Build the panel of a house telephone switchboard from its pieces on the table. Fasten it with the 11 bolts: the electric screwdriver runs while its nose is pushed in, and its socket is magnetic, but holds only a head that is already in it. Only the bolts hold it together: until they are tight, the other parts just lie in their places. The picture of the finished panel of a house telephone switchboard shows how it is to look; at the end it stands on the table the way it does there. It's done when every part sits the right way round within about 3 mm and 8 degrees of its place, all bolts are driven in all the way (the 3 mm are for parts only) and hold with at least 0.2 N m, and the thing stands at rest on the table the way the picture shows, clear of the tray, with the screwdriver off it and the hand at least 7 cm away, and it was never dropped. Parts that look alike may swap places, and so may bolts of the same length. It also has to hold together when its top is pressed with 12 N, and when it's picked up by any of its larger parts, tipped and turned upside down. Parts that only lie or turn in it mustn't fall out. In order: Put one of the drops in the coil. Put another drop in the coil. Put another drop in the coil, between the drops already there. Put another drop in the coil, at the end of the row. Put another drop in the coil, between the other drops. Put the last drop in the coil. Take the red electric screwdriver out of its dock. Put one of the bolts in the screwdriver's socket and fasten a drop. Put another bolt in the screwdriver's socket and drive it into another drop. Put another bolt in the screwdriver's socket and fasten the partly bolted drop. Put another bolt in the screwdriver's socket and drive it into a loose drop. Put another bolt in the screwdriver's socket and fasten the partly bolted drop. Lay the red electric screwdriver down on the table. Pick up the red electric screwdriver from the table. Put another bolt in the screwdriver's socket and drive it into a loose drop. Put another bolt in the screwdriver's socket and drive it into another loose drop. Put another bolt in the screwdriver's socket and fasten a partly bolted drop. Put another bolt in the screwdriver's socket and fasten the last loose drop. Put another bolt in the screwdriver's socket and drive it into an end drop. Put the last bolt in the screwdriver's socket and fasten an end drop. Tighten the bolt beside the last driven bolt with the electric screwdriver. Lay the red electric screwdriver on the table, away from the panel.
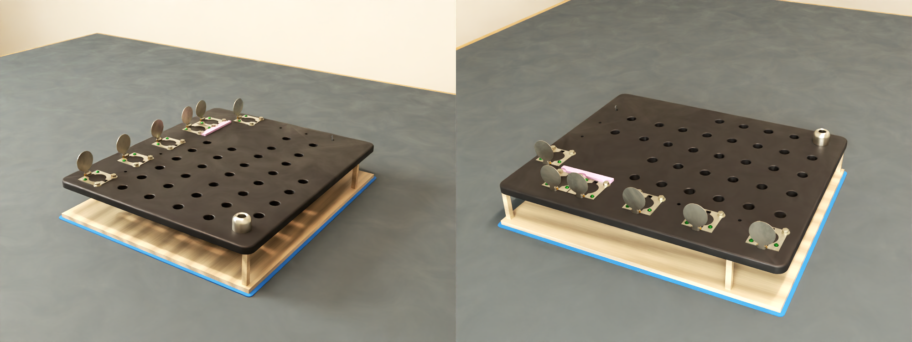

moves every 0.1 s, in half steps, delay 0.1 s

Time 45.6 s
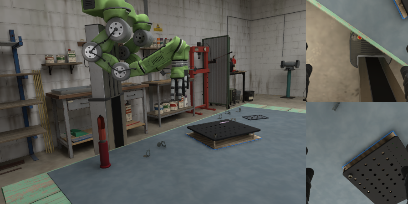C510 R530544520500600500527500596126t518426647i518574647m482574647r482426647e459509525 L548544596499600499474499404126t518574647i518426647m482426647r482574647e481509622

R498500501 L498500501
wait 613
E507498
E528494
E556488
E574484
E572484
E549489
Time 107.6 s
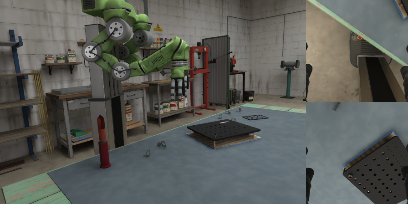C510 R530544520500600500527500596126t518426647i518574647m482574647r482426647e459509525 L548544596499600499474499404126t518574647i518426647m482426647r482574647e481509622

hold
hold
hold
hold
hold
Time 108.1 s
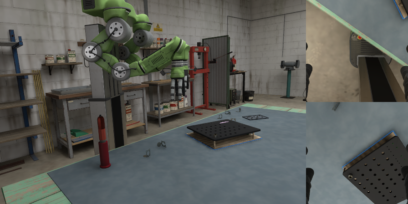C510 R530544520500600500527500596126t518426647i518574647m482574647r482426647e459509525 L548544596499600499474499404126t518574647i518426647m482426647r482574647e481509622

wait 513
L509498495
L526498491
L548498485500498500500
L567496481500496500500
L585494483499494498500
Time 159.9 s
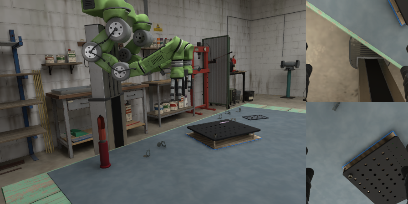C510 R530544520500600500527500596126t518426647i518574647m482574647r482426647e459509525 L556544593498600499475499403126t518574647i518426647m482426647r482574647e487508620

L598492487499490498500
L603490497499484498500
L604486507499480496500
R498498501 L600484522499474496500e580478490
L593480537499468496500
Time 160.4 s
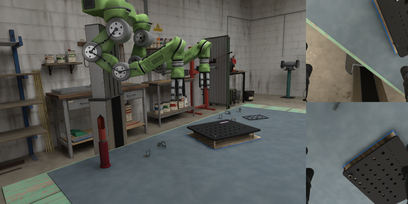C510 R531544520500600500527500596126t518426647i518574647m482574647r482426647e459509525 L583542592498600499488499401126t518574647i518426647m482426647r482574647e512505613

L585476553501464496500e567466509
L575474569501458496500e557458518
L560472581501452496500
L546472591501450496500
L529470598499448498500e525472537
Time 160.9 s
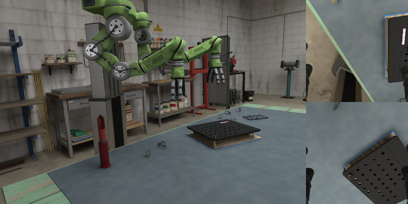C510 R531544520500600500527500596126t518426647i518574647m482574647r482426647e458509525 L604536609499600499527499404126t518574647i518426647m482426647r482574647e530495616

L513470600499448498500
L498470600501448498500
L484474600502450499500
L473472597502452499500
L463474593502454499500
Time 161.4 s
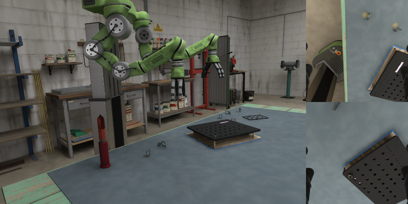C510 R531544520500600500527500596126t518426647i518574647m482574647r482426647e458508525 L606528637500600498569499428126t518574647i518426647m482426647r482574647e533489626

L459476584502458499500
L456478572501464502500
L462482556501472502500
L470486541501480502500
L481492522501488502500
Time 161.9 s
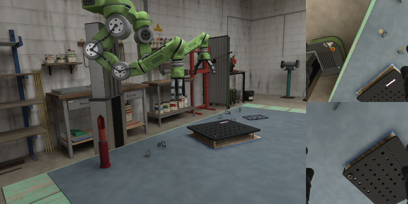C510 R531544520500600500527500596126t518426647i518574647m482574647r482426647e458508525 L596523657500600498590499456126t518574647i518426647m482426647r482574647e527487634

L493496506
hold
L498498499
hold
hold
hold
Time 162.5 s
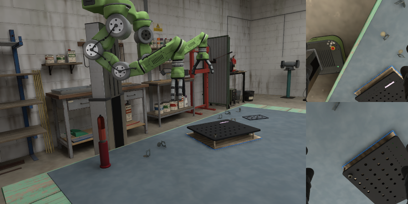C510 R531544520500600500527500596126t518426647i518574647m482574647r482426647e458508525 L594522659500600499591500459126t518574647i518426647m482426647r482574647e526486635

hold
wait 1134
R509498495
R526494491500502500500
R545490481500504500500
R560486471500508500500
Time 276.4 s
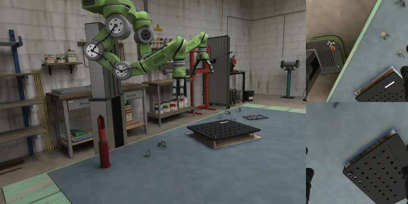C510 R534543520499600500527500596126t518426647i518574647m482574647r482426647e462508525 L594522659500600499591500459126t518574647i518426647m482426647r482574647e526486635

R570484452499516498500
R568482431499522498500
R558484416499530498500
R542488405499534498500
R528490399499538496500e544488463
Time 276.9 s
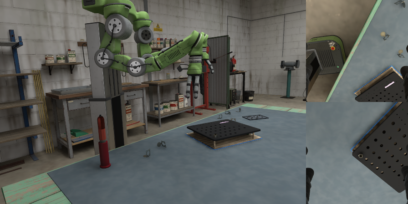C510 R551540505498600500544500590126t518426647i518574647m482574647r482426647e481504520 L595522659500600499591500459126t518574647i518426647m482426647r482574647e526486635

R514490394497542497500
R503492391498544499500e526482460
R493494392499546498500e519480457
R483496393499548498500e511484458
R473498393498548499500
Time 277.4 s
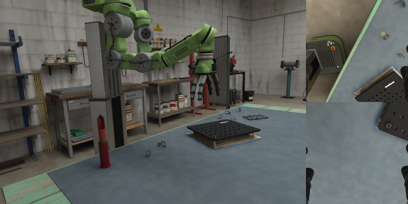C510 R556538476499600501575500566126t518426647i518574647m482574647r482426647e490499509 L594522659500600499591500459126t518574647i518426647m482426647r482574647e525485635

R461498397498550499500e497490459
R452498401498550499500
R442498408498550499500
R432500413498550501500
R426500421498550501500
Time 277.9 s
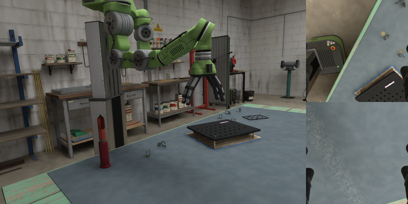C510 R545538449500600501597500525126t518426647i518574647m482574647r482426647e489497498 L594522659500600499591500459126t518574647i518426647m482426647r482574647e525485635

R420502427498548501500
R415502434498546501500
R413502439498546501500
R413502449500542500500e470498483
R418500458500538500500
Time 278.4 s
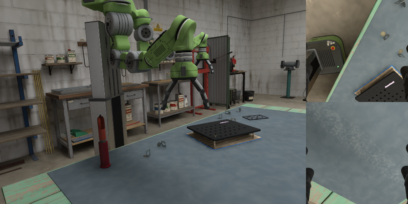C510 R523538429500600500598500479126t518426647i518574647m482574647r482426647e482499490 L594522659500600499591500459126t518574647i518426647m482426647r482574647e525485635

R432500471499530502500e476492494
R449500481499520502500
R470498490498512501500
hold
hold
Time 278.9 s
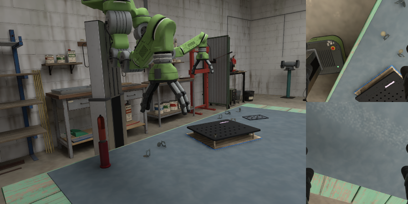C510 R507539421500600500589500455126t518426647i518574647m482574647r482426647e476498488 L594522659500600499591500459126t518574647i518426647m482426647r482574647e525485635

hold
hold
hold
hold
R498500501
hold
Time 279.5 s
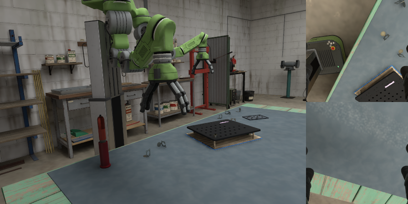C510 R507539421500600500589500455126t518426647i518574647m482574647r482426647e476498488 L594522659500600499591500459126t518574647i518426647m482426647r482574647e525485635

hold
hold
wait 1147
B497499494
B492498482
B487497468
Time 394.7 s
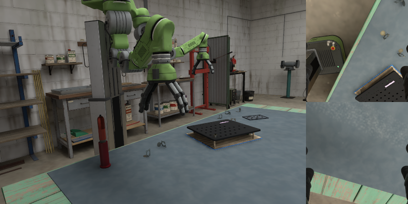C510 R505539420500600500589500454126t518426647i518574647m482574647r482426647e475498488 L595522657499600499590500457126t518574647i518426647m482426647r482574647e525485635

B482495456
B477494446
B473494437
B470494431
B469493427
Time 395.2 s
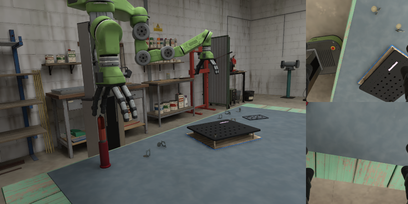C510 R460539414500600500578500437126t518426647i518574647m482574647r482426647e447498486 L595522628499600499580500440126t518574647i518426647m482426647r482574647e523485622

B469493427
B469493428
B471494433
B475494440
B479495450
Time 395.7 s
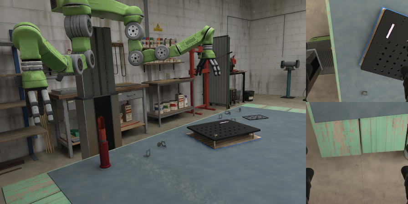C510 R398539420500600500558500419126t518426647i518574647m482574647r482426647e406498493 L586522591499600499561500421126t518574647i518426647m482426647r482574647e515485603

B483496461
B489497473
B495498487
hold
hold
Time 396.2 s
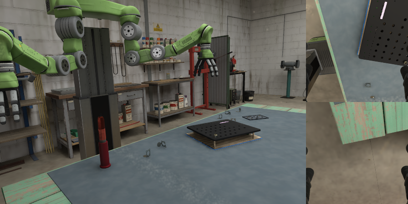C510 R375539427500600500549500413126t518426647i518574647m482574647r482426647e387498500 L580522577499600499553500415126t518574647i518426647m482426647r482574647e510485595

hold
hold
hold
hold
hold
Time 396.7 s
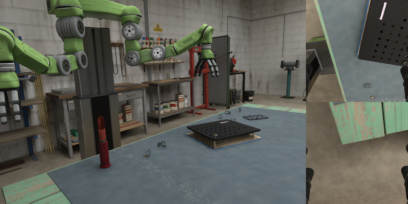C510 R375539427500600500549500413126t518426647i518574647m482574647r482426647e387498500 L580522577499600499553500415126t518574647i518426647m482426647r482574647e510485595

hold
hold
hold
hold
hold
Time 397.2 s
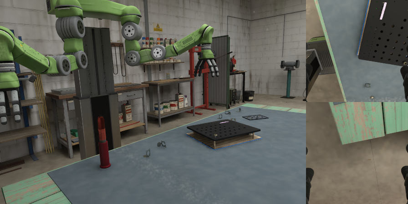C510 R376539427500600500549500413126t518426647i518574647m482574647r482426647e387498500 L580522576499600499553500415126t518574647i518426647m482426647r482574647e510485595

hold
hold
hold
hold
hold
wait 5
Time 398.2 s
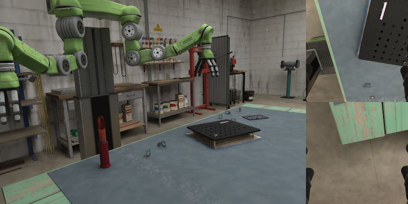C510 R375539427500600500549500413126t518426647i518574647m482574647r482426647e387498500 L580522577499600499553500415126t518574647i518426647m482426647r482574647e510485595

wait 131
B499500500
hold
hold
hold
hold
hold
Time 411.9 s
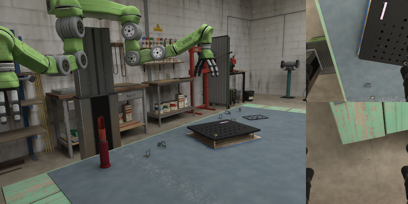C510 R375539427500600500549500413126t518426647i518574647m482574647r482426647e387498500 L580522577499600499553500415126t518574647i518426647m482426647r482574647e509485595

hold
hold
hold
hold
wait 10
L503500508505498497500
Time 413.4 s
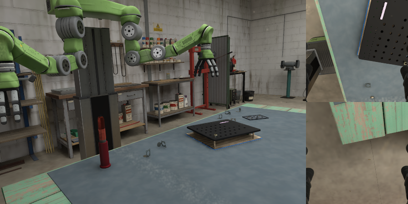C510 R375539427500600500549500413126t518426647i518574647m482574647r482426647e387498500 L580522577499600499553500415126t518574647i518426647m482426647r482574647e509485595

L511502520515494492500
L522504532527490484500
L536502544538486475500
L549492550545486463500t500495500i500505500m500505500r500495500
L560478549549486452500
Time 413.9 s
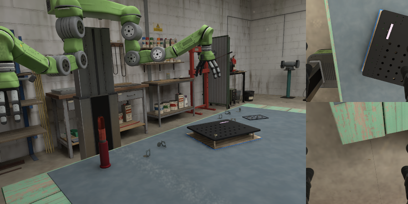C510 R375539427500600500549500413126t518426647i518574647m482574647r482426647e387498500 L586523584510598518559509420126t518574647i518426647m482426647r482574647e509488593

L568460538548488444500t500491500i500509500m500509500r500491500
L570444520545494439500t500493500i500503500m500503500r500497500
L568434501539502436500t500491502i500515503m500515503r500485503
L562430480531508437500t500478503i500536502m500536502r500464502
L555428463524514439500t500475502i500541500m500541500r500459500
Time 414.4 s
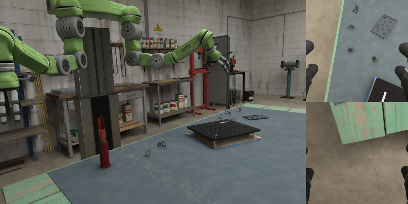C510 R375539427500600500549500413126t518426647i518574647m482574647r482426647e387498500 L605511593550566556571507430111t518563647i518436647m482436647r482564647e508498587

L547430451518520442500t500465497i500550490m500550490r500450490
L538434440515524446500t500471492i500537485m500537485r500463485
L529436430511528451500t500507497i500481499m500481499r500519499
L521440420509530455500t500529500i500471505m500471505r500529505
L515446415506532460500t500524502
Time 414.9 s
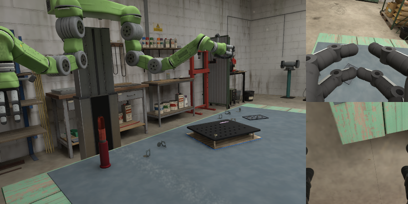C510 R375539427500600500549500413126t518426647i518574647m482574647r482426647e387498501 L619491578582523552555485418018t518524645i518490640m482490641r482510641e505505583

L508454412504534464500t500492500i500497501m500497501r500503501
L500460408503536469500t500486500i500501500m500501500r500499500
L493464404502538470500t500497500i500505500m500505500r500495500
L489468406501538474500t500501500
L482476405503538479500t500495500i500505500m500505500r500495500
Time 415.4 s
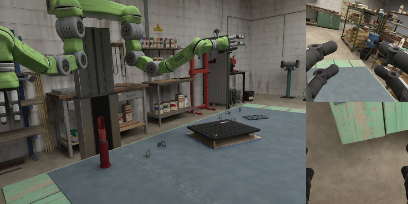C510 R375539427500600500549500413126t518426647i518574647m482574647r482426647e387498501 L621478552597492524522476405054t518536647i518466647m482466647r482534647e502509580

L475482404502540483500t500490500i500505500m500505500r500495500
L470490403500540484500t500488500i500505500m500505500r500495500
L470492403500540487500t500495500i500505500m500505500r500495500
L466498405502540489500t500494500i500505500m500505500r500495500
L459508409502540494500t500495500i500505500m500505500r500495500
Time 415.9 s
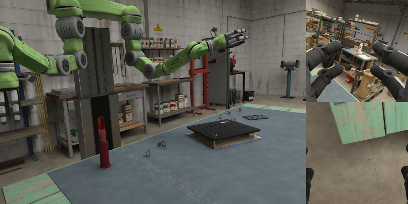C510 R375539427500600500549500413126t518426647i518574647m482574647r482426647e387498501 L614473524597477490484476404039t518527647i518473647m482473647r482527647e498512579

L453514414503540497500t500494500i500505500m500505500r500495500
L450516414504538498500t500494500i500505500m500505500r500495500
L447520415504538501500t500494500i500505500m500505500r500495500
L446520416504540501500t500495500i500505500m500505500r500495500
L443524422506538502500t500491497i500513496m500513496r500487496
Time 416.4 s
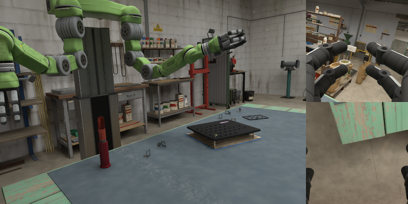C510 R375539427500600500549500413126t518426647i518574647m482574647r482426647e387498501 L602477498587475457452479415023t518519647i518480647m482480647r482520647e494513579

L438534431508536507500t500481492i500527488m500527488r500473488
L433540437509536508500t500501500i500500501m500500501r500500501
L433544437511534509500i500492504m500492504r500508504
L433546437511534512500
L432548438511534512500m500495501r500505501
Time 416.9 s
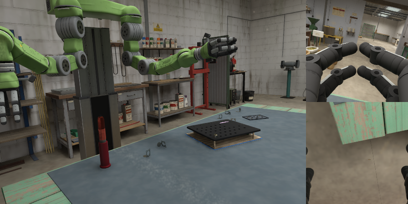C510 R375539427500600500549500413126t518426647i518574647m482574647r482426647e387498501 L584486478569484429428481434007t518513645i518489645m482489645r482511645e490504580

L429552447512532513500i500498500
L427560456517530514500e497432492
L428564464518528516500e495458493
Re500504497 L427562469518528516500e495482493
L427564474520526517500e495496493
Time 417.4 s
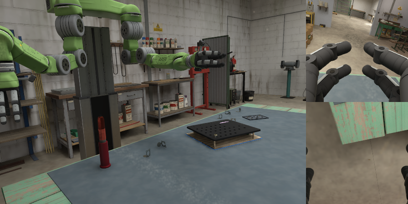C510 R375539427500600500549500413126t518426647i518574647m482574647r482426647e387497501 L565501463548501412414478453016t518516646i518484647m482484646r482516646e488487579

L429564478521524518500e495500493
L429566484523522520500e494500495
L430570492526520519500e493502496
L428572498527520518500e494504495
L431574501527518518500e497508492
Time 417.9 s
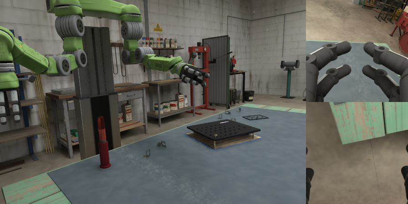C510 R375539427500600500549500413126t518426647i518574647m482574647r482426647e387498500 L544521456526526407410472467016t518516646i518484647m482484646r482516646e486488578

L434574506528516519500e497512492
L436572519532514517500e493512496
L438572529534512516500e490514502
L440574533534510516500e490520499
Re500494500 L442576537535508514500e491524498
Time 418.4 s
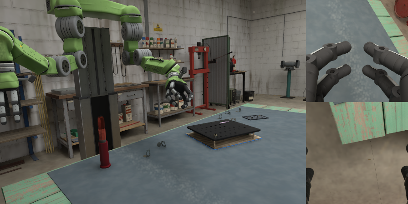C510 R375539427500600500549500413126t518426647i518574647m482574647r482426647e387498500 L525543459507554416411466471016t518516646i518484647m482484646r482516646e483491578

L445572545538504511500e490526499
L451568553539502510500e489526501
L458570558542502510500e493520496
L462566565543500508500
L469558573544496504500e493504496
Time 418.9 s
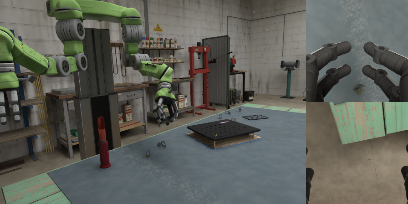C510 R375539427500600500549500413126t518426647i518574647m482574647r482426647e387499500 L510564472496580440413468462016t518516646i518484647m482484646r482516646e480498579

Re500494500 L475554581545494500500
L479550582546492495500e491506495
L485546588546492492500e490514496
L493542594549490489500
L498530591546488484500e492502493
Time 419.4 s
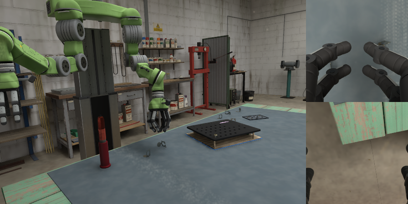C510 R375539427500600500549500413126t518426647i518574647m482574647r482426647e387498500 L503580495500598479416489448016t518516646i518484647m482484646r482516646e477499579

L503526582538488483500e493512496
L506530561529492488500
L504536530515496495500
L501532508
L499516502
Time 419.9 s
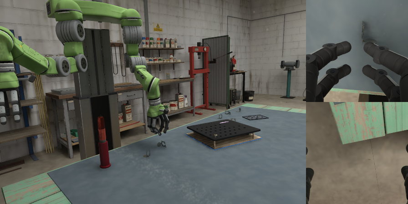C510 R375539427500600500549500413126t518426647i518574647m482574647r482426647e387499500 L504589514512599509421516441016t518516646i518484647m482484646r482516646e476502578

hold
hold
L499498504
hold
hold
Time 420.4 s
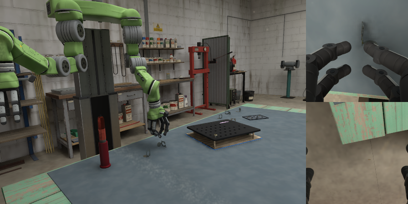C510 R375539427500600500549500413126t518426647i518574647m482574647r482426647e387499500 L504591514512599510421516441016t518516646i518484647m482484646r482516646e476502578

hold
hold
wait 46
L499506502501500498500
L495518503e497518497
L495528503500502497500e497530500
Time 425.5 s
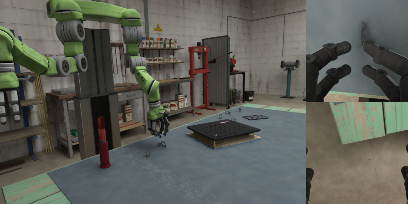C510 R375539427500600500549500413126t518426647i518574647m482574647r482426647e387499500 L504592514513599510421516441016t518516646i518484647m482484646r482516646e476503577

L497530503e497532500
Re500494500 L497526503500500500500
L499518504e501516496
L502510501
hold
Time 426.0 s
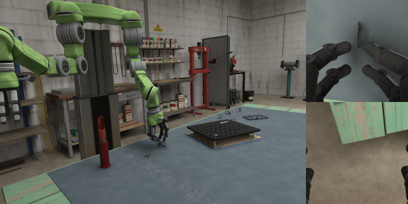C510 R375539427500600500549500413126t518426647i518574647m482574647r482426647e387499500 L503599514514598511421517442016t518516646i518484647m482484646r482516646e475509577

hold
Lt500498500i500502500m500502500r500498500
Lt500496500i500505500m500505500r500495500
Lt500496500
Lt500496500i500505500m500505500r500495500
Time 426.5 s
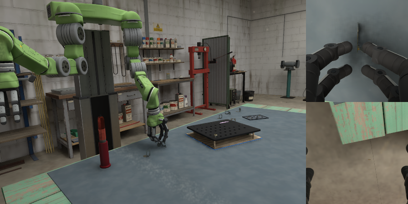C510 R375539427500600500549500413126t518426647i518574647m482574647r482426647e387499500 L503600514514599511421517442011t518513646i518487647m482487647r482513647e475510577

Lt500496500i500505500m500505500r500495500
Lt500496500i500505500m500505500r500495500
Lt500496500i500505500m500505500r500495500
Lt500496500i500504500m500505500r500495500
Lt500499500i500502499m500502499r500498499
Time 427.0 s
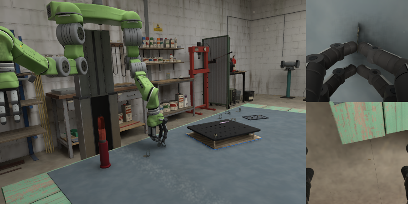C510 R375539427500600500549500413126t518426647i518574647m482574647r482426647e387499500 L503600514514599511421517442000t518508646i518493647m482493647r482507647e475510577

Lt500498498i500506497m500505497r500495497
hold
Lt500496499i500506498m500506498r500494498
hold
hold
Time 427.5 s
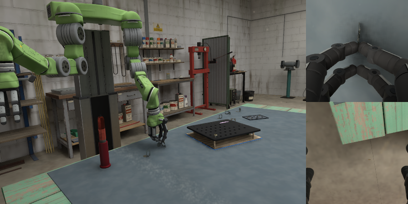C510 R375539427500600500549500413126t518426647i518574647m482574647r482426647e387499500 L503600514514599511421517442000t518508646i518495646m482494646r482506646e475510577

Lt500496498
L502498504496500505500
L505498507490500512500e504514522
L509498508483500523500
L512498513478500531500
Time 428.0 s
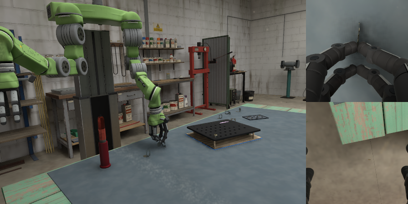C510 R375539427500600500549500413126t518426647i518574647m482574647r482426647e387499500 L503600515507600505420509441000t518507646i518494647m482494647r482506647e476511580

L515498513473500537500
L517502514470500540500
L515504513468500543500
L515506513468500543500
L515506513470500540500
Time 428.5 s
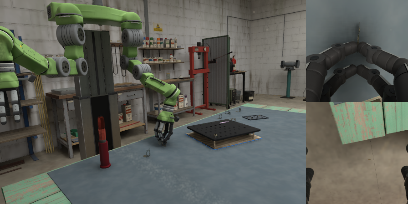C510 R375539427500600500549500413126t518426647i518574647m482574647r482426647e387499500 L506600517470593479425463445000t518507646i518494647m482494647r482506647e481513587

L514508512473500537500
L511506509478498529500
L508504507485498521500t500497499i500505498m500505498r500495498
L503502505490500512500t500499499i500502499m500502499r500498499
Lt500501500i500499500m500499500r500501500
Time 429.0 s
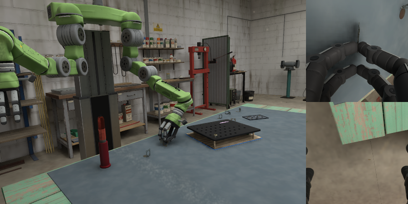C510 R375539427500600500549500413126t518426647i518574647m482574647r482426647e386499500 L509601518447575461440434455000t518507646i518494647m482494647r482506647e490516587

Lt500501500
Lt500502500i500498500m500498500r500502500
Lt500502500i500498500m500498500r500502500
Lt500502500i500497500m500497500r500503500
Li500497500m500497500r500503500
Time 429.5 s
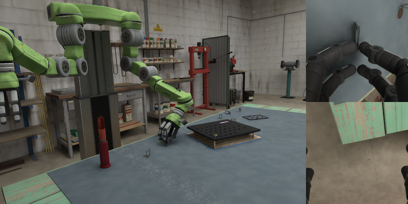C510 R375539427500600500549500413126t518426647i518574647m482574647r482426647e387499500 L509601518446574460440433456002t518510646i518492647m482491647r482509647e491516586

hold
L506498505t500501500i500498500
L512498510
L514498512e507506501
L514500515
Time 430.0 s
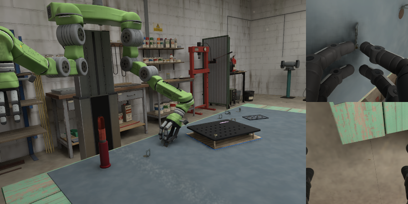C510 R375539427500600500549500413126t518426647i518574647m482574647r482426647e387499500 L511601519446574460440433456007t518511646i518489647m482489647r482511647e491516587

L514500515e506510502
L515498513t500501500i500499499m500499499r500501499
L514494512
L511490512t500501500i500499500m500498500r500502500
L508488509t500502500i500498500m500497500r500503500
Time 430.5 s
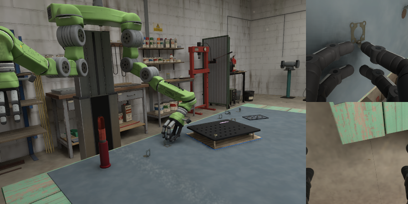C510 R375539427500600500549500413126t518426647i518574647m482574647r482426647e386499500 L515600522447574460440433456008t518512646i518488646m482488646r482512646e493517588

L506486505t500502500i500498500e502500501
L505484507t500503500i500497500m500497500r500503500
L506482505
L503486503
Li500499500
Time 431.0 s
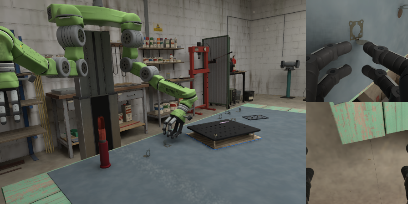C510 R375539427500600500549500413126t518426647i518574647m482574647r482426647e386500500 L517596523447574460440433456015t518515646i518485646m482485646r482515646e492516589

hold
hold
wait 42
L500496503500502500500
L500484500501508496500e498500496
L497470497504518490500
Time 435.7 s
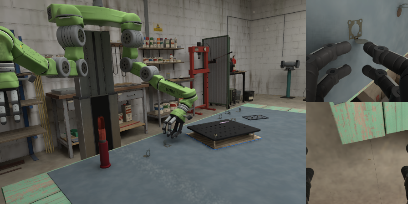C510 R375539427500600500549500413126t518426647i518574647m482574647r482426647e386500500 L516595523446575461439433456016t518516646i518484646m482484646r482516646e492516588

L492464493506532484500e496492483
L491464489510546477500
L488470487512558471500
L487474484512564468500
L486482485512566468500
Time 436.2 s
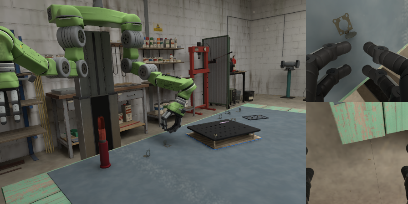C510 R375539427500600500549500413126t518426647i518574647m482574647r482426647e386500500 L514587521454588488414452482016t518516646i518484646m482484646r482516646e491513583

L486484485512566465500
L486488485512566465500
L483492486512566465500
L482498487512566465500
L484502488513564464500
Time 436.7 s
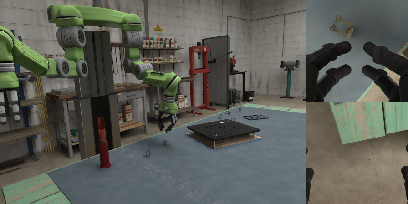C510 R375539427500600500549500413126t518426647i518574647m482574647r482426647e386500500 L511585517488598518409482538016t518516646i518484646m482484646r482516646e485512575

L484510488512558465500
L485516490511552469500
L488524495507538477500
L494528498505524485500e485528503
L497520500501512493500
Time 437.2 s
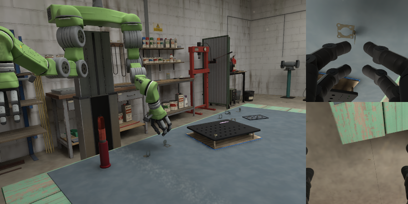C510 R375539427500600500549500413126t518426647i518574647m482574647r482426647e387500500 L508589515526593525434498575016t518516646i518484646m482484646r482516646e475517574

hold
hold
hold
hold
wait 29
L505504504500502500500
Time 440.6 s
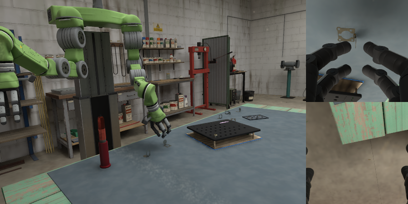C510 R375539427500600500549500413126t518426647i518574647m482574647r482426647e386500500 L508591514528593524436500577016t518516646i518484646m482484646r482516646e474520574

L512512508500504500500
L516520512500506500500
L517528514
L514526512
L511518509498502499500
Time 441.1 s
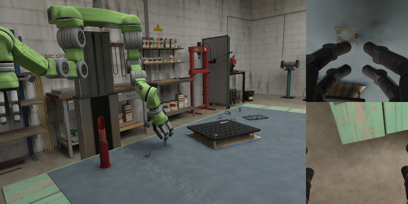C510 R375539427500600500549500413126t518426647i518574647m482574647r482426647e386500500 L511596516529593523438499579016t518516646i518484646m482484646r482516646e475522575

L508512507
L505510507
L503506505
hold
hold
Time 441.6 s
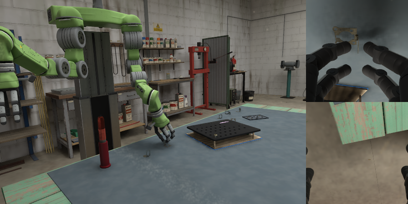C510 R375539427500600500549500413126t518426647i518574647m482574647r482426647e386500500 L513599517529593523439500579016t518516646i518484646m482484646r482516646e475524576

Lt500497500i500503500m500503500r500497500
Lt500495500i500505500m500505500r500495500
hold
Lt500495500i500505500m500505500r500495500
Lt500495500i500505500m500505500r500495500
Lt500495500i500505500m500505500r500495500
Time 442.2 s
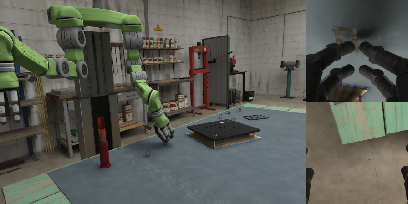C510 R375539427500600500549500413126t518426647i518574647m482574647r482426647e386500500 L513599517529593523439500579004t518510647i518490647m482490647r482510647e475524576

Lt500495500i500505500m500505500r500495500
Lt500498499i500503499m500503499r500497499
Lt500496498i500507497m500506497r500494497
hold
Lt500495498i500508497m500507497r500493497
Li500507497
hold
Lt500495498
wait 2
L500492503
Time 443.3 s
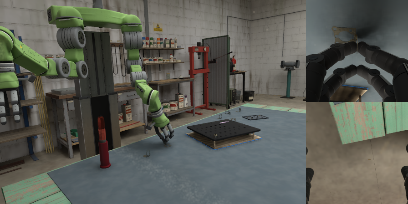C510 R375539427500600500549500413126t518426647i518574647m482574647r482426647e386500500 L513599517529593523439500579000t518506646i518493647m482494646r482506646e475524576

L499482502
L499476502
L500474503
L500480503
hold
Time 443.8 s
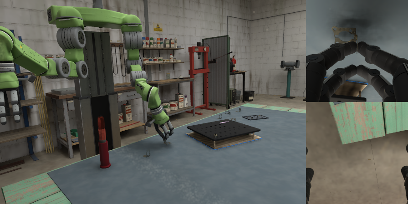C510 R375539427500600500549500413126t518426647i518574647m482574647r482426647e386500500 L513595517530593522439500579000t518506646i518493647m482494646r482506646e475522577

hold
hold
hold
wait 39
L503498505
L514494515
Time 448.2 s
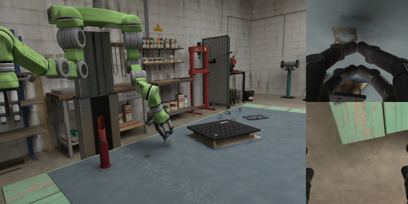C510 R375539427500600500549500413126t518426647i518574647m482574647r482426647e386500500 L513594517529593523439500579000t518506646i518493647m482494646r482506646e475522577

L527488526
L545482539
L559476551499502502500
L572472560500502503500
L580470564
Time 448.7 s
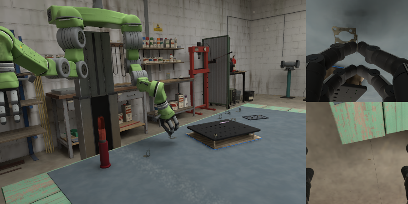C510 R375539427500600500549500413126t518426647i518574647m482574647r482426647e386500500 L522590525529593522440500580000t518506646i518493647m482494646r482506646e476522583

L583470563499502502500
L584472562499504502500
L584472562500506503500
L585470560500508503500
L585468558499508502500
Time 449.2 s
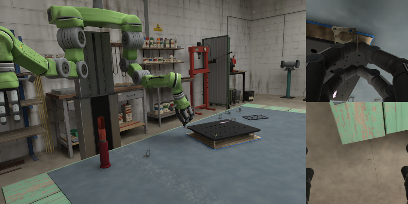C510 R375539427500600500549500413126t518426647i518574647m482574647r482426647e386500500 L545583542526594520442499582000t518506646i518493647m482494646r482506646e480522590

L586470556497510500500
L588472555497512497500
L587476552498514496500
L587486546500516494500
L579498537502516491500
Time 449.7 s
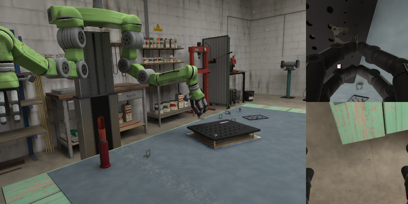C510 R375539427500600500549500413126t518426647i518574647m482574647r482426647e386500500 L569575557528595514451501587000t518506646i518493647m482494646r482506646e488521592

L558512524504514493500
L537522516504510493500
L518524507502506494500
L504520501
L500510500
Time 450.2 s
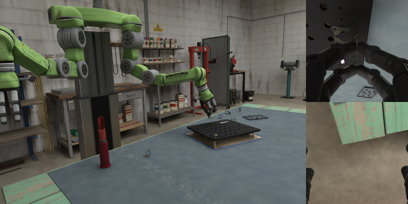C510 R375539427500600500549500413126t518426647i518574647m482574647r482426647e386500500 L584579563534593513461501592000t518506646i518493647m482494646r482506646e494522591

hold
hold
hold
hold
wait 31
L500508506
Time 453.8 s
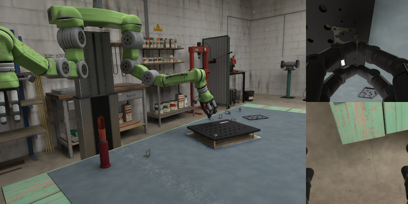C510 R375539427500600500549500413126t518426647i518574647m482574647r482426647e386500500 L584580562535593513461502592000t518506646i518493647m482494646r482506646e494523591

L502518510
L502524510
L503526508500502500500
L500518506
hold
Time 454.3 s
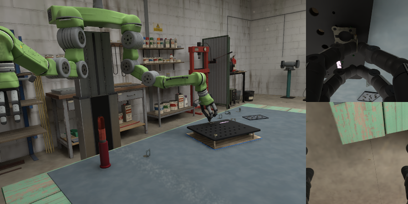C510 R375539427500600500549500413126t518426647i518574647m482574647r482426647e386500500 L585585564535593513462501592000t518506646i518493647m482494646r482506646e494524592

hold
hold
hold
L500500503
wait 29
L500500500
hold
L499502502
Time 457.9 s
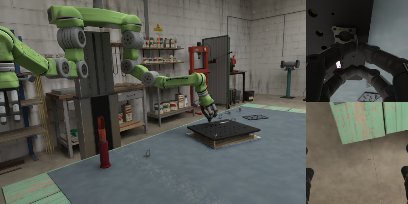C510 R375539427500600500549500413126t518426647i518574647m482574647r482426647e386500500 L585586564535593513462501593000t518506646i518493647m482494646r482506646e494524592

hold
L499502502
L500502503
L500502503
L499502502
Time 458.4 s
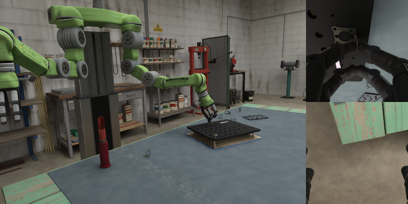C510 R375539427500600500549500413126t518426647i518574647m482574647r482426647e386500500 L585587564535593513462501593000t518506646i518493647m482494646r482506646e494525592

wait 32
Lt500495498
hold
hold
hold
hold
Lt500497499i500504499m500504499r500496499
Lt500499500i500501500m500501500r500499500
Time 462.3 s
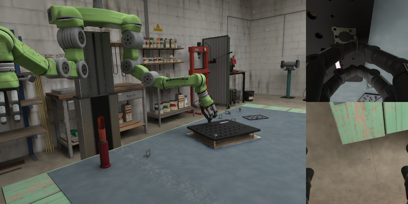C510 R375539427500600500549500413126t518426647i518574647m482574647r482426647e386500500 L585587564535593513462501593000t518506647i518494646m482494646r482506646e494525592

Lt500501500i500499500m500499500r500501500
Lt500502500i500498500m500498500r500502500
L500500503t500502499i500498499m500498499r500502499
Lt500503500i500497500m500497500r500503500
Lt500507500i500494500m500494500r500506500
Li500494500m500494500r500506500
hold
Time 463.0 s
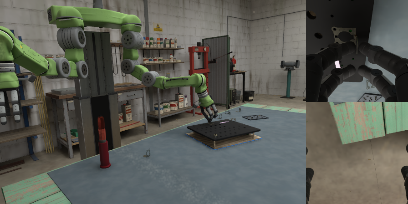C510 R375539427500600500549500413126t518426647i518574647m482574647r482426647e386500500 L585587564535593513462501593006t518511647i518489647m482490646r482510646e494525592

hold
L497494500t500503500i500496500m500496500r500504500
L493482499
L489474498t500505500i500495500m500495500r500505500
L489470498t500504500i500496500m500495500r500505500
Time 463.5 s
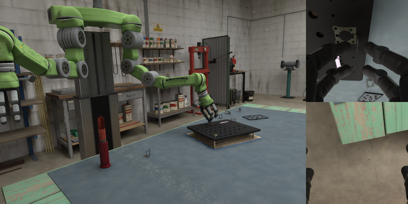C510 R375539427500600500549500413126t518426647i518574647m482574647r482426647e386500500 L584585564535593513462502593018t518517647i518483646m482484646r482516646e494524592

L491474498
hold
L499498502
hold
hold
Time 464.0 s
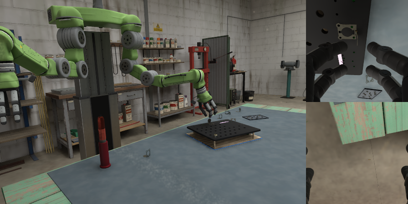C510 R375539427500600500549500413126t518426647i518574647m482574647r482426647e386500500 L582580563535593513462502593026t518521647i518479646m482479646r482521646e492523592

hold
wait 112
L499492502
L499480502
L499470502
L499464502e504498498
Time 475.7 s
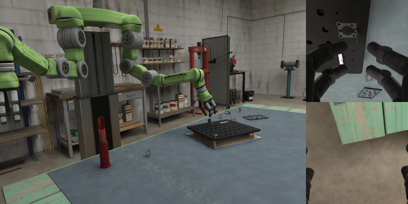C510 R375539427500600500549500413126t518426647i518574647m482574647r482426647e386500500 L582579563535593513462501593026t518521647i518479646m482479646r482521646e492523592

L500470503
hold
L500496503
hold
hold
hold
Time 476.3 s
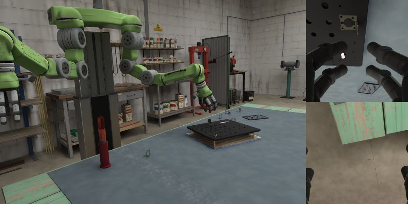C510 R375539427500600500549500413126t518426647i518574647m482574647r482426647e386500500 L582573563535593513462502593026t518521647i518479646m482479646r482521646e493522592

B500505500
B500513500
B500522500
B500530500
B500538500
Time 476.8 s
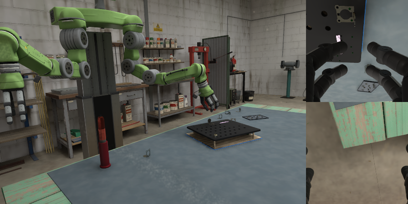C510 R380539431500600500549500413126t518426647i518574647m482574647r482426647e390500503 L587572567535593513462501593026t518521647i518479646m482479646r482521646e497522595

B500546500
B500552500
B500557499
B500560499
B500563500
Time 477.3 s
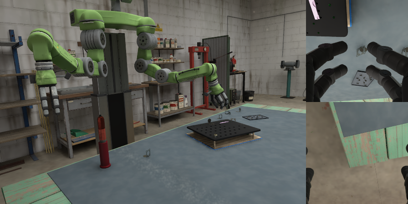C510 R401539450500600500549500413126t518426647i518574647m482574647r482426647e410500520 L608573585535593513462501593026t518521647i518479646m482479646r482521646e516522612

B500565500
B500565500
B499563500
B499560500
B500557500
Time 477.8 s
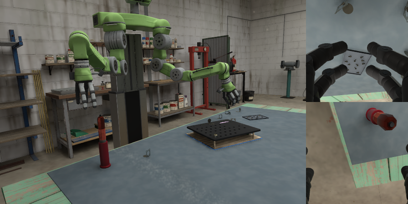C510 R428539473500600500549500413126t518426647i518574647m482574647r482426647e437500543 L636573609535593513462501593026t518521647i518479646m482479646r482521646e543522636

B500553500
B500546499
B500539500
B500532500
B500524500
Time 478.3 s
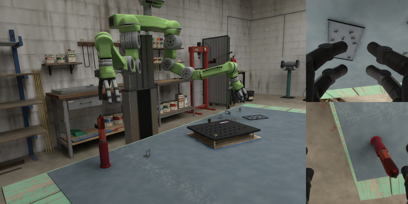C510 R448538490500600500549500413126t518426647i518574647m482574647r482426647e457500561 L655573626535593512462502593026t518521647i518479646m482479646r482521646e564522653

B500514500
B500506500
hold
hold
hold
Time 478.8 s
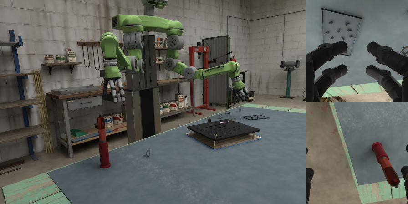C510 R451539493500600500549500413126t518426647i518574647m482574647r482426647e463500566 L659573629535593513462501593026t518521647i518479646m482479646r482521646e569522658

hold
hold
hold
hold
hold
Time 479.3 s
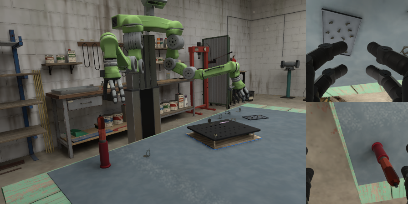C510 R451539494500600500549500413126t518426647i518574647m482574647r482426647e463500566 L659573629535593513462501593026t518521647i518479646m482479646r482521646e569522658

hold
hold
hold
hold
hold
hold
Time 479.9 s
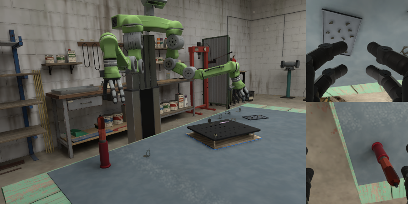C510 R451539493500600500549500413126t518426647i518574647m482574647r482426647e463500566 L659573629535593513462501593026t518521647i518479646m482479646r482521646e569522658

hold
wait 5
L500494506500502500500m500501500r500499500
L502484513500510500500
L506480526500522500500t500498500i500502500m500503500r500497500
L512484547500538500500t500494498i500508498m500507498r500493498
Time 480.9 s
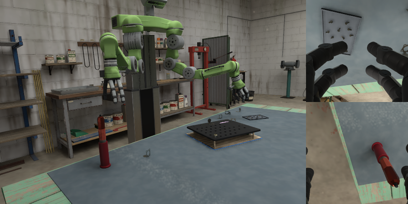C510 R451539493500600500549500413126t518426647i518574647m482574647r482426647e463500566 L659572630535593512466501594026t518521647i518479646m482479646r482521646e569522659

L516494564500552500500t500486495i500519493m500518493r500482493
L521504576500564500500t500476489i500533483m500532484r500468484
L525512582500570500500t500479490i500529484m500528485r500472485
L525520585500572500500t500509505i500488506m500490506r500510506
L526526586501574498500
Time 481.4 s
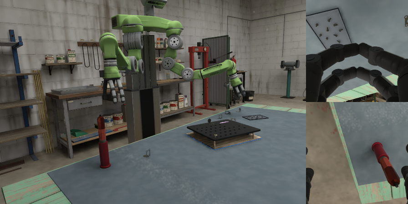C510 R451539493500600500549500413126t518426647i518574647m482574647r482426647e463500566 L664571646537593492516502599000t518507642i518497640m482495641r482505641e567525667

L528528584501574498500t500508504
L529532583501572498500
L529536583501572498500
L526542580501570498500
L521544571501562498500
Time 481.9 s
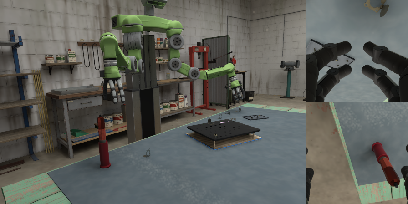C510 R451539493500600500549500413126t518426647i518574647m482574647r482426647e463500566 L672579668524592470576501565016t518516647i518484646m482485647r482515647e580524677

L517544554501548498500
L510538535501530498500
L503528518501516498500
hold
hold
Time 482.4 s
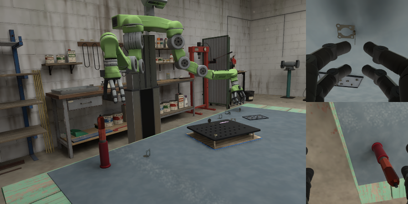C510 R452539494500600500549500413126t518426647i518574647m482574647r482426647e463500566 L676591681511592462595501531016t518516647i518484647m482485647r482515647e595521685

L497498500503500500500
hold
hold
hold
hold
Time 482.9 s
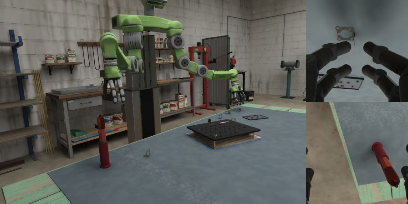C510 R451539494500600500549500413126t518426647i518574647m482574647r482426647e463500566 L676591681512592464595500531016t518516647i518484647m482485647r482515647e595521685

hold
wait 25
L497504497
L498514490
L497522485503502500500
L500526482
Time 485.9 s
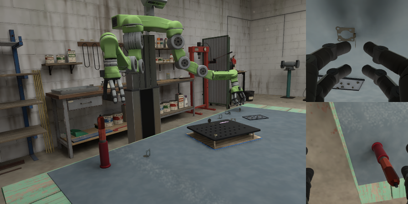C510 R451539494500600500549500413126t518426647i518574647m482574647r482426647e463500566 L676593680511592464595500531016t518516647i518484647m482485647r482515647e595521684

L500526482
L502520489
L501512493
L500508494
L498506496
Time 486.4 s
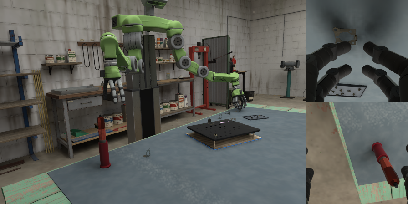C510 R451539493500600500549500413126t518426647i518574647m482574647r482426647e463500566 L676599676511593465595500530016t518516647i518484647m482485647r482515647e596522683

hold
hold
Lt500496500i500503500m500503500r500497500
Lt500494500i500505500m500505500r500495500
Lt500494500m500505500r500495500
Lt500494500i500505500m500505500r500495500
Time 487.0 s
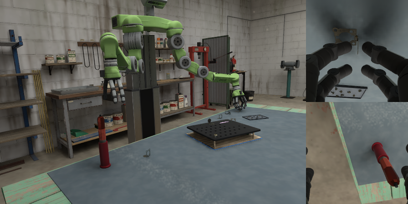C510 R451539493500600500549500413126t518426647i518574647m482574647r482426647e463500566 L676600676511593465595500530011t518513647i518486647m482487647r482513647e596522682

Lt500494500i500505500m500505500r500495500
Lt500495500i500505500m500505500r500495500
Li500505500m500505500r500495500
Lt500497499i500503499m500503499r500497499
Lt500495497i500507496m500506496r500494496
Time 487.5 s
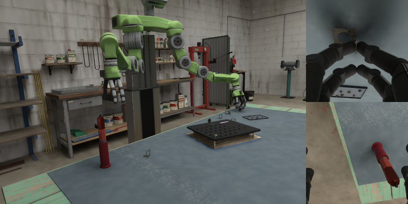C510 R451539494500600500549500413126t518426647i518574647m482574647r482426647e463500566 L676600676511593465595500530000t518506647i518492647m482493647r482507647e596522682

Lm500506496r500494496
Lt500493498i500508497m500508497r500492497
Lt500494498
L499494502
L499484502
L499476502
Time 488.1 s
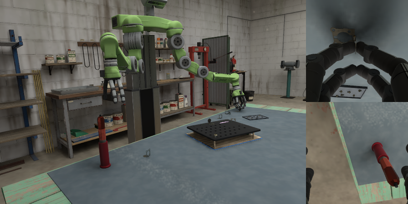C510 R451539494500600500549500413126t518426647i518574647m482574647r482426647e463500566 L677599676511593465595500530000t518504647i518492647m482494647r482506647e596522682

L497474500
L498476499
hold
L499496502
hold
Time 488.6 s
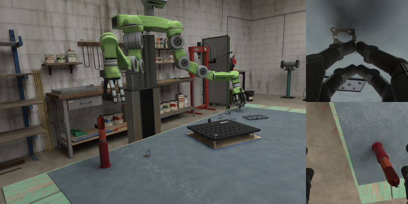C510 R451539494500600500549500413126t518426647i518574647m482574647r482426647e463500566 L677594675511593465595500530000t518504647i518492647m482494647r482506647e595522682

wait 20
Li500509496
hold
hold
hold
hold
hold
hold
hold
hold
hold
hold
hold
hold
hold
hold
L498498499
L495486493500498503500
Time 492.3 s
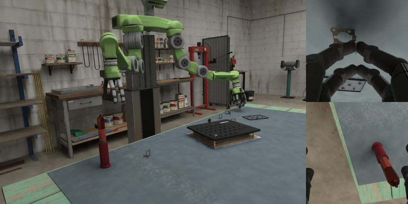C510 R451539494500600500549500413126t518426647i518574647m482574647r482426647e463500566 L677594676511593465595500530000t518504647i518492647m482494647r482506647e595522682

L492472482502494504500
L483462462505486510500
L473462440508478518500
L466468420511470520500
L460474408514464520500
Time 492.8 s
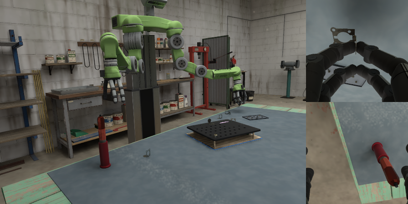C510 R451539494500600500549500413126t518426647i518574647m482574647r482426647e463500566 L672586665506595471590507543000t518504647i518492647m482494647r482506647e592521677

L456478401516462519500
L454482400515460516500
L453486401516458512500
L450488402518458507500
L449490403517458502500
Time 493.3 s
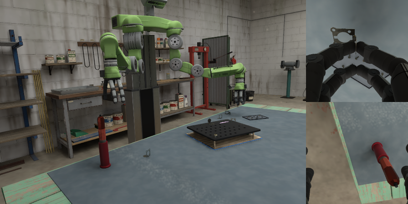C510 R451539493500600500549500413126t518426647i518574647m482574647r482426647e463500566 L660582638501599488566508574000t518504647i518492647m482494647r482506647e584519664

L449490403517458499500
L447492405514458496500
L447492405512458492500
L445494405509456489500
L445492408507456485500
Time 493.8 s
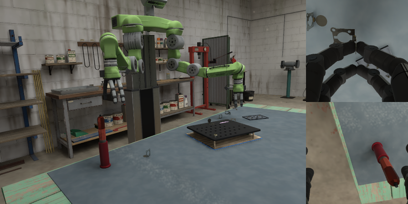C510 R451539493500600500549500413126t518426647i518574647m482574647r482426647e463500566 L645579612507600504531494595000t518504647i518492647m482494647r482506647e576516653

L443494409504458483500
L443496409501458480500
L443502409498458477500
L443504409494458476500
L444510415491462477500e478504455
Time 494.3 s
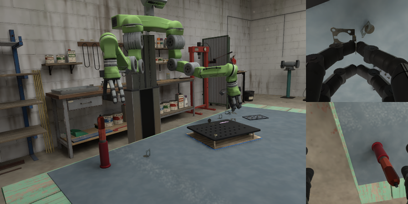C510 R451539493500600500549500413126t518426647i518574647m482574647r482426647e463500566 L630579586522597513489489599000t518504647i518492647m482494647r482506647e570514641

L450514426490466478500
L459516444490474484500
L470516458492482488500
L483518477494488492500
L492516488495494496500
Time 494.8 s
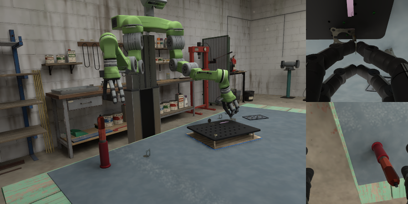C510 R451539493500600500549500413126t518426647i518574647m482574647r482426647e463501566 L619583569534593515463499593000t518504647i518492647m482494647r482506647e565514630

L497510497
L499502502497500500500
hold
hold
hold
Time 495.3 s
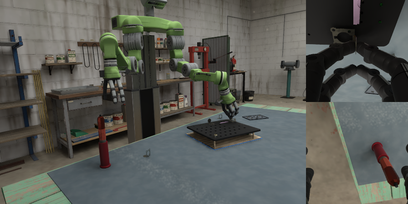C510 R451539493500600500549500413126t518426647i518574647m482574647r482426647e463501566 L618585568535593514461501592000t518504647i518492647m482494647r482506647e564515629

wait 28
L500500503
L502504501501500498500
L504506501
hold
L500500503
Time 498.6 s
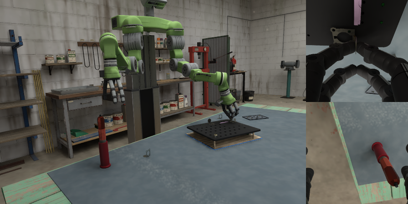C510 R451539493500600500549500413126t518426647i518574647m482574647r482426647e463501566 L619586568535592514461500592000t518504647i518492647m482494647r482506647e564515628

L500500503
L500502503
L500502503
L500502503
hold
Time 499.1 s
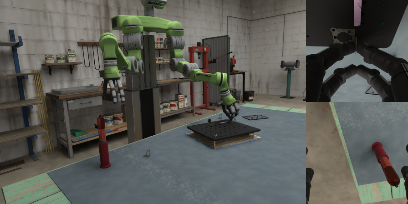C510 R451539493500600500549500413126t518426647i518574647m482574647r482426647e463501566 L619587568535592514461500592000t518504647i518492647m482494647r482506647e564515628

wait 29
Lt500496498i500507497m500506497r500494497
Lt500498499i500503499m500503499r500497499
Lt500501500i500499500m500499500r500501500
Lt500501500m500499500r500501500
Lt500502500i500498500m500498500r500502500
Lt500502500i500498500m500498500r500502500
Lt500505500i500495500m500496500r500504500
Lt500509500i500493500m500493500r500507500
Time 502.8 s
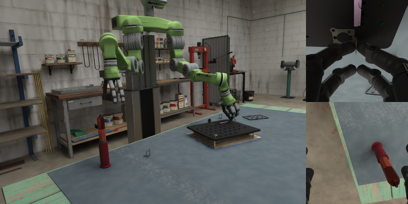C510 R451539493500600500549500413126t518426647i518574647m482574647r482426647e463501566 L619587568535592514461500592001t518507647i518490647m482492647r482508647e564516628

Li500495500
Li500498500
Lt500501500
hold
Lm500499500r500501500
L496490502t500502500i500498500m500497500r500503500
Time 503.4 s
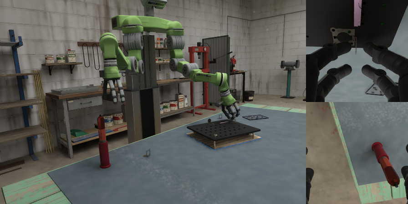C510 R451539493500600500549500413126t518426647i518574647m482574647r482426647e463501566 L619587568535592514461500592015t518515647i518484647m482485647r482515647e564516628

L490478499t500500499i500500499m500499500r500501500
L489470498t500505500i500495500m500495500r500505500
L490470499t500505500
L493480499t500504500
Li500498500
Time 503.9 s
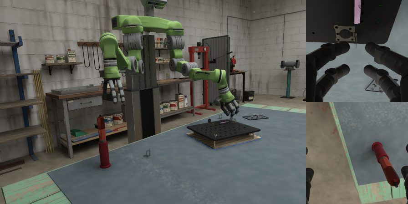C510 R451539493500600500549500413126t518426647i518574647m482574647r482426647e463501566 L617582567535592514462501592022t518519647i518481647m482481647r482519647e563514629

hold
hold
L500498503
hold
hold
hold
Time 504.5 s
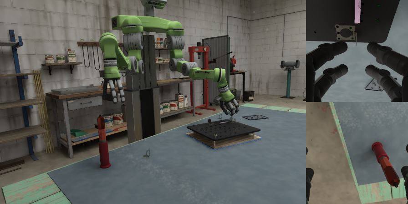C510 R451539493500600500549500413126t518426647i518574647m482574647r482426647e463501566 L616581567535592514461500592026t518521647i518479647m482479647r482521647e563514629

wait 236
L500496506
L500488516501496498500
L497480529502492494500t500499499i500501499m500502499r500498499
L497482550504484493500t500499500i500501500m500501500r500499500
L496486573508476491500t500497500i500503500m500503500r500497500
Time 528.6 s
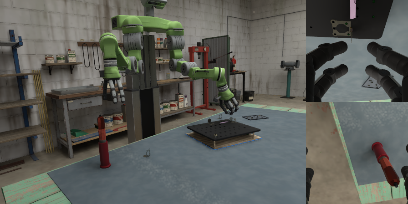C510 R451539493500600500549500413126t518426647i518574647m482574647r482426647e463501566 L616579570537592516459500591025t518520647i518479647m482480647r482520647e562514631

L498492591509470489500t500494498i500509497m500509497r500491497
L503498600512464486500t500486494i500521491m500522491r500478491
L512502603515460486500t500479490i500530485m500531484r500469484
L519506603516460487500t500485494i500521491m500521490r500479490
L526510602516460490500t500508505i500488507m500489505r500510505
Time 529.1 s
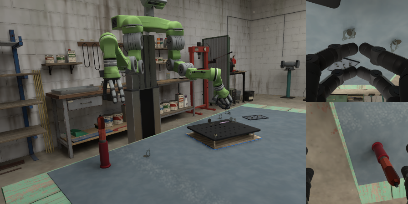C510 R451539493500600500549500413126t518426647i518574647m482574647r482426647e463501566 L617577594539585535434499575000t518508642i518496640m482495642r482506642e559515641

L532514601518458492500m500489505r500511505
L537518598519458490500i500488505
L543520595521458491500
L551524591519458493500
L558524586520460496500e561510481
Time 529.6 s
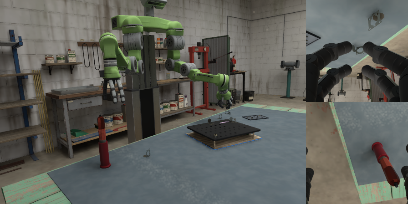C510 R451539493500600500549500413126t518426647i518574647m482574647r482426647e463501566 L625581621527574561410496544015t518515647i518485647m482485646r482515646e565515644

L564526582520462496500
L567530576518464497500e582514478
Re500494500 L560532568515468497500e585514481
L551534560511474499500
L536526547507482498500
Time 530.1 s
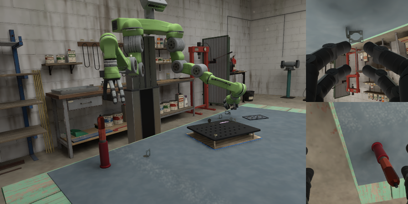C510 R451539493500600500549500413126t518426647i518574647m482574647r482426647e463501566 L641589643503561579401494508016t518516647i518484647m482484646r482516646e585518638

L518524534503490500500
L507514519e520498498
hold
hold
hold
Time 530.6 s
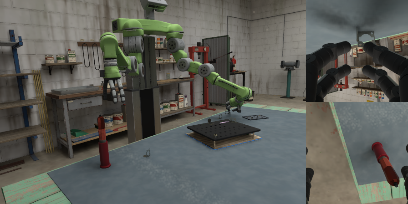C510 R451539493500600500549500413126t518426647i518574647m482574647r482426647e463500566 L647594651495558581400493498016t518516647i518484647m482484646r482516646e595518637

hold
hold
hold
hold
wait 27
L498504506501502496500
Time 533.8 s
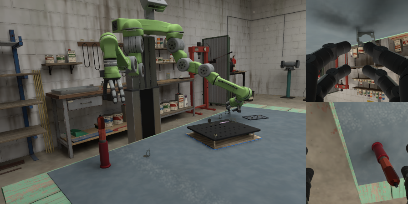C510 R451539493500600500549500413126t518426647i518574647m482574647r482426647e463500566 L647594651495558581400493499016t518516647i518484647m482484646r482516646e594518637

L494516513503506490500e474532512
L493524518502506489500e467546520
L496524523e479542519
L499520523
L500516516
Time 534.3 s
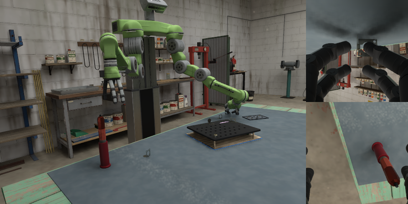C510 R451539493500600500549500413126t518426647i518574647m482574647r482426647e463501566 L646599655501557582400500502016t518516647i518484647m482484646r482516646e589525641

L501510508
hold
hold
L497498503t500497500i500503500m500502500r500498500
Lt500494500i500505500m500504500r500496500
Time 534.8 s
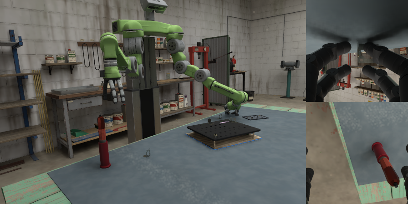C510 R451539493500600500549500413126t518426647i518574647m482574647r482426647e463501566 L646601656501557582400500502016t518516647i518484647m482484646r482516646e589527642

Li500505500m500505500r500495500
Lt500494500i500505500m500505500r500495500
Lt500495500i500506500m500505500r500495500
Lt500495500i500505500m500505500r500495500
Lt500496500i500505500m500505500r500495500
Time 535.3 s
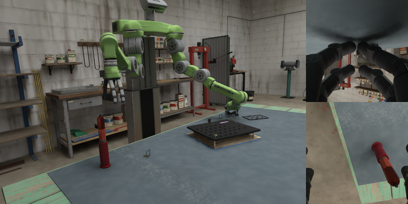C510 R451539493500600500549500413126t518426647i518574647m482574647r482426647e463501566 L646601656501557582400500502000t518507647i518491647m482491647r482510647e589527642

Lt500499499i500501499m500505500r500495500
Lt500496498i500507497m500504498r500496498
Lt500495497i500508496m500505497r500495497
Lt500494498i500509497m500506497r500494497
hold
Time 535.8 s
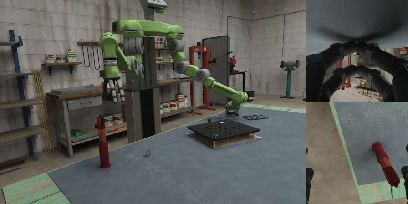C510 R451539493500600500549500413126t518426647i518574647m482574647r482426647e463501566 L646601656501557582400500502000t518506647i518493647m482494646r482506646e589527642

hold
L499496504493500499500
L501492508484500500500e477514527
L500490513470500501500
L498488517459500502500
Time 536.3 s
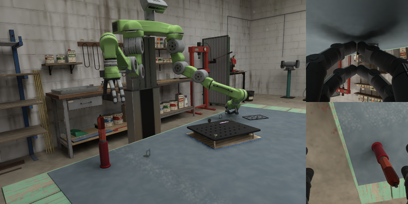C510 R451539493500600500549500413126t518426647i518574647m482574647r482426647e463501566 L646600657502564577400500502000t518505647i518493647m482494646r482506646e586528645

L499488523453500502500
L500492524449498501500
L502494523446498501500
L502496523446500501500
L500500524448500503500
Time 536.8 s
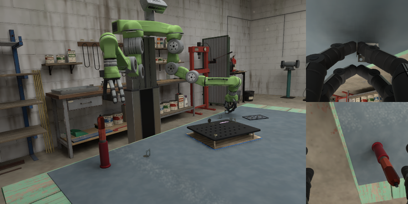C510 R451539493500600500549500413126t518426647i518574647m482574647r482426647e463501566 L647598661501592538400500502000t518505647i518493647m482494646r482506646e574530660

L500502524448500503500
L499504523446500501500
L499508523446500501500
L500510521452500501500
L501510517457500500500
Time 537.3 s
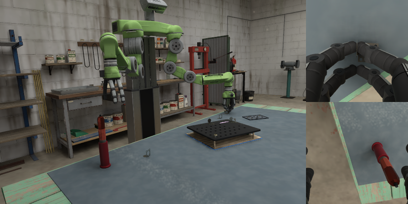C510 R451539493500600500549500413126t518426647i518574647m482574647r482426647e463501566 L647599665500599489400500502000t518505647i518493647m482494646r482506646e570530671

L500508513467500501500
L499506510479500500500
L499502507494500500500
L499500504510500501500
L499500504524500500500
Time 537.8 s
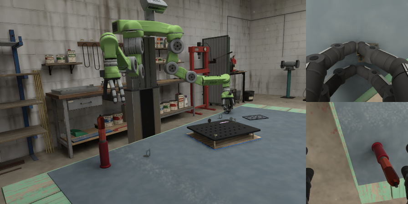C510 R451539493500600500549500413126t518426647i518574647m482574647r482426647e463501566 L647601667499595470400500502000t518505647i518493647m482494646r482506646e571531676

L498500506535500499500
L499498504541500498500
L499498504544500498500
L500498500545500499500
L498498496545500499500
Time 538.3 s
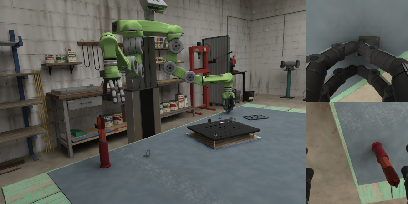C510 R451539493500600500549500413126t518426647i518574647m482574647r482426647e463501566 L647601669500600505400500502000t518505647i518494647m482494646r482506646e570531671

L498496493543500500500
L500496494539500497500
L498498496533500499500t500495498
L500498497524500500500
L500490500514500499500m500506497
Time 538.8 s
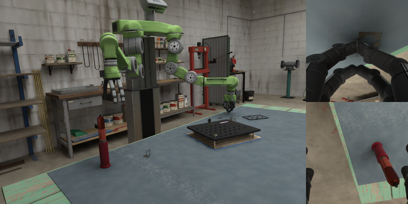C510 R451539493500600500549500413126t518426647i518574647m482574647r482426647e463501566 L647600668501592540400500502000t518503646i518496646m482494646r482506646e572531664

L499480502r500494497
L499474502
L499474502
L499482502
hold
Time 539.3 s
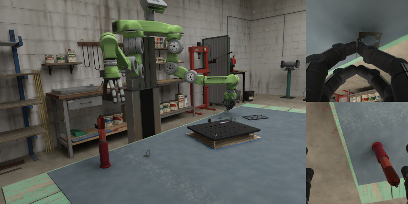C510 R451539493500600500549500413126t518426647i518574647m482574647r482426647e463501566 L647595668501590544400501502000t518503646i518495646m482494646r482506646e572530663

hold
hold
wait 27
L498494499499502502500
L498482493498508506500
L494474482497520510500
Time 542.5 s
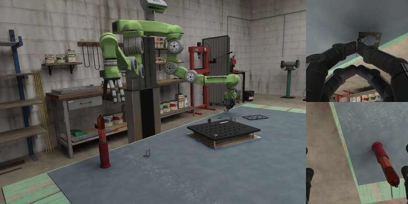C510 R451539493500600500549500413126t518426647i518574647m482574647r482426647e463501566 L647594668501590543400500503000t518503646i518495646m482494646r482506646e572529663

L490470465493536515500
L485470453490550521500
L480474443489560525500
L480480438489566525500e493500489
L478486434489568525500
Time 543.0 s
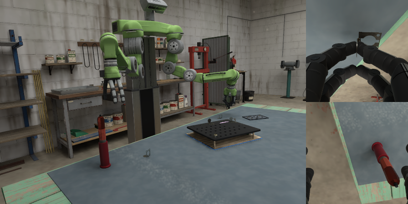C510 R451539493500600500549500413126t518426647i518574647m482574647r482426647e463501566 L644587657502593536410486540000t518503646i518495646m482494646r482506646e570527662

L476486432488568526500
L475488431489568525500
L474490433488570524500
L471490433486570522500
L469492434487570521500
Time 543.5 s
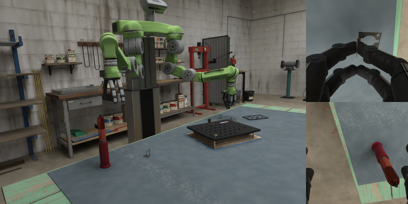C510 R451539493500600500549500413126t518426647i518574647m482574647r482426647e463501566 L637583638501597525459477588000t518503646i518495646m482494646r482506646e568526659

L467494434487570518500
L467496434487570518500
L467496437487570518500
L466494439486570517500
L463494439485570514500e498510487
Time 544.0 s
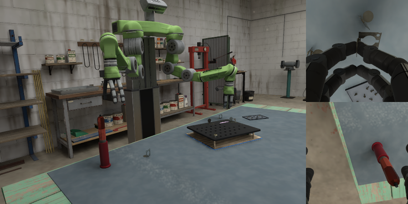C510 R451539493500600500549500413126t518426647i518574647m482574647r482426647e463501566 L628582619498599514527487595000t518503646i518495646m482494646r482506646e567526655

L461494441485570514500
L463494442484572513500
L463494445484572513500
L462496446485570511500
L463494447484570510500
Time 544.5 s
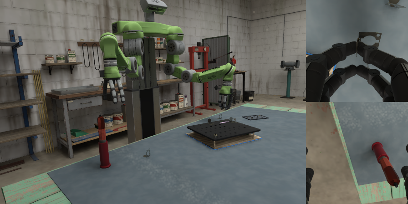C510 R451539493500600500549500413126t518426647i518574647m482574647r482426647e463501566 L617580601492600504582505557000t518503646i518495646m482494646r482506646e566528651

L464496450481570510500
L462498452479570509500
L464498453481570507500
L467498456479572506500
L468500457479570506500
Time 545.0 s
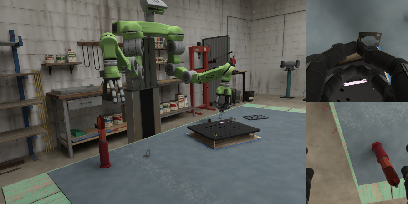C510 R451539493500600500549500413126t518426647i518574647m482574647r482426647e463501566 L606579586484599495598516491000t518503646i518495646m482494646r482506646e566529647

L468502457479570506500
L468506457478570505500
L473508461476568503500
L477510465476562503500
L481512470479552503500
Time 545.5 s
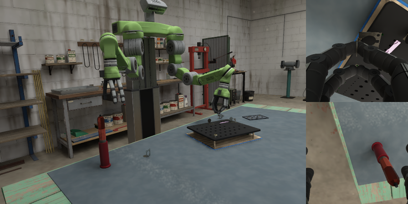C510 R451539493500600500549500413126t518426647i518574647m482574647r482426647e463501566 L598581574474596490569511429000t518503646i518495646m482494646r482506646e567532641

L487514478485540503500
L490514487487528502500
L494514492492518501500
L497512497494510500500
L500506500497504500500
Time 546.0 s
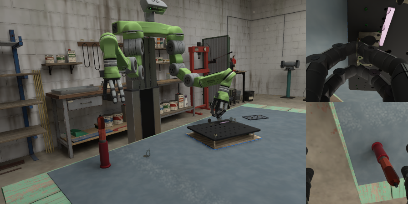C510 R451539493500600500549500413126t518426647i518574647m482574647r482426647e463501566 L594585567468594487540501408000t518503646i518495646m482494646r482506646e569534638

L500500503
hold
hold
hold
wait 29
L502502504500500497500
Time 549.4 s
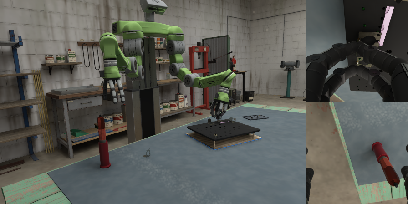C510 R451539493500600500549500413126t518426647i518574647m482574647r482426647e463501566 L594586567468594487538500408000t518503646i518495646m482494646r482506646e569535638

L503506505498500496500
L503506505498500496500
L502504504
L500502503
L500502503
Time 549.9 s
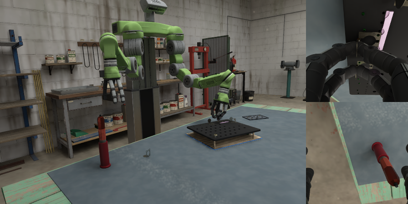C510 R451539493500600500549500413126t518426647i518574647m482574647r482426647e463501566 L594587568470594486538499408000t518503646i518495646m482494646r482506646e568536639

L500502503
L499502502
hold
hold
L500500503
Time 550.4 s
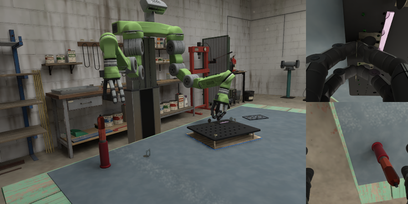C510 R451539493500600500549500413126t518426647i518574647m482574647r482426647e463501566 L594588568470594486539499408000t518503646i518495646m482494646r482506646e568536639

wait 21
Li500507497
hold
hold
hold
hold
hold
hold
hold
hold
hold
L499498502
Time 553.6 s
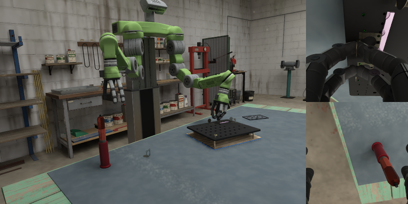C510 R451539493500600500549500413126t518426647i518574647m482574647r482426647e463501566 L594588568470594486539499408000t518503646i518495646m482494646r482506646e568536639

L499496502
L496496499508502497500
L494496498514502493500
L496498499511502493500
hold
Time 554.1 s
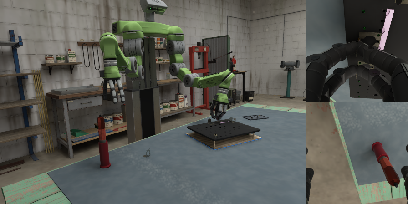C510 R451539493500600500549500413126t518426647i518574647m482574647r482426647e463501566 L593587567473596493538503407000t518503646i518496646m482494646r482506646e568534636

L500502503500500500500
hold
L500502503
L500502503
hold
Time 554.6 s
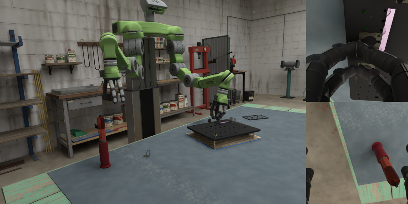C510 R451539493500600500549500413126t518426647i518574647m482574647r482426647e463501566 L593588567473596494537504407000t518503646i518496646m482494646r482506646e568534636

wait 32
Lt500498499i500504498m500503499r500497499
Lt500499500i500501500m500501500r500499500
Lt500501500i500499500m500499500r500501500
Lt500502500i500498500m500498500r500502500
Lt500503500i500498500m500498500r500502500
Lt500503500i500497500m500497500r500503500
Lt500509500i500492500m500492500r500508500
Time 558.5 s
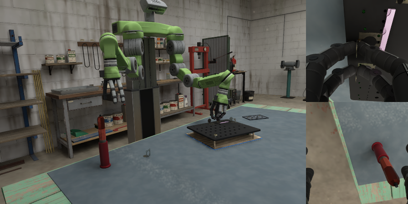C510 R451539493500600500549500413126t518426647i518574647m482574647r482426647e463501566 L593588567473596494537504407000t518506647i518493647m482492646r482508646e568534636

Lm500493500r500507500
Li500494500m500496500r500504500
Lt500503500
L500494503t500504500i500496500m500497500r500503500
L505480504
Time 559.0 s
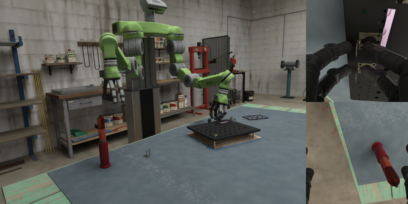C510 R451539493500600500549500413126t518426647i518574647m482574647r482426647e463501566 L593588567473596493537504407014t518515647i518485647m482485646r482515646e568534636

L509470505t500504500i500495500m500495500r500505500
L509468505t500504500i500495500m500495500r500504500
L506474505
Li500498500m500498500r500502500
hold
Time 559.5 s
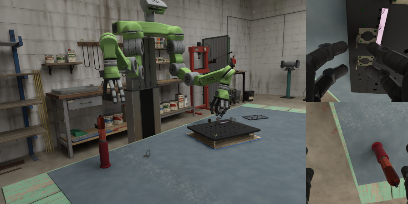C510 R451539493500600500549500413126t518426647i518574647m482574647r482426647e463501566 L595581567474596493537504407026t518521647i518479647m482479646r482520646e569532635

hold
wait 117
L500496503500498500500
L506486505500490500500
L514476512500480497500i500501500
L523478520501464496500t500494498i500508497m500508498r500492498
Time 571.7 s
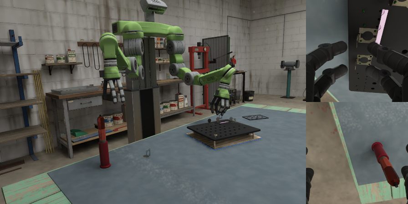C510 R451539493500600500549500413126t518426647i518574647m482574647r482426647e463501566 L596580568474596492542504410026t518521647i518479647m482479646r482521646e569531636

L532484525502450494500t500487496i500518494m500517494r500483494
L539488528505440494500t500478490i500531485m500530485r500470485
L542494531505432494500t500480491i500528486m500528486r500472486
L544498532505430494500t500489495i500515493m500516493r500484493
L544502532507430495500t500509504i500488506m500490506r500510506
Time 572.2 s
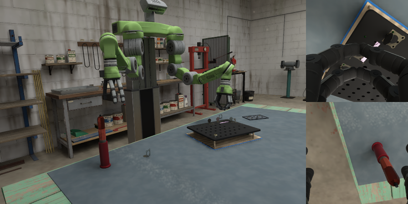C510 R451539493500600500549500413126t518426647i518574647m482574647r482426647e463501566 L606577574486598485583503444000t518507642i518497640m482495641r482505641e568531642

L546504532507428495500t500509504i500487506r500511505
L546506532508428497500m500490504r500510504
L544510532510430498500t500503502
L542512531510430498500
L545514531508428499500
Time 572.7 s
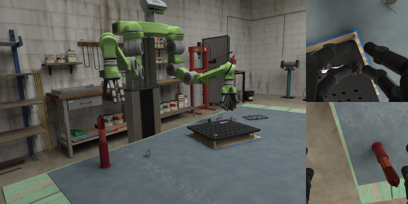C510 R451539493500600500549500413126t518426647i518574647m482574647r482426647e463501566 L619579583498599488599503510016t518516646i518485646m482485646r482515646e568531646

L545516531508428499500
L545520531509430502500
L543524529507432504500
L540526527506436502500
L534528524506446502500
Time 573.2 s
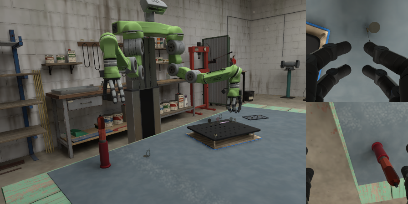C510 R451539493500600500549500413126t518426647i518574647m482574647r482426647e463501566 L631585591501600497571502570016t518516647i518484646m482484646r482516646e573528645

L526530519504462501500
L515526513502476501500
L505516507
L500504503e500510500
L499498502500500497500
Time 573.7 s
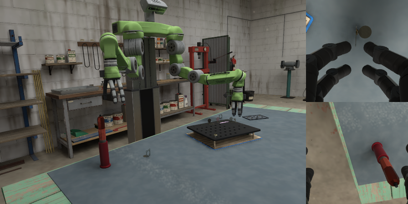C510 R451539493500600500549500413126t518426647i518574647m482574647r482426647e463501566 L636591594499600499551501586016t518516647i518484646m482484646r482516646e577528644

hold
hold
hold
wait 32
L499504502
L498518499500502500500
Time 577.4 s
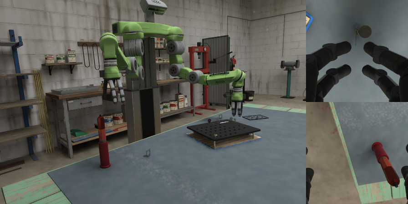C510 R451539493500600500549500413126t518426647i518574647m482574647r482426647e463501566 L636591594500600499551500586016t518516647i518484646m482484646r482516646e577529644

L498528499503502500500
L500530500
L499524502
L499516502
L497510503
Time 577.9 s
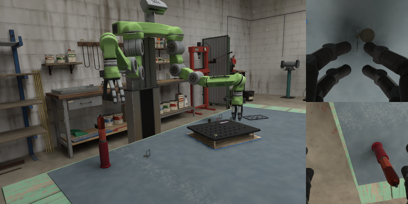C510 R451539493500600500549500413126t518426647i518574647m482574647r482426647e463501566 L636598593500600501551499586016t518516647i518484646m482484646r482516646e577531643

L500504503
hold
hold
Lt500494499i500504500m500504500r500496500
Lt500494499
Lt500495500i500505500m500504500r500496500
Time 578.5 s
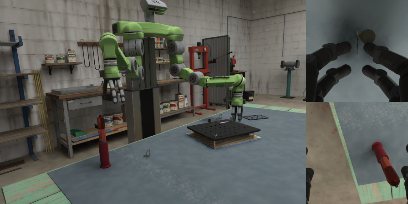C510 R451539493500600500549500413126t518426647i518574647m482574647r482426647e463501566 L636599593500600501551499586014t518515647i518485646m482485646r482515646e577532643

Lt500496500i500505500m500504500r500496500
Lt500496500i500505500m500504500r500496500
Lt500496500i500505500m500504500r500496500
Lt500496500i500505500m500505500r500495500
Lt500499500m500505500r500495500
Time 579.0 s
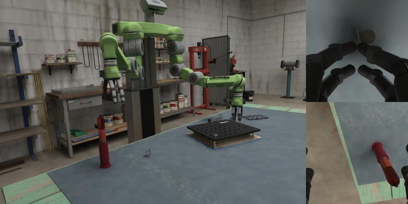C510 R451539493500600500549500413126t518426647i518574647m482574647r482426647e463501566 L636599593500600501551499586000t518507646i518492647m482491646r482509646e577532643

Li500503499m500501500r500499500
Lt500497498i500506497m500504498r500496498
Li500505497
Lt500495498i500505498m500505498r500495498
hold
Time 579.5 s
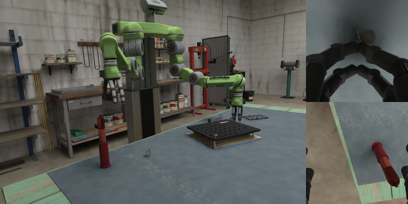C510 R451539493500600500549500413126t518426647i518574647m482574647r482426647e463501566 L636599593500600501551499586000t518507646i518494647m482493646r482506646e577532643

hold
L499498502498502499500t500496499i500506498
L499496502498508499500
L497494500500518500500
L496496499500530500500
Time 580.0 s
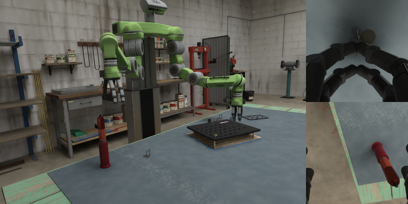C510 R451539493500600500549500413126t518426647i518574647m482574647r482426647e463501566 L636599593501600500554499584000t518506647i518493647m482494646r482506646e577532644

L494498498500540500500
L494500498500548500500
L495500496500552500500
L494500498500552500500
L493498499500552500500
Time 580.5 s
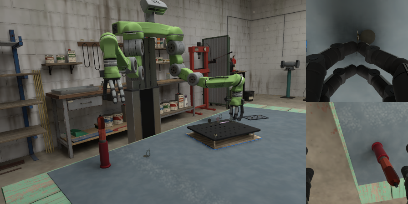C510 R451539493500600500549500413126t518426647i518574647m482574647r482426647e463501566 L635599592501600500582499557000t518506647i518493647m482494646r482506646e576533643

L492500501500552500500
L492502501500550500500
L492500501500550500500
L490500499500546494500
L486504501501528477500
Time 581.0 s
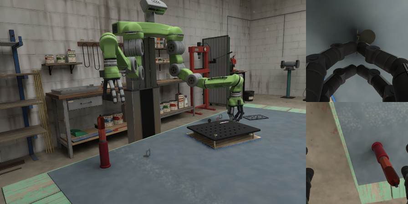C510 R451539493500600500549500413126t518426647i518574647m482574647r482426647e463501566 L633599591501600499599499512000t518506647i518493647m482494646r482506646e575535644

L482504500501510459500
L479504503500502450500
L478508505497500448500
L480510504497498448500
L483510504497498448500
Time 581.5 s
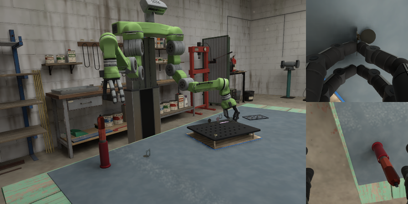C510 R451539493500600500549500413126t518426647i518574647m482574647r482426647e463501566 L629600591536593499593464498000t518506647i518493647m482494646r482506646e559544653

L486510501498500451500
L487510502498500456500
L490506502499500465500
L493504502498500475500t500497499i500504498m500503499r500497499
L496502502498500487500t500499500i500501500m500501500r500499500
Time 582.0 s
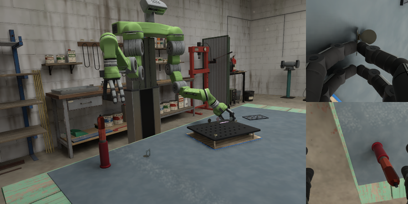C510 R451539493500600500549500413126t518426647i518574647m482574647r482426647e463501565 L626602591571570499570429499000t518506647i518493647m482494646r482506646e549549662

Lt500501500i500499500m500499500r500501500
Lt500502500i500499500m500498500r500502500
Lt500502500i500498500m500498500r500502500
Lt500503500i500497500m500497500r500503500
Lt500503500i500497500
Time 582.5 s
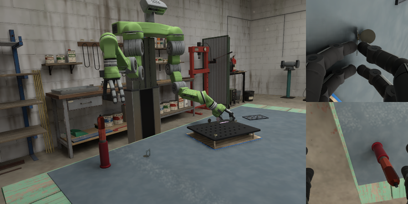C510 R451539493500600500549500413126t518426647i518574647m482574647r482426647e463501566 L626602591575566498566425499000t518508647i518492647m482492647r482508647e548550663

hold
hold
hold
L499500502m500499500r500501500
L492500503i500500499
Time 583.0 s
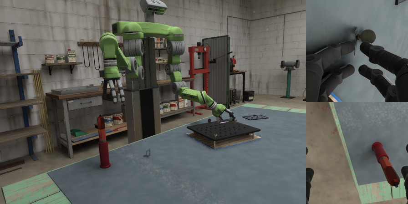C510 R451539493500600500549500413126t518426647i518574647m482574647r482426647e463501566 L626602591575566498566425499006t518511647i518489647m482489647r482510647e548550663

L485500503
L482500503
L482498503
L480498502
L482498503t500501499i500499500m500499500r500501500
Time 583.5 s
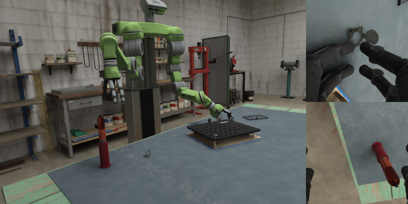C510 R451539493500600500549500413126t518426647i518574647m482574647r482426647e463501566 L622602592575566498566425499006t518511647i518489646m482489647r482511647e547550664

L486494504
L489490501t500503500i500497500m500497500r500503500
L490486502
L492484503t500504500i500496500m500496500r500504500
L495482503
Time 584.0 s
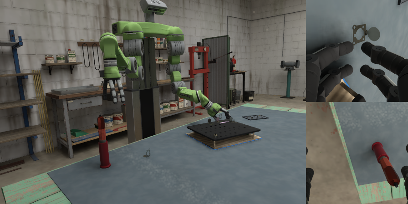C510 R451539493500600500549500413126t518426647i518574647m482574647r482426647e463501565 L618600592575566498566425499011t518513647i518487646m482486647r482513647e546550666

L496484502
hold
hold
L500498503
L500498503
hold
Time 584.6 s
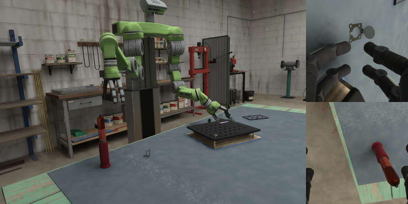C510 R451539493500600500549500413126t518426647i518574647m482574647r482426647e463501565 L617597592575566498566425499016t518516646i518484646m482484647r482516647e546549666

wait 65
L500498503
L503486503500498506500
L507470504501496511500
L515460507501492527500
L526458512502488544500
L535462514496490557500
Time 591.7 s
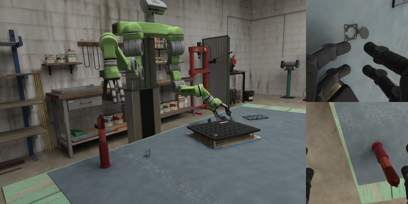C510 R451539493500600500549500413126t518426647i518574647m482574647r482426647e463501565 L618592592567574501574433501016t518516646i518484646m482484647r482516647e548548664

L541470517488496563500
L543478521477504564500
L543486524466510561500
L540498524460516547500
L536512520460518531500
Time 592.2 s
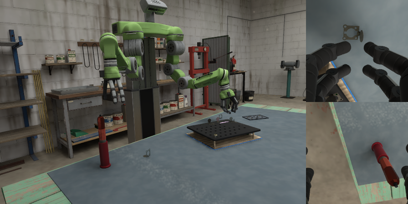C510 R451539493500600500549500413126t518426647i518574647m482574647r482426647e463501566 L627586596517598487598484506017t518516646i518484646m482484647r482516647e561540656

L522524514469512518500
L512528508479508509500
L503520505489504504500
hold
hold
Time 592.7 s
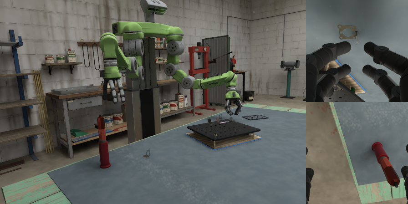C510 R451539493500600500549500413126t518426647i518574647m482574647r482426647e463501566 L633591598498592462600501497017t518516646i518484646m482484647r482516647e566541660

hold
hold
hold
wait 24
L499500502
L500508497501500498500
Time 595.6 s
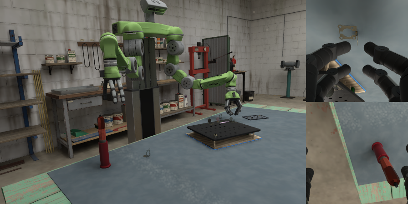C510 R451539493500600500549500413126t518426647i518574647m482574647r482426647e463501566 L632591598498592462600501498017t518516646i518484646m482484647r482516647e566541660

L499518492
L499524489
L499528486501500498500
L500524487
L499518492
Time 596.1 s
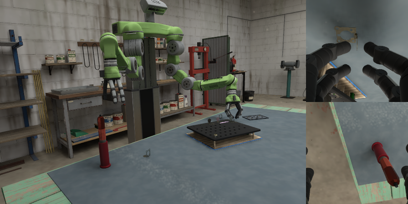C510 R451539493500600500549500413126t518426647i518574647m482574647r482426647e463501566 L632597595499593463600500497017t518516646i518484646m482484647r482516647e566542658

L498512496
L498508496
L498504499
hold
Lt500499500i500501500m500502500r500498500
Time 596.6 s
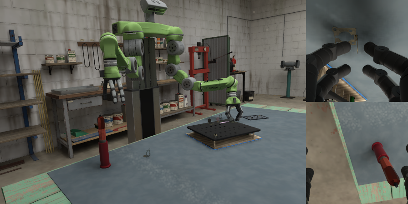C510 R451539493500600500549500413126t518426647i518574647m482574647r482426647e463501566 L632600594499593463600500497017t518516646i518484646m482484647r482516647e567543658

L500500503t500495500i500505500m500505500r500494500
Lm500505500
Lt500495500i500505500m500506500r500494500
Lt500495500i500505500m500506500r500494500
Lt500496500i500505500m500506500r500494500
Lt500495500i500505500m500506500r500495500
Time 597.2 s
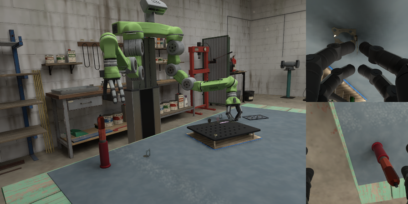C510 R451539493500600500549500413126t518426647i518574647m482574647r482426647e463501566 L632600594499593463600500498003t518509646i518490647m482491647r482508647e567543658

Lt500496500i500505500
Lt500497499i500505498m500506497r500494497
Lt500496498i500507497m500508496r500491496
Lt500495498i500508497m500509496r500490496
hold
Li500507497
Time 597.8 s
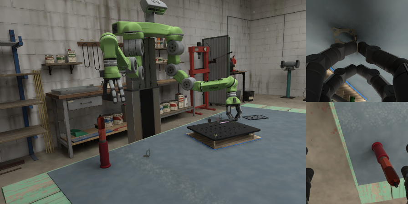C510 R451539493500600500549500413126t518426647i518574647m482574647r482426647e463501566 L632600594499593463600500498000t518506647i518494647m482494647r482506647e567543658

hold
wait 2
L499494502
L499486502
L500478503
L500472503
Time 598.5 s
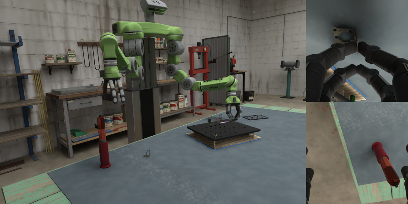C510 R451539493500600500549500413126t518426647i518574647m482574647r482426647e463501566 L632598594499593463600500497000t518506647i518494647m482494647r482506647e567543658

L500476503
L500486503
hold
Lt500495497
hold
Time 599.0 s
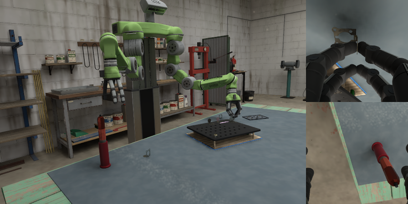C510 R451539493500600500549500413126t518426647i518574647m482574647r482426647e463501566 L632594594499593463600500498000t518506647i518494647m482494647r482506647e567541658

hold
Lt500495498
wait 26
L498494499502500501500
L494482495502496504500
L484470488505488507500
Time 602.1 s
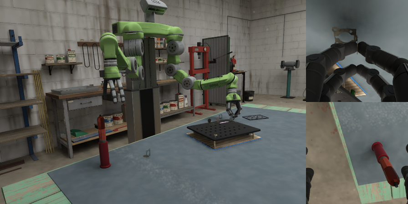C510 R451539493500600500549500413126t518426647i518574647m482574647r482426647e463501566 L632593593499593464600500498000t518506647i518494647m482494647r482506647e567541657

L467462477512474513500
L449462461518460518500
L434468451524448521500e500476463
L424474448527440518500
L421478448528436513500
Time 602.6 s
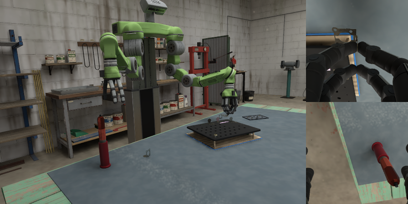C510 R451539493500600500549500413126t518426647i518574647m482574647r482426647e463501566 L619584584495597478593512534000t518506647i518494647m482494647r482506647e567536652

L415482451526434507500
L411486453525432498500
L410486454522432493500
L411486453518432489500
L408490453513432482500
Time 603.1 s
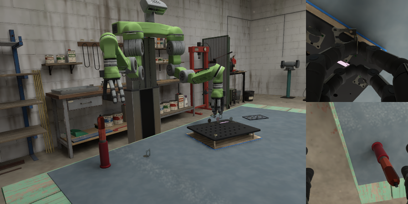C510 R451539493500600500549500413126t518426647i518574647m482574647r482426647e463501566 L595580571502600501554498584000t518506647i518494647m482494647r482506647e561527641

L407492455508434478500
L407496457504436474500
L406500459498438472500
L409506462492442469500
L417510465489450472500
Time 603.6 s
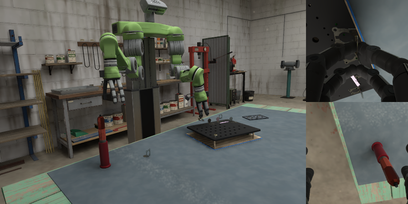C510 R451539493500600500549500413126t518426647i518574647m482574647r482426647e463501566 L570580559522597514494487599000t518506646i518494647m482494647r482506647e550519629

L431514473488458477500
L452518480487470484500
L468518488491482489500
L481516494492490493500
L493512499495494496500
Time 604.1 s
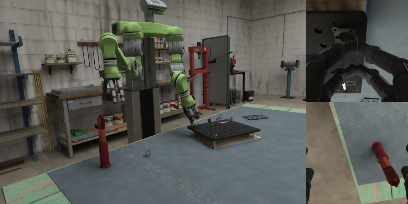C510 R451539493500600500549500413126t518426647i518574647m482574647r482426647e463501566 L555584552535593515463499593000t518506646i518494647m482494647r482506647e540517620

L499506502
L500500503499500502500
hold
hold
hold
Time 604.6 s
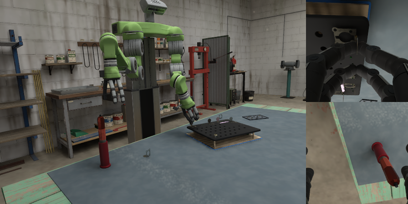C510 R451539493500600500549500413126t518426647i518574647m482574647r482426647e463501566 L555586552535593514462501592000t518506646i518494647m482494647r482506647e540518620

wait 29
L500500503
L502502501497500500500
L502502501
hold
L502500501
L502502501
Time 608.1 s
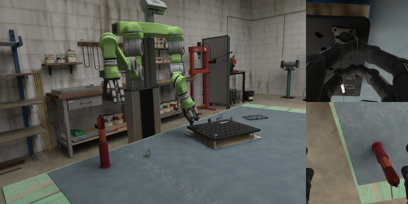C510 R451539493500600500549500413126t518426647i518574647m482574647r482426647e463501566 L555586552535593513462501592000t518506646i518494647m482494647r482506647e540518620

L500502503
L500502503
L500502503
hold
hold
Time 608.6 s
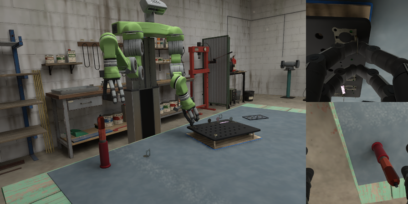C510 R451539493500600500549500413126t518426647i518574647m482574647r482426647e463501566 L555587552535593513462502592000t518505646i518495646m482495647r482504647e540518620

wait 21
Li500505498
hold
hold
hold
hold
hold
hold
hold
hold
hold
hold
Li500504498m500507497r500493497
Lt500498499i500502499m500503499r500497499
Lt500501500i500499500m500499500r500501500
Li500499500
Lt500502500i500498500m500498500r500502500
Lt500503500i500498500m500498500r500502500
Lt500505500i500495500m500495500r500505500
Lt500507500i500493500m500492499r500509499
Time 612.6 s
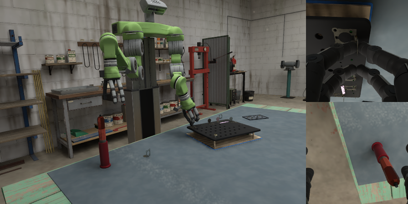C510 R451539493500600500549500413126t518426647i518574647m482574647r482426647e463501566 L555587552535593513462502592000t518508646i518493646m482492647r482507647e540518620

hold
Li500495500m500495500r500505500
Lt500502500
L496488502t500504500i500496500m500496500r500504500
L492476501t500502500i500498500m500498500r500502500e495496496
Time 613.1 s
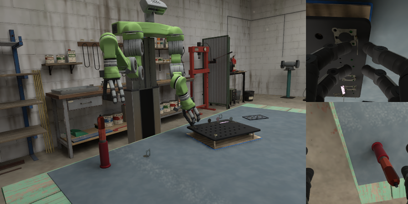C510 R451539493500600500549500413126t518426647i518574647m482574647r482426647e463501566 L555587552535593513462501592014t518515646i518485646m482485647r482515647e540518620

L489470498t500505500i500494500m500495500r500506500
L489470498m500496500
L493478499
L497492503
hold
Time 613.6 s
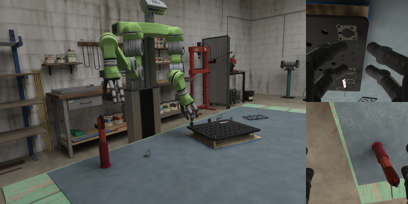C510 R451539493500600500549500413126t518426647i518574647m482574647r482426647e463501566 L553581551535593513462502592025t518520646i518479646m482480646r482521647e539516620

hold
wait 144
L503492505
L509478508500496500500
L521468518499488502500
L536464531498478506500
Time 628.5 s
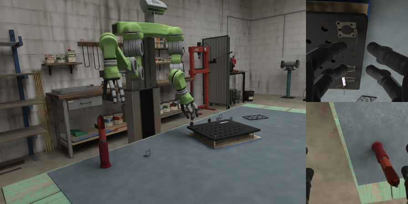C510 R451539493500600500549500413126t518426647i518574647m482574647r482426647e463501566 L554579551535593513460502592026t518521646i518479646m482479646r482521647e539515620

L554466544498468506500
L568470556496460507500e536496531
L576474562495454509500
L582478565495452506500
L582482568495452506500e536504538
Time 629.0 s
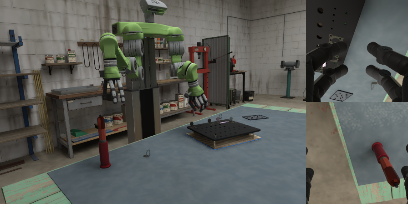C510 R451539493500600500549500413126t518426647i518574647m482574647r482426647e463501566 L569570563523595519434502575026t518521646i518479646m482479646r482521647e548513629

L580486569493452508500e536520538
L582488568495452506500e533518536
L582488568493452505500e529514533
L582490568492452503500e528514532
L580492569492452503500
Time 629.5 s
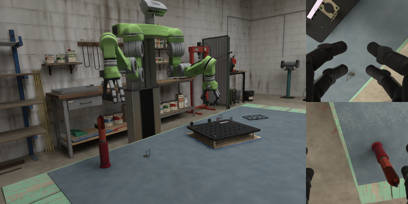C510 R451539493500600500549500413126t518426647i518574647m482574647r482426647e463502565 L591566581508598519408501538026t518521646i518479646m482479646r482521647e557516641

L580494569493452502500e525510529
Re502494501 L579494568492454501500
L579494568490454499500e526510525
L580496569491452498500e526516522
L580500569491452498500
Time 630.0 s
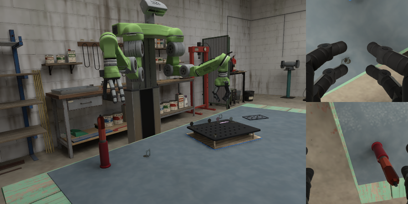C510 R451538493500600500549500413126t518426647i518574647m482574647r482426647e463502565 L613564599499599511400499493026t518521646i518479646m482479646r482521647e564518649

L580494566490454497500
L574496564491456495500
L567498560493460496500e527508515
Re502494501 L556498551494466495500
L540498537495474496500
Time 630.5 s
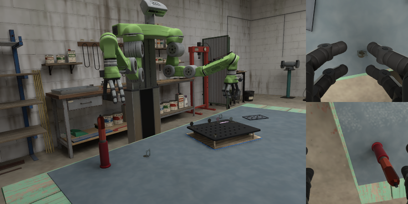C510 R451539493500600500549500413126t518426647i518574647m482574647r482426647e463502565 L634564616497600502412498452026t518521646i518479646m482479646r482521647e571520655

L525498524498484496500
hold
L502496501
hold
L499498502500500500500
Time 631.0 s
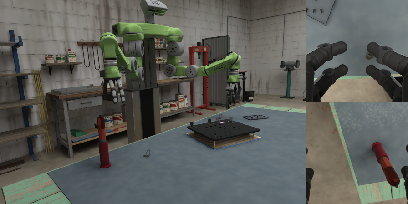C510 R451539493500600500549500413126t518426647i518574647m482574647r482426647e463501566 L640564621499600500420499441026t518521646i518479646m482479646r482521647e574520656

L500500503
hold
hold
B499505500
B497515500
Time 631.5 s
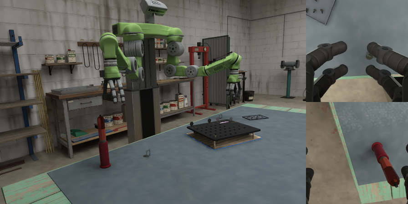C510 R451539493500600500549500413126t518426647i518574647m482574647r482426647e463501566 L640564621499600500420499441026t518521646i518479646m482479646r482521647e574520656

B494528500
B492539500
B490548500
B488555501
B487559501
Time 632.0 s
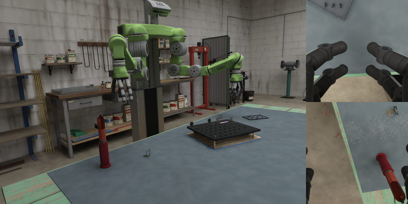C510 R462539507500600500549500413126t518426647i518574647m482574647r482426647e473501580 L651564635499600500420499441026t518521646i518479646m482479646r482521647e584520670

B487560500
B488558500
B488554500
B490547500
B492539500
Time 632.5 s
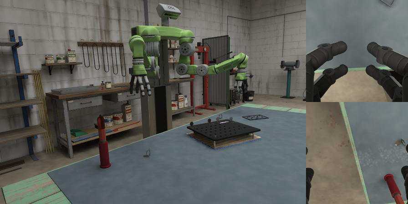C510 R482538533500600500549500413126t518426647i518574647m482574647r482426647e493501605 L671564661499600499420499440026t518521646i518479646m482479646r482521647e604520696

B494528501
B496515501
hold
hold
hold
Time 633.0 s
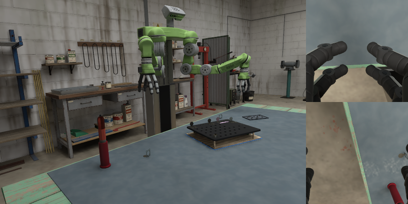C510 R491538544500600500549500413126t518426647i518574647m482574647r482426647e501502615 L679564673499600499420499440026t518521646i518479646m482479646r482521647e612520707

hold
hold
hold
hold
hold
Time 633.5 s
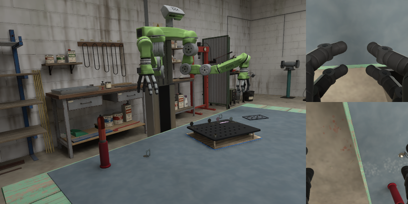C510 R490539543500600500549500413126t518426647i518574647m482574647r482426647e501501616 L678564672499600500420499440026t518521646i518479646m482479646r482521647e612520707

hold
L497498500
hold
hold
hold
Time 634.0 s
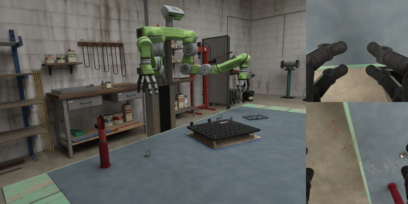C510 R490539543500600500549500413126t518426647i518574647m482574647r482426647e501501616 L678564672499600500420499440026t518521646i518479646m482479646r482521647e612520707

L500500503
hold
hold
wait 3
R499498502499498502500
R493498499499490507500
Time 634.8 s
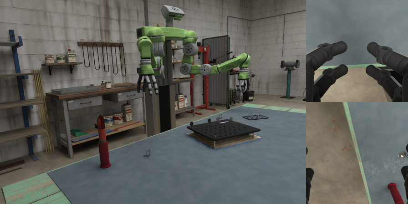C510 R490539543500600500549500413126t518426647i518574647m482574647r482426647e501501616 L678564672499600500420499440026t518521646i518479646m482479646r482521647e612520707

R485500493500480516500e506510490
R478500486499468526500
R473498479498458536500e516526487
R468490473500450543500 Le501494498
R469486468502444547500t500503500i500497500m500497500r500503500
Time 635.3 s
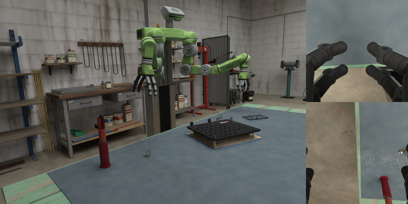C510 R484539540481598497568511427126t518426647i518574647m482574647r482426647e503505614 L678564672500600500420499440026t518521646i518479646m482479646r482521647e612521707

R474474459502442549500t500505500i500495500m500495500r500505500
R483470456504442551500t500507500i500493500m500493500r500507500
R492460451504444554500t500504500
R500458448504444554500t500505500i500494500m500494500r500506500
R507452446507444553500t500509500
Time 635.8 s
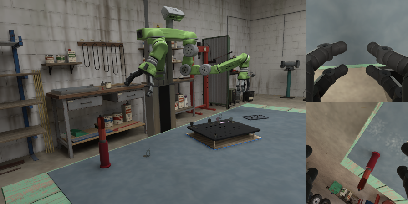C510 R477532527445581481582549471118t518433647i518567647m482567647r482433647e509508612 L678564672499600500420499440026t518521646i518479646m482479646r482521647e612520707

R513448445508446555500t500509500i500494500m500494500r500506500
R530444444507446556500t500508500i500490500m500490500r500510500
R546440444507448556500t500506500i500489500m500489500r500511500
R553438448508450558500t500505500i500490500m500490500r500510500
R557436449507452559500t500505500i500495500m500495500r500505500
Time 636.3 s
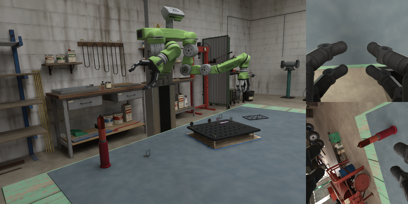C510 R483516511427550453550585513094t518445647i518555647m482555647r482445647e516511612 L678564672499600500420499440026t518521646i518479646m482479646r482521647e611520707

R566442454506454558500t500506500i500496500m500496500r500504500
R575444462504458554500t500507500i500496500m500496500r500506500
R580446466504460554500t500508500i500496500m500496500r500504500e516502512
R581448467504462554500t500508500i500494500m500494500r500506500
R586454474502466552500t500507500
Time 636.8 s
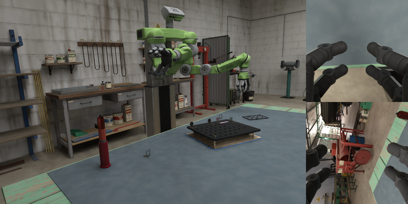C510 R502499497435517426491595529077t518454647i518547647m482547647r482454647e521512614 L678564672499600500420499440026t518521646i518479646m482479646r482521647e611519707

R591460483500468552500t500506500i500494500m500494500r500507500
R594464489499468550500r500505500
R594466492499470550500t500505500i500493500m500493500r500507500
R595466494498470548500t500505500i500495500m500495500
R595468497498472548500t500505500i500493500m500493500r500505500
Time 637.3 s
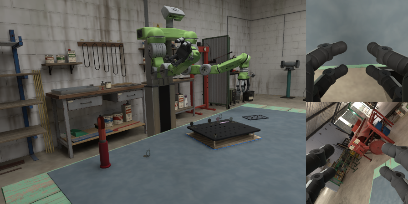C510 R528488491457491410440577521061t518463647i518540647m482540647r482461647e525513616 L678564672499600500420499440026t518521646i518479646m482479646r482521647e611519707

R598474506496474547500t500505500r500505500
R600482513492474546500t500506500i500495500m500495500r500505500
R602486517492476546500i500495500m500495500r500505500
R601486518493476544500t500506500i500494500m500494500r500506500
R601486518493476544500i500494500m500494500r500506500
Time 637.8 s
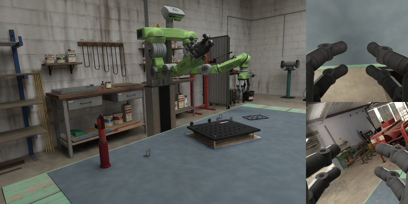C510 R557481493487475404410543501045t518472647i518532647m482532647r482468647e529514619 L678564672499600500420499440026t518521646i518479646m482479646r482521647e611519707

R599490520492476546500t500505500i500494500m500494500r500506500
R596494530489476543500i500494500m500494500r500506500
R594502539487478542500t500505500i500494500m500494500r500506500
R592504543486478541500i500494500m500494500r500506500
R594506544486478541500t500508498i500489497m500489497r500511497
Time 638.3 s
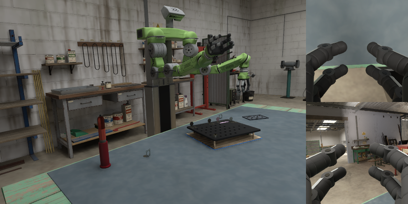C510 R585479499519468407402501480029t518478647i518524647m482524647r482477647e531514621 L678564672499600500420499440026t518521646i518479646m482479646r482521647e611519707

R592508543486478541500t500519492i500474489m500474489r500526489
R591508544486478541500t500522490i500470485m500470485r500530485
R586514548483478541500t500518492i500476488m500476488r500524488
R582520555482478540500t500491505i500511506m500510506r500489506
R577524561481478537500
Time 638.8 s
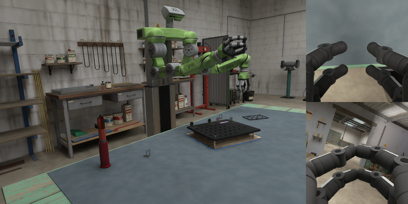C510 R612482512549469418415461464000t518494642i518504640m482505641r482495641e534514623 L678564672499600500420499440026t518521646i518479646m482479646r482521647e611519707

R574524564479478537500i500511505
R574528561479478537500t500496501
R574530561480478538500m500502500
R571532564479478537500
R566534567477476536500
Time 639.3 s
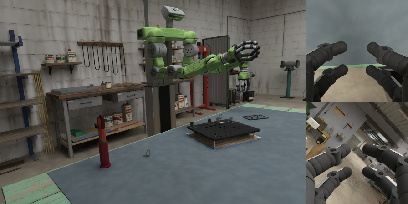C510 R635490529573477436443427461015t518484647i518516646m482515647r482484647e537517626 L678564672499600500420499440026t518521646i518479646m482479646r482521647e611519707

R558538571477476536500
R552542577476476534500
R550546577474474533500
R550546577474474533500
R548546576474474533500
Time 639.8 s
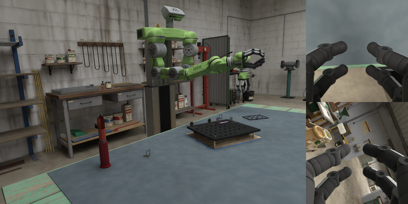C510 R652502549590492457479406473016t518484647i518516646m482516647r482484647e539521628 L678564672499600500420499440026t518521646i518479646m482479646r482521647e611519707

R544548578474474533500e515492505
R533554578473472532500
R523556581471470530500
R519560582470468532500
R517558581470468532500
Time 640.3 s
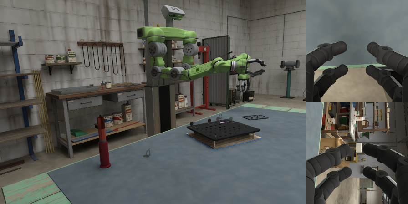C510 R664517572597513481513401498016t518484647i518516646m482516647r482484647e542521631 L679564672499600500420499440026t518521646i518479646m482479646r482521647e611519707

R513560580471468530500
R507560577470468529500
R500564577468464531500
R491566574468462531500
R487566576467462529500
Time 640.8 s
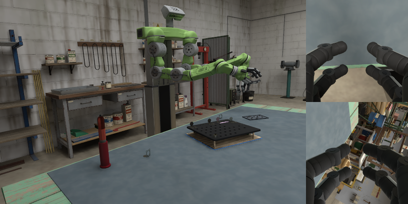C510 R667536594592539502536413535016t518484647i518516646m482516647r482484647e544522634 L679564672499600500420499440026t518521646i518479646m482479646r482521647e611519707

R484568576467462529500
R475568571465458531500
R465570565464454532500
R459568563465452531500
R455566561467450532500
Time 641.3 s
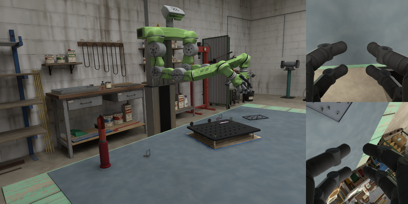C510 R661556615573567517535443574016t518484647i518516646m482516647r482484647e546523638 L679564672499600500420499440026t518521646i518479646m482479646r482521647e611519707

R447564555466448534500
R438562547463444534500e513488516
R433556540464442535500 Le504506498
R432550533466442537500
R428546525466440537500
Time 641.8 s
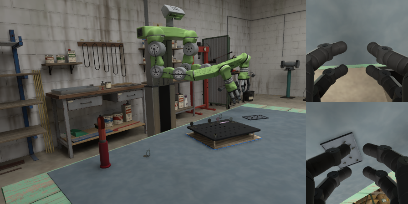C510 R645574629538591518502479598016t518484647i518516646m482516647r482484647e548522643 L679564672499600500420499440026t518521646i518479646m482479646r482521647e611519707

R429538518469442536500
R434534512474448533500
R445532505478456529500
R466538502486474517500
R487538500
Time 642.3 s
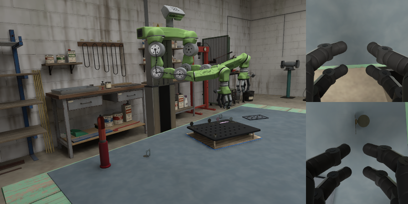C510 R626586633502600502455499589016t518484647i518516646m482516647r482484647e549523648 L679564672499600500420499440026t518521646i518479646m482479646r482521647e611520707

R497524500
hold
hold
hold
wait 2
R497498500
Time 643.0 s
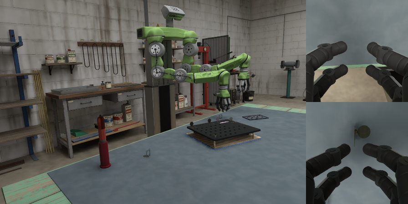C510 R625591633500600500452500588016t518484647i518516646m482516647r482484647e549525649 L679564672499600500420499440026t518521646i518479646m482479646r482521647e612520707

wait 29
R497504497500504500500
R497516492500510500500
R497526492498512499500
R497528495498510499500
R497524497
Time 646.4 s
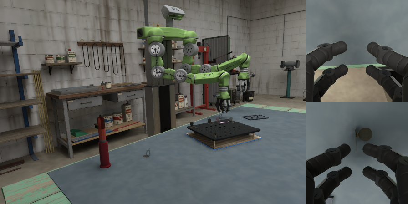C510 R625595632500600499457500590016t518484647i518516646m482516647r482484647e550526648 L679564672499600500420499440026t518521646i518479646m482479646r482521647e612520707

R498516499
R497510500
hold
hold
Rt500502500i500498500m500498500r500503500
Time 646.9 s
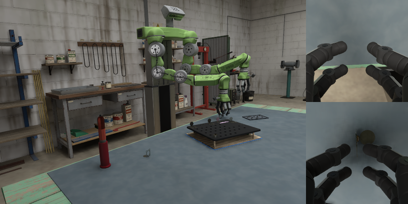C510 R625599631500600499459501591016t518484647i518516646m482516647r482484647e550527648 L679564672499600500420499440026t518521646i518479646m482479646r482521647e612520707

Rt500505500i500495500m500495500r500506500
Rt500505500
Rt500505500i500495500m500495500r500506500
Rt500505500i500495500m500495500r500506500
Rt500505500i500495500m500495500r500506500
Rt500505500i500495500m500495500
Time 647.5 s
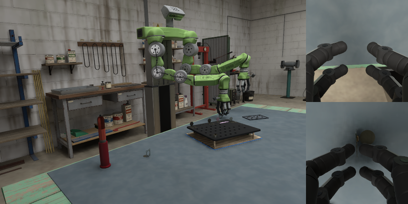C510 R625599631500600499459501591003t518491647i518510647m482510647r482491647e550527648 L679564672499600500420499440026t518521646i518479646m482479646r482521647e612520707

Rt500501499i500498499m500498499r500503498
Rt500503498i500495497m500495497r500506497
R497500500
Rt500504499i500495498m500494498r500507498
hold
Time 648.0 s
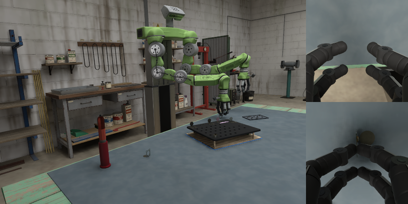C510 R625599631500600499459501591000t518494646i518507646m482507646r482494647e550527648 L679564672499600500420499440026t518521646i518479646m482479646r482521647e612520707

hold
R497496500500506500500
R497494497500514500500
R497494495500526500500
R497496495500536500500
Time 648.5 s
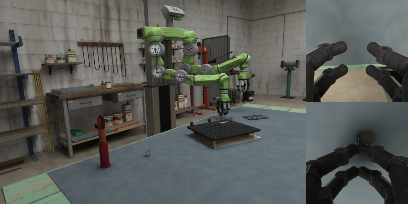C510 R625599631500600499464501593000t518494647i518507646m482507647r482495647e550527648 L679564672499600500420499440026t518521646i518479646m482479646r482521647e612520707

R500498494500544500500
R501500493500550500500
R498498493500552500500
R497498492498552499500
R495500493498552499500
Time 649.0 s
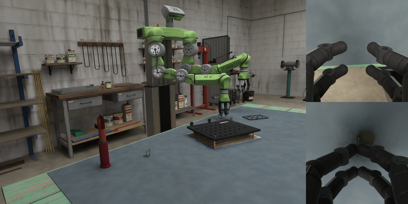C510 R625598629499600499506501600000t518494647i518507646m482507647r482495647e551525647 L679564672499600500420499440026t518521646i518479646m482479646r482521647e612520707

R495500493501552498500
R495498493501550498500
R494500492501548498500
R492500488515534492500
R488502487530516481500
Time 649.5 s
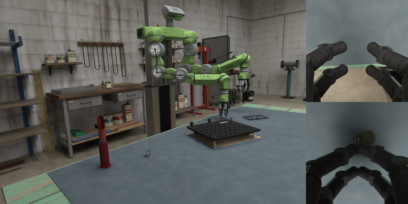C510 R625599627500600500552500585000t518494647i518507646m482507647r482495647e550524646 L679564672499600500420499440026t518521646i518479646m482479646r482521647e612520707

R485504484539506473500
R485506484542500470500
R487506484543500468500
R487508484542500470500
R488510487539500470500
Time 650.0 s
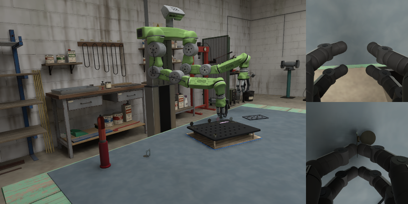C510 R622600624524591534554459574000t518494647i518507646m482507647r482495647e541528639 L678564672499600500420499440026t518521646i518479646m482479646r482521647e612520707

R489510488538500472500
R491506489530500478500
R492504493522500484500i500496499m500495498r500505498
R494502498513500491500t500501499i500498499m500498499r500502499
Rt500499500i500501500m500501500r500499500
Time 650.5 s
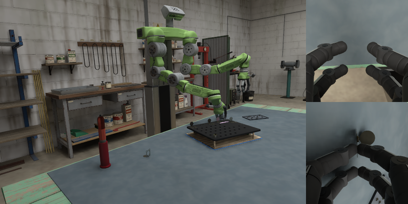C510 R621602622542569559541428556000t518494647i518507646m482507647r482495647e539532631 L678564672499600500420499440026t518521646i518479646m482479646r482521647e612520707

Rm500501500r500499500
Rt500498500i500502500m500502500r500498500
Rt500497500i500502500m500502500r500498500
Rt500497500i500503500m500503500r500497500
Rt500497500i500502500m500502500r500496500
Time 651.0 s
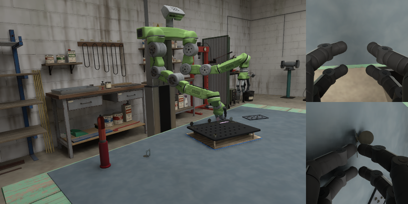C510 R621602622543567560540426554002t518492647i518509646m482510647r482493647e539532631 L678564672499600500420499440026t518521646i518479646m482479646r482521647e611520707

Ri500501500m500501500
Rr500498499
Rr500499499
R494500498
R489500491r500499500
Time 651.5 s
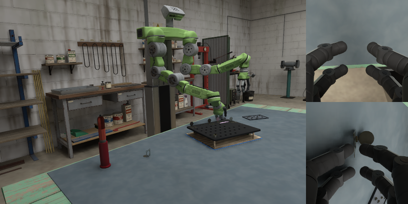C510 R621602622543567560540426554006t518489647i518511647m482511647r482489647e539532631 L678564672499600500420499440026t518521646i518479646m482479646r482521647e611520707

R486498485
R487498484
R487498484
R489498485t500499500i500501500m500501500r500499500
R489494488
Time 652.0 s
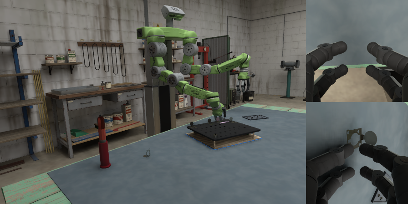C510 R618602618543567560540426554006t518489647i518511647m482511647r482489646e538532629 L678564672499600500420499440026t518521646i518479646m482479646r482521647e611520707

R489490491t500498500i500502500m500502500r500499500
R491486492t500498500i500503500m500502500r500498500
R494484495i500502500
R493482496t500497500i500503500m500503500r500496500
R494482495r500497500
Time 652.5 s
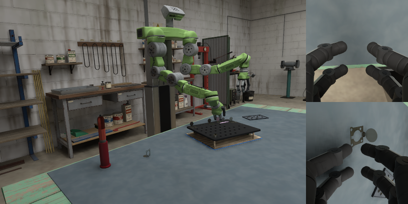C510 R616599615543567560540426554011t518486647i518514647m482513647r482487646e537531628 L678564672499600500420499440026t518521646i518479646m482479646r482521647e611520707

R495488496
hold
R499498502
hold
hold
hold
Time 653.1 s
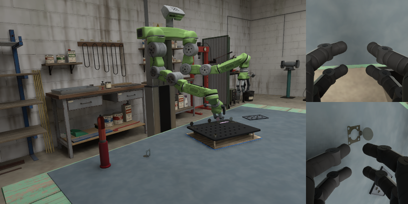C510 R615597614543567560540426554016t518484647i518516647m482516647r482484646e536530628 L678564672499600500420499440026t518521646i518479646m482479646r482521647e611520707

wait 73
R499490502497500500500
R499478504494502500500
R501466514483502504500
R502460525469504508500
R503460537455508509500
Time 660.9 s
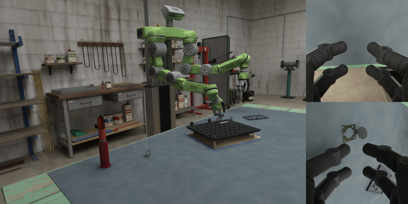C510 R616592616542574553542433561016t518484647i518516647m482516647r482484646e534529632 L679564672499600500420499440026t518521646i518479646m482479646r482521647e611520707

R505466546446508511500
R506474548441508513500e462506565
R508486546440510511500
R506500542443510511500
R505512536450508509500
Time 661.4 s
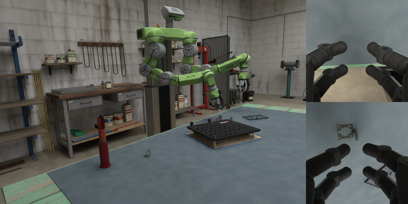C510 R617586627535594503554477581016t518484647i518516647m482516647r482484646e523529650 L678564672499600500420499440026t518521646i518479646m482479646r482521647e612520707

R503522527462506507500
R501526517478504504500
R499522507490502502500
hold
hold
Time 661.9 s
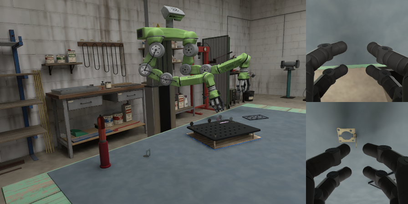C510 R619591631530593478558500582016t518484647i518516647m482516647r482484646e523531655 L679564672499600500420499440026t518521646i518479646m482479646r482521647e612520707

R496500502
hold
hold
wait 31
R500504497
R507516492500504500500
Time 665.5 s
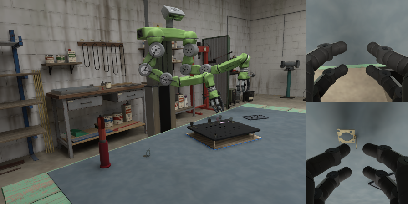C510 R618591631530593479558500582016t518484647i518516647m482516647r482484646e523531655 L679564672499600500420499440026t518521646i518479646m482479646r482521647e612520707

R512524489
R515528489501502498500
R512526489
R507518492
R501510496
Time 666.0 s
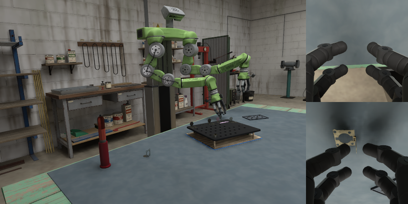C510 R622598628529593479560500580016t518484647i518516647m482516647r482484646e527533654 L679564672499600500420499440026t518521646i518479646m482479646r482521647e612520707

R498502499
R497500500
hold
Rt500505500i500496500m500495500r500504500
Ri500495500m500494500r500505500
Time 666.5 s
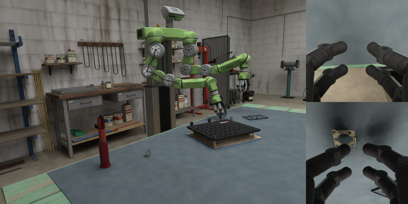C510 R622599628530593479559500580016t518484647i518516647m482516647r482484646e528534654 L678564672499600500420499440026t518521646i518479646m482479646r482521647e612520707

Rt500505500i500495500m500494500
Rt500505500i500495500m500494500r500505500
Rt500505500i500495500m500494500r500505500
Rt500505500i500495500m500494500r500505500
Rt500504500i500495500r500505500
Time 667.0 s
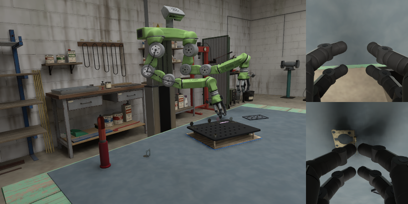C510 R622599628530593479559500580000t518493647i518508647m482507647r482491647e528534654 L679564672499600500420499440026t518521646i518479646m482479646r482521647e612520707

Rt500502499i500497499m500496498r500503499
Rt500504498i500493497m500492496r500507497
Rt500504497i500493496
Rt500506498i500492497m500491497r500508497
Rt500506498
R497490500i500493497
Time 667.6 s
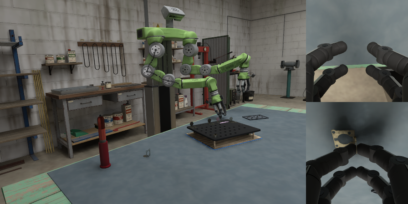C510 R622599628530593479559500580000t518494647i518507647m482505647r482493647e528534654 L679564672499600500420499440026t518521646i518479646m482479646r482521647e612520707

R497480500m500492496
R497474500500502500500
R500474500
R497484500
hold
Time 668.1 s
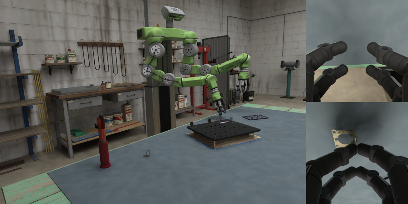C510 R622594628530593478560500580000t518494647i518507647m482504647r482493647e527532654 L678564672499600500420499440026t518521646i518479646m482479646r482521647e612520707

hold
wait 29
R498494499
R498480496499496502500
R496466486500492503500
R492454464502484507500
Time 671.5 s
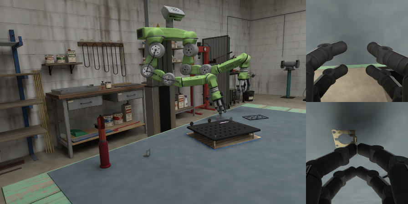C510 R622592627529593478559500581000t518494647i518507647m482504647r482493647e528531654 L679564672499600500420499440026t518521646i518479646m482479646r482521647e612520707

R487450441502472513500
R481454421505460515500
R476462405508452512500
R473472397508448507500
R468480396507444501500
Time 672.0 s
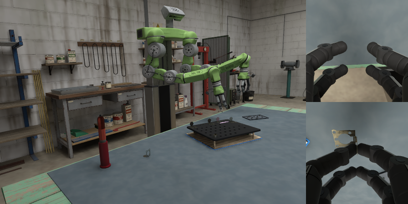C510 R619581610525596491532501595000t518494647i518507647m482504647r482493647e532526647 L679564672499600499420499440026t518521646i518479646m482479646r482521647e612520707

R465488396505444497500
R464496401502444491500
R466504407500448487500
R470512419499456483500
R476518439497468485500
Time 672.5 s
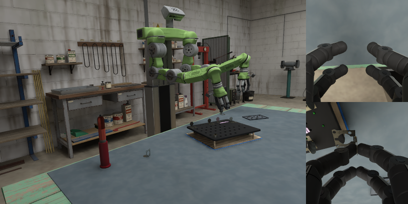C510 R610579583529595510480496598000t518494647i518507647m482504647r482493647e536524630 L678564672499600499420499440026t518521646i518479646m482479646r482521647e612520707

R483524462497478492500
R491520479497488495500
R495516493
R497508500498500499500
hold
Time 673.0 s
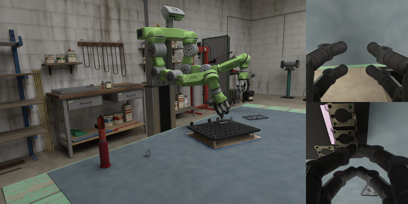C510 R607584573535593515462499592000t518494647i518507647m482504647r482493647e535526623 L678564672499600500420499440026t518521646i518479646m482479646r482521647e612520707

hold
hold
R497500500
hold
hold
R499498502
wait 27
R500502503
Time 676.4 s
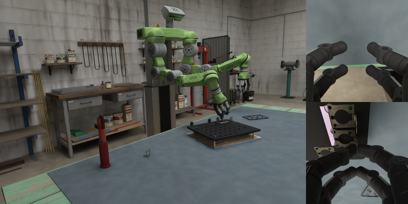C510 R607585573535593515462500593000t518494647i518507647m482504647r482493647e535526623 L678564672499600500420499440026t518521646i518479646m482479646r482521647e612520707

R503506503498498499500
R502506501
hold
R499500502
R499502502
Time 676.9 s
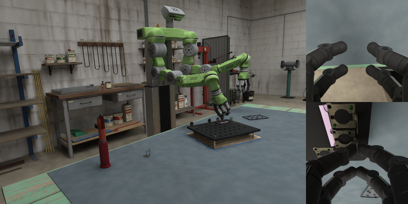C510 R607586573535593514461500592000t518494647i518507647m482504647r482493647e536527623 L678564672499600500420499440026t518521646i518479646m482479646r482521647e612520707

hold
R497502500
R497504500
hold
hold
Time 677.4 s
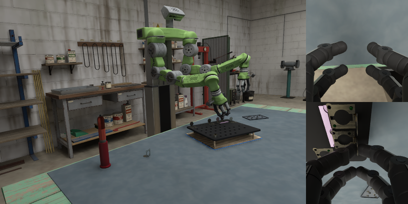C510 R607587573535592514461501592000t518495647i518507647m482504647r482493647e536527623 L678564672499600500420499440026t518521646i518479646m482479646r482521647e612520707

hold
Rt500504498
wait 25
Ri499492497
Ri499492497
Ri499492497
Ri499492497
Ri499492497
Ri499492497
R499500502i499492497
R497498500502500501500i499492497
R498498499507500504500i499492497
R497496497510502504500i499492496
Ri499492496
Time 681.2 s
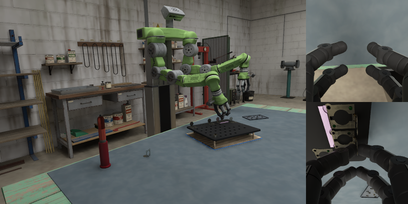C510 R607586573534593517462497592000t518495646i518507647m482504647r482493647e537526622 L678564672499600500420499440026t518521646i518479646m482479646r482521647e612520707

R499500502i499492496
Ri499492497
R499502502i499492497
R499504502i499492497
Ri499492497
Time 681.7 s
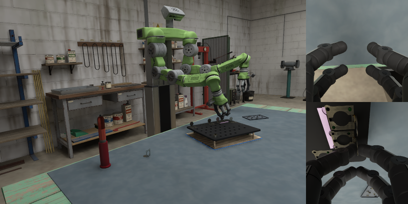C510 R607587573533592519462495592000t518495646i518507647m482504647r482493647e537525621 L678564672499600500420499440026t518521646i518479646m482479646r482521647e612520707

Ri499492497
Ri499492497
Ri499492497
R499502502i499492497
Ri499492497
Ri499492497
Ri499492497
Ri499491497
Ri499491497
Ri499491497
Ri499491496
Ri499491496
Ri499491496
Ri499492496
Ri499492497
Ri499491497
Ri499491497
Ri499491497
Ri499491496
Ri499491496
Ri499491496
Ri499491496
Ri499491496
Ri499491496
Ri499491497
Ri499491497
Ri499491496
Ri498491496
Ri498491496
Ri498491496
Ri498491496
Rt501503499i498491496
Ri498491496
Ri498491496
Ri498491496
Ri498491496
R500502500502500501500i498491496
R498500499507500501500i499491496
R500500497510500501500i499491496
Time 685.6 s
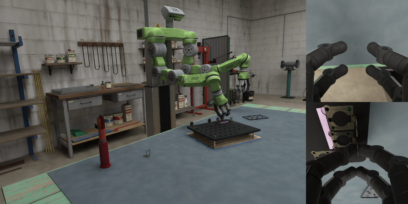C510 R607587573532593520462494592000t519494647i518507646m482504647r482493647e538525621 L678564672499600500420499440026t518521646i518479646m482479646r482521647e612520707

Rt500504498i499491496
Ri499491496
R499502502i499491496
Ri499491497
Ri499491497
Ri499491497
Ri499491496
Ri499491496
Ri499491496
Ri499491496
Ri499491496
Ri499491496
Ri499491496
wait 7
Rt499503499
hold
hold
hold
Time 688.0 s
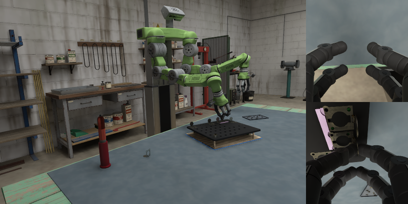C510 R607587573532592523463490592000t518495646i518507646m482504647r482493647e539524618 L678564672499600500420499440026t518521646i518479646m482479646r482521647e612520707

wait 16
R499498502
R499496502
R500496500506502500500i499491496
R498496499508502499500i499491496
Ri499491496
Rt501504498i499491496
R497502503i499491496
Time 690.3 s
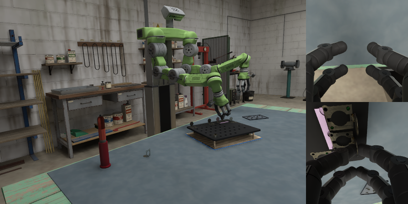C510 R607586572533591526463487592000t518494647i518507646m482504647r482493647e539523617 L679564672499600500420499440026t518521646i518479646m482479646r482521647e612520707

Ri499491496
R499504502i499492496
Ri499492497
Rt500504499i499492497
Ri499491497
hold
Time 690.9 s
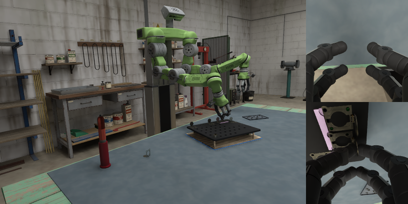C510 R607587572532591526463487592000t519494647i518507647m482504647r482493647e539523617 L678564672499600500420499440026t518521646i518479646m482479646r482521647e612520707

Ri499491496
Ri499491496
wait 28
Rt500505498
hold
hold
R499500502
R499498502502500501500
R499496502504500501500
R497496500504500501500
R496498499
R497500500
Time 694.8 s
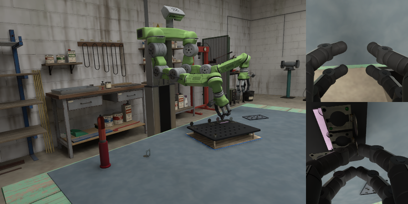C510 R607586572531591528464484592000t519494647i518507647m482504647r482493647e540522616 L678564672499600500420499440026t518521646i518479646m482479646r482521647e612520707

R497502503
R499502502
R499504502i501492497
hold
hold
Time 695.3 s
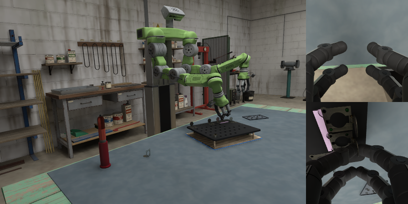C510 R607587572532591528463484592000t519495647i518507647m482504647r482493647e540522615 L678564672499600500420499440026t518521646i518479646m482479646r482521647e612520707

Rt500504498i501491496
Ri501491496
Ri501491496
R499502502i501491496
Ri501491496
Ri501491496
Ri501491496
Ri501491497
Ri501491497
Ri501491497
Ri501491496
Ri501491496
Ri501491496
Ri501491496
Ri501491496
Ri501491496
Ri501491496
Ri501491496
Ri501491496
Ri501491496
Ri501491496
Ri501491496
Ri501491496
Ri501491496
Ri501491496
Rt500503499i501491496
Ri501491496
Ri501491496
Ri501491496
Ri501491496
Ri501491496
Ri501491496
Ri501491496
Ri501491496
Ri501491496
Ri501491496
Ri501491496
Ri501491496
Ri501491496
R499502502i501491496
R499504502i501491496
Rt500502499i501495498m500496498r500504498
Rt500501500i500499500m500499500r500501500
Rt500499500i500501500m500501500r500499500
Rt500498500i500501500m500501500r500498500
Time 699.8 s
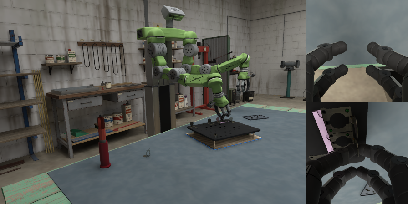C510 R607588572531591528463484592000t519494647i518508647m482505647r482492647e540522615 L678564672499600500420499440026t518521646i518479646m482479646r482521647e612520707

Rt500497500i500502500m500502500r500498500
Rt500497500i500503500m500503500r500497500
Rt500493500i500507500m500509500r500493500
Ri500505500r500495500
Rt500495500
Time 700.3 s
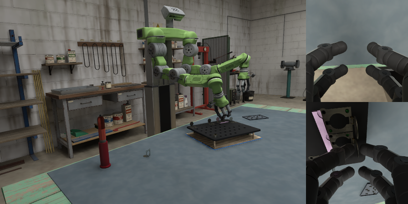C510 R607588573531591528463484592009t519488647i518513647m482511647r482487647e540522616 L678564672499600500420499440026t518521646i518479646m482479646r482521647e612520707

Rm500503500
Rm500501499r500500499
hold
R496494499t500497500i500503500m500503500r500497500
R493482496m500503500
R490472494t500496500i500504500m500504500r500495500
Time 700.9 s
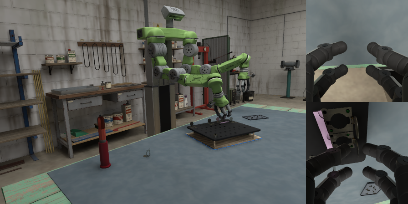C510 R607587572532591528463484592016t519484647i518516647m482516647r482484647e540522615 L678564672499600500420499440026t518521646i518479646m482479646r482521647e612520707

R487470494t500496500i500504500m500504500r500495500
R488476495
R494486498r500498500
R497496500502500501500
hold
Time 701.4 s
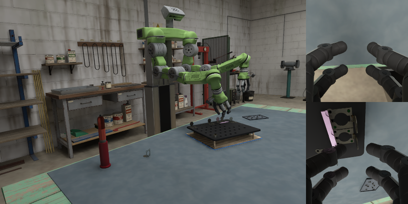C510 R605581571531591528464484592025t519479647i518520647m482521647r482479647e539520615 L678564672499600500420499440026t518521646i518479646m482479646r482521647e612520707

hold
R499498502
hold
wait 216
R499494502
R499480502
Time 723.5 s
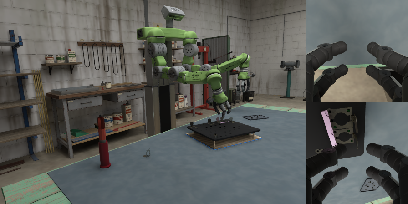C510 R605581571531591528464484592026t519479647i518520647m482521647r482479647e539520615 L678564672499600500420499440026t518521646i518479646m482479646r482521647e612520707

R499468502
R497464500
R497470500
R499484502
R499494502
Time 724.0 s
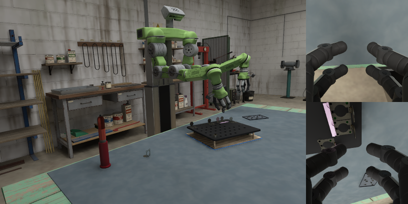C510 R605574570531591528464484592026t519479647i518520647m482521647r482479647e539517615 L678564672499600500420499440026t518521646i518479646m482479646r482521647e612520707

hold
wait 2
B500498500
B500493500
B501487500
B502482500
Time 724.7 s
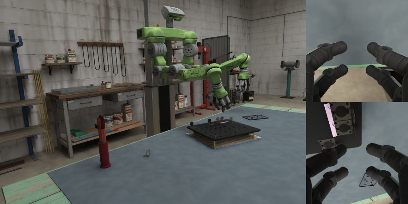C510 R604574570531591528464484592026t519479647i518520647m482521647r482479647e538516614 L677564671499600499420499440026t518521646i518479646m482479646r482521647e611520706

B502476500
B502471501
B502466501
B503461500
B503456500
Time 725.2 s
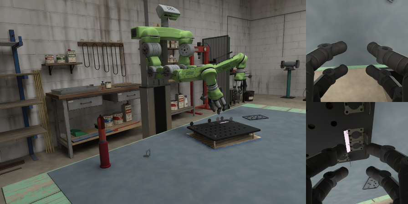C510 R593574558531591528464484592026t519479647i518520647m482521647r482479647e528516604 L666564660499600500420499440026t518521646i518479646m482479646r482521647e601520696

B503452501
B504448501
B504444500
B504441500
B505438501
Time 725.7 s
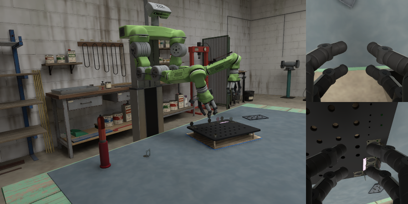C510 R573574538531591528463484592026t519479647i518520647m482521647r482479647e509516584 L646564640499600500420499440026t518521646i518479646m482479646r482521647e581520677

B505436501
B505434500
B505432500
B505431501
B505431501
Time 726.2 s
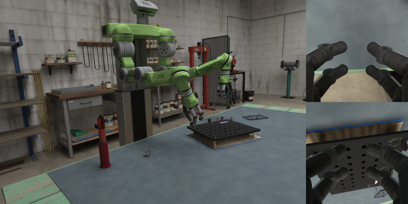C510 R548574512531591529463484592026t519479647i518520647m482521647r482479647e484516559 L621564614499600500420499440026t518521646i518479646m482479646r482521647e556520651

B505431501
B505431501
B505432501
B505433500
B504435500
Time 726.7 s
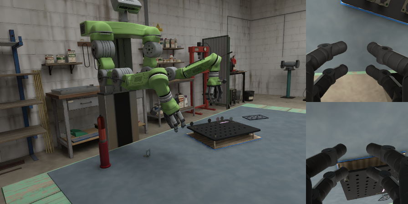C510 R521574485531591529463484591026t519479647i518520647m482521647r482479647e457516532 L594564588499600500420499440026t518521646i518479646m482479646r482521647e529520624

B504437501
B504439501
B504442500
B504446500
B504450501
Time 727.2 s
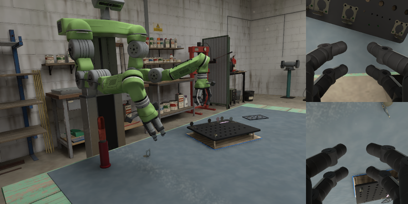C510 R497574461531591529463484591026t519479647i518520647m482521647r482479647e433516507 L570564564499600500420499440026t518521646i518479646m482479646r482521647e505520600

B504455501
B503459500
B502464500
B502468500
B502474500
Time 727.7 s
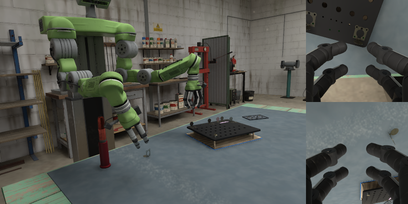C510 R481574445531591529463484591026t519479647i518520647m482521647r482479647e416516490 L554564547499600500420499439026t518521646i518479646m482479646r482521647e488520583

B502479500
B501485501
B501490501
hold
hold
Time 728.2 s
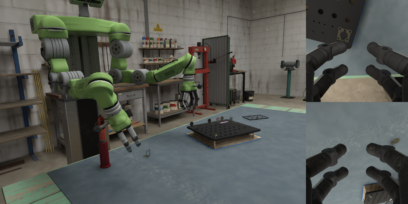C510 R475574438531591529462484591026t519479647i518520647m482521647r482479647e409516482 L547564541499600500421499439026t518521646i518479646m482479646r482521647e480520575

hold
hold
hold
hold
hold
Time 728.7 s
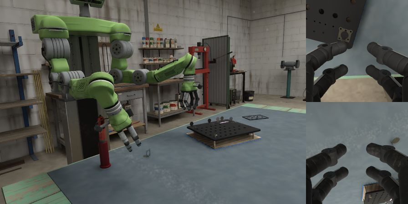C510 R476574439531591529462484591026t519479647i518520647m482521647r482479647e409516482 L548564541499600500421499439026t518521646i518479646m482479646r482521647e480520575

hold
hold
hold
hold
hold
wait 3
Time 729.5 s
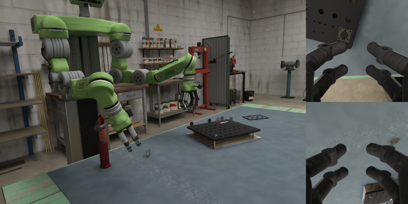C510 R476574439531591529462484591026t519479647i518520647m482521647r482479647e409516482 L548564541499600500421499439026t518521646i518479646m482479646r482521647e480520575

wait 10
L493494496500504500500i500501500r500499500
L485484487500508500500e498502493
L470484473500518500500m500501500r500498500
L453492456500530500500t500493498i500510497m500511497r500489496
L439504443500540500500t500484494i500522491m500523491r500477490
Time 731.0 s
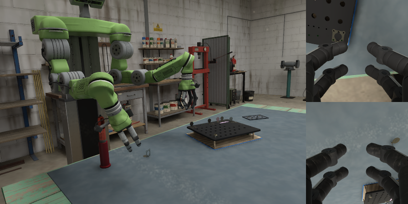C510 R476574439531591529462484591026t519479647i518520647m482521647r482479647e409517482 L543562537499600500415499448025t518520646i518480646m482480646r482520647e479520574

L430514435500544500500t500474488i500535481m500536480r500464480e474520485
Re503496497 L426522429499548501500t500479489i500529484m500529483r500471484
L426528429499548501500t500487494i500517492m500521489r500480490
L425530431499548501500t500509505i500487507m500490505r500512506
L427534432499548501500m500490505
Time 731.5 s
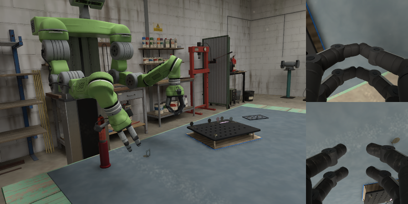C510 R476574439531591529462484591026t519479647i518520647m482521647r482479647e409516482 L524567518500600500401500489000t518507642i518497640m482494642r482505641e471525571

L427536432499546501500
L428538433499546501500e487530475
Re503500497 L430540435499546501500r500502501
L432544435499544501500
L437544439497542500500
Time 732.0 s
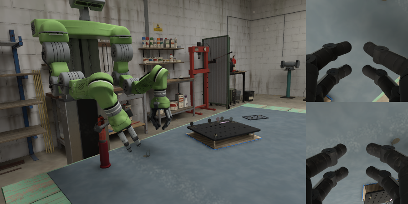C510 R476574439531591529463484591026t519479647i518520647m482521647r482479647e409517482 L504578499499600501406499534016t518516647i518485646m482485646r482516646e466533565

L443548447497538500500
L458544460499528501500
L473540476499516501500
L487528488497508500500
hold
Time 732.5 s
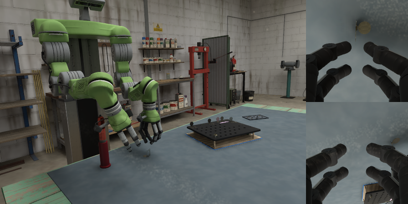C510 R475574439531591529462484591026t519479647i518520647m482521647r482479647e409516482 L492591487499600501418499557016t518516647i518484646m482485646r482516647e464538558

L499500501
L500500503500500500500
hold
hold
hold
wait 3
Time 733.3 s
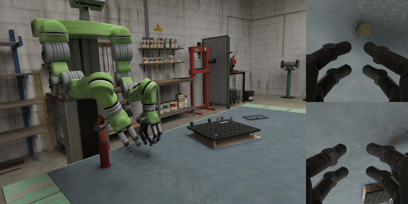C510 R476574439531591529462484591026t519479647i518520647m482521647r482479647e409516482 L492591487499600500418499558016t518516647i518484646m482485646r482516647e463539558

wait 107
L499494501
L499480501
L500470503
L500476500499502499500
L500494497
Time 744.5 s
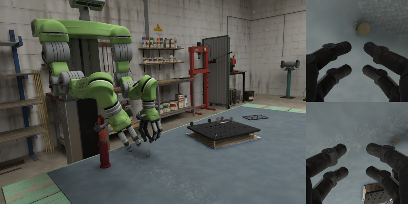C510 R476574439531591529462484591026t519479647i518520647m482521647r482479647e409516482 L492587487499600500419500558016t518516647i518484646m482485646r482516647e463537558

L500516497
L500530500
L500520500
hold
hold
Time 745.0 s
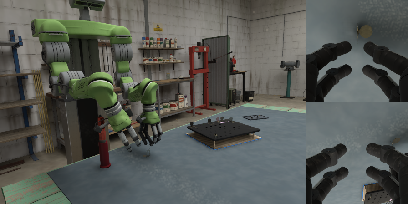C510 R476574439531591529462484591026t519479647i518520647m482521647r482479647e409516482 L492591486500600500419500559016t518516647i518484646m482485646r482516647e464538558

hold
hold
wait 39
L499500501
L499512501
L500524503
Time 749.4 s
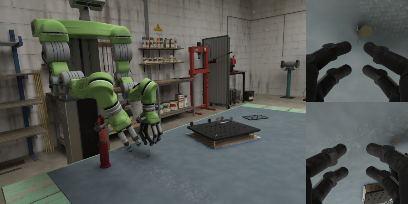C510 R476574439531591529462484591026t519479647i518520647m482521647r482479647e409516482 L492591486500600500419500559016t518516647i518484646m482485646r482516647e463538558

L500528503
L500528503
L499522501
L499514501
L499506501
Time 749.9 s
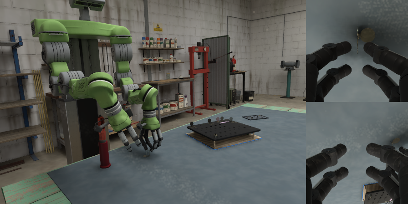C510 R476574439531591529462484591026t519479647i518520647m482521647r482479647e409516482 L492598486500600500419500559016t518516647i518484646m482485646r482516647e463541558

hold
hold
Lt500498500i500501500m500501500r500497500
Lt500495500i500504500m500504500r500495500
Lt500495500r500495500
Lt500495500i500504500m500504500r500494500
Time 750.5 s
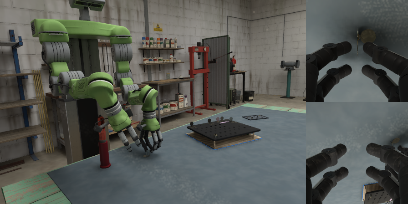C510 R476574439531591529462484591026t519479647i518520647m482521647r482479647e409516482 L492599486500600500419500559013t518514647i518485646m482486646r482514647e463541558

Lt500495500i500504500m500504500r500494500
Lt500495500i500504500m500504500r500494500
Lt500495500i500504501m500504501r500495500
Li500504500m500504500
Lt500499500i500502500m500505500
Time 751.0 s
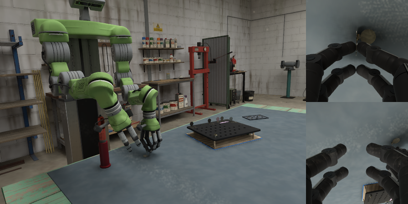C510 R476574439531591529462484591026t519479647i518520647m482521647r482479647e409516482 L492599486500600500419500559000t518506647i518491647m482491647r482506647e463541558

Lt500497498i500505497m500505497r500494497
Lt500496498i500505497
Lt500495498i500506498m500505497r500492497
hold
Li500506498
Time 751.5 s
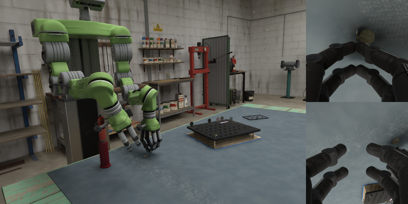C510 R476574439531591529462484591026t519479647i518520647m482521647r482479647e409516482 L492599486500600500419500559000t518505647i518492646m482493646r482505647e463541558

hold
L499496501500496500500
L497494503500488500500
L496494504500478500500
L495496503500466500500
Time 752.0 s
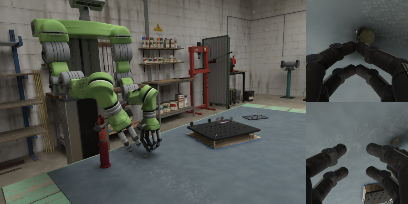C510 R476574439531591529462484591026t519479647i518520647m482521647r482479647e409516482 L492599486500600500417500555000t518505647i518492647m482492646r482505647e463541558

L493498505500456500500
L493500505500450500500
L492498503499448499500
L492498503499448499500
L490500502500450500500e499500499
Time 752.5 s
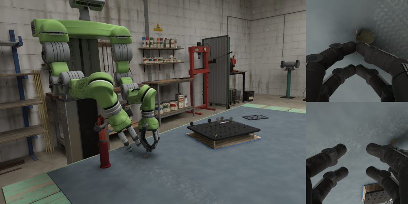C510 R476574439531591529462484591026t519479647i518520647m482521647r482479647e409516482 L490598487500600500401500516000t518505647i518492647m482492646r482505647e462539559

L492500501500450500500
L492498501500448500500
L492498501499448501500
L499500504497462513500
L509502508489480530500
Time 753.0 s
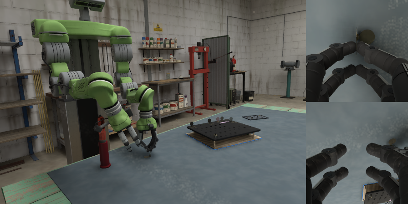C510 R476574439531591529462484591026t519479647i518520647m482521647r482479647e409516482 L488599486500600500405500468000t518505647i518492647m482492646r482505647e462538559

L516504509481494542500
L519504509477498547500
L519506509479500548500
L518506510479500548500
L516508509479500545500
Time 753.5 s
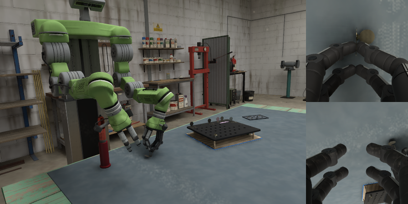C510 R476574439531591529462484591026t519479647i518520647m482521647r482479647e409516482 L491600488463592484416460462000t518505647i518492647m482492646r482505647e470538562

L513510509480500541500
L509508508482500535500
L507506507487500526500
L504504504494500516500t500498499i500503499m500503499r500497499
Lt500501500i500499500m500499500r500501500
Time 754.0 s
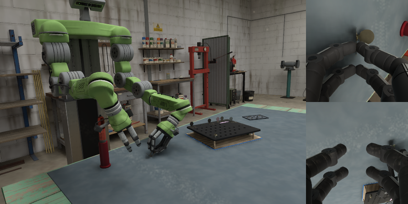C510 R476574439531591529462484591026t519479647i518520647m482521647r482479647e409517482 L494601489434569470437427472000t518505647i518492647m482492646r482505647e481537560

hold
Lt500502500i500498500m500498500r500502500
Lt500502500i500498500m500498500r500502500
L499498501t500503500i500496500m500497500r500503500
Lt500504500i500498500m500498500r500505500
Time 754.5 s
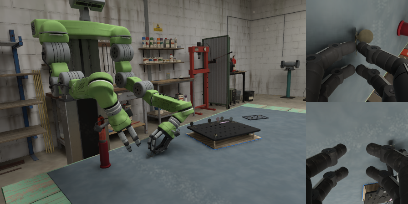C510 R476574439531591529462484591026t519479647i518520647m482521647r482479647e409516482 L494601489432567470439426472001t518507647i518490647m482490647r482507647e483537559

Li500500499m500499500
Li500501500m500501500
Li500501500m500501500r500501500
L503498503m500500499r500500499
L510500506m500499500
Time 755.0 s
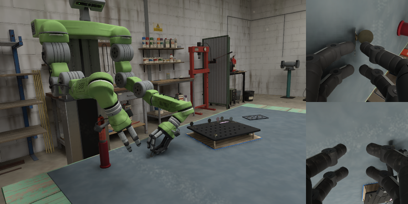C510 R476574439531591529462484591026t519479647i518520647m482521647r482479647e409516482 L494601489432567470439426472007t518511647i518489647m482489647r482511647e483537559

L516500509m500499500
L518498510
L515498510
L515498508i500499500e511504499
L515494508t500501500m500499500r500501500
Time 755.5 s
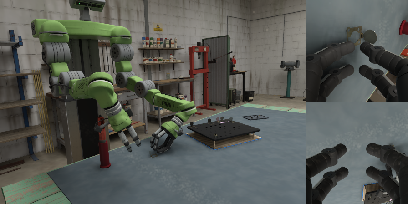C510 R476574439531591529462484591026t519479647i518520647m482521647r482479647e409516482 L498601491432567470439426473006t518511647i518489647m482489646r482511646e485536559

L512492508m500500501
L509488505t500503500i500497500m500497500r500503500
L506484505t500500499i500499500m500499500r500501500
L504480504t500504500i500496500m500496500r500504501
L503482505t500503500m500497500r500503500
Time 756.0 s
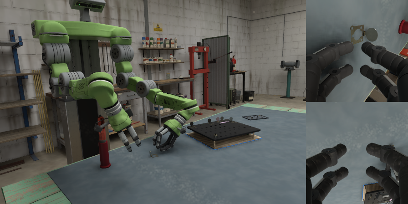C510 R476574439531591529462484591026t519479647i518520647m482521647r482479647e409517482 L502599492432567470439426473010t518513647i518487647m482487647r482513646e487536559

L502486504
hold
hold
hold
hold
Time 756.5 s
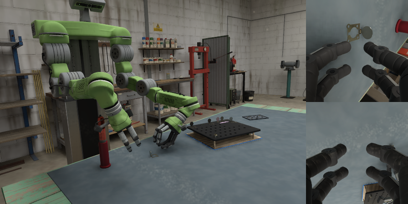C510 R476574439531591529462484591026t519479647i518520647m482521647r482479647e409517482 L502596493432567470439426473016t518516647i518484647m482484647r482516646e487534560

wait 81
L497490500501500499500
L496476499503500497500
L491464492512502489500
L482456484524506479500
L474456475534510468500
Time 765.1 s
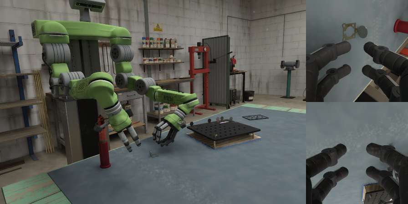C510 R476574439531591529462484591026t519479647i518520647m482521647r482479647e409517482 L502592492435571473436429470016t518516647i518484647m482484647r482516646e485532559

L471464466542512462500
L468474464544512459500
L468486464546512458500e473472419
L470500468543510461500
L473512470539508465500
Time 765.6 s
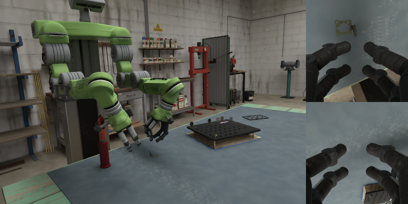C510 R476574439531591529462484591026t519479647i518520647m482521647r482479647e409518482 L495585484463592511414471458016t518516647i518484647m482484647r482516646e478522544

L480518480527508473500e481494437
Re503492497 L487526491515506484500
L493522499507502493500
L499508501
hold
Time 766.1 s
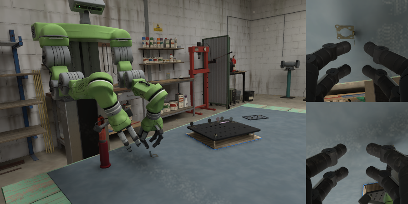C510 R476574438531591529462484591026t519479647i518520647m482521647r482479647e409517482 L491591480484592535409499459016t518516647i518484647m482484647r482516646e473520530

hold
hold
hold
hold
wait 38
L499502504
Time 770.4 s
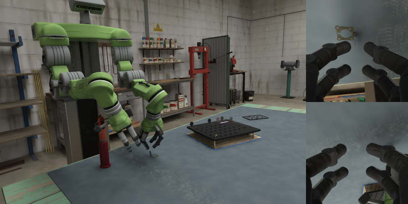C510 R476574439531591529462484591026t519479647i518520647m482521647r482479647e409517482 L491591480484593534409499459016t518516647i518484647m482484647r482516646e473520530

L498512511499502499500
L498524520e494532516
L496530523
L494530522
L495522514
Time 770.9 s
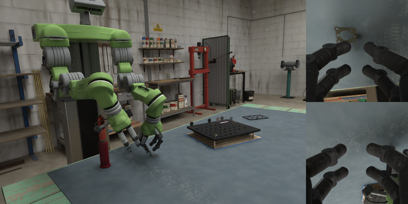C510 R475574439531591529462484591026t519479647i518520647m482521647r482479647e409518482 L490597483485593534408499460016t518516647i518484647m482484647r482516646e472526533

L496514510
L498504506
hold
hold
Lt500496500i500504500m500504500r500497500
Lt500495500i500506500m500505500r500496500
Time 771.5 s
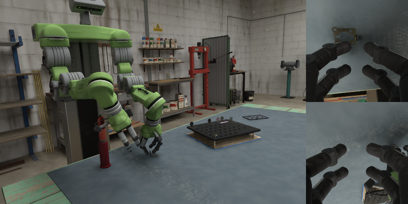C510 R475574439531591529462484591026t519479647i518520647m482521647r482479647e409517482 L490600485485593534408499460016t518516647i518484647m482484647r482516646e471528535

Lt500495500m500505500r500496500
Lt500495500i500506500m500505500r500496500
Lt500495500i500506500m500505500r500496500
Lt500495500i500506500m500505500r500496500
Lt500495500m500505500r500495500
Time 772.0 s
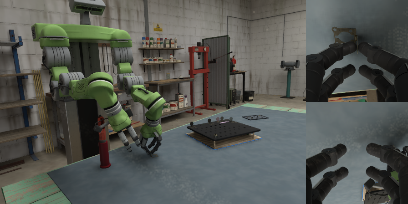C510 R476574439531591529462484591026t519479647i518520647m482521647r482479647e409517482 L490600485485593534408499460000t518508647i518492647m482491647r482510646e471528535

Lt500499500i500501499r500495500
Lt500498499i500504498m500502499r500499499
Lt500495497i500509496m500507496r500495497
Lt500494497i500510496r500494497
hold
L499492501
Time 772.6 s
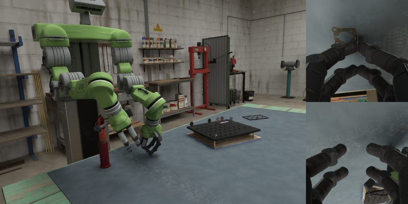C510 R476574439531591529462484591026t519479647i518520647m482521647r482479647e409517482 L490600485485593534408499460000t518506647i518494647m482495646r482507646e471528535

L499484504i500508497
L499476504
L500474503501500499500
L501478501
hold
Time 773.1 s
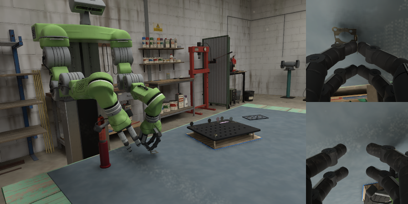C510 R475574439531591529462484591026t519479647i518520647m482521647r482479647e409517482 L490595485486593534408500460000t518506647i518494647m482495646r482507646e471526535

hold
hold
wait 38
L505496507
L512488516
L526480528499502499500
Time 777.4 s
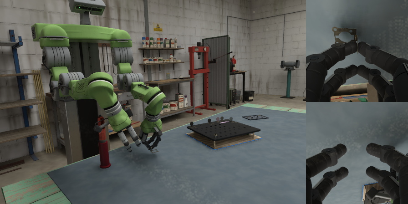C510 R475574439531591529462484591026t519479647i518520647m482521647r482479647e409517482 L491594485485593534408500460000t518506647i518494647m482495646r482507646e471525535

L542474540500504500500
L553466552500506500500
L563460561500508500500e518492534
L569460567501512501500
L571460568501518501500
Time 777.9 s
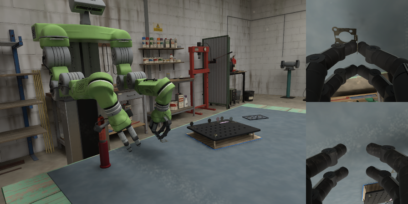C510 R476574439531591529462484591026t519479647i518520647m482521647r482479647e409517482 L505585498488593534406500465000t518506647i518494647m482495646r482507646e474523544

L569460570503522500500
L569462570501524499500
L569466570501528499500
L569468570503534500500
L569472570503540500500
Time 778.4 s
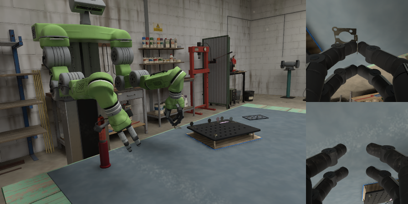C510 R476574439531591529462484591026t519479647i518520647m482521647r482479647e409517482 L524575517496593535401500488000t518506647i518494647m482495646r482507646e478521554

L569474570501544499500
L569478570501546499500
L572482572501550499500e509534529
L574486574501556499500e507534531
Re503498497 L574490571501562499500e505540534
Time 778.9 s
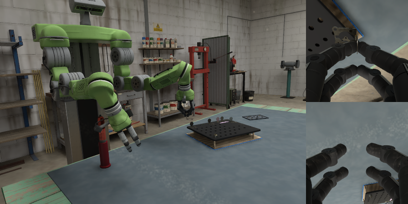C510 R476574439531591529463484591026t519479647i518520647m482521647r482479647e409518482 L545570536512594533405501532000t518506647i518494647m482495646r482507646e480528563

L572500569503568497500
L572510569503572497500
L566526564501572499500e504554535
L556544552500564497500
L540552536500550497500
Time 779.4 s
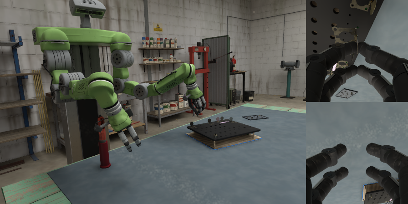C510 R476574439531591529463484591026t519479647i518520647m482521647r482479647e409518482 L565573554530593519443501582000t518506647i518494647m482495646r482507646e482542573

L522548520500532497500
L509542508500516497500
L501530501
L499518501500502500500
L497508500
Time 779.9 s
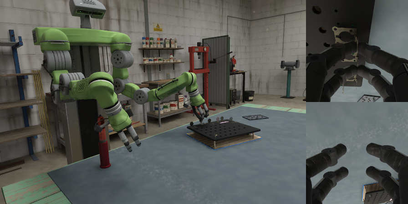C510 R476574439531591529462484591026t519479647i518520647m482521647r482479647e409518482 L570584558535593512462502592000t518506647i518494647m482495646r482507646e480550578

hold
hold
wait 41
L497502503
L498506506499500499500
L498506506
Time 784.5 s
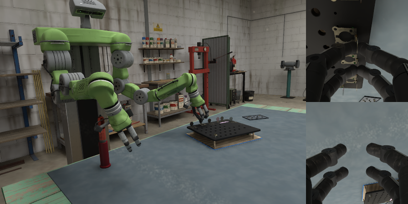C510 R476574439531591529462484591026t519479647i518520647m482521647r482479647e409518482 L570585558535593512462502593000t518506647i518494647m482495646r482507646e480550578

hold
L497500500
L497502500
hold
L499502501
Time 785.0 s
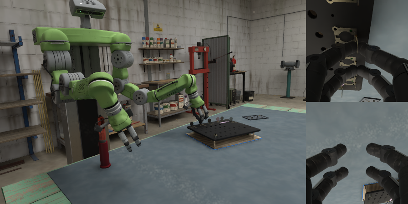C510 R476574439531591529462484591026t519479647i518520647m482521647r482479647e409518482 L570587558535593512462503592000t518506647i518494647m482495646r482507646e479551578

hold
hold
Li500509496
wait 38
Lt500497499i500505498m500504499r500497499
Lt500499500i500501500m500501500r500499500
Lt500501500i500499500m500499500r500501500
Lt500502500i500498500m500499500r500502500
Lt500502500i500498500m500498500r500502500
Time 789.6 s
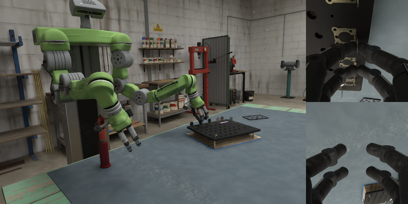C510 R476574439531591529462484591026t519479647i518520647m482521647r482479647e409518482 L570587558535593512462503592000t518507647i518493647m482494647r482508647e479551578

Lt500503500i500497500m500497500r500503500
Lt500507500i500492500m500493500r500507500
Lm500493500r500505500
Li500495499
hold
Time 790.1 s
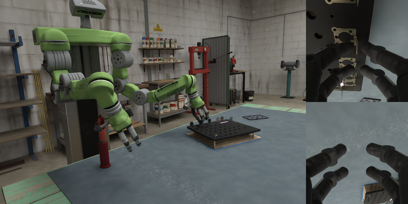C510 R476574439531591529462484591026t519479647i518520647m482521647r482479647e409518482 L570587558535593512462503592012t518514647i518486647m482488647r482514646e479551579

L497494500t500503500i500497500m500496500r500503500
L491482498i500497500
L487474497t500503500i500497500m500496500r500504500
L487470497t500504500i500496500m500495500r500505500
L489474498
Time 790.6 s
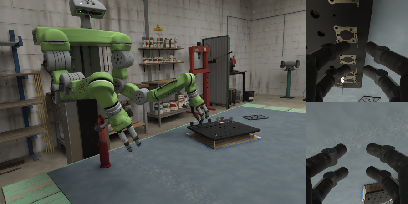C510 R476574439531591529462484591026t519479647i518520647m482521647r482479647e409518482 L569584558535593512462503592020t518518647i518482647m482483647r482517646e478550578

L493486499
Lm500499500
hold
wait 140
Rt500499500i500502500m500501500r500499500
Rt500490503i500511503m500511503r500490503
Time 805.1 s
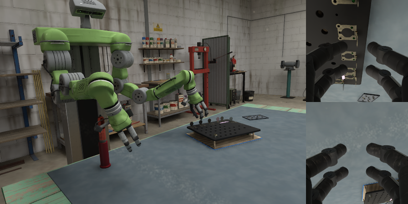C510 R476574439531591529462484591026t519479647i518520647m482521647r482479647e409518482 L568581557535593512462503592026t518521647i518479647m482479647r482521647e478549578

Rt500475504i500529504m500529504r500472504
Rt500459502i500544501m500544501r500456501
Rt500461498i500542497m500542497r500457497
Rt500471495i500528495m500528495
hold
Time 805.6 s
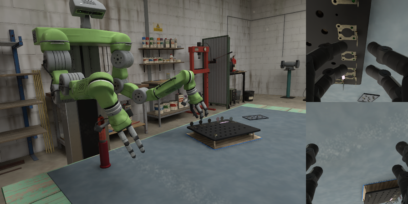C510 R476574439531591529462484591115t519435649i518566649m482566649r482434649e409518482 L568581557535593512462503592026t518521647i518479647m482479647r482521647e478549578

hold
hold
hold
hold
hold
hold
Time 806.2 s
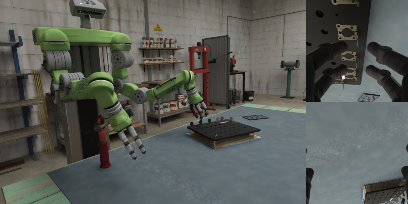C510 R476574439531591529462484591126t519425646i518574647m482574646r482426647e409518482 L568581557535593512462503592026t518521647i518479647m482479647r482521647e478549578

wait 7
L499490501
L499478501
L497468500
L499464499
L499470501
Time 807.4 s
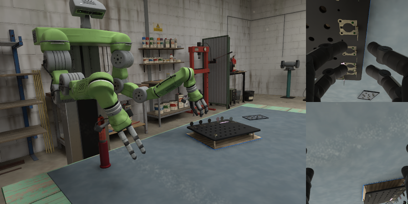C510 R476574439531591529462484591126t519425646i518574647m482574646r482426647e409518482 L568576557535593512462503593026t518521647i518479647m482479647r482521647e479548578

L499484501
hold
hold
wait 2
B499495500
B497485500
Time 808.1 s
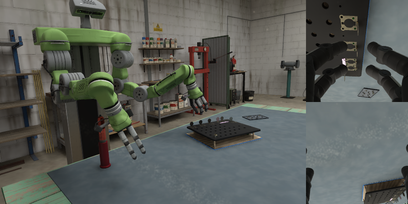C510 R476574439531591529462484591126t519425646i518574647m482574646r482426647e409518482 L568573557535593512462503593026t518521647i518479647m482479647r482521647e480546578

B495474500
B493463500
B491454500
B490447500
B489442500
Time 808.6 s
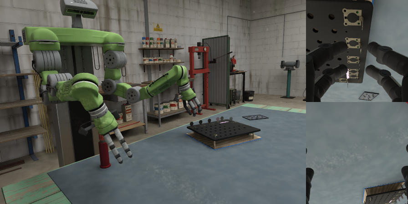C510 R462574431531591529462484591126t519425646i518574647m482574646r482426647e395518474 L554573549535593512462503593026t518521647i518479647m482479647r482521647e466546569

B489438500
B488437500
B488438500
B489441500
B490445500
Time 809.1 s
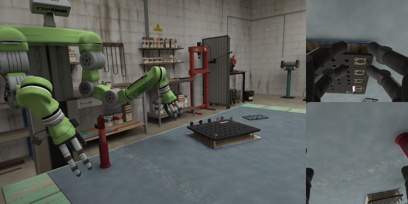C510 R432574413531591529462484591126t519425646i518574647m482574646r482426647e366518456 L524573531535593512462503593026t518521647i518479647m482479647r482521647e436546552

B491452500
B493461500
B495471500
B497482500
B498493500
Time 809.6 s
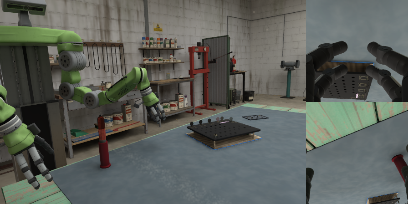C510 R410574399531590529462484591126t519425646i518574647m482574646r482426647e345518443 L502573518536593512462503593026t518521647i518479647m482479647r482521647e415546539

hold
hold
hold
L496496499
hold
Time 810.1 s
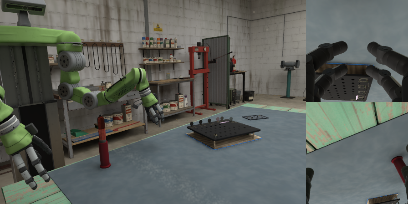C510 R410574400531591529462484591126t519425646i518574647m482574646r482426647e343518442 L502574518535593512462503592026t518521647i518479647m482479647r482521647e414546538

hold
hold
hold
hold
hold
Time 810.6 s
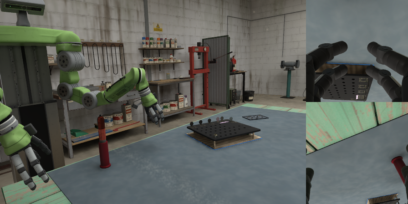C510 R410574399531591529462484591126t519425646i518574647m482574646r482426647e343518442 L502573518535593512462503593026t518521647i518479647m482479647r482521647e414546538

hold
hold
hold
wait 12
R500496503503502500500t500502501i500499500m500499500r500501500
R506488505507512498500
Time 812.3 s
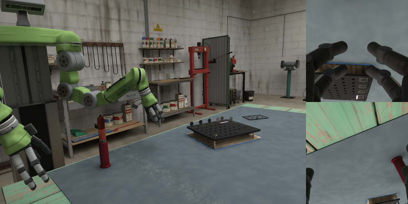C510 R410574399531591529462484591126t519425646i518574647m482574646r482426647e343518442 L502573518535593512462503592026t518521647i518479647m482479647r482521647e414546538

R512484511514524499500t500505500i500496500m500496500r500503500e501508496
R519486517524536500500t500505500i500495500m500495500r500504500e502520494
R528486522534546501500t500507500i500492500m500492500r500508500e502526494 Le501496499
R533488526544554502500t500510500i500489500m500489500r500511500e501530496
R529492531548556503500t500510500i500489500m500489500r500511500e497538500
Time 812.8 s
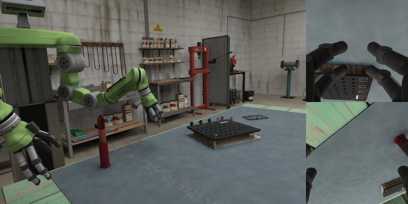C510 R415571403539585535488467593119t519432647i518567647m482567647r482432647e343521442 L502573518535593512462503592026t518521647i518479647m482479647r482521647e414546538

R525496535551556505500t500508500i500489500m500489500r500510500e493538505 Le500496500
R523494537556554507500t500505500i500489500m500489500r500510500
R521496540557552508500t500505500i500491500m500495500r500510500e489522512
R515500543557550511500t500506500i500496500m500496500r500503500
R512500543560546513500t500507500i500498500m500497500r500503500
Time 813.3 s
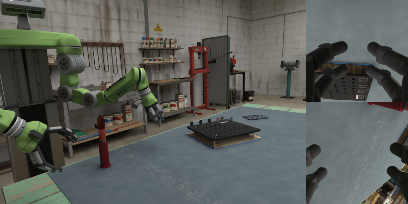C510 R423569413557567548534428560090t519445647i518551647m482551647r482448647e341529444 L502573518535593512462503592026t518521647i518479647m482479647r482521647e414546538

R508498545562542515500t500502500i500491500m500489500r500509500e483524522
R506500548562540515500t500515499i500470496m500470496r500529496 Le500496500
R503502551563538516500t500530495i500453487m500453487r500548487e478520534
R499502552566536516500t500499500i500509500m500509500r500492500
R496506555568534517500e473528540
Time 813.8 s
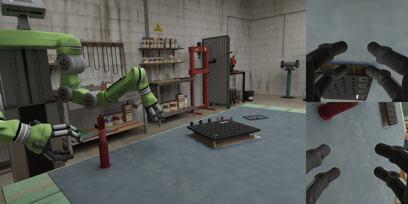C510 R427568425570546554559419493044t519464646i518523644m482524643r482476644e335534453 L502573517535593512462503592026t518521647i518479647m482479647r482521647e414546538

R496500558568532520500
R494504561569528519500t500494500e470530546
R492504563569526519500m500504500 Le500494500
R491504564569522519500e466540550
R494504564563518516500 Le500496500
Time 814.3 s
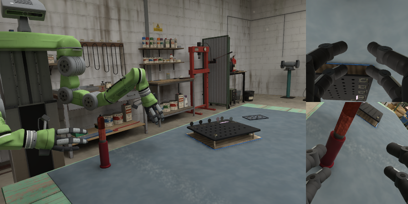C510 R426569441580525554559457432080t519452647i518548647m482548647r482453647e327540466 L502573518535593512462503593026t518521647i518479647m482479647r482521647e414546538

R498510560556514515500e470534543
R506502548540510509500 Le500494500
R508510534526506507500e490514518
R505500515511502502500
hold
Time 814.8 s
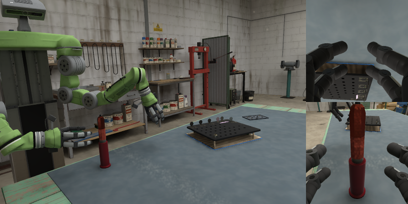C510 R427569455585511551552499414080t519452647i518548647m482548647r482452647e320546476 L502573518535593512462503592026t518521647i518479647m482479647r482521647e414546538

R497498500
hold
hold
hold
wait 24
R503498503t500504500i500496500m500496500r500503500
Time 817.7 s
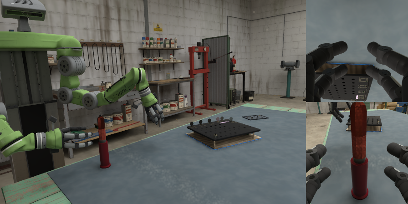C510 R427570456585510552552500415080t519452647i518548647m482548647r482452647e320547476 L502573518535593512462503592026t518521647i518479647m482479647r482521647e414546538

R516500509t500505500i500495500m500495500r500505500e504514498
R529504515500502500500t500508500i500492500m500492500r500508500
R540506522t500506500e511526499
R541504523t500508499i500486499m500486499r500514499 Le499492501
R537504522t500521495i500468492m500468492r500532492e514516496
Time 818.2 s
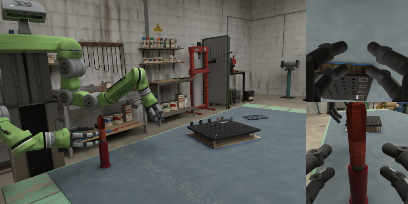C510 R435571459585510551551501414065t519460647i518541647m482541647r482460647e322550475 L502574518535593512462503593026t518521647i518479647m482479647r482521647e415548538

R529500518t500524494i500465490m500465490r500535490 Le499494501
R519504514t500534488i500457480m500457480r500543480
R513498509t500493503i500514505m500515505r500486505
Rt500486505i500520506m500519506r500484505
Rt500484505i500523506m500522507r500481506
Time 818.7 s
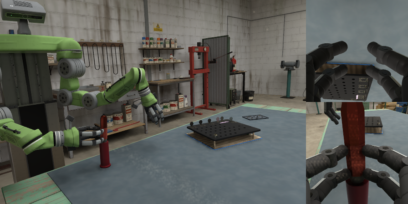C510 R441571463585510551551500414022t519479644i518517643m482517643r482482643e325552475 L501573517535593512462503593026t518521647i518479647m482479647r482521647e414546538

Rt500493502i500514503m500513503r500488503
Rt500501500i500501500m500501500r500499500
Ri500496499m500496499r500503499
Ri500495499r500504499
hold
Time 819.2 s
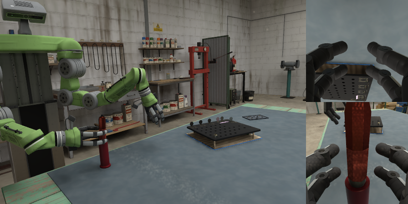C510 R442572463585511551551500414047t519470647i518532647m482532647r482468647e325552475 L502573518535593512462503592026t518521647i518479647m482479647r482521647e414546538

Rm500498500
hold
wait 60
Rt500502500i500499500m500498500r500502500
R499498501497500503500t500504499i500495499m500495499r500505499
R499496499495500506500t500510498i500487497m500486497r500513497
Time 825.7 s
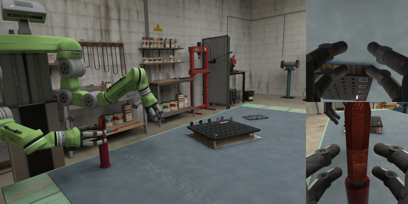C510 R442572463585511551551500414043t519471647i518530647m482529647r482470647e325552475 L502573518535593512462503592026t518521647i518479647m482479647r482521647e414546538

R499496499496498504500t500501500i500499500m500499500r500501500
R497498500m500503501e501506499
Rt500495501
hold
R497496500500500500500
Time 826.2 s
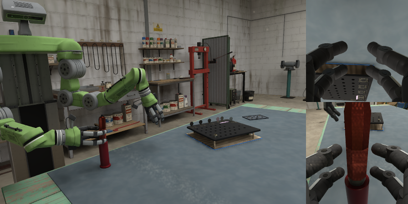C510 R442572463585514551552500415039t519473647i518528646m482527647r482473647e325552474 L502573518535593512462503593026t518521647i518479647m482479647r482521647e414547538

Rt500504500i500496500m500495500r500504500
Rt500505500i500495500r500505500
Rt500505500m500494500r500505500
Rt500505500i500495500m500494500r500505500
Rt500505500i500495500m500494500r500505500
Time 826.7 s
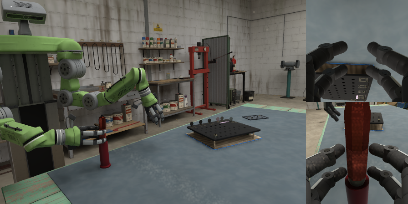C510 R442572463585515551552500415030t519477647i518523646m482522647r482477647e325552474 L502573518535593512462503593026t518521647i518479647m482479647r482521647e414547538

Rt500505500i500495500m500494500r500505500
Rt500502500i500495500m500499500r500500499
Rt500509496i500486495m500485494r500514495
Rt500522490i500469485m500467483r500533484
Rt500533481i500455471m500454469r500546471
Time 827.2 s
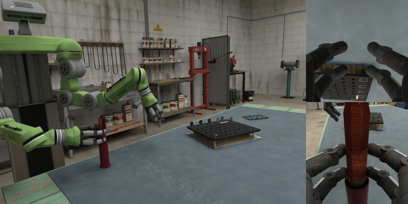C510 R442572463585515551552500415022t519481646i518519647m482518647r482480646e325552474 L502573518535593512462503593026t518521647i518479647m482479647r482521647e414547538

Rt500534481i500455470m500454468r500546470
Rt500533481
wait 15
Rt500532482
hold
hold
hold
hold
hold
hold
hold
hold
hold
R497490500
R497474500e499504501
R497454500i500455470e499510501 Le500496500
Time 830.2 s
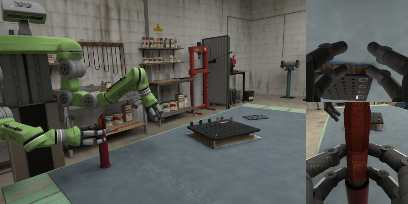C510 R442571463585515551552500414020t519483646i518519646m482518646r482482646e325552475 L502573518535593512462503593026t518521647i518479647m482479647r482521647e414547538

R497438500m500454468e500510500
R499430501e503506497
R499430501e505508497
R497426500e508508494 Le500494500
R497428500e511504491
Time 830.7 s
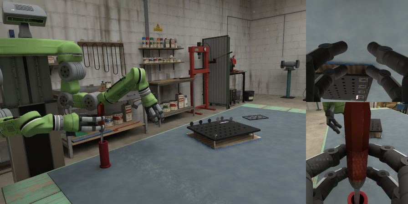C510 R442556463585515551552500414020t519483646i518519646m482518646r482482646e325554475 L502573518535593512462503593026t518521647i518479647m482479647r482521647e415548538

R497434500
R497448500e512502492
R497464500 Le500496500
R497484500e507504495
hold
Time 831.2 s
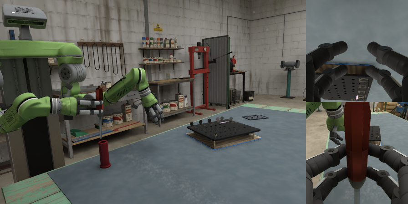C510 R442541463585515551552500414020t519483646i518519646m482518646r482482646e328554473 L502574518535593512462503593026t518521647i518479647m482479647r482521647e414547538

hold
R497494500
hold
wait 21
Ri500455469
hold
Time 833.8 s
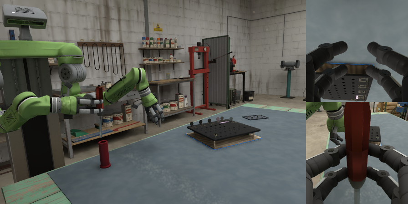C510 R442540463585515551552500414020t519483646i518519646m482518646r482482646e328555473 L502573518535593512462503593026t518521647i518479647m482479647r482521647e414547538

hold
Ri500455470
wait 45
Ri500455469
hold
hold
hold
hold
hold
hold
hold
hold
hold
hold
hold
hold
hold
hold
hold
hold
hold
hold
hold
hold
hold
hold
hold
hold
hold
hold
Rt499531482
hold
hold
hold
hold
hold
R497490500
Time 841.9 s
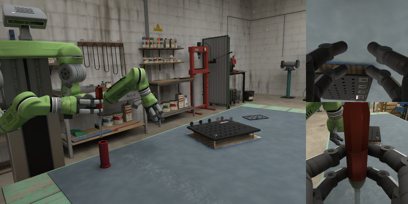C510 R442540463585515551552500414020t518482646i518518645m482518646r482482646e328555473 L502573518535593512462503593026t518521647i518479647m482479647r482521647e414547538

R497478500e508504494
R497468500e514508491
R497464500e515508489 Le500498500
R497468500
R496484502
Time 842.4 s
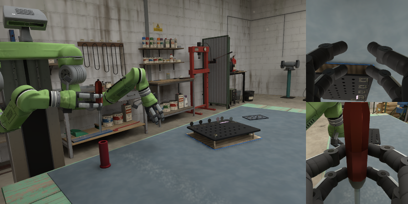C510 R442534463585515551552500414020t518482646i518518645m482518646r482482646e330556471 L502573518535593512462503593026t518521647i518479647m482479647r482521647e415548538

Rt501532483
hold
hold
hold
R497490500 L497490500
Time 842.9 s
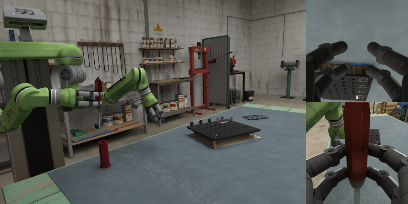C510 R442533463585515551552500414020t519483646i518518646m482517646r482482646e331556471 L502573518535593512462503593026t518521647i518479647m482479647r482521647e414547538

R497478500e501480499 L497478500e504484498
R497462500e500462500 L497462500e501466499
R496450502e500450500 L497452500e500452500
R496444502e500444500 L496444502e500446500
R497438500e500438500 L496438502e500438500
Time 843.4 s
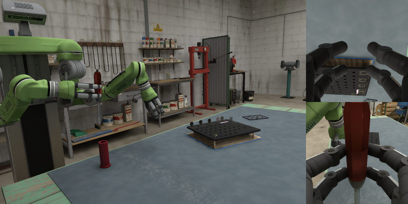C510 R442524463585515551552500414020t519483646i518518645m482517646r482482646e331548471 L502564518535593512462503593026t518521647i518479647m482479647r482521647e415541538

R497436500e501436499 L497436500e500432500
R497438500e500438500 L499438501e497430500
R497444500e499440501 L499444501e495430503
R496454502e496444502 L497454500e492436503
R496466502e495456503 L497466500e489448503
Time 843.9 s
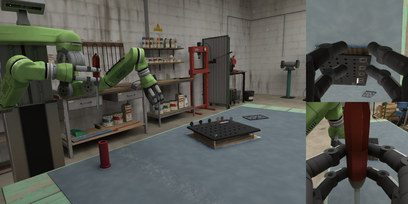C510 R442508463585515551552500414020t519483646i518518645m482517646r482482646e331534470 L502548518535593512462503592026t518521647i518479647m482479647r482521647e416527537

R496482502 L497482500e489464503
hold
R497498500
L497500500
L497496500
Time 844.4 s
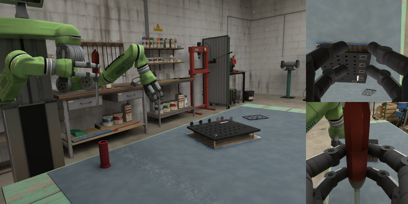C510 R442505463585515551552500415020t519483646i518518645m482517646r482482646e330527471 L502545518535593512462503593026t518521647i518479647m482479647r482521647e415520538

hold
hold
hold
hold
B500503500
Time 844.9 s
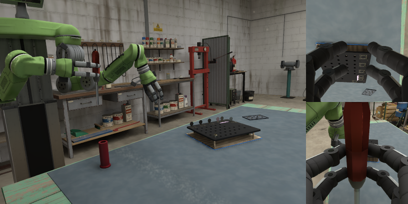C510 R442505463585515551552500414020t519483646i518518645m482517646r482482646e330527471 L502545518535593512462503593026t518521647i518479647m482479647r482521647e415520538

B500507500
B501512500
B501516500
B501521500
B502525500
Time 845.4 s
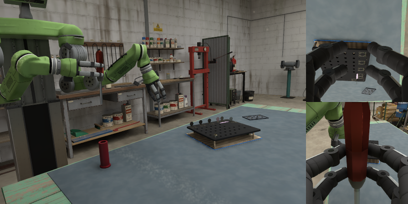C510 R446505466585514551552500414020t519483646i518518645m482517646r482482646e334527474 L506545521535593512462503593026t518521647i518479647m482479647r482521647e418520540

B502528500
B502532500
B502536500
B503539500
B503543500
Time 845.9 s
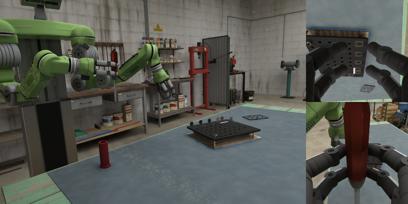C510 R460505477585514551552500414020t519483646i518518646m482517646r482482646e347527484 L520545532535593512462503593026t518521647i518479647m482479647r482521647e431520551

B503546500
B503549500
B504552500
B504554500
B504556500
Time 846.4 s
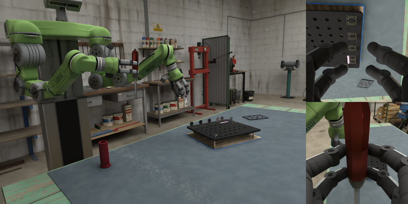C510 R481505494585514551552500414020t519483646i518518645m482517646r482482646e368527500 L541545548535593512462503593026t518521647i518479647m482479647r482521647e452520567

B504559500
B504561500
B504562500
B504564500
B504565500
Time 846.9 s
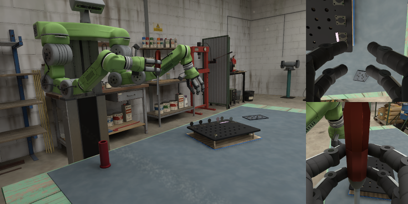C510 R508505514585515551552500414020t519483646i518518645m482517646r482482646e394527520 L568545569535593512462503593026t518521647i518479647m482479647r482521647e478520587

B504565500
B504566500
B504566500
B505566500
B505565500
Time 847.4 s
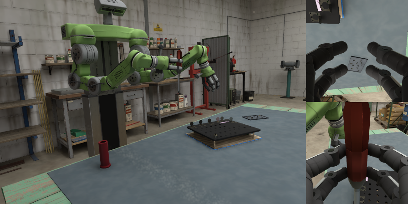C510 R537505537585515551552500414020t519483646i518518645m482517646r482482646e422527543 L597545591535593512462503593026t518521647i518479647m482479647r482521647e507520609

B504565500
Rm501454469 B504564500
B504563500
B504561500
B504559500
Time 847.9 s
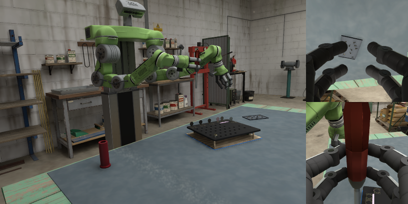C510 R565505559585515551552500414020t519483646i518518646m482517646r482482646e451527565 L625545613535593512462503593026t518521647i518479647m482479647r482521647e535520631

B504557500
B504556500
B504553500
Rr501545471 B503550500
Rr501545471 B503547500
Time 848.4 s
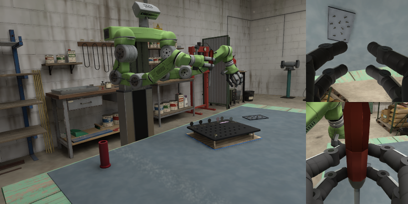C510 R590505577585515551552500414020t519483646i518518646m482517646r482482646e476527584 L650545632535593512462503593026t518521647i518479647m482479647r482521647e560520650

Rm501454469r501545471 B503544499
Rm501454469r501545471 B503541500
Rm501454469r501545471 B502537500
Rm501454469r501545471 B502533500
Rm501454469r501545471 B502529500
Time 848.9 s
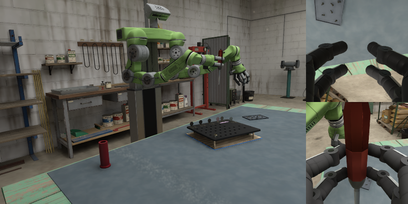C510 R607505591585515551552500414020t519483646i518518646m482517646r482482646e494527598 L667545646535593512462503593026t518521647i518479647m482479647r482521647e579520665

Rm501454469r501545471 B502526500
Rm501454469r501545471 B501522500
Rm501454469r501545471 B501518500
Rm501454469r501545471 B501513500
Rm501454469r501545471 B501509500
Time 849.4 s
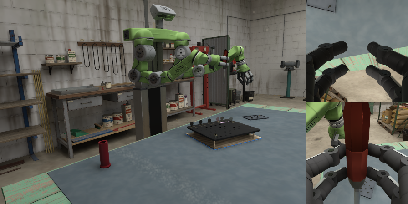C510 R617505599585515551552500414020t519483646i518518646m482517646r482482646e505527607 L677545654535593512462503593026t518521647i518479647m482479647r482521647e589520673

Rm501454469r501545471
Rm501454469r501545471
Rm501454469r501545471
Rm501454469r501545471
Rm501454469r501545471
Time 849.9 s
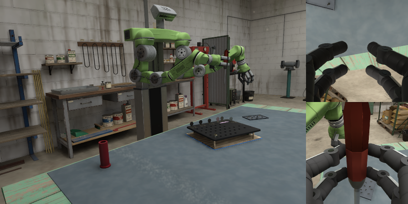C510 R618505599585514551552500414020t519483646i518518645m482517646r482482646e507527608 L678545654535593512462503593026t518521647i518479647m482479647r482521647e591520675

Rm501454469r501545471
Rm501454469r501545471
Rm501454469r501545471
Rm501454469r501545471
Rm501454469r501545471
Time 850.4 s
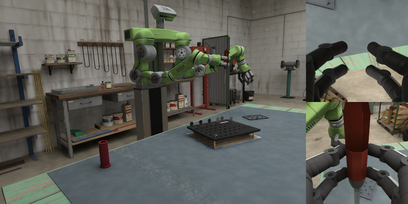C510 R618505600585515551552500414020t519483646i518518646m482517646r482482646e507527608 L678545655535593512462503593026t518521647i518479647m482479647r482521647e591520675

Rm501454469r501545471
Rm501454469r501545471
Rm501454469r501545471
Rm501454469r501545471
Rm501454469r501545471
Rm501454469r501545471
Rm501454469r501545471
Rm501454469r501545471
Rm501454469r501545471
Rm501454469r501545471
Rm501454469r501545471
Rm501454469r501545471
Rm501454469r501545471
Rm501454469r501545471
Rm501454469r501545471
Ri501455470m501454469r501545471
Ri501455470m501454469r501545471
Rm501454469r501545471
Rt499532482i501455469r501545470
Ri501455469r501545470
Ri501455470m501454469r501545471
Ri501455470m501454469r501545471
Ri501455470m501454469r501545471
Rm501454469r501545471
Rm501454469r501545471
Rm501454469r501545471
Rm501454469r501545471
Rm501454469r501545471
Rm501454469r501545471
Rm501454469r501545471
Rm501454469r501545471
Rr501545471
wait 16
Lt500502501i500498501m500498501r500502501
Lt500514504i500486504m500487504r500513504
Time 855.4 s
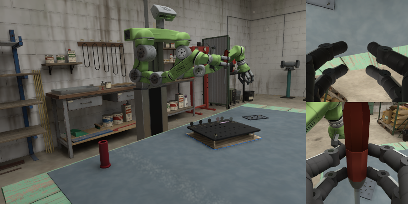C510 R618505600585515551552500414020t518482646i518518646m482517646r482482646e507527608 L678545655535593512462503593026t518521647i518479647m482479647r482521647e591520675

Rt501532483 Lt500528504i500467504m500468504r500532504
Lt500543500i500455500m500455500r500545500
Lt500538496i500460496m500460496r500540496
Ri500455469
Lt500511497
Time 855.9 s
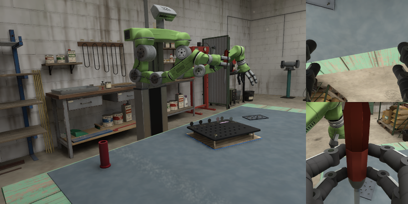C510 R618505600585515551552500414020t519483646i518518646m482517646r482482646e507527608 L678545655535593512462503593119t518568649i518432649m482432649r482567649e591520675

hold
hold
hold
hold
hold
hold
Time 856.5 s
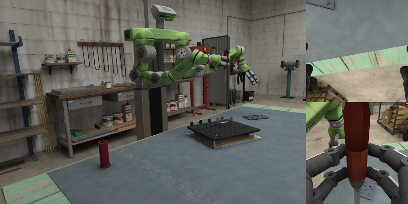C510 R618505600585515551552500414020t519483646i518518646m482517646r482482646e507527608 L678545655535593512462503593126t518574647i518426647m482427647r482573647e591520675

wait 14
Lt500498500i500501500m500501500r500498500
R500492494504504504500 L492500491499494504500t500495500i500505500m500505500r500495500
R505484483510508509500e513502488 L487502478495486512500t500493500i500506500m500506500r500494500e520490486
R511494464522514517500e522508482 L484514461490478518500t500490500i500510500m500510500r500490500e529488480
R518516446533520526500e523512477 L477528448486470525500t500490500i500511500m500511500r500489500e531486477
R523534435537526530500e523514477 L471540437482464529500t500492500i500510500m500511500r500489500e531486477
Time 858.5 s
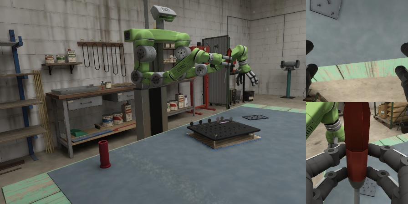C510 R621504594587517546544516412020t519483646i518518646m482517646r482482646e509527606 L675548648524597510450503587113t518564647i518436647m482436647r482564647e595518672

R524550431540530530500 L468546431478460531500t500494500i500510500m500511500r500489500
R524560431540530530500 L463550430473458530500t500495500i500510500m500511500r500489500
R526566435539530529500 L463552430470458527500t500494500i500510500m500511500r500489500
R526570438536530526500 L463552430467458525500t500493499i500510498m500511496r500489495
R526572440535530523500 L463550430467458522500t500492500i500511494m500511492r500488491e497526503
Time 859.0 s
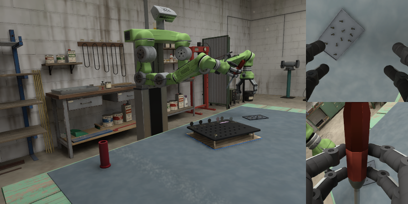C510 R629521575591529531510557419020t519483646i518518646m482517646r482482646e514528601 L666562628495600492420501561087t518554647i518451647m482453647r482547647e600514668

R528574442534532522500t499531482 L463552430464460519500t500492500i500512489m500512486r500488485
R528578444532532521500 L463554427464460516500t500491496i500512485m500511487r500489488
R528578447531532519500 L463552427464460513500t500491493i500511489m500511492r500489493
R530578449529532518500 L463552427462460509500t500491490i500510494m500510497r500489498
R533578454528532517500 L465546431462464507500t500489487i500510498m500510499r500489499
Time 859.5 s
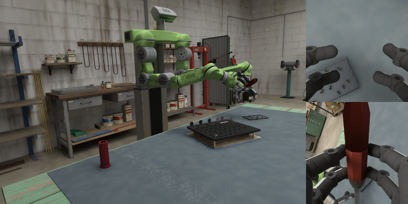C510 R638543558590540516476578443020t518482646i518518645m482518646r482482646e520529596 L656576607488590458403499526054t518539642i518470631m482471631r482528631e596524669

R533580460528532517500 L468540437466468505500t500490490i500512499m500513499r500487499
R534576468525528514500 L476530449475472502500t500492495i500512500m500513500r500488500
R531568477522526511500 L481522461480478498500t500494499i500511500m500505500r500495500
R523554486516522509500 L486512474486486498500t500495500i500505500m500505500r500496500
R515538495509514505500 L491504484490494499500t500494500i500504500
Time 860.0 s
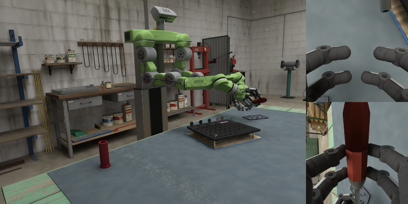C510 R647564548587549504454584473020t518482646i518518645m482518646r482482646e529527591 L650585592499577436400499500024t518526631i518486631m482486631r482514631e585534673

R507524501504508504500 Lt500490500
R502516504503506503500 L496500499499498499500t500493500i500501500
L497498500t500497499i500505498m500505498r500495498
R497500503 Lt500499499
Lt500499499m500504498
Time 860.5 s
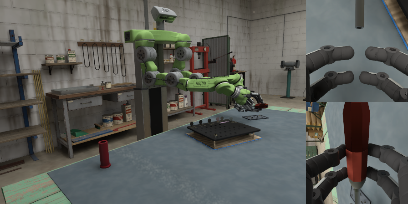C510 R649569548586551501450584479020t518482646i518518645m482518646r482482646e532527591 L649585590501575434400499498011t518517630i518490630m482490630r482510630e583535673

Lt500498499
Lt500498499
L499498501t500498500
Lt500496502i500496502m500496502r500504502
Rt501531483
Lt500498501
hold
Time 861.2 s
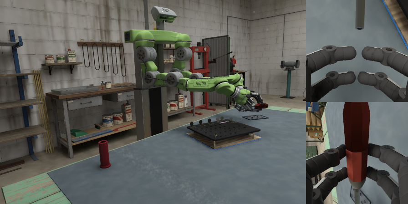C510 R649569548586551501450584479020t518482646i518518645m482518646r482482646e532528591 L649585590501575434400499498006t518512631i518490630m482490630r482510630e583535673

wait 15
Rt499531483
hold
hold
hold
hold
hold
hold
hold
hold
hold
hold
hold
hold
hold
Rt501531483
hold
hold
Rt500531483
hold
hold
hold
hold
hold
hold
hold
hold
hold
hold
hold
hold
hold
Rr500545470
hold
hold
L503488508503502500500
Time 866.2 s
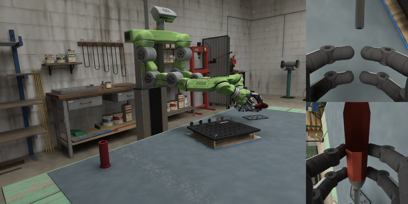C510 R649569548586551501450584479020t519483646i518518646m482518646r482482646e532528591 L649585590501575434400499498007t518512631i518489631m482489631r482511631e583535673

L508478518508506499500
L518482537520512499500e529490488
L530492556533516499500
L541504574540520498500
L548514585545522494500
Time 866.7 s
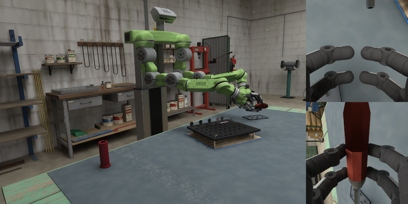C510 R649569548586551501450584479020t519483646i518518646m482518646r482482646e532528591 L655583600496586449400500507007t518512631i518489631m482489631r482511631e588533671

L549524589548524491500
L546530586548524491500
L543536581543522490500
L538542574540520488500
L529544561532516488500
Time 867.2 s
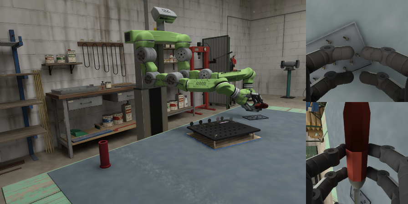C510 R649569548586551501450584479020t519483646i518518646m482518646r482482646e532528591 L668592624496599488404499529007t518512631i518489631m482489631r482511631e600528667

L518540543524512492500
L509532526514506494500
L504524511507502495500
L500514506
L499504501501502499500
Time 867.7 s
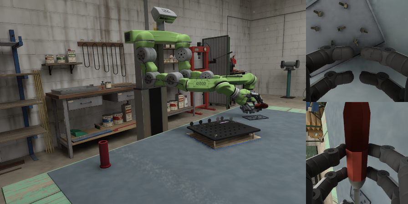C510 R649569548586551501450584479020t519483646i518518646m482518646r482482646e532528591 L673601633500600503407499536007t518512631i518489631m482489631r482511631e603532666

hold
hold
hold
hold
hold
hold
hold
hold
hold
hold
hold
hold
hold
hold
hold
hold
hold
hold
hold
hold
hold
hold
hold
hold
Rt499531483
hold
hold
Rt500531483
hold
hold
hold
hold
hold
hold
hold
hold
hold
hold
hold
hold
hold
hold
hold
hold
hold
hold
hold
hold
hold
hold
hold
hold
hold
hold
Rm500454468
hold
hold
hold
hold
hold
hold
hold
hold
hold
hold
hold
hold
hold
hold
hold
hold
hold
hold
hold
hold
hold
Rt501531483
hold
hold
Rt500531483
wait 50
Rt499531483
hold
hold
Rt500531483
hold
hold
hold
hold
hold
hold
hold
hold
hold
hold
hold
hold
hold
hold
hold
hold
hold
hold
hold
hold
hold
hold
hold
hold
hold
L496504502501492496500
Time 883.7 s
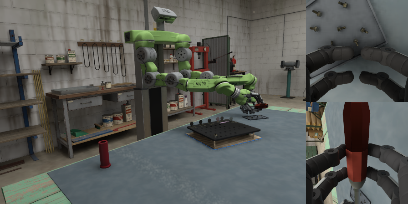C510 R649569548586551501450584479020t518482646i518518645m482518646r482482646e532528591 L673602633501600503407500537007t518512631i518489631m482489631r482511631e603532666

L495512503504480490500
L495516503505476486500
L495516503506476487500
L496512502504484490500
L497508503502494494500
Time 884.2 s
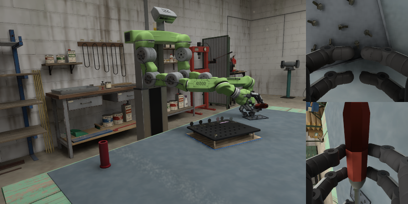C510 R649569548586551501450584479020t518482646i518518645m482518646r482482646e532528591 L672605634508599508402506521007t518512631i518489631m482489631r482511631e599535666

hold
L497500500
Lt500498500i500501500m500501500r500499500
Lt500494500i500505500m500505500r500495500
hold
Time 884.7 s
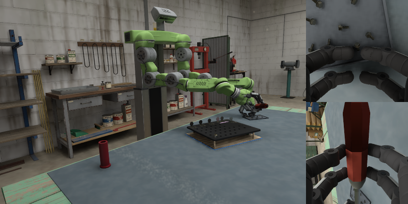C510 R649569548586551501450584479020t518482646i518518645m482518646r482482646e532528591 L673607634510599509402508518007t518511631i518489631m482489631r482511631e598536666

Lt500495500i500505500m500505500r500495500
Lt500500499i500501499m500501499r500498499
L497498500t500500499i500502499m500502499
Lt500499499r500498499
L497500497
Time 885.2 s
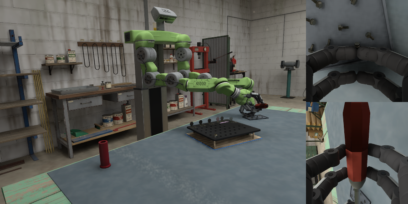C510 R649569548586551501450584479020t518482646i518518645m482518646r482482646e532528591 L672607634510599509402508518000t518507631i518493631m482493631r482507631e598536666

L497502497
L497502497
L497502497
L497502497
L497504497
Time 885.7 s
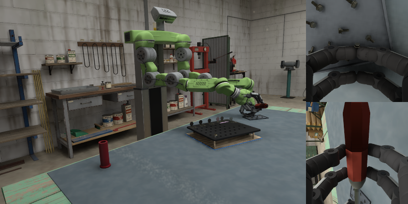C510 R649569548586551501450584479020t518482646i518518645m482518646r482482646e532528591 L672607633510599509402509518000t518506630i518493631m482493631r482507631e599536666

L496502499
L496498499
L496494499
L497492500
L496488502
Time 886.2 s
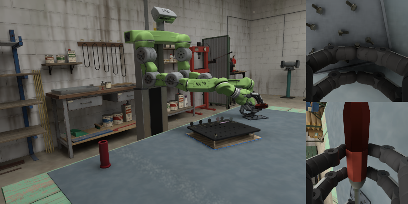C510 R649569548586551501450584479020t518482646i518518645m482518646r482482646e532528591 L672607632510599509402508518000t518506631i518493631m482493631r482507631e599536666

L496488502
L499490501
hold
hold
Rt501531483
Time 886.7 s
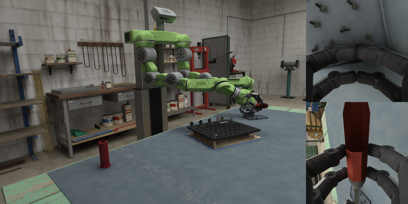C510 R649569548586551501450584479020t518482646i518518645m482518646r482482646e532528591 L672605633510599509402508518000t518506631i518493631m482493631r482507631e598535666

L497498500
Li500502499
Rt500531483
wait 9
L497492500t500498498i500505497m500505497r500496497
L497486500t500496497i500508495m500508495r500492495
L497480500t500494496i500510493m500510494r500491494
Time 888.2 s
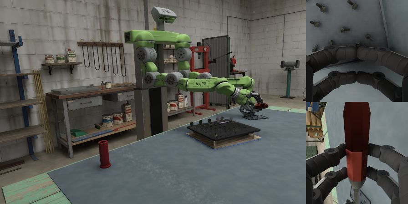C510 R649569548586551501450584479020t519483646i518518646m482517646r482482646e532528591 L672605632510599509402508518000t518506631i518493631m482494630r482506630e598535666

L496476502i500510494m500509495r500491495
L496478502
L497488500
L500492500
hold
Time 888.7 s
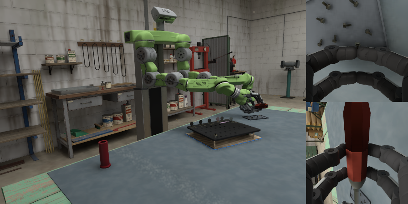C510 R649569548586551501450584479020t519483646i518518646m482517646r482482646e532528591 L672600632510599509402508518000t518506630i518493631m482494630r482506630e598533666

hold
L496498502
hold
hold
hold
hold
hold
hold
hold
hold
L497498500
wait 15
Lt500494497
hold
Rt499531483
Li500511493
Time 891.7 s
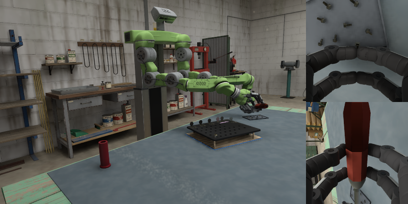C510 R649569548586551501450584479020t518482646i518518645m482518646r482482646e532528591 L672600633510599509402508518000t518506631i518493631m482494630r482506630e598533666

hold
Rt500531483
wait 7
L497496500
R498488506 L490486494499498501500
R498482511503500500500e501502501 L479478487497494503500
R500502524509500502500 L461476471496488504500
R502536534511500502500e507520507 L443480455493484507500
R504560541511500502500 L432486445492482509500
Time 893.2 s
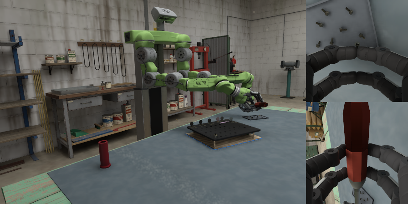C510 R650569551585552503449584481020t518482646i518518645m482518646r482482646e532529592 L668597629508599508401507514000t518506631i518493631m482494630r482506630e597531665

R503572545513500503500 L430492440492482509500
R503564545511500502500 L441494445492484509500
R498554541507502501500 L458496457493488507500
R498538536504502501500 L474498472496492504500
R499524528503500500500 L486498482
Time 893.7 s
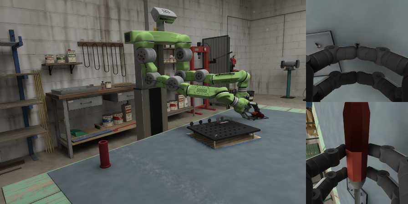C510 R651586562584554507447584490020t518482646i518518645m482518646r482482646e533535596 L652595614500600502400500498000t518506631i518493631m482494630r482506630e592529662

R498510520 L494496492
R498504514 L497498497
hold
R497498503501500501500
hold
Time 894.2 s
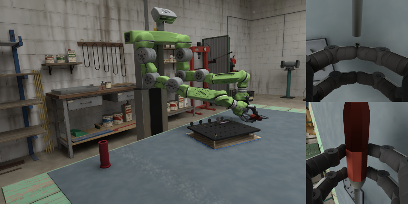C510 R652590567584553508447584491020t518482646i518518645m482518646r482482646e533537598 L651595612499600501400499497000t518506631i518493631m482494630r482506630e592528661

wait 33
Rm499454468
Rm499454468
Rm499454468
Rm499454468
Rt501531483m499454468
Rm499454468
Rm499454468
Rt500531483m499454468r499545470
Rm499454468r499545470 L499496499
Rm499454468r499545470 L498496496
Rm499454468 L500496494
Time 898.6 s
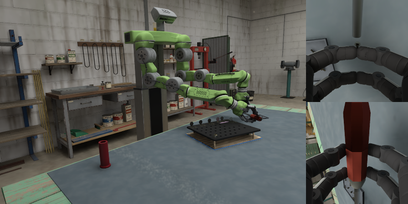C510 R652590568584554508447584492020t519483646i518518646m482517646r482482646e533537597 L651594611499600501400499497000t518506631i518493631m482494630r482506630e592528661

L498496493
L498496493
L498496496t500495497
L498498496
R496496502 L499498499
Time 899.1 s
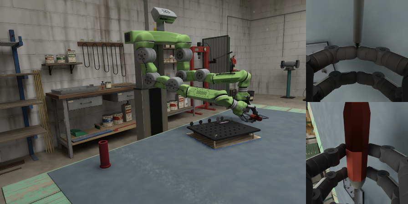C510 R652590567584554508447584492020t519483646i518518646m482517646r482482646e533537597 L651594610499600501400499497000t518506631i518493631m482494630r482506630e593528660

hold
L497496500
hold
L496500499
hold
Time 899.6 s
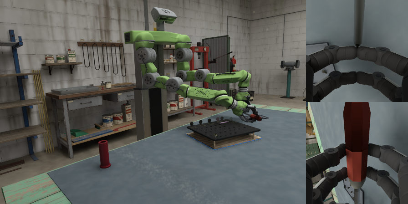C510 R652590567584554508447584492020t519483646i518518645m482517646r482482646e533537598 L651594610499600501400499497000t518506631i518493631m482494630r482506630e593528660

L500498500
L501496501
L497494500
L494496500
L493500502
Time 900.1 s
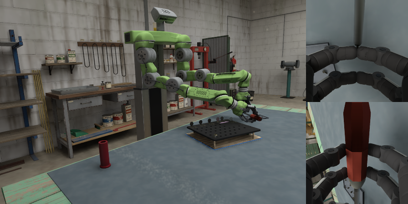C510 R652590568584554508447584492020t519483646i518518646m482517646r482482646e533537598 L651594609499600501400499497000t518506631i518493631m482494630r482506630e593527660

L496504502
L501502501
L501498501
L499494501
L496494502
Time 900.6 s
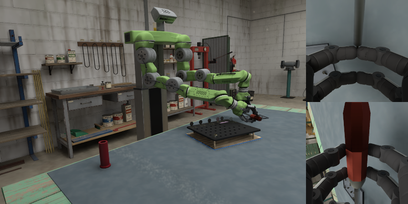C510 R652590568584554508447584492020t519483646i518518645m482517646r482482646e533537598 L651594609499600501400499497000t518506631i518493631m482494630r482506630e593528660

R496496499 L493496502
L493500502
L496502502
L499502501
hold
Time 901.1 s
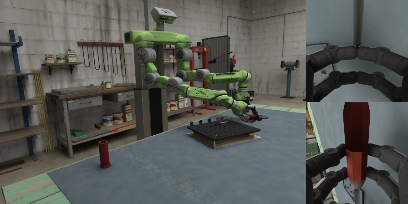C510 R651590568584554509447584491020t519482646i518518645m482518646r482482646e533537598 L651594609499600501400499497000t518506631i518493631m482494630r482506630e593528660

L499496501
L499496501
hold
hold
hold
hold
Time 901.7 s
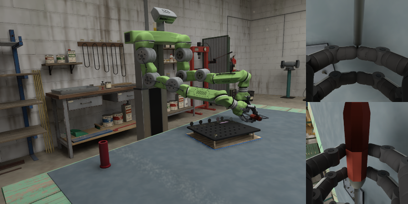C510 R651590567584554508447584492020t519483646i518518645m482518646r482482646e533537598 L651594609499600501400499497000t518506631i518493631m482494630r482506630e593527660

hold
Li500511492
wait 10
Lt500496498i499510493m500507496r500492496
Lt500497499i499509494m500506497r500494497
L497498503i499508494
Rt499531483 L498498506t500498499m500505497r500495497
L496498507i499507494
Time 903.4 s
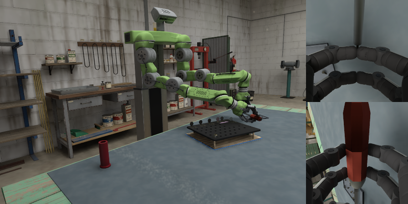C510 R651590567584554508447584492020t519483646i518518645m482518646r482482646e533537598 L651594609499600501400499497000t518506631i518493631m482494630r482506630e593528660

L498498509t500499500i499506496m500505498r500495498
L499498510t500498499i500503498
L498498509m500504498
L498498509
hold
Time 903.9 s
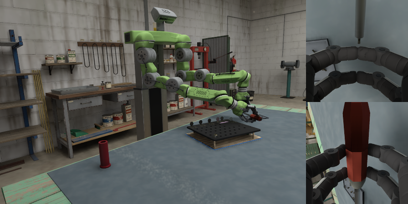C510 R651590567584554508447584492020t518482646i518518645m482518646r482482646e533537597 L651594612499600501400499497000t518505630i518495630m482494631r482506631e592528661

L497498503
Lr500496498
hold
L497498500
hold
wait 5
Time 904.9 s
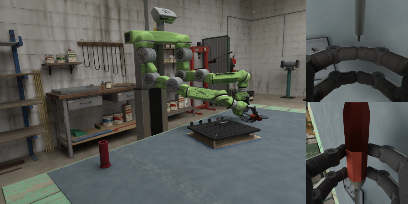C510 R651590567584554508447584492020t518482646i518518645m482518646r482482646e533537597 L651594612499600501400499497000t518505630i518495630m482494631r482506631e592528661

hold
Rt501531483
hold
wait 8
Rt499531483
hold
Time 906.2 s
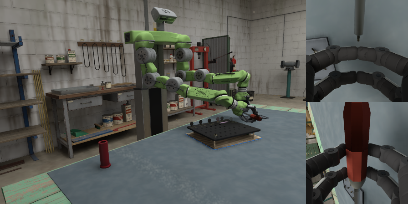C510 R651590567584554508447584492020t519483646i518518645m482518646r482482646e533537597 L651594612499600501400499497000t518505630i518495630m482494631r482506631e592528661

hold
hold
hold
hold
hold
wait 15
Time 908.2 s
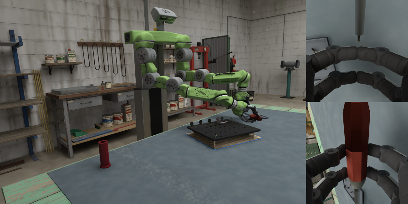C510 R651590567584554508447584492020t518482646i518518645m482518646r482482646e533537597 L651594612499600501400499497000t518505630i518495630m482494631r482506631e592528661

Rt501531483
hold
R493490496499498499500 L501496508t500493496i500510494m500511493r500489493
R487478488499496499500 L504494522t500487491i500519486m500520485r500480485
R475464477497492500500 L513490536t500489492i500517488m500518487r500482487
R456452469493482499500 L527490548501502499500t500496496i500509494m500510493r500490493
R434448463488474495500 L544494555501504499500t500504499i500498499m500498499r500502499
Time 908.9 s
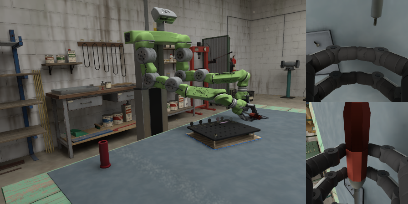C510 R649586565583554510447584489020t519483646i518518646m482517646r482482646e531536596 L653593617499600501400499497000t518504630i518495630m482495630r482505630e592528664

R421444462484468491500 L560500559503504500500t500507501i500493501m500494501r500506501
R414442464481464486500 L567508557503504500500r500506501
R413440466479462479500 L565516550503504500500t500504501m500496501
R412440470476462473500 L552524538
R412438473474464469500 L535528523503502497500i500499500
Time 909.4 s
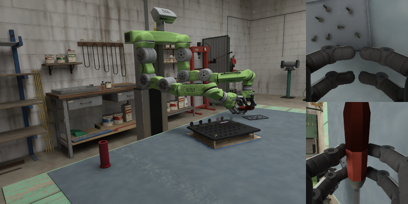C510 R628571555584548527464585462020t519483646i518518645m482517646r482482646e519536592 L669595632498600503400498501005t518511631i518489631m482490630r482511631e601528666

R409440479470466465500 L519526514
R407440484467470462500 L506520505500502497500
R404444487464474463500t499531483 L501512501
R404446490462476461500 L499504501
R402452493461478460500
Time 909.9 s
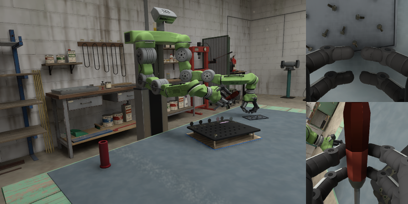C510 R604555550587531539504573432020t519483646i518518645m482517646r482482646e507538591 L675601635499600504400499502007t518511630i518489631m482489631r482512631e606530666

R399460496458480460500
R397470499454482462500
R394478502451486459500
R395496501451488462500
R401514495453490466500
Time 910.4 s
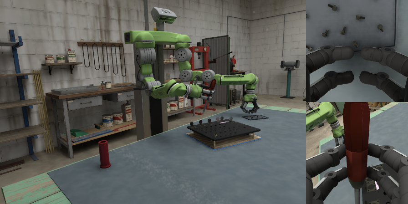C510 R576545549589516543537530412020t518482646i518518645m482518646r482482646e496541595 L675602635500600504400500502007t518511630i518489631m482489631r482512631e606530666

R420530488464492474500
R449544482481494486500
R474542485
R488530492
R496518499
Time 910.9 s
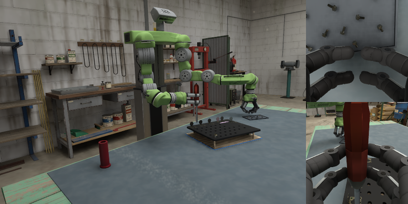C510 R558553545589511544544498410020t518482646i518518645m482517646r482482646e491545595 L675602635500600504400500502007t518511630i518489631m482489631r482512631e606530666

R497512503
R497506503
hold
hold
hold
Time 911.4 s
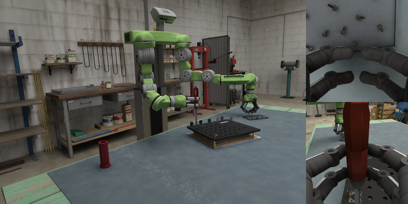C510 R558557545589511544544499410020t518482646i518518645m482517646r482482646e491545594 L675601635500600504400500502007t518511630i518489631m482489631r482512631e606530666

hold
hold
hold
hold
hold
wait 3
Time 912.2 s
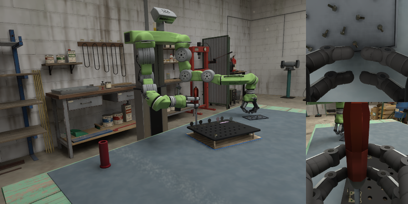C510 R558557545589511544544499410020t518482646i518518645m482517646r482482646e491545594 L675602635500600504400500502007t518511630i518489631m482489631r482512631e606530666

hold
hold
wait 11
Rt501531483
hold
hold
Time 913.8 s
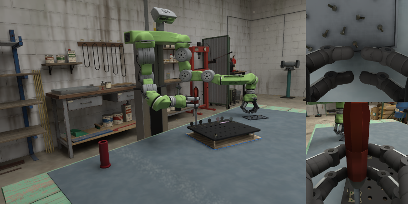C510 R558557545589511544544499410020t519482646i518518645m482517646r482482646e491545594 L675602635500600504400500502007t518511630i518489631m482489631r482512631e606530666

hold
hold
hold
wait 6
Rt499531483
hold
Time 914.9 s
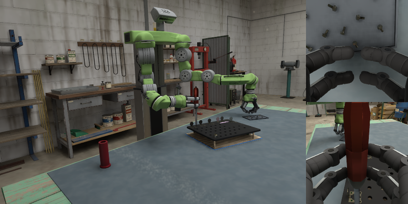C510 R558557545589511544544499410020t519482646i518518645m482517646r482482646e491545594 L675602635500600504400500502007t518511630i518489631m482489631r482512631e606530666

hold
Rt500531483
hold
hold
hold
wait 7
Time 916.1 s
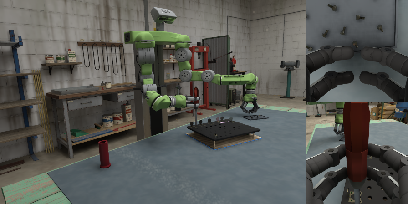C510 R558557545589511544544499410020t518482646i518518645m482517646r482482646e491545594 L675602635500600504400500502007t518511630i518489631m482489631r482512631e606530666

hold
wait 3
R499498499
R500500494
R498502496
R499504499
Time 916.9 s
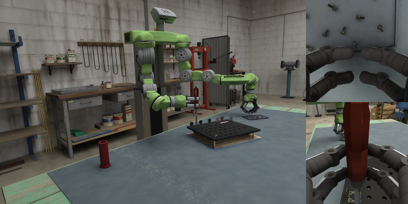C510 R558557544589511544544499410020t518482646i518518645m482517646r482482646e491545593 L675602635500600504400500502007t518511630i518489631m482489631r482512631e606530666

R499502501
R499500501
R499502501
R499502501
R499502501
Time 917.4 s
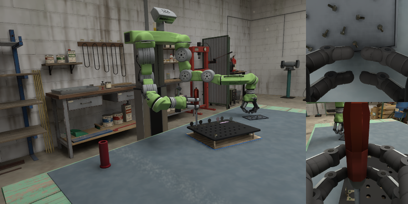C510 R558558544589511544544499410020t518482646i518518645m482517646r482482646e491546593 L675602635500600504400500502007t518511630i518489631m482489631r482512631e606530666

R497504503
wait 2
R499498501r499545470
Rm499454468r499545470
Rm499454468r499545470
Rm499454468r499545470
Rm499454468r499545470
Rm499454468r499545470
Rm499454468r499545470
Rm499454468r499545470
R497500500m499454468r499545470
R497502500m499454468r499545470
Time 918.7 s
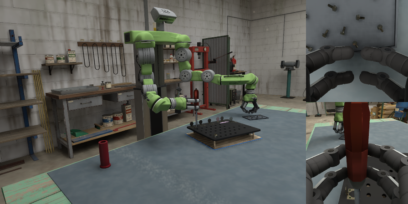C510 R558559544589511544544499410020t518482646i518518645m482517646r482482646e491546593 L675602635500600504400500502007t518511630i518489631m482489631r482512631e606530666

R499504501i499455469m499454468r499545470
Ri499455469m499454468r499545470
R497504503i499455469m499454468r499545470
Ri499455469m499454468r499545470
Ri499455469m499454468r499545470
R499506501i499455469m499454468r499545470
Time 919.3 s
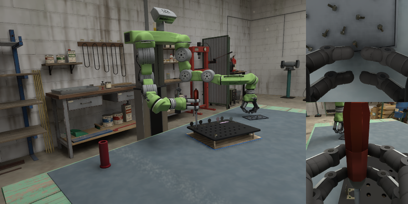C510 R558559544589511544544498410020t518482646i518518645m482517646r482482646e491546593 L675602635500600504400500502007t518511630i518489631m482489631r482512631e606530666

Ri499455469m499454468r499545470
Ri499455469m499454468r499545470
R499504501i499455469m499454468r499545470
Ri499455469m499454468r499545470
Ri499455469m499454468r499545470
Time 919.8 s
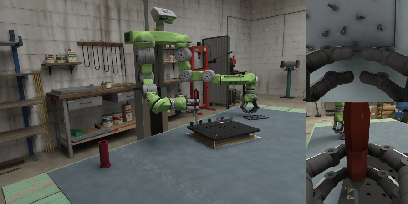C510 R558560544589510544544498410020t518482646i518518645m482517646r482482646e491546592 L675602635500600504400500502007t518511630i518489631m482489631r482512631e606530666

Ri499455469m499454468r499545470
R499506504i499455469m499454468r499545470
Ri499455469m499454468r499545470
R497506503i499455469m499454468r499545470
R496506502i499455469m499454468r499545470
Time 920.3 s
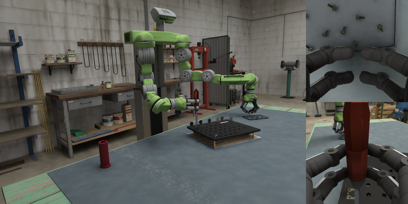C510 R558560544589511544544498410020t518482646i518518645m482517646r482482646e491546593 L675601635500600504400500502007t518511630i518489631m482489631r482512631e606530666

R494506500i499455469m499454468r499545470
R497506500i499455469m499454468r499545470
Ri499455469m499454468r499545470
Ri499455469m499454468r499545470
R500506503i499455469m499454468r499545470
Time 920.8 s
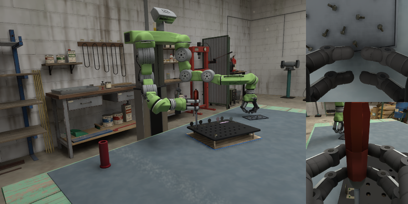C510 R558560544589510544544498410020t518482646i518518645m482517646r482482646e491546592 L675602635500600504400500502007t518511630i518489631m482489631r482512631e606530666

R500508503i499455469m499454468r499545470
Ri499455469m499454468r499545470
R497508503i499455469m499454468r499545470
R497510503i499455469m499454468r499545470
R497510503i499455469m499454468r499545470
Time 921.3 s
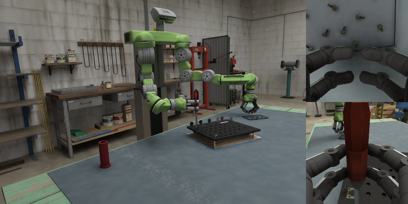C510 R558560544589510544544498410020t519482646i518518645m482517646r482482646e491546592 L675601635500600504400500502007t518511630i518489631m482489631r482512631e606530666

R497510503i499455469m499454468r499545470
Ri499455469m499454468r499545470
R497510500i499455469m499454468r499545470
R499512501i499455469m499454468r499545470
Ri499455469m499454468r499545470
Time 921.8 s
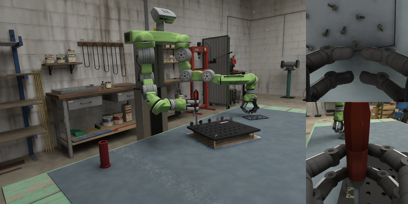C510 R558561544589510544544498410020t519483646i518518645m482517646r482482646e491546592 L675601635500600504400500502007t518511630i518489631m482489631r482512631e606530666

R497514503499500501500i499455469m499454468r499545470
R497516503i499455469m499454468r499545470
R497516503i499455469r499545470
R497518503i499455469r499545470
Ri499455469r499545470
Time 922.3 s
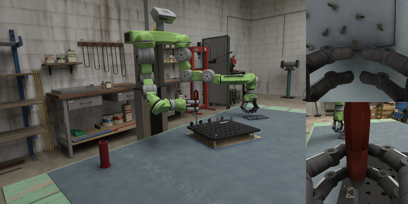C510 R558561544589510544544498410020t519483646i518518645m482517646r482481646e491547592 L675601635500600503400500502007t518511630i518489631m482489631r482512631e606530666

Rt500532481i500456471m500455469
hold
hold
hold
hold
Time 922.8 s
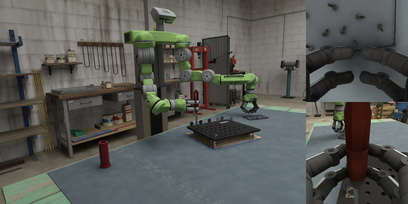C510 R558561544589510544544497410020t519483645i518519645m482517646r482482646e491547592 L675601635500600503400500502007t518511630i518489631m482489631r482512631e606530666

hold
Rt499531482m500454468r500544471
Ri500453468m500452466r500542473
Rt499529484
Rm500452467
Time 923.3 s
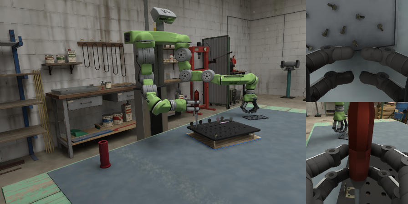C510 R558561544589510544544497410020t519485644i518521647m482519647r482484644e491547592 L675601635500600503400500502007t518511630i518489631m482489631r482512631e606530666

Ri500453469
hold
hold
hold
hold
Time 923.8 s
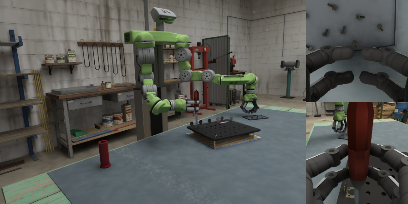C510 R558561544589510544544497410020t519484644i518520647m482519647r482483645e491547592 L675601635500600503400500502007t518511630i518489631m482489631r482512631e606530666

hold
hold
hold
R499506501
R499496501
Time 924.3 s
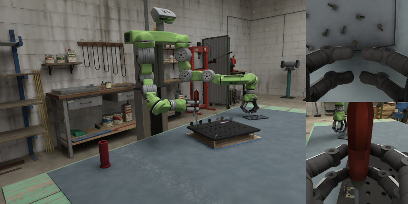C510 R558561544589510544544498410020t519484644i518520647m482519647r482483645e491547592 L675601635500600503400500502007t518511630i518489631m482489631r482512631e606530666

R499488501
R499486501
R499480501t500530483
R499472499
R501478496
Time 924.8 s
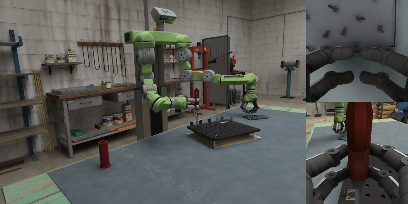C510 R558558543589511544544498410020t519484645i518520646m482519647r482483645e491546593 L675601635500600504400500502007t518511630i518489631m482489631r482512631e606530666

R505482488
R505490491
hold
hold
hold
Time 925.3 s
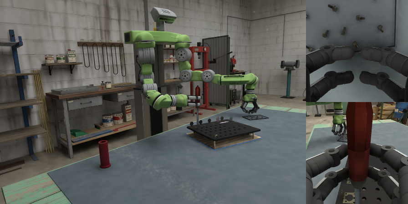C510 R559555542589511544544498410020t519484645i518520646m482519647r482483645e492544591 L675602635500600504400500502007t518511630i518489631m482489631r482512631e606530666

hold
hold
hold
hold
hold
hold
R499498501
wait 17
Ri500454470
hold
hold
hold
hold
hold
hold
hold
hold
hold
hold
hold
Rt500531482
hold
hold
hold
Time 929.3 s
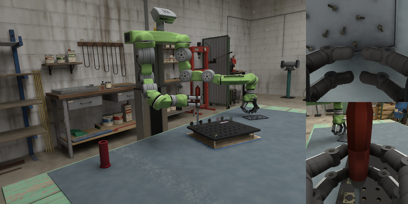C510 R559555542589511544544498410020t519484645i518520647m482519647r482483645e492545591 L675602635500600504400500502007t518511630i518489631m482489631r482512631e606530666

hold
hold
hold
hold
hold
hold
hold
hold
hold
hold
hold
hold
hold
hold
hold
hold
hold
hold
hold
hold
hold
hold
hold
hold
hold
hold
hold
hold
hold
hold
hold
hold
hold
hold
hold
hold
hold
hold
hold
Rr500543472
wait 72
Rm500453468
hold
hold
hold
hold
hold
hold
hold
hold
hold
hold
hold
hold
Ri500454471
hold
hold
hold
hold
hold
hold
hold
hold
hold
hold
hold
hold
hold
hold
hold
hold
hold
hold
hold
hold
hold
hold
hold
hold
hold
hold
hold
hold
hold
hold
hold
hold
hold
hold
hold
Rr500543471
hold
hold
hold
hold
hold
hold
hold
hold
hold
hold
hold
hold
hold
hold
hold
hold
hold
hold
hold
hold
hold
hold
hold
hold
hold
hold
hold
hold
Rt500531481
hold
hold
hold
hold
hold
hold
hold
hold
hold
hold
hold
hold
hold
hold
hold
hold
hold
hold
hold
hold
hold
hold
hold
hold
hold
hold
hold
hold
hold
hold
L497502503500492500500
L495508503500476500500
L493512505500462500500
L493514505500458500500e500514500
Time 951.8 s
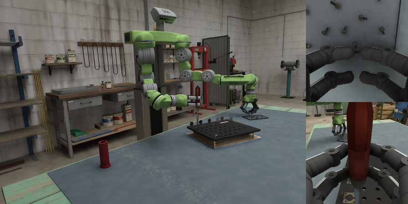C510 R559555542589511544544498410020t519484644i518520647m482519647r482483645e492545591 L675603635499600504401500490007t518511630i518489631m482489631r482512631e606530666

L493514505500458500500
L493514505500460500500e499514501
Re500492497 L495510503500470500500
L495510503500486500500
Lt500495500i500505500m500505500r500495500
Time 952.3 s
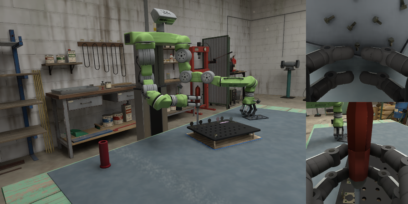C510 R559555542589511544544498410020t519484644i518520647m482519647r482483645e492546591 L673607636497600503410499457007t518511630i518489631m482489631r482512631e605533667

hold
Lt500495500i500505500m500505500r500495500
L499500501t500496500i500504500m500504500r500495500
Lt500500499i500501499m500501499r500499499
L500500500i500501499m500501499r500499499
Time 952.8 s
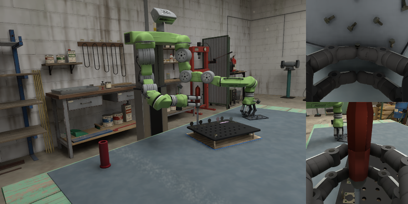C510 R559555542589511544544498410020t519484644i518520647m482519647r482483645e492545591 L673607636498600503410499457000t518506631i518493631m482493631r482507632e605532667

hold
L499500499t500499500i500502499m500502499r500498499
L500502497
L501502499
L501502499
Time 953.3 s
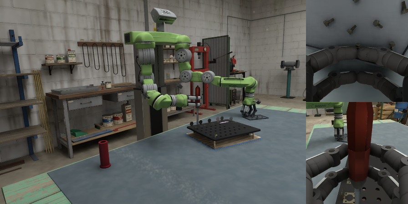C510 R559555542589511544544498410020t519484644i518520647m482519647r482483645e492545591 L674608635498600503410499457000t518507630i518493630m482493631r482507631e606533666

hold
hold
L499500501
L499496501
L499492501
L499490501
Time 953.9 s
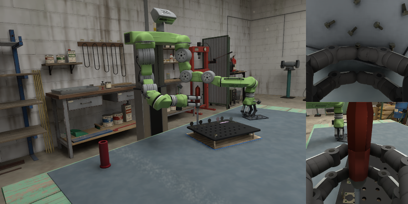C510 R559555542589511544544498410020t519484644i518520647m482519647r482483645e492545591 L674608635498600503410499457000t518507630i518493631m482493631r482507631e606532666

L499490501
L499490501
hold
hold
hold
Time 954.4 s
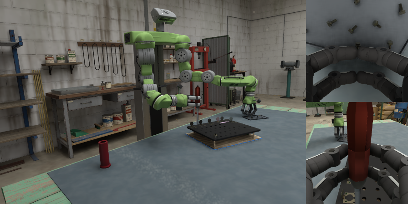C510 R559555542589511544544498410020t519484644i518520647m482519647r482483645e492545591 L674606635498600503410499457000t518507631i518493631m482493631r482507631e606532666

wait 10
Lt500498499i500503499m500503499r500497499
L499490501t500496498i500506497m500506497r500494497
L499484501t500494497i500509495m500509495r500491495e500502500
L496480502t500494496i500510494m500510494r500490494
Rt499531482 L497478500e500502500
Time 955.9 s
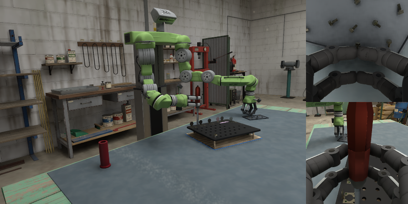C510 R559555542589511544544498410020t519484644i518520647m482519647r482483645e492545591 L674604635498600503410500457000t518506631i518493631m482494630r482506631e606532666

Re501494499 L499482501
L499488501
hold
hold
hold
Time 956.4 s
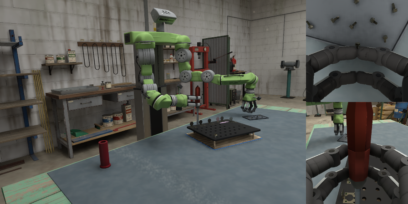C510 R559555542589511544544498410020t518484644i518520647m482519647r482483645e492545591 L674601635498600503410499457000t518506631i518493631m482494630r482506631e605531666

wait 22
Rt500531481
hold
hold
hold
hold
hold
Rm499453468
Rm499453468r499543471
Rm499453468r499543471
Ri499454471m499453468r499543471
Ri499454471m499453468r499543471
Ri499454471m499453468r499543471
Ri499454471m499453468r499543471
Ri499454471m499453468r499543471
Ri499454471m499453468r499543471
Ri499454471m499453468r499543471
Ri499454471m499453468r499543471
R504488504501502501500i499454471m499453468r499543471 L493488496500502500500
R513476509505504507500i499454471m499453468r499543471 L484476488499504499500
R531472517509508516500i499454471m499453468r499543471 L467466476497510500500e479498497
R551472524514512523500i499454471m499453468r499543471 L452460463497516500500
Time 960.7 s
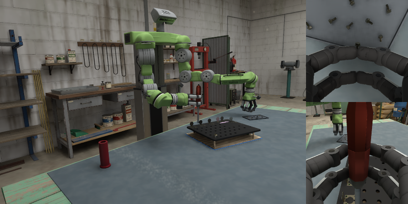C510 R561553542590513543543501410020t519484644i518520647m482519647r482483645e492544592 L672598633498600503409500458000t518506631i518493631m482494630r482506631e604530666

R571478525522518530500i499454471m499453468r499543471 L439458451497520500500
R586486523530522535500i499454471m499453468r499543471 L430456443497522500500
R593496518538522536500i499454471m499453468r499543471 L427456438496524502500e465492488
R594506511543524533500i499454471m499453468r499543471 L425458434497524503500e469502483
R594516506548526527500i499454471m499453468r499543471 L428464436499524501500e476508482
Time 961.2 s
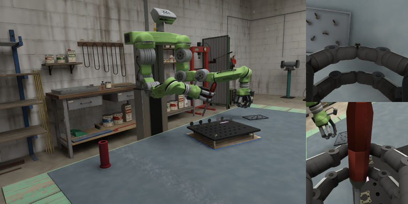C510 R581549548589530534524533409020t519484644i518520647m482519647r482483645e497542597 L656587620499600500403499476000t518506631i518493631m482494630r482506631e593528665

R594526503551526521500i499454471m499453468r499543471 L435468440497522500500
R591532503553526515500i499454471m499453468r499543471 L447474451497518500500
R587536505556528509500i499454471m499453468r499543471 L462480461499514501500
R587544508554526502500i499454471m499453468r499543471 L476488473499510501500
R586548512552526495500i499454471m499453468r499543471 L488494484
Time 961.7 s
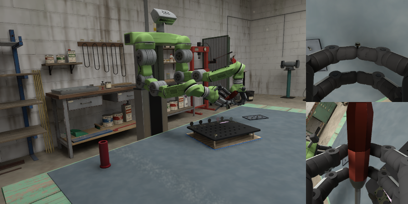C510 R607557548590531529495576435020t519484644i518520647m482519647r482483645e506541594 L641579605500600499400500495000t518506631i518493631m482494630r482506631e587528661

R585548516552526490500i499454471m499452468r499543471 L494496492
R585548522547524486500i499454471m499452468r499543471 L497498497499500501500
R575542527539520484500i499454471m499453468r499543471
R564534527532518483500i499454471m499453468r499543471
R545526524523514486500i499454471m499453468r499543471
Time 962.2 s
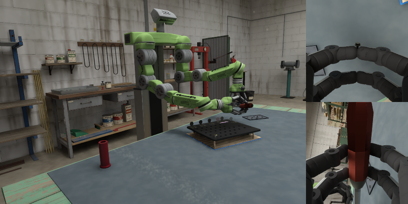C510 R631570553597511520494597476020t519484644i518520647m482519647r482483645e516546593 L639578602499600498400499497000t518506631i518493631m482494630r482506631e587527659

R531518522516510491500i499454471m499453468r499543471
R518510519508506494500i499454471m499453468r499543471
R508504512504504496500i499454471m499453468r499543471
R502500507i499454471m499453468r499543471
Ri499454471m499453468r499543471
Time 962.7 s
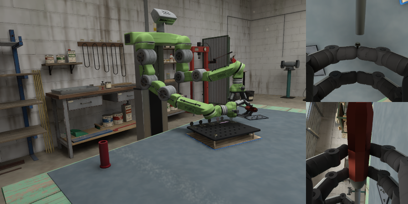C510 R640574557599500513502599490020t519484644i518520647m482519647r482483645e520550596 L639578602499600498400499497000t518506631i518493631m482494630r482506631e587527660

Ri499454471m499452468r499543471
Ri499454471m499452468r499543471
Ri499454471m499453468r499543471
Ri499454471m499453468r499543471
Ri499454471m499453468r499543471
Ri499454471m499452468r499543471
Ri499454471m499452468r499543471
Ri499454471m499453468r499543471
Ri499454471m499453468r499543471
Ri499454471m499452468r499543471
Ri499454471m499452468r499543471
Ri499454471m499452468r499543471
Ri499454471m499453468r499543471
Ri499454471m499453468r499543471
Ri499454471m499452468r499543471
Ri499454471m499452468r499543471
Ri499454471m499452468r499543471
Ri499454471m499452468r499543471
Ri499454471m499452468r499543471
Ri499454471m499452468r499543471
Rt501531482i499454471m499452468r499543471
Ri499454471m499452468r499543471 Li500510493
Rt500531482i499454471m499453468r499543471
Ri499454471m499453468r499543471
Ri499454471m499453468r499543471
Ri499454471m499453468r499543471
Ri499454471m499453468r499543471
Ri499454471m499453468r499543471 L498498496500500494500
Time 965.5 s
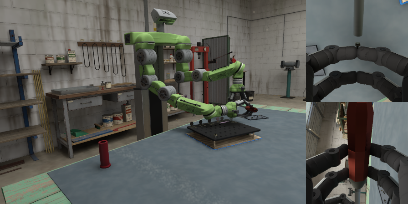C510 R640574558599500512502599490020t519485644i518520647m482519647r482483645e520550596 L639578602499600498400499497000t518506631i518493631m482494630r482506631e587527660

Ri499454471m499453468r499543471 L498500493498500490500
Ri499454471m499453468r499543471 L497500492497500492500e494520498
Ri499454471m499453468r499543471e503498497 L498498493498500496500
Ri499454471m499453468r499543471 L498496496e505506491
Ri499454471m499453468r499543471 L498496496
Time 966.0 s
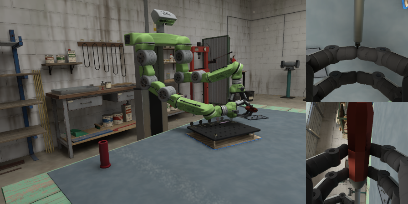C510 R640574558599500512502599490020t519485644i518520647m482519647r482483645e520551596 L639579600504600497400504497000t518506631i518493631m482494630r482506631e586530659

Ri499454471m499453468r499543471 L499500499
Ri499454471m499453468r499543471
Ri499454471m499452468r499543471 L497498503
Ri499454471m499452468r499543471 L495498503
Ri499454471m499453468r499543471 L496500502
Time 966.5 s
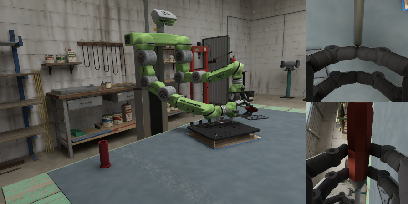C510 R640574558599500512502599490020t519485644i518520647m482519647r482483645e520551596 L639578599504600497400504497000t518506631i518493631m482494630r482506631e586530659

Ri499454471m499453468r499543471 L500502500
Ri499454471m499452468r499543471 L501498501
Ri499454471m499452468r499543471 L500494503
Ri499454471m499452468r499543471 L496496502
Ri499454471m499453468r499543471 L493498502
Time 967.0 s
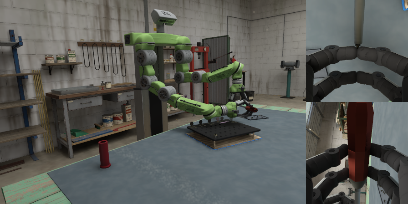C510 R640574558599500512502599490020t519485644i518520647m482519647r482483645e520551596 L640578600504600497400504497000t518506631i518493631m482494630r482506631e586530659

Ri499454471m499453468r499543471 L494502500
Ri499454471m499453468r499543471 L500504500
Ri499454471m499453468r499543471 L503500500
Ri499454471m499452468r499543471 L501496501
Ri499454471m499452468r499543471 L499494501
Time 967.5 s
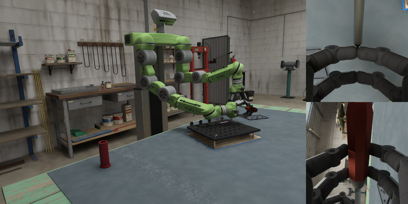C510 R640574558599500512502599489020t519484644i518520647m482519647r482484645e520551596 L639579599504600497400504497000t518506631i518493631m482494630r482506631e586531659

Ri499454471m499452468r499543471 L495494503
Ri499454471m499452468r499543471 L493498502
Ri499454471m499453468r499543471 L494502500
Ri499454471m499453468r499543471 L497502500
Ri499454471m499453468r499543471 L501502501
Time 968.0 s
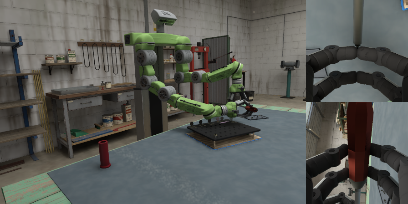C510 R640574558599500512502599490020t519484644i518520647m482519647r482483644e520551596 L639578600504600497400504497000t518506631i518493631m482494630r482506631e586531659

Ri499454471m499452468r499543471 L501498501
Ri499454471m499452468r499543471
Ri499454471m499452468r499543471
Ri499454471m499453468r499543471
Ri499454471m499453468r499543471
Ri499454471m499452468r499543471
Ri499454471m499452468r499543471
Ri499454471m499452468r499543471
Ri499454471m499453468r499543471
Ri499454471m499453468r499543471
Ri499454471m499452468r499543471
Ri499454471m499452468r499543471
Ri499454471m499452468r499543471
Ri499454471m499453468r499543471
Ri499454471m499453468r499543471
Ri499454471m499452468r499543471
Ri499454471m499452468r499543471
Ri499454471m499452468r499543471
Ri499454471m499452468r499543471
Ri499454471m499452468r499543471 L499498499
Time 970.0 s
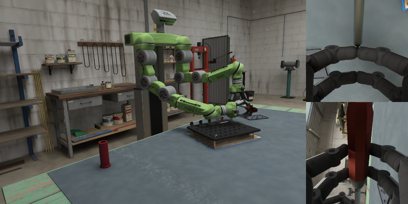C510 R640574558599500512502599490020t519484644i518520647m482519647r482483645e520551596 L639579599504600497400504497000t518506631i518493631m482494630r482506631e586530659

Ri499454471m499452468r499543471 Le505510494
Ri499454471m499452468r499543471 L497498500
Ri499454471m499453468r499543471
Ri499454471m499452468r499543471 L497496500
Ri499454471m499452468r499543471
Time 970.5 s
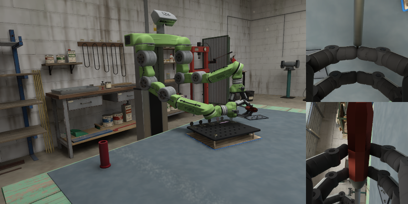C510 R640574558599500512502599490020t519484644i518520647m482519647r482483645e519552596 L639578599504600497400504497000t518506631i518493631m482494630r482506631e586532658

Ri499454471m499452468r499543471
Ri499454471m499452468r499543471
Ri499454471m499452468r499543471
Ri499454471m499452468r499543471
Ri499454471m499452468r499543471
Ri499454470m499452467r499543471
Ri499454470m499452467r499543471
Ri499454471m499452468r499543471
Ri499454471m499453468r499543471
Ri499454471m499452468r499543471
Ri499454470m499452467r499543471
Ri499454470m499452467r499543471
Ri499454471m499452468r499543471
Ri499454471m499453468r499543471
Ri499454471m499452468r499543471
Ri499454470m499452467r499543471 Lt500495497m500508495r500491495
Ri499454470m499452467r499543471 Lt500496498i499509495m500507496r500493496
Ri499454471m499452468r499543471 Lt500497498i499508495m500506496
Ri499454471m499453468r499543471 L499498504i499507495r500494496
Ri499454471m499453468r499543471 L498498509i499507496m500505497r500495497
Ri499454470m499452467r499543471 L498500511t500497498i499506496
Ri499454470m499452467r499543471 L499500513
Ri499454471m499452468r499543471 L498498511i500504498e501512501
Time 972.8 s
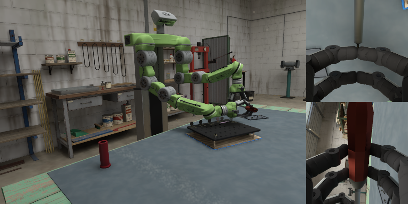C510 R640574558599500512502599490020t519485644i518520647m482519647r482483645e519552596 L639578600504600497400504497000t518506630i518495630m482494630r482506631e586532659

Ri499454471m499452468r499543471 L496498510m500505498
Ri499454471m499452468r499543471
Ri499454470m499452467r499543471
Ri499454470m499452467r499543471 L499500501
Ri499454470m499452467r499543471
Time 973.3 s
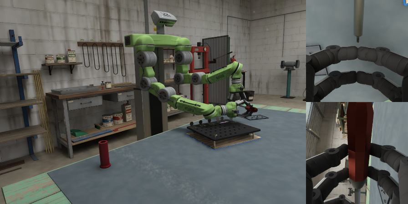C510 R640574558599500512502599490020t519484644i518520647m482519647r482483645e519552596 L639578602504600497400504497000t518506630i518495630m482494631r482506631e586534660

Ri499454471m499452468r499543471
Ri499454471m499452468r499543471
Ri499454470m499452467r499543471
Ri499454470m499452467r499543471
Ri499454470m499452467r499543471
Ri499454471m499452468r499543471
Ri499454471m499452468r499543471
Ri499454470m499452467r499543471
Ri499454470m499452467r499543471
Ri499454470m499452467r499543471
Ri499454471m499452467r499543471
Ri499454471m499452467r499543471
Ri499454470m499452467r499543471
Ri499454470m499452467r499543471
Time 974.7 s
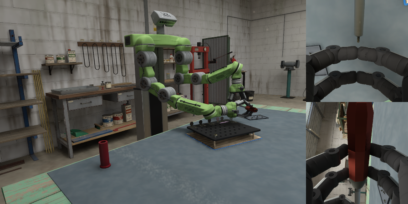C510 R640574558599500512502599490020t519484644i518520647m482519647r482483645e519552596 L639578602504600497400504497000t518506630i518495630m482494631r482506631e586534660

Ri499454470m499452467r499543471
Ri499454471m499452467r499543471
Ri499454471m499452467r499543471
Ri499454470m499452467r499543471
Ri499454470m499452467r499543471
Ri499454470m499452467r499543471
Ri499454471m499452467r499543471
Ri499454471m499452467r499543471
Ri499454470m499452467r499543471
Ri499454470m499452467r499543471
Ri499454471m499452467r499543471
Ri499454471m499452467r499543471
Ri499454471m499452467r499543471
Ri499454470m499452467r499543471
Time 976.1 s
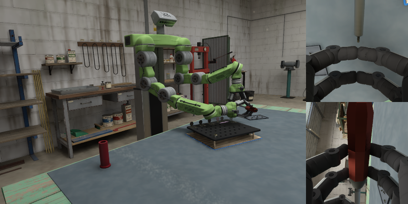C510 R640574558599500512502599490020t519485644i518520647m482519647r482483645e519552596 L639578602504600497400504497000t518506630i518495630m482494631r482506631e586534660

Ri499454470m499452467r499543471
Ri499454471m499452467r499543471
Ri499454471m499452467r499543471
Ri499454471m499452467r499543471
Ri499454470m499452467r499543471
Ri499454470m499452467r499543471
Ri499454471m499452467r499543471
Ri499454471m499452467r499543471
Ri499454471m499452467r499543471
Ri499454470m499452467r499543471
Ri499454470m499452467r499543471
Ri499454471m499452467r499543471
Ri499454471m499452467r499543471
Ri499454471m499452467r499543471
Ri499454470m499452467r499543471
Ri499454470m499452467r499543471
Ri499454471m499452467r499543471
R497496500i499454471m499452467r499543471 L497498503500498500500t500496498i500506496m500507496r500493496
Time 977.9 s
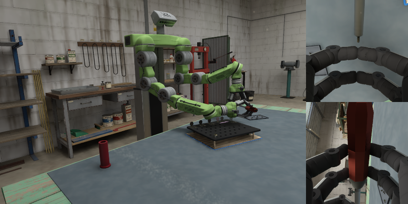C510 R640574558599500512502599490020t519484644i518520647m482519647r482483645e519552596 L639578602504600497400504497000t518506630i518495630m482494631r482506631e586534660

R492488488494498498500i499454471m499452467r499543471 L502498515500492500500t500490493i500515489m500516489r500484489
R483480474486496495500i499454470m499452467r499543471 L510500528499484501500t500487491i500519485m500520485r500480485e505510507
R467464465474492490500i499454470m499452467r499543471e494496476 L522504533500468503500t500491493i500514489m500515489r500485489
R451450462461490487500i499454471m499452467r499543471 L533512535502452504500t500498498i500505496m500505496r500495496
R434438466448488483500i499454471m499452467r499543471 L542518534500440506500t500505500i500495500m500496500r500504500
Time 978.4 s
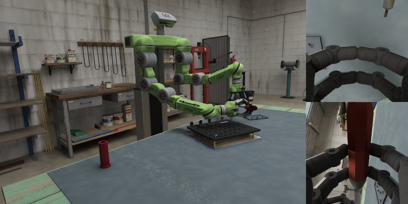C510 R636570553599497516506598479020t519485644i518520647m482519647r482483645e518553593 L642579607503600497402503483000t518505630i518495630m482494630r482506630e586535662

R419440474441486482500i499454471m499452467r499543471 L546524535500432506500t500506500i500494500m500494500r500505500e528502501
R413436484438486480500i499454471m499452467r499543471 L547528534500430503500t500505501m500495501
R409440494435486480500i499454471m499452467r499543471 L549532530500430503500
R404446503434486481500i499454470m499452467r499543471e467494498 L548534527502430504500
R400456510432486483500t500530482i499454470m499452467r499543471 L548536524503430503500r500501500
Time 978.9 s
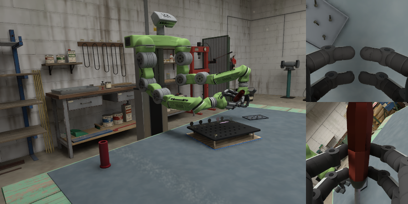C510 R615554546595494530525570433020t519485644i518520647m482519647r482483645e509553591 L655587615498600499431498428006t518511630i518489630m482489631r482510630e594533663

R396470518433486486500i499454471m499452467r499543471 L548540524501432501500
R395486522434486487500i499454471m499453467r499543471 L544546523501438501500e534512498
R396500520438486488500i499454471m499453467r499543471e467508516 L534542516501452499500
R403512516447488490500i499454471m499453467r499543471 L522538511501466499500
R421520508464490492500i499454471m499453468r499543471 L513528506501480499500
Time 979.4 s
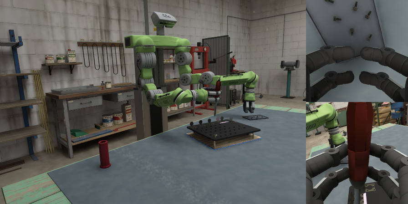C510 R586549551591505540539515409020t519484644i518520647m482519647r482483645e498555596 L667599621495600500483499401007t518511631i518489630m482489631r482511630e604534662

R443530501481492497500i499454471m499453468r499543471 L504522504500492497500
R469526496491496498500i499454471m499453468r499543471 L500510500500498497500
R487520497497498500500i499454471m499453468r499543471 L499502499
R493514499i499454471m499453468r499543471
R494510500i499454471m499453468r499543471
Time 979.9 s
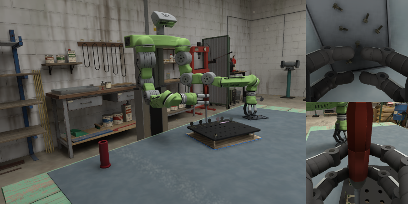C510 R573555551590510543543496410020t519484644i518520647m482519647r482483645e495556598 L670603622495600500494499400007t518511631i518489630m482489631r482511630e605535661

Ri499454471m499453468r499543471
Ri499454471m499453468r499543471
Ri499454471m499453468r499543471
Ri499454471m499453468r499543471
Ri499454471m499453468r499543471
Ri499454471m499453468r499543471
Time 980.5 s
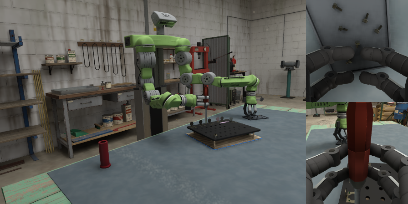C510 R573557550590511543544497410020t519484644i518520647m482519647r482483645e495556597 L670603622496600500493499400007t518511631i518489630m482489631r482511630e605535661

Ri499454471m499453468r499543471
Ri499454471m499453468r499543471
Ri499454471m499453468r499543471
Ri499454471m499453468r499543471
Ri499454471m499453468r499543471
Ri499454471m499453468r499543471
Ri499454471m499453468r499543471
Ri499454471m499453468r499543471
Ri499454471m499453468r499543471
Ri499454471m499453468r499543471
Ri499454471m499453468r499543471
Ri499454471m499453468r499543471
Ri499454471m499453468r499543471
Ri499454471m499453468r499543471
Ri499454471m499453468r499543471
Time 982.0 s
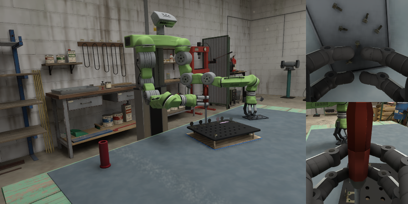C510 R573557550590511543544497410020t519484644i518520647m482519647r482483645e495556597 L670603622496600500493499400007t518511631i518489630m482489631r482511630e605535661

Ri499454471m499453468r499543471
Ri499454471m499453468r499543471
Ri499454471m499453468r499543471
Ri499454471m499453468r499543471
Ri499454471
Ri499454471
Ri499454471
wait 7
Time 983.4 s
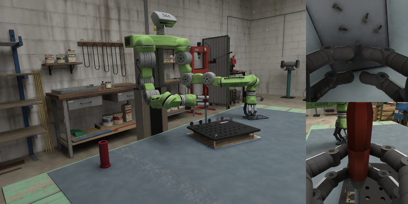C510 R573557550590511543544497410020t519484644i518520647m482519647r482483645e495556597 L670603622496600500493499400007t518511631i518489630m482489631r482511630e605535661

hold
hold
hold
hold
hold
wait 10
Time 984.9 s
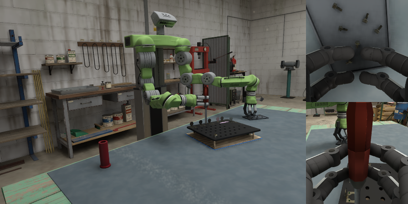C510 R573557550590511543544497410020t519484644i518520647m482519647r482483645e495556597 L670603622496600500493499400007t518511631i518489630m482489631r482511630e605535661

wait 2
R497500500
R496502502
R496502502
R497502500
R499502501
R499502501
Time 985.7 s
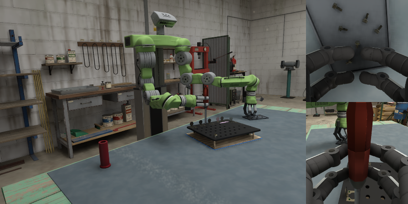C510 R572558550590511543544497410020t519484644i518520647m482519647r482483645e494556597 L670603622496600500493499400007t518511631i518489630m482489631r482511630e605535661

R497502503
R497502503
R499502501
R499502501
hold
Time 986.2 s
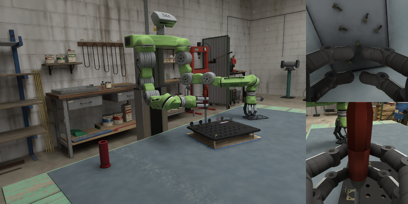C510 R572559550590511543544497410020t519484644i518520647m482519647r482483645e494557597 L670603622496600500493499400007t518511631i518489630m482489631r482511630e605535661

hold
R499498501
hold
Rt499530483
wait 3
R499498501
R497500500
R497502500
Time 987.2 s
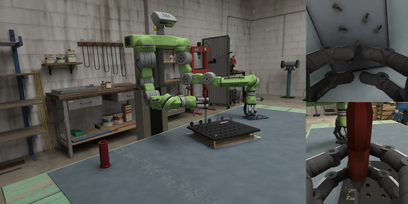C510 R573559550590511543544497410020t519484644i518520647m482519647r482483645e494557597 L670603622496600500493499400007t518511631i518489630m482489631r482511630e605535661

R499504501
R499504501 L499500501
R499504501
R499506501
hold
R496504502
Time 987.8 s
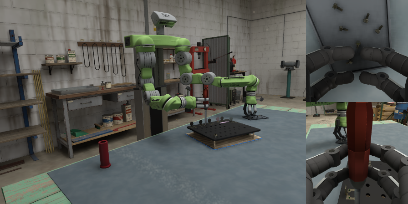C510 R572560550590510543544497410020t519484644i518520647m482519647r482483645e494557597 L670604622496600500493499400007t518511631i518489630m482489631r482511630e605535661

hold
R499504501
R500506500
hold
R499504501
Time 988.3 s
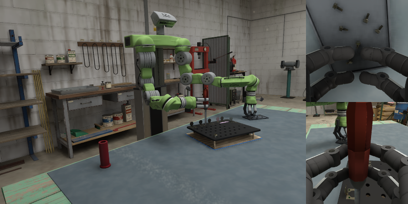C510 R572560550590510543544497410020t519484644i518520647m482519647r482483645e494557597 L670604622496600500493499400007t518511631i518489630m482489631r482511630e605535661

hold
hold
R497506503
hold
hold
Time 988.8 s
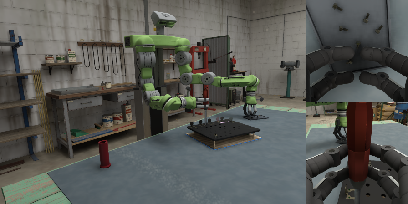C510 R572560550590510543544497410020t519484644i518520647m482519647r482483645e494557597 L670604622496600500493499400007t518511631i518489630m482489631r482511630e605535661

R496504502
R497506500
R499506499
hold
R500506500
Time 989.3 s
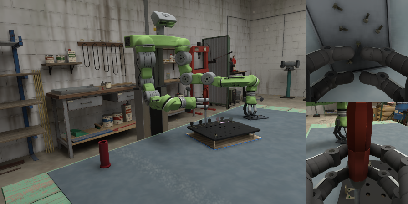C510 R572560550590510543544497410020t519484644i518520647m482519647r482483645e494557597 L670604622496600500493499400007t518511631i518489630m482489631r482511630e605535661

R500508503
R500508503
R497508503
R497510503
hold
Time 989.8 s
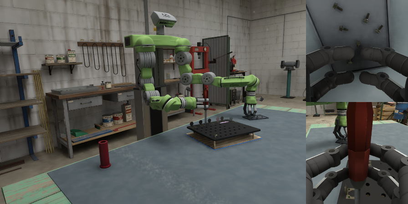C510 R572560550590510543544497410020t519484644i518520647m482519647r482483644e494557597 L670604622496600500493499400007t518511631i518489630m482489631r482511630e605535661

R497510500
R497510500
R497512500
R499512501
R499512501
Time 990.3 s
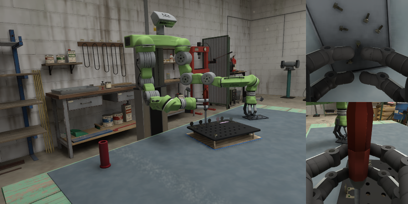C510 R572561550590510543544496410020t519484644i518520647m482519647r482483645e494557597 L670604622496600500493499400007t518511631i518489630m482489631r482511630e605535661

R499514501m499453468
Rm499453468
R499516501i499454470m499453468
Ri499454470m499453468
Ri499454470m499453468
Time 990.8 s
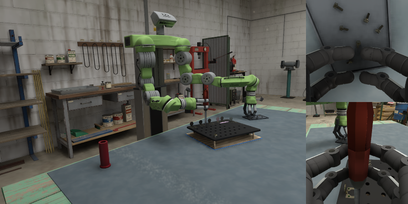C510 R572561550590510543544496410020t519485644i518520647m482519647r482483644e495557597 L670603622496600499493499400007t518511631i518489630m482489631r482511630e605535661

R499516501m499453468
Rm499453468
Ri499454470m499453468
Ri500453469m500452467r500543473
Ri500452467r500541475
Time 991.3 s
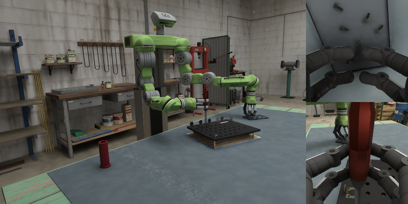C510 R572561550589510544544496410020t519486643i518521647m482520648r482485643e495557597 L670603622496600499493499400007t518511631i518489630m482489631r482511630e605535661

Rt500528485m500451465
Rr500542474
Rt499530484i500453469m500453467r500543473
Rt499531483i500454470r500543472
Rt499531482i500455470m500454468
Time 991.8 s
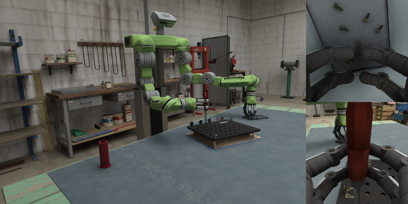C510 R572561550590510543544496410020t519484645i518519646m482518646r482482645e495557597 L670603622496600499493499400007t518511631i518489630m482489631r482511630e605535661

Rm500454469r500544471
hold
hold
hold
hold
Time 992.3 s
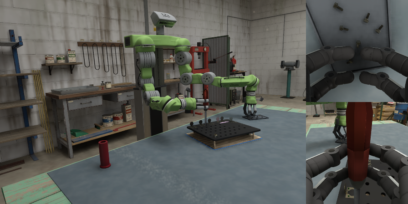C510 R572561550590510543544496410020t519484645i518520646m482518646r482483645e495557597 L670603622496600499493499400007t518511631i518489630m482489631r482511630e605535661

hold
hold
R497510503
R500500503
R500492503i500455471
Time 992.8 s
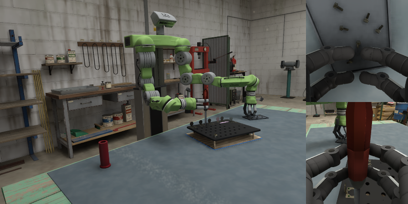C510 R572561550590510543544496410020t519484645i518519646m482518646r482483645e494557597 L670603622496600500493499400007t518511631i518489630m482489631r482511630e605535661

R499486501
R497482503
R496474504
R494478510
R492482515
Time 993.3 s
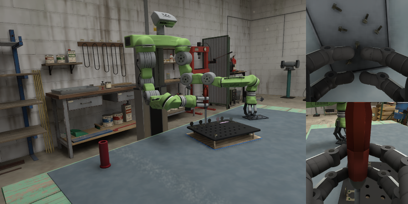C510 R572557550590511543544497410020t518484645i518519646m482518646r482483645e494556598 L670604622496600500493499400007t518511631i518489630m482489631r482511630e605535661

R494488513
hold
Rr500544470
hold
hold
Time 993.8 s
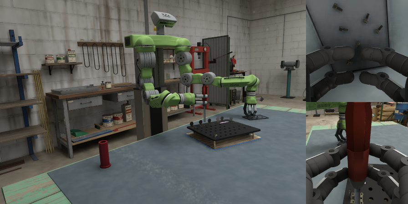C510 R572555553590511543544497410020t518484645i518519646m482518646r482483645e494556599 L670604622496600500493499400007t518511631i518489630m482489631r482511630e605535661

hold
hold
hold
hold
Rt500532481
hold
Rm500454470
hold
hold
hold
Ri500455472
hold
hold
hold
hold
hold
hold
Rr500544469
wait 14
Rm500454471
hold
hold
Rm500454470
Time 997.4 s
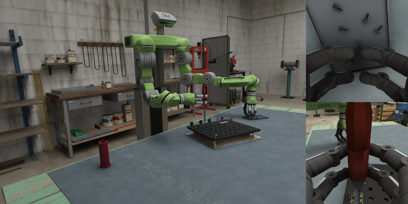C510 R572555553590511543544497410020t519484645i518520646m482519647r482483645e494556599 L670604622496600500493499400007t518511631i518489630m482489631r482511630e605535661

hold
hold
hold
Ri500456473
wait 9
Rm500454471
Rt500532480r500544469
hold
hold
Rm500454470
Rt500531481i500455472
Rm500453470
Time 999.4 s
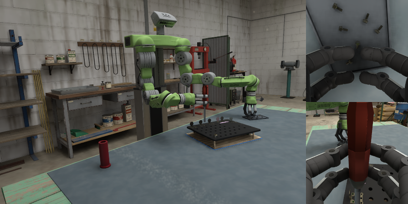C510 R572555553590511543544497410020t519485644i518520647m482519647r482484644e494556599 L670604622496600500493499400007t518511631i518489630m482489631r482511630e605535661

hold
hold
hold
hold
hold
hold
hold
hold
hold
hold
hold
hold
hold
hold
hold
hold
hold
hold
hold
hold
hold
hold
hold
hold
hold
Rr500544469
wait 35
Rt499531481
hold
hold
hold
Rm500453469
hold
hold
hold
hold
hold
Rt500531481
hold
hold
hold
hold
hold
hold
hold
hold
hold
hold
hold
hold
hold
hold
hold
Ri500455473
hold
Rr500544468
hold
hold
Rr500544469
hold
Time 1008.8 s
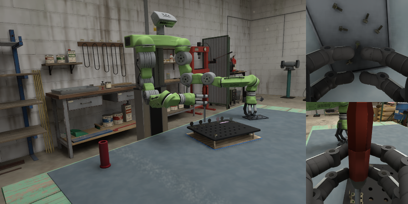C510 R572555553590511543544497410020t518485644i518520647m482519647r482484644e494556599 L670604622496600500493499400007t518511631i518489630m482489631r482511630e605535661

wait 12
L499502501
L496508502
Ri499455472 L493512502
Ri499455472m499453469 L493512502
Ri499455472m499453469 L496508502
Ri499455472m499453469 L499506501
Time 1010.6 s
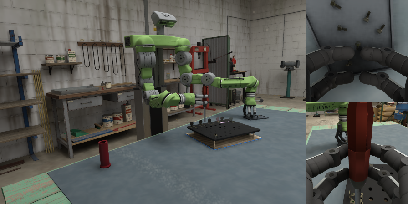C510 R572555553590511543544497410020t518485644i518520647m482519647r482484644e494556599 L669606622495600500493499400007t518511631i518489630m482489631r482511630e605536662

Ri499455472m499453469
Ri499455472m499453469
Ri499455472m499453469 Lt500499500m500501500
Ri499455472m499453469 Lt500495500i500505500m500505500r500495500
Ri499455472m499453469
Ri499455472m499453469r499543469 Lt500495500i500505500m500505500r500495500
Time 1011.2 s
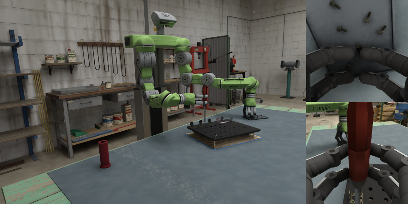C510 R572555553590511543544497410020t518485644i518520647m482519647r482484644e494556599 L669607622496600500493499400004t518510631i518489630m482490631r482510630e605536662

Ri499455472m499453469r499543469 Lt500500499i500501499m500501499r500499499
Ri499455472m499453469r499543469 Lt500500499i500501499m500502499r500499499
Ri499455472m499453469r499543469 L501500501
Ri499455472m499453469r499543469 Lt500499500i500501500
Ri499455472m499453469r499543469 L501500501
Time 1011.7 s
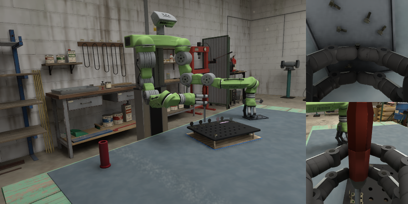C510 R571555553590511543544497410020t518485644i518520647m482519647r482484644e494556599 L669607622496600500493499400000t518507630i518493630m482493631r482507630e605536661

Ri499455472m499453469r499543469 L501502501
Ri499455472m499453469r499543469 L501502501
Ri499455472m499453469r499543469 L501504501
Ri499455472m499453469r499543469
Ri499455472m499453469r499543469
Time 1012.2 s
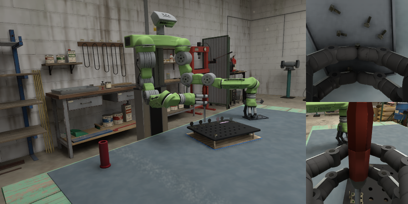C510 R571555553590511543544497410020t518485644i518520647m482519647r482484644e494556599 L670608622496600500493499400000t518507630i518493630m482494631r482507630e606536661

Ri499455472m499453469r499543469 L499498501
Ri499455472m499453469r499543469 L499494501
Ri499455472m499453469r499543469 L499492501
Ri499455472m499453469r499543469 L499490501
Ri499455472m499453469r499543469 L497488500
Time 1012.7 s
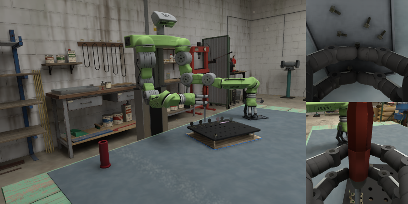C510 R572555552590511543544497410020t518485644i518520647m482519647r482484644e494556599 L670607622496600500493499400000t518506630i518493631m482494631r482507630e606536661

Ri499455472m499453469r499543469
Ri499455472m499453469r499543469 L499496501
Ri499455472m499453469r499543469
Ri499455472m499453469r499543470
Ri499455472m499453469r499543470
Ri499455472m499453469r499543470
Ri499455472m499453469r499543470
Ri499455472m499453469r499543470
Ri499455472m499453469r499543470
Ri499455472m499453469r499543470
Ri499455472m499453469r499543470
Ri499455472m499453469r499543470
Ri499455472m499453469r499543470
Ri499455472m499453469r499543470
Ri499455472m499453469r499543470
Ri499455472m499453469r499543470
Ri499455472m499453469r499543470 L499494501t500498499i500503498m500504498r500496498
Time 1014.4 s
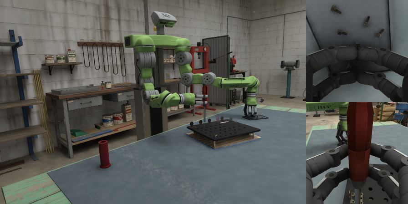C510 R572555553590511543544497410020t518485644i518520647m482519647r482484644e494556599 L670606622496600500493499400000t518506630i518493631m482494631r482507630e606535661

Ri499454472m499453469r499543470 L499488501t500496498i500507497m500507497r500493497
Ri499454472m499453469r499543470 L499482501t500494496i500510494m500510494r500490494
Ri499455472m499453469r499543470 L496478502r500491495
Ri499455472m499453469r499543470 L496480502
Ri499455472m499453469r499543470 L499486501
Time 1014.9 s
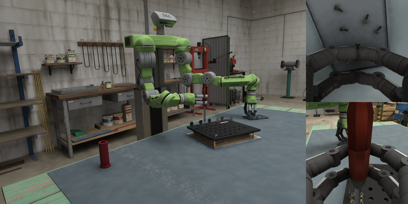C510 R572555553590511543544497410020t518485644i518520647m482519647r482484644e494556599 L670602622496600500493499400000t518506630i518493631m482495630r482506630e605534661

Ri499454472m499453469r499543470 L499492501e504506498
Rt501531482i499454472m499453469r499543470
Ri499454472m499453469r499543470
Rt500531482i499454472m499453469r499543470
Ri499454472m499453469r499543470 L499498501
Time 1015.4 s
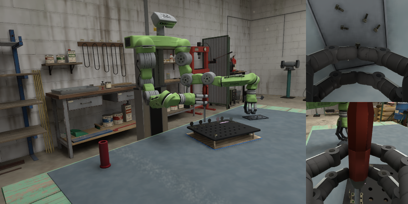C510 R572555553590511543544497410020t519485644i518520647m482519647r482484644e494557599 L670601622496600500493499400000t518506630i518493631m482495630r482506630e605534661

Ri499454472m499453469r499543470
Ri499454472m499453469r499543470
Ri499454472m499453469r499543470
Ri499454472m499453469r499543470
Ri499454472m499453469r499543470
Ri499454472m499453469r499543470
Ri499454472m499453469r499543470
Ri499454472m499453469r499543470
Ri499454472m499453469r499543470
Ri499454472m499453469r499543470
Ri499454472m499453469r499543470
Ri499454472m499453469r499543470
Ri499454472m499453469r499543470
Ri499454472m499453469r499543470
Ri499454472m499453469r499543470
Ri499454472m499453469r499543470
Ri499454472m499453469r499543470
Ri499454472m499453469r499543470
Ri499454472m499453469r499543470
Ri499454472m499453469r499543470
Ri499454472m499453469r499543470
Ri499454472m499453469r499543470
Ri499454472m499453469r499543470
Ri499454472m499453469r499543470
Ri499454472m499453469r499543470
Ri499454472m499453469r499543470
Ri499454472m499453469r499543470
Ri499454472m499453469r499543470
Ri499454472m499453469r499543470
Ri499454472m499453469r499543470
Ri499454471m499453469r499543470
Ri499454471m499453469r499543470
Ri499454472m499453469r499543470
Ri499454472m499453469r499543470
Ri499454471m499453469r499543470
Ri499454471m499453469r499543470
Ri499454471m499453469r499543470
R499496501i499454471m499453469r499543470
R503486503506500500500i499454471m499453469r499543470 L494490500499506499500
R510472504513502501500i499454471m499453469r499543470 L490480499497514500500
R530468505530504505500i499454471m499453469r499543470 L484474500497522500500
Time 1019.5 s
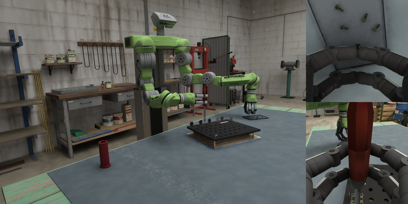C510 R572554553590510543544498410020t519485644i518520647m482519647r482484644e494557599 L670600622496600499491499400000t518506630i518493631m482495630r482506630e605534662

R556472507547506510500i499454471m499453469r499543470 L482472500496532499500
R578484508557510514500i499454471m499453469r499543470 L476474497493542499500
R594500511563514516500i499454471m499453469r499543470 L474474496491546498500
R601512515560514516500i499454471m499453469r499543470 L473474495491548498500
R600520517555514514500i499454471m499453469r499543470 L474476493493550496500
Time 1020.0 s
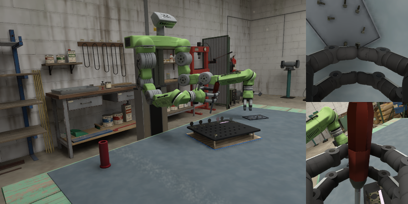C510 R590549554592501539536542416020t519485644i518520647m482519647r482484644e498556599 L665593621497600495460494409000t518506630i518493631m482495630r482506630e600534664

R600526517549516514500i499454471m499453469r499543470 L474476493493550496500
R599528518543516514500i499454471m499453469r499543470 L474478493493550496500
R596528521538514512500i499454471m499453469r499543470 L475480492493550496500
R598530522535514512500i499454471m499453469r499543470 L477480490494548495500e489512504
R598528525533516511500i499454471m499453469r499543470e541492502 L477480490493548493500
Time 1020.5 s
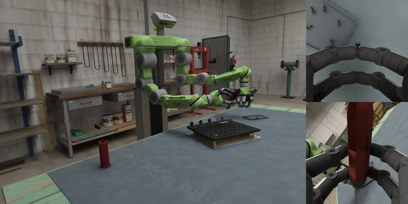C510 R618556558596497528519578441020t519485644i518520647m482519647r482484644e507556599 L658587618498599489421491439000t518506630i518493631m482495630r482506630e594535666

R595528528532516509500i499454471m499453469r499543470 L475480489493550493500
R588526527527514508500i499454472m499453469r499543471 L478478486493546493500
R578528526522512509500i499454471m499453468r499543470 L481484486495542493500
R562520523516510506500i499454471m499453468r499543470 L484486485497534495500
R542514522512508505500i499454471m499453468r499543470 L487488488497524497500
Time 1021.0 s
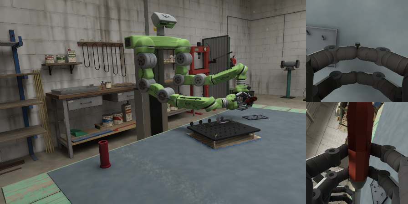C510 R644564565599500516506593464020t519485644i518520647m482519647r482484644e519554599 L652582614499599483402496480000t518506630i518493631m482495630r482506630e590537668

R525508520506504502500i499454471m499453468r499543470 L490490491497516497500
R512502513503502500500i499454471m499453469r499543471 L493492493499510499500
R502500507i499454471m499453469r499543471 L496496496
R499498504i499454471m499453468r499543470 L497498497
R499498501i499454471m499453468r499543470
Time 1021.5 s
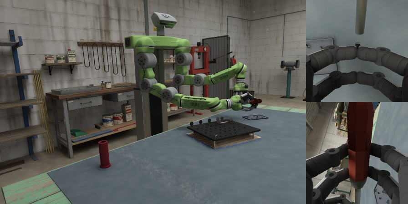C510 R651567569599501512503595469020t519485644i518520647m482519647r482484644e523553600 L650580612499598482400497494000t518506630i518493631m482495630r482506630e590537667

Ri499454471m499453468r499543470 L499496501
Ri499454471m499453469r499543471
Ri499454471m499453469r499543471
Ri499454471m499453469r499543471
Ri499454471m499453468r499543470
Ri499454471m499453468r499543470
Ri499454471m499453469r499543471
Ri499454471m499453469r499543471
Ri499454471m499453469r499543471
Ri499454471m499453469r499543471
Ri499454471m499453469r499543471
Ri499454471m499453469r499543471
Ri499454471m499453469r499543471
Ri499454471m499453469r499543471 Lt500494497
Ri499454471m499453469r499543471
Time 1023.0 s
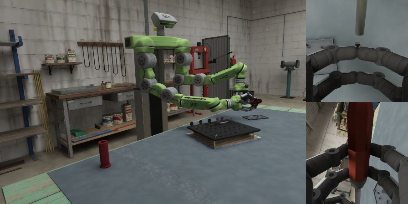C510 R651567569599501512503595469020t519485644i518520647m482519647r482484644e523553600 L651580612498598482400497494000t518506630i518493631m482495630r482506630e590537667

Ri499454471m499453469r499543471
Ri499454471m499453469r499543471
Ri499454471m499453469r499543471
Ri499454471r499543471
Ri499454471r499543471
Ri499454471r499543471
Ri499454471r499543471
Ri499454471r499543471
Ri499454471r499543471
Ri499454471r499543471
Ri499454471r499543471
Ri499454471m499453468r499543471
Ri499454471m499453468r499543471
Ri499454471r499543471
Ri499454471r499543471
Ri499454471r499543471
Ri499454471r499543471
Ri499454471m499453468r499543471
Ri499454471m499453468r499543471
Ri499454471m499453468r499543471
Ri499454471m499453468r499543471
Ri499454471m499453468r499543471 Li499510493
Ri499454471m499453468r499543471 Li499510493
Ri499454471m499453468r499543471 Li499510493
Ri499454471m499453468r499543471 L496498499497502497500i499510493
Ri499454471m499453468r499543471 L496500496495500493500i499510493
Ri499454471m499453468 L497500495492500491500i499510493e488526508
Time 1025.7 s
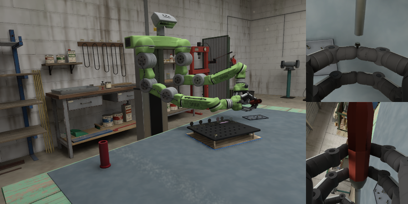C510 R651567569599501512503595469020t519485644i518520647m482519647r482484644e523553600 L650580611500598480400499494000t518506631i518493631m482495630r482506630e589537667

Ri499454471m499453468e501496499 L497500495491500489500i499510493
Ri499454471m499453468 L498498496492500491500i499510493
Ri499454471 L497496495i499510493
R496500502501500501500i499454471 L497500495i499510493
Ri499454471 L500496494i499510493
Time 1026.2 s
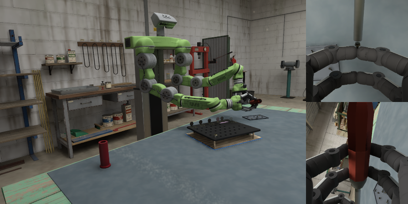C510 R651567569599501512503595469020t519485644i518520647m482519647r482484644e523553600 L650580610506597475400505494000t518506631i518493631m482495630r482506630e586542669

Ri499454471 Li499510493
Li499510493
L497496500i499510493
L494496500i499510493
Li499510493
L499500499i499510493
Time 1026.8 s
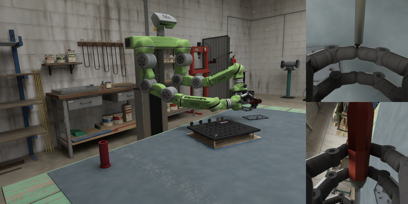C510 R651567569599501512503595470020t519485644i518520647m482519647r482484644e523553600 L650580609506597475400505494000t518506631i518493631m482495630r482506630e586542669

Li499510493
L501498501i499510493
L500496503i499510493
L495496503i499510493
L493500502i499510493
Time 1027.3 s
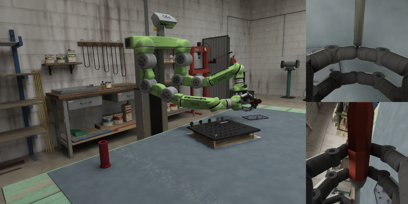C510 R651567569599501512503595470020t519485644i518520647m482519647r482484644e523553600 L651579609506597475400505494000t518506631i518493631m482495630r482506630e587541669

L496504499i499510493
L500502500i499510493
L501498501i499510493
L500496503i499510493
Rt500530482 L497494503i499510493
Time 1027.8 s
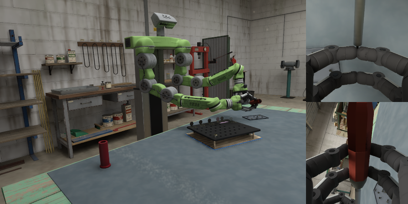C510 R651567569599501512503595470020t519485644i518520647m482519647r482484644e523553600 L651580609506597475400505494000t518506631i518493631m482495630r482506630e587542668

R497496500 L493496502i499510493
L493500502i499510493
L496502502i499510493
L500502500i499510493
Li499510493
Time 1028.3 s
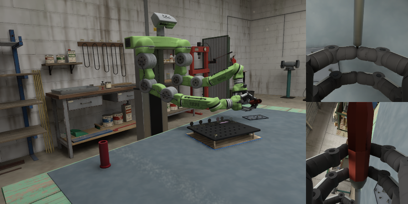C510 R651567569599501512503595470020t519485644i518520647m482519647r482484644e523553600 L650580609506597475400505494000t518506631i518493631m482495630r482506630e586542669

L499498501i499510493
L497496503i499510493
Li499510493
Li499510493
Li499510493
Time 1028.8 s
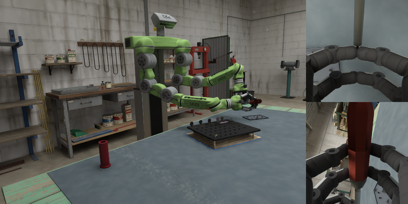C510 R651567569599501512503595470020t519485644i518520647m482519647r482484644e523553600 L651580609506597475400505494000t518506631i518493631m482495630r482506630e586541669

Li499510493
Li499510493
Li499510493
Li499510493
Li499510493
Li499510493
Li499510493
Li499510493
Li499510493
Li499510493
Li499510493
Li499510493
Li499510493
Lt501496497i499509494m500507496r500493496
Li499508495r500494497
L497498503t500497498i499507496m500506497
L498500506i499506496m500505497r500495498
L498500509i499506496e501512501
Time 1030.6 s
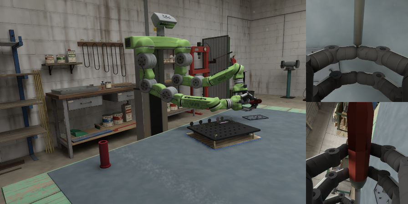C510 R651567569599501512503595470020t519485644i518520647m482519647r482484644e523553600 L651580609506597475400505494000t519506631i518493631m482495630r482506630e586541669

Rm500452468 L498500509i499505497
L498500509i500504498
L496500510m500505498r500495498
L496500507
hold
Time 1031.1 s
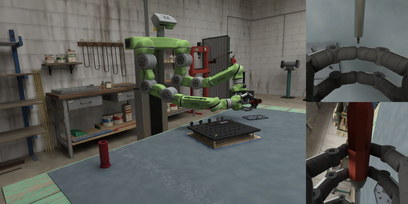C510 R651567569599501512503595470020t519485644i518520647m482519647r482484644e523553600 L651580611506597475400505494000t518505630i518495630m482495630r482506630e586543670

Lm500505497
hold
Ri500454470
hold
hold
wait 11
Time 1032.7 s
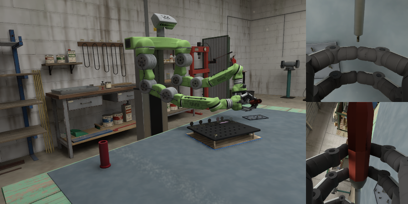C510 R651567569599501512503595470020t519485644i518520647m482519647r482484644e523553600 L650581612506597475400505494000t518505630i518495630m482494631r482506631e586543670

hold
hold
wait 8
Rr500543472
hold
hold
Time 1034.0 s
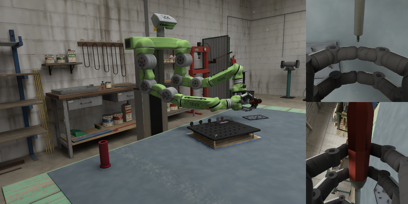C510 R651567569599501512503595470020t519485644i518520647m482519647r482484644e523553600 L650581612506597475400505494000t518505630i518495630m482494631r482506631e586543670

hold
hold
Rt499530483
hold
hold
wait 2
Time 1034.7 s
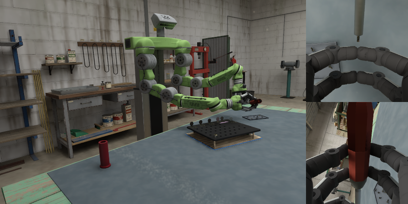C510 R651567569599501512503595470020t518485644i518520647m482519647r482484644e523553600 L650581612506597475400505494000t518505630i518495630m482494631r482506631e586543670

hold
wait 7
R490494494497500497500 L499500510500496500500t500493495i500511493m500512492r500488492
R479486484494498498500r500542472 L501500523503494503500t500487490i500520485m500521484r500479484e503510503
R459478477487494497500 L509506532509484505500t500489492i500517487m500518486r500482487
R436472473481492494500 L521518540515472510500t500495497i500509494m500510494r500490494
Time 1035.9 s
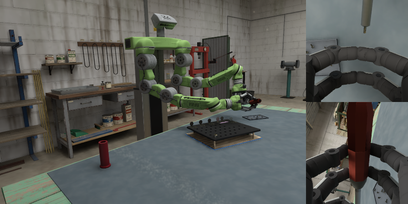C510 R649566567599501513504595468020t518485644i518520647m482519647r482484644e522554600 L651581614506597476400504492000t518504629i518496630m482495630r482506630e586544671

R416468474475490492500 L531532543521460516500t500505501i500496500m500497500r500503500
R405464475470486489500 L538542542526450515500t500507501i500493501m500493501r500506501
R399464478467486486500 L539550537528450514500m500494500
R397464481462486485500 L536556529526456513500
R397464484459486485500 L527552521520466507500
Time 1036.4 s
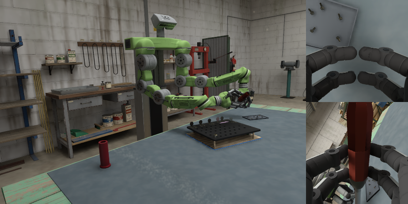C510 R627558560597497523515583446020t518485644i518520647m482519647r482484644e510556600 L660591625497600497411496455004t518510630i518491630m482490631r482510630e595540667

R396464485459486485500 L516544515514478502500
R394466487455486484500 L506534508507488501500
R393470488452488484500e473494495 L502522504
R392476489448488486500 L499512501e501516499
R393482491444486485500e477496493 L499504501500500497500
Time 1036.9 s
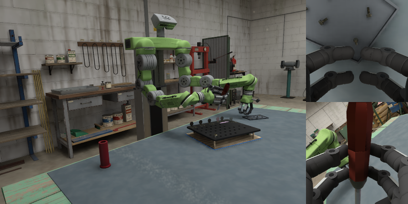C510 R598549556594497535531552420020t518485644i518520647m482519647r482484644e500557601 L664602629491599508421498438007t518511630i518489631m482489630r482511631e602540663

R397494486443486486500
R401506482440488489500
R419524477451490492500 L497500500
R443532474470494495500
R467530476486496498500
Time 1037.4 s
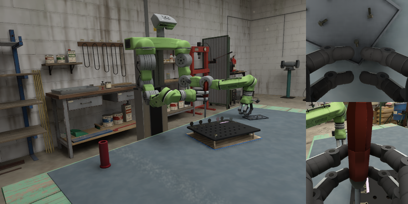C510 R571550552590508542542503409020t518485644i518520647m482519647r482484644e494557599 L664603629492599508421499438007t518511630i518489631m482489630r482511631e602542663

R485522487
R494514495
R497510500
R497506500499500501500
hold
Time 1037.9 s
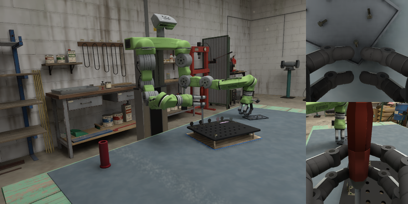C510 R567556548590510543544497410020t518485644i518520647m482519647r482484644e493557596 L664603629493599508421499439007t518511630i518489631m482489630r482511631e602542663

R499498501
hold
Rm500452467
hold
R499498501
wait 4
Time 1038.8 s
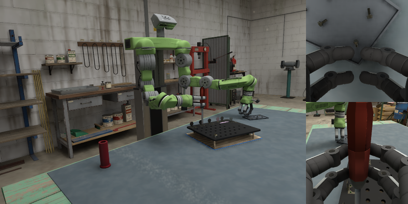C510 R567557548589511543544497410020t518485644i518520647m482519647r482484644e493557596 L664603629493599508421499439007t518511630i518489631m482489630r482511631e602542663

hold
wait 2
Ri499454470
Ri499454470r499542472
Ri499454470r499542472
Ri499454470r499542472
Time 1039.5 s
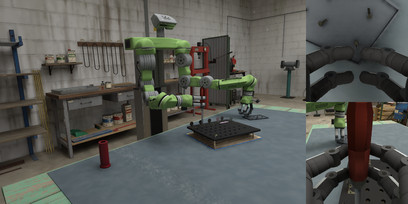C510 R567557548589511543544497410020t518485644i518520647m482519647r482484644e493557596 L664603629493599508421499439007t518511630i518489631m482489630r482511631e602542663

Ri499454470m499452467r499542472
Ri499454470m499452467r499542472
Ri499454470m499452467r499542472
Rt501530482i499454470m499452467r499542472
Ri499454470m499452467r499542472
Ri499454470m499452467r499542472
Ri499454470m499452467r499542472
Ri499454470m499452467r499543472
Ri499454470m499452467r499543472
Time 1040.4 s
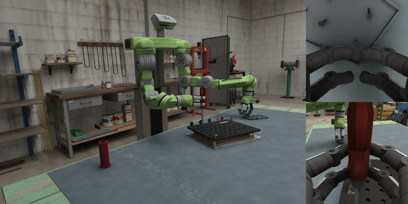C510 R567557548589511543544497410020t519485644i518520647m482519647r482484644e493557596 L664603629493599508421499439007t518511630i518489631m482489630r482511631e602542663

Ri499454470m499452467r499543472
Ri499454470m499452467r499543472
Ri499454470m499452467r499543472
Ri499454470m499452467
Ri499454470m499452467
Ri499454470m499452467
Ri499454470
Ri499454470
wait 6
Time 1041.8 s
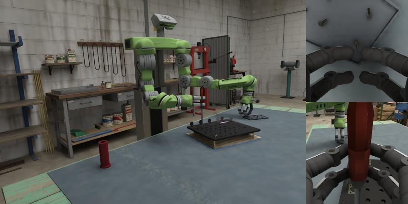C510 R567557548589511543544497410020t519485644i518520647m482519647r482484644e493557596 L664603629493599508421499439007t518511630i518489631m482489630r482511631e602542663

hold
hold
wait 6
Rt499530483
hold
hold
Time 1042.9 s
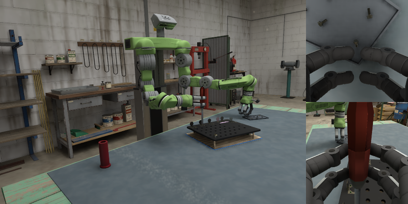C510 R567557548589511543544497410020t519485644i518520647m482519647r482484644e493557596 L664603629493599508421499439007t518511630i518489631m482489630r482511631e602542663

hold
hold
hold
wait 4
R496500502
R496502502
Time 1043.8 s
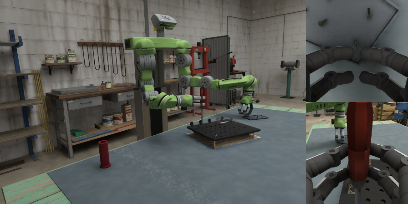C510 R567557548589511543544497410020t518485644i518520647m482519647r482484644e493557596 L664603629493599508421499439007t518511630i518489631m482489630r482511631e602542663

R496502502
R497502503
R497502503
R499502501
R499502501
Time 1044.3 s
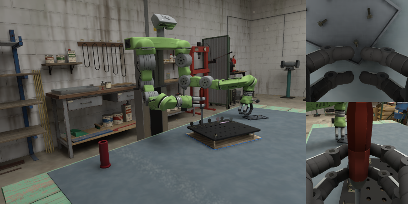C510 R566558548589511543544497410020t518485644i518520647m482519647r482484644e493558596 L664603629493599508421499439007t518511630i518489631m482489630r482511631e602542663

R499502501
R499502501
R499502501
hold
hold
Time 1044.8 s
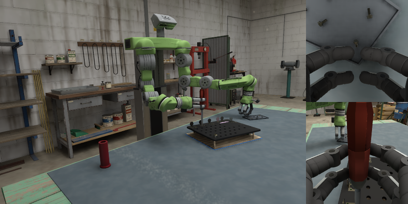C510 R567559548589511543544497410020t518485644i518520647m482519647r482484644e493558596 L664603629493599508421499439007t518511630i518489631m482489630r482511631e602542663

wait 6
Ri499454470
R499500501i499454470m499452467r499542472
R499502501i499454470m499452467r499542472
R499504501i499454470m499452467r499542472
Ri499454470m499452467r499542472
R497506503i499454470m499452467r499542472
Ri499454470m499452467r499542472
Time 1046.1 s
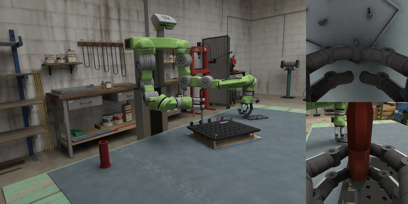C510 R567559548590510543544496410020t519485644i518520647m482519647r482484644e493558596 L664603629493599508421499439007t518511630i518489631m482489630r482511631e602542663

R499504501500500500500i499454470m499452467
R497504500i499454470m499452467
Ri499454470m499452467r499542472
Ri499454470m499452467r499542472
R499506501i499454470m499452467r499542472
Ri499454470m499452467r499542472
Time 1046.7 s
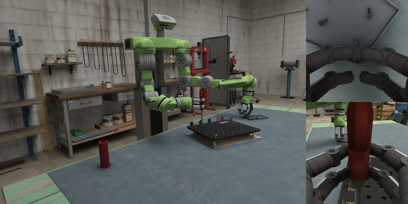C510 R566560548590510543544496410020t519485644i518520647m482519647r482484644e493558596 L664603629493599508421499439007t518511630i518489631m482489630r482511631e602542663

Ri499454470m499452467r499542472
R500506503i499454470m499452467r499542472
Ri499454470m499452467r499542472
Ri499454470m499452467r499542472
R497504503i499454470m499452467r499542472
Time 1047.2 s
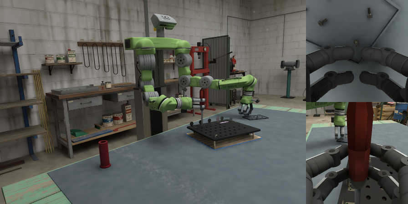C510 R567560548590510543544496410020t519485644i518520647m482519647r482484644e493558596 L664603629493599508421499439007t518511630i518489631m482489630r482511631e602542663

Ri499454470r499542473
R496506502i499454470m499452467r499542472
Ri499454470m499452467r499542472
R497506500i499454470m499452467r499542472
R499506499i499454470m499452467r499542472
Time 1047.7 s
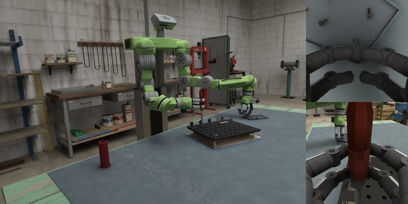C510 R566560548590510543544496410020t519485644i518520647m482519647r482484644e493558596 L664603629493599508421499439007t518511630i518489631m482489630r482511631e602542663

R500508500i499454470m499452467r499542472
Ri499454470m499452467r499542472
R500508503i499454470r499542473
R499508504i499454470r499542473
R497510503i499454470r499542473
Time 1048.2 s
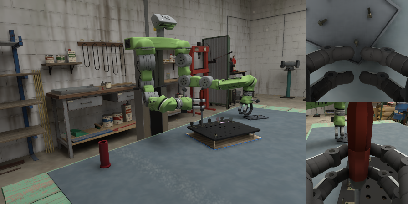C510 R567560548590510543544496410020t519485644i518520647m482519647r482484644e493558596 L664603629493599508421499439007t518511630i518489631m482489630r482511631e602542663

Ri499454470r499542473
R497510503i499454470r499542473
R497510503i499454470r499542473
R497512500i499454470m499452468r499542473
Ri499454470m499452467r499542473
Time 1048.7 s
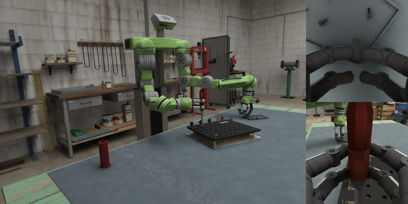C510 R566561548590510543544496410020t519485644i518520647m482519647r482484644e493559596 L664603629493599508421499439007t518511630i518489631m482489630r482511631e602542663

R499512501i499454470m499452468r499542473
R500514503i499454470m499452467r499542473
R499514501i499454470m499452468r499542473
R499516501i499454470m499452468r499542473
Ri499454470m499452468r499542473
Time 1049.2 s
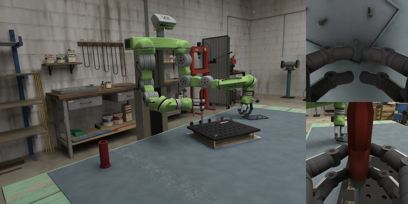C510 R566561548590510543544496410020t519485644i518520647m482519647r482484644e493559596 L664603629493599508421499439007t518511630i518489631m482489630r482511631e602542663

R497518503i499454470m499452468r499542473
Ri499454470m499452468r499542473
R499516501i500453469m500452467
hold
hold
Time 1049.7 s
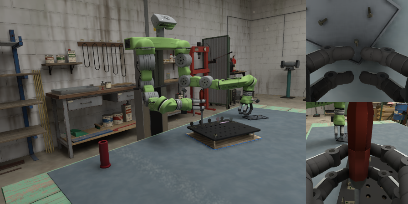C510 R566561548590510543544496410020t519485644i518520647m482519647r482484644e493559596 L664603629493599508421499439007t518511630i518489631m482489630r482511631e602542663

hold
hold
hold
Rt500528484i500452467r500540475
Rm500451466r500541474
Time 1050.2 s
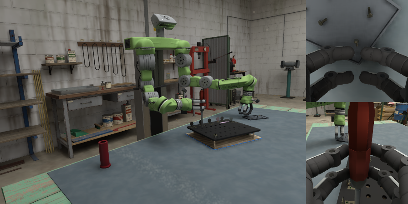C510 R566561548590510543544496410020t519485644i518521647m482520647r482484644e493559596 L664603629493599508421499439007t518511630i518489631m482489630r482511631e602542663

hold
Rt499529484i500453468
hold
hold
Rm500452467
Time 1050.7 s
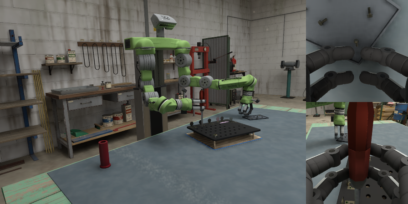C510 R566561548590510543544496410020t519485644i518520647m482519647r482484644e493559596 L664603629493599508421499439007t518511630i518489631m482489630r482511631e602542663

hold
Rr500542473
Ri500453469
hold
R499510501
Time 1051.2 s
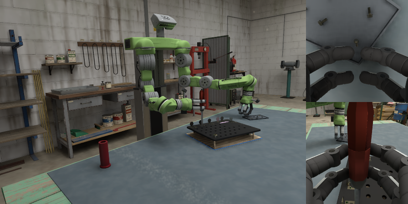C510 R566561548590510543544496410020t519485644i518520647m482519647r482484644e493559596 L664603629493599508421499439007t518511630i518489631m482489630r482511631e602542663

R500500503
R500490503
R499486501
R496482504
R495474509
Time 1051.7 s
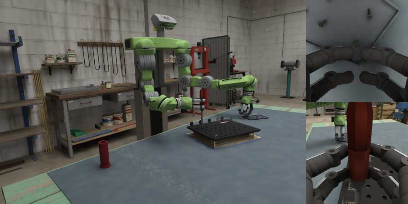C510 R567560548589511543544497410020t518484644i518520647m482519647r482484644e493558596 L664603629493599508421499439007t518511630i518489631m482489630r482511631e602542663

R492476515t500530483
R490482520
R491490516
R496496507
R499498501
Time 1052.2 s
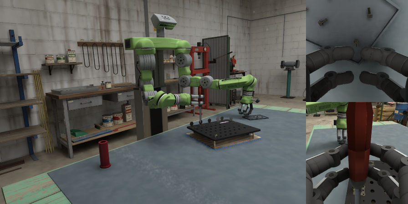C510 R565555552590511543544496410020t518484644i518520647m482519647r482484644e492558599 L664603629493599508421499438007t518511630i518489631m482489630r482511631e602542663

hold
hold
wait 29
Ri499454469r499542473
Ri499454469m499452467r499542473
Ri499454469m499452467r499542473
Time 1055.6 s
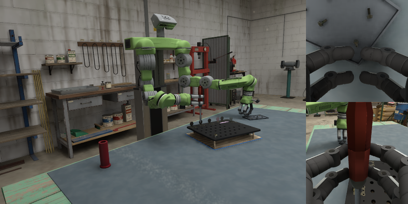C510 R565555552590510543544497410020t518484644i518520647m482519647r482484644e492558599 L664603629493599508421499439007t518511630i518489631m482489630r482511631e602542663

Ri499454469m499452467r499542473
Ri499454469m499452467r499542473
Ri499454469m499452467r499542473
Rm499452467r499542473
Ri499454470m499452467r499542473
Ri499454470m499452467r499542473
Ri499454470m499452467r499542473
Ri499454470m499452467r499542473
Ri499454470m499452467r499542473
Ri499454470m499452467r499542473
Ri499454470m499452467r499542473
Ri499454470m499452467r499542473
Ri499454470m499452467r499542473
Ri499454470m499452467r499542473
Ri499454470m499452467r499542473
Ri499454470m499452467r499542473
Ri499454470m499452467r499542473
Ri499454470m499452467r499542473
Ri499454470m499452467r499542473
Ri499454470m499452467r499542473
Ri499454470m499452467r499542473
Ri499454470m499452467r499542473
Ri499454470m499452467r499542473
Rt501530483i499454470m499452467r499542473
Ri499454470m499452467r499542473
Ri499454470m499452467r499542473
Ri499454470m499452467r499542473
Ri499454470m499452467r499542473
Ri499454470m499452467r499542473
Ri499454470m499452467r499542473
Rt499530483i499454470m499452467r499542473
Ri499454470m499452467r499542473
Ri499454470m499452467r499542473
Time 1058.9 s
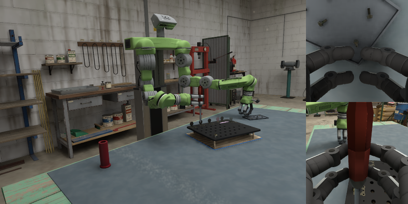C510 R565555552590510543544497410020t519484644i518520647m482519647r482484644e492558599 L664603629493599508421499439007t518511630i518489631m482489630r482511631e602542663

Ri499454470m499452467r499542473
Ri499454470m499452467r499542473
Ri499454470m499452467r499542473
Ri499454470m499452467r499542473
Ri499454470m499452467r499542473
Ri499454470m499452467r499542473
Ri499454470m499452467r499542473
Ri499454470m499452467r499542473
Ri499454470m499452467r499542473
Ri499454470m499452467r499542473
Ri499454470m499452467r499542473
Ri499454470m499452467r499542473
Ri499454470m499452467r499542473
Ri499454470m499452467r499542473
Ri499454470m499452467r499542472
Ri499454470m499452467r499542472
Ri499454470m499452467r499542473
Ri499454470m499452467r499542473
Ri499454470m499452467r499542472
Ri499454470m499452467r499542472
Ri499454470m499452467r499542472
Ri499454470m499452467r499542473
Ri499454470m499452467r499542473
Ri499454470m499452467r499542472
Ri499454470m499452467r499542472
Ri499454470m499452467r499542472
Ri499454470m499452467r499542472
Ri499454470m499452467r499542472
Ri499454470m499452467r499542472
Ri499454470m499452467r499542472
Ri499454470m499452467r499542472
Rt501531482i499454470m499452467r499542472
Ri499454470m499452467r499542472
Ri499454470m499452467r499542472
Ri499454470m499452467r499543472
Ri499454470m499452467r499543472
Rt499530482i499454470m499452467r499543472
Ri499454470m499452467r499543472
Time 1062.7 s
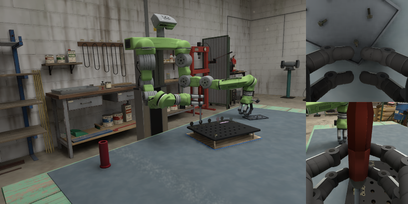C510 R565555552590510543544497410020t519485644i518520647m482519647r482484644e492558599 L664603629493599508421499439007t518511630i518489631m482489630r482511631e602542663

Ri499454470m499452467r499543472
Ri499454470m499452467r499542472
Ri499454470m499452467r499542472
Ri499454470m499452467r499542472
Ri499454470m499452467r499542472
Ri499454470m499452467r499542472
Ri499454470m499452467r499542472
Ri499454470m499452467r499542472
Ri499454470m499452467r499542472
Ri499454470m499452467r499542472
Ri499454470m499452467r499542472
Ri499454470m499452467r499542472
Ri499454470m499452467r499542472
Ri499454470m499452467r499542472
Ri499454470m499452467r499542472
Ri499454470m499452467r499542472
Ri499454470m499452467r499542472
Ri499454470m499452467r499542472
Ri499454471m499452467r499542472
Ri499454471m499452467r499542472
Ri499454471m499452467r499542472
Ri499454470m499452467r499542472
Ri499454470m499452467r499542472
Ri499454471m499452467r499543472
Ri499454471m499452467r499543472
Ri499454471m499452467r499542472
Ri499454471m499452467r499542472
Ri499454471m499452467r499542472
Ri499454471m499452467r499543472
Ri499454471m499452467r499543472
Ri499454471m499452467r499543472
Ri499454471m499452467r499543472
Ri499454471m499452467r499543472
Ri499454471m499452467r499543472
Ri499454471m499452467r499543472
Ri499454471m499452467r499543472
Ri499454471m499452467r499543472
Ri499454471m499452467r499543472
Ri499454471m499452467r499543472
Ri499454471m499452467r499543472
Ri499454471m499452467r499543472
Ri499454471m499452467r499543472
Ri499454471m499452467r499543472
Ri499454471m499452467r499543472
Ri499454471m499452467r499543472
Ri499454471m499452467r499543472
Ri499454471m499452467r499543472
Ri499454471m499452467r499543472
Ri499454471m499452467r499543472
Ri499454471m499452467r499543472
Ri499454471m499452467r499543472
Ri499454471m499452467r499543472
Ri498454471m499452467r499543472
Ri498454471m499452467r499543472
Ri498454471m499452467r499543472
Ri498454471m499452467r499543472
Ri498454471m499452467r499543472
Ri498454471m499452467r499543472
Ri498454471m499452467r499543472
Ri498454471m499452467r499543472
Ri498454471m499452467r499543472
Ri498454471m499452467r499543472
Ri498454471m499452467r499543472
Ri498454471m499452467r498543472
Ri498454471m499452467r498543472
Ri498454471m498452467r498543472
Ri498454471m498452467r498543472
Ri498454471m498452467r498543472
Ri498454471m498452467r498543472
Ri498454471m498452467r498543472
Ri498454471m498452467r498543472
Ri498454471m498452467r498543472
Ri498454471m498452467r498543472
Ri498455471m498452467r498543472
Ri498455471m498452467r498543472
Ri498454471m498452467r498543472
Ri498454471m498452467r498543472
Ri498455471m498452467r498543472
Ri498455471m498452467r498543472
Ri498455471m498452467r498543472
Rt501531482i498455471m498452467r498543472
Ri498455471m498452467r498543472
Ri498454471m498452467r498543472
Ri498454471m498452467r498543471
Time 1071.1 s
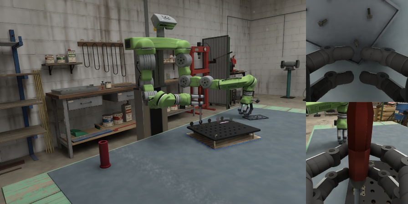C510 R565555552590510543544497410020t520485644i518520647m482519647r482484644e492558599 L664603629493599508421499439007t518511630i518489631m482489630r482511631e602542663

Ri498454471m498452467r498543471
Ri498454471m498452467r498543471
Ri498454471m499452467r499543472
Ri498454471m499452467r499543472
Ri498454471m499452467r499543471
Rt499531482i499454471m499452467r499543471
Ri499454471m499452467r499543471
Ri499454471m499452467r499543471
Ri499454472m499452467r499543472
Ri499454472m499452467r499543472
Ri499454472m499452467r499543472
Ri499454471m499452467r499543471
Ri499454471m499452467r499543471
Ri499454471m499452467r499543472
Ri499454472m499452467r499543472
Ri499454472m499452467r499543472
Ri499454471m499452467r499543471
Ri499454471m499452467r499543471
Ri499454472m499452467r499543472
Ri499454472m499452467r499543472
Ri499454472m499452467r499543472
Ri499454471m499452467r499543471
Ri499454471m499452467r499543471
Ri499454472m499452467r499543472
Ri499454472m499452467r499543472
Ri499454472m499452467r499543472
Ri499454471m499452467r499543471
Ri499454471m499452467r499543471 L499502501500496500500
Ri499454472m499452467r499543472 L496508502500488500500
Ri499454472m499452467r499543472 L495512503500482500500
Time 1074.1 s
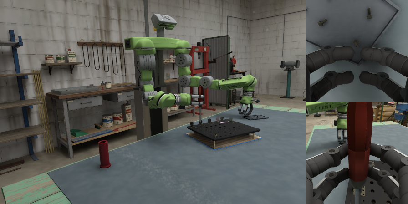C510 R565555552590510543544497410020t519485644i518520647m482519647r482484644e492558599 L664603629492599508422499438007t518511630i518489631m482489630r482511631e602542663

Ri499454472m499452467r499543472 L495512503500482500500
Ri499454471m499452467r499543471 L497510503500486500500
Ri499454471m499452467r499543471 L499506501
Ri499454472m499452467r499543472 L499502501
Ri499455472m499452467r499543472
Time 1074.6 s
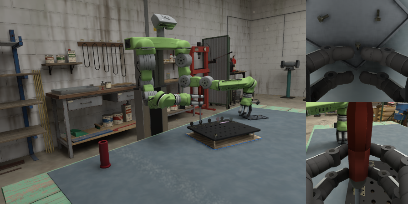C510 R565555552590510543544496410020t519485644i518520647m482519647r482484644e492558599 L664607629491599507431499428007t518511630i518489631m482489630r482511631e602542664

Ri499454472m499452467r499543472
Ri499454472m499452467r499543472 Lt500497500i500503500m500503500r500497500
Ri499454472m499452467r499543472 Lt500494500i500505500m500505500r500495500
Ri499454472m499452467r499543472 Li500505500r500495500
Ri499454472m499452467r499543472 Lt500496500i500505500m500505500r500495500
Ri499454472m499452467r499543472 Lt500500499i500501499m500501499r500498499
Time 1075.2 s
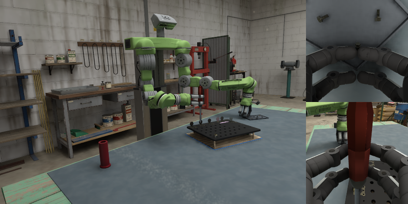C510 R565555552590510543544497410020t519485644i518520647m482519647r482484644e492558599 L664607629491599507431499428000t518507631i518492631m482492631r482508631e602543664

Ri499454472m499452467r499543472 L500500500t500500499i500502499m500501499
Ri499454472m499452467r499543472 L501500499t500499499m500502499
Ri499455472m499452467r499543472 L501502499i500502499r500498499
Ri499455472m499452467r499543472
Ri499454472m499452467r499543472 L500502500
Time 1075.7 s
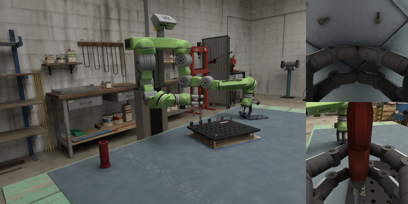C510 R565555552590510543544497410020t519485644i518520647m482519647r482484644e492558599 L664607629491599507431499428000t518507630i518493631m482493631r482507631e602543663

Ri499454472m499452467r499543472 L501502499
Ri499454472m499452467r499543472
R499498501i499455472m499452467r499543472 L500504500
Ri499455472m499452467r499543472 L500500500
Ri499455472m499452467r499543472 L499496501
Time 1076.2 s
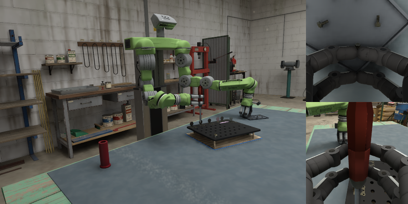C510 R565555552590510543544496410020t519485644i518520647m482519647r482484644e492558599 L664607628491599507431499428000t518507630i518493631m482493631r482507631e603543663

Ri499454472m499452467r499543471 L499494501
Ri499455472m499452467r499543471 L499492501
Ri499455472m499452467r499543472 L499488501
Ri499455472m499452467r499543472 L499488501
Ri499455472m499452467r499543471
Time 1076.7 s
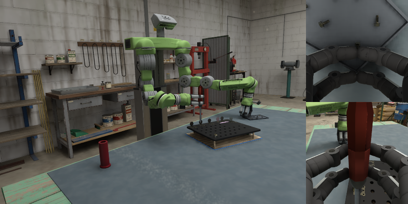C510 R565555552590510543544497410020t519485644i518520647m482519647r482484644e492558599 L665606628491599507431499428000t518506631i518493631m482493631r482507631e603542663

Ri499455472m499452467r499543471
Ri498455472m499452467r499543471 L499498501
Ri498455472m499452467r499543471
Ri498455472m499452467r499543471
Ri498455472m499452467r499543471
Ri498455472m499452467r499543471
Ri498455472m499452467r499543471
Ri498455472m499452467r499543471
Ri498455472m499452467r499543471
Ri498455472m499452467r499543471
Ri498455472m499452467r499543471
Ri498455472m499452467r499543471
Ri498455472m499452467r499543471
Ri498455472m499452467r499543471
Ri498455472m499452467r499543471 L499496501t500498499i500503499m500503499r500497499
Ri498455472m499452467r499543471 L499490501t500496498i500506497m500506497r500494497
Ri498455472m499452467r499543471 L497484500t500494496i500509494m500509494r500490494
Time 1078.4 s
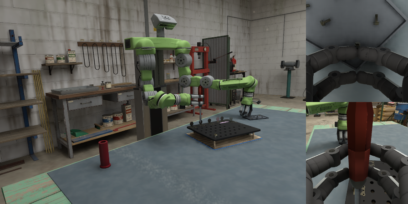C510 R565555552590510543544497410020t519485644i518520647m482519647r482484644e492558599 L665605628491599507431499428000t518506631i518493631m482493631r482507631e603541663

Ri498455472m499452467r499543471 L499478501i500510494m500509494
Ri498455472m499452467r499543471 L499476501t500494496
Ri498455472m499452467r499543471 L499482501
Ri498455472m499452467r499543471 L499490501
Ri498455472m499452467r499543471
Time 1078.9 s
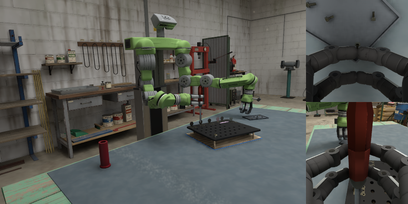C510 R565555552590510543544496410020t519485644i518520647m482519647r482484644e492558599 L665600628491599507431499428000t518506630i518493631m482494630r482506630e603539663

Ri498455472m499452467r499543471
Ri498455472m499452467r499543471
Ri498455472m499452467r499543471
Ri498455472m499452467r499543471
Ri498455472m499452467r499543471
Ri498455472m499452467r499543471
Ri498455472m499452467r499543471
Ri498455472m499452467r499543471
Ri498455472m499452467r499543471
Ri498455472m499452467r499543471
Ri498455472m499452467r499543471
Ri498455472m499452467r499543471
Ri498455472m499452467r499543471
Ri498455472m499452467r499543471
Ri498455472m499452467r499543471
Ri498455472m499452467r499543471
Ri498455472m499452467r499543471
Ri498455472m499452467r499543471
Ri498455472m499452467r499543471
Ri498455472m499452467r499543471
Ri498455472m499452467r499543471
Ri498455472m499452467r499543471
Ri498455472m499452467r499543471
Ri498455472m499452467r499543471
Ri498455472m499452467r499543471
Ri498455472m499452467r499543471
Ri498455472m499452467r499543471
Ri498455472m499452467r499543471
Ri498455472m499452467r499543471
Ri498455472m499452467r499543471
Ri498455472m499452467r499543471
Ri498455472m499452467r499543471
Ri498455472m499452467r499543471
Ri498455472m499452467r499543471
Ri498455472m499452467r499543471
Ri498455472m499452467r499543471
Ri498455472m499452467r499543471
Ri498455472m499452467r499543471
Ri498455472m498452467r499543471
R500488503501500501500i498455472m498452467r499543471 L494492500499502499500
R503474503503500503500i498455472m498452467r499543471 L488484495497506497500
R520462502510500509500i498455472m498452467r499543471 L481482488494510495500e479512506
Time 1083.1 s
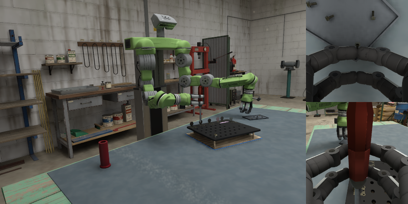C510 R565554552589511543544497410020t519485644i518520647m482519647r482484644e492557599 L664600628491599507430499428000t518506630i518493631m482494630r482506630e602539663

R541454502522502517500i498455472m498452467r499543471 L472486483491514492500
R564460503533504526500i498455472m498452467r499543471 L468492479490520491500
R584474505538506536500i498455472m498452467r499543471 L466496475487522491500
R595492507539510540500i498455472m498452467r499543471 L463498472484522491500
R597506511539512540500i498455472m498452467r499543471 L463498472484524491500
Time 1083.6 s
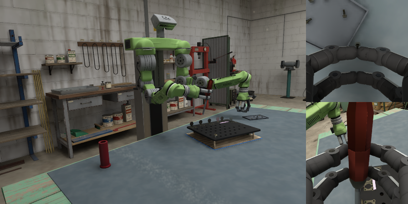C510 R579546552587519545540527412020t519485644i518520647m482519647r482484644e498552594 L657597623500600499420499440000t518506630i518493631m482494630r482506630e593543666

R596516513535514539500i498455472m498452467r498543471 L464500474485524492500
R593524513532516539500i498455472m498452467r498543471 L466500472485520492500
R590530516528518538500i498455472m498452467r498543471 L473500473487518494500
R589534517523520537500i498455472m498452467r498543471 L482500478490514496500
R589536517520522534500i498455472m498452467r498543471 L488500484493508499500
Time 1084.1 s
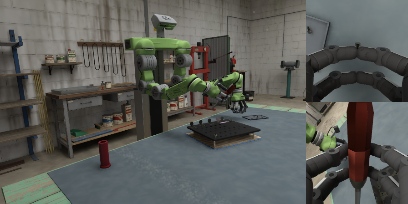C510 R606552555582536544512564424020t519485644i518520647m482519647r482484644e510546589 L648596614506599484409499458000t518506630i518493631m482494630r482506630e583548670

R589538520519522533500i498455472m498452467r498543471 L494498489496506499500
R586540523516524530500i498455472m498452467r498543471 L498498493
R586540523512524529500i498455472m498452467r498543471 L500498497499500501500
R585538525510524525500i498455472m498452467r498543471
R588536524507526522500i498455472m498452467r498543471
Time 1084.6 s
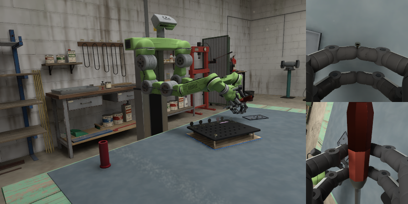C510 R630564560576554537477575438020t519485644i518520647m482519647r482484644e525541588 L647596611506598480407498462000t518506630i518493631m482494630r482506630e583549670

R587538526504526520500i498455472m498452467r498543471
R585536527504524517500i498455472m498452467r498543471
R578536529502522513500i498455472m498452467r498543471
R567534527501520508500i498455472m498452467r498543471
R547532526499516504500i498455472m498452467r498543471 L496498502
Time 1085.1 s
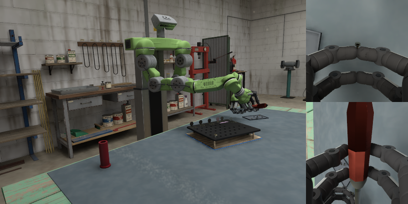C510 R654575567572565524452572450020t519485644i518520647m482519647r482484644e542534590 L647596611506598480407498462000t518506630i518493631m482494630r482506630e583549670

R528526520499510501500i498455472m498452467r498543471
R512520513i498455472m498452467r498543471
R503514508i498455472m498452467r498543471
R499508504499502501500i498455472m498452467r498543471
Ri498455472m498452467r498543471
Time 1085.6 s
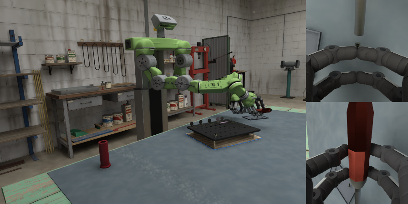C510 R663582571572567519446571454020t519485644i518520647m482519647r482484644e548534593 L647596611506598480407498462000t518506630i518493631m482494630r482506630e583549670

Ri498455472m498452467r498543471
Ri498455472m498452467r498543471
Ri498455472m498452467r498543471
Ri498455472m498452467r498543471
Ri498455472m498452467r498543471
Ri498455472m498452467r498543471
Ri498455472m498452467r498543471
Ri498455472m498452467r498543471
Ri498455472m498452467r498543471
Ri498455472m498452467r498543471
Ri498455472m498452467r498543471
Ri498455472m498452467r498543471
Ri498455472m498452467r498543471
Ri498455473m498452467r498543471
Ri498455473m498452467r498543471
Ri498455472m498452467r498543471
Ri498455472m498452467r498543471
Ri498455472m498452467r498543471
Ri498455472m498452467r498543471
Ri498455473m498452467r498543471
Ri498455473m498452467r498543471
Ri498455472m498452467r498543471
Ri498455472m498452467r498543471
Ri498455472m498452467r498543471
Ri498455473m498452467r498543471
Ri498455473m498452467r498543471
Ri498455473m498452467r498543471
Ri498455472m498452467r498543471
Ri498455472m498452467r498543471
Ri498455473m498452467r498543471
Ri498455473m498452467r498543471
Ri498455473m498452467r498543471
Ri498455473m498452467r498543471
Ri498455473m498452467r498543471
Ri498455473m498452467r498543471 L499498499
Ri498455473m498452467r498543471 L500496497
Ri498455473m498452467r498543471 L501492496
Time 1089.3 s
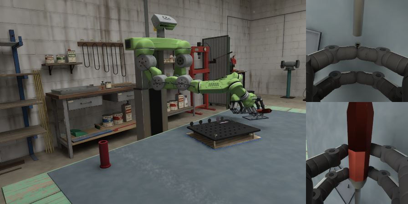C510 R663583571571568518445570454020t519485644i518520647m482519647r482484644e548534593 L647596611506598480407498462000t518506630i518493631m482494630r482506630e583549670

Ri498455473m498452467r498543471 L501492496
Ri498455473m498452467r498543471 L500494494
Ri498455473m498452467r498543471 L500496494
Ri498455473m498452467r498543471 L498496496
Ri498455473m498452467r498543471 L498498496
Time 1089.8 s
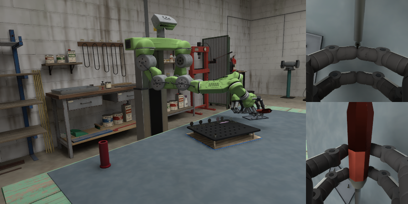C510 R663583571571568518445570454020t519485644i518520647m482519647r482484644e548534593 L648595609506598480407498462000t518506630i518493631m482494630r482506630e584548669

Ri498455473m498452467r498543471
Ri498455473m498452467r498543471 L500498500i499510495
Ri498455473m498452467r498543471 L499496501i499510495
Ri498455473m498452467r498543471 L496494502
Ri498455473m498452467r498543471 L494496500i499509494
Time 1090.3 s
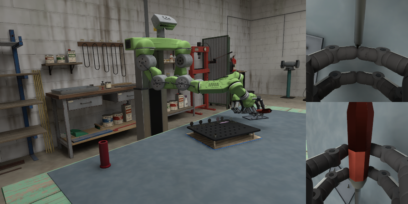C510 R663583571571568518445570454020t519485644i518520647m482519647r482484644e548534593 L649595609506598480407498462000t518506631i518494631m482494630r482506630e585548669

Ri498455472m498452467r498543471 L496502499i499509494
Ri498455472m498452467r498543471 L499502499i499509494
Ri498455473m498452467r498543471 L501498501i499509494
Ri498455473m498452467r498543471 L500494503i499509494
Ri498455473m498452467r498543471 L494494500i499509494
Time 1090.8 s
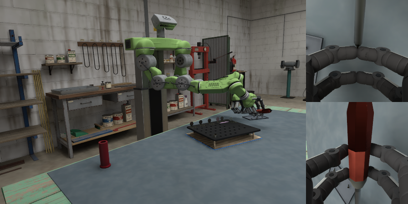C510 R663583571571568518445570454020t519485644i518520647m482519647r482484644e548534593 L649595609506598480407498462000t518506631i518494631m482494630r482506630e585548669

Ri498455473m498452467r498543471 Li499509494
Ri498455472m498452467r498543471 L494502498i499509494
Ri498455472m498452467r498543471 L499502499i499509494
Ri498455472m498452467r498543471 L501500501i499509494
Ri498455473m498452467r498543471 Li499509494
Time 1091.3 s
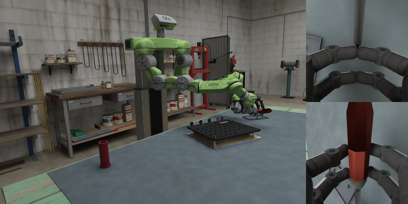C510 R663583571571568518445570454020t519485644i518520647m482519647r482484644e548534593 L648596609506598480407498462000t518506631i518494631m482494630r482506630e584548669

R496496502i498455473m498452467r498543471 L497494503i499509494
Ri498455473m498452467r498543471 L496494502i499509494
Ri498455473m498452467r498543471 L493496499i499509494
Ri498455473m498452467r498543471 L494500498i499509494
Ri498455472m498452467r498543471 L499504499i499509494
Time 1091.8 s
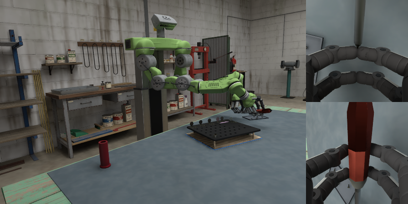C510 R663583572571568518445570454020t519485644i518520647m482519647r482484644e548534593 L648595609506598480407498462000t518506631i518494631m482494630r482506630e584548669

Ri498455472m498452467r498543471 Li499509494
Ri498455473m498452467r498543471 L499498501i499509494
Ri498455473m498452467r498543471 Li499509494
Ri498455473m498452467r498543471 L497496503i499509494
Ri498455473m498452467r498543471 Li499509494
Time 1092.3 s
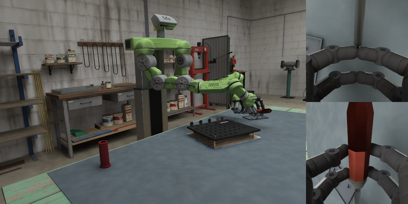C510 R663583572571568518445570454020t519485644i518520647m482519647r482484644e548534593 L649596609506598480407498462000t518506631i518494631m482494630r482506630e585548669

Ri498455473m498452467r498543471 Li499509494
Ri498455473m498452467r498543471 Li499509494
Ri498455473m498452467r498543471 Li499509494
Ri498455473m498452467r498543471 Li499509494
Ri498455473m498452467r498543471 Li499509494
Ri498455473m498452467r498543471 Li499509494
Ri498455473m498452467r498543471 Li499509494
Ri498455473m498452467r498543471 Li499509494
Ri498455473m498452467r498543471 Li499509494
Ri498455473m498452467r498543471 Li499509494
Ri498455473m498452467r498543471 Li499509494
Ri498455473m498452467r498543471 Li499509494
Ri498455473m498452467r498543471 Li499509495m500508495
Ri498455473m498452467r498543471 Lt500495496i499507495m500507496r500493495
Ri498455473m498452467r498543471 Li499506496m500506496r500494496
Ri498455473m498452467r498543471 L496500502t500496497i499506497m500505497r500494497
Ri498455473m498452467r498543471 L495500506i499505497r500495497
Ri498455473m498452467r498543471 L494500510i499505497
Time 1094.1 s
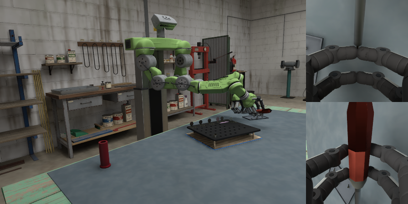C510 R663583572571568518445570454020t519485644i518520647m482519647r482484644e548534593 L648596609506598480407498462000t518506631i518494631m482494630r482506630e585548669

Ri498455473m498452467r498543471 L494500510i499504498m500505498
Ri498455473m498452467r498543471 L495502509t500498499m500504498
Ri498455473m498452467r498543471 L493500507r500495498
Ri498455473m498452467r498543471
Ri498455473m498452467r498543471 L497498503
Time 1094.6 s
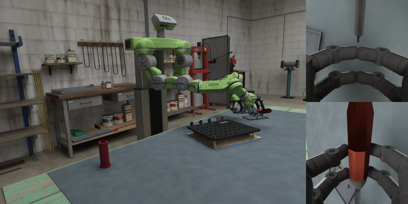C510 R663583571571568518445570454020t519485644i518520647m482519647r482484644e548534593 L647596611506598480407498462000t518506630i518495631m482494630r482506631e583549670

Ri498455473m498452467r498543471
Ri498455473m498452467r498543471 L497498500
Ri498455473m498452467r498543471
Ri498455473m498452467r498543471
Ri498455473m498452467r498543471
Ri498455473m498452467r498543471
Ri498455473m498452467r498543471
Ri498455473m498452467r498543471
Ri498455473m498452467r498543471
Ri498455473m498452467r498543471
Ri498455473m498452467r498543471
Ri498455473m498452467r498543471
Ri498455473m498452467r498543471
Ri498455473m498452467r498543471
Ri498455473m498452467r498543471
Ri498455473m498452467r498543471
Ri498455473m498452467r498543471
Ri498455473m498452467r498543471
Ri498455473m498452467r498543471
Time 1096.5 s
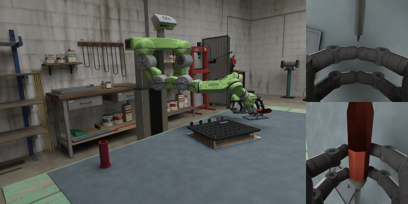C510 R663583571571568518445570454020t519485644i518520647m482519647r482484644e548534593 L647596611506598480407498462000t518506630i518495631m482494630r482506631e583549671

Ri498455473m498452467r498543471
Ri498455473m498452467r498543471
Ri498455473m498452467r498543471
Ri498455473m498452467r498543471
Ri498455473m498452467r498543471
Ri498455473m498452467r498543471
Ri498455473m498452467r498543471
Ri498455473m498452467r498543471
Ri498455473m498452467r498543471
Ri498455473m498452467r498543471
Ri498455473m498452467r498543471
Ri498455473m498452467r498543471
Ri498455473m498452467r498543471
Ri498455473m498452467r498543471
Ri498455473m498452467r498543471
Ri498455473m498452467r498543471
Ri498455473m498452467r498543471
Ri498455473m498452467r498543471 Lt500497498i500505497m500505497r500495497
R495490490500496497500i498455473m498452467r498543471 L504496504500508497500t500492495i500513491m500513492r500487491
R492482476497490495500i498455473m498452467r498543471 L513496509502520494500t500486490i500520484m500521485r500479484
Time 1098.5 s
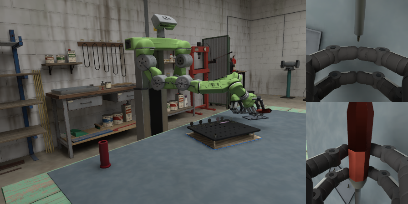C510 R663583571571568518445570454020t519485644i518520647m482519647r482484644e548534593 L647596611506598480407498462000t518506630i518495631m482494630r482506631e583549671

R478468464491478489500i498455473m498452467r498543471 L526496507504534493500t500485488i500523481m500523482r500477481
R459456459486464480500i498455473m498452467r498543471 L538496499508546491500t501483486i500526477m500526478r500473477
R441444461481458470500i498455473m498452467r498543471 L551494494508558488500t501486489i500522482m500523482r500477482
R424438468477456463500i498455473m498452467r498543471 L558496495509566487500t500493495i500512492m500513492r500487492
R414438477473458458500i498455473m498452467r498543471 L559496494509570487500t500504500i500497499m500498499r500502499
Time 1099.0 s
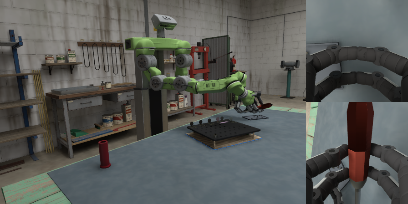C510 R655573563575559529469571436020t519485644i518520647m482519647r482484644e543535586 L657596612506598482400506498000t519504630i518496630m482495630r482505630e590548667

R408440486472464456500i498455473m498452467r498543471 L556494494509572487500t500502501i500498501m500499501r500502501
R404446490472470456500i498455473m498452467r498543471 L553494494509572487500t500507501i500493501m500494501r500506500
R403452494472474456500i498455473m498452467r498543471 L549496496509572487500t500505501
R401460497471478458500i498455473m498452467r498543471 L547496496511572488500
R397466499471482458500i498455473m498452467r498543471 L544498499511572488500
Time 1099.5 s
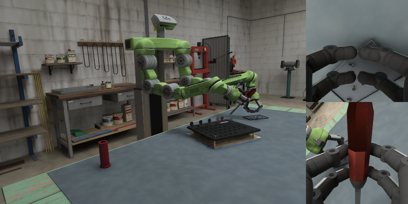C510 R631558559584537540517552416020t519485644i518520647m482519647r482484644e524547587 L673595610507599487423514562003t518510630i518491631m482490631r482510630e604545660

R394472499469484459500i498455473m498452467r498543471 L543498500509572490500e537498482
R392480501468486461500i498455473m498452467r498543471e442540523 L538498502511572491500
R395490503471488463500i498455473m498452467r498543471 L534500504511572491500
R401498503471492466500i498455473m498452467r498543471 L532498507511572491500
R416512501477494474500i498455473m498452467r498543471 L526502510511572494500
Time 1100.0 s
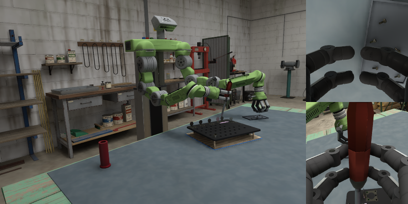C510 R603551558589517543541514410019t519485644i518520647m482519647r482484644e506558594 L685595610508599491482510598006t518511631i518489631m482489631r482511630e614543656

R435518495486494482500i498455473m498452467r498543471 L526502510511572494500
R457520494492496491500i498455473m498452467r498543471 L525506511511572494500
R478518494i498455473m498452467r498543471 L519508512512572495500
R489514498i498455473m498452467r498543471 L515508513511570496500
R493510499i498455473m498452467r498543471 L514510515510566498500
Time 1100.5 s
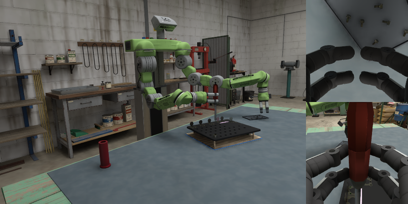C510 R588555557590510543544496410019t519485644i518520647m482519647r482484644e499562599 L692597613509600496549499587007t518511631i518489631m482489631r482511630e619542654

R496508502i498455473m498452467r498543471 L508512515510556498500
Ri498455473m498452467r498543471 L504514511507544498500
Ri498455473m498452467r498543471 L501516508504530498500
Ri498455473m498452467r498543471 L499516507503518497500
Ri498455473m498452467r498543471 L497512503501508499500
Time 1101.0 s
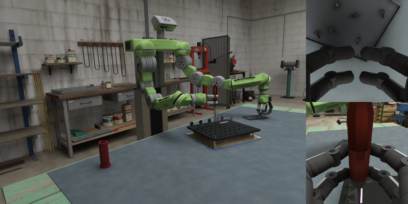C510 R588557557589510544544496410019t519485644i518520647m482519647r482484644e498563599 L695601616509600499584493554007t518511631i518489631m482489631r482511630e621543654

Ri498455473m498452467r498543471 L497502500500502500500
Ri498455473m498452467r498543471
Ri498455473m498452467r498543471
Ri498455473m498452467r498543471 L497498503
Ri498455473m498452467r498543471
Ri498455473m498452467r498543471
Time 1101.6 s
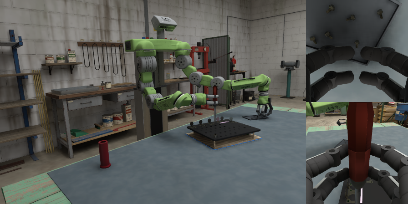C510 R588557557589510544544496410019t519485644i518520647m482519647r482484644e498563599 L695603616509600500586492551007t518511631i518489631m482489631r482511630e621544654

Ri498455473m498452467r498543471
Ri498455473m498452467r498543471
Ri498455473m498452467r498543471
Ri498455473m498452467r498543471
Ri498455473m498452467r498543471
Ri498455473m498452467r498543471
Ri498455473m498452467r498543471
Ri498455473m498452467r498543471
Ri498455473m498452467r498543471
Ri498455473m498452467r498543471
Ri498455473m498452467r498543471
Ri498455473m498452467r498543471
Ri498455473m498452467r498543471
Ri498455473m498452467r498543471
Ri498455473m498452467r498543471
Ri498455473m498452467r498543471
Ri498455473m498452467r498543471
Ri498455473m498452467r498543471
Ri498455473m498452467r498543471
Ri498455473m498452467r498543471
Ri498455473m498452467r498543471
Ri498455473m498452467r498543471
Ri498455473m498452467r498543471
Rt501531482i498455473m498452467r498543471
Ri498455473m498452467r498543471
Ri498455473m498452467r498543471
Ri498455473m498452467r498543471
Rt499530482i498455472m498452467r498543470
Ri498455472m498452467r498543470
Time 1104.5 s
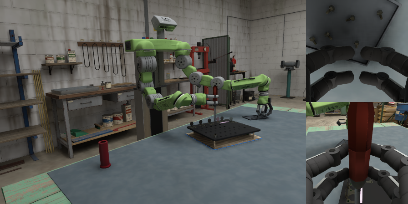C510 R588557557589510544544496410019t520485644i518520647m482519647r482484644e498563599 L695603617509600500586492551007t518511631i518489631m482489631r482511630e621544654

Ri498455473m498452467r498543471
Ri498455473m498452467r498543471
Ri498455473m498452467r498543471
Ri498455473m498452467r498543471
Ri498455473m498452467r498543471
Ri498455473m498452467r498543471
Ri498455473m498452467r498543471
Ri498455473m498452467r498543471
Ri498455473m498452467r498543471
Ri498455473m498452467r498543471
Ri498455473m498452467r498543471
Ri498455473m498452467r498543471
Ri498455473m498452467r498543471
Ri498455473m498452467r498543471
Ri498455473m498452467r498543471
Ri498455473m498452467r498543471
Ri498455473m498452467r498543471
Ri498455473m498452467r498543471
R496498502i498455473m498452467r498543471
R494500500i498455473m498452467r498543471
R494500500i498455473m498452467r498543471
R494500500i498455473m498452467r498543471
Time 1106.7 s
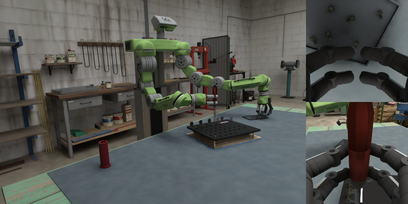C510 R587557557589510544544496410019t519485644i518520647m482519647r482484644e498563599 L695603617509600500586492551007t518511631i518489631m482489631r482511630e621544654

R496502502i498455473m498452467r498543471
R499502501i498455473m498452467r498543471
R499502501i498455473m498452467r498543471
R497502500i498455473m498452467r498543471
R497502500i498455473m498452467r498543471
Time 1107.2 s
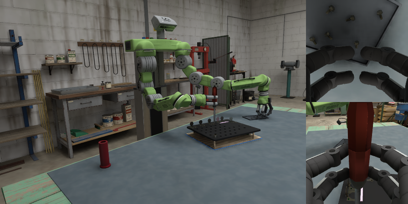C510 R587558557589510544544496410019t519485644i518520647m482519647r482484644e498563599 L695603617509600500586492551007t518511631i518489631m482489631r482511630e621544654

R499502501i498455473m498452467r498543471
Ri498455473m498452467r498543471
Ri498455473m498452467r498543471
R497498500i498455473m498452467r498543471
Ri498455473m498452467r498543471
Ri498455473m498452467r498543471
Ri498455473m498452467r498543471
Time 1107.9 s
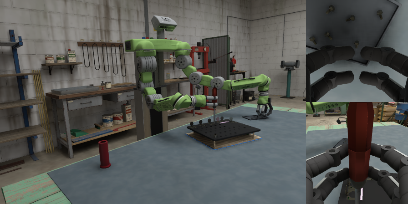C510 R587559557589510544544496410019t519485644i518520647m482519647r482484644e498563599 L695603617509600500586492551007t518511631i518489631m482489631r482511630e621544654

Ri498455473m498452467r498543471
Ri498455473m498452467r498543471
Ri498455473m498452467r498543471
R497500503i498455473m498452467r498543471
R497502503i498455473m498452467r498543471
R497502500i498455473m498452467r498543471
R497504500i498455473m498452467r498543471
Ri498455473m498452467r498543471
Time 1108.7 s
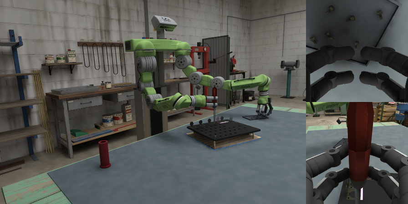C510 R587559557589510544544496410019t519485644i518520647m482519647r482484644e498563599 L695603617509600500586492551007t518511631i518489631m482489631r482511630e621544654

R497506503i498455473m498452467r498543471
Ri498455473m498452467r498543471
R497504500i498455473m498452467r498543471
Ri498455473m498452467r498543471
R497504500i498455473m498452467r498543471
Ri498455473m498452467r498543471
R499506499i498455473m498452467r498543471
R500506500i498455473m498452467r498543471
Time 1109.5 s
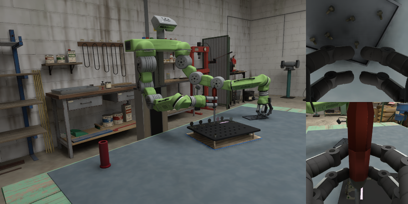C510 R587560557589510544544496410019t519485644i518520647m482519647r482484644e498563599 L695603617509600500586492551007t518511631i518489631m482489631r482511630e621544654

Ri498455472m498452467r498543470
R497506503i498455472m498452467r498543470
Ri498455472m498452467r498543470
Ri498455473m498452467r498543471
R496506502i498455473m498452467r498543471
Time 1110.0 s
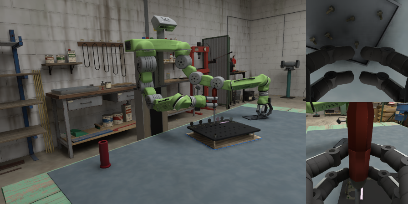C510 R587560557589510544544496410019t519485644i518520647m482519647r482484644e498564599 L695603617509600500586492551007t518511631i518489631m482489631r482511630e621544654

Ri498455473m498452467r498543471
Ri498455473m498452467r498543471
R497506500i498455473m498452467r499543471
R499506499i498455473m498452467r499543471
Ri498455473m498452467r499543471
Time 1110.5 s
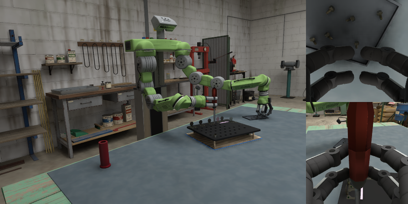C510 R587560557589510544544496410019t519485644i518520647m482519647r482484644e498564599 L695603617509600500586492551007t518511631i518489631m482489631r482511630e621544654

R499508501i498455472m499452467r499543470
Ri498455472m499452467r499543470
R499510501i498455472m499452467r499543470
R497510503i498455473m499452467r499543471
R497510503i498455473m499452467r499543471
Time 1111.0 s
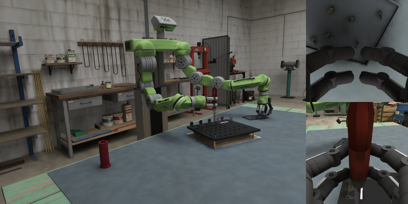C510 R587560557589510544544496410019t519485644i518520647m482519647r482484644e498564599 L695603617509600500586492551007t518511631i518489631m482489631r482511630e621544654

Ri498455473m499452467r499543471
R497510500i498455473m499452467r499543471
R497512500i498455473m499452467r499543471
R497512500i498455473m499452467r499543471
R497512500i498455472m499452467r499543470
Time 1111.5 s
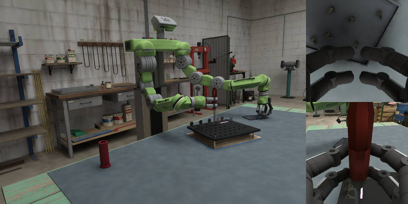C510 R587561557590510544544496410019t519485644i518520647m482519647r482484644e498564599 L695603617509600500586492551007t518511631i518489631m482489631r482511630e621544654

R499514501i498455472m499452467r499543470
Ri498455472m499452466r499543470
R499516501i498455472m499452466r499543470
Ri498455472m499452467r499543471
Ri499455472m499452467r499543471
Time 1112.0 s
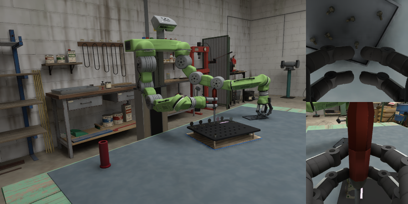C510 R587561557590509543544496410019t519485644i518520647m482519647r482484644e498564599 L695603617509600499586492551007t518511631i518489631m482489631r482511630e621544654

R499516501i499455472m499452467r499543471
Ri499455472m499452467r499543471
Ri499455472m499452467r499543471
Ri499455472m499452467r499543471
Ri499455472m499452467r499543471
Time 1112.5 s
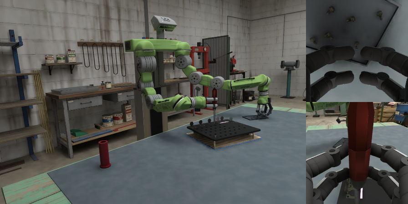C510 R587561557590509543544496410019t519485644i518520647m482519647r482484644e498564599 L695603617509600499586492551007t518511631i518489631m482489631r482511630e621544654

Ri499455472m499452467r499543471
Ri499455472m499452467r499543471
Ri499455472m499452467r499543471
Ri499454472m499452467r499542472
Rt500527485i499452469m499450464r499540475
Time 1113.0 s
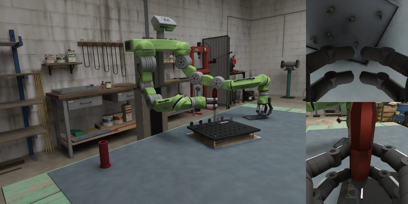C510 R587561557589509544544495411019t519487643i518522648m482521648r482486642e498564599 L695603617509600499586492551007t518511631i518489631m482489631r482511630e621544654

Ri499451468m499449463r499537478
R499514499t500523488i499450468m499447463r499535482
Ri499448466m499448463r499536481
Rt499526485i499450467m499449463r499538478
Rt499528483i499452468m499449463r499540475
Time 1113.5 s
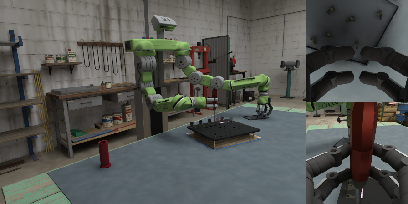C510 R587561557589510544544496410020t520486644i518522648m482521648r482485643e498564599 L695603617509600499586492551007t518511631i518489631m482489631r482511630e621544654

Rt499530482i499454471m499452466r499542473
Ri499454472m499452467r499543473
Ri499454472m499452467r499542473
R499506501i499454472m499452467r499542473
R499496501i499454472m499452467r499542473
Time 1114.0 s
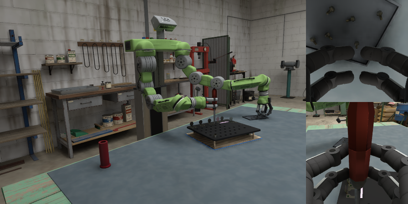C510 R587561557590510543544496410020t519485645i518520647m482519647r482484644e498564599 L695603617509600499586492551007t518511631i518489631m482489631r482511630e621544654

R499488501i499454472m499452467r499542473
R499486501i499454472m499452467r499542473
R497480503i499454472m499452467r499542473
R498472506t500531481i499454472m499452467r499542473
R494478510i499455472m499452467r499542473
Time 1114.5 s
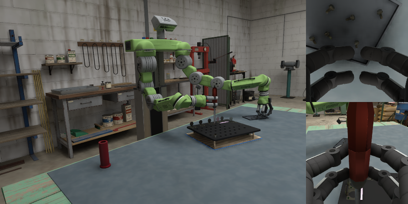C510 R587558557589510544544496410020t519485645i518520647m482519647r482484644e498563599 L695603616509600500586492551007t518511631i518489631m482489631r482511630e621544654

R492482515i499454472m499452467r499542473
R492490512i499454472m499452467r499542473
Ri499454472m499452467r499542473
Ri499454472m499452467r499542473
Ri499454472m499452467r499542473
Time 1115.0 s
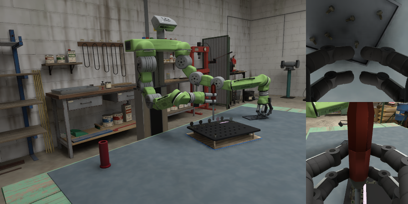C510 R586555559589510543544496410020t519485645i518520647m482519647r482484644e497563601 L695603617509600500586492551007t518511631i518489631m482489631r482511630e621544654

Ri499454472m499452467r499542473
Ri499454472m499452467r499542473
Ri499454472m499452467r499542473
Ri499454472m499452467r499542473
Ri499454472m499452467r499542473
Ri499454472m499452467r499542473
Ri499454472m499452467r499542473
Ri499454472m499452467r499542473
Ri499454472m499452467r499542473
Ri499454472m499452467r499542473
Ri499454472m499452467r499542473
Ri499454472m499452467r499542473
Ri499454472m499452467r499542473
Ri499454472m499452467r499542473
Ri499454472m499452467r499542473
Ri499454472m499452467r499542473
Ri499454472m499452467
Ri499455472m499452467
Ri499455472m499452467r499542473
Ri499454472m499452467r499542473
Ri499454472m499452467r499542473
Rt500531480m499452467r499542473
Rm499452467r499542473
Rm499452467r499542473
Ri499454472
hold
hold
hold
hold
hold
Rt499531480
hold
hold
hold
hold
hold
hold
hold
hold
hold
hold
hold
hold
hold
hold
Rm500452468
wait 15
Rt500532480
hold
hold
hold
hold
hold
hold
hold
hold
hold
hold
hold
Rt499532479
hold
hold
hold
hold
hold
hold
hold
hold
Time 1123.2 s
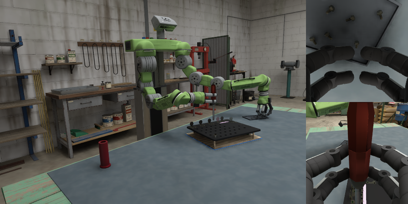C510 R586555559589510544544496410020t519485644i518520647m482519647r482484644e497563601 L695603617509600500586492551007t518511631i518489631m482489631r482511630e621544654

hold
hold
Rt500532479
hold
hold
hold
hold
hold
hold
hold
hold
hold
hold
hold
hold
hold
hold
Rr500542474
hold
hold
hold
hold
hold
hold
hold
Ri500455473
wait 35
Rm500452469
hold
Rt500532478m500452468
hold
hold
Rt499532479
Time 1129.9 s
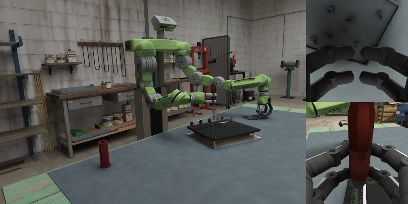C510 R586555559589510544544496410019t519485644i518521647m482520647r482484644e497563601 L695603617509600500586492551007t518511631i518489631m482489631r482511630e621544654

hold
hold
Rr500541474
hold
hold
hold
hold
hold
Rt500532479
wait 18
Rm500452467
hold
hold
hold
hold
hold
hold
hold
hold
hold
hold
hold
hold
hold
hold
hold
L497500500
L500506500498500506500
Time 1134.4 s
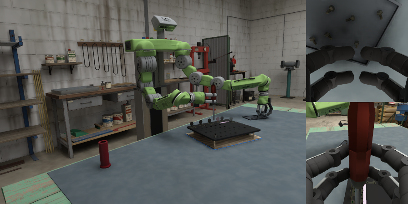C510 R586555559589510544544496410019t519485644i518521647m482520647r482484644e497563601 L695603617509600500586492551007t518511631i518489631m482489631r482511630e621544654

L501510499495502509500
L503512497495502509500
L501512499495500509500
L500506500
L496502502
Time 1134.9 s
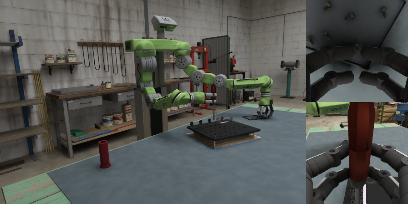C510 R586555559589510544544496410019t519485644i518521647m482520647r482484644e497563601 L696607616502600496586501551007t518511631i518489631m482489631r482511630e625540654

L496500502
hold
hold
Lt500496500i500504500m500504500r500497500
Lt500494500i500505500m500505500r500495500
Li500505500m500505500
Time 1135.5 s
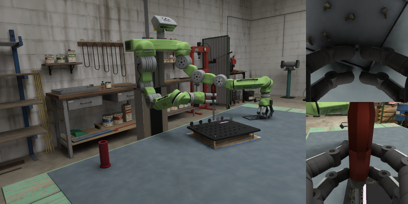C510 R586555559589510544544496410019t519485644i518521647m482520647r482484644e497563601 L696607616502600496586501551003t518509631i518490631m482490631r482510630e625540654

Lt500496500i500504500m500505500r500495500
Rt500532480 Lt500500499i500502499m500502499r500499500
Ri500454472 L496498502
L496500504
L496500504t500499500i500503499m500502499r500498499
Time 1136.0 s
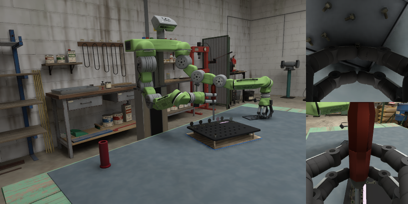C510 R586555559589510544544496410019t519485644i518521647m482520647r482484644e497563601 L695607616502600496586501551000t518507630i518493631m482494631r482507631e625540654

L496500504
L495502506i500502499
L495504506t500498499r500499500
L495504506
R499496501 L495504506
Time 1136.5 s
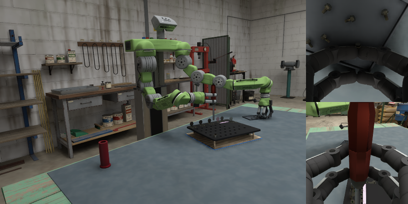C510 R586555559589510544544496410019t519485644i518521647m482520647r482484644e497563601 L695608616502600495586501551000t518507631i518494631m482494631r482507630e625541655

L495500506
L495498506
L495494506
L496490504
L497490503
L497490503r500499499
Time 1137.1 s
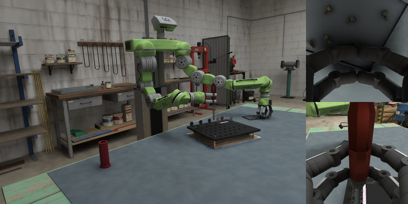C510 R586555559589510544544496410019t519485644i518521647m482520647r482484644e497563601 L695607617502600496586501551000t518507631i518494631m482494631r482507631e624541655

hold
L497496500
hold
hold
hold
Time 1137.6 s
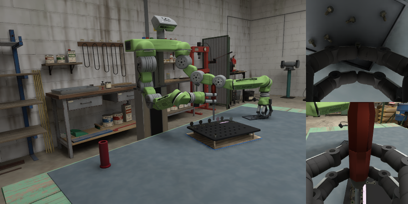C510 R586555559589510544544496410019t519485644i518521647m482520647r482484644e497563600 L695606617502600496586501551000t518507631i518494631m482494631r482507631e624541655

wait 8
L499496501t500497498i500504498m500503498r500497498
L499488501t500495497i500507496m500506496r500494496
L496482502t500493496i500510494m500509494r500491495
L496478502m500509495r500491495
L497478500i500511494m500509495
L499482501
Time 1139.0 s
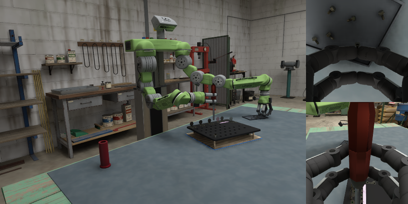C510 R586555559589510544544496410019t519485644i518521647m482520647r482484644e497563601 L695603617502600496586501551000t518506631i518493631m482495630r482506630e624540655

L499490501
L499494501t500493495
hold
hold
Rt499531480
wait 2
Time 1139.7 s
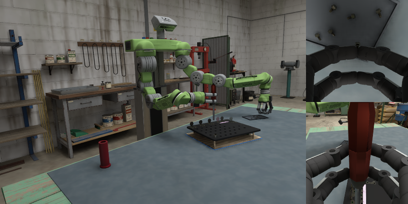C510 R586555559589510544544496410019t519485644i518521647m482520647r482484644e497563601 L695601617502600496586501551000t518506631i518494631m482495630r482506630e624539655

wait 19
Rr500541475
hold
hold
hold
hold
hold
hold
Rm500451466
hold
hold
Rm500452467
hold
Li500510494
R503492500501500501500m500451466 L494494500500496500500
R514484496507502504500 L493488499500488500500
R532480491515504510500 L491484498499476501500
R551482484524506518500 L488486495497466503500
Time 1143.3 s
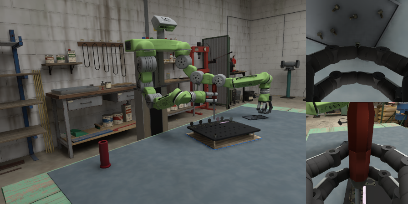C510 R588553558589510543544499410019t518485644i518520647m482520647r482484644e498562600 L694599617502600496584501554000t518506631i518494631m482495630r482506630e624539655

R570490479531510525500 L484488494500456503500
R582500474539514529500 L481490494500450503500
R589510472542516532500 L480492493499448504500
R591518476540518533500 L480492493499446504500
R591526479539522535500 L478492494502446504500
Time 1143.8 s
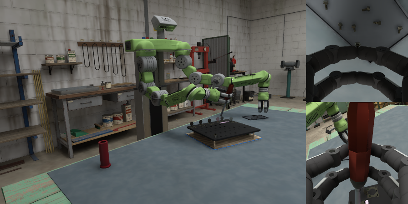C510 R608553552590519540532537413019t518485644i518520647m482520647r482484644e509555590 L691597615501600495554503584000t518506631i518494631m482495630r482506630e621538655

R588536482539524534500 L477494496502446504500
R586544485540526533500 L476494494500446503500
R582548489540528533500 L476494494500448503500
R578552494539532535500 L474494493500446503500
R576556498539534535500 L473496495500446503500
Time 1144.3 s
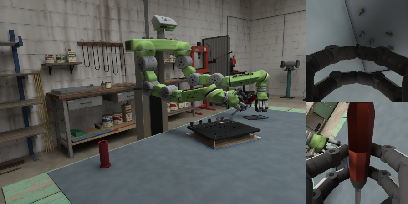C510 R633565547588533532498573431019t518485644i518520647m482520647r482484644e524547583 L685596613500600496506504600000t518506631i518494631m482495630r482506630e618537654

R574560507539538535500r500541474 L473496495500446503500e489502498
R570562517537542533500 L473496495502446504500
R562558526531542528500e548492518 L471494493503446503500
R553550534527538521500 L470496492501448501500
R540538536521532516500e531510525 L470496492501446501500
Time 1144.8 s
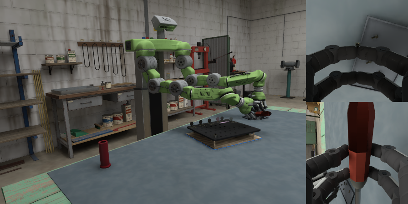C510 R653582550584551518456584469019t518485644i518520647m482520647r482484644e538541584 L678595611499600497455502589000t518506631i518494631m482495630r482506630e613537654

R526524531513524509500 L468496491501446501500
R513514525509516505500 L467496489501446501500
R504504517 L467494489501446501500
R499502510501504501500 L467496489501446501500e484502497
R498500506500502500500 L467496486500446500500
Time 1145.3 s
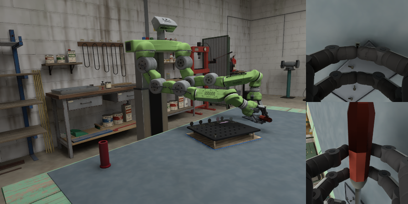C510 R661590557582556509445582489019t518485644i518520647m482520647r482484644e543542589 L670595608499600498417500555000t518506631i518494631m482495630r482506630e607536654

L468498485500448500500
L469496483501452501500
L472496486501458501500e491502492
L478498486500466500500
L484500488500478500500e495510493
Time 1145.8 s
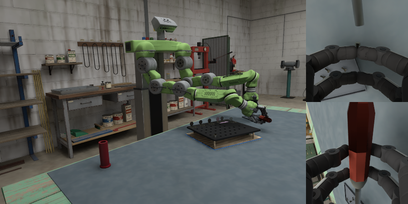C510 R661590557582557509444582489019t518485644i518520647m482520647r482484644e543543590 L662594604499600499401499511000t518506631i518494631m482495630r482506630e602536654

L490496491500486500500
L491496495500492500500
hold
hold
Ri499454472
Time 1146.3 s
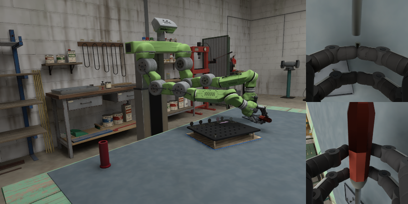C510 R661590557582557509444582489019t518485644i518520647m482520647r482484644e543544590 L660594602499600499400499498000t518506631i518494631m482495630r482506630e601537653

Ri499454472r499541474
Ri499454472r499541474
Ri499454472r499541474
Ri499454472m499452466r499541474
Ri499454472m499452466r499541474
Rt500531481i499454472r499541474
Ri499454472m499451466r499541474
Ri499454472m499451466r499541474
Ri499454472m499451466r499541474
Ri499454472m499451466r499541474
Ri499454472m499451466r499541474
Ri499454472m499451466r499541474
Ri499454472m499451466r499541474
Ri499454472m499451466r499541474
Ri499454472m499451466r499541474
Ri499454472m499451466r499541474
Ri499454472m499451466r499541474
Ri499454472m499451466r499541474
Ri499454472m499451466r499541474
Ri499454472m499451466r499541474
Ri499454472m499451466r499541474
Ri499454472m499451466r499541474
Ri499454472m499451466r499541474
Ri499454472m499451466r499541474
Ri499454472m499451466r499541474
Ri499454472m499451466r499541474
Ri499454472m499451466r499541474
Ri499454472m499451466r499541474
Ri499454472m499451466r499541474
Ri499454472m499451466r499541474
Ri499454472m499451466r499541474
Ri499454472m499451466r499541474
Ri499454472m499451466r499541474
Ri499454472m499451466r499541474
Ri499454472m499451466r499541474
Ri499454472m499451466r499541474 L499500499
Ri499454472m499451466r499541474 L501500496
Ri499454472m499451466r499541474 L501500493e509508490
Ri499454472m499451466r499541474 L499500492
Ri499454472m499451466r499541474 L498498493
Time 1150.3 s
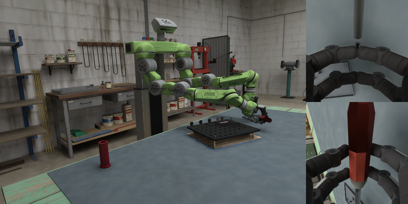C510 R661590557582557509444582489019t518485644i518520647m482520647r482484644e542544590 L660595601499600499400499498000t518506631i518494631m482495630r482506630e602538652

Ri499454472m499451466r499541474 L497496497
Ri499454472m499451466r499541474 L496498499
Ri499454472m499451466r499541474 L499498499
Ri499454472m499451466r499541474
Ri499454472m499451466r499541474 L497494500
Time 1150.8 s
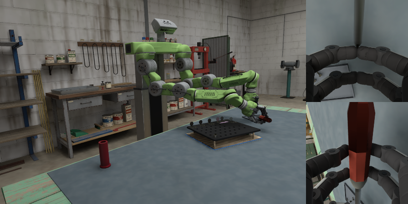C510 R661590557582557509444582489019t518485644i518520647m482520647r482484644e542545590 L661595599499600499400499498000t518506631i518494631m482495630r482506630e602538651

Ri499454472m499451466r499541474 L494494500
Ri499454472m499451466r499541474 L494500500
Ri499454472m499451466r499541474 L497502500
Ri499454472m499452466r499541474 L501498501
R497496500i499454472m499451466r499541474
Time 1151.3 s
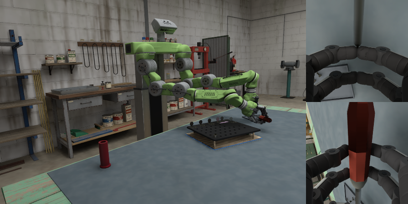C510 R661590557582557509444582489019t518485644i518520647m482520647r482484644e542545590 L660595599499600499400499498000t518506631i518494631m482495630r482506630e602538651

Ri499454472m499451466r499541474 L496494502
Ri499454472m499451466r499541474 L492496501
Ri499454472m499451466r499541474 L492500501
Ri499454472m499451466r499541474 L497502500
Ri499454472m499451466r499541474 L503500500
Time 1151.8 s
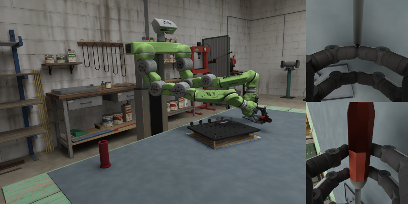C510 R661590557582557509444582489019t518485644i518520647m482520647r482484644e542545590 L660594599499600499400499498000t518506631i518494631m482495630r482506630e602538651

Rt501531481i499454472m499451466r499541474
Ri499454472m499451466r499541474 L499494501t500493494
Ri499454472m499451466r499541474 L496492502
Ri499454472m499451466r499541474 L493496502
Ri499454472m499451466r499541474 L492500501
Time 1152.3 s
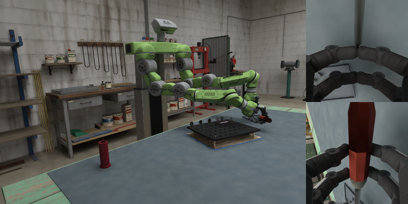C510 R661590557582557509444582489019t520485644i518521647m482519647r482484644e542545590 L661594599499600499400499498000t518506631i518494631m482495630r482506630e602538651

Ri499454472m499451466r499541474 L496502502
Ri499454472m499451466r499541474 L500502500
Rt499530482i499454472m499451466r499541474 L500498500
Ri499454472m499451466r499541474
Ri499454472m499451466r499541474
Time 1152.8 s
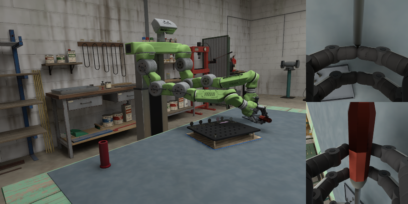C510 R661590557582557509444582489019t519485644i518521647m482519647r482484644e542545590 L661595599499600499400499498000t518506631i518494631m482495630r482506630e602538651

Ri499454472m499451466r499541474
Ri499454472m499451466r499541474
Ri499454472m499451466r499541474
Ri499454472m499451466r499541474
Ri499454472m499451466r499541474
Ri499454472m499451466r499541474
Ri499454472m499451466r499541474
Ri499454472m499451466r499541474
Ri499454472m499451466r499541474
Ri499454472m499451466r499541474
Ri499454472m499451466r499541474
Ri499454472m499451466r499541474
Ri499454472m499451466r499541474
Ri499454472m499451466r499541474
Ri499454472m499451466r499541474 L497496503
Ri499454472m499451466r499541474
Ri499454472m499451466r499541474 Le503510497
Ri499454472m499451466r499541474
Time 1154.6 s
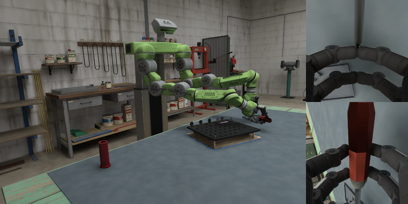C510 R661590557582557509444582489019t519485644i518520647m482519647r482484644e542545590 L661594599499600499400499498000t518506631i518494631m482495630r482506630e602538651

Ri499454472m499451466r499541474
Ri499454472m499451466r499541474 L499496499
Ri499454472m499451466r499541474 L497498500
Ri499454472m499451466r499541474 L496496502
Ri499454472m499451466r499541474 L494498500
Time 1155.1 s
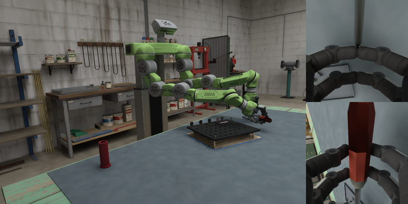C510 R661590557582557509444582489019t519485644i518520647m482519647r482484644e542546590 L661594599499600499400499498000t518506631i518494631m482495630r482506630e603539651

Ri499454472m499451466r499541474 L494502500
Ri499454472m499451466r499541474 L497500500
Ri499454472m499451466r499541474 L501496501
Ri499454472m499451466r499541474
Ri499454472m499451466r499541474 L496496502
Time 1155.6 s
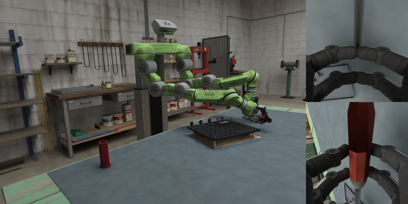C510 R661590557582557509444582489019t519485644i518520647m482519647r482484644e542546590 L661594599499600499400499498000t518506631i518494631m482495630r482506630e603539651

Ri499454472m499451466r499541474 L493496502
Ri499454472m499451466r499541474 L494500500
Ri499454472m499451466r499541474 L499502499
Ri499454472m499451466r499541474 L503500500
Ri499454472m499451466r499541474 L501496501
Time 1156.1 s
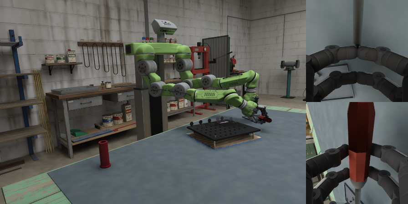C510 R661590557582557509444582489019t519485644i518520647m482519647r482484644e542546590 L660595599499600499400499498000t518506631i518494631m482495630r482506630e602539651

Ri499454472m499451466r499541474 L496492502
Ri499454472m499451466r499541474 L493494502
Ri499454472m499451466r499541474 L492498501
Ri499454472m499451466r499541474 L494500500
Ri499454472m499451466r499541474 L499502499
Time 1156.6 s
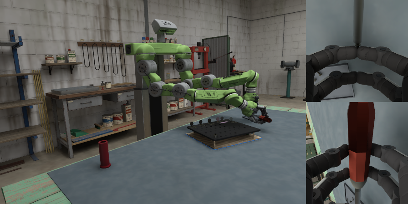C510 R661590557582557509444582489019t519485644i518520647m482519647r482484644e542546590 L660594599499600499400499498000t518506631i518494631m482495630r482506630e602539651

Ri499454472m499451466r499541474
Ri499454472m499451466r499541474 L500496500
Ri499454472m499451466r499541474
Ri499454472m499451466r499541474
Ri499454472m499451466r499541474 L496498502
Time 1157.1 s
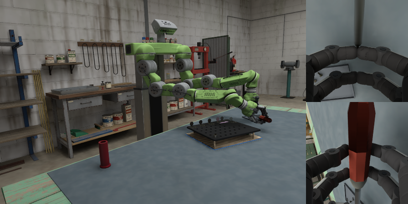C510 R661590557582557509444582489019t519485644i518521647m482519647r482484644e542546590 L661594599499600499400499498000t518506631i518494631m482495630r482506630e603539651

Ri499454472m499451466r499541474
Ri499454472m499451466r499541474
Ri499454472m499451466r499541474
Ri499454472m499451466r499541474
Ri499454472m499451466r499541474
Ri499454472m499451466r499541474
Ri499454472m499451466r499541474
Ri499454472m499451466r499541474
Ri499454472m499451466r499541474
Ri499454472m499451466r499541474
Ri499454472m499451466r499541474
Ri499454472m499451466r499541474
Ri499454472m499451466r499541474
Ri499454472m499451466r499541474 L497498500
Ri499454471m499451465r499541474 Le504510496
Ri499454471m499451465r499541474 L497498497
Ri499454472m499451466r499541474
Ri499454472m499451466r499541474
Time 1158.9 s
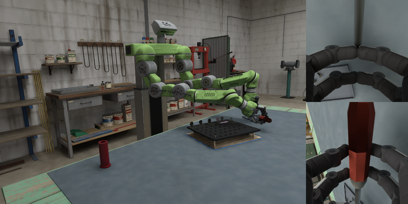C510 R661590557582557509444582489019t519485644i518520647m482519647r482484644e542547590 L661594599499600499400499498000t518506631i518494631m482495630r482506630e603540651

Ri499454472m499451466r499541474
Ri499454471m499451465r499541474
Ri499454471m499451465r499541474
Ri499454471m499451465r499541474
Ri499454472m499451466r499541474 Li500509495
Ri499454472m499451466r499541474
Ri499454471m499451465r499541474
Ri499454471m499451465r499541474
Ri499454471m499451465r499541474
Ri499454471m499451465r499541474
Ri499454471m499451465r499541474
Ri499454471m499451465r499541474
Ri499454471m499451465r499541474
Ri499454471m499451465r499541474 Lt500493495r500492496
Ri499454471m499451465r499541474 Lt500494495i500507496m500507496r500493496
Ri499454471m499451465r499541474 Lt500495496i500506497m500506497r500494497
Ri499454471m499451465r499541474 L497496503m500505497r500495498
Ri499454471m499451465r499541473 L496498507i500505497
Ri499454471m499451465r499542473 L496498510i500505498r500496498e501514501
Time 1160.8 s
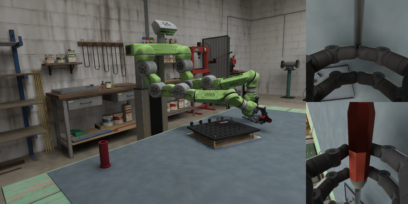C510 R661590557582557509444582489019t519485644i518520647m482519647r482484644e542546590 L661594599499600499400499498000t519506631i518494631m482495630r482506630e603540651

Ri499454471m499451465r499541474e504498496 L498498511m500505498
Ri499454471m499451465r499541474 L498498511
Ri499454472m499451466r499541474 L496498510t500498499i500504498
Ri499454471m499451465r499541473 L496500507
Ri499454471m499451465r499541473
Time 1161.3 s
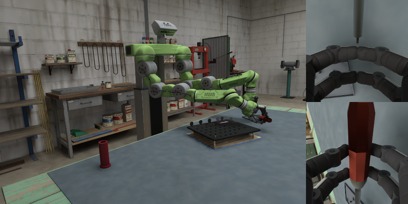C510 R661590557582557509444582489019t519485644i518520647m482519647r482484644e542546590 L660595601499600499400499498000t519505630i518495631m482495631r482506630e602542652

Ri499454471m499451465r499541474
Ri499454471m499451465r499541474
Ri499454471m499451465r499541473
Ri499454471m499451465r499541473
Ri499454471m499451465r499541473
Ri499454471m499451465r499541474 Lr500496498
Ri499454471m499451465r499541474
Ri499454471m499451465r499541473
Ri499454471m499451465r499541473 Lm500504497
Ri499454471m499451465r499541473
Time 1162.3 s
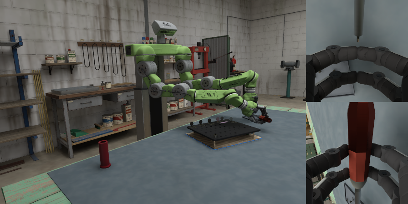C510 R661590557582557509444582489019t519485644i518520647m482519647r482484644e542546590 L661594602499600499400499498000t519505630i518495631m482494630r482506630e602542652

Ri499454471m499451465r499541473
Ri499454471m499451465r499541473
Ri499454471m499451465r499541473
Ri499454471m499451465r499541473
Ri499454471m499451465r499541473
Ri499454471m499451465r499541473
Ri499454471m499451465r499541473
Ri499454471m499451465r499541473
Ri499454471m499451465r499541473
Ri499454471m499451465r499541473
Ri499454471m499451465r499541473
Ri499454471m499451465r499541473
Ri499454471m499451465r499541473
Ri499454471m499451465r499541473
Ri499454471m499451465r499541473
Ri499454471m499451465r499541473
Ri499454471m499451465r499541473
Ri499454471m499451465r499541473
Ri499454471m499451465r499541473
Ri499454471m499451465r499541473
Ri499454471m499451465r499541473
Ri499454471m499451465r499541473
Ri499454471m499451465r499541473
Ri499454471m499451465r499541473
Ri499454471m499451465r499541473
R496494499i499454471m499451465r499541473 L497498503t500497498i500506496m500507496r500494496
R491484492499498499500i499454471m499451465r499541473 L502496513501508499500t500491494i500515490m500515490r500485490
R484472485496494499500i499454471m499451465r499541473 L507492525501516499500t500487491i500520485m500520485r500480486
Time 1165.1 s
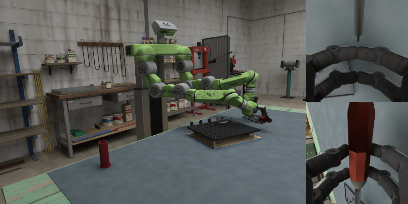C510 R661590557582557509444582489019t519485644i518520647m482519647r482484644e542546590 L661594602499600499400499498000t519505630i518495631m482494630r482506630e602542653

R468456482493486496500i499454471m499451465r499541473 L516492533501530499500t500491493i500515488m500515489r500484489e509514511
R449442479487478494500i499454471m499451465r499541473 L526494537501546499500t500497497i500506495m500506496r500493496
R435434477481470488500t500530483i499454472m499451466r499541474 L535494539501558499500t500505501i500495500m500496501r500503501
R424428480475464483500i499454472m499451466r499541474 L538494539503566497500t500503501i500496500m500497501r500502501
R418430486470462479500i499454471m499451465r499541473 L539500537503570497500t500506501i500493501m500495500r500505501
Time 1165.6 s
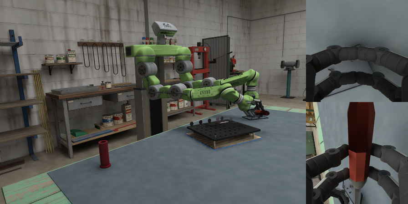C510 R651578552583554516452583472019t519485644i518520647m482519647r482484644e535547587 L667593610500600499406500533000t519505629i518496630m482494630r482506630e605545656

R417430491467462474500i499454471m499451465r499542473 L542500534503570497500m500496500
R416432498466462469500i499454471m499451465r499542473 L542502532505570497500t500503500
R414434504463462467500i499454471m499451465r499541473 L543502530505570497500
R410438508460466464500i499454471m499451465r499542473 L541504529505570497500r500501500
R407442511458468463500i499454471m499451465r499541473 L543504530505570497500
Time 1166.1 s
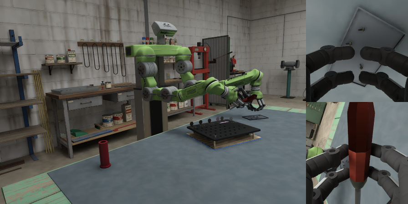C510 R628559550587540530488575435019t519485644i518520647m482519647r482484644e521551586 L679594619503600502447500585006t519511630i518489631m482489631r482511631e612547657

R406446516457470462500i499454471m499451465r499542473 L541506529505570497500
R403454516454472459500i499454471m499451465r499542473 L541510529507570498500
R399466517451474459500i499454471m499451465r499542473 L538514526506568500500
R396480518449476458500i499454471m499451465r499542473 L535516523506562500500
R397502513449480461500i499454471m499451465r499542473 L529520518504550498500
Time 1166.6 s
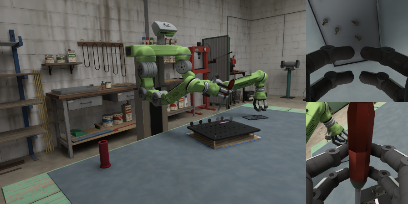C510 R603545554590523538529537412019t519485644i518520647m482519647r482484644e507558591 L692597627505600504510496599007t519511630i518489631m482489631r482511631e620549659

R406520507454484465500i499454471m499451465r499542473 L522522514504538498500
R435538498470488476500i499454471m499452465r499542473 L512520511504524498500
R465548491488494489500t500530482i499454471m499452465r499542473 L504516504501512499500
R485540492496496496500i499454471m499452465r499542473 L501510501
R494526498i499454471m499452466r499542473
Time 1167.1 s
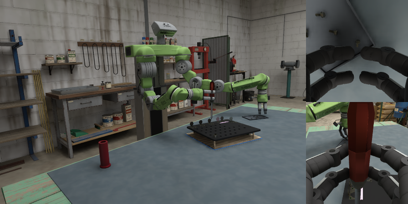C510 R583552555590513542543497410019t519485644i518520647m482519647r482484644e498566597 L698603631507600505541493591007t519511630i518489631m482489631r482511631e623551659

R497516500i499454471m499452466r499542473 L497498500
R496510502i499454471m499452466r499542473
R496504502i499454471m499452466r499542473
Ri499454471m499452466r499542473
Ri499454471m499452466r499542473
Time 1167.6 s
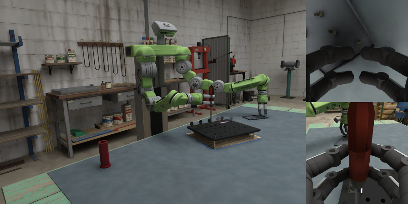C510 R582557555589513543544496410019t519485644i518520647m482519647r482484644e497567597 L698603631507600505541492591007t519511630i518489631m482489631r482511631e623551659

Ri499454471m499452466r499542473
Ri499454471m499452466r499542473
Ri499454471m499452466r499542473
Ri499454471m499452466r499542473
Ri499454471m499452466r499542473
Ri499454471m499452466r499542473
Ri499454471m499452466r499542473
Ri499454471m499452466r499542473
Ri499454471m499452466r499542473
Ri499454471m499452466r499542473
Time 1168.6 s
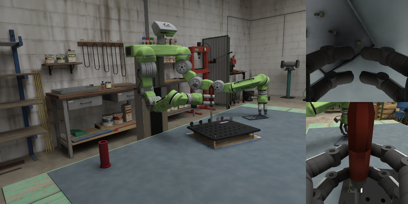C510 R582557555589513543544496410019t519485644i518520647m482519647r482484644e497567597 L698603631507600505541492591007t519511630i518489631m482489631r482511631e623551659

Ri499454471m499452466r499542473
Ri499454471m499452466r499542473
Ri499454471m499452466r499542473
Ri499454471m499452466r499542473
Ri499454471m499452466r499542473
Ri499454471m499452466r499542473
Ri499454471m499452466r499542473
Ri499454471m499452466r499542473
Ri499454471m499452466r499542473
Ri499454471m499452466r499542473
Ri499454471m499452466r499542473
Ri499454471m499452466r499542473
Ri499454471m499452466r499542473
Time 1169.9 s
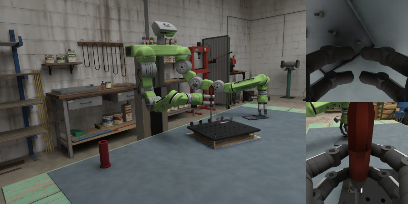C510 R582557555589513543544496410019t519485644i518520647m482519647r482484644e497567597 L698603631507600505541492591007t519511630i518489631m482489631r482511631e623551659

Ri499454471m499452466r499542473
Ri499454471m499452466r499542473
Ri499454471m499452466r499542473
Ri499454471m499452466r499542473
Ri499454472m499452467r499542473
Ri499454472m499452467r499542473
Rm499452467r499542473
Rm499452467r499542473
Rm499452467r499542473
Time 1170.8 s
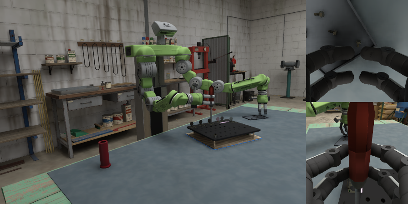C510 R582557555589513543544496410019t519485644i518520647m482519647r482484644e497567597 L698603631507600505541492591007t519511630i518489631m482489631r482511631e623551659

Rm499452467r499542473
Ri499454471m499452467r499542473
Ri499454471m499452467r499542473
Rm499452467r499542473
Rm499452467r499542473
Rm499452467r499542473
Rm499452467r499542473
Rm499452467r499542473
Rm499452467r499542473
Rm499452467r499542473
Rm499452467r499542473
Ri499454471m499452467r499542473
Ri499454471m499452467r499542473
Ri499454471m499452467r499542473
Ri499454471m499452467r499542473
Ri499454471m499452467r499542473
Ri499454471m499452467r499542473
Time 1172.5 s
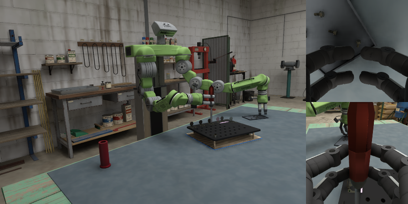C510 R582557555589513543544496410019t519485644i518520647m482519647r482484644e497567597 L698603631507600505541492591007t519511630i518489631m482489631r482511631e623551659

Ri499454471m499452467r499542473
Ri499454471m499452467r499542473
Ri499454471m499452467r499542473
Ri499454471m499452467r499542473
Ri499454471
Ri499454471
Ri499454471
Ri499454471
R497500500i499454471
R494502500
hold
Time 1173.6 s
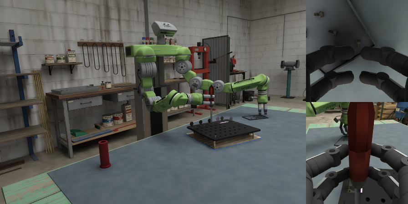C510 R582557555589513543544496410019t519485644i518520647m482519647r482484644e497567597 L698603631507600505541492591007t519511630i518489631m482489631r482511631e623551659

R496500502
R499502501
R499502501
R497502500
R497502500
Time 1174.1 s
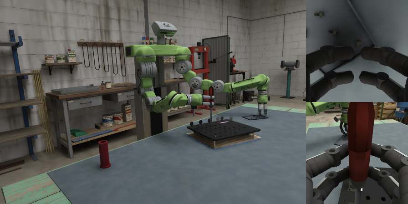C510 R582558555589513543544496410019t519485644i518520647m482519647r482484644e497567597 L698603631507600505541492591007t519511630i518489631m482489631r482511631e623551659

R499502501
R497502503
hold
R497500500
hold
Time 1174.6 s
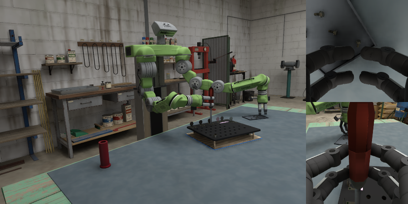C510 R581559555589513543544496410019t519485644i518520647m482519647r482484644e497568598 L698603631507600505541492591007t519511630i518489631m482489631r482511631e623551659

hold
hold
Rr500542472
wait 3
R497500500
R497502500
R499502501
R499504501
hold
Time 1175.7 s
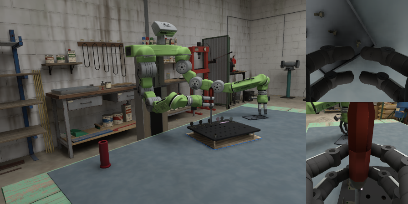C510 R581559554589513543544496410019t519485644i518520647m482519647r482484644e497568597 L698603631507600505541493591007t519511630i518489631m482489631r482511631e623551659

R497506500
hold
hold
R497504500
hold
R497506500
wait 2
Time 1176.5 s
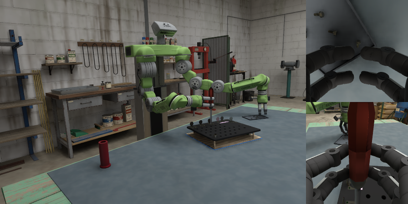C510 R581560554589513543544495410019t519485644i518520647m482519647r482484644e497568597 L698603631507600505541493591007t519511630i518489631m482489631r482511631e623551659

R499504501
hold
R497506503
hold
R496506502m500452468
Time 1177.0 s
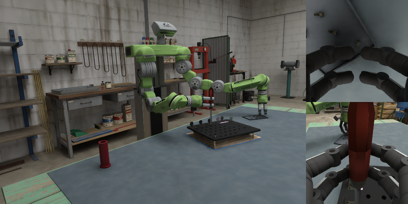C510 R581560555589513543544495410019t519485644i518520647m482519647r482484644e497568598 L698603631507600505541493591007t519511630i518489631m482489631r482511631e623551659

R496506499
hold
R499506499501500501500
R499506499
R499506499
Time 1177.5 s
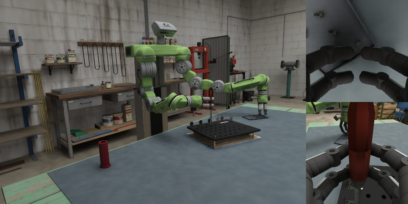C510 R581560554589512543544495410019t519485644i518520647m482519647r482484644e497568598 L698603631507600505541493591007t519511630i518489631m482489631r482511631e623551659

R500508500
R500508503
R497510503
R497510503
R497510503t499530482
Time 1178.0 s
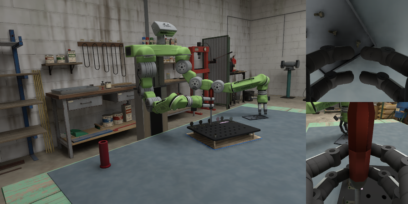C510 R581560555589512543544496410019t519485644i518520647m482519647r482484644e497568598 L698603631507600505541493591007t519511630i518489631m482489631r482511631e623551659

R497510500
R497510500
R497512500
R497512500
R497512500
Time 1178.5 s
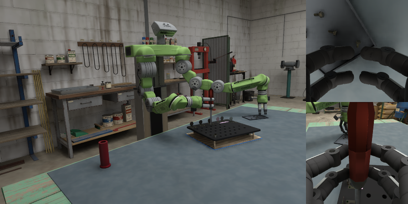C510 R581561555589512543544495410019t519485644i518520647m482519647r482484644e497568598 L698603631507600505541493591007t519511630i518489631m482489631r482511631e623551659

R497514500
hold
R500516500
R500518500
hold
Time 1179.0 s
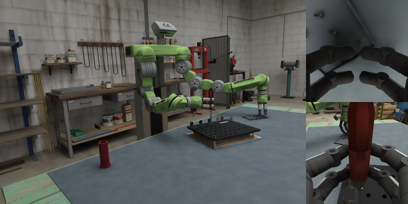C510 R581561555589512543544495410019t519485644i518520647m482519647r482484644e497568598 L698603631507600505541493591007t519511630i518489631m482489631r482511631e623551659

hold
hold
hold
hold
hold
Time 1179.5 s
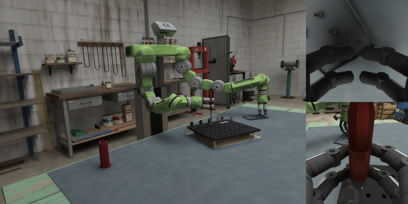C510 R581561555589512543544495410019t519485644i518520647m482519647r482484644e497568598 L698603631507600505541493591007t519511630i518489631m482489631r482511631e623551659

hold
Rt500529483i500453470r500541474
Rt500523488i500451468m500448464r500536482
Rt500521489i500449467m500447463r500534484
Ri500448464m500446461r500535482
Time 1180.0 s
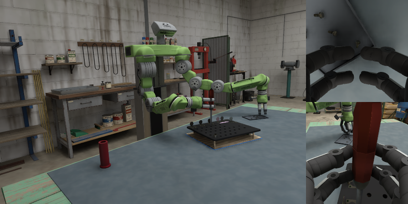C510 R581561555589512544545495411017t519490642i518523648m482523649r482488640e497568597 L697603631507600505541493591007t519511630i518489631m482489631r482511631e623551659

Rt499526484i500451466m500448462r500538478
Ri500452468m500450464
Ri500453469m500451465r500540476
Rt500528483m500451466
Rm500451465
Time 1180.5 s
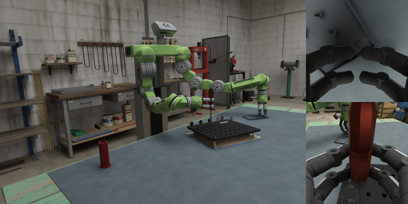C510 R581561555589513543544496410018t519486644i518521647m482520647r482485643e497568597 L697603631507600505541493591007t519511630i518489631m482489631r482511631e623551659

hold
Rr500540477
R499514501
R499506501
R500496503
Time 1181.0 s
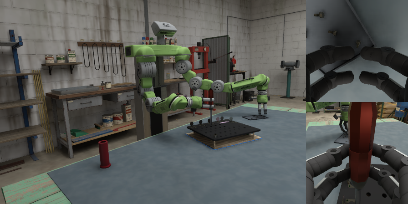C510 R581561555589513543544496410018t519487644i518521647m482520647r482485643e497568598 L697603631507600505541493591007t519511630i518489631m482489631r482511631e623551659

R500488503m500451466
R499484501
R498478506
R495470509 L497498503500502500500
R491480516i500454470m500450464 L497498503
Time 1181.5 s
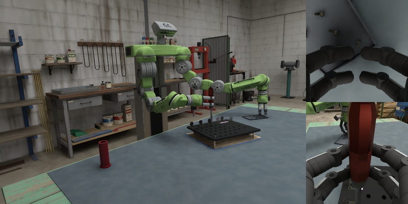C510 R581558555589513543544496410018t519486644i518520646m482520647r482485643e497567598 L698603630507600505541492591007t519511630i518489631m482489631r482511631e623551659

R488484519
R491492513t500529482
hold
hold
R499498501
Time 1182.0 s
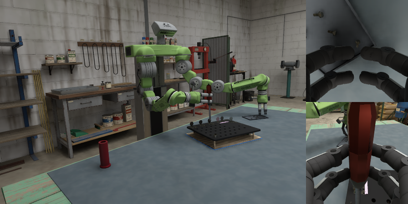C510 R580555558589513543544496410018t519486644i518520646m482520647r482485643e496567600 L698603631507600505541492591007t519511630i518489631m482489631r482511631e623551659

hold
hold
hold
hold
hold
hold
Ri500454471
Rr500540477
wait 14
Rm500450463
hold
hold
hold
hold
hold
Rr500540478
hold
hold
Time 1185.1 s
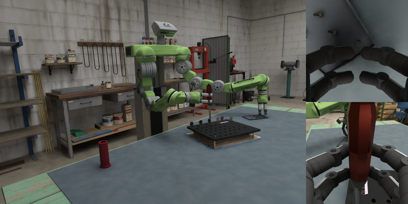C510 R580555558589513543544496410018t519486644i518520646m482520647r482484644e496567600 L698603631507600505542492591007t519511630i518489631m482489631r482511631e623551659

Rr500540477
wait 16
Ri500454472
hold
hold
hold
hold
hold
Rr500540478
hold
hold
hold
Rt499529481m500450462
hold
Ri500455472
hold
Rm500450463
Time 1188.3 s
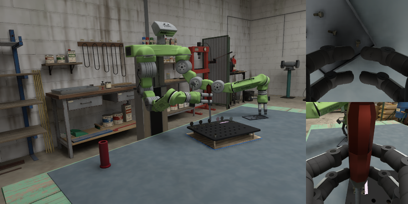C510 R580555558589513543544496410018t518486644i518520646m482520647r482484644e496567600 L698603631507600505542492591007t519511630i518489631m482489631r482511631e623551659

hold
Rm500450462
hold
hold
hold
hold
hold
hold
Ri500455473
hold
hold
Rr500539478
hold
hold
hold
hold
hold
hold
hold
hold
hold
Rt501530481
hold
hold
hold
Rt499530481
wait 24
Ri499456474
hold
Rt500530481
Rr499539479
Rr499539479
Rm499450461r499539479
hold
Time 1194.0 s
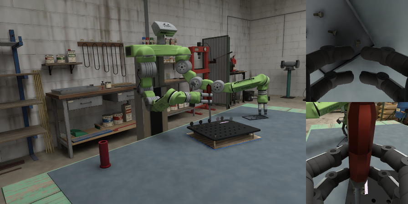C510 R580555558589513543544496410018t519486644i518520646m482520647r482484644e496567600 L698603631507600505542492591007t519511630i518489631m482489631r482511631e623551659

Rr499539478
hold
Ri499456474
Ri499456474
Ri499456474
Ri499456474
Ri499456474
Ri499456474
Ri499456474
Ri499456474
Ri499456474
Ri499456474
R491494495500502503500i499456474
R482486487502504510500i499456474
R467486471504508522500i499456474
R452496455506512535500i499456474
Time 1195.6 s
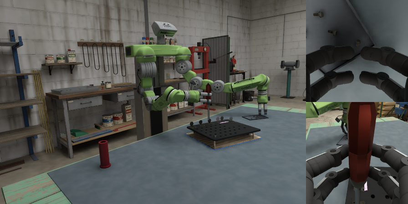C510 R577554556589517542542500409018t519486644i518520646m482519647r482484644e496566599 L698603631507600505542492591007t519511630i518489631m482489631r482511631e623551659

R440506444508516545500i499456474
R434514436509520550500i499456474
R431524433509524553500i499456474e496466459
R429530432509526553500i499456474
R431532430510526552500i499456474
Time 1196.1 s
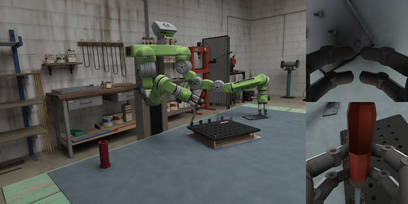C510 R560559538580553529520522404018t519486644i518520646m482519647r482484644e495557591 L698603631507600505542492591007t519511630i518489631m482489631r482511631e623551659

R432534432510526552500
R434536433507528552500
R432536435507528552500
R434538436507530552500i499456475
R435540434506530551500i499456475
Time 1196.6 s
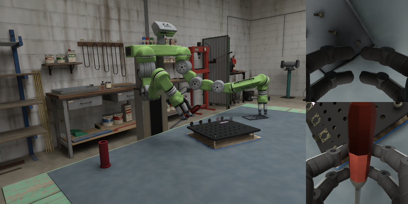C510 R541570519552583519482532407017t519486644i518520646m482519647r482484644e495545580 L698603631507600505542492591007t519511630i518489631m482489631r482511631e623551659

R438542434504530549500i499456475e514474457
R438544434502532549500i499456475e516474455
R438548437502530549500i499456475
R438552440500530548500i499456475r499539478
R444552442498528544500i499457475r499540478
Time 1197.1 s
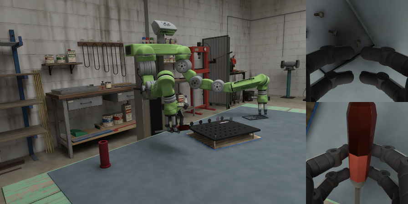C510 R523584501514598514444520419017t519487644i518519646m482519647r482484644e498538568 L698603631507600505541492591007t519511630i518489631m482489631r482511631e623550659

R452550449497524540500i499457475r499540478
R464544463496518531500i499457475r499540478
R476536476496512520500i499457475r499540478
R488522489496506510500i499457475r499540478
R496506499i499457475
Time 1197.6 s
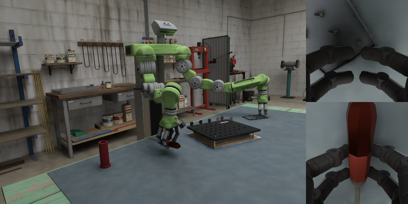C510 R512596490489598514427502431016t519487644i518519646m482519647r482484644e502541557 L698603630507600505541492591007t519511630i518489631m482489631r482511631e623551659

Ri499457476m499450461r499541477
Rt500524484i499468482m499452462r499544473
R501498501499500501500t500522486i499471484r499544473
R501500501i499471484r499543474
R500508503i499471483r499543474
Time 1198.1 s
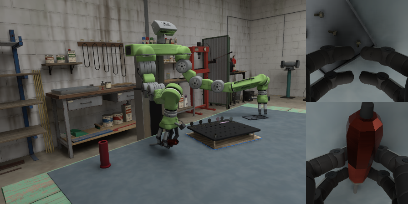C510 R512597489487598513427500431002t519492641i518510644m482518646r482483645e502542556 L698603631507600505541492591007t519511630i518489631m482489631r482511631e623551659

R500518503i499471483r499543474
R500522503i499471483r499542476
R499522501i499470482m499452463
R497518503i499470482m499452464r499541477
R496516504t499517490i499476487m500460476r500532485
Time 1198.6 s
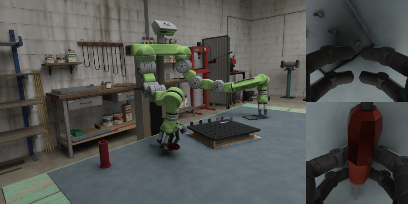C510 R512601489486598514427500431003t519492642i518511645m482518644r482483644e503543556 L698603631507600505541492591007t519511630i518489631m482489631r482511631e623551659

Rt500506497i500491496m500484495r500512497
Rt500499500i500500499m500500501r500500501
R497504503i500501499r500500501
Rt500499499i500501499m500501500r500499501
Rt500498499i500501499m500501499r500499500
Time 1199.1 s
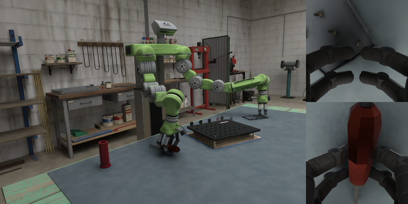C510 R512603489487598514427500431008t520490642i518514646m482521646r482481644e503544556 L698603630507600505542492591007t519511630i518489631m482489631r482511631e623551659

Rt500493501i500506500m500504500r500495501
Rt499486503i500514500m500509501r500490501
Rt499483504i500515500r500490502
Rt498484503i500513500m500504501r500495501
Rt499493502i500505501r500498501
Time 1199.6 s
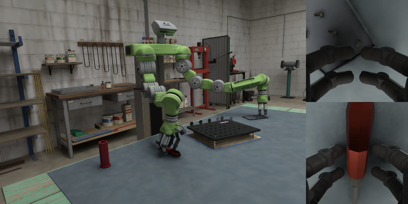C510 R512603489487598513427500431039t519473646i518528646m482529646r482472646e502545557 L698603630507600505542492591007t519511630i518489631m482489631r482511631e623551659

R499488501m500501500r500499500
R499474501t500498500i500502500m500504500r500495500
R499462501
R500456503t501498500r500497500
R500460503t501497500i500503500m500504500r500496500
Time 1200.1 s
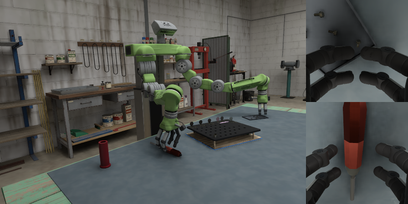C510 R512597489487598513427500431051t518467647i518533646m482532646r482467646e502543557 L698603630507600505541492591007t519511630i518489631m482489631r482511631e623551659

R499468504
R499482501t500498500
R499494501
Ri500501500
hold
hold
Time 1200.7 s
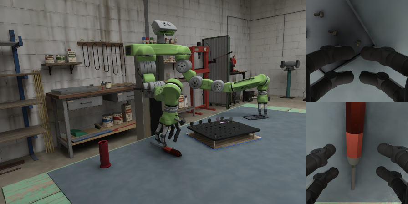C510 R512592489487598513427500431056t519464647i518536646m482536646r482464646e502538556 L698603631507600505541492591007t519511630i518489631m482489631r482511631e623551659

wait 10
R500502503499502499500t500501500i500498500m500499500r500501500
R502512504496506496500t500505499i500493499m500493499r500507499
R502524504493508493500t500507499i500490499m500490499r500510499
R503534505493508493500t500509498i500488498m500488498r500512498e495540512
R502536504494508495500t500507499i500492499m500492499r500508499
R500530503t500498501i500504501m500504501r500496501
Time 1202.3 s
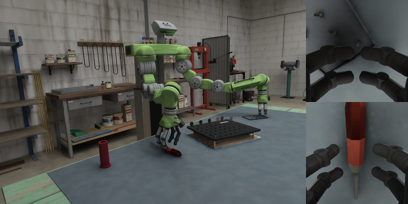C510 R513597490492599509424500435040t519471646i518527645m482527645r482473645e501544559 L698603631507600505542492591007t519511630i518489631m482489631r482511631e623551659

R499520501t500496502i500506502m500506502r500494502
R500518503
R500512503t500499500
hold
hold
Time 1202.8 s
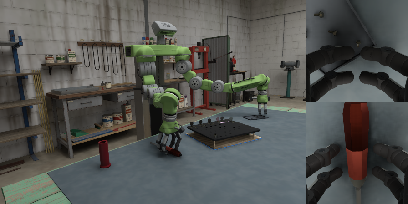C510 R513603490493599508422500437044t519470647i518530647m482530647r482470647e501548560 L698603631507600505542492591007t519511630i518489631m482489631r482511631e623551659

Rt500501500i500498500m500498500r500501500
Rt500505500i500495500m500495500r500505500
Ri500495500m500495500
Rt500505500i500495500m500495500r500505500
Rt500505500i500495500m500495500r500505500
Rt500505500i500495500m500495500r500505500
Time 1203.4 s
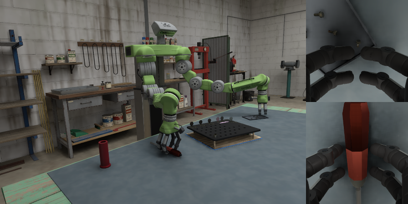C510 R513603490493599508422500437034t519475646i518525647m482525647r482475647e501548560 L698603631507600505542492591007t519511630i518489631m482489631r482511631e623551659

Rt500505500i500495500m500495500r500505500
Rt500505500i500495500m500495500r500505500
Rt500505500i500499500m500499500r500505500
Rt500501499i500497499m500497499r500502499
Rt500505498i500491497m500491497r500507497
Rt500508497i500485495m500486495r500512496
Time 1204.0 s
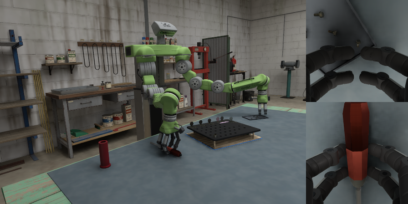C510 R513603490493599508423500437024t519480647i518521647m482521647r482480647e501548560 L698603631507600505542492591007t519511630i518489631m482489631r482511631e623551659

Ri500486495
hold
Ri500488496r500511496
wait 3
Rt500512495i500482493m500482493r500517493
Rt500523489i500467483m500468483r500532483
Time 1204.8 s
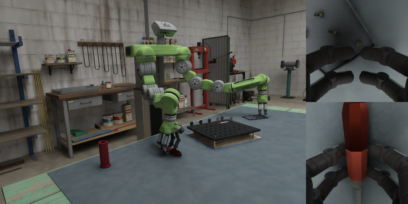C510 R513604490493599508422500437022t519481646i518519647m482519646r482481646e501548560 L698603630507600505542492591007t519511630i518489631m482489631r482511631e623551659

Rt500533481i500454470m500454470r500545470
Rt500533481i500454469m500454470r500545470
R499494501
R499484501
R499472501i500454469
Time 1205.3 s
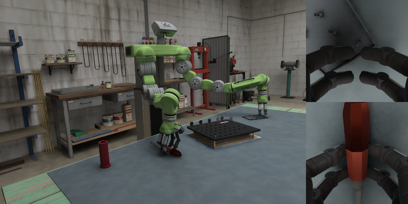C510 R513604490493599508423500437020t519483645i518518646m482518646r482482645e501548560 L698603630507600505541492591007t519511630i518489631m482489631r482511631e623551659

R499458501
R500454503
R499458501
R499470501
R499482501
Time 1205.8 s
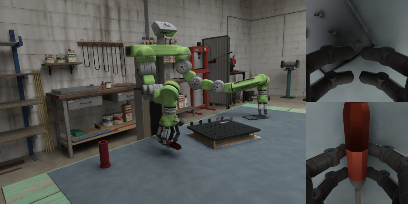C510 R513594490493599508423500437020t519483645i518518646m482518646r482482645e501543560 L698603631507600505541492591007t519511630i518489631m482489631r482511631e623551659

R499492501
hold
hold
hold
hold
hold
hold
hold
hold
hold
hold
hold
hold
hold
hold
hold
hold
Rr500544471
hold
hold
hold
hold
hold
hold
hold
hold
hold
hold
hold
hold
hold
hold
hold
hold
hold
hold
hold
hold
hold
hold
hold
Ri500454468
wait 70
Rt499532482
hold
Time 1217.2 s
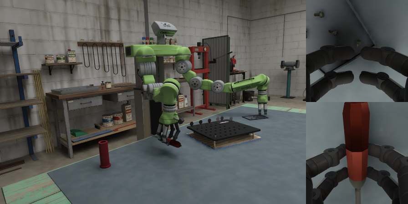C510 R513592490493599508422500437020t519483645i518518646m482518646r482482645e501541559 L698603630507600505542492591007t519511630i518489631m482489631r482511631e623551659

hold
hold
hold
hold
hold
hold
hold
hold
Rr500544472
hold
hold
hold
hold
hold
hold
hold
hold
Ri500454468
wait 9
Rt500532482
hold
L500504503496504502500
L500510503492508503500
L501512501489510504500
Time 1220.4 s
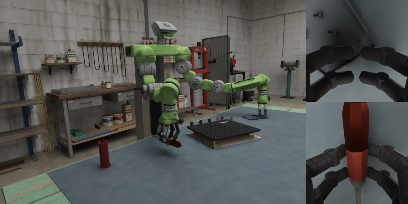C510 R513592490493599508422500437020t518482645i518518646m482518646r482482646e501541559 L698604630506600503543494590007t519511630i518489631m482489631r482511631e623552660

L503512503490508505500
L500508503495506503500
L499504501
hold
hold
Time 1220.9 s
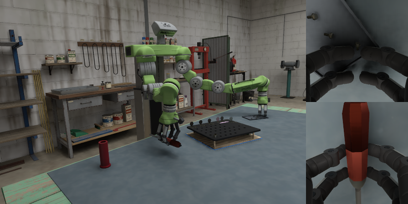C510 R513592490493599508422500437020t518482645i518518646m482518646r482482646e501541559 L698607630504600497548500588007t519511630i518489631m482489631r482511631e624552662

Lt500498500i500502500m500502500r500498500
L497500503t500495500i500505500m500505500r500495500
Li500505500m500505500r500495500
Lt500496500i500505500m500505500r500495500
Lt500501500i500501499m500501499r500499499
Lt500500499i500502499m500501499r500498499
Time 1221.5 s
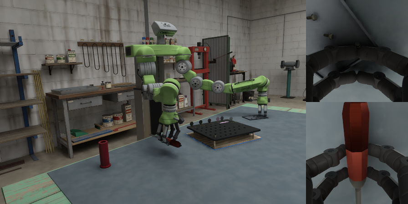C510 R513592490493599508422500437020t518482645i518518646m482518646r482482646e501541559 L698607630504600497548500588000t519507631i518493631m482493631r482507631e624552662

L496500502m500502499
L495502503
L496502504t500499500
L496502504
hold
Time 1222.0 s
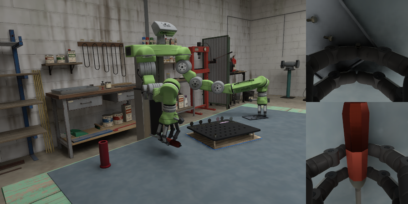C510 R513592490493599508422500437020t518482645i518518646m482518646r482482646e501541559 L698607631504600497548500588000t519507630i518494631m482493631r482507631e623553662

L495502503
L495504503
L497500503
L497498503m500501500
L497494503
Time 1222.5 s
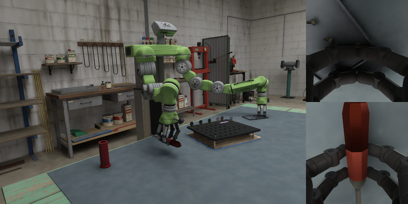C510 R513592490493599508422500437020t518482645i518518646m482518646r482482646e501541559 L697608631504600497548500588000t519507630i518494631m482494631r482507631e623554662

L499492501
L499490501
L499488501
Rr499544472
Rm499455471r499544472 L499496501
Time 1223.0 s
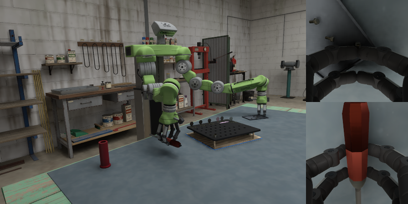C510 R513592490493599508422500437020t518482645i518518646m482518646r482482646e501541559 L697606631504600497548500588000t519507630i518494631m482493631r482507631e623553662

Ri499454468m499455471r499544472
Ri499454468m499455471r499544472
Ri499454468m499455471r499544472
Ri499454468m499455471r499544472
Ri499454468m499455471r499544472
Ri499454468m499455471r499544472
Ri499454468m499455471r499544472
Ri499454468m499455471r499544472
Ri499454468m499455471r499544472
Ri499454468m499455471r499544472
Ri499454468m499455471r499544472
Ri499454468m499455471r499544472
Ri499454468m499455471r499544472 L499494501t500497498i500505497m500504497r500495497
Ri499454468m499455471r499544472 L499486501t500495497i500508495m500508495r500492495
Ri499454468m499455471r499544472 L499478501t500494496i500510494m500510494r500490494
Ri499454468m499455471r499544472 L497476503
Rt501532482i499454468m499455471r499544472 L497480503m500509495
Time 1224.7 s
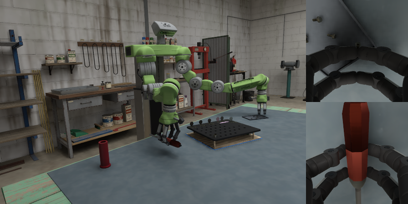C510 R513592490493599508422500437020t518482645i518518646m482518646r482482646e501541559 L697603631504600497548500587000t519507630i518494631m482494630r482506630e623552662

Ri499454468m499455471r499544472 L499488501
Ri499454468m499455471r499544472 L499492501
Ri499454468m499455471r499544472
Ri499454468m499455471r499544472 L499498501
Ri499454468m499455471r499544472
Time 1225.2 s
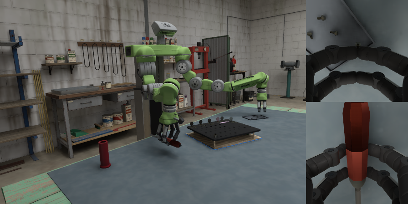C510 R513592490493599508422500437020t519483645i518518646m482518646r482482646e501541559 L697600631504600497548500588000t519507630i518494631m482494630r482506630e623550662

Ri499454468m499455471r499544472
Ri499454468m499455471r499544472
Ri499454468m499455471r499544472
Ri499454468m499455471r499544472
Ri499454468m499455471r499544472
Ri499454468m499455471r499544472
Ri499454468m499455471r499544472
Ri499454468m499455471r499544472
Ri499454468m499455471r499544472
Rm499455471r499544472
Rm499455471r499544472
Rm499455471r499544472
Rm499455471r499544472
Rm499455471r499544472
Rm499455471r499544472
Rr499544472
hold
hold
hold
hold
Lt500494497
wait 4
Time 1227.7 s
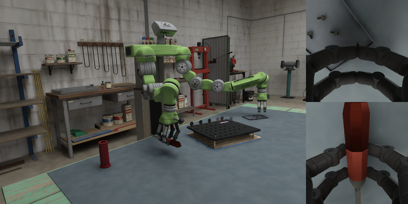C510 R513592490493599508422500437020t519483645i518518646m482518646r482482646e501541559 L697600631504600497548500588000t519506630i518494631m482494630r482506630e623550662

hold
hold
hold
Li500510493
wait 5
R507488504500500497500 L496494499499494501500
R519478506498500496500t499532482 L493486496499486501500
R540470509498502493500 L487484494499476501500
R560468513496504489500 L481488488499466501500
R577466515495504485500 L478490486499460501500t500495497
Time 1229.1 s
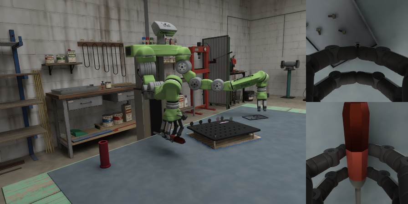C510 R520588491497600507422502438020t518483645i518518646m482518646r482482646e502539560 L695598629503600497535502593000t519506630i518494631m482494630r482506630e623549661

R589470520497506482500e525494508 L475492483497454503500
R595472523499506480500 L472492483497450503500
R597478527499506480500 L471492482499448504500
R598480528497506479500 L469494481499448504500
R598480528499506477500 L469494481499450504500
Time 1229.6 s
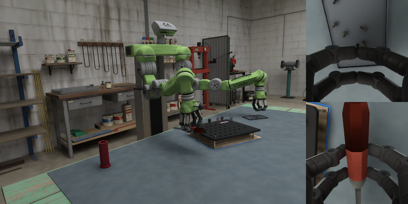C510 R546582496515599504420514442020t518483645i518518646m482518646r482482646e509536564 L688596624502600497490503599000t519506630i518494631m482494630r482506630e618547660

R595482528501506477500t500532481 L468496482500450503500e484500491
R595486528501508477500 L466496481500448503500
R595488531501508477500 L468496479500448503500
R596488537501508477500e525518514 L468496479500448503500
R594490538503508476500 L466496478499450501500
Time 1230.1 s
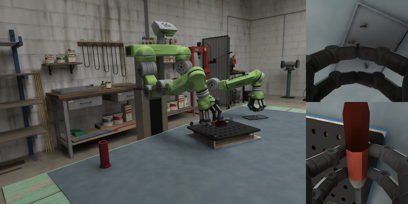C510 R574578504535594503421531447020t518483645i518518646m482518646r482482645e515537568 L679595618500600498444502583000t519506630i518494631m482494630r482506630e613546658

R594494538504508477500 L465496477499450501500
R593496540506508476500t500532482 L463496475500448503500
R593498543506508476500 L462498474500448503500
R592502544507508477500 L464496474501450501500
R591504546508508475500 L463498472501450501500
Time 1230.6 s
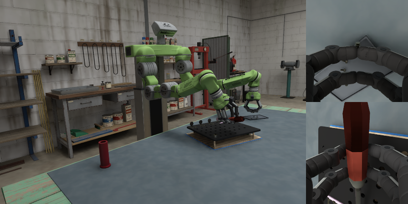C510 R601577515554584504426550456020t518483645i518518646m482518646r482482645e522542573 L670595611500600498411501546000t519506630i518494631m482494630r482506630e607544656

R589506547508510475500 L466498472499452501500
R587510550510510477500e522532520 L467498474499454501500
R585512554513508477500i500453467 L472496478500462500500
R583514555513508477500 L479496481500472500500e495508488
R581514556513510477500e521524524 L485496484500482500500
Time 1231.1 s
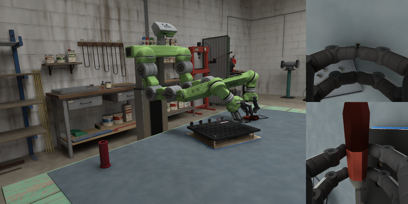C510 R627580529571570507435569468020t518483645i518518646m482518646r482482645e528549578 L662594604500600499400500507000t519506630i518494631m482494630r482506630e602542654

R580520560514510478500 L490498491501490501500
R577518563514510478500 L494496495500494500500
R573528565514508481500
R568524563513508482500
R560522559512508484500
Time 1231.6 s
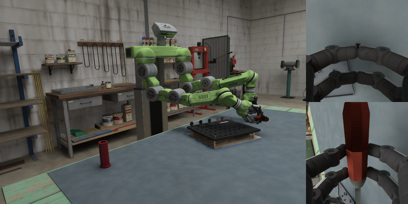C510 R650586545583555509447583483020t518483645i518518646m482518646r482483645e534555585 L660594601499600499400499499000t519506630i518494631m482494630r482506630e602542652

R545518548511506488500
R529510537508504491500
R514504526505502494500
R507502519503502497500
hold
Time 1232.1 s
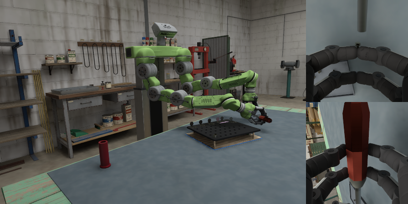C510 R660590556588547510454588492020t518483645i518518646m482518646r482483645e538558590 L660594601499600499400499499000t519506630i518494631m482494630r482506630e602542652

R500498503500500497500
R497496500
hold
hold
Li500511492
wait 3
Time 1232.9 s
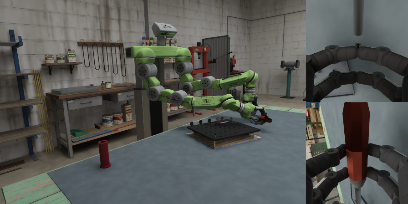C510 R660590557588546510455589492020t518483645i518518646m482518646r482483645e538558591 L660594601499600499400499499000t519506630i518494631m482494630r482506630e602542652

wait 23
Lt500495498
Rm499455471
Rm499455471
Rm499455471
Rm499455471
Rm499455471
Ri499453467m499455471
Ri499453467m499455471
Ri499453467m499455471 L498498496
Ri499453467m499455471 L497498492
Ri499453467m499455471 L498496490e506508490
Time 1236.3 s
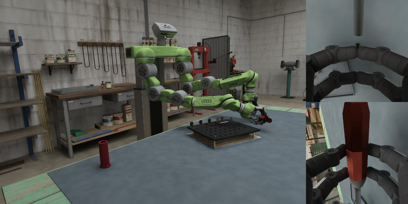C510 R660590557588546510455589492020t518483645i518518646m482518646r482483645e538558591 L660595601499600499400499499000t519506631i518494631m482494630r482506630e602542652

Ri499453467m499455471e504498498 L498496493
Ri499453467m499455471r499544472 L498498496
Ri499453467m499455471r499543472 L498496496
Ri499453467m499455471r499543472
Ri499453467m499455471r499544472
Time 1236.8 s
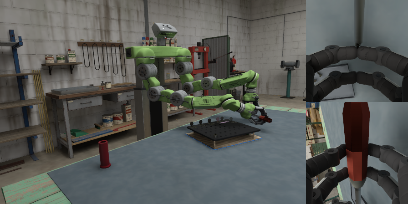C510 R660590557588546510454589492020t518483645i518518646m482518646r482483645e538558591 L660594599499600499400499499000t519506631i518494631m482494630r482506630e603542651

Ri499453467m499455471r499544472
Ri499453467m499455471r499543472 L496496499
Ri499453467m499455471r499543472
Ri499453467m499455471r499544472 L496500499
R497498503i499453467m499455471 L497500500
Ri499453467m499455471 L501496501
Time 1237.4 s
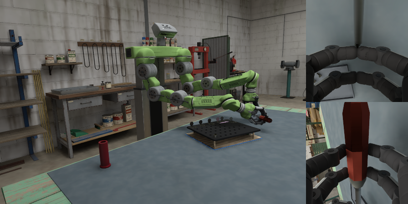C510 R660590557588546510455589492020t519483645i518518646m482518646r482483645e538558591 L660595599499600499400499499000t519506631i518494631m482494630r482506630e602542651

Ri499453467m499455471 L500494500
Ri499453467m499455471r499544472 L494494500
Ri499453467m499455471r499544472 L492498501
Ri499453467m499455471r499544472 L494502500
Ri499453467m499455471r499543473 L500502500
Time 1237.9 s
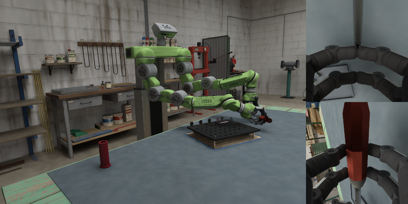C510 R660590557588546510455589492020t519483645i518518646m482518646r482483645e538558591 L660594599499600499400499499000t519506631i518494631m482494630r482506630e602542651

Ri499453467m499455471r499543473 L503498500e508506494
Ri499453467m499455471 L500494500
Ri499453467m499455471r499543472 L497492500
Ri499453467m499455471r499544472 L494494500
Ri499453467m499455471r499544472 L492498501
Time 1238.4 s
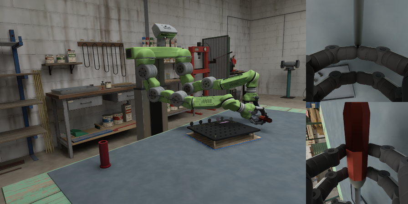C510 R660590557588546510455589492020t519483645i518519646m482518646r482482645e538559591 L660594599499600499400499499000t519506631i518494631m482494630r482506630e603543650

Ri499453467m499455471r499543473 L494500500
Ri499453467m499455471r499543473 L497502500
Ri499453467m499455471r499543473 L500500500
Ri499453467m499455471r499543473
Ri499453467m499455471r499543473 L499496501
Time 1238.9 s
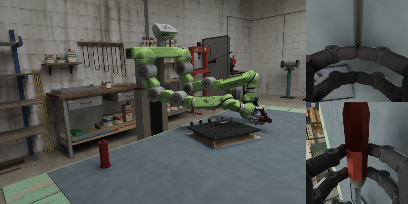C510 R660591557588546510455589492020t519483645i518518646m482518646r482483645e538559591 L660595599499600499400499499000t519506631i518494631m482494630r482506630e602543651

Ri499453467m499455471r499543473
Ri499453467m499455471r499543472
Ri499453467m499455471r499543472
Rr499543472
Rm499455470r499543472
Rm499455470r499543472
Rr499543472
Rr499543472
Rr499543472
Rr499543472
Rr499543472 Lt500496498
Rr499543472
Rr499543472
Rr499543472
Rr499543472
Ri499453466r499543472 Li500511491
Ri499453466r499543472 L497498497e504508496
Ri499453467m499455471r499543473 L497496497
Ri499453467m499455471r499543473 L496496499
Ri499453467m499455471r499544472
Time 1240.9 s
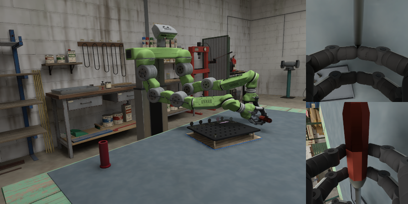C510 R660591557588546510455589493020t519483645i518518646m482518646r482482645e538560591 L660594599499600499400499499000t519506631i518494631m482494630r482506630e603544650

Ri499453467m499455471r499544472
Ri499453467m499455471r499543473
Ri499453467m499455471r499543473 L499498499
Ri499453467m499455471r499543473
Ri499453467m499455471r499543472
Ri499453467m499455471r499544472
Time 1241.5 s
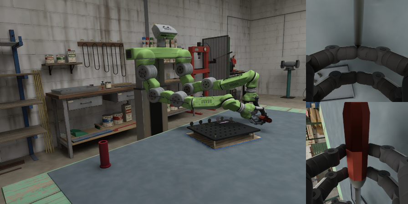C510 R660590557588546510455589493020t519483645i518518646m482518646r482482645e538560591 L660594598499600499400499499000t519506631i518494631m482494630r482506630e603544650

Ri499453467m499455470r499543472
Ri499453467m499455471r499543473
Ri499453467m499455471r499543473
Ri499453467m499455471r499543472
Ri499453467m499455471r499544472
Ri499453467m499455471r499543473
Ri499453467m499455471r499543473
Ri499453467m499455470r499543472
Ri499453467m499455471r499543472
Ri499453467m499455471r499543473 Li500511492m500508495r500492495
Ri499453467m499455471r499543473 Lt500497498i500510492m500507496r500493496
Ri499453467m499455471r499543473 Lt500498499i500509493m500506497r500494497
Ri499453467m499455471r499543473 L496498502i500508494m500505497
Ri499453467m499455471r499543473 L496498504r500495497
Ri499453467m499455471r499543473 L496498510i500507495
Ri499453467m499455471r499543473 L498498511m500504498r500495498
Ri499453467m499455471r499543473 L498500511t500498499i500506495
Ri499453467m499455471r499543473 L496500510r500496498
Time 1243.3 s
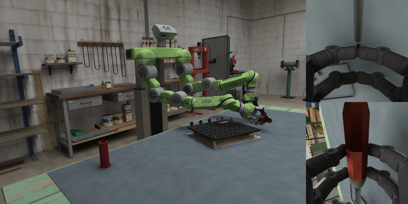C510 R660591557588546510455589492020t519483645i518518646m482518646r482483645e538560591 L660594600499600499400499499000t518507631i518494631m482494630r482506630e602544651

Ri499453467m499455471r499543473
Ri499453467m499455471r499543473
R497496500i499453467m499455471r499543473
Ri499453467m499455471r499543473
Ri499453467m499455471r499543473 Li500506496
Ri499453467m499455471r499543473
Ri499453467m499455471r499543473
Ri499453467m499455471r499543473
Ri499453467m499455471r499543473
Ri499453467m499455471r499543473
Ri499453467m499455471r499543473
Ri499453467m499455471r499543473
Ri499453467m499455471r499543473
Ri499453467m499455471r499543473
Ri499453467m499455471r499543473
Ri499453467m499455471r499543473
Ri499453467m499455471r499543473
Ri499453467m499455471r499543473
Ri499453467m499455471r499543473
Ri499453467m499455471r499543473
Ri499453467m499455471r499543473
Ri499453467m499455471r499543473
Ri499453467m499455471r499543473
Ri499453467m499455471r499543473
Ri499453467m499455471r499543473
Ri499453467m499455471r499543473
Ri499453467m499455471r499543473
Ri499453467m499455471r499543473
Ri499453467m499455471r499543473 L498492506
Ri499453467m499455471r499543473 L501478511
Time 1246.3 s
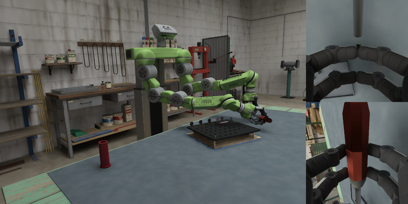C510 R660590557588546510455589492020t519483645i518518646m482518646r482483645e538560591 L660595601499600499400499499000t518507631i518494631m482494630r482506631e602545652

Ri499453467m499455471r499543473 L506468521e507494504
Ri499453467m499455471r499543473 L512466535503500500500
Ri499453467m499455471r499543473 L520470547504500501500
Ri499453467m499455471r499543473 L527480551504500501500
Ri499453466m499455470r499543472 L529494552506500500500
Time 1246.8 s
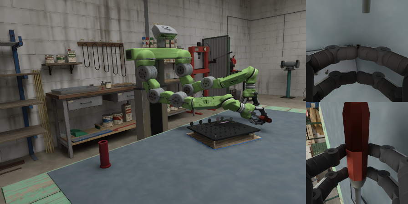C510 R660590557588546510455589492020t519483645i518518646m482518646r482483645e538560591 L663588608499600500400499499000t518507631i518494631m482494630r482506631e603542655

Ri499453467m499455471r499543473 L529508552506500500500e518514513
Ri499453467m499455471r499543473e503492497 L527520548506500500500
Ri499453467m499455471r499543473 L525530544
Ri499453467m499455471r499543473 L521538537504500498500
Ri499453466m499455470r499543472 L514550529
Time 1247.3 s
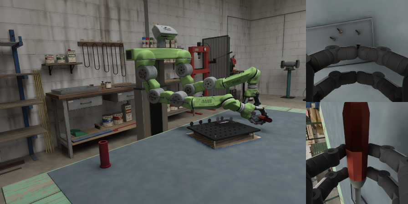C510 R660590557588546510455589492020t519483645i518518646m482518646r482483645e538559591 L672591622499600504400499499000t518507631i518494631m482494630r482506631e607544659

Ri499453467m499455471r499543473 L510548519
Ri499453467m499455471r499543473 L504542511501500499500
Ri499453467m499455471r499543473 L499530504
Ri499453467m499455471r499543473 L499512501
Ri499453466m499455470r499543472
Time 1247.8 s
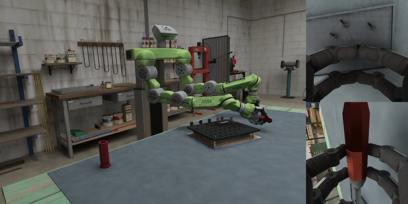C510 R660590557588546510455589492020t519483645i518518646m482518646r482483645e538560591 L675603627499600506400499499000t518507631i518494631m482494630r482506631e608552661

Ri499453466m499455470r499543472
Ri499453467m499455471r499543473
Ri499453467m499455471r499543473 L497498500
Ri499453467m499455471r499543473 L496506499
Ri499453467m499455471r499543473 L496512499
Ri499453466m499455470r499543472 L497512500
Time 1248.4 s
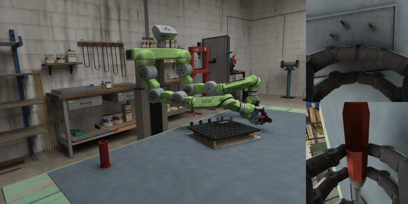C510 R660590557588546510455589492020t519483645i518518646m482518646r482483645e538560591 L675605627499600506400500499000t518507631i518494631m482494630r482506631e608553661

Ri499453466m499455470r499543472 L497508500i500504497m500503498r500497498
Ri499453467m499455471r499543473 Lt500499500i500502499m500501499r500499499
Ri499453467m499455471r499543473 Lt500501500i500499500m500499500r500501500
Ri499453467m499455471r499543473 L497498500t500502500m500499500r500501500
Ri499453466m499455470r499543472 Lt500503500i500498500m500498500r500502500
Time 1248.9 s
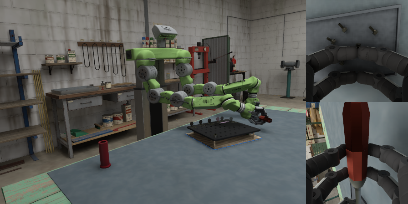C510 R660590557588546510455589492020t519483645i518518646m482518646r482483645e538560591 L675607626499600506400500499000t518507631i518494631m482493631r482507631e608554661

Ri499453466m499455470r499543472 Lt500504500i500495500m500496500r500504500
Ri499453467m499455471r499543473
Ri499453467m499455471r499543473
Ri499453467m499455471r499543473
Ri499453466m499455470r499543472 L496492502
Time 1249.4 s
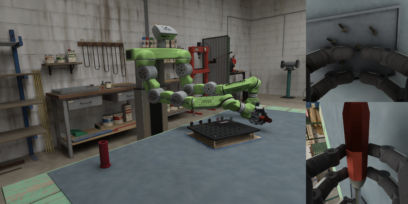C510 R660590557588546510455589492020t519483645i518518646m482518646r482483645e538560591 L675607626499600506400500499007t518512631i518489631m482489631r482511631e608554661

Ri499453466m499455470r499543472 L496484502
Ri499453467m499455471r499543473 L497480500
Ri499453467m499455471r499543473 L497478500
Ri499453467m499455471r499543473 L497480500
Ri499453466m499455470r499543472 L497484500
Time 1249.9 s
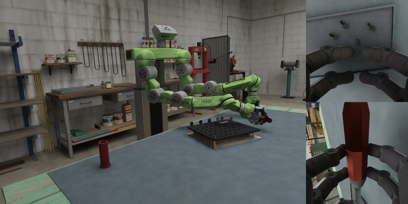C510 R660590557588546510455589492020t519483645i518518646m482518646r482483645e538560591 L675603626500600506400500499007t518512631i518489631m482489631r482511631e608552661

Ri499453466m499455470r499543472
Ri499453467m499455471r499543473
Ri499453467m499455471r499543473
Ri499453467m499455471r499543473
Ri499453466m499455470r499543472
Ri499453466m499455470r499543472
Ri499453467m499455471r499543473
Ri499453467m499455471r499543473
Ri499453467m499455471r499543473
Ri499453466m499455470r499543472
Ri499453466m499455470r499543472
Ri499453467m499455471r499543473
Ri499453467m499455471r498543473
Ri499453467m499455471r498543473
Ri499453466m499455470r498543472
Ri499453466m499455470r498543472
Ri499453467m499455471r498543473
Ri499453467m499455471r498543473
Ri499453467m499455471r498543473
Ri499453466m498455470r498543472
Ri499453466m498455470r498543472
Ri499453467m498455471r498543473
Ri499453467m498455471r498543473
Ri499453467m498455471r498543473
Ri499453466m498455470r498543472
Ri499453466m498455470r498543472
Ri499453467m498455471r498543473
Ri499453467m498455471r498543473
Ri499453467m498455471r498543473
Ri499453466m498455470r498543472
Ri499453466m498455470r498543472
Rt501531483i499453467m498455471r498543473
Ri499453467m498455471r498543473
Ri499453467m498455471r498543473
Ri499453466m498455470r498544472
Ri499453466m498455470r498544472
Ri499453467m498455471r498544473
Ri499453467m499455471r498544473
Ri499453466m499455470r498544472
Ri499453466m499455470r499544472
Ri499453466m499455470r499544472
Ri499453466m499455470r499544472
Ri499453466m499455470r499544472
Ri499453466m499455470r499544472
Ri499453467m499455471r499544472
Ri499453467m499455471r499544472
Ri499453466m499455470r499544472
Ri499453466m499455470r499544472
Rt499531483i499453467m499455471r499544472
Ri499453467m499455471r499544472
Ri499453466m499455470r499544472
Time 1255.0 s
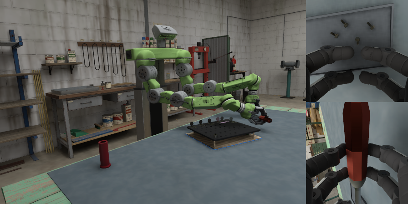C510 R660590557588546510455589492020t519483645i518518646m482518646r482482646e538560591 L675602626499600506400500499007t518512631i518489631m482489631r482511631e608551661

Ri499453466m499455470r499544472
Ri499453466m499455470r499544472
Ri499453466m499455470r499544472
Ri499453466m499455470r499544472
Ri499453466m499455470r499544472
Ri499453466m499455470r499544472
Ri499453466m499455470r499544472
Ri499453466m499455470r499544472
Ri499453466m499455470r499544472
Ri499453466m499455470r499544472
Ri499453467m499455471r499544472
R497494500i499453467m499455471r499544472 L496496499
R497482497i499453466m499455470r499544472 L492488491494500500500
R495466490499500501500i499453466m499455470r499544472 L487482478487500499500
R494450471496500502500i499453466m499455470r499544472 L479480460477500499500
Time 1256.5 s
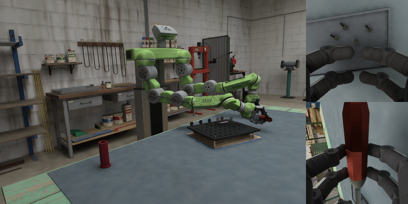C510 R660588556588546510454589492020t518483645i518518646m482518646r482482646e538559591 L674600625499600503400499499007t518512631i518489631m482489631r482511631e608550661

R494442452492500503500i499453467m499455471r499544472 L473482444469502499500
R493446435489500504500i499453467m499455471r499544472 L469486427460502500500
R491460428488500505500i499453467m499455471r499544472 L464492414452500500500
R491480438488500505500i499453467m499455471r499544472 L463494409452500500500
R492492458489502504500i499453466m499455470r499544472 L463494409452500500500e476542506
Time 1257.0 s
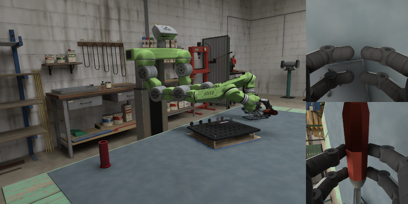C510 R659576541586550506451586484020t518483645i518518646m482518646r482482646e542549583 L666597605500595469400500500007t518512631i518489631m482489631r482511631e602554663

R493502481493502502500i499453467m499455471r499544472e505498491 L465494416455498500500
R496504499i499453467m499455471r499544472 L469494424459498501500
R496500504499500499500i499453467m499455471r499544472 L475490438467498501500
Ri499453467m499455471r499544472 L482494454476498500500
Ri499453467m499455471r499544472 L490494469484500500500
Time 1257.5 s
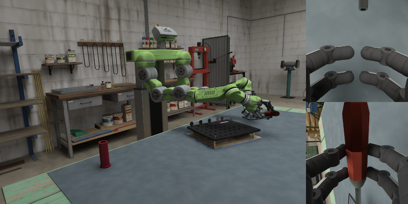C510 R659578537586551503450584481020t518483645i518518646m482518646r482482646e542549581 L659595583501579438400499498007t518512631i518489631m482489631r482511631e596563664

Ri499453467m499455471r499544472 L493494483
Ri499453467m499455471r499544472 L497496492497500500500
Rt501531483i499453467m499455471r499544472
Ri499453467m499455471r499544472
Ri499453467m499455471r499544472 L497496503
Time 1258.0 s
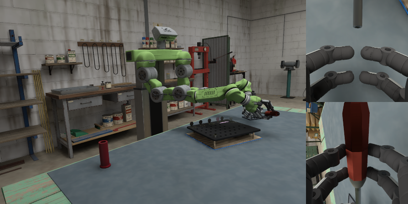C510 R659578537586551503450584481020t519483645i518518646m482518646r482482646e542549581 L658594579500575434400499498007t518512631i518489631m482489631r482511631e595564664

Ri499453467m499455471r499544472
Ri499453467m499455471r499544472
Ri499453467m499455471r499544472
Ri499453467m499455471r499544472
Ri499453467m499455471r499544472 L497498500
Ri499453467m499455471r499544472
Ri499453467m499455471r499544472
Ri499453467m499455471r499544472
Ri499453467m499455471r499544472
Ri499453467m499455471r499544472
Ri499453467m499455471r499544472
Ri499453467m499455471r499544472
Ri499453467m499455471r499544472
Ri499453467m499455471r499544472
Rt499531483i499453467m499455471r499544472
Ri499453467m499455471r499544472
Ri499453467m499455471r499544472
Ri499453467m499455471r499544472
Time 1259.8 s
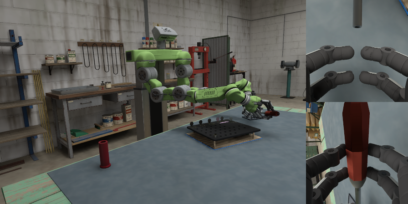C510 R659578537586551503450584481020t518483645i518518646m482518646r482482646e542549581 L658594579500575434400499498007t518512631i518489631m482489631r482511631e595564664

Ri499453467m499455471r499544472
Ri499453467m499455471r499544472
Ri499453467m499455471r499544472
Ri499453467m499455471r499544472
Ri499453467m499455471r499544472
Ri499453467m499455471r499544472
Ri499453467m499455471r499544472
Ri499453467m499455471r499544472
Ri499453467m499455471r499544472
Ri499453467m499455471r499544472
Rt501531483i499453467m499455471r499544472
Ri499453467m499455471r499544472
Ri499453467m499455471r499544472
Rt500531483i499453467m499455471r499544472
Ri499453467m499455471r499544472
Ri499453467m499455471r499544472
Ri499453467m499455471r499544472
Ri499453467m499455471r499544472
Ri499453467m499455471r499544472
Ri499453467m499455471r499544472
Ri499453467m499455471r499544472
Ri499453467m499455471r499544472
Ri499453467m499455471r499544472
Ri499453467m499455471r499544472
Ri499453467m499455471r499544472
Ri499453467m499455471r499544472
Ri499453467m499455471r499544472
Ri499453467m499455471r499544472
Ri499453467m499455471r499544472
Ri499453467m499455471r499544472
Ri499453467m499455471
Ri499453467m499455471 L499496501
Ri499453467m499455471 L501486508503500500500
Ri499453467m499455471 L506474521508500499500
Ri499453467m499455471 L513474543520500499500
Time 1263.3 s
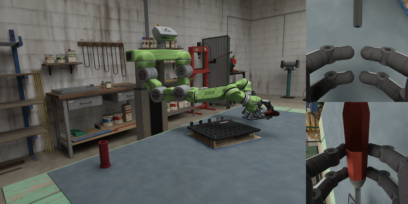C510 R659578537586551503450584481020t519483645i518518646m482518646r482482646e542549581 L658593580500576435400499498007t518512631i518489631m482489631r482511631e595564664

Ri499453467m499455471 L520478565531500501500
Ri499453467m499455471 L526488582538500502500
Ri499453467m499455471 L531496592545500500500
Rm499455471 L531506594548502500500
Rm499455471 L531514594547502501500
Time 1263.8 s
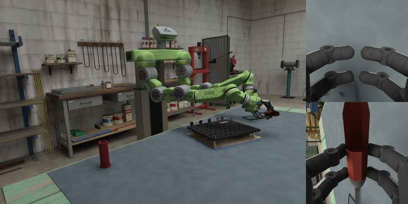C510 R659578537586551503450584481020t519483645i518518646m482518646r482482646e542549581 L665589599500591459400500498007t518512631i518489631m482489631r482511631e600554663

Rm499455471 L531522592545500500500
L529528582543500500500
L522532565534500501500
L514532547524500500500
Rr499544471 L507528528515500498500
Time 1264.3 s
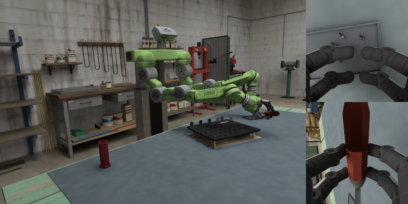C510 R659578537586551503450584481020t519483645i518518646m482518646r482482646e542549581 L674597623499600496400499499007t518512631i518489631m482489631r482511631e607549662

L502520513508500499500
L499510504
L496502502501500499500
hold
hold
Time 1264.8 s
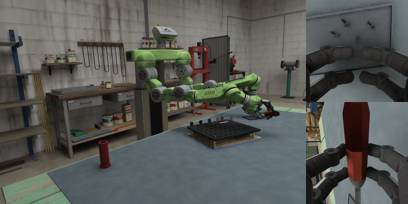C510 R659578537586551503450584481020t519483645i518518646m482518646r482482646e542549581 L675602627499600504400499499007t518512631i518489631m482489631r482511631e608551662

L497498500
hold
Rt499531483
hold
hold
Rt500531483
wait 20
Rm499455471
Rm499455471r499544471
Rm499455471r499544471
Rm499455471r499544471
Ri499453467m499455471r499544471
Ri499453467m499455471r499544471
Ri499453467m499455471r499544471
Ri499453467m499455471r499544471
Ri499453467m499455471r499544471
Ri499453467m499455471r499544471
Ri499453467m499455471r499544471
Ri499453467m499455471r499544471
Ri499453467m499455471r499544471
Ri499453467m499455471r499544471
Ri499453467m499455471r499544471
Ri499453467m499455471r499544471
Ri499453467m499455471r499544471
Ri499453467m499455471r499544471
Ri499453467m499455471r499544471
Ri499453467m499455471r499544471
Ri499453467m499455471r499544471
Ri499453467m499455471r499544471
Ri499453467m499455471r499544471
Ri499453467m499455471r499544471
Ri499453467m499455471r499544471
Ri499453467m499455471r499544471
Ri499453467m499455471r499544471
Ri499453467m499455471r499544471
Ri499453467m499455471r499544471
Ri499453467m499455471r499544471
Ri499453467m499455471r499544471
Ri499453467m499455471r499544471
Ri499453467m499455471r499544471
Ri499453467m499455471r499544471
Ri499453467m499455471r499544471
Ri499453467m499455471r499544471
Ri499453467m499455471r499544471
Ri499453467m499455471r499544471
Ri499453467m499455471r499544471
Ri499453467m499455471r499544471
Ri499453467m499455471r499544471
Ri499453467m499455471r499544471
Ri499453467m499455471r499544471
Ri499453467m499455471r499544471
Ri499453467m499455471r499544471
Ri499453467m499455471r499544471
Ri499453467m499455471r499544471
Ri499453467m499455471r499544471
Ri499453467m499455471r499544471
Rt501531483i499453467m499455471r499544471
Ri499453467m499455471r499544471
Ri499453467m499455471r499544471
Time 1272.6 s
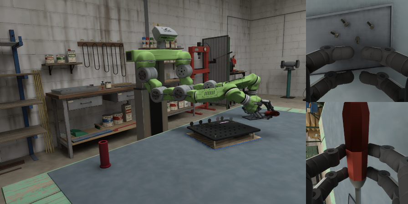C510 R659578537586551503450584481020t519483645i518518646m482518646r482482646e542549581 L675602627499600504400499499007t518512631i518489631m482489631r482511631e608551662

Rt500531483i499453467m499455471r499544471
Ri499453467m499455471r499544471
Ri499453467m499455471r499544471
Ri499453467m499455471r499544471
Ri499453467m499455471r499544471
Ri499453467m499455471r499544471
Ri499453467m499455471r499544471
Ri499453467m499455471r499544471
Ri499453467m499455471r499544471
Ri499453467m499455471r499544471
Ri499453467m499455471r499544471
Ri499453467m499455471r499544471
Ri499453467m499455471r499544471
Ri499453467m499455471r499544471
Ri499453467m499455471r499544471
Ri499453467m499455471r499544471
Ri499453467m499455471r499544471
Ri499453467m499455471r499544471
Ri499453467m499455471r499544471
Ri499453467m499455471r499544471
Ri499453467m499455471r499544471 L497500500
Ri499453467m499455471r499544471 L497508500500498500500
Ri499453467m499455471r499544471 L497516500500496500500e503518497
Ri499453467m499455471r499544471 L496520502500494500500
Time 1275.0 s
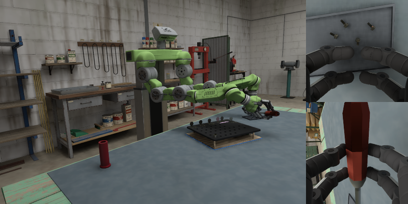C510 R659578537586551503450584481020t519483645i518518646m482518646r482482646e542549581 L675603627499600504400499498007t518512631i518489631m482489631r482511631e608551662

Ri499453467m499455471r499544471 L496518502500494500500
Ri499453467m499455471r499544471 L497510500
Ri499453467m499455471r499544471 L496506502
Ri499453467m499455471r499544471
Rm499455471r499544471
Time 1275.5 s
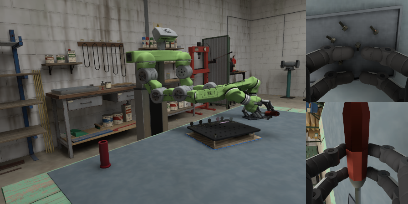C510 R659578537586551503450584481020t519483645i518518646m482518646r482482646e542550581 L675607627499600504400499495007t518512631i518489631m482489631r482511631e607555662

Rm499455471r499544471
Lt500494500i500505500m500505500r500495500
hold
Li500505500m500505500r500495500
Lt500500499i500502499m500501499r500498499
L499498499t500500499m500501499
Li500502499r500498499
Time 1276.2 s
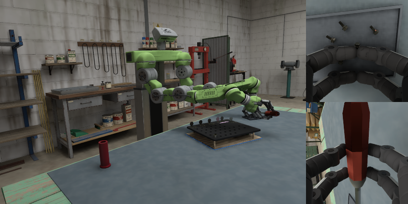C510 R659578537586551503450584481020t519483645i518518646m482518646r482482646e542550581 L675607627499600504400499495000t518507631i518493631m482493631r482507631e607555662

L497500497m500502499
L497500497t500499500
L497500497
hold
Rt499531483 L497502497r500499499
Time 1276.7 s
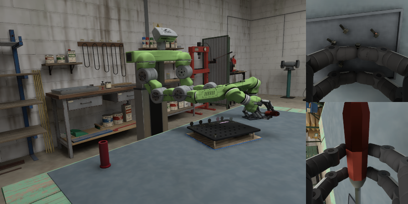C510 R659578537586551503450584481020t519483645i518518646m482518646r482482646e542550581 L675608626499600504400499495000t518507631i518493631m482493631r482507631e608555661

hold
hold
Rt500531483 L496498499
L496494499
L497492500
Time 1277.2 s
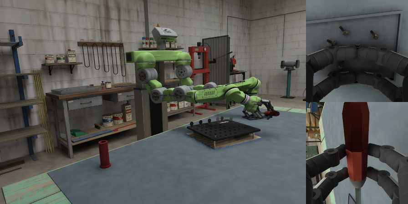C510 R659578537586551503450584481020t518483645i518518646m482518646r482483646e542550581 L675608625499600504400499495000t518507631i518493631m482493630r482507631e608555661

L499488501
L499488501
L497490500
hold
L497496500
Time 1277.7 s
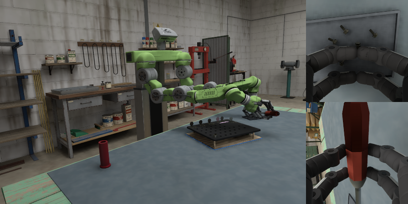C510 R659578537586551503450584481020t518483645i518518646m482518646r482482646e542550581 L675606625499600504400499495000t518507631i518493631m482493630r482507631e608553661

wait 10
L497496500t500498499i500503498m500503498r500497498
L497488500t500496498i500506497m500506497r500494497
L496480502t500494496i500509494m500509495r500491495
Rm499455471 L496478502m500509495r500491495
Rm499455471 L496478502i500510494
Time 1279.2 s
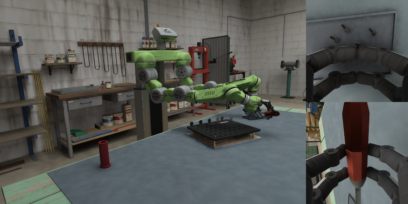C510 R659578537586551503450584481020t518483645i518518646m482518646r482482646e542550581 L675604625499600504400499495000t518506631i518493631m482494630r482506630e608552661

Rm499455471r499544471 L497482500
Ri499453467m499455471r499544471 L497490500
Ri499453467m499455471r499544471
Ri499453467m499455471r499544471
Ri499453467m499455471r499544471
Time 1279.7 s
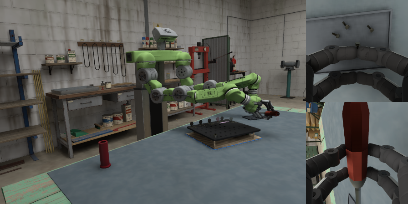C510 R659578537586551503450584481020t518483645i518518646m482518646r482483646e542550581 L675600625499600504400499495000t518506630i518493631m482494630r482506630e608550661

Ri499453467m499455471r499544471
Ri499453467m499455471r499544471
Ri499453467m499455471r499544471
Ri499453467m499455471r499544471
Ri499453467m499455471r499544471
Ri499453467m499455471r499544471
Ri499453467m499455471r499544471
Ri499453467m499455471r499544471
Ri499453467m499455471r499544471
Ri499453467r499544470
Ri499453467r499544470
Ri499453467m499455471r499544471
Ri499453467m499455471r499544471
Ri499453467m499455471r499544471
Ri499453467m499455471r499544471
Ri499453467m499455471r499544471
Ri499453467m499455471r499544471
Ri499453467m499455471r499544471
Ri499453467m499455471r499544471
Ri499453467m499455471r499544471
Ri499453467m499455471r499544471
Ri499453467m499455471r499544471
Ri499453467m499455471r499544471
Ri499453467m499455471r499544471
Ri499453467m499455471r499544471
Ri499453467m499455471r499544471
R497494503i499453467m499455471r499544471 L494496500499498499500
R499480507499498501500i499453467m499455471r499544471 L487486497497496497500
R501470517497494503500i499453467m499455471r499544471 L473478492494492498500
R507474541496486507500i499453467m499455470r499544470e516490503 L457480486490488496500e465510509
R511490566495478512500i499453467m499455470r499544470 L444488479487484494500e457528513
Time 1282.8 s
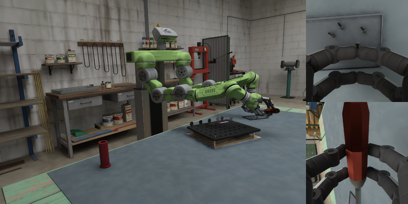C510 R660574540585553505449583478020t518483645i518518646m482518646r482483646e543548582 L671598624501600500400501490000t518506630i518493631m482494630r482506630e605550662

R513506581494476513500i499453467m499455471r499544471 L436492475486480495500e451538516
R514520590491474513500i499453467m499455471r499544471e521492524 L433494473483478495500e451540516
R509528586492476512500i499453467m499455471r499544471 L435498471483480498500
R504522573493482507500i499453467m499455470r499544470 L440498471483482501500
R498520554496488504500i499453467m499455470r499544470 L450500472486486501500
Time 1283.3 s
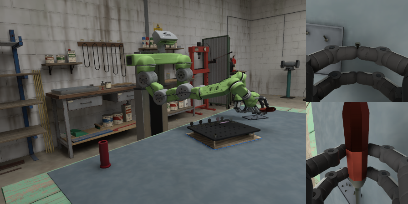C510 R663579563575563519447575461020t518483645i518518646m482518646r482483646e548547587 L654596616507599486404502472000t518506630i518494631m482494630r482506630e591560667

R495514539497492503500i499453467m499455471r499544471 L462502477489490501500
R494508524i499453467m499455471r499544471 L476500482493492502500e494518498
R494504516i499453467m499455471r499544471 L488498487496496502500
Ri499453467m499455470r499544470 L495498493
Ri499453467m499455470r499544470 L497496497
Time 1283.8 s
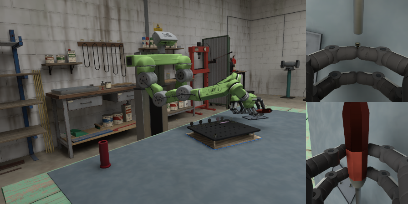C510 R663583571573565521447573456020t518483645i518518646m482518646r482483646e548550592 L648597611507598479407500464000t518506630i518494631m482494630r482506630e586566668

R496498502i499453467m499455471r499544471
Ri499453467m499455471r499544471
Ri499453467m499455471r499544471
Ri499453467m499455470r499544470
Ri499453467m499455470r499544470
Ri499453467m499455471r499544471
Ri499453467m499455471r499544471
Rt501531483i499453467m499455471r499544471
Ri499453467m499455470r499544470
Ri499453467m499455471r499544471
Ri499453467m499455470r499544470
Ri499453467m499455470r499544470
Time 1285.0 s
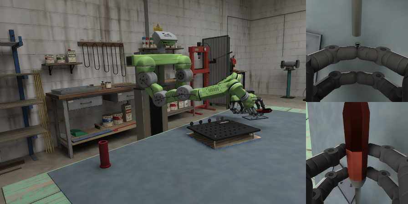C510 R663583571573565521447573457020t519483645i518518646m482518646r482482646e548550592 L648596611507598479406499465000t518506630i518494631m482494630r482506630e586566668

Ri499453467m499455470r499544470
Ri499453467m499455471r499544471
Ri499453467m499455471r499544471
Ri499453467m499455470r499544470
Ri499453467m499455470r499544470
Ri499453467m499455470r499544470
Ri499453467m499455471r499544471
Ri499453467m499455471r499544471
Ri499453467m499455471r499544471
Ri499453467m499455470r499544470
Rt499531483i499453467m499455470r499544470
Ri499453467m499455471r499544471
Ri499453467m499455471r499544471
Ri499453467m499455471r499544471
Ri499453467m499455471r499544471
Ri499453467m499455471r499544471
Ri499453467m499455471r499544471 Lt500494497
Ri499453467m499455471r499544471
Ri499453467m499455471r499544471
Ri499453467m499455471r499544471 Li500510493
Ri499453467m499455471r499544471 L497496500
Ri499453467m499455471r499544471 L500494497e508506494
Ri499453467m499455471r499544471 L502494494
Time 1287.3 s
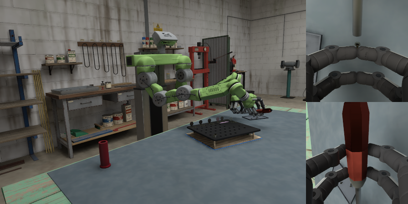C510 R663583571573565521447573457020t518483645i518518646m482518646r482483646e548550592 L648596611507598479407499465000t518506631i518493631m482494630r482506630e586566668

Ri499453467m499455471r499544471 L502494494
Ri499453467m499455471r499544471 L500494494e509506492
Ri499453467m499455471r499544471e503492497 L498498496
Ri499453467m499455471r499544471 L500498497e508508494
R497494500500500500500i499453467m499455471r499544471
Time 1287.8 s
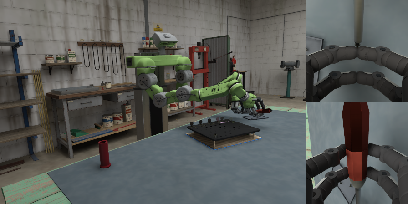C510 R663582571573565521447573457020t518483645i518518646m482518646r482483646e548551592 L649595609507598479406499465000t518506631i518493631m482494630r482506630e588567666

Rt501531483i499453467m499455470r499544470
Ri499453467m499455471r499544471 L499496499
Ri499453467m499455471r499544471 L496496499
Ri499453467m499455470r499544470 L493498499
Ri499453467m499455470r499544470 L496502499
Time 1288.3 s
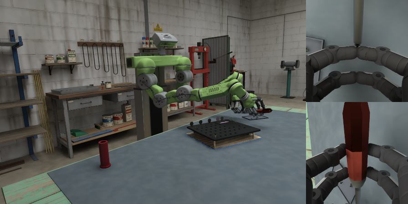C510 R663583571573565521447573457020t519483645i518518646m482518646r482482646e548550592 L649595609507598479407499465000t519506631i518493631m482494630r482506630e589567665

Ri499453467m499455470r499544470 L500500500
Ri499453467m499455470r499544470 L501498501
Ri499453467m499455470r499544470 L497496503
Ri499453467m499455470r499544470 L494494500
Ri499453467m499455471r499544471 L493498499
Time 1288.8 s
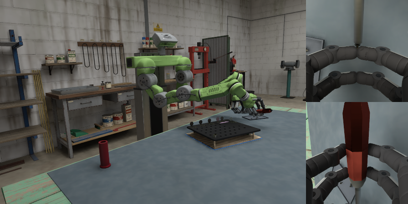C510 R663583571573566521447573457020t519483645i518518646m482518646r482482646e548551592 L649595609507598479406499465000t518506631i518493631m482494630r482506630e589568665

Ri499453467m499455471r499544471 L494502498
Ri499453467m499455471r499544471 L500502500
Ri499453467m499455471r499544471 L503498503
Ri499453467m499455470r499544470 L500496503
Ri499453467m499455470r499544470 L496494502
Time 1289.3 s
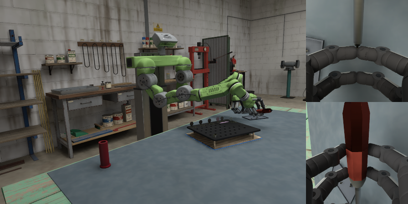C510 R663583571573565521447573456020t519483645i518518646m482518646r482482646e548551592 L649596609507598479406499465000t518506631i518493631m482494630r482506630e589568665

Ri499453467r499544470 L493494499
Ri499453467r499544470 L493498499
Ri499453467m499455471 L496502499
Ri499453467m499455471 L499502499
Rt499531483i499453467r499544470 L500498500
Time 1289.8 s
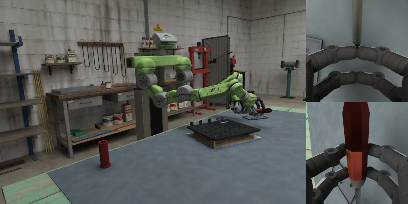C510 R663583571572566521447573456020t519483645i518518646m482518646r482483645e548551592 L648596608507598479406499465000t518506631i518493631m482494630r482506630e589568665

Ri499453467 L499496501
Ri499453467
Ri499453467m499455471
Ri499453467m499455471
Ri499453467m499455471
Ri499453467m499455471r499544471
Ri499453467m499455471r499544471
Ri499453467m499455471
Ri499453467m499455471
Ri499453467m499455471
Ri499453467m499455471
Ri499453467m499455471
Ri499453467m499455471r499544471
Ri499453467m499455471r499544471
Ri499453467m499455471r499544471
Ri499453467m499455471r499544471
Ri499453467m499455471r499544471
Ri499453467m499455471r499544471 L499500499
Ri499453467m499455471r499544471 Le507508495
Ri499453467m499455470r499544470 L497496500
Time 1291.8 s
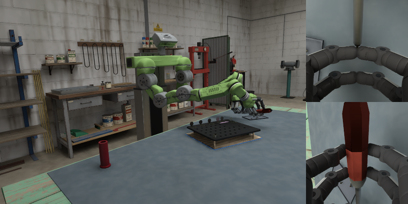C510 R663583571573565521447573457020t518483645i518518646m482518646r482483646e548551592 L649596608507598479406499465000t518506631i518493631m482494630r482506630e589567665

Ri499453467m499455470r499544470
Ri499453467m499455471r499544471 L499498501e507508495
Ri499453467m499455471r499544471e503494497
Ri499453467m499455471r499544471
Ri499453467m499455470r499544470
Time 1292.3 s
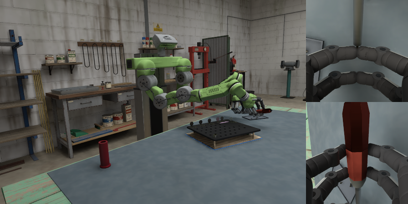C510 R663583571572566521447573457020t518483645i518518646m482518646r482483646e548551592 L649596608507598479406499465000t519506631i518493631m482494630r482506630e590569664

Rt501531483i499453467m499455470r499544470
Ri499453467m499455470r499544470
Ri499453467m499455470r499544470
Ri499453467m499455470r499544470
Ri499453467m499455470r499544470 Lt500495497
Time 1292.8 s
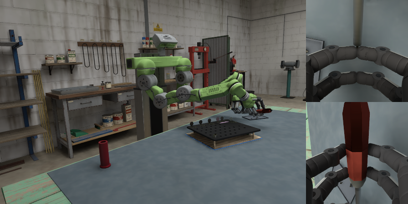C510 R663583571573566521447573457020t519483645i518518646m482518646r482482646e548551592 L649596608507598479406499465000t519506631i518493631m482494630r482506630e590569665

Ri499453467m499455470r499544470
Ri499453467m499455470r499544470
Ri499453467m499455470r499544470
Ri499453467m499455470r499544470
Ri499453467m499455470r499544470
Ri499453467m499455470r499544470
Ri499453467m499455470r499544470 Lt500496497i500508494m500507496r500493496
Ri499453467m499455470r499544470 Lt500497498i500507495m500506497r500494497
Ri499453467m499455470r499544470 L495498503m500505497r500495497
Ri499453467m499455470r499544470 L495500506t500498499i500506496m500505498r500495498
Ri499453467r499544470 L493500507e501512501
Ri499453467r499544470 L492500509r500496498
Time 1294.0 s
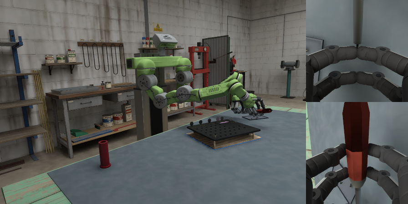C510 R663583571573565521447573457020t519483645i518518646m482518646r482482646e548551592 L649596609507598479406499465000t519505630i518494630m482494630r482506630e589569665

Ri499453467r499544470 L494500510t500498499i500503499
Ri499453467r499544470 L495500509m500504498
Ri499453467r499544470 Le504508498
Ri499453467r499544470e501494499 Li500503498
Rr499544470
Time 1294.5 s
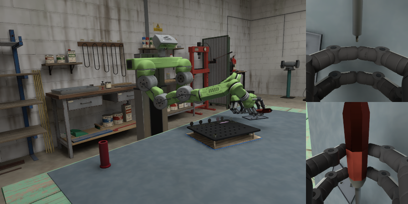C510 R663583571573565521447573457020t519483645i518518646m482518646r482482646e548552592 L648597611507598479406499465000t519505630i518495630m482494630r482506630e589572666

hold
hold
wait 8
Rt499531483
hold
hold
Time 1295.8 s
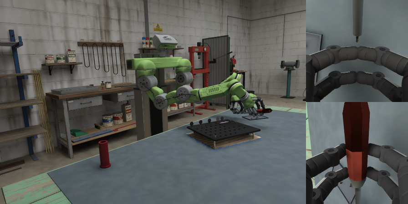C510 R663583571573566521447573457020t519483645i518518646m482518646r482482646e548551592 L648596611507598479406499465000t519505630i518495630m482494630r482506630e589572666

hold
hold
hold
hold
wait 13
R497494497 L499496501500502500500t500496497i500506496m500508495r500492495
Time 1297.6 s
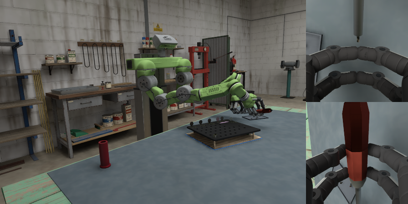C510 R663583571573566521447573457020t518483645i518518646m482518646r482483645e548551592 L648596611507598479406499465000t519505630i518495630m482494630r482506630e589572666

R494488486498494496500e503506487 L503496505501510499500t500489492i500515489m500517488r500483488
R490478475495488490500e500516479 L512496508502522494500t500488492i500517488m500519487r500481487e517510493
R477464469489480482500e491528474 L523496501505538491500t500484487i500524480m500525479r500474479
R463446467481470473500 L535492494506550490500t500483487i500525479m500526478r500474478
R444440472474464466500i499453467 L542492489508560488500t500489491i500518486m500519486r500481486e538484478
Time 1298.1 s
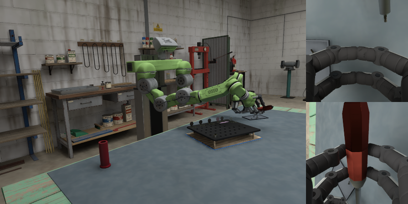C510 R660577565576560526460574446020t518483645i518518646m482518646r482483645e547554588 L652596611507598480401504486000t519504630i518496630m482495630r482505630e592573664

R431434479471464461500i499453467e455534479 L543492487509566487500t500498498i500505496m500506496r500494496e534476480
R420438485469466459500i499453467m499455471r499544471 L542496489508568485500t500506501i500494501m500495501r500505501e533480481
R416442489468468458500i499453467m499455471r499544471 L539496489508570485500t500504501i500496501m500497501r500504501e532482483
R413448495466472460500i499453467m499455471r499544471 L536496489509570487500t500506501i500493501m500495501r500506501e529482483
R411454498467476462500i499453467r499544471 L534498492509570487500r500504500e527484484
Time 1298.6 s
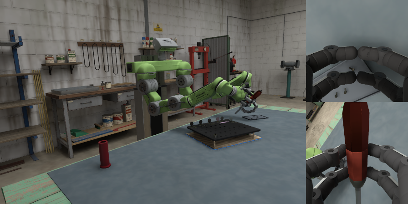C510 R641560561585539536506560420020t518483645i518518646m482518646r482483645e534564584 L664595608507598484414514549000t519508631i518492630m482492630r482508631e602567659

R407462503467478462500i499453467r499544471 L530498497509570487500m500497500
R403468504467480462500i499453467m499455471r499544471 L525500498508570488500e521494489
R398478506467482462500i499453467m499455471r499544471 L521500500508570488500
R401486506467484465500i499453467m499455471r499544471 L519500503508570488500
R407496503468486469500i499453467m499455471r499544471 L514502505509570490500e515502492
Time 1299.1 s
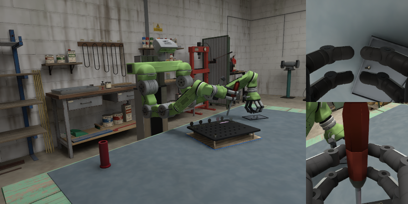C510 R615551561589521541536523410020t518483645i518518646m482518646r482483645e518577586 L672595607507599487465515592007t519511631i518489631m482489631r482512630e608564656

R416506501474490475500i499453467m499455471r499544471e454526516 L510504506509570490500
R436516497483494483500i499453467m499455471r499544471 L506506508509570492500e507502498
R457520494491494489500i499453467m499455471r499544471 L504506511509570492500e501496501
R476518494i499454467m499455471r499544471 L501510514509566492500
R489514498500498500500i499454467m499455471r499544471 L497514516508560494500e496512504
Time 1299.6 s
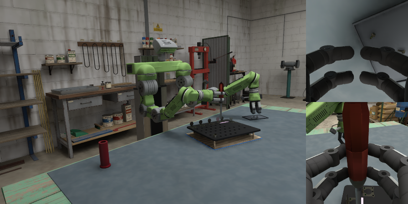C510 R597554560589512543544500410020t518483645i518518646m482518646r482483645e507584590 L675597610508599490531507595007t519511631i518489631m482488631r482512630e610564655

R494512500i499453467m499455471r499544471 L495516514507550495500
R496508502t501531483i499454467m499455470r499544470 L495516512505538497500
R497504500i499454467m499455470r499544470 L496518507503522497500
Ri499454467m499455470r499544470 L498516506501512499500
Ri499453467m499455470r499544470
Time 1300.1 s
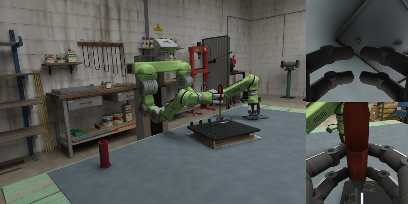C510 R596557560589512544544500410020t519483645i518518646m482518646r482482645e506585591 L675602612508599492563501578007t519511631i518489631m482488631r482512630e609569656

Ri499453467m499455470r499544470
Ri499454467m499455470r499544470
R497498503i499454467m499455470r499544470
Ri499454467m499455470r499544470
Ri499453467m499455470r499544470
Ri499453467m499455470r499544470
Ri499454467m499455470r499544470
Ri499454467r499544470
Ri499454467r499544470
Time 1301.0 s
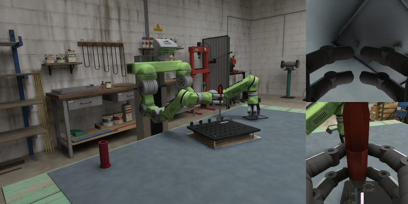C510 R596557560589513544544500410020t519483645i518518646m482518646r482482645e506585591 L674603613508599492564501577007t519511631i518489631m482488631r482512630e609570656

Ri499453467r499544470
Ri499453467r499544470
Ri499454467r499544470
Ri499454467r499544470
Ri499454467r499544470
Ri499453467r499544470
Ri499453467r499544470
Ri499454467r499544470
Ri499454467r499544470
Ri499454467r499544470
Rr499544470
Rr499544470
Rr499544470
Rr499544470
Rr499544470
Rr499544470
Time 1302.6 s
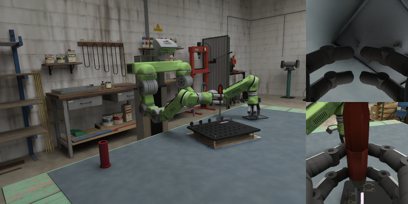C510 R596557560589513544544500410020t519483645i518518646m482518646r482482645e506585591 L674603613508599492564501577007t519511631i518489631m482488631r482512630e609570656

Rr499544470
hold
hold
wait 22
R497498500
R494500500
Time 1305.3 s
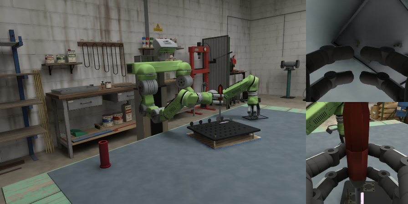C510 R596557560589513544544500410020t519483645i518518646m482518646r482482645e506585591 L674603613508599492564501577007t519511631i518489631m482488631r482512630e609570656

hold
R497500500t500531483
R497502500
R499504501
R497502503
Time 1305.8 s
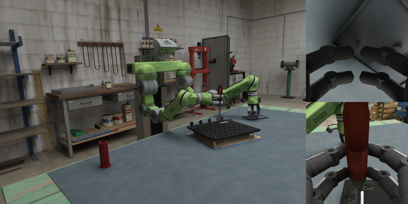C510 R596558560589512544544500410020t519483645i518518646m482518646r482482645e505586591 L674603613508599492564501577007t519511631i518489631m482488631r482512630e609570656

R497502503
R499502501
R499504501
hold
hold
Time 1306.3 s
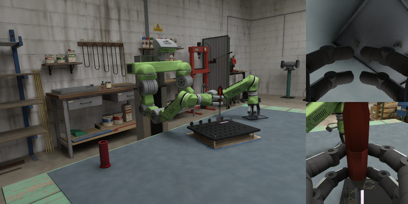C510 R596559560589513544544500410020t519483645i518518646m482518646r482482645e505586592 L674603613508599492564501577007t519511631i518489631m482488631r482512630e609570656

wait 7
R497500500
R497502500
R497502500
R497504500
R499504501
R499506501
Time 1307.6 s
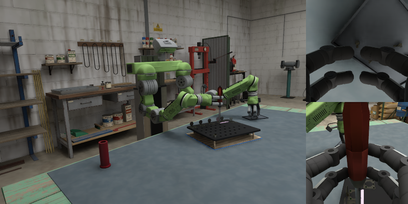C510 R596559560589512544544500410020t519483645i518518646m482518646r482482645e505587592 L674603613508599492564501577007t519511631i518489631m482488631r482512630e609570656

hold
R497504500
hold
R499504499
Ri500454468
hold
R500506500
hold
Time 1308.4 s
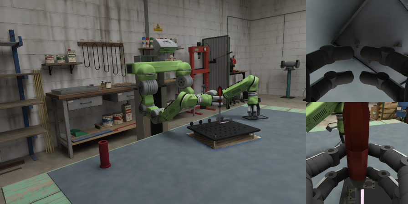C510 R596560560589512544544500410020t519483645i518518646m482518646r482482645e505587592 L674603613508599492564501577007t519511631i518489631m482488631r482512630e609570656

hold
R499506501
hold
R497506500t499531483
hold
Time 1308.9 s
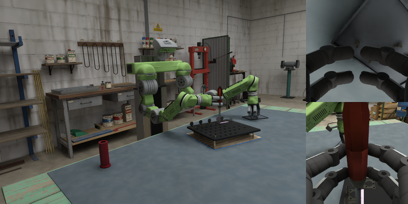C510 R596560560589512544544500410020t519483645i518518646m482518646r482483645e505587592 L674603613508599492564501577007t519511631i518489631m482488631r482512630e609570656

hold
R499506499
hold
R500506497
R501508499
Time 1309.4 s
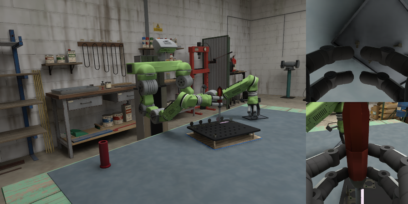C510 R596560560589512544544500410020t518483645i518518646m482518646r482483645e505587592 L674603613508599492564501577007t519511631i518489631m482488631r482512630e609570656

R500508500
R499510501
R499510501
R499510501
R497510500
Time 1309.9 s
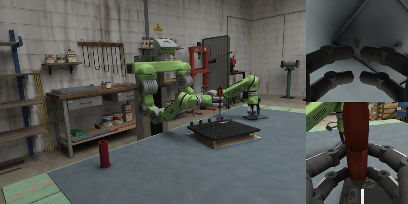C510 R596560560589512544544500410020t518483645i518518646m482518646r482483645e505587592 L674603613508599492564501577007t519511631i518489631m482488631r482512630e609570656

R499510499
R499512499
R499512499
R500512497
R500514497
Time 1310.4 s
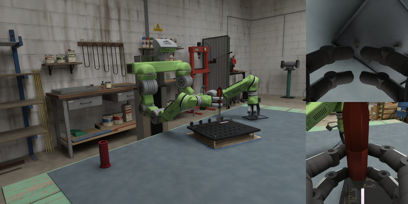C510 R596561560589512544544500410020t518483645i518518646m482518646r482483645e505587592 L674603613508599492564501577007t519511631i518489631m482488631r482512630e609570656

hold
R499516499
R500518500
hold
hold
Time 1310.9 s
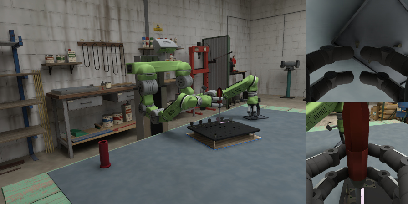C510 R596561560589511544544500410020t518483645i518518646m482518646r482483645e504588592 L674603613508599492564501577007t519511631i518489631m482488631r482512630e609570656

hold
hold
R500516497
hold
hold
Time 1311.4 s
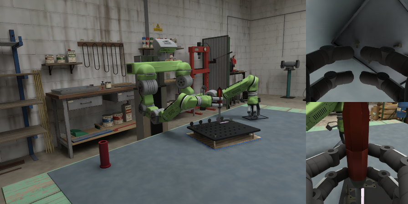C510 R596561560589511544544500410020t518483645i518518646m482518646r482483645e505588592 L674603613508599492564501577007t519511631i518489631m482488631r482512630e609570656

Rt500530484i500453467m500453469r500543472
Ri500452466m500452468r500542474 L499500499
Ri500452465r500542473
hold
Ri500453467m500454469r500543472
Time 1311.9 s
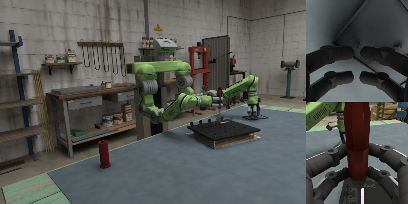C510 R596561560589511544544500410020t519483645i518519646m482519646r482483645e505588592 L674603613508599492564501577007t519511631i518489631m482488631r482512630e609570656

hold
hold
hold
hold
hold
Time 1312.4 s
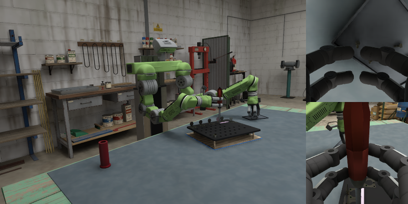C510 R596561560589511544544500410020t519483645i518519646m482519646r482483645e505588592 L674603613508599492564501577007t519511631i518489631m482488631r482512630e609570656

hold
hold
R500506500
R500496500
R500488500
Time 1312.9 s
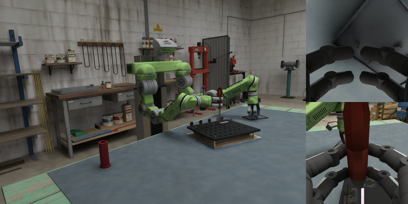C510 R596561560589512544544500410020t518483645i518518646m482519646r482483645e505587592 L674603613508599492564501577007t519511631i518489631m482488631r482512630e609570656

R500486500
R497480503
R493472507
R492478512
R492486515
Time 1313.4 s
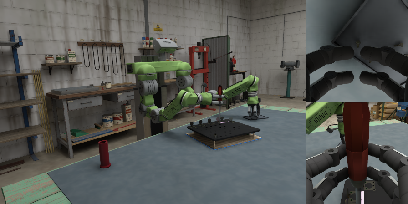C510 R596557560589512544544500410020t518483645i518518646m482519646r482483645e505586591 L674603612508599492564501577007t519511631i518489631m482488631r482512630e609570656

R494492510
hold
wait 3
R499498501
Rr499543472
Rr499543472
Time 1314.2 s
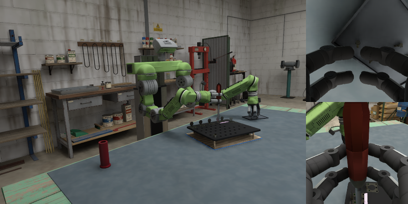C510 R595555562589513544544500410020t518483645i518518646m482519646r482483645e505585592 L674603612508599492564501577007t519511631i518489631m482488631r482512630e609570656

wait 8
Rr499543473
Rr499543473
Ri499453467r499543473
Ri499453466m499454468r499543472
Ri499453467m499454469r499543472
Ri499453467m499454469r499544472
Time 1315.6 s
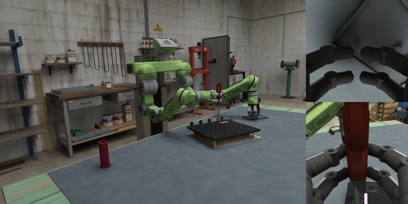C510 R595555562589513544544500410020t518482645i518518646m482518646r482483645e505585592 L674603612508599492564501577007t519511631i518489631m482488631r482512630e609570656

Ri499454467m499454469r499544472
Ri499454467m499454469r499544472
Ri499454467m499454469r499544472
Ri499454467m499454469r499544472
Ri499454468m499454469r499544472
Ri499454468m499454469r499544472
Ri499454468m499454469r499544472
Ri499454468m499454469r499544472
Ri499454468m499454469r499544472
Ri499454468m499454469r499544472
Ri499454468m499454469r499544472
Ri499454468m499454469r499544472
Ri499454468m499454469r499544472
Ri499454468m499454469r499544472
Ri499454468m499454469r499544472
Ri499454468m499454469r499544472
Ri499454468m499454469r499544472
Ri499454468m499454469r499544472
Ri499454468m499454469r499544472
Ri499454468m499454469r499544472
Ri499454468m499454469r499544472
Ri499454468m499454469r499544472
Ri499454468m499454469r499544472
Ri499454468m499454469r499544472
Ri499454468m499454469r499544472
Ri499454468m499454469r499544472
Ri499454468m499454469r499544472
Ri499454468m499454469r499544472
Ri499454468m499454469r499544472
Ri499454468m499454469r499544472
Ri499454468m499454469r499544472
Rt501531483i499454468m499454469r499544472
Ri499454468m499454469r499544472
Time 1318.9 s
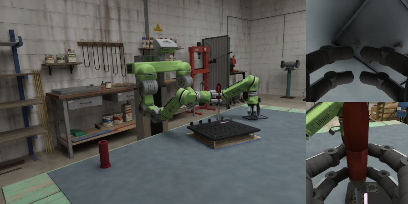C510 R595555562589513544544500410020t518482645i518518646m482518646r482482646e505585592 L674603612508599492564501577007t519511631i518489631m482488631r482512630e609570656

Ri499454468m499454469r499544472
Ri499454468m499454469r499544472
Ri499454468m499454469r499544472
Ri499454468m499454469r499544472
Ri499454468m499454469r499544471
Ri499454468m499454469r499544471
Ri499454468m499454469r499544471
Ri499454468m499454469r499544472
Ri499454468m499454469r499544472
Ri499454468m499454469r499544471
Ri499454468m499454469r499544471
Ri499454468m499454469r499544471
Ri499454468m499454469r499544471
Ri499454468m499454469r499544471
Ri499454468m499454469r499544471
Ri499454468m499454469r499544471
Ri499454468m499454469r499544471
Ri499454468m499454469r499544471
Ri499454468m499454469r499544471
Ri499454468m499454469r499544471
Ri499454468m499454469r499544471
Ri499454468m499454468r499544471
Ri499454468m499454468r499544471
Ri499454468m499454468r499544471
Ri499454468m499455469r499544471
Ri499454468m499455469r499544471
Ri499454468m499455469r499544471
Ri499454468m499455469r499544471
Ri499454468m499455469r499544471
Ri499454468m499455469r499544471
Ri499454468m499455469r499544471
Ri499454468m499455469r499544471
Ri499454468m499455469r499544471
Ri499454468m499455469r499544471
Ri499454468m499455469r499544471
Ri499454468m499455469r499544471
Ri499454468m499455469r499544471
Ri499454468m499455469r499544471
Ri499454468m499455469r499544471
Ri499454468m499455469r499544471
Ri499454468m499455469r499544471
Ri499454468m499455469r499544471
Ri499454468m499455469r499544471
Ri499454468m499455469r499544471
Rm499455469r499544471
Rm499455469r499544471
Rm499455469r499544471
Rm499455469r499544471
Rm499455469r499544471
R499500501r499544471 L499500501
Rr499544471
Re497490503 Le500492500
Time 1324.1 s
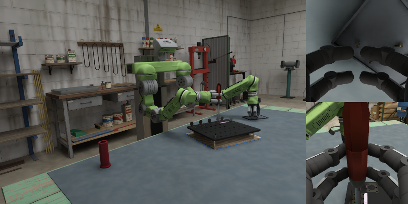C510 R595555562589513544544500410020t519482645i518518646m482518646r482482646e505586592 L674603613508599492564501577007t519511631i518489631m482488631r482512630e609570656

hold
Re496484507
Re496482507
Re496480507 Le497488500
Re496480507
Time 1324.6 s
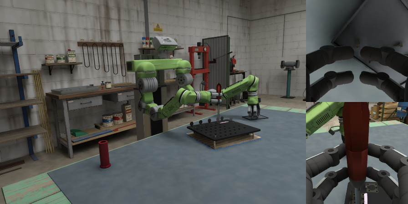C510 R595555562589513544544500410020t519482645i518518646m482518646r482482646e504582594 L674603612508599492564501577007t519511631i518489631m482488631r482512630e608568657

Ri500454469e496478507
Rt499531483e496478507 Le496488502
Re496476507 Le496482502
Rt500531483e496472507
Re496472507 Le496484502
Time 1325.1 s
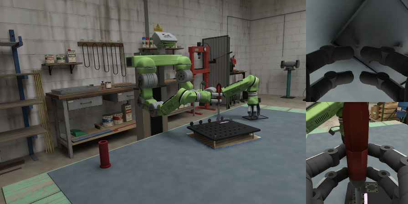C510 R595555562589512544544500410020t518482645i518518646m482518646r482482646e502576596 L675603613508599492564501577007t519511631i518489631m482488631r482512630e607564658

Re496470507 Le496480502
Re496470507 Le496480502
Re496468507 Le496480502
Re498468506 Le496478502
Re498468506 Le496476502
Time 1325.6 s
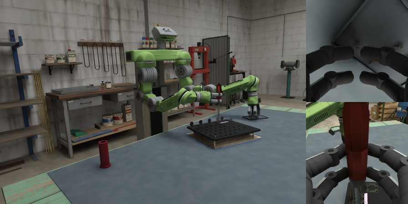C510 R595555562589512544544500410020t519482645i518518646m482518646r482482646e501568599 L674603613508599492564501577007t519511631i518489631m482488631r482512630e606559658

Re496466504 Le496474502
Re497466503 Le496474502
Re497468503 Le496474502
Re499468501 Le497474500
Re499468501 Le499474501
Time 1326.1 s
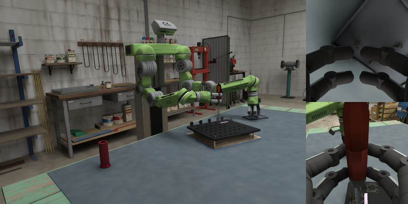C510 R595555562589512544544500410020t519482645i518518646m482518646r482482646e500559601 L674603613508599492564501577007t519511631i518489631m482488631r482512630e605552659

Re499468501 Le499474501
Re500470500 Le499474501
Re500472500 Le500474500
Re501472499 Le500476500
R497496500e501474499 Le500476500
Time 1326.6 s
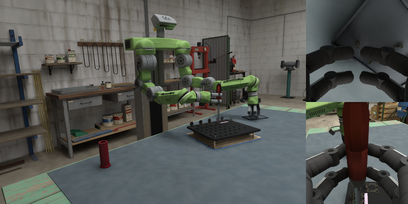C510 R595556562589512544544500410020t519482645i518518646m482518646r482482646e499550601 L674603613508599492564501577007t519511631i518489631m482488631r482512630e604544659

Re501476499 Le500478500
Re501478499 Le501480499
hold
Re501484499 L499496501e501484499
hold
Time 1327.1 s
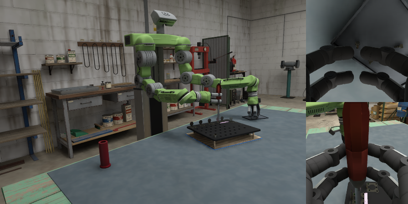C510 R595556562589512544544500410020t519482645i518518646m482518646r482482646e499545601 L674604613508599492564501577007t519511631i518489631m482488631r482512630e604539660

Re503484497 Le501484499
R497498503 L496498502
hold
hold
hold
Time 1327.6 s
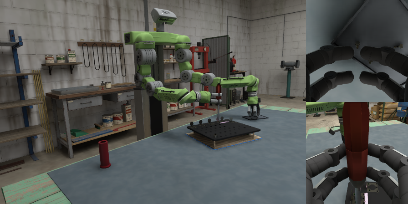C510 R595555562589512544544500410020t519482645i518518646m482518646r482482646e499542601 L674603613508599492564501577007t519511631i518489631m482488631r482512630e604536660

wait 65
Ri500455470
hold
hold
hold
hold
hold
hold
hold
hold
hold
hold
hold
hold
hold
hold
hold
hold
Rt500532482r500545470
hold
hold
hold
hold
hold
hold
hold
hold
hold
hold
hold
hold
hold
hold
hold
hold
hold
hold
hold
hold
hold
hold
hold
hold
hold
hold
hold
hold
hold
hold
hold
hold
L500500500
L501506499
L501510499
L503510500
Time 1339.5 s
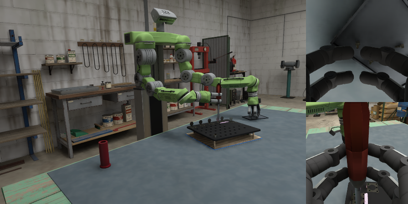C510 R595555562589513544544500410020t519483645i518518646m482518646r482482646e499542601 L675604612508599492564501577007t519511631i518489631m482488631r482512630e604536659

L503510500
L500508500
L500504500
hold
hold
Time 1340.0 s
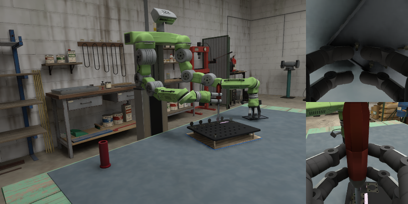C510 R595555562589513544544500410020t519483645i518518646m482518646r482482646e499542601 L676607612508599492564501577007t519511631i518489631m482488631r482512630e605537659

Lt500498500i500501500m500501500r500499500
Lt500494500i500505500m500505500r500495500
hold
Lt500495500i500505500m500505500r500495500
Lt500500499i500501499m500501499r500499499
L496498502t500500499i500502499m500501499r500499499
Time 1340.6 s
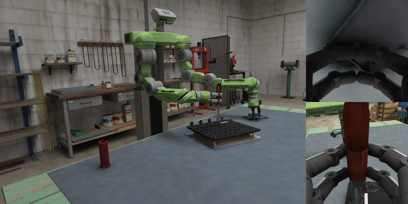C510 R595555562589513544544500410020t519483645i518518646m482518646r482482646e499542601 L676607612508599492564501577000t519506631i518492631m482493631r482507631e605537659

L495500503m500501499
L495500503t500499500
hold
L496500502
L496502504
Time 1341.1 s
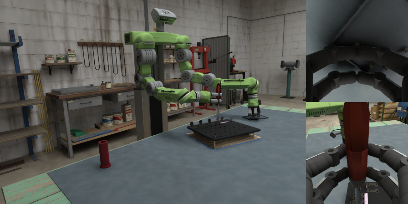C510 R595555562589513544544500410020t519483645i518518646m482518646r482482646e499542601 L675607612508599492564501577000t519506631i518493631m482493630r482507630e605537659

L496504504
hold
hold
L496498502
L496494502
L499490501
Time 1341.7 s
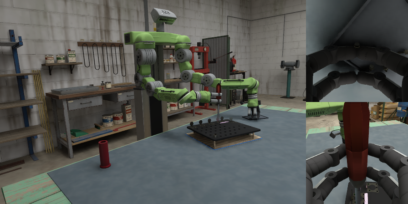C510 R595555562589512544544500410020t519483645i518518646m482518646r482482646e499542601 L674607613508599492564501577000t519506631i518493631m482493630r482507630e604538659

L499488501
L499490501
L499492501
hold
hold
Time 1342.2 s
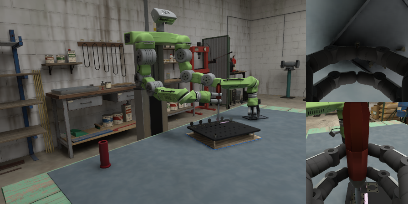C510 R595555562589513544544500410020t519483645i518518646m482518646r482482646e499542601 L675605613508599492564501577000t519506631i518493631m482493630r482507630e604537660

hold
hold
hold
Ri500455471
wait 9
L499494501t500498499i500504498m500504499r500496499
L499488501t500496498i500507496m500507497r500493497
L496482502t500494496i500510494m500509495r500491495
L496476502
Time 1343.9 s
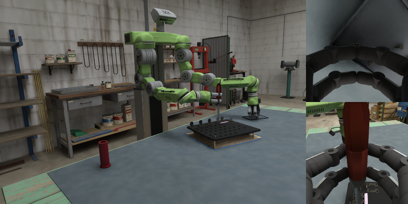C510 R595555562589513544544500410020t519483645i518518646m482518646r482482646e499542601 L675604613508599492564501577000t519506631i518493631m482494630r482506630e604537660

L497478500
L499486501
L499494501
hold
hold
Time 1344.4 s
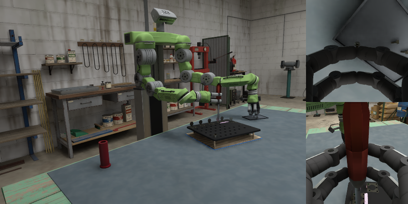C510 R595555562589513544544500410020t519483645i518518646m482518646r482482646e499542601 L675600613508599492564501577000t519506631i518493631m482494630r482506630e604535660

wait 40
Li500511493
hold
hold
R499496501
R506488500503502503500 L496492502499494501500
R518478497509504505500 L495486503499486501500
R539476495519506514500 L495484503496474502500
R560482489530512521500 L490486502495466503500
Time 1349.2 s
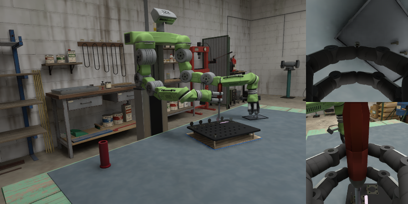C510 R597553562589513543543504410020t519483645i518518646m482518646r482482646e500541601 L674599613508599492560502580000t519506631i518493631m482494630r482506630e604535660

R581496487538518526500 L489490504495458506500
R594512487544522531500 L488494505495452506500
R596524489549526532500 L488494505495450506500
R592534490550530531500 L485494505493450507500
R586544496550534531500 L483494507493450507500
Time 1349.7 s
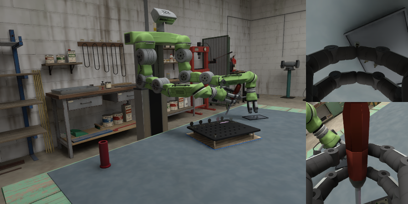C510 R620555558591522535522547414020t519483645i518518646m482518646r482482646e511536594 L671597613507599490522508597000t519506631i518493631m482494630r482506630e601533662

R581552502550536531500e544496499 L481496507495450509500
R574560513550540525500e540512509 L480496504495450509500
R568566523548542521500e534520519 L480498504495450509500
R554566532545540516500 L480498504495450509500t500494497
R542558540537536509500 L479498503496450507500
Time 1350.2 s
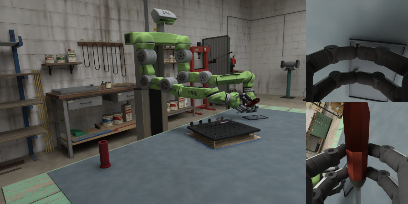C510 R642571559593533518481582446020t519483645i518518646m482518646r482482646e523536594 L667596615505599488474513596000t519506631i518493631m482494630r482506630e598532664

R528546538527528505500e510522528 L476498503496450507500
R516532533517518502500 L476498503496448510500
R507516525508510499500 L477498501496450510500
R502506515504506498500 L479496500495450509500
R498504509 L476500500496450510500e486502506
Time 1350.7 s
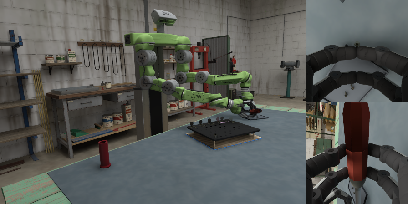C510 R651582568594534505468591472020t519483645i518518646m482518646r482482646e526541601 L661596615503599486431512571000t519506631i518493631m482494630r482506630e594531666

L474498499496450510500
L473498497498450509500e486508504
L473500497498450509500
L476498494496452510500e489514504
Re505492497 L478498494496456510500
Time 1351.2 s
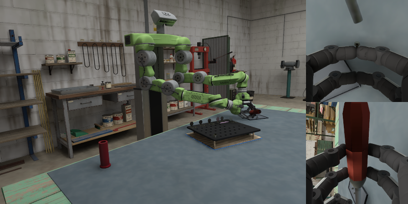C510 R651583569594534504468591473020t519483645i518518646m482518646r482482646e525542601 L655596614501599484405506530000t519506631i518493631m482494630r482506630e589532668

L481498494499464507500e494506500
R500494500500500500500 L485496492500474506500
R496502502 L488500495499484504500
L495494493499490501500
hold
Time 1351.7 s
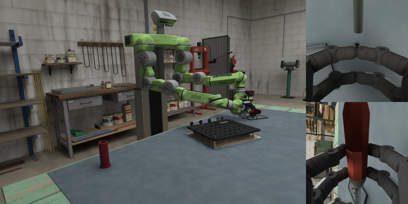C510 R651583569594534504468591473020t519483645i518518646m482518646r482482646e526541601 L651596612500598482400500500000t519506631i518493631m482494630r482506630e587534669

L497498500500498500500
hold
hold
L497498500
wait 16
Rt499532482
hold
hold
Rt500532482
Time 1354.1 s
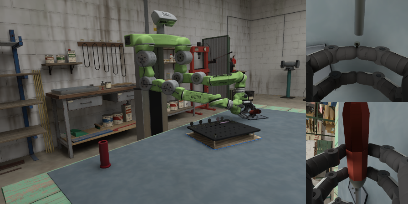C510 R651583569594534504468591473020t518483645i518518646m482518646r482483646e526541601 L651596612499598482400499498000t519506631i518493631m482494630r482506630e587533668

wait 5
Lt500495497
hold
hold
hold
L497498497
L497496492
L497496492e505508494
L497496495
L497496495e504512496
Re504496498 L497494495
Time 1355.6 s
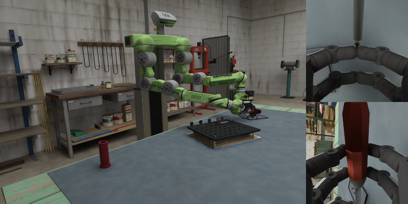C510 R651583569594534504468591473020t518483645i518518646m482518646r482483646e525542601 L650596610499598482400499498000t519506631i518493631m482494630r482506630e588535668

L497498497e504510496
hold
L497498500
L497494500
hold
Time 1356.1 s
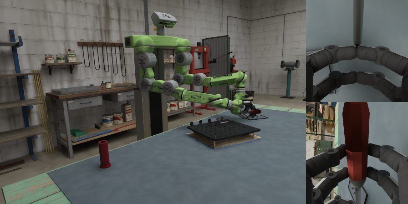C510 R651583569594534504468591473020t518483645i518518646m482518646r482482646e525542601 L650595609500598482400499498000t519506631i518493631m482494630r482506630e588536667

L497502500
hold
Ri500455472 L501498501
L499494501
L494494500
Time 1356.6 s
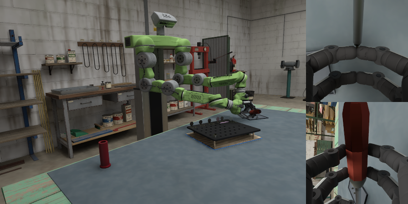C510 R651583569594534504468591473020t518483645i518518646m482518646r482483646e525542601 L651596609499598482400499498000t519506631i518493631m482494630r482506630e588536667

Ri500455471 L493498499
L496502499
L500502500
L503498500
Rm500454469 L501496501
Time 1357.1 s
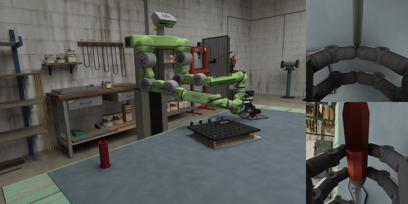C510 R651583569594534504468591473020t518483645i518518646m482518646r482483646e525542601 L650596609499598482400499498000t519506631i518493631m482494630r482506630e588536667

L497494503
L493494502
L492498501i500511492
L496502499
L499502499
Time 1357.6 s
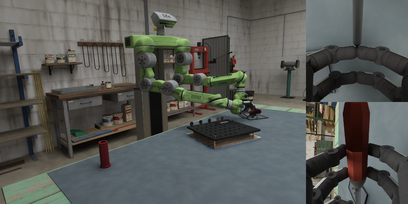C510 R651583569594534504468591473020t518483645i518518646m482518646r482483645e525542601 L650595609499598482400499498000t519506631i518493631m482494630r482506630e588536667

L500500500
L499498501
L497496503
hold
hold
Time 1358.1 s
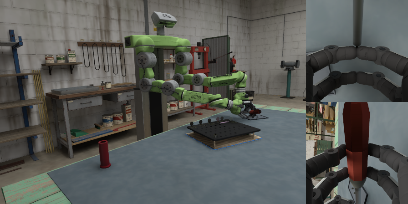C510 R651583569594534504468591473020t518483645i518518646m482518646r482483646e525542601 L650595609499598482400499498000t519506631i518493631m482494630r482506630e588536667

hold
hold
hold
hold
hold
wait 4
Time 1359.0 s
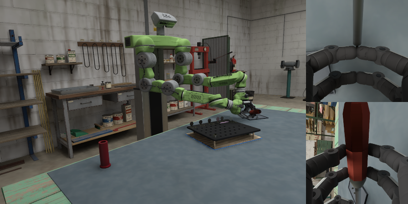C510 R651583569594534504468591473020t518483645i518518646m482518646r482483646e525542601 L650595609499598482400499498000t519506631i518493631m482494630r482506630e588536667

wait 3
Lt500496498i500510493m500507496r500493496
Li500509494m500506497r500494497
Lt500497498i500508494m500505497r500495497
L499500504
L498500509t500498499i500507495r500496498e500512503
L498500511m500504498
L498500511t500498499i500503499
L498500511e500512503
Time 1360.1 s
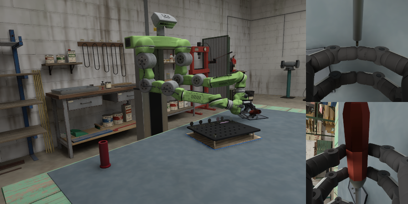C510 R651583569594534504468591473020t518483645i518518646m482518646r482483646e525542601 L650596611499598482400499498000t519505630i518495630m482494630r482506630e588538668

Ri499455471e504496498
Ri499455471
Ri499455471m499454469
Ri499455471m499454469
Rt501532482i499455471m499454469
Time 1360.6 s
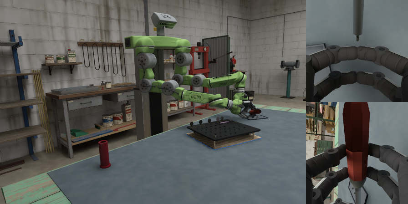C510 R651583569594534504468591473020t518483645i518518646m482518646r482483646e525542601 L650596612499598482400499498000t519505630i518495630m482494630r482506630e587539668

Ri499455471m499454469
Ri499455471m499454469r499545470
Ri499455471m499454469r499545470
Ri499455471m499454469
Ri499455471m499454469
Ri499455471
Ri499455471
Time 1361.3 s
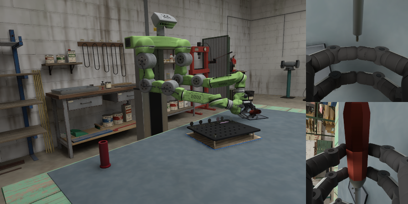C510 R651583569594534504468591473020t519483645i518518646m482518646r482482646e525542601 L650596612499598482400499498000t519505630i518495630m482494630r482506630e587539668

hold
hold
hold
hold
hold
hold
Rt499532482
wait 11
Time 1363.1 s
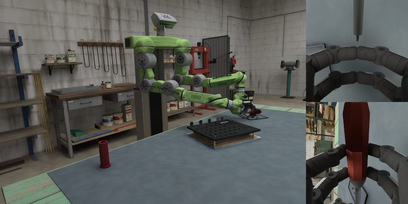C510 R651583569594534504468591473020t518483645i518518646m482518646r482483646e525542601 L650596612499598482400499498000t519505630i518495630m482494630r482506630e587539668

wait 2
R497494497 L499498504500502500500t500496497i500506496m500507496r500493496
R495486488496496499500 L504496511500510497500t500490493i500515490m500515489r500485490
R494472476489490498500e503510484 L512496519501522496500t500487491i500519486m500520486r500480486e507518501
R490452469474478493500i499455471 L522496520502538491500t500491494i500514490m500515490r500485490
R481436467461468490500i499455471m499454469 L532494518505552488500t500499498i500504497m500505497r500495497
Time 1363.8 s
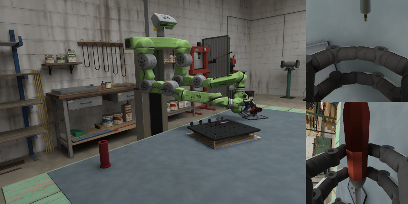C510 R650579565594533508471589465020t518483645i518518646m482518646r482483646e526542600 L653596615500599483401501510000t519504630i518495630m482495630r482505629e588540669

R470420473451462483500i499455471m499454469 L540492512508564485500t500506501i500495501m500495501r500505501
R458420484444458479500i499455471m499454469 L546496509508570485500t500504501i500497501m500497501r500503501
R446426498440460474500i499455471m499454469 L547496507508572485500t500506501i500493501m500495501r500505501
R434434508441462470500i499455471m499454469 L547496504508574485500
R420444518441464467500i499455471m499454469 L546498503508576485500m500497500
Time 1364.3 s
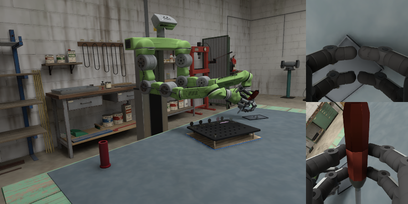C510 R640560561593525526506562421020t518483645i518518646m482518646r482483646e522544594 L665595618503599488427511568003t519510631i518491630m482491631r482509631e596542666

R412452521441466464500i499455471m499454469r499545470 L547500501509574487500
R408470523444470464500i499455471m499454469r499545470 L547502501509574487500
R409488518450474466500i499455471m499454469r499545470 L547504499511574488500
R423506509463480472500i499455471m499454469r499545470 L544508499511572488500
R442516502478486483500t501532482i499455471m499454469r499545470 L542512497509568490500
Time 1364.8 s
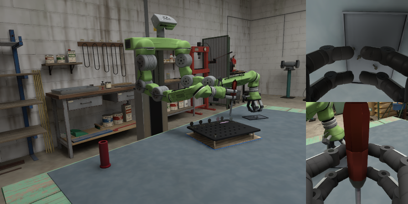C510 R616551566590514541540508409020t518483645i518518646m482518646r482482646e509550598 L679596618507599493491508599007t519511631i518488630m482489631r482511631e606542661

R466520499490492491500i499455471m499454469r499545470 L535518496509556492500
R486518498i499455471m499454469r499545470 L525520498508542494500
R494512498i499455471m499455469r499545469 L516520500504526496500
R494508500i499455471m499455469r499545469 L507518501501514496500
R496504502i499455471m499455469r499545470 L500510500
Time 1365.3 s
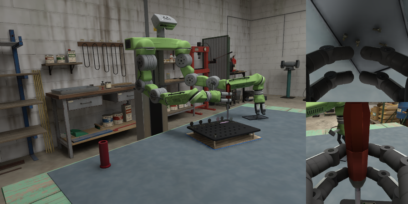C510 R610556565589512544544499410020t519483645i518518646m482518646r482482646e506553599 L687602617510599496532501595007t519511631i518488630m482489631r482511631e613542658

Ri499455471m499455469r499545470 L497502500
Ri499455471m499455469r499545470 L497498500500500500500
Rm499455469r499545469
Rm499455469
Ri499455471m499455469
Ri499455471r499545470
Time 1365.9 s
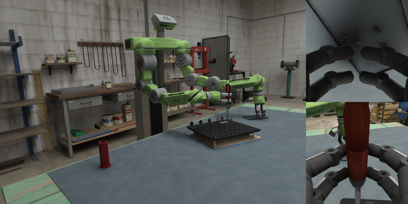C510 R610557565589512544544499410020t519483645i518518646m482518646r482482646e506554599 L687603617510599496533501594007t519511631i518488630m482489631r482511631e613543658

Ri499455471
hold
hold
hold
hold
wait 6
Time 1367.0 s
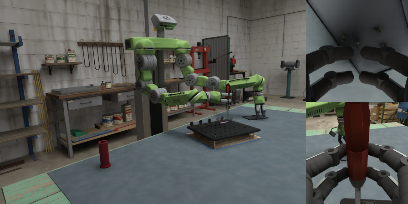C510 R610557565589512544544499410020t519483645i518518646m482518646r482482646e506554599 L687603617510599496533501594007t519511631i518488630m482489631r482511631e613543658

Rt499532482
hold
hold
Rt500532482
hold
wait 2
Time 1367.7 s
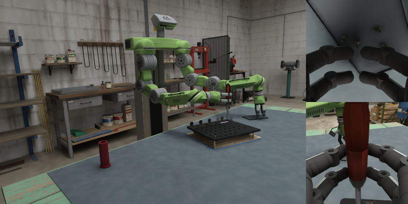C510 R610557565589512544544499410020t518483645i518518646m482518646r482482646e506554599 L687603617510599496533501594007t519511631i518488630m482489631r482511631e613543658

hold
hold
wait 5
Ri499455471
Ri499455471
Ri499455471
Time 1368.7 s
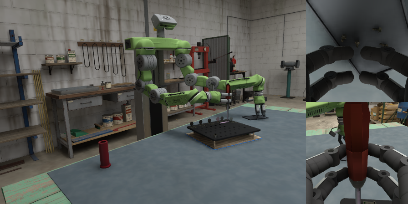C510 R610557565589512544544499410020t518483645i518518646m482518646r482482646e506554599 L687603617510599496533501594007t519511631i518488630m482489631r482511631e613543658

Ri499455471r499545470
Ri499455471r499545470
Ri499455471m499454469r499545470
Ri499455471m499454469r499545470
Ri499455471m499454469r499545470
Ri499455471m499454469r499545470
Rm499454469
Rm499454469
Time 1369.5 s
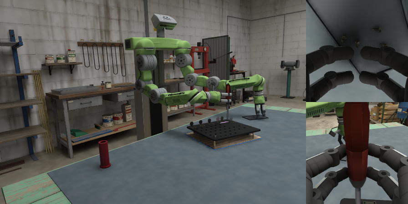C510 R610557565589512544544499410020t518483645i518518646m482518646r482482646e506554599 L687603617510599496533501594007t519511631i518488630m482489631r482511631e613543658

Rm499454469r499545469
Rm499454469r499545469
Ri499455471m499454469r499545470
Ri499455471m499454469r499545470
Ri499455471m499454469r499545470
Rm499454469r499545469
R493500499m499454469r499545469
R491502498m499454469r499545469
Ri499455471m499454469r499545470
R497500500i499455471m499454469r499545470
R497502500i499455470m499454469r499545469
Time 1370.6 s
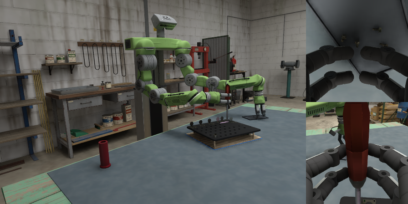C510 R609557565589512544544499410020t518483645i518518646m482518646r482482646e505554599 L687603617510599496533501594007t519511631i518488630m482489631r482511631e613543658

R497502500i499455470m499454469r499545469
R497502500t501532482i499455471m499454469r499545470
R497502503i499455471m499454469r499545470
R497504503i499455470m499455469r499545469
Ri499455470m499454469r499545469
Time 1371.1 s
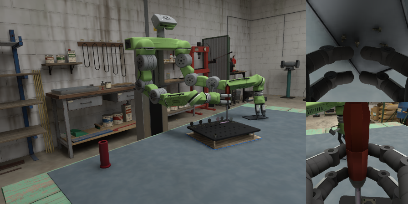C510 R609558565589512544544499410020t519483645i518518646m482518646r482482646e505554599 L687603617510599496533501594007t519511631i518488630m482489631r482511631e613543658

R497504500i499455470m499454469r499545469
Ri499455470m499454469r499545469
Ri499455470m499455469r499545469
Ri499455470m499455469r499545469
Ri499455470m499455469r499545469
Ri499455470m499455469r499545469
Rm499455469r499545469
Rm499455469
R497502503m499455469
R497496503m499455469
Rm499454469
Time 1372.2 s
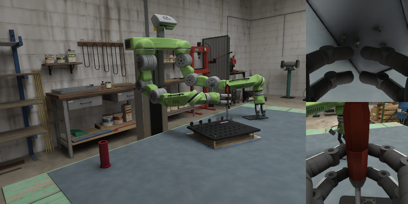C510 R609558565589512544544499410020t519483645i518518646m482518646r482483646e505554599 L687603617510599496533501594007t519511631i518488630m482489631r482511631e613543658

Rt499531482m499455469
Rm499455469
R499498501m499455469
hold
R497498503m499454469
Rm499454469
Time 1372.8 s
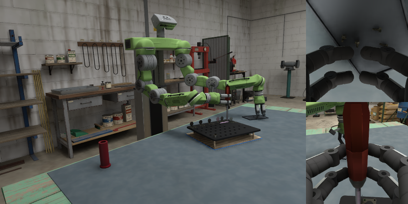C510 R609558565589512544544499410020t518483645i518518646m482518646r482482645e505554599 L687603617510599496533501594007t519511631i518488630m482489631r482511631e613543658

R496498502m499454469
Rm499454469
R496496499m499454469
Rm499454469
R499498499m499454469
Rt501532482m499454469
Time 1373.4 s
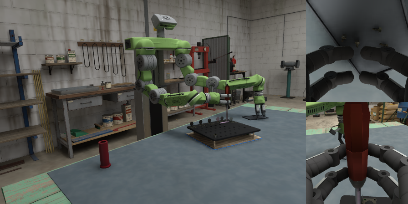C510 R609558565589512544544499410020t518483645i518518646m482518646r482482646e505554599 L687603617510599496533501594007t519511631i518488630m482489631r482511631e613543658

R500498500m499454469
Rm499455469
Ri499455470m499455469r499545469
R497500503i499455470m499455469r499545469
Ri499455470m499455469r499545469
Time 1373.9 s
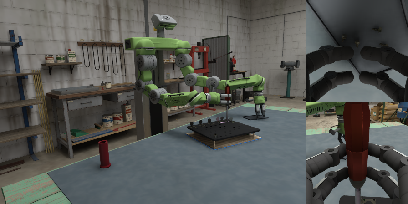C510 R609558565589512544544499410020t519483645i518518646m482518646r482482646e505554598 L687603617510599496533501594007t519511631i518488630m482489631r482511631e613543658

R496500502i499455470m499455469
R496500502i499455470m499455469
Ri499455470m499455469
Rm499455469
R497498500m499455469
Rm499455469
Rm499455469
Rm499455469
Rm499455469
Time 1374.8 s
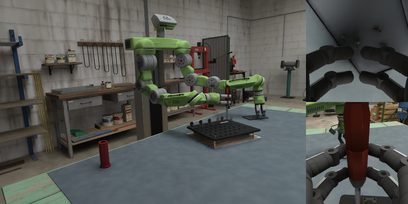C510 R609559565589512544544499410020t519483645i518518646m482518646r482482646e505554599 L687603617510599496533501594007t519511631i518488630m482489631r482511631e613543658

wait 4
R497500500t499531482
hold
R497502500
hold
R497504503
hold
R496506502
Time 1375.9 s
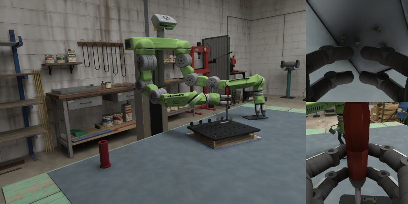C510 R609559565589511544544499410020t518483645i518518646m482518646r482482645e505555599 L687603617510599496533501594007t519511631i518488630m482489631r482511631e613543658

Rr499545470
R497504500
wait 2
R500506500
hold
Rm499455469
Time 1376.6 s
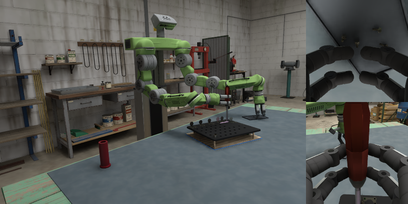C510 R609559565589511544544499410020t518483645i518518646m482518646r482482646e505555599 L687603617510599496533501594007t519511631i518488630m482489631r482511631e613543658

R497506503m499455469
Ri499455470m499455469
R496506504i499455470m499455469
R495506503i499455470m499455469
Rm499454469
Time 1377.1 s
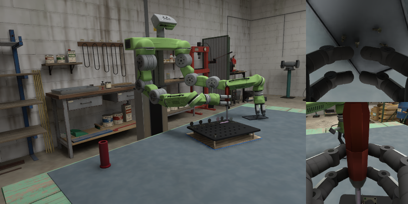C510 R609560565589511544544499410020t518483645i518518646m482518646r482483646e505555599 L687603617510599496533501594007t519511631i518488630m482489631r482511631e613543658

R496506499m499454469
Rm499454469
R499506499i499455470m499454469r499545469
R500508500i499455470m499454469r499545469
Ri499455470m499455469r499545469
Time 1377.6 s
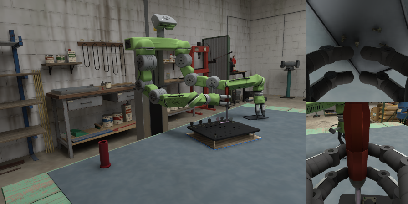C510 R609560565589511544544499410020t518483645i518518646m482518646r482482646e505555599 L687603617510599496533501594007t519511631i518488630m482489631r482511631e613543658

R499508501i499454470m499455469r499545469
R497510503i499454470m499455469r499545469
Ri499454470m499455469r499545469
R497510503i499455470m499454469r499545469
Ri499455470m499454469r499545469
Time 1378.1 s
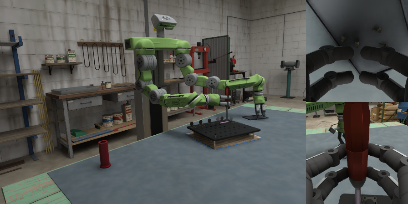C510 R609560565589511544544499410020t518483645i518518646m482518646r482482645e505555599 L687603617510599496533501594007t519511631i518488630m482489631r482511631e613543658

R496512502i499455470m499454469r499545469
R497512500i499455470m499454469r499545469
R497512500i499455470m499454469r499545469
R499512501500500503500i499454470m499455469r499545469
R499514501i499454470m499455469r499545469
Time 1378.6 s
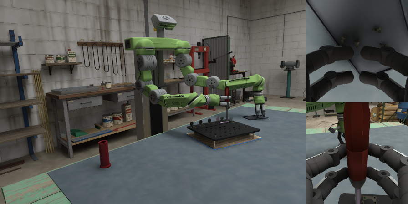C510 R609561565589511544544499410020t518483645i518518646m482518646r482482645e505555599 L687603617510599496533501594007t519511631i518488630m482489631r482511631e613543658

Ri499454470m499455469r499545469
R496516502i499454470m499455469r499545469
R496518502i499454470m499455469r499545469
Rt500531483i499454470m499455469r499545470
Ri499454470m499455469r499545470
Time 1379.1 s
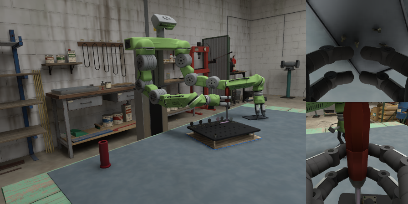C510 R609561565589511544544499410020t518483645i518518646m482518646r482482645e505555599 L687603617510599496533501594007t519511631i518488630m482489631r482511631e613543658

Ri499454470m499455469r499545469
Ri499454470m499455469r499545469
Ri499454470m499455469r499545469
Ri499454470m499455469r499545469
Ri499454470m499455469r499545470
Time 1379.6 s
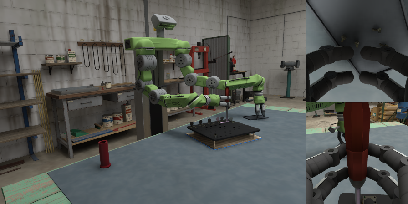C510 R609561565589511544544499410020t519483645i518518646m482518646r482482645e505555599 L687603617510599496533501594007t519511631i518488630m482489631r482511631e613543658

Ri499454470m499455469r499545470
Rt500531483i499454470m499454469r499545470
Rt500529484i499452467m499453467r499542472
R497516500i499452467m499452466r499542472
Ri499452467m499452466r499543472
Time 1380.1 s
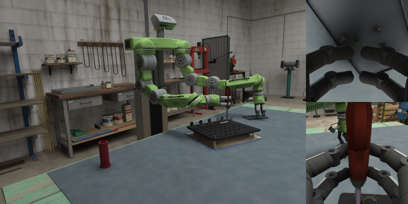C510 R609561565589511544544499410020t519484644i518520647m482519646r482483645e505555598 L687603617510599496533501594007t519511631i518488630m482489631r482511631e613543658

Ri499452468m499453467r499543472
Ri499452468m499453467r499543472
Rm499453467r499543471
Ri499452468m499453467r499543472
Ri499452468m499453467r499543472
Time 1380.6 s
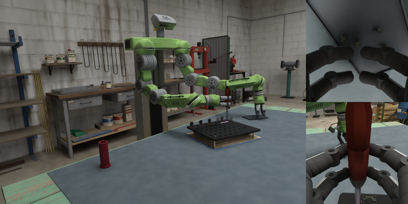C510 R609561565589511544544499410020t519484645i518519647m482519646r482483645e505555598 L687603617510599496533501594007t519511631i518488630m482489631r482511631e613543658

Ri499452468m499453467r499543472
Ri499452468m499453467r499543472
Rt500529485i499452468m499453467r499543472
Rm499453467r499543472
Rm499453467r499543472
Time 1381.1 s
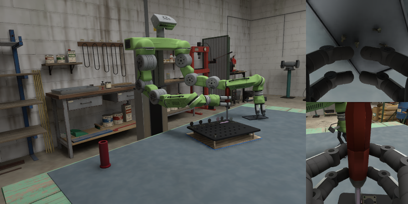C510 R609561565589511544544499410020t519484645i518519647m482519646r482483645e505555599 L687603617510599496533501594007t519511631i518488630m482489631r482511631e613543658

Ri499453467m499453467
Rm499453467
Ri499453468m499453467r499544472
R499514501t499530484i499453468m499454468r499544471
R499504501m499454468r499544471
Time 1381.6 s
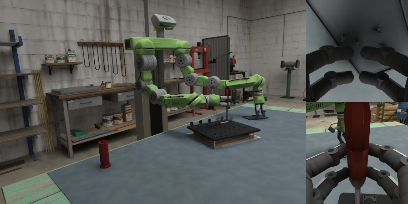C510 R609561565589511544544499410020t519483645i518519646m482518646r482482645e505555599 L687603617510599496533501594007t519511631i518488630m482489631r482511631e613543658

R499496501m499454468r499544471
R499488501m499454468r499544471
R496484502m499454468r499544471
R486478501m499454468r499544471
R473470497i499454469m499454468r499544471
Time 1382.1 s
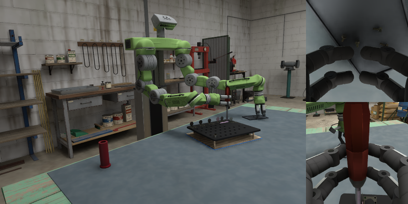C510 R609559565589512544544500410020t518483645i518518646m482518646r482483645e505555599 L688603617510599496533501594007t519511631i518488630m482489631r482511631e613543658

R456480496i499454469m499454468r499544471
R449488495i499454469m499454468r499544471
R453494493i499454469m499454468r499544471
R463496494i499454469m499454468r499544471
R479496497i499454469m499454468r499544471
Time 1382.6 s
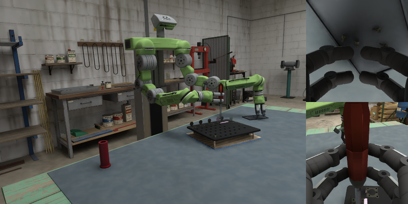C510 R597555563589512543544500410020t518483645i518518646m482518646r482483645e501554601 L687603617510599496533501594007t519511631i518488630m482489631r482511631e613543658

R492498501m499454468r499544471
Ri499454468m499454468r499544471
Ri499454468m499454468r499544471
Ri499454469m499454468
Ri499454469m499454468r499544471
Ri499454469m499454468r499544471
Ri499454469m499454468r499544471
Ri499454469m499454468
Ri499454469m499454468
Ri499454469m499454468
Ri499454469m499454468r499544472
Ri499454469m499454468r499544472
Ri499454469m499454468r499544472
Rt501531483i499454469m499454468r499544471
Ri499454469m499454468r499544471
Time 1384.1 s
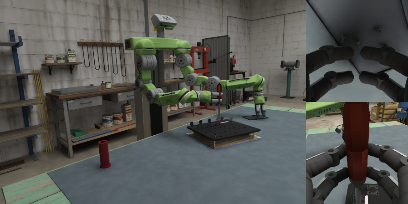C510 R596555563589512544544500410020t518483645i518518646m482518646r482482645e500554601 L687603617510599496533501594007t519511631i518488630m482489631r482511631e613543658

Ri499454469m499454468r499544471
Ri499454469m499454468r499544471
Ri499454469m499454468r499544471
Ri499454469m499454468r499544471
Ri499454469m499454468r499544471
Ri499454469m499454468r499544471
Ri499454469m499454468r499544471
Ri499454469m499454468r499544471
Ri499454469m499454468r499544471
Ri499454469m499454468r499544471
Ri499454469m499454468r499544471
Ri499454469m499454468r499544471
Rm499454468r499544471
Rm499454468r499544471
Rm499454468r499544471
Rm499454468r499544471
Ri499454468m499454468r499544471
Rt499531484i499454468m499454468r499544471
Rm499454468r499544471
Rr499544471
Rt500531483i499454469r499544471
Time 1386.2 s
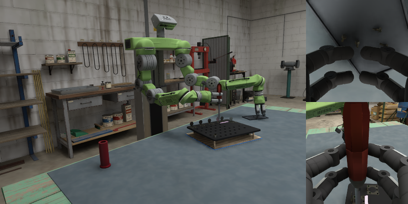C510 R596555563589512544544500410020t518482646i518518646m482518646r482482645e500554601 L687603617510599496533501594007t519511631i518488630m482489631r482511631e613543658

Rm499454468r499544471
Ri499454469m499454468r499544471
Ri499454469m499454468r499544471
Ri499454469m499454468r499544471
Ri499454469m499454468r499544471
Ri499454469m499454468r499544471
Ri499454469m499454468r499544471
Ri499454469m499454468r499544471
Ri499454469m499454468r499544471
Ri499454469m499454468r499544471
Ri499454469m499454468r499544471
Ri499454469m499454468r499544471
Ri499454469m499454468r499544471
Ri499454469m499454468r499544471
Ri499454469m499454468r499544471
Ri499454469m499454468r499544471
Ri499454469m499454468r499544471
Ri499454469m499454468r499544471
Ri499454469m499454468r499544471
Ri499454469m499454468r499544471
Ri499454469m499454468r499544471
Ri499454469m499454468r499544471
Ri499454469m499454468r499544471
Ri499454469m499454468r499544471
Ri499454469m499454468r499544471
Ri499454469m499454468r499544471
Ri499454469m499454468r499544471
Ri499454469m499454468r499544471
Ri499454469m499454468r499544471
Ri499454469m499454468r499544471
Ri499454469m499454468r499544471
Ri499454469m499454468r499544471
Ri499454469m499454468r499544471
Ri499454469m499454468r499544471
Ri499454469m499454468r499544471
Ri499454469m499454468r499544471
Ri499454469m499454468r499544471
Ri499454469m499454468r499544471
Ri499454469m499454468r499544471
Ri499454469m499454468r499544471
Ri499454469m499454468r499544471
Ri499454469m499454468r499544471
Ri499454469m499454468r499544471
Ri499454469m499454468r499544471
Ri499454469m499454468r499544471
Ri499454469m499454468r499544471
Ri499454469m499454468r499544471
Ri499454469m499454468r499544471
Ri499454469m499454468r499544471
Ri499454469m499454468r499544471
Ri499454469m499454468r499544471
Ri499454469m499454468r499544471
Ri499454469m499454468r499544471
Ri499454469m499454468r499544471
Ri499454469m499454468r499544471
Ri499454469m499454468r499544471
Ri499454469m499454468r499544471
Ri499454469m499454468r499544471
Ri499454469m499454468r499544471
Rt501532482i499454469m499454468r499544471
Ri499454469m499454468r499544471
Ri499454469m499454468r499544471
Ri499454469m499454468r499544471
Ri499454469m499454468r499544471
Ri499454469m499454468r499544471
Ri499454469m499454468r499544471
Ri499454469m499454468r499544471
Ri499454469m499454468r499544471
Ri499454469m499454468r499544471
Ri499454469m499454468r499544471
Ri499454469m499454468r499544471
Ri499454469m499454468r499544471
Ri499454469m499454468r499544471
Ri499454469m499454468r499544471
Ri499454469m499454468r499544471
Ri499454469m499454468r499544471
Ri499454469m499454468r499544471
Ri499454469m499455468r499544471
Ri499454469m499455468r499544471
Ri499454469m499455469r499544471
Ri499454469m499455469r499544471
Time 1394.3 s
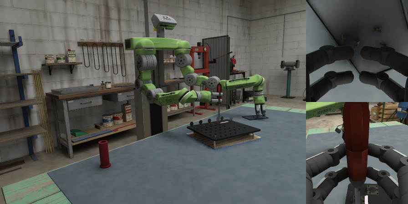C510 R596555563589512544544500410020t519482646i518518646m482518646r482482645e500554601 L687603617510599496533501594007t519511631i518488630m482489631r482511631e613543658

Ri499454469m499455469r499544471
Ri499454469m499455469r499544471
Ri499454469m499455469r499544471
Ri499454469m499455469r499544471
Ri499454469m499455469r499544471
Ri499454469m499455469r499544471
Rt499532482i499454469m499455469r499544471
Ri499454469m499455469r499544471
Ri499454469m499455469r499544471
Rt500532482i499454469m499455469r499544471
Ri499454469m499455469r499544471
Ri499454469m499455469r499544471
Ri499454469m499455469r499544471
Ri499454469m499455469r499544471
Ri499454469m499455469r499544471
Ri499454469m499455469r499544471
Ri499454469m499455469r499544471
Ri499454469m499455469r499544471
Ri499454469m499455469r499544471
Ri499454469m499455469r499544471
Ri499454469m499455469r499544471
Ri499454469m499455469r499544471
Ri499454469m499455469r499544471
Ri499454469m499455469r499544471
Ri499454469m499455469r499544471
Ri499454469m499455469r499544471
Ri499454469m499455469r499544471
Ri499454469m499455469r499544471
Ri499454469m499455469r499544471
Ri499454469m499455469r499544471
Ri499454469m499455469r499544471
Ri499454469m499455469r499544471
Ri499454469m499455469r499544471
Ri499454469m499455469r499544471
Ri499454469m499455469r499544471
Ri499454469m499455469r499544471
Ri499454469m499455469r499544471
Ri499454469m499455469r499544471
Ri499454469m499455469r499544471
Ri499454469m499455469r499544471
Ri499454469m499455469r499544471
Ri499454469m499455470r499544472
Ri499454469m499455470r499544472
Ri499454469m499455470r499544472
Ri499454469m499455470r499544471
Ri499454469m499455470r499544471
Ri499454469m499455470r499544471
Ri499454469m499455470r499544471
Ri499454469m499455470r499544471
Ri499454469m499455470r499544471
Ri499454469m499455470r499544471
Ri499454469m499455470r499544471
Ri499454469m499455470r499544471
Ri499454469m499455470r499544471
Ri499454469m499455470r499544471
Ri499454469m499455470r499544471
Ri499454469m499455470r499544471
Ri499454469m499455470r499544471
Ri499454469m499455470r499544471
Ri499454469m499455470r499544471
Ri499454469m499455470r499544471
Ri499454469m499455470r499544471
Ri499454469m499455470r499544471
Ri499454469m499455470r499544471
Ri499454469m499455470r499544471
Ri499454469m499455470r499544471
Ri499454469m499455470r499544471
Rt501532482i499454469m499455470r499544471
Ri499454469m499455470r499544471
Ri499454469m499455470r499544471
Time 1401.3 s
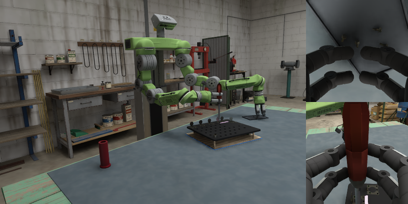C510 R596555563589512544544500410020t519482646i518518646m482518646r482482646e500554601 L687603617510599496533501594007t519511631i518488630m482489631r482511631e613543658

Rt500532482i499454469m499455470r499544471
Ri499454469m499455470r499544471
Ri499454469m499455470r499544471
Ri499454469m499455470r499544471
Ri499454469m499455470r499544471
Ri499454469m499455470r499544471
Ri499454469m499455470r499544471
Ri499454469m499455470r499544471
Ri499454469m499455470r499544471
Ri499454469m499455470r499544471
Ri499454469m499455470r499544471
Ri499454469m499455470r499544471
Ri499454469m499455470r499544471
Ri499454469m499455470r499544471
Ri499454469m499455470r499544471
Ri499454469m499455470r499544471
Ri499454469m499455470r499544471
Ri499454469m499455470r499544471
Ri499454470m499455471r499544471
Ri499454470m499455471r499544471
Ri499454469m499455470r499544471
Ri499454469m499455470r499544471
Ri499454469m499455470r499544471
Rm499455471r499544471
Rm499455471r499544471
Rm499455471r499544471
Rr499544471
Rr499544471
Rr499544471
Rr499544471
Rr499544471
Rr499544471
Rr499544471
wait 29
Rt499532481
hold
hold
hold
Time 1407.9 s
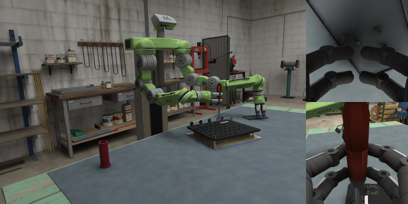C510 R596555563589512544544500410020t518483645i518518646m482518646r482482646e500554601 L687603617510599496533501594007t519511631i518488630m482489631r482511631e613543658

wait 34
Rm499455471
Rm499455471r499544471
Rm499455471r499544471
Rm499455471r499544471
Rm499455471r499544471
Rm499455471r499544471
Rm499455471r499544471
Rm499455471r499544471
Rm499455471r499544471
Rm499455471r499544471
Rm499455471r499544471
Rt501532482m499455471r499544471
Rm499455471r499544471
Rm499455471r499544471
Rm499455471r499544471
Rm499455471r499545471
Rm499455471r499545471
Rm499455471r499545471
Rm499455471r499544471
Rm499455471
Rm499455471
Rm499455471
Rm499455471
Rt499532482m499455471
Rm499455471
hold
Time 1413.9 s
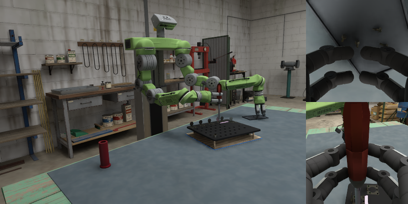C510 R596555563589512544544500410020t519483645i518518646m482518646r482482646e500554601 L687603617510599496533501594007t519511631i518488630m482489631r482511631e613543658

hold
Rm499455471
Rm499455471
Rm499455471r499544471
Rm499455471r499544471
Rm499455471r499544471
Rm499455471r499544471
Rm499455471r499544471
Rm499455471r499544471
Rm499455471r499544471
Rm499455471r499544471
Rm499455471r499544471
Rm499455471r499544471
Rm499455471r499544471
Rm499455471r499544471
Ri499454470m499455471r499544471
Ri499454470m499455471r499544471
Ri499454470m499455471r499544471
Rm499455471r499544471
Rm499455471r499544471
Ri499454470m499455471r499544471
Ri499454470m499455471r499544471
Ri499454470m499455471r499544471
Ri499454470m499455471r499544471
Rt501532482i499454470m499455471r499544471
Ri499454470m499455471r499544471
Ri499454470m499455471r499544471
Ri499454470m499455471r499545471
Ri499454470m499455471r499545471
Ri499454470m499455471r499545471
Rm499455471r499545471
Rm499455471r499545471
Rm499455471r499545471
Rm499455471
Ri499454469m499455471r499545470
Ri499454469m499455471r499545470
Rm499455471
Rm499455471
Rm499455471
Rm499455471
Rm499455471
Rm499455471
Rm499455471
Rm499455471
Rt499532482m499455471
Rm499455471
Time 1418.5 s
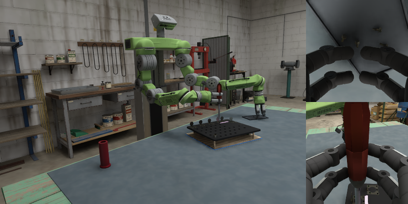C510 R596555563589512544544500410020t519483645i518518646m482518646r482482646e500554601 L687603617510599496533501594007t519511631i518488630m482489631r482511631e613543658

Rm499455471
Rm499455471
Rm499455471
Rm499455471
Rm499455471
Rm499455471
Rm499455471
Rm499455471
Rm499455471
Rm499455471
Rm499455471
Rm499455471
Rm499455471
Rm499455471r499544471
Rm499455471r499544471
Ri499454470m499455471r499544471
Ri499454470m499455471
Ri499454470m499455471r499544471
Rm499455471r499544471
Rt501532481i499454469m499455471r499544470
Ri499454469m499455471r499544470
Ri499454470m499455471r499544471
Rt500532482i499454469m499455471r499545470
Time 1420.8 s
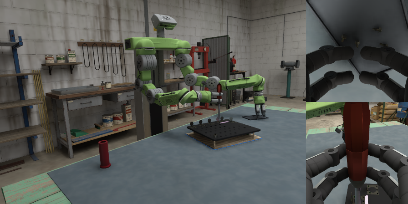C510 R596555563589512544544500410020t519483645i518518646m482518646r482482646e500554601 L687603617510599496533501594007t519511631i518488630m482489631r482511631e613543658

Ri499454469m499455471r499545470
Ri499454469m499455471r499545470
Ri499454469m499455471r499545470
Ri499454469m499455471r499545470
Ri499454469m499455471r499545470
Ri499454469m499455471r499545470
Ri499454469m499455471r499545470
Ri499454469m499455471r499545470
Ri499454469m499455471r499545470
Ri499454469m499455471r499545470
Ri499454469m499455471r499545470
Ri499454469m499455471r499545470
Ri499454469m499455471
Ri499454469m499455471
Ri499454469m499455471
Rm499455471
hold
hold
hold
hold
hold
hold
hold
hold
hold
hold
hold
hold
Rt499532482
hold
hold
Rt500532482
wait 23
Rm499455471
Ri499454469m499455471 L499500501
Ri499454469m499455471 L500506500500496500500
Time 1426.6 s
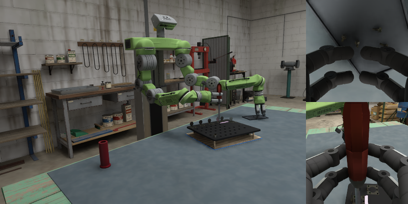C510 R596555563589512544544500410020t518483645i518518646m482518646r482482646e500554601 L687603617510599496533501594007t519511631i518488630m482489631r482511631e613543658

Ri499454469m499455471 L501510501500494500500
Ri499454469m499455471 L501510501500494500500
Ri499454469m499455471 L501508501
Ri499454469m499455471r499544470 L500506500
Ri499454469m499455471r499544470 L499506501
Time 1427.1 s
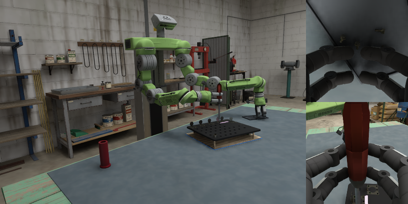C510 R596555563589512544544500410020t518483645i518518646m482518646r482482646e500554601 L688606617510599496529501596007t519511631i518488630m482489631r482511631e614543658

Ri499454469m499455471r499544470
Ri499454469m499455471r499544470
Ri499454469m499455471r499544470 Lt500496500i500503500m500503500r500496500
Ri499454469m499455471r499544470 Lt500494500i500505500m500505500r500495500
Ri499454469m499455471r499544470 L497498500500498500500m500505500r500495500
Ri499454469m499455471r499544470 Lt500496500i500505500m500505500r500495500
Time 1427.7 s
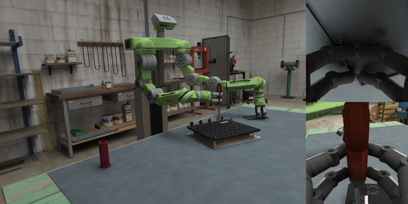C510 R596555563589512544544500410020t518483645i518518646m482518646r482482646e500554601 L688607617510599496529501596002t519508631i518490631m482491631r482509631e614544658

Ri499454469m499455471r499544470 Lt500500499i500501499m500501499r500498499
Ri499454469m499455471r499544470 L496498502i500501499m500501499
Ri499454469m499455471r499544470
Ri499454469m499455471r499544470 L495500503t500499500i500502499m500502499r500498499
Ri499454469m499455471r499544470
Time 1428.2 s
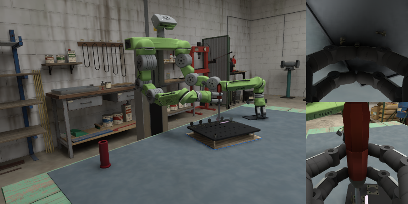C510 R596555563589512544544500410020t518483645i518518646m482518646r482482646e500554601 L688607617510599496528501596000t519507630i518493630m482493631r482506631e614544658

Ri499454469m499455471r499544470 L495502503
Ri499454469m499455471r499544470
Ri499454469m499455471r499544470 L496502502
Ri499454469m499455471r499544470 L496502502
Ri499454469m499455471r499544470 L496498502
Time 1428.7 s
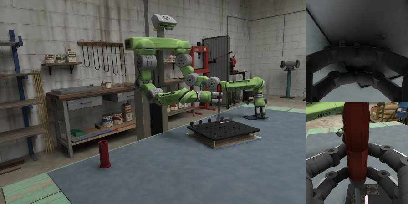C510 R596555563589512544544500410020t518483645i518518646m482518646r482482646e500554601 L687607618510599496528501596000t519506630i518493630m482493631r482506631e613544658

Ri499454469m499455471r499544470 L496494502
Ri499454469m499455471r499544470 L497492500
Ri499454469m499455471r499544470 L497490500
Ri499454469m499455471r499544470 L497488500i500501500
Ri499454469m499455471r499544470 L499490501
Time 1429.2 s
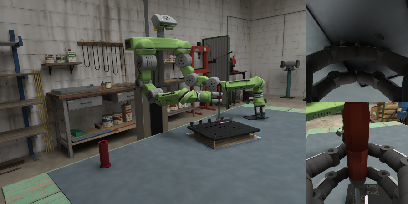C510 R596555563589512544544500410020t518483645i518518646m482518646r482482646e500554601 L687606618510599496528501596000t519506631i518493630m482493631r482506631e613544658

Ri499454469m499455471r499544470 L499494501
Ri499454469m499455471r499544470
Ri499454469m499455471r499544470
Ri499454469m499455471r499544470
Ri499454469m499455471r499544470
Ri499454469m499455471r499544470
Ri499454469m499455471r499544470
Ri499454469m499455471r499544470
Ri499454469m499455471r499544470
Ri499454469m499455471r499544470
Ri499454469m499455471r499544470
Ri499454469m499455471r499545470
Ri499454469m499455471r499545470
Ri499454469m499455471r499544470
Ri499454469m499455471r499544470
Ri499454469m499455471r499544470 L499502501
Ri499454469m499455471r499545470 L497506500
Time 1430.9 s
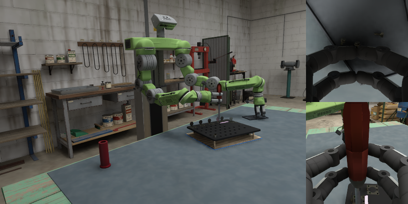C510 R596555563589512544544500410020t518483645i518518646m482518646r482482646e500554601 L687605618510599496528501596000t519506631i518493631m482493631r482506631e613544658

Ri499454469m499455471r499545470 L497508500
Ri499454469m499455471r499544470 L499506501
Ri499454469m499455471r499544470 L499502501m500501500r500499500
Ri499454469m499455471r499544470 Lt500501500i500499500m500499500r500501500
Ri499454469m499455471r499545470
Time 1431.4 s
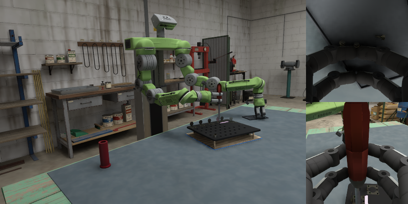C510 R596555563589512544544500410020t518483645i518518646m482518646r482482646e500554601 L687607618510599496529501596000t519506631i518493631m482493631r482506631e613544658

Ri499454469m499455471r499545470 Lt500502500i500498500m500498500r500502500
Ri499454469m499455471r499544470 Lt500503500i500497500m500497500r500503500
Ri499454469m499455471r499544470 Lt500504500i500496500m500496500r500504500
Ri499454469m499455471r499544470
Rt501532482i499454469m499455471r499545470
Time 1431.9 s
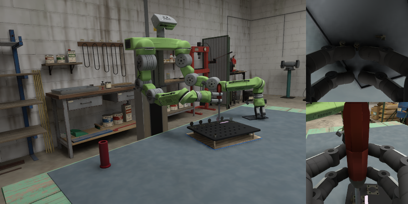C510 R596555563589512544544500410020t518483645i518518646m482518646r482482646e500554601 L687607618510599496528501596005t519510631i518489631m482489631r482510631e613544658

Ri499454469m499455471r499545470 Lm500499500
Ri499454469m499455471r499545470 Lm500501500
Ri499454469m499455471r499545470 L496490502m500501500
Ri499454469m499455471r499545470 L492476503
Ri499454469m499455471r499545470 L492470503
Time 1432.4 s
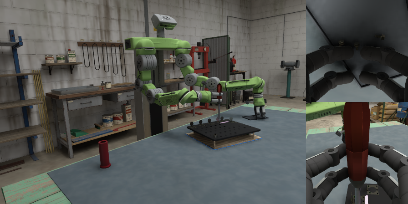C510 R596555563589512544544500410020t519483645i518518646m482518646r482482646e500554601 L687606618510599496528501596007t519511631i518488631m482489631r482511631e613544658

Ri499454469m499455471r499545470 L496476502
Ri499454469m499455471r499545470 L497484500r500500499
Ri499454469m499455471r499545470 L497488500
Ri499454469m499455471r499545470 L499492501
Ri499454469m499455471r499545470 L499496501
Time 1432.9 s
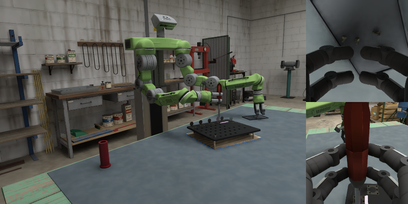C510 R596555563589512544544500410020t519483645i518518646m482518646r482482646e500554601 L686601618510599496528501596007t519511631i518488631m482489631r482511630e612543658

Ri499454469m499455471r499545470
Ri499454469m499455471r499545470
Rt499532482i499454469m499455471r499545470
Ri499454469m499455471r499545470
Ri499454469m499455471r499545470
Rt500532482i499454469m499455471r499545470
Ri499454469m499455471r499545470
Ri499454469m499455471r499545470
Ri499454469m499455471r499545470
Ri499454469m499455471r499545470
Ri499454469m499455471r499545470
Ri499454469m499455471r499545470
Ri499454469m499455471r499545470
Ri499454469m499455471r499545470
Ri499454469m499455471r499545470
Ri499454469m499455471r499545470
Ri499454469m499455471r499545470
Ri499454469m499455471r499545470
Ri499454469m499455471r499545470
Ri499454469m499455471r499545470
Ri499454469m499455471r499545470
Ri499454469m499455471r499545470
Ri499454469m499455471r499545470
Ri499454469m499455471r499545470
Ri499454469m499455471r499545470
Ri499454469m499455471r499545470
Ri499454469m499455471r499545470
Ri499454469m499455471r499545470
Ri499454469m499455471r499545470
Ri499454469m499455471r499545470
Ri499454469m499455471r499545470
Ri499454469m499455471r499545470
Ri499454469m499455471r499545470
Ri499454469m499455471r499545470
Ri499454469m499455471r499545470
Ri499454469m499455471r499545470
Ri499454469m499455471r499545470
Ri499454469m499455471r499545470
Ri499454469m499455471r499545470
Ri499454469m499455471r499545470
Ri499454469m499455471r499545470
Ri499454469m499455471r499545470
Ri499454469m499455471r499545470
Ri499454469m499455471r499545470
Ri499454469m499455471r499545470
Ri499454469m499455471r499545470
Ri499454469m499455471r499545470
Ri499454469m499455471r499545470
Ri499454469m499455471r499545470
Ri499454469m499455471r499545470
Ri499454469m499455471r499545470
Ri499454469m499455471r499545470
Ri499454469m499455471r499545470
Ri499454469m499455471r499545470
Ri499454469m499455471r499545470
Ri499454469m499455471r499545470
Ri499454469m499455471r499545470
Ri499454469m499455471r499545470
Ri499454469m499455471r499545470
Ri499454469m499455471r499545470
Ri499454469m499455471r499545470
Ri499454469m499455471r499545470
Ri499454469m499455471r499545470
Ri499454469m499455471r499545470
Ri499454469m499455471r499545470
Ri499454469m499455471r499545470
Ri499454469m499455471r499545470
Ri499454469m499455471r499545470
Ri499454469m499455471r499545470
Ri499454469m499455471r499545470
Ri499454469m499455471r499545470
Ri499454469m499455471r499545470
Ri499454469m499455470r499545469
Ri499454469m499455470r499545469
Ri499454469m499455471r499545470
Ri499454469m499455471r499545470
Ri499454469m499455471r499545470
Ri499454469m499455470r499545469
Ri499454469m499455470r499545469
Ri499454469m499455471r499545470
Ri499454469m499455471r499545470
Ri499454469m499455471r499545470
Ri499454469m499455470r499545469
Ri499454469m499455470r499545469
Ri499454469m499455471r499545470
Ri499454469m499455471r499545470
Ri499454469m499455471r499545470
Ri499454469m499455470r499545469
Ri499454469m499455470r499545469
Ri499454469m499455470r499545469
Ri499454469m499455471r499545470
Ri499454469m499455471r499545470
Ri499454469m499455470r499545469
Ri499454469m499455470r499545469
Ri499454469m499455470r499545469
Ri499454469m499455471r499545470
Ri499454469m499455471r499545470
Ri499454469m499455470r499545469
Ri499454469m499455470r499545469
Ri499454469m499455470r499545469
Ri499454469m499455471r499545470
Ri499454469m499455471r499545470
Ri499454469m499455470r499545469
Ri499454469m499455470r499545469
Ri499454469m499455470r499545469
Ri499454469m499455471r499545470
Ri499454469m499455471r499545470
Ri499454469m499455471r499545470
Ri499454469m499455470r499545469
Ri499454469m499455470r499545469
Ri499454469m499455471r499545470
Ri499454469m499455471r499545470
Ri499454469m499455471r499545470
Ri499454469m499455471r499545470
Ri499454469m499455471r499545470
Ri499454469m499455471r499545470
Ri499454469m499455471r499545470
Ri499454469m499455471r499545470
Ri499454469m499455471r499545470
Ri499454469m499455471r499545470
Ri499454469m499455471r499545470
Ri499454469m498455471r499545470
Ri499454469m498455471r499545470
Ri499454469m498455471r499545470 L497500500
Ri499454469m498455471r499545470 L499510501496496504500
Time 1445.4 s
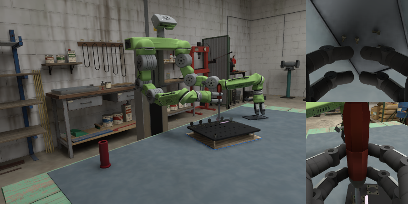C510 R596555563589512544544500410020t519483645i518518646m482518646r482482646e500554601 L686601618510599496529501596007t519511631i518488631m482489631r482511630e612543658

Ri499454469m498455471r499545470 L500518503492492509500
Ri499454469m498455471r499545470 L503520503491492510500
Ri499454469m498455471r499545470 L501520501491492510500
Ri498454469m498455471r498545470 L500510503495496506500
Ri498454469m498455471r498545470 L497504503
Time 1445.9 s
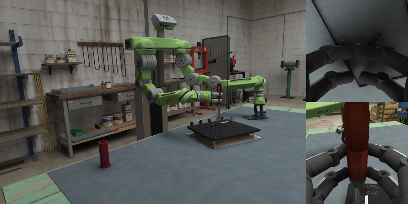C510 R596555563589512544544500410020t519483645i518518646m482518646r482482646e500554601 L687606618503600491522509597007t519511631i518488631m482489631r482511630e616542659

Ri498454469m498455471r498545470
Ri498454469m498455471r498545470
Ri498454469m498455471r498545470 Lt500497500i500504500m500504500r500497500
Ri498454469m498455471r498545470 Lt500495500i500505500m500505500r500495500
Ri498454469m498455471r498545470 Li500505500m500505500
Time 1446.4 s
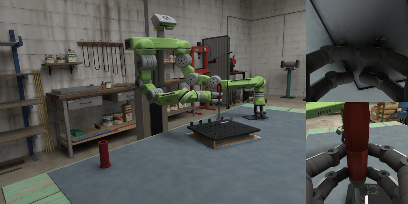C510 R596555563589512544544500410020t519483645i518518646m482518646r482482646e500554601 L687607618502599490522509597004t519510631i518490631m482490631r482510630e616542659

Ri498454469m498455471r498545470 Lt500496500i500505500m500505500r500495500
Ri498454469m498455471r498545470 Lt500500499i500502499m500502499r500499499
Ri498454469m498455471r498545470 L496500502t500500499i500502499m500502499r500499499
Ri498454469m498455471r498545470 Lt500499499r500498499
Ri498454469m498455471r498545470 L494500500m500502499
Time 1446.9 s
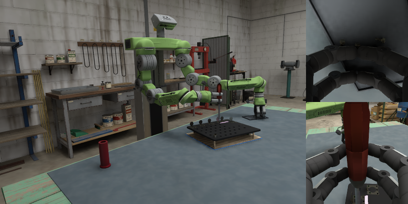C510 R596555563589512544544500410020t519483645i518518646m482518646r482482646e500554601 L686607618502599490522509597000t519507630i518493631m482494631r482507631e616542659

Ri498454469m498455471r498545470 L494500500
Ri498454469m498455471r498545470 L495502503
Rt501531483i498454469m498455471r498545470 L495502503
Ri498454469m498455471r498545470 L496502502
Ri498454469m498455471r498545470 L494502500
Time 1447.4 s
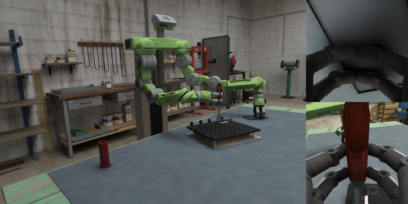C510 R596555563589512544544500410020t519483645i518518646m482518646r482482646e500554601 L686608618502599490522509597000t519507630i518493631m482494631r482507631e615543660

Ri498454469m498455471r498545470 L496498502
Ri498454469m498455471r498545470 L496496502
Ri498454469m498455471r498545469 L499492501
Ri499454469m498455471r499545469 L499490501
Ri499454469m499455471r499545470 L499488501
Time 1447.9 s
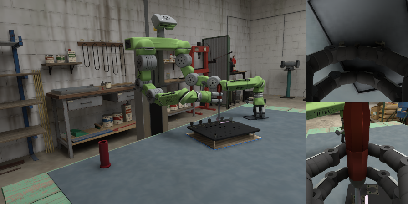C510 R596555563589512544544500410020t519483645i518518646m482518646r482482646e500554601 L686607618502599490522509597000t519506631i518493631m482494631r482507631e615543660

Ri499454469m499455471r499545470 L497490500
Ri499454469m499455471r499545470 L497492500
Ri499454469m499455471r499545469
Ri499454469m499455471r499545469
Ri499454469m499455471r499545469
Ri499454469m499455471r499545470
Ri499454469m499455471r499545470
Ri499454469m499455471r499545469
Ri499454469m499455471r499545469
Rt499531483i499454469m499455471r499545469
Ri499454469m499455471r499545470
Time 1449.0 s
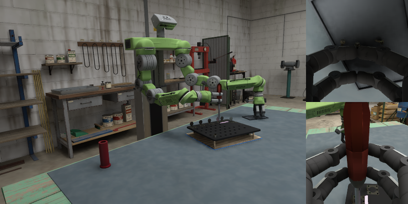C510 R596555563589512544544500410020t519483645i518518646m482518646r482482646e500554601 L685606618502599490522509597000t519506631i518493631m482494631r482507631e615542660

Ri499454469m499455471r499545470
Ri499454469m499455470r499545469
Ri499454469m499455470r499545469
Ri499454469m499455470r499545469 Li500502499m500503499
Ri499454469m499455471r499545470 L499492501t500497498i500506497m500506497r500495497
Ri499454469m499455471r499545470 L499484501t500495497i500509495m500509495r500491495
Ri499454469m499455470r499545469 L499478501t500494496i500510494m500510494r500490494
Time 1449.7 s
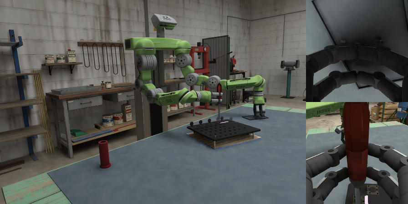C510 R596555563589512544544500410020t518483645i518518646m482518646r482482646e500554601 L686605618502599490522509597000t519506631i518493631m482494631r482507631e615542660

Ri499454469m499455470r499545469 L496478502
Ri499454469m499455470r499545469 L497482500
Ri499454469m499455471r499545470 L497486500
Ri499454469m499455471r499545470
Ri499454469m499455470r499545469
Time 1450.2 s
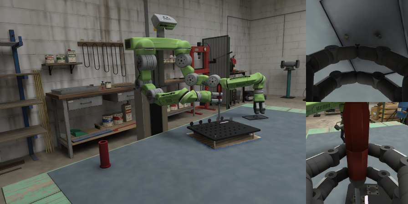C510 R596555563589512544544500410020t518483645i518518646m482518646r482482646e500554601 L685600618502599490522509597000t519506631i518494631m482495631r482506630e615540660

Ri499454469m499455470r499545469
Ri499454469m499455470r499545469
Ri499454469m499455471r499545470
Ri499454469m499455471r499545470
Ri499454469m499455470r499545469
Ri499454469m499455470r499545469
Ri499454469m499455470r499545469
Rt501531483i499454469m499455471r499545470
Ri499454469m499455471r499545470
Ri499454469m499455471r499545470
Rt500531483i499454469m499455471r499545469
Ri499454469m499455471r499545469
Ri499454469m499455471r499545469
Ri499454469m499455471r499545469
Ri499454469m499455471r499545469
Ri499454469m499455471r499545469
Ri499454469m499455471r499545469
Ri499454469m499455471r499545469
Ri499454469m499455471r499545469
Ri499454469m499455471r499545469
Ri499454469m499455471r499545469
Ri499454469m499455471r499545469
Ri499454469m499455471r499545469
Ri499454469m499455471r499545469
Ri499454469m499455471r499545469
Ri499454469m499455471r499545469
Ri499454469m499455471r499545469
Ri499454469m499455471r499545469
Ri499454469m499455471r499545469
Ri499454469m499455471r499545469
Ri499454469m499455471r499545469
Ri499454469m499455471r499545469
Ri499454469m499455471r499545469
Ri499454469m499455471r499545469
Ri499454469m499455471r499545469 L500496500500498500500
Ri499454469m499455471r499545469 L500492497500492500500
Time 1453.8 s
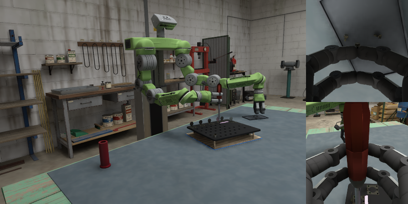C510 R596555563589512544544500410020t519483645i518518646m482518646r482482646e500554601 L685600618502599490522509597000t519506631i518494631m482495631r482506630e615540660

Ri499454469m499455471r499545469 L500486494499484501500
Ri499454469m499455471r499545469 L499486489497472503500
Ri499454469m499455471r499545469 L499486486496462502500
Ri499454469m499455471r499545469 L495490485496456502500
Ri499454469m499455471r499545469 L492492485497450503500
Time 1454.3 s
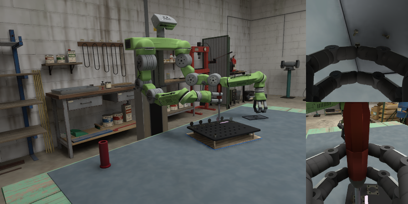C510 R596555563589512544544500410020t519483645i518518646m482518646r482482646e500554601 L686598616503599489501511599000t519506631i518494631m482495631r482506630e615538659

Ri499454469m499455471r499545469 L489492485496448504500
R499496501i499454469m499455471r499545469 L485494490496448504500
R501482501501500501500i499454469m499455471r499545469 L481496491496448504500
R507464501505502507500i499454469m499455471r499545469 L478496491493448505500
R527452500517504520500i499454469m499455471r499545469 L473498495493450505500
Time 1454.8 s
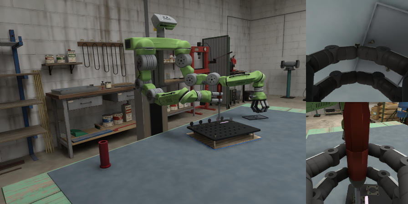C510 R596554563589512544544500410020t519483645i518518646m482518646r482482646e500554601 L683596612504599487454513588000t519506631i518494631m482495631r482506630e613536658

R550450501528506535500m499455471 L469498496495450506500t499493496
R572468503535512547500 L466498496495448506500e473510506
R589492502540518554500 L463500497495448506500
R597516503540524557500 L460500500493450507500
R597534506537528557500 L456500501493450507500
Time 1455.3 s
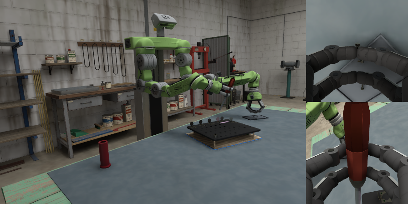C510 R612546563585531543530538413020t519483645i518518646m482518646r482482646e510542594 L675596610506599485417514554000t518506631i518493631m482495631r482506630e605538661

R591544509533532553500t499531483 L452498503493448507500
R587550510526534549500 L448500505495448509500
R584554511521536545500 L445500505494450510500
R584556511519540541500t500531483e575486497 L442500505494450510500e460520518
R583558515515542537500e578500502 L444498506495452509500e460532518
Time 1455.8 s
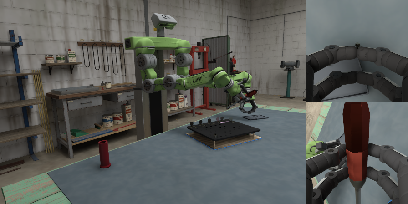C510 R638560564573559534480566428020t518483645i518518646m482518646r482483645e530531590 L662596611507598482401508508000t518506631i518493631m482495631r482506630e593540666

R582558516512542532500e577498507 L447498506495456509500e463530518
R573552517508538524500 L455496503495466506500t501494495e472520513
R559550521505534518500 L466498502498476506500e482518508
R541542520501524511500 L477496499498484506500
R522534517500514506500 L486496498499490504500
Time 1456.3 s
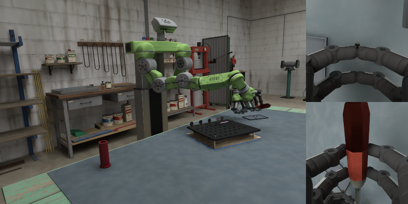C510 R659576568563575518440562450019t519483645i518518646m482518646r482483645e550529591 L649596612508598480404502471000t519506631i518493631m482495631r482506630e583547671

R506524511500508503500 Le503506497
R498516506
R497506503499502499500
hold
hold
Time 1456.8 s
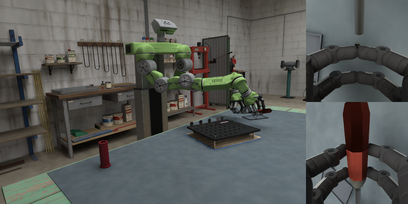C510 R663583571562577514434561455019t519483645i518518646m482518646r482483645e553531593 L648596611507598479406500467000t519506631i518493631m482495631r482506630e582548671

R496496502
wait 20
Rm499455470
hold
hold
hold
hold
hold
hold
hold
hold
hold
hold
Rm499455470
Rm499455470
Rm499455470 L497498497497500503500e510510495
Rm499455470 L498498493495500506500
Rm499455470 L499496492495500509500
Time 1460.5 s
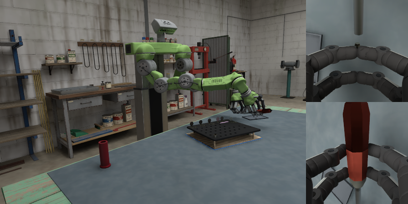C510 R663583571562577513435561455019t519483645i518518646m482518646r482483645e552531593 L648596611506598479406498467000t519506631i518493631m482495631r482506630e583549671

Ri499454469m499455470 L498496493496500507500e515504492
Ri499454469m499455470e503492497 L498498496497500503500i500509495
Ri499454469m499455470 L500498494e508510494
Ri499454469m499455470 L500496494
Ri499454469m499455470 L497500497
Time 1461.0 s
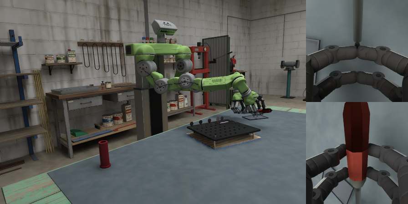C510 R663582571562577513435561455019t519483645i518518646m482518646r482483645e552531593 L648596609501597476406493467000t519506631i518493631m482495631r482506630e586550669

Ri499454469m499455470 Le507510495
Ri499454469m499455470e503490497 L499498501
Ri499454469m499455470 Le507510495
Ri499454469m499455470 L497494500
Ri499454469m499455470 L493502499
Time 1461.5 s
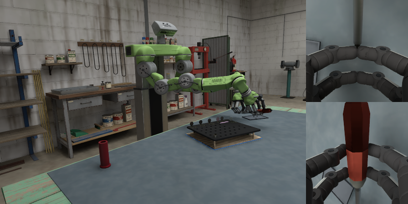C510 R663582571562577513435561455019t519483645i518518646m482518646r482483645e552531593 L649596608501597476406493467000t519506631i518493631m482495631r482506630e586552669

Ri499454469m499455470
Ri499454469m499455470 L500500500
Ri499454469m499455470 L503498503
Ri499454469m499455470 L499498501
Ri499454469m499455470r499545469 L494496500
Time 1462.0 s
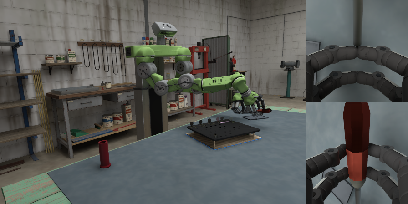C510 R663583571562577513434561455019t519483645i518518646m482518646r482483645e552532593 L649596608501597476406493467000t519506631i518493631m482495631r482506630e587553668

Ri499454469m499455470 L493498499
Ri499454469m499455470 L494502498
Ri499454469m499455470 L500502500
Ri499454469m499455470r499544470 L503498503
Ri499454469m499455470 L500496503
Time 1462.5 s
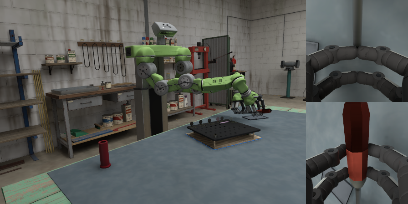C510 R663583571562577513434560455019t519483645i518518646m482518646r482483645e552532594 L648596608501597476406493467000t519506630i518493631m482495631r482506630e587553668

Ri499454469m499455470r499545469 L497494503
Ri499454469m499455470r499545469 L493494502
Ri499454469m499455470r499545469 L492498501
Rm499455470 L493502499
Ri499454469m499455470 L496504499
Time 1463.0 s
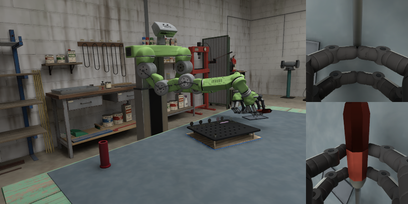C510 R663583571562577513434561455019t519483645i518518646m482518646r482483645e552532594 L648596608501597476406493467000t519506630i518493631m482495631r482506630e586553668

Ri499454469m499455470r499544470 L499500501
Ri499454469m499455470r499544470
Ri499454469m499455470 L499498501
Ri499454469m499455470
Ri499454469m499455470
Ri499454469m499455470
Ri499454469m499455470
Ri499454469m499455470
Ri499454469m499455470r499545470
Ri499454469m499455470r499545470
Ri499454469m499455470
Ri499454469m499455470r499545469
Ri499454469m499455470r499545469
Ri499454469m499455470r499544470
Ri499454469m499455470r499544470
Ri499454469m499455470r499544470
Ri499454469m499455470r499545470
Ri499454469m499455470r499545470 Lt499494496m500508495r500492495
Ri499454469m499455470r499545470 Lt499495496i501507496m500507495r500493496
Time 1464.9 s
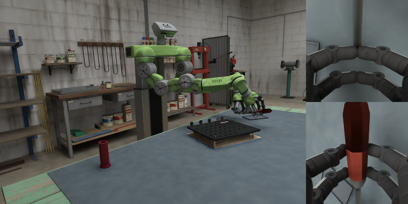C510 R663583571562577513434561455019t519483645i518518646m482518646r482483645e552532594 L649596608501597476406493467000t519506630i518493631m482495631r482506630e587553668

Ri499454469m499455470r499545470 Lt500495497m500506496r500494497
Ri499454469m499455470r499544470 L496498504t500496497i500506497
Ri499454469m499455470r499545470 L495498506i500505497m500506497r500495497
Rm499455470r499545469 L495500509m500505497e501512501
Ri499454469m499455470r499545470 L494500510i500504498
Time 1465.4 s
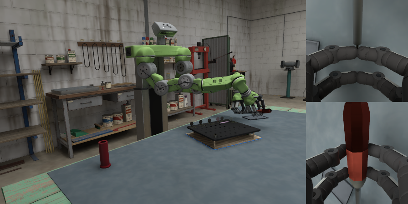C510 R663583571562577513434561455019t519483645i518518646m482518646r482483645e552532594 L648596609501597476406493467000t518506630i518494631m482495631r482506630e586553669

Ri499454469m499455470r499545470 L494500510t500498499i500504498r500495498e500514503
Ri499454469m499455470r499544470e503490497 L495500509
Rm499455470r499545469 Le503508500
Ri499454469m499455470r499544470
Ri499454469m499455470r499545470
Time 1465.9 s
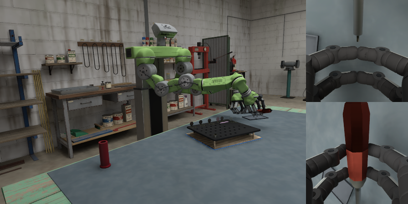C510 R663582571562577513435561455019t519483645i518518646m482518646r482483645e552532593 L648597611501597475406493467000t518506630i518495630m482494631r482506631e585556670

Ri499454469m499455470r499544470
Ri499454469m499455470r499545470
Ri499454469m499455470r499545470
Ri499454469m499455470r499545470
Rm499455470r499545469
Rm499455470r499545469
Ri499454469m499455470r499544470
Ri499454469m499455470r499544470
Ri499454469m499455470r499545470
Ri499454469m499455470r499545470
Ri499454469m499455470r499545470
Rm499455470r499545469
Rm499455470r499545469
Ri499454469m499455470r499544470
Ri499454469m499455470r499544470
Ri499454469m499455470r499544470
Ri499454469m499455470r499545470
Ri499454469m499455470r499545470
Rm499455470r499545469
Rm499455470r499545469
Ri499454469m499455470r499544470
Ri499454469m499455470r499544470
Ri499454469m499455470r499544470
Rm499455470r499545469
Rm499455470r499545469
Ri499454469m499455470r499544470
Ri499454469m499455470r499544470
Ri499454469m499455470r499544470
R497492495500496497500m499455470r499545469 L500498503500504500500t500494496i500509494m500510494r500490494
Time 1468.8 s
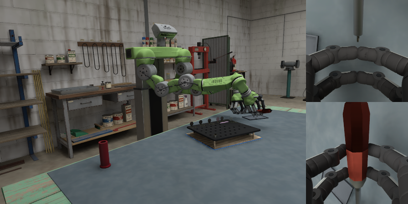C510 R663583571562577513434561455019t519483645i518518646m482518646r482483645e552532594 L648597611501597476406493467000t518506630i518495630m482494631r482506631e585556670

R499484483500490494500m499455470r499545469e506510481 L506496505500514497500t500488491i500518486m500519486r500481486e512508495
R495472472496480489500i499454469m499455470r499544470e503524473 L516494506502526494500t500487491i500520485m500521485r500480485e522516490
R484458467490466478500i499454469m499455470r499544470e489540467 L530494500504540490500t500482485i500527476m500527476r500473476
R469442472484454467500i499454468m499455470r499545469e472548465 L542492492502550489500t500483486i500526478m500525478r500475479
R448434480479448457500i499454469m499455470r499545470 L547494489503560487500t500491493i500516488m500516488r500483488e549492472
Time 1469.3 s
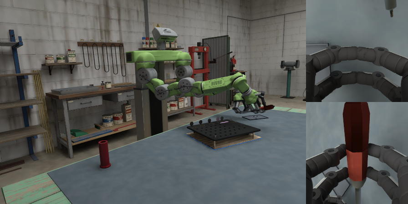C510 R661576565568570523453565440019t519483645i518518646m482518646r482483645e551538589 L653597611501597477400498491000t518504629i518496630m482496630r482505630e590559668

R433428488474450451500i499454469m499455470r499544470e444552479 L550492488505566486500t500501498i500502497m500503497r500497497
R419430495471456448500i499454469m499455470r499544470 L549492487505570486500t500507501i500494501m500494501r500505501e549488472
R409440500471462448500m499455470r499545469 L546496487505570486500t500505501m500495501
R405442501469468448500i499454469m499455470r499544470 L545494489503568484500t500505502i500494502m500495501r500505501
R398456503467472450500i499454469m499455470r499544470 L542500492503570484500m500497500
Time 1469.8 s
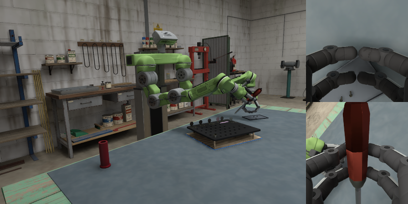C510 R642558563582543537511552415019t519483645i518518646m482518646r482483645e535554585 L667595608499598481415509553002t518509630i518491630m482491631r482509630e604557660

R396466506467476450500i499454469m499455470r499544470 L537500495502570486500i500498500
R394476508467480452500m499455470r499545469 L532500497503570487500
R396488506469484457500m499455470r499544469 L530500500503570487500
R405500501472488462500i499454469m499455470r499544470 L527500503502570489500
R425514497480492474500i499454469m499455470r499544470 L522502506504570490500e521494492
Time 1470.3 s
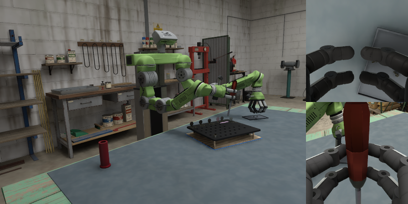C510 R614551564589518542541511409019t519483645i518518646m482518646r482483645e514570591 L677596607499599484468514594007t518512631i518489631m482489631r482511631e613556655

R446520495488494484500i499454469m499455470r499544470 L517504507504570490500
R469518496i499454469m499455470r499544470 L513506509502570491500
R486516498i499454469m499455470r499544470 L512508511502568491500
R493512499i499454469m499455470r499544470 L508510515502564491500
R494508500i499454469m499455470r499544470 L504512514501558493500
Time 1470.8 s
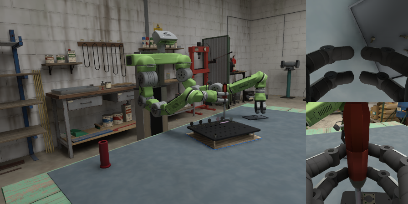C510 R604555563589513544544500410019t519483645i518518646m482518646r482483645e507576595 L682598609498599488534512593007t518512631i518489631m482489631r482511631e618556654

R496504502i499454469m499455470r499544470 L499516513501546496500e500508503
Ri499454469m499455470r499544470 L498516509501534496500
Ri499454469m499455470r499544470 L498516506500520497500
Ri499454469m499455470r499544470 L497514503500510500500
Ri499454469m499455470r499544470 L497506503
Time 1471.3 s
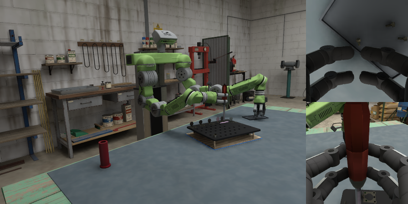C510 R604557563589513544544500410019t519483645i518518646m482518646r482483645e506576595 L683602611497599489563510577007t518512631i518489630m482489631r482511631e619559655

Ri499454469m499455470r499544470
Ri499454469m499455470r499544470
Ri499454469m499455470r499544470
Ri499454469m499455470r499544470
Ri499454469m499455470r499544470
Ri499454469m499455470r499544470
Ri499454468m499455470r499544470
Ri499454468m499455470r499544470
Ri499454469m499455470r499544470
Ri499454469m499455470r499544470
Ri499454469m499455470r499544470
Ri499454468m499455470r499544470
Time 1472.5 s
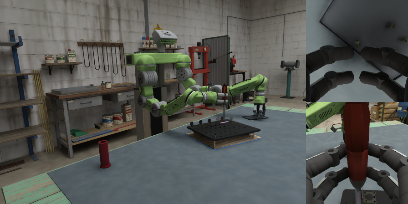C510 R604557563589513544544500410019t519483645i518518646m482518646r482483645e506576595 L683603612497599490564510576007t518512631i518489630m482489631r482511631e619560655

Ri499454468m499455470r499544470
Ri499454468m499455470r499544470
Ri499454469m499455470r499544470
Ri499454469m499455470r499544470
Ri499454468m499455470r499544470
Ri499454468m499455470r499544470
Ri499454468m499455470r499544470
Ri499454468m499455470r499544470
Ri499454468m499455470r499544470
Ri499454468m499455470r499544470
Ri499454468m499455470r499544470
Ri499454468m499455470r499544470
Ri499454468m499455470r499544470
Ri499454468m499455470r499544470
Ri499454468m499455470r499544470
Ri499454468m499455470r499544470
Ri499454468m499455470r499544470
Ri499454468m499455470r499544470
Ri499454468m499455470r499544470
Ri499454468m499455470r499544470
Ri499454468m499455470r499544470
Ri499454468m499455470r499544470
Ri499454468m499455470r499544470
Ri499454468m499455470r499544470
Ri499454468m499455470r499544470
Ri499454468m499455470r499544470
Ri499454468m499455470r499544470
Ri499454468m499455470r499544470
Ri499454468m499455470r499544470
Ri499454468m499455470r499544470
Ri499454468m499455470r499544470
Ri499454468m499455470r499544470
Ri499454468m499455470r499544470
Ri499454468m499455470r499544470
Ri499454468m499455470r499544470
Ri499454468m499455470r499544470
Ri499454468m499455470r499544470
Ri499454468m499455470r499544470
Ri499454469m499455470r499544471
R494500500i499454469m499455470r499544471
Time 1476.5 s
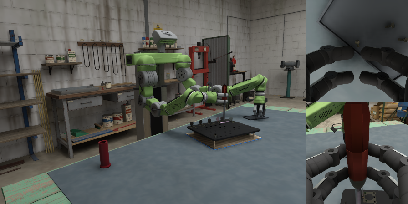C510 R604557563589513544544500410019t519483645i518518646m482518646r482483645e506576595 L683603612497599490564510576007t518512631i518489630m482489631r482511631e619560655

Ri499454468m499455470r499544470
R497500500i499454468m499455470r499544470
R499502501i499454468m499455470r499544470
Ri499454469m499455470r499544471
R497502500i499454469m499455470r499544471
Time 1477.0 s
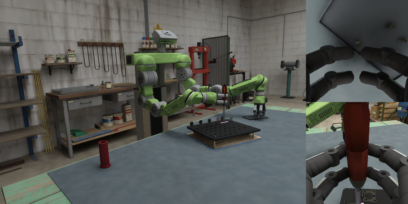C510 R603558563589513544544500410019t519483645i518518646m482518646r482483645e506576595 L683603612497599490564510576007t518512631i518489630m482489631r482511631e619560655

R497502500i499454469m499455470r499544471
R496502502i499454468m499455470r499544470
R496502502i499454468m499455470r499544470
R497502500i499454469m499455470r499544471
Ri499454469m499455470r499544471
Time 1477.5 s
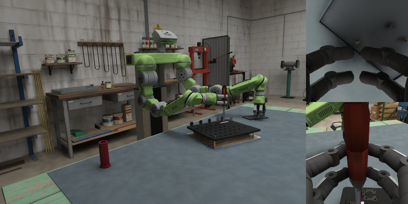C510 R603559563589513544544500410019t519483645i518518646m482518646r482483645e506577595 L683603612497599490564510576007t518512631i518489630m482489631r482511631e619560655

R499498501i499454469m499455470r499544471
Ri499454468m499455469r499544470
Ri499454468m499455469r499544470
Ri499454469m499455470r499544471
Ri499454469m499455470r499544471
Ri499454469m499455470r499544471
Ri499454468m499455469r499544470
Ri499454468m499455469r499544470
R497500500i499454469m499455470r499544471
R497502500i499454469m499455470r499544471
R497502500i499454469m499455470r499544471
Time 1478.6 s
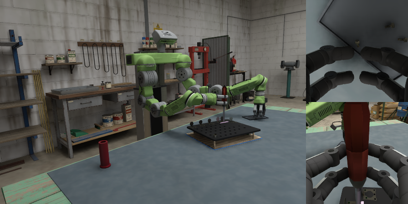C510 R603559563589513544544500410019t519483645i518518646m482518646r482483645e506577595 L683603612497599490564510576007t518512631i518489630m482489631r482511631e619560655

R496502502i499454468m499455469r499544470
R496504502i499454468m499455469r499544470
Ri499454469m499455470r499544471
Ri499454469m499455470r499544471
Ri499454469m499455470r499544471
R499504499i499454469m499455470r499544471
Ri499454469m499455470r499544471
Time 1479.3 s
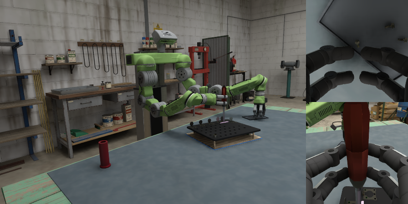C510 R603559563589512544544500410019t519483645i518518646m482518646r482483645e505577596 L683603612497599489564510576007t518512631i518489630m482489631r482511631e619560655

Ri499454469m499455470r499544471
Ri499454469m499455470r499544471
R500506500i499454469m499455470r499544471
Ri499454469m499455470r499544471
R499504501i499454469m499455470r499544471
R497504503i499454469m499455470r499544471
Ri499454469m499455470r499544471
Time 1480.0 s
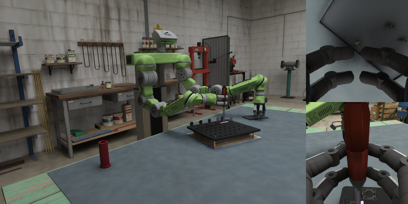C510 R603559563589512544544500410019t519483645i518518646m482518646r482483645e506577595 L683603612497599489564510576007t518512631i518489630m482489631r482511631e619560655

R496506502i499454469m499455470r499544471
R496506499i499454469m499455470r499544471
Ri499454469m499455470r499544471
R499506499i499454469m499455470r499544471
Ri499454469m499455470r499544471
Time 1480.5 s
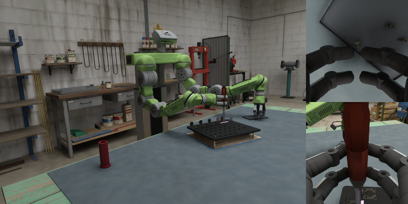C510 R603559563589512544544500410019t519483645i518518646m482518646r482483645e505577596 L683603612497599489564510576007t518512631i518489630m482489631r482511631e619560655

R500508500i499454469m499455470r499544471
Ri499454469m499455470r499544471
R500508500i499454469m499455470r499544471
R499510501i499454469m499455470r499544471
Ri499454469m499455470r499544471
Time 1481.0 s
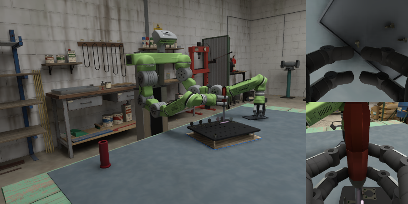C510 R603560563589512544544500410019t519483645i518518646m482518646r482483645e506577595 L683603612497599489564510576007t518512631i518489630m482489631r482511631e619560655

R499510501i499454469m499455470r499544471
Ri499454469m499455470r499544471
R497512500i499454469m499455470r499544471
Ri499454469m499455470r499544471
R497512500i499454469m499455470r499544471
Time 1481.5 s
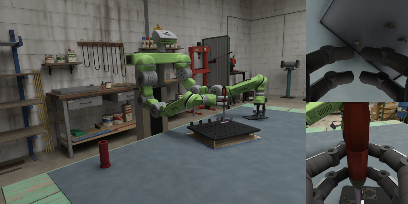C510 R603560563589512544544500410019t519483645i518518646m482518646r482483645e505577596 L683603612497599489564510576007t518512631i518489630m482489631r482511631e619560655

Ri499454469m499455470r499544471
R500514500i499454469m499455470r499544471
Ri499454469m499455470r499544471
R500516500i499454469m499455470r499544471
Ri499454469m499455470r499544471
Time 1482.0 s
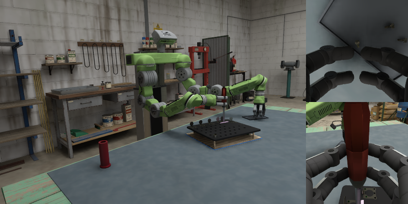C510 R603561563589512544544499410019t519483645i518518646m482518646r482483645e505577596 L683603612497599489564510576007t518512631i518489630m482489631r482511631e619560655

R499518499i499454469m499455470r499544471
Ri499454469m499455470r499544471
Ri499454469m499455470r499544471
R500516500i499454469m499455470r499544471
Ri499454469m499455470r499544471
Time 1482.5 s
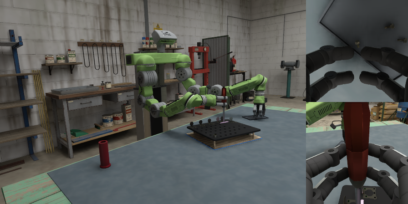C510 R603561563589511544544499410019t519483645i518518646m482518646r482483645e505578596 L682603612497599489564510576007t518512631i518489630m482489631r482511631e619560655

Ri499454469m499455470r499544471
Ri499454469m499455470r499544471
Ri499454469m499455470r499544471
Ri499454469m499455470r499544471
Ri499454469m499455470r499544471
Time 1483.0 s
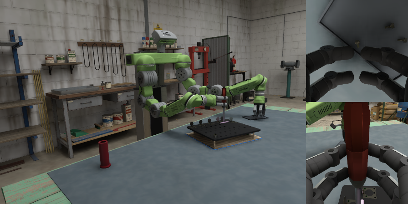C510 R603561563589512544544499410019t519483645i518518646m482518646r482483645e505578596 L683603612497599489564510576007t518512631i518489630m482489631r482511631e619560655

Ri499454469m499455470r499544471
Ri499454469m499455470r499544471
Ri499454469m499455470r499544471
Ri499454469m499455470r499544471
Rt500530484i499454468m499454469r499543472
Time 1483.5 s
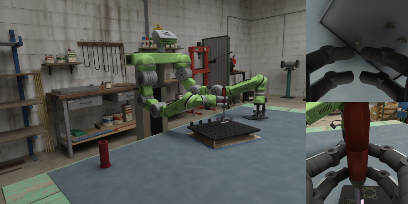C510 R603561563589512544544499410019t519483645i518518646m482518646r482483645e505578596 L683603612497599489564510576007t518512631i518489630m482489631r482511631e619560655

Ri499452465m499452466r499541473
Rt500529485i499452466m499453467r499542473
Ri499453467m499454468r499543472
Rt500530484i499454468m499454469r499544472
Ri499454468m499455469r499544471
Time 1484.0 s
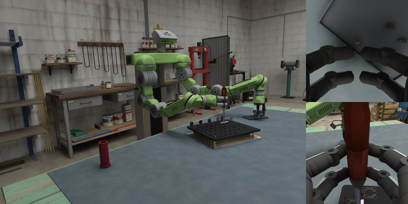C510 R603561563589512544544499410019t519483645i518518646m482518646r482483645e505578596 L683603612497599489564510576007t518512631i518489630m482489631r482511631e619560655

Ri499454468m499455469r499544471
R499508501i499454468m499455469r499544471
R499500501i499454468m499455469r499544471
R500490500i499454468m499455469r499544471
R500486500i499454468m499455469r499544471
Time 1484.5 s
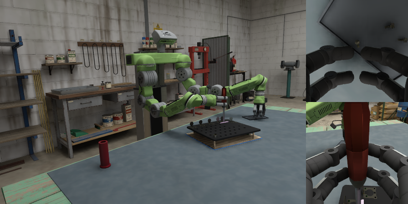C510 R603561563589512544544500410019t519483645i518518646m482518646r482483645e505577596 L683603612497599489564510576007t518512631i518489630m482489631r482511631e619560655

R495482503i499454468m499455469r499544471
R483470504i499454468m499455469r499544471
R470472503i499454468m499455469r499544471
R462482504i499454468m499455469r499544471
R466492505i499454468m499455469r499544471
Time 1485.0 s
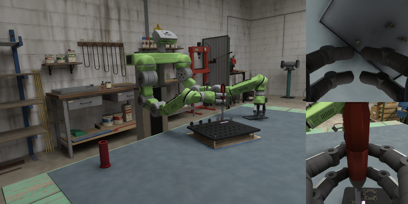C510 R600556563589513544544500410019t519483645i518518646m482518646r482483645e504576596 L683603612497599490564510576007t518512631i518489630m482489631r482511631e619560655

R482496503i499454468m499455469r499544471
Ri499454468m499455469r499544471
Ri499454468m499455469r499544471
Ri499454468m499455469r499544471
Ri499454468m499455469r499544471
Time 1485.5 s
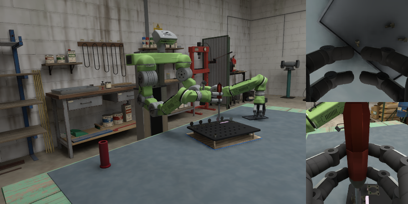C510 R596555563589513544544500410019t519483645i518518646m482518646r482483645e502576597 L683603612497599490564510576007t518512631i518489630m482489631r482511631e619560655

Ri499454468m499455469r499544471
Ri499454468m499455469r499544471
Ri499454468m499455469r499544471
Ri499454468m499455469r499544471
Ri499454468m499455469r499544471
Ri499454468m499455469r499544471
Ri499454468m499455469r499544471
Ri499454468m499455469r499544471
Ri499454468m499455469r499544471
Ri499454468m499455469r499544471
Ri499454468m499455469r499544471
Ri499454468m499455469r499544471
Ri499454468m499455469r499544471
Ri499454468m499455469r499544471
Rr499544471
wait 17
Rt499531484
hold
hold
Rt500531483
Rr500544472
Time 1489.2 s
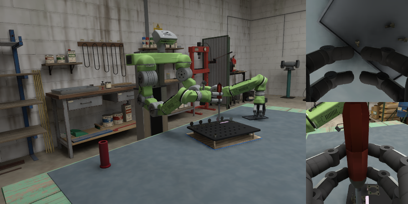C510 R596555563589513544544500410019t518483646i518518646m482518646r482483645e503576597 L683603612497599490564510576007t518512631i518489630m482489631r482511631e619560655

hold
hold
Rr500544471
hold
hold
hold
hold
hold
hold
hold
hold
hold
hold
hold
hold
hold
Ri500455469m500455470
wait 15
Rr499544471
Rm499455470r499544471
Ri499455469m499455470r499544471
Ri499455469m499455470r499544471
Ri499455469m499455470r499544471
Ri499455469m499455470r499544471
Ri499455469m499455470r499544471
Ri499455469m499455470r499544471
Ri499455469m499455470r499544471
Ri499455469m499455470r499544471
Ri499455469m499455470r499544471
Ri499455469m499455470r499544471
Ri499455469m499455470r499544471
Ri499455469m499455470r499544471
Ri499455469m499455470r499544471
Ri499455469m499455470r499544471
Ri499455469m499455470r499544471
Ri499455469m499455470r499544471
Ri499455469m499455470r499544471
Rm499455470r499544471
Rm499455470r499544471
Rm499455470r499544471
Rm499455470r499544471
Ri499455470m499455470r499544471
Rt500532482i499455469m499455470
Ri499455469m499455470
Ri499455469m499455470
Ri499455469m499455470
Ri499455469m499455470
Ri499455469m499455470
Ri499455469m499455470
Ri499455469m499455470
Ri499455469m499455470r499544470
Ri499455469m499455470r499544470
Ri499455469m499455470
Ri499455469m499455470
Ri499455469m499455470
Ri499455469m499455470
Ri499455469m499455470
Ri499455469m499455470r499544470
Ri499455469m499455470r499544470
Ri499455469m499455470r499544470
Ri499455470m499455470r499544471
Ri499455470m499455470r499544471
Ri499455469m499455470r499544470
Ri499455469m499455470r499544470
Ri499455469m499455470r499544470
Ri499455470m499455470r499544471
Ri499455470m499455470r499544471
Ri499455470m499455470r499544471
Ri499455469m499455470r499544470
Ri499455469m499455470r499544470
Ri499455470m499455470r499544471
Ri499455470m499455470r499544471
Ri499455470m499455470r499544471
Ri499455470m499455470r499544471
Ri499455470m499455470r499544471
Ri499455470m499455470r499544471
Ri499455470m499455470r499544470
Ri499455470m499455470r499544470
Ri499455470m499455470r499544471
Ri499455470m499455470r499544471
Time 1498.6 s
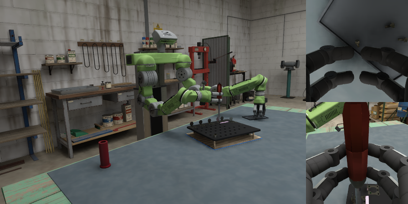C510 R596555563589513544544500410019t519483645i518518646m482518646r482482646e503576597 L683603612497599490564510576007t518512631i518489630m482489631r482511631e619560655

Ri499455470m499455470r499544470
Ri499455470m499455470r499544470
Ri499455470m499455470r499544470
Ri499455470m499455470r499544470
Ri499455470m499455470r499544470
Ri499455470m499455470r499544470
Ri499455470m499455470r499544470
Ri499455470m499455470r499544470
Ri499455470m499455470r499544470
Ri499455470m499455470r499544470
Ri499455470m499455470r499544470
Ri499455470m499455470r499544470
Ri499455470m499455470r499544470
Ri499455470m499455470r499544470
Ri499455470m499455470r499544470
Ri499455470m499455470r499544470
Ri499455470m499455470r499544470
Ri499455470m499455470r499544470
Ri499455470m499455470r499544470
Ri499455470m499455470r499544470
Ri499455470m499455470r499544470
Ri499455470m499455470r499544470
Ri499455470m499455470r499544470
Ri499455470m499455470r499544470
Ri499455470m499455470r499544470
Ri499455470m499455470r499544470
Ri499455470m499455470r499544470
Ri499455470m499455470r499544470
Ri499455470m499455470r499544470
Ri499455470m499455470r499544470
Ri499455470m499455470r499544470
Ri499455470m499455470r499544470
Ri499455470m499455470r499544470
Ri499455470m499455470r499544470
Ri499455470m499455470r499544470
Ri499455470m499455470r499544470
Ri499455470m499455470r499544470
Ri499455470m499455470r499544470
Ri499455470m499455470r499544470
Ri499455470m499455470r499544470
Ri499455470m499455470r499544470
Ri499455470m499455470r499544470
Ri499455470m499455470r499544470
Ri499455470m499455470r499544470
Ri499455470m499455470r499544470
Ri499455470m499455470r499544470
Ri499455470m499455470r499544470
Ri499455470m499455470r499544470
Ri499455470m499455470r499544470
Ri499455470m499455470r499544470
Ri499455470m499455470r499544470
Ri499455470m499455470r499544470
Ri499455470m499455470r499544470
Ri499455470m499455470r499544470
Ri499455470m499455470r499544470
Ri499455470m499455470r499544470
Ri499455470m499455470r499544470
Ri499455471m499455471r499544471
Ri499455471m499455471r499544471
Ri499455470m499455470r499544470
Ri499455470m499455470r499544470
Ri499455470m499455470r499544470
Ri499455471m499455471r499544471
Ri499455471m499455471r499544471
Ri499455470m499455470r499544470
Ri499455470m499455470r499544470
Ri499455470m499455470r499544470
Ri499455471m499455471r499544471
Ri499455471m499455471r499544471
Rt501532481i499455470m499455470r499544470
Ri499455470m499455470r499544470
Ri499455470m499455470r499544470
Ri499455470m499455471r499544470
Rt499532482i499455470m499455471r499545470
Ri499455470m499455470r499545470
Ri499455470m499455470r499544470
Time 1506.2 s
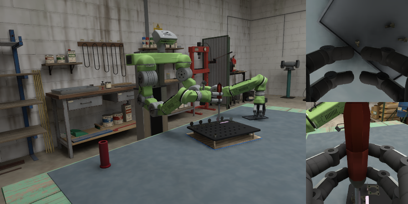C510 R596555563589513544544500410019t519483645i518518646m482518646r482483645e503576597 L683603612497599490564510576007t518512631i518489630m482489631r482511631e619560655

Rt500532482i499455471m499455471r499544471
Ri499455471m499455471r499544471
Ri499455471m499455471r499544471
Ri499455470m499455470r499544470
Ri499455470m499455470r499544470
Ri499455471m499455471r499544471
Ri499455471m499455471r499544471
Ri499455471m499455471r499544470
Ri499455471m499455471r499544470
Ri499455470m499455470r499544470
Ri499455470m499455470r499544470
Ri499455471m499455471r499544471
Ri499455471m499455471r499544470
Ri499455471m499455471r499544470
Ri499455471m499455471r499544470
Ri499455470m499455470r499544470
Ri499455470m499455470r499544470
Ri499455471m499455471r499544470
Ri499455471m499455471r499544470
Ri499455471m499455471r499544470
Ri499455471m499455471r499544470
Ri499455471m499455471r499544470
Ri499455471m499455471r499544470
R498494493i499455471m499455471r499544470
R499490486i499455471m499455471r499544470
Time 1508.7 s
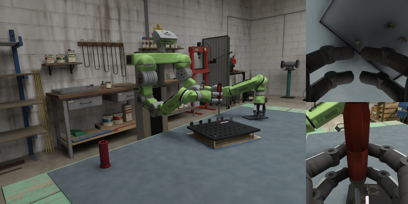C510 R596555563589513544544500410019t519483645i518518646m482518646r482483645e503576597 L683603612497599490564510576007t518512631i518489630m482489631r482511631e619560655

R500496484i499455471m499455471r499544470
R499510489500500497500i499455471m499455471r499544470
R498512496i499455471m499455471r499544470
R497510500i499455471m499455471r499544470
Ri499455471m499455471r499544470
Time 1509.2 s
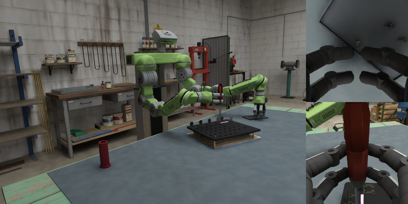C510 R597556560589512544544499410019t519483645i518518646m482518646r482483645e503576595 L683603612497599490564510576007t518512631i518489630m482489631r482511631e619560655

R497502500i499455471m499455471r499544470
Ri499455471m499455471r499544470
Ri499455471m499455471r499544470
Ri499455471m499455471r499544470
Ri499455471m499455471r499544470
Ri499455471m499455471r499544470
Ri499455471m499455471r499544470
Ri499455471m499455471r499544470
Ri499455471m499455471r499544470
Ri499455471m499455471r499544470
Ri499455471m499455471r499544470
Ri499455471m499455471r499544470
Ri499455471m499455471r499544470
Ri499455471m499455471r499544470
Ri499455471m499455471r499544470
Ri499455471m499455471r499544470
Ri499455471m499455471r499544470
Ri499455471m499455471r499544470
Ri499455471m499455471r499544470
Ri499455471m499455471r499544470
Ri499455471m499455471r499544470
Ri499455471m499455471r499544470
Ri499455471m499455471r499544470
Ri499455471m499455471r499544470
Ri499455471m499455471r499544470
Ri499455471m499455471r499544470
Ri499455471m499455471r499544470
Ri499455471m499455471r499544470
Ri499455471m499455471r499544470
Ri499455471m499455471r499544470
Ri499455471m499455471r499544470
Ri499455471m499455471r499544470
Ri499455471m499455471r499544470
Ri499455471m499455471r499544470
Ri499455471m499455471r499544470
Ri499455471m499455471r499545470
Ri499455471m499455471
Ri499455471
Ri499455471
Ri499455471
Ri499455471
Ri499455471
Ri499455471
Ri499455471
Ri499455471
Ri499455471
Ri499455471
R494498500i499455471
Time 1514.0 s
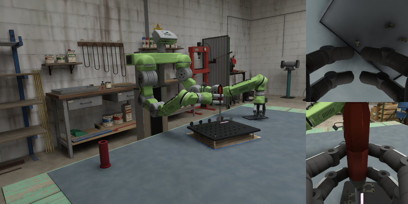C510 R596557560589512544544499410019t519483645i518518646m482518646r482483645e503576595 L683603612497599490564510576007t518512631i518489630m482489631r482511631e619560655

R493502499
R493504499
R494504500
R496504502
R499504501
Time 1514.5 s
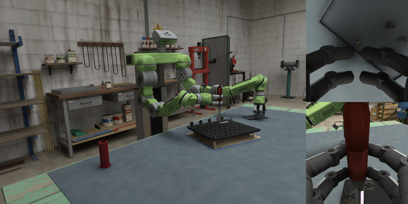C510 R595558560589512544544500410019t519483645i518518646m482518646r482483645e503577595 L683603612497599490564510576007t518512631i518489630m482489631r482511631e619560655

R497504500
R497504500
R497504500
R497502500
R497504500
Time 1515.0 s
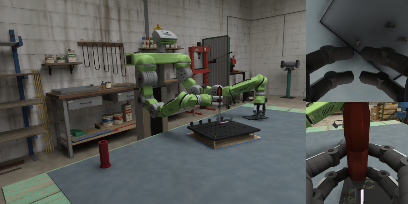C510 R595559560589511544544499410019t519483645i518518646m482518646r482483645e503577595 L683603612497599490564510576007t518512631i518489630m482489631r482511631e619560655

R499504501
hold
R497504500
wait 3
R499504499
hold
R500506500
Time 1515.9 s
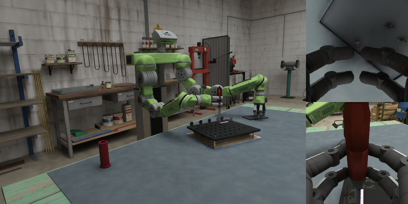C510 R595560559589511544544499410019t519483645i518518646m482518646r482482645e503577595 L683603612497599489564510576007t518512631i518489630m482489631r482511631e619560655

R499506501
R497504503
R497504503
hold
R497506500
hold
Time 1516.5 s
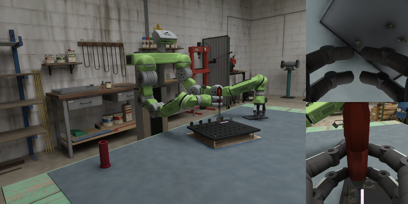C510 R595560560589511544544499410019t519483645i518518646m482518646r482483645e502578596 L683603612497599489564510576007t518512631i518489630m482489631r482511631e619560655

hold
R499506499
hold
R500504500m500455470
R500506500
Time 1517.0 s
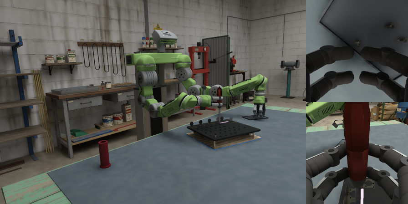C510 R595560560589511544544499410019t519483645i518518646m482518646r482483645e502578595 L683603612497599489564510576007t518512631i518489630m482489631r482511631e619560655

hold
R499508501
R497508503
hold
R497508500t499530483i500453468m500453468r500543471
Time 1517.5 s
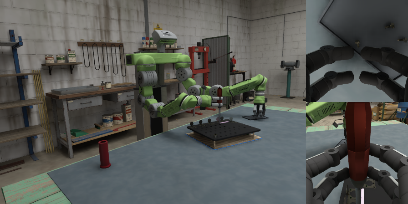C510 R595561560589511544545499411019t519484644i518520647m482520647r482485644e502578596 L683603612497599489564510576007t518512631i518489630m482489631r482511631e619560655

R497510497t499528485i500451466r500540474
R497510497m500451466
R499510499r500541473
R500512500i500452467r500542472
Rt500530484i500453468m500453467
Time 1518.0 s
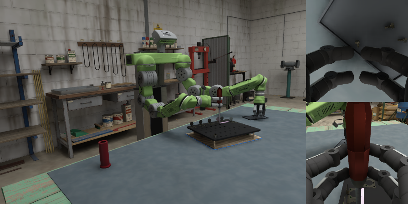C510 R595561560589511544544499410019t518484645i518519647m482519647r482484645e502578596 L683603612497599489564510576007t518512631i518489630m482489631r482511631e619560655

R499512499
R499514499
hold
hold
hold
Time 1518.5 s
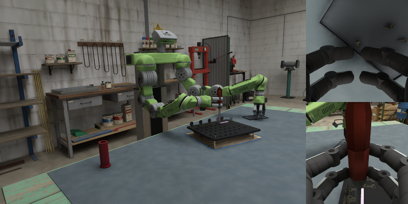C510 R595561560589511544544499410019t519484645i518519646m482519646r482484645e502578596 L682603612497599489564510576007t518512631i518489630m482489631r482511631e619560655

Rr500542473
hold
hold
hold
Rr500543472
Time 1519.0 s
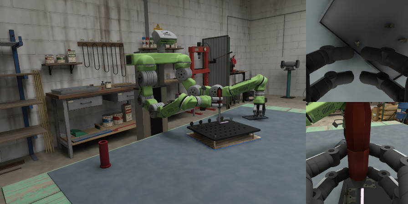C510 R595561560589511544544499410019t519484645i518519646m482519646r482483645e502578596 L683603612497599489564510576007t518512631i518489630m482489631r482511631e619560655

Ri500453468
hold
hold
hold
hold
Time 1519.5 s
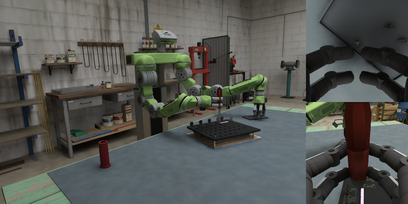C510 R595561560589511544544499410019t519484645i518519646m482519646r482483645e502578596 L683603612497599489564510576007t518512631i518489630m482489631r482511631e619560655

hold
hold
hold
R500504500
R500496500r500543473
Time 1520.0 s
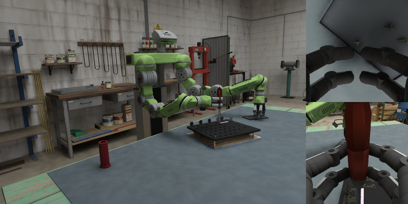C510 R595561560589511544544499410019t519483645i518519646m482519646r482483645e502578596 L683603612497599489564510576007t518512631i518489630m482489631r482511631e619560655

R500488500
R499486501
Rr500543472
hold
R496494502m500454468
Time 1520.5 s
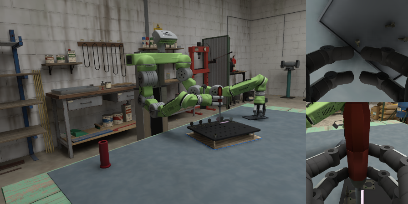C510 R596559560589512544544500410019t519483645i518518646m482518646r482483645e503577595 L683603611497599490564510576007t518512631i518489630m482489631r482511631e619560655

hold
hold
R499496501
R496486504
R492480512
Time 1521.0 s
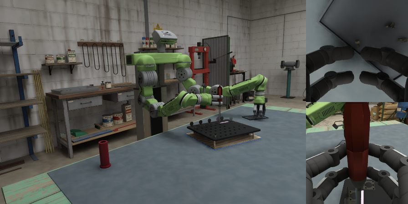C510 R596558560589512544544500410019t519483645i518518646m482518646r482483645e503577595 L683603612497599490564510576007t518512631i518489630m482489631r482511631e619560655

R488482519
R488488519
R494494510
hold
hold
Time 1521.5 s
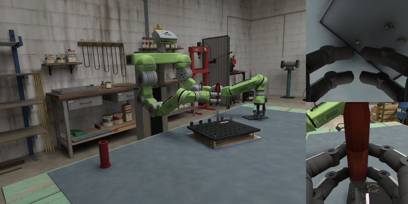C510 R594555563589512544544499410019t519483645i518518646m482518646r482483645e501577597 L683603612497599489564510576007t518512631i518489630m482489631r482511631e619560655

hold
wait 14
Ri500454468
hold
hold
hold
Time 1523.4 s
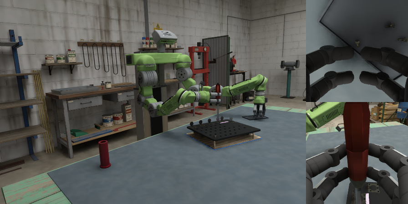C510 R594555563589512544544499410019t519483645i518518646m482518646r482483645e502577597 L683603612497599490564510576007t518512631i518489630m482489631r482511631e619560655

hold
hold
hold
hold
hold
hold
hold
hold
hold
hold
hold
hold
hold
hold
hold
hold
hold
hold
hold
hold
hold
hold
hold
hold
hold
hold
hold
hold
hold
hold
Rr500543473
hold
hold
Rr500543472
hold
hold
hold
hold
hold
hold
hold
hold
hold
hold
hold
hold
hold
hold
hold
hold
hold
hold
hold
hold
hold
Rr500544472
hold
hold
hold
hold
hold
hold
hold
hold
hold
hold
hold
hold
hold
hold
hold
hold
hold
hold
hold
hold
hold
hold
hold
hold
Rr500544471
hold
hold
hold
hold
hold
hold
hold
Ri500454469
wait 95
Ri500455470
hold
hold
hold
hold
hold
hold
hold
hold
hold
hold
hold
hold
Rr500544470
hold
hold
hold
hold
hold
hold
hold
hold
hold
hold
hold
hold
hold
hold
hold
hold
hold
hold
hold
hold
hold
hold
hold
hold
hold
hold
hold
hold
hold
hold
hold
hold
hold
hold
hold
hold
hold
hold
hold
hold
hold
hold
hold
hold
hold
hold
hold
hold
hold
hold
hold
hold
hold
hold
hold
hold
hold
hold
hold
hold
hold
hold
hold
hold
hold
hold
hold
hold
hold
hold
hold
hold
hold
hold
hold
hold
hold
hold
hold
hold
hold
hold
hold
hold
hold
hold
hold
hold
hold
hold
hold
L499500501
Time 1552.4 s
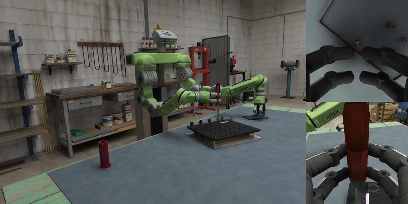C510 R594555563589512544544499410019t519483645i518518646m482518646r482483646e502577597 L683603612497599490564510576007t518512631i518489630m482489631r482511631e619560655

Re500490500
hold
Re497486503
Re499482504
R497498500e499480504 L497498500e497486500
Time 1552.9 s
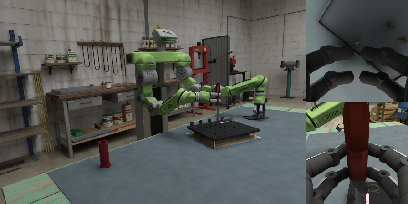C510 R594555563589512544544499410019t519483645i518518646m482518646r482483646e501575598 L683603612497599490564510576007t518512631i518489630m482489631r482511631e619559655

Re499480504
Re499478504 Le497486500
Re499476504 Le497484500
Re498474506 Le497480500
Re498472506 Le497478500
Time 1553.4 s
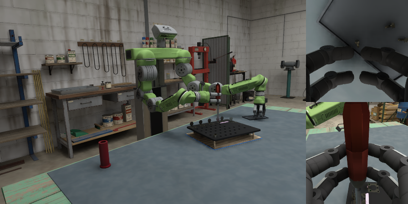C510 R594555563589512544544499410019t519483645i518518646m482518646r482483646e500569600 L683603612497599490564510576007t518512631i518489630m482489631r482511631e618555655

R497500503e499470504 Le497478500
Re499468504 Le497476500
Re499468501 Le497474500
Re499468501 Le497472500
Re499466501 Le497472500
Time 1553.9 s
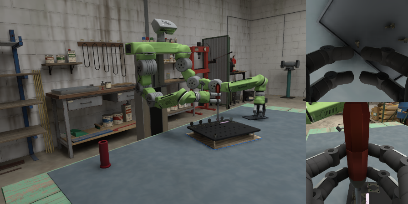C510 R594555563589511544544499410019t519483645i518518646m482518646r482483646e499560601 L683603612497599490564510576007t518512631i518489630m482489631r482511631e617548656

Re500466500 Le499472499
Re500468500 Le499470499
Re501468499 Le499468499
Re501468499 Le500468500
R497496500e501470499 Le501470499
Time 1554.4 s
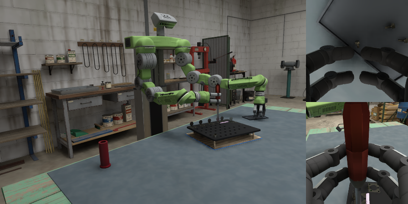C510 R594555563589511544544500410019t519483645i518518646m482518646r482483646e499551602 L683604612497599490564510576007t518512631i518489630m482489631r482511631e617540656

Re503472497 Le501470499
Re503474497 Le501472499
Re503476497 Le503474497
L499496501e503476497
R499496501e503482497 Le503478497
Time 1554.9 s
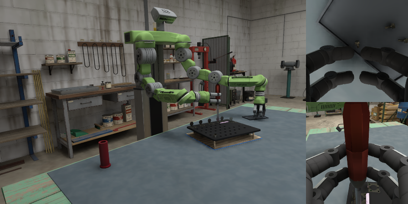C510 R594555563589511544544499410019t519483645i518518646m482518646r482483646e499544602 L683604612497599490564510576007t518512631i518489630m482489631r482511631e617532656

Le503482497
L497496500
Re503490497 Le501488499
hold
hold
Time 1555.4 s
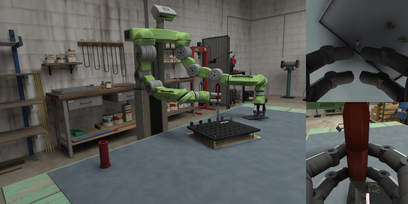C510 R594555563589512544544499410019t519483645i518518646m482518646r482483646e499541602 L683603612497599490564510576007t518512631i518489630m482489631r482511631e617528656

hold
hold
hold
hold
hold
hold
hold
hold
hold
hold
hold
hold
hold
hold
hold
hold
hold
hold
hold
hold
hold
hold
hold
hold
hold
hold
hold
hold
hold
hold
Ri500455471
hold
hold
hold
Rm500454469
hold
hold
hold
hold
hold
hold
hold
hold
hold
hold
hold
hold
hold
hold
hold
hold
hold
hold
hold
hold
hold
hold
hold
hold
hold
hold
hold
hold
hold
hold
hold
hold
hold
hold
hold
hold
hold
hold
hold
hold
Rr500544469
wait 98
L499500501497494497500
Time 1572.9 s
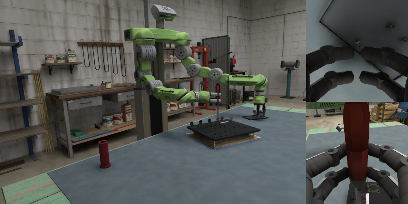C510 R594555563589512544544499410019t519483645i518518646m482518646r482483645e499540602 L683603612497599489564510576007t518512631i518489630m482489631r482511631e617528656

L500504503491482498500
L500508506489476498500
L502510507487476497500
L500508503491484498500
L499504501496494499500
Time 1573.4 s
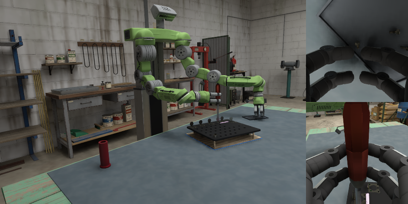C510 R594555563589512544544499410019t519483645i518518646m482518646r482483645e499540602 L684605612501598482551515584007t518512631i518489630m482489631r482511631e614532659

L499502501
hold
L497498500
Lt500496500i500503500m500503500r500496500
Ri499455471 Lt500494500i500505500m500505500r500495500
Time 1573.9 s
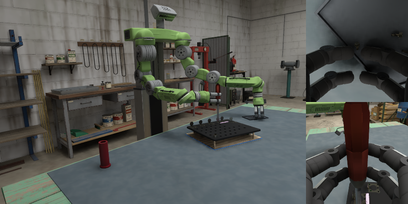C510 R594555563589512544544500410019t519483645i518518646m482518646r482483645e499540602 L684606612502598480549516586007t518512631i518489630m482489631r482511631e614532660

Ri499455471 Lr500495500
Ri499455471 Lt500496500i500505500m500505500r500495500
Rt500531483i499455471 Lt500500499i500501499m500501499r500498499
Ri499455471 L496500502t500499499i500502499m500501499
Ri499455471 L495500503m500502499r500498499
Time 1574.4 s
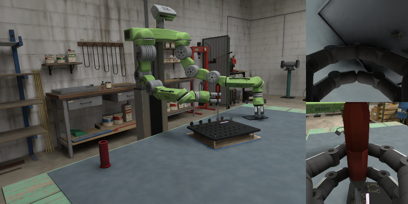C510 R594555563589512544544500410019t519483645i518518646m482518646r482483645e499540602 L684606612502598480549516585000t518507631i518493631m482493631r482507631e614532660

Ri499455471 L495500503r500498499
Ri499455471 L496500502
Ri499455471 L496500502
Ri499455471 L495502503
Ri499455471
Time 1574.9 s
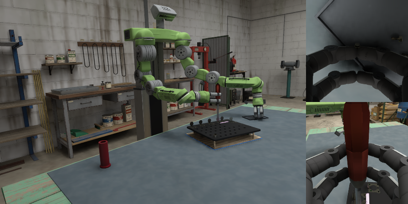C510 R594555563589512544544499410019t519483645i518518646m482518646r482483645e499540602 L683607612502598480549516585000t518506631i518493631m482493631r482507631e613533660

Ri499455471 L496502502
Ri499455471 L496500502
Ri499455471 L497496503
Ri499455471 L499492501
Ri499455471 L499490501
L497490500
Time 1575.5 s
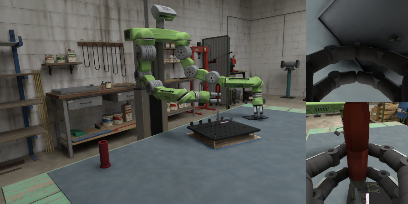C510 R594555563589512544544500410019t519483645i518518646m482518646r482483645e499540602 L683606613502598480549516586000t518506631i518493631m482493631r482507631e613533660

L497490500
hold
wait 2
L499496501
hold
hold
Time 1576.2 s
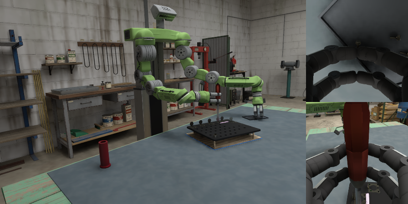C510 R594555563589512544544500410019t519483645i518518646m482518646r482483645e499540602 L683605613502598480549516585000t518506631i518493631m482493631r482507631e613533661

hold
L497498500
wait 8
L499498501
L505502507
L509506511
L505506510
L499506504
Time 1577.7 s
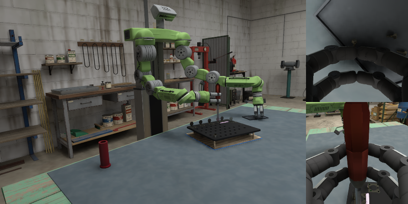C510 R594555563589512544544499410019t519483645i518518646m482518646r482483645e499540602 L684606614502598480549516585000t518506631i518493631m482493631r482507631e614533661

Lt500501499i500500499m500500499r500500499
Lt500503500i500497500m500497500r500503500
Lt500505500i500496500m500496500r500505500
Li500496500m500496500
hold
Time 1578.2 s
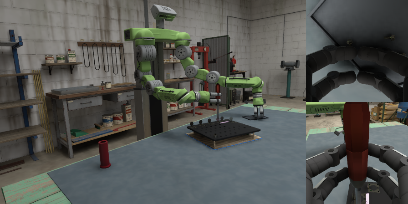C510 R594555563589512544544499410019t519483645i518518646m482518646r482483645e499540602 L684607614502598480549516585002t518509631i518491630m482491631r482509631e614533661

L499496501
L495484503
L492472503
L493472502
L496480502
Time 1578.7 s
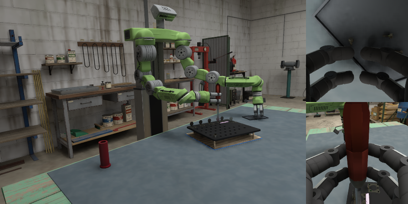C510 R594555563589512544544500410019t519483645i518518646m482518646r482483645e499540602 L683604614503598480549516586007t518511631i518489630m482489631r482512631e613533661

L499486501
L499492501
L499494501
hold
hold
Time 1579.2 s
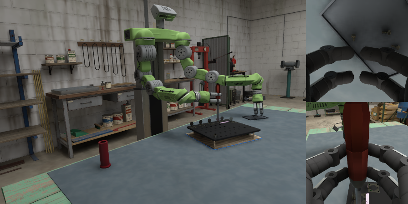C510 R594555563589512544544500410019t519483645i518518646m482518646r482483645e499540602 L683601614502598480549516585007t518511631i518489630m482489631r482512631e612532662

hold
L497498500
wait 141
Rm500454468
hold
hold
hold
hold
hold
hold
hold
hold
hold
hold
hold
hold
hold
hold
hold
hold
hold
hold
hold
hold
hold
hold
hold
hold
hold
hold
hold
hold
hold
hold
hold
hold
hold
hold
hold
hold
hold
hold
hold
hold
hold
hold
hold
hold
hold
hold
hold
hold
hold
hold
hold
hold
hold
hold
hold
hold
hold
hold
L497500500501500499500
L494510495505502497500
L491520492507502495500
L491520492507502495500
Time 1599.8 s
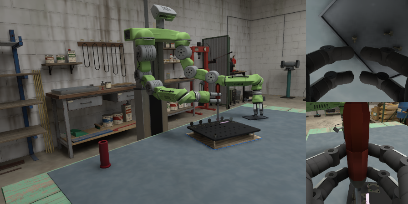C510 R594555563589512544544499410019t519483645i518518646m482518646r482483645e499540602 L683603613504598483550513585007t518511631i518489630m482489631r482512631e612532661

L493518493507504495500
L496510496
L497506500
hold
hold
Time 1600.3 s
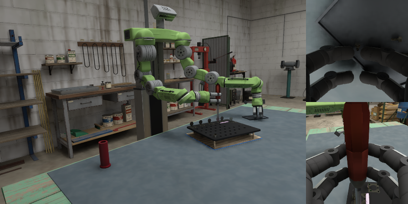C510 R594555563589512544544499410019t519483645i518518646m482518646r482483645e499540602 L682607612505599486552509585007t518511631i518489630m482489631r482512631e611534659

Lt500498500i500501500m500501500r500498500
Lt500494500i500505500m500505500r500495500
Lr500495500
Lt500495500i500505501m500505500r500494500
Lt500500499i500501499m500501499r500498499
L496498502t500500499i500501499m500501499r500498499
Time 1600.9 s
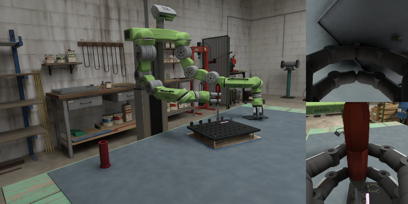C510 R594555563589512544544500410019t519483645i518518646m482518646r482483645e499540602 L682607612506599486552509585000t518506631i518492631m482493631r482507631e611534659

Lt500499499i500502499m500502499
L496500502
L495502503
L495502503
L495502503
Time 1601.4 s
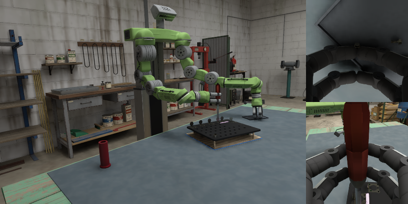C510 R594555563589512544544499410019t519483645i518518646m482518646r482483645e499540602 L681607613506599486552509585000t518506631i518493631m482493631r482506631e611534659

hold
L495504503i500502499
L496502502
L496498502
L496494502
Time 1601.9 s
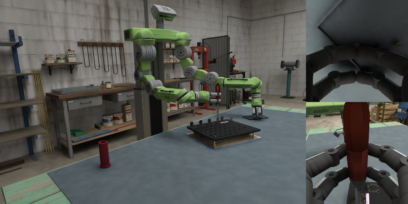C510 R594555563589512544544499410019t519483645i518518646m482518646r482483645e499540602 L681607613506599486552509585000t518506631i518493631m482493631r482506631e610534659

L499492501
L499488501
L499488501
L499492501
hold
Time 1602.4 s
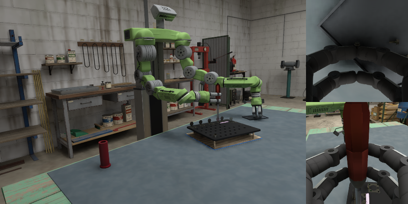C510 R594555563589512544544499410019t519483645i518518646m482518646r482483645e499540602 L681605613506599486552509585000t518506631i518493631m482493631r482506631e610534660

hold
hold
L497496500
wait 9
Lt500498499i500503498m500503498r500497498
L499490501t500496498i500506497m500506497r500494497
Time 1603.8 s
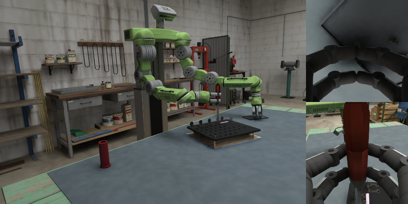C510 R594555563589512544544499410019t519483645i518518646m482518646r482483645e499540602 L681605613506599486552509585000t518506631i518493631m482493631r482506631e610534660

L499482501t500494496i500509494m500509494r500491494
L499478501i500510494m500510495r500490495
L499478501m500509495r500491495
L497482500
L496488502
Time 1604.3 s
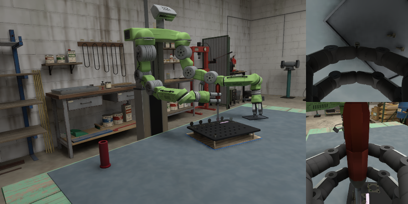C510 R594555563589512544544499410019t519483645i518518646m482518646r482483645e499540602 L681601613506599486552509585000t518506631i518493631m482494630r482505630e610533660

hold
hold
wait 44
R500494500501500501500 L499496501500498500500
R510486498503502505500 L497490500499490501500
R524478494509502511500 L496486499499482504500
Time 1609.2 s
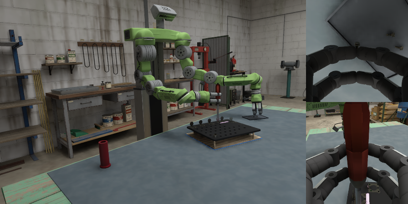C510 R594555563589512544544500410019t519483645i518518646m482518646r482483645e499540602 L681600613506599486552509585000t518506631i518493631m482494630r482505630e609533660

R547478489518504519500 L491486498498472506500
R570486482526510528500 L490488496498462506500
R587498478529514537500 L487492497496454507500
R595506477534518540500 L486494495496450507500
R596514479535522542500r500544470 L484494497496450510500
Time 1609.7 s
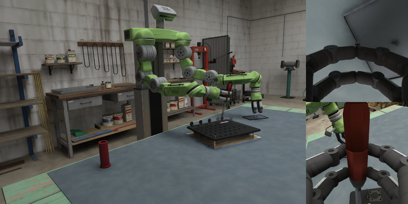C510 R610552559588523542536526410019t519483645i518518646m482518646r482483645e508534594 L679597612505599485523513596000t518506631i518493631m482494630r482505630e608531660

R595522480534524543500 L483496498496450510500
R592530480532530542500 L483496495496448510500
R588538482531536543500e572472476 L481496494496448510500
R584548484532542545500e571488483 L480496496496448510500
R581552487532548542500e569492492 L480498496498448509500e493496499
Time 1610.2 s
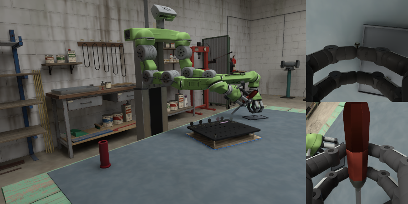C510 R636561553583545533497562422019t519483645i518518646m482518646r482483645e527524585 L675596610503599484473516595000t518506631i518493631m482494630r482505630e606530660

R573554496529556537500e561496506 L481496494498448509500
R563552505526562531500 L478496494496450510500
R549550520524562521500e537508533 L477498493498450511500
R539538529519556512500 L477498493498448511500
R523532531513542503500 L475498492498448511500
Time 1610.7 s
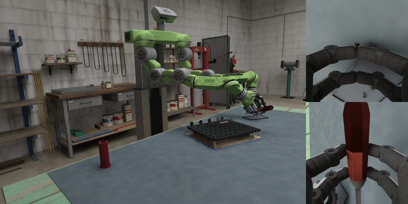C510 R656576552576564509444571458019t519483645i518518646m482518646r482483645e543523587 L670596608502599483430513570000t518506631i518493631m482494630r482505630e602530661

R514518529507528498500 L475498489498450511500
R504514525503516500500 L477498487499450510500
R500506516 L477498487499450510500
R498500506501502499500 L475500486498452509500
L478498486498456509500
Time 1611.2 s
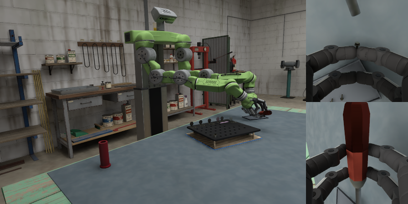C510 R660583558575566496435573477019t519483645i518518646m482518646r482483645e545525594 L664596605500598482404505528000t518506631i518493631m482494630r482505630e600528661

L482496487499466507500
L487498488500476506500
L491496492499484504500
L494496495499490501500
hold
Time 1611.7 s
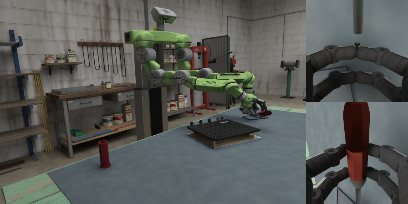C510 R660583558576565496435573477019t519483645i518518646m482518646r482483645e545525594 L660596602499598481400499499000t518506631i518493631m482494630r482505630e598526660

L496498499
hold
L497496500
hold
hold
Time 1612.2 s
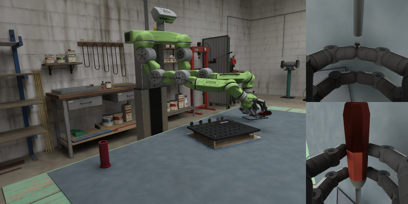C510 R660583558576565496435573477019t519483645i518518646m482518646r482483645e545525594 L660596601499598481400498497000t518506631i518493631m482494630r482505630e598526660

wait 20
Lt500494496
hold
hold
hold
hold
hold
hold
hold
hold
L497496497497496497500
L495494493494494495500e490514505
L495494490
L497494492
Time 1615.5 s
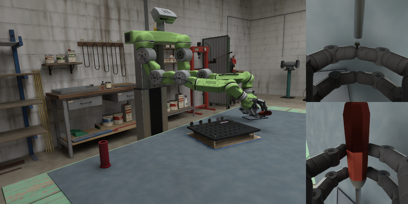C510 R660583558576565496436573477019t519483645i518518646m482518646r482483645e545525594 L660596600502598479400500495000t518506631i518493631m482494630r482505630e597528660

L498494493499500499500e502508494
Re505492497
L497498500
L499496499
L497498500
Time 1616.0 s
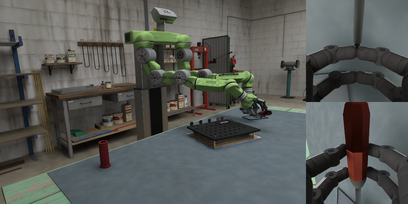C510 R660583558575565496435573477019t519483645i518518646m482518646r482483645e545525594 L660595599502598478400501495000t518506631i518493631m482494630r482505630e596528660

L497494500
L494498500i499510494
L494502500i499510494
L497500500i499510494
L501498501i499510494r500491494
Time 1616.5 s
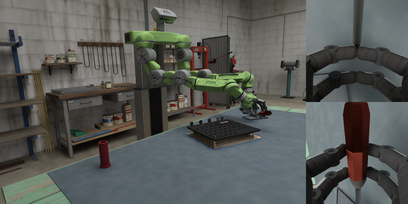C510 R660583558575565496435573477019t519483645i518518646m482518646r482483645e545525594 L659595599502597478400501495000t518506631i518493631m482494630r482505630e596528660

L499496501i499510494
L494494500i499510494
L493496502i499510494
L494500500i499510494
L499502499i499510494
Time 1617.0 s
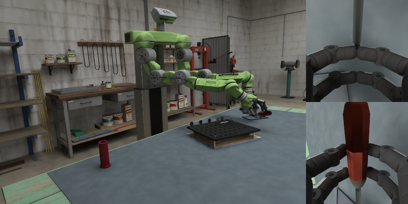C510 R660583558576565496435573477019t519483645i518518646m482518646r482483645e545525594 L659595599502597478400501495000t518506631i518493631m482494630r482505630e596528660

L503500500i499510494
L501496501i499510494
L499492501i499510494
L494492500i499510494
L492496501i499510494
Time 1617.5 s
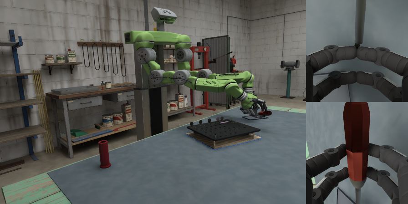C510 R661583558576565496435573477019t519483645i518518646m482518646r482483645e545525594 L660595599502597478400501495000t518506631i518493631m482494630r482505630e597528660

L493502499i499510494
L496504499i499510494
L499500499i499510494
L500496500i499510494
Li499510494
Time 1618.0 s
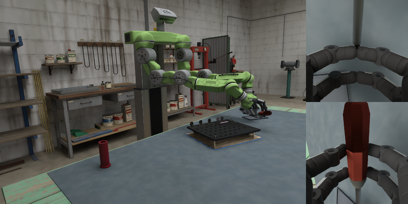C510 R660583558576565496435573477019t519483645i518518646m482518646r482483645e545525594 L660595598502598478400501495000t518506631i518493631m482494630r482505630e596528660

Li499510494
Li499510494
Li499510494
Li499510494
Li499510494
Li499510494
Li499510494
Lt501493495i499510494
Li499510494
Li499510494
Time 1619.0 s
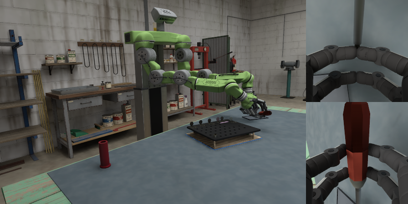C510 R660583558576565496435573477019t519483645i518518646m482518646r482483645e545525594 L660595598502597478400501495000t518506631i518493631m482494630r482505630e596528660

Li499510494
Li499510494
Li499510494
Li499510494
Li499510494
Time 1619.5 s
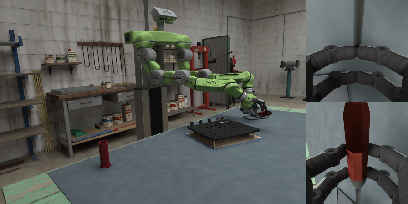C510 R660583558576565496435573477019t519483645i518518646m482518646r482483645e545525594 L660595598502597478400501495000t519506631i518493631m482494630r482505630e596528660

Li499510494
Lt499495496i499509494m500508495r500492495
Lt499495497i500508495m500507496r500493496
Lt500496497i500507496m500506497r500494497
L498498506i500506496m500505497r500495497
L498500509
L496500510
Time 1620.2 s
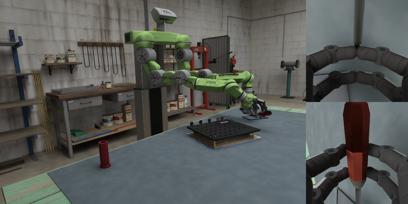C510 R660583558575565496435573477019t519483645i518518646m482518646r482483645e545525594 L660595599502597478400501495000t519506631i518493631m482494630r482506631e596528660

L496500510t500497498i500506497
L496500510i500505497m500504498
L496500507r500496498
hold
L499500501
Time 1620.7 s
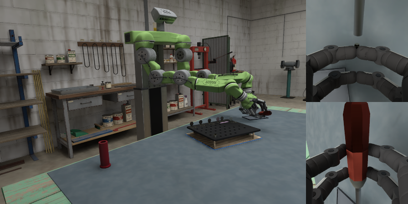C510 R660583558576565496435573477019t519483645i518518646m482518646r482483645e545525594 L660596601502597478400501495000t519506631i518492631m482494630r482506631e596529662

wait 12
Li501505497
Li501505497
Li501505497
Li501505497
Li501505497
Li501505497
Li501505497
Li501505497
Li501505497
Li501505497
Li501505497
Li501505497
Li501505497
Li501505497
Li501505497
Li502505497
Li502505497
Li502505497
Li502506497
Li502506497
Li502506497
Li502506497
Li502506497
Li502506497
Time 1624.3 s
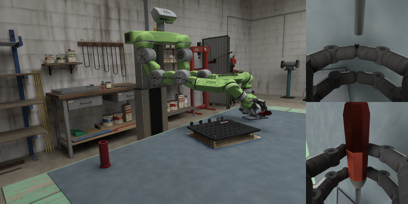C510 R660583558576565496435573477019t519483645i518518646m482518646r482483645e545525594 L660596601502597478400501495000t519506631i518493631m482494630r482506631e596529662

Li502506496
Li502506496
Li502506496
Li502505496
Li502505496
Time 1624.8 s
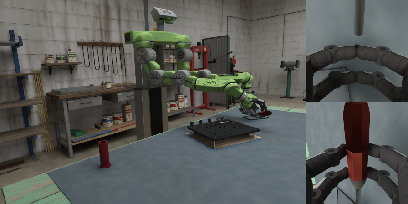C510 R660583558576565496435573477019t519483645i518518646m482518646r482483645e545525594 L660596601502597478400501495000t519506631i518493631m482494630r482506631e596529662

Lt499497499i502506497
Li502506497
L495498506501502499500i502506497
L488498519503508497500t500497498i502505497
L484498534504516496500i502505497
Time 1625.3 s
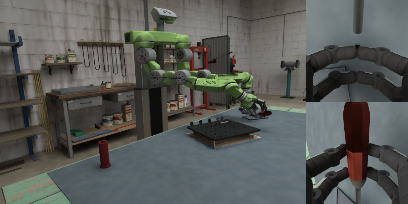C510 R660583558575565496435573477019t519483645i518518646m482518646r482483645e545525594 L659596602502598478400502496000t518506631i518493631m482494630r482506631e595529662

L480500549508528494500i502505497
L479502556512540492500i502505497e479518521
L485502553514546491500i502505497
L496504547515550492500i502505497
L509504538517550493500i502505497
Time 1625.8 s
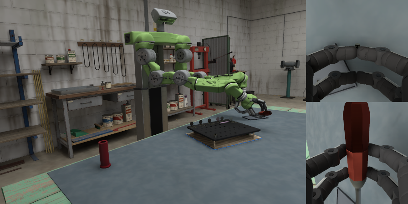C510 R660583558576565496436573477019t519483645i518518646m482518646r482483645e544526594 L656597616504599486405508530000t518506631i518493631m482494630r482506631e589533668

L523506528515550495500i502505497
L535504518515550495500i502505497
L543506509517548496500i502505497
L551510500515546498500i502505497
L553514494511540499500i502505497
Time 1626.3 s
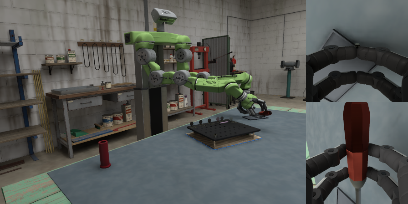C510 R660583558576565496435573477019t519483645i518518646m482518646r482483645e545525594 L665599622505600499430504571000t518506631i518493631m482494630r482506631e595533665

L544520493507528498500i502505497
L527518494505518497500i502505497
L510508498i502505497
Li502505497
Li502505497
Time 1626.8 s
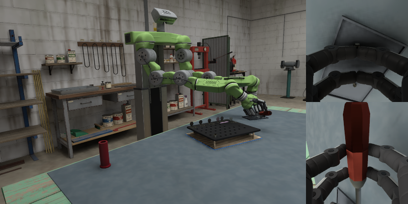C510 R661583558575565496435573477019t519483645i518518646m482518646r482483645e544525594 L674604620505600504445500584000t518506631i518493631m482494630r482506631e605533660

L497498500i502505497
Li502505497
L499504499i502505497
L497512500i502505497
L497514500i502505497
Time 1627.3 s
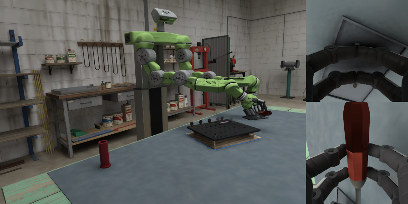C510 R660583558575565496435573477019t519483645i518518646m482518646r482483645e544525594 L674605620505600504445500584000t518506631i518493631m482494630r482506631e605533660

L497510500i502504498m500504498
Lt500499499i501502499m500502499r500498499
L496500502t500501500i500499500m500499500r500501500
hold
Lt500503500i500497500m500498500r500503500
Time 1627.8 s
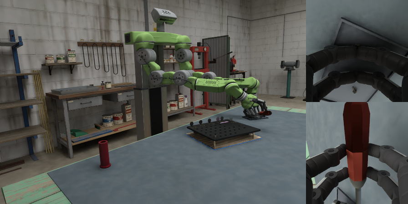C510 R660583558576565496435573477019t519483645i518518646m482518646r482483645e544525594 L674607620505600504445500583000t518506631i518493631m482493631r482507631e605534659

Lt500505500i500496500m500496500r500505500
hold
hold
hold
L497492500
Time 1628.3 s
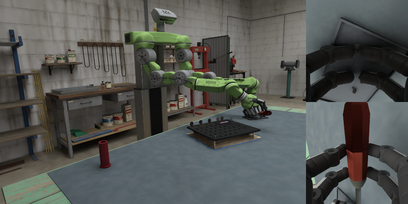C510 R660583558576565496435573477019t519483645i518518646m482518646r482483645e544525594 L674607620506600504445500583007t518512631i518489631m482489631r482512631e605534660

L497484500t500500499i500500499
L497480500
L499478501
L497482500
L497484500
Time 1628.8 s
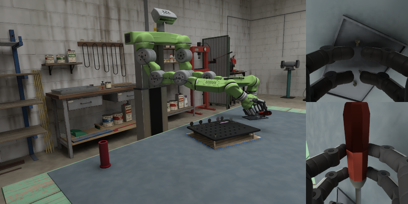C510 R660583558576565496436573477019t519483645i518518646m482518646r482483645e544525594 L674603620506600503445500583007t518512630i518489630m482489631r482512631e605533660

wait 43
Rr500544469
hold
hold
hold
hold
hold
hold
hold
hold
hold
hold
hold
hold
hold
hold
hold
hold
hold
hold
hold
hold
hold
hold
hold
hold
hold
R496490499 L494492498497498500500
R494476498e499506499 L488482492490490502500
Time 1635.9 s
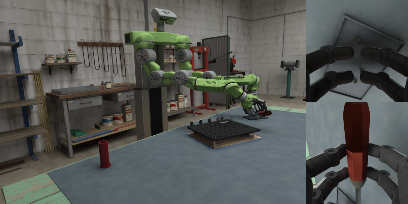C510 R660583558576565496435573477019t519483645i518518646m482518646r482483645e544525594 L674602620506600504445500583007t518512630i518489630m482489631r482512631e605532660

R487462491501500496500e487518497 L479478484482478503500
R474454475504498490500e475526489 L467480474472468505500
R464460460506496487500 L458484463464458508500
R456480450507496483500 L450488453458450511500
R458500457509496481500 L449492449456446517500
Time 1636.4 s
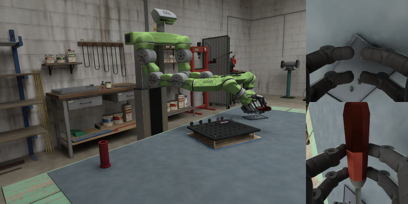C510 R656574553579561498440577478019t519483645i518518646m482518646r482483645e539530592 L668597614503599484426513566007t518512630i518489630m482489631r482512631e599533664

R466514475506496484500 L447496448453446523500
R478516491504498490500r500544470 L450496448455448527500
R489514504 L453498448459452528500
R496504504 L459496453463460526500
R499502504 L468494461470472522500
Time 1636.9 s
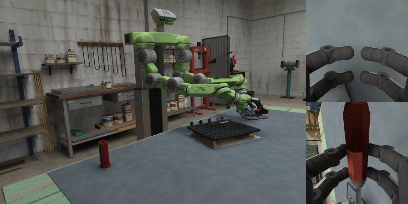C510 R649577547586552503450584481019t519483645i518518646m482518646r482483645e532536590 L654596598501585447402511516007t518512630i518489630m482489631r482512631e587537672

L476494470480480517500
L485494478489488509500
R496498502 L492494488495496503500
hold
hold
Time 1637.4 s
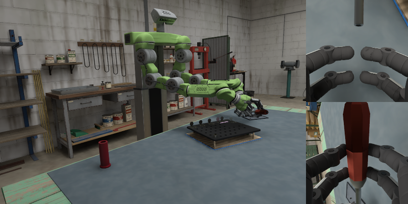C510 R649578547586552503450584481019t519483645i518518646m482518646r482483645e532536590 L649594590501576435400499498007t518512630i518489630m482489631r482512631e583539673

R497496500
hold
hold
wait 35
L499492504501502499500
L505478510505508494500
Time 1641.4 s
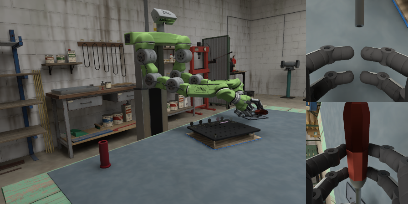C510 R649578547586552503450584481019t519483645i518518646m482518646r482483645e532536590 L649594590501576434400500498007t518512630i518489630m482489631r482512631e583539673

L515472522513518488500e518498492
L528476535523530480500
L537484546533540475500
L544492553539550474500
L549504557542554473500
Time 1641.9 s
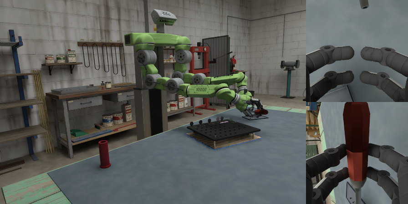C510 R649578547586552503450584481019t519483645i518518646m482518646r482483645e532537590 L656589599499587451405514526007t518512630i518489630m482489631r482512631e589536671

L547508558545556476500
L545516558547554480500
L544522555544552483500
L538528547539544489500
L529532537531534492500
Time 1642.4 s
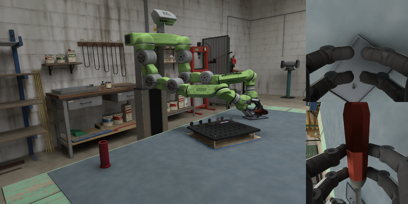C510 R649578547586552503450584481019t519483645i518518646m482518646r482483645e532537590 L670595616501599489434509574007t518512630i518489630m482489631r482512631e601532663

L517532523521522494500
L506526514511510496500
L500516506504504498500
hold
hold
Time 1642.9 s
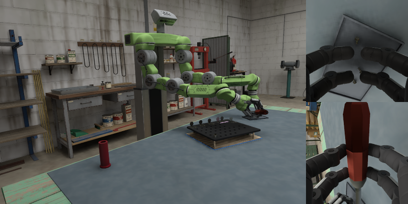C510 R649578548586552503450584481019t519483645i518518646m482518646r482483645e532537590 L674602621503600502445500584007t518512630i518489630m482489631r482512631e606534660

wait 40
Ri501455471
Ri501455471
Ri501455471
Ri501455471
Ri501455471
Ri501455471
Ri501455471
Ri501455471r501544470
Ri501455471r501544470
Ri501455471r501544470
Ri501455471r501544470
Ri501455471r501544470
Ri501455471r501544470
Ri501455471r501544470
Ri501455471m501454468r501544470
Ri501455471m501454468r501544470
Ri501455471m501454468r501544470
Ri501455471m501454468r501544470
Ri501455471m501454468r501544470
Ri501455471m501454468r501544470
Ri501455471m501454468r501544470
Ri501455471m501454468r501544470
Ri501455471m501454468r501544470
Ri501455471m501454468r501544470
Ri501455471m501454468r501544470
Ri501455471m501454468r501544470
Ri501455471m501454468r501544470
Ri501455471m501454468r501544470
Ri501455471m501454468r501544470
Ri501455471m501454468r501544470
Ri501455471m501454468r501544470
Ri501455471m501454468r501544470
Ri501455471m501454468r501544470 L497504500
Ri501455471m501454468r501544470 L497512500
Ri501455471m501454468r501544470 L499518501
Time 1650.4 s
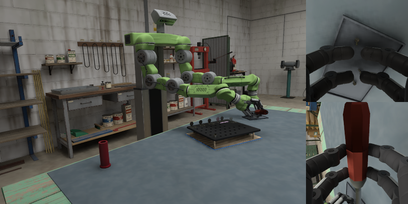C510 R649578547586552503450584481019t519483645i518518646m482518646r482483645e532537590 L674603621503600502445500584007t518512630i518489630m482489631r482512631e606534660

Ri501455471m501454468r501544470 L500518500
Ri501455471m501454468r501544470 L499514501
Ri501455471m501454468r501544470 L497508500
Ri501455471m501454468r501544470
Ri501455471m501454468r501544470
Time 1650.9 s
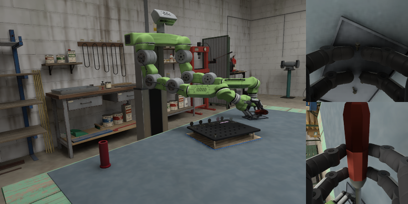C510 R649578547586552503450584481019t519483645i518518646m482518646r482483645e532537590 L674607620503600502445500584007t518512630i518489630m482489631r482512631e606536660

Ri501455471m501454468r501544470 Lt500497500i500502500m500503499r500497499
Ri501455471m501454468r501544470 Lt500495500i500505500m500505499r500494499
Rt499531483i501455471m501454468r501544470 Lm500505500
Ri501455471m501454468r501544470 Lt500496500i500505500m500505500r500495500
Ri501455471m501454468r501544470 Lt500501500i500501500m500501500r500499500
Rt500531483i501455471m501454468r501544470 L497500500t500500499i500501499m500501499r500499499
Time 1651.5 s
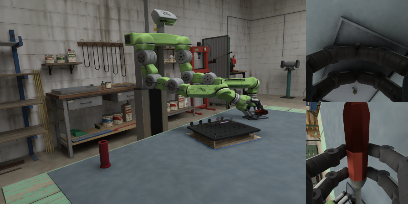C510 R649578547586552503450584481019t518483645i518518646m482518646r482483645e532537590 L674607620503600502445500584000t518507630i518493631m482493631r482507631e606536660

Ri501455471m501454468r501544470 L496500499t500500499m500501499r500498499
Ri501455471m501454468r501544470 L494500498i500501499
Ri501455471r501544470 Li500501500
L494500500
L494502500
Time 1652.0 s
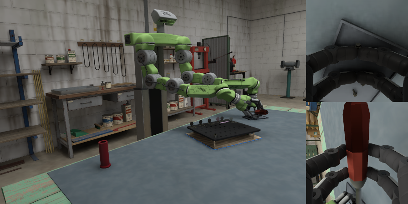C510 R649578547586552503450584481019t518483645i518518646m482518646r482483645e532537590 L674608620503600502445500584000t518507630i518493630m482493631r482507631e606536660

hold
L496502499
L496498499
L494494500
L497492500
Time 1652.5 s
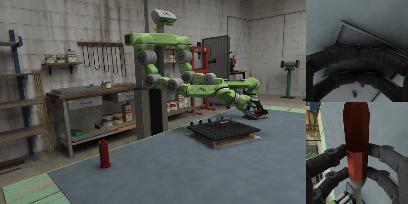C510 R649578548586552503450584481019t518483645i518518646m482518646r482483645e532537590 L673608620503600502445500584000t518507630i518494630m482493631r482507631e606536660

L497490500
L497488500
L496488502
hold
hold
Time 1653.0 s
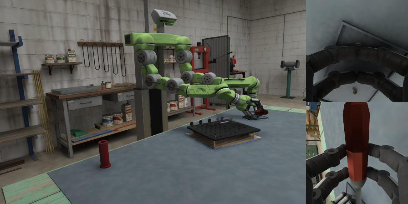C510 R649578547586552503450584481019t518483645i518518646m482518646r482483645e532537590 L673606620503600502445500584000t518507630i518494630m482493631r482507631e605535660

hold
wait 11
L497496500t500498500i500502499m500503499r500497499
L497490500t500496499i500505497m500506497r500494497
L497482500t500494497i500508495m500509495r500491495
L497478503i500509494m500509494r500491494
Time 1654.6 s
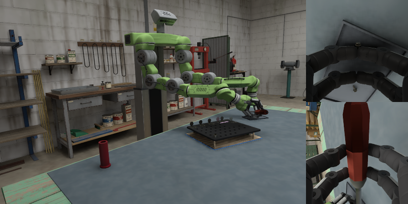C510 R649578547586552503450584481019t518483645i518518646m482518646r482483645e532537590 L673604620503600502445500584000t518507630i518493631m482494630r482506631e605535660

L497476503t500494496i500510494m500509494
L497482500
L497490500
hold
hold
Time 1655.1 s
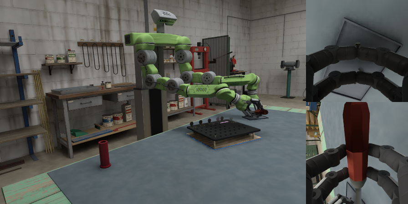C510 R649578547586552503450584481019t518483645i518518646m482518646r482483645e532537590 L673601620503600502445500584000t518506630i518493631m482494630r482505630e605533660

L497496500
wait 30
Rt501531483
hold
Rt500531483i499455471
R499488501 L497494500500496500500
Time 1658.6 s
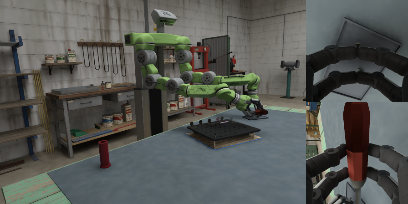C510 R649578547586552503450584481019t519483645i518518646m482518646r482483645e532537590 L673600620503600502445500584000t518506630i518493631m482494630r482505630e605533660

R503476503501500501500 L494484498499490499500
R516486506506500508500 L488480492499482499500
R532518512512502516500 L484482488499472501500
R539544519514502520500e560472481 L481486483499462501500
R537554525512502519500 L480488477497454500500
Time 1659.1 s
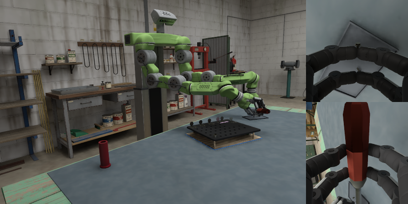C510 R653578549582557505444582486019t519483645i518518646m482518646r482483645e538532588 L671597618503600501434501575000t518506630i518493631m482494630r482505630e604531659

R527548527509502514500e544494493 L476492476496452502500e495500490
R514528526506502508500 L474488475496450502500
R503518524 L472492475497450503500
R500502518 L473492470499450501500e498498485
R495502512501502501500 L476496470499452501500
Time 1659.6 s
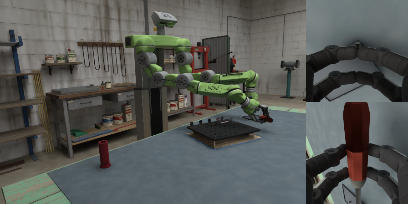C510 R661589555575565509435576493019t519483645i518518646m482518646r482483645e548530587 L666595611501600500407501538000t518506630i518494631m482494630r482505630e602530657

L478498470497458503500
R497498500500500500500 L481496473499464501500e502496486
R496500502 L483498477499472501500
L489496482499482501500e502506489
Ri499455471e504492496 L492496488500488500500
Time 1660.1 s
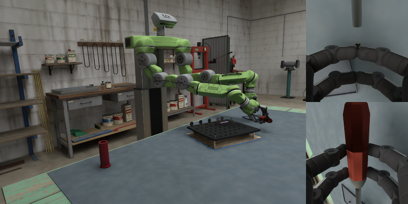C510 R661590557575566509435575494019t519483645i518518646m482518646r482483645e547532588 L660595603499600499400499501000t518506630i518494631m482494630r482505630e601530654

Ri499455471 L494498492500494500500e504506493
Ri499455471
Ri499455471
Ri499455471
Ri499455471r499544470
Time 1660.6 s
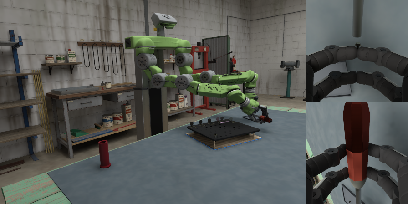C510 R661590557575566509435575494019t519483645i518518646m482518646r482483645e547532588 L660595601499600499400499495000t518506630i518494631m482494630r482505630e601531653

Ri499455471r499544470
Ri499455471r499544470
Ri499455471r499544470
Ri499455471r499544470
Ri499455471r499544470
Ri499455471r499544470
Ri499455471r499544470
Ri499455471r499544470
Ri499455471r499544470
Ri499455471r499544470
Ri499455471r499544470
Ri499455471r499544470
Ri499455471r499544470
Ri499455471r499544470
Ri499455471r499544470
Ri499455471r499544470
Ri499455471r499544470
Ri499455471r499544470
Ri499455471r499544470
Ri499455471r499544470
Ri499455471r499544470
Ri499455471r499544470
Ri499455471m499454467r499544470
Ri499455471m499454467r499544470
Ri499455471r499544470
Ri499455471r499544470 Li499509495
Ri499455471r499544470 Li499509495
Ri499455471r499544470
Ri499455471r499544470
Ri499455471r499544470
Ri499455471r499544470 L499496499498498496500
Ri499455471r499544470 L500496494497498492500
Ri499455471m499454468r499544470 L498496493498498493500e494516498
Ri499455471m499454468r499544470 L498496493
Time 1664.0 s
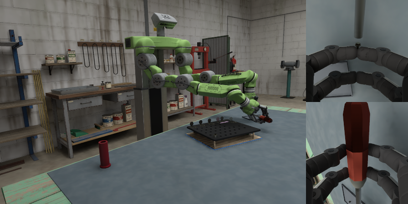C510 R661590557575566509435575494019t519483645i518518646m482518646r482483645e547532588 L660594600502600497400502495000t518506630i518494631m482494630r482505630e600532653

Ri499455471r499544470 L497498495
Ri499455471r499544470 L498498496
Ri499455471r499544470
Ri499455471r499544470 L497498500
Ri499455471r499544470 L497496500
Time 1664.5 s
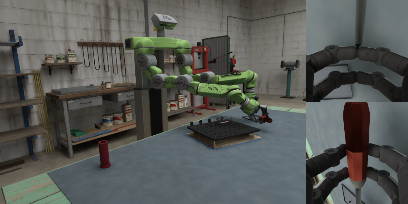C510 R661590557575566509435575494019t519483645i518518646m482518646r482483645e547532588 L660594599503600497400503494000t518506630i518494631m482494630r482505630e600533652

Ri499455471r499544470 L497494500
Ri499455471r499544470 L494498500
Ri499455471m499454468r499544470 L494502500
Ri499455471r499544470 L497500500
Ri499455471r499544470 L501498501
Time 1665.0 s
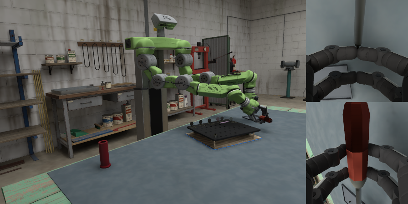C510 R661590557575566509435575494019t519483645i518518646m482518646r482483645e547532588 L660594599503600497400503494000t518506630i518494631m482494630r482505630e600533652

Ri499455471r499544470 L501496501
Ri499455471r499544470 L496494502i499509495
Ri499455471r499544470 L492496501i499509495
Ri499455471r499544470 L492500501i499509495
Ri499455471r499544470 L497502500
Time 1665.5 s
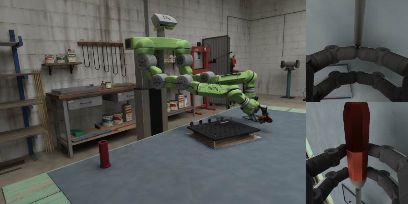C510 R661590557575566509435575494019t519483645i518518646m482518646r482483645e547532588 L660594599503600497400503494000t518506630i518494631m482494630r482505630e600533652

Ri499455471r499544470 L503500500
Ri499455471r499544470 L503496500
Ri499455471m499454467r499544470 L499492501
Ri499455471r499544470 L493494502
Ri499455471m499454468r499544470 L492498501i499509495
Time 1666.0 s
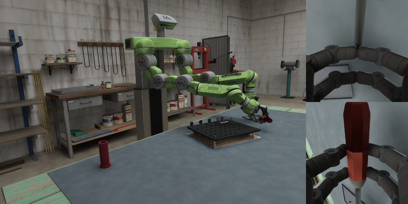C510 R661590557575566509435576494019t519483645i518518646m482518646r482483645e547532588 L660594599503600497400503494000t518506631i518494631m482494630r482505630e600533652

Ri499455471m499454468r499544470 L494500500i499509495
Ri499455471m499454468r499544470 L497502500i499509495
Ri499455471m499454468r499544470 Li499509494
Ri499455471r499544470 L499498501i499509495
Ri499455471r499544470 L499496501i499509495
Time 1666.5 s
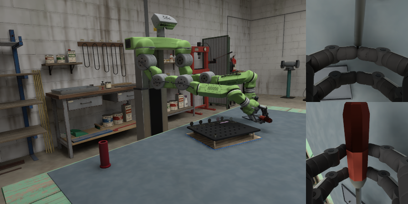C510 R661590557575566509435575493019t519483645i518518646m482518646r482483645e547533588 L660594598503600497400503494000t518506630i518494631m482494630r482505630e600533652

Ri499455471r499544470 Li499509495
Ri499455471m499454468r499544470 Li499509495
Ri499455471m499454468r499544470 L497498503i499509495
Ri499455471m499454468r499544470 Li499509494
Ri499455471m499454468r499544470 Li499509494
Ri499455471m499454468r499544470 Li499509495
Ri499455471m499454468r499544470 Li499509495
Ri499455471m499454468r499544470 Li499509495
Ri499455471m499454468r499544470 Li499509494
Ri499455471m499454468r499544470 Li499509494
Ri499455471m499454468r499544470 Li499509495
Ri499455471m499454468r499544470 Li499509495
Ri499455471m499454468r499544470 Li499509495
Ri499455471m499454468r499544470 Li499509494
Ri499455471m499454468r499544470 Li499509494
Ri499455471m499454468r499544470 Lt501495496i499508495m500508495r500492495
Ri499455471m499454468r499544470 Lt501495497i499507496m500507496r500494496
Ri499455471m499454468r499544470 Lt500496497i499506496m500506497r500494497
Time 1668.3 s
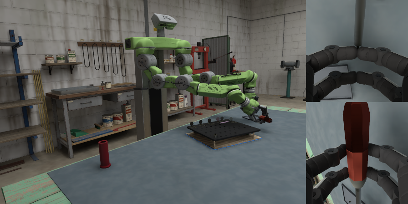C510 R661590557575566509435575494019t519483645i518518646m482518646r482483645e547533588 L660594599503600497400503494000t518506631i518494631m482494630r482505630e600533652

Ri499455471m499454468r499544470 L496498504i499505497r500495497
Ri499455471m499454468r499544470 L498498509i499505497m500505497e500512503
Ri499455471m499454468r499544470 L498498511t500497498i499505498
Ri499455471m499454468r499544470 L496498510i500504498m500505498
Ri499455471m499454468r499544470 L496498510t500498499r500495498
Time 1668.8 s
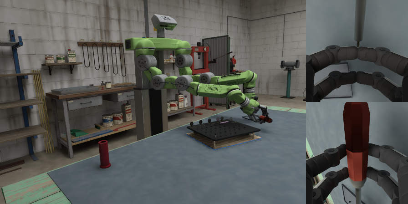C510 R661590557575566509435575494019t519483645i518518646m482518646r482483645e547533588 L660594600503600497400503494000t518506630i518495630m482494630r482506630e600535653

Ri499455471m499454468r499544470 L498500509
Ri499455471m499454468r499544470
Ri499455471m499454468r499544470 L497496500
Ri499455471m499454468r499544470
Ri499455471m499454468r499544470
Ri499455471m499454468r499544470 L496498502
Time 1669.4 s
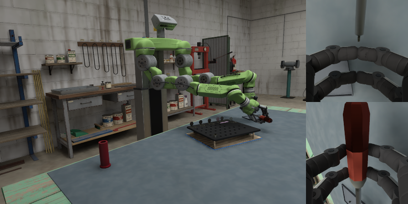C510 R661590557575566509435576494019t519483645i518518646m482518646r482483645e547533588 L660594601503600497400503494000t518506630i518495630m482494631r482506631e599535654

Ri499455471m499454468r499544470
Ri499455471m499454468r499544470
Ri499455471m499454468r499544470
Ri499455471m499454468r499544470
Ri499455471m499454468r499544470
Ri499455471m499454468r499544470
Ri499455471m499454468r499544470
Ri499455471m499454468r499544470
Ri499455471m499454468r499544470
Ri499455471m499454468r499544470
Ri499455471m499454468r499544470
Ri499455471m499454468r499544470
Ri499455471m499454468r499544470
Ri499455471m499454468r499544470
Ri499455471m499454468r499544470
Ri499455471m499454468r499544470
Ri499455471m499454468r499544470
Ri499455471m499454468r499544470
R493492496497496497500i499455471m499454468r499544470 L500496506500506500500t500493496i500510493m500512493r500488493
R488484487494492495500i499455471m499454468r499544470e491518492 L506494511500516500500t500487491i500520485m500521484r500479484
R476470479485486490500i499455471m499454468r499544470 L514494515501530499500t500486490i500521484m500522483r500478483
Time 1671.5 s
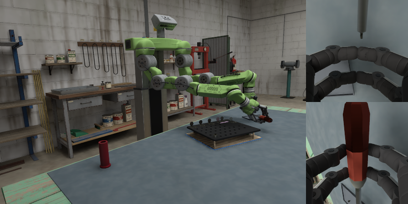C510 R660589556575565509436576491019t519483645i518518646m482518646r482483645e547534588 L661594602503600497400503498000t518505630i518495630m482494631r482505631e599535654

R462454480474476485500i499455471m499454468r499544470 L522494511501544499500t500483486i500526478m500526478r500474478
R451434486463468475500i499455471m499454468r499544470 L527492508501556499500t500485487i500524480m500524480r500476480
R442426494456466471500i499455471m499454468r499544470e440548511 L529494507501566499500t500493494i500512490m500513490r500487490
R438422501450464469500i499455471m499454468r499544470 L530496505501572499500t500503499i500499498m500500498r500500498e529494491
R438420509447466466500i499455471m499454468r499544470 L529496504503572500500t500506501i500494501m500495501r500505501
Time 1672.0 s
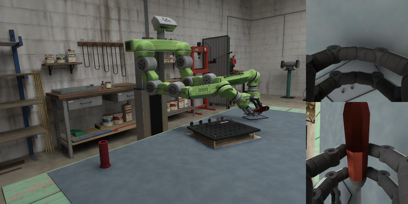C510 R649574552584552511458577452019t519483645i518518646m482518646r482483645e534544589 L668594605502600497412504547000t518504629i518496630m482495630r482505630e604537654

R437422517444470467500i499455471m499454468r499544470 L526496504501572499500i500494501m500495501r500506501
R435434522443472468500i499455471m499454468r499544470 L523500507501572499500t500504502r500504501
R435440525441474467500i499455471m499454468r499544470 L523498507500574497500i500497501m500497501r500503501
R438450528440478465500i499455471m499454468r499544470 L519498506499574499500r500501500
R444464527441482467500i499455471m499454468r499544470 L516500509501572499500m500499500r500501500
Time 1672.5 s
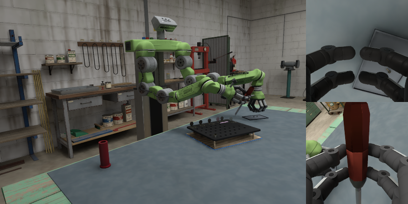C510 R632555557594531511496545411019t519483645i518518646m482518646r482483645e517555597 L676593606501600496462504593005t518511631i518490630m482489631r482511631e611536653

R449480524444486469500i499455471m499454468r499544470 L515500510501572499500
R460498518453490474500i499455471m499454468r499544470 L515500510500572497500
R476514506466494481500i499455471m499454468r499544470 L511502512500574497500
R489520498479498487500i499455471m499454468r499544470 L508502512499574499500
R496518496i499455471m499454468r499544470 L506502514499572499500
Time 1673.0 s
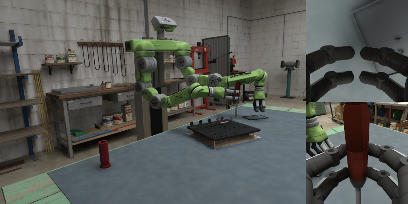C510 R622553561599513510510502401019t519483645i518518646m482518646r482483645e506565605 L680594609500600496531504595006t518511631i518489631m482489631r482511631e614537653

R497514497i499455471m499454468r499544470 L504502517500572497500
R496510499i499455471m499454468r499544470 L503504518500572497500
R497506500i499455471m499454468r499544470 L498504520500572497500
Ri499455471m499454468r499544470 L496504520500574497500
Ri499455471m499454468r499544470 L494508522499574499500
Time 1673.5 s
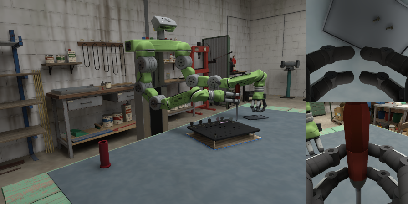C510 R622557560599512510510500401019t519483645i518518646m482518646r482483645e505566605 L681595613499600495585503553006t518511631i518489631m482489631r482511631e615541655

Ri499455471m499454468r499544470 L493510523499572499500
Ri499455471m499454468r499544470 L492510525500570497500
Ri499455471m499454468r499544470 L489512525500568497500
Ri499455471m499454468r499544470 L487516523499558499500
Ri499455471m499454468r499544470 L488516516499546499500
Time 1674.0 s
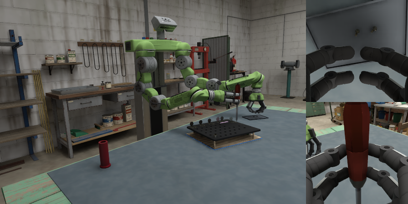C510 R622557560599512510510501401019t519483645i518518646m482518646r482483645e505566605 L680599620498600495599501489006t518511631i518489631m482489631r482511631e613548659

Ri499455471m499454468r499544470 L491516510499532499500
Ri499455471m499454468r499544470 L493516507500520500500
Ri499455471m499454468r499544470 L496510504500510500500
Ri499455471m499454468r499544470 L497502503
Ri499455471m499454468r499544470
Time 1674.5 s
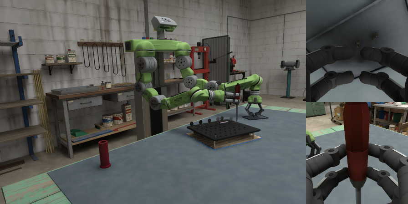C510 R622557560599512510510501401019t519483645i518518646m482518646r482483645e505566605 L678603622497600494594500467006t518511631i518489631m482489631r482511631e611552661

Ri499455471m499454468r499544470
Ri499455471m499454468r499544470 L497498500
Ri499455471m499454468r499544470
Ri499455471m499454468r499544470
Ri499455471m499454468r499544470
Ri499455471m499454468r499544470
Ri499455471m499454468r499544470
Ri499455471m499454468r499544470
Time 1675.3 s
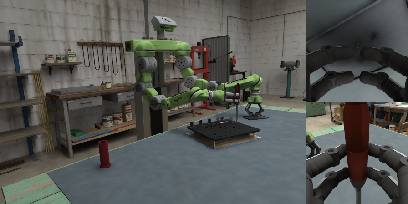C510 R622557560599512510510501401019t519483645i518518646m482518646r482483645e505566605 L678603622498600494594500467006t518511631i518489631m482489631r482511631e611552661

Ri499455471m499454468r499544470
Ri499455471m499454468r499544470
Ri499455471m499454468r499544470
Ri499455471m499454468r499544470
Ri499455471m499454468r499544470
Ri499455471m499454468r499544470
Ri499455471m499454468r499544470
Ri499455471m499454468r499544470
Ri499455471m499454468r499544470
Ri499455471m499454468r499544470
Ri499455471m499454468r499544470
Ri499455471m499454468r499544470
Ri499455471m499454468r499544470
Ri499455471m499454468r499544470
Ri499455471m499454468r499544470
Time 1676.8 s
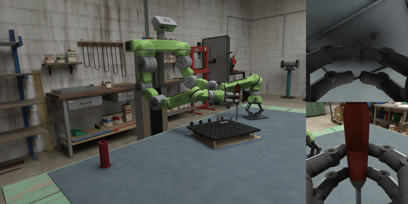C510 R622557560599512510510501401019t519483645i518518646m482518646r482483645e505566605 L678603622498600494594500467006t518511631i518489631m482489631r482511631e611552661

Ri499455471m499454468r499544470
Ri499455471m499454468r499544470
Ri499455471m499454468r499544470
Ri499455471m499454468r499544470
Ri499455471m499454468r499544470
Ri499455471m499454468r499544470
Ri499455471m499454468r499544470
Ri499455471m499454468r499544470
Ri499455471m499454468r499544470
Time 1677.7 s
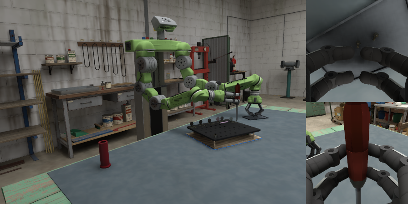C510 R622557560599512510510501401019t519483645i518518646m482518646r482483645e505566605 L678603622498600494594500467006t518511631i518489631m482489631r482511631e611552661

Ri499455471m499454468r499544470
Ri499455471m499454468r499544470
Ri499455471m499454468r499544470
Ri499455471m499454468r499544470
Ri499455471m499454468r499544470
Ri499455471m499454468r499544470
Ri499455471m499454468r499544470
Ri499455471m499454468r499544470
R494498500i499455471m499454468r499544470
R493500499i499455471m499454468r499544470
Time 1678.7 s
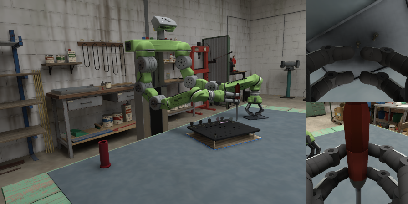C510 R622557560599512510510501401019t519483645i518518646m482518646r482483645e505566605 L678603622498600494594500467006t518511631i518489631m482489631r482511631e611552661

R494500498i499455471m499454468r499544470
R496500499i499455471m499454468r499544470
R497502500i499455471m499454468r499544470
Ri499455471m499454468r499544470
R497502500i499455471m499454468r499544470
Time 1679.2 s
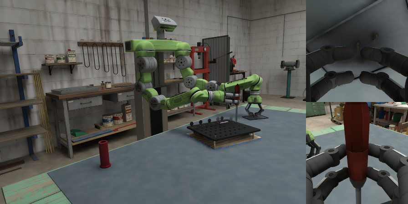C510 R621558560599512510510501401019t519483645i518518646m482518646r482483645e504567605 L678603622498600494594500467006t518511631i518489631m482489631r482511631e611552661

R497502500i499455471m499454468r499544470
R496502502i499455471m499454468r499544470
R496502502i499455471m499454468r499544470
Ri499455471m499454468r499544470
Ri499455471m499454468r499544470
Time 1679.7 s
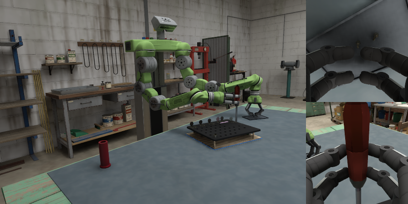C510 R621559560599512510510501401019t519483645i518518646m482518646r482483645e504567606 L678603622498600494594500467006t518511631i518489631m482489631r482511631e611552661

R499498501i499455471m499454468r499544470
Ri499455471m499454468r499544470
Ri499455471m499454468r499544470
R497498500i499455471m499454468r499544470
Ri499455471m499454468r499544470
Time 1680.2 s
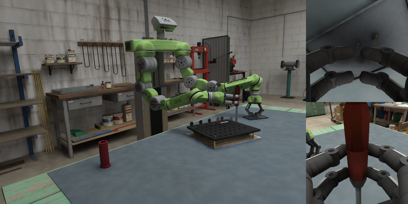C510 R621559560599512510510500401019t519483645i518518646m482518646r482483645e504567606 L678603622498600494594500467006t518511631i518489631m482489631r482511631e611552661

Ri499455471m499454468r499544470
Ri499455471m499454468r499544470
Ri499455471m499454468r499544470
R497500500i499455471m499454468r499544470
R497502500i499455471m499454468r499544470
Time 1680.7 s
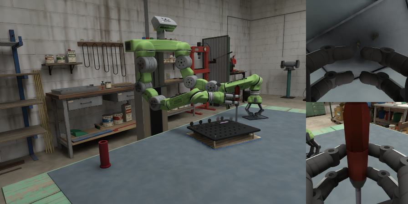C510 R621559560599512510510501401019t519483645i518518646m482518646r482483645e504567606 L678603622498600494594500467006t518511631i518489631m482489631r482511631e611552661

R497504500i499455471m499454468r499544470
Ri499455471m499454468r499544470
R497506500i499455471m499454468r499544470
Ri499455471m499454468r499544470
Ri499455471m499454468r499544470
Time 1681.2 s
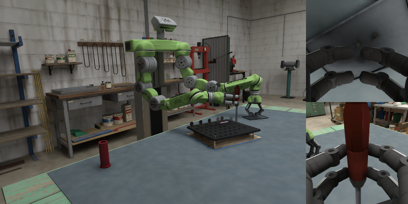C510 R621559560599512510510500401019t519483645i518518646m482518646r482483645e504567606 L678603622498600494594500467006t518511631i518489631m482489631r482511631e611552661

Ri499455471m499455468r499544470
R497506500i499455471m499455468r499544470
Ri499455471m499455468r499544470
Ri499455471m499455469r499544470
Ri499455471m499455469r499544470
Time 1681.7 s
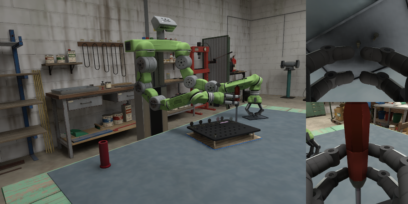C510 R621559560599512510510500401019t519483645i518518646m482518645r482483645e504567606 L678603622498600494594500467006t518511631i518489631m482489631r482511631e611552661

R499506501i499455471m499455469r499544470
Ri499455471m499455469r499544470
Ri499455471m499455469r499544470
R496506502i499455471m499455469r499544470
Ri499455471m499455469r499544470
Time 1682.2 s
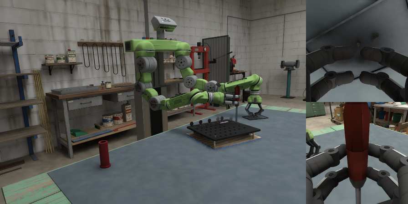C510 R621559560599512510510500401019t519483645i518518646m482518645r482483645e504567606 L678603622498600494594500467006t518511631i518489631m482489631r482511631e611552661

R496508502i499455471m499455469r499544470
R496508499i499455471m499455469r499544470
Ri499455471m499455469r499544470
Ri499455471m499455469r499544470
R499508499i499455471m499455469r499544470
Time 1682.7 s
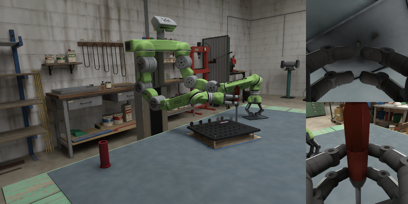C510 R621559560599512510510500401019t519483645i518518646m482518646r482483645e504568606 L678603622498600494594500467006t518511631i518489631m482489631r482511631e611552661

R500508500i499455471m499455469r499544470
Ri499455471m499455469r499544470
R499510501t500531483i499455471m499455469r499544470
R497512503i499455471m499455469r499544470
Ri499455471m499455469r499544470
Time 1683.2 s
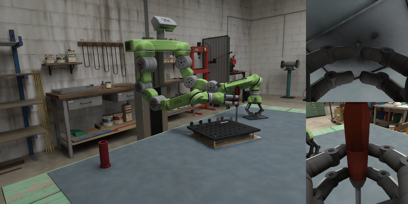C510 R621560560599512510510500401019t519483645i518518646m482518645r482483645e504568606 L678603622498600494594500467006t518511631i518489631m482489631r482511631e611552661

R496512502i499455471m499455469r499544470
Ri499455471m499455469r499544470
R497514500i499455471m499455469r499544470
Ri499455471m499455469r499544470
R497514500i499455471m499455469r499544470
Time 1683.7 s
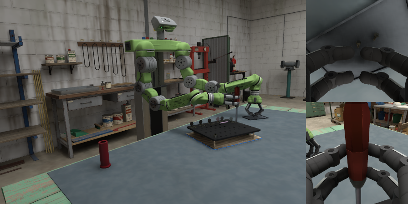C510 R621560560599511510510500401019t519483645i518518646m482518645r482483645e504568606 L678603622498600494594500467006t518511631i518489631m482489631r482511631e611552661

Ri499455471m499455469r499544470
R497516500i499455471m499455469r499544470
Ri499455471m499455469r499544470
R499518501i499455471m499455469r499544470
Ri499455471m499455469r499544470
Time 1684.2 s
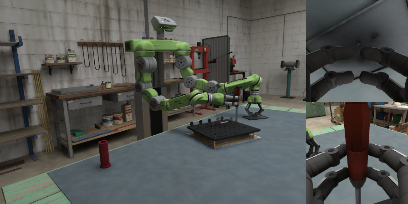C510 R621560560599511510510500401019t519483645i518518646m482518645r482483645e504568606 L678603622498600494594500467006t518511631i518489631m482489631r482511631e611552661

R497518500i499455471m499455469r499544470
R497518500i499455471m499455469r499544470
Ri499455471m499455469r499544470
Ri499455471m499455469r499544470
Ri499455471m499455469r499544470
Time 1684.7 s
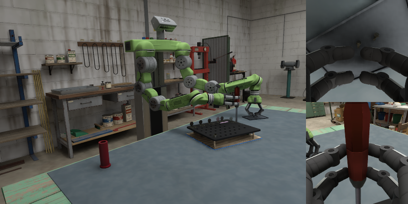C510 R621561560599511510510500401019t519483645i518518646m482518645r482483645e504568606 L678603622498600494594500467006t518511631i518489631m482489631r482511631e611552661

Ri499455471m499455469r499544470
Ri499455471m499455469r499544470
Ri499455471m499455469r499544470
Ri499455471m499455469r499544470
Ri499455471m499455469r499544470
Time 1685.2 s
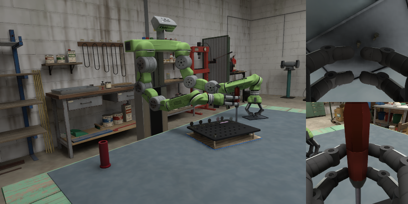C510 R621561560599511510510500401019t519483645i518518646m482518645r482483645e504568606 L678603622498600494594500467006t518511631i518489631m482489631r482511631e611552661

Ri499455471m499455469r499544470
Ri499455471m499455469r499544470
Ri499455471m499455469r499544470
Ri499455471m499455469r499544470
Ri499455471m499455469r499544470
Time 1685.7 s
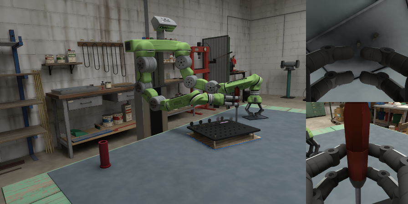C510 R621561560599511510510500401019t519483645i518518646m482518645r482483645e504568606 L678603622498600494594500467006t518511631i518489631m482489631r482511631e611552661

Ri499455471m499455469r499544470
R497514500500500503500t500529484i499453468m499453467r499542473
Rt500528485i499451466m499451465r499540474
Ri499452467m499452466r499541473
Ri499453468m499453467r499542472
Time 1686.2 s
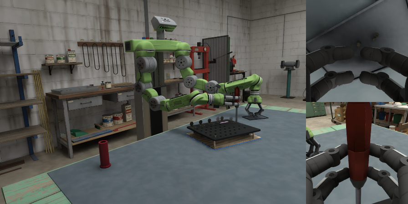C510 R621561560599511511511500401019t519484645i518519646m482519646r482484645e504568606 L678603622498600494594500467006t518511631i518489631m482489631r482511631e611552661

Ri499453468m499453467r499543472
Ri499453468m499453467r499543472
Ri499453468m499453467r499543472
Ri499453468m499453467r499543472
Ri499453468m499453467r499543472
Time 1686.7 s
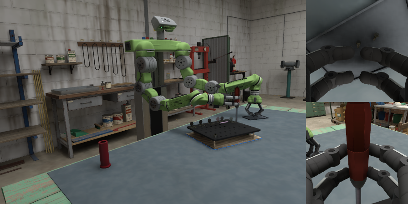C510 R621561560599511510510500401019t519484645i518519646m482518646r482484645e504568606 L678603622498600494594500467006t518511631i518489631m482489631r482511631e611552661

Ri499453468m499453467r499543472
Ri499453468m499453467r499543472
Ri499453468m499453467r499543472
Ri499453468m499453467r499543472
Ri499453468m499453467r499543472
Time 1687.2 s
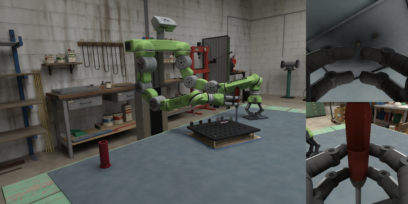C510 R621561560599511510510500401019t519484645i518519646m482518646r482484645e504568606 L678603622498600494594500467006t518511631i518489631m482489631r482511631e611552661

Ri499453468m499453467r499543472
Ri499453468m499453467r499543473
Ri499453468m499453467r499543473
Ri499453468m499453467r499543473
Ri499454468m499453467r499543472
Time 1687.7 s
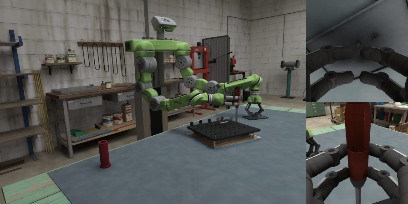C510 R621561560599511510510500401019t519484645i518518646m482518646r482483645e504568606 L678603622498600494594500467006t518511631i518489631m482489631r482511631e611552661

Ri499454468m499454467r499543472
Ri499454468m499454467r499543472
Ri499454469m499454467r499543472
Ri499454469m499454468r499543472
Ri499454469m499454468r499543472
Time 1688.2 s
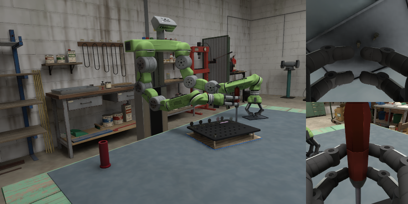C510 R621561560599511510510500401019t519483645i518518646m482518646r482483645e504568606 L678603622498600494594500467006t518511631i518489631m482489631r482511631e611552661

Ri499454469m499454468r499543472
Ri499454469m499454468r499543472
Ri499454469m499454468r499543472
R499512501r499543472
R499504501
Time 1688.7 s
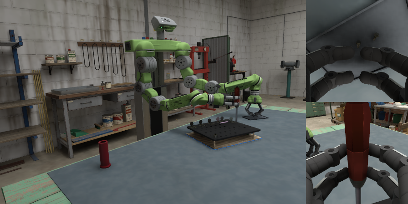C510 R621561560599511510510500401019t519483645i518518646m482518646r482483645e504568606 L678603622498600494594500467006t518511631i518489631m482489631r482511631e611552661

R500494500
R500488500
R499486501
R496478504
R496468507
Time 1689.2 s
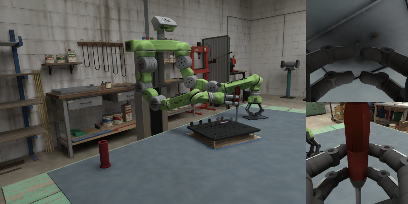C510 R621559560599513511511501401019t519483645i518518646m482518646r482483645e504567605 L678603622498600494594500467006t518511631i518489631m482489631r482511631e611552661

R495476514
R494486516
R496492510
hold
hold
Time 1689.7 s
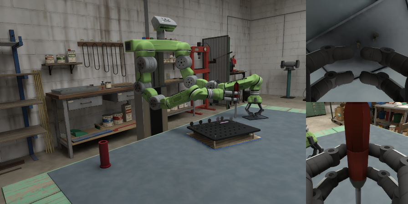C510 R621555562599513510510500401019t519483645i518518646m482518646r482483645e504566607 L678603622498600494594500467006t518511631i518489631m482489631r482511631e611552661

hold
R497498500
hold
hold
hold
hold
hold
hold
hold
hold
hold
Ri500454468
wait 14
Rm500454467
hold
hold
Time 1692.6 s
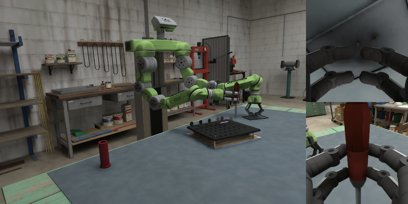C510 R621555562599512510510500401019t519483645i518518646m482518646r482483645e504566607 L678603622498600494594500467006t518511631i518489631m482489631r482511631e611552661

hold
hold
Rm500454468
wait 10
Rt499530484
hold
hold
hold
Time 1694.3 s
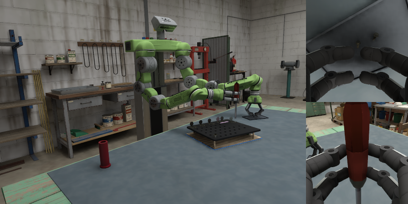C510 R621555562599512510511500401019t518483645i518518646m482518646r482483645e504566607 L678603622498600494594500467006t518511631i518489631m482489631r482511631e611552661

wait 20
Rt500531484
hold
Ri500455469
hold
hold
Rt500531483
hold
hold
hold
hold
hold
hold
hold
hold
hold
hold
hold
hold
hold
hold
hold
Rr499543472
Rr499543472
Ri499455469r499543472
Ri499455469r499543472
Ri499455469r499543472
Ri499455469r499543472
Ri499455469r499543472
Ri499455469m499455468r499543472
Ri499455469m499455468r499543472
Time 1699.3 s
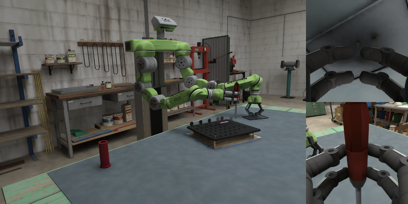C510 R621555562599512510510500401019t518483646i518518646m482518645r482483645e504566607 L678603622498600494594500467006t518511631i518489631m482489631r482511631e611552661

Ri499455469r499543472
Rm499455469r499543472
Ri499455470m499455469r499544472
Ri499455470m499455469r499544472
Ri499455470m499455469r499544472
Ri499455470m499455469r499544472
Ri499455470m499455469r499544472
Ri499455470m499455469r499544472
Ri499455470m499455469
Ri499455470m499455469r499544471
Ri499455470m499455469r499544471
Rm499455469r499544471
Rm499455469r499544471
Rm499455469r499544471
Rm499455469r499544471
Rm499455469r499544471
Rm499455469r499544471
Rm499455469r499544471
Rm499455469r499544471
Rm499455469r499544471
Rm499455469r499544471
Ri499455470m499455469r499544471
Ri499455470m499455469r499544471
Ri499455470m499455469r499544471
Ri499455470m499455469r499544471
Ri499455470m499455469r499544471
Ri499455470m499455469r499544471
Ri499455470m499455469r499544471
Ri499455470m499455469r499544471
Rt501532482i499455470m499455469r499544471
Ri499455470m499455469r499544471
Ri499455470m499455469r499544471
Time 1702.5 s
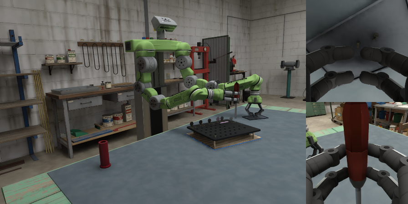C510 R621555562599512510510500401019t519483646i518518646m482518645r482483646e504566607 L678603622498600494594500467006t518511631i518489631m482489631r482511631e611552661

Ri499455470m499455470r499544471
Ri499455470m499455470r499544471
Ri499455470m499455470r499544471
Ri499455470m499455470r499544471
Ri499455470m499455470r499544471
Ri499455470m499455470r499544471 L497500500
Ri499455470m499455470r499544471 L497508497
Ri499455470m499455470r499544471 L497512497
Ri499455470m499455470r499544471 L497512497
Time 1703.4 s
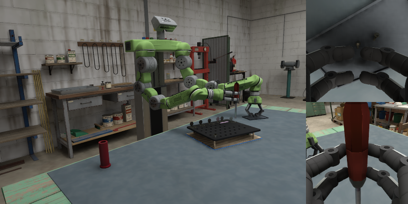C510 R621555562599512510510500401019t519483645i518518646m482517645r482482646e504566607 L678605621497600494594501467006t518511631i518489631m482489631r482511631e611552661

Rt499531482i499455470m499455470r499544471 L497510497
Ri499455470m499455470r499544471 L497506500
Ri499455470m499455470r499544471 L497502500
Ri499455470m499455470r499544471
Ri499455470m499455470r499544471
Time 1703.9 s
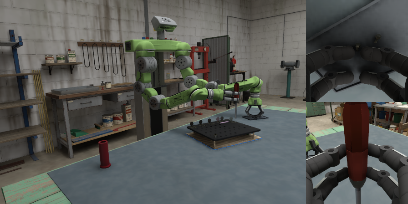C510 R621555562599512510510500401019t519483645i518518646m482518645r482483646e504566607 L678607621498600494594500467006t518511631i518489631m482489631r482511631e611553661

Ri499455470m499455470r499544471 Lt500497500i500502500m500502500r500498500
Ri499455470m499455470r499544471 Lt500495500i500505500m500505500r500495500
Ri499455470m499455470r499544471 Lt500495500i500505500r500495500
Ri499455470m499455470r499544471 Lt500495500i500505500m500505500r500495500
Ri499455470m499455470r499544471 Lt500500499i500501499m500501499r500499499
Ri499455470m499455470r499544471 L499498501t500500499i500502499m500501499r500499499
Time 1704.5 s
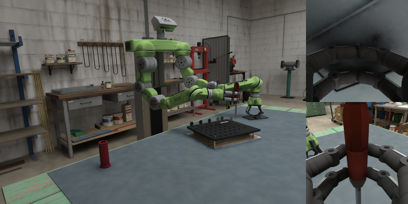C510 R621555562599512510511500401019t519483645i518518646m482518645r482483646e504566607 L678607621498600494594500467000t518506632i518493632m482493631r482507631e611553661

Ri499455470m499455470r499544471 L499500504
Ri499455470m499455470r499544471 Lt500499499m500502499r500498499
Ri499455470m499455470r499544471 L497500503
Ri499455470m499455470r499544471 L499500504
Ri499455470m499455470 L499502504
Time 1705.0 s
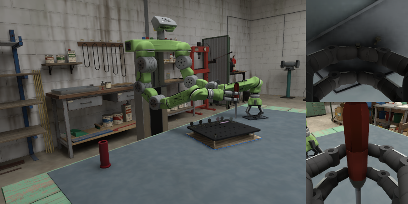C510 R621555562599512510510500401019t519483645i518518646m482518645r482483646e504566607 L678607622498600494594500467000t518507631i518493631m482493630r482507631e611553661

Rt500532482i499455470m499455470 L500502503
Ri499455470m499455470r499544470 L500502503
Ri499455470m499455470r499544470 L497500503
Ri499455470m499455470r499544470 L497496503
Ri499455470m499455470r499544470 L499492501
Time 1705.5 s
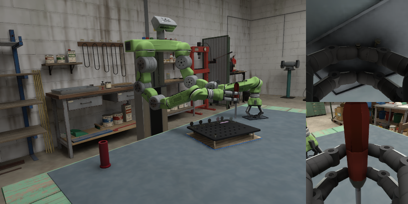C510 R621555562599512510510500401019t519483645i518518646m482518645r482483646e504566607 L678608622498600494594500467000t518507630i518493631m482493630r482507631e611554661

Ri499455470m499455470r499544470 L497490500
Ri499455470m499455470r499544470 L497488500
Ri499455470m499455470r499544470 L497488500
Ri499455470m499455470r499544470
Ri499455470m499455470r499544470
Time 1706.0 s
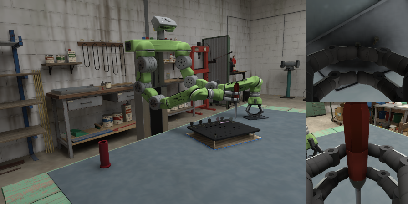C510 R621555562599512510511500401019t519483645i518518646m482518645r482483646e504566607 L678606622498600494594500467000t518507630i518493631m482493630r482507631e611553661

Ri499455470m499455470r499544470
Ri499455470m499455470r499544470 Li500502499
Ri499455470m499455470r499544470
Ri499455470m499455470r499544470
Ri499455470m499455470r499544470 Lt500499500
Ri499455470m499455470r499544470
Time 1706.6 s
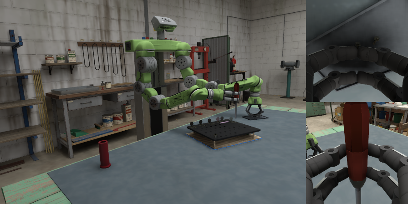C510 R621555562599512510511500401019t519483645i518518646m482518645r482483646e504566607 L678606622498600494594500467000t518507630i518493631m482493630r482507631e611553661

Ri499455470m499455470r499544470
Ri499455470m499455470r499544470
Ri499455470m499455470r499544470
Ri499455470m499455470r499544470
Ri499455470m499455470r499544470
Ri499455470m499455470r499544470
Ri499455470m499455470r499544470
Ri499455470m499455470r499544470 L497492500t500496498i500506496m500505497r500495497
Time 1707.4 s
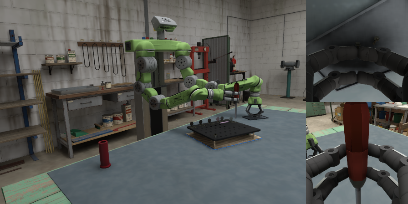C510 R621555562599512510510500401019t519483645i518518646m482518645r482483646e504566607 L678606622498600494594500467000t518507631i518493631m482493630r482507631e611553661

Ri499455470m499455470r499544470 L497484500t500494497i500509495m500508496r500492496
Ri499455470m499455470r499544470 L499478501t500493496i500510494m500509495r500490495
Ri499455470m499455470r499544470 L497476503m500509495r500491495
Ri499455471m499455471r499544470 L497480500i500511493
Ri499455471m499455471r499544470 L497488500
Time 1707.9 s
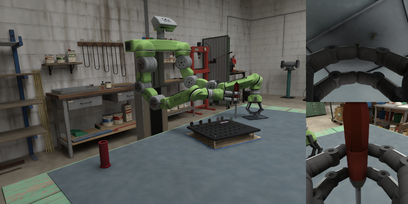C510 R621555562599512510511500401019t519483645i518518646m482518645r482483646e504566607 L678601622498600494594500467000t518506631i518493631m482494630r482506630e611551661

Ri499455471m499455471r499544470 L499492501
Ri499455470m499455470r499544470
Ri499455470m499455470r499544470
Ri499455471m499455471r499544470
Ri499455471m499455471r499544470
Ri499455471m499455471r499544470
Ri499455471m499455471r499544470
Ri499455471m499455471r499544470
Ri499455471m499455471r499544470
Ri499455471m499455471r499544470
Ri499455471m499455471r499544470
Ri499455471m499455471r499544470
Ri499455471m499455471r499544470
Ri499455471m499455471r499544470
Ri499455471m499455471r499544470
Ri499455471m499455471r499544470
Ri499455471m499455471r499544470
Ri499455471m499455471r499544470
Ri499455471m499455471r499544470
Ri499455471m499455471r499544470
Ri499455471m499455471r499544470
Ri499455471m499455471r499544470
Ri499455471m499455471r499544470
Ri499455471m499455471r499544470
Ri499455471m499456471r499544470
Ri499455471m499456471r499544470
Ri499455471m499456471r499544470
Ri499455471m499455471r499544470
Ri499455471m499456471r499544470
Ri499455471m499456471r499544470
Ri499455471m499456471r499544470
Ri499455471m499456471r499544470
Ri499455471m499456471r499544470
Ri499455471m499456471r499544470
Ri499455471m499456471r499544470
Ri499455471m499456471r499544470
Ri499455471m499456471r499544470
Ri499455471m499456471r499544470
Ri499455471m499456471r499544470
Ri499455471m499456471r499544470
Ri499455471m499456471r499544470 Lt501494496
Ri499455471m499456471r499544470
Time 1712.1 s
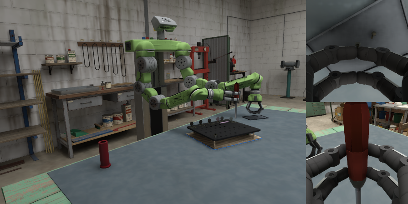C510 R621555562599512510510500401019t519483645i518518646m482518645r482483646e504566607 L679600622498600494594500467000t518506631i518493631m482494630r482506630e612550661

Ri499455471m499456471r499544470
Ri499455471m499456471r499544470 Lt500494496
Ri499455471m499456471r499544470
Ri499455471m499456471r499544469
R497492503i499455471m499456471r499544469 L497494500500498500500
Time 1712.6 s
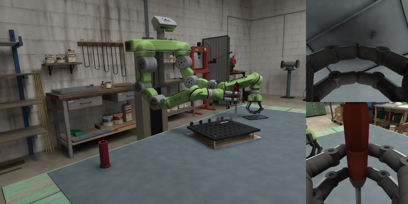C510 R621555562599512510510500401019t519483645i518518646m482518645r482483646e504566607 L679600622498600494594500467000t519506631i518493631m482494630r482506630e612550661

R498476506497500500500i499455471m499456471r499544469 L496490499500490500500
R501458514490498502500i499455471m499456471r499544470 L497486497500480500500
R506444529482494503500i499455471m499456471r499544470 L497486497501470501500
R513440549469490505500i499455471m499456471r499544470 L498486496501460501500
R519446573455486508500i499455471m499456471r499544470 L498490496501452501500
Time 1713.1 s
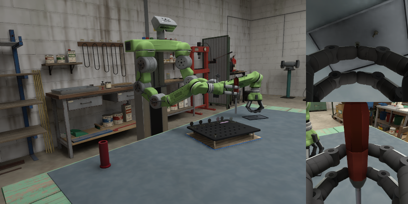C510 R623546567598515512514490401019t519483645i518518646m482518645r482483645e505564606 L678598622498600495599501485000t519506631i518493631m482494630r482506630e612549661

R520462590444482509500i499455471m499456471r499544470 L498490496501450501500
R519480599435478510500i499455471m499456471r499544470 L498492496503448503500
R515498601433474510500i499456471m499456471r499544469 L498492496503448503500
R510516594433472510500i499456471m499456471r499544469 L496494496501448501500
R502530585433470510500t500532481i499456471m499456471r499544469 L494494498500448500500
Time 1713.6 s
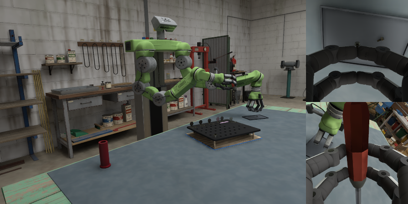C510 R628541592593533517534441427019t519483645i518518646m482518645r482483645e510561610 L679596620498600496594504534000t519506631i518493631m482494630r482506630e612545659

R496540577433468510500i499456471m499456471 L496494499501448501500
R493550566434466508500i499456471m499456471 L497494500501448501500
R489556554435464510500i499455471m499456471 L494496500501448501500i501511493
R484560545437462511500i499455471m499456471r499544470 L493496502501448501500i501511493
R479560532437460511500i499455471m499456471r499544470 L494494500501448501500i501511493
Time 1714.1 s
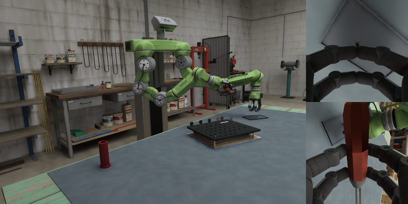C510 R627555611583553517555417490019t519483645i518518646m482518645r482483645e511563616 L678595620498600496566504575000t519506631i518493631m482494630r482506630e611542659

R477562520438460509500i499455471m499456471r499544469 L493496502501448501500i501511493
R475560507438458509500i499455471m499456471r499544469 L493496502501448501500i501511493
R474558496440456511500i499455471m499456471r499544469 L492496501501448501500i501511493
R476552484441456509500i499455471m499456472r499544470 L490496502501448501500i501511493e497498500
R479546476443456511500i499455471m499456472r499544470 L490496502501448501500i501511493
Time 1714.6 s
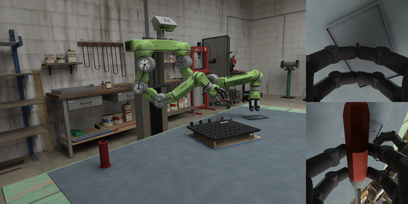C510 R621573614571569512552437558019t519483645i518518646m482518645r482483645e509566618 L677595620498600497521503598000t519506631i518493631m482494630r482506630e610539660

R484538467443454513500i499455471m499456472r499544470 L487498502501448501500i501511493
R488530460443452513500i499455471m499456471r499544470 L487496502501448501500i501511493
R492526455444452515500t500532482i499455471m499456471r499544470 L486498501501448501500i501511493
R499516453446450516500i499455471m499456471r499544470 L486496501501446501500i501511493
R506508451447450517500i499455471m499456471r499544470 L484496500501448501500i501511493
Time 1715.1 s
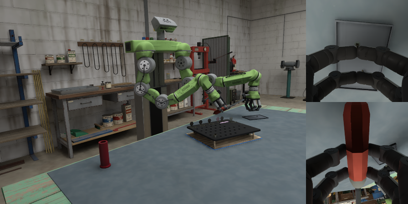C510 R618583603558581501519485597019t519483645i518518646m482518646r482483645e512567617 L674595621498600498471502596000t519506631i518493631m482494630r482506630e608538661

R514500451447450517500i499455471r499544470 L484498500503450500500i501511493
R523496456449450519500i499455471r499544470 L483498498503452500500i501511493e489506501
R532490461449448519500i499455471r499544470e556476491 L483496498500456500500i501511493
R540488466449448521500i499455471r499544470 L484496500500466500500i501511493e492508501
R548490473452450521500i499455471r499544470e562470496 L489494498500476500500i502511493
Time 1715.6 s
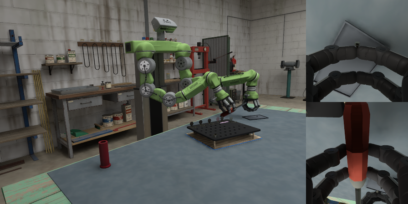C510 R624584590546588485469532590019t519483645i518518646m482518646r482483645e525564614 L670594620498600498432500573000t519506631i518493631m482494630r482506630e605537661

R551502484457454521500i499455471r499544470 L489502498501486501500i502511493
R549506496466462518500i499455471r499544470 L493496496500492500500i502511493
R534522504477476511500i499455471r499544470 Li502511493
R522524506488486505500i499455471r499544470 Li502511493
R509518505494494500500i499455471r499544470 Li502511493
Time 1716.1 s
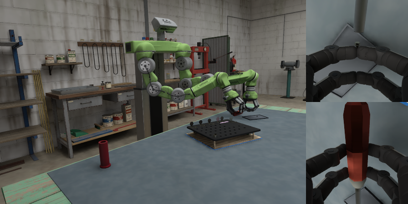C510 R636587587538588472435547560019t519483645i518518646m482518646r482483645e540557614 L669595620498600498425500566000t519506631i518493631m482494630r482506630e603538661

R503510505i499455471r499544470 Li502511493
R500502503499500499500i499455471r499544470 Li502511493
R499498501i499455471 Li502511493
Ri499455471 Li502511493
R496498502501500499500i499455471 Li502511493
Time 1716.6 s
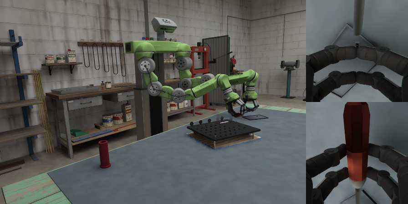C510 R638590587538588471434548558019t519483645i518518646m482518646r482483645e540558615 L668594620498600498425500566000t519506631i518493631m482494630r482506630e603537661

Ri499455471 Li502511493
R497496500i499455471 L497496500i502511493
Ri499455471 Li502511493
Ri499455471 Li502511493
Ri499455471 Li502511493
Ri499455471 L497498500i502511493
Ri499455471 Lt499495497i502511493
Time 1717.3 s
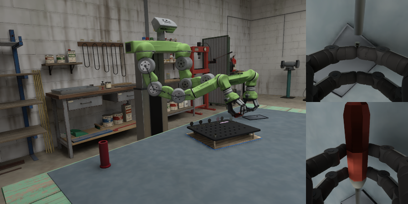C510 R638590587538588471434548558019t519483645i518518646m482518646r482483645e540558615 L669594620498600498425500566000t519506631i518493631m482494630r482506630e603537661

Ri499455471 Li502511493
Ri499455471 Li503511493
Ri499455471 Li503511493
Ri499455471 Li503511493
Ri499455471 Li502511492
Ri499455471 Li502511492
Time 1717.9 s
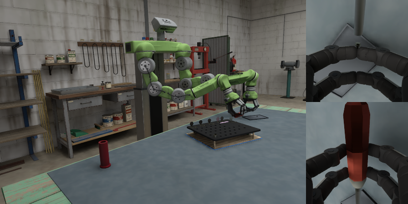C510 R638590587538588471434548558019t519483645i518518646m482518646r482483645e540558615 L669594620498600498425500566000t518506631i518493631m482494630r482506630e603537661

Ri499455471 Li502511492
Ri499455471 Li502511492
Li502511492
Li502511492
Li502511492
Li502511492
Li502511492
Li502511492
Li502511492
Li502511492
Li502511492
Li502511492
Li502511492
Li502511492
Li502511492
Li502511492
Li502511492
Li502511492
L496498499i502511492
L494496495501504501500i502511492
L491496492503508503500i502511492e508502491
L493496493i502511492
L493498496i502511492
L493496496i502511492e503506497
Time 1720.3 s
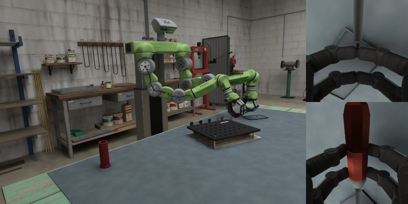C510 R638590587538588471434548558019t519483645i518518646m482518646r482483645e540559615 L668594618497600500428498569000t518506631i518493631m482494630r482506630e604538660

Re501494499 Li502511492
L496500499i502511492
Li502511492
L497498500i502511492
L497494500i502511492
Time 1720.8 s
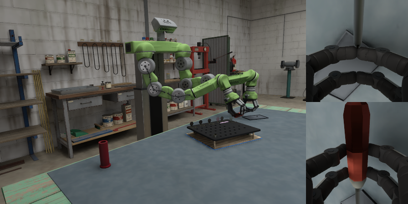C510 R637590587538588471434548558019t519483645i518518646m482518646r482483645e540558615 L667594618497600500427498569000t518506631i518493631m482494630r482506630e604538660

Rr500544469 L495498503i502511492
Lt501495497i502511492
L499500499i502511492
L501498496i502511492
L499494499i502511492
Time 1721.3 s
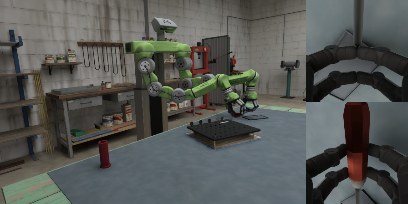C510 R637590587538588471434548558019t519483645i518518646m482518646r482483645e540558615 L667594618497600500427498569000t518506631i518493631m482494630r482506630e604538660

L496492502i502511492
L493498505i502511492
L495502503i502511492
L497502500i502511492
L500500497i502511492
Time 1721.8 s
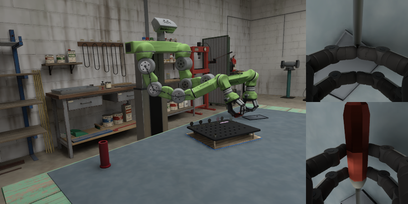C510 R637590587538588471434548558019t519483645i518518646m482518646r482483645e540558615 L667594618497600500427498569000t519506631i518493631m482494630r482506630e603538660

L500496497i502511492
L499492499i502511492
L496494502i502511492
L493496505i502511492
L493500502i502511492
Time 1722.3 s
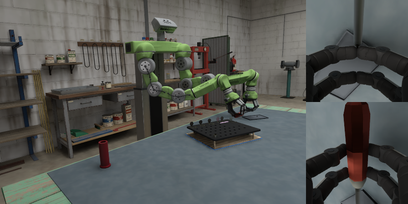C510 R638590587538588471434548558019t519483645i518518646m482518646r482483645e540558615 L667594618497600500427498569000t519506631i518493631m482494630r482506630e604538660

L496502499i502511492
L499500499i502511492
Li502511492
Li502511492
L497496500i502511492
Li502511492
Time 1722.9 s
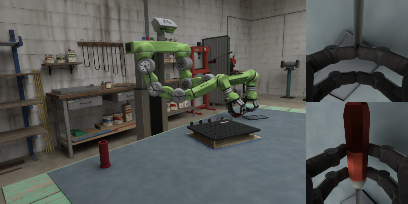C510 R638590587538588471434548558019t519483645i518518646m482518646r482483645e540558615 L667594618497600500427498569000t519506631i518493631m482494630r482506630e603538660

L497498500i502511492
Li502511492
Li503511492
Li503511492
Li503511492
Li503511492
Li503511492
Li503511492
Ri500455470 Li503511492
Li503511492
Li503511492
Li503511492
Li503511492
Li503511492
Li503511492
Li503511492
L496498499i503511492
Li503511492
Li503511492
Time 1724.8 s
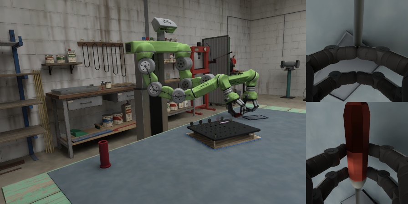C510 R638590587538588471434548558019t519483645i518518646m482518646r482483645e540558615 L667594617497600500427498569000t519506631i518493631m482494630r482506630e603538660

Li503511492
L497496500i503511492
Li503511492
Li503511492
Rm500456472 Lt499495497i503511492
Rr500544470 Li504511492
Li504511492
Lt500495497i504511492
Li504511492
Li504511492
Li504511492
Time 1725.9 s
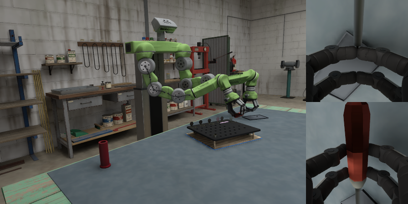C510 R638590587538588471434548558019t519483645i518518646m482518646r482483645e540558615 L667594617497600500427498569000t518506631i518493631m482494630r482506630e603538660

Li504511492
Li503511492
Li503511492
Li503511492
Li503511492
Li503511492m500508495r500492495
Lt500496498i503510493m500507496r500493496
Lt500497499i503508494m500506497r500494497
Li503508494r500495497
L500498503i503507495m500505497
L502500507i502507495
L505500510t500498499i502507496m500504498r500496498
L505498510i502506496
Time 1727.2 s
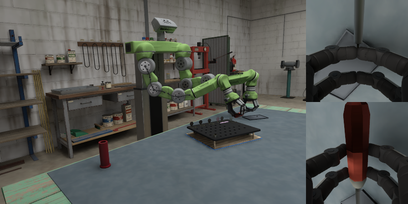C510 R638590587538588471434548558019t519483645i518518646m482518646r482483645e540558615 L667594618497600500427498569000t518505631i518495630m482494630r482506630e604538660

Rm500455471 L503498508t501498498i500504498m500505498
L502498504
hold
L497496500
Lm500504498
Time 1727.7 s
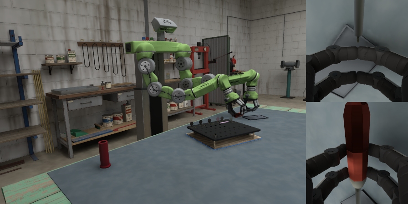C510 R638590587538588471434548558019t519483645i518518646m482518646r482483645e540558615 L669594619497600500427498569000t519505630i518495630m482494631r482506631e605538660

hold
hold
hold
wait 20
R496496499 L499498501500502500500t500496498i500505497m500506496r500494496
R490484496501502499500 L505496507500510500500t500490494i500514491m500515490r500485490
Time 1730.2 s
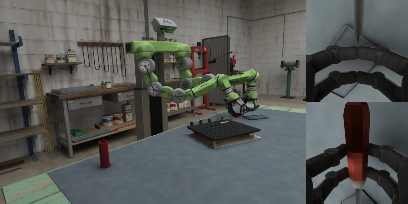C510 R638590587538588471434548558019t519483645i518518646m482518646r482483645e540558615 L669594619497600500427498569000t519505630i518495630m482494631r482506631e604538660

R483470495505508497500 L511492512497520500500t500487491i500519486m500520485r500480485
R464468498519520493500 L512492513497534500500t500484487i500524480m500524480r500476480e513510503
R446474503532532488500 L512494513499548499500t500483485i500526477m500527477r500473477
R438484512543544485500 L513494509499562499500t500487489i500521483m500521483r500479483
R438494522549550484500 L513496506497570500500t500495496i500509493m500510494r500490494
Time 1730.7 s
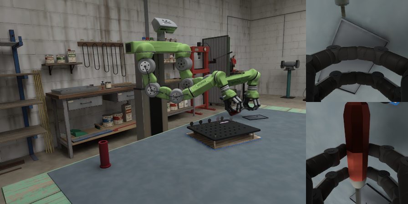C510 R631584587540589477446543573019t519483645i518518646m482518646r482483645e535559613 L672593622496600499448499585000t519504630i518496630m482495629r482505629e607539661

R445498532550552486500 L512498505496572499500t500505500i500496500m500496501r500504501
R456498538552552487500 L510498506496572499500t500503500i500497500m500498501r500503501
R466494545555552490500 L510498506496572499500t500507501i500493501m500494501r500505501
R472488547555552492500 L509500502496574499500
R477480547553552494500 L509500502497574497500m500497500r500503500
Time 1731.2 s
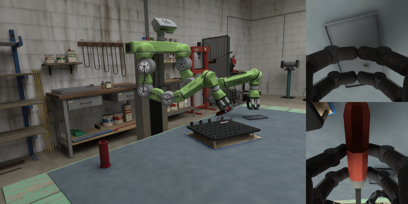C510 R618583597547589499494505600019t519483645i518518646m482518646r482483645e521562614 L676593623496600498513503599000t519508630i518493630m482492630r482508631e610542661

R484474545555552492500 L509500502497572497500
R491466543556552494500 L507500501497572497500
R497460540556550497500 L507502501497574497500
R503452532558548498500t499532482 L507502501497574497500
R508446524558546498500 L507504501497572497500
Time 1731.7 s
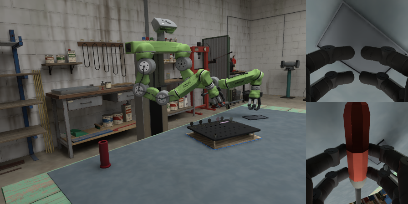C510 R615575609556581518539455580019t519483645i518518646m482518646r482483645e514560615 L679594624496600497575505566007t519512631i518489631m482489630r482511631e613545660

R511438512559544499500 L506506500497572497500e510522498
R513434501561544501500 L506506500496572496500
R515432489561542501500 L506508500496574496500
R514428478561540501500 L506506500497574497500
R512430465562538502500 L504512501497570497500
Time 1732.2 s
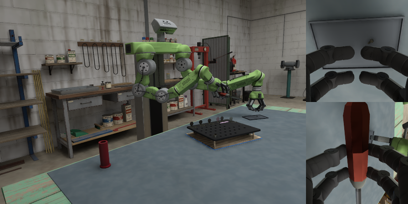C510 R620558612567566534563425522019t518483645i518518646m482518646r482483645e514555613 L682596624496600496600504502007t519512631i518489631m482489630r482511631e616549660

R510432455564538503500 L503514500497564497500
R506438442565536505500e508488470 L503516500497554497500
R503444430564532503500 L501516499498542496500
R498454418565530502500 L500516500500528497500e500508500
R490460408567528503500e499494462 L497514500499514499500
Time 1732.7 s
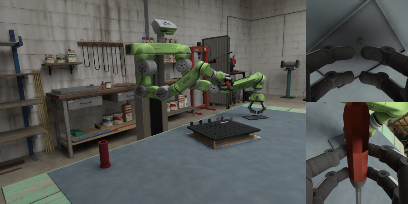C510 R623541598578545543562436454019t518483645i518518646m482518646r482483645e516551605 L683601624496600495586501449007t519512631i518489631m482489630r482511631e617554660

R486478402565524505500 L496510502499506499500
R484494400561522503500
R480510402557518502500
R477530408552514501500
R477550423540510500500
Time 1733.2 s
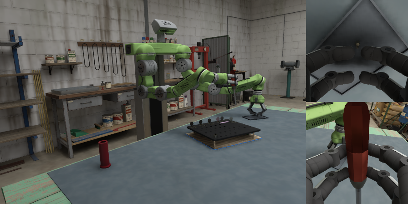C510 R621536571587521545549480415019t518483645i518518646m482518646r482483645e515550594 L683603623497600495582500443007t519512631i518489631m482489630r482511631e617555660

R480564445524508500500
R485564468511504499500
R488556487
R493538496
R496524499
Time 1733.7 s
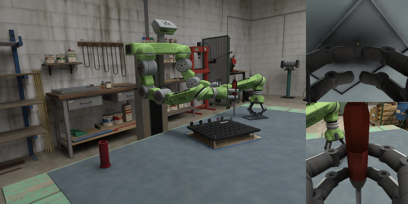C510 R616551558589512544544500410019t518483645i518518646m482518646r482483645e512555590 L683603623497600495582500443007t519512631i518489631m482489630r482511631e616555660

R497514500
R497510500
hold
hold
hold
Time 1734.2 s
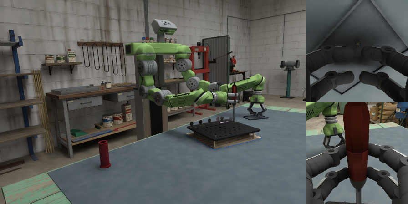C510 R616556557589512544544499410019t518483645i518518646m482518646r482483645e512556590 L683603623497600495582500443007t519512631i518489631m482489630r482511631e617555660

Rt501532482
R496498502
hold
hold
hold
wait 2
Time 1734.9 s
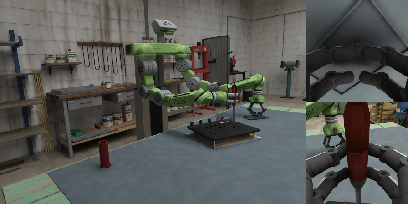C510 R616556557589512544544499410019t519483645i518518646m482518646r482483645e512556590 L683603623497600495582500443007t519512631i518489631m482489630r482511631e617555660

hold
hold
hold
hold
hold
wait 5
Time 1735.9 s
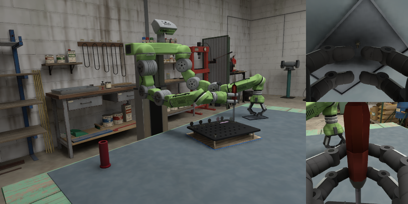C510 R616556557589512544544499410019t519483645i518518646m482518646r482483645e512556590 L683603623497600495582500443007t519512631i518489631m482489630r482511631e617555660

hold
hold
hold
hold
hold
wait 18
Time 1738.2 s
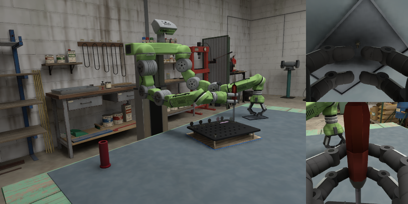C510 R616556557589512544544499410019t519483645i518518646m482518646r482483645e512556590 L683603623497600495582500443007t519512631i518489631m482489630r482511631e617555660

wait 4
R496498502
R493500502
R492500501
R494500500
R496500502
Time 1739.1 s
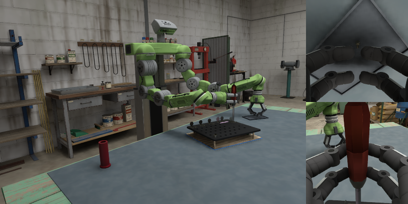C510 R615557557589512544544499410019t519483645i518518646m482518646r482483645e511556591 L683603623497600495582500443007t519512631i518489631m482489630r482511631e617555660

R496502502
R497502500
R499502501
R499502501
hold
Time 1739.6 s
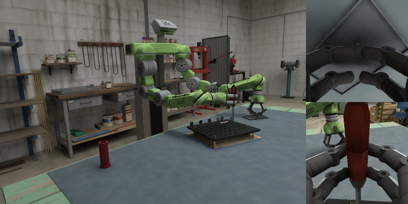C510 R615558557589512544544499410019t519483645i518518646m482518646r482483645e511557591 L683603623497600495582500443007t519512631i518489631m482489630r482511631e617555660

R497500500
hold
hold
Rt499531482i500454469
hold
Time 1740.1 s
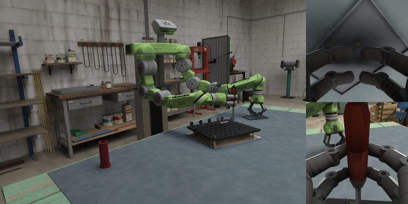C510 R615558557589512544544499410019t519483645i518518646m482518646r482483645e511557591 L683603623497600495582500443007t519512631i518489631m482489630r482511631e617555660

Rr500544471
hold
hold
Rt501532482
R496500502
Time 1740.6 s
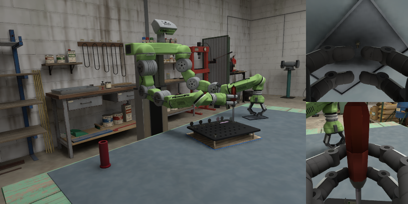C510 R615558557589512544544499410019t518483645i518518646m482518646r482483645e511557591 L683603623497600495582500443007t519512631i518489631m482489630r482511631e617555660

hold
R499502501
R499504501
hold
hold
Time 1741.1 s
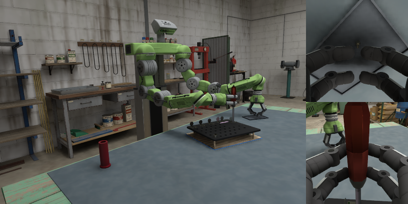C510 R615559557589512544544499410019t519483645i518518646m482518646r482483645e511557591 L683603623497600495582500443007t519512631i518489631m482489630r482511631e617555660

R497506500
hold
hold
R496504499
hold
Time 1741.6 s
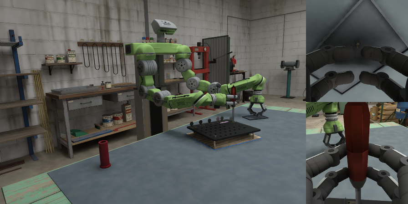C510 R615559557589512544544499410019t519483645i518518646m482518646r482483645e511557591 L683603623497600495582500443007t519512631i518489631m482489630r482511631e617555660

R497506500
R499506501
hold
R499506501
hold
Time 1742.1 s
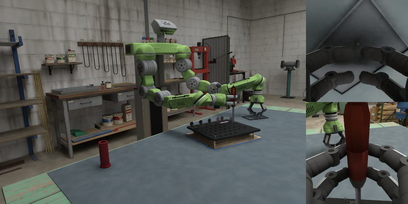C510 R615559557589511544544499410019t519483645i518518646m482518646r482483645e511557591 L683603624497600495582500443007t519512631i518489631m482489630r482511631e617555660

R497506503
hold
R496506502
R496506499
hold
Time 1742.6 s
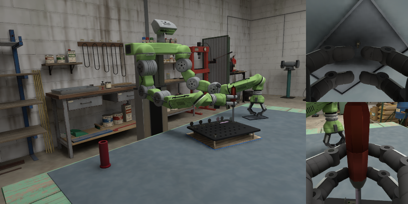C510 R615559557589511544544499410019t519483645i518518646m482518646r482483645e511557591 L683603623497600495582500443007t519512631i518489631m482489630r482511631e617555660

R499506499
R499508499
Rt499531482
R499508501
R499510501
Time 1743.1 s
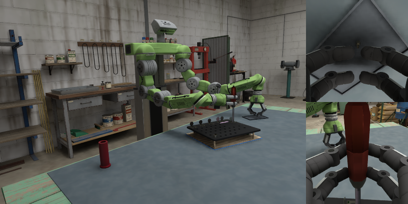C510 R615559557589511544544499410019t519483645i518518646m482518646r482483645e511557591 L683603624497600495582500443007t519512631i518489631m482489630r482511631e617555660

R497512503
hold
R496512502
hold
R497512500
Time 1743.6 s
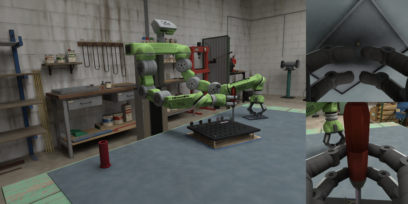C510 R615560557589511544544499410019t518483645i518518646m482518646r482483645e511558591 L683603624497600495582500443007t519512631i518489631m482489630r482511631e617555660

R497514500
hold
R499514501
R499516501
hold
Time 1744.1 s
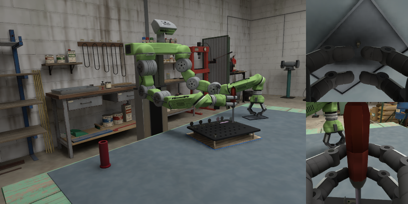C510 R615560557589511544544499410019t518483645i518518646m482518646r482483645e511558591 L683603624497600495582500443007t519512631i518489631m482489630r482511631e617555660

R497518500
R499520501
hold
hold
hold
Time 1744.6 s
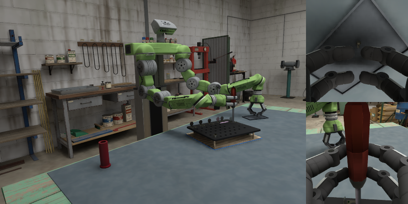C510 R615560557589511544544499410019t518483645i518518646m482518646r482483645e511558591 L683603624497600495582500443007t519512631i518489631m482489630r482511631e617555660

hold
hold
hold
hold
hold
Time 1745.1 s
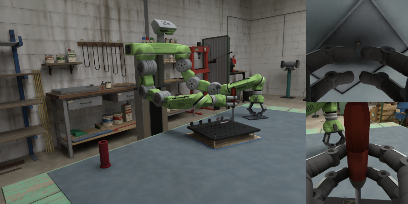C510 R615560557589511544544499410019t518483645i518518646m482518646r482483645e511558591 L683603624497600495582500443007t519512631i518489631m482489630r482511631e617555660

hold
hold
hold
hold
Rt500531482
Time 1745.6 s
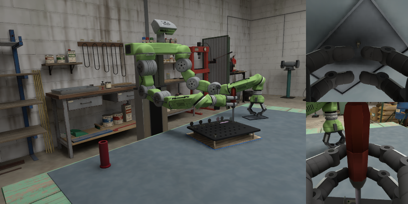C510 R615561557589511544544499410019t518483645i518518646m482518646r482483645e511558591 L683603624497600495582500443007t519512631i518489631m482489630r482511631e617555660

hold
hold
hold
Rm500455470
Rt500528485i500452466m500451467r500540475
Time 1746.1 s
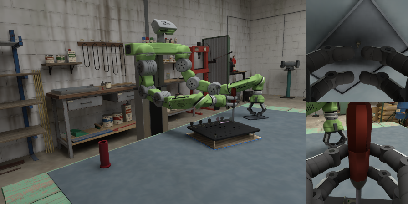C510 R615561557589511544545498411019t518485644i518520647m482520647r482485644e512558591 L683603624497600495582500443007t519512631i518489631m482489630r482511631e617555660

Ri500450464m500451466
Ri500451465
Ri500452466m500453468r500542473
Rt500530483i500453467m500454469
Rr500543472
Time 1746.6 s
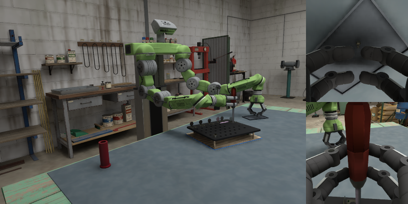C510 R615561557589511544544499410019t519484645i518519646m482518646r482483645e511558591 L683603624497600495582500443007t519512631i518489631m482489630r482511631e617555660

hold
hold
hold
hold
hold
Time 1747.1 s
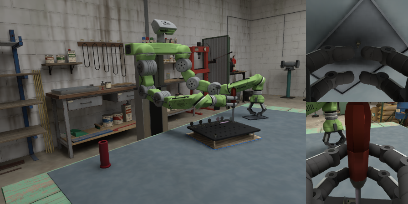C510 R615561557589511544544499410019t519484645i518519646m482518646r482483645e511558591 L683603624497600495582500443007t519512631i518489631m482489630r482511631e617555660

hold
hold
hold
R499512501
R499502501
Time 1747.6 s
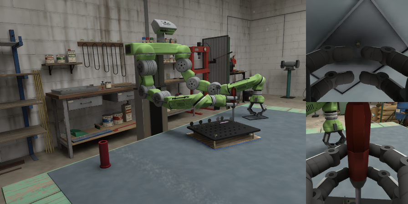C510 R615561557589511544544499410019t519484645i518519646m482518646r482483645e511558591 L683603624497600495582500443007t519512631i518489631m482489630r482511631e617555660

R499494501t499530484
R499488501
R497484503
R495476506
R492468509
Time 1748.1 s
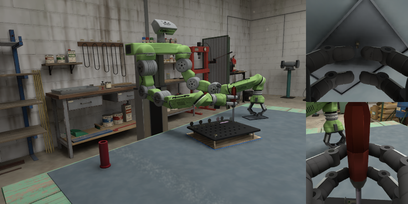C510 R615559557589512544544500410019t518483645i518518646m482519646r482483645e511557591 L683603623497600495582500443007t519512631i518489631m482489630r482511631e617555660

R487480518t501531483
R488488519
R494494510
R497498503
hold
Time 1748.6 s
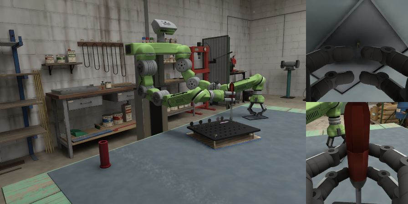C510 R614554561589512544544499410019t519483645i518518646m482518646r482483645e510557594 L683603624497600495582500443007t519512631i518489631m482489630r482511631e617555660

hold
hold
Rm500454468
hold
hold
Rr500543472
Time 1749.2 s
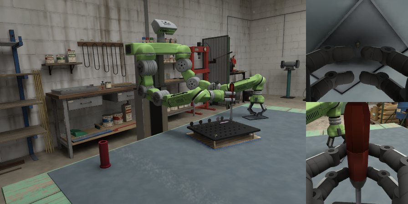C510 R614555561589512544544499410019t519483645i518518646m482518646r482483645e510557594 L683603623497600495582500443007t519512631i518489631m482489630r482511631e617555660

Rm500454469
hold
hold
hold
hold
hold
hold
hold
hold
hold
hold
hold
hold
hold
hold
hold
hold
hold
hold
hold
hold
hold
Rr500543473
hold
hold
Rr500543472
hold
hold
hold
hold
hold
hold
hold
Rm500454468
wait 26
Rt499530484
hold
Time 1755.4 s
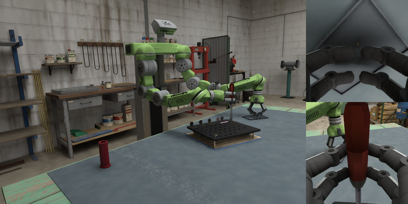C510 R614555561589512544544499410019t519483645i518518646m482518646r482483645e510557593 L683603623497600495582500443007t519512631i518489631m482489630r482511631e617555660

hold
Rt500531483
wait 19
Rt501531483
hold
hold
hold
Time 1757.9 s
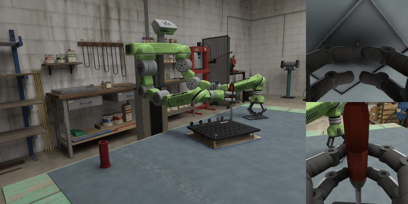C510 R614555561589512544544499410019t519483645i518518646m482518646r482483646e510557593 L683603623497600495582500443007t519512631i518489631m482489630r482511631e617555660

hold
hold
hold
hold
hold
hold
hold
hold
Ri500454468
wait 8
Rm500455469
hold
hold
hold
hold
hold
R501494501
R511486499
R523486499
R531498498501500501500
R530508500
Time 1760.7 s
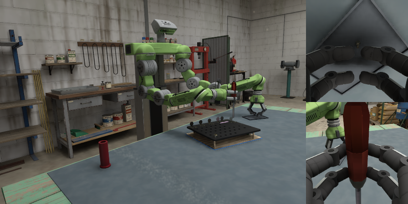C510 R618553560589512544544500410019t519483645i518518646m482518646r482483646e512556592 L683603623497600495582500443007t519512631i518489631m482489630r482511631e617555660

R517510499500500500500
R506508500
R500508500
R499504501
hold
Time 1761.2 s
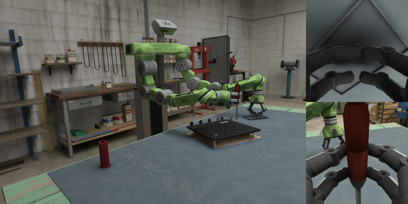C510 R622556560589512544545500411019t519483645i518518646m482518646r482483646e515556590 L683603623497600495582500443007t519512631i518489631m482489630r482511631e616555660

R497500500
R497498500
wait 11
Rt499531483
hold
Rt500531483
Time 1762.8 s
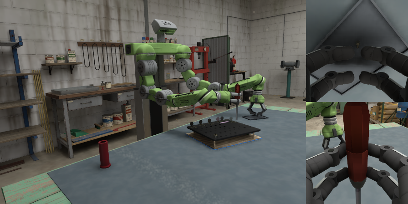C510 R622556560589512544545500410019t519483645i518518646m482518646r482483646e515556590 L683603623497600495582500443007t519512631i518489631m482489630r482511631e617555660

hold
hold
hold
hold
hold
hold
hold
hold
hold
hold
hold
hold
hold
hold
hold
hold
hold
Ri500454469
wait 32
Rr500544471
hold
hold
hold
hold
hold
hold
hold
hold
hold
hold
R494500500
R493502499
R494502500
R497504500
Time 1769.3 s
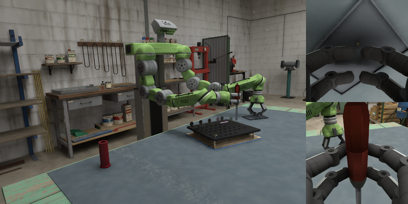C510 R621557560589512544545500410019t519483645i518518646m482518646r482483646e515556590 L683603623497600495582500443007t519512631i518489631m482489630r482511631e617555660

R497504500
R497504500
R496504502
R496504502
R497502500
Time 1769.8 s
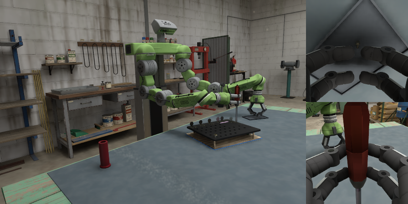C510 R621559560589512544545500410019t519483645i518518646m482518646r482483646e514557591 L683603623497600495582500443007t519512631i518489631m482489630r482511631e617555660

R497502500
hold
R497504503
hold
R497504500
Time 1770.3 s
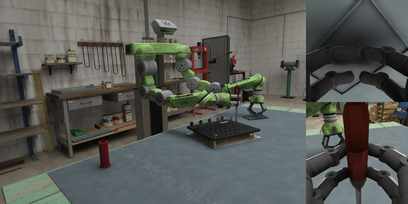C510 R621559560589512544545500410019t519483645i518518646m482518646r482483645e514557591 L683603624497600495582500443007t519512631i518489631m482489630r482511631e617555660

hold
R496504499
hold
R499504499
R500504500
hold
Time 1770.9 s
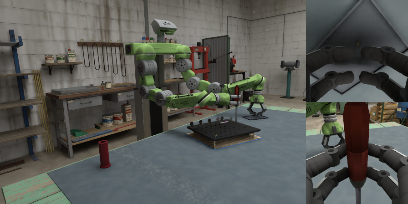C510 R621559560589512544545500410019t519483645i518518646m482518646r482483646e514557590 L683603624497600495582500443007t519512631i518489631m482489630r482511631e617555660

R499504501
R497504503
hold
R496506502
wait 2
R496506499
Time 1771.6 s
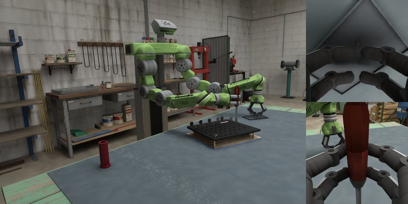C510 R621559560589512544544500410019t519483645i518518646m482518646r482483646e514557591 L683603624497600495582500443007t519512631i518489631m482489630r482511631e617555660

R497506497
R499506499
R500506500
R499508501
R497508503
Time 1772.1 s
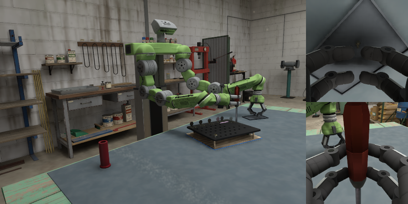C510 R621560560589512544545500410019t519483645i518518646m482518646r482483646e514557590 L683603624497600495582500443007t519512631i518489631m482489630r482511631e617555660

hold
R499508501i500453467r500542472
R499510501i500452466m500453467r500541474
R497510500i500453467m500453467r500542473
R497510500
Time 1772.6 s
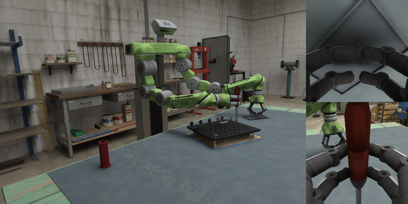C510 R621560560589511544545499411019t519484645i518519646m482519646r482484645e514557590 L683603623497600495582500443007t519512631i518489631m482489630r482511631e617555660

hold
R497512500m500454468
hold
R497512500
R497514500
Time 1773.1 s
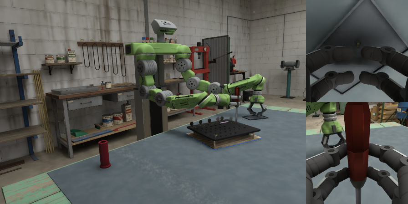C510 R621560560589512544545499411019t519483645i518518646m482518646r482483645e514557590 L683603624497600495582500443007t519512631i518489631m482489630r482511631e617555660

hold
R497516500
hold
hold
hold
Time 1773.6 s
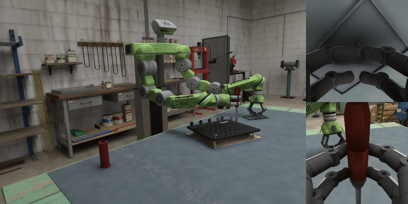C510 R621560560589511544545499410019t519483645i518518646m482518646r482483645e514557590 L683603624497600495582500443007t519512631i518489631m482489630r482511631e617555660

hold
hold
hold
hold
hold
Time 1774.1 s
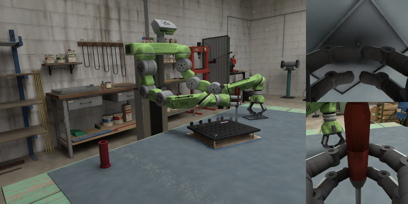C510 R621560560589511544545499410019t519483645i518518646m482518646r482483645e515557590 L683603624497600495582500443007t519512631i518489631m482489630r482511631e617555660

Ri500454469m500455469r500544472
R497512503
hold
hold
hold
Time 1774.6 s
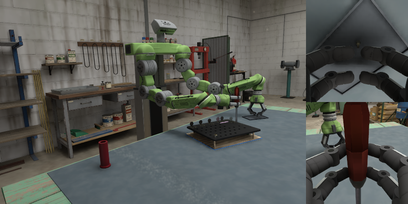C510 R621561560589511544544499410019t519483645i518518646m482518646r482483646e514558590 L683603624497600495582500443007t519512631i518489631m482489630r482511631e617555660

hold
hold
R499508501
R499498501
R499490501
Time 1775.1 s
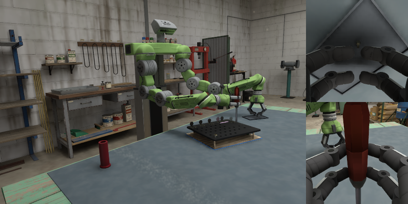C510 R621561560589512544544499410019t519483645i518518646m482518646r482483646e514558590 L683603624497600495582500443007t519512631i518489631m482489630r482511631e617555660

R499488501
R499486501
hold
Rr500544471
hold
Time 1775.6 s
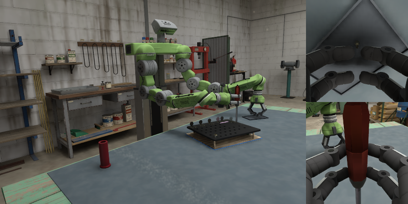C510 R621558560589512544545500410019t519483645i518518646m482518646r482483646e515557590 L683603623497600495582500443007t519512631i518489631m482489630r482511631e617555660

hold
R497498500
R493492502
R486482504
R476478506
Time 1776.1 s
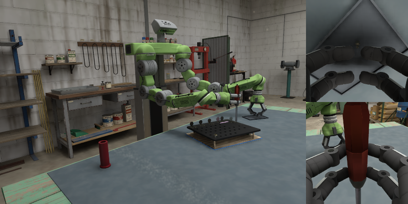C510 R621558560589512544545500410019t519483645i518518646m482518646r482483646e514557591 L683603623497600495582500443007t519512631i518489631m482489630r482511631e617555660

R468482506
R471490506 L497498500
R483494504
hold
hold
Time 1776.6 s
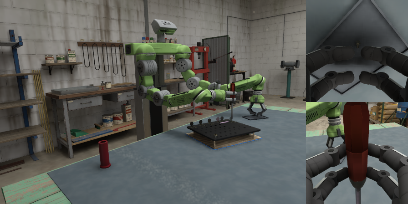C510 R615554561589512544544500410019t519483645i518518646m482518646r482483646e511557593 L683603623497600495582500443007t519512631i518489631m482489630r482511631e617555660

hold
hold
hold
hold
hold
hold
hold
hold
hold
hold
hold
hold
hold
hold
hold
hold
hold
hold
hold
hold
hold
Rm500455470
hold
hold
hold
hold
hold
hold
hold
hold
hold
hold
hold
hold
hold
hold
Ri500455469
hold
hold
hold
hold
hold
hold
hold
hold
hold
hold
hold
hold
hold
hold
hold
hold
Rr500544470
hold
hold
hold
hold
hold
hold
hold
hold
hold
hold
hold
hold
hold
hold
hold
hold
hold
hold
hold
hold
hold
hold
hold
hold
Ri500455470
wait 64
Rr500545469
hold
hold
hold
hold
hold
hold
hold
hold
hold
hold
hold
R499496499
R501492490
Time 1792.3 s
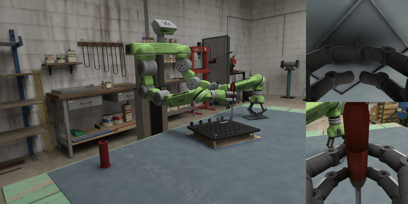C510 R615554561589512544545500410019t519483645i518518646m482518646r482483646e511557593 L683603623497600495582500443007t519512631i518489631m482489630r482511631e617555660

R502490483
R500500484
R499512492
R497512497
R497508500
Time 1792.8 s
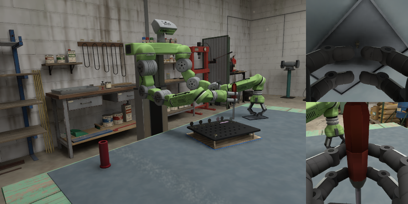C510 R616555558589512544545500411019t519483645i518518646m482518646r482483646e512556590 L683603623497600495582500443007t519512631i518489631m482489630r482511631e617555660

hold
hold
hold
hold
Rm500455471
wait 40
R494500500
R493502499
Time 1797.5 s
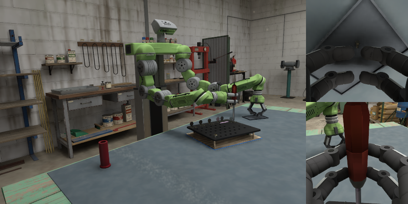C510 R616556558589512544545500410019t519483645i518518646m482518646r482483646e512557590 L683603623497600495582500443007t519512631i518489631m482489630r482511631e617555660

R493504499
R494504500
R496504502
R499504501
R499504501
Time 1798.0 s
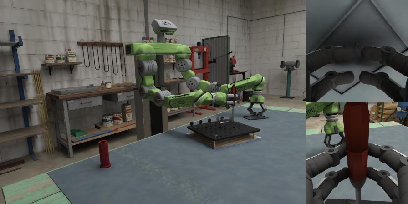C510 R615558557589512544545500410019t519483645i518518646m482518646r482483646e512557590 L683603623497600495582500443007t519512631i518489631m482489630r482511631e617555660

R496504502
R496504502i501455471m501455471
R497502500i501455471m501455471
R497502500i501455471m501455471
R496504502m501455471
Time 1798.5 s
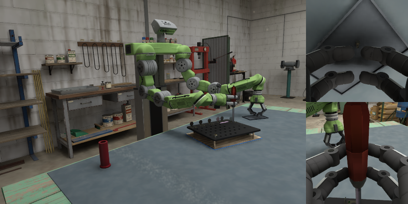C510 R615559557589512544545500410019t519483645i518518646m482518646r482483646e512558590 L683603623497600495582500443007t519512631i518489631m482489630r482511631e617555660

Rm501455471
Ri501455471m501455471
R497504500i501455471m501455471
Ri501455471
R497502500i501455471m501455471
Ri501455471m501455471r501545469
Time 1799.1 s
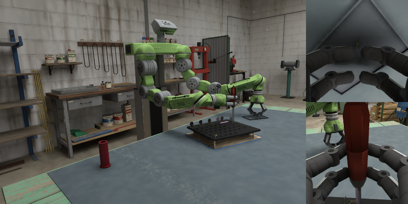C510 R615560557589512544545500410019t519483645i518518646m482518646r482483646e511558591 L683603623497600495582500443007t519512631i518489631m482489630r482511631e617555660

Ri501455471m501455471r501545469
R500502500i501455471m501455471r501545469
Ri501455471m501455471r501545469
R497504503i501455471m501455471r501545469
Rm501455471r501545469
Ri501455471m501455471r501545469
R496502502i501455471m501455471r501545469
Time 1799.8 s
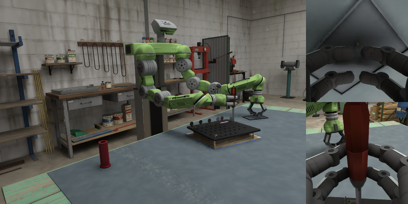C510 R615560557589512544545500410019t519483645i518518646m482518646r482483646e512558591 L683603623497600495582500443007t519512631i518489631m482489630r482511631e617555660

Ri501455471m501455471r501545469
R497504500i501455471m501455471r501545469
R499504499i501455471r501545469
Ri501455471m501455471r501545469
R499506499i501455471m501455471r501545469
R499506501i501455471m501455471
R499506501i501455471m501455471
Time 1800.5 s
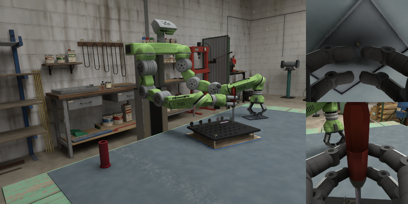C510 R615560557589512544545500410019t519483645i518518646m482518646r482483646e512558590 L683603623497600495582500443007t519512631i518489631m482489630r482511631e617555660

R497506503i501455471m501455471r501545469
R497508503i501455471m501455471r501545469
Ri501455470m501455470r501544469
R497508500501500501500t499529484i501452467m501452467r501542471
R496510499t499527486i501451466m501451467r501540474
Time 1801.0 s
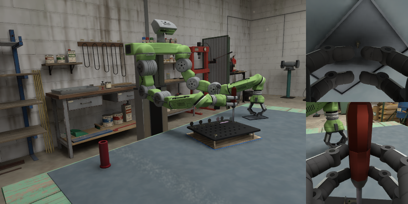C510 R615560558589512545545499411019t519485644i518521648m482521648r482486643e512558590 L683603623497600495582500443007t519512631i518489631m482489630r482511631e617555660

R497510500t499528485i501451466m501451466r501541473
R499510499i501452467m501452467
Ri501453468m501452467r501542472
R499512501t500530484i501453468m501453468
Ri501453468m501453468
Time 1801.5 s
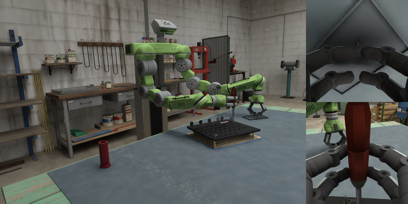C510 R615561557589511545545500411019t518484645i518519646m482519647r482484645e512558590 L683603623497600495582500443007t519512631i518489631m482489630r482511631e617555660

Ri501453468r501542472
R497514500i501453468r501542472
Rr501542472
Rm501453467r501542472
Rm501453467r501542472
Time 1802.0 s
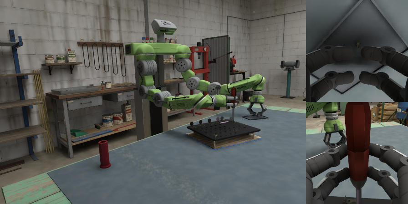C510 R615561557589511544545500411019t519484645i518519646m482519647r482484645e512558590 L683603623497600495582500443007t519512631i518489631m482489630r482511631e617555660

Ri501453467m501453467r501542472
Rm501453467r501542472
Rr501542472
Ri501453468m501453468r501543472
Ri501453468m501453468r501543472
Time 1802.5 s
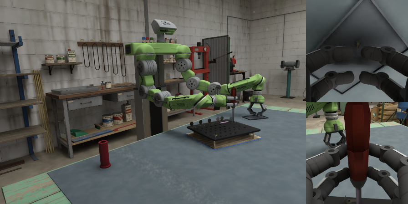C510 R615561557589511544545500411019t519483645i518519646m482519646r482484645e512558590 L683603623497600495582500443007t519512631i518489631m482489630r482511631e617555660

Ri501453468r501543472
R499514501r501543472
Rr501543472
Rr501543472
hold
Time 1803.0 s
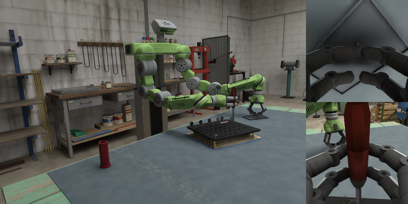C510 R615561557589511544545500411019t519483645i518519646m482519646r482483645e512558590 L683603623497600495582500443007t519512631i518489631m482489630r482511631e617555660

hold
R499512501
R499502501
R499492501
R499488501
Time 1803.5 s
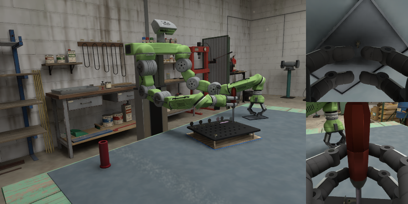C510 R615560557589511544545500411019t519483645i518519646m482519646r482484645e512558590 L683603623497600495582500443007t519512631i518489631m482489630r482511631e617555660

R499488501
R499488501
hold
R496490502t500530484
hold
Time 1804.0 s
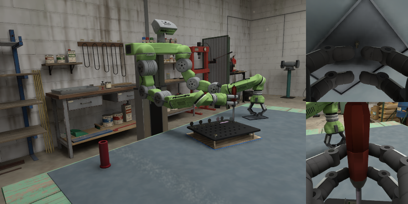C510 R616558557589512545545500411019t518483645i518518646m482519646r482483645e512557590 L683603623497600495582500443007t519512631i518489631m482489630r482511631e617555660

hold
R497492503
R495482509m500453467
R490478515
R486482519
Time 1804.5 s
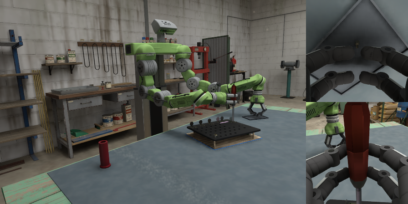C510 R615557558589512544545501411019t518483645i518518646m482519646r482483645e511557591 L683603623497600495582500443007t519512631i518489631m482489630r482511631e617555660

R490488515
hold
hold
hold
hold
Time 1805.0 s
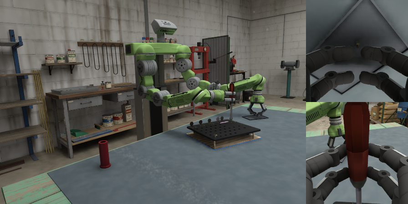C510 R614554561589512544545501411019t518483645i518518646m482518646r482483645e510557593 L683603623497600495582500443007t519512631i518489631m482489630r482511631e617555660

hold
hold
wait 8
Rr500543473
hold
hold
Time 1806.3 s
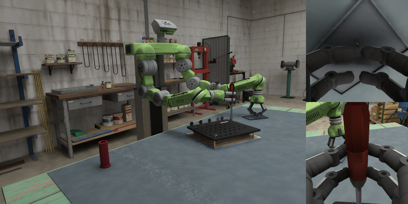C510 R614554561589512544545500411019t518483645i518518646m482518646r482483645e510557593 L683603623497600495582500443007t519512631i518489631m482489630r482511631e617555660

Ri500454468r500543472
Rm500454468
hold
hold
hold
hold
hold
hold
hold
hold
hold
hold
hold
hold
hold
hold
hold
Rt500531483
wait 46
Rm499454468
Rm499454468r499543472
Rm499454468r499543472
Ri499455469m499454468r499543472
Ri499455469m499454468r499543472
Ri499455469m499454468r499543472
Ri499455469m499454468r499543472
Ri499455469m499454468r499543472
Ri499455469m499454468r499543472
Ri499455469m499454468r499543472
Ri499455469m499454468r499543472
Ri499455469m499454468r499543472
Ri499455469m499454468r499543472
Ri499455469m499454468r499543472
Ri499455469m499454468r499543472
Ri499455469m499454468r499543472
Ri499455469m499454468r499543472
Ri499455469m499454468r499543472
Ri499455469m499454468r499543472
Ri499455469m499454468r499543472
Ri499455469m499454468r499543472
Ri499455469m499454468r499543472
Ri499455469m499454468r499543472
Ri499455469m499454468r499543472
Ri499455469m499454468r499543472
Ri499455469m499454468r499543472
Ri499455469m499454468r499543472
Ri499455469m499454468r499543472
Ri499455469m499454468r499543472
Ri499455469m499454468r499543472
Ri499455469m499454468r499543472
Ri499455469m499454468r499543472
Ri499455469m499454468r499543472
Ri499455469m499454468r499543472
Ri499455469m499454468r499543472
Rt501531483i499455469m499454468r499543472
Ri499455469m499454468r499543472
Ri499455469m499454468r499543472
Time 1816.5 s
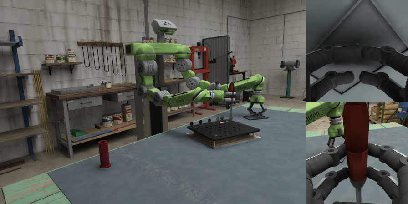C510 R614554561589512544545500411019t519483645i518518646m482518646r482483646e510557593 L683603623497600495582500443007t519512631i518489631m482489630r482511631e617555660

Rt500531483i499454469m499454468r499544472
Ri499454469m499454468r499544472
Ri499454469m499454468r499544472
Ri499455469m499454468r499544471
Ri499455469m499454468r499544471
Ri499455469m499454468r499544471
Ri499455469m499454468r499544471
Ri499455469m499454468r499544471
Ri499455469m499454468r499544471
Ri499455469m499454468r499544471
Ri499455469m499454468r499544471
Ri499455469m499454468r499544471
Ri499455469m499454468r499544471
Ri499455469m499454468r499544471
Ri499455469m499454468r499544471
Ri499455469m499454468r499544471
Ri499455469m499454468r499544471
Ri499455469m499454468r499544471
Ri499455469m499454468r499544471
Ri499455469m499454468r499544471
Ri499455469m499454468r499544471
Rm499454468r499544471
Rm499454468r499544471
Rm499454468r499544471
Rr499544471
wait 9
Rt499531483
hold
hold
Rt500531483
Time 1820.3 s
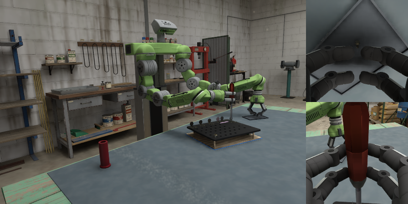C510 R614554561589512544545500411019t518483645i518518646m482518646r482483646e510557593 L683603623497600495582500443007t519512631i518489631m482489630r482511631e617555660

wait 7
R499500501e501490499
hold
Re501488499
R496500502e501484499
Re501480499 L499500501e500484500
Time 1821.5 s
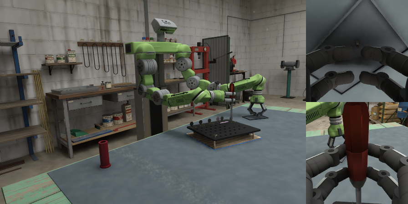C510 R614555561589512545545501411019t518483645i518518646m482518646r482483646e510555593 L683603623497600495582500443007t519512631i518489631m482489630r482511631e616554660

Re501478499 Le500480500
Re501476499 Le499478499
Re503474497 Le499476499
Re503472497 Le499472499
Re503470497 Le499470499
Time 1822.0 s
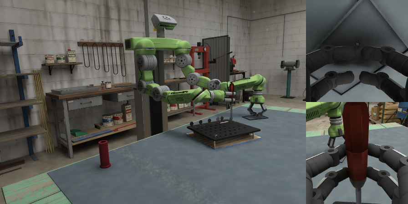C510 R614555561589512545545501411019t518483645i518518646m482518646r482483646e510549594 L684604623497600495582500443007t519512631i518489631m482489630r482511631e616549660

Re504468496 Le499470499
Re504468496 Le500468500
Ri499455470e504468496 Le501466499
Re504468496 Le501466499
Rr499544471e505470494 Le501466499
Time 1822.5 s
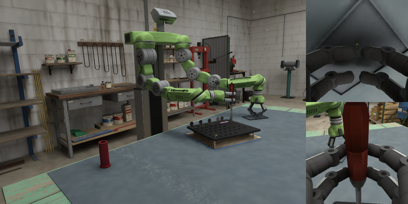C510 R614555561589512545545500411019t518483645i518518646m482518646r482483646e510541593 L684604623497600495582500443007t519512631i518489631m482489630r482511631e616540661

Ri499455470r499544471e505472494 Le503468497
Ri499455470r499544471e505474494 L497496500e503470497
R497496500i499455470m499454468r499544471e505478494 Le503474497
Ri499455470m499454468r499544471 Le503476497
Ri499455470m499454468r499544471
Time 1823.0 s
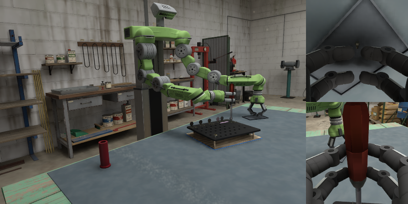C510 R614555561589512545545501411019t518483645i518518646m482518646r482483646e510533593 L683604623497600495582500443007t519512631i518489631m482489630r482511631e616532660

Ri499455470m499454468r499544471e504488496 Le503484497
R496496502i499455470m499454468r499544471 L496496502
Ri499455470m499454468r499544471
Ri499455470m499454468r499544471 L496498502
R499496501i499455470m499454468r499544471
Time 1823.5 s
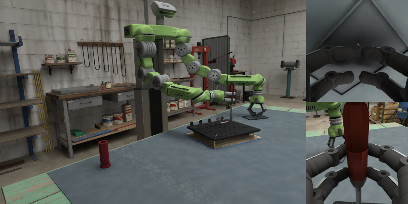C510 R613555561589512545545500411019t518483645i518518646m482518646r482483646e510531592 L683604623497600495582500443007t519512631i518489631m482489630r482511631e616529660

Ri499455470m499454468r499544471
Ri499455470m499454468r499544471
Ri499455470m499454468r499544471
Ri499455470m499454468r499544471
Ri499455470m499454468r499544471
Ri499455470m499454468r499544471
Ri499455470m499454468r499544471
Ri499455470m499454468r499544471
Ri499455470m499454468r499544471
Ri499455470m499454468r499544471
Ri499455470m499454468r499544471
Ri499455470m499454468r499544471
Ri499455470m499454468r499544471
Ri499455470m499454468r499544471
Ri499455470m499454468r499544471
Ri499455470m499454468r499544471
Ri499455470m499454468r499544471
Ri499455470m499454468r499544471
Ri499455470m499454468r499544471
Ri499455470m499454468r499544471
Ri499455470m499454468r499544471
Ri499455470m499454468r499544471
Ri499455470m499454468r499544471
Ri499455470m499454468r499544471
Ri499455470m499454468r499544471
Ri499455470m499454468r499544471
Ri499455470m499454468r499544471
Ri499455470m499454468r499544471
Ri499455470m499454468r499544471
Ri499455470m499454468r499544471
Ri499455470m499454468r499544471
Ri499455470m499454468r499544471
Ri499455470m499454468r499544471
Ri499455470m499454468r499544471
Ri499455470m499454468r499544471
Ri499455470m499454468r499544471
Ri499455470m499454468r499544471
Ri499455470m499454468r499544471
Ri499455470m499454468r499544471
Ri499455470m499454468r499544471
Ri499455470m499454468r499544471
Ri499455470m499454468r499544471
Ri499455470m499454468r499544471
Ri499455470m499454468r499544471
Ri499455470m499454468r499544471 L497500500
Ri499455470m499454468r499544471 L496506499
Ri499455470m499454468r499544471 L496510499
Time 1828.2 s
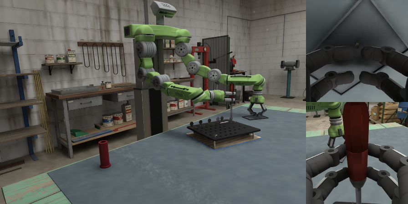C510 R614555561589512545545500411019t518483645i518518646m482518646r482483646e510531592 L683604623497600495582500443007t519512631i518489631m482489630r482511631e616529660

Ri499455470m499454468r499544471 L494512498
Ri499455470m499454468r499544471 L494510498
Ri499455470m499454468r499544471 L496506499
Ri499455470m499454468r499544471 L497502500
Ri499455470m499454468r499544471
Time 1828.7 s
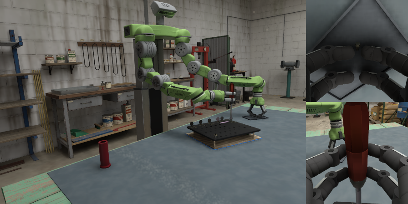C510 R614555561589512545545500411019t518483645i518518646m482518646r482483646e510531592 L683607623497600495582500443007t519512631i518489631m482489630r482511631e616529660

Ri499455470m499454468r499544471
Ri499455470m499454468r499544471 Lt500497500i500502500m500502500r500498500
Ri499455470m499454468r499544471 Lt500494500i500505500m500505500r500495500
Ri499455470m499454468r499544471
Ri499455470m499454468r499544471 Lt500495500i500505500m500505500r500495500
Ri499455470m499454468r499544471 Lt500500499i500501499m500501499r500499499
Ri499455470m499454468r499544471 L497498503i500502499m500501499r500499499
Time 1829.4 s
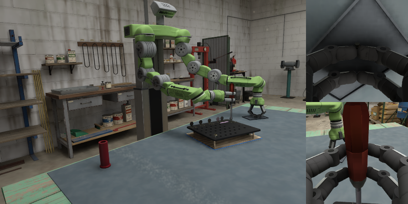C510 R614555561589512545545500411019t518483645i518518646m482518646r482483646e510531592 L683607623497600495582500443000t519506631i518493631m482493631r482507631e616529660

Ri499455470m499454468r499544471 L499500504t499500499r500498499
Ri499455470m499454468r499544471 L499500504
Ri499455470m499454468r499544471 L500500503
Ri499455470m499454468r499544471 L500500503
Ri499455470m499454468r499544471 L500500503
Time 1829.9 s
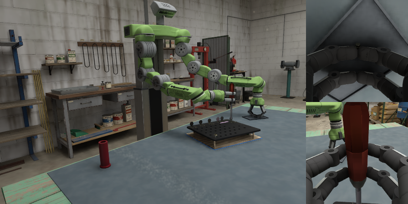C510 R614555561589512545545500411019t518483645i518518646m482518646r482483646e510531592 L683608623497600495582500443000t518507630i518493631m482493631r482507631e617529660

Ri499455470m499454468r499544471 L499502504
Ri499455470m499454468r499544471
Ri499455470m499454468r499544471 L497500503
Ri499455470m499454468r499544471 L496496502
Ri499455470m499454468r499544471 L496492502
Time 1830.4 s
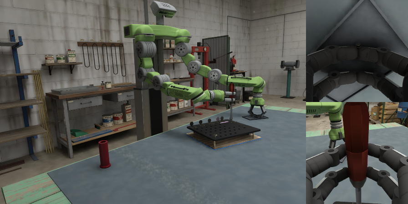C510 R613555561589512545545500411019t518483645i518518646m482518646r482483646e510531592 L684608624497600495582500443000t518507630i518493631m482493631r482507631e617529660

Ri499455470m499454468r499544471 L499490501
Ri499455470m499454468r499544471 L499488501
Rt501532482i499455470m499454468r499544471 L497488500
Ri499455470m499454468r499544471 L497492500
Ri499455470m499454468r499544470
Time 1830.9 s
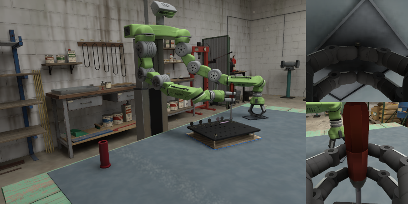C510 R614555561589512545545500411019t519483645i518518646m482518646r482483646e510531592 L684606624497600495582500443000t518507630i518493631m482493631r482507631e617529660

R497498500i499455470m499454468r499544470
Ri499455470m499454468r499544470
Ri499455470m499454468r499544470
Ri499455470m499454468r499544470
Ri499455470m499454468r499544470
Ri499455470m499454468r499544470
Ri499455470m499454468r499544470
Ri499455470m499454468r499544470
Ri499455470m499454468r499544470
Ri499455470m499454468r499544470
Ri499455470m499454468r499544470
Ri499455470m499454468r499544470
Ri499455470m499454468r499544470 Lt501498499i500502499m500503499r500498499
Ri499455470m499454468r499544470 L497490500t501496498i500505497m500506497r500495497
Ri499455470m499454468r499544470 L497482500t500494497i500508495m500509495r500492495
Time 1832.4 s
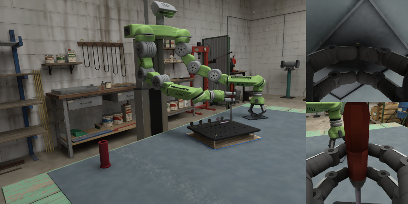C510 R614555561589512545545500411019t519483645i518518646m482518646r482483646e510531592 L684606624497600495582500443000t518507630i518493631m482493631r482507631e617529660

Ri499455470m499454468r499544470 L496478502t500494496i500510494m500510494r500491494
Ri499455470m499454468r499544470 L496478502m500509495
Ri499455470m499454468 L499482501
Ri499455470m499454468 L497488500
Ri499455470m499454468 L497492500
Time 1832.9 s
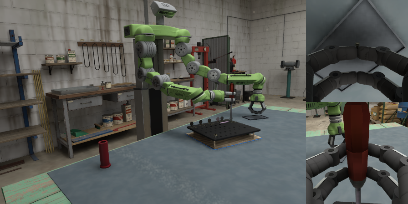C510 R614555561589512545545500411019t519483645i518518646m482518646r482483646e511531592 L684601624497600495582500443000t519506630i518493631m482495630r482506630e616528661

Ri499455470m499454468
Rt499531482i499455470m499454468
Ri499455470m499454468
Ri499455470m499454468
Rr499544471
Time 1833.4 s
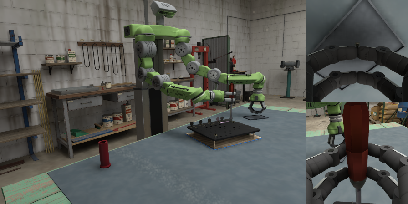C510 R614555561589512545545500411019t518483645i518518646m482518646r482483646e511531592 L684600624497600495582500443000t519506630i518493631m482495630r482506630e616528660

Rr499544471
Rr499544471
Ri499455470m499454468
Ri499455470m499454468
Ri499455470m499454468 Li501510494
Ri499455470m499454468 Li501510494
Ri499455470m499454468 Li501510494
Ri499455470m499454468 Li501510494
Ri499455470m499454468 Li501510494
Ri499455470m499454468 Li501510494
Ri499455470m499454468 Li501510494
Ri499455470m499454468 Li501510494
Ri499455470m499454468 Li501510494
Ri499455470m499454468 Li501510494
Ri499455470m499454468r499544470 Li501510494
Ri499455470m499454468r499544470 Li501510494
Ri499455471r499544471 Li501510494
Ri499455471r499544471 Li501510494
Ri499455470m499454468r499544470 Li501510494
Ri499455470m499454468r499544470 Li501510494
Ri499455470m499454468r499544470 Li501510494
Ri499455471m499454469r499544471 Li502510494
Ri499455471m499454469r499544471 Li502510493
Ri499455470m499454468r499544470 Li502510493
Ri499455470m499454468r499544470 Li502510493
Ri499455470m499454468r499544470 Li502510493
Ri499455471m499454469r499544471 Lt500495497i502510493
Ri499455471m499454469r499544471 Li502510493
Ri499455470m499454468r499544470 Li502510493
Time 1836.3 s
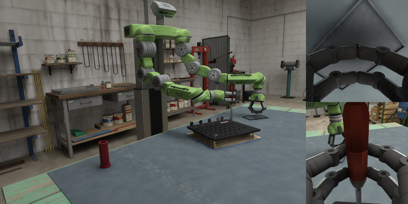C510 R614555561589512545545500411019t518483645i518518646m482518646r482483646e510531592 L684600624497600495582500443000t519506630i518494631m482495630r482506630e616528660

Ri499455470m499454468r499544470 Li502510493
Ri499455470m499454468r499544470 Li502510493
Ri499455471m499454469r499544471 Li502510493
Ri499455471m499454469r499544471 Li502510493
Ri499455470m499454468r499544470 Li502510493
Ri499455470m499454468r499544470 Li502510493
Ri499455470m499454468r499544470 Li502510493
Ri499455471m499454469r499544471 Li502510493
R499494504497498500500i499455471m499454469r499544471 L496496502500498500500i502510493
R505486515491496498500i499455470m499454468r499544470 L492490503500490500500i502510493
R512478532483492498500i499455470m499454468r499544470 L485484505501480501500i502510493
R519480554470484498500i499455470m499454468r499544470 L476482508501470501500i503510493
R526484574457478497500i499455471m499454469r499544471 L472484510501462501500i503510493
R527496590447472493500i499455471m499454469r499544471 L469486510503454503500i503510493
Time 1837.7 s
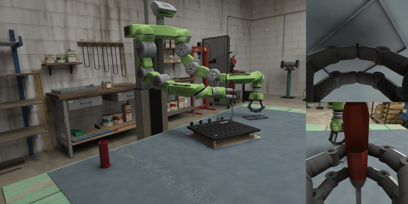C510 R617552568586517549551488415019t518483645i518518646m482518646r482483646e511530595 L681598624497600495590501456000t519506630i518494631m482495630r482506630e613529662

R524508596441466491500i499455470m499454468r499544470 L468486509503448503500i503510493
R516520594439460491500i499455470m499454468r499544470 L468488509502448504500i503510493
R508528587440458489500i499455470m499454468r499544470 L472490510500448503500i503510493
R499536577441456488500t501532482i499455470m499454468r499544470 L475490510503448503500i503510493
R493540566443452486500i499455470m499454468r499544470 L475490510503448503500t499495497i503510493
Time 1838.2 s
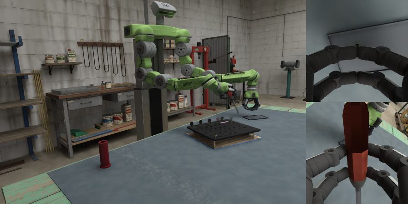C510 R622556593570542558571445455019t518483645i518518646m482518646r482483646e515531602 L673595627497600495600503502000t519506630i518494631m482495630r482506630e606531665

R488544556445450486500i499455470m499454468r499544470 L476490508503448503500i503510493
R484546545447450488500i499455470m499454468r499544470 L478492510503446503500i503511493
R482546532448448486500i499455470m499454468r499544470 L479492508501446501500i503511493
R481544521451444486500i499455470m499454468r499544470 L481492510501448501500i503510493
R481544510452444487500i499455470m499454468r499544470 L482492508504448501500i503510493
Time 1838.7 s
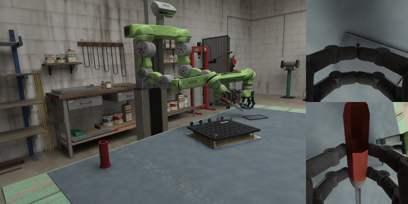C510 R619570607548566558567430524019t519483645i518518646m482518646r482483646e519533606 L668593630497600496586504551000t518506630i518494631m482495630r482506630e600530667

R482540500452442487500i499455470m499455468r499544470 L483492507504448501500i503510493
R484534491455440487500i499455470m499455468r499544470 L486492506501448501500i503510493
R489528482457440488500i499455470m499455468r499544470 L486492506501448501500i503510493
R496524478458438490500i499455471m499455469r499544471 L486490506503448500500i503510493
R501516474460438491500i499455471m499455469r499544471 L488490505503448500500i503510493
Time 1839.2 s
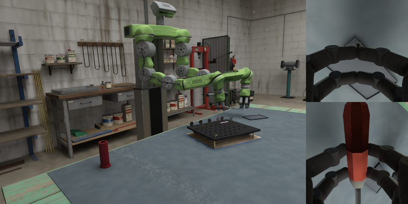C510 R615582606527584546528447580019t519483645i518518646m482518646r482483646e526533606 L664591632497600497551503586000t518506630i518494631m482495630r482506630e596529669

R508508473460436491500i499455471m499455469r499544471 L488492505503448500500i503510493
R517502472461436492500i499455471m499455469 L489492504501448499500i503510493
R524494476463434497500t499531483i499455471m499455469 L490492502501448499500i503511493
R530488481464436498500i499455470r499544470 L492492501500448500500i503511493
R536484489467440498500r499544470 L493492499500448500500i503511493
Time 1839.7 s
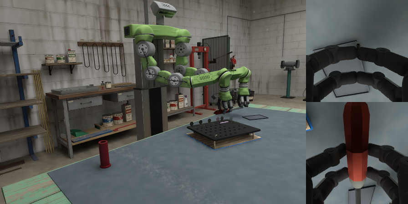C510 R618585598510596524468480593019t519483645i518518646m482518646r482483646e538529606 L662589633499600499503501600000t518506630i518494631m482495630r482506630e593527670

R537482495473448500500t500532482i499455471m499455469r499544470 L493492499503448500500i503510493
R531482501479460500500i499455471m499455469r499544470 L494492498503448500500i503510493
R524486506486472498500i499455471m499455469 L494494498501448499500i503511493e500498497
R516492509493484499500i499455471m499455469 L494492495500450497500i503511493
R507494507496492499500i499455471m499455469 L494492492500456497500i503511493
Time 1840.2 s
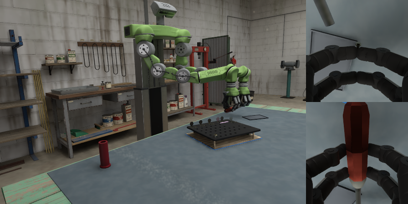C510 R627582596503600505430499572019t519483645i518518646m482518646r482483646e549523609 L661588632500600500454500589000t518506630i518494631m482495630r482506630e593524670

R502494504i499455471m499455469 L497492492501466499500i503511493
Ri499455471m499455469 L495496493501476499500i503511493
Ri499455471 L495494493499484499500i503511493
Ri499455471 L496496496500490500500i502511493
Ri499455471 L496498499i502511492
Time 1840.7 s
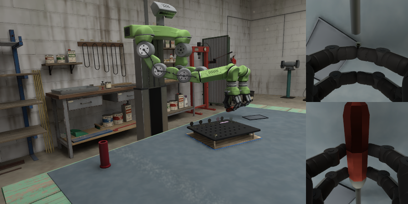C510 R629582597503600503428500569019t519483645i518518646m482518646r482483646e550523610 L660587630501600500430500572000t518506630i518494631m482495630r482506630e592523669

Ri499455471 Li502511492
Ri499455471 Li502511492
R497496500 Li502511492
Li502511492
Li502511492
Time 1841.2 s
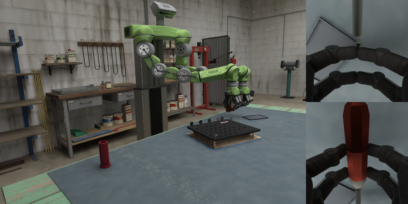C510 R629582597503600503428500569019t519483645i518518646m482518646r482483646e550523610 L660587630500600501429500570000t518506630i518494631m482495630r482506630e592523669

Lt501495498i502511492
Li502511492
Li502511492
Li502511492
Lt500495497i502511492
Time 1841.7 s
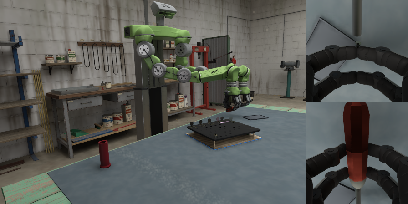C510 R629582597503600503428500569019t519483645i518518646m482518646r482483646e550523610 L660587630500600501429500570000t518506631i518494631m482495630r482506630e592523669

Li502511492
Li502511492
Li502511492
Li502511492
Li502511492
Li503511492
Li503511492
Li503511492
Li503511492
Li503511492
Li503511492
Li503511492
Li503511492
Li503511492
Li503511492
Lt500495498i503511492
Li503511492
Li503511492
Li503511492
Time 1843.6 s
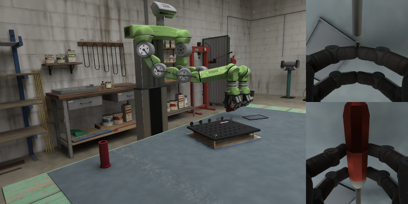C510 R629582597503600503428500569019t519483645i518518646m482518646r482483646e550523610 L660587630500600501429500570000t518506631i518494631m482495630r482506630e592523669

Li503511492
Li503511491
Li503511491
Li503511491
Li503511491
Li503511491
Li503511491
Li503511491
Li503511491
Li503511491
Li503511491
Li503511491
Li503511491
Li503511491
Li504511491
Li504511491
Li504511491
Rt499532482 Li504511491
L496498499499496499500i504511491
L494498498497492500500i504511491
L494496498496488502500i504511491
L494498498496488504500i504511491
L491498498497492503500i504511491
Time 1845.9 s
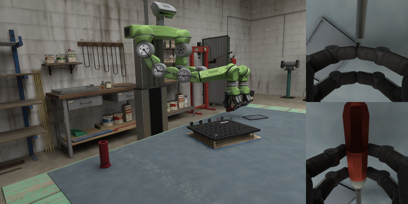C510 R629582597503600503428500569019t518483645i518518646m482518646r482483646e550523610 L659586629500600498424501565000t518506631i518494631m482495630r482506630e592523669

L493498496i504511491
L493498496i504511491
L493496496i504511491
L494498498i504512491
R497496500500500500500 Li504512491
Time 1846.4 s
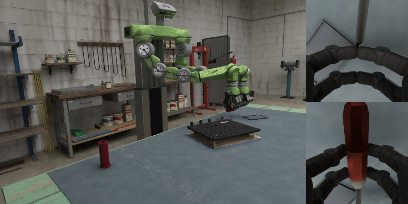C510 R629582597503600503428500569019t518483645i518518646m482518646r482483646e550523610 L658586628499600498423500564000t518506631i518494631m482495630r482506630e592522669

Li504512491
L497496500i504512491
Li504512491
L493496502i504512491
L494500500i504512491
L497502497i504512491
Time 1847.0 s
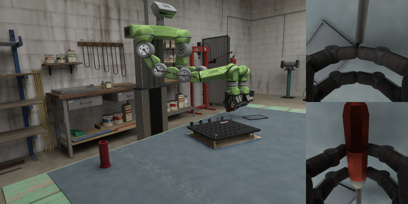C510 R629582597503600503428500569019t518483645i518518646m482518646r482483646e551523610 L658586628499600498423500564000t518506631i518494631m482495630r482506630e591522669

L500498497i504512491
L499492499i504511491
Rm500455470 Li504511491
L493496502i504512491
L493500502i504512491
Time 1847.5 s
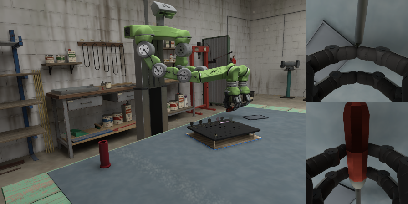C510 R629582597503600503428500570019t518483645i518518646m482518646r482483646e551523610 L658586628499600498423500564000t518506631i518494631m482495630r482506630e592522669

L497502500i504512491
R497498500 L500500500i504512491
L501496499i504511491
L499494499i504511491
L496494502i504511491
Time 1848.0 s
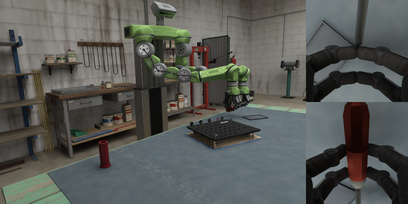C510 R629582597503600503428500569019t518483645i518518646m482518646r482483646e551523610 L658586628499600498423500564000t518506631i518494631m482495630r482506630e592522669

L495496503i504511491
L495500503i504511491
Li504511491
L499500499i504512491
Li504512491
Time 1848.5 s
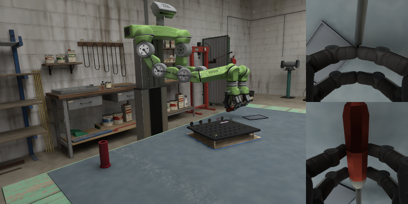C510 R629582597503600503428500569019t518483645i518518646m482518646r482483646e551523610 L658586628499600498423501564000t518506631i518494631m482495630r482506630e591522669

Li504511491
Li504511491
Li504511491
Li504511491
Li504511491
Li504511491
Li504511491
Li504511491
Li504511491
Li504511491
Li504511491
Li504511491
Li504511491
Li504511491
Li504511491
Li504511491
Rt500532482 Li504511491
Li504511491
Li504511491
Li504511491
L494496500i504511491
Li504511491
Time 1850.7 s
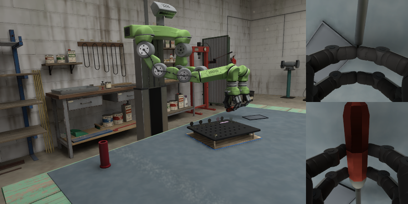C510 R629582597503600503428500569019t519483645i518518646m482518646r482483646e551523610 L658586628499600498423500564000t518506631i518494631m482495630r482506630e592522669

L496498499i504511491
Li504511491
Li504511491
Li504511491
Li504511491
Li504511491
Li504511491
Li504511491
Li504511491
Li504511491
Li504511491
Li504511491
Li504511491
Li504511491
Li504511491
Li504511491
Li504511491
Li504511491
Li504511491
Li504511491
Li504511491
Li504511491
Lt500497498i504510492m500507496r500492496
Li503509493m500506496r500493496
L497498500t500497499i503508494m500506497r500494497
L499498501i503507495m500505497r500495497
L500498506t500498499i502507495
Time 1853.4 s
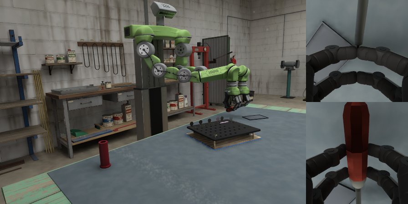C510 R629582597503600503428500569019t519483645i518518646m482518646r482483646e551523610 L658586628499600498423500564000t518506631i518494631m482494630r482506630e591522669

L503498508i502506495m500504498
L505498510i502506496r500495498
L505498507t500498499i500504498
L503498505
hold
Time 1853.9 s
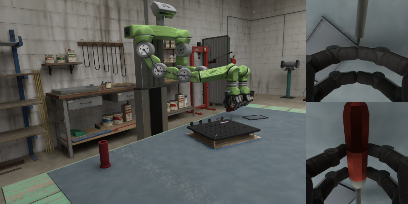C510 R629582597503600503428500569019t519483645i518518646m482518646r482483646e551523610 L659587630499600498423500564000t518505630i518495630m482494630r482506631e592522669

Li500503498
hold
hold
hold
hold
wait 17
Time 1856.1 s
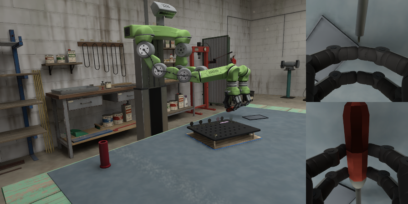C510 R629582597503600503428500569019t519483645i518518646m482518646r482483646e551523610 L660587630499600498423500564000t518505630i518496630m482494630r482506631e592522669

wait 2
R490498499501504501500 L502496504i500502498m500504498r500496498
R476500494504512501500 L509494514t500500499i500499499m500501499r500499498
R457502491510524501500 L515492519t500504500i500495500m500496500r500503500
R440502495519540503500 L518488524t500506501i500494501m500495500r500505500
R429502501524552506500 L517488523t500505501m500495500
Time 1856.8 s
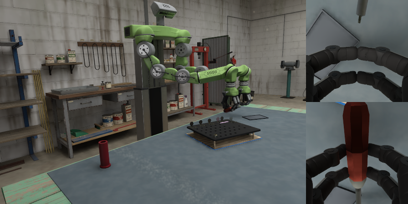C510 R624583596503600506435497576019t519483645i518518646m482518646r482483646e547525609 L662586632499600498423500564000t518506630i518494630m482493630r482507630e594522670

R425500509527560508500 L512490516
R430496516530566511500 L508494509i500498500
R437492519533568511500
R445486520535566512500
R452482521533566514500
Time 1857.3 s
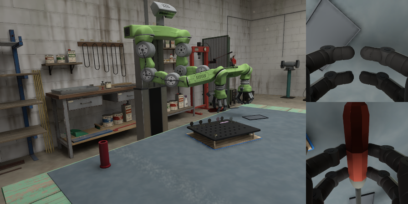C510 R606582600507595529487472595019t519483645i518518646m482518646r482483646e529530607 L666584636498600498423500564007t518511631i518489630m482488630r482511631e596521671

R461476519535564515500
R470470516538564515500
R475466510538564515500
R480464504541562515500
R483460493541560515500
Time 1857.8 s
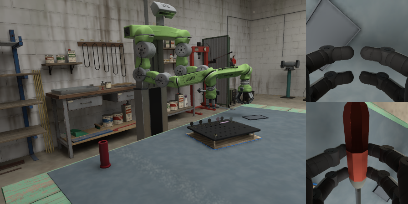C510 R597575605521584551546446570019t519483645i518518646m482518646r482483646e515529608 L666584636499600498423500564007t518511631i518488630m482488630r482511631e596521671

R485458481543560514500m500455471
R487456472543558514500e473502495
R485454463546556514500e476510494
R483454450548556513500e475510492
R478456438549554511500
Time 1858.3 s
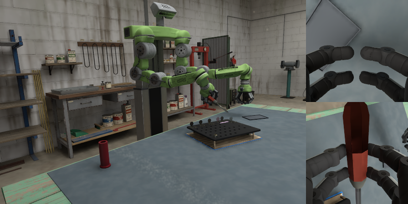C510 R594563599544564563578438508019t519483645i518518646m482518646r482483646e506528607 L666584636499600498423501564007t518511631i518488630m482488630r482511631e596522671

R470460428549550511500e479508487
R463464421550546510500
R455470418550544507500
R448476417546540506500e481506483
R441486419543534503500 Le501492499
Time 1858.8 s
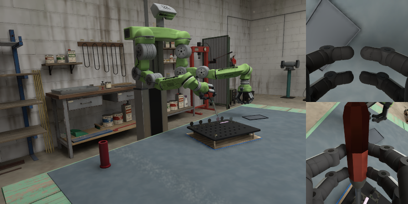C510 R587552579569540560572458445019t519483645i518518646m482518646r482483646e499528605 L666584636499600498423500564007t518511631i518488630m482488630r482511631e596522671

R438490419541530502500e486502474
R434494420537526501500 L499496501
R430504422534524501500
R428504428530520500500
R427512438525516498500
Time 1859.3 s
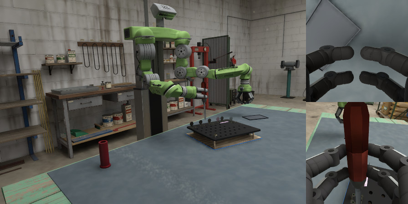C510 R570549555584520550553487416019t519483645i518518646m482518646r482483646e494529598 L666584636499600498423501564007t518511631i518488630m482488630r482511631e596522671

R433516452518512497500
R444518467511506499500
R459518480
R478514491
R491512498
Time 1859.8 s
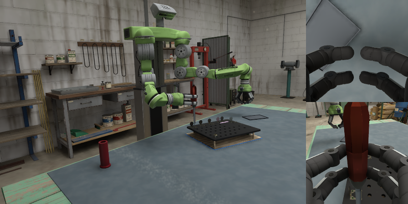C510 R553554542589511544544500410019t518483645i518518646m482518646r482483646e490529590 L666584636499600498423501564007t518511631i518488630m482488630r482511631e596522671

R494510500
R494506500
hold
hold
hold
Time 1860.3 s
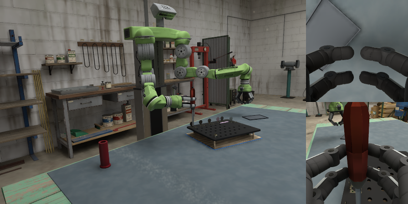C510 R552556542589512544544500410019t518483645i518518646m482518646r482483646e490529589 L666584636499600498423500564007t518511631i518488630m482488630r482511631e596522671

hold
hold
hold
hold
hold
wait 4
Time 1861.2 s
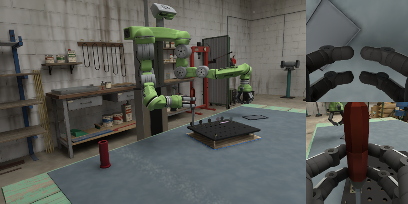C510 R552556542589512544544500410019t518483645i518518646m482518646r482483646e490529589 L666584636499600498423500564007t518511631i518488630m482488630r482511631e596522671

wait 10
Rm499455471r499544469
Rm499455471
Rm499455471
Rm499455471
Rm499455471
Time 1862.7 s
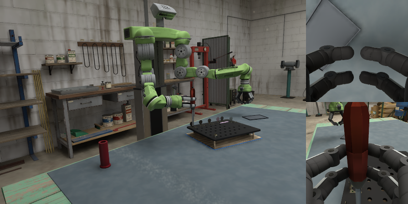C510 R552556542589512544544500410019t518483645i518518646m482518646r482483646e490529589 L666584636499600498423500564007t518511631i518488630m482488630r482511631e596522671

Rm499455471
Rm499455471
Rm499455471
Rm499455471
Rm499455471
Ri499455471m499455471
Ri499455471m499455471
Ri499455471m499455471
Ri499455471m499455471
Ri499455471m499455471
Ri499455471m499455471
Ri499455471m499455471
Ri499455471m499455471
Ri499455471m499455471
Ri499455471m499455471
Ri499455471m499455471
Ri499455471m499455471
Ri499455471m499455471
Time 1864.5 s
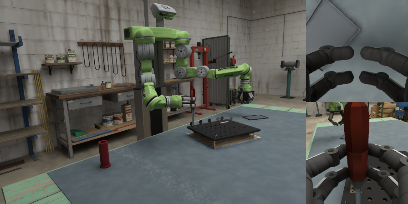C510 R552556542589512544544500410019t518483645i518518646m482518646r482483646e490529589 L666584636499600498423500564007t518511631i518488630m482488630r482511631e596522671

Ri499455471m499455471
Ri499455471m499455471
Ri499455471m499455471
Ri499455471m499455471
Ri499455471m499455471
Ri499455471m499455471
Ri499455471m499455471
Ri499455471m499455471
Ri499455471m499455471
Ri499455471m499455471
Ri499455471m499455471
Ri499455471m499455471
Ri499455471m499455471
Ri499455471m499455471
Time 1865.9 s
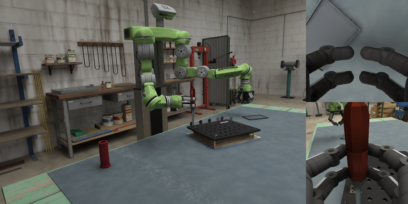C510 R552556542589512544544500410019t518483645i518518646m482518646r482483646e490529589 L666584636499600498423500564007t518511631i518488630m482488630r482511631e596522671

Ri499455471m499455471
Ri499455471m499455471
R499500501i499455471m499455471
R494500500i499455470m499455471r499544469
R494500500i499455470m499455471r499544469
R497500500i499455470m499455471r499544469
R499502501i499455470m499455471r499544469
R499502501i499455470m499455471r499544469
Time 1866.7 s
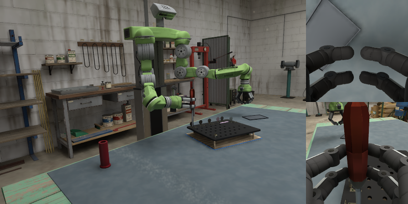C510 R551557541589512544544500410019t518483645i518518646m482518646r482483646e490529588 L666584636499600498423500564007t518511631i518488630m482488630r482511631e596522671

R499502501i499455470m499455471r499544469
R499502501i499455470m499455471r499544469
R499502501i499455470m499455471r499544469
R500502503i499455470m499455471r499544469
Ri499455470m499455471r499544469
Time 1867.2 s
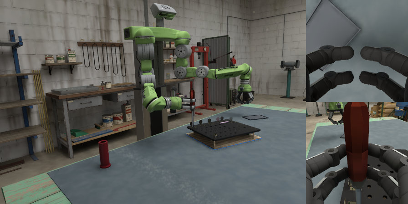C510 R551558541589512544544500410019t518483645i518518646m482518646r482483646e490530588 L666584636499600498423500564007t518511631i518488630m482488630r482511631e596522671

R497500503i499455470m499455471r499544469
Ri499455470m499455471r499544469
Ri499455470m499455471r499544469
Ri499455471m499455471r499544470
Ri499455471m499455471r499544470
Ri499455470m499455471r499544469
Ri499455470m499455471r499544469
Ri499455470m499455471r499544469
Ri499455470m499455471r499544469
R499500501i499455471m499455471r499544470
Ri499455471m499455471r499544470
R499502501i499455470m499455471r499544469
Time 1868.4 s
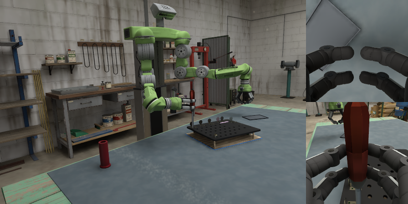C510 R551559541589512544544500410019t518483645i518518646m482518646r482483646e490530588 L666584636499600498423501564007t518511631i518488630m482488630r482511631e596522671

R497504503i499455470m499455471r499544469
Ri499455470m499455471r499544469
R497504503i499455470m499455471r499544469
Ri499455470m499455471r499544469
Ri499455470m499455471r499544469
R499504501i499455470m499455471r499544469
Ri499455470m499455471r499544469
Ri499455470m499455471r499544469
Ri499455470m499455471r499544469
R500506503i499455470m499455471r499544469
Ri499455470m499455471r499544469
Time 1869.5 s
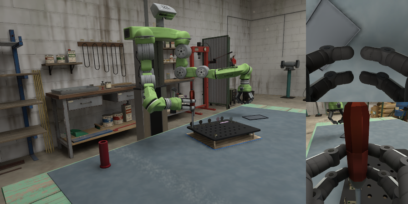C510 R551559541589511544544500410019t519483645i518518646m482518646r482483646e490530588 L666584636499600498423501564007t518511631i518488630m482488630r482511631e596522671

R499504504i499455470m499455471r499545469
Ri499455470m499455471r499544469
R496506504i499455470m499455471r499544469
Ri499455470m499455471r499544469
Ri499455470m499455471r499544469
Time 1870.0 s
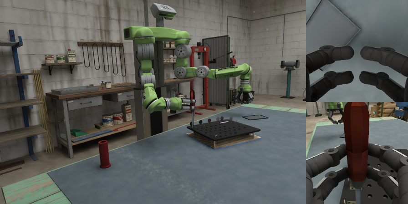C510 R551559542589512544544500410019t519483645i518518646m482518646r482483645e490530588 L666584636499600498423501564007t518511631i518488630m482488630r482511631e596522671

R496504502i499455470m499455471r499544469
R497504500i499455470m499455471r499544469
R499506501i499455470m499455471r499544469
R500506503i499455470m499455471r499544469
R500506503i499455470m499455471r499544469
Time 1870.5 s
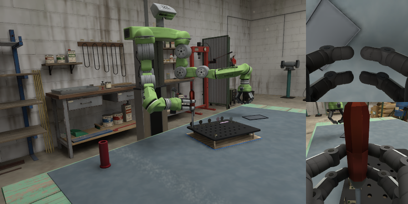C510 R551559541589511544544500410019t519483645i518518646m482518646r482483646e490530588 L666584636499600498423501564007t518511631i518488630m482488630r482511631e596522671

R500508503i499455470m499455471r499544469
R499508504i499455470m499455471r499544469
R496508504i499455470m499455471r499544469
R496508504i499455470m499455471r499544469
R497510503i499455470m499455471r499544469
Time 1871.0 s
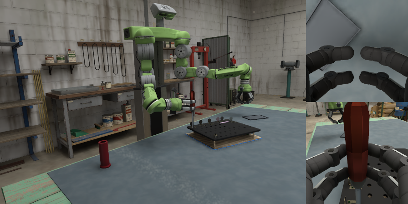C510 R551560542589511544544500410019t519483645i518518646m482518646r482483645e490531588 L666584636499600498423501564007t518511631i518488630m482488630r482511631e596522671

R497510503i499455471m499455471r499544470
R497510503i499455470m499455471r499544469
R499512501i499455470m499455471r499544469
Ri499455470m499455471r499544469
R499514504i499455470m499455471r499545469
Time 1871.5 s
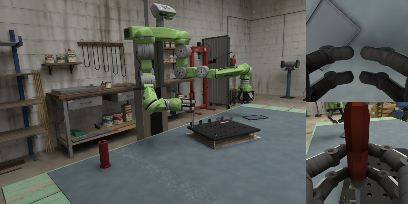C510 R551560541589511544544500410019t519483645i518518646m482518646r482483645e490531587 L666584636499600498423501564007t518511631i518488630m482488630r482511631e596522671

Ri499455470m499455471r499545469
R499516504i499455470m499455471r499545469
Ri499455470m499455471r499545469
R496516504m500455470r500544471
hold
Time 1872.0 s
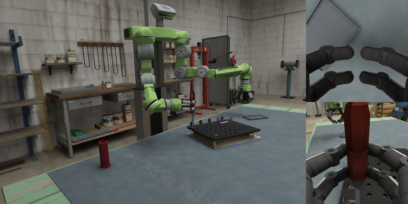C510 R551560541589511544544500410019t519483645i518518646m482518646r482483645e490531587 L666584636499600498423501564007t518511631i518488630m482488630r482511631e596522671

R499516504
R499516504
hold
hold
hold
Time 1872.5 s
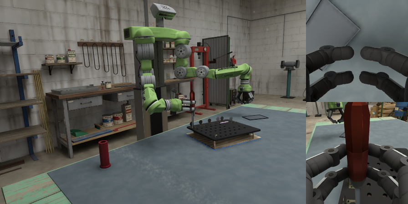C510 R551561541589511544544500410019t519483645i518518646m482518646r482483646e490531587 L666584636499600498423501564007t518511631i518488630m482488630r482511631e596522671

hold
Ri500453468m500453468
Ri500452467r500542473
hold
hold
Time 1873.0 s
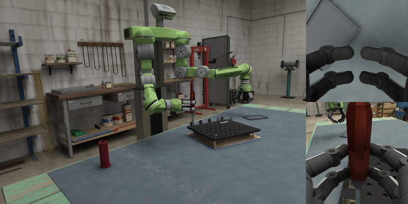C510 R551561541589511544544499410019t519484644i518520647m482519647r482484645e490531587 L666584636499600498423501564007t518511631i518488630m482488630r482511631e596522671

Rr500543472
Ri500453468
hold
hold
hold
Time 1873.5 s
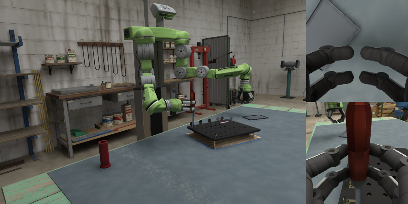C510 R551561541589511544544499410019t519484645i518519647m482519647r482484645e490531587 L666584636499600498423501564007t518511631i518488630m482488630r482511631e596522671

hold
hold
R499510504
R499500504
R499490504
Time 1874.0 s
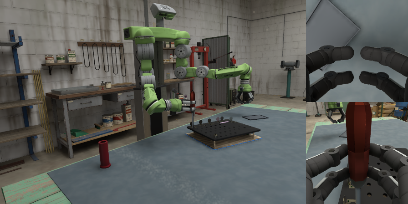C510 R551561541589511544544500410019t519484645i518519647m482519647r482484645e490531587 L666584636499600498423501564007t518511631i518488630m482488630r482511631e596522671

R497486503
R496482504
R496474507
R494476513
R490482520
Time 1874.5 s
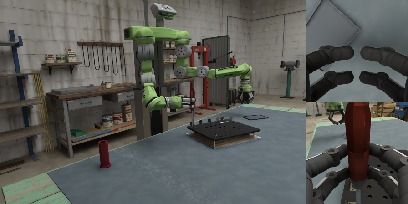C510 R551557542589512544544500410019t519484645i518519647m482519647r482484645e490529589 L666584636499600498423500564007t518511631i518488630m482488630r482511631e596522671

R491488519
hold
hold
hold
hold
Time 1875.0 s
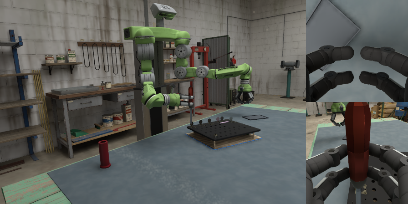C510 R550554545589512544544500410019t519484645i518519647m482519647r482484645e489528592 L666584636499600498423500564007t518511631i518488630m482488630r482511631e596522671

hold
hold
hold
hold
hold
hold
hold
Rt500531482
hold
hold
hold
hold
hold
hold
hold
hold
hold
hold
hold
hold
Ri500454469
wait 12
Rr499543471
Rr499543471
Rr499543471
Rr499543471
Rr499543471
Ri499454469r499543471
Ri499454469r499543471
Ri499454469r499543471
Ri499454469r499543471
Ri499454469r499543471
Ri499454469r499543471
Ri499454469m499453468r499543471
Ri499454469m499453468r499543471
Ri499454469m499453468r499543471
Ri499454469m499453468r499543471
Ri499454469m499453468r499543471
Ri499454469m499453468r499543471
Ri499454469m499453468r499543471
Ri499454469m499453468r499543471
Ri499454469m499453468r499543471
Ri499454469m499453468r499543471
Ri499454469m499453468r499543471
Ri499454469m499453468r499543471
Ri499454469m499453468r499543471
Ri499454469m499453468r499543471
Ri499454469m499453468r499543471
Ri499454469m499453468r499543471
Ri499454469m499453468r499543471
Ri499454469m499453468r499543471
Ri499454469m499453468r499543471
Ri499454469m499453468r499543471
Ri499454469m499453468r499543471
Ri499454469m499453468r499543471
Ri499454469m499453468r499543471
Ri499454469m499453468r499543471
Ri499454469m499453468r499543471
Ri499454469m499453468r499543471
Ri499454470m499453469r499543472
Ri499454470m499453469r499543472
Ri499454469m499453468r499543471
Ri499454469m499453468r499543471
Ri499454469m499453468r499543471
Ri499454470m499453469r499543471
Ri499454470m499453469r499543471
Ri499454470m499453469r499543471
Ri499454469m499453468r499543471
Ri499454469m499453468r499543471
Ri499454470m499453469r499543471
Ri499454470m499453469r499543471
Ri499454470m499453469r499543471
Ri499454470m499453469r499543471
Ri499454470m499453469r499543471
Ri499454470m499453469r499543471
Ri499454470m499453469r499543471
Ri499454470m499453469r499543471
Ri499454469m499453468r499543471
Ri499454469m499453468r499543471
Ri499454470m499453469r499543471
Ri499454470m499453469r499543471
Ri499454470m499453469r499543471
Ri499454470m499453469r499543471
Ri499454470m499453469r499543471
Ri499454470m499453469r499543471
Ri499454470m499453469r499543471
Ri499454470m499453469r499543471
Ri499454470m499453469r499543471
Ri499454470m499453469r499543471
Ri499454470m499453469r499543471
Ri499454470m499453469r499543471
Ri499454470m499453469r499543471
Ri499454470m499453469r499543471
Ri498454470m499453469r499543471
Ri498454470m499453469r499543471
Ri498454470m498453469r499543471
Ri498454470m498453469r498543471
Ri498454470m498453469r498543471
Ri498454470m498453469r498543471
Ri498454470m498453469r498543471
Ri498454470m498453469r498543471
Ri498454470m498453469r498543471
Ri498454470m498453469r498543471
Ri498454470m498453469r498543471
Ri498454470m498453469r498543471
Ri498454470m498453469r498543471
Ri498454470m498453469r498543471
Ri498454470m498453469r498543471
Rt501531482i498454470m498453469r498543471
Ri498454470m498453469r498543471
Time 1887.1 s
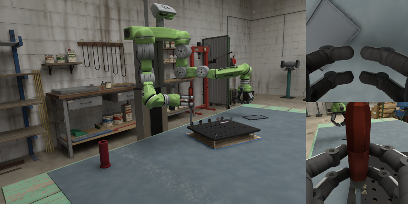C510 R550554545589512544544500410019t519484645i518519647m482519647r482484645e489528592 L666584636499600498423500564007t518511631i518488630m482488630r482511631e596522671

Ri498454470m498453469r498543471
Ri498454470m498453469r498543471
Ri498454470m498453469r498543471
Rt499531482i498454470m498453469r498543471
Ri498454470m498453469r498543471
Ri498454470m498453469r498543471
Ri498454470m498453469r498543471
Ri498454470m498453469r498543471
Ri498454470m498453469r498543471
Ri498454470m498453469r498543471
Ri498454470m498453469r498543471
Ri498454470m498453469r498543471
Ri498454470m498453469r498543471
Ri498454470m498453468r498543471
Ri498454470m498453468r498543471
Ri498454470m498453469r498543471
Ri498454470m498453469r498543471
Ri498454470m498453468r498543471
Ri498454470m498453468r498543471
Ri498454470m498453468r498543471
Ri498454470m498453468r498543471
Ri498454470m498453468r498543471
Ri498454470m498453468r498543471
Ri498454470m498453468r498543471
Ri498454470m498453468r498543471
Ri498454470m498453468r498543471
Ri498454470m498453468r498543471
Ri498454470m498453468r498543471
Ri498454470m498453468r498543471
Ri498454470m498453468r498543471
Ri498454470m498453468r498543471
Ri498454470m498453468r498543471
Ri498454470m498453468r498543471
Ri498454470m498453469r498543471
Ri498454470m498453469r498543471
Ri498454470m498453468r498543471
Ri498454470m498453468r498543471
Ri498454471m498453469r498543471
Ri498454471m498453469r498543471
Ri498454470m498453468r498543471
Ri498454470m498453468r498543471
Ri498454471m498453469r498543471
Ri498454471m498453469r498543471
Ri498454471m498453469r498543471
Ri498454470m498453468r498543471
Ri498454470m498453468r498543471
Ri498454471m498453469r498543471
Ri498454471m498453469r498543471
Ri498454471m498453469r498543471
Ri498454470m498453468r498543470
Ri498454470m498453468r498543470
Ri498454471m498453469r498543471
Rt500532481i498454470m498453468r498543471
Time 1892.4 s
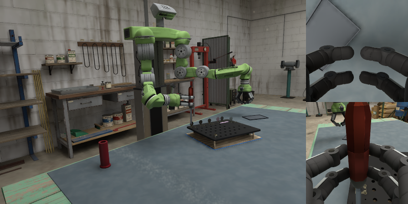C510 R550554545589512544544500410019t519484645i518519647m482519647r482484645e489528592 L666584636499600498423500564007t518511631i518488630m482488630r482511631e596522671

Ri498454470m498453468r498543471
Ri498454471m498453469r498543471
Ri498454471m498453469r498543471
Ri498454471m498453469r498543471
Ri498454470m498453468r498543470
Ri498454470m498453468r498543470
Ri498454471m498453469r498543471
Ri498454471m498453469r498543471
Ri498454471m498453469r498543471
Ri498454470m498453468r498543470
Ri498454470m498453468r498543470
Ri498454471m498453469r498543471
Ri498454471m498453469r498543471
Ri498454471m498453469r498543471
Ri498454470m498453468r498543470
Ri498454470m498453468r498543470
Ri498454471m498453469r498543471
Ri498454471m498453469r498543471
Ri498454471m498453469r498543471
Ri498454470m498453468r498543470
Ri498454470m498453468r498543470
Ri498454471m498453469r498543471
Ri498454471m498453469r498543471
Ri498454471m498453469r498543471
Ri498454470m498453468r498543470
Ri498454470m498453468r498543470
Ri498454471m498453469r498543471
Ri498454471m498453469r498543471
Ri498454471m498453469r498543471
Ri498454470m498453468r498543470
Ri498454470m498453468r498543470
Ri498454471m498453469r498543471
Ri498454471m498453469r498543471
R501496501i498454471m498453469r498543471
R511488502i498454470m498453468r498543470
R523486501i498454470m498453468r498543470
R531498501i498454471m498453469r498543471
R530508500i498454471m498453469r498543471
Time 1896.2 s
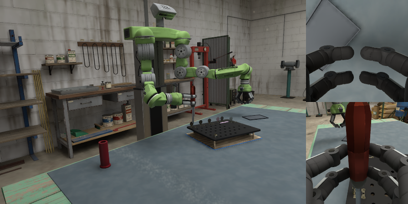C510 R553553545589512544545500411019t519484645i518519647m482519647r482484645e490528592 L666584636499600498423501564007t518511631i518488630m482488630r482511631e596522671

R520510499499502499500i498454471m498453469r498543471
R508508499i498454470m498453468r498543470
R503506503i498454471m498453469r498543471
R500504503i498454471m498453469r498543471
R499502501i498454471m498453469r498543471
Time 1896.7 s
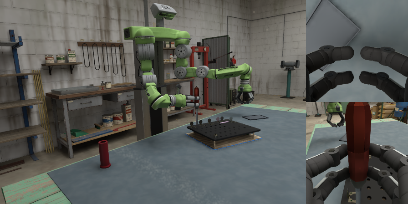C510 R558556544589512544544499410019t519484645i518519647m482519647r482484645e491530591 L666584636499600498423500564007t518511631i518488630m482488630r482511631e596522671

R499500501i498454471m498453469r498543471
Ri498454471m498453469r498543471
Ri498454471m498453469r498543471
Ri498454471m498453469r498543471
Ri498454471m498453469r498543471
Ri498454471m498453469r498543471
Ri498454471m498453469r498543471
Ri498454471m498453469r498543471
Ri498454471m498453469r498543471
Ri498454471m498453469r498543471
Ri498454471m498453469r498543471
Ri498454471m498453469r498543471
Ri498454471m498453469r498543471
Ri498454471m498453469r498543471
Ri498454471m498453469r498543471
Ri498454471m498453469r498543471
Ri498454471m498453469r498543471
Ri498454471m498453469r498543471
Ri498454471m498453469r498543471
Ri498454471m498453469r498543471
Ri498454471m498453469r498543471
Ri498454471m498453469r498543471
Ri498454471m498453469r498543471
Ri498454471m498453469r498543471
Ri498454471m498453469r498543471
Ri498454471m498453469r498543471
Ri498454471m498453469r498543471
Ri498454471m498453469r498543471
Ri498454471m498453469r498543471
Ri498454471m498453469r498543471
Ri498454471m498453469r498543471
Ri498454471m498453469r498543471
Ri498454471m498453469r498543471
Ri498454471m498453469r498543471
Ri498454471m498453469r498543471
Ri498454471m498453469r498543471
Ri498454471m498453469r498543471
Ri498454471m498453469r498543471
Ri498454471m498453469r498543471
Ri498454471m498453469r498543471
Ri498454471m498453469r498543471
Ri498454471m498453469r498543471
Ri498454471m498453469r498543471
Ri498454471m498453469r498543471
Ri498454471m498453469r498543471
Ri498454471m498453469r498543471
Ri498454471m498453469r498543471
Ri498454471m498453469r498543471
Ri498454471m498453469r498543471
R497498500i498454471m498453469r498543471
R494502500i498454471m498453469r498543471
R493504499i498454471m498453469r498543471
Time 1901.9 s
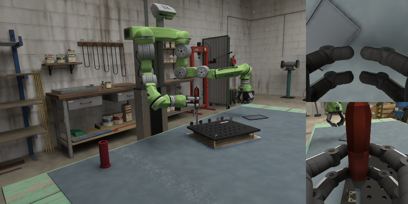C510 R558556544589512544544499410019t519484645i518519647m482519647r482484645e491530591 L666584636499600498423500564007t518511631i518488630m482488630r482511631e596522671

R496504499i498454471m498453469r498543471
R499504501i498454471m498453469r498543471
R500506503i498454471m498453469r498543471
R497504503i498454471m498453469r498543471
R497504503i498454471m498453469r498543471
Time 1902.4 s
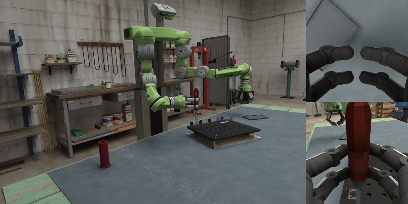C510 R557558544589512544544499410019t519484645i518519647m482519647r482484645e491531591 L666584636499600498423500564007t518511631i518488630m482488630r482511631e596522671

R499504501i498454471m498453469r498543471
R499502501i498454471m498453469r498543471
R497504503i498454471m498453469r498543471
Ri498454471m498453469r498543471
R499504501t500532481i498454471m498453469r498543471
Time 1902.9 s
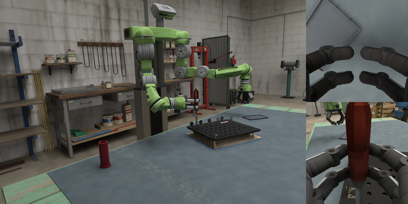C510 R557559544589511543544499410019t519484645i518519647m482519647r482484645e491531591 L666584636499600498423501564007t518511631i518488630m482488630r482511631e596522671

R499504501i498454471m498453469r498543471
Ri498454471m498453468r498543471
Ri498454471m498453469r498543471
R499502501i498454471m498453469r498543471
Ri498454471m498453469r498543471
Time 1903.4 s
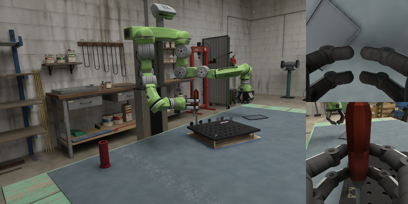C510 R557560544589511543544499410019t519484645i518519647m482519647r482484645e491531590 L666584636499600498423500564007t518511631i518488630m482488630r482511631e596522671

Ri498454471m498453469r498543471
Ri498454471m498453469r498543471
R500502503i498454471m498453469r498543471
Ri498454471m498453469r498543471
R497502503i498454471m498453469r498543471
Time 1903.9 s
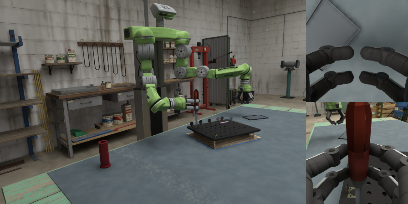C510 R557560544589511543544499410019t519484645i518519647m482519647r482484645e491532590 L666584636499600498423501564007t518511631i518488630m482488630r482511631e596522671

R496504504i498454471m498453469r498543471
R496504504i498454471m498453468r498543471
R496502502i498454471m498453468r498543471
Ri498454471m498453468r498543471
R499504501i498454471m498453468r498543470
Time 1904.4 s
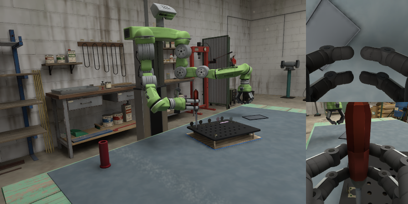C510 R557560544589511543544499410019t519484645i518519647m482519647r482484645e491532591 L666584636499600498423501564007t518511631i518488630m482488630r482511631e596522671

R500504500i498454471m498453468r498543470
R500504500i498454471m498453468r498543471
Ri498454471m498453468r498543471
R500506503i498454471m498453469r498543471
R499506504i498454471m498453469r498543471
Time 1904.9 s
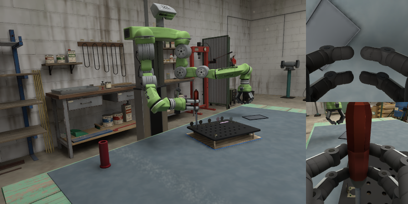C510 R557560544589511543544499410020t519484645i518520647m482519647r482484645e491532590 L666584636499600498423501564007t518511631i518488630m482488630r482511631e596522671

R496506504i498454471m498453469r498543471
Rt500531482i498453470m498452468r498542472
R497508500t500529483i498451467m498450465r498540474
Rt500528485i498450467m498450465r498538476
Ri498450467m498450465r498538477
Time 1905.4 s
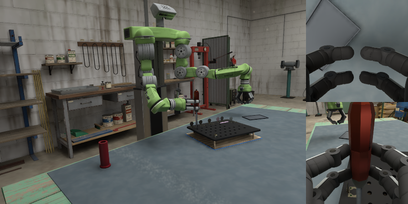C510 R557561544589511544545499411020t520487643i518522648m482522648r482486643e491532590 L666584636499600498423501564007t518511631i518488630m482488630r482511631e596522671

R496508502i498450467m498450465r498539477
R499510501i498450466m498450464r498539476
Ri498449465m498450464r498539476
R499510501i498450466m498450464r498539476
Ri498450465m498450464r498539476
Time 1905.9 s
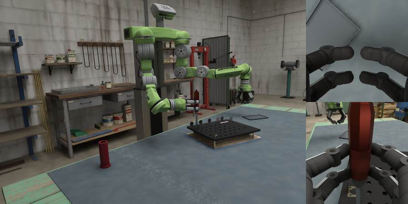C510 R557561544589511544545498411020t520486643i518522648m482522648r482486643e492532589 L666584636499600498423501564007t518511631i518488630m482488630r482511631e596522671

R496512502i499450465m499450464r498539476
Rt499528485i499450466m499450464r499539477
Ri499450466m499450464r499539477
Ri499449465m499450464r499539477
Rt498528485i500450465m500450466r500540475
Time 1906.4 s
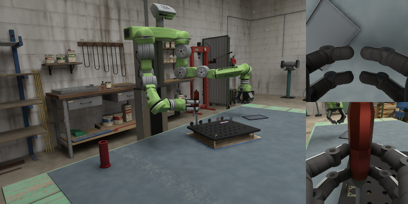C510 R557561544589511544545498411020t520486643i518522648m482522648r482486643e492532589 L666584636499600498423501564007t518511631i518488630m482488630r482511631e596522671

Rr500540474
hold
hold
Rr500540475
hold
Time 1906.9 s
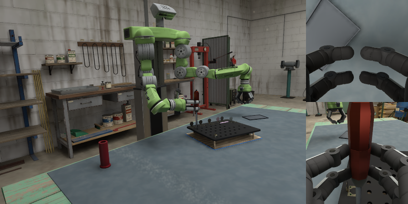C510 R557561544589511544545498411020t519486643i518522648m482522648r482486643e491532589 L666584636499600498423501564007t518511631i518488630m482488630r482511631e596522671

Rt499530483i500453468m500453469r500542473
Rt499532482i500454470r500543471
Rm500455470
Rm500455471r500544470
hold
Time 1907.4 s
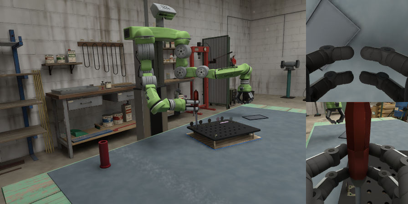C510 R557561544589511543544499410020t519484645i518519647m482519647r482483645e491532590 L666584636499600498423501564007t518511631i518488630m482488630r482511631e596522671

Rt499532481
R500508503
R500498503i500454471
R500490503
R500486503r500544469
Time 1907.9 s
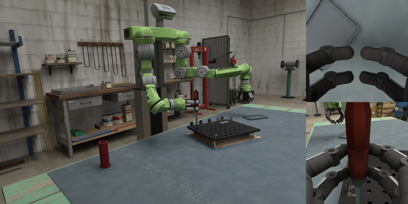C510 R557561544589511543544499410020t519484645i518519647m482519647r482484645e491532590 L666584636499600498423501564007t518511631i518488630m482488630r482511631e596522671

R500484503
R499484501i500455471
Rr500544468
hold
Ri500455472m500455472
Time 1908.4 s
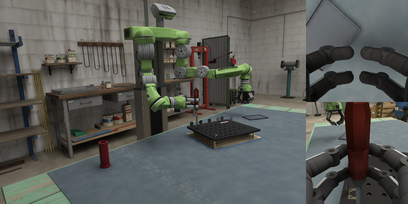C510 R557558544589512543544499410020t519484645i518519647m482520647r482484645e491531591 L666584636499600498423500564007t518511631i518488630m482488630r482511631e596522671

hold
R496492502t499532480
R490482505
R481480510
R474484511t500532481r500544468
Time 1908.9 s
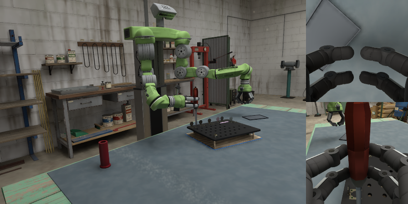C510 R556556544589512543544499410020t519484645i518520647m482520647r482484645e491530591 L666584636499600498423500564007t518511631i518488630m482488630r482511631e596522671

R476490508
hold
hold
R499498501500498500500t499532480
Rr500544467
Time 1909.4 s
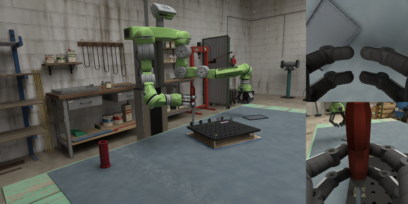C510 R552555545589512544544499410020t519484645i518520647m482520647r482484645e490529593 L666584636499600498423500564007t518511631i518488630m482488630r482511631e596522671

hold
hold
hold
hold
hold
hold
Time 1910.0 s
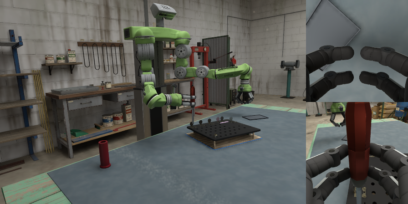C510 R552554546589512544544500410020t519484644i518520647m482521647r482485644e490529593 L666584636499600498423500564007t518511631i518488630m482488630r482511631e596522671

hold
Ri500454472
Rt500532480
hold
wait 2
Ri499454472
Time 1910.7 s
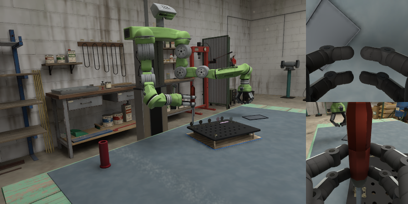C510 R552554546589512544544500410020t519485644i518521647m482521647r482485644e490529593 L666584636499600498423500564007t518511631i518488630m482488630r482511631e596522671

Ri499454472
Ri499454472
Ri499454472
Ri499454472
Ri499454472m499454472
Ri499454472m499454472
Ri499454472m499454472r499544467
Ri499454472m499453472
Ri499454472m499453472
Ri499454472m499453472r499543467
Ri499453472m499453472r499543467
Ri499453472m499453471r499543467
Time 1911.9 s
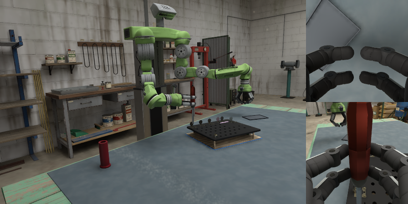C510 R552554546589512544544500410020t519485644i518521648m482521647r482485644e490529593 L666584636499600498423500564007t518511631i518488630m482488630r482511631e596522671

Ri499453471m499452471
Ri499452471m499452471
Ri499452471m499452471
Ri499452471m499452471
Ri499452471m499452471r499542468
Ri499452471m499452471r499542468
Ri499452471m499452471r499543468
Ri499452471m499452471r499543468
Ri499452471m499452471r499543468
Ri499452471m499452471r499542468
Ri499452471m499452471r499542468
Ri499452471m499452471r499543468
Ri499452471m499452471r499543468
Rt500531480i499452471m499452471r499543468
Ri499452471m499452471r499543468
Ri499452471m499452471r499543468
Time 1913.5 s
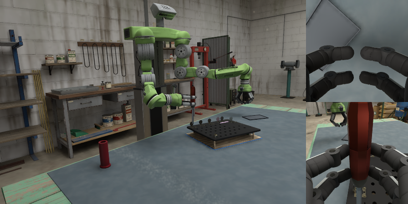C510 R552554546589512544544500410020t519486643i518521648m482522648r482486643e490529593 L666584636499600498423500564007t518511631i518488630m482488630r482511631e596522671

Ri499452471m499452471r499543468
Ri499452471m499452471r499543468
Ri499452471m499452471r499543468
Ri499452471m499452471r499543468
Ri499452471m499452471r499543468
Ri499452471m499452471r499543468
Ri499452471m499452471r499543468
Ri499452471m499452471r499543468
Ri499452471m499452471
Ri499452471m499452471
Ri499452471m499452471
Ri499452471m499452471
Ri499452471m499452471
Ri499452471m499452471
Ri499452471m499452471
Ri499452471m499452471
Ri499452471m499452471r499543467
Ri499452471m499452471r499543467
Ri499452471m499452471r499543467
Ri499452471m499452471
Ri499452471m499452471
Ri499452471m499452471
Ri499452471m499452471
Ri499452471m499452471
Ri499452471m499452471
Ri499452471m499452471
Ri499452471m499452471
Ri499452471m499452471
Ri499452471m499452471
Ri499452471m499452471
Ri499452471m499452471
Ri499452471m499452471
Ri499452471m499452471
Ri499452471m499452471
Ri499452471m499452471
Ri499452471m499452471
Ri499452471m499452471
Ri499452471m499452471
Ri499452471m499452471
Ri499452471m499452471
Ri499452471m499452471
Ri499452471m499452471
Ri499452471m499452471
Ri499452471m499452471
Ri499452471m499452471
Ri499452471m499452471
Ri499452471m499452471
Ri499452471m499452471
Ri499452471m499452471
Ri499452471m499452471
Ri499452471m499452471
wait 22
Rt499530481
hold
hold
hold
hold
hold
hold
hold
hold
hold
hold
hold
hold
hold
hold
Ri499452471m499452471
Ri499452471m499452471
Ri499452471m499452471
Ri499452471m499452471
Ri499452471m499452471
Ri499452471m499452471
Ri499452471m499452471
Ri499452471m499452471
Ri499452471m499452471
Ri499452471m499452471
Ri499452471m499452471
Ri499452471m499452471
Ri499452471m499452471
Ri499452471m499452471
Ri499452471m499452471r499543466
Ri499452471m499452471r499543466
Ri499452471m499452471r499543467
Ri499452471m499452471r499542467
Ri499452471m499452471r499542467
Ri499452471m499452471r499542467
Ri499452471m499452471r499542467
Ri499452471m499452471r499542467
Ri499452471m499452471r499542467
Ri499452471m499452471r499542467
Ri499452471m499452471r499542467
Ri499452471m499452471r499542467
Ri499452471m499452471r499542467
Ri499452471m499452471r499542467
Ri499452471m499452471r499542467
Ri499452471m499452471r499542467
Ri499452471m499452471r499542467
Ri499452471m499452471r499542467
Ri499452471m499452471r499542467
Ri499452471m499452471r499542467
Ri499452471m499452471r499542467
Ri499452471m499452471r499542467
Ri499452471m499452471r499542467
Ri499452471m499452471r499542467
Ri499452471m499452471r499542467
Ri499452471m499452471r499542467
Ri499452471m499452471r499542467
Ri499452471m499452471r499542467
Ri499452471m499452471r499542467
Ri499452471m499452471r499542467
Ri499452471m499452471r499542467
Ri499452471m499452471r499542467
Ri499452471m499452471r499542467
Ri499452471m499452471r499542467
Ri499452471m499452471r499542467
Ri499452471m499452471r499542467
Ri499452471m499452471r499542467
Ri499452471m499452471r499542467
Ri499452471m499452471r499542467
Ri499452471m499452471r499542467
Ri499452471m499452471r499542467
Ri499452471m499452471r499542467
Ri499452471m499452471r499542467
Ri499452471m499452471r499542467
Ri499452471m499452471r499542467
Ri499452471m499452471r499542467
Ri499452471m499452471r499542467
Ri499452471m499452471r499542467
Ri499452471m499452471r499542467
Ri498452471m498452471r499542467
Ri498452471m498452471r499542467
Ri498452471m498452471r499542467
Ri498452471m498452471r499542467
Ri498452471m498452471r499542467
Ri498452471m498452471r499542467
Ri498452471m498452471r499542467
Ri498452471m498452471r499542467
Ri498452471m498452471r499542467
Ri498452471m498452471r499542467
Ri498452471m498452471r499542467
Ri498452471m498452471r499542467
Ri498452471m498452471r499542467
Ri498452471m498452471r499542467
Ri498452471m498452471r499542467
Ri498452471m498452471r499542467
Ri498452471m498452471r499542467
Ri498452471m498452471r499542467
Ri498452471m498452471r499542467
Ri498452471m498452471r499542467
Ri498452471m498452471r499542467
Ri498452471m498452471r499542467
Ri498452471m498452471r499542467
Ri498452471m498452471r498542467
R494490495498504506500t500531481i498452471m498452471r498542467
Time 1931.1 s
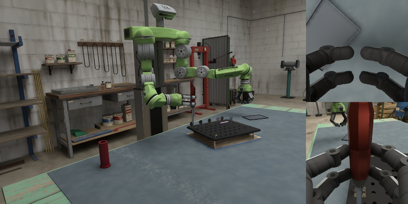C510 R552554546589512544544500410020t519486643i518522648m482522648r482486643e490529593 L666584636499600498423500564007t518511631i518488630m482488630r482511631e596522671

R485482484494508513500i498452471m498452471r498542467
R471490466487514526500i498452471m498452471r498542467e492504506
R460506451484520539500i498452471m498452471r498542467 Le501500499
R452520439483526549500i498452470m498452471r498542467e493508502
R448530429482530556500i498452470m498452471r498542467 Le501496499
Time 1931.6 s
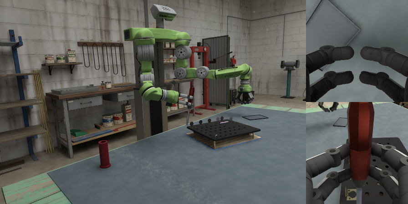C510 R547555538589532533535500406020t519486643i518522648m482522648r482486643e488529594 L666584636499600498423500564007t518511631i518488630m482488630r482511631e596523671

R446542428487530560500i498452470m498452471r498542467
R446542428488530562500i498452471m498452471r498542467
R449548431491530561500i498452471m498452471r498542467
R452550431494530558500i498452470m498452471r498542467 L499500501
R453550432496530558500i498452470m498452471r498542467
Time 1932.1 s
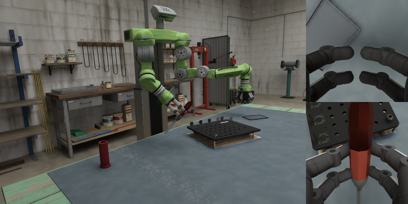C510 R532568517562578506508501400020t519486643i518522648m482522648r482486643e489529590 L666584636499600498423501564007t518511631i518488630m482488630r482511631e596522671

R455552433501530559500i498452470m498452471r498542467
R455556433503528556500i498452470m498452471r498542467
R456560435506528553500i498452470m498452471r498542467
R461560441507526549500i498452470m498452471r498542467
R467556450507520544500i498452470m498452471r498542467
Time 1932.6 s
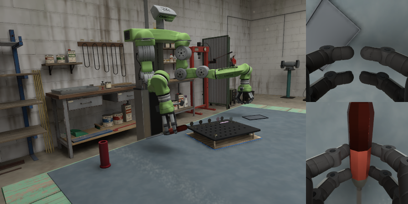C510 R517585498514599499480502402020t519486643i518522648m482522648r482486643e495528575 L666584636499600498423501564007t518511631i518488630m482488630r482511631e596522671

R477546466505514531500i498452470m498452471r498542467
R485534481501508520500i498452471m498452471r498542468
R493520493499504510500i498452471m498452471r498542468
Ri498452470m498452471r498542467
Ri498452470m498452471r498542467
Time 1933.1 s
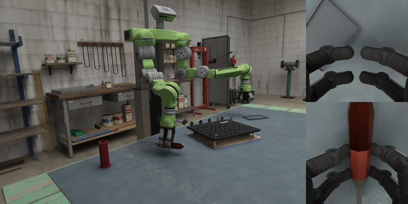C510 R511597489489599505468501405019t519486643i518522648m482522648r482486643e501525562 L666584636499600498423501564007t518511631i518488630m482488630r482511631e596522671

Ri498452470m498452471r498542467
Ri498452471m498452471r498542468
R501500501i498452471m498452471r498542468
R501510501i498452471m498452471r498542468
R499518501i498452470m498452471r498542467
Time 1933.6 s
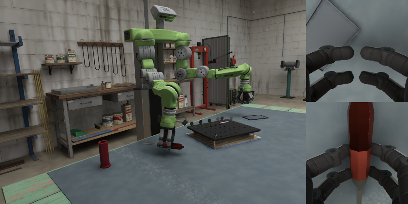C510 R511597489489599504468500405019t519486643i518522648m482522648r482486643e501525562 L666584636499600498423500564007t518511631i518488630m482488630r482511631e596522671

R499520501i498452470m498452471r498542467
R501520501i498452471m498452471r498542468
R501514501i498452471m498452471r498542468
R500508503t500522488i498463483m498463483r499533480
Rt500507497i499488497m499488497r500511496
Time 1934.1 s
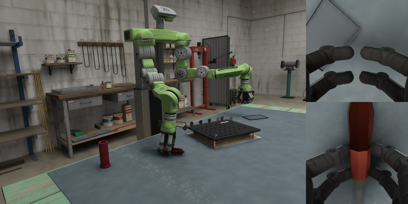C510 R511603489489599504468500405019t519486643i518522648m482522648r482486643e501527561 L666584636499600498423501564007t518511631i518488630m482488630r482511631e596522671

R500500503t500499500i500501500m500501500r500500501
Rt500498500r500499500
Rt500498500i500501499m500501499r500498500
Rt500498500i500501499m500501499
Rt500493501i500507499m500507499r500493500
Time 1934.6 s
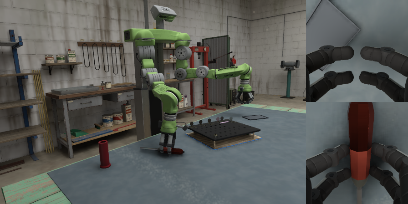C510 R511603489489599504468500405025t519483643i518524648m482525648r482484644e501527561 L666584636499600498423501564007t518511631i518488630m482488630r482511631e596522671

Rt499489502i500506499m500505499r500490502
Rt499490502i500503499m500503499r500488502
Rt499495502m500500499r500493502
R499494501t500497501i500501499m500501499r500495501
R499486501t500498501m500501500r500498501
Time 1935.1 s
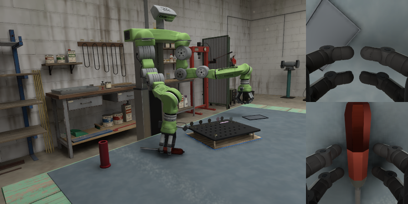C510 R512603489489599504468500405041t519472646i518529647m482529647r482472646e501527561 L666584636499600498423501564007t518511631i518488630m482488630r482511631e596522671

R500474503t500496500i500504500m500504500r500496500
R500462503t500495500i500504500m500504500r500496500
R499456501t500497500i500503500
R497462503t500496500i500504500m500504500r500496500
R500470503
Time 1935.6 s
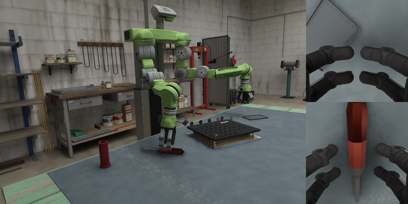C510 R512596489489599503468500405050t519467646i518533647m482533647r482467646e501525562 L666584636499600498423500564007t518511631i518488630m482488630r482511631e596522671

R500484503
R499494501
hold
hold
hold
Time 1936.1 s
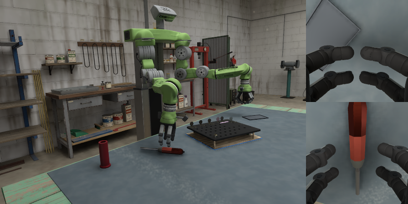C510 R511592489489599504468500405055t519464646i518536647m482535647r482465646e501523562 L666584636499600498423500564007t518511631i518488630m482488630r482511631e596522671

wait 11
Rt500501500i500499500m500499500r500501500
R499510501t500503500i500495500m500495500r500505500
R499524501499502499500t500506500i500491499m500491499r500509499
R497532500499504499500t500508499i500488498m500488498r500512498
R497536500r500508499
R499532501t500499500i500503501m500503501r500497501
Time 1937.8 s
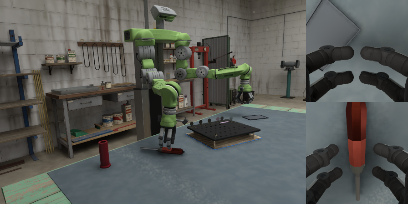C510 R511597489489599504467500406042t519470646i518528646m482528646r482472646e501525561 L666584636499600498423501564007t518511631i518488630m482488630r482511631e596522671

R497524503t500498501i500505502m500506502r500495502
R500516503499500499500
R500510503
R500504503i500501500
hold
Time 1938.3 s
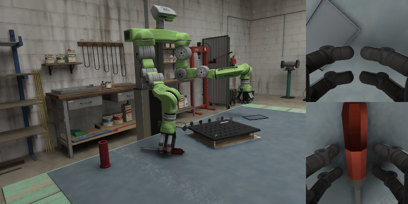C510 R511603489490599504467500406043t519470647i518529647m482530647r482470647e501527561 L666584636499600498423501564007t518511631i518488630m482488630r482511631e596522671

hold
Rt500502500i500497500m500497500r500503500
Rt500505500i500494500m500494500r500506500
hold
Rt500505500i500494500m500494500r500506500
Rt500505500i500494500m500494500r500506500
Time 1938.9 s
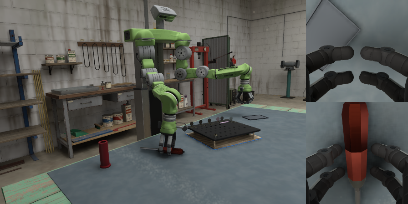C510 R511604489490599503467500406035t519474647i518526647m482526647r482475647e501527561 L666584636499600498423501564007t518511631i518488630m482488630r482511631e596522671

Rt500505500i500494500m500494500r500506500
Rt500505500i500494500m500494500r500506500
Rt500505500i500494500m500494500r500501500
Rt500502499i500496498m500495498r500505498
Rt500505498i500491496m500491496r500511496
Rt500508497i500487495m500487495r500515495
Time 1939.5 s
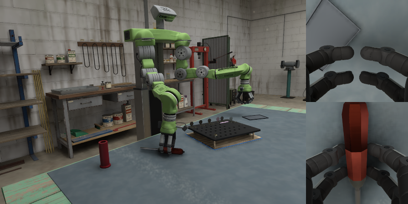C510 R511604489490599503467500406024t519480647i518519648m482519648r482479647e501527561 L666584636499600498423501564007t518511631i518488630m482488630r482511631e596522671

Rr500514495
Ri500488496m500488496
hold
Rr500513496
hold
Rt500513495i500481492m500481492r500520492
Rt500524489i500466482m500466482r500535481
Rt500533481i500454469m500454469r500547468
Rt500533481
R499494501
R499482501
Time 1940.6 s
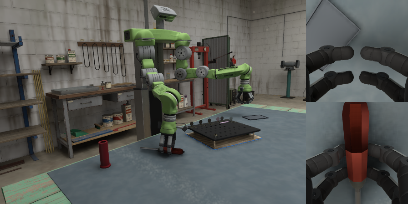C510 R511604489490599503467500406020t519482645i518518646m482518646r482482646e501527561 L666584636499600498423500564007t518511631i518488630m482488630r482511631e596522671

R500470503
R500458503
R499454504
R497460503
R499470501
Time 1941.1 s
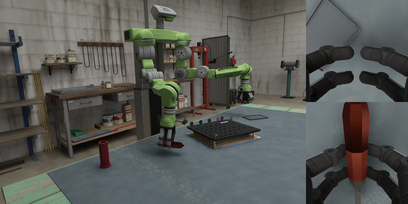C510 R511595489490599503467500406020t519482645i518518646m482518646r482482646e501525562 L666584636499600498423500564007t518511631i518488630m482488630r482511631e596522671

R500482503
hold
Rr500546470
hold
hold
hold
hold
hold
hold
hold
Rm500454469
hold
hold
hold
hold
hold
hold
hold
hold
hold
hold
hold
hold
hold
hold
Rr500545470
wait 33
Ri500454469
hold
hold
hold
hold
hold
hold
hold
hold
hold
hold
hold
hold
hold
hold
hold
hold
hold
Rr500545471
hold
hold
R500494503
R506484505503500497500m500454468
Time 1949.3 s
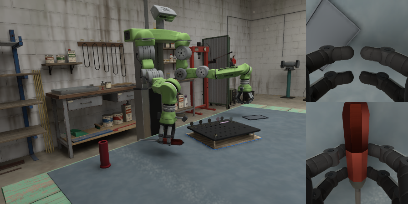C510 R511593489490599503467500406020t519482645i518518646m482518646r482482646e501523562 L666584636499600498423500564007t518511631i518488630m482488630r482511631e596522671

R513470512504498493500
R524454521506494484500e499486504
R537446533511490478500e496488507
R548440542514488469500
R556438552516486461500e491484510
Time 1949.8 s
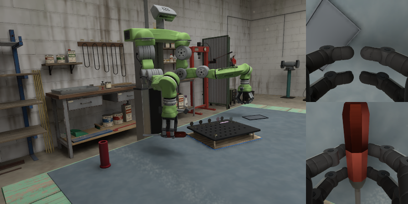C510 R517584493500600508471508405020t519482645i518518646m482518646r482482646e500520564 L666584636499600498423500564007t518511631i518488630m482488630r482511631e596522671

R557436556517484456500
R557436556516482452500e488486513
R556434558514482448500e485494516
R553436561512482447500
R549438565509482441500e482502527
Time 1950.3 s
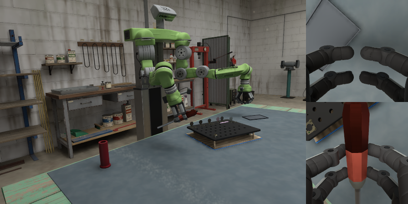C510 R534567508538590523494527404020t519482645i518518646m482518646r482482646e497518570 L666584636499600498423500564007t518511631i518488630m482488630r482511631e596522671

R547442571507482434500
R540450573504482429500
R534458573500484425500e480538549
R528476573496488427500
R523494571493492430500
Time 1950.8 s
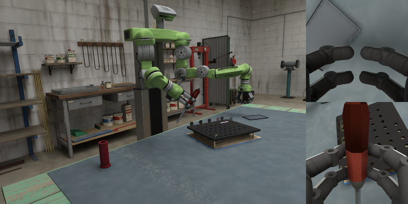C510 R548552527578553535526523406020t519482645i518518646m482518646r482482646e491523582 L666584636499600498423501564007t518511631i518488630m482488630r482511631e596522671

R516510560492494442500
R511524547494498455500
R506524529497500470500
R502518513499500486500
R500514506500498494500
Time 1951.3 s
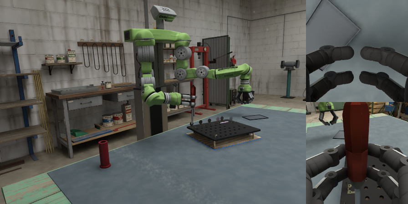C510 R553554541592514535536501407020t519482645i518518646m482518646r482482646e489534595 L666584636499600498423500564007t518511631i518488630m482488630r482511631e596522671

R499512504
Re501496499
hold
R500498503
hold
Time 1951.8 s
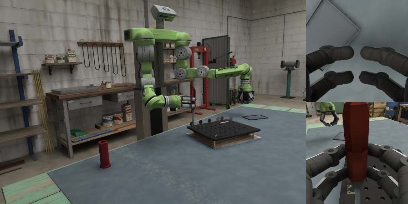C510 R553556542592512536536500407020t519482645i518518646m482518646r482482646e489535595 L666584636499600498423501564007t518511631i518488630m482488630r482511631e596522671

R499498501
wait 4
R499498501499500499500
hold
hold
hold
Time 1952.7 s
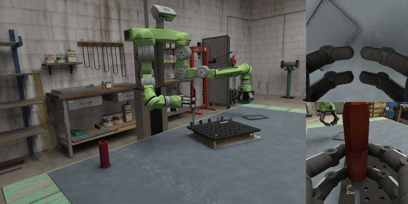C510 R553557542593512536536500407020t519482645i518518646m482518646r482482646e489535595 L666584636499600498423500564007t518511631i518488630m482488630r482511631e596522671

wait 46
R497498503
R493502502
R494504500
R497504500
R497504500
R499504501
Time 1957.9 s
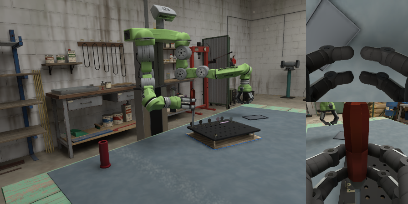C510 R552558541592512536536500407020t519482645i518518646m482518646r482482646e489535594 L666584636499600498423501564007t518511631i518488630m482488630r482511631e596522671

R499504501
R497502503
R497502503
R499502501
R499504501
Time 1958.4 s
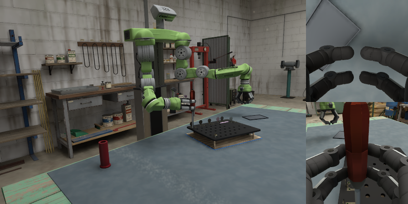C510 R552559542593512536536499407020t519482645i518518646m482518646r482482646e489536594 L666584636499600498423501564007t518511631i518488630m482488630r482511631e596522671

hold
R497504503
hold
R497504503
R497506500
hold
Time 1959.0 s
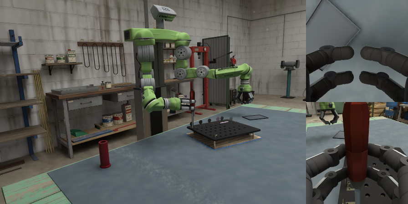C510 R552560542593511536536499407020t519482645i518518646m482518646r482482646e489536594 L666584636499600498423501564007t518511631i518488630m482488630r482511631e596522671

R499504501
hold
R500504503
Ri501454468
R499504504
R498504506
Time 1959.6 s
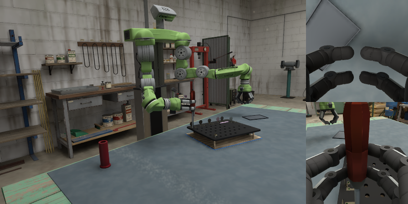C510 R552560541593511536536499407020t519482645i518518646m482518646r482482646e489536594 L666584636499600498423501564007t518511631i518488630m482488630r482511631e596522671

Rt499531482
R497506503r501545472
R496506502i501454469r501545472
Rr501545472
R497504500r501545472
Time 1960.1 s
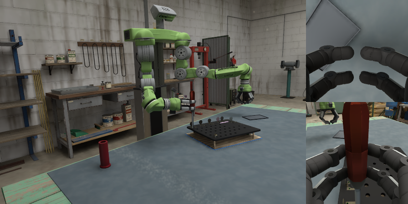C510 R552560542593511536536499407020t518482645i518518646m482518646r482482646e489536594 L666584636499600498423501564007t518511631i518488630m482488630r482511631e596522671

R500504500
hold
R500506503
hold
R499506504
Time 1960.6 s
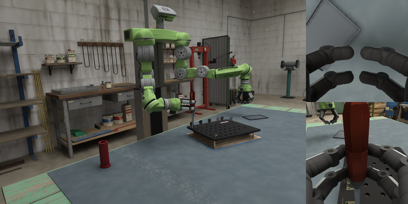C510 R552560541593511536536499407020t518482645i518518646m482518646r482482646e489536594 L666584636499600498423501564007t518511631i518488630m482488630r482511631e596522671

R499508504t500531483i500454468
R497508503t500529485i500452466r501542475
Rt500529484m500452466r500543474
R497508503r500544473
R499508501t500531483i500454468m500454468r500544472
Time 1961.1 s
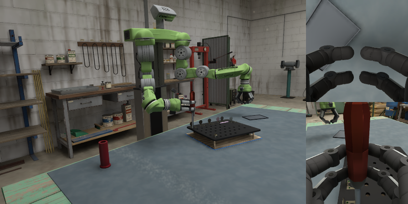C510 R552561542593511536537499407020t518482645i518518646m482518646r482482646e489536594 L666584636499600498423501564007t518511631i518488630m482488630r482511631e596522671

R499510501
hold
R499510501
R499512501
hold
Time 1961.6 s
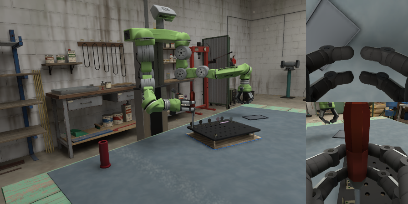C510 R552561541593511536536499407020t519483645i518518646m482518646r482482646e489536593 L666584636499600498423501564007t518511631i518488630m482488630r482511631e596522671

R499514504
hold
hold
hold
hold
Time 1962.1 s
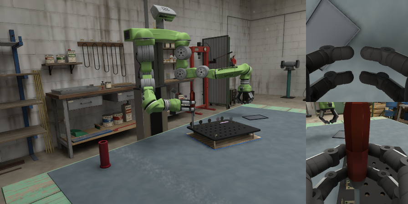C510 R552561541593511536536499407020t519483645i518518646m482518646r482482646e489536593 L666584636499600498423501564007t518511631i518488630m482488630r482511631e596522671

hold
hold
hold
hold
hold
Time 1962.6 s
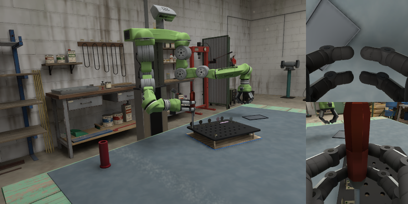C510 R552561541593511536536499407020t519483645i518518646m482518646r482482646e489536593 L666584636499600498423501564007t518511631i518488630m482488630r482511631e596522671

hold
hold
hold
hold
hold
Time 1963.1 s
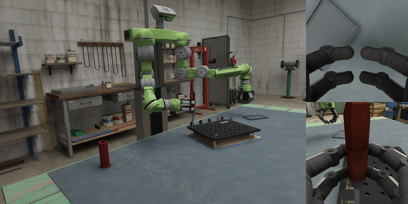C510 R552561541593511536536499407020t519483645i518518646m482518646r482482646e489536593 L666584636499600498423501564007t518511631i518488630m482488630r482511631e596522671

hold
R499508504
R500498503
R500490503
R499488504
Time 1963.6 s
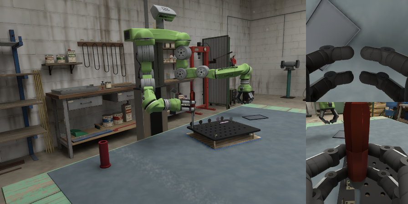C510 R552560541593511536536499407020t519483645i518518646m482518646r482482646e489536594 L666584636499600498423501564007t518511631i518488630m482488630r482511631e596522671

R497490503
R499490501
hold
hold
hold
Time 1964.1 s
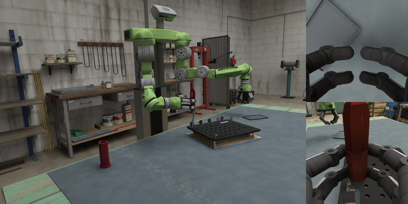C510 R552559541592512536536500407020t518482645i518518646m482518646r482482646e489535594 L666584636499600498423501564007t518511631i518488630m482488630r482511631e596522671

R499494501
R496484504
R495478512
R493482520
R491488519
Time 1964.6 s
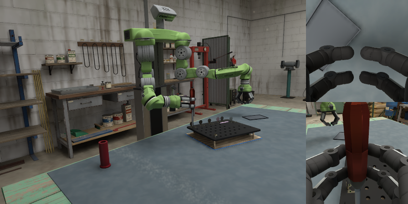C510 R552556542593512536536500407020t518482645i518518646m482518646r482482646e489535596 L666584636499600498423500564007t518511631i518488630m482488630r482511631e596522671

R495494512
hold
R499498501
hold
hold
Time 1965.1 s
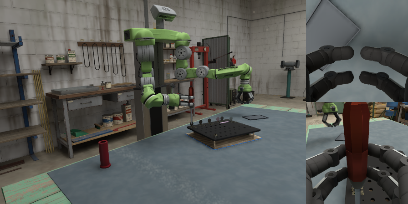C510 R551555545593512536536500407020t518482645i518518646m482518646r482482646e489534598 L666584636499600498423500564007t518511631i518488630m482488630r482511631e596522671

hold
hold
hold
hold
hold
hold
hold
hold
hold
hold
Rr500545471
hold
hold
hold
hold
hold
hold
hold
hold
hold
hold
hold
hold
hold
hold
hold
hold
hold
hold
hold
hold
hold
Rt500530483
hold
hold
hold
hold
hold
hold
hold
hold
hold
hold
hold
hold
hold
hold
hold
hold
hold
hold
hold
hold
hold
hold
hold
hold
hold
hold
hold
hold
hold
hold
hold
Rt500530484
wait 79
Rr499545471
Rr499545471
Rr499545471
Rr499545471
Rm499454468r499545471
Rm499454468r499545471
Ri499454468m499454468r499545471
Rm499454468r499545471
Rm499454468r499545471
Ri499454468m499454468r499545471
Ri499454468m499454468r499545471
Ri499454468m499454468r499545471
Ri499454468m499454468r499545471
Ri499454468m499454468r499545471
Ri499454468m499454468r499545471
Ri499454468m499454468r499545471
Ri499454468m499454468r499545471
Ri499454468m499454468r499545471
Ri499454468m499454468r499545471
Ri499454468m499454468r499545471
Ri499454468m499454468r499545471
Ri499454468m499454468r499545471
Ri499454468m499454468r499545471
Ri499454468m499454468r499545471
Ri499454468m499454468r499545471
Ri499454468m499454468r499545471
Ri499454468m499454468r499545471
Ri499454467m499454468r499545470
Ri499454467m499454468r499545470
Ri499454468m499454468r499545471
Ri499454468m499454468r499545470
Ri499454468m499454468r499545470
Ri499454468m499454468r499545470
Ri499454468m499454468r499545470
Ri499454468m499454468r499545470
Ri499454468m499454468r499545470
Ri499454468m499454468r499545470
Ri499454468m499454468r499545470
Ri499454468m499454468r499545470
Ri499454468m499454468r499545470
Ri499454468m499454468r499545470
Ri499454468m499454468r499545470
Ri499454468m499454468r499545470
Ri499454468m499454468r499545470
Ri499454468m499454468r499545470
Ri499454468m499454468r499545470
Ri499454468m499454468r499545470
Ri499454468m499454468r499545470
Ri499454468m499454468r499545470
Ri499454468m499454468r499545470
Ri499454468m499454468r499545470
Ri499454468m499454468r499545470
Ri499454468m499454468r499545470
Ri499454468m499454468r499545470
Ri499454468m499454468r499545470
Ri499454468m499454468r499545470
Ri499454468m499454468r499545470
Ri499454468m499454468r499545470
Ri499454468m499454468r499545470
Ri499454468m499454468r499545470
Ri499454468m499454468r499545470
Ri499454468m499454468r499545470
Ri499454468m499454468r499545470
Ri499454468m499454468r499545470
Ri499454468m499454468r499545470
Ri499454468m499454468r499545470
Ri499454468m499454468r499545470
Ri499454468m499454468r499545470
Ri499454468m499454468r499545470
Ri499454468m499454468r499545470
Ri499454468m499454468r499545470
Ri499454468m499454468r499545470
Ri499454468m499454468r499545470
Ri499454468m499454468r499545470
Ri499454468m499454468r499545470
Ri499454468m499454468r499545470
Ri499454468m499454468r499545470
Ri499454468m499454468r499545470
Ri499454468m499454468r499545470
Ri499454468m499454468r499545470
Ri499454468m499454468r499545470
Ri499454468m499454468r499545470
Ri499454468m499454468r499545470
Rt501530484i499454468m499454468r499545470
Ri499454468m499454468r499545470
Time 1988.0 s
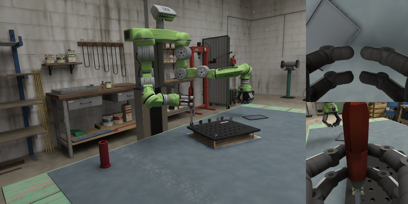C510 R551555545593512536536500407020t518482645i518518646m482518646r482482646e489534598 L666584636499600498423500564007t518511631i518488630m482488630r482511631e596522671

Ri499454468m499454468r499545470
Rt500530484i499454468m499454468r499545470
Ri499454468m499454468r499545470
Ri499454468m499454468r499545470
Ri499454468m499454468r499545470
Ri499454468m499454468r499545470
Ri499454468m499454468r499545470
Ri499454468m499454468r499545470
Ri499454468m499454468r499545470
Ri499454468m499454468r499545470
Ri499454468m499454468r499545470
R494494498499500504500i499454468m499454468r499545470
R488486487496498510500i499454468m499454468r499545470e499496486
R479486473491496519500i499454468m499454468r499545470
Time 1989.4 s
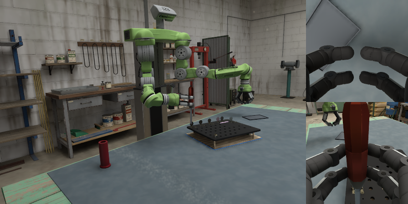C510 R550554544592514536537500407020t519482645i518518646m482518646r482482646e489534598 L666584636499600498423501564007t518511631i518488630m482488630r482511631e596522671

R468500455485492535500i499454468m499454468r499545470
R458516439480488547500i499454468m499454468r499545470
R452528431475488553500i499454468m499454468r499545470
R449536428472488556500i499454468m499454468r499545470
R449540428471488554500i499454468m499454468r499545470
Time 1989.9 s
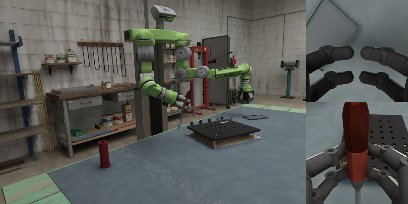C510 R539559529575553538545500411020t519482645i518518646m482518646r482482646e489527584 L666584636499600498423501564007t518511631i518488630m482488630r482511631e596522671

R450542429469486553500i499454468m499454468r499545470e517482448
R453548432468488552500i499454468m499454468r499545470e520488459
R456552432466488550500i499454468m499454468r499545470
R455554433465488549500i499454468m499454468r499545470
R455556436465488549500i499454468m499454468r499545470
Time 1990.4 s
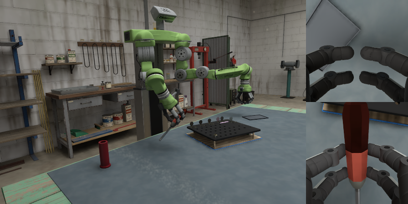C510 R525574508536590525557500418020t519482645i518518646m482518646r482482646e493524570 L666584636499600498423501564007t518511631i518488630m482488630r482511631e596523671

R457562440465488546500i499454468m499454468r499545470
R461562444466488542500i499454468m499454468r499545470
R466560451468490536500i499454468m499454468r499545470e517544507
R472552462473492527500i499454468m499454468r499545470 Le503494500
R480544477481494518500i499454468m499454468r499545470
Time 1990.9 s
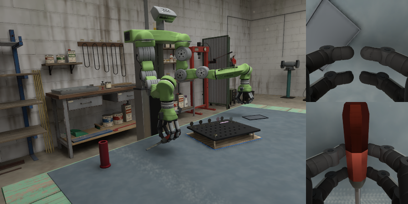C510 R513591491498600500565501424020t519482645i518518646m482518646r482482646e498536567 L666584636499600498423501564007t518511631i518488630m482488630r482511631e596523671

R489530488488496511500i499454468m499454468r499545470
Ri499454468m499454468r499545470
Ri499454468m499454468r499546470
Ri499454468m499454468
Ri499454468m499454468
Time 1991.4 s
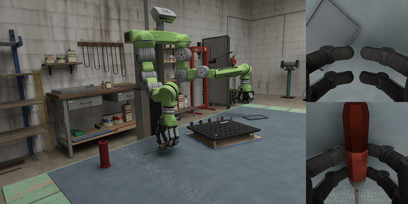C510 R511597488491599493567500425020t519482645i518518646m482518646r482482646e499541568 L666584636499600498423501564007t518511631i518488630m482488630r482511631e596522671

Ri499454468m499454468
R500506503i499454468m499454468
R499518504
R499522504
R500518503
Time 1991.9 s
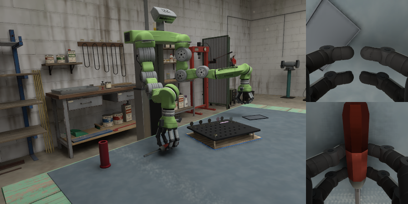C510 R511600489491599493567500425020t519482645i518518646m482518646r482482646e499542569 L666584636499600498423501564007t518511631i518488630m482488630r482511631e596522671

R500514503
R500510503t500528486i499457472m499457472r499542473
R500504503t500513495i500478491m500478491r500521491
Rt500499500i500500501m500500501r500500501
Ri500501500m500501500r500499500
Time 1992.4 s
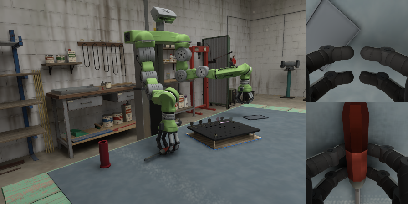C510 R511604489491599493567500425021t519481646i518518646m482518646r482481646e499543569 L666584636499600498423501564007t518511631i518488630m482488630r482511631e596522671

Rt500499500i500501500m500502500
Rt500499499i500501499m500501499r500499499
Rt500497499i500503499m500503499r500498499
R499498501t500492500i500508500m500508500r500492500
Rt500494501m500507500r500493500
Rr500495500
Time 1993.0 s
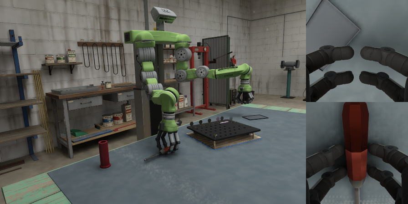C510 R511603489491599493567500425035t519474645i518525646m482525646r482475646e499543569 L666584636499600498423500564007t518511631i518488630m482488630r482511631e596522671

Rt499498501m500503500r500498500
R499490501t499498500i500502500m500503500r500498500
R499480501m500502500
R499468501t500495500i500505500m500505500r500495500
R500458503t500498500i500502500m500501500r500498500
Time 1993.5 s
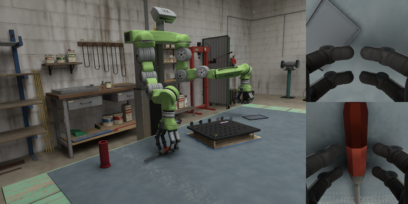C510 R511601489491599493567500425043t518470646i518529646m482530646r482471646e499542569 L666584636499600498423500564007t518511631i518488630m482488630r482511631e596522671

R499458501t500494500i500506500m500506500r500494500
R499464501
R499478501
hold
hold
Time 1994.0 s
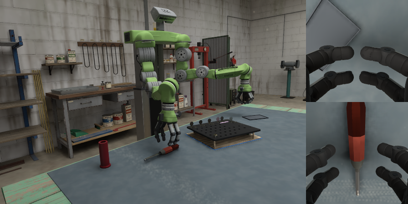C510 R511592489491599493567500425055t518464646i518535646m482536646r482465646e499539569 L666584636499600498423501564007t518511631i518488630m482488630r482511631e596522671

hold
hold
hold
hold
hold
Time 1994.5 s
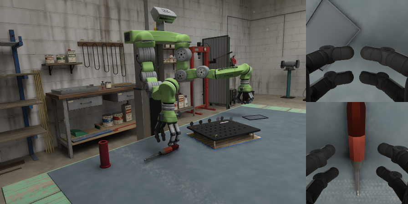C510 R511592489491599493567500425056t518464646i518536646m482536646r482464646e499539569 L666584636499600498423501564007t518511631i518488630m482488630r482511631e596522671

hold
hold
hold
hold
hold
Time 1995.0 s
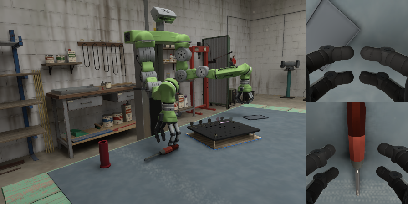C510 R511592489491599493567500425056t518464646i518536646m482536646r482464646e499539569 L666584636499600498423501564007t518511631i518488630m482488630r482511631e596522671

done
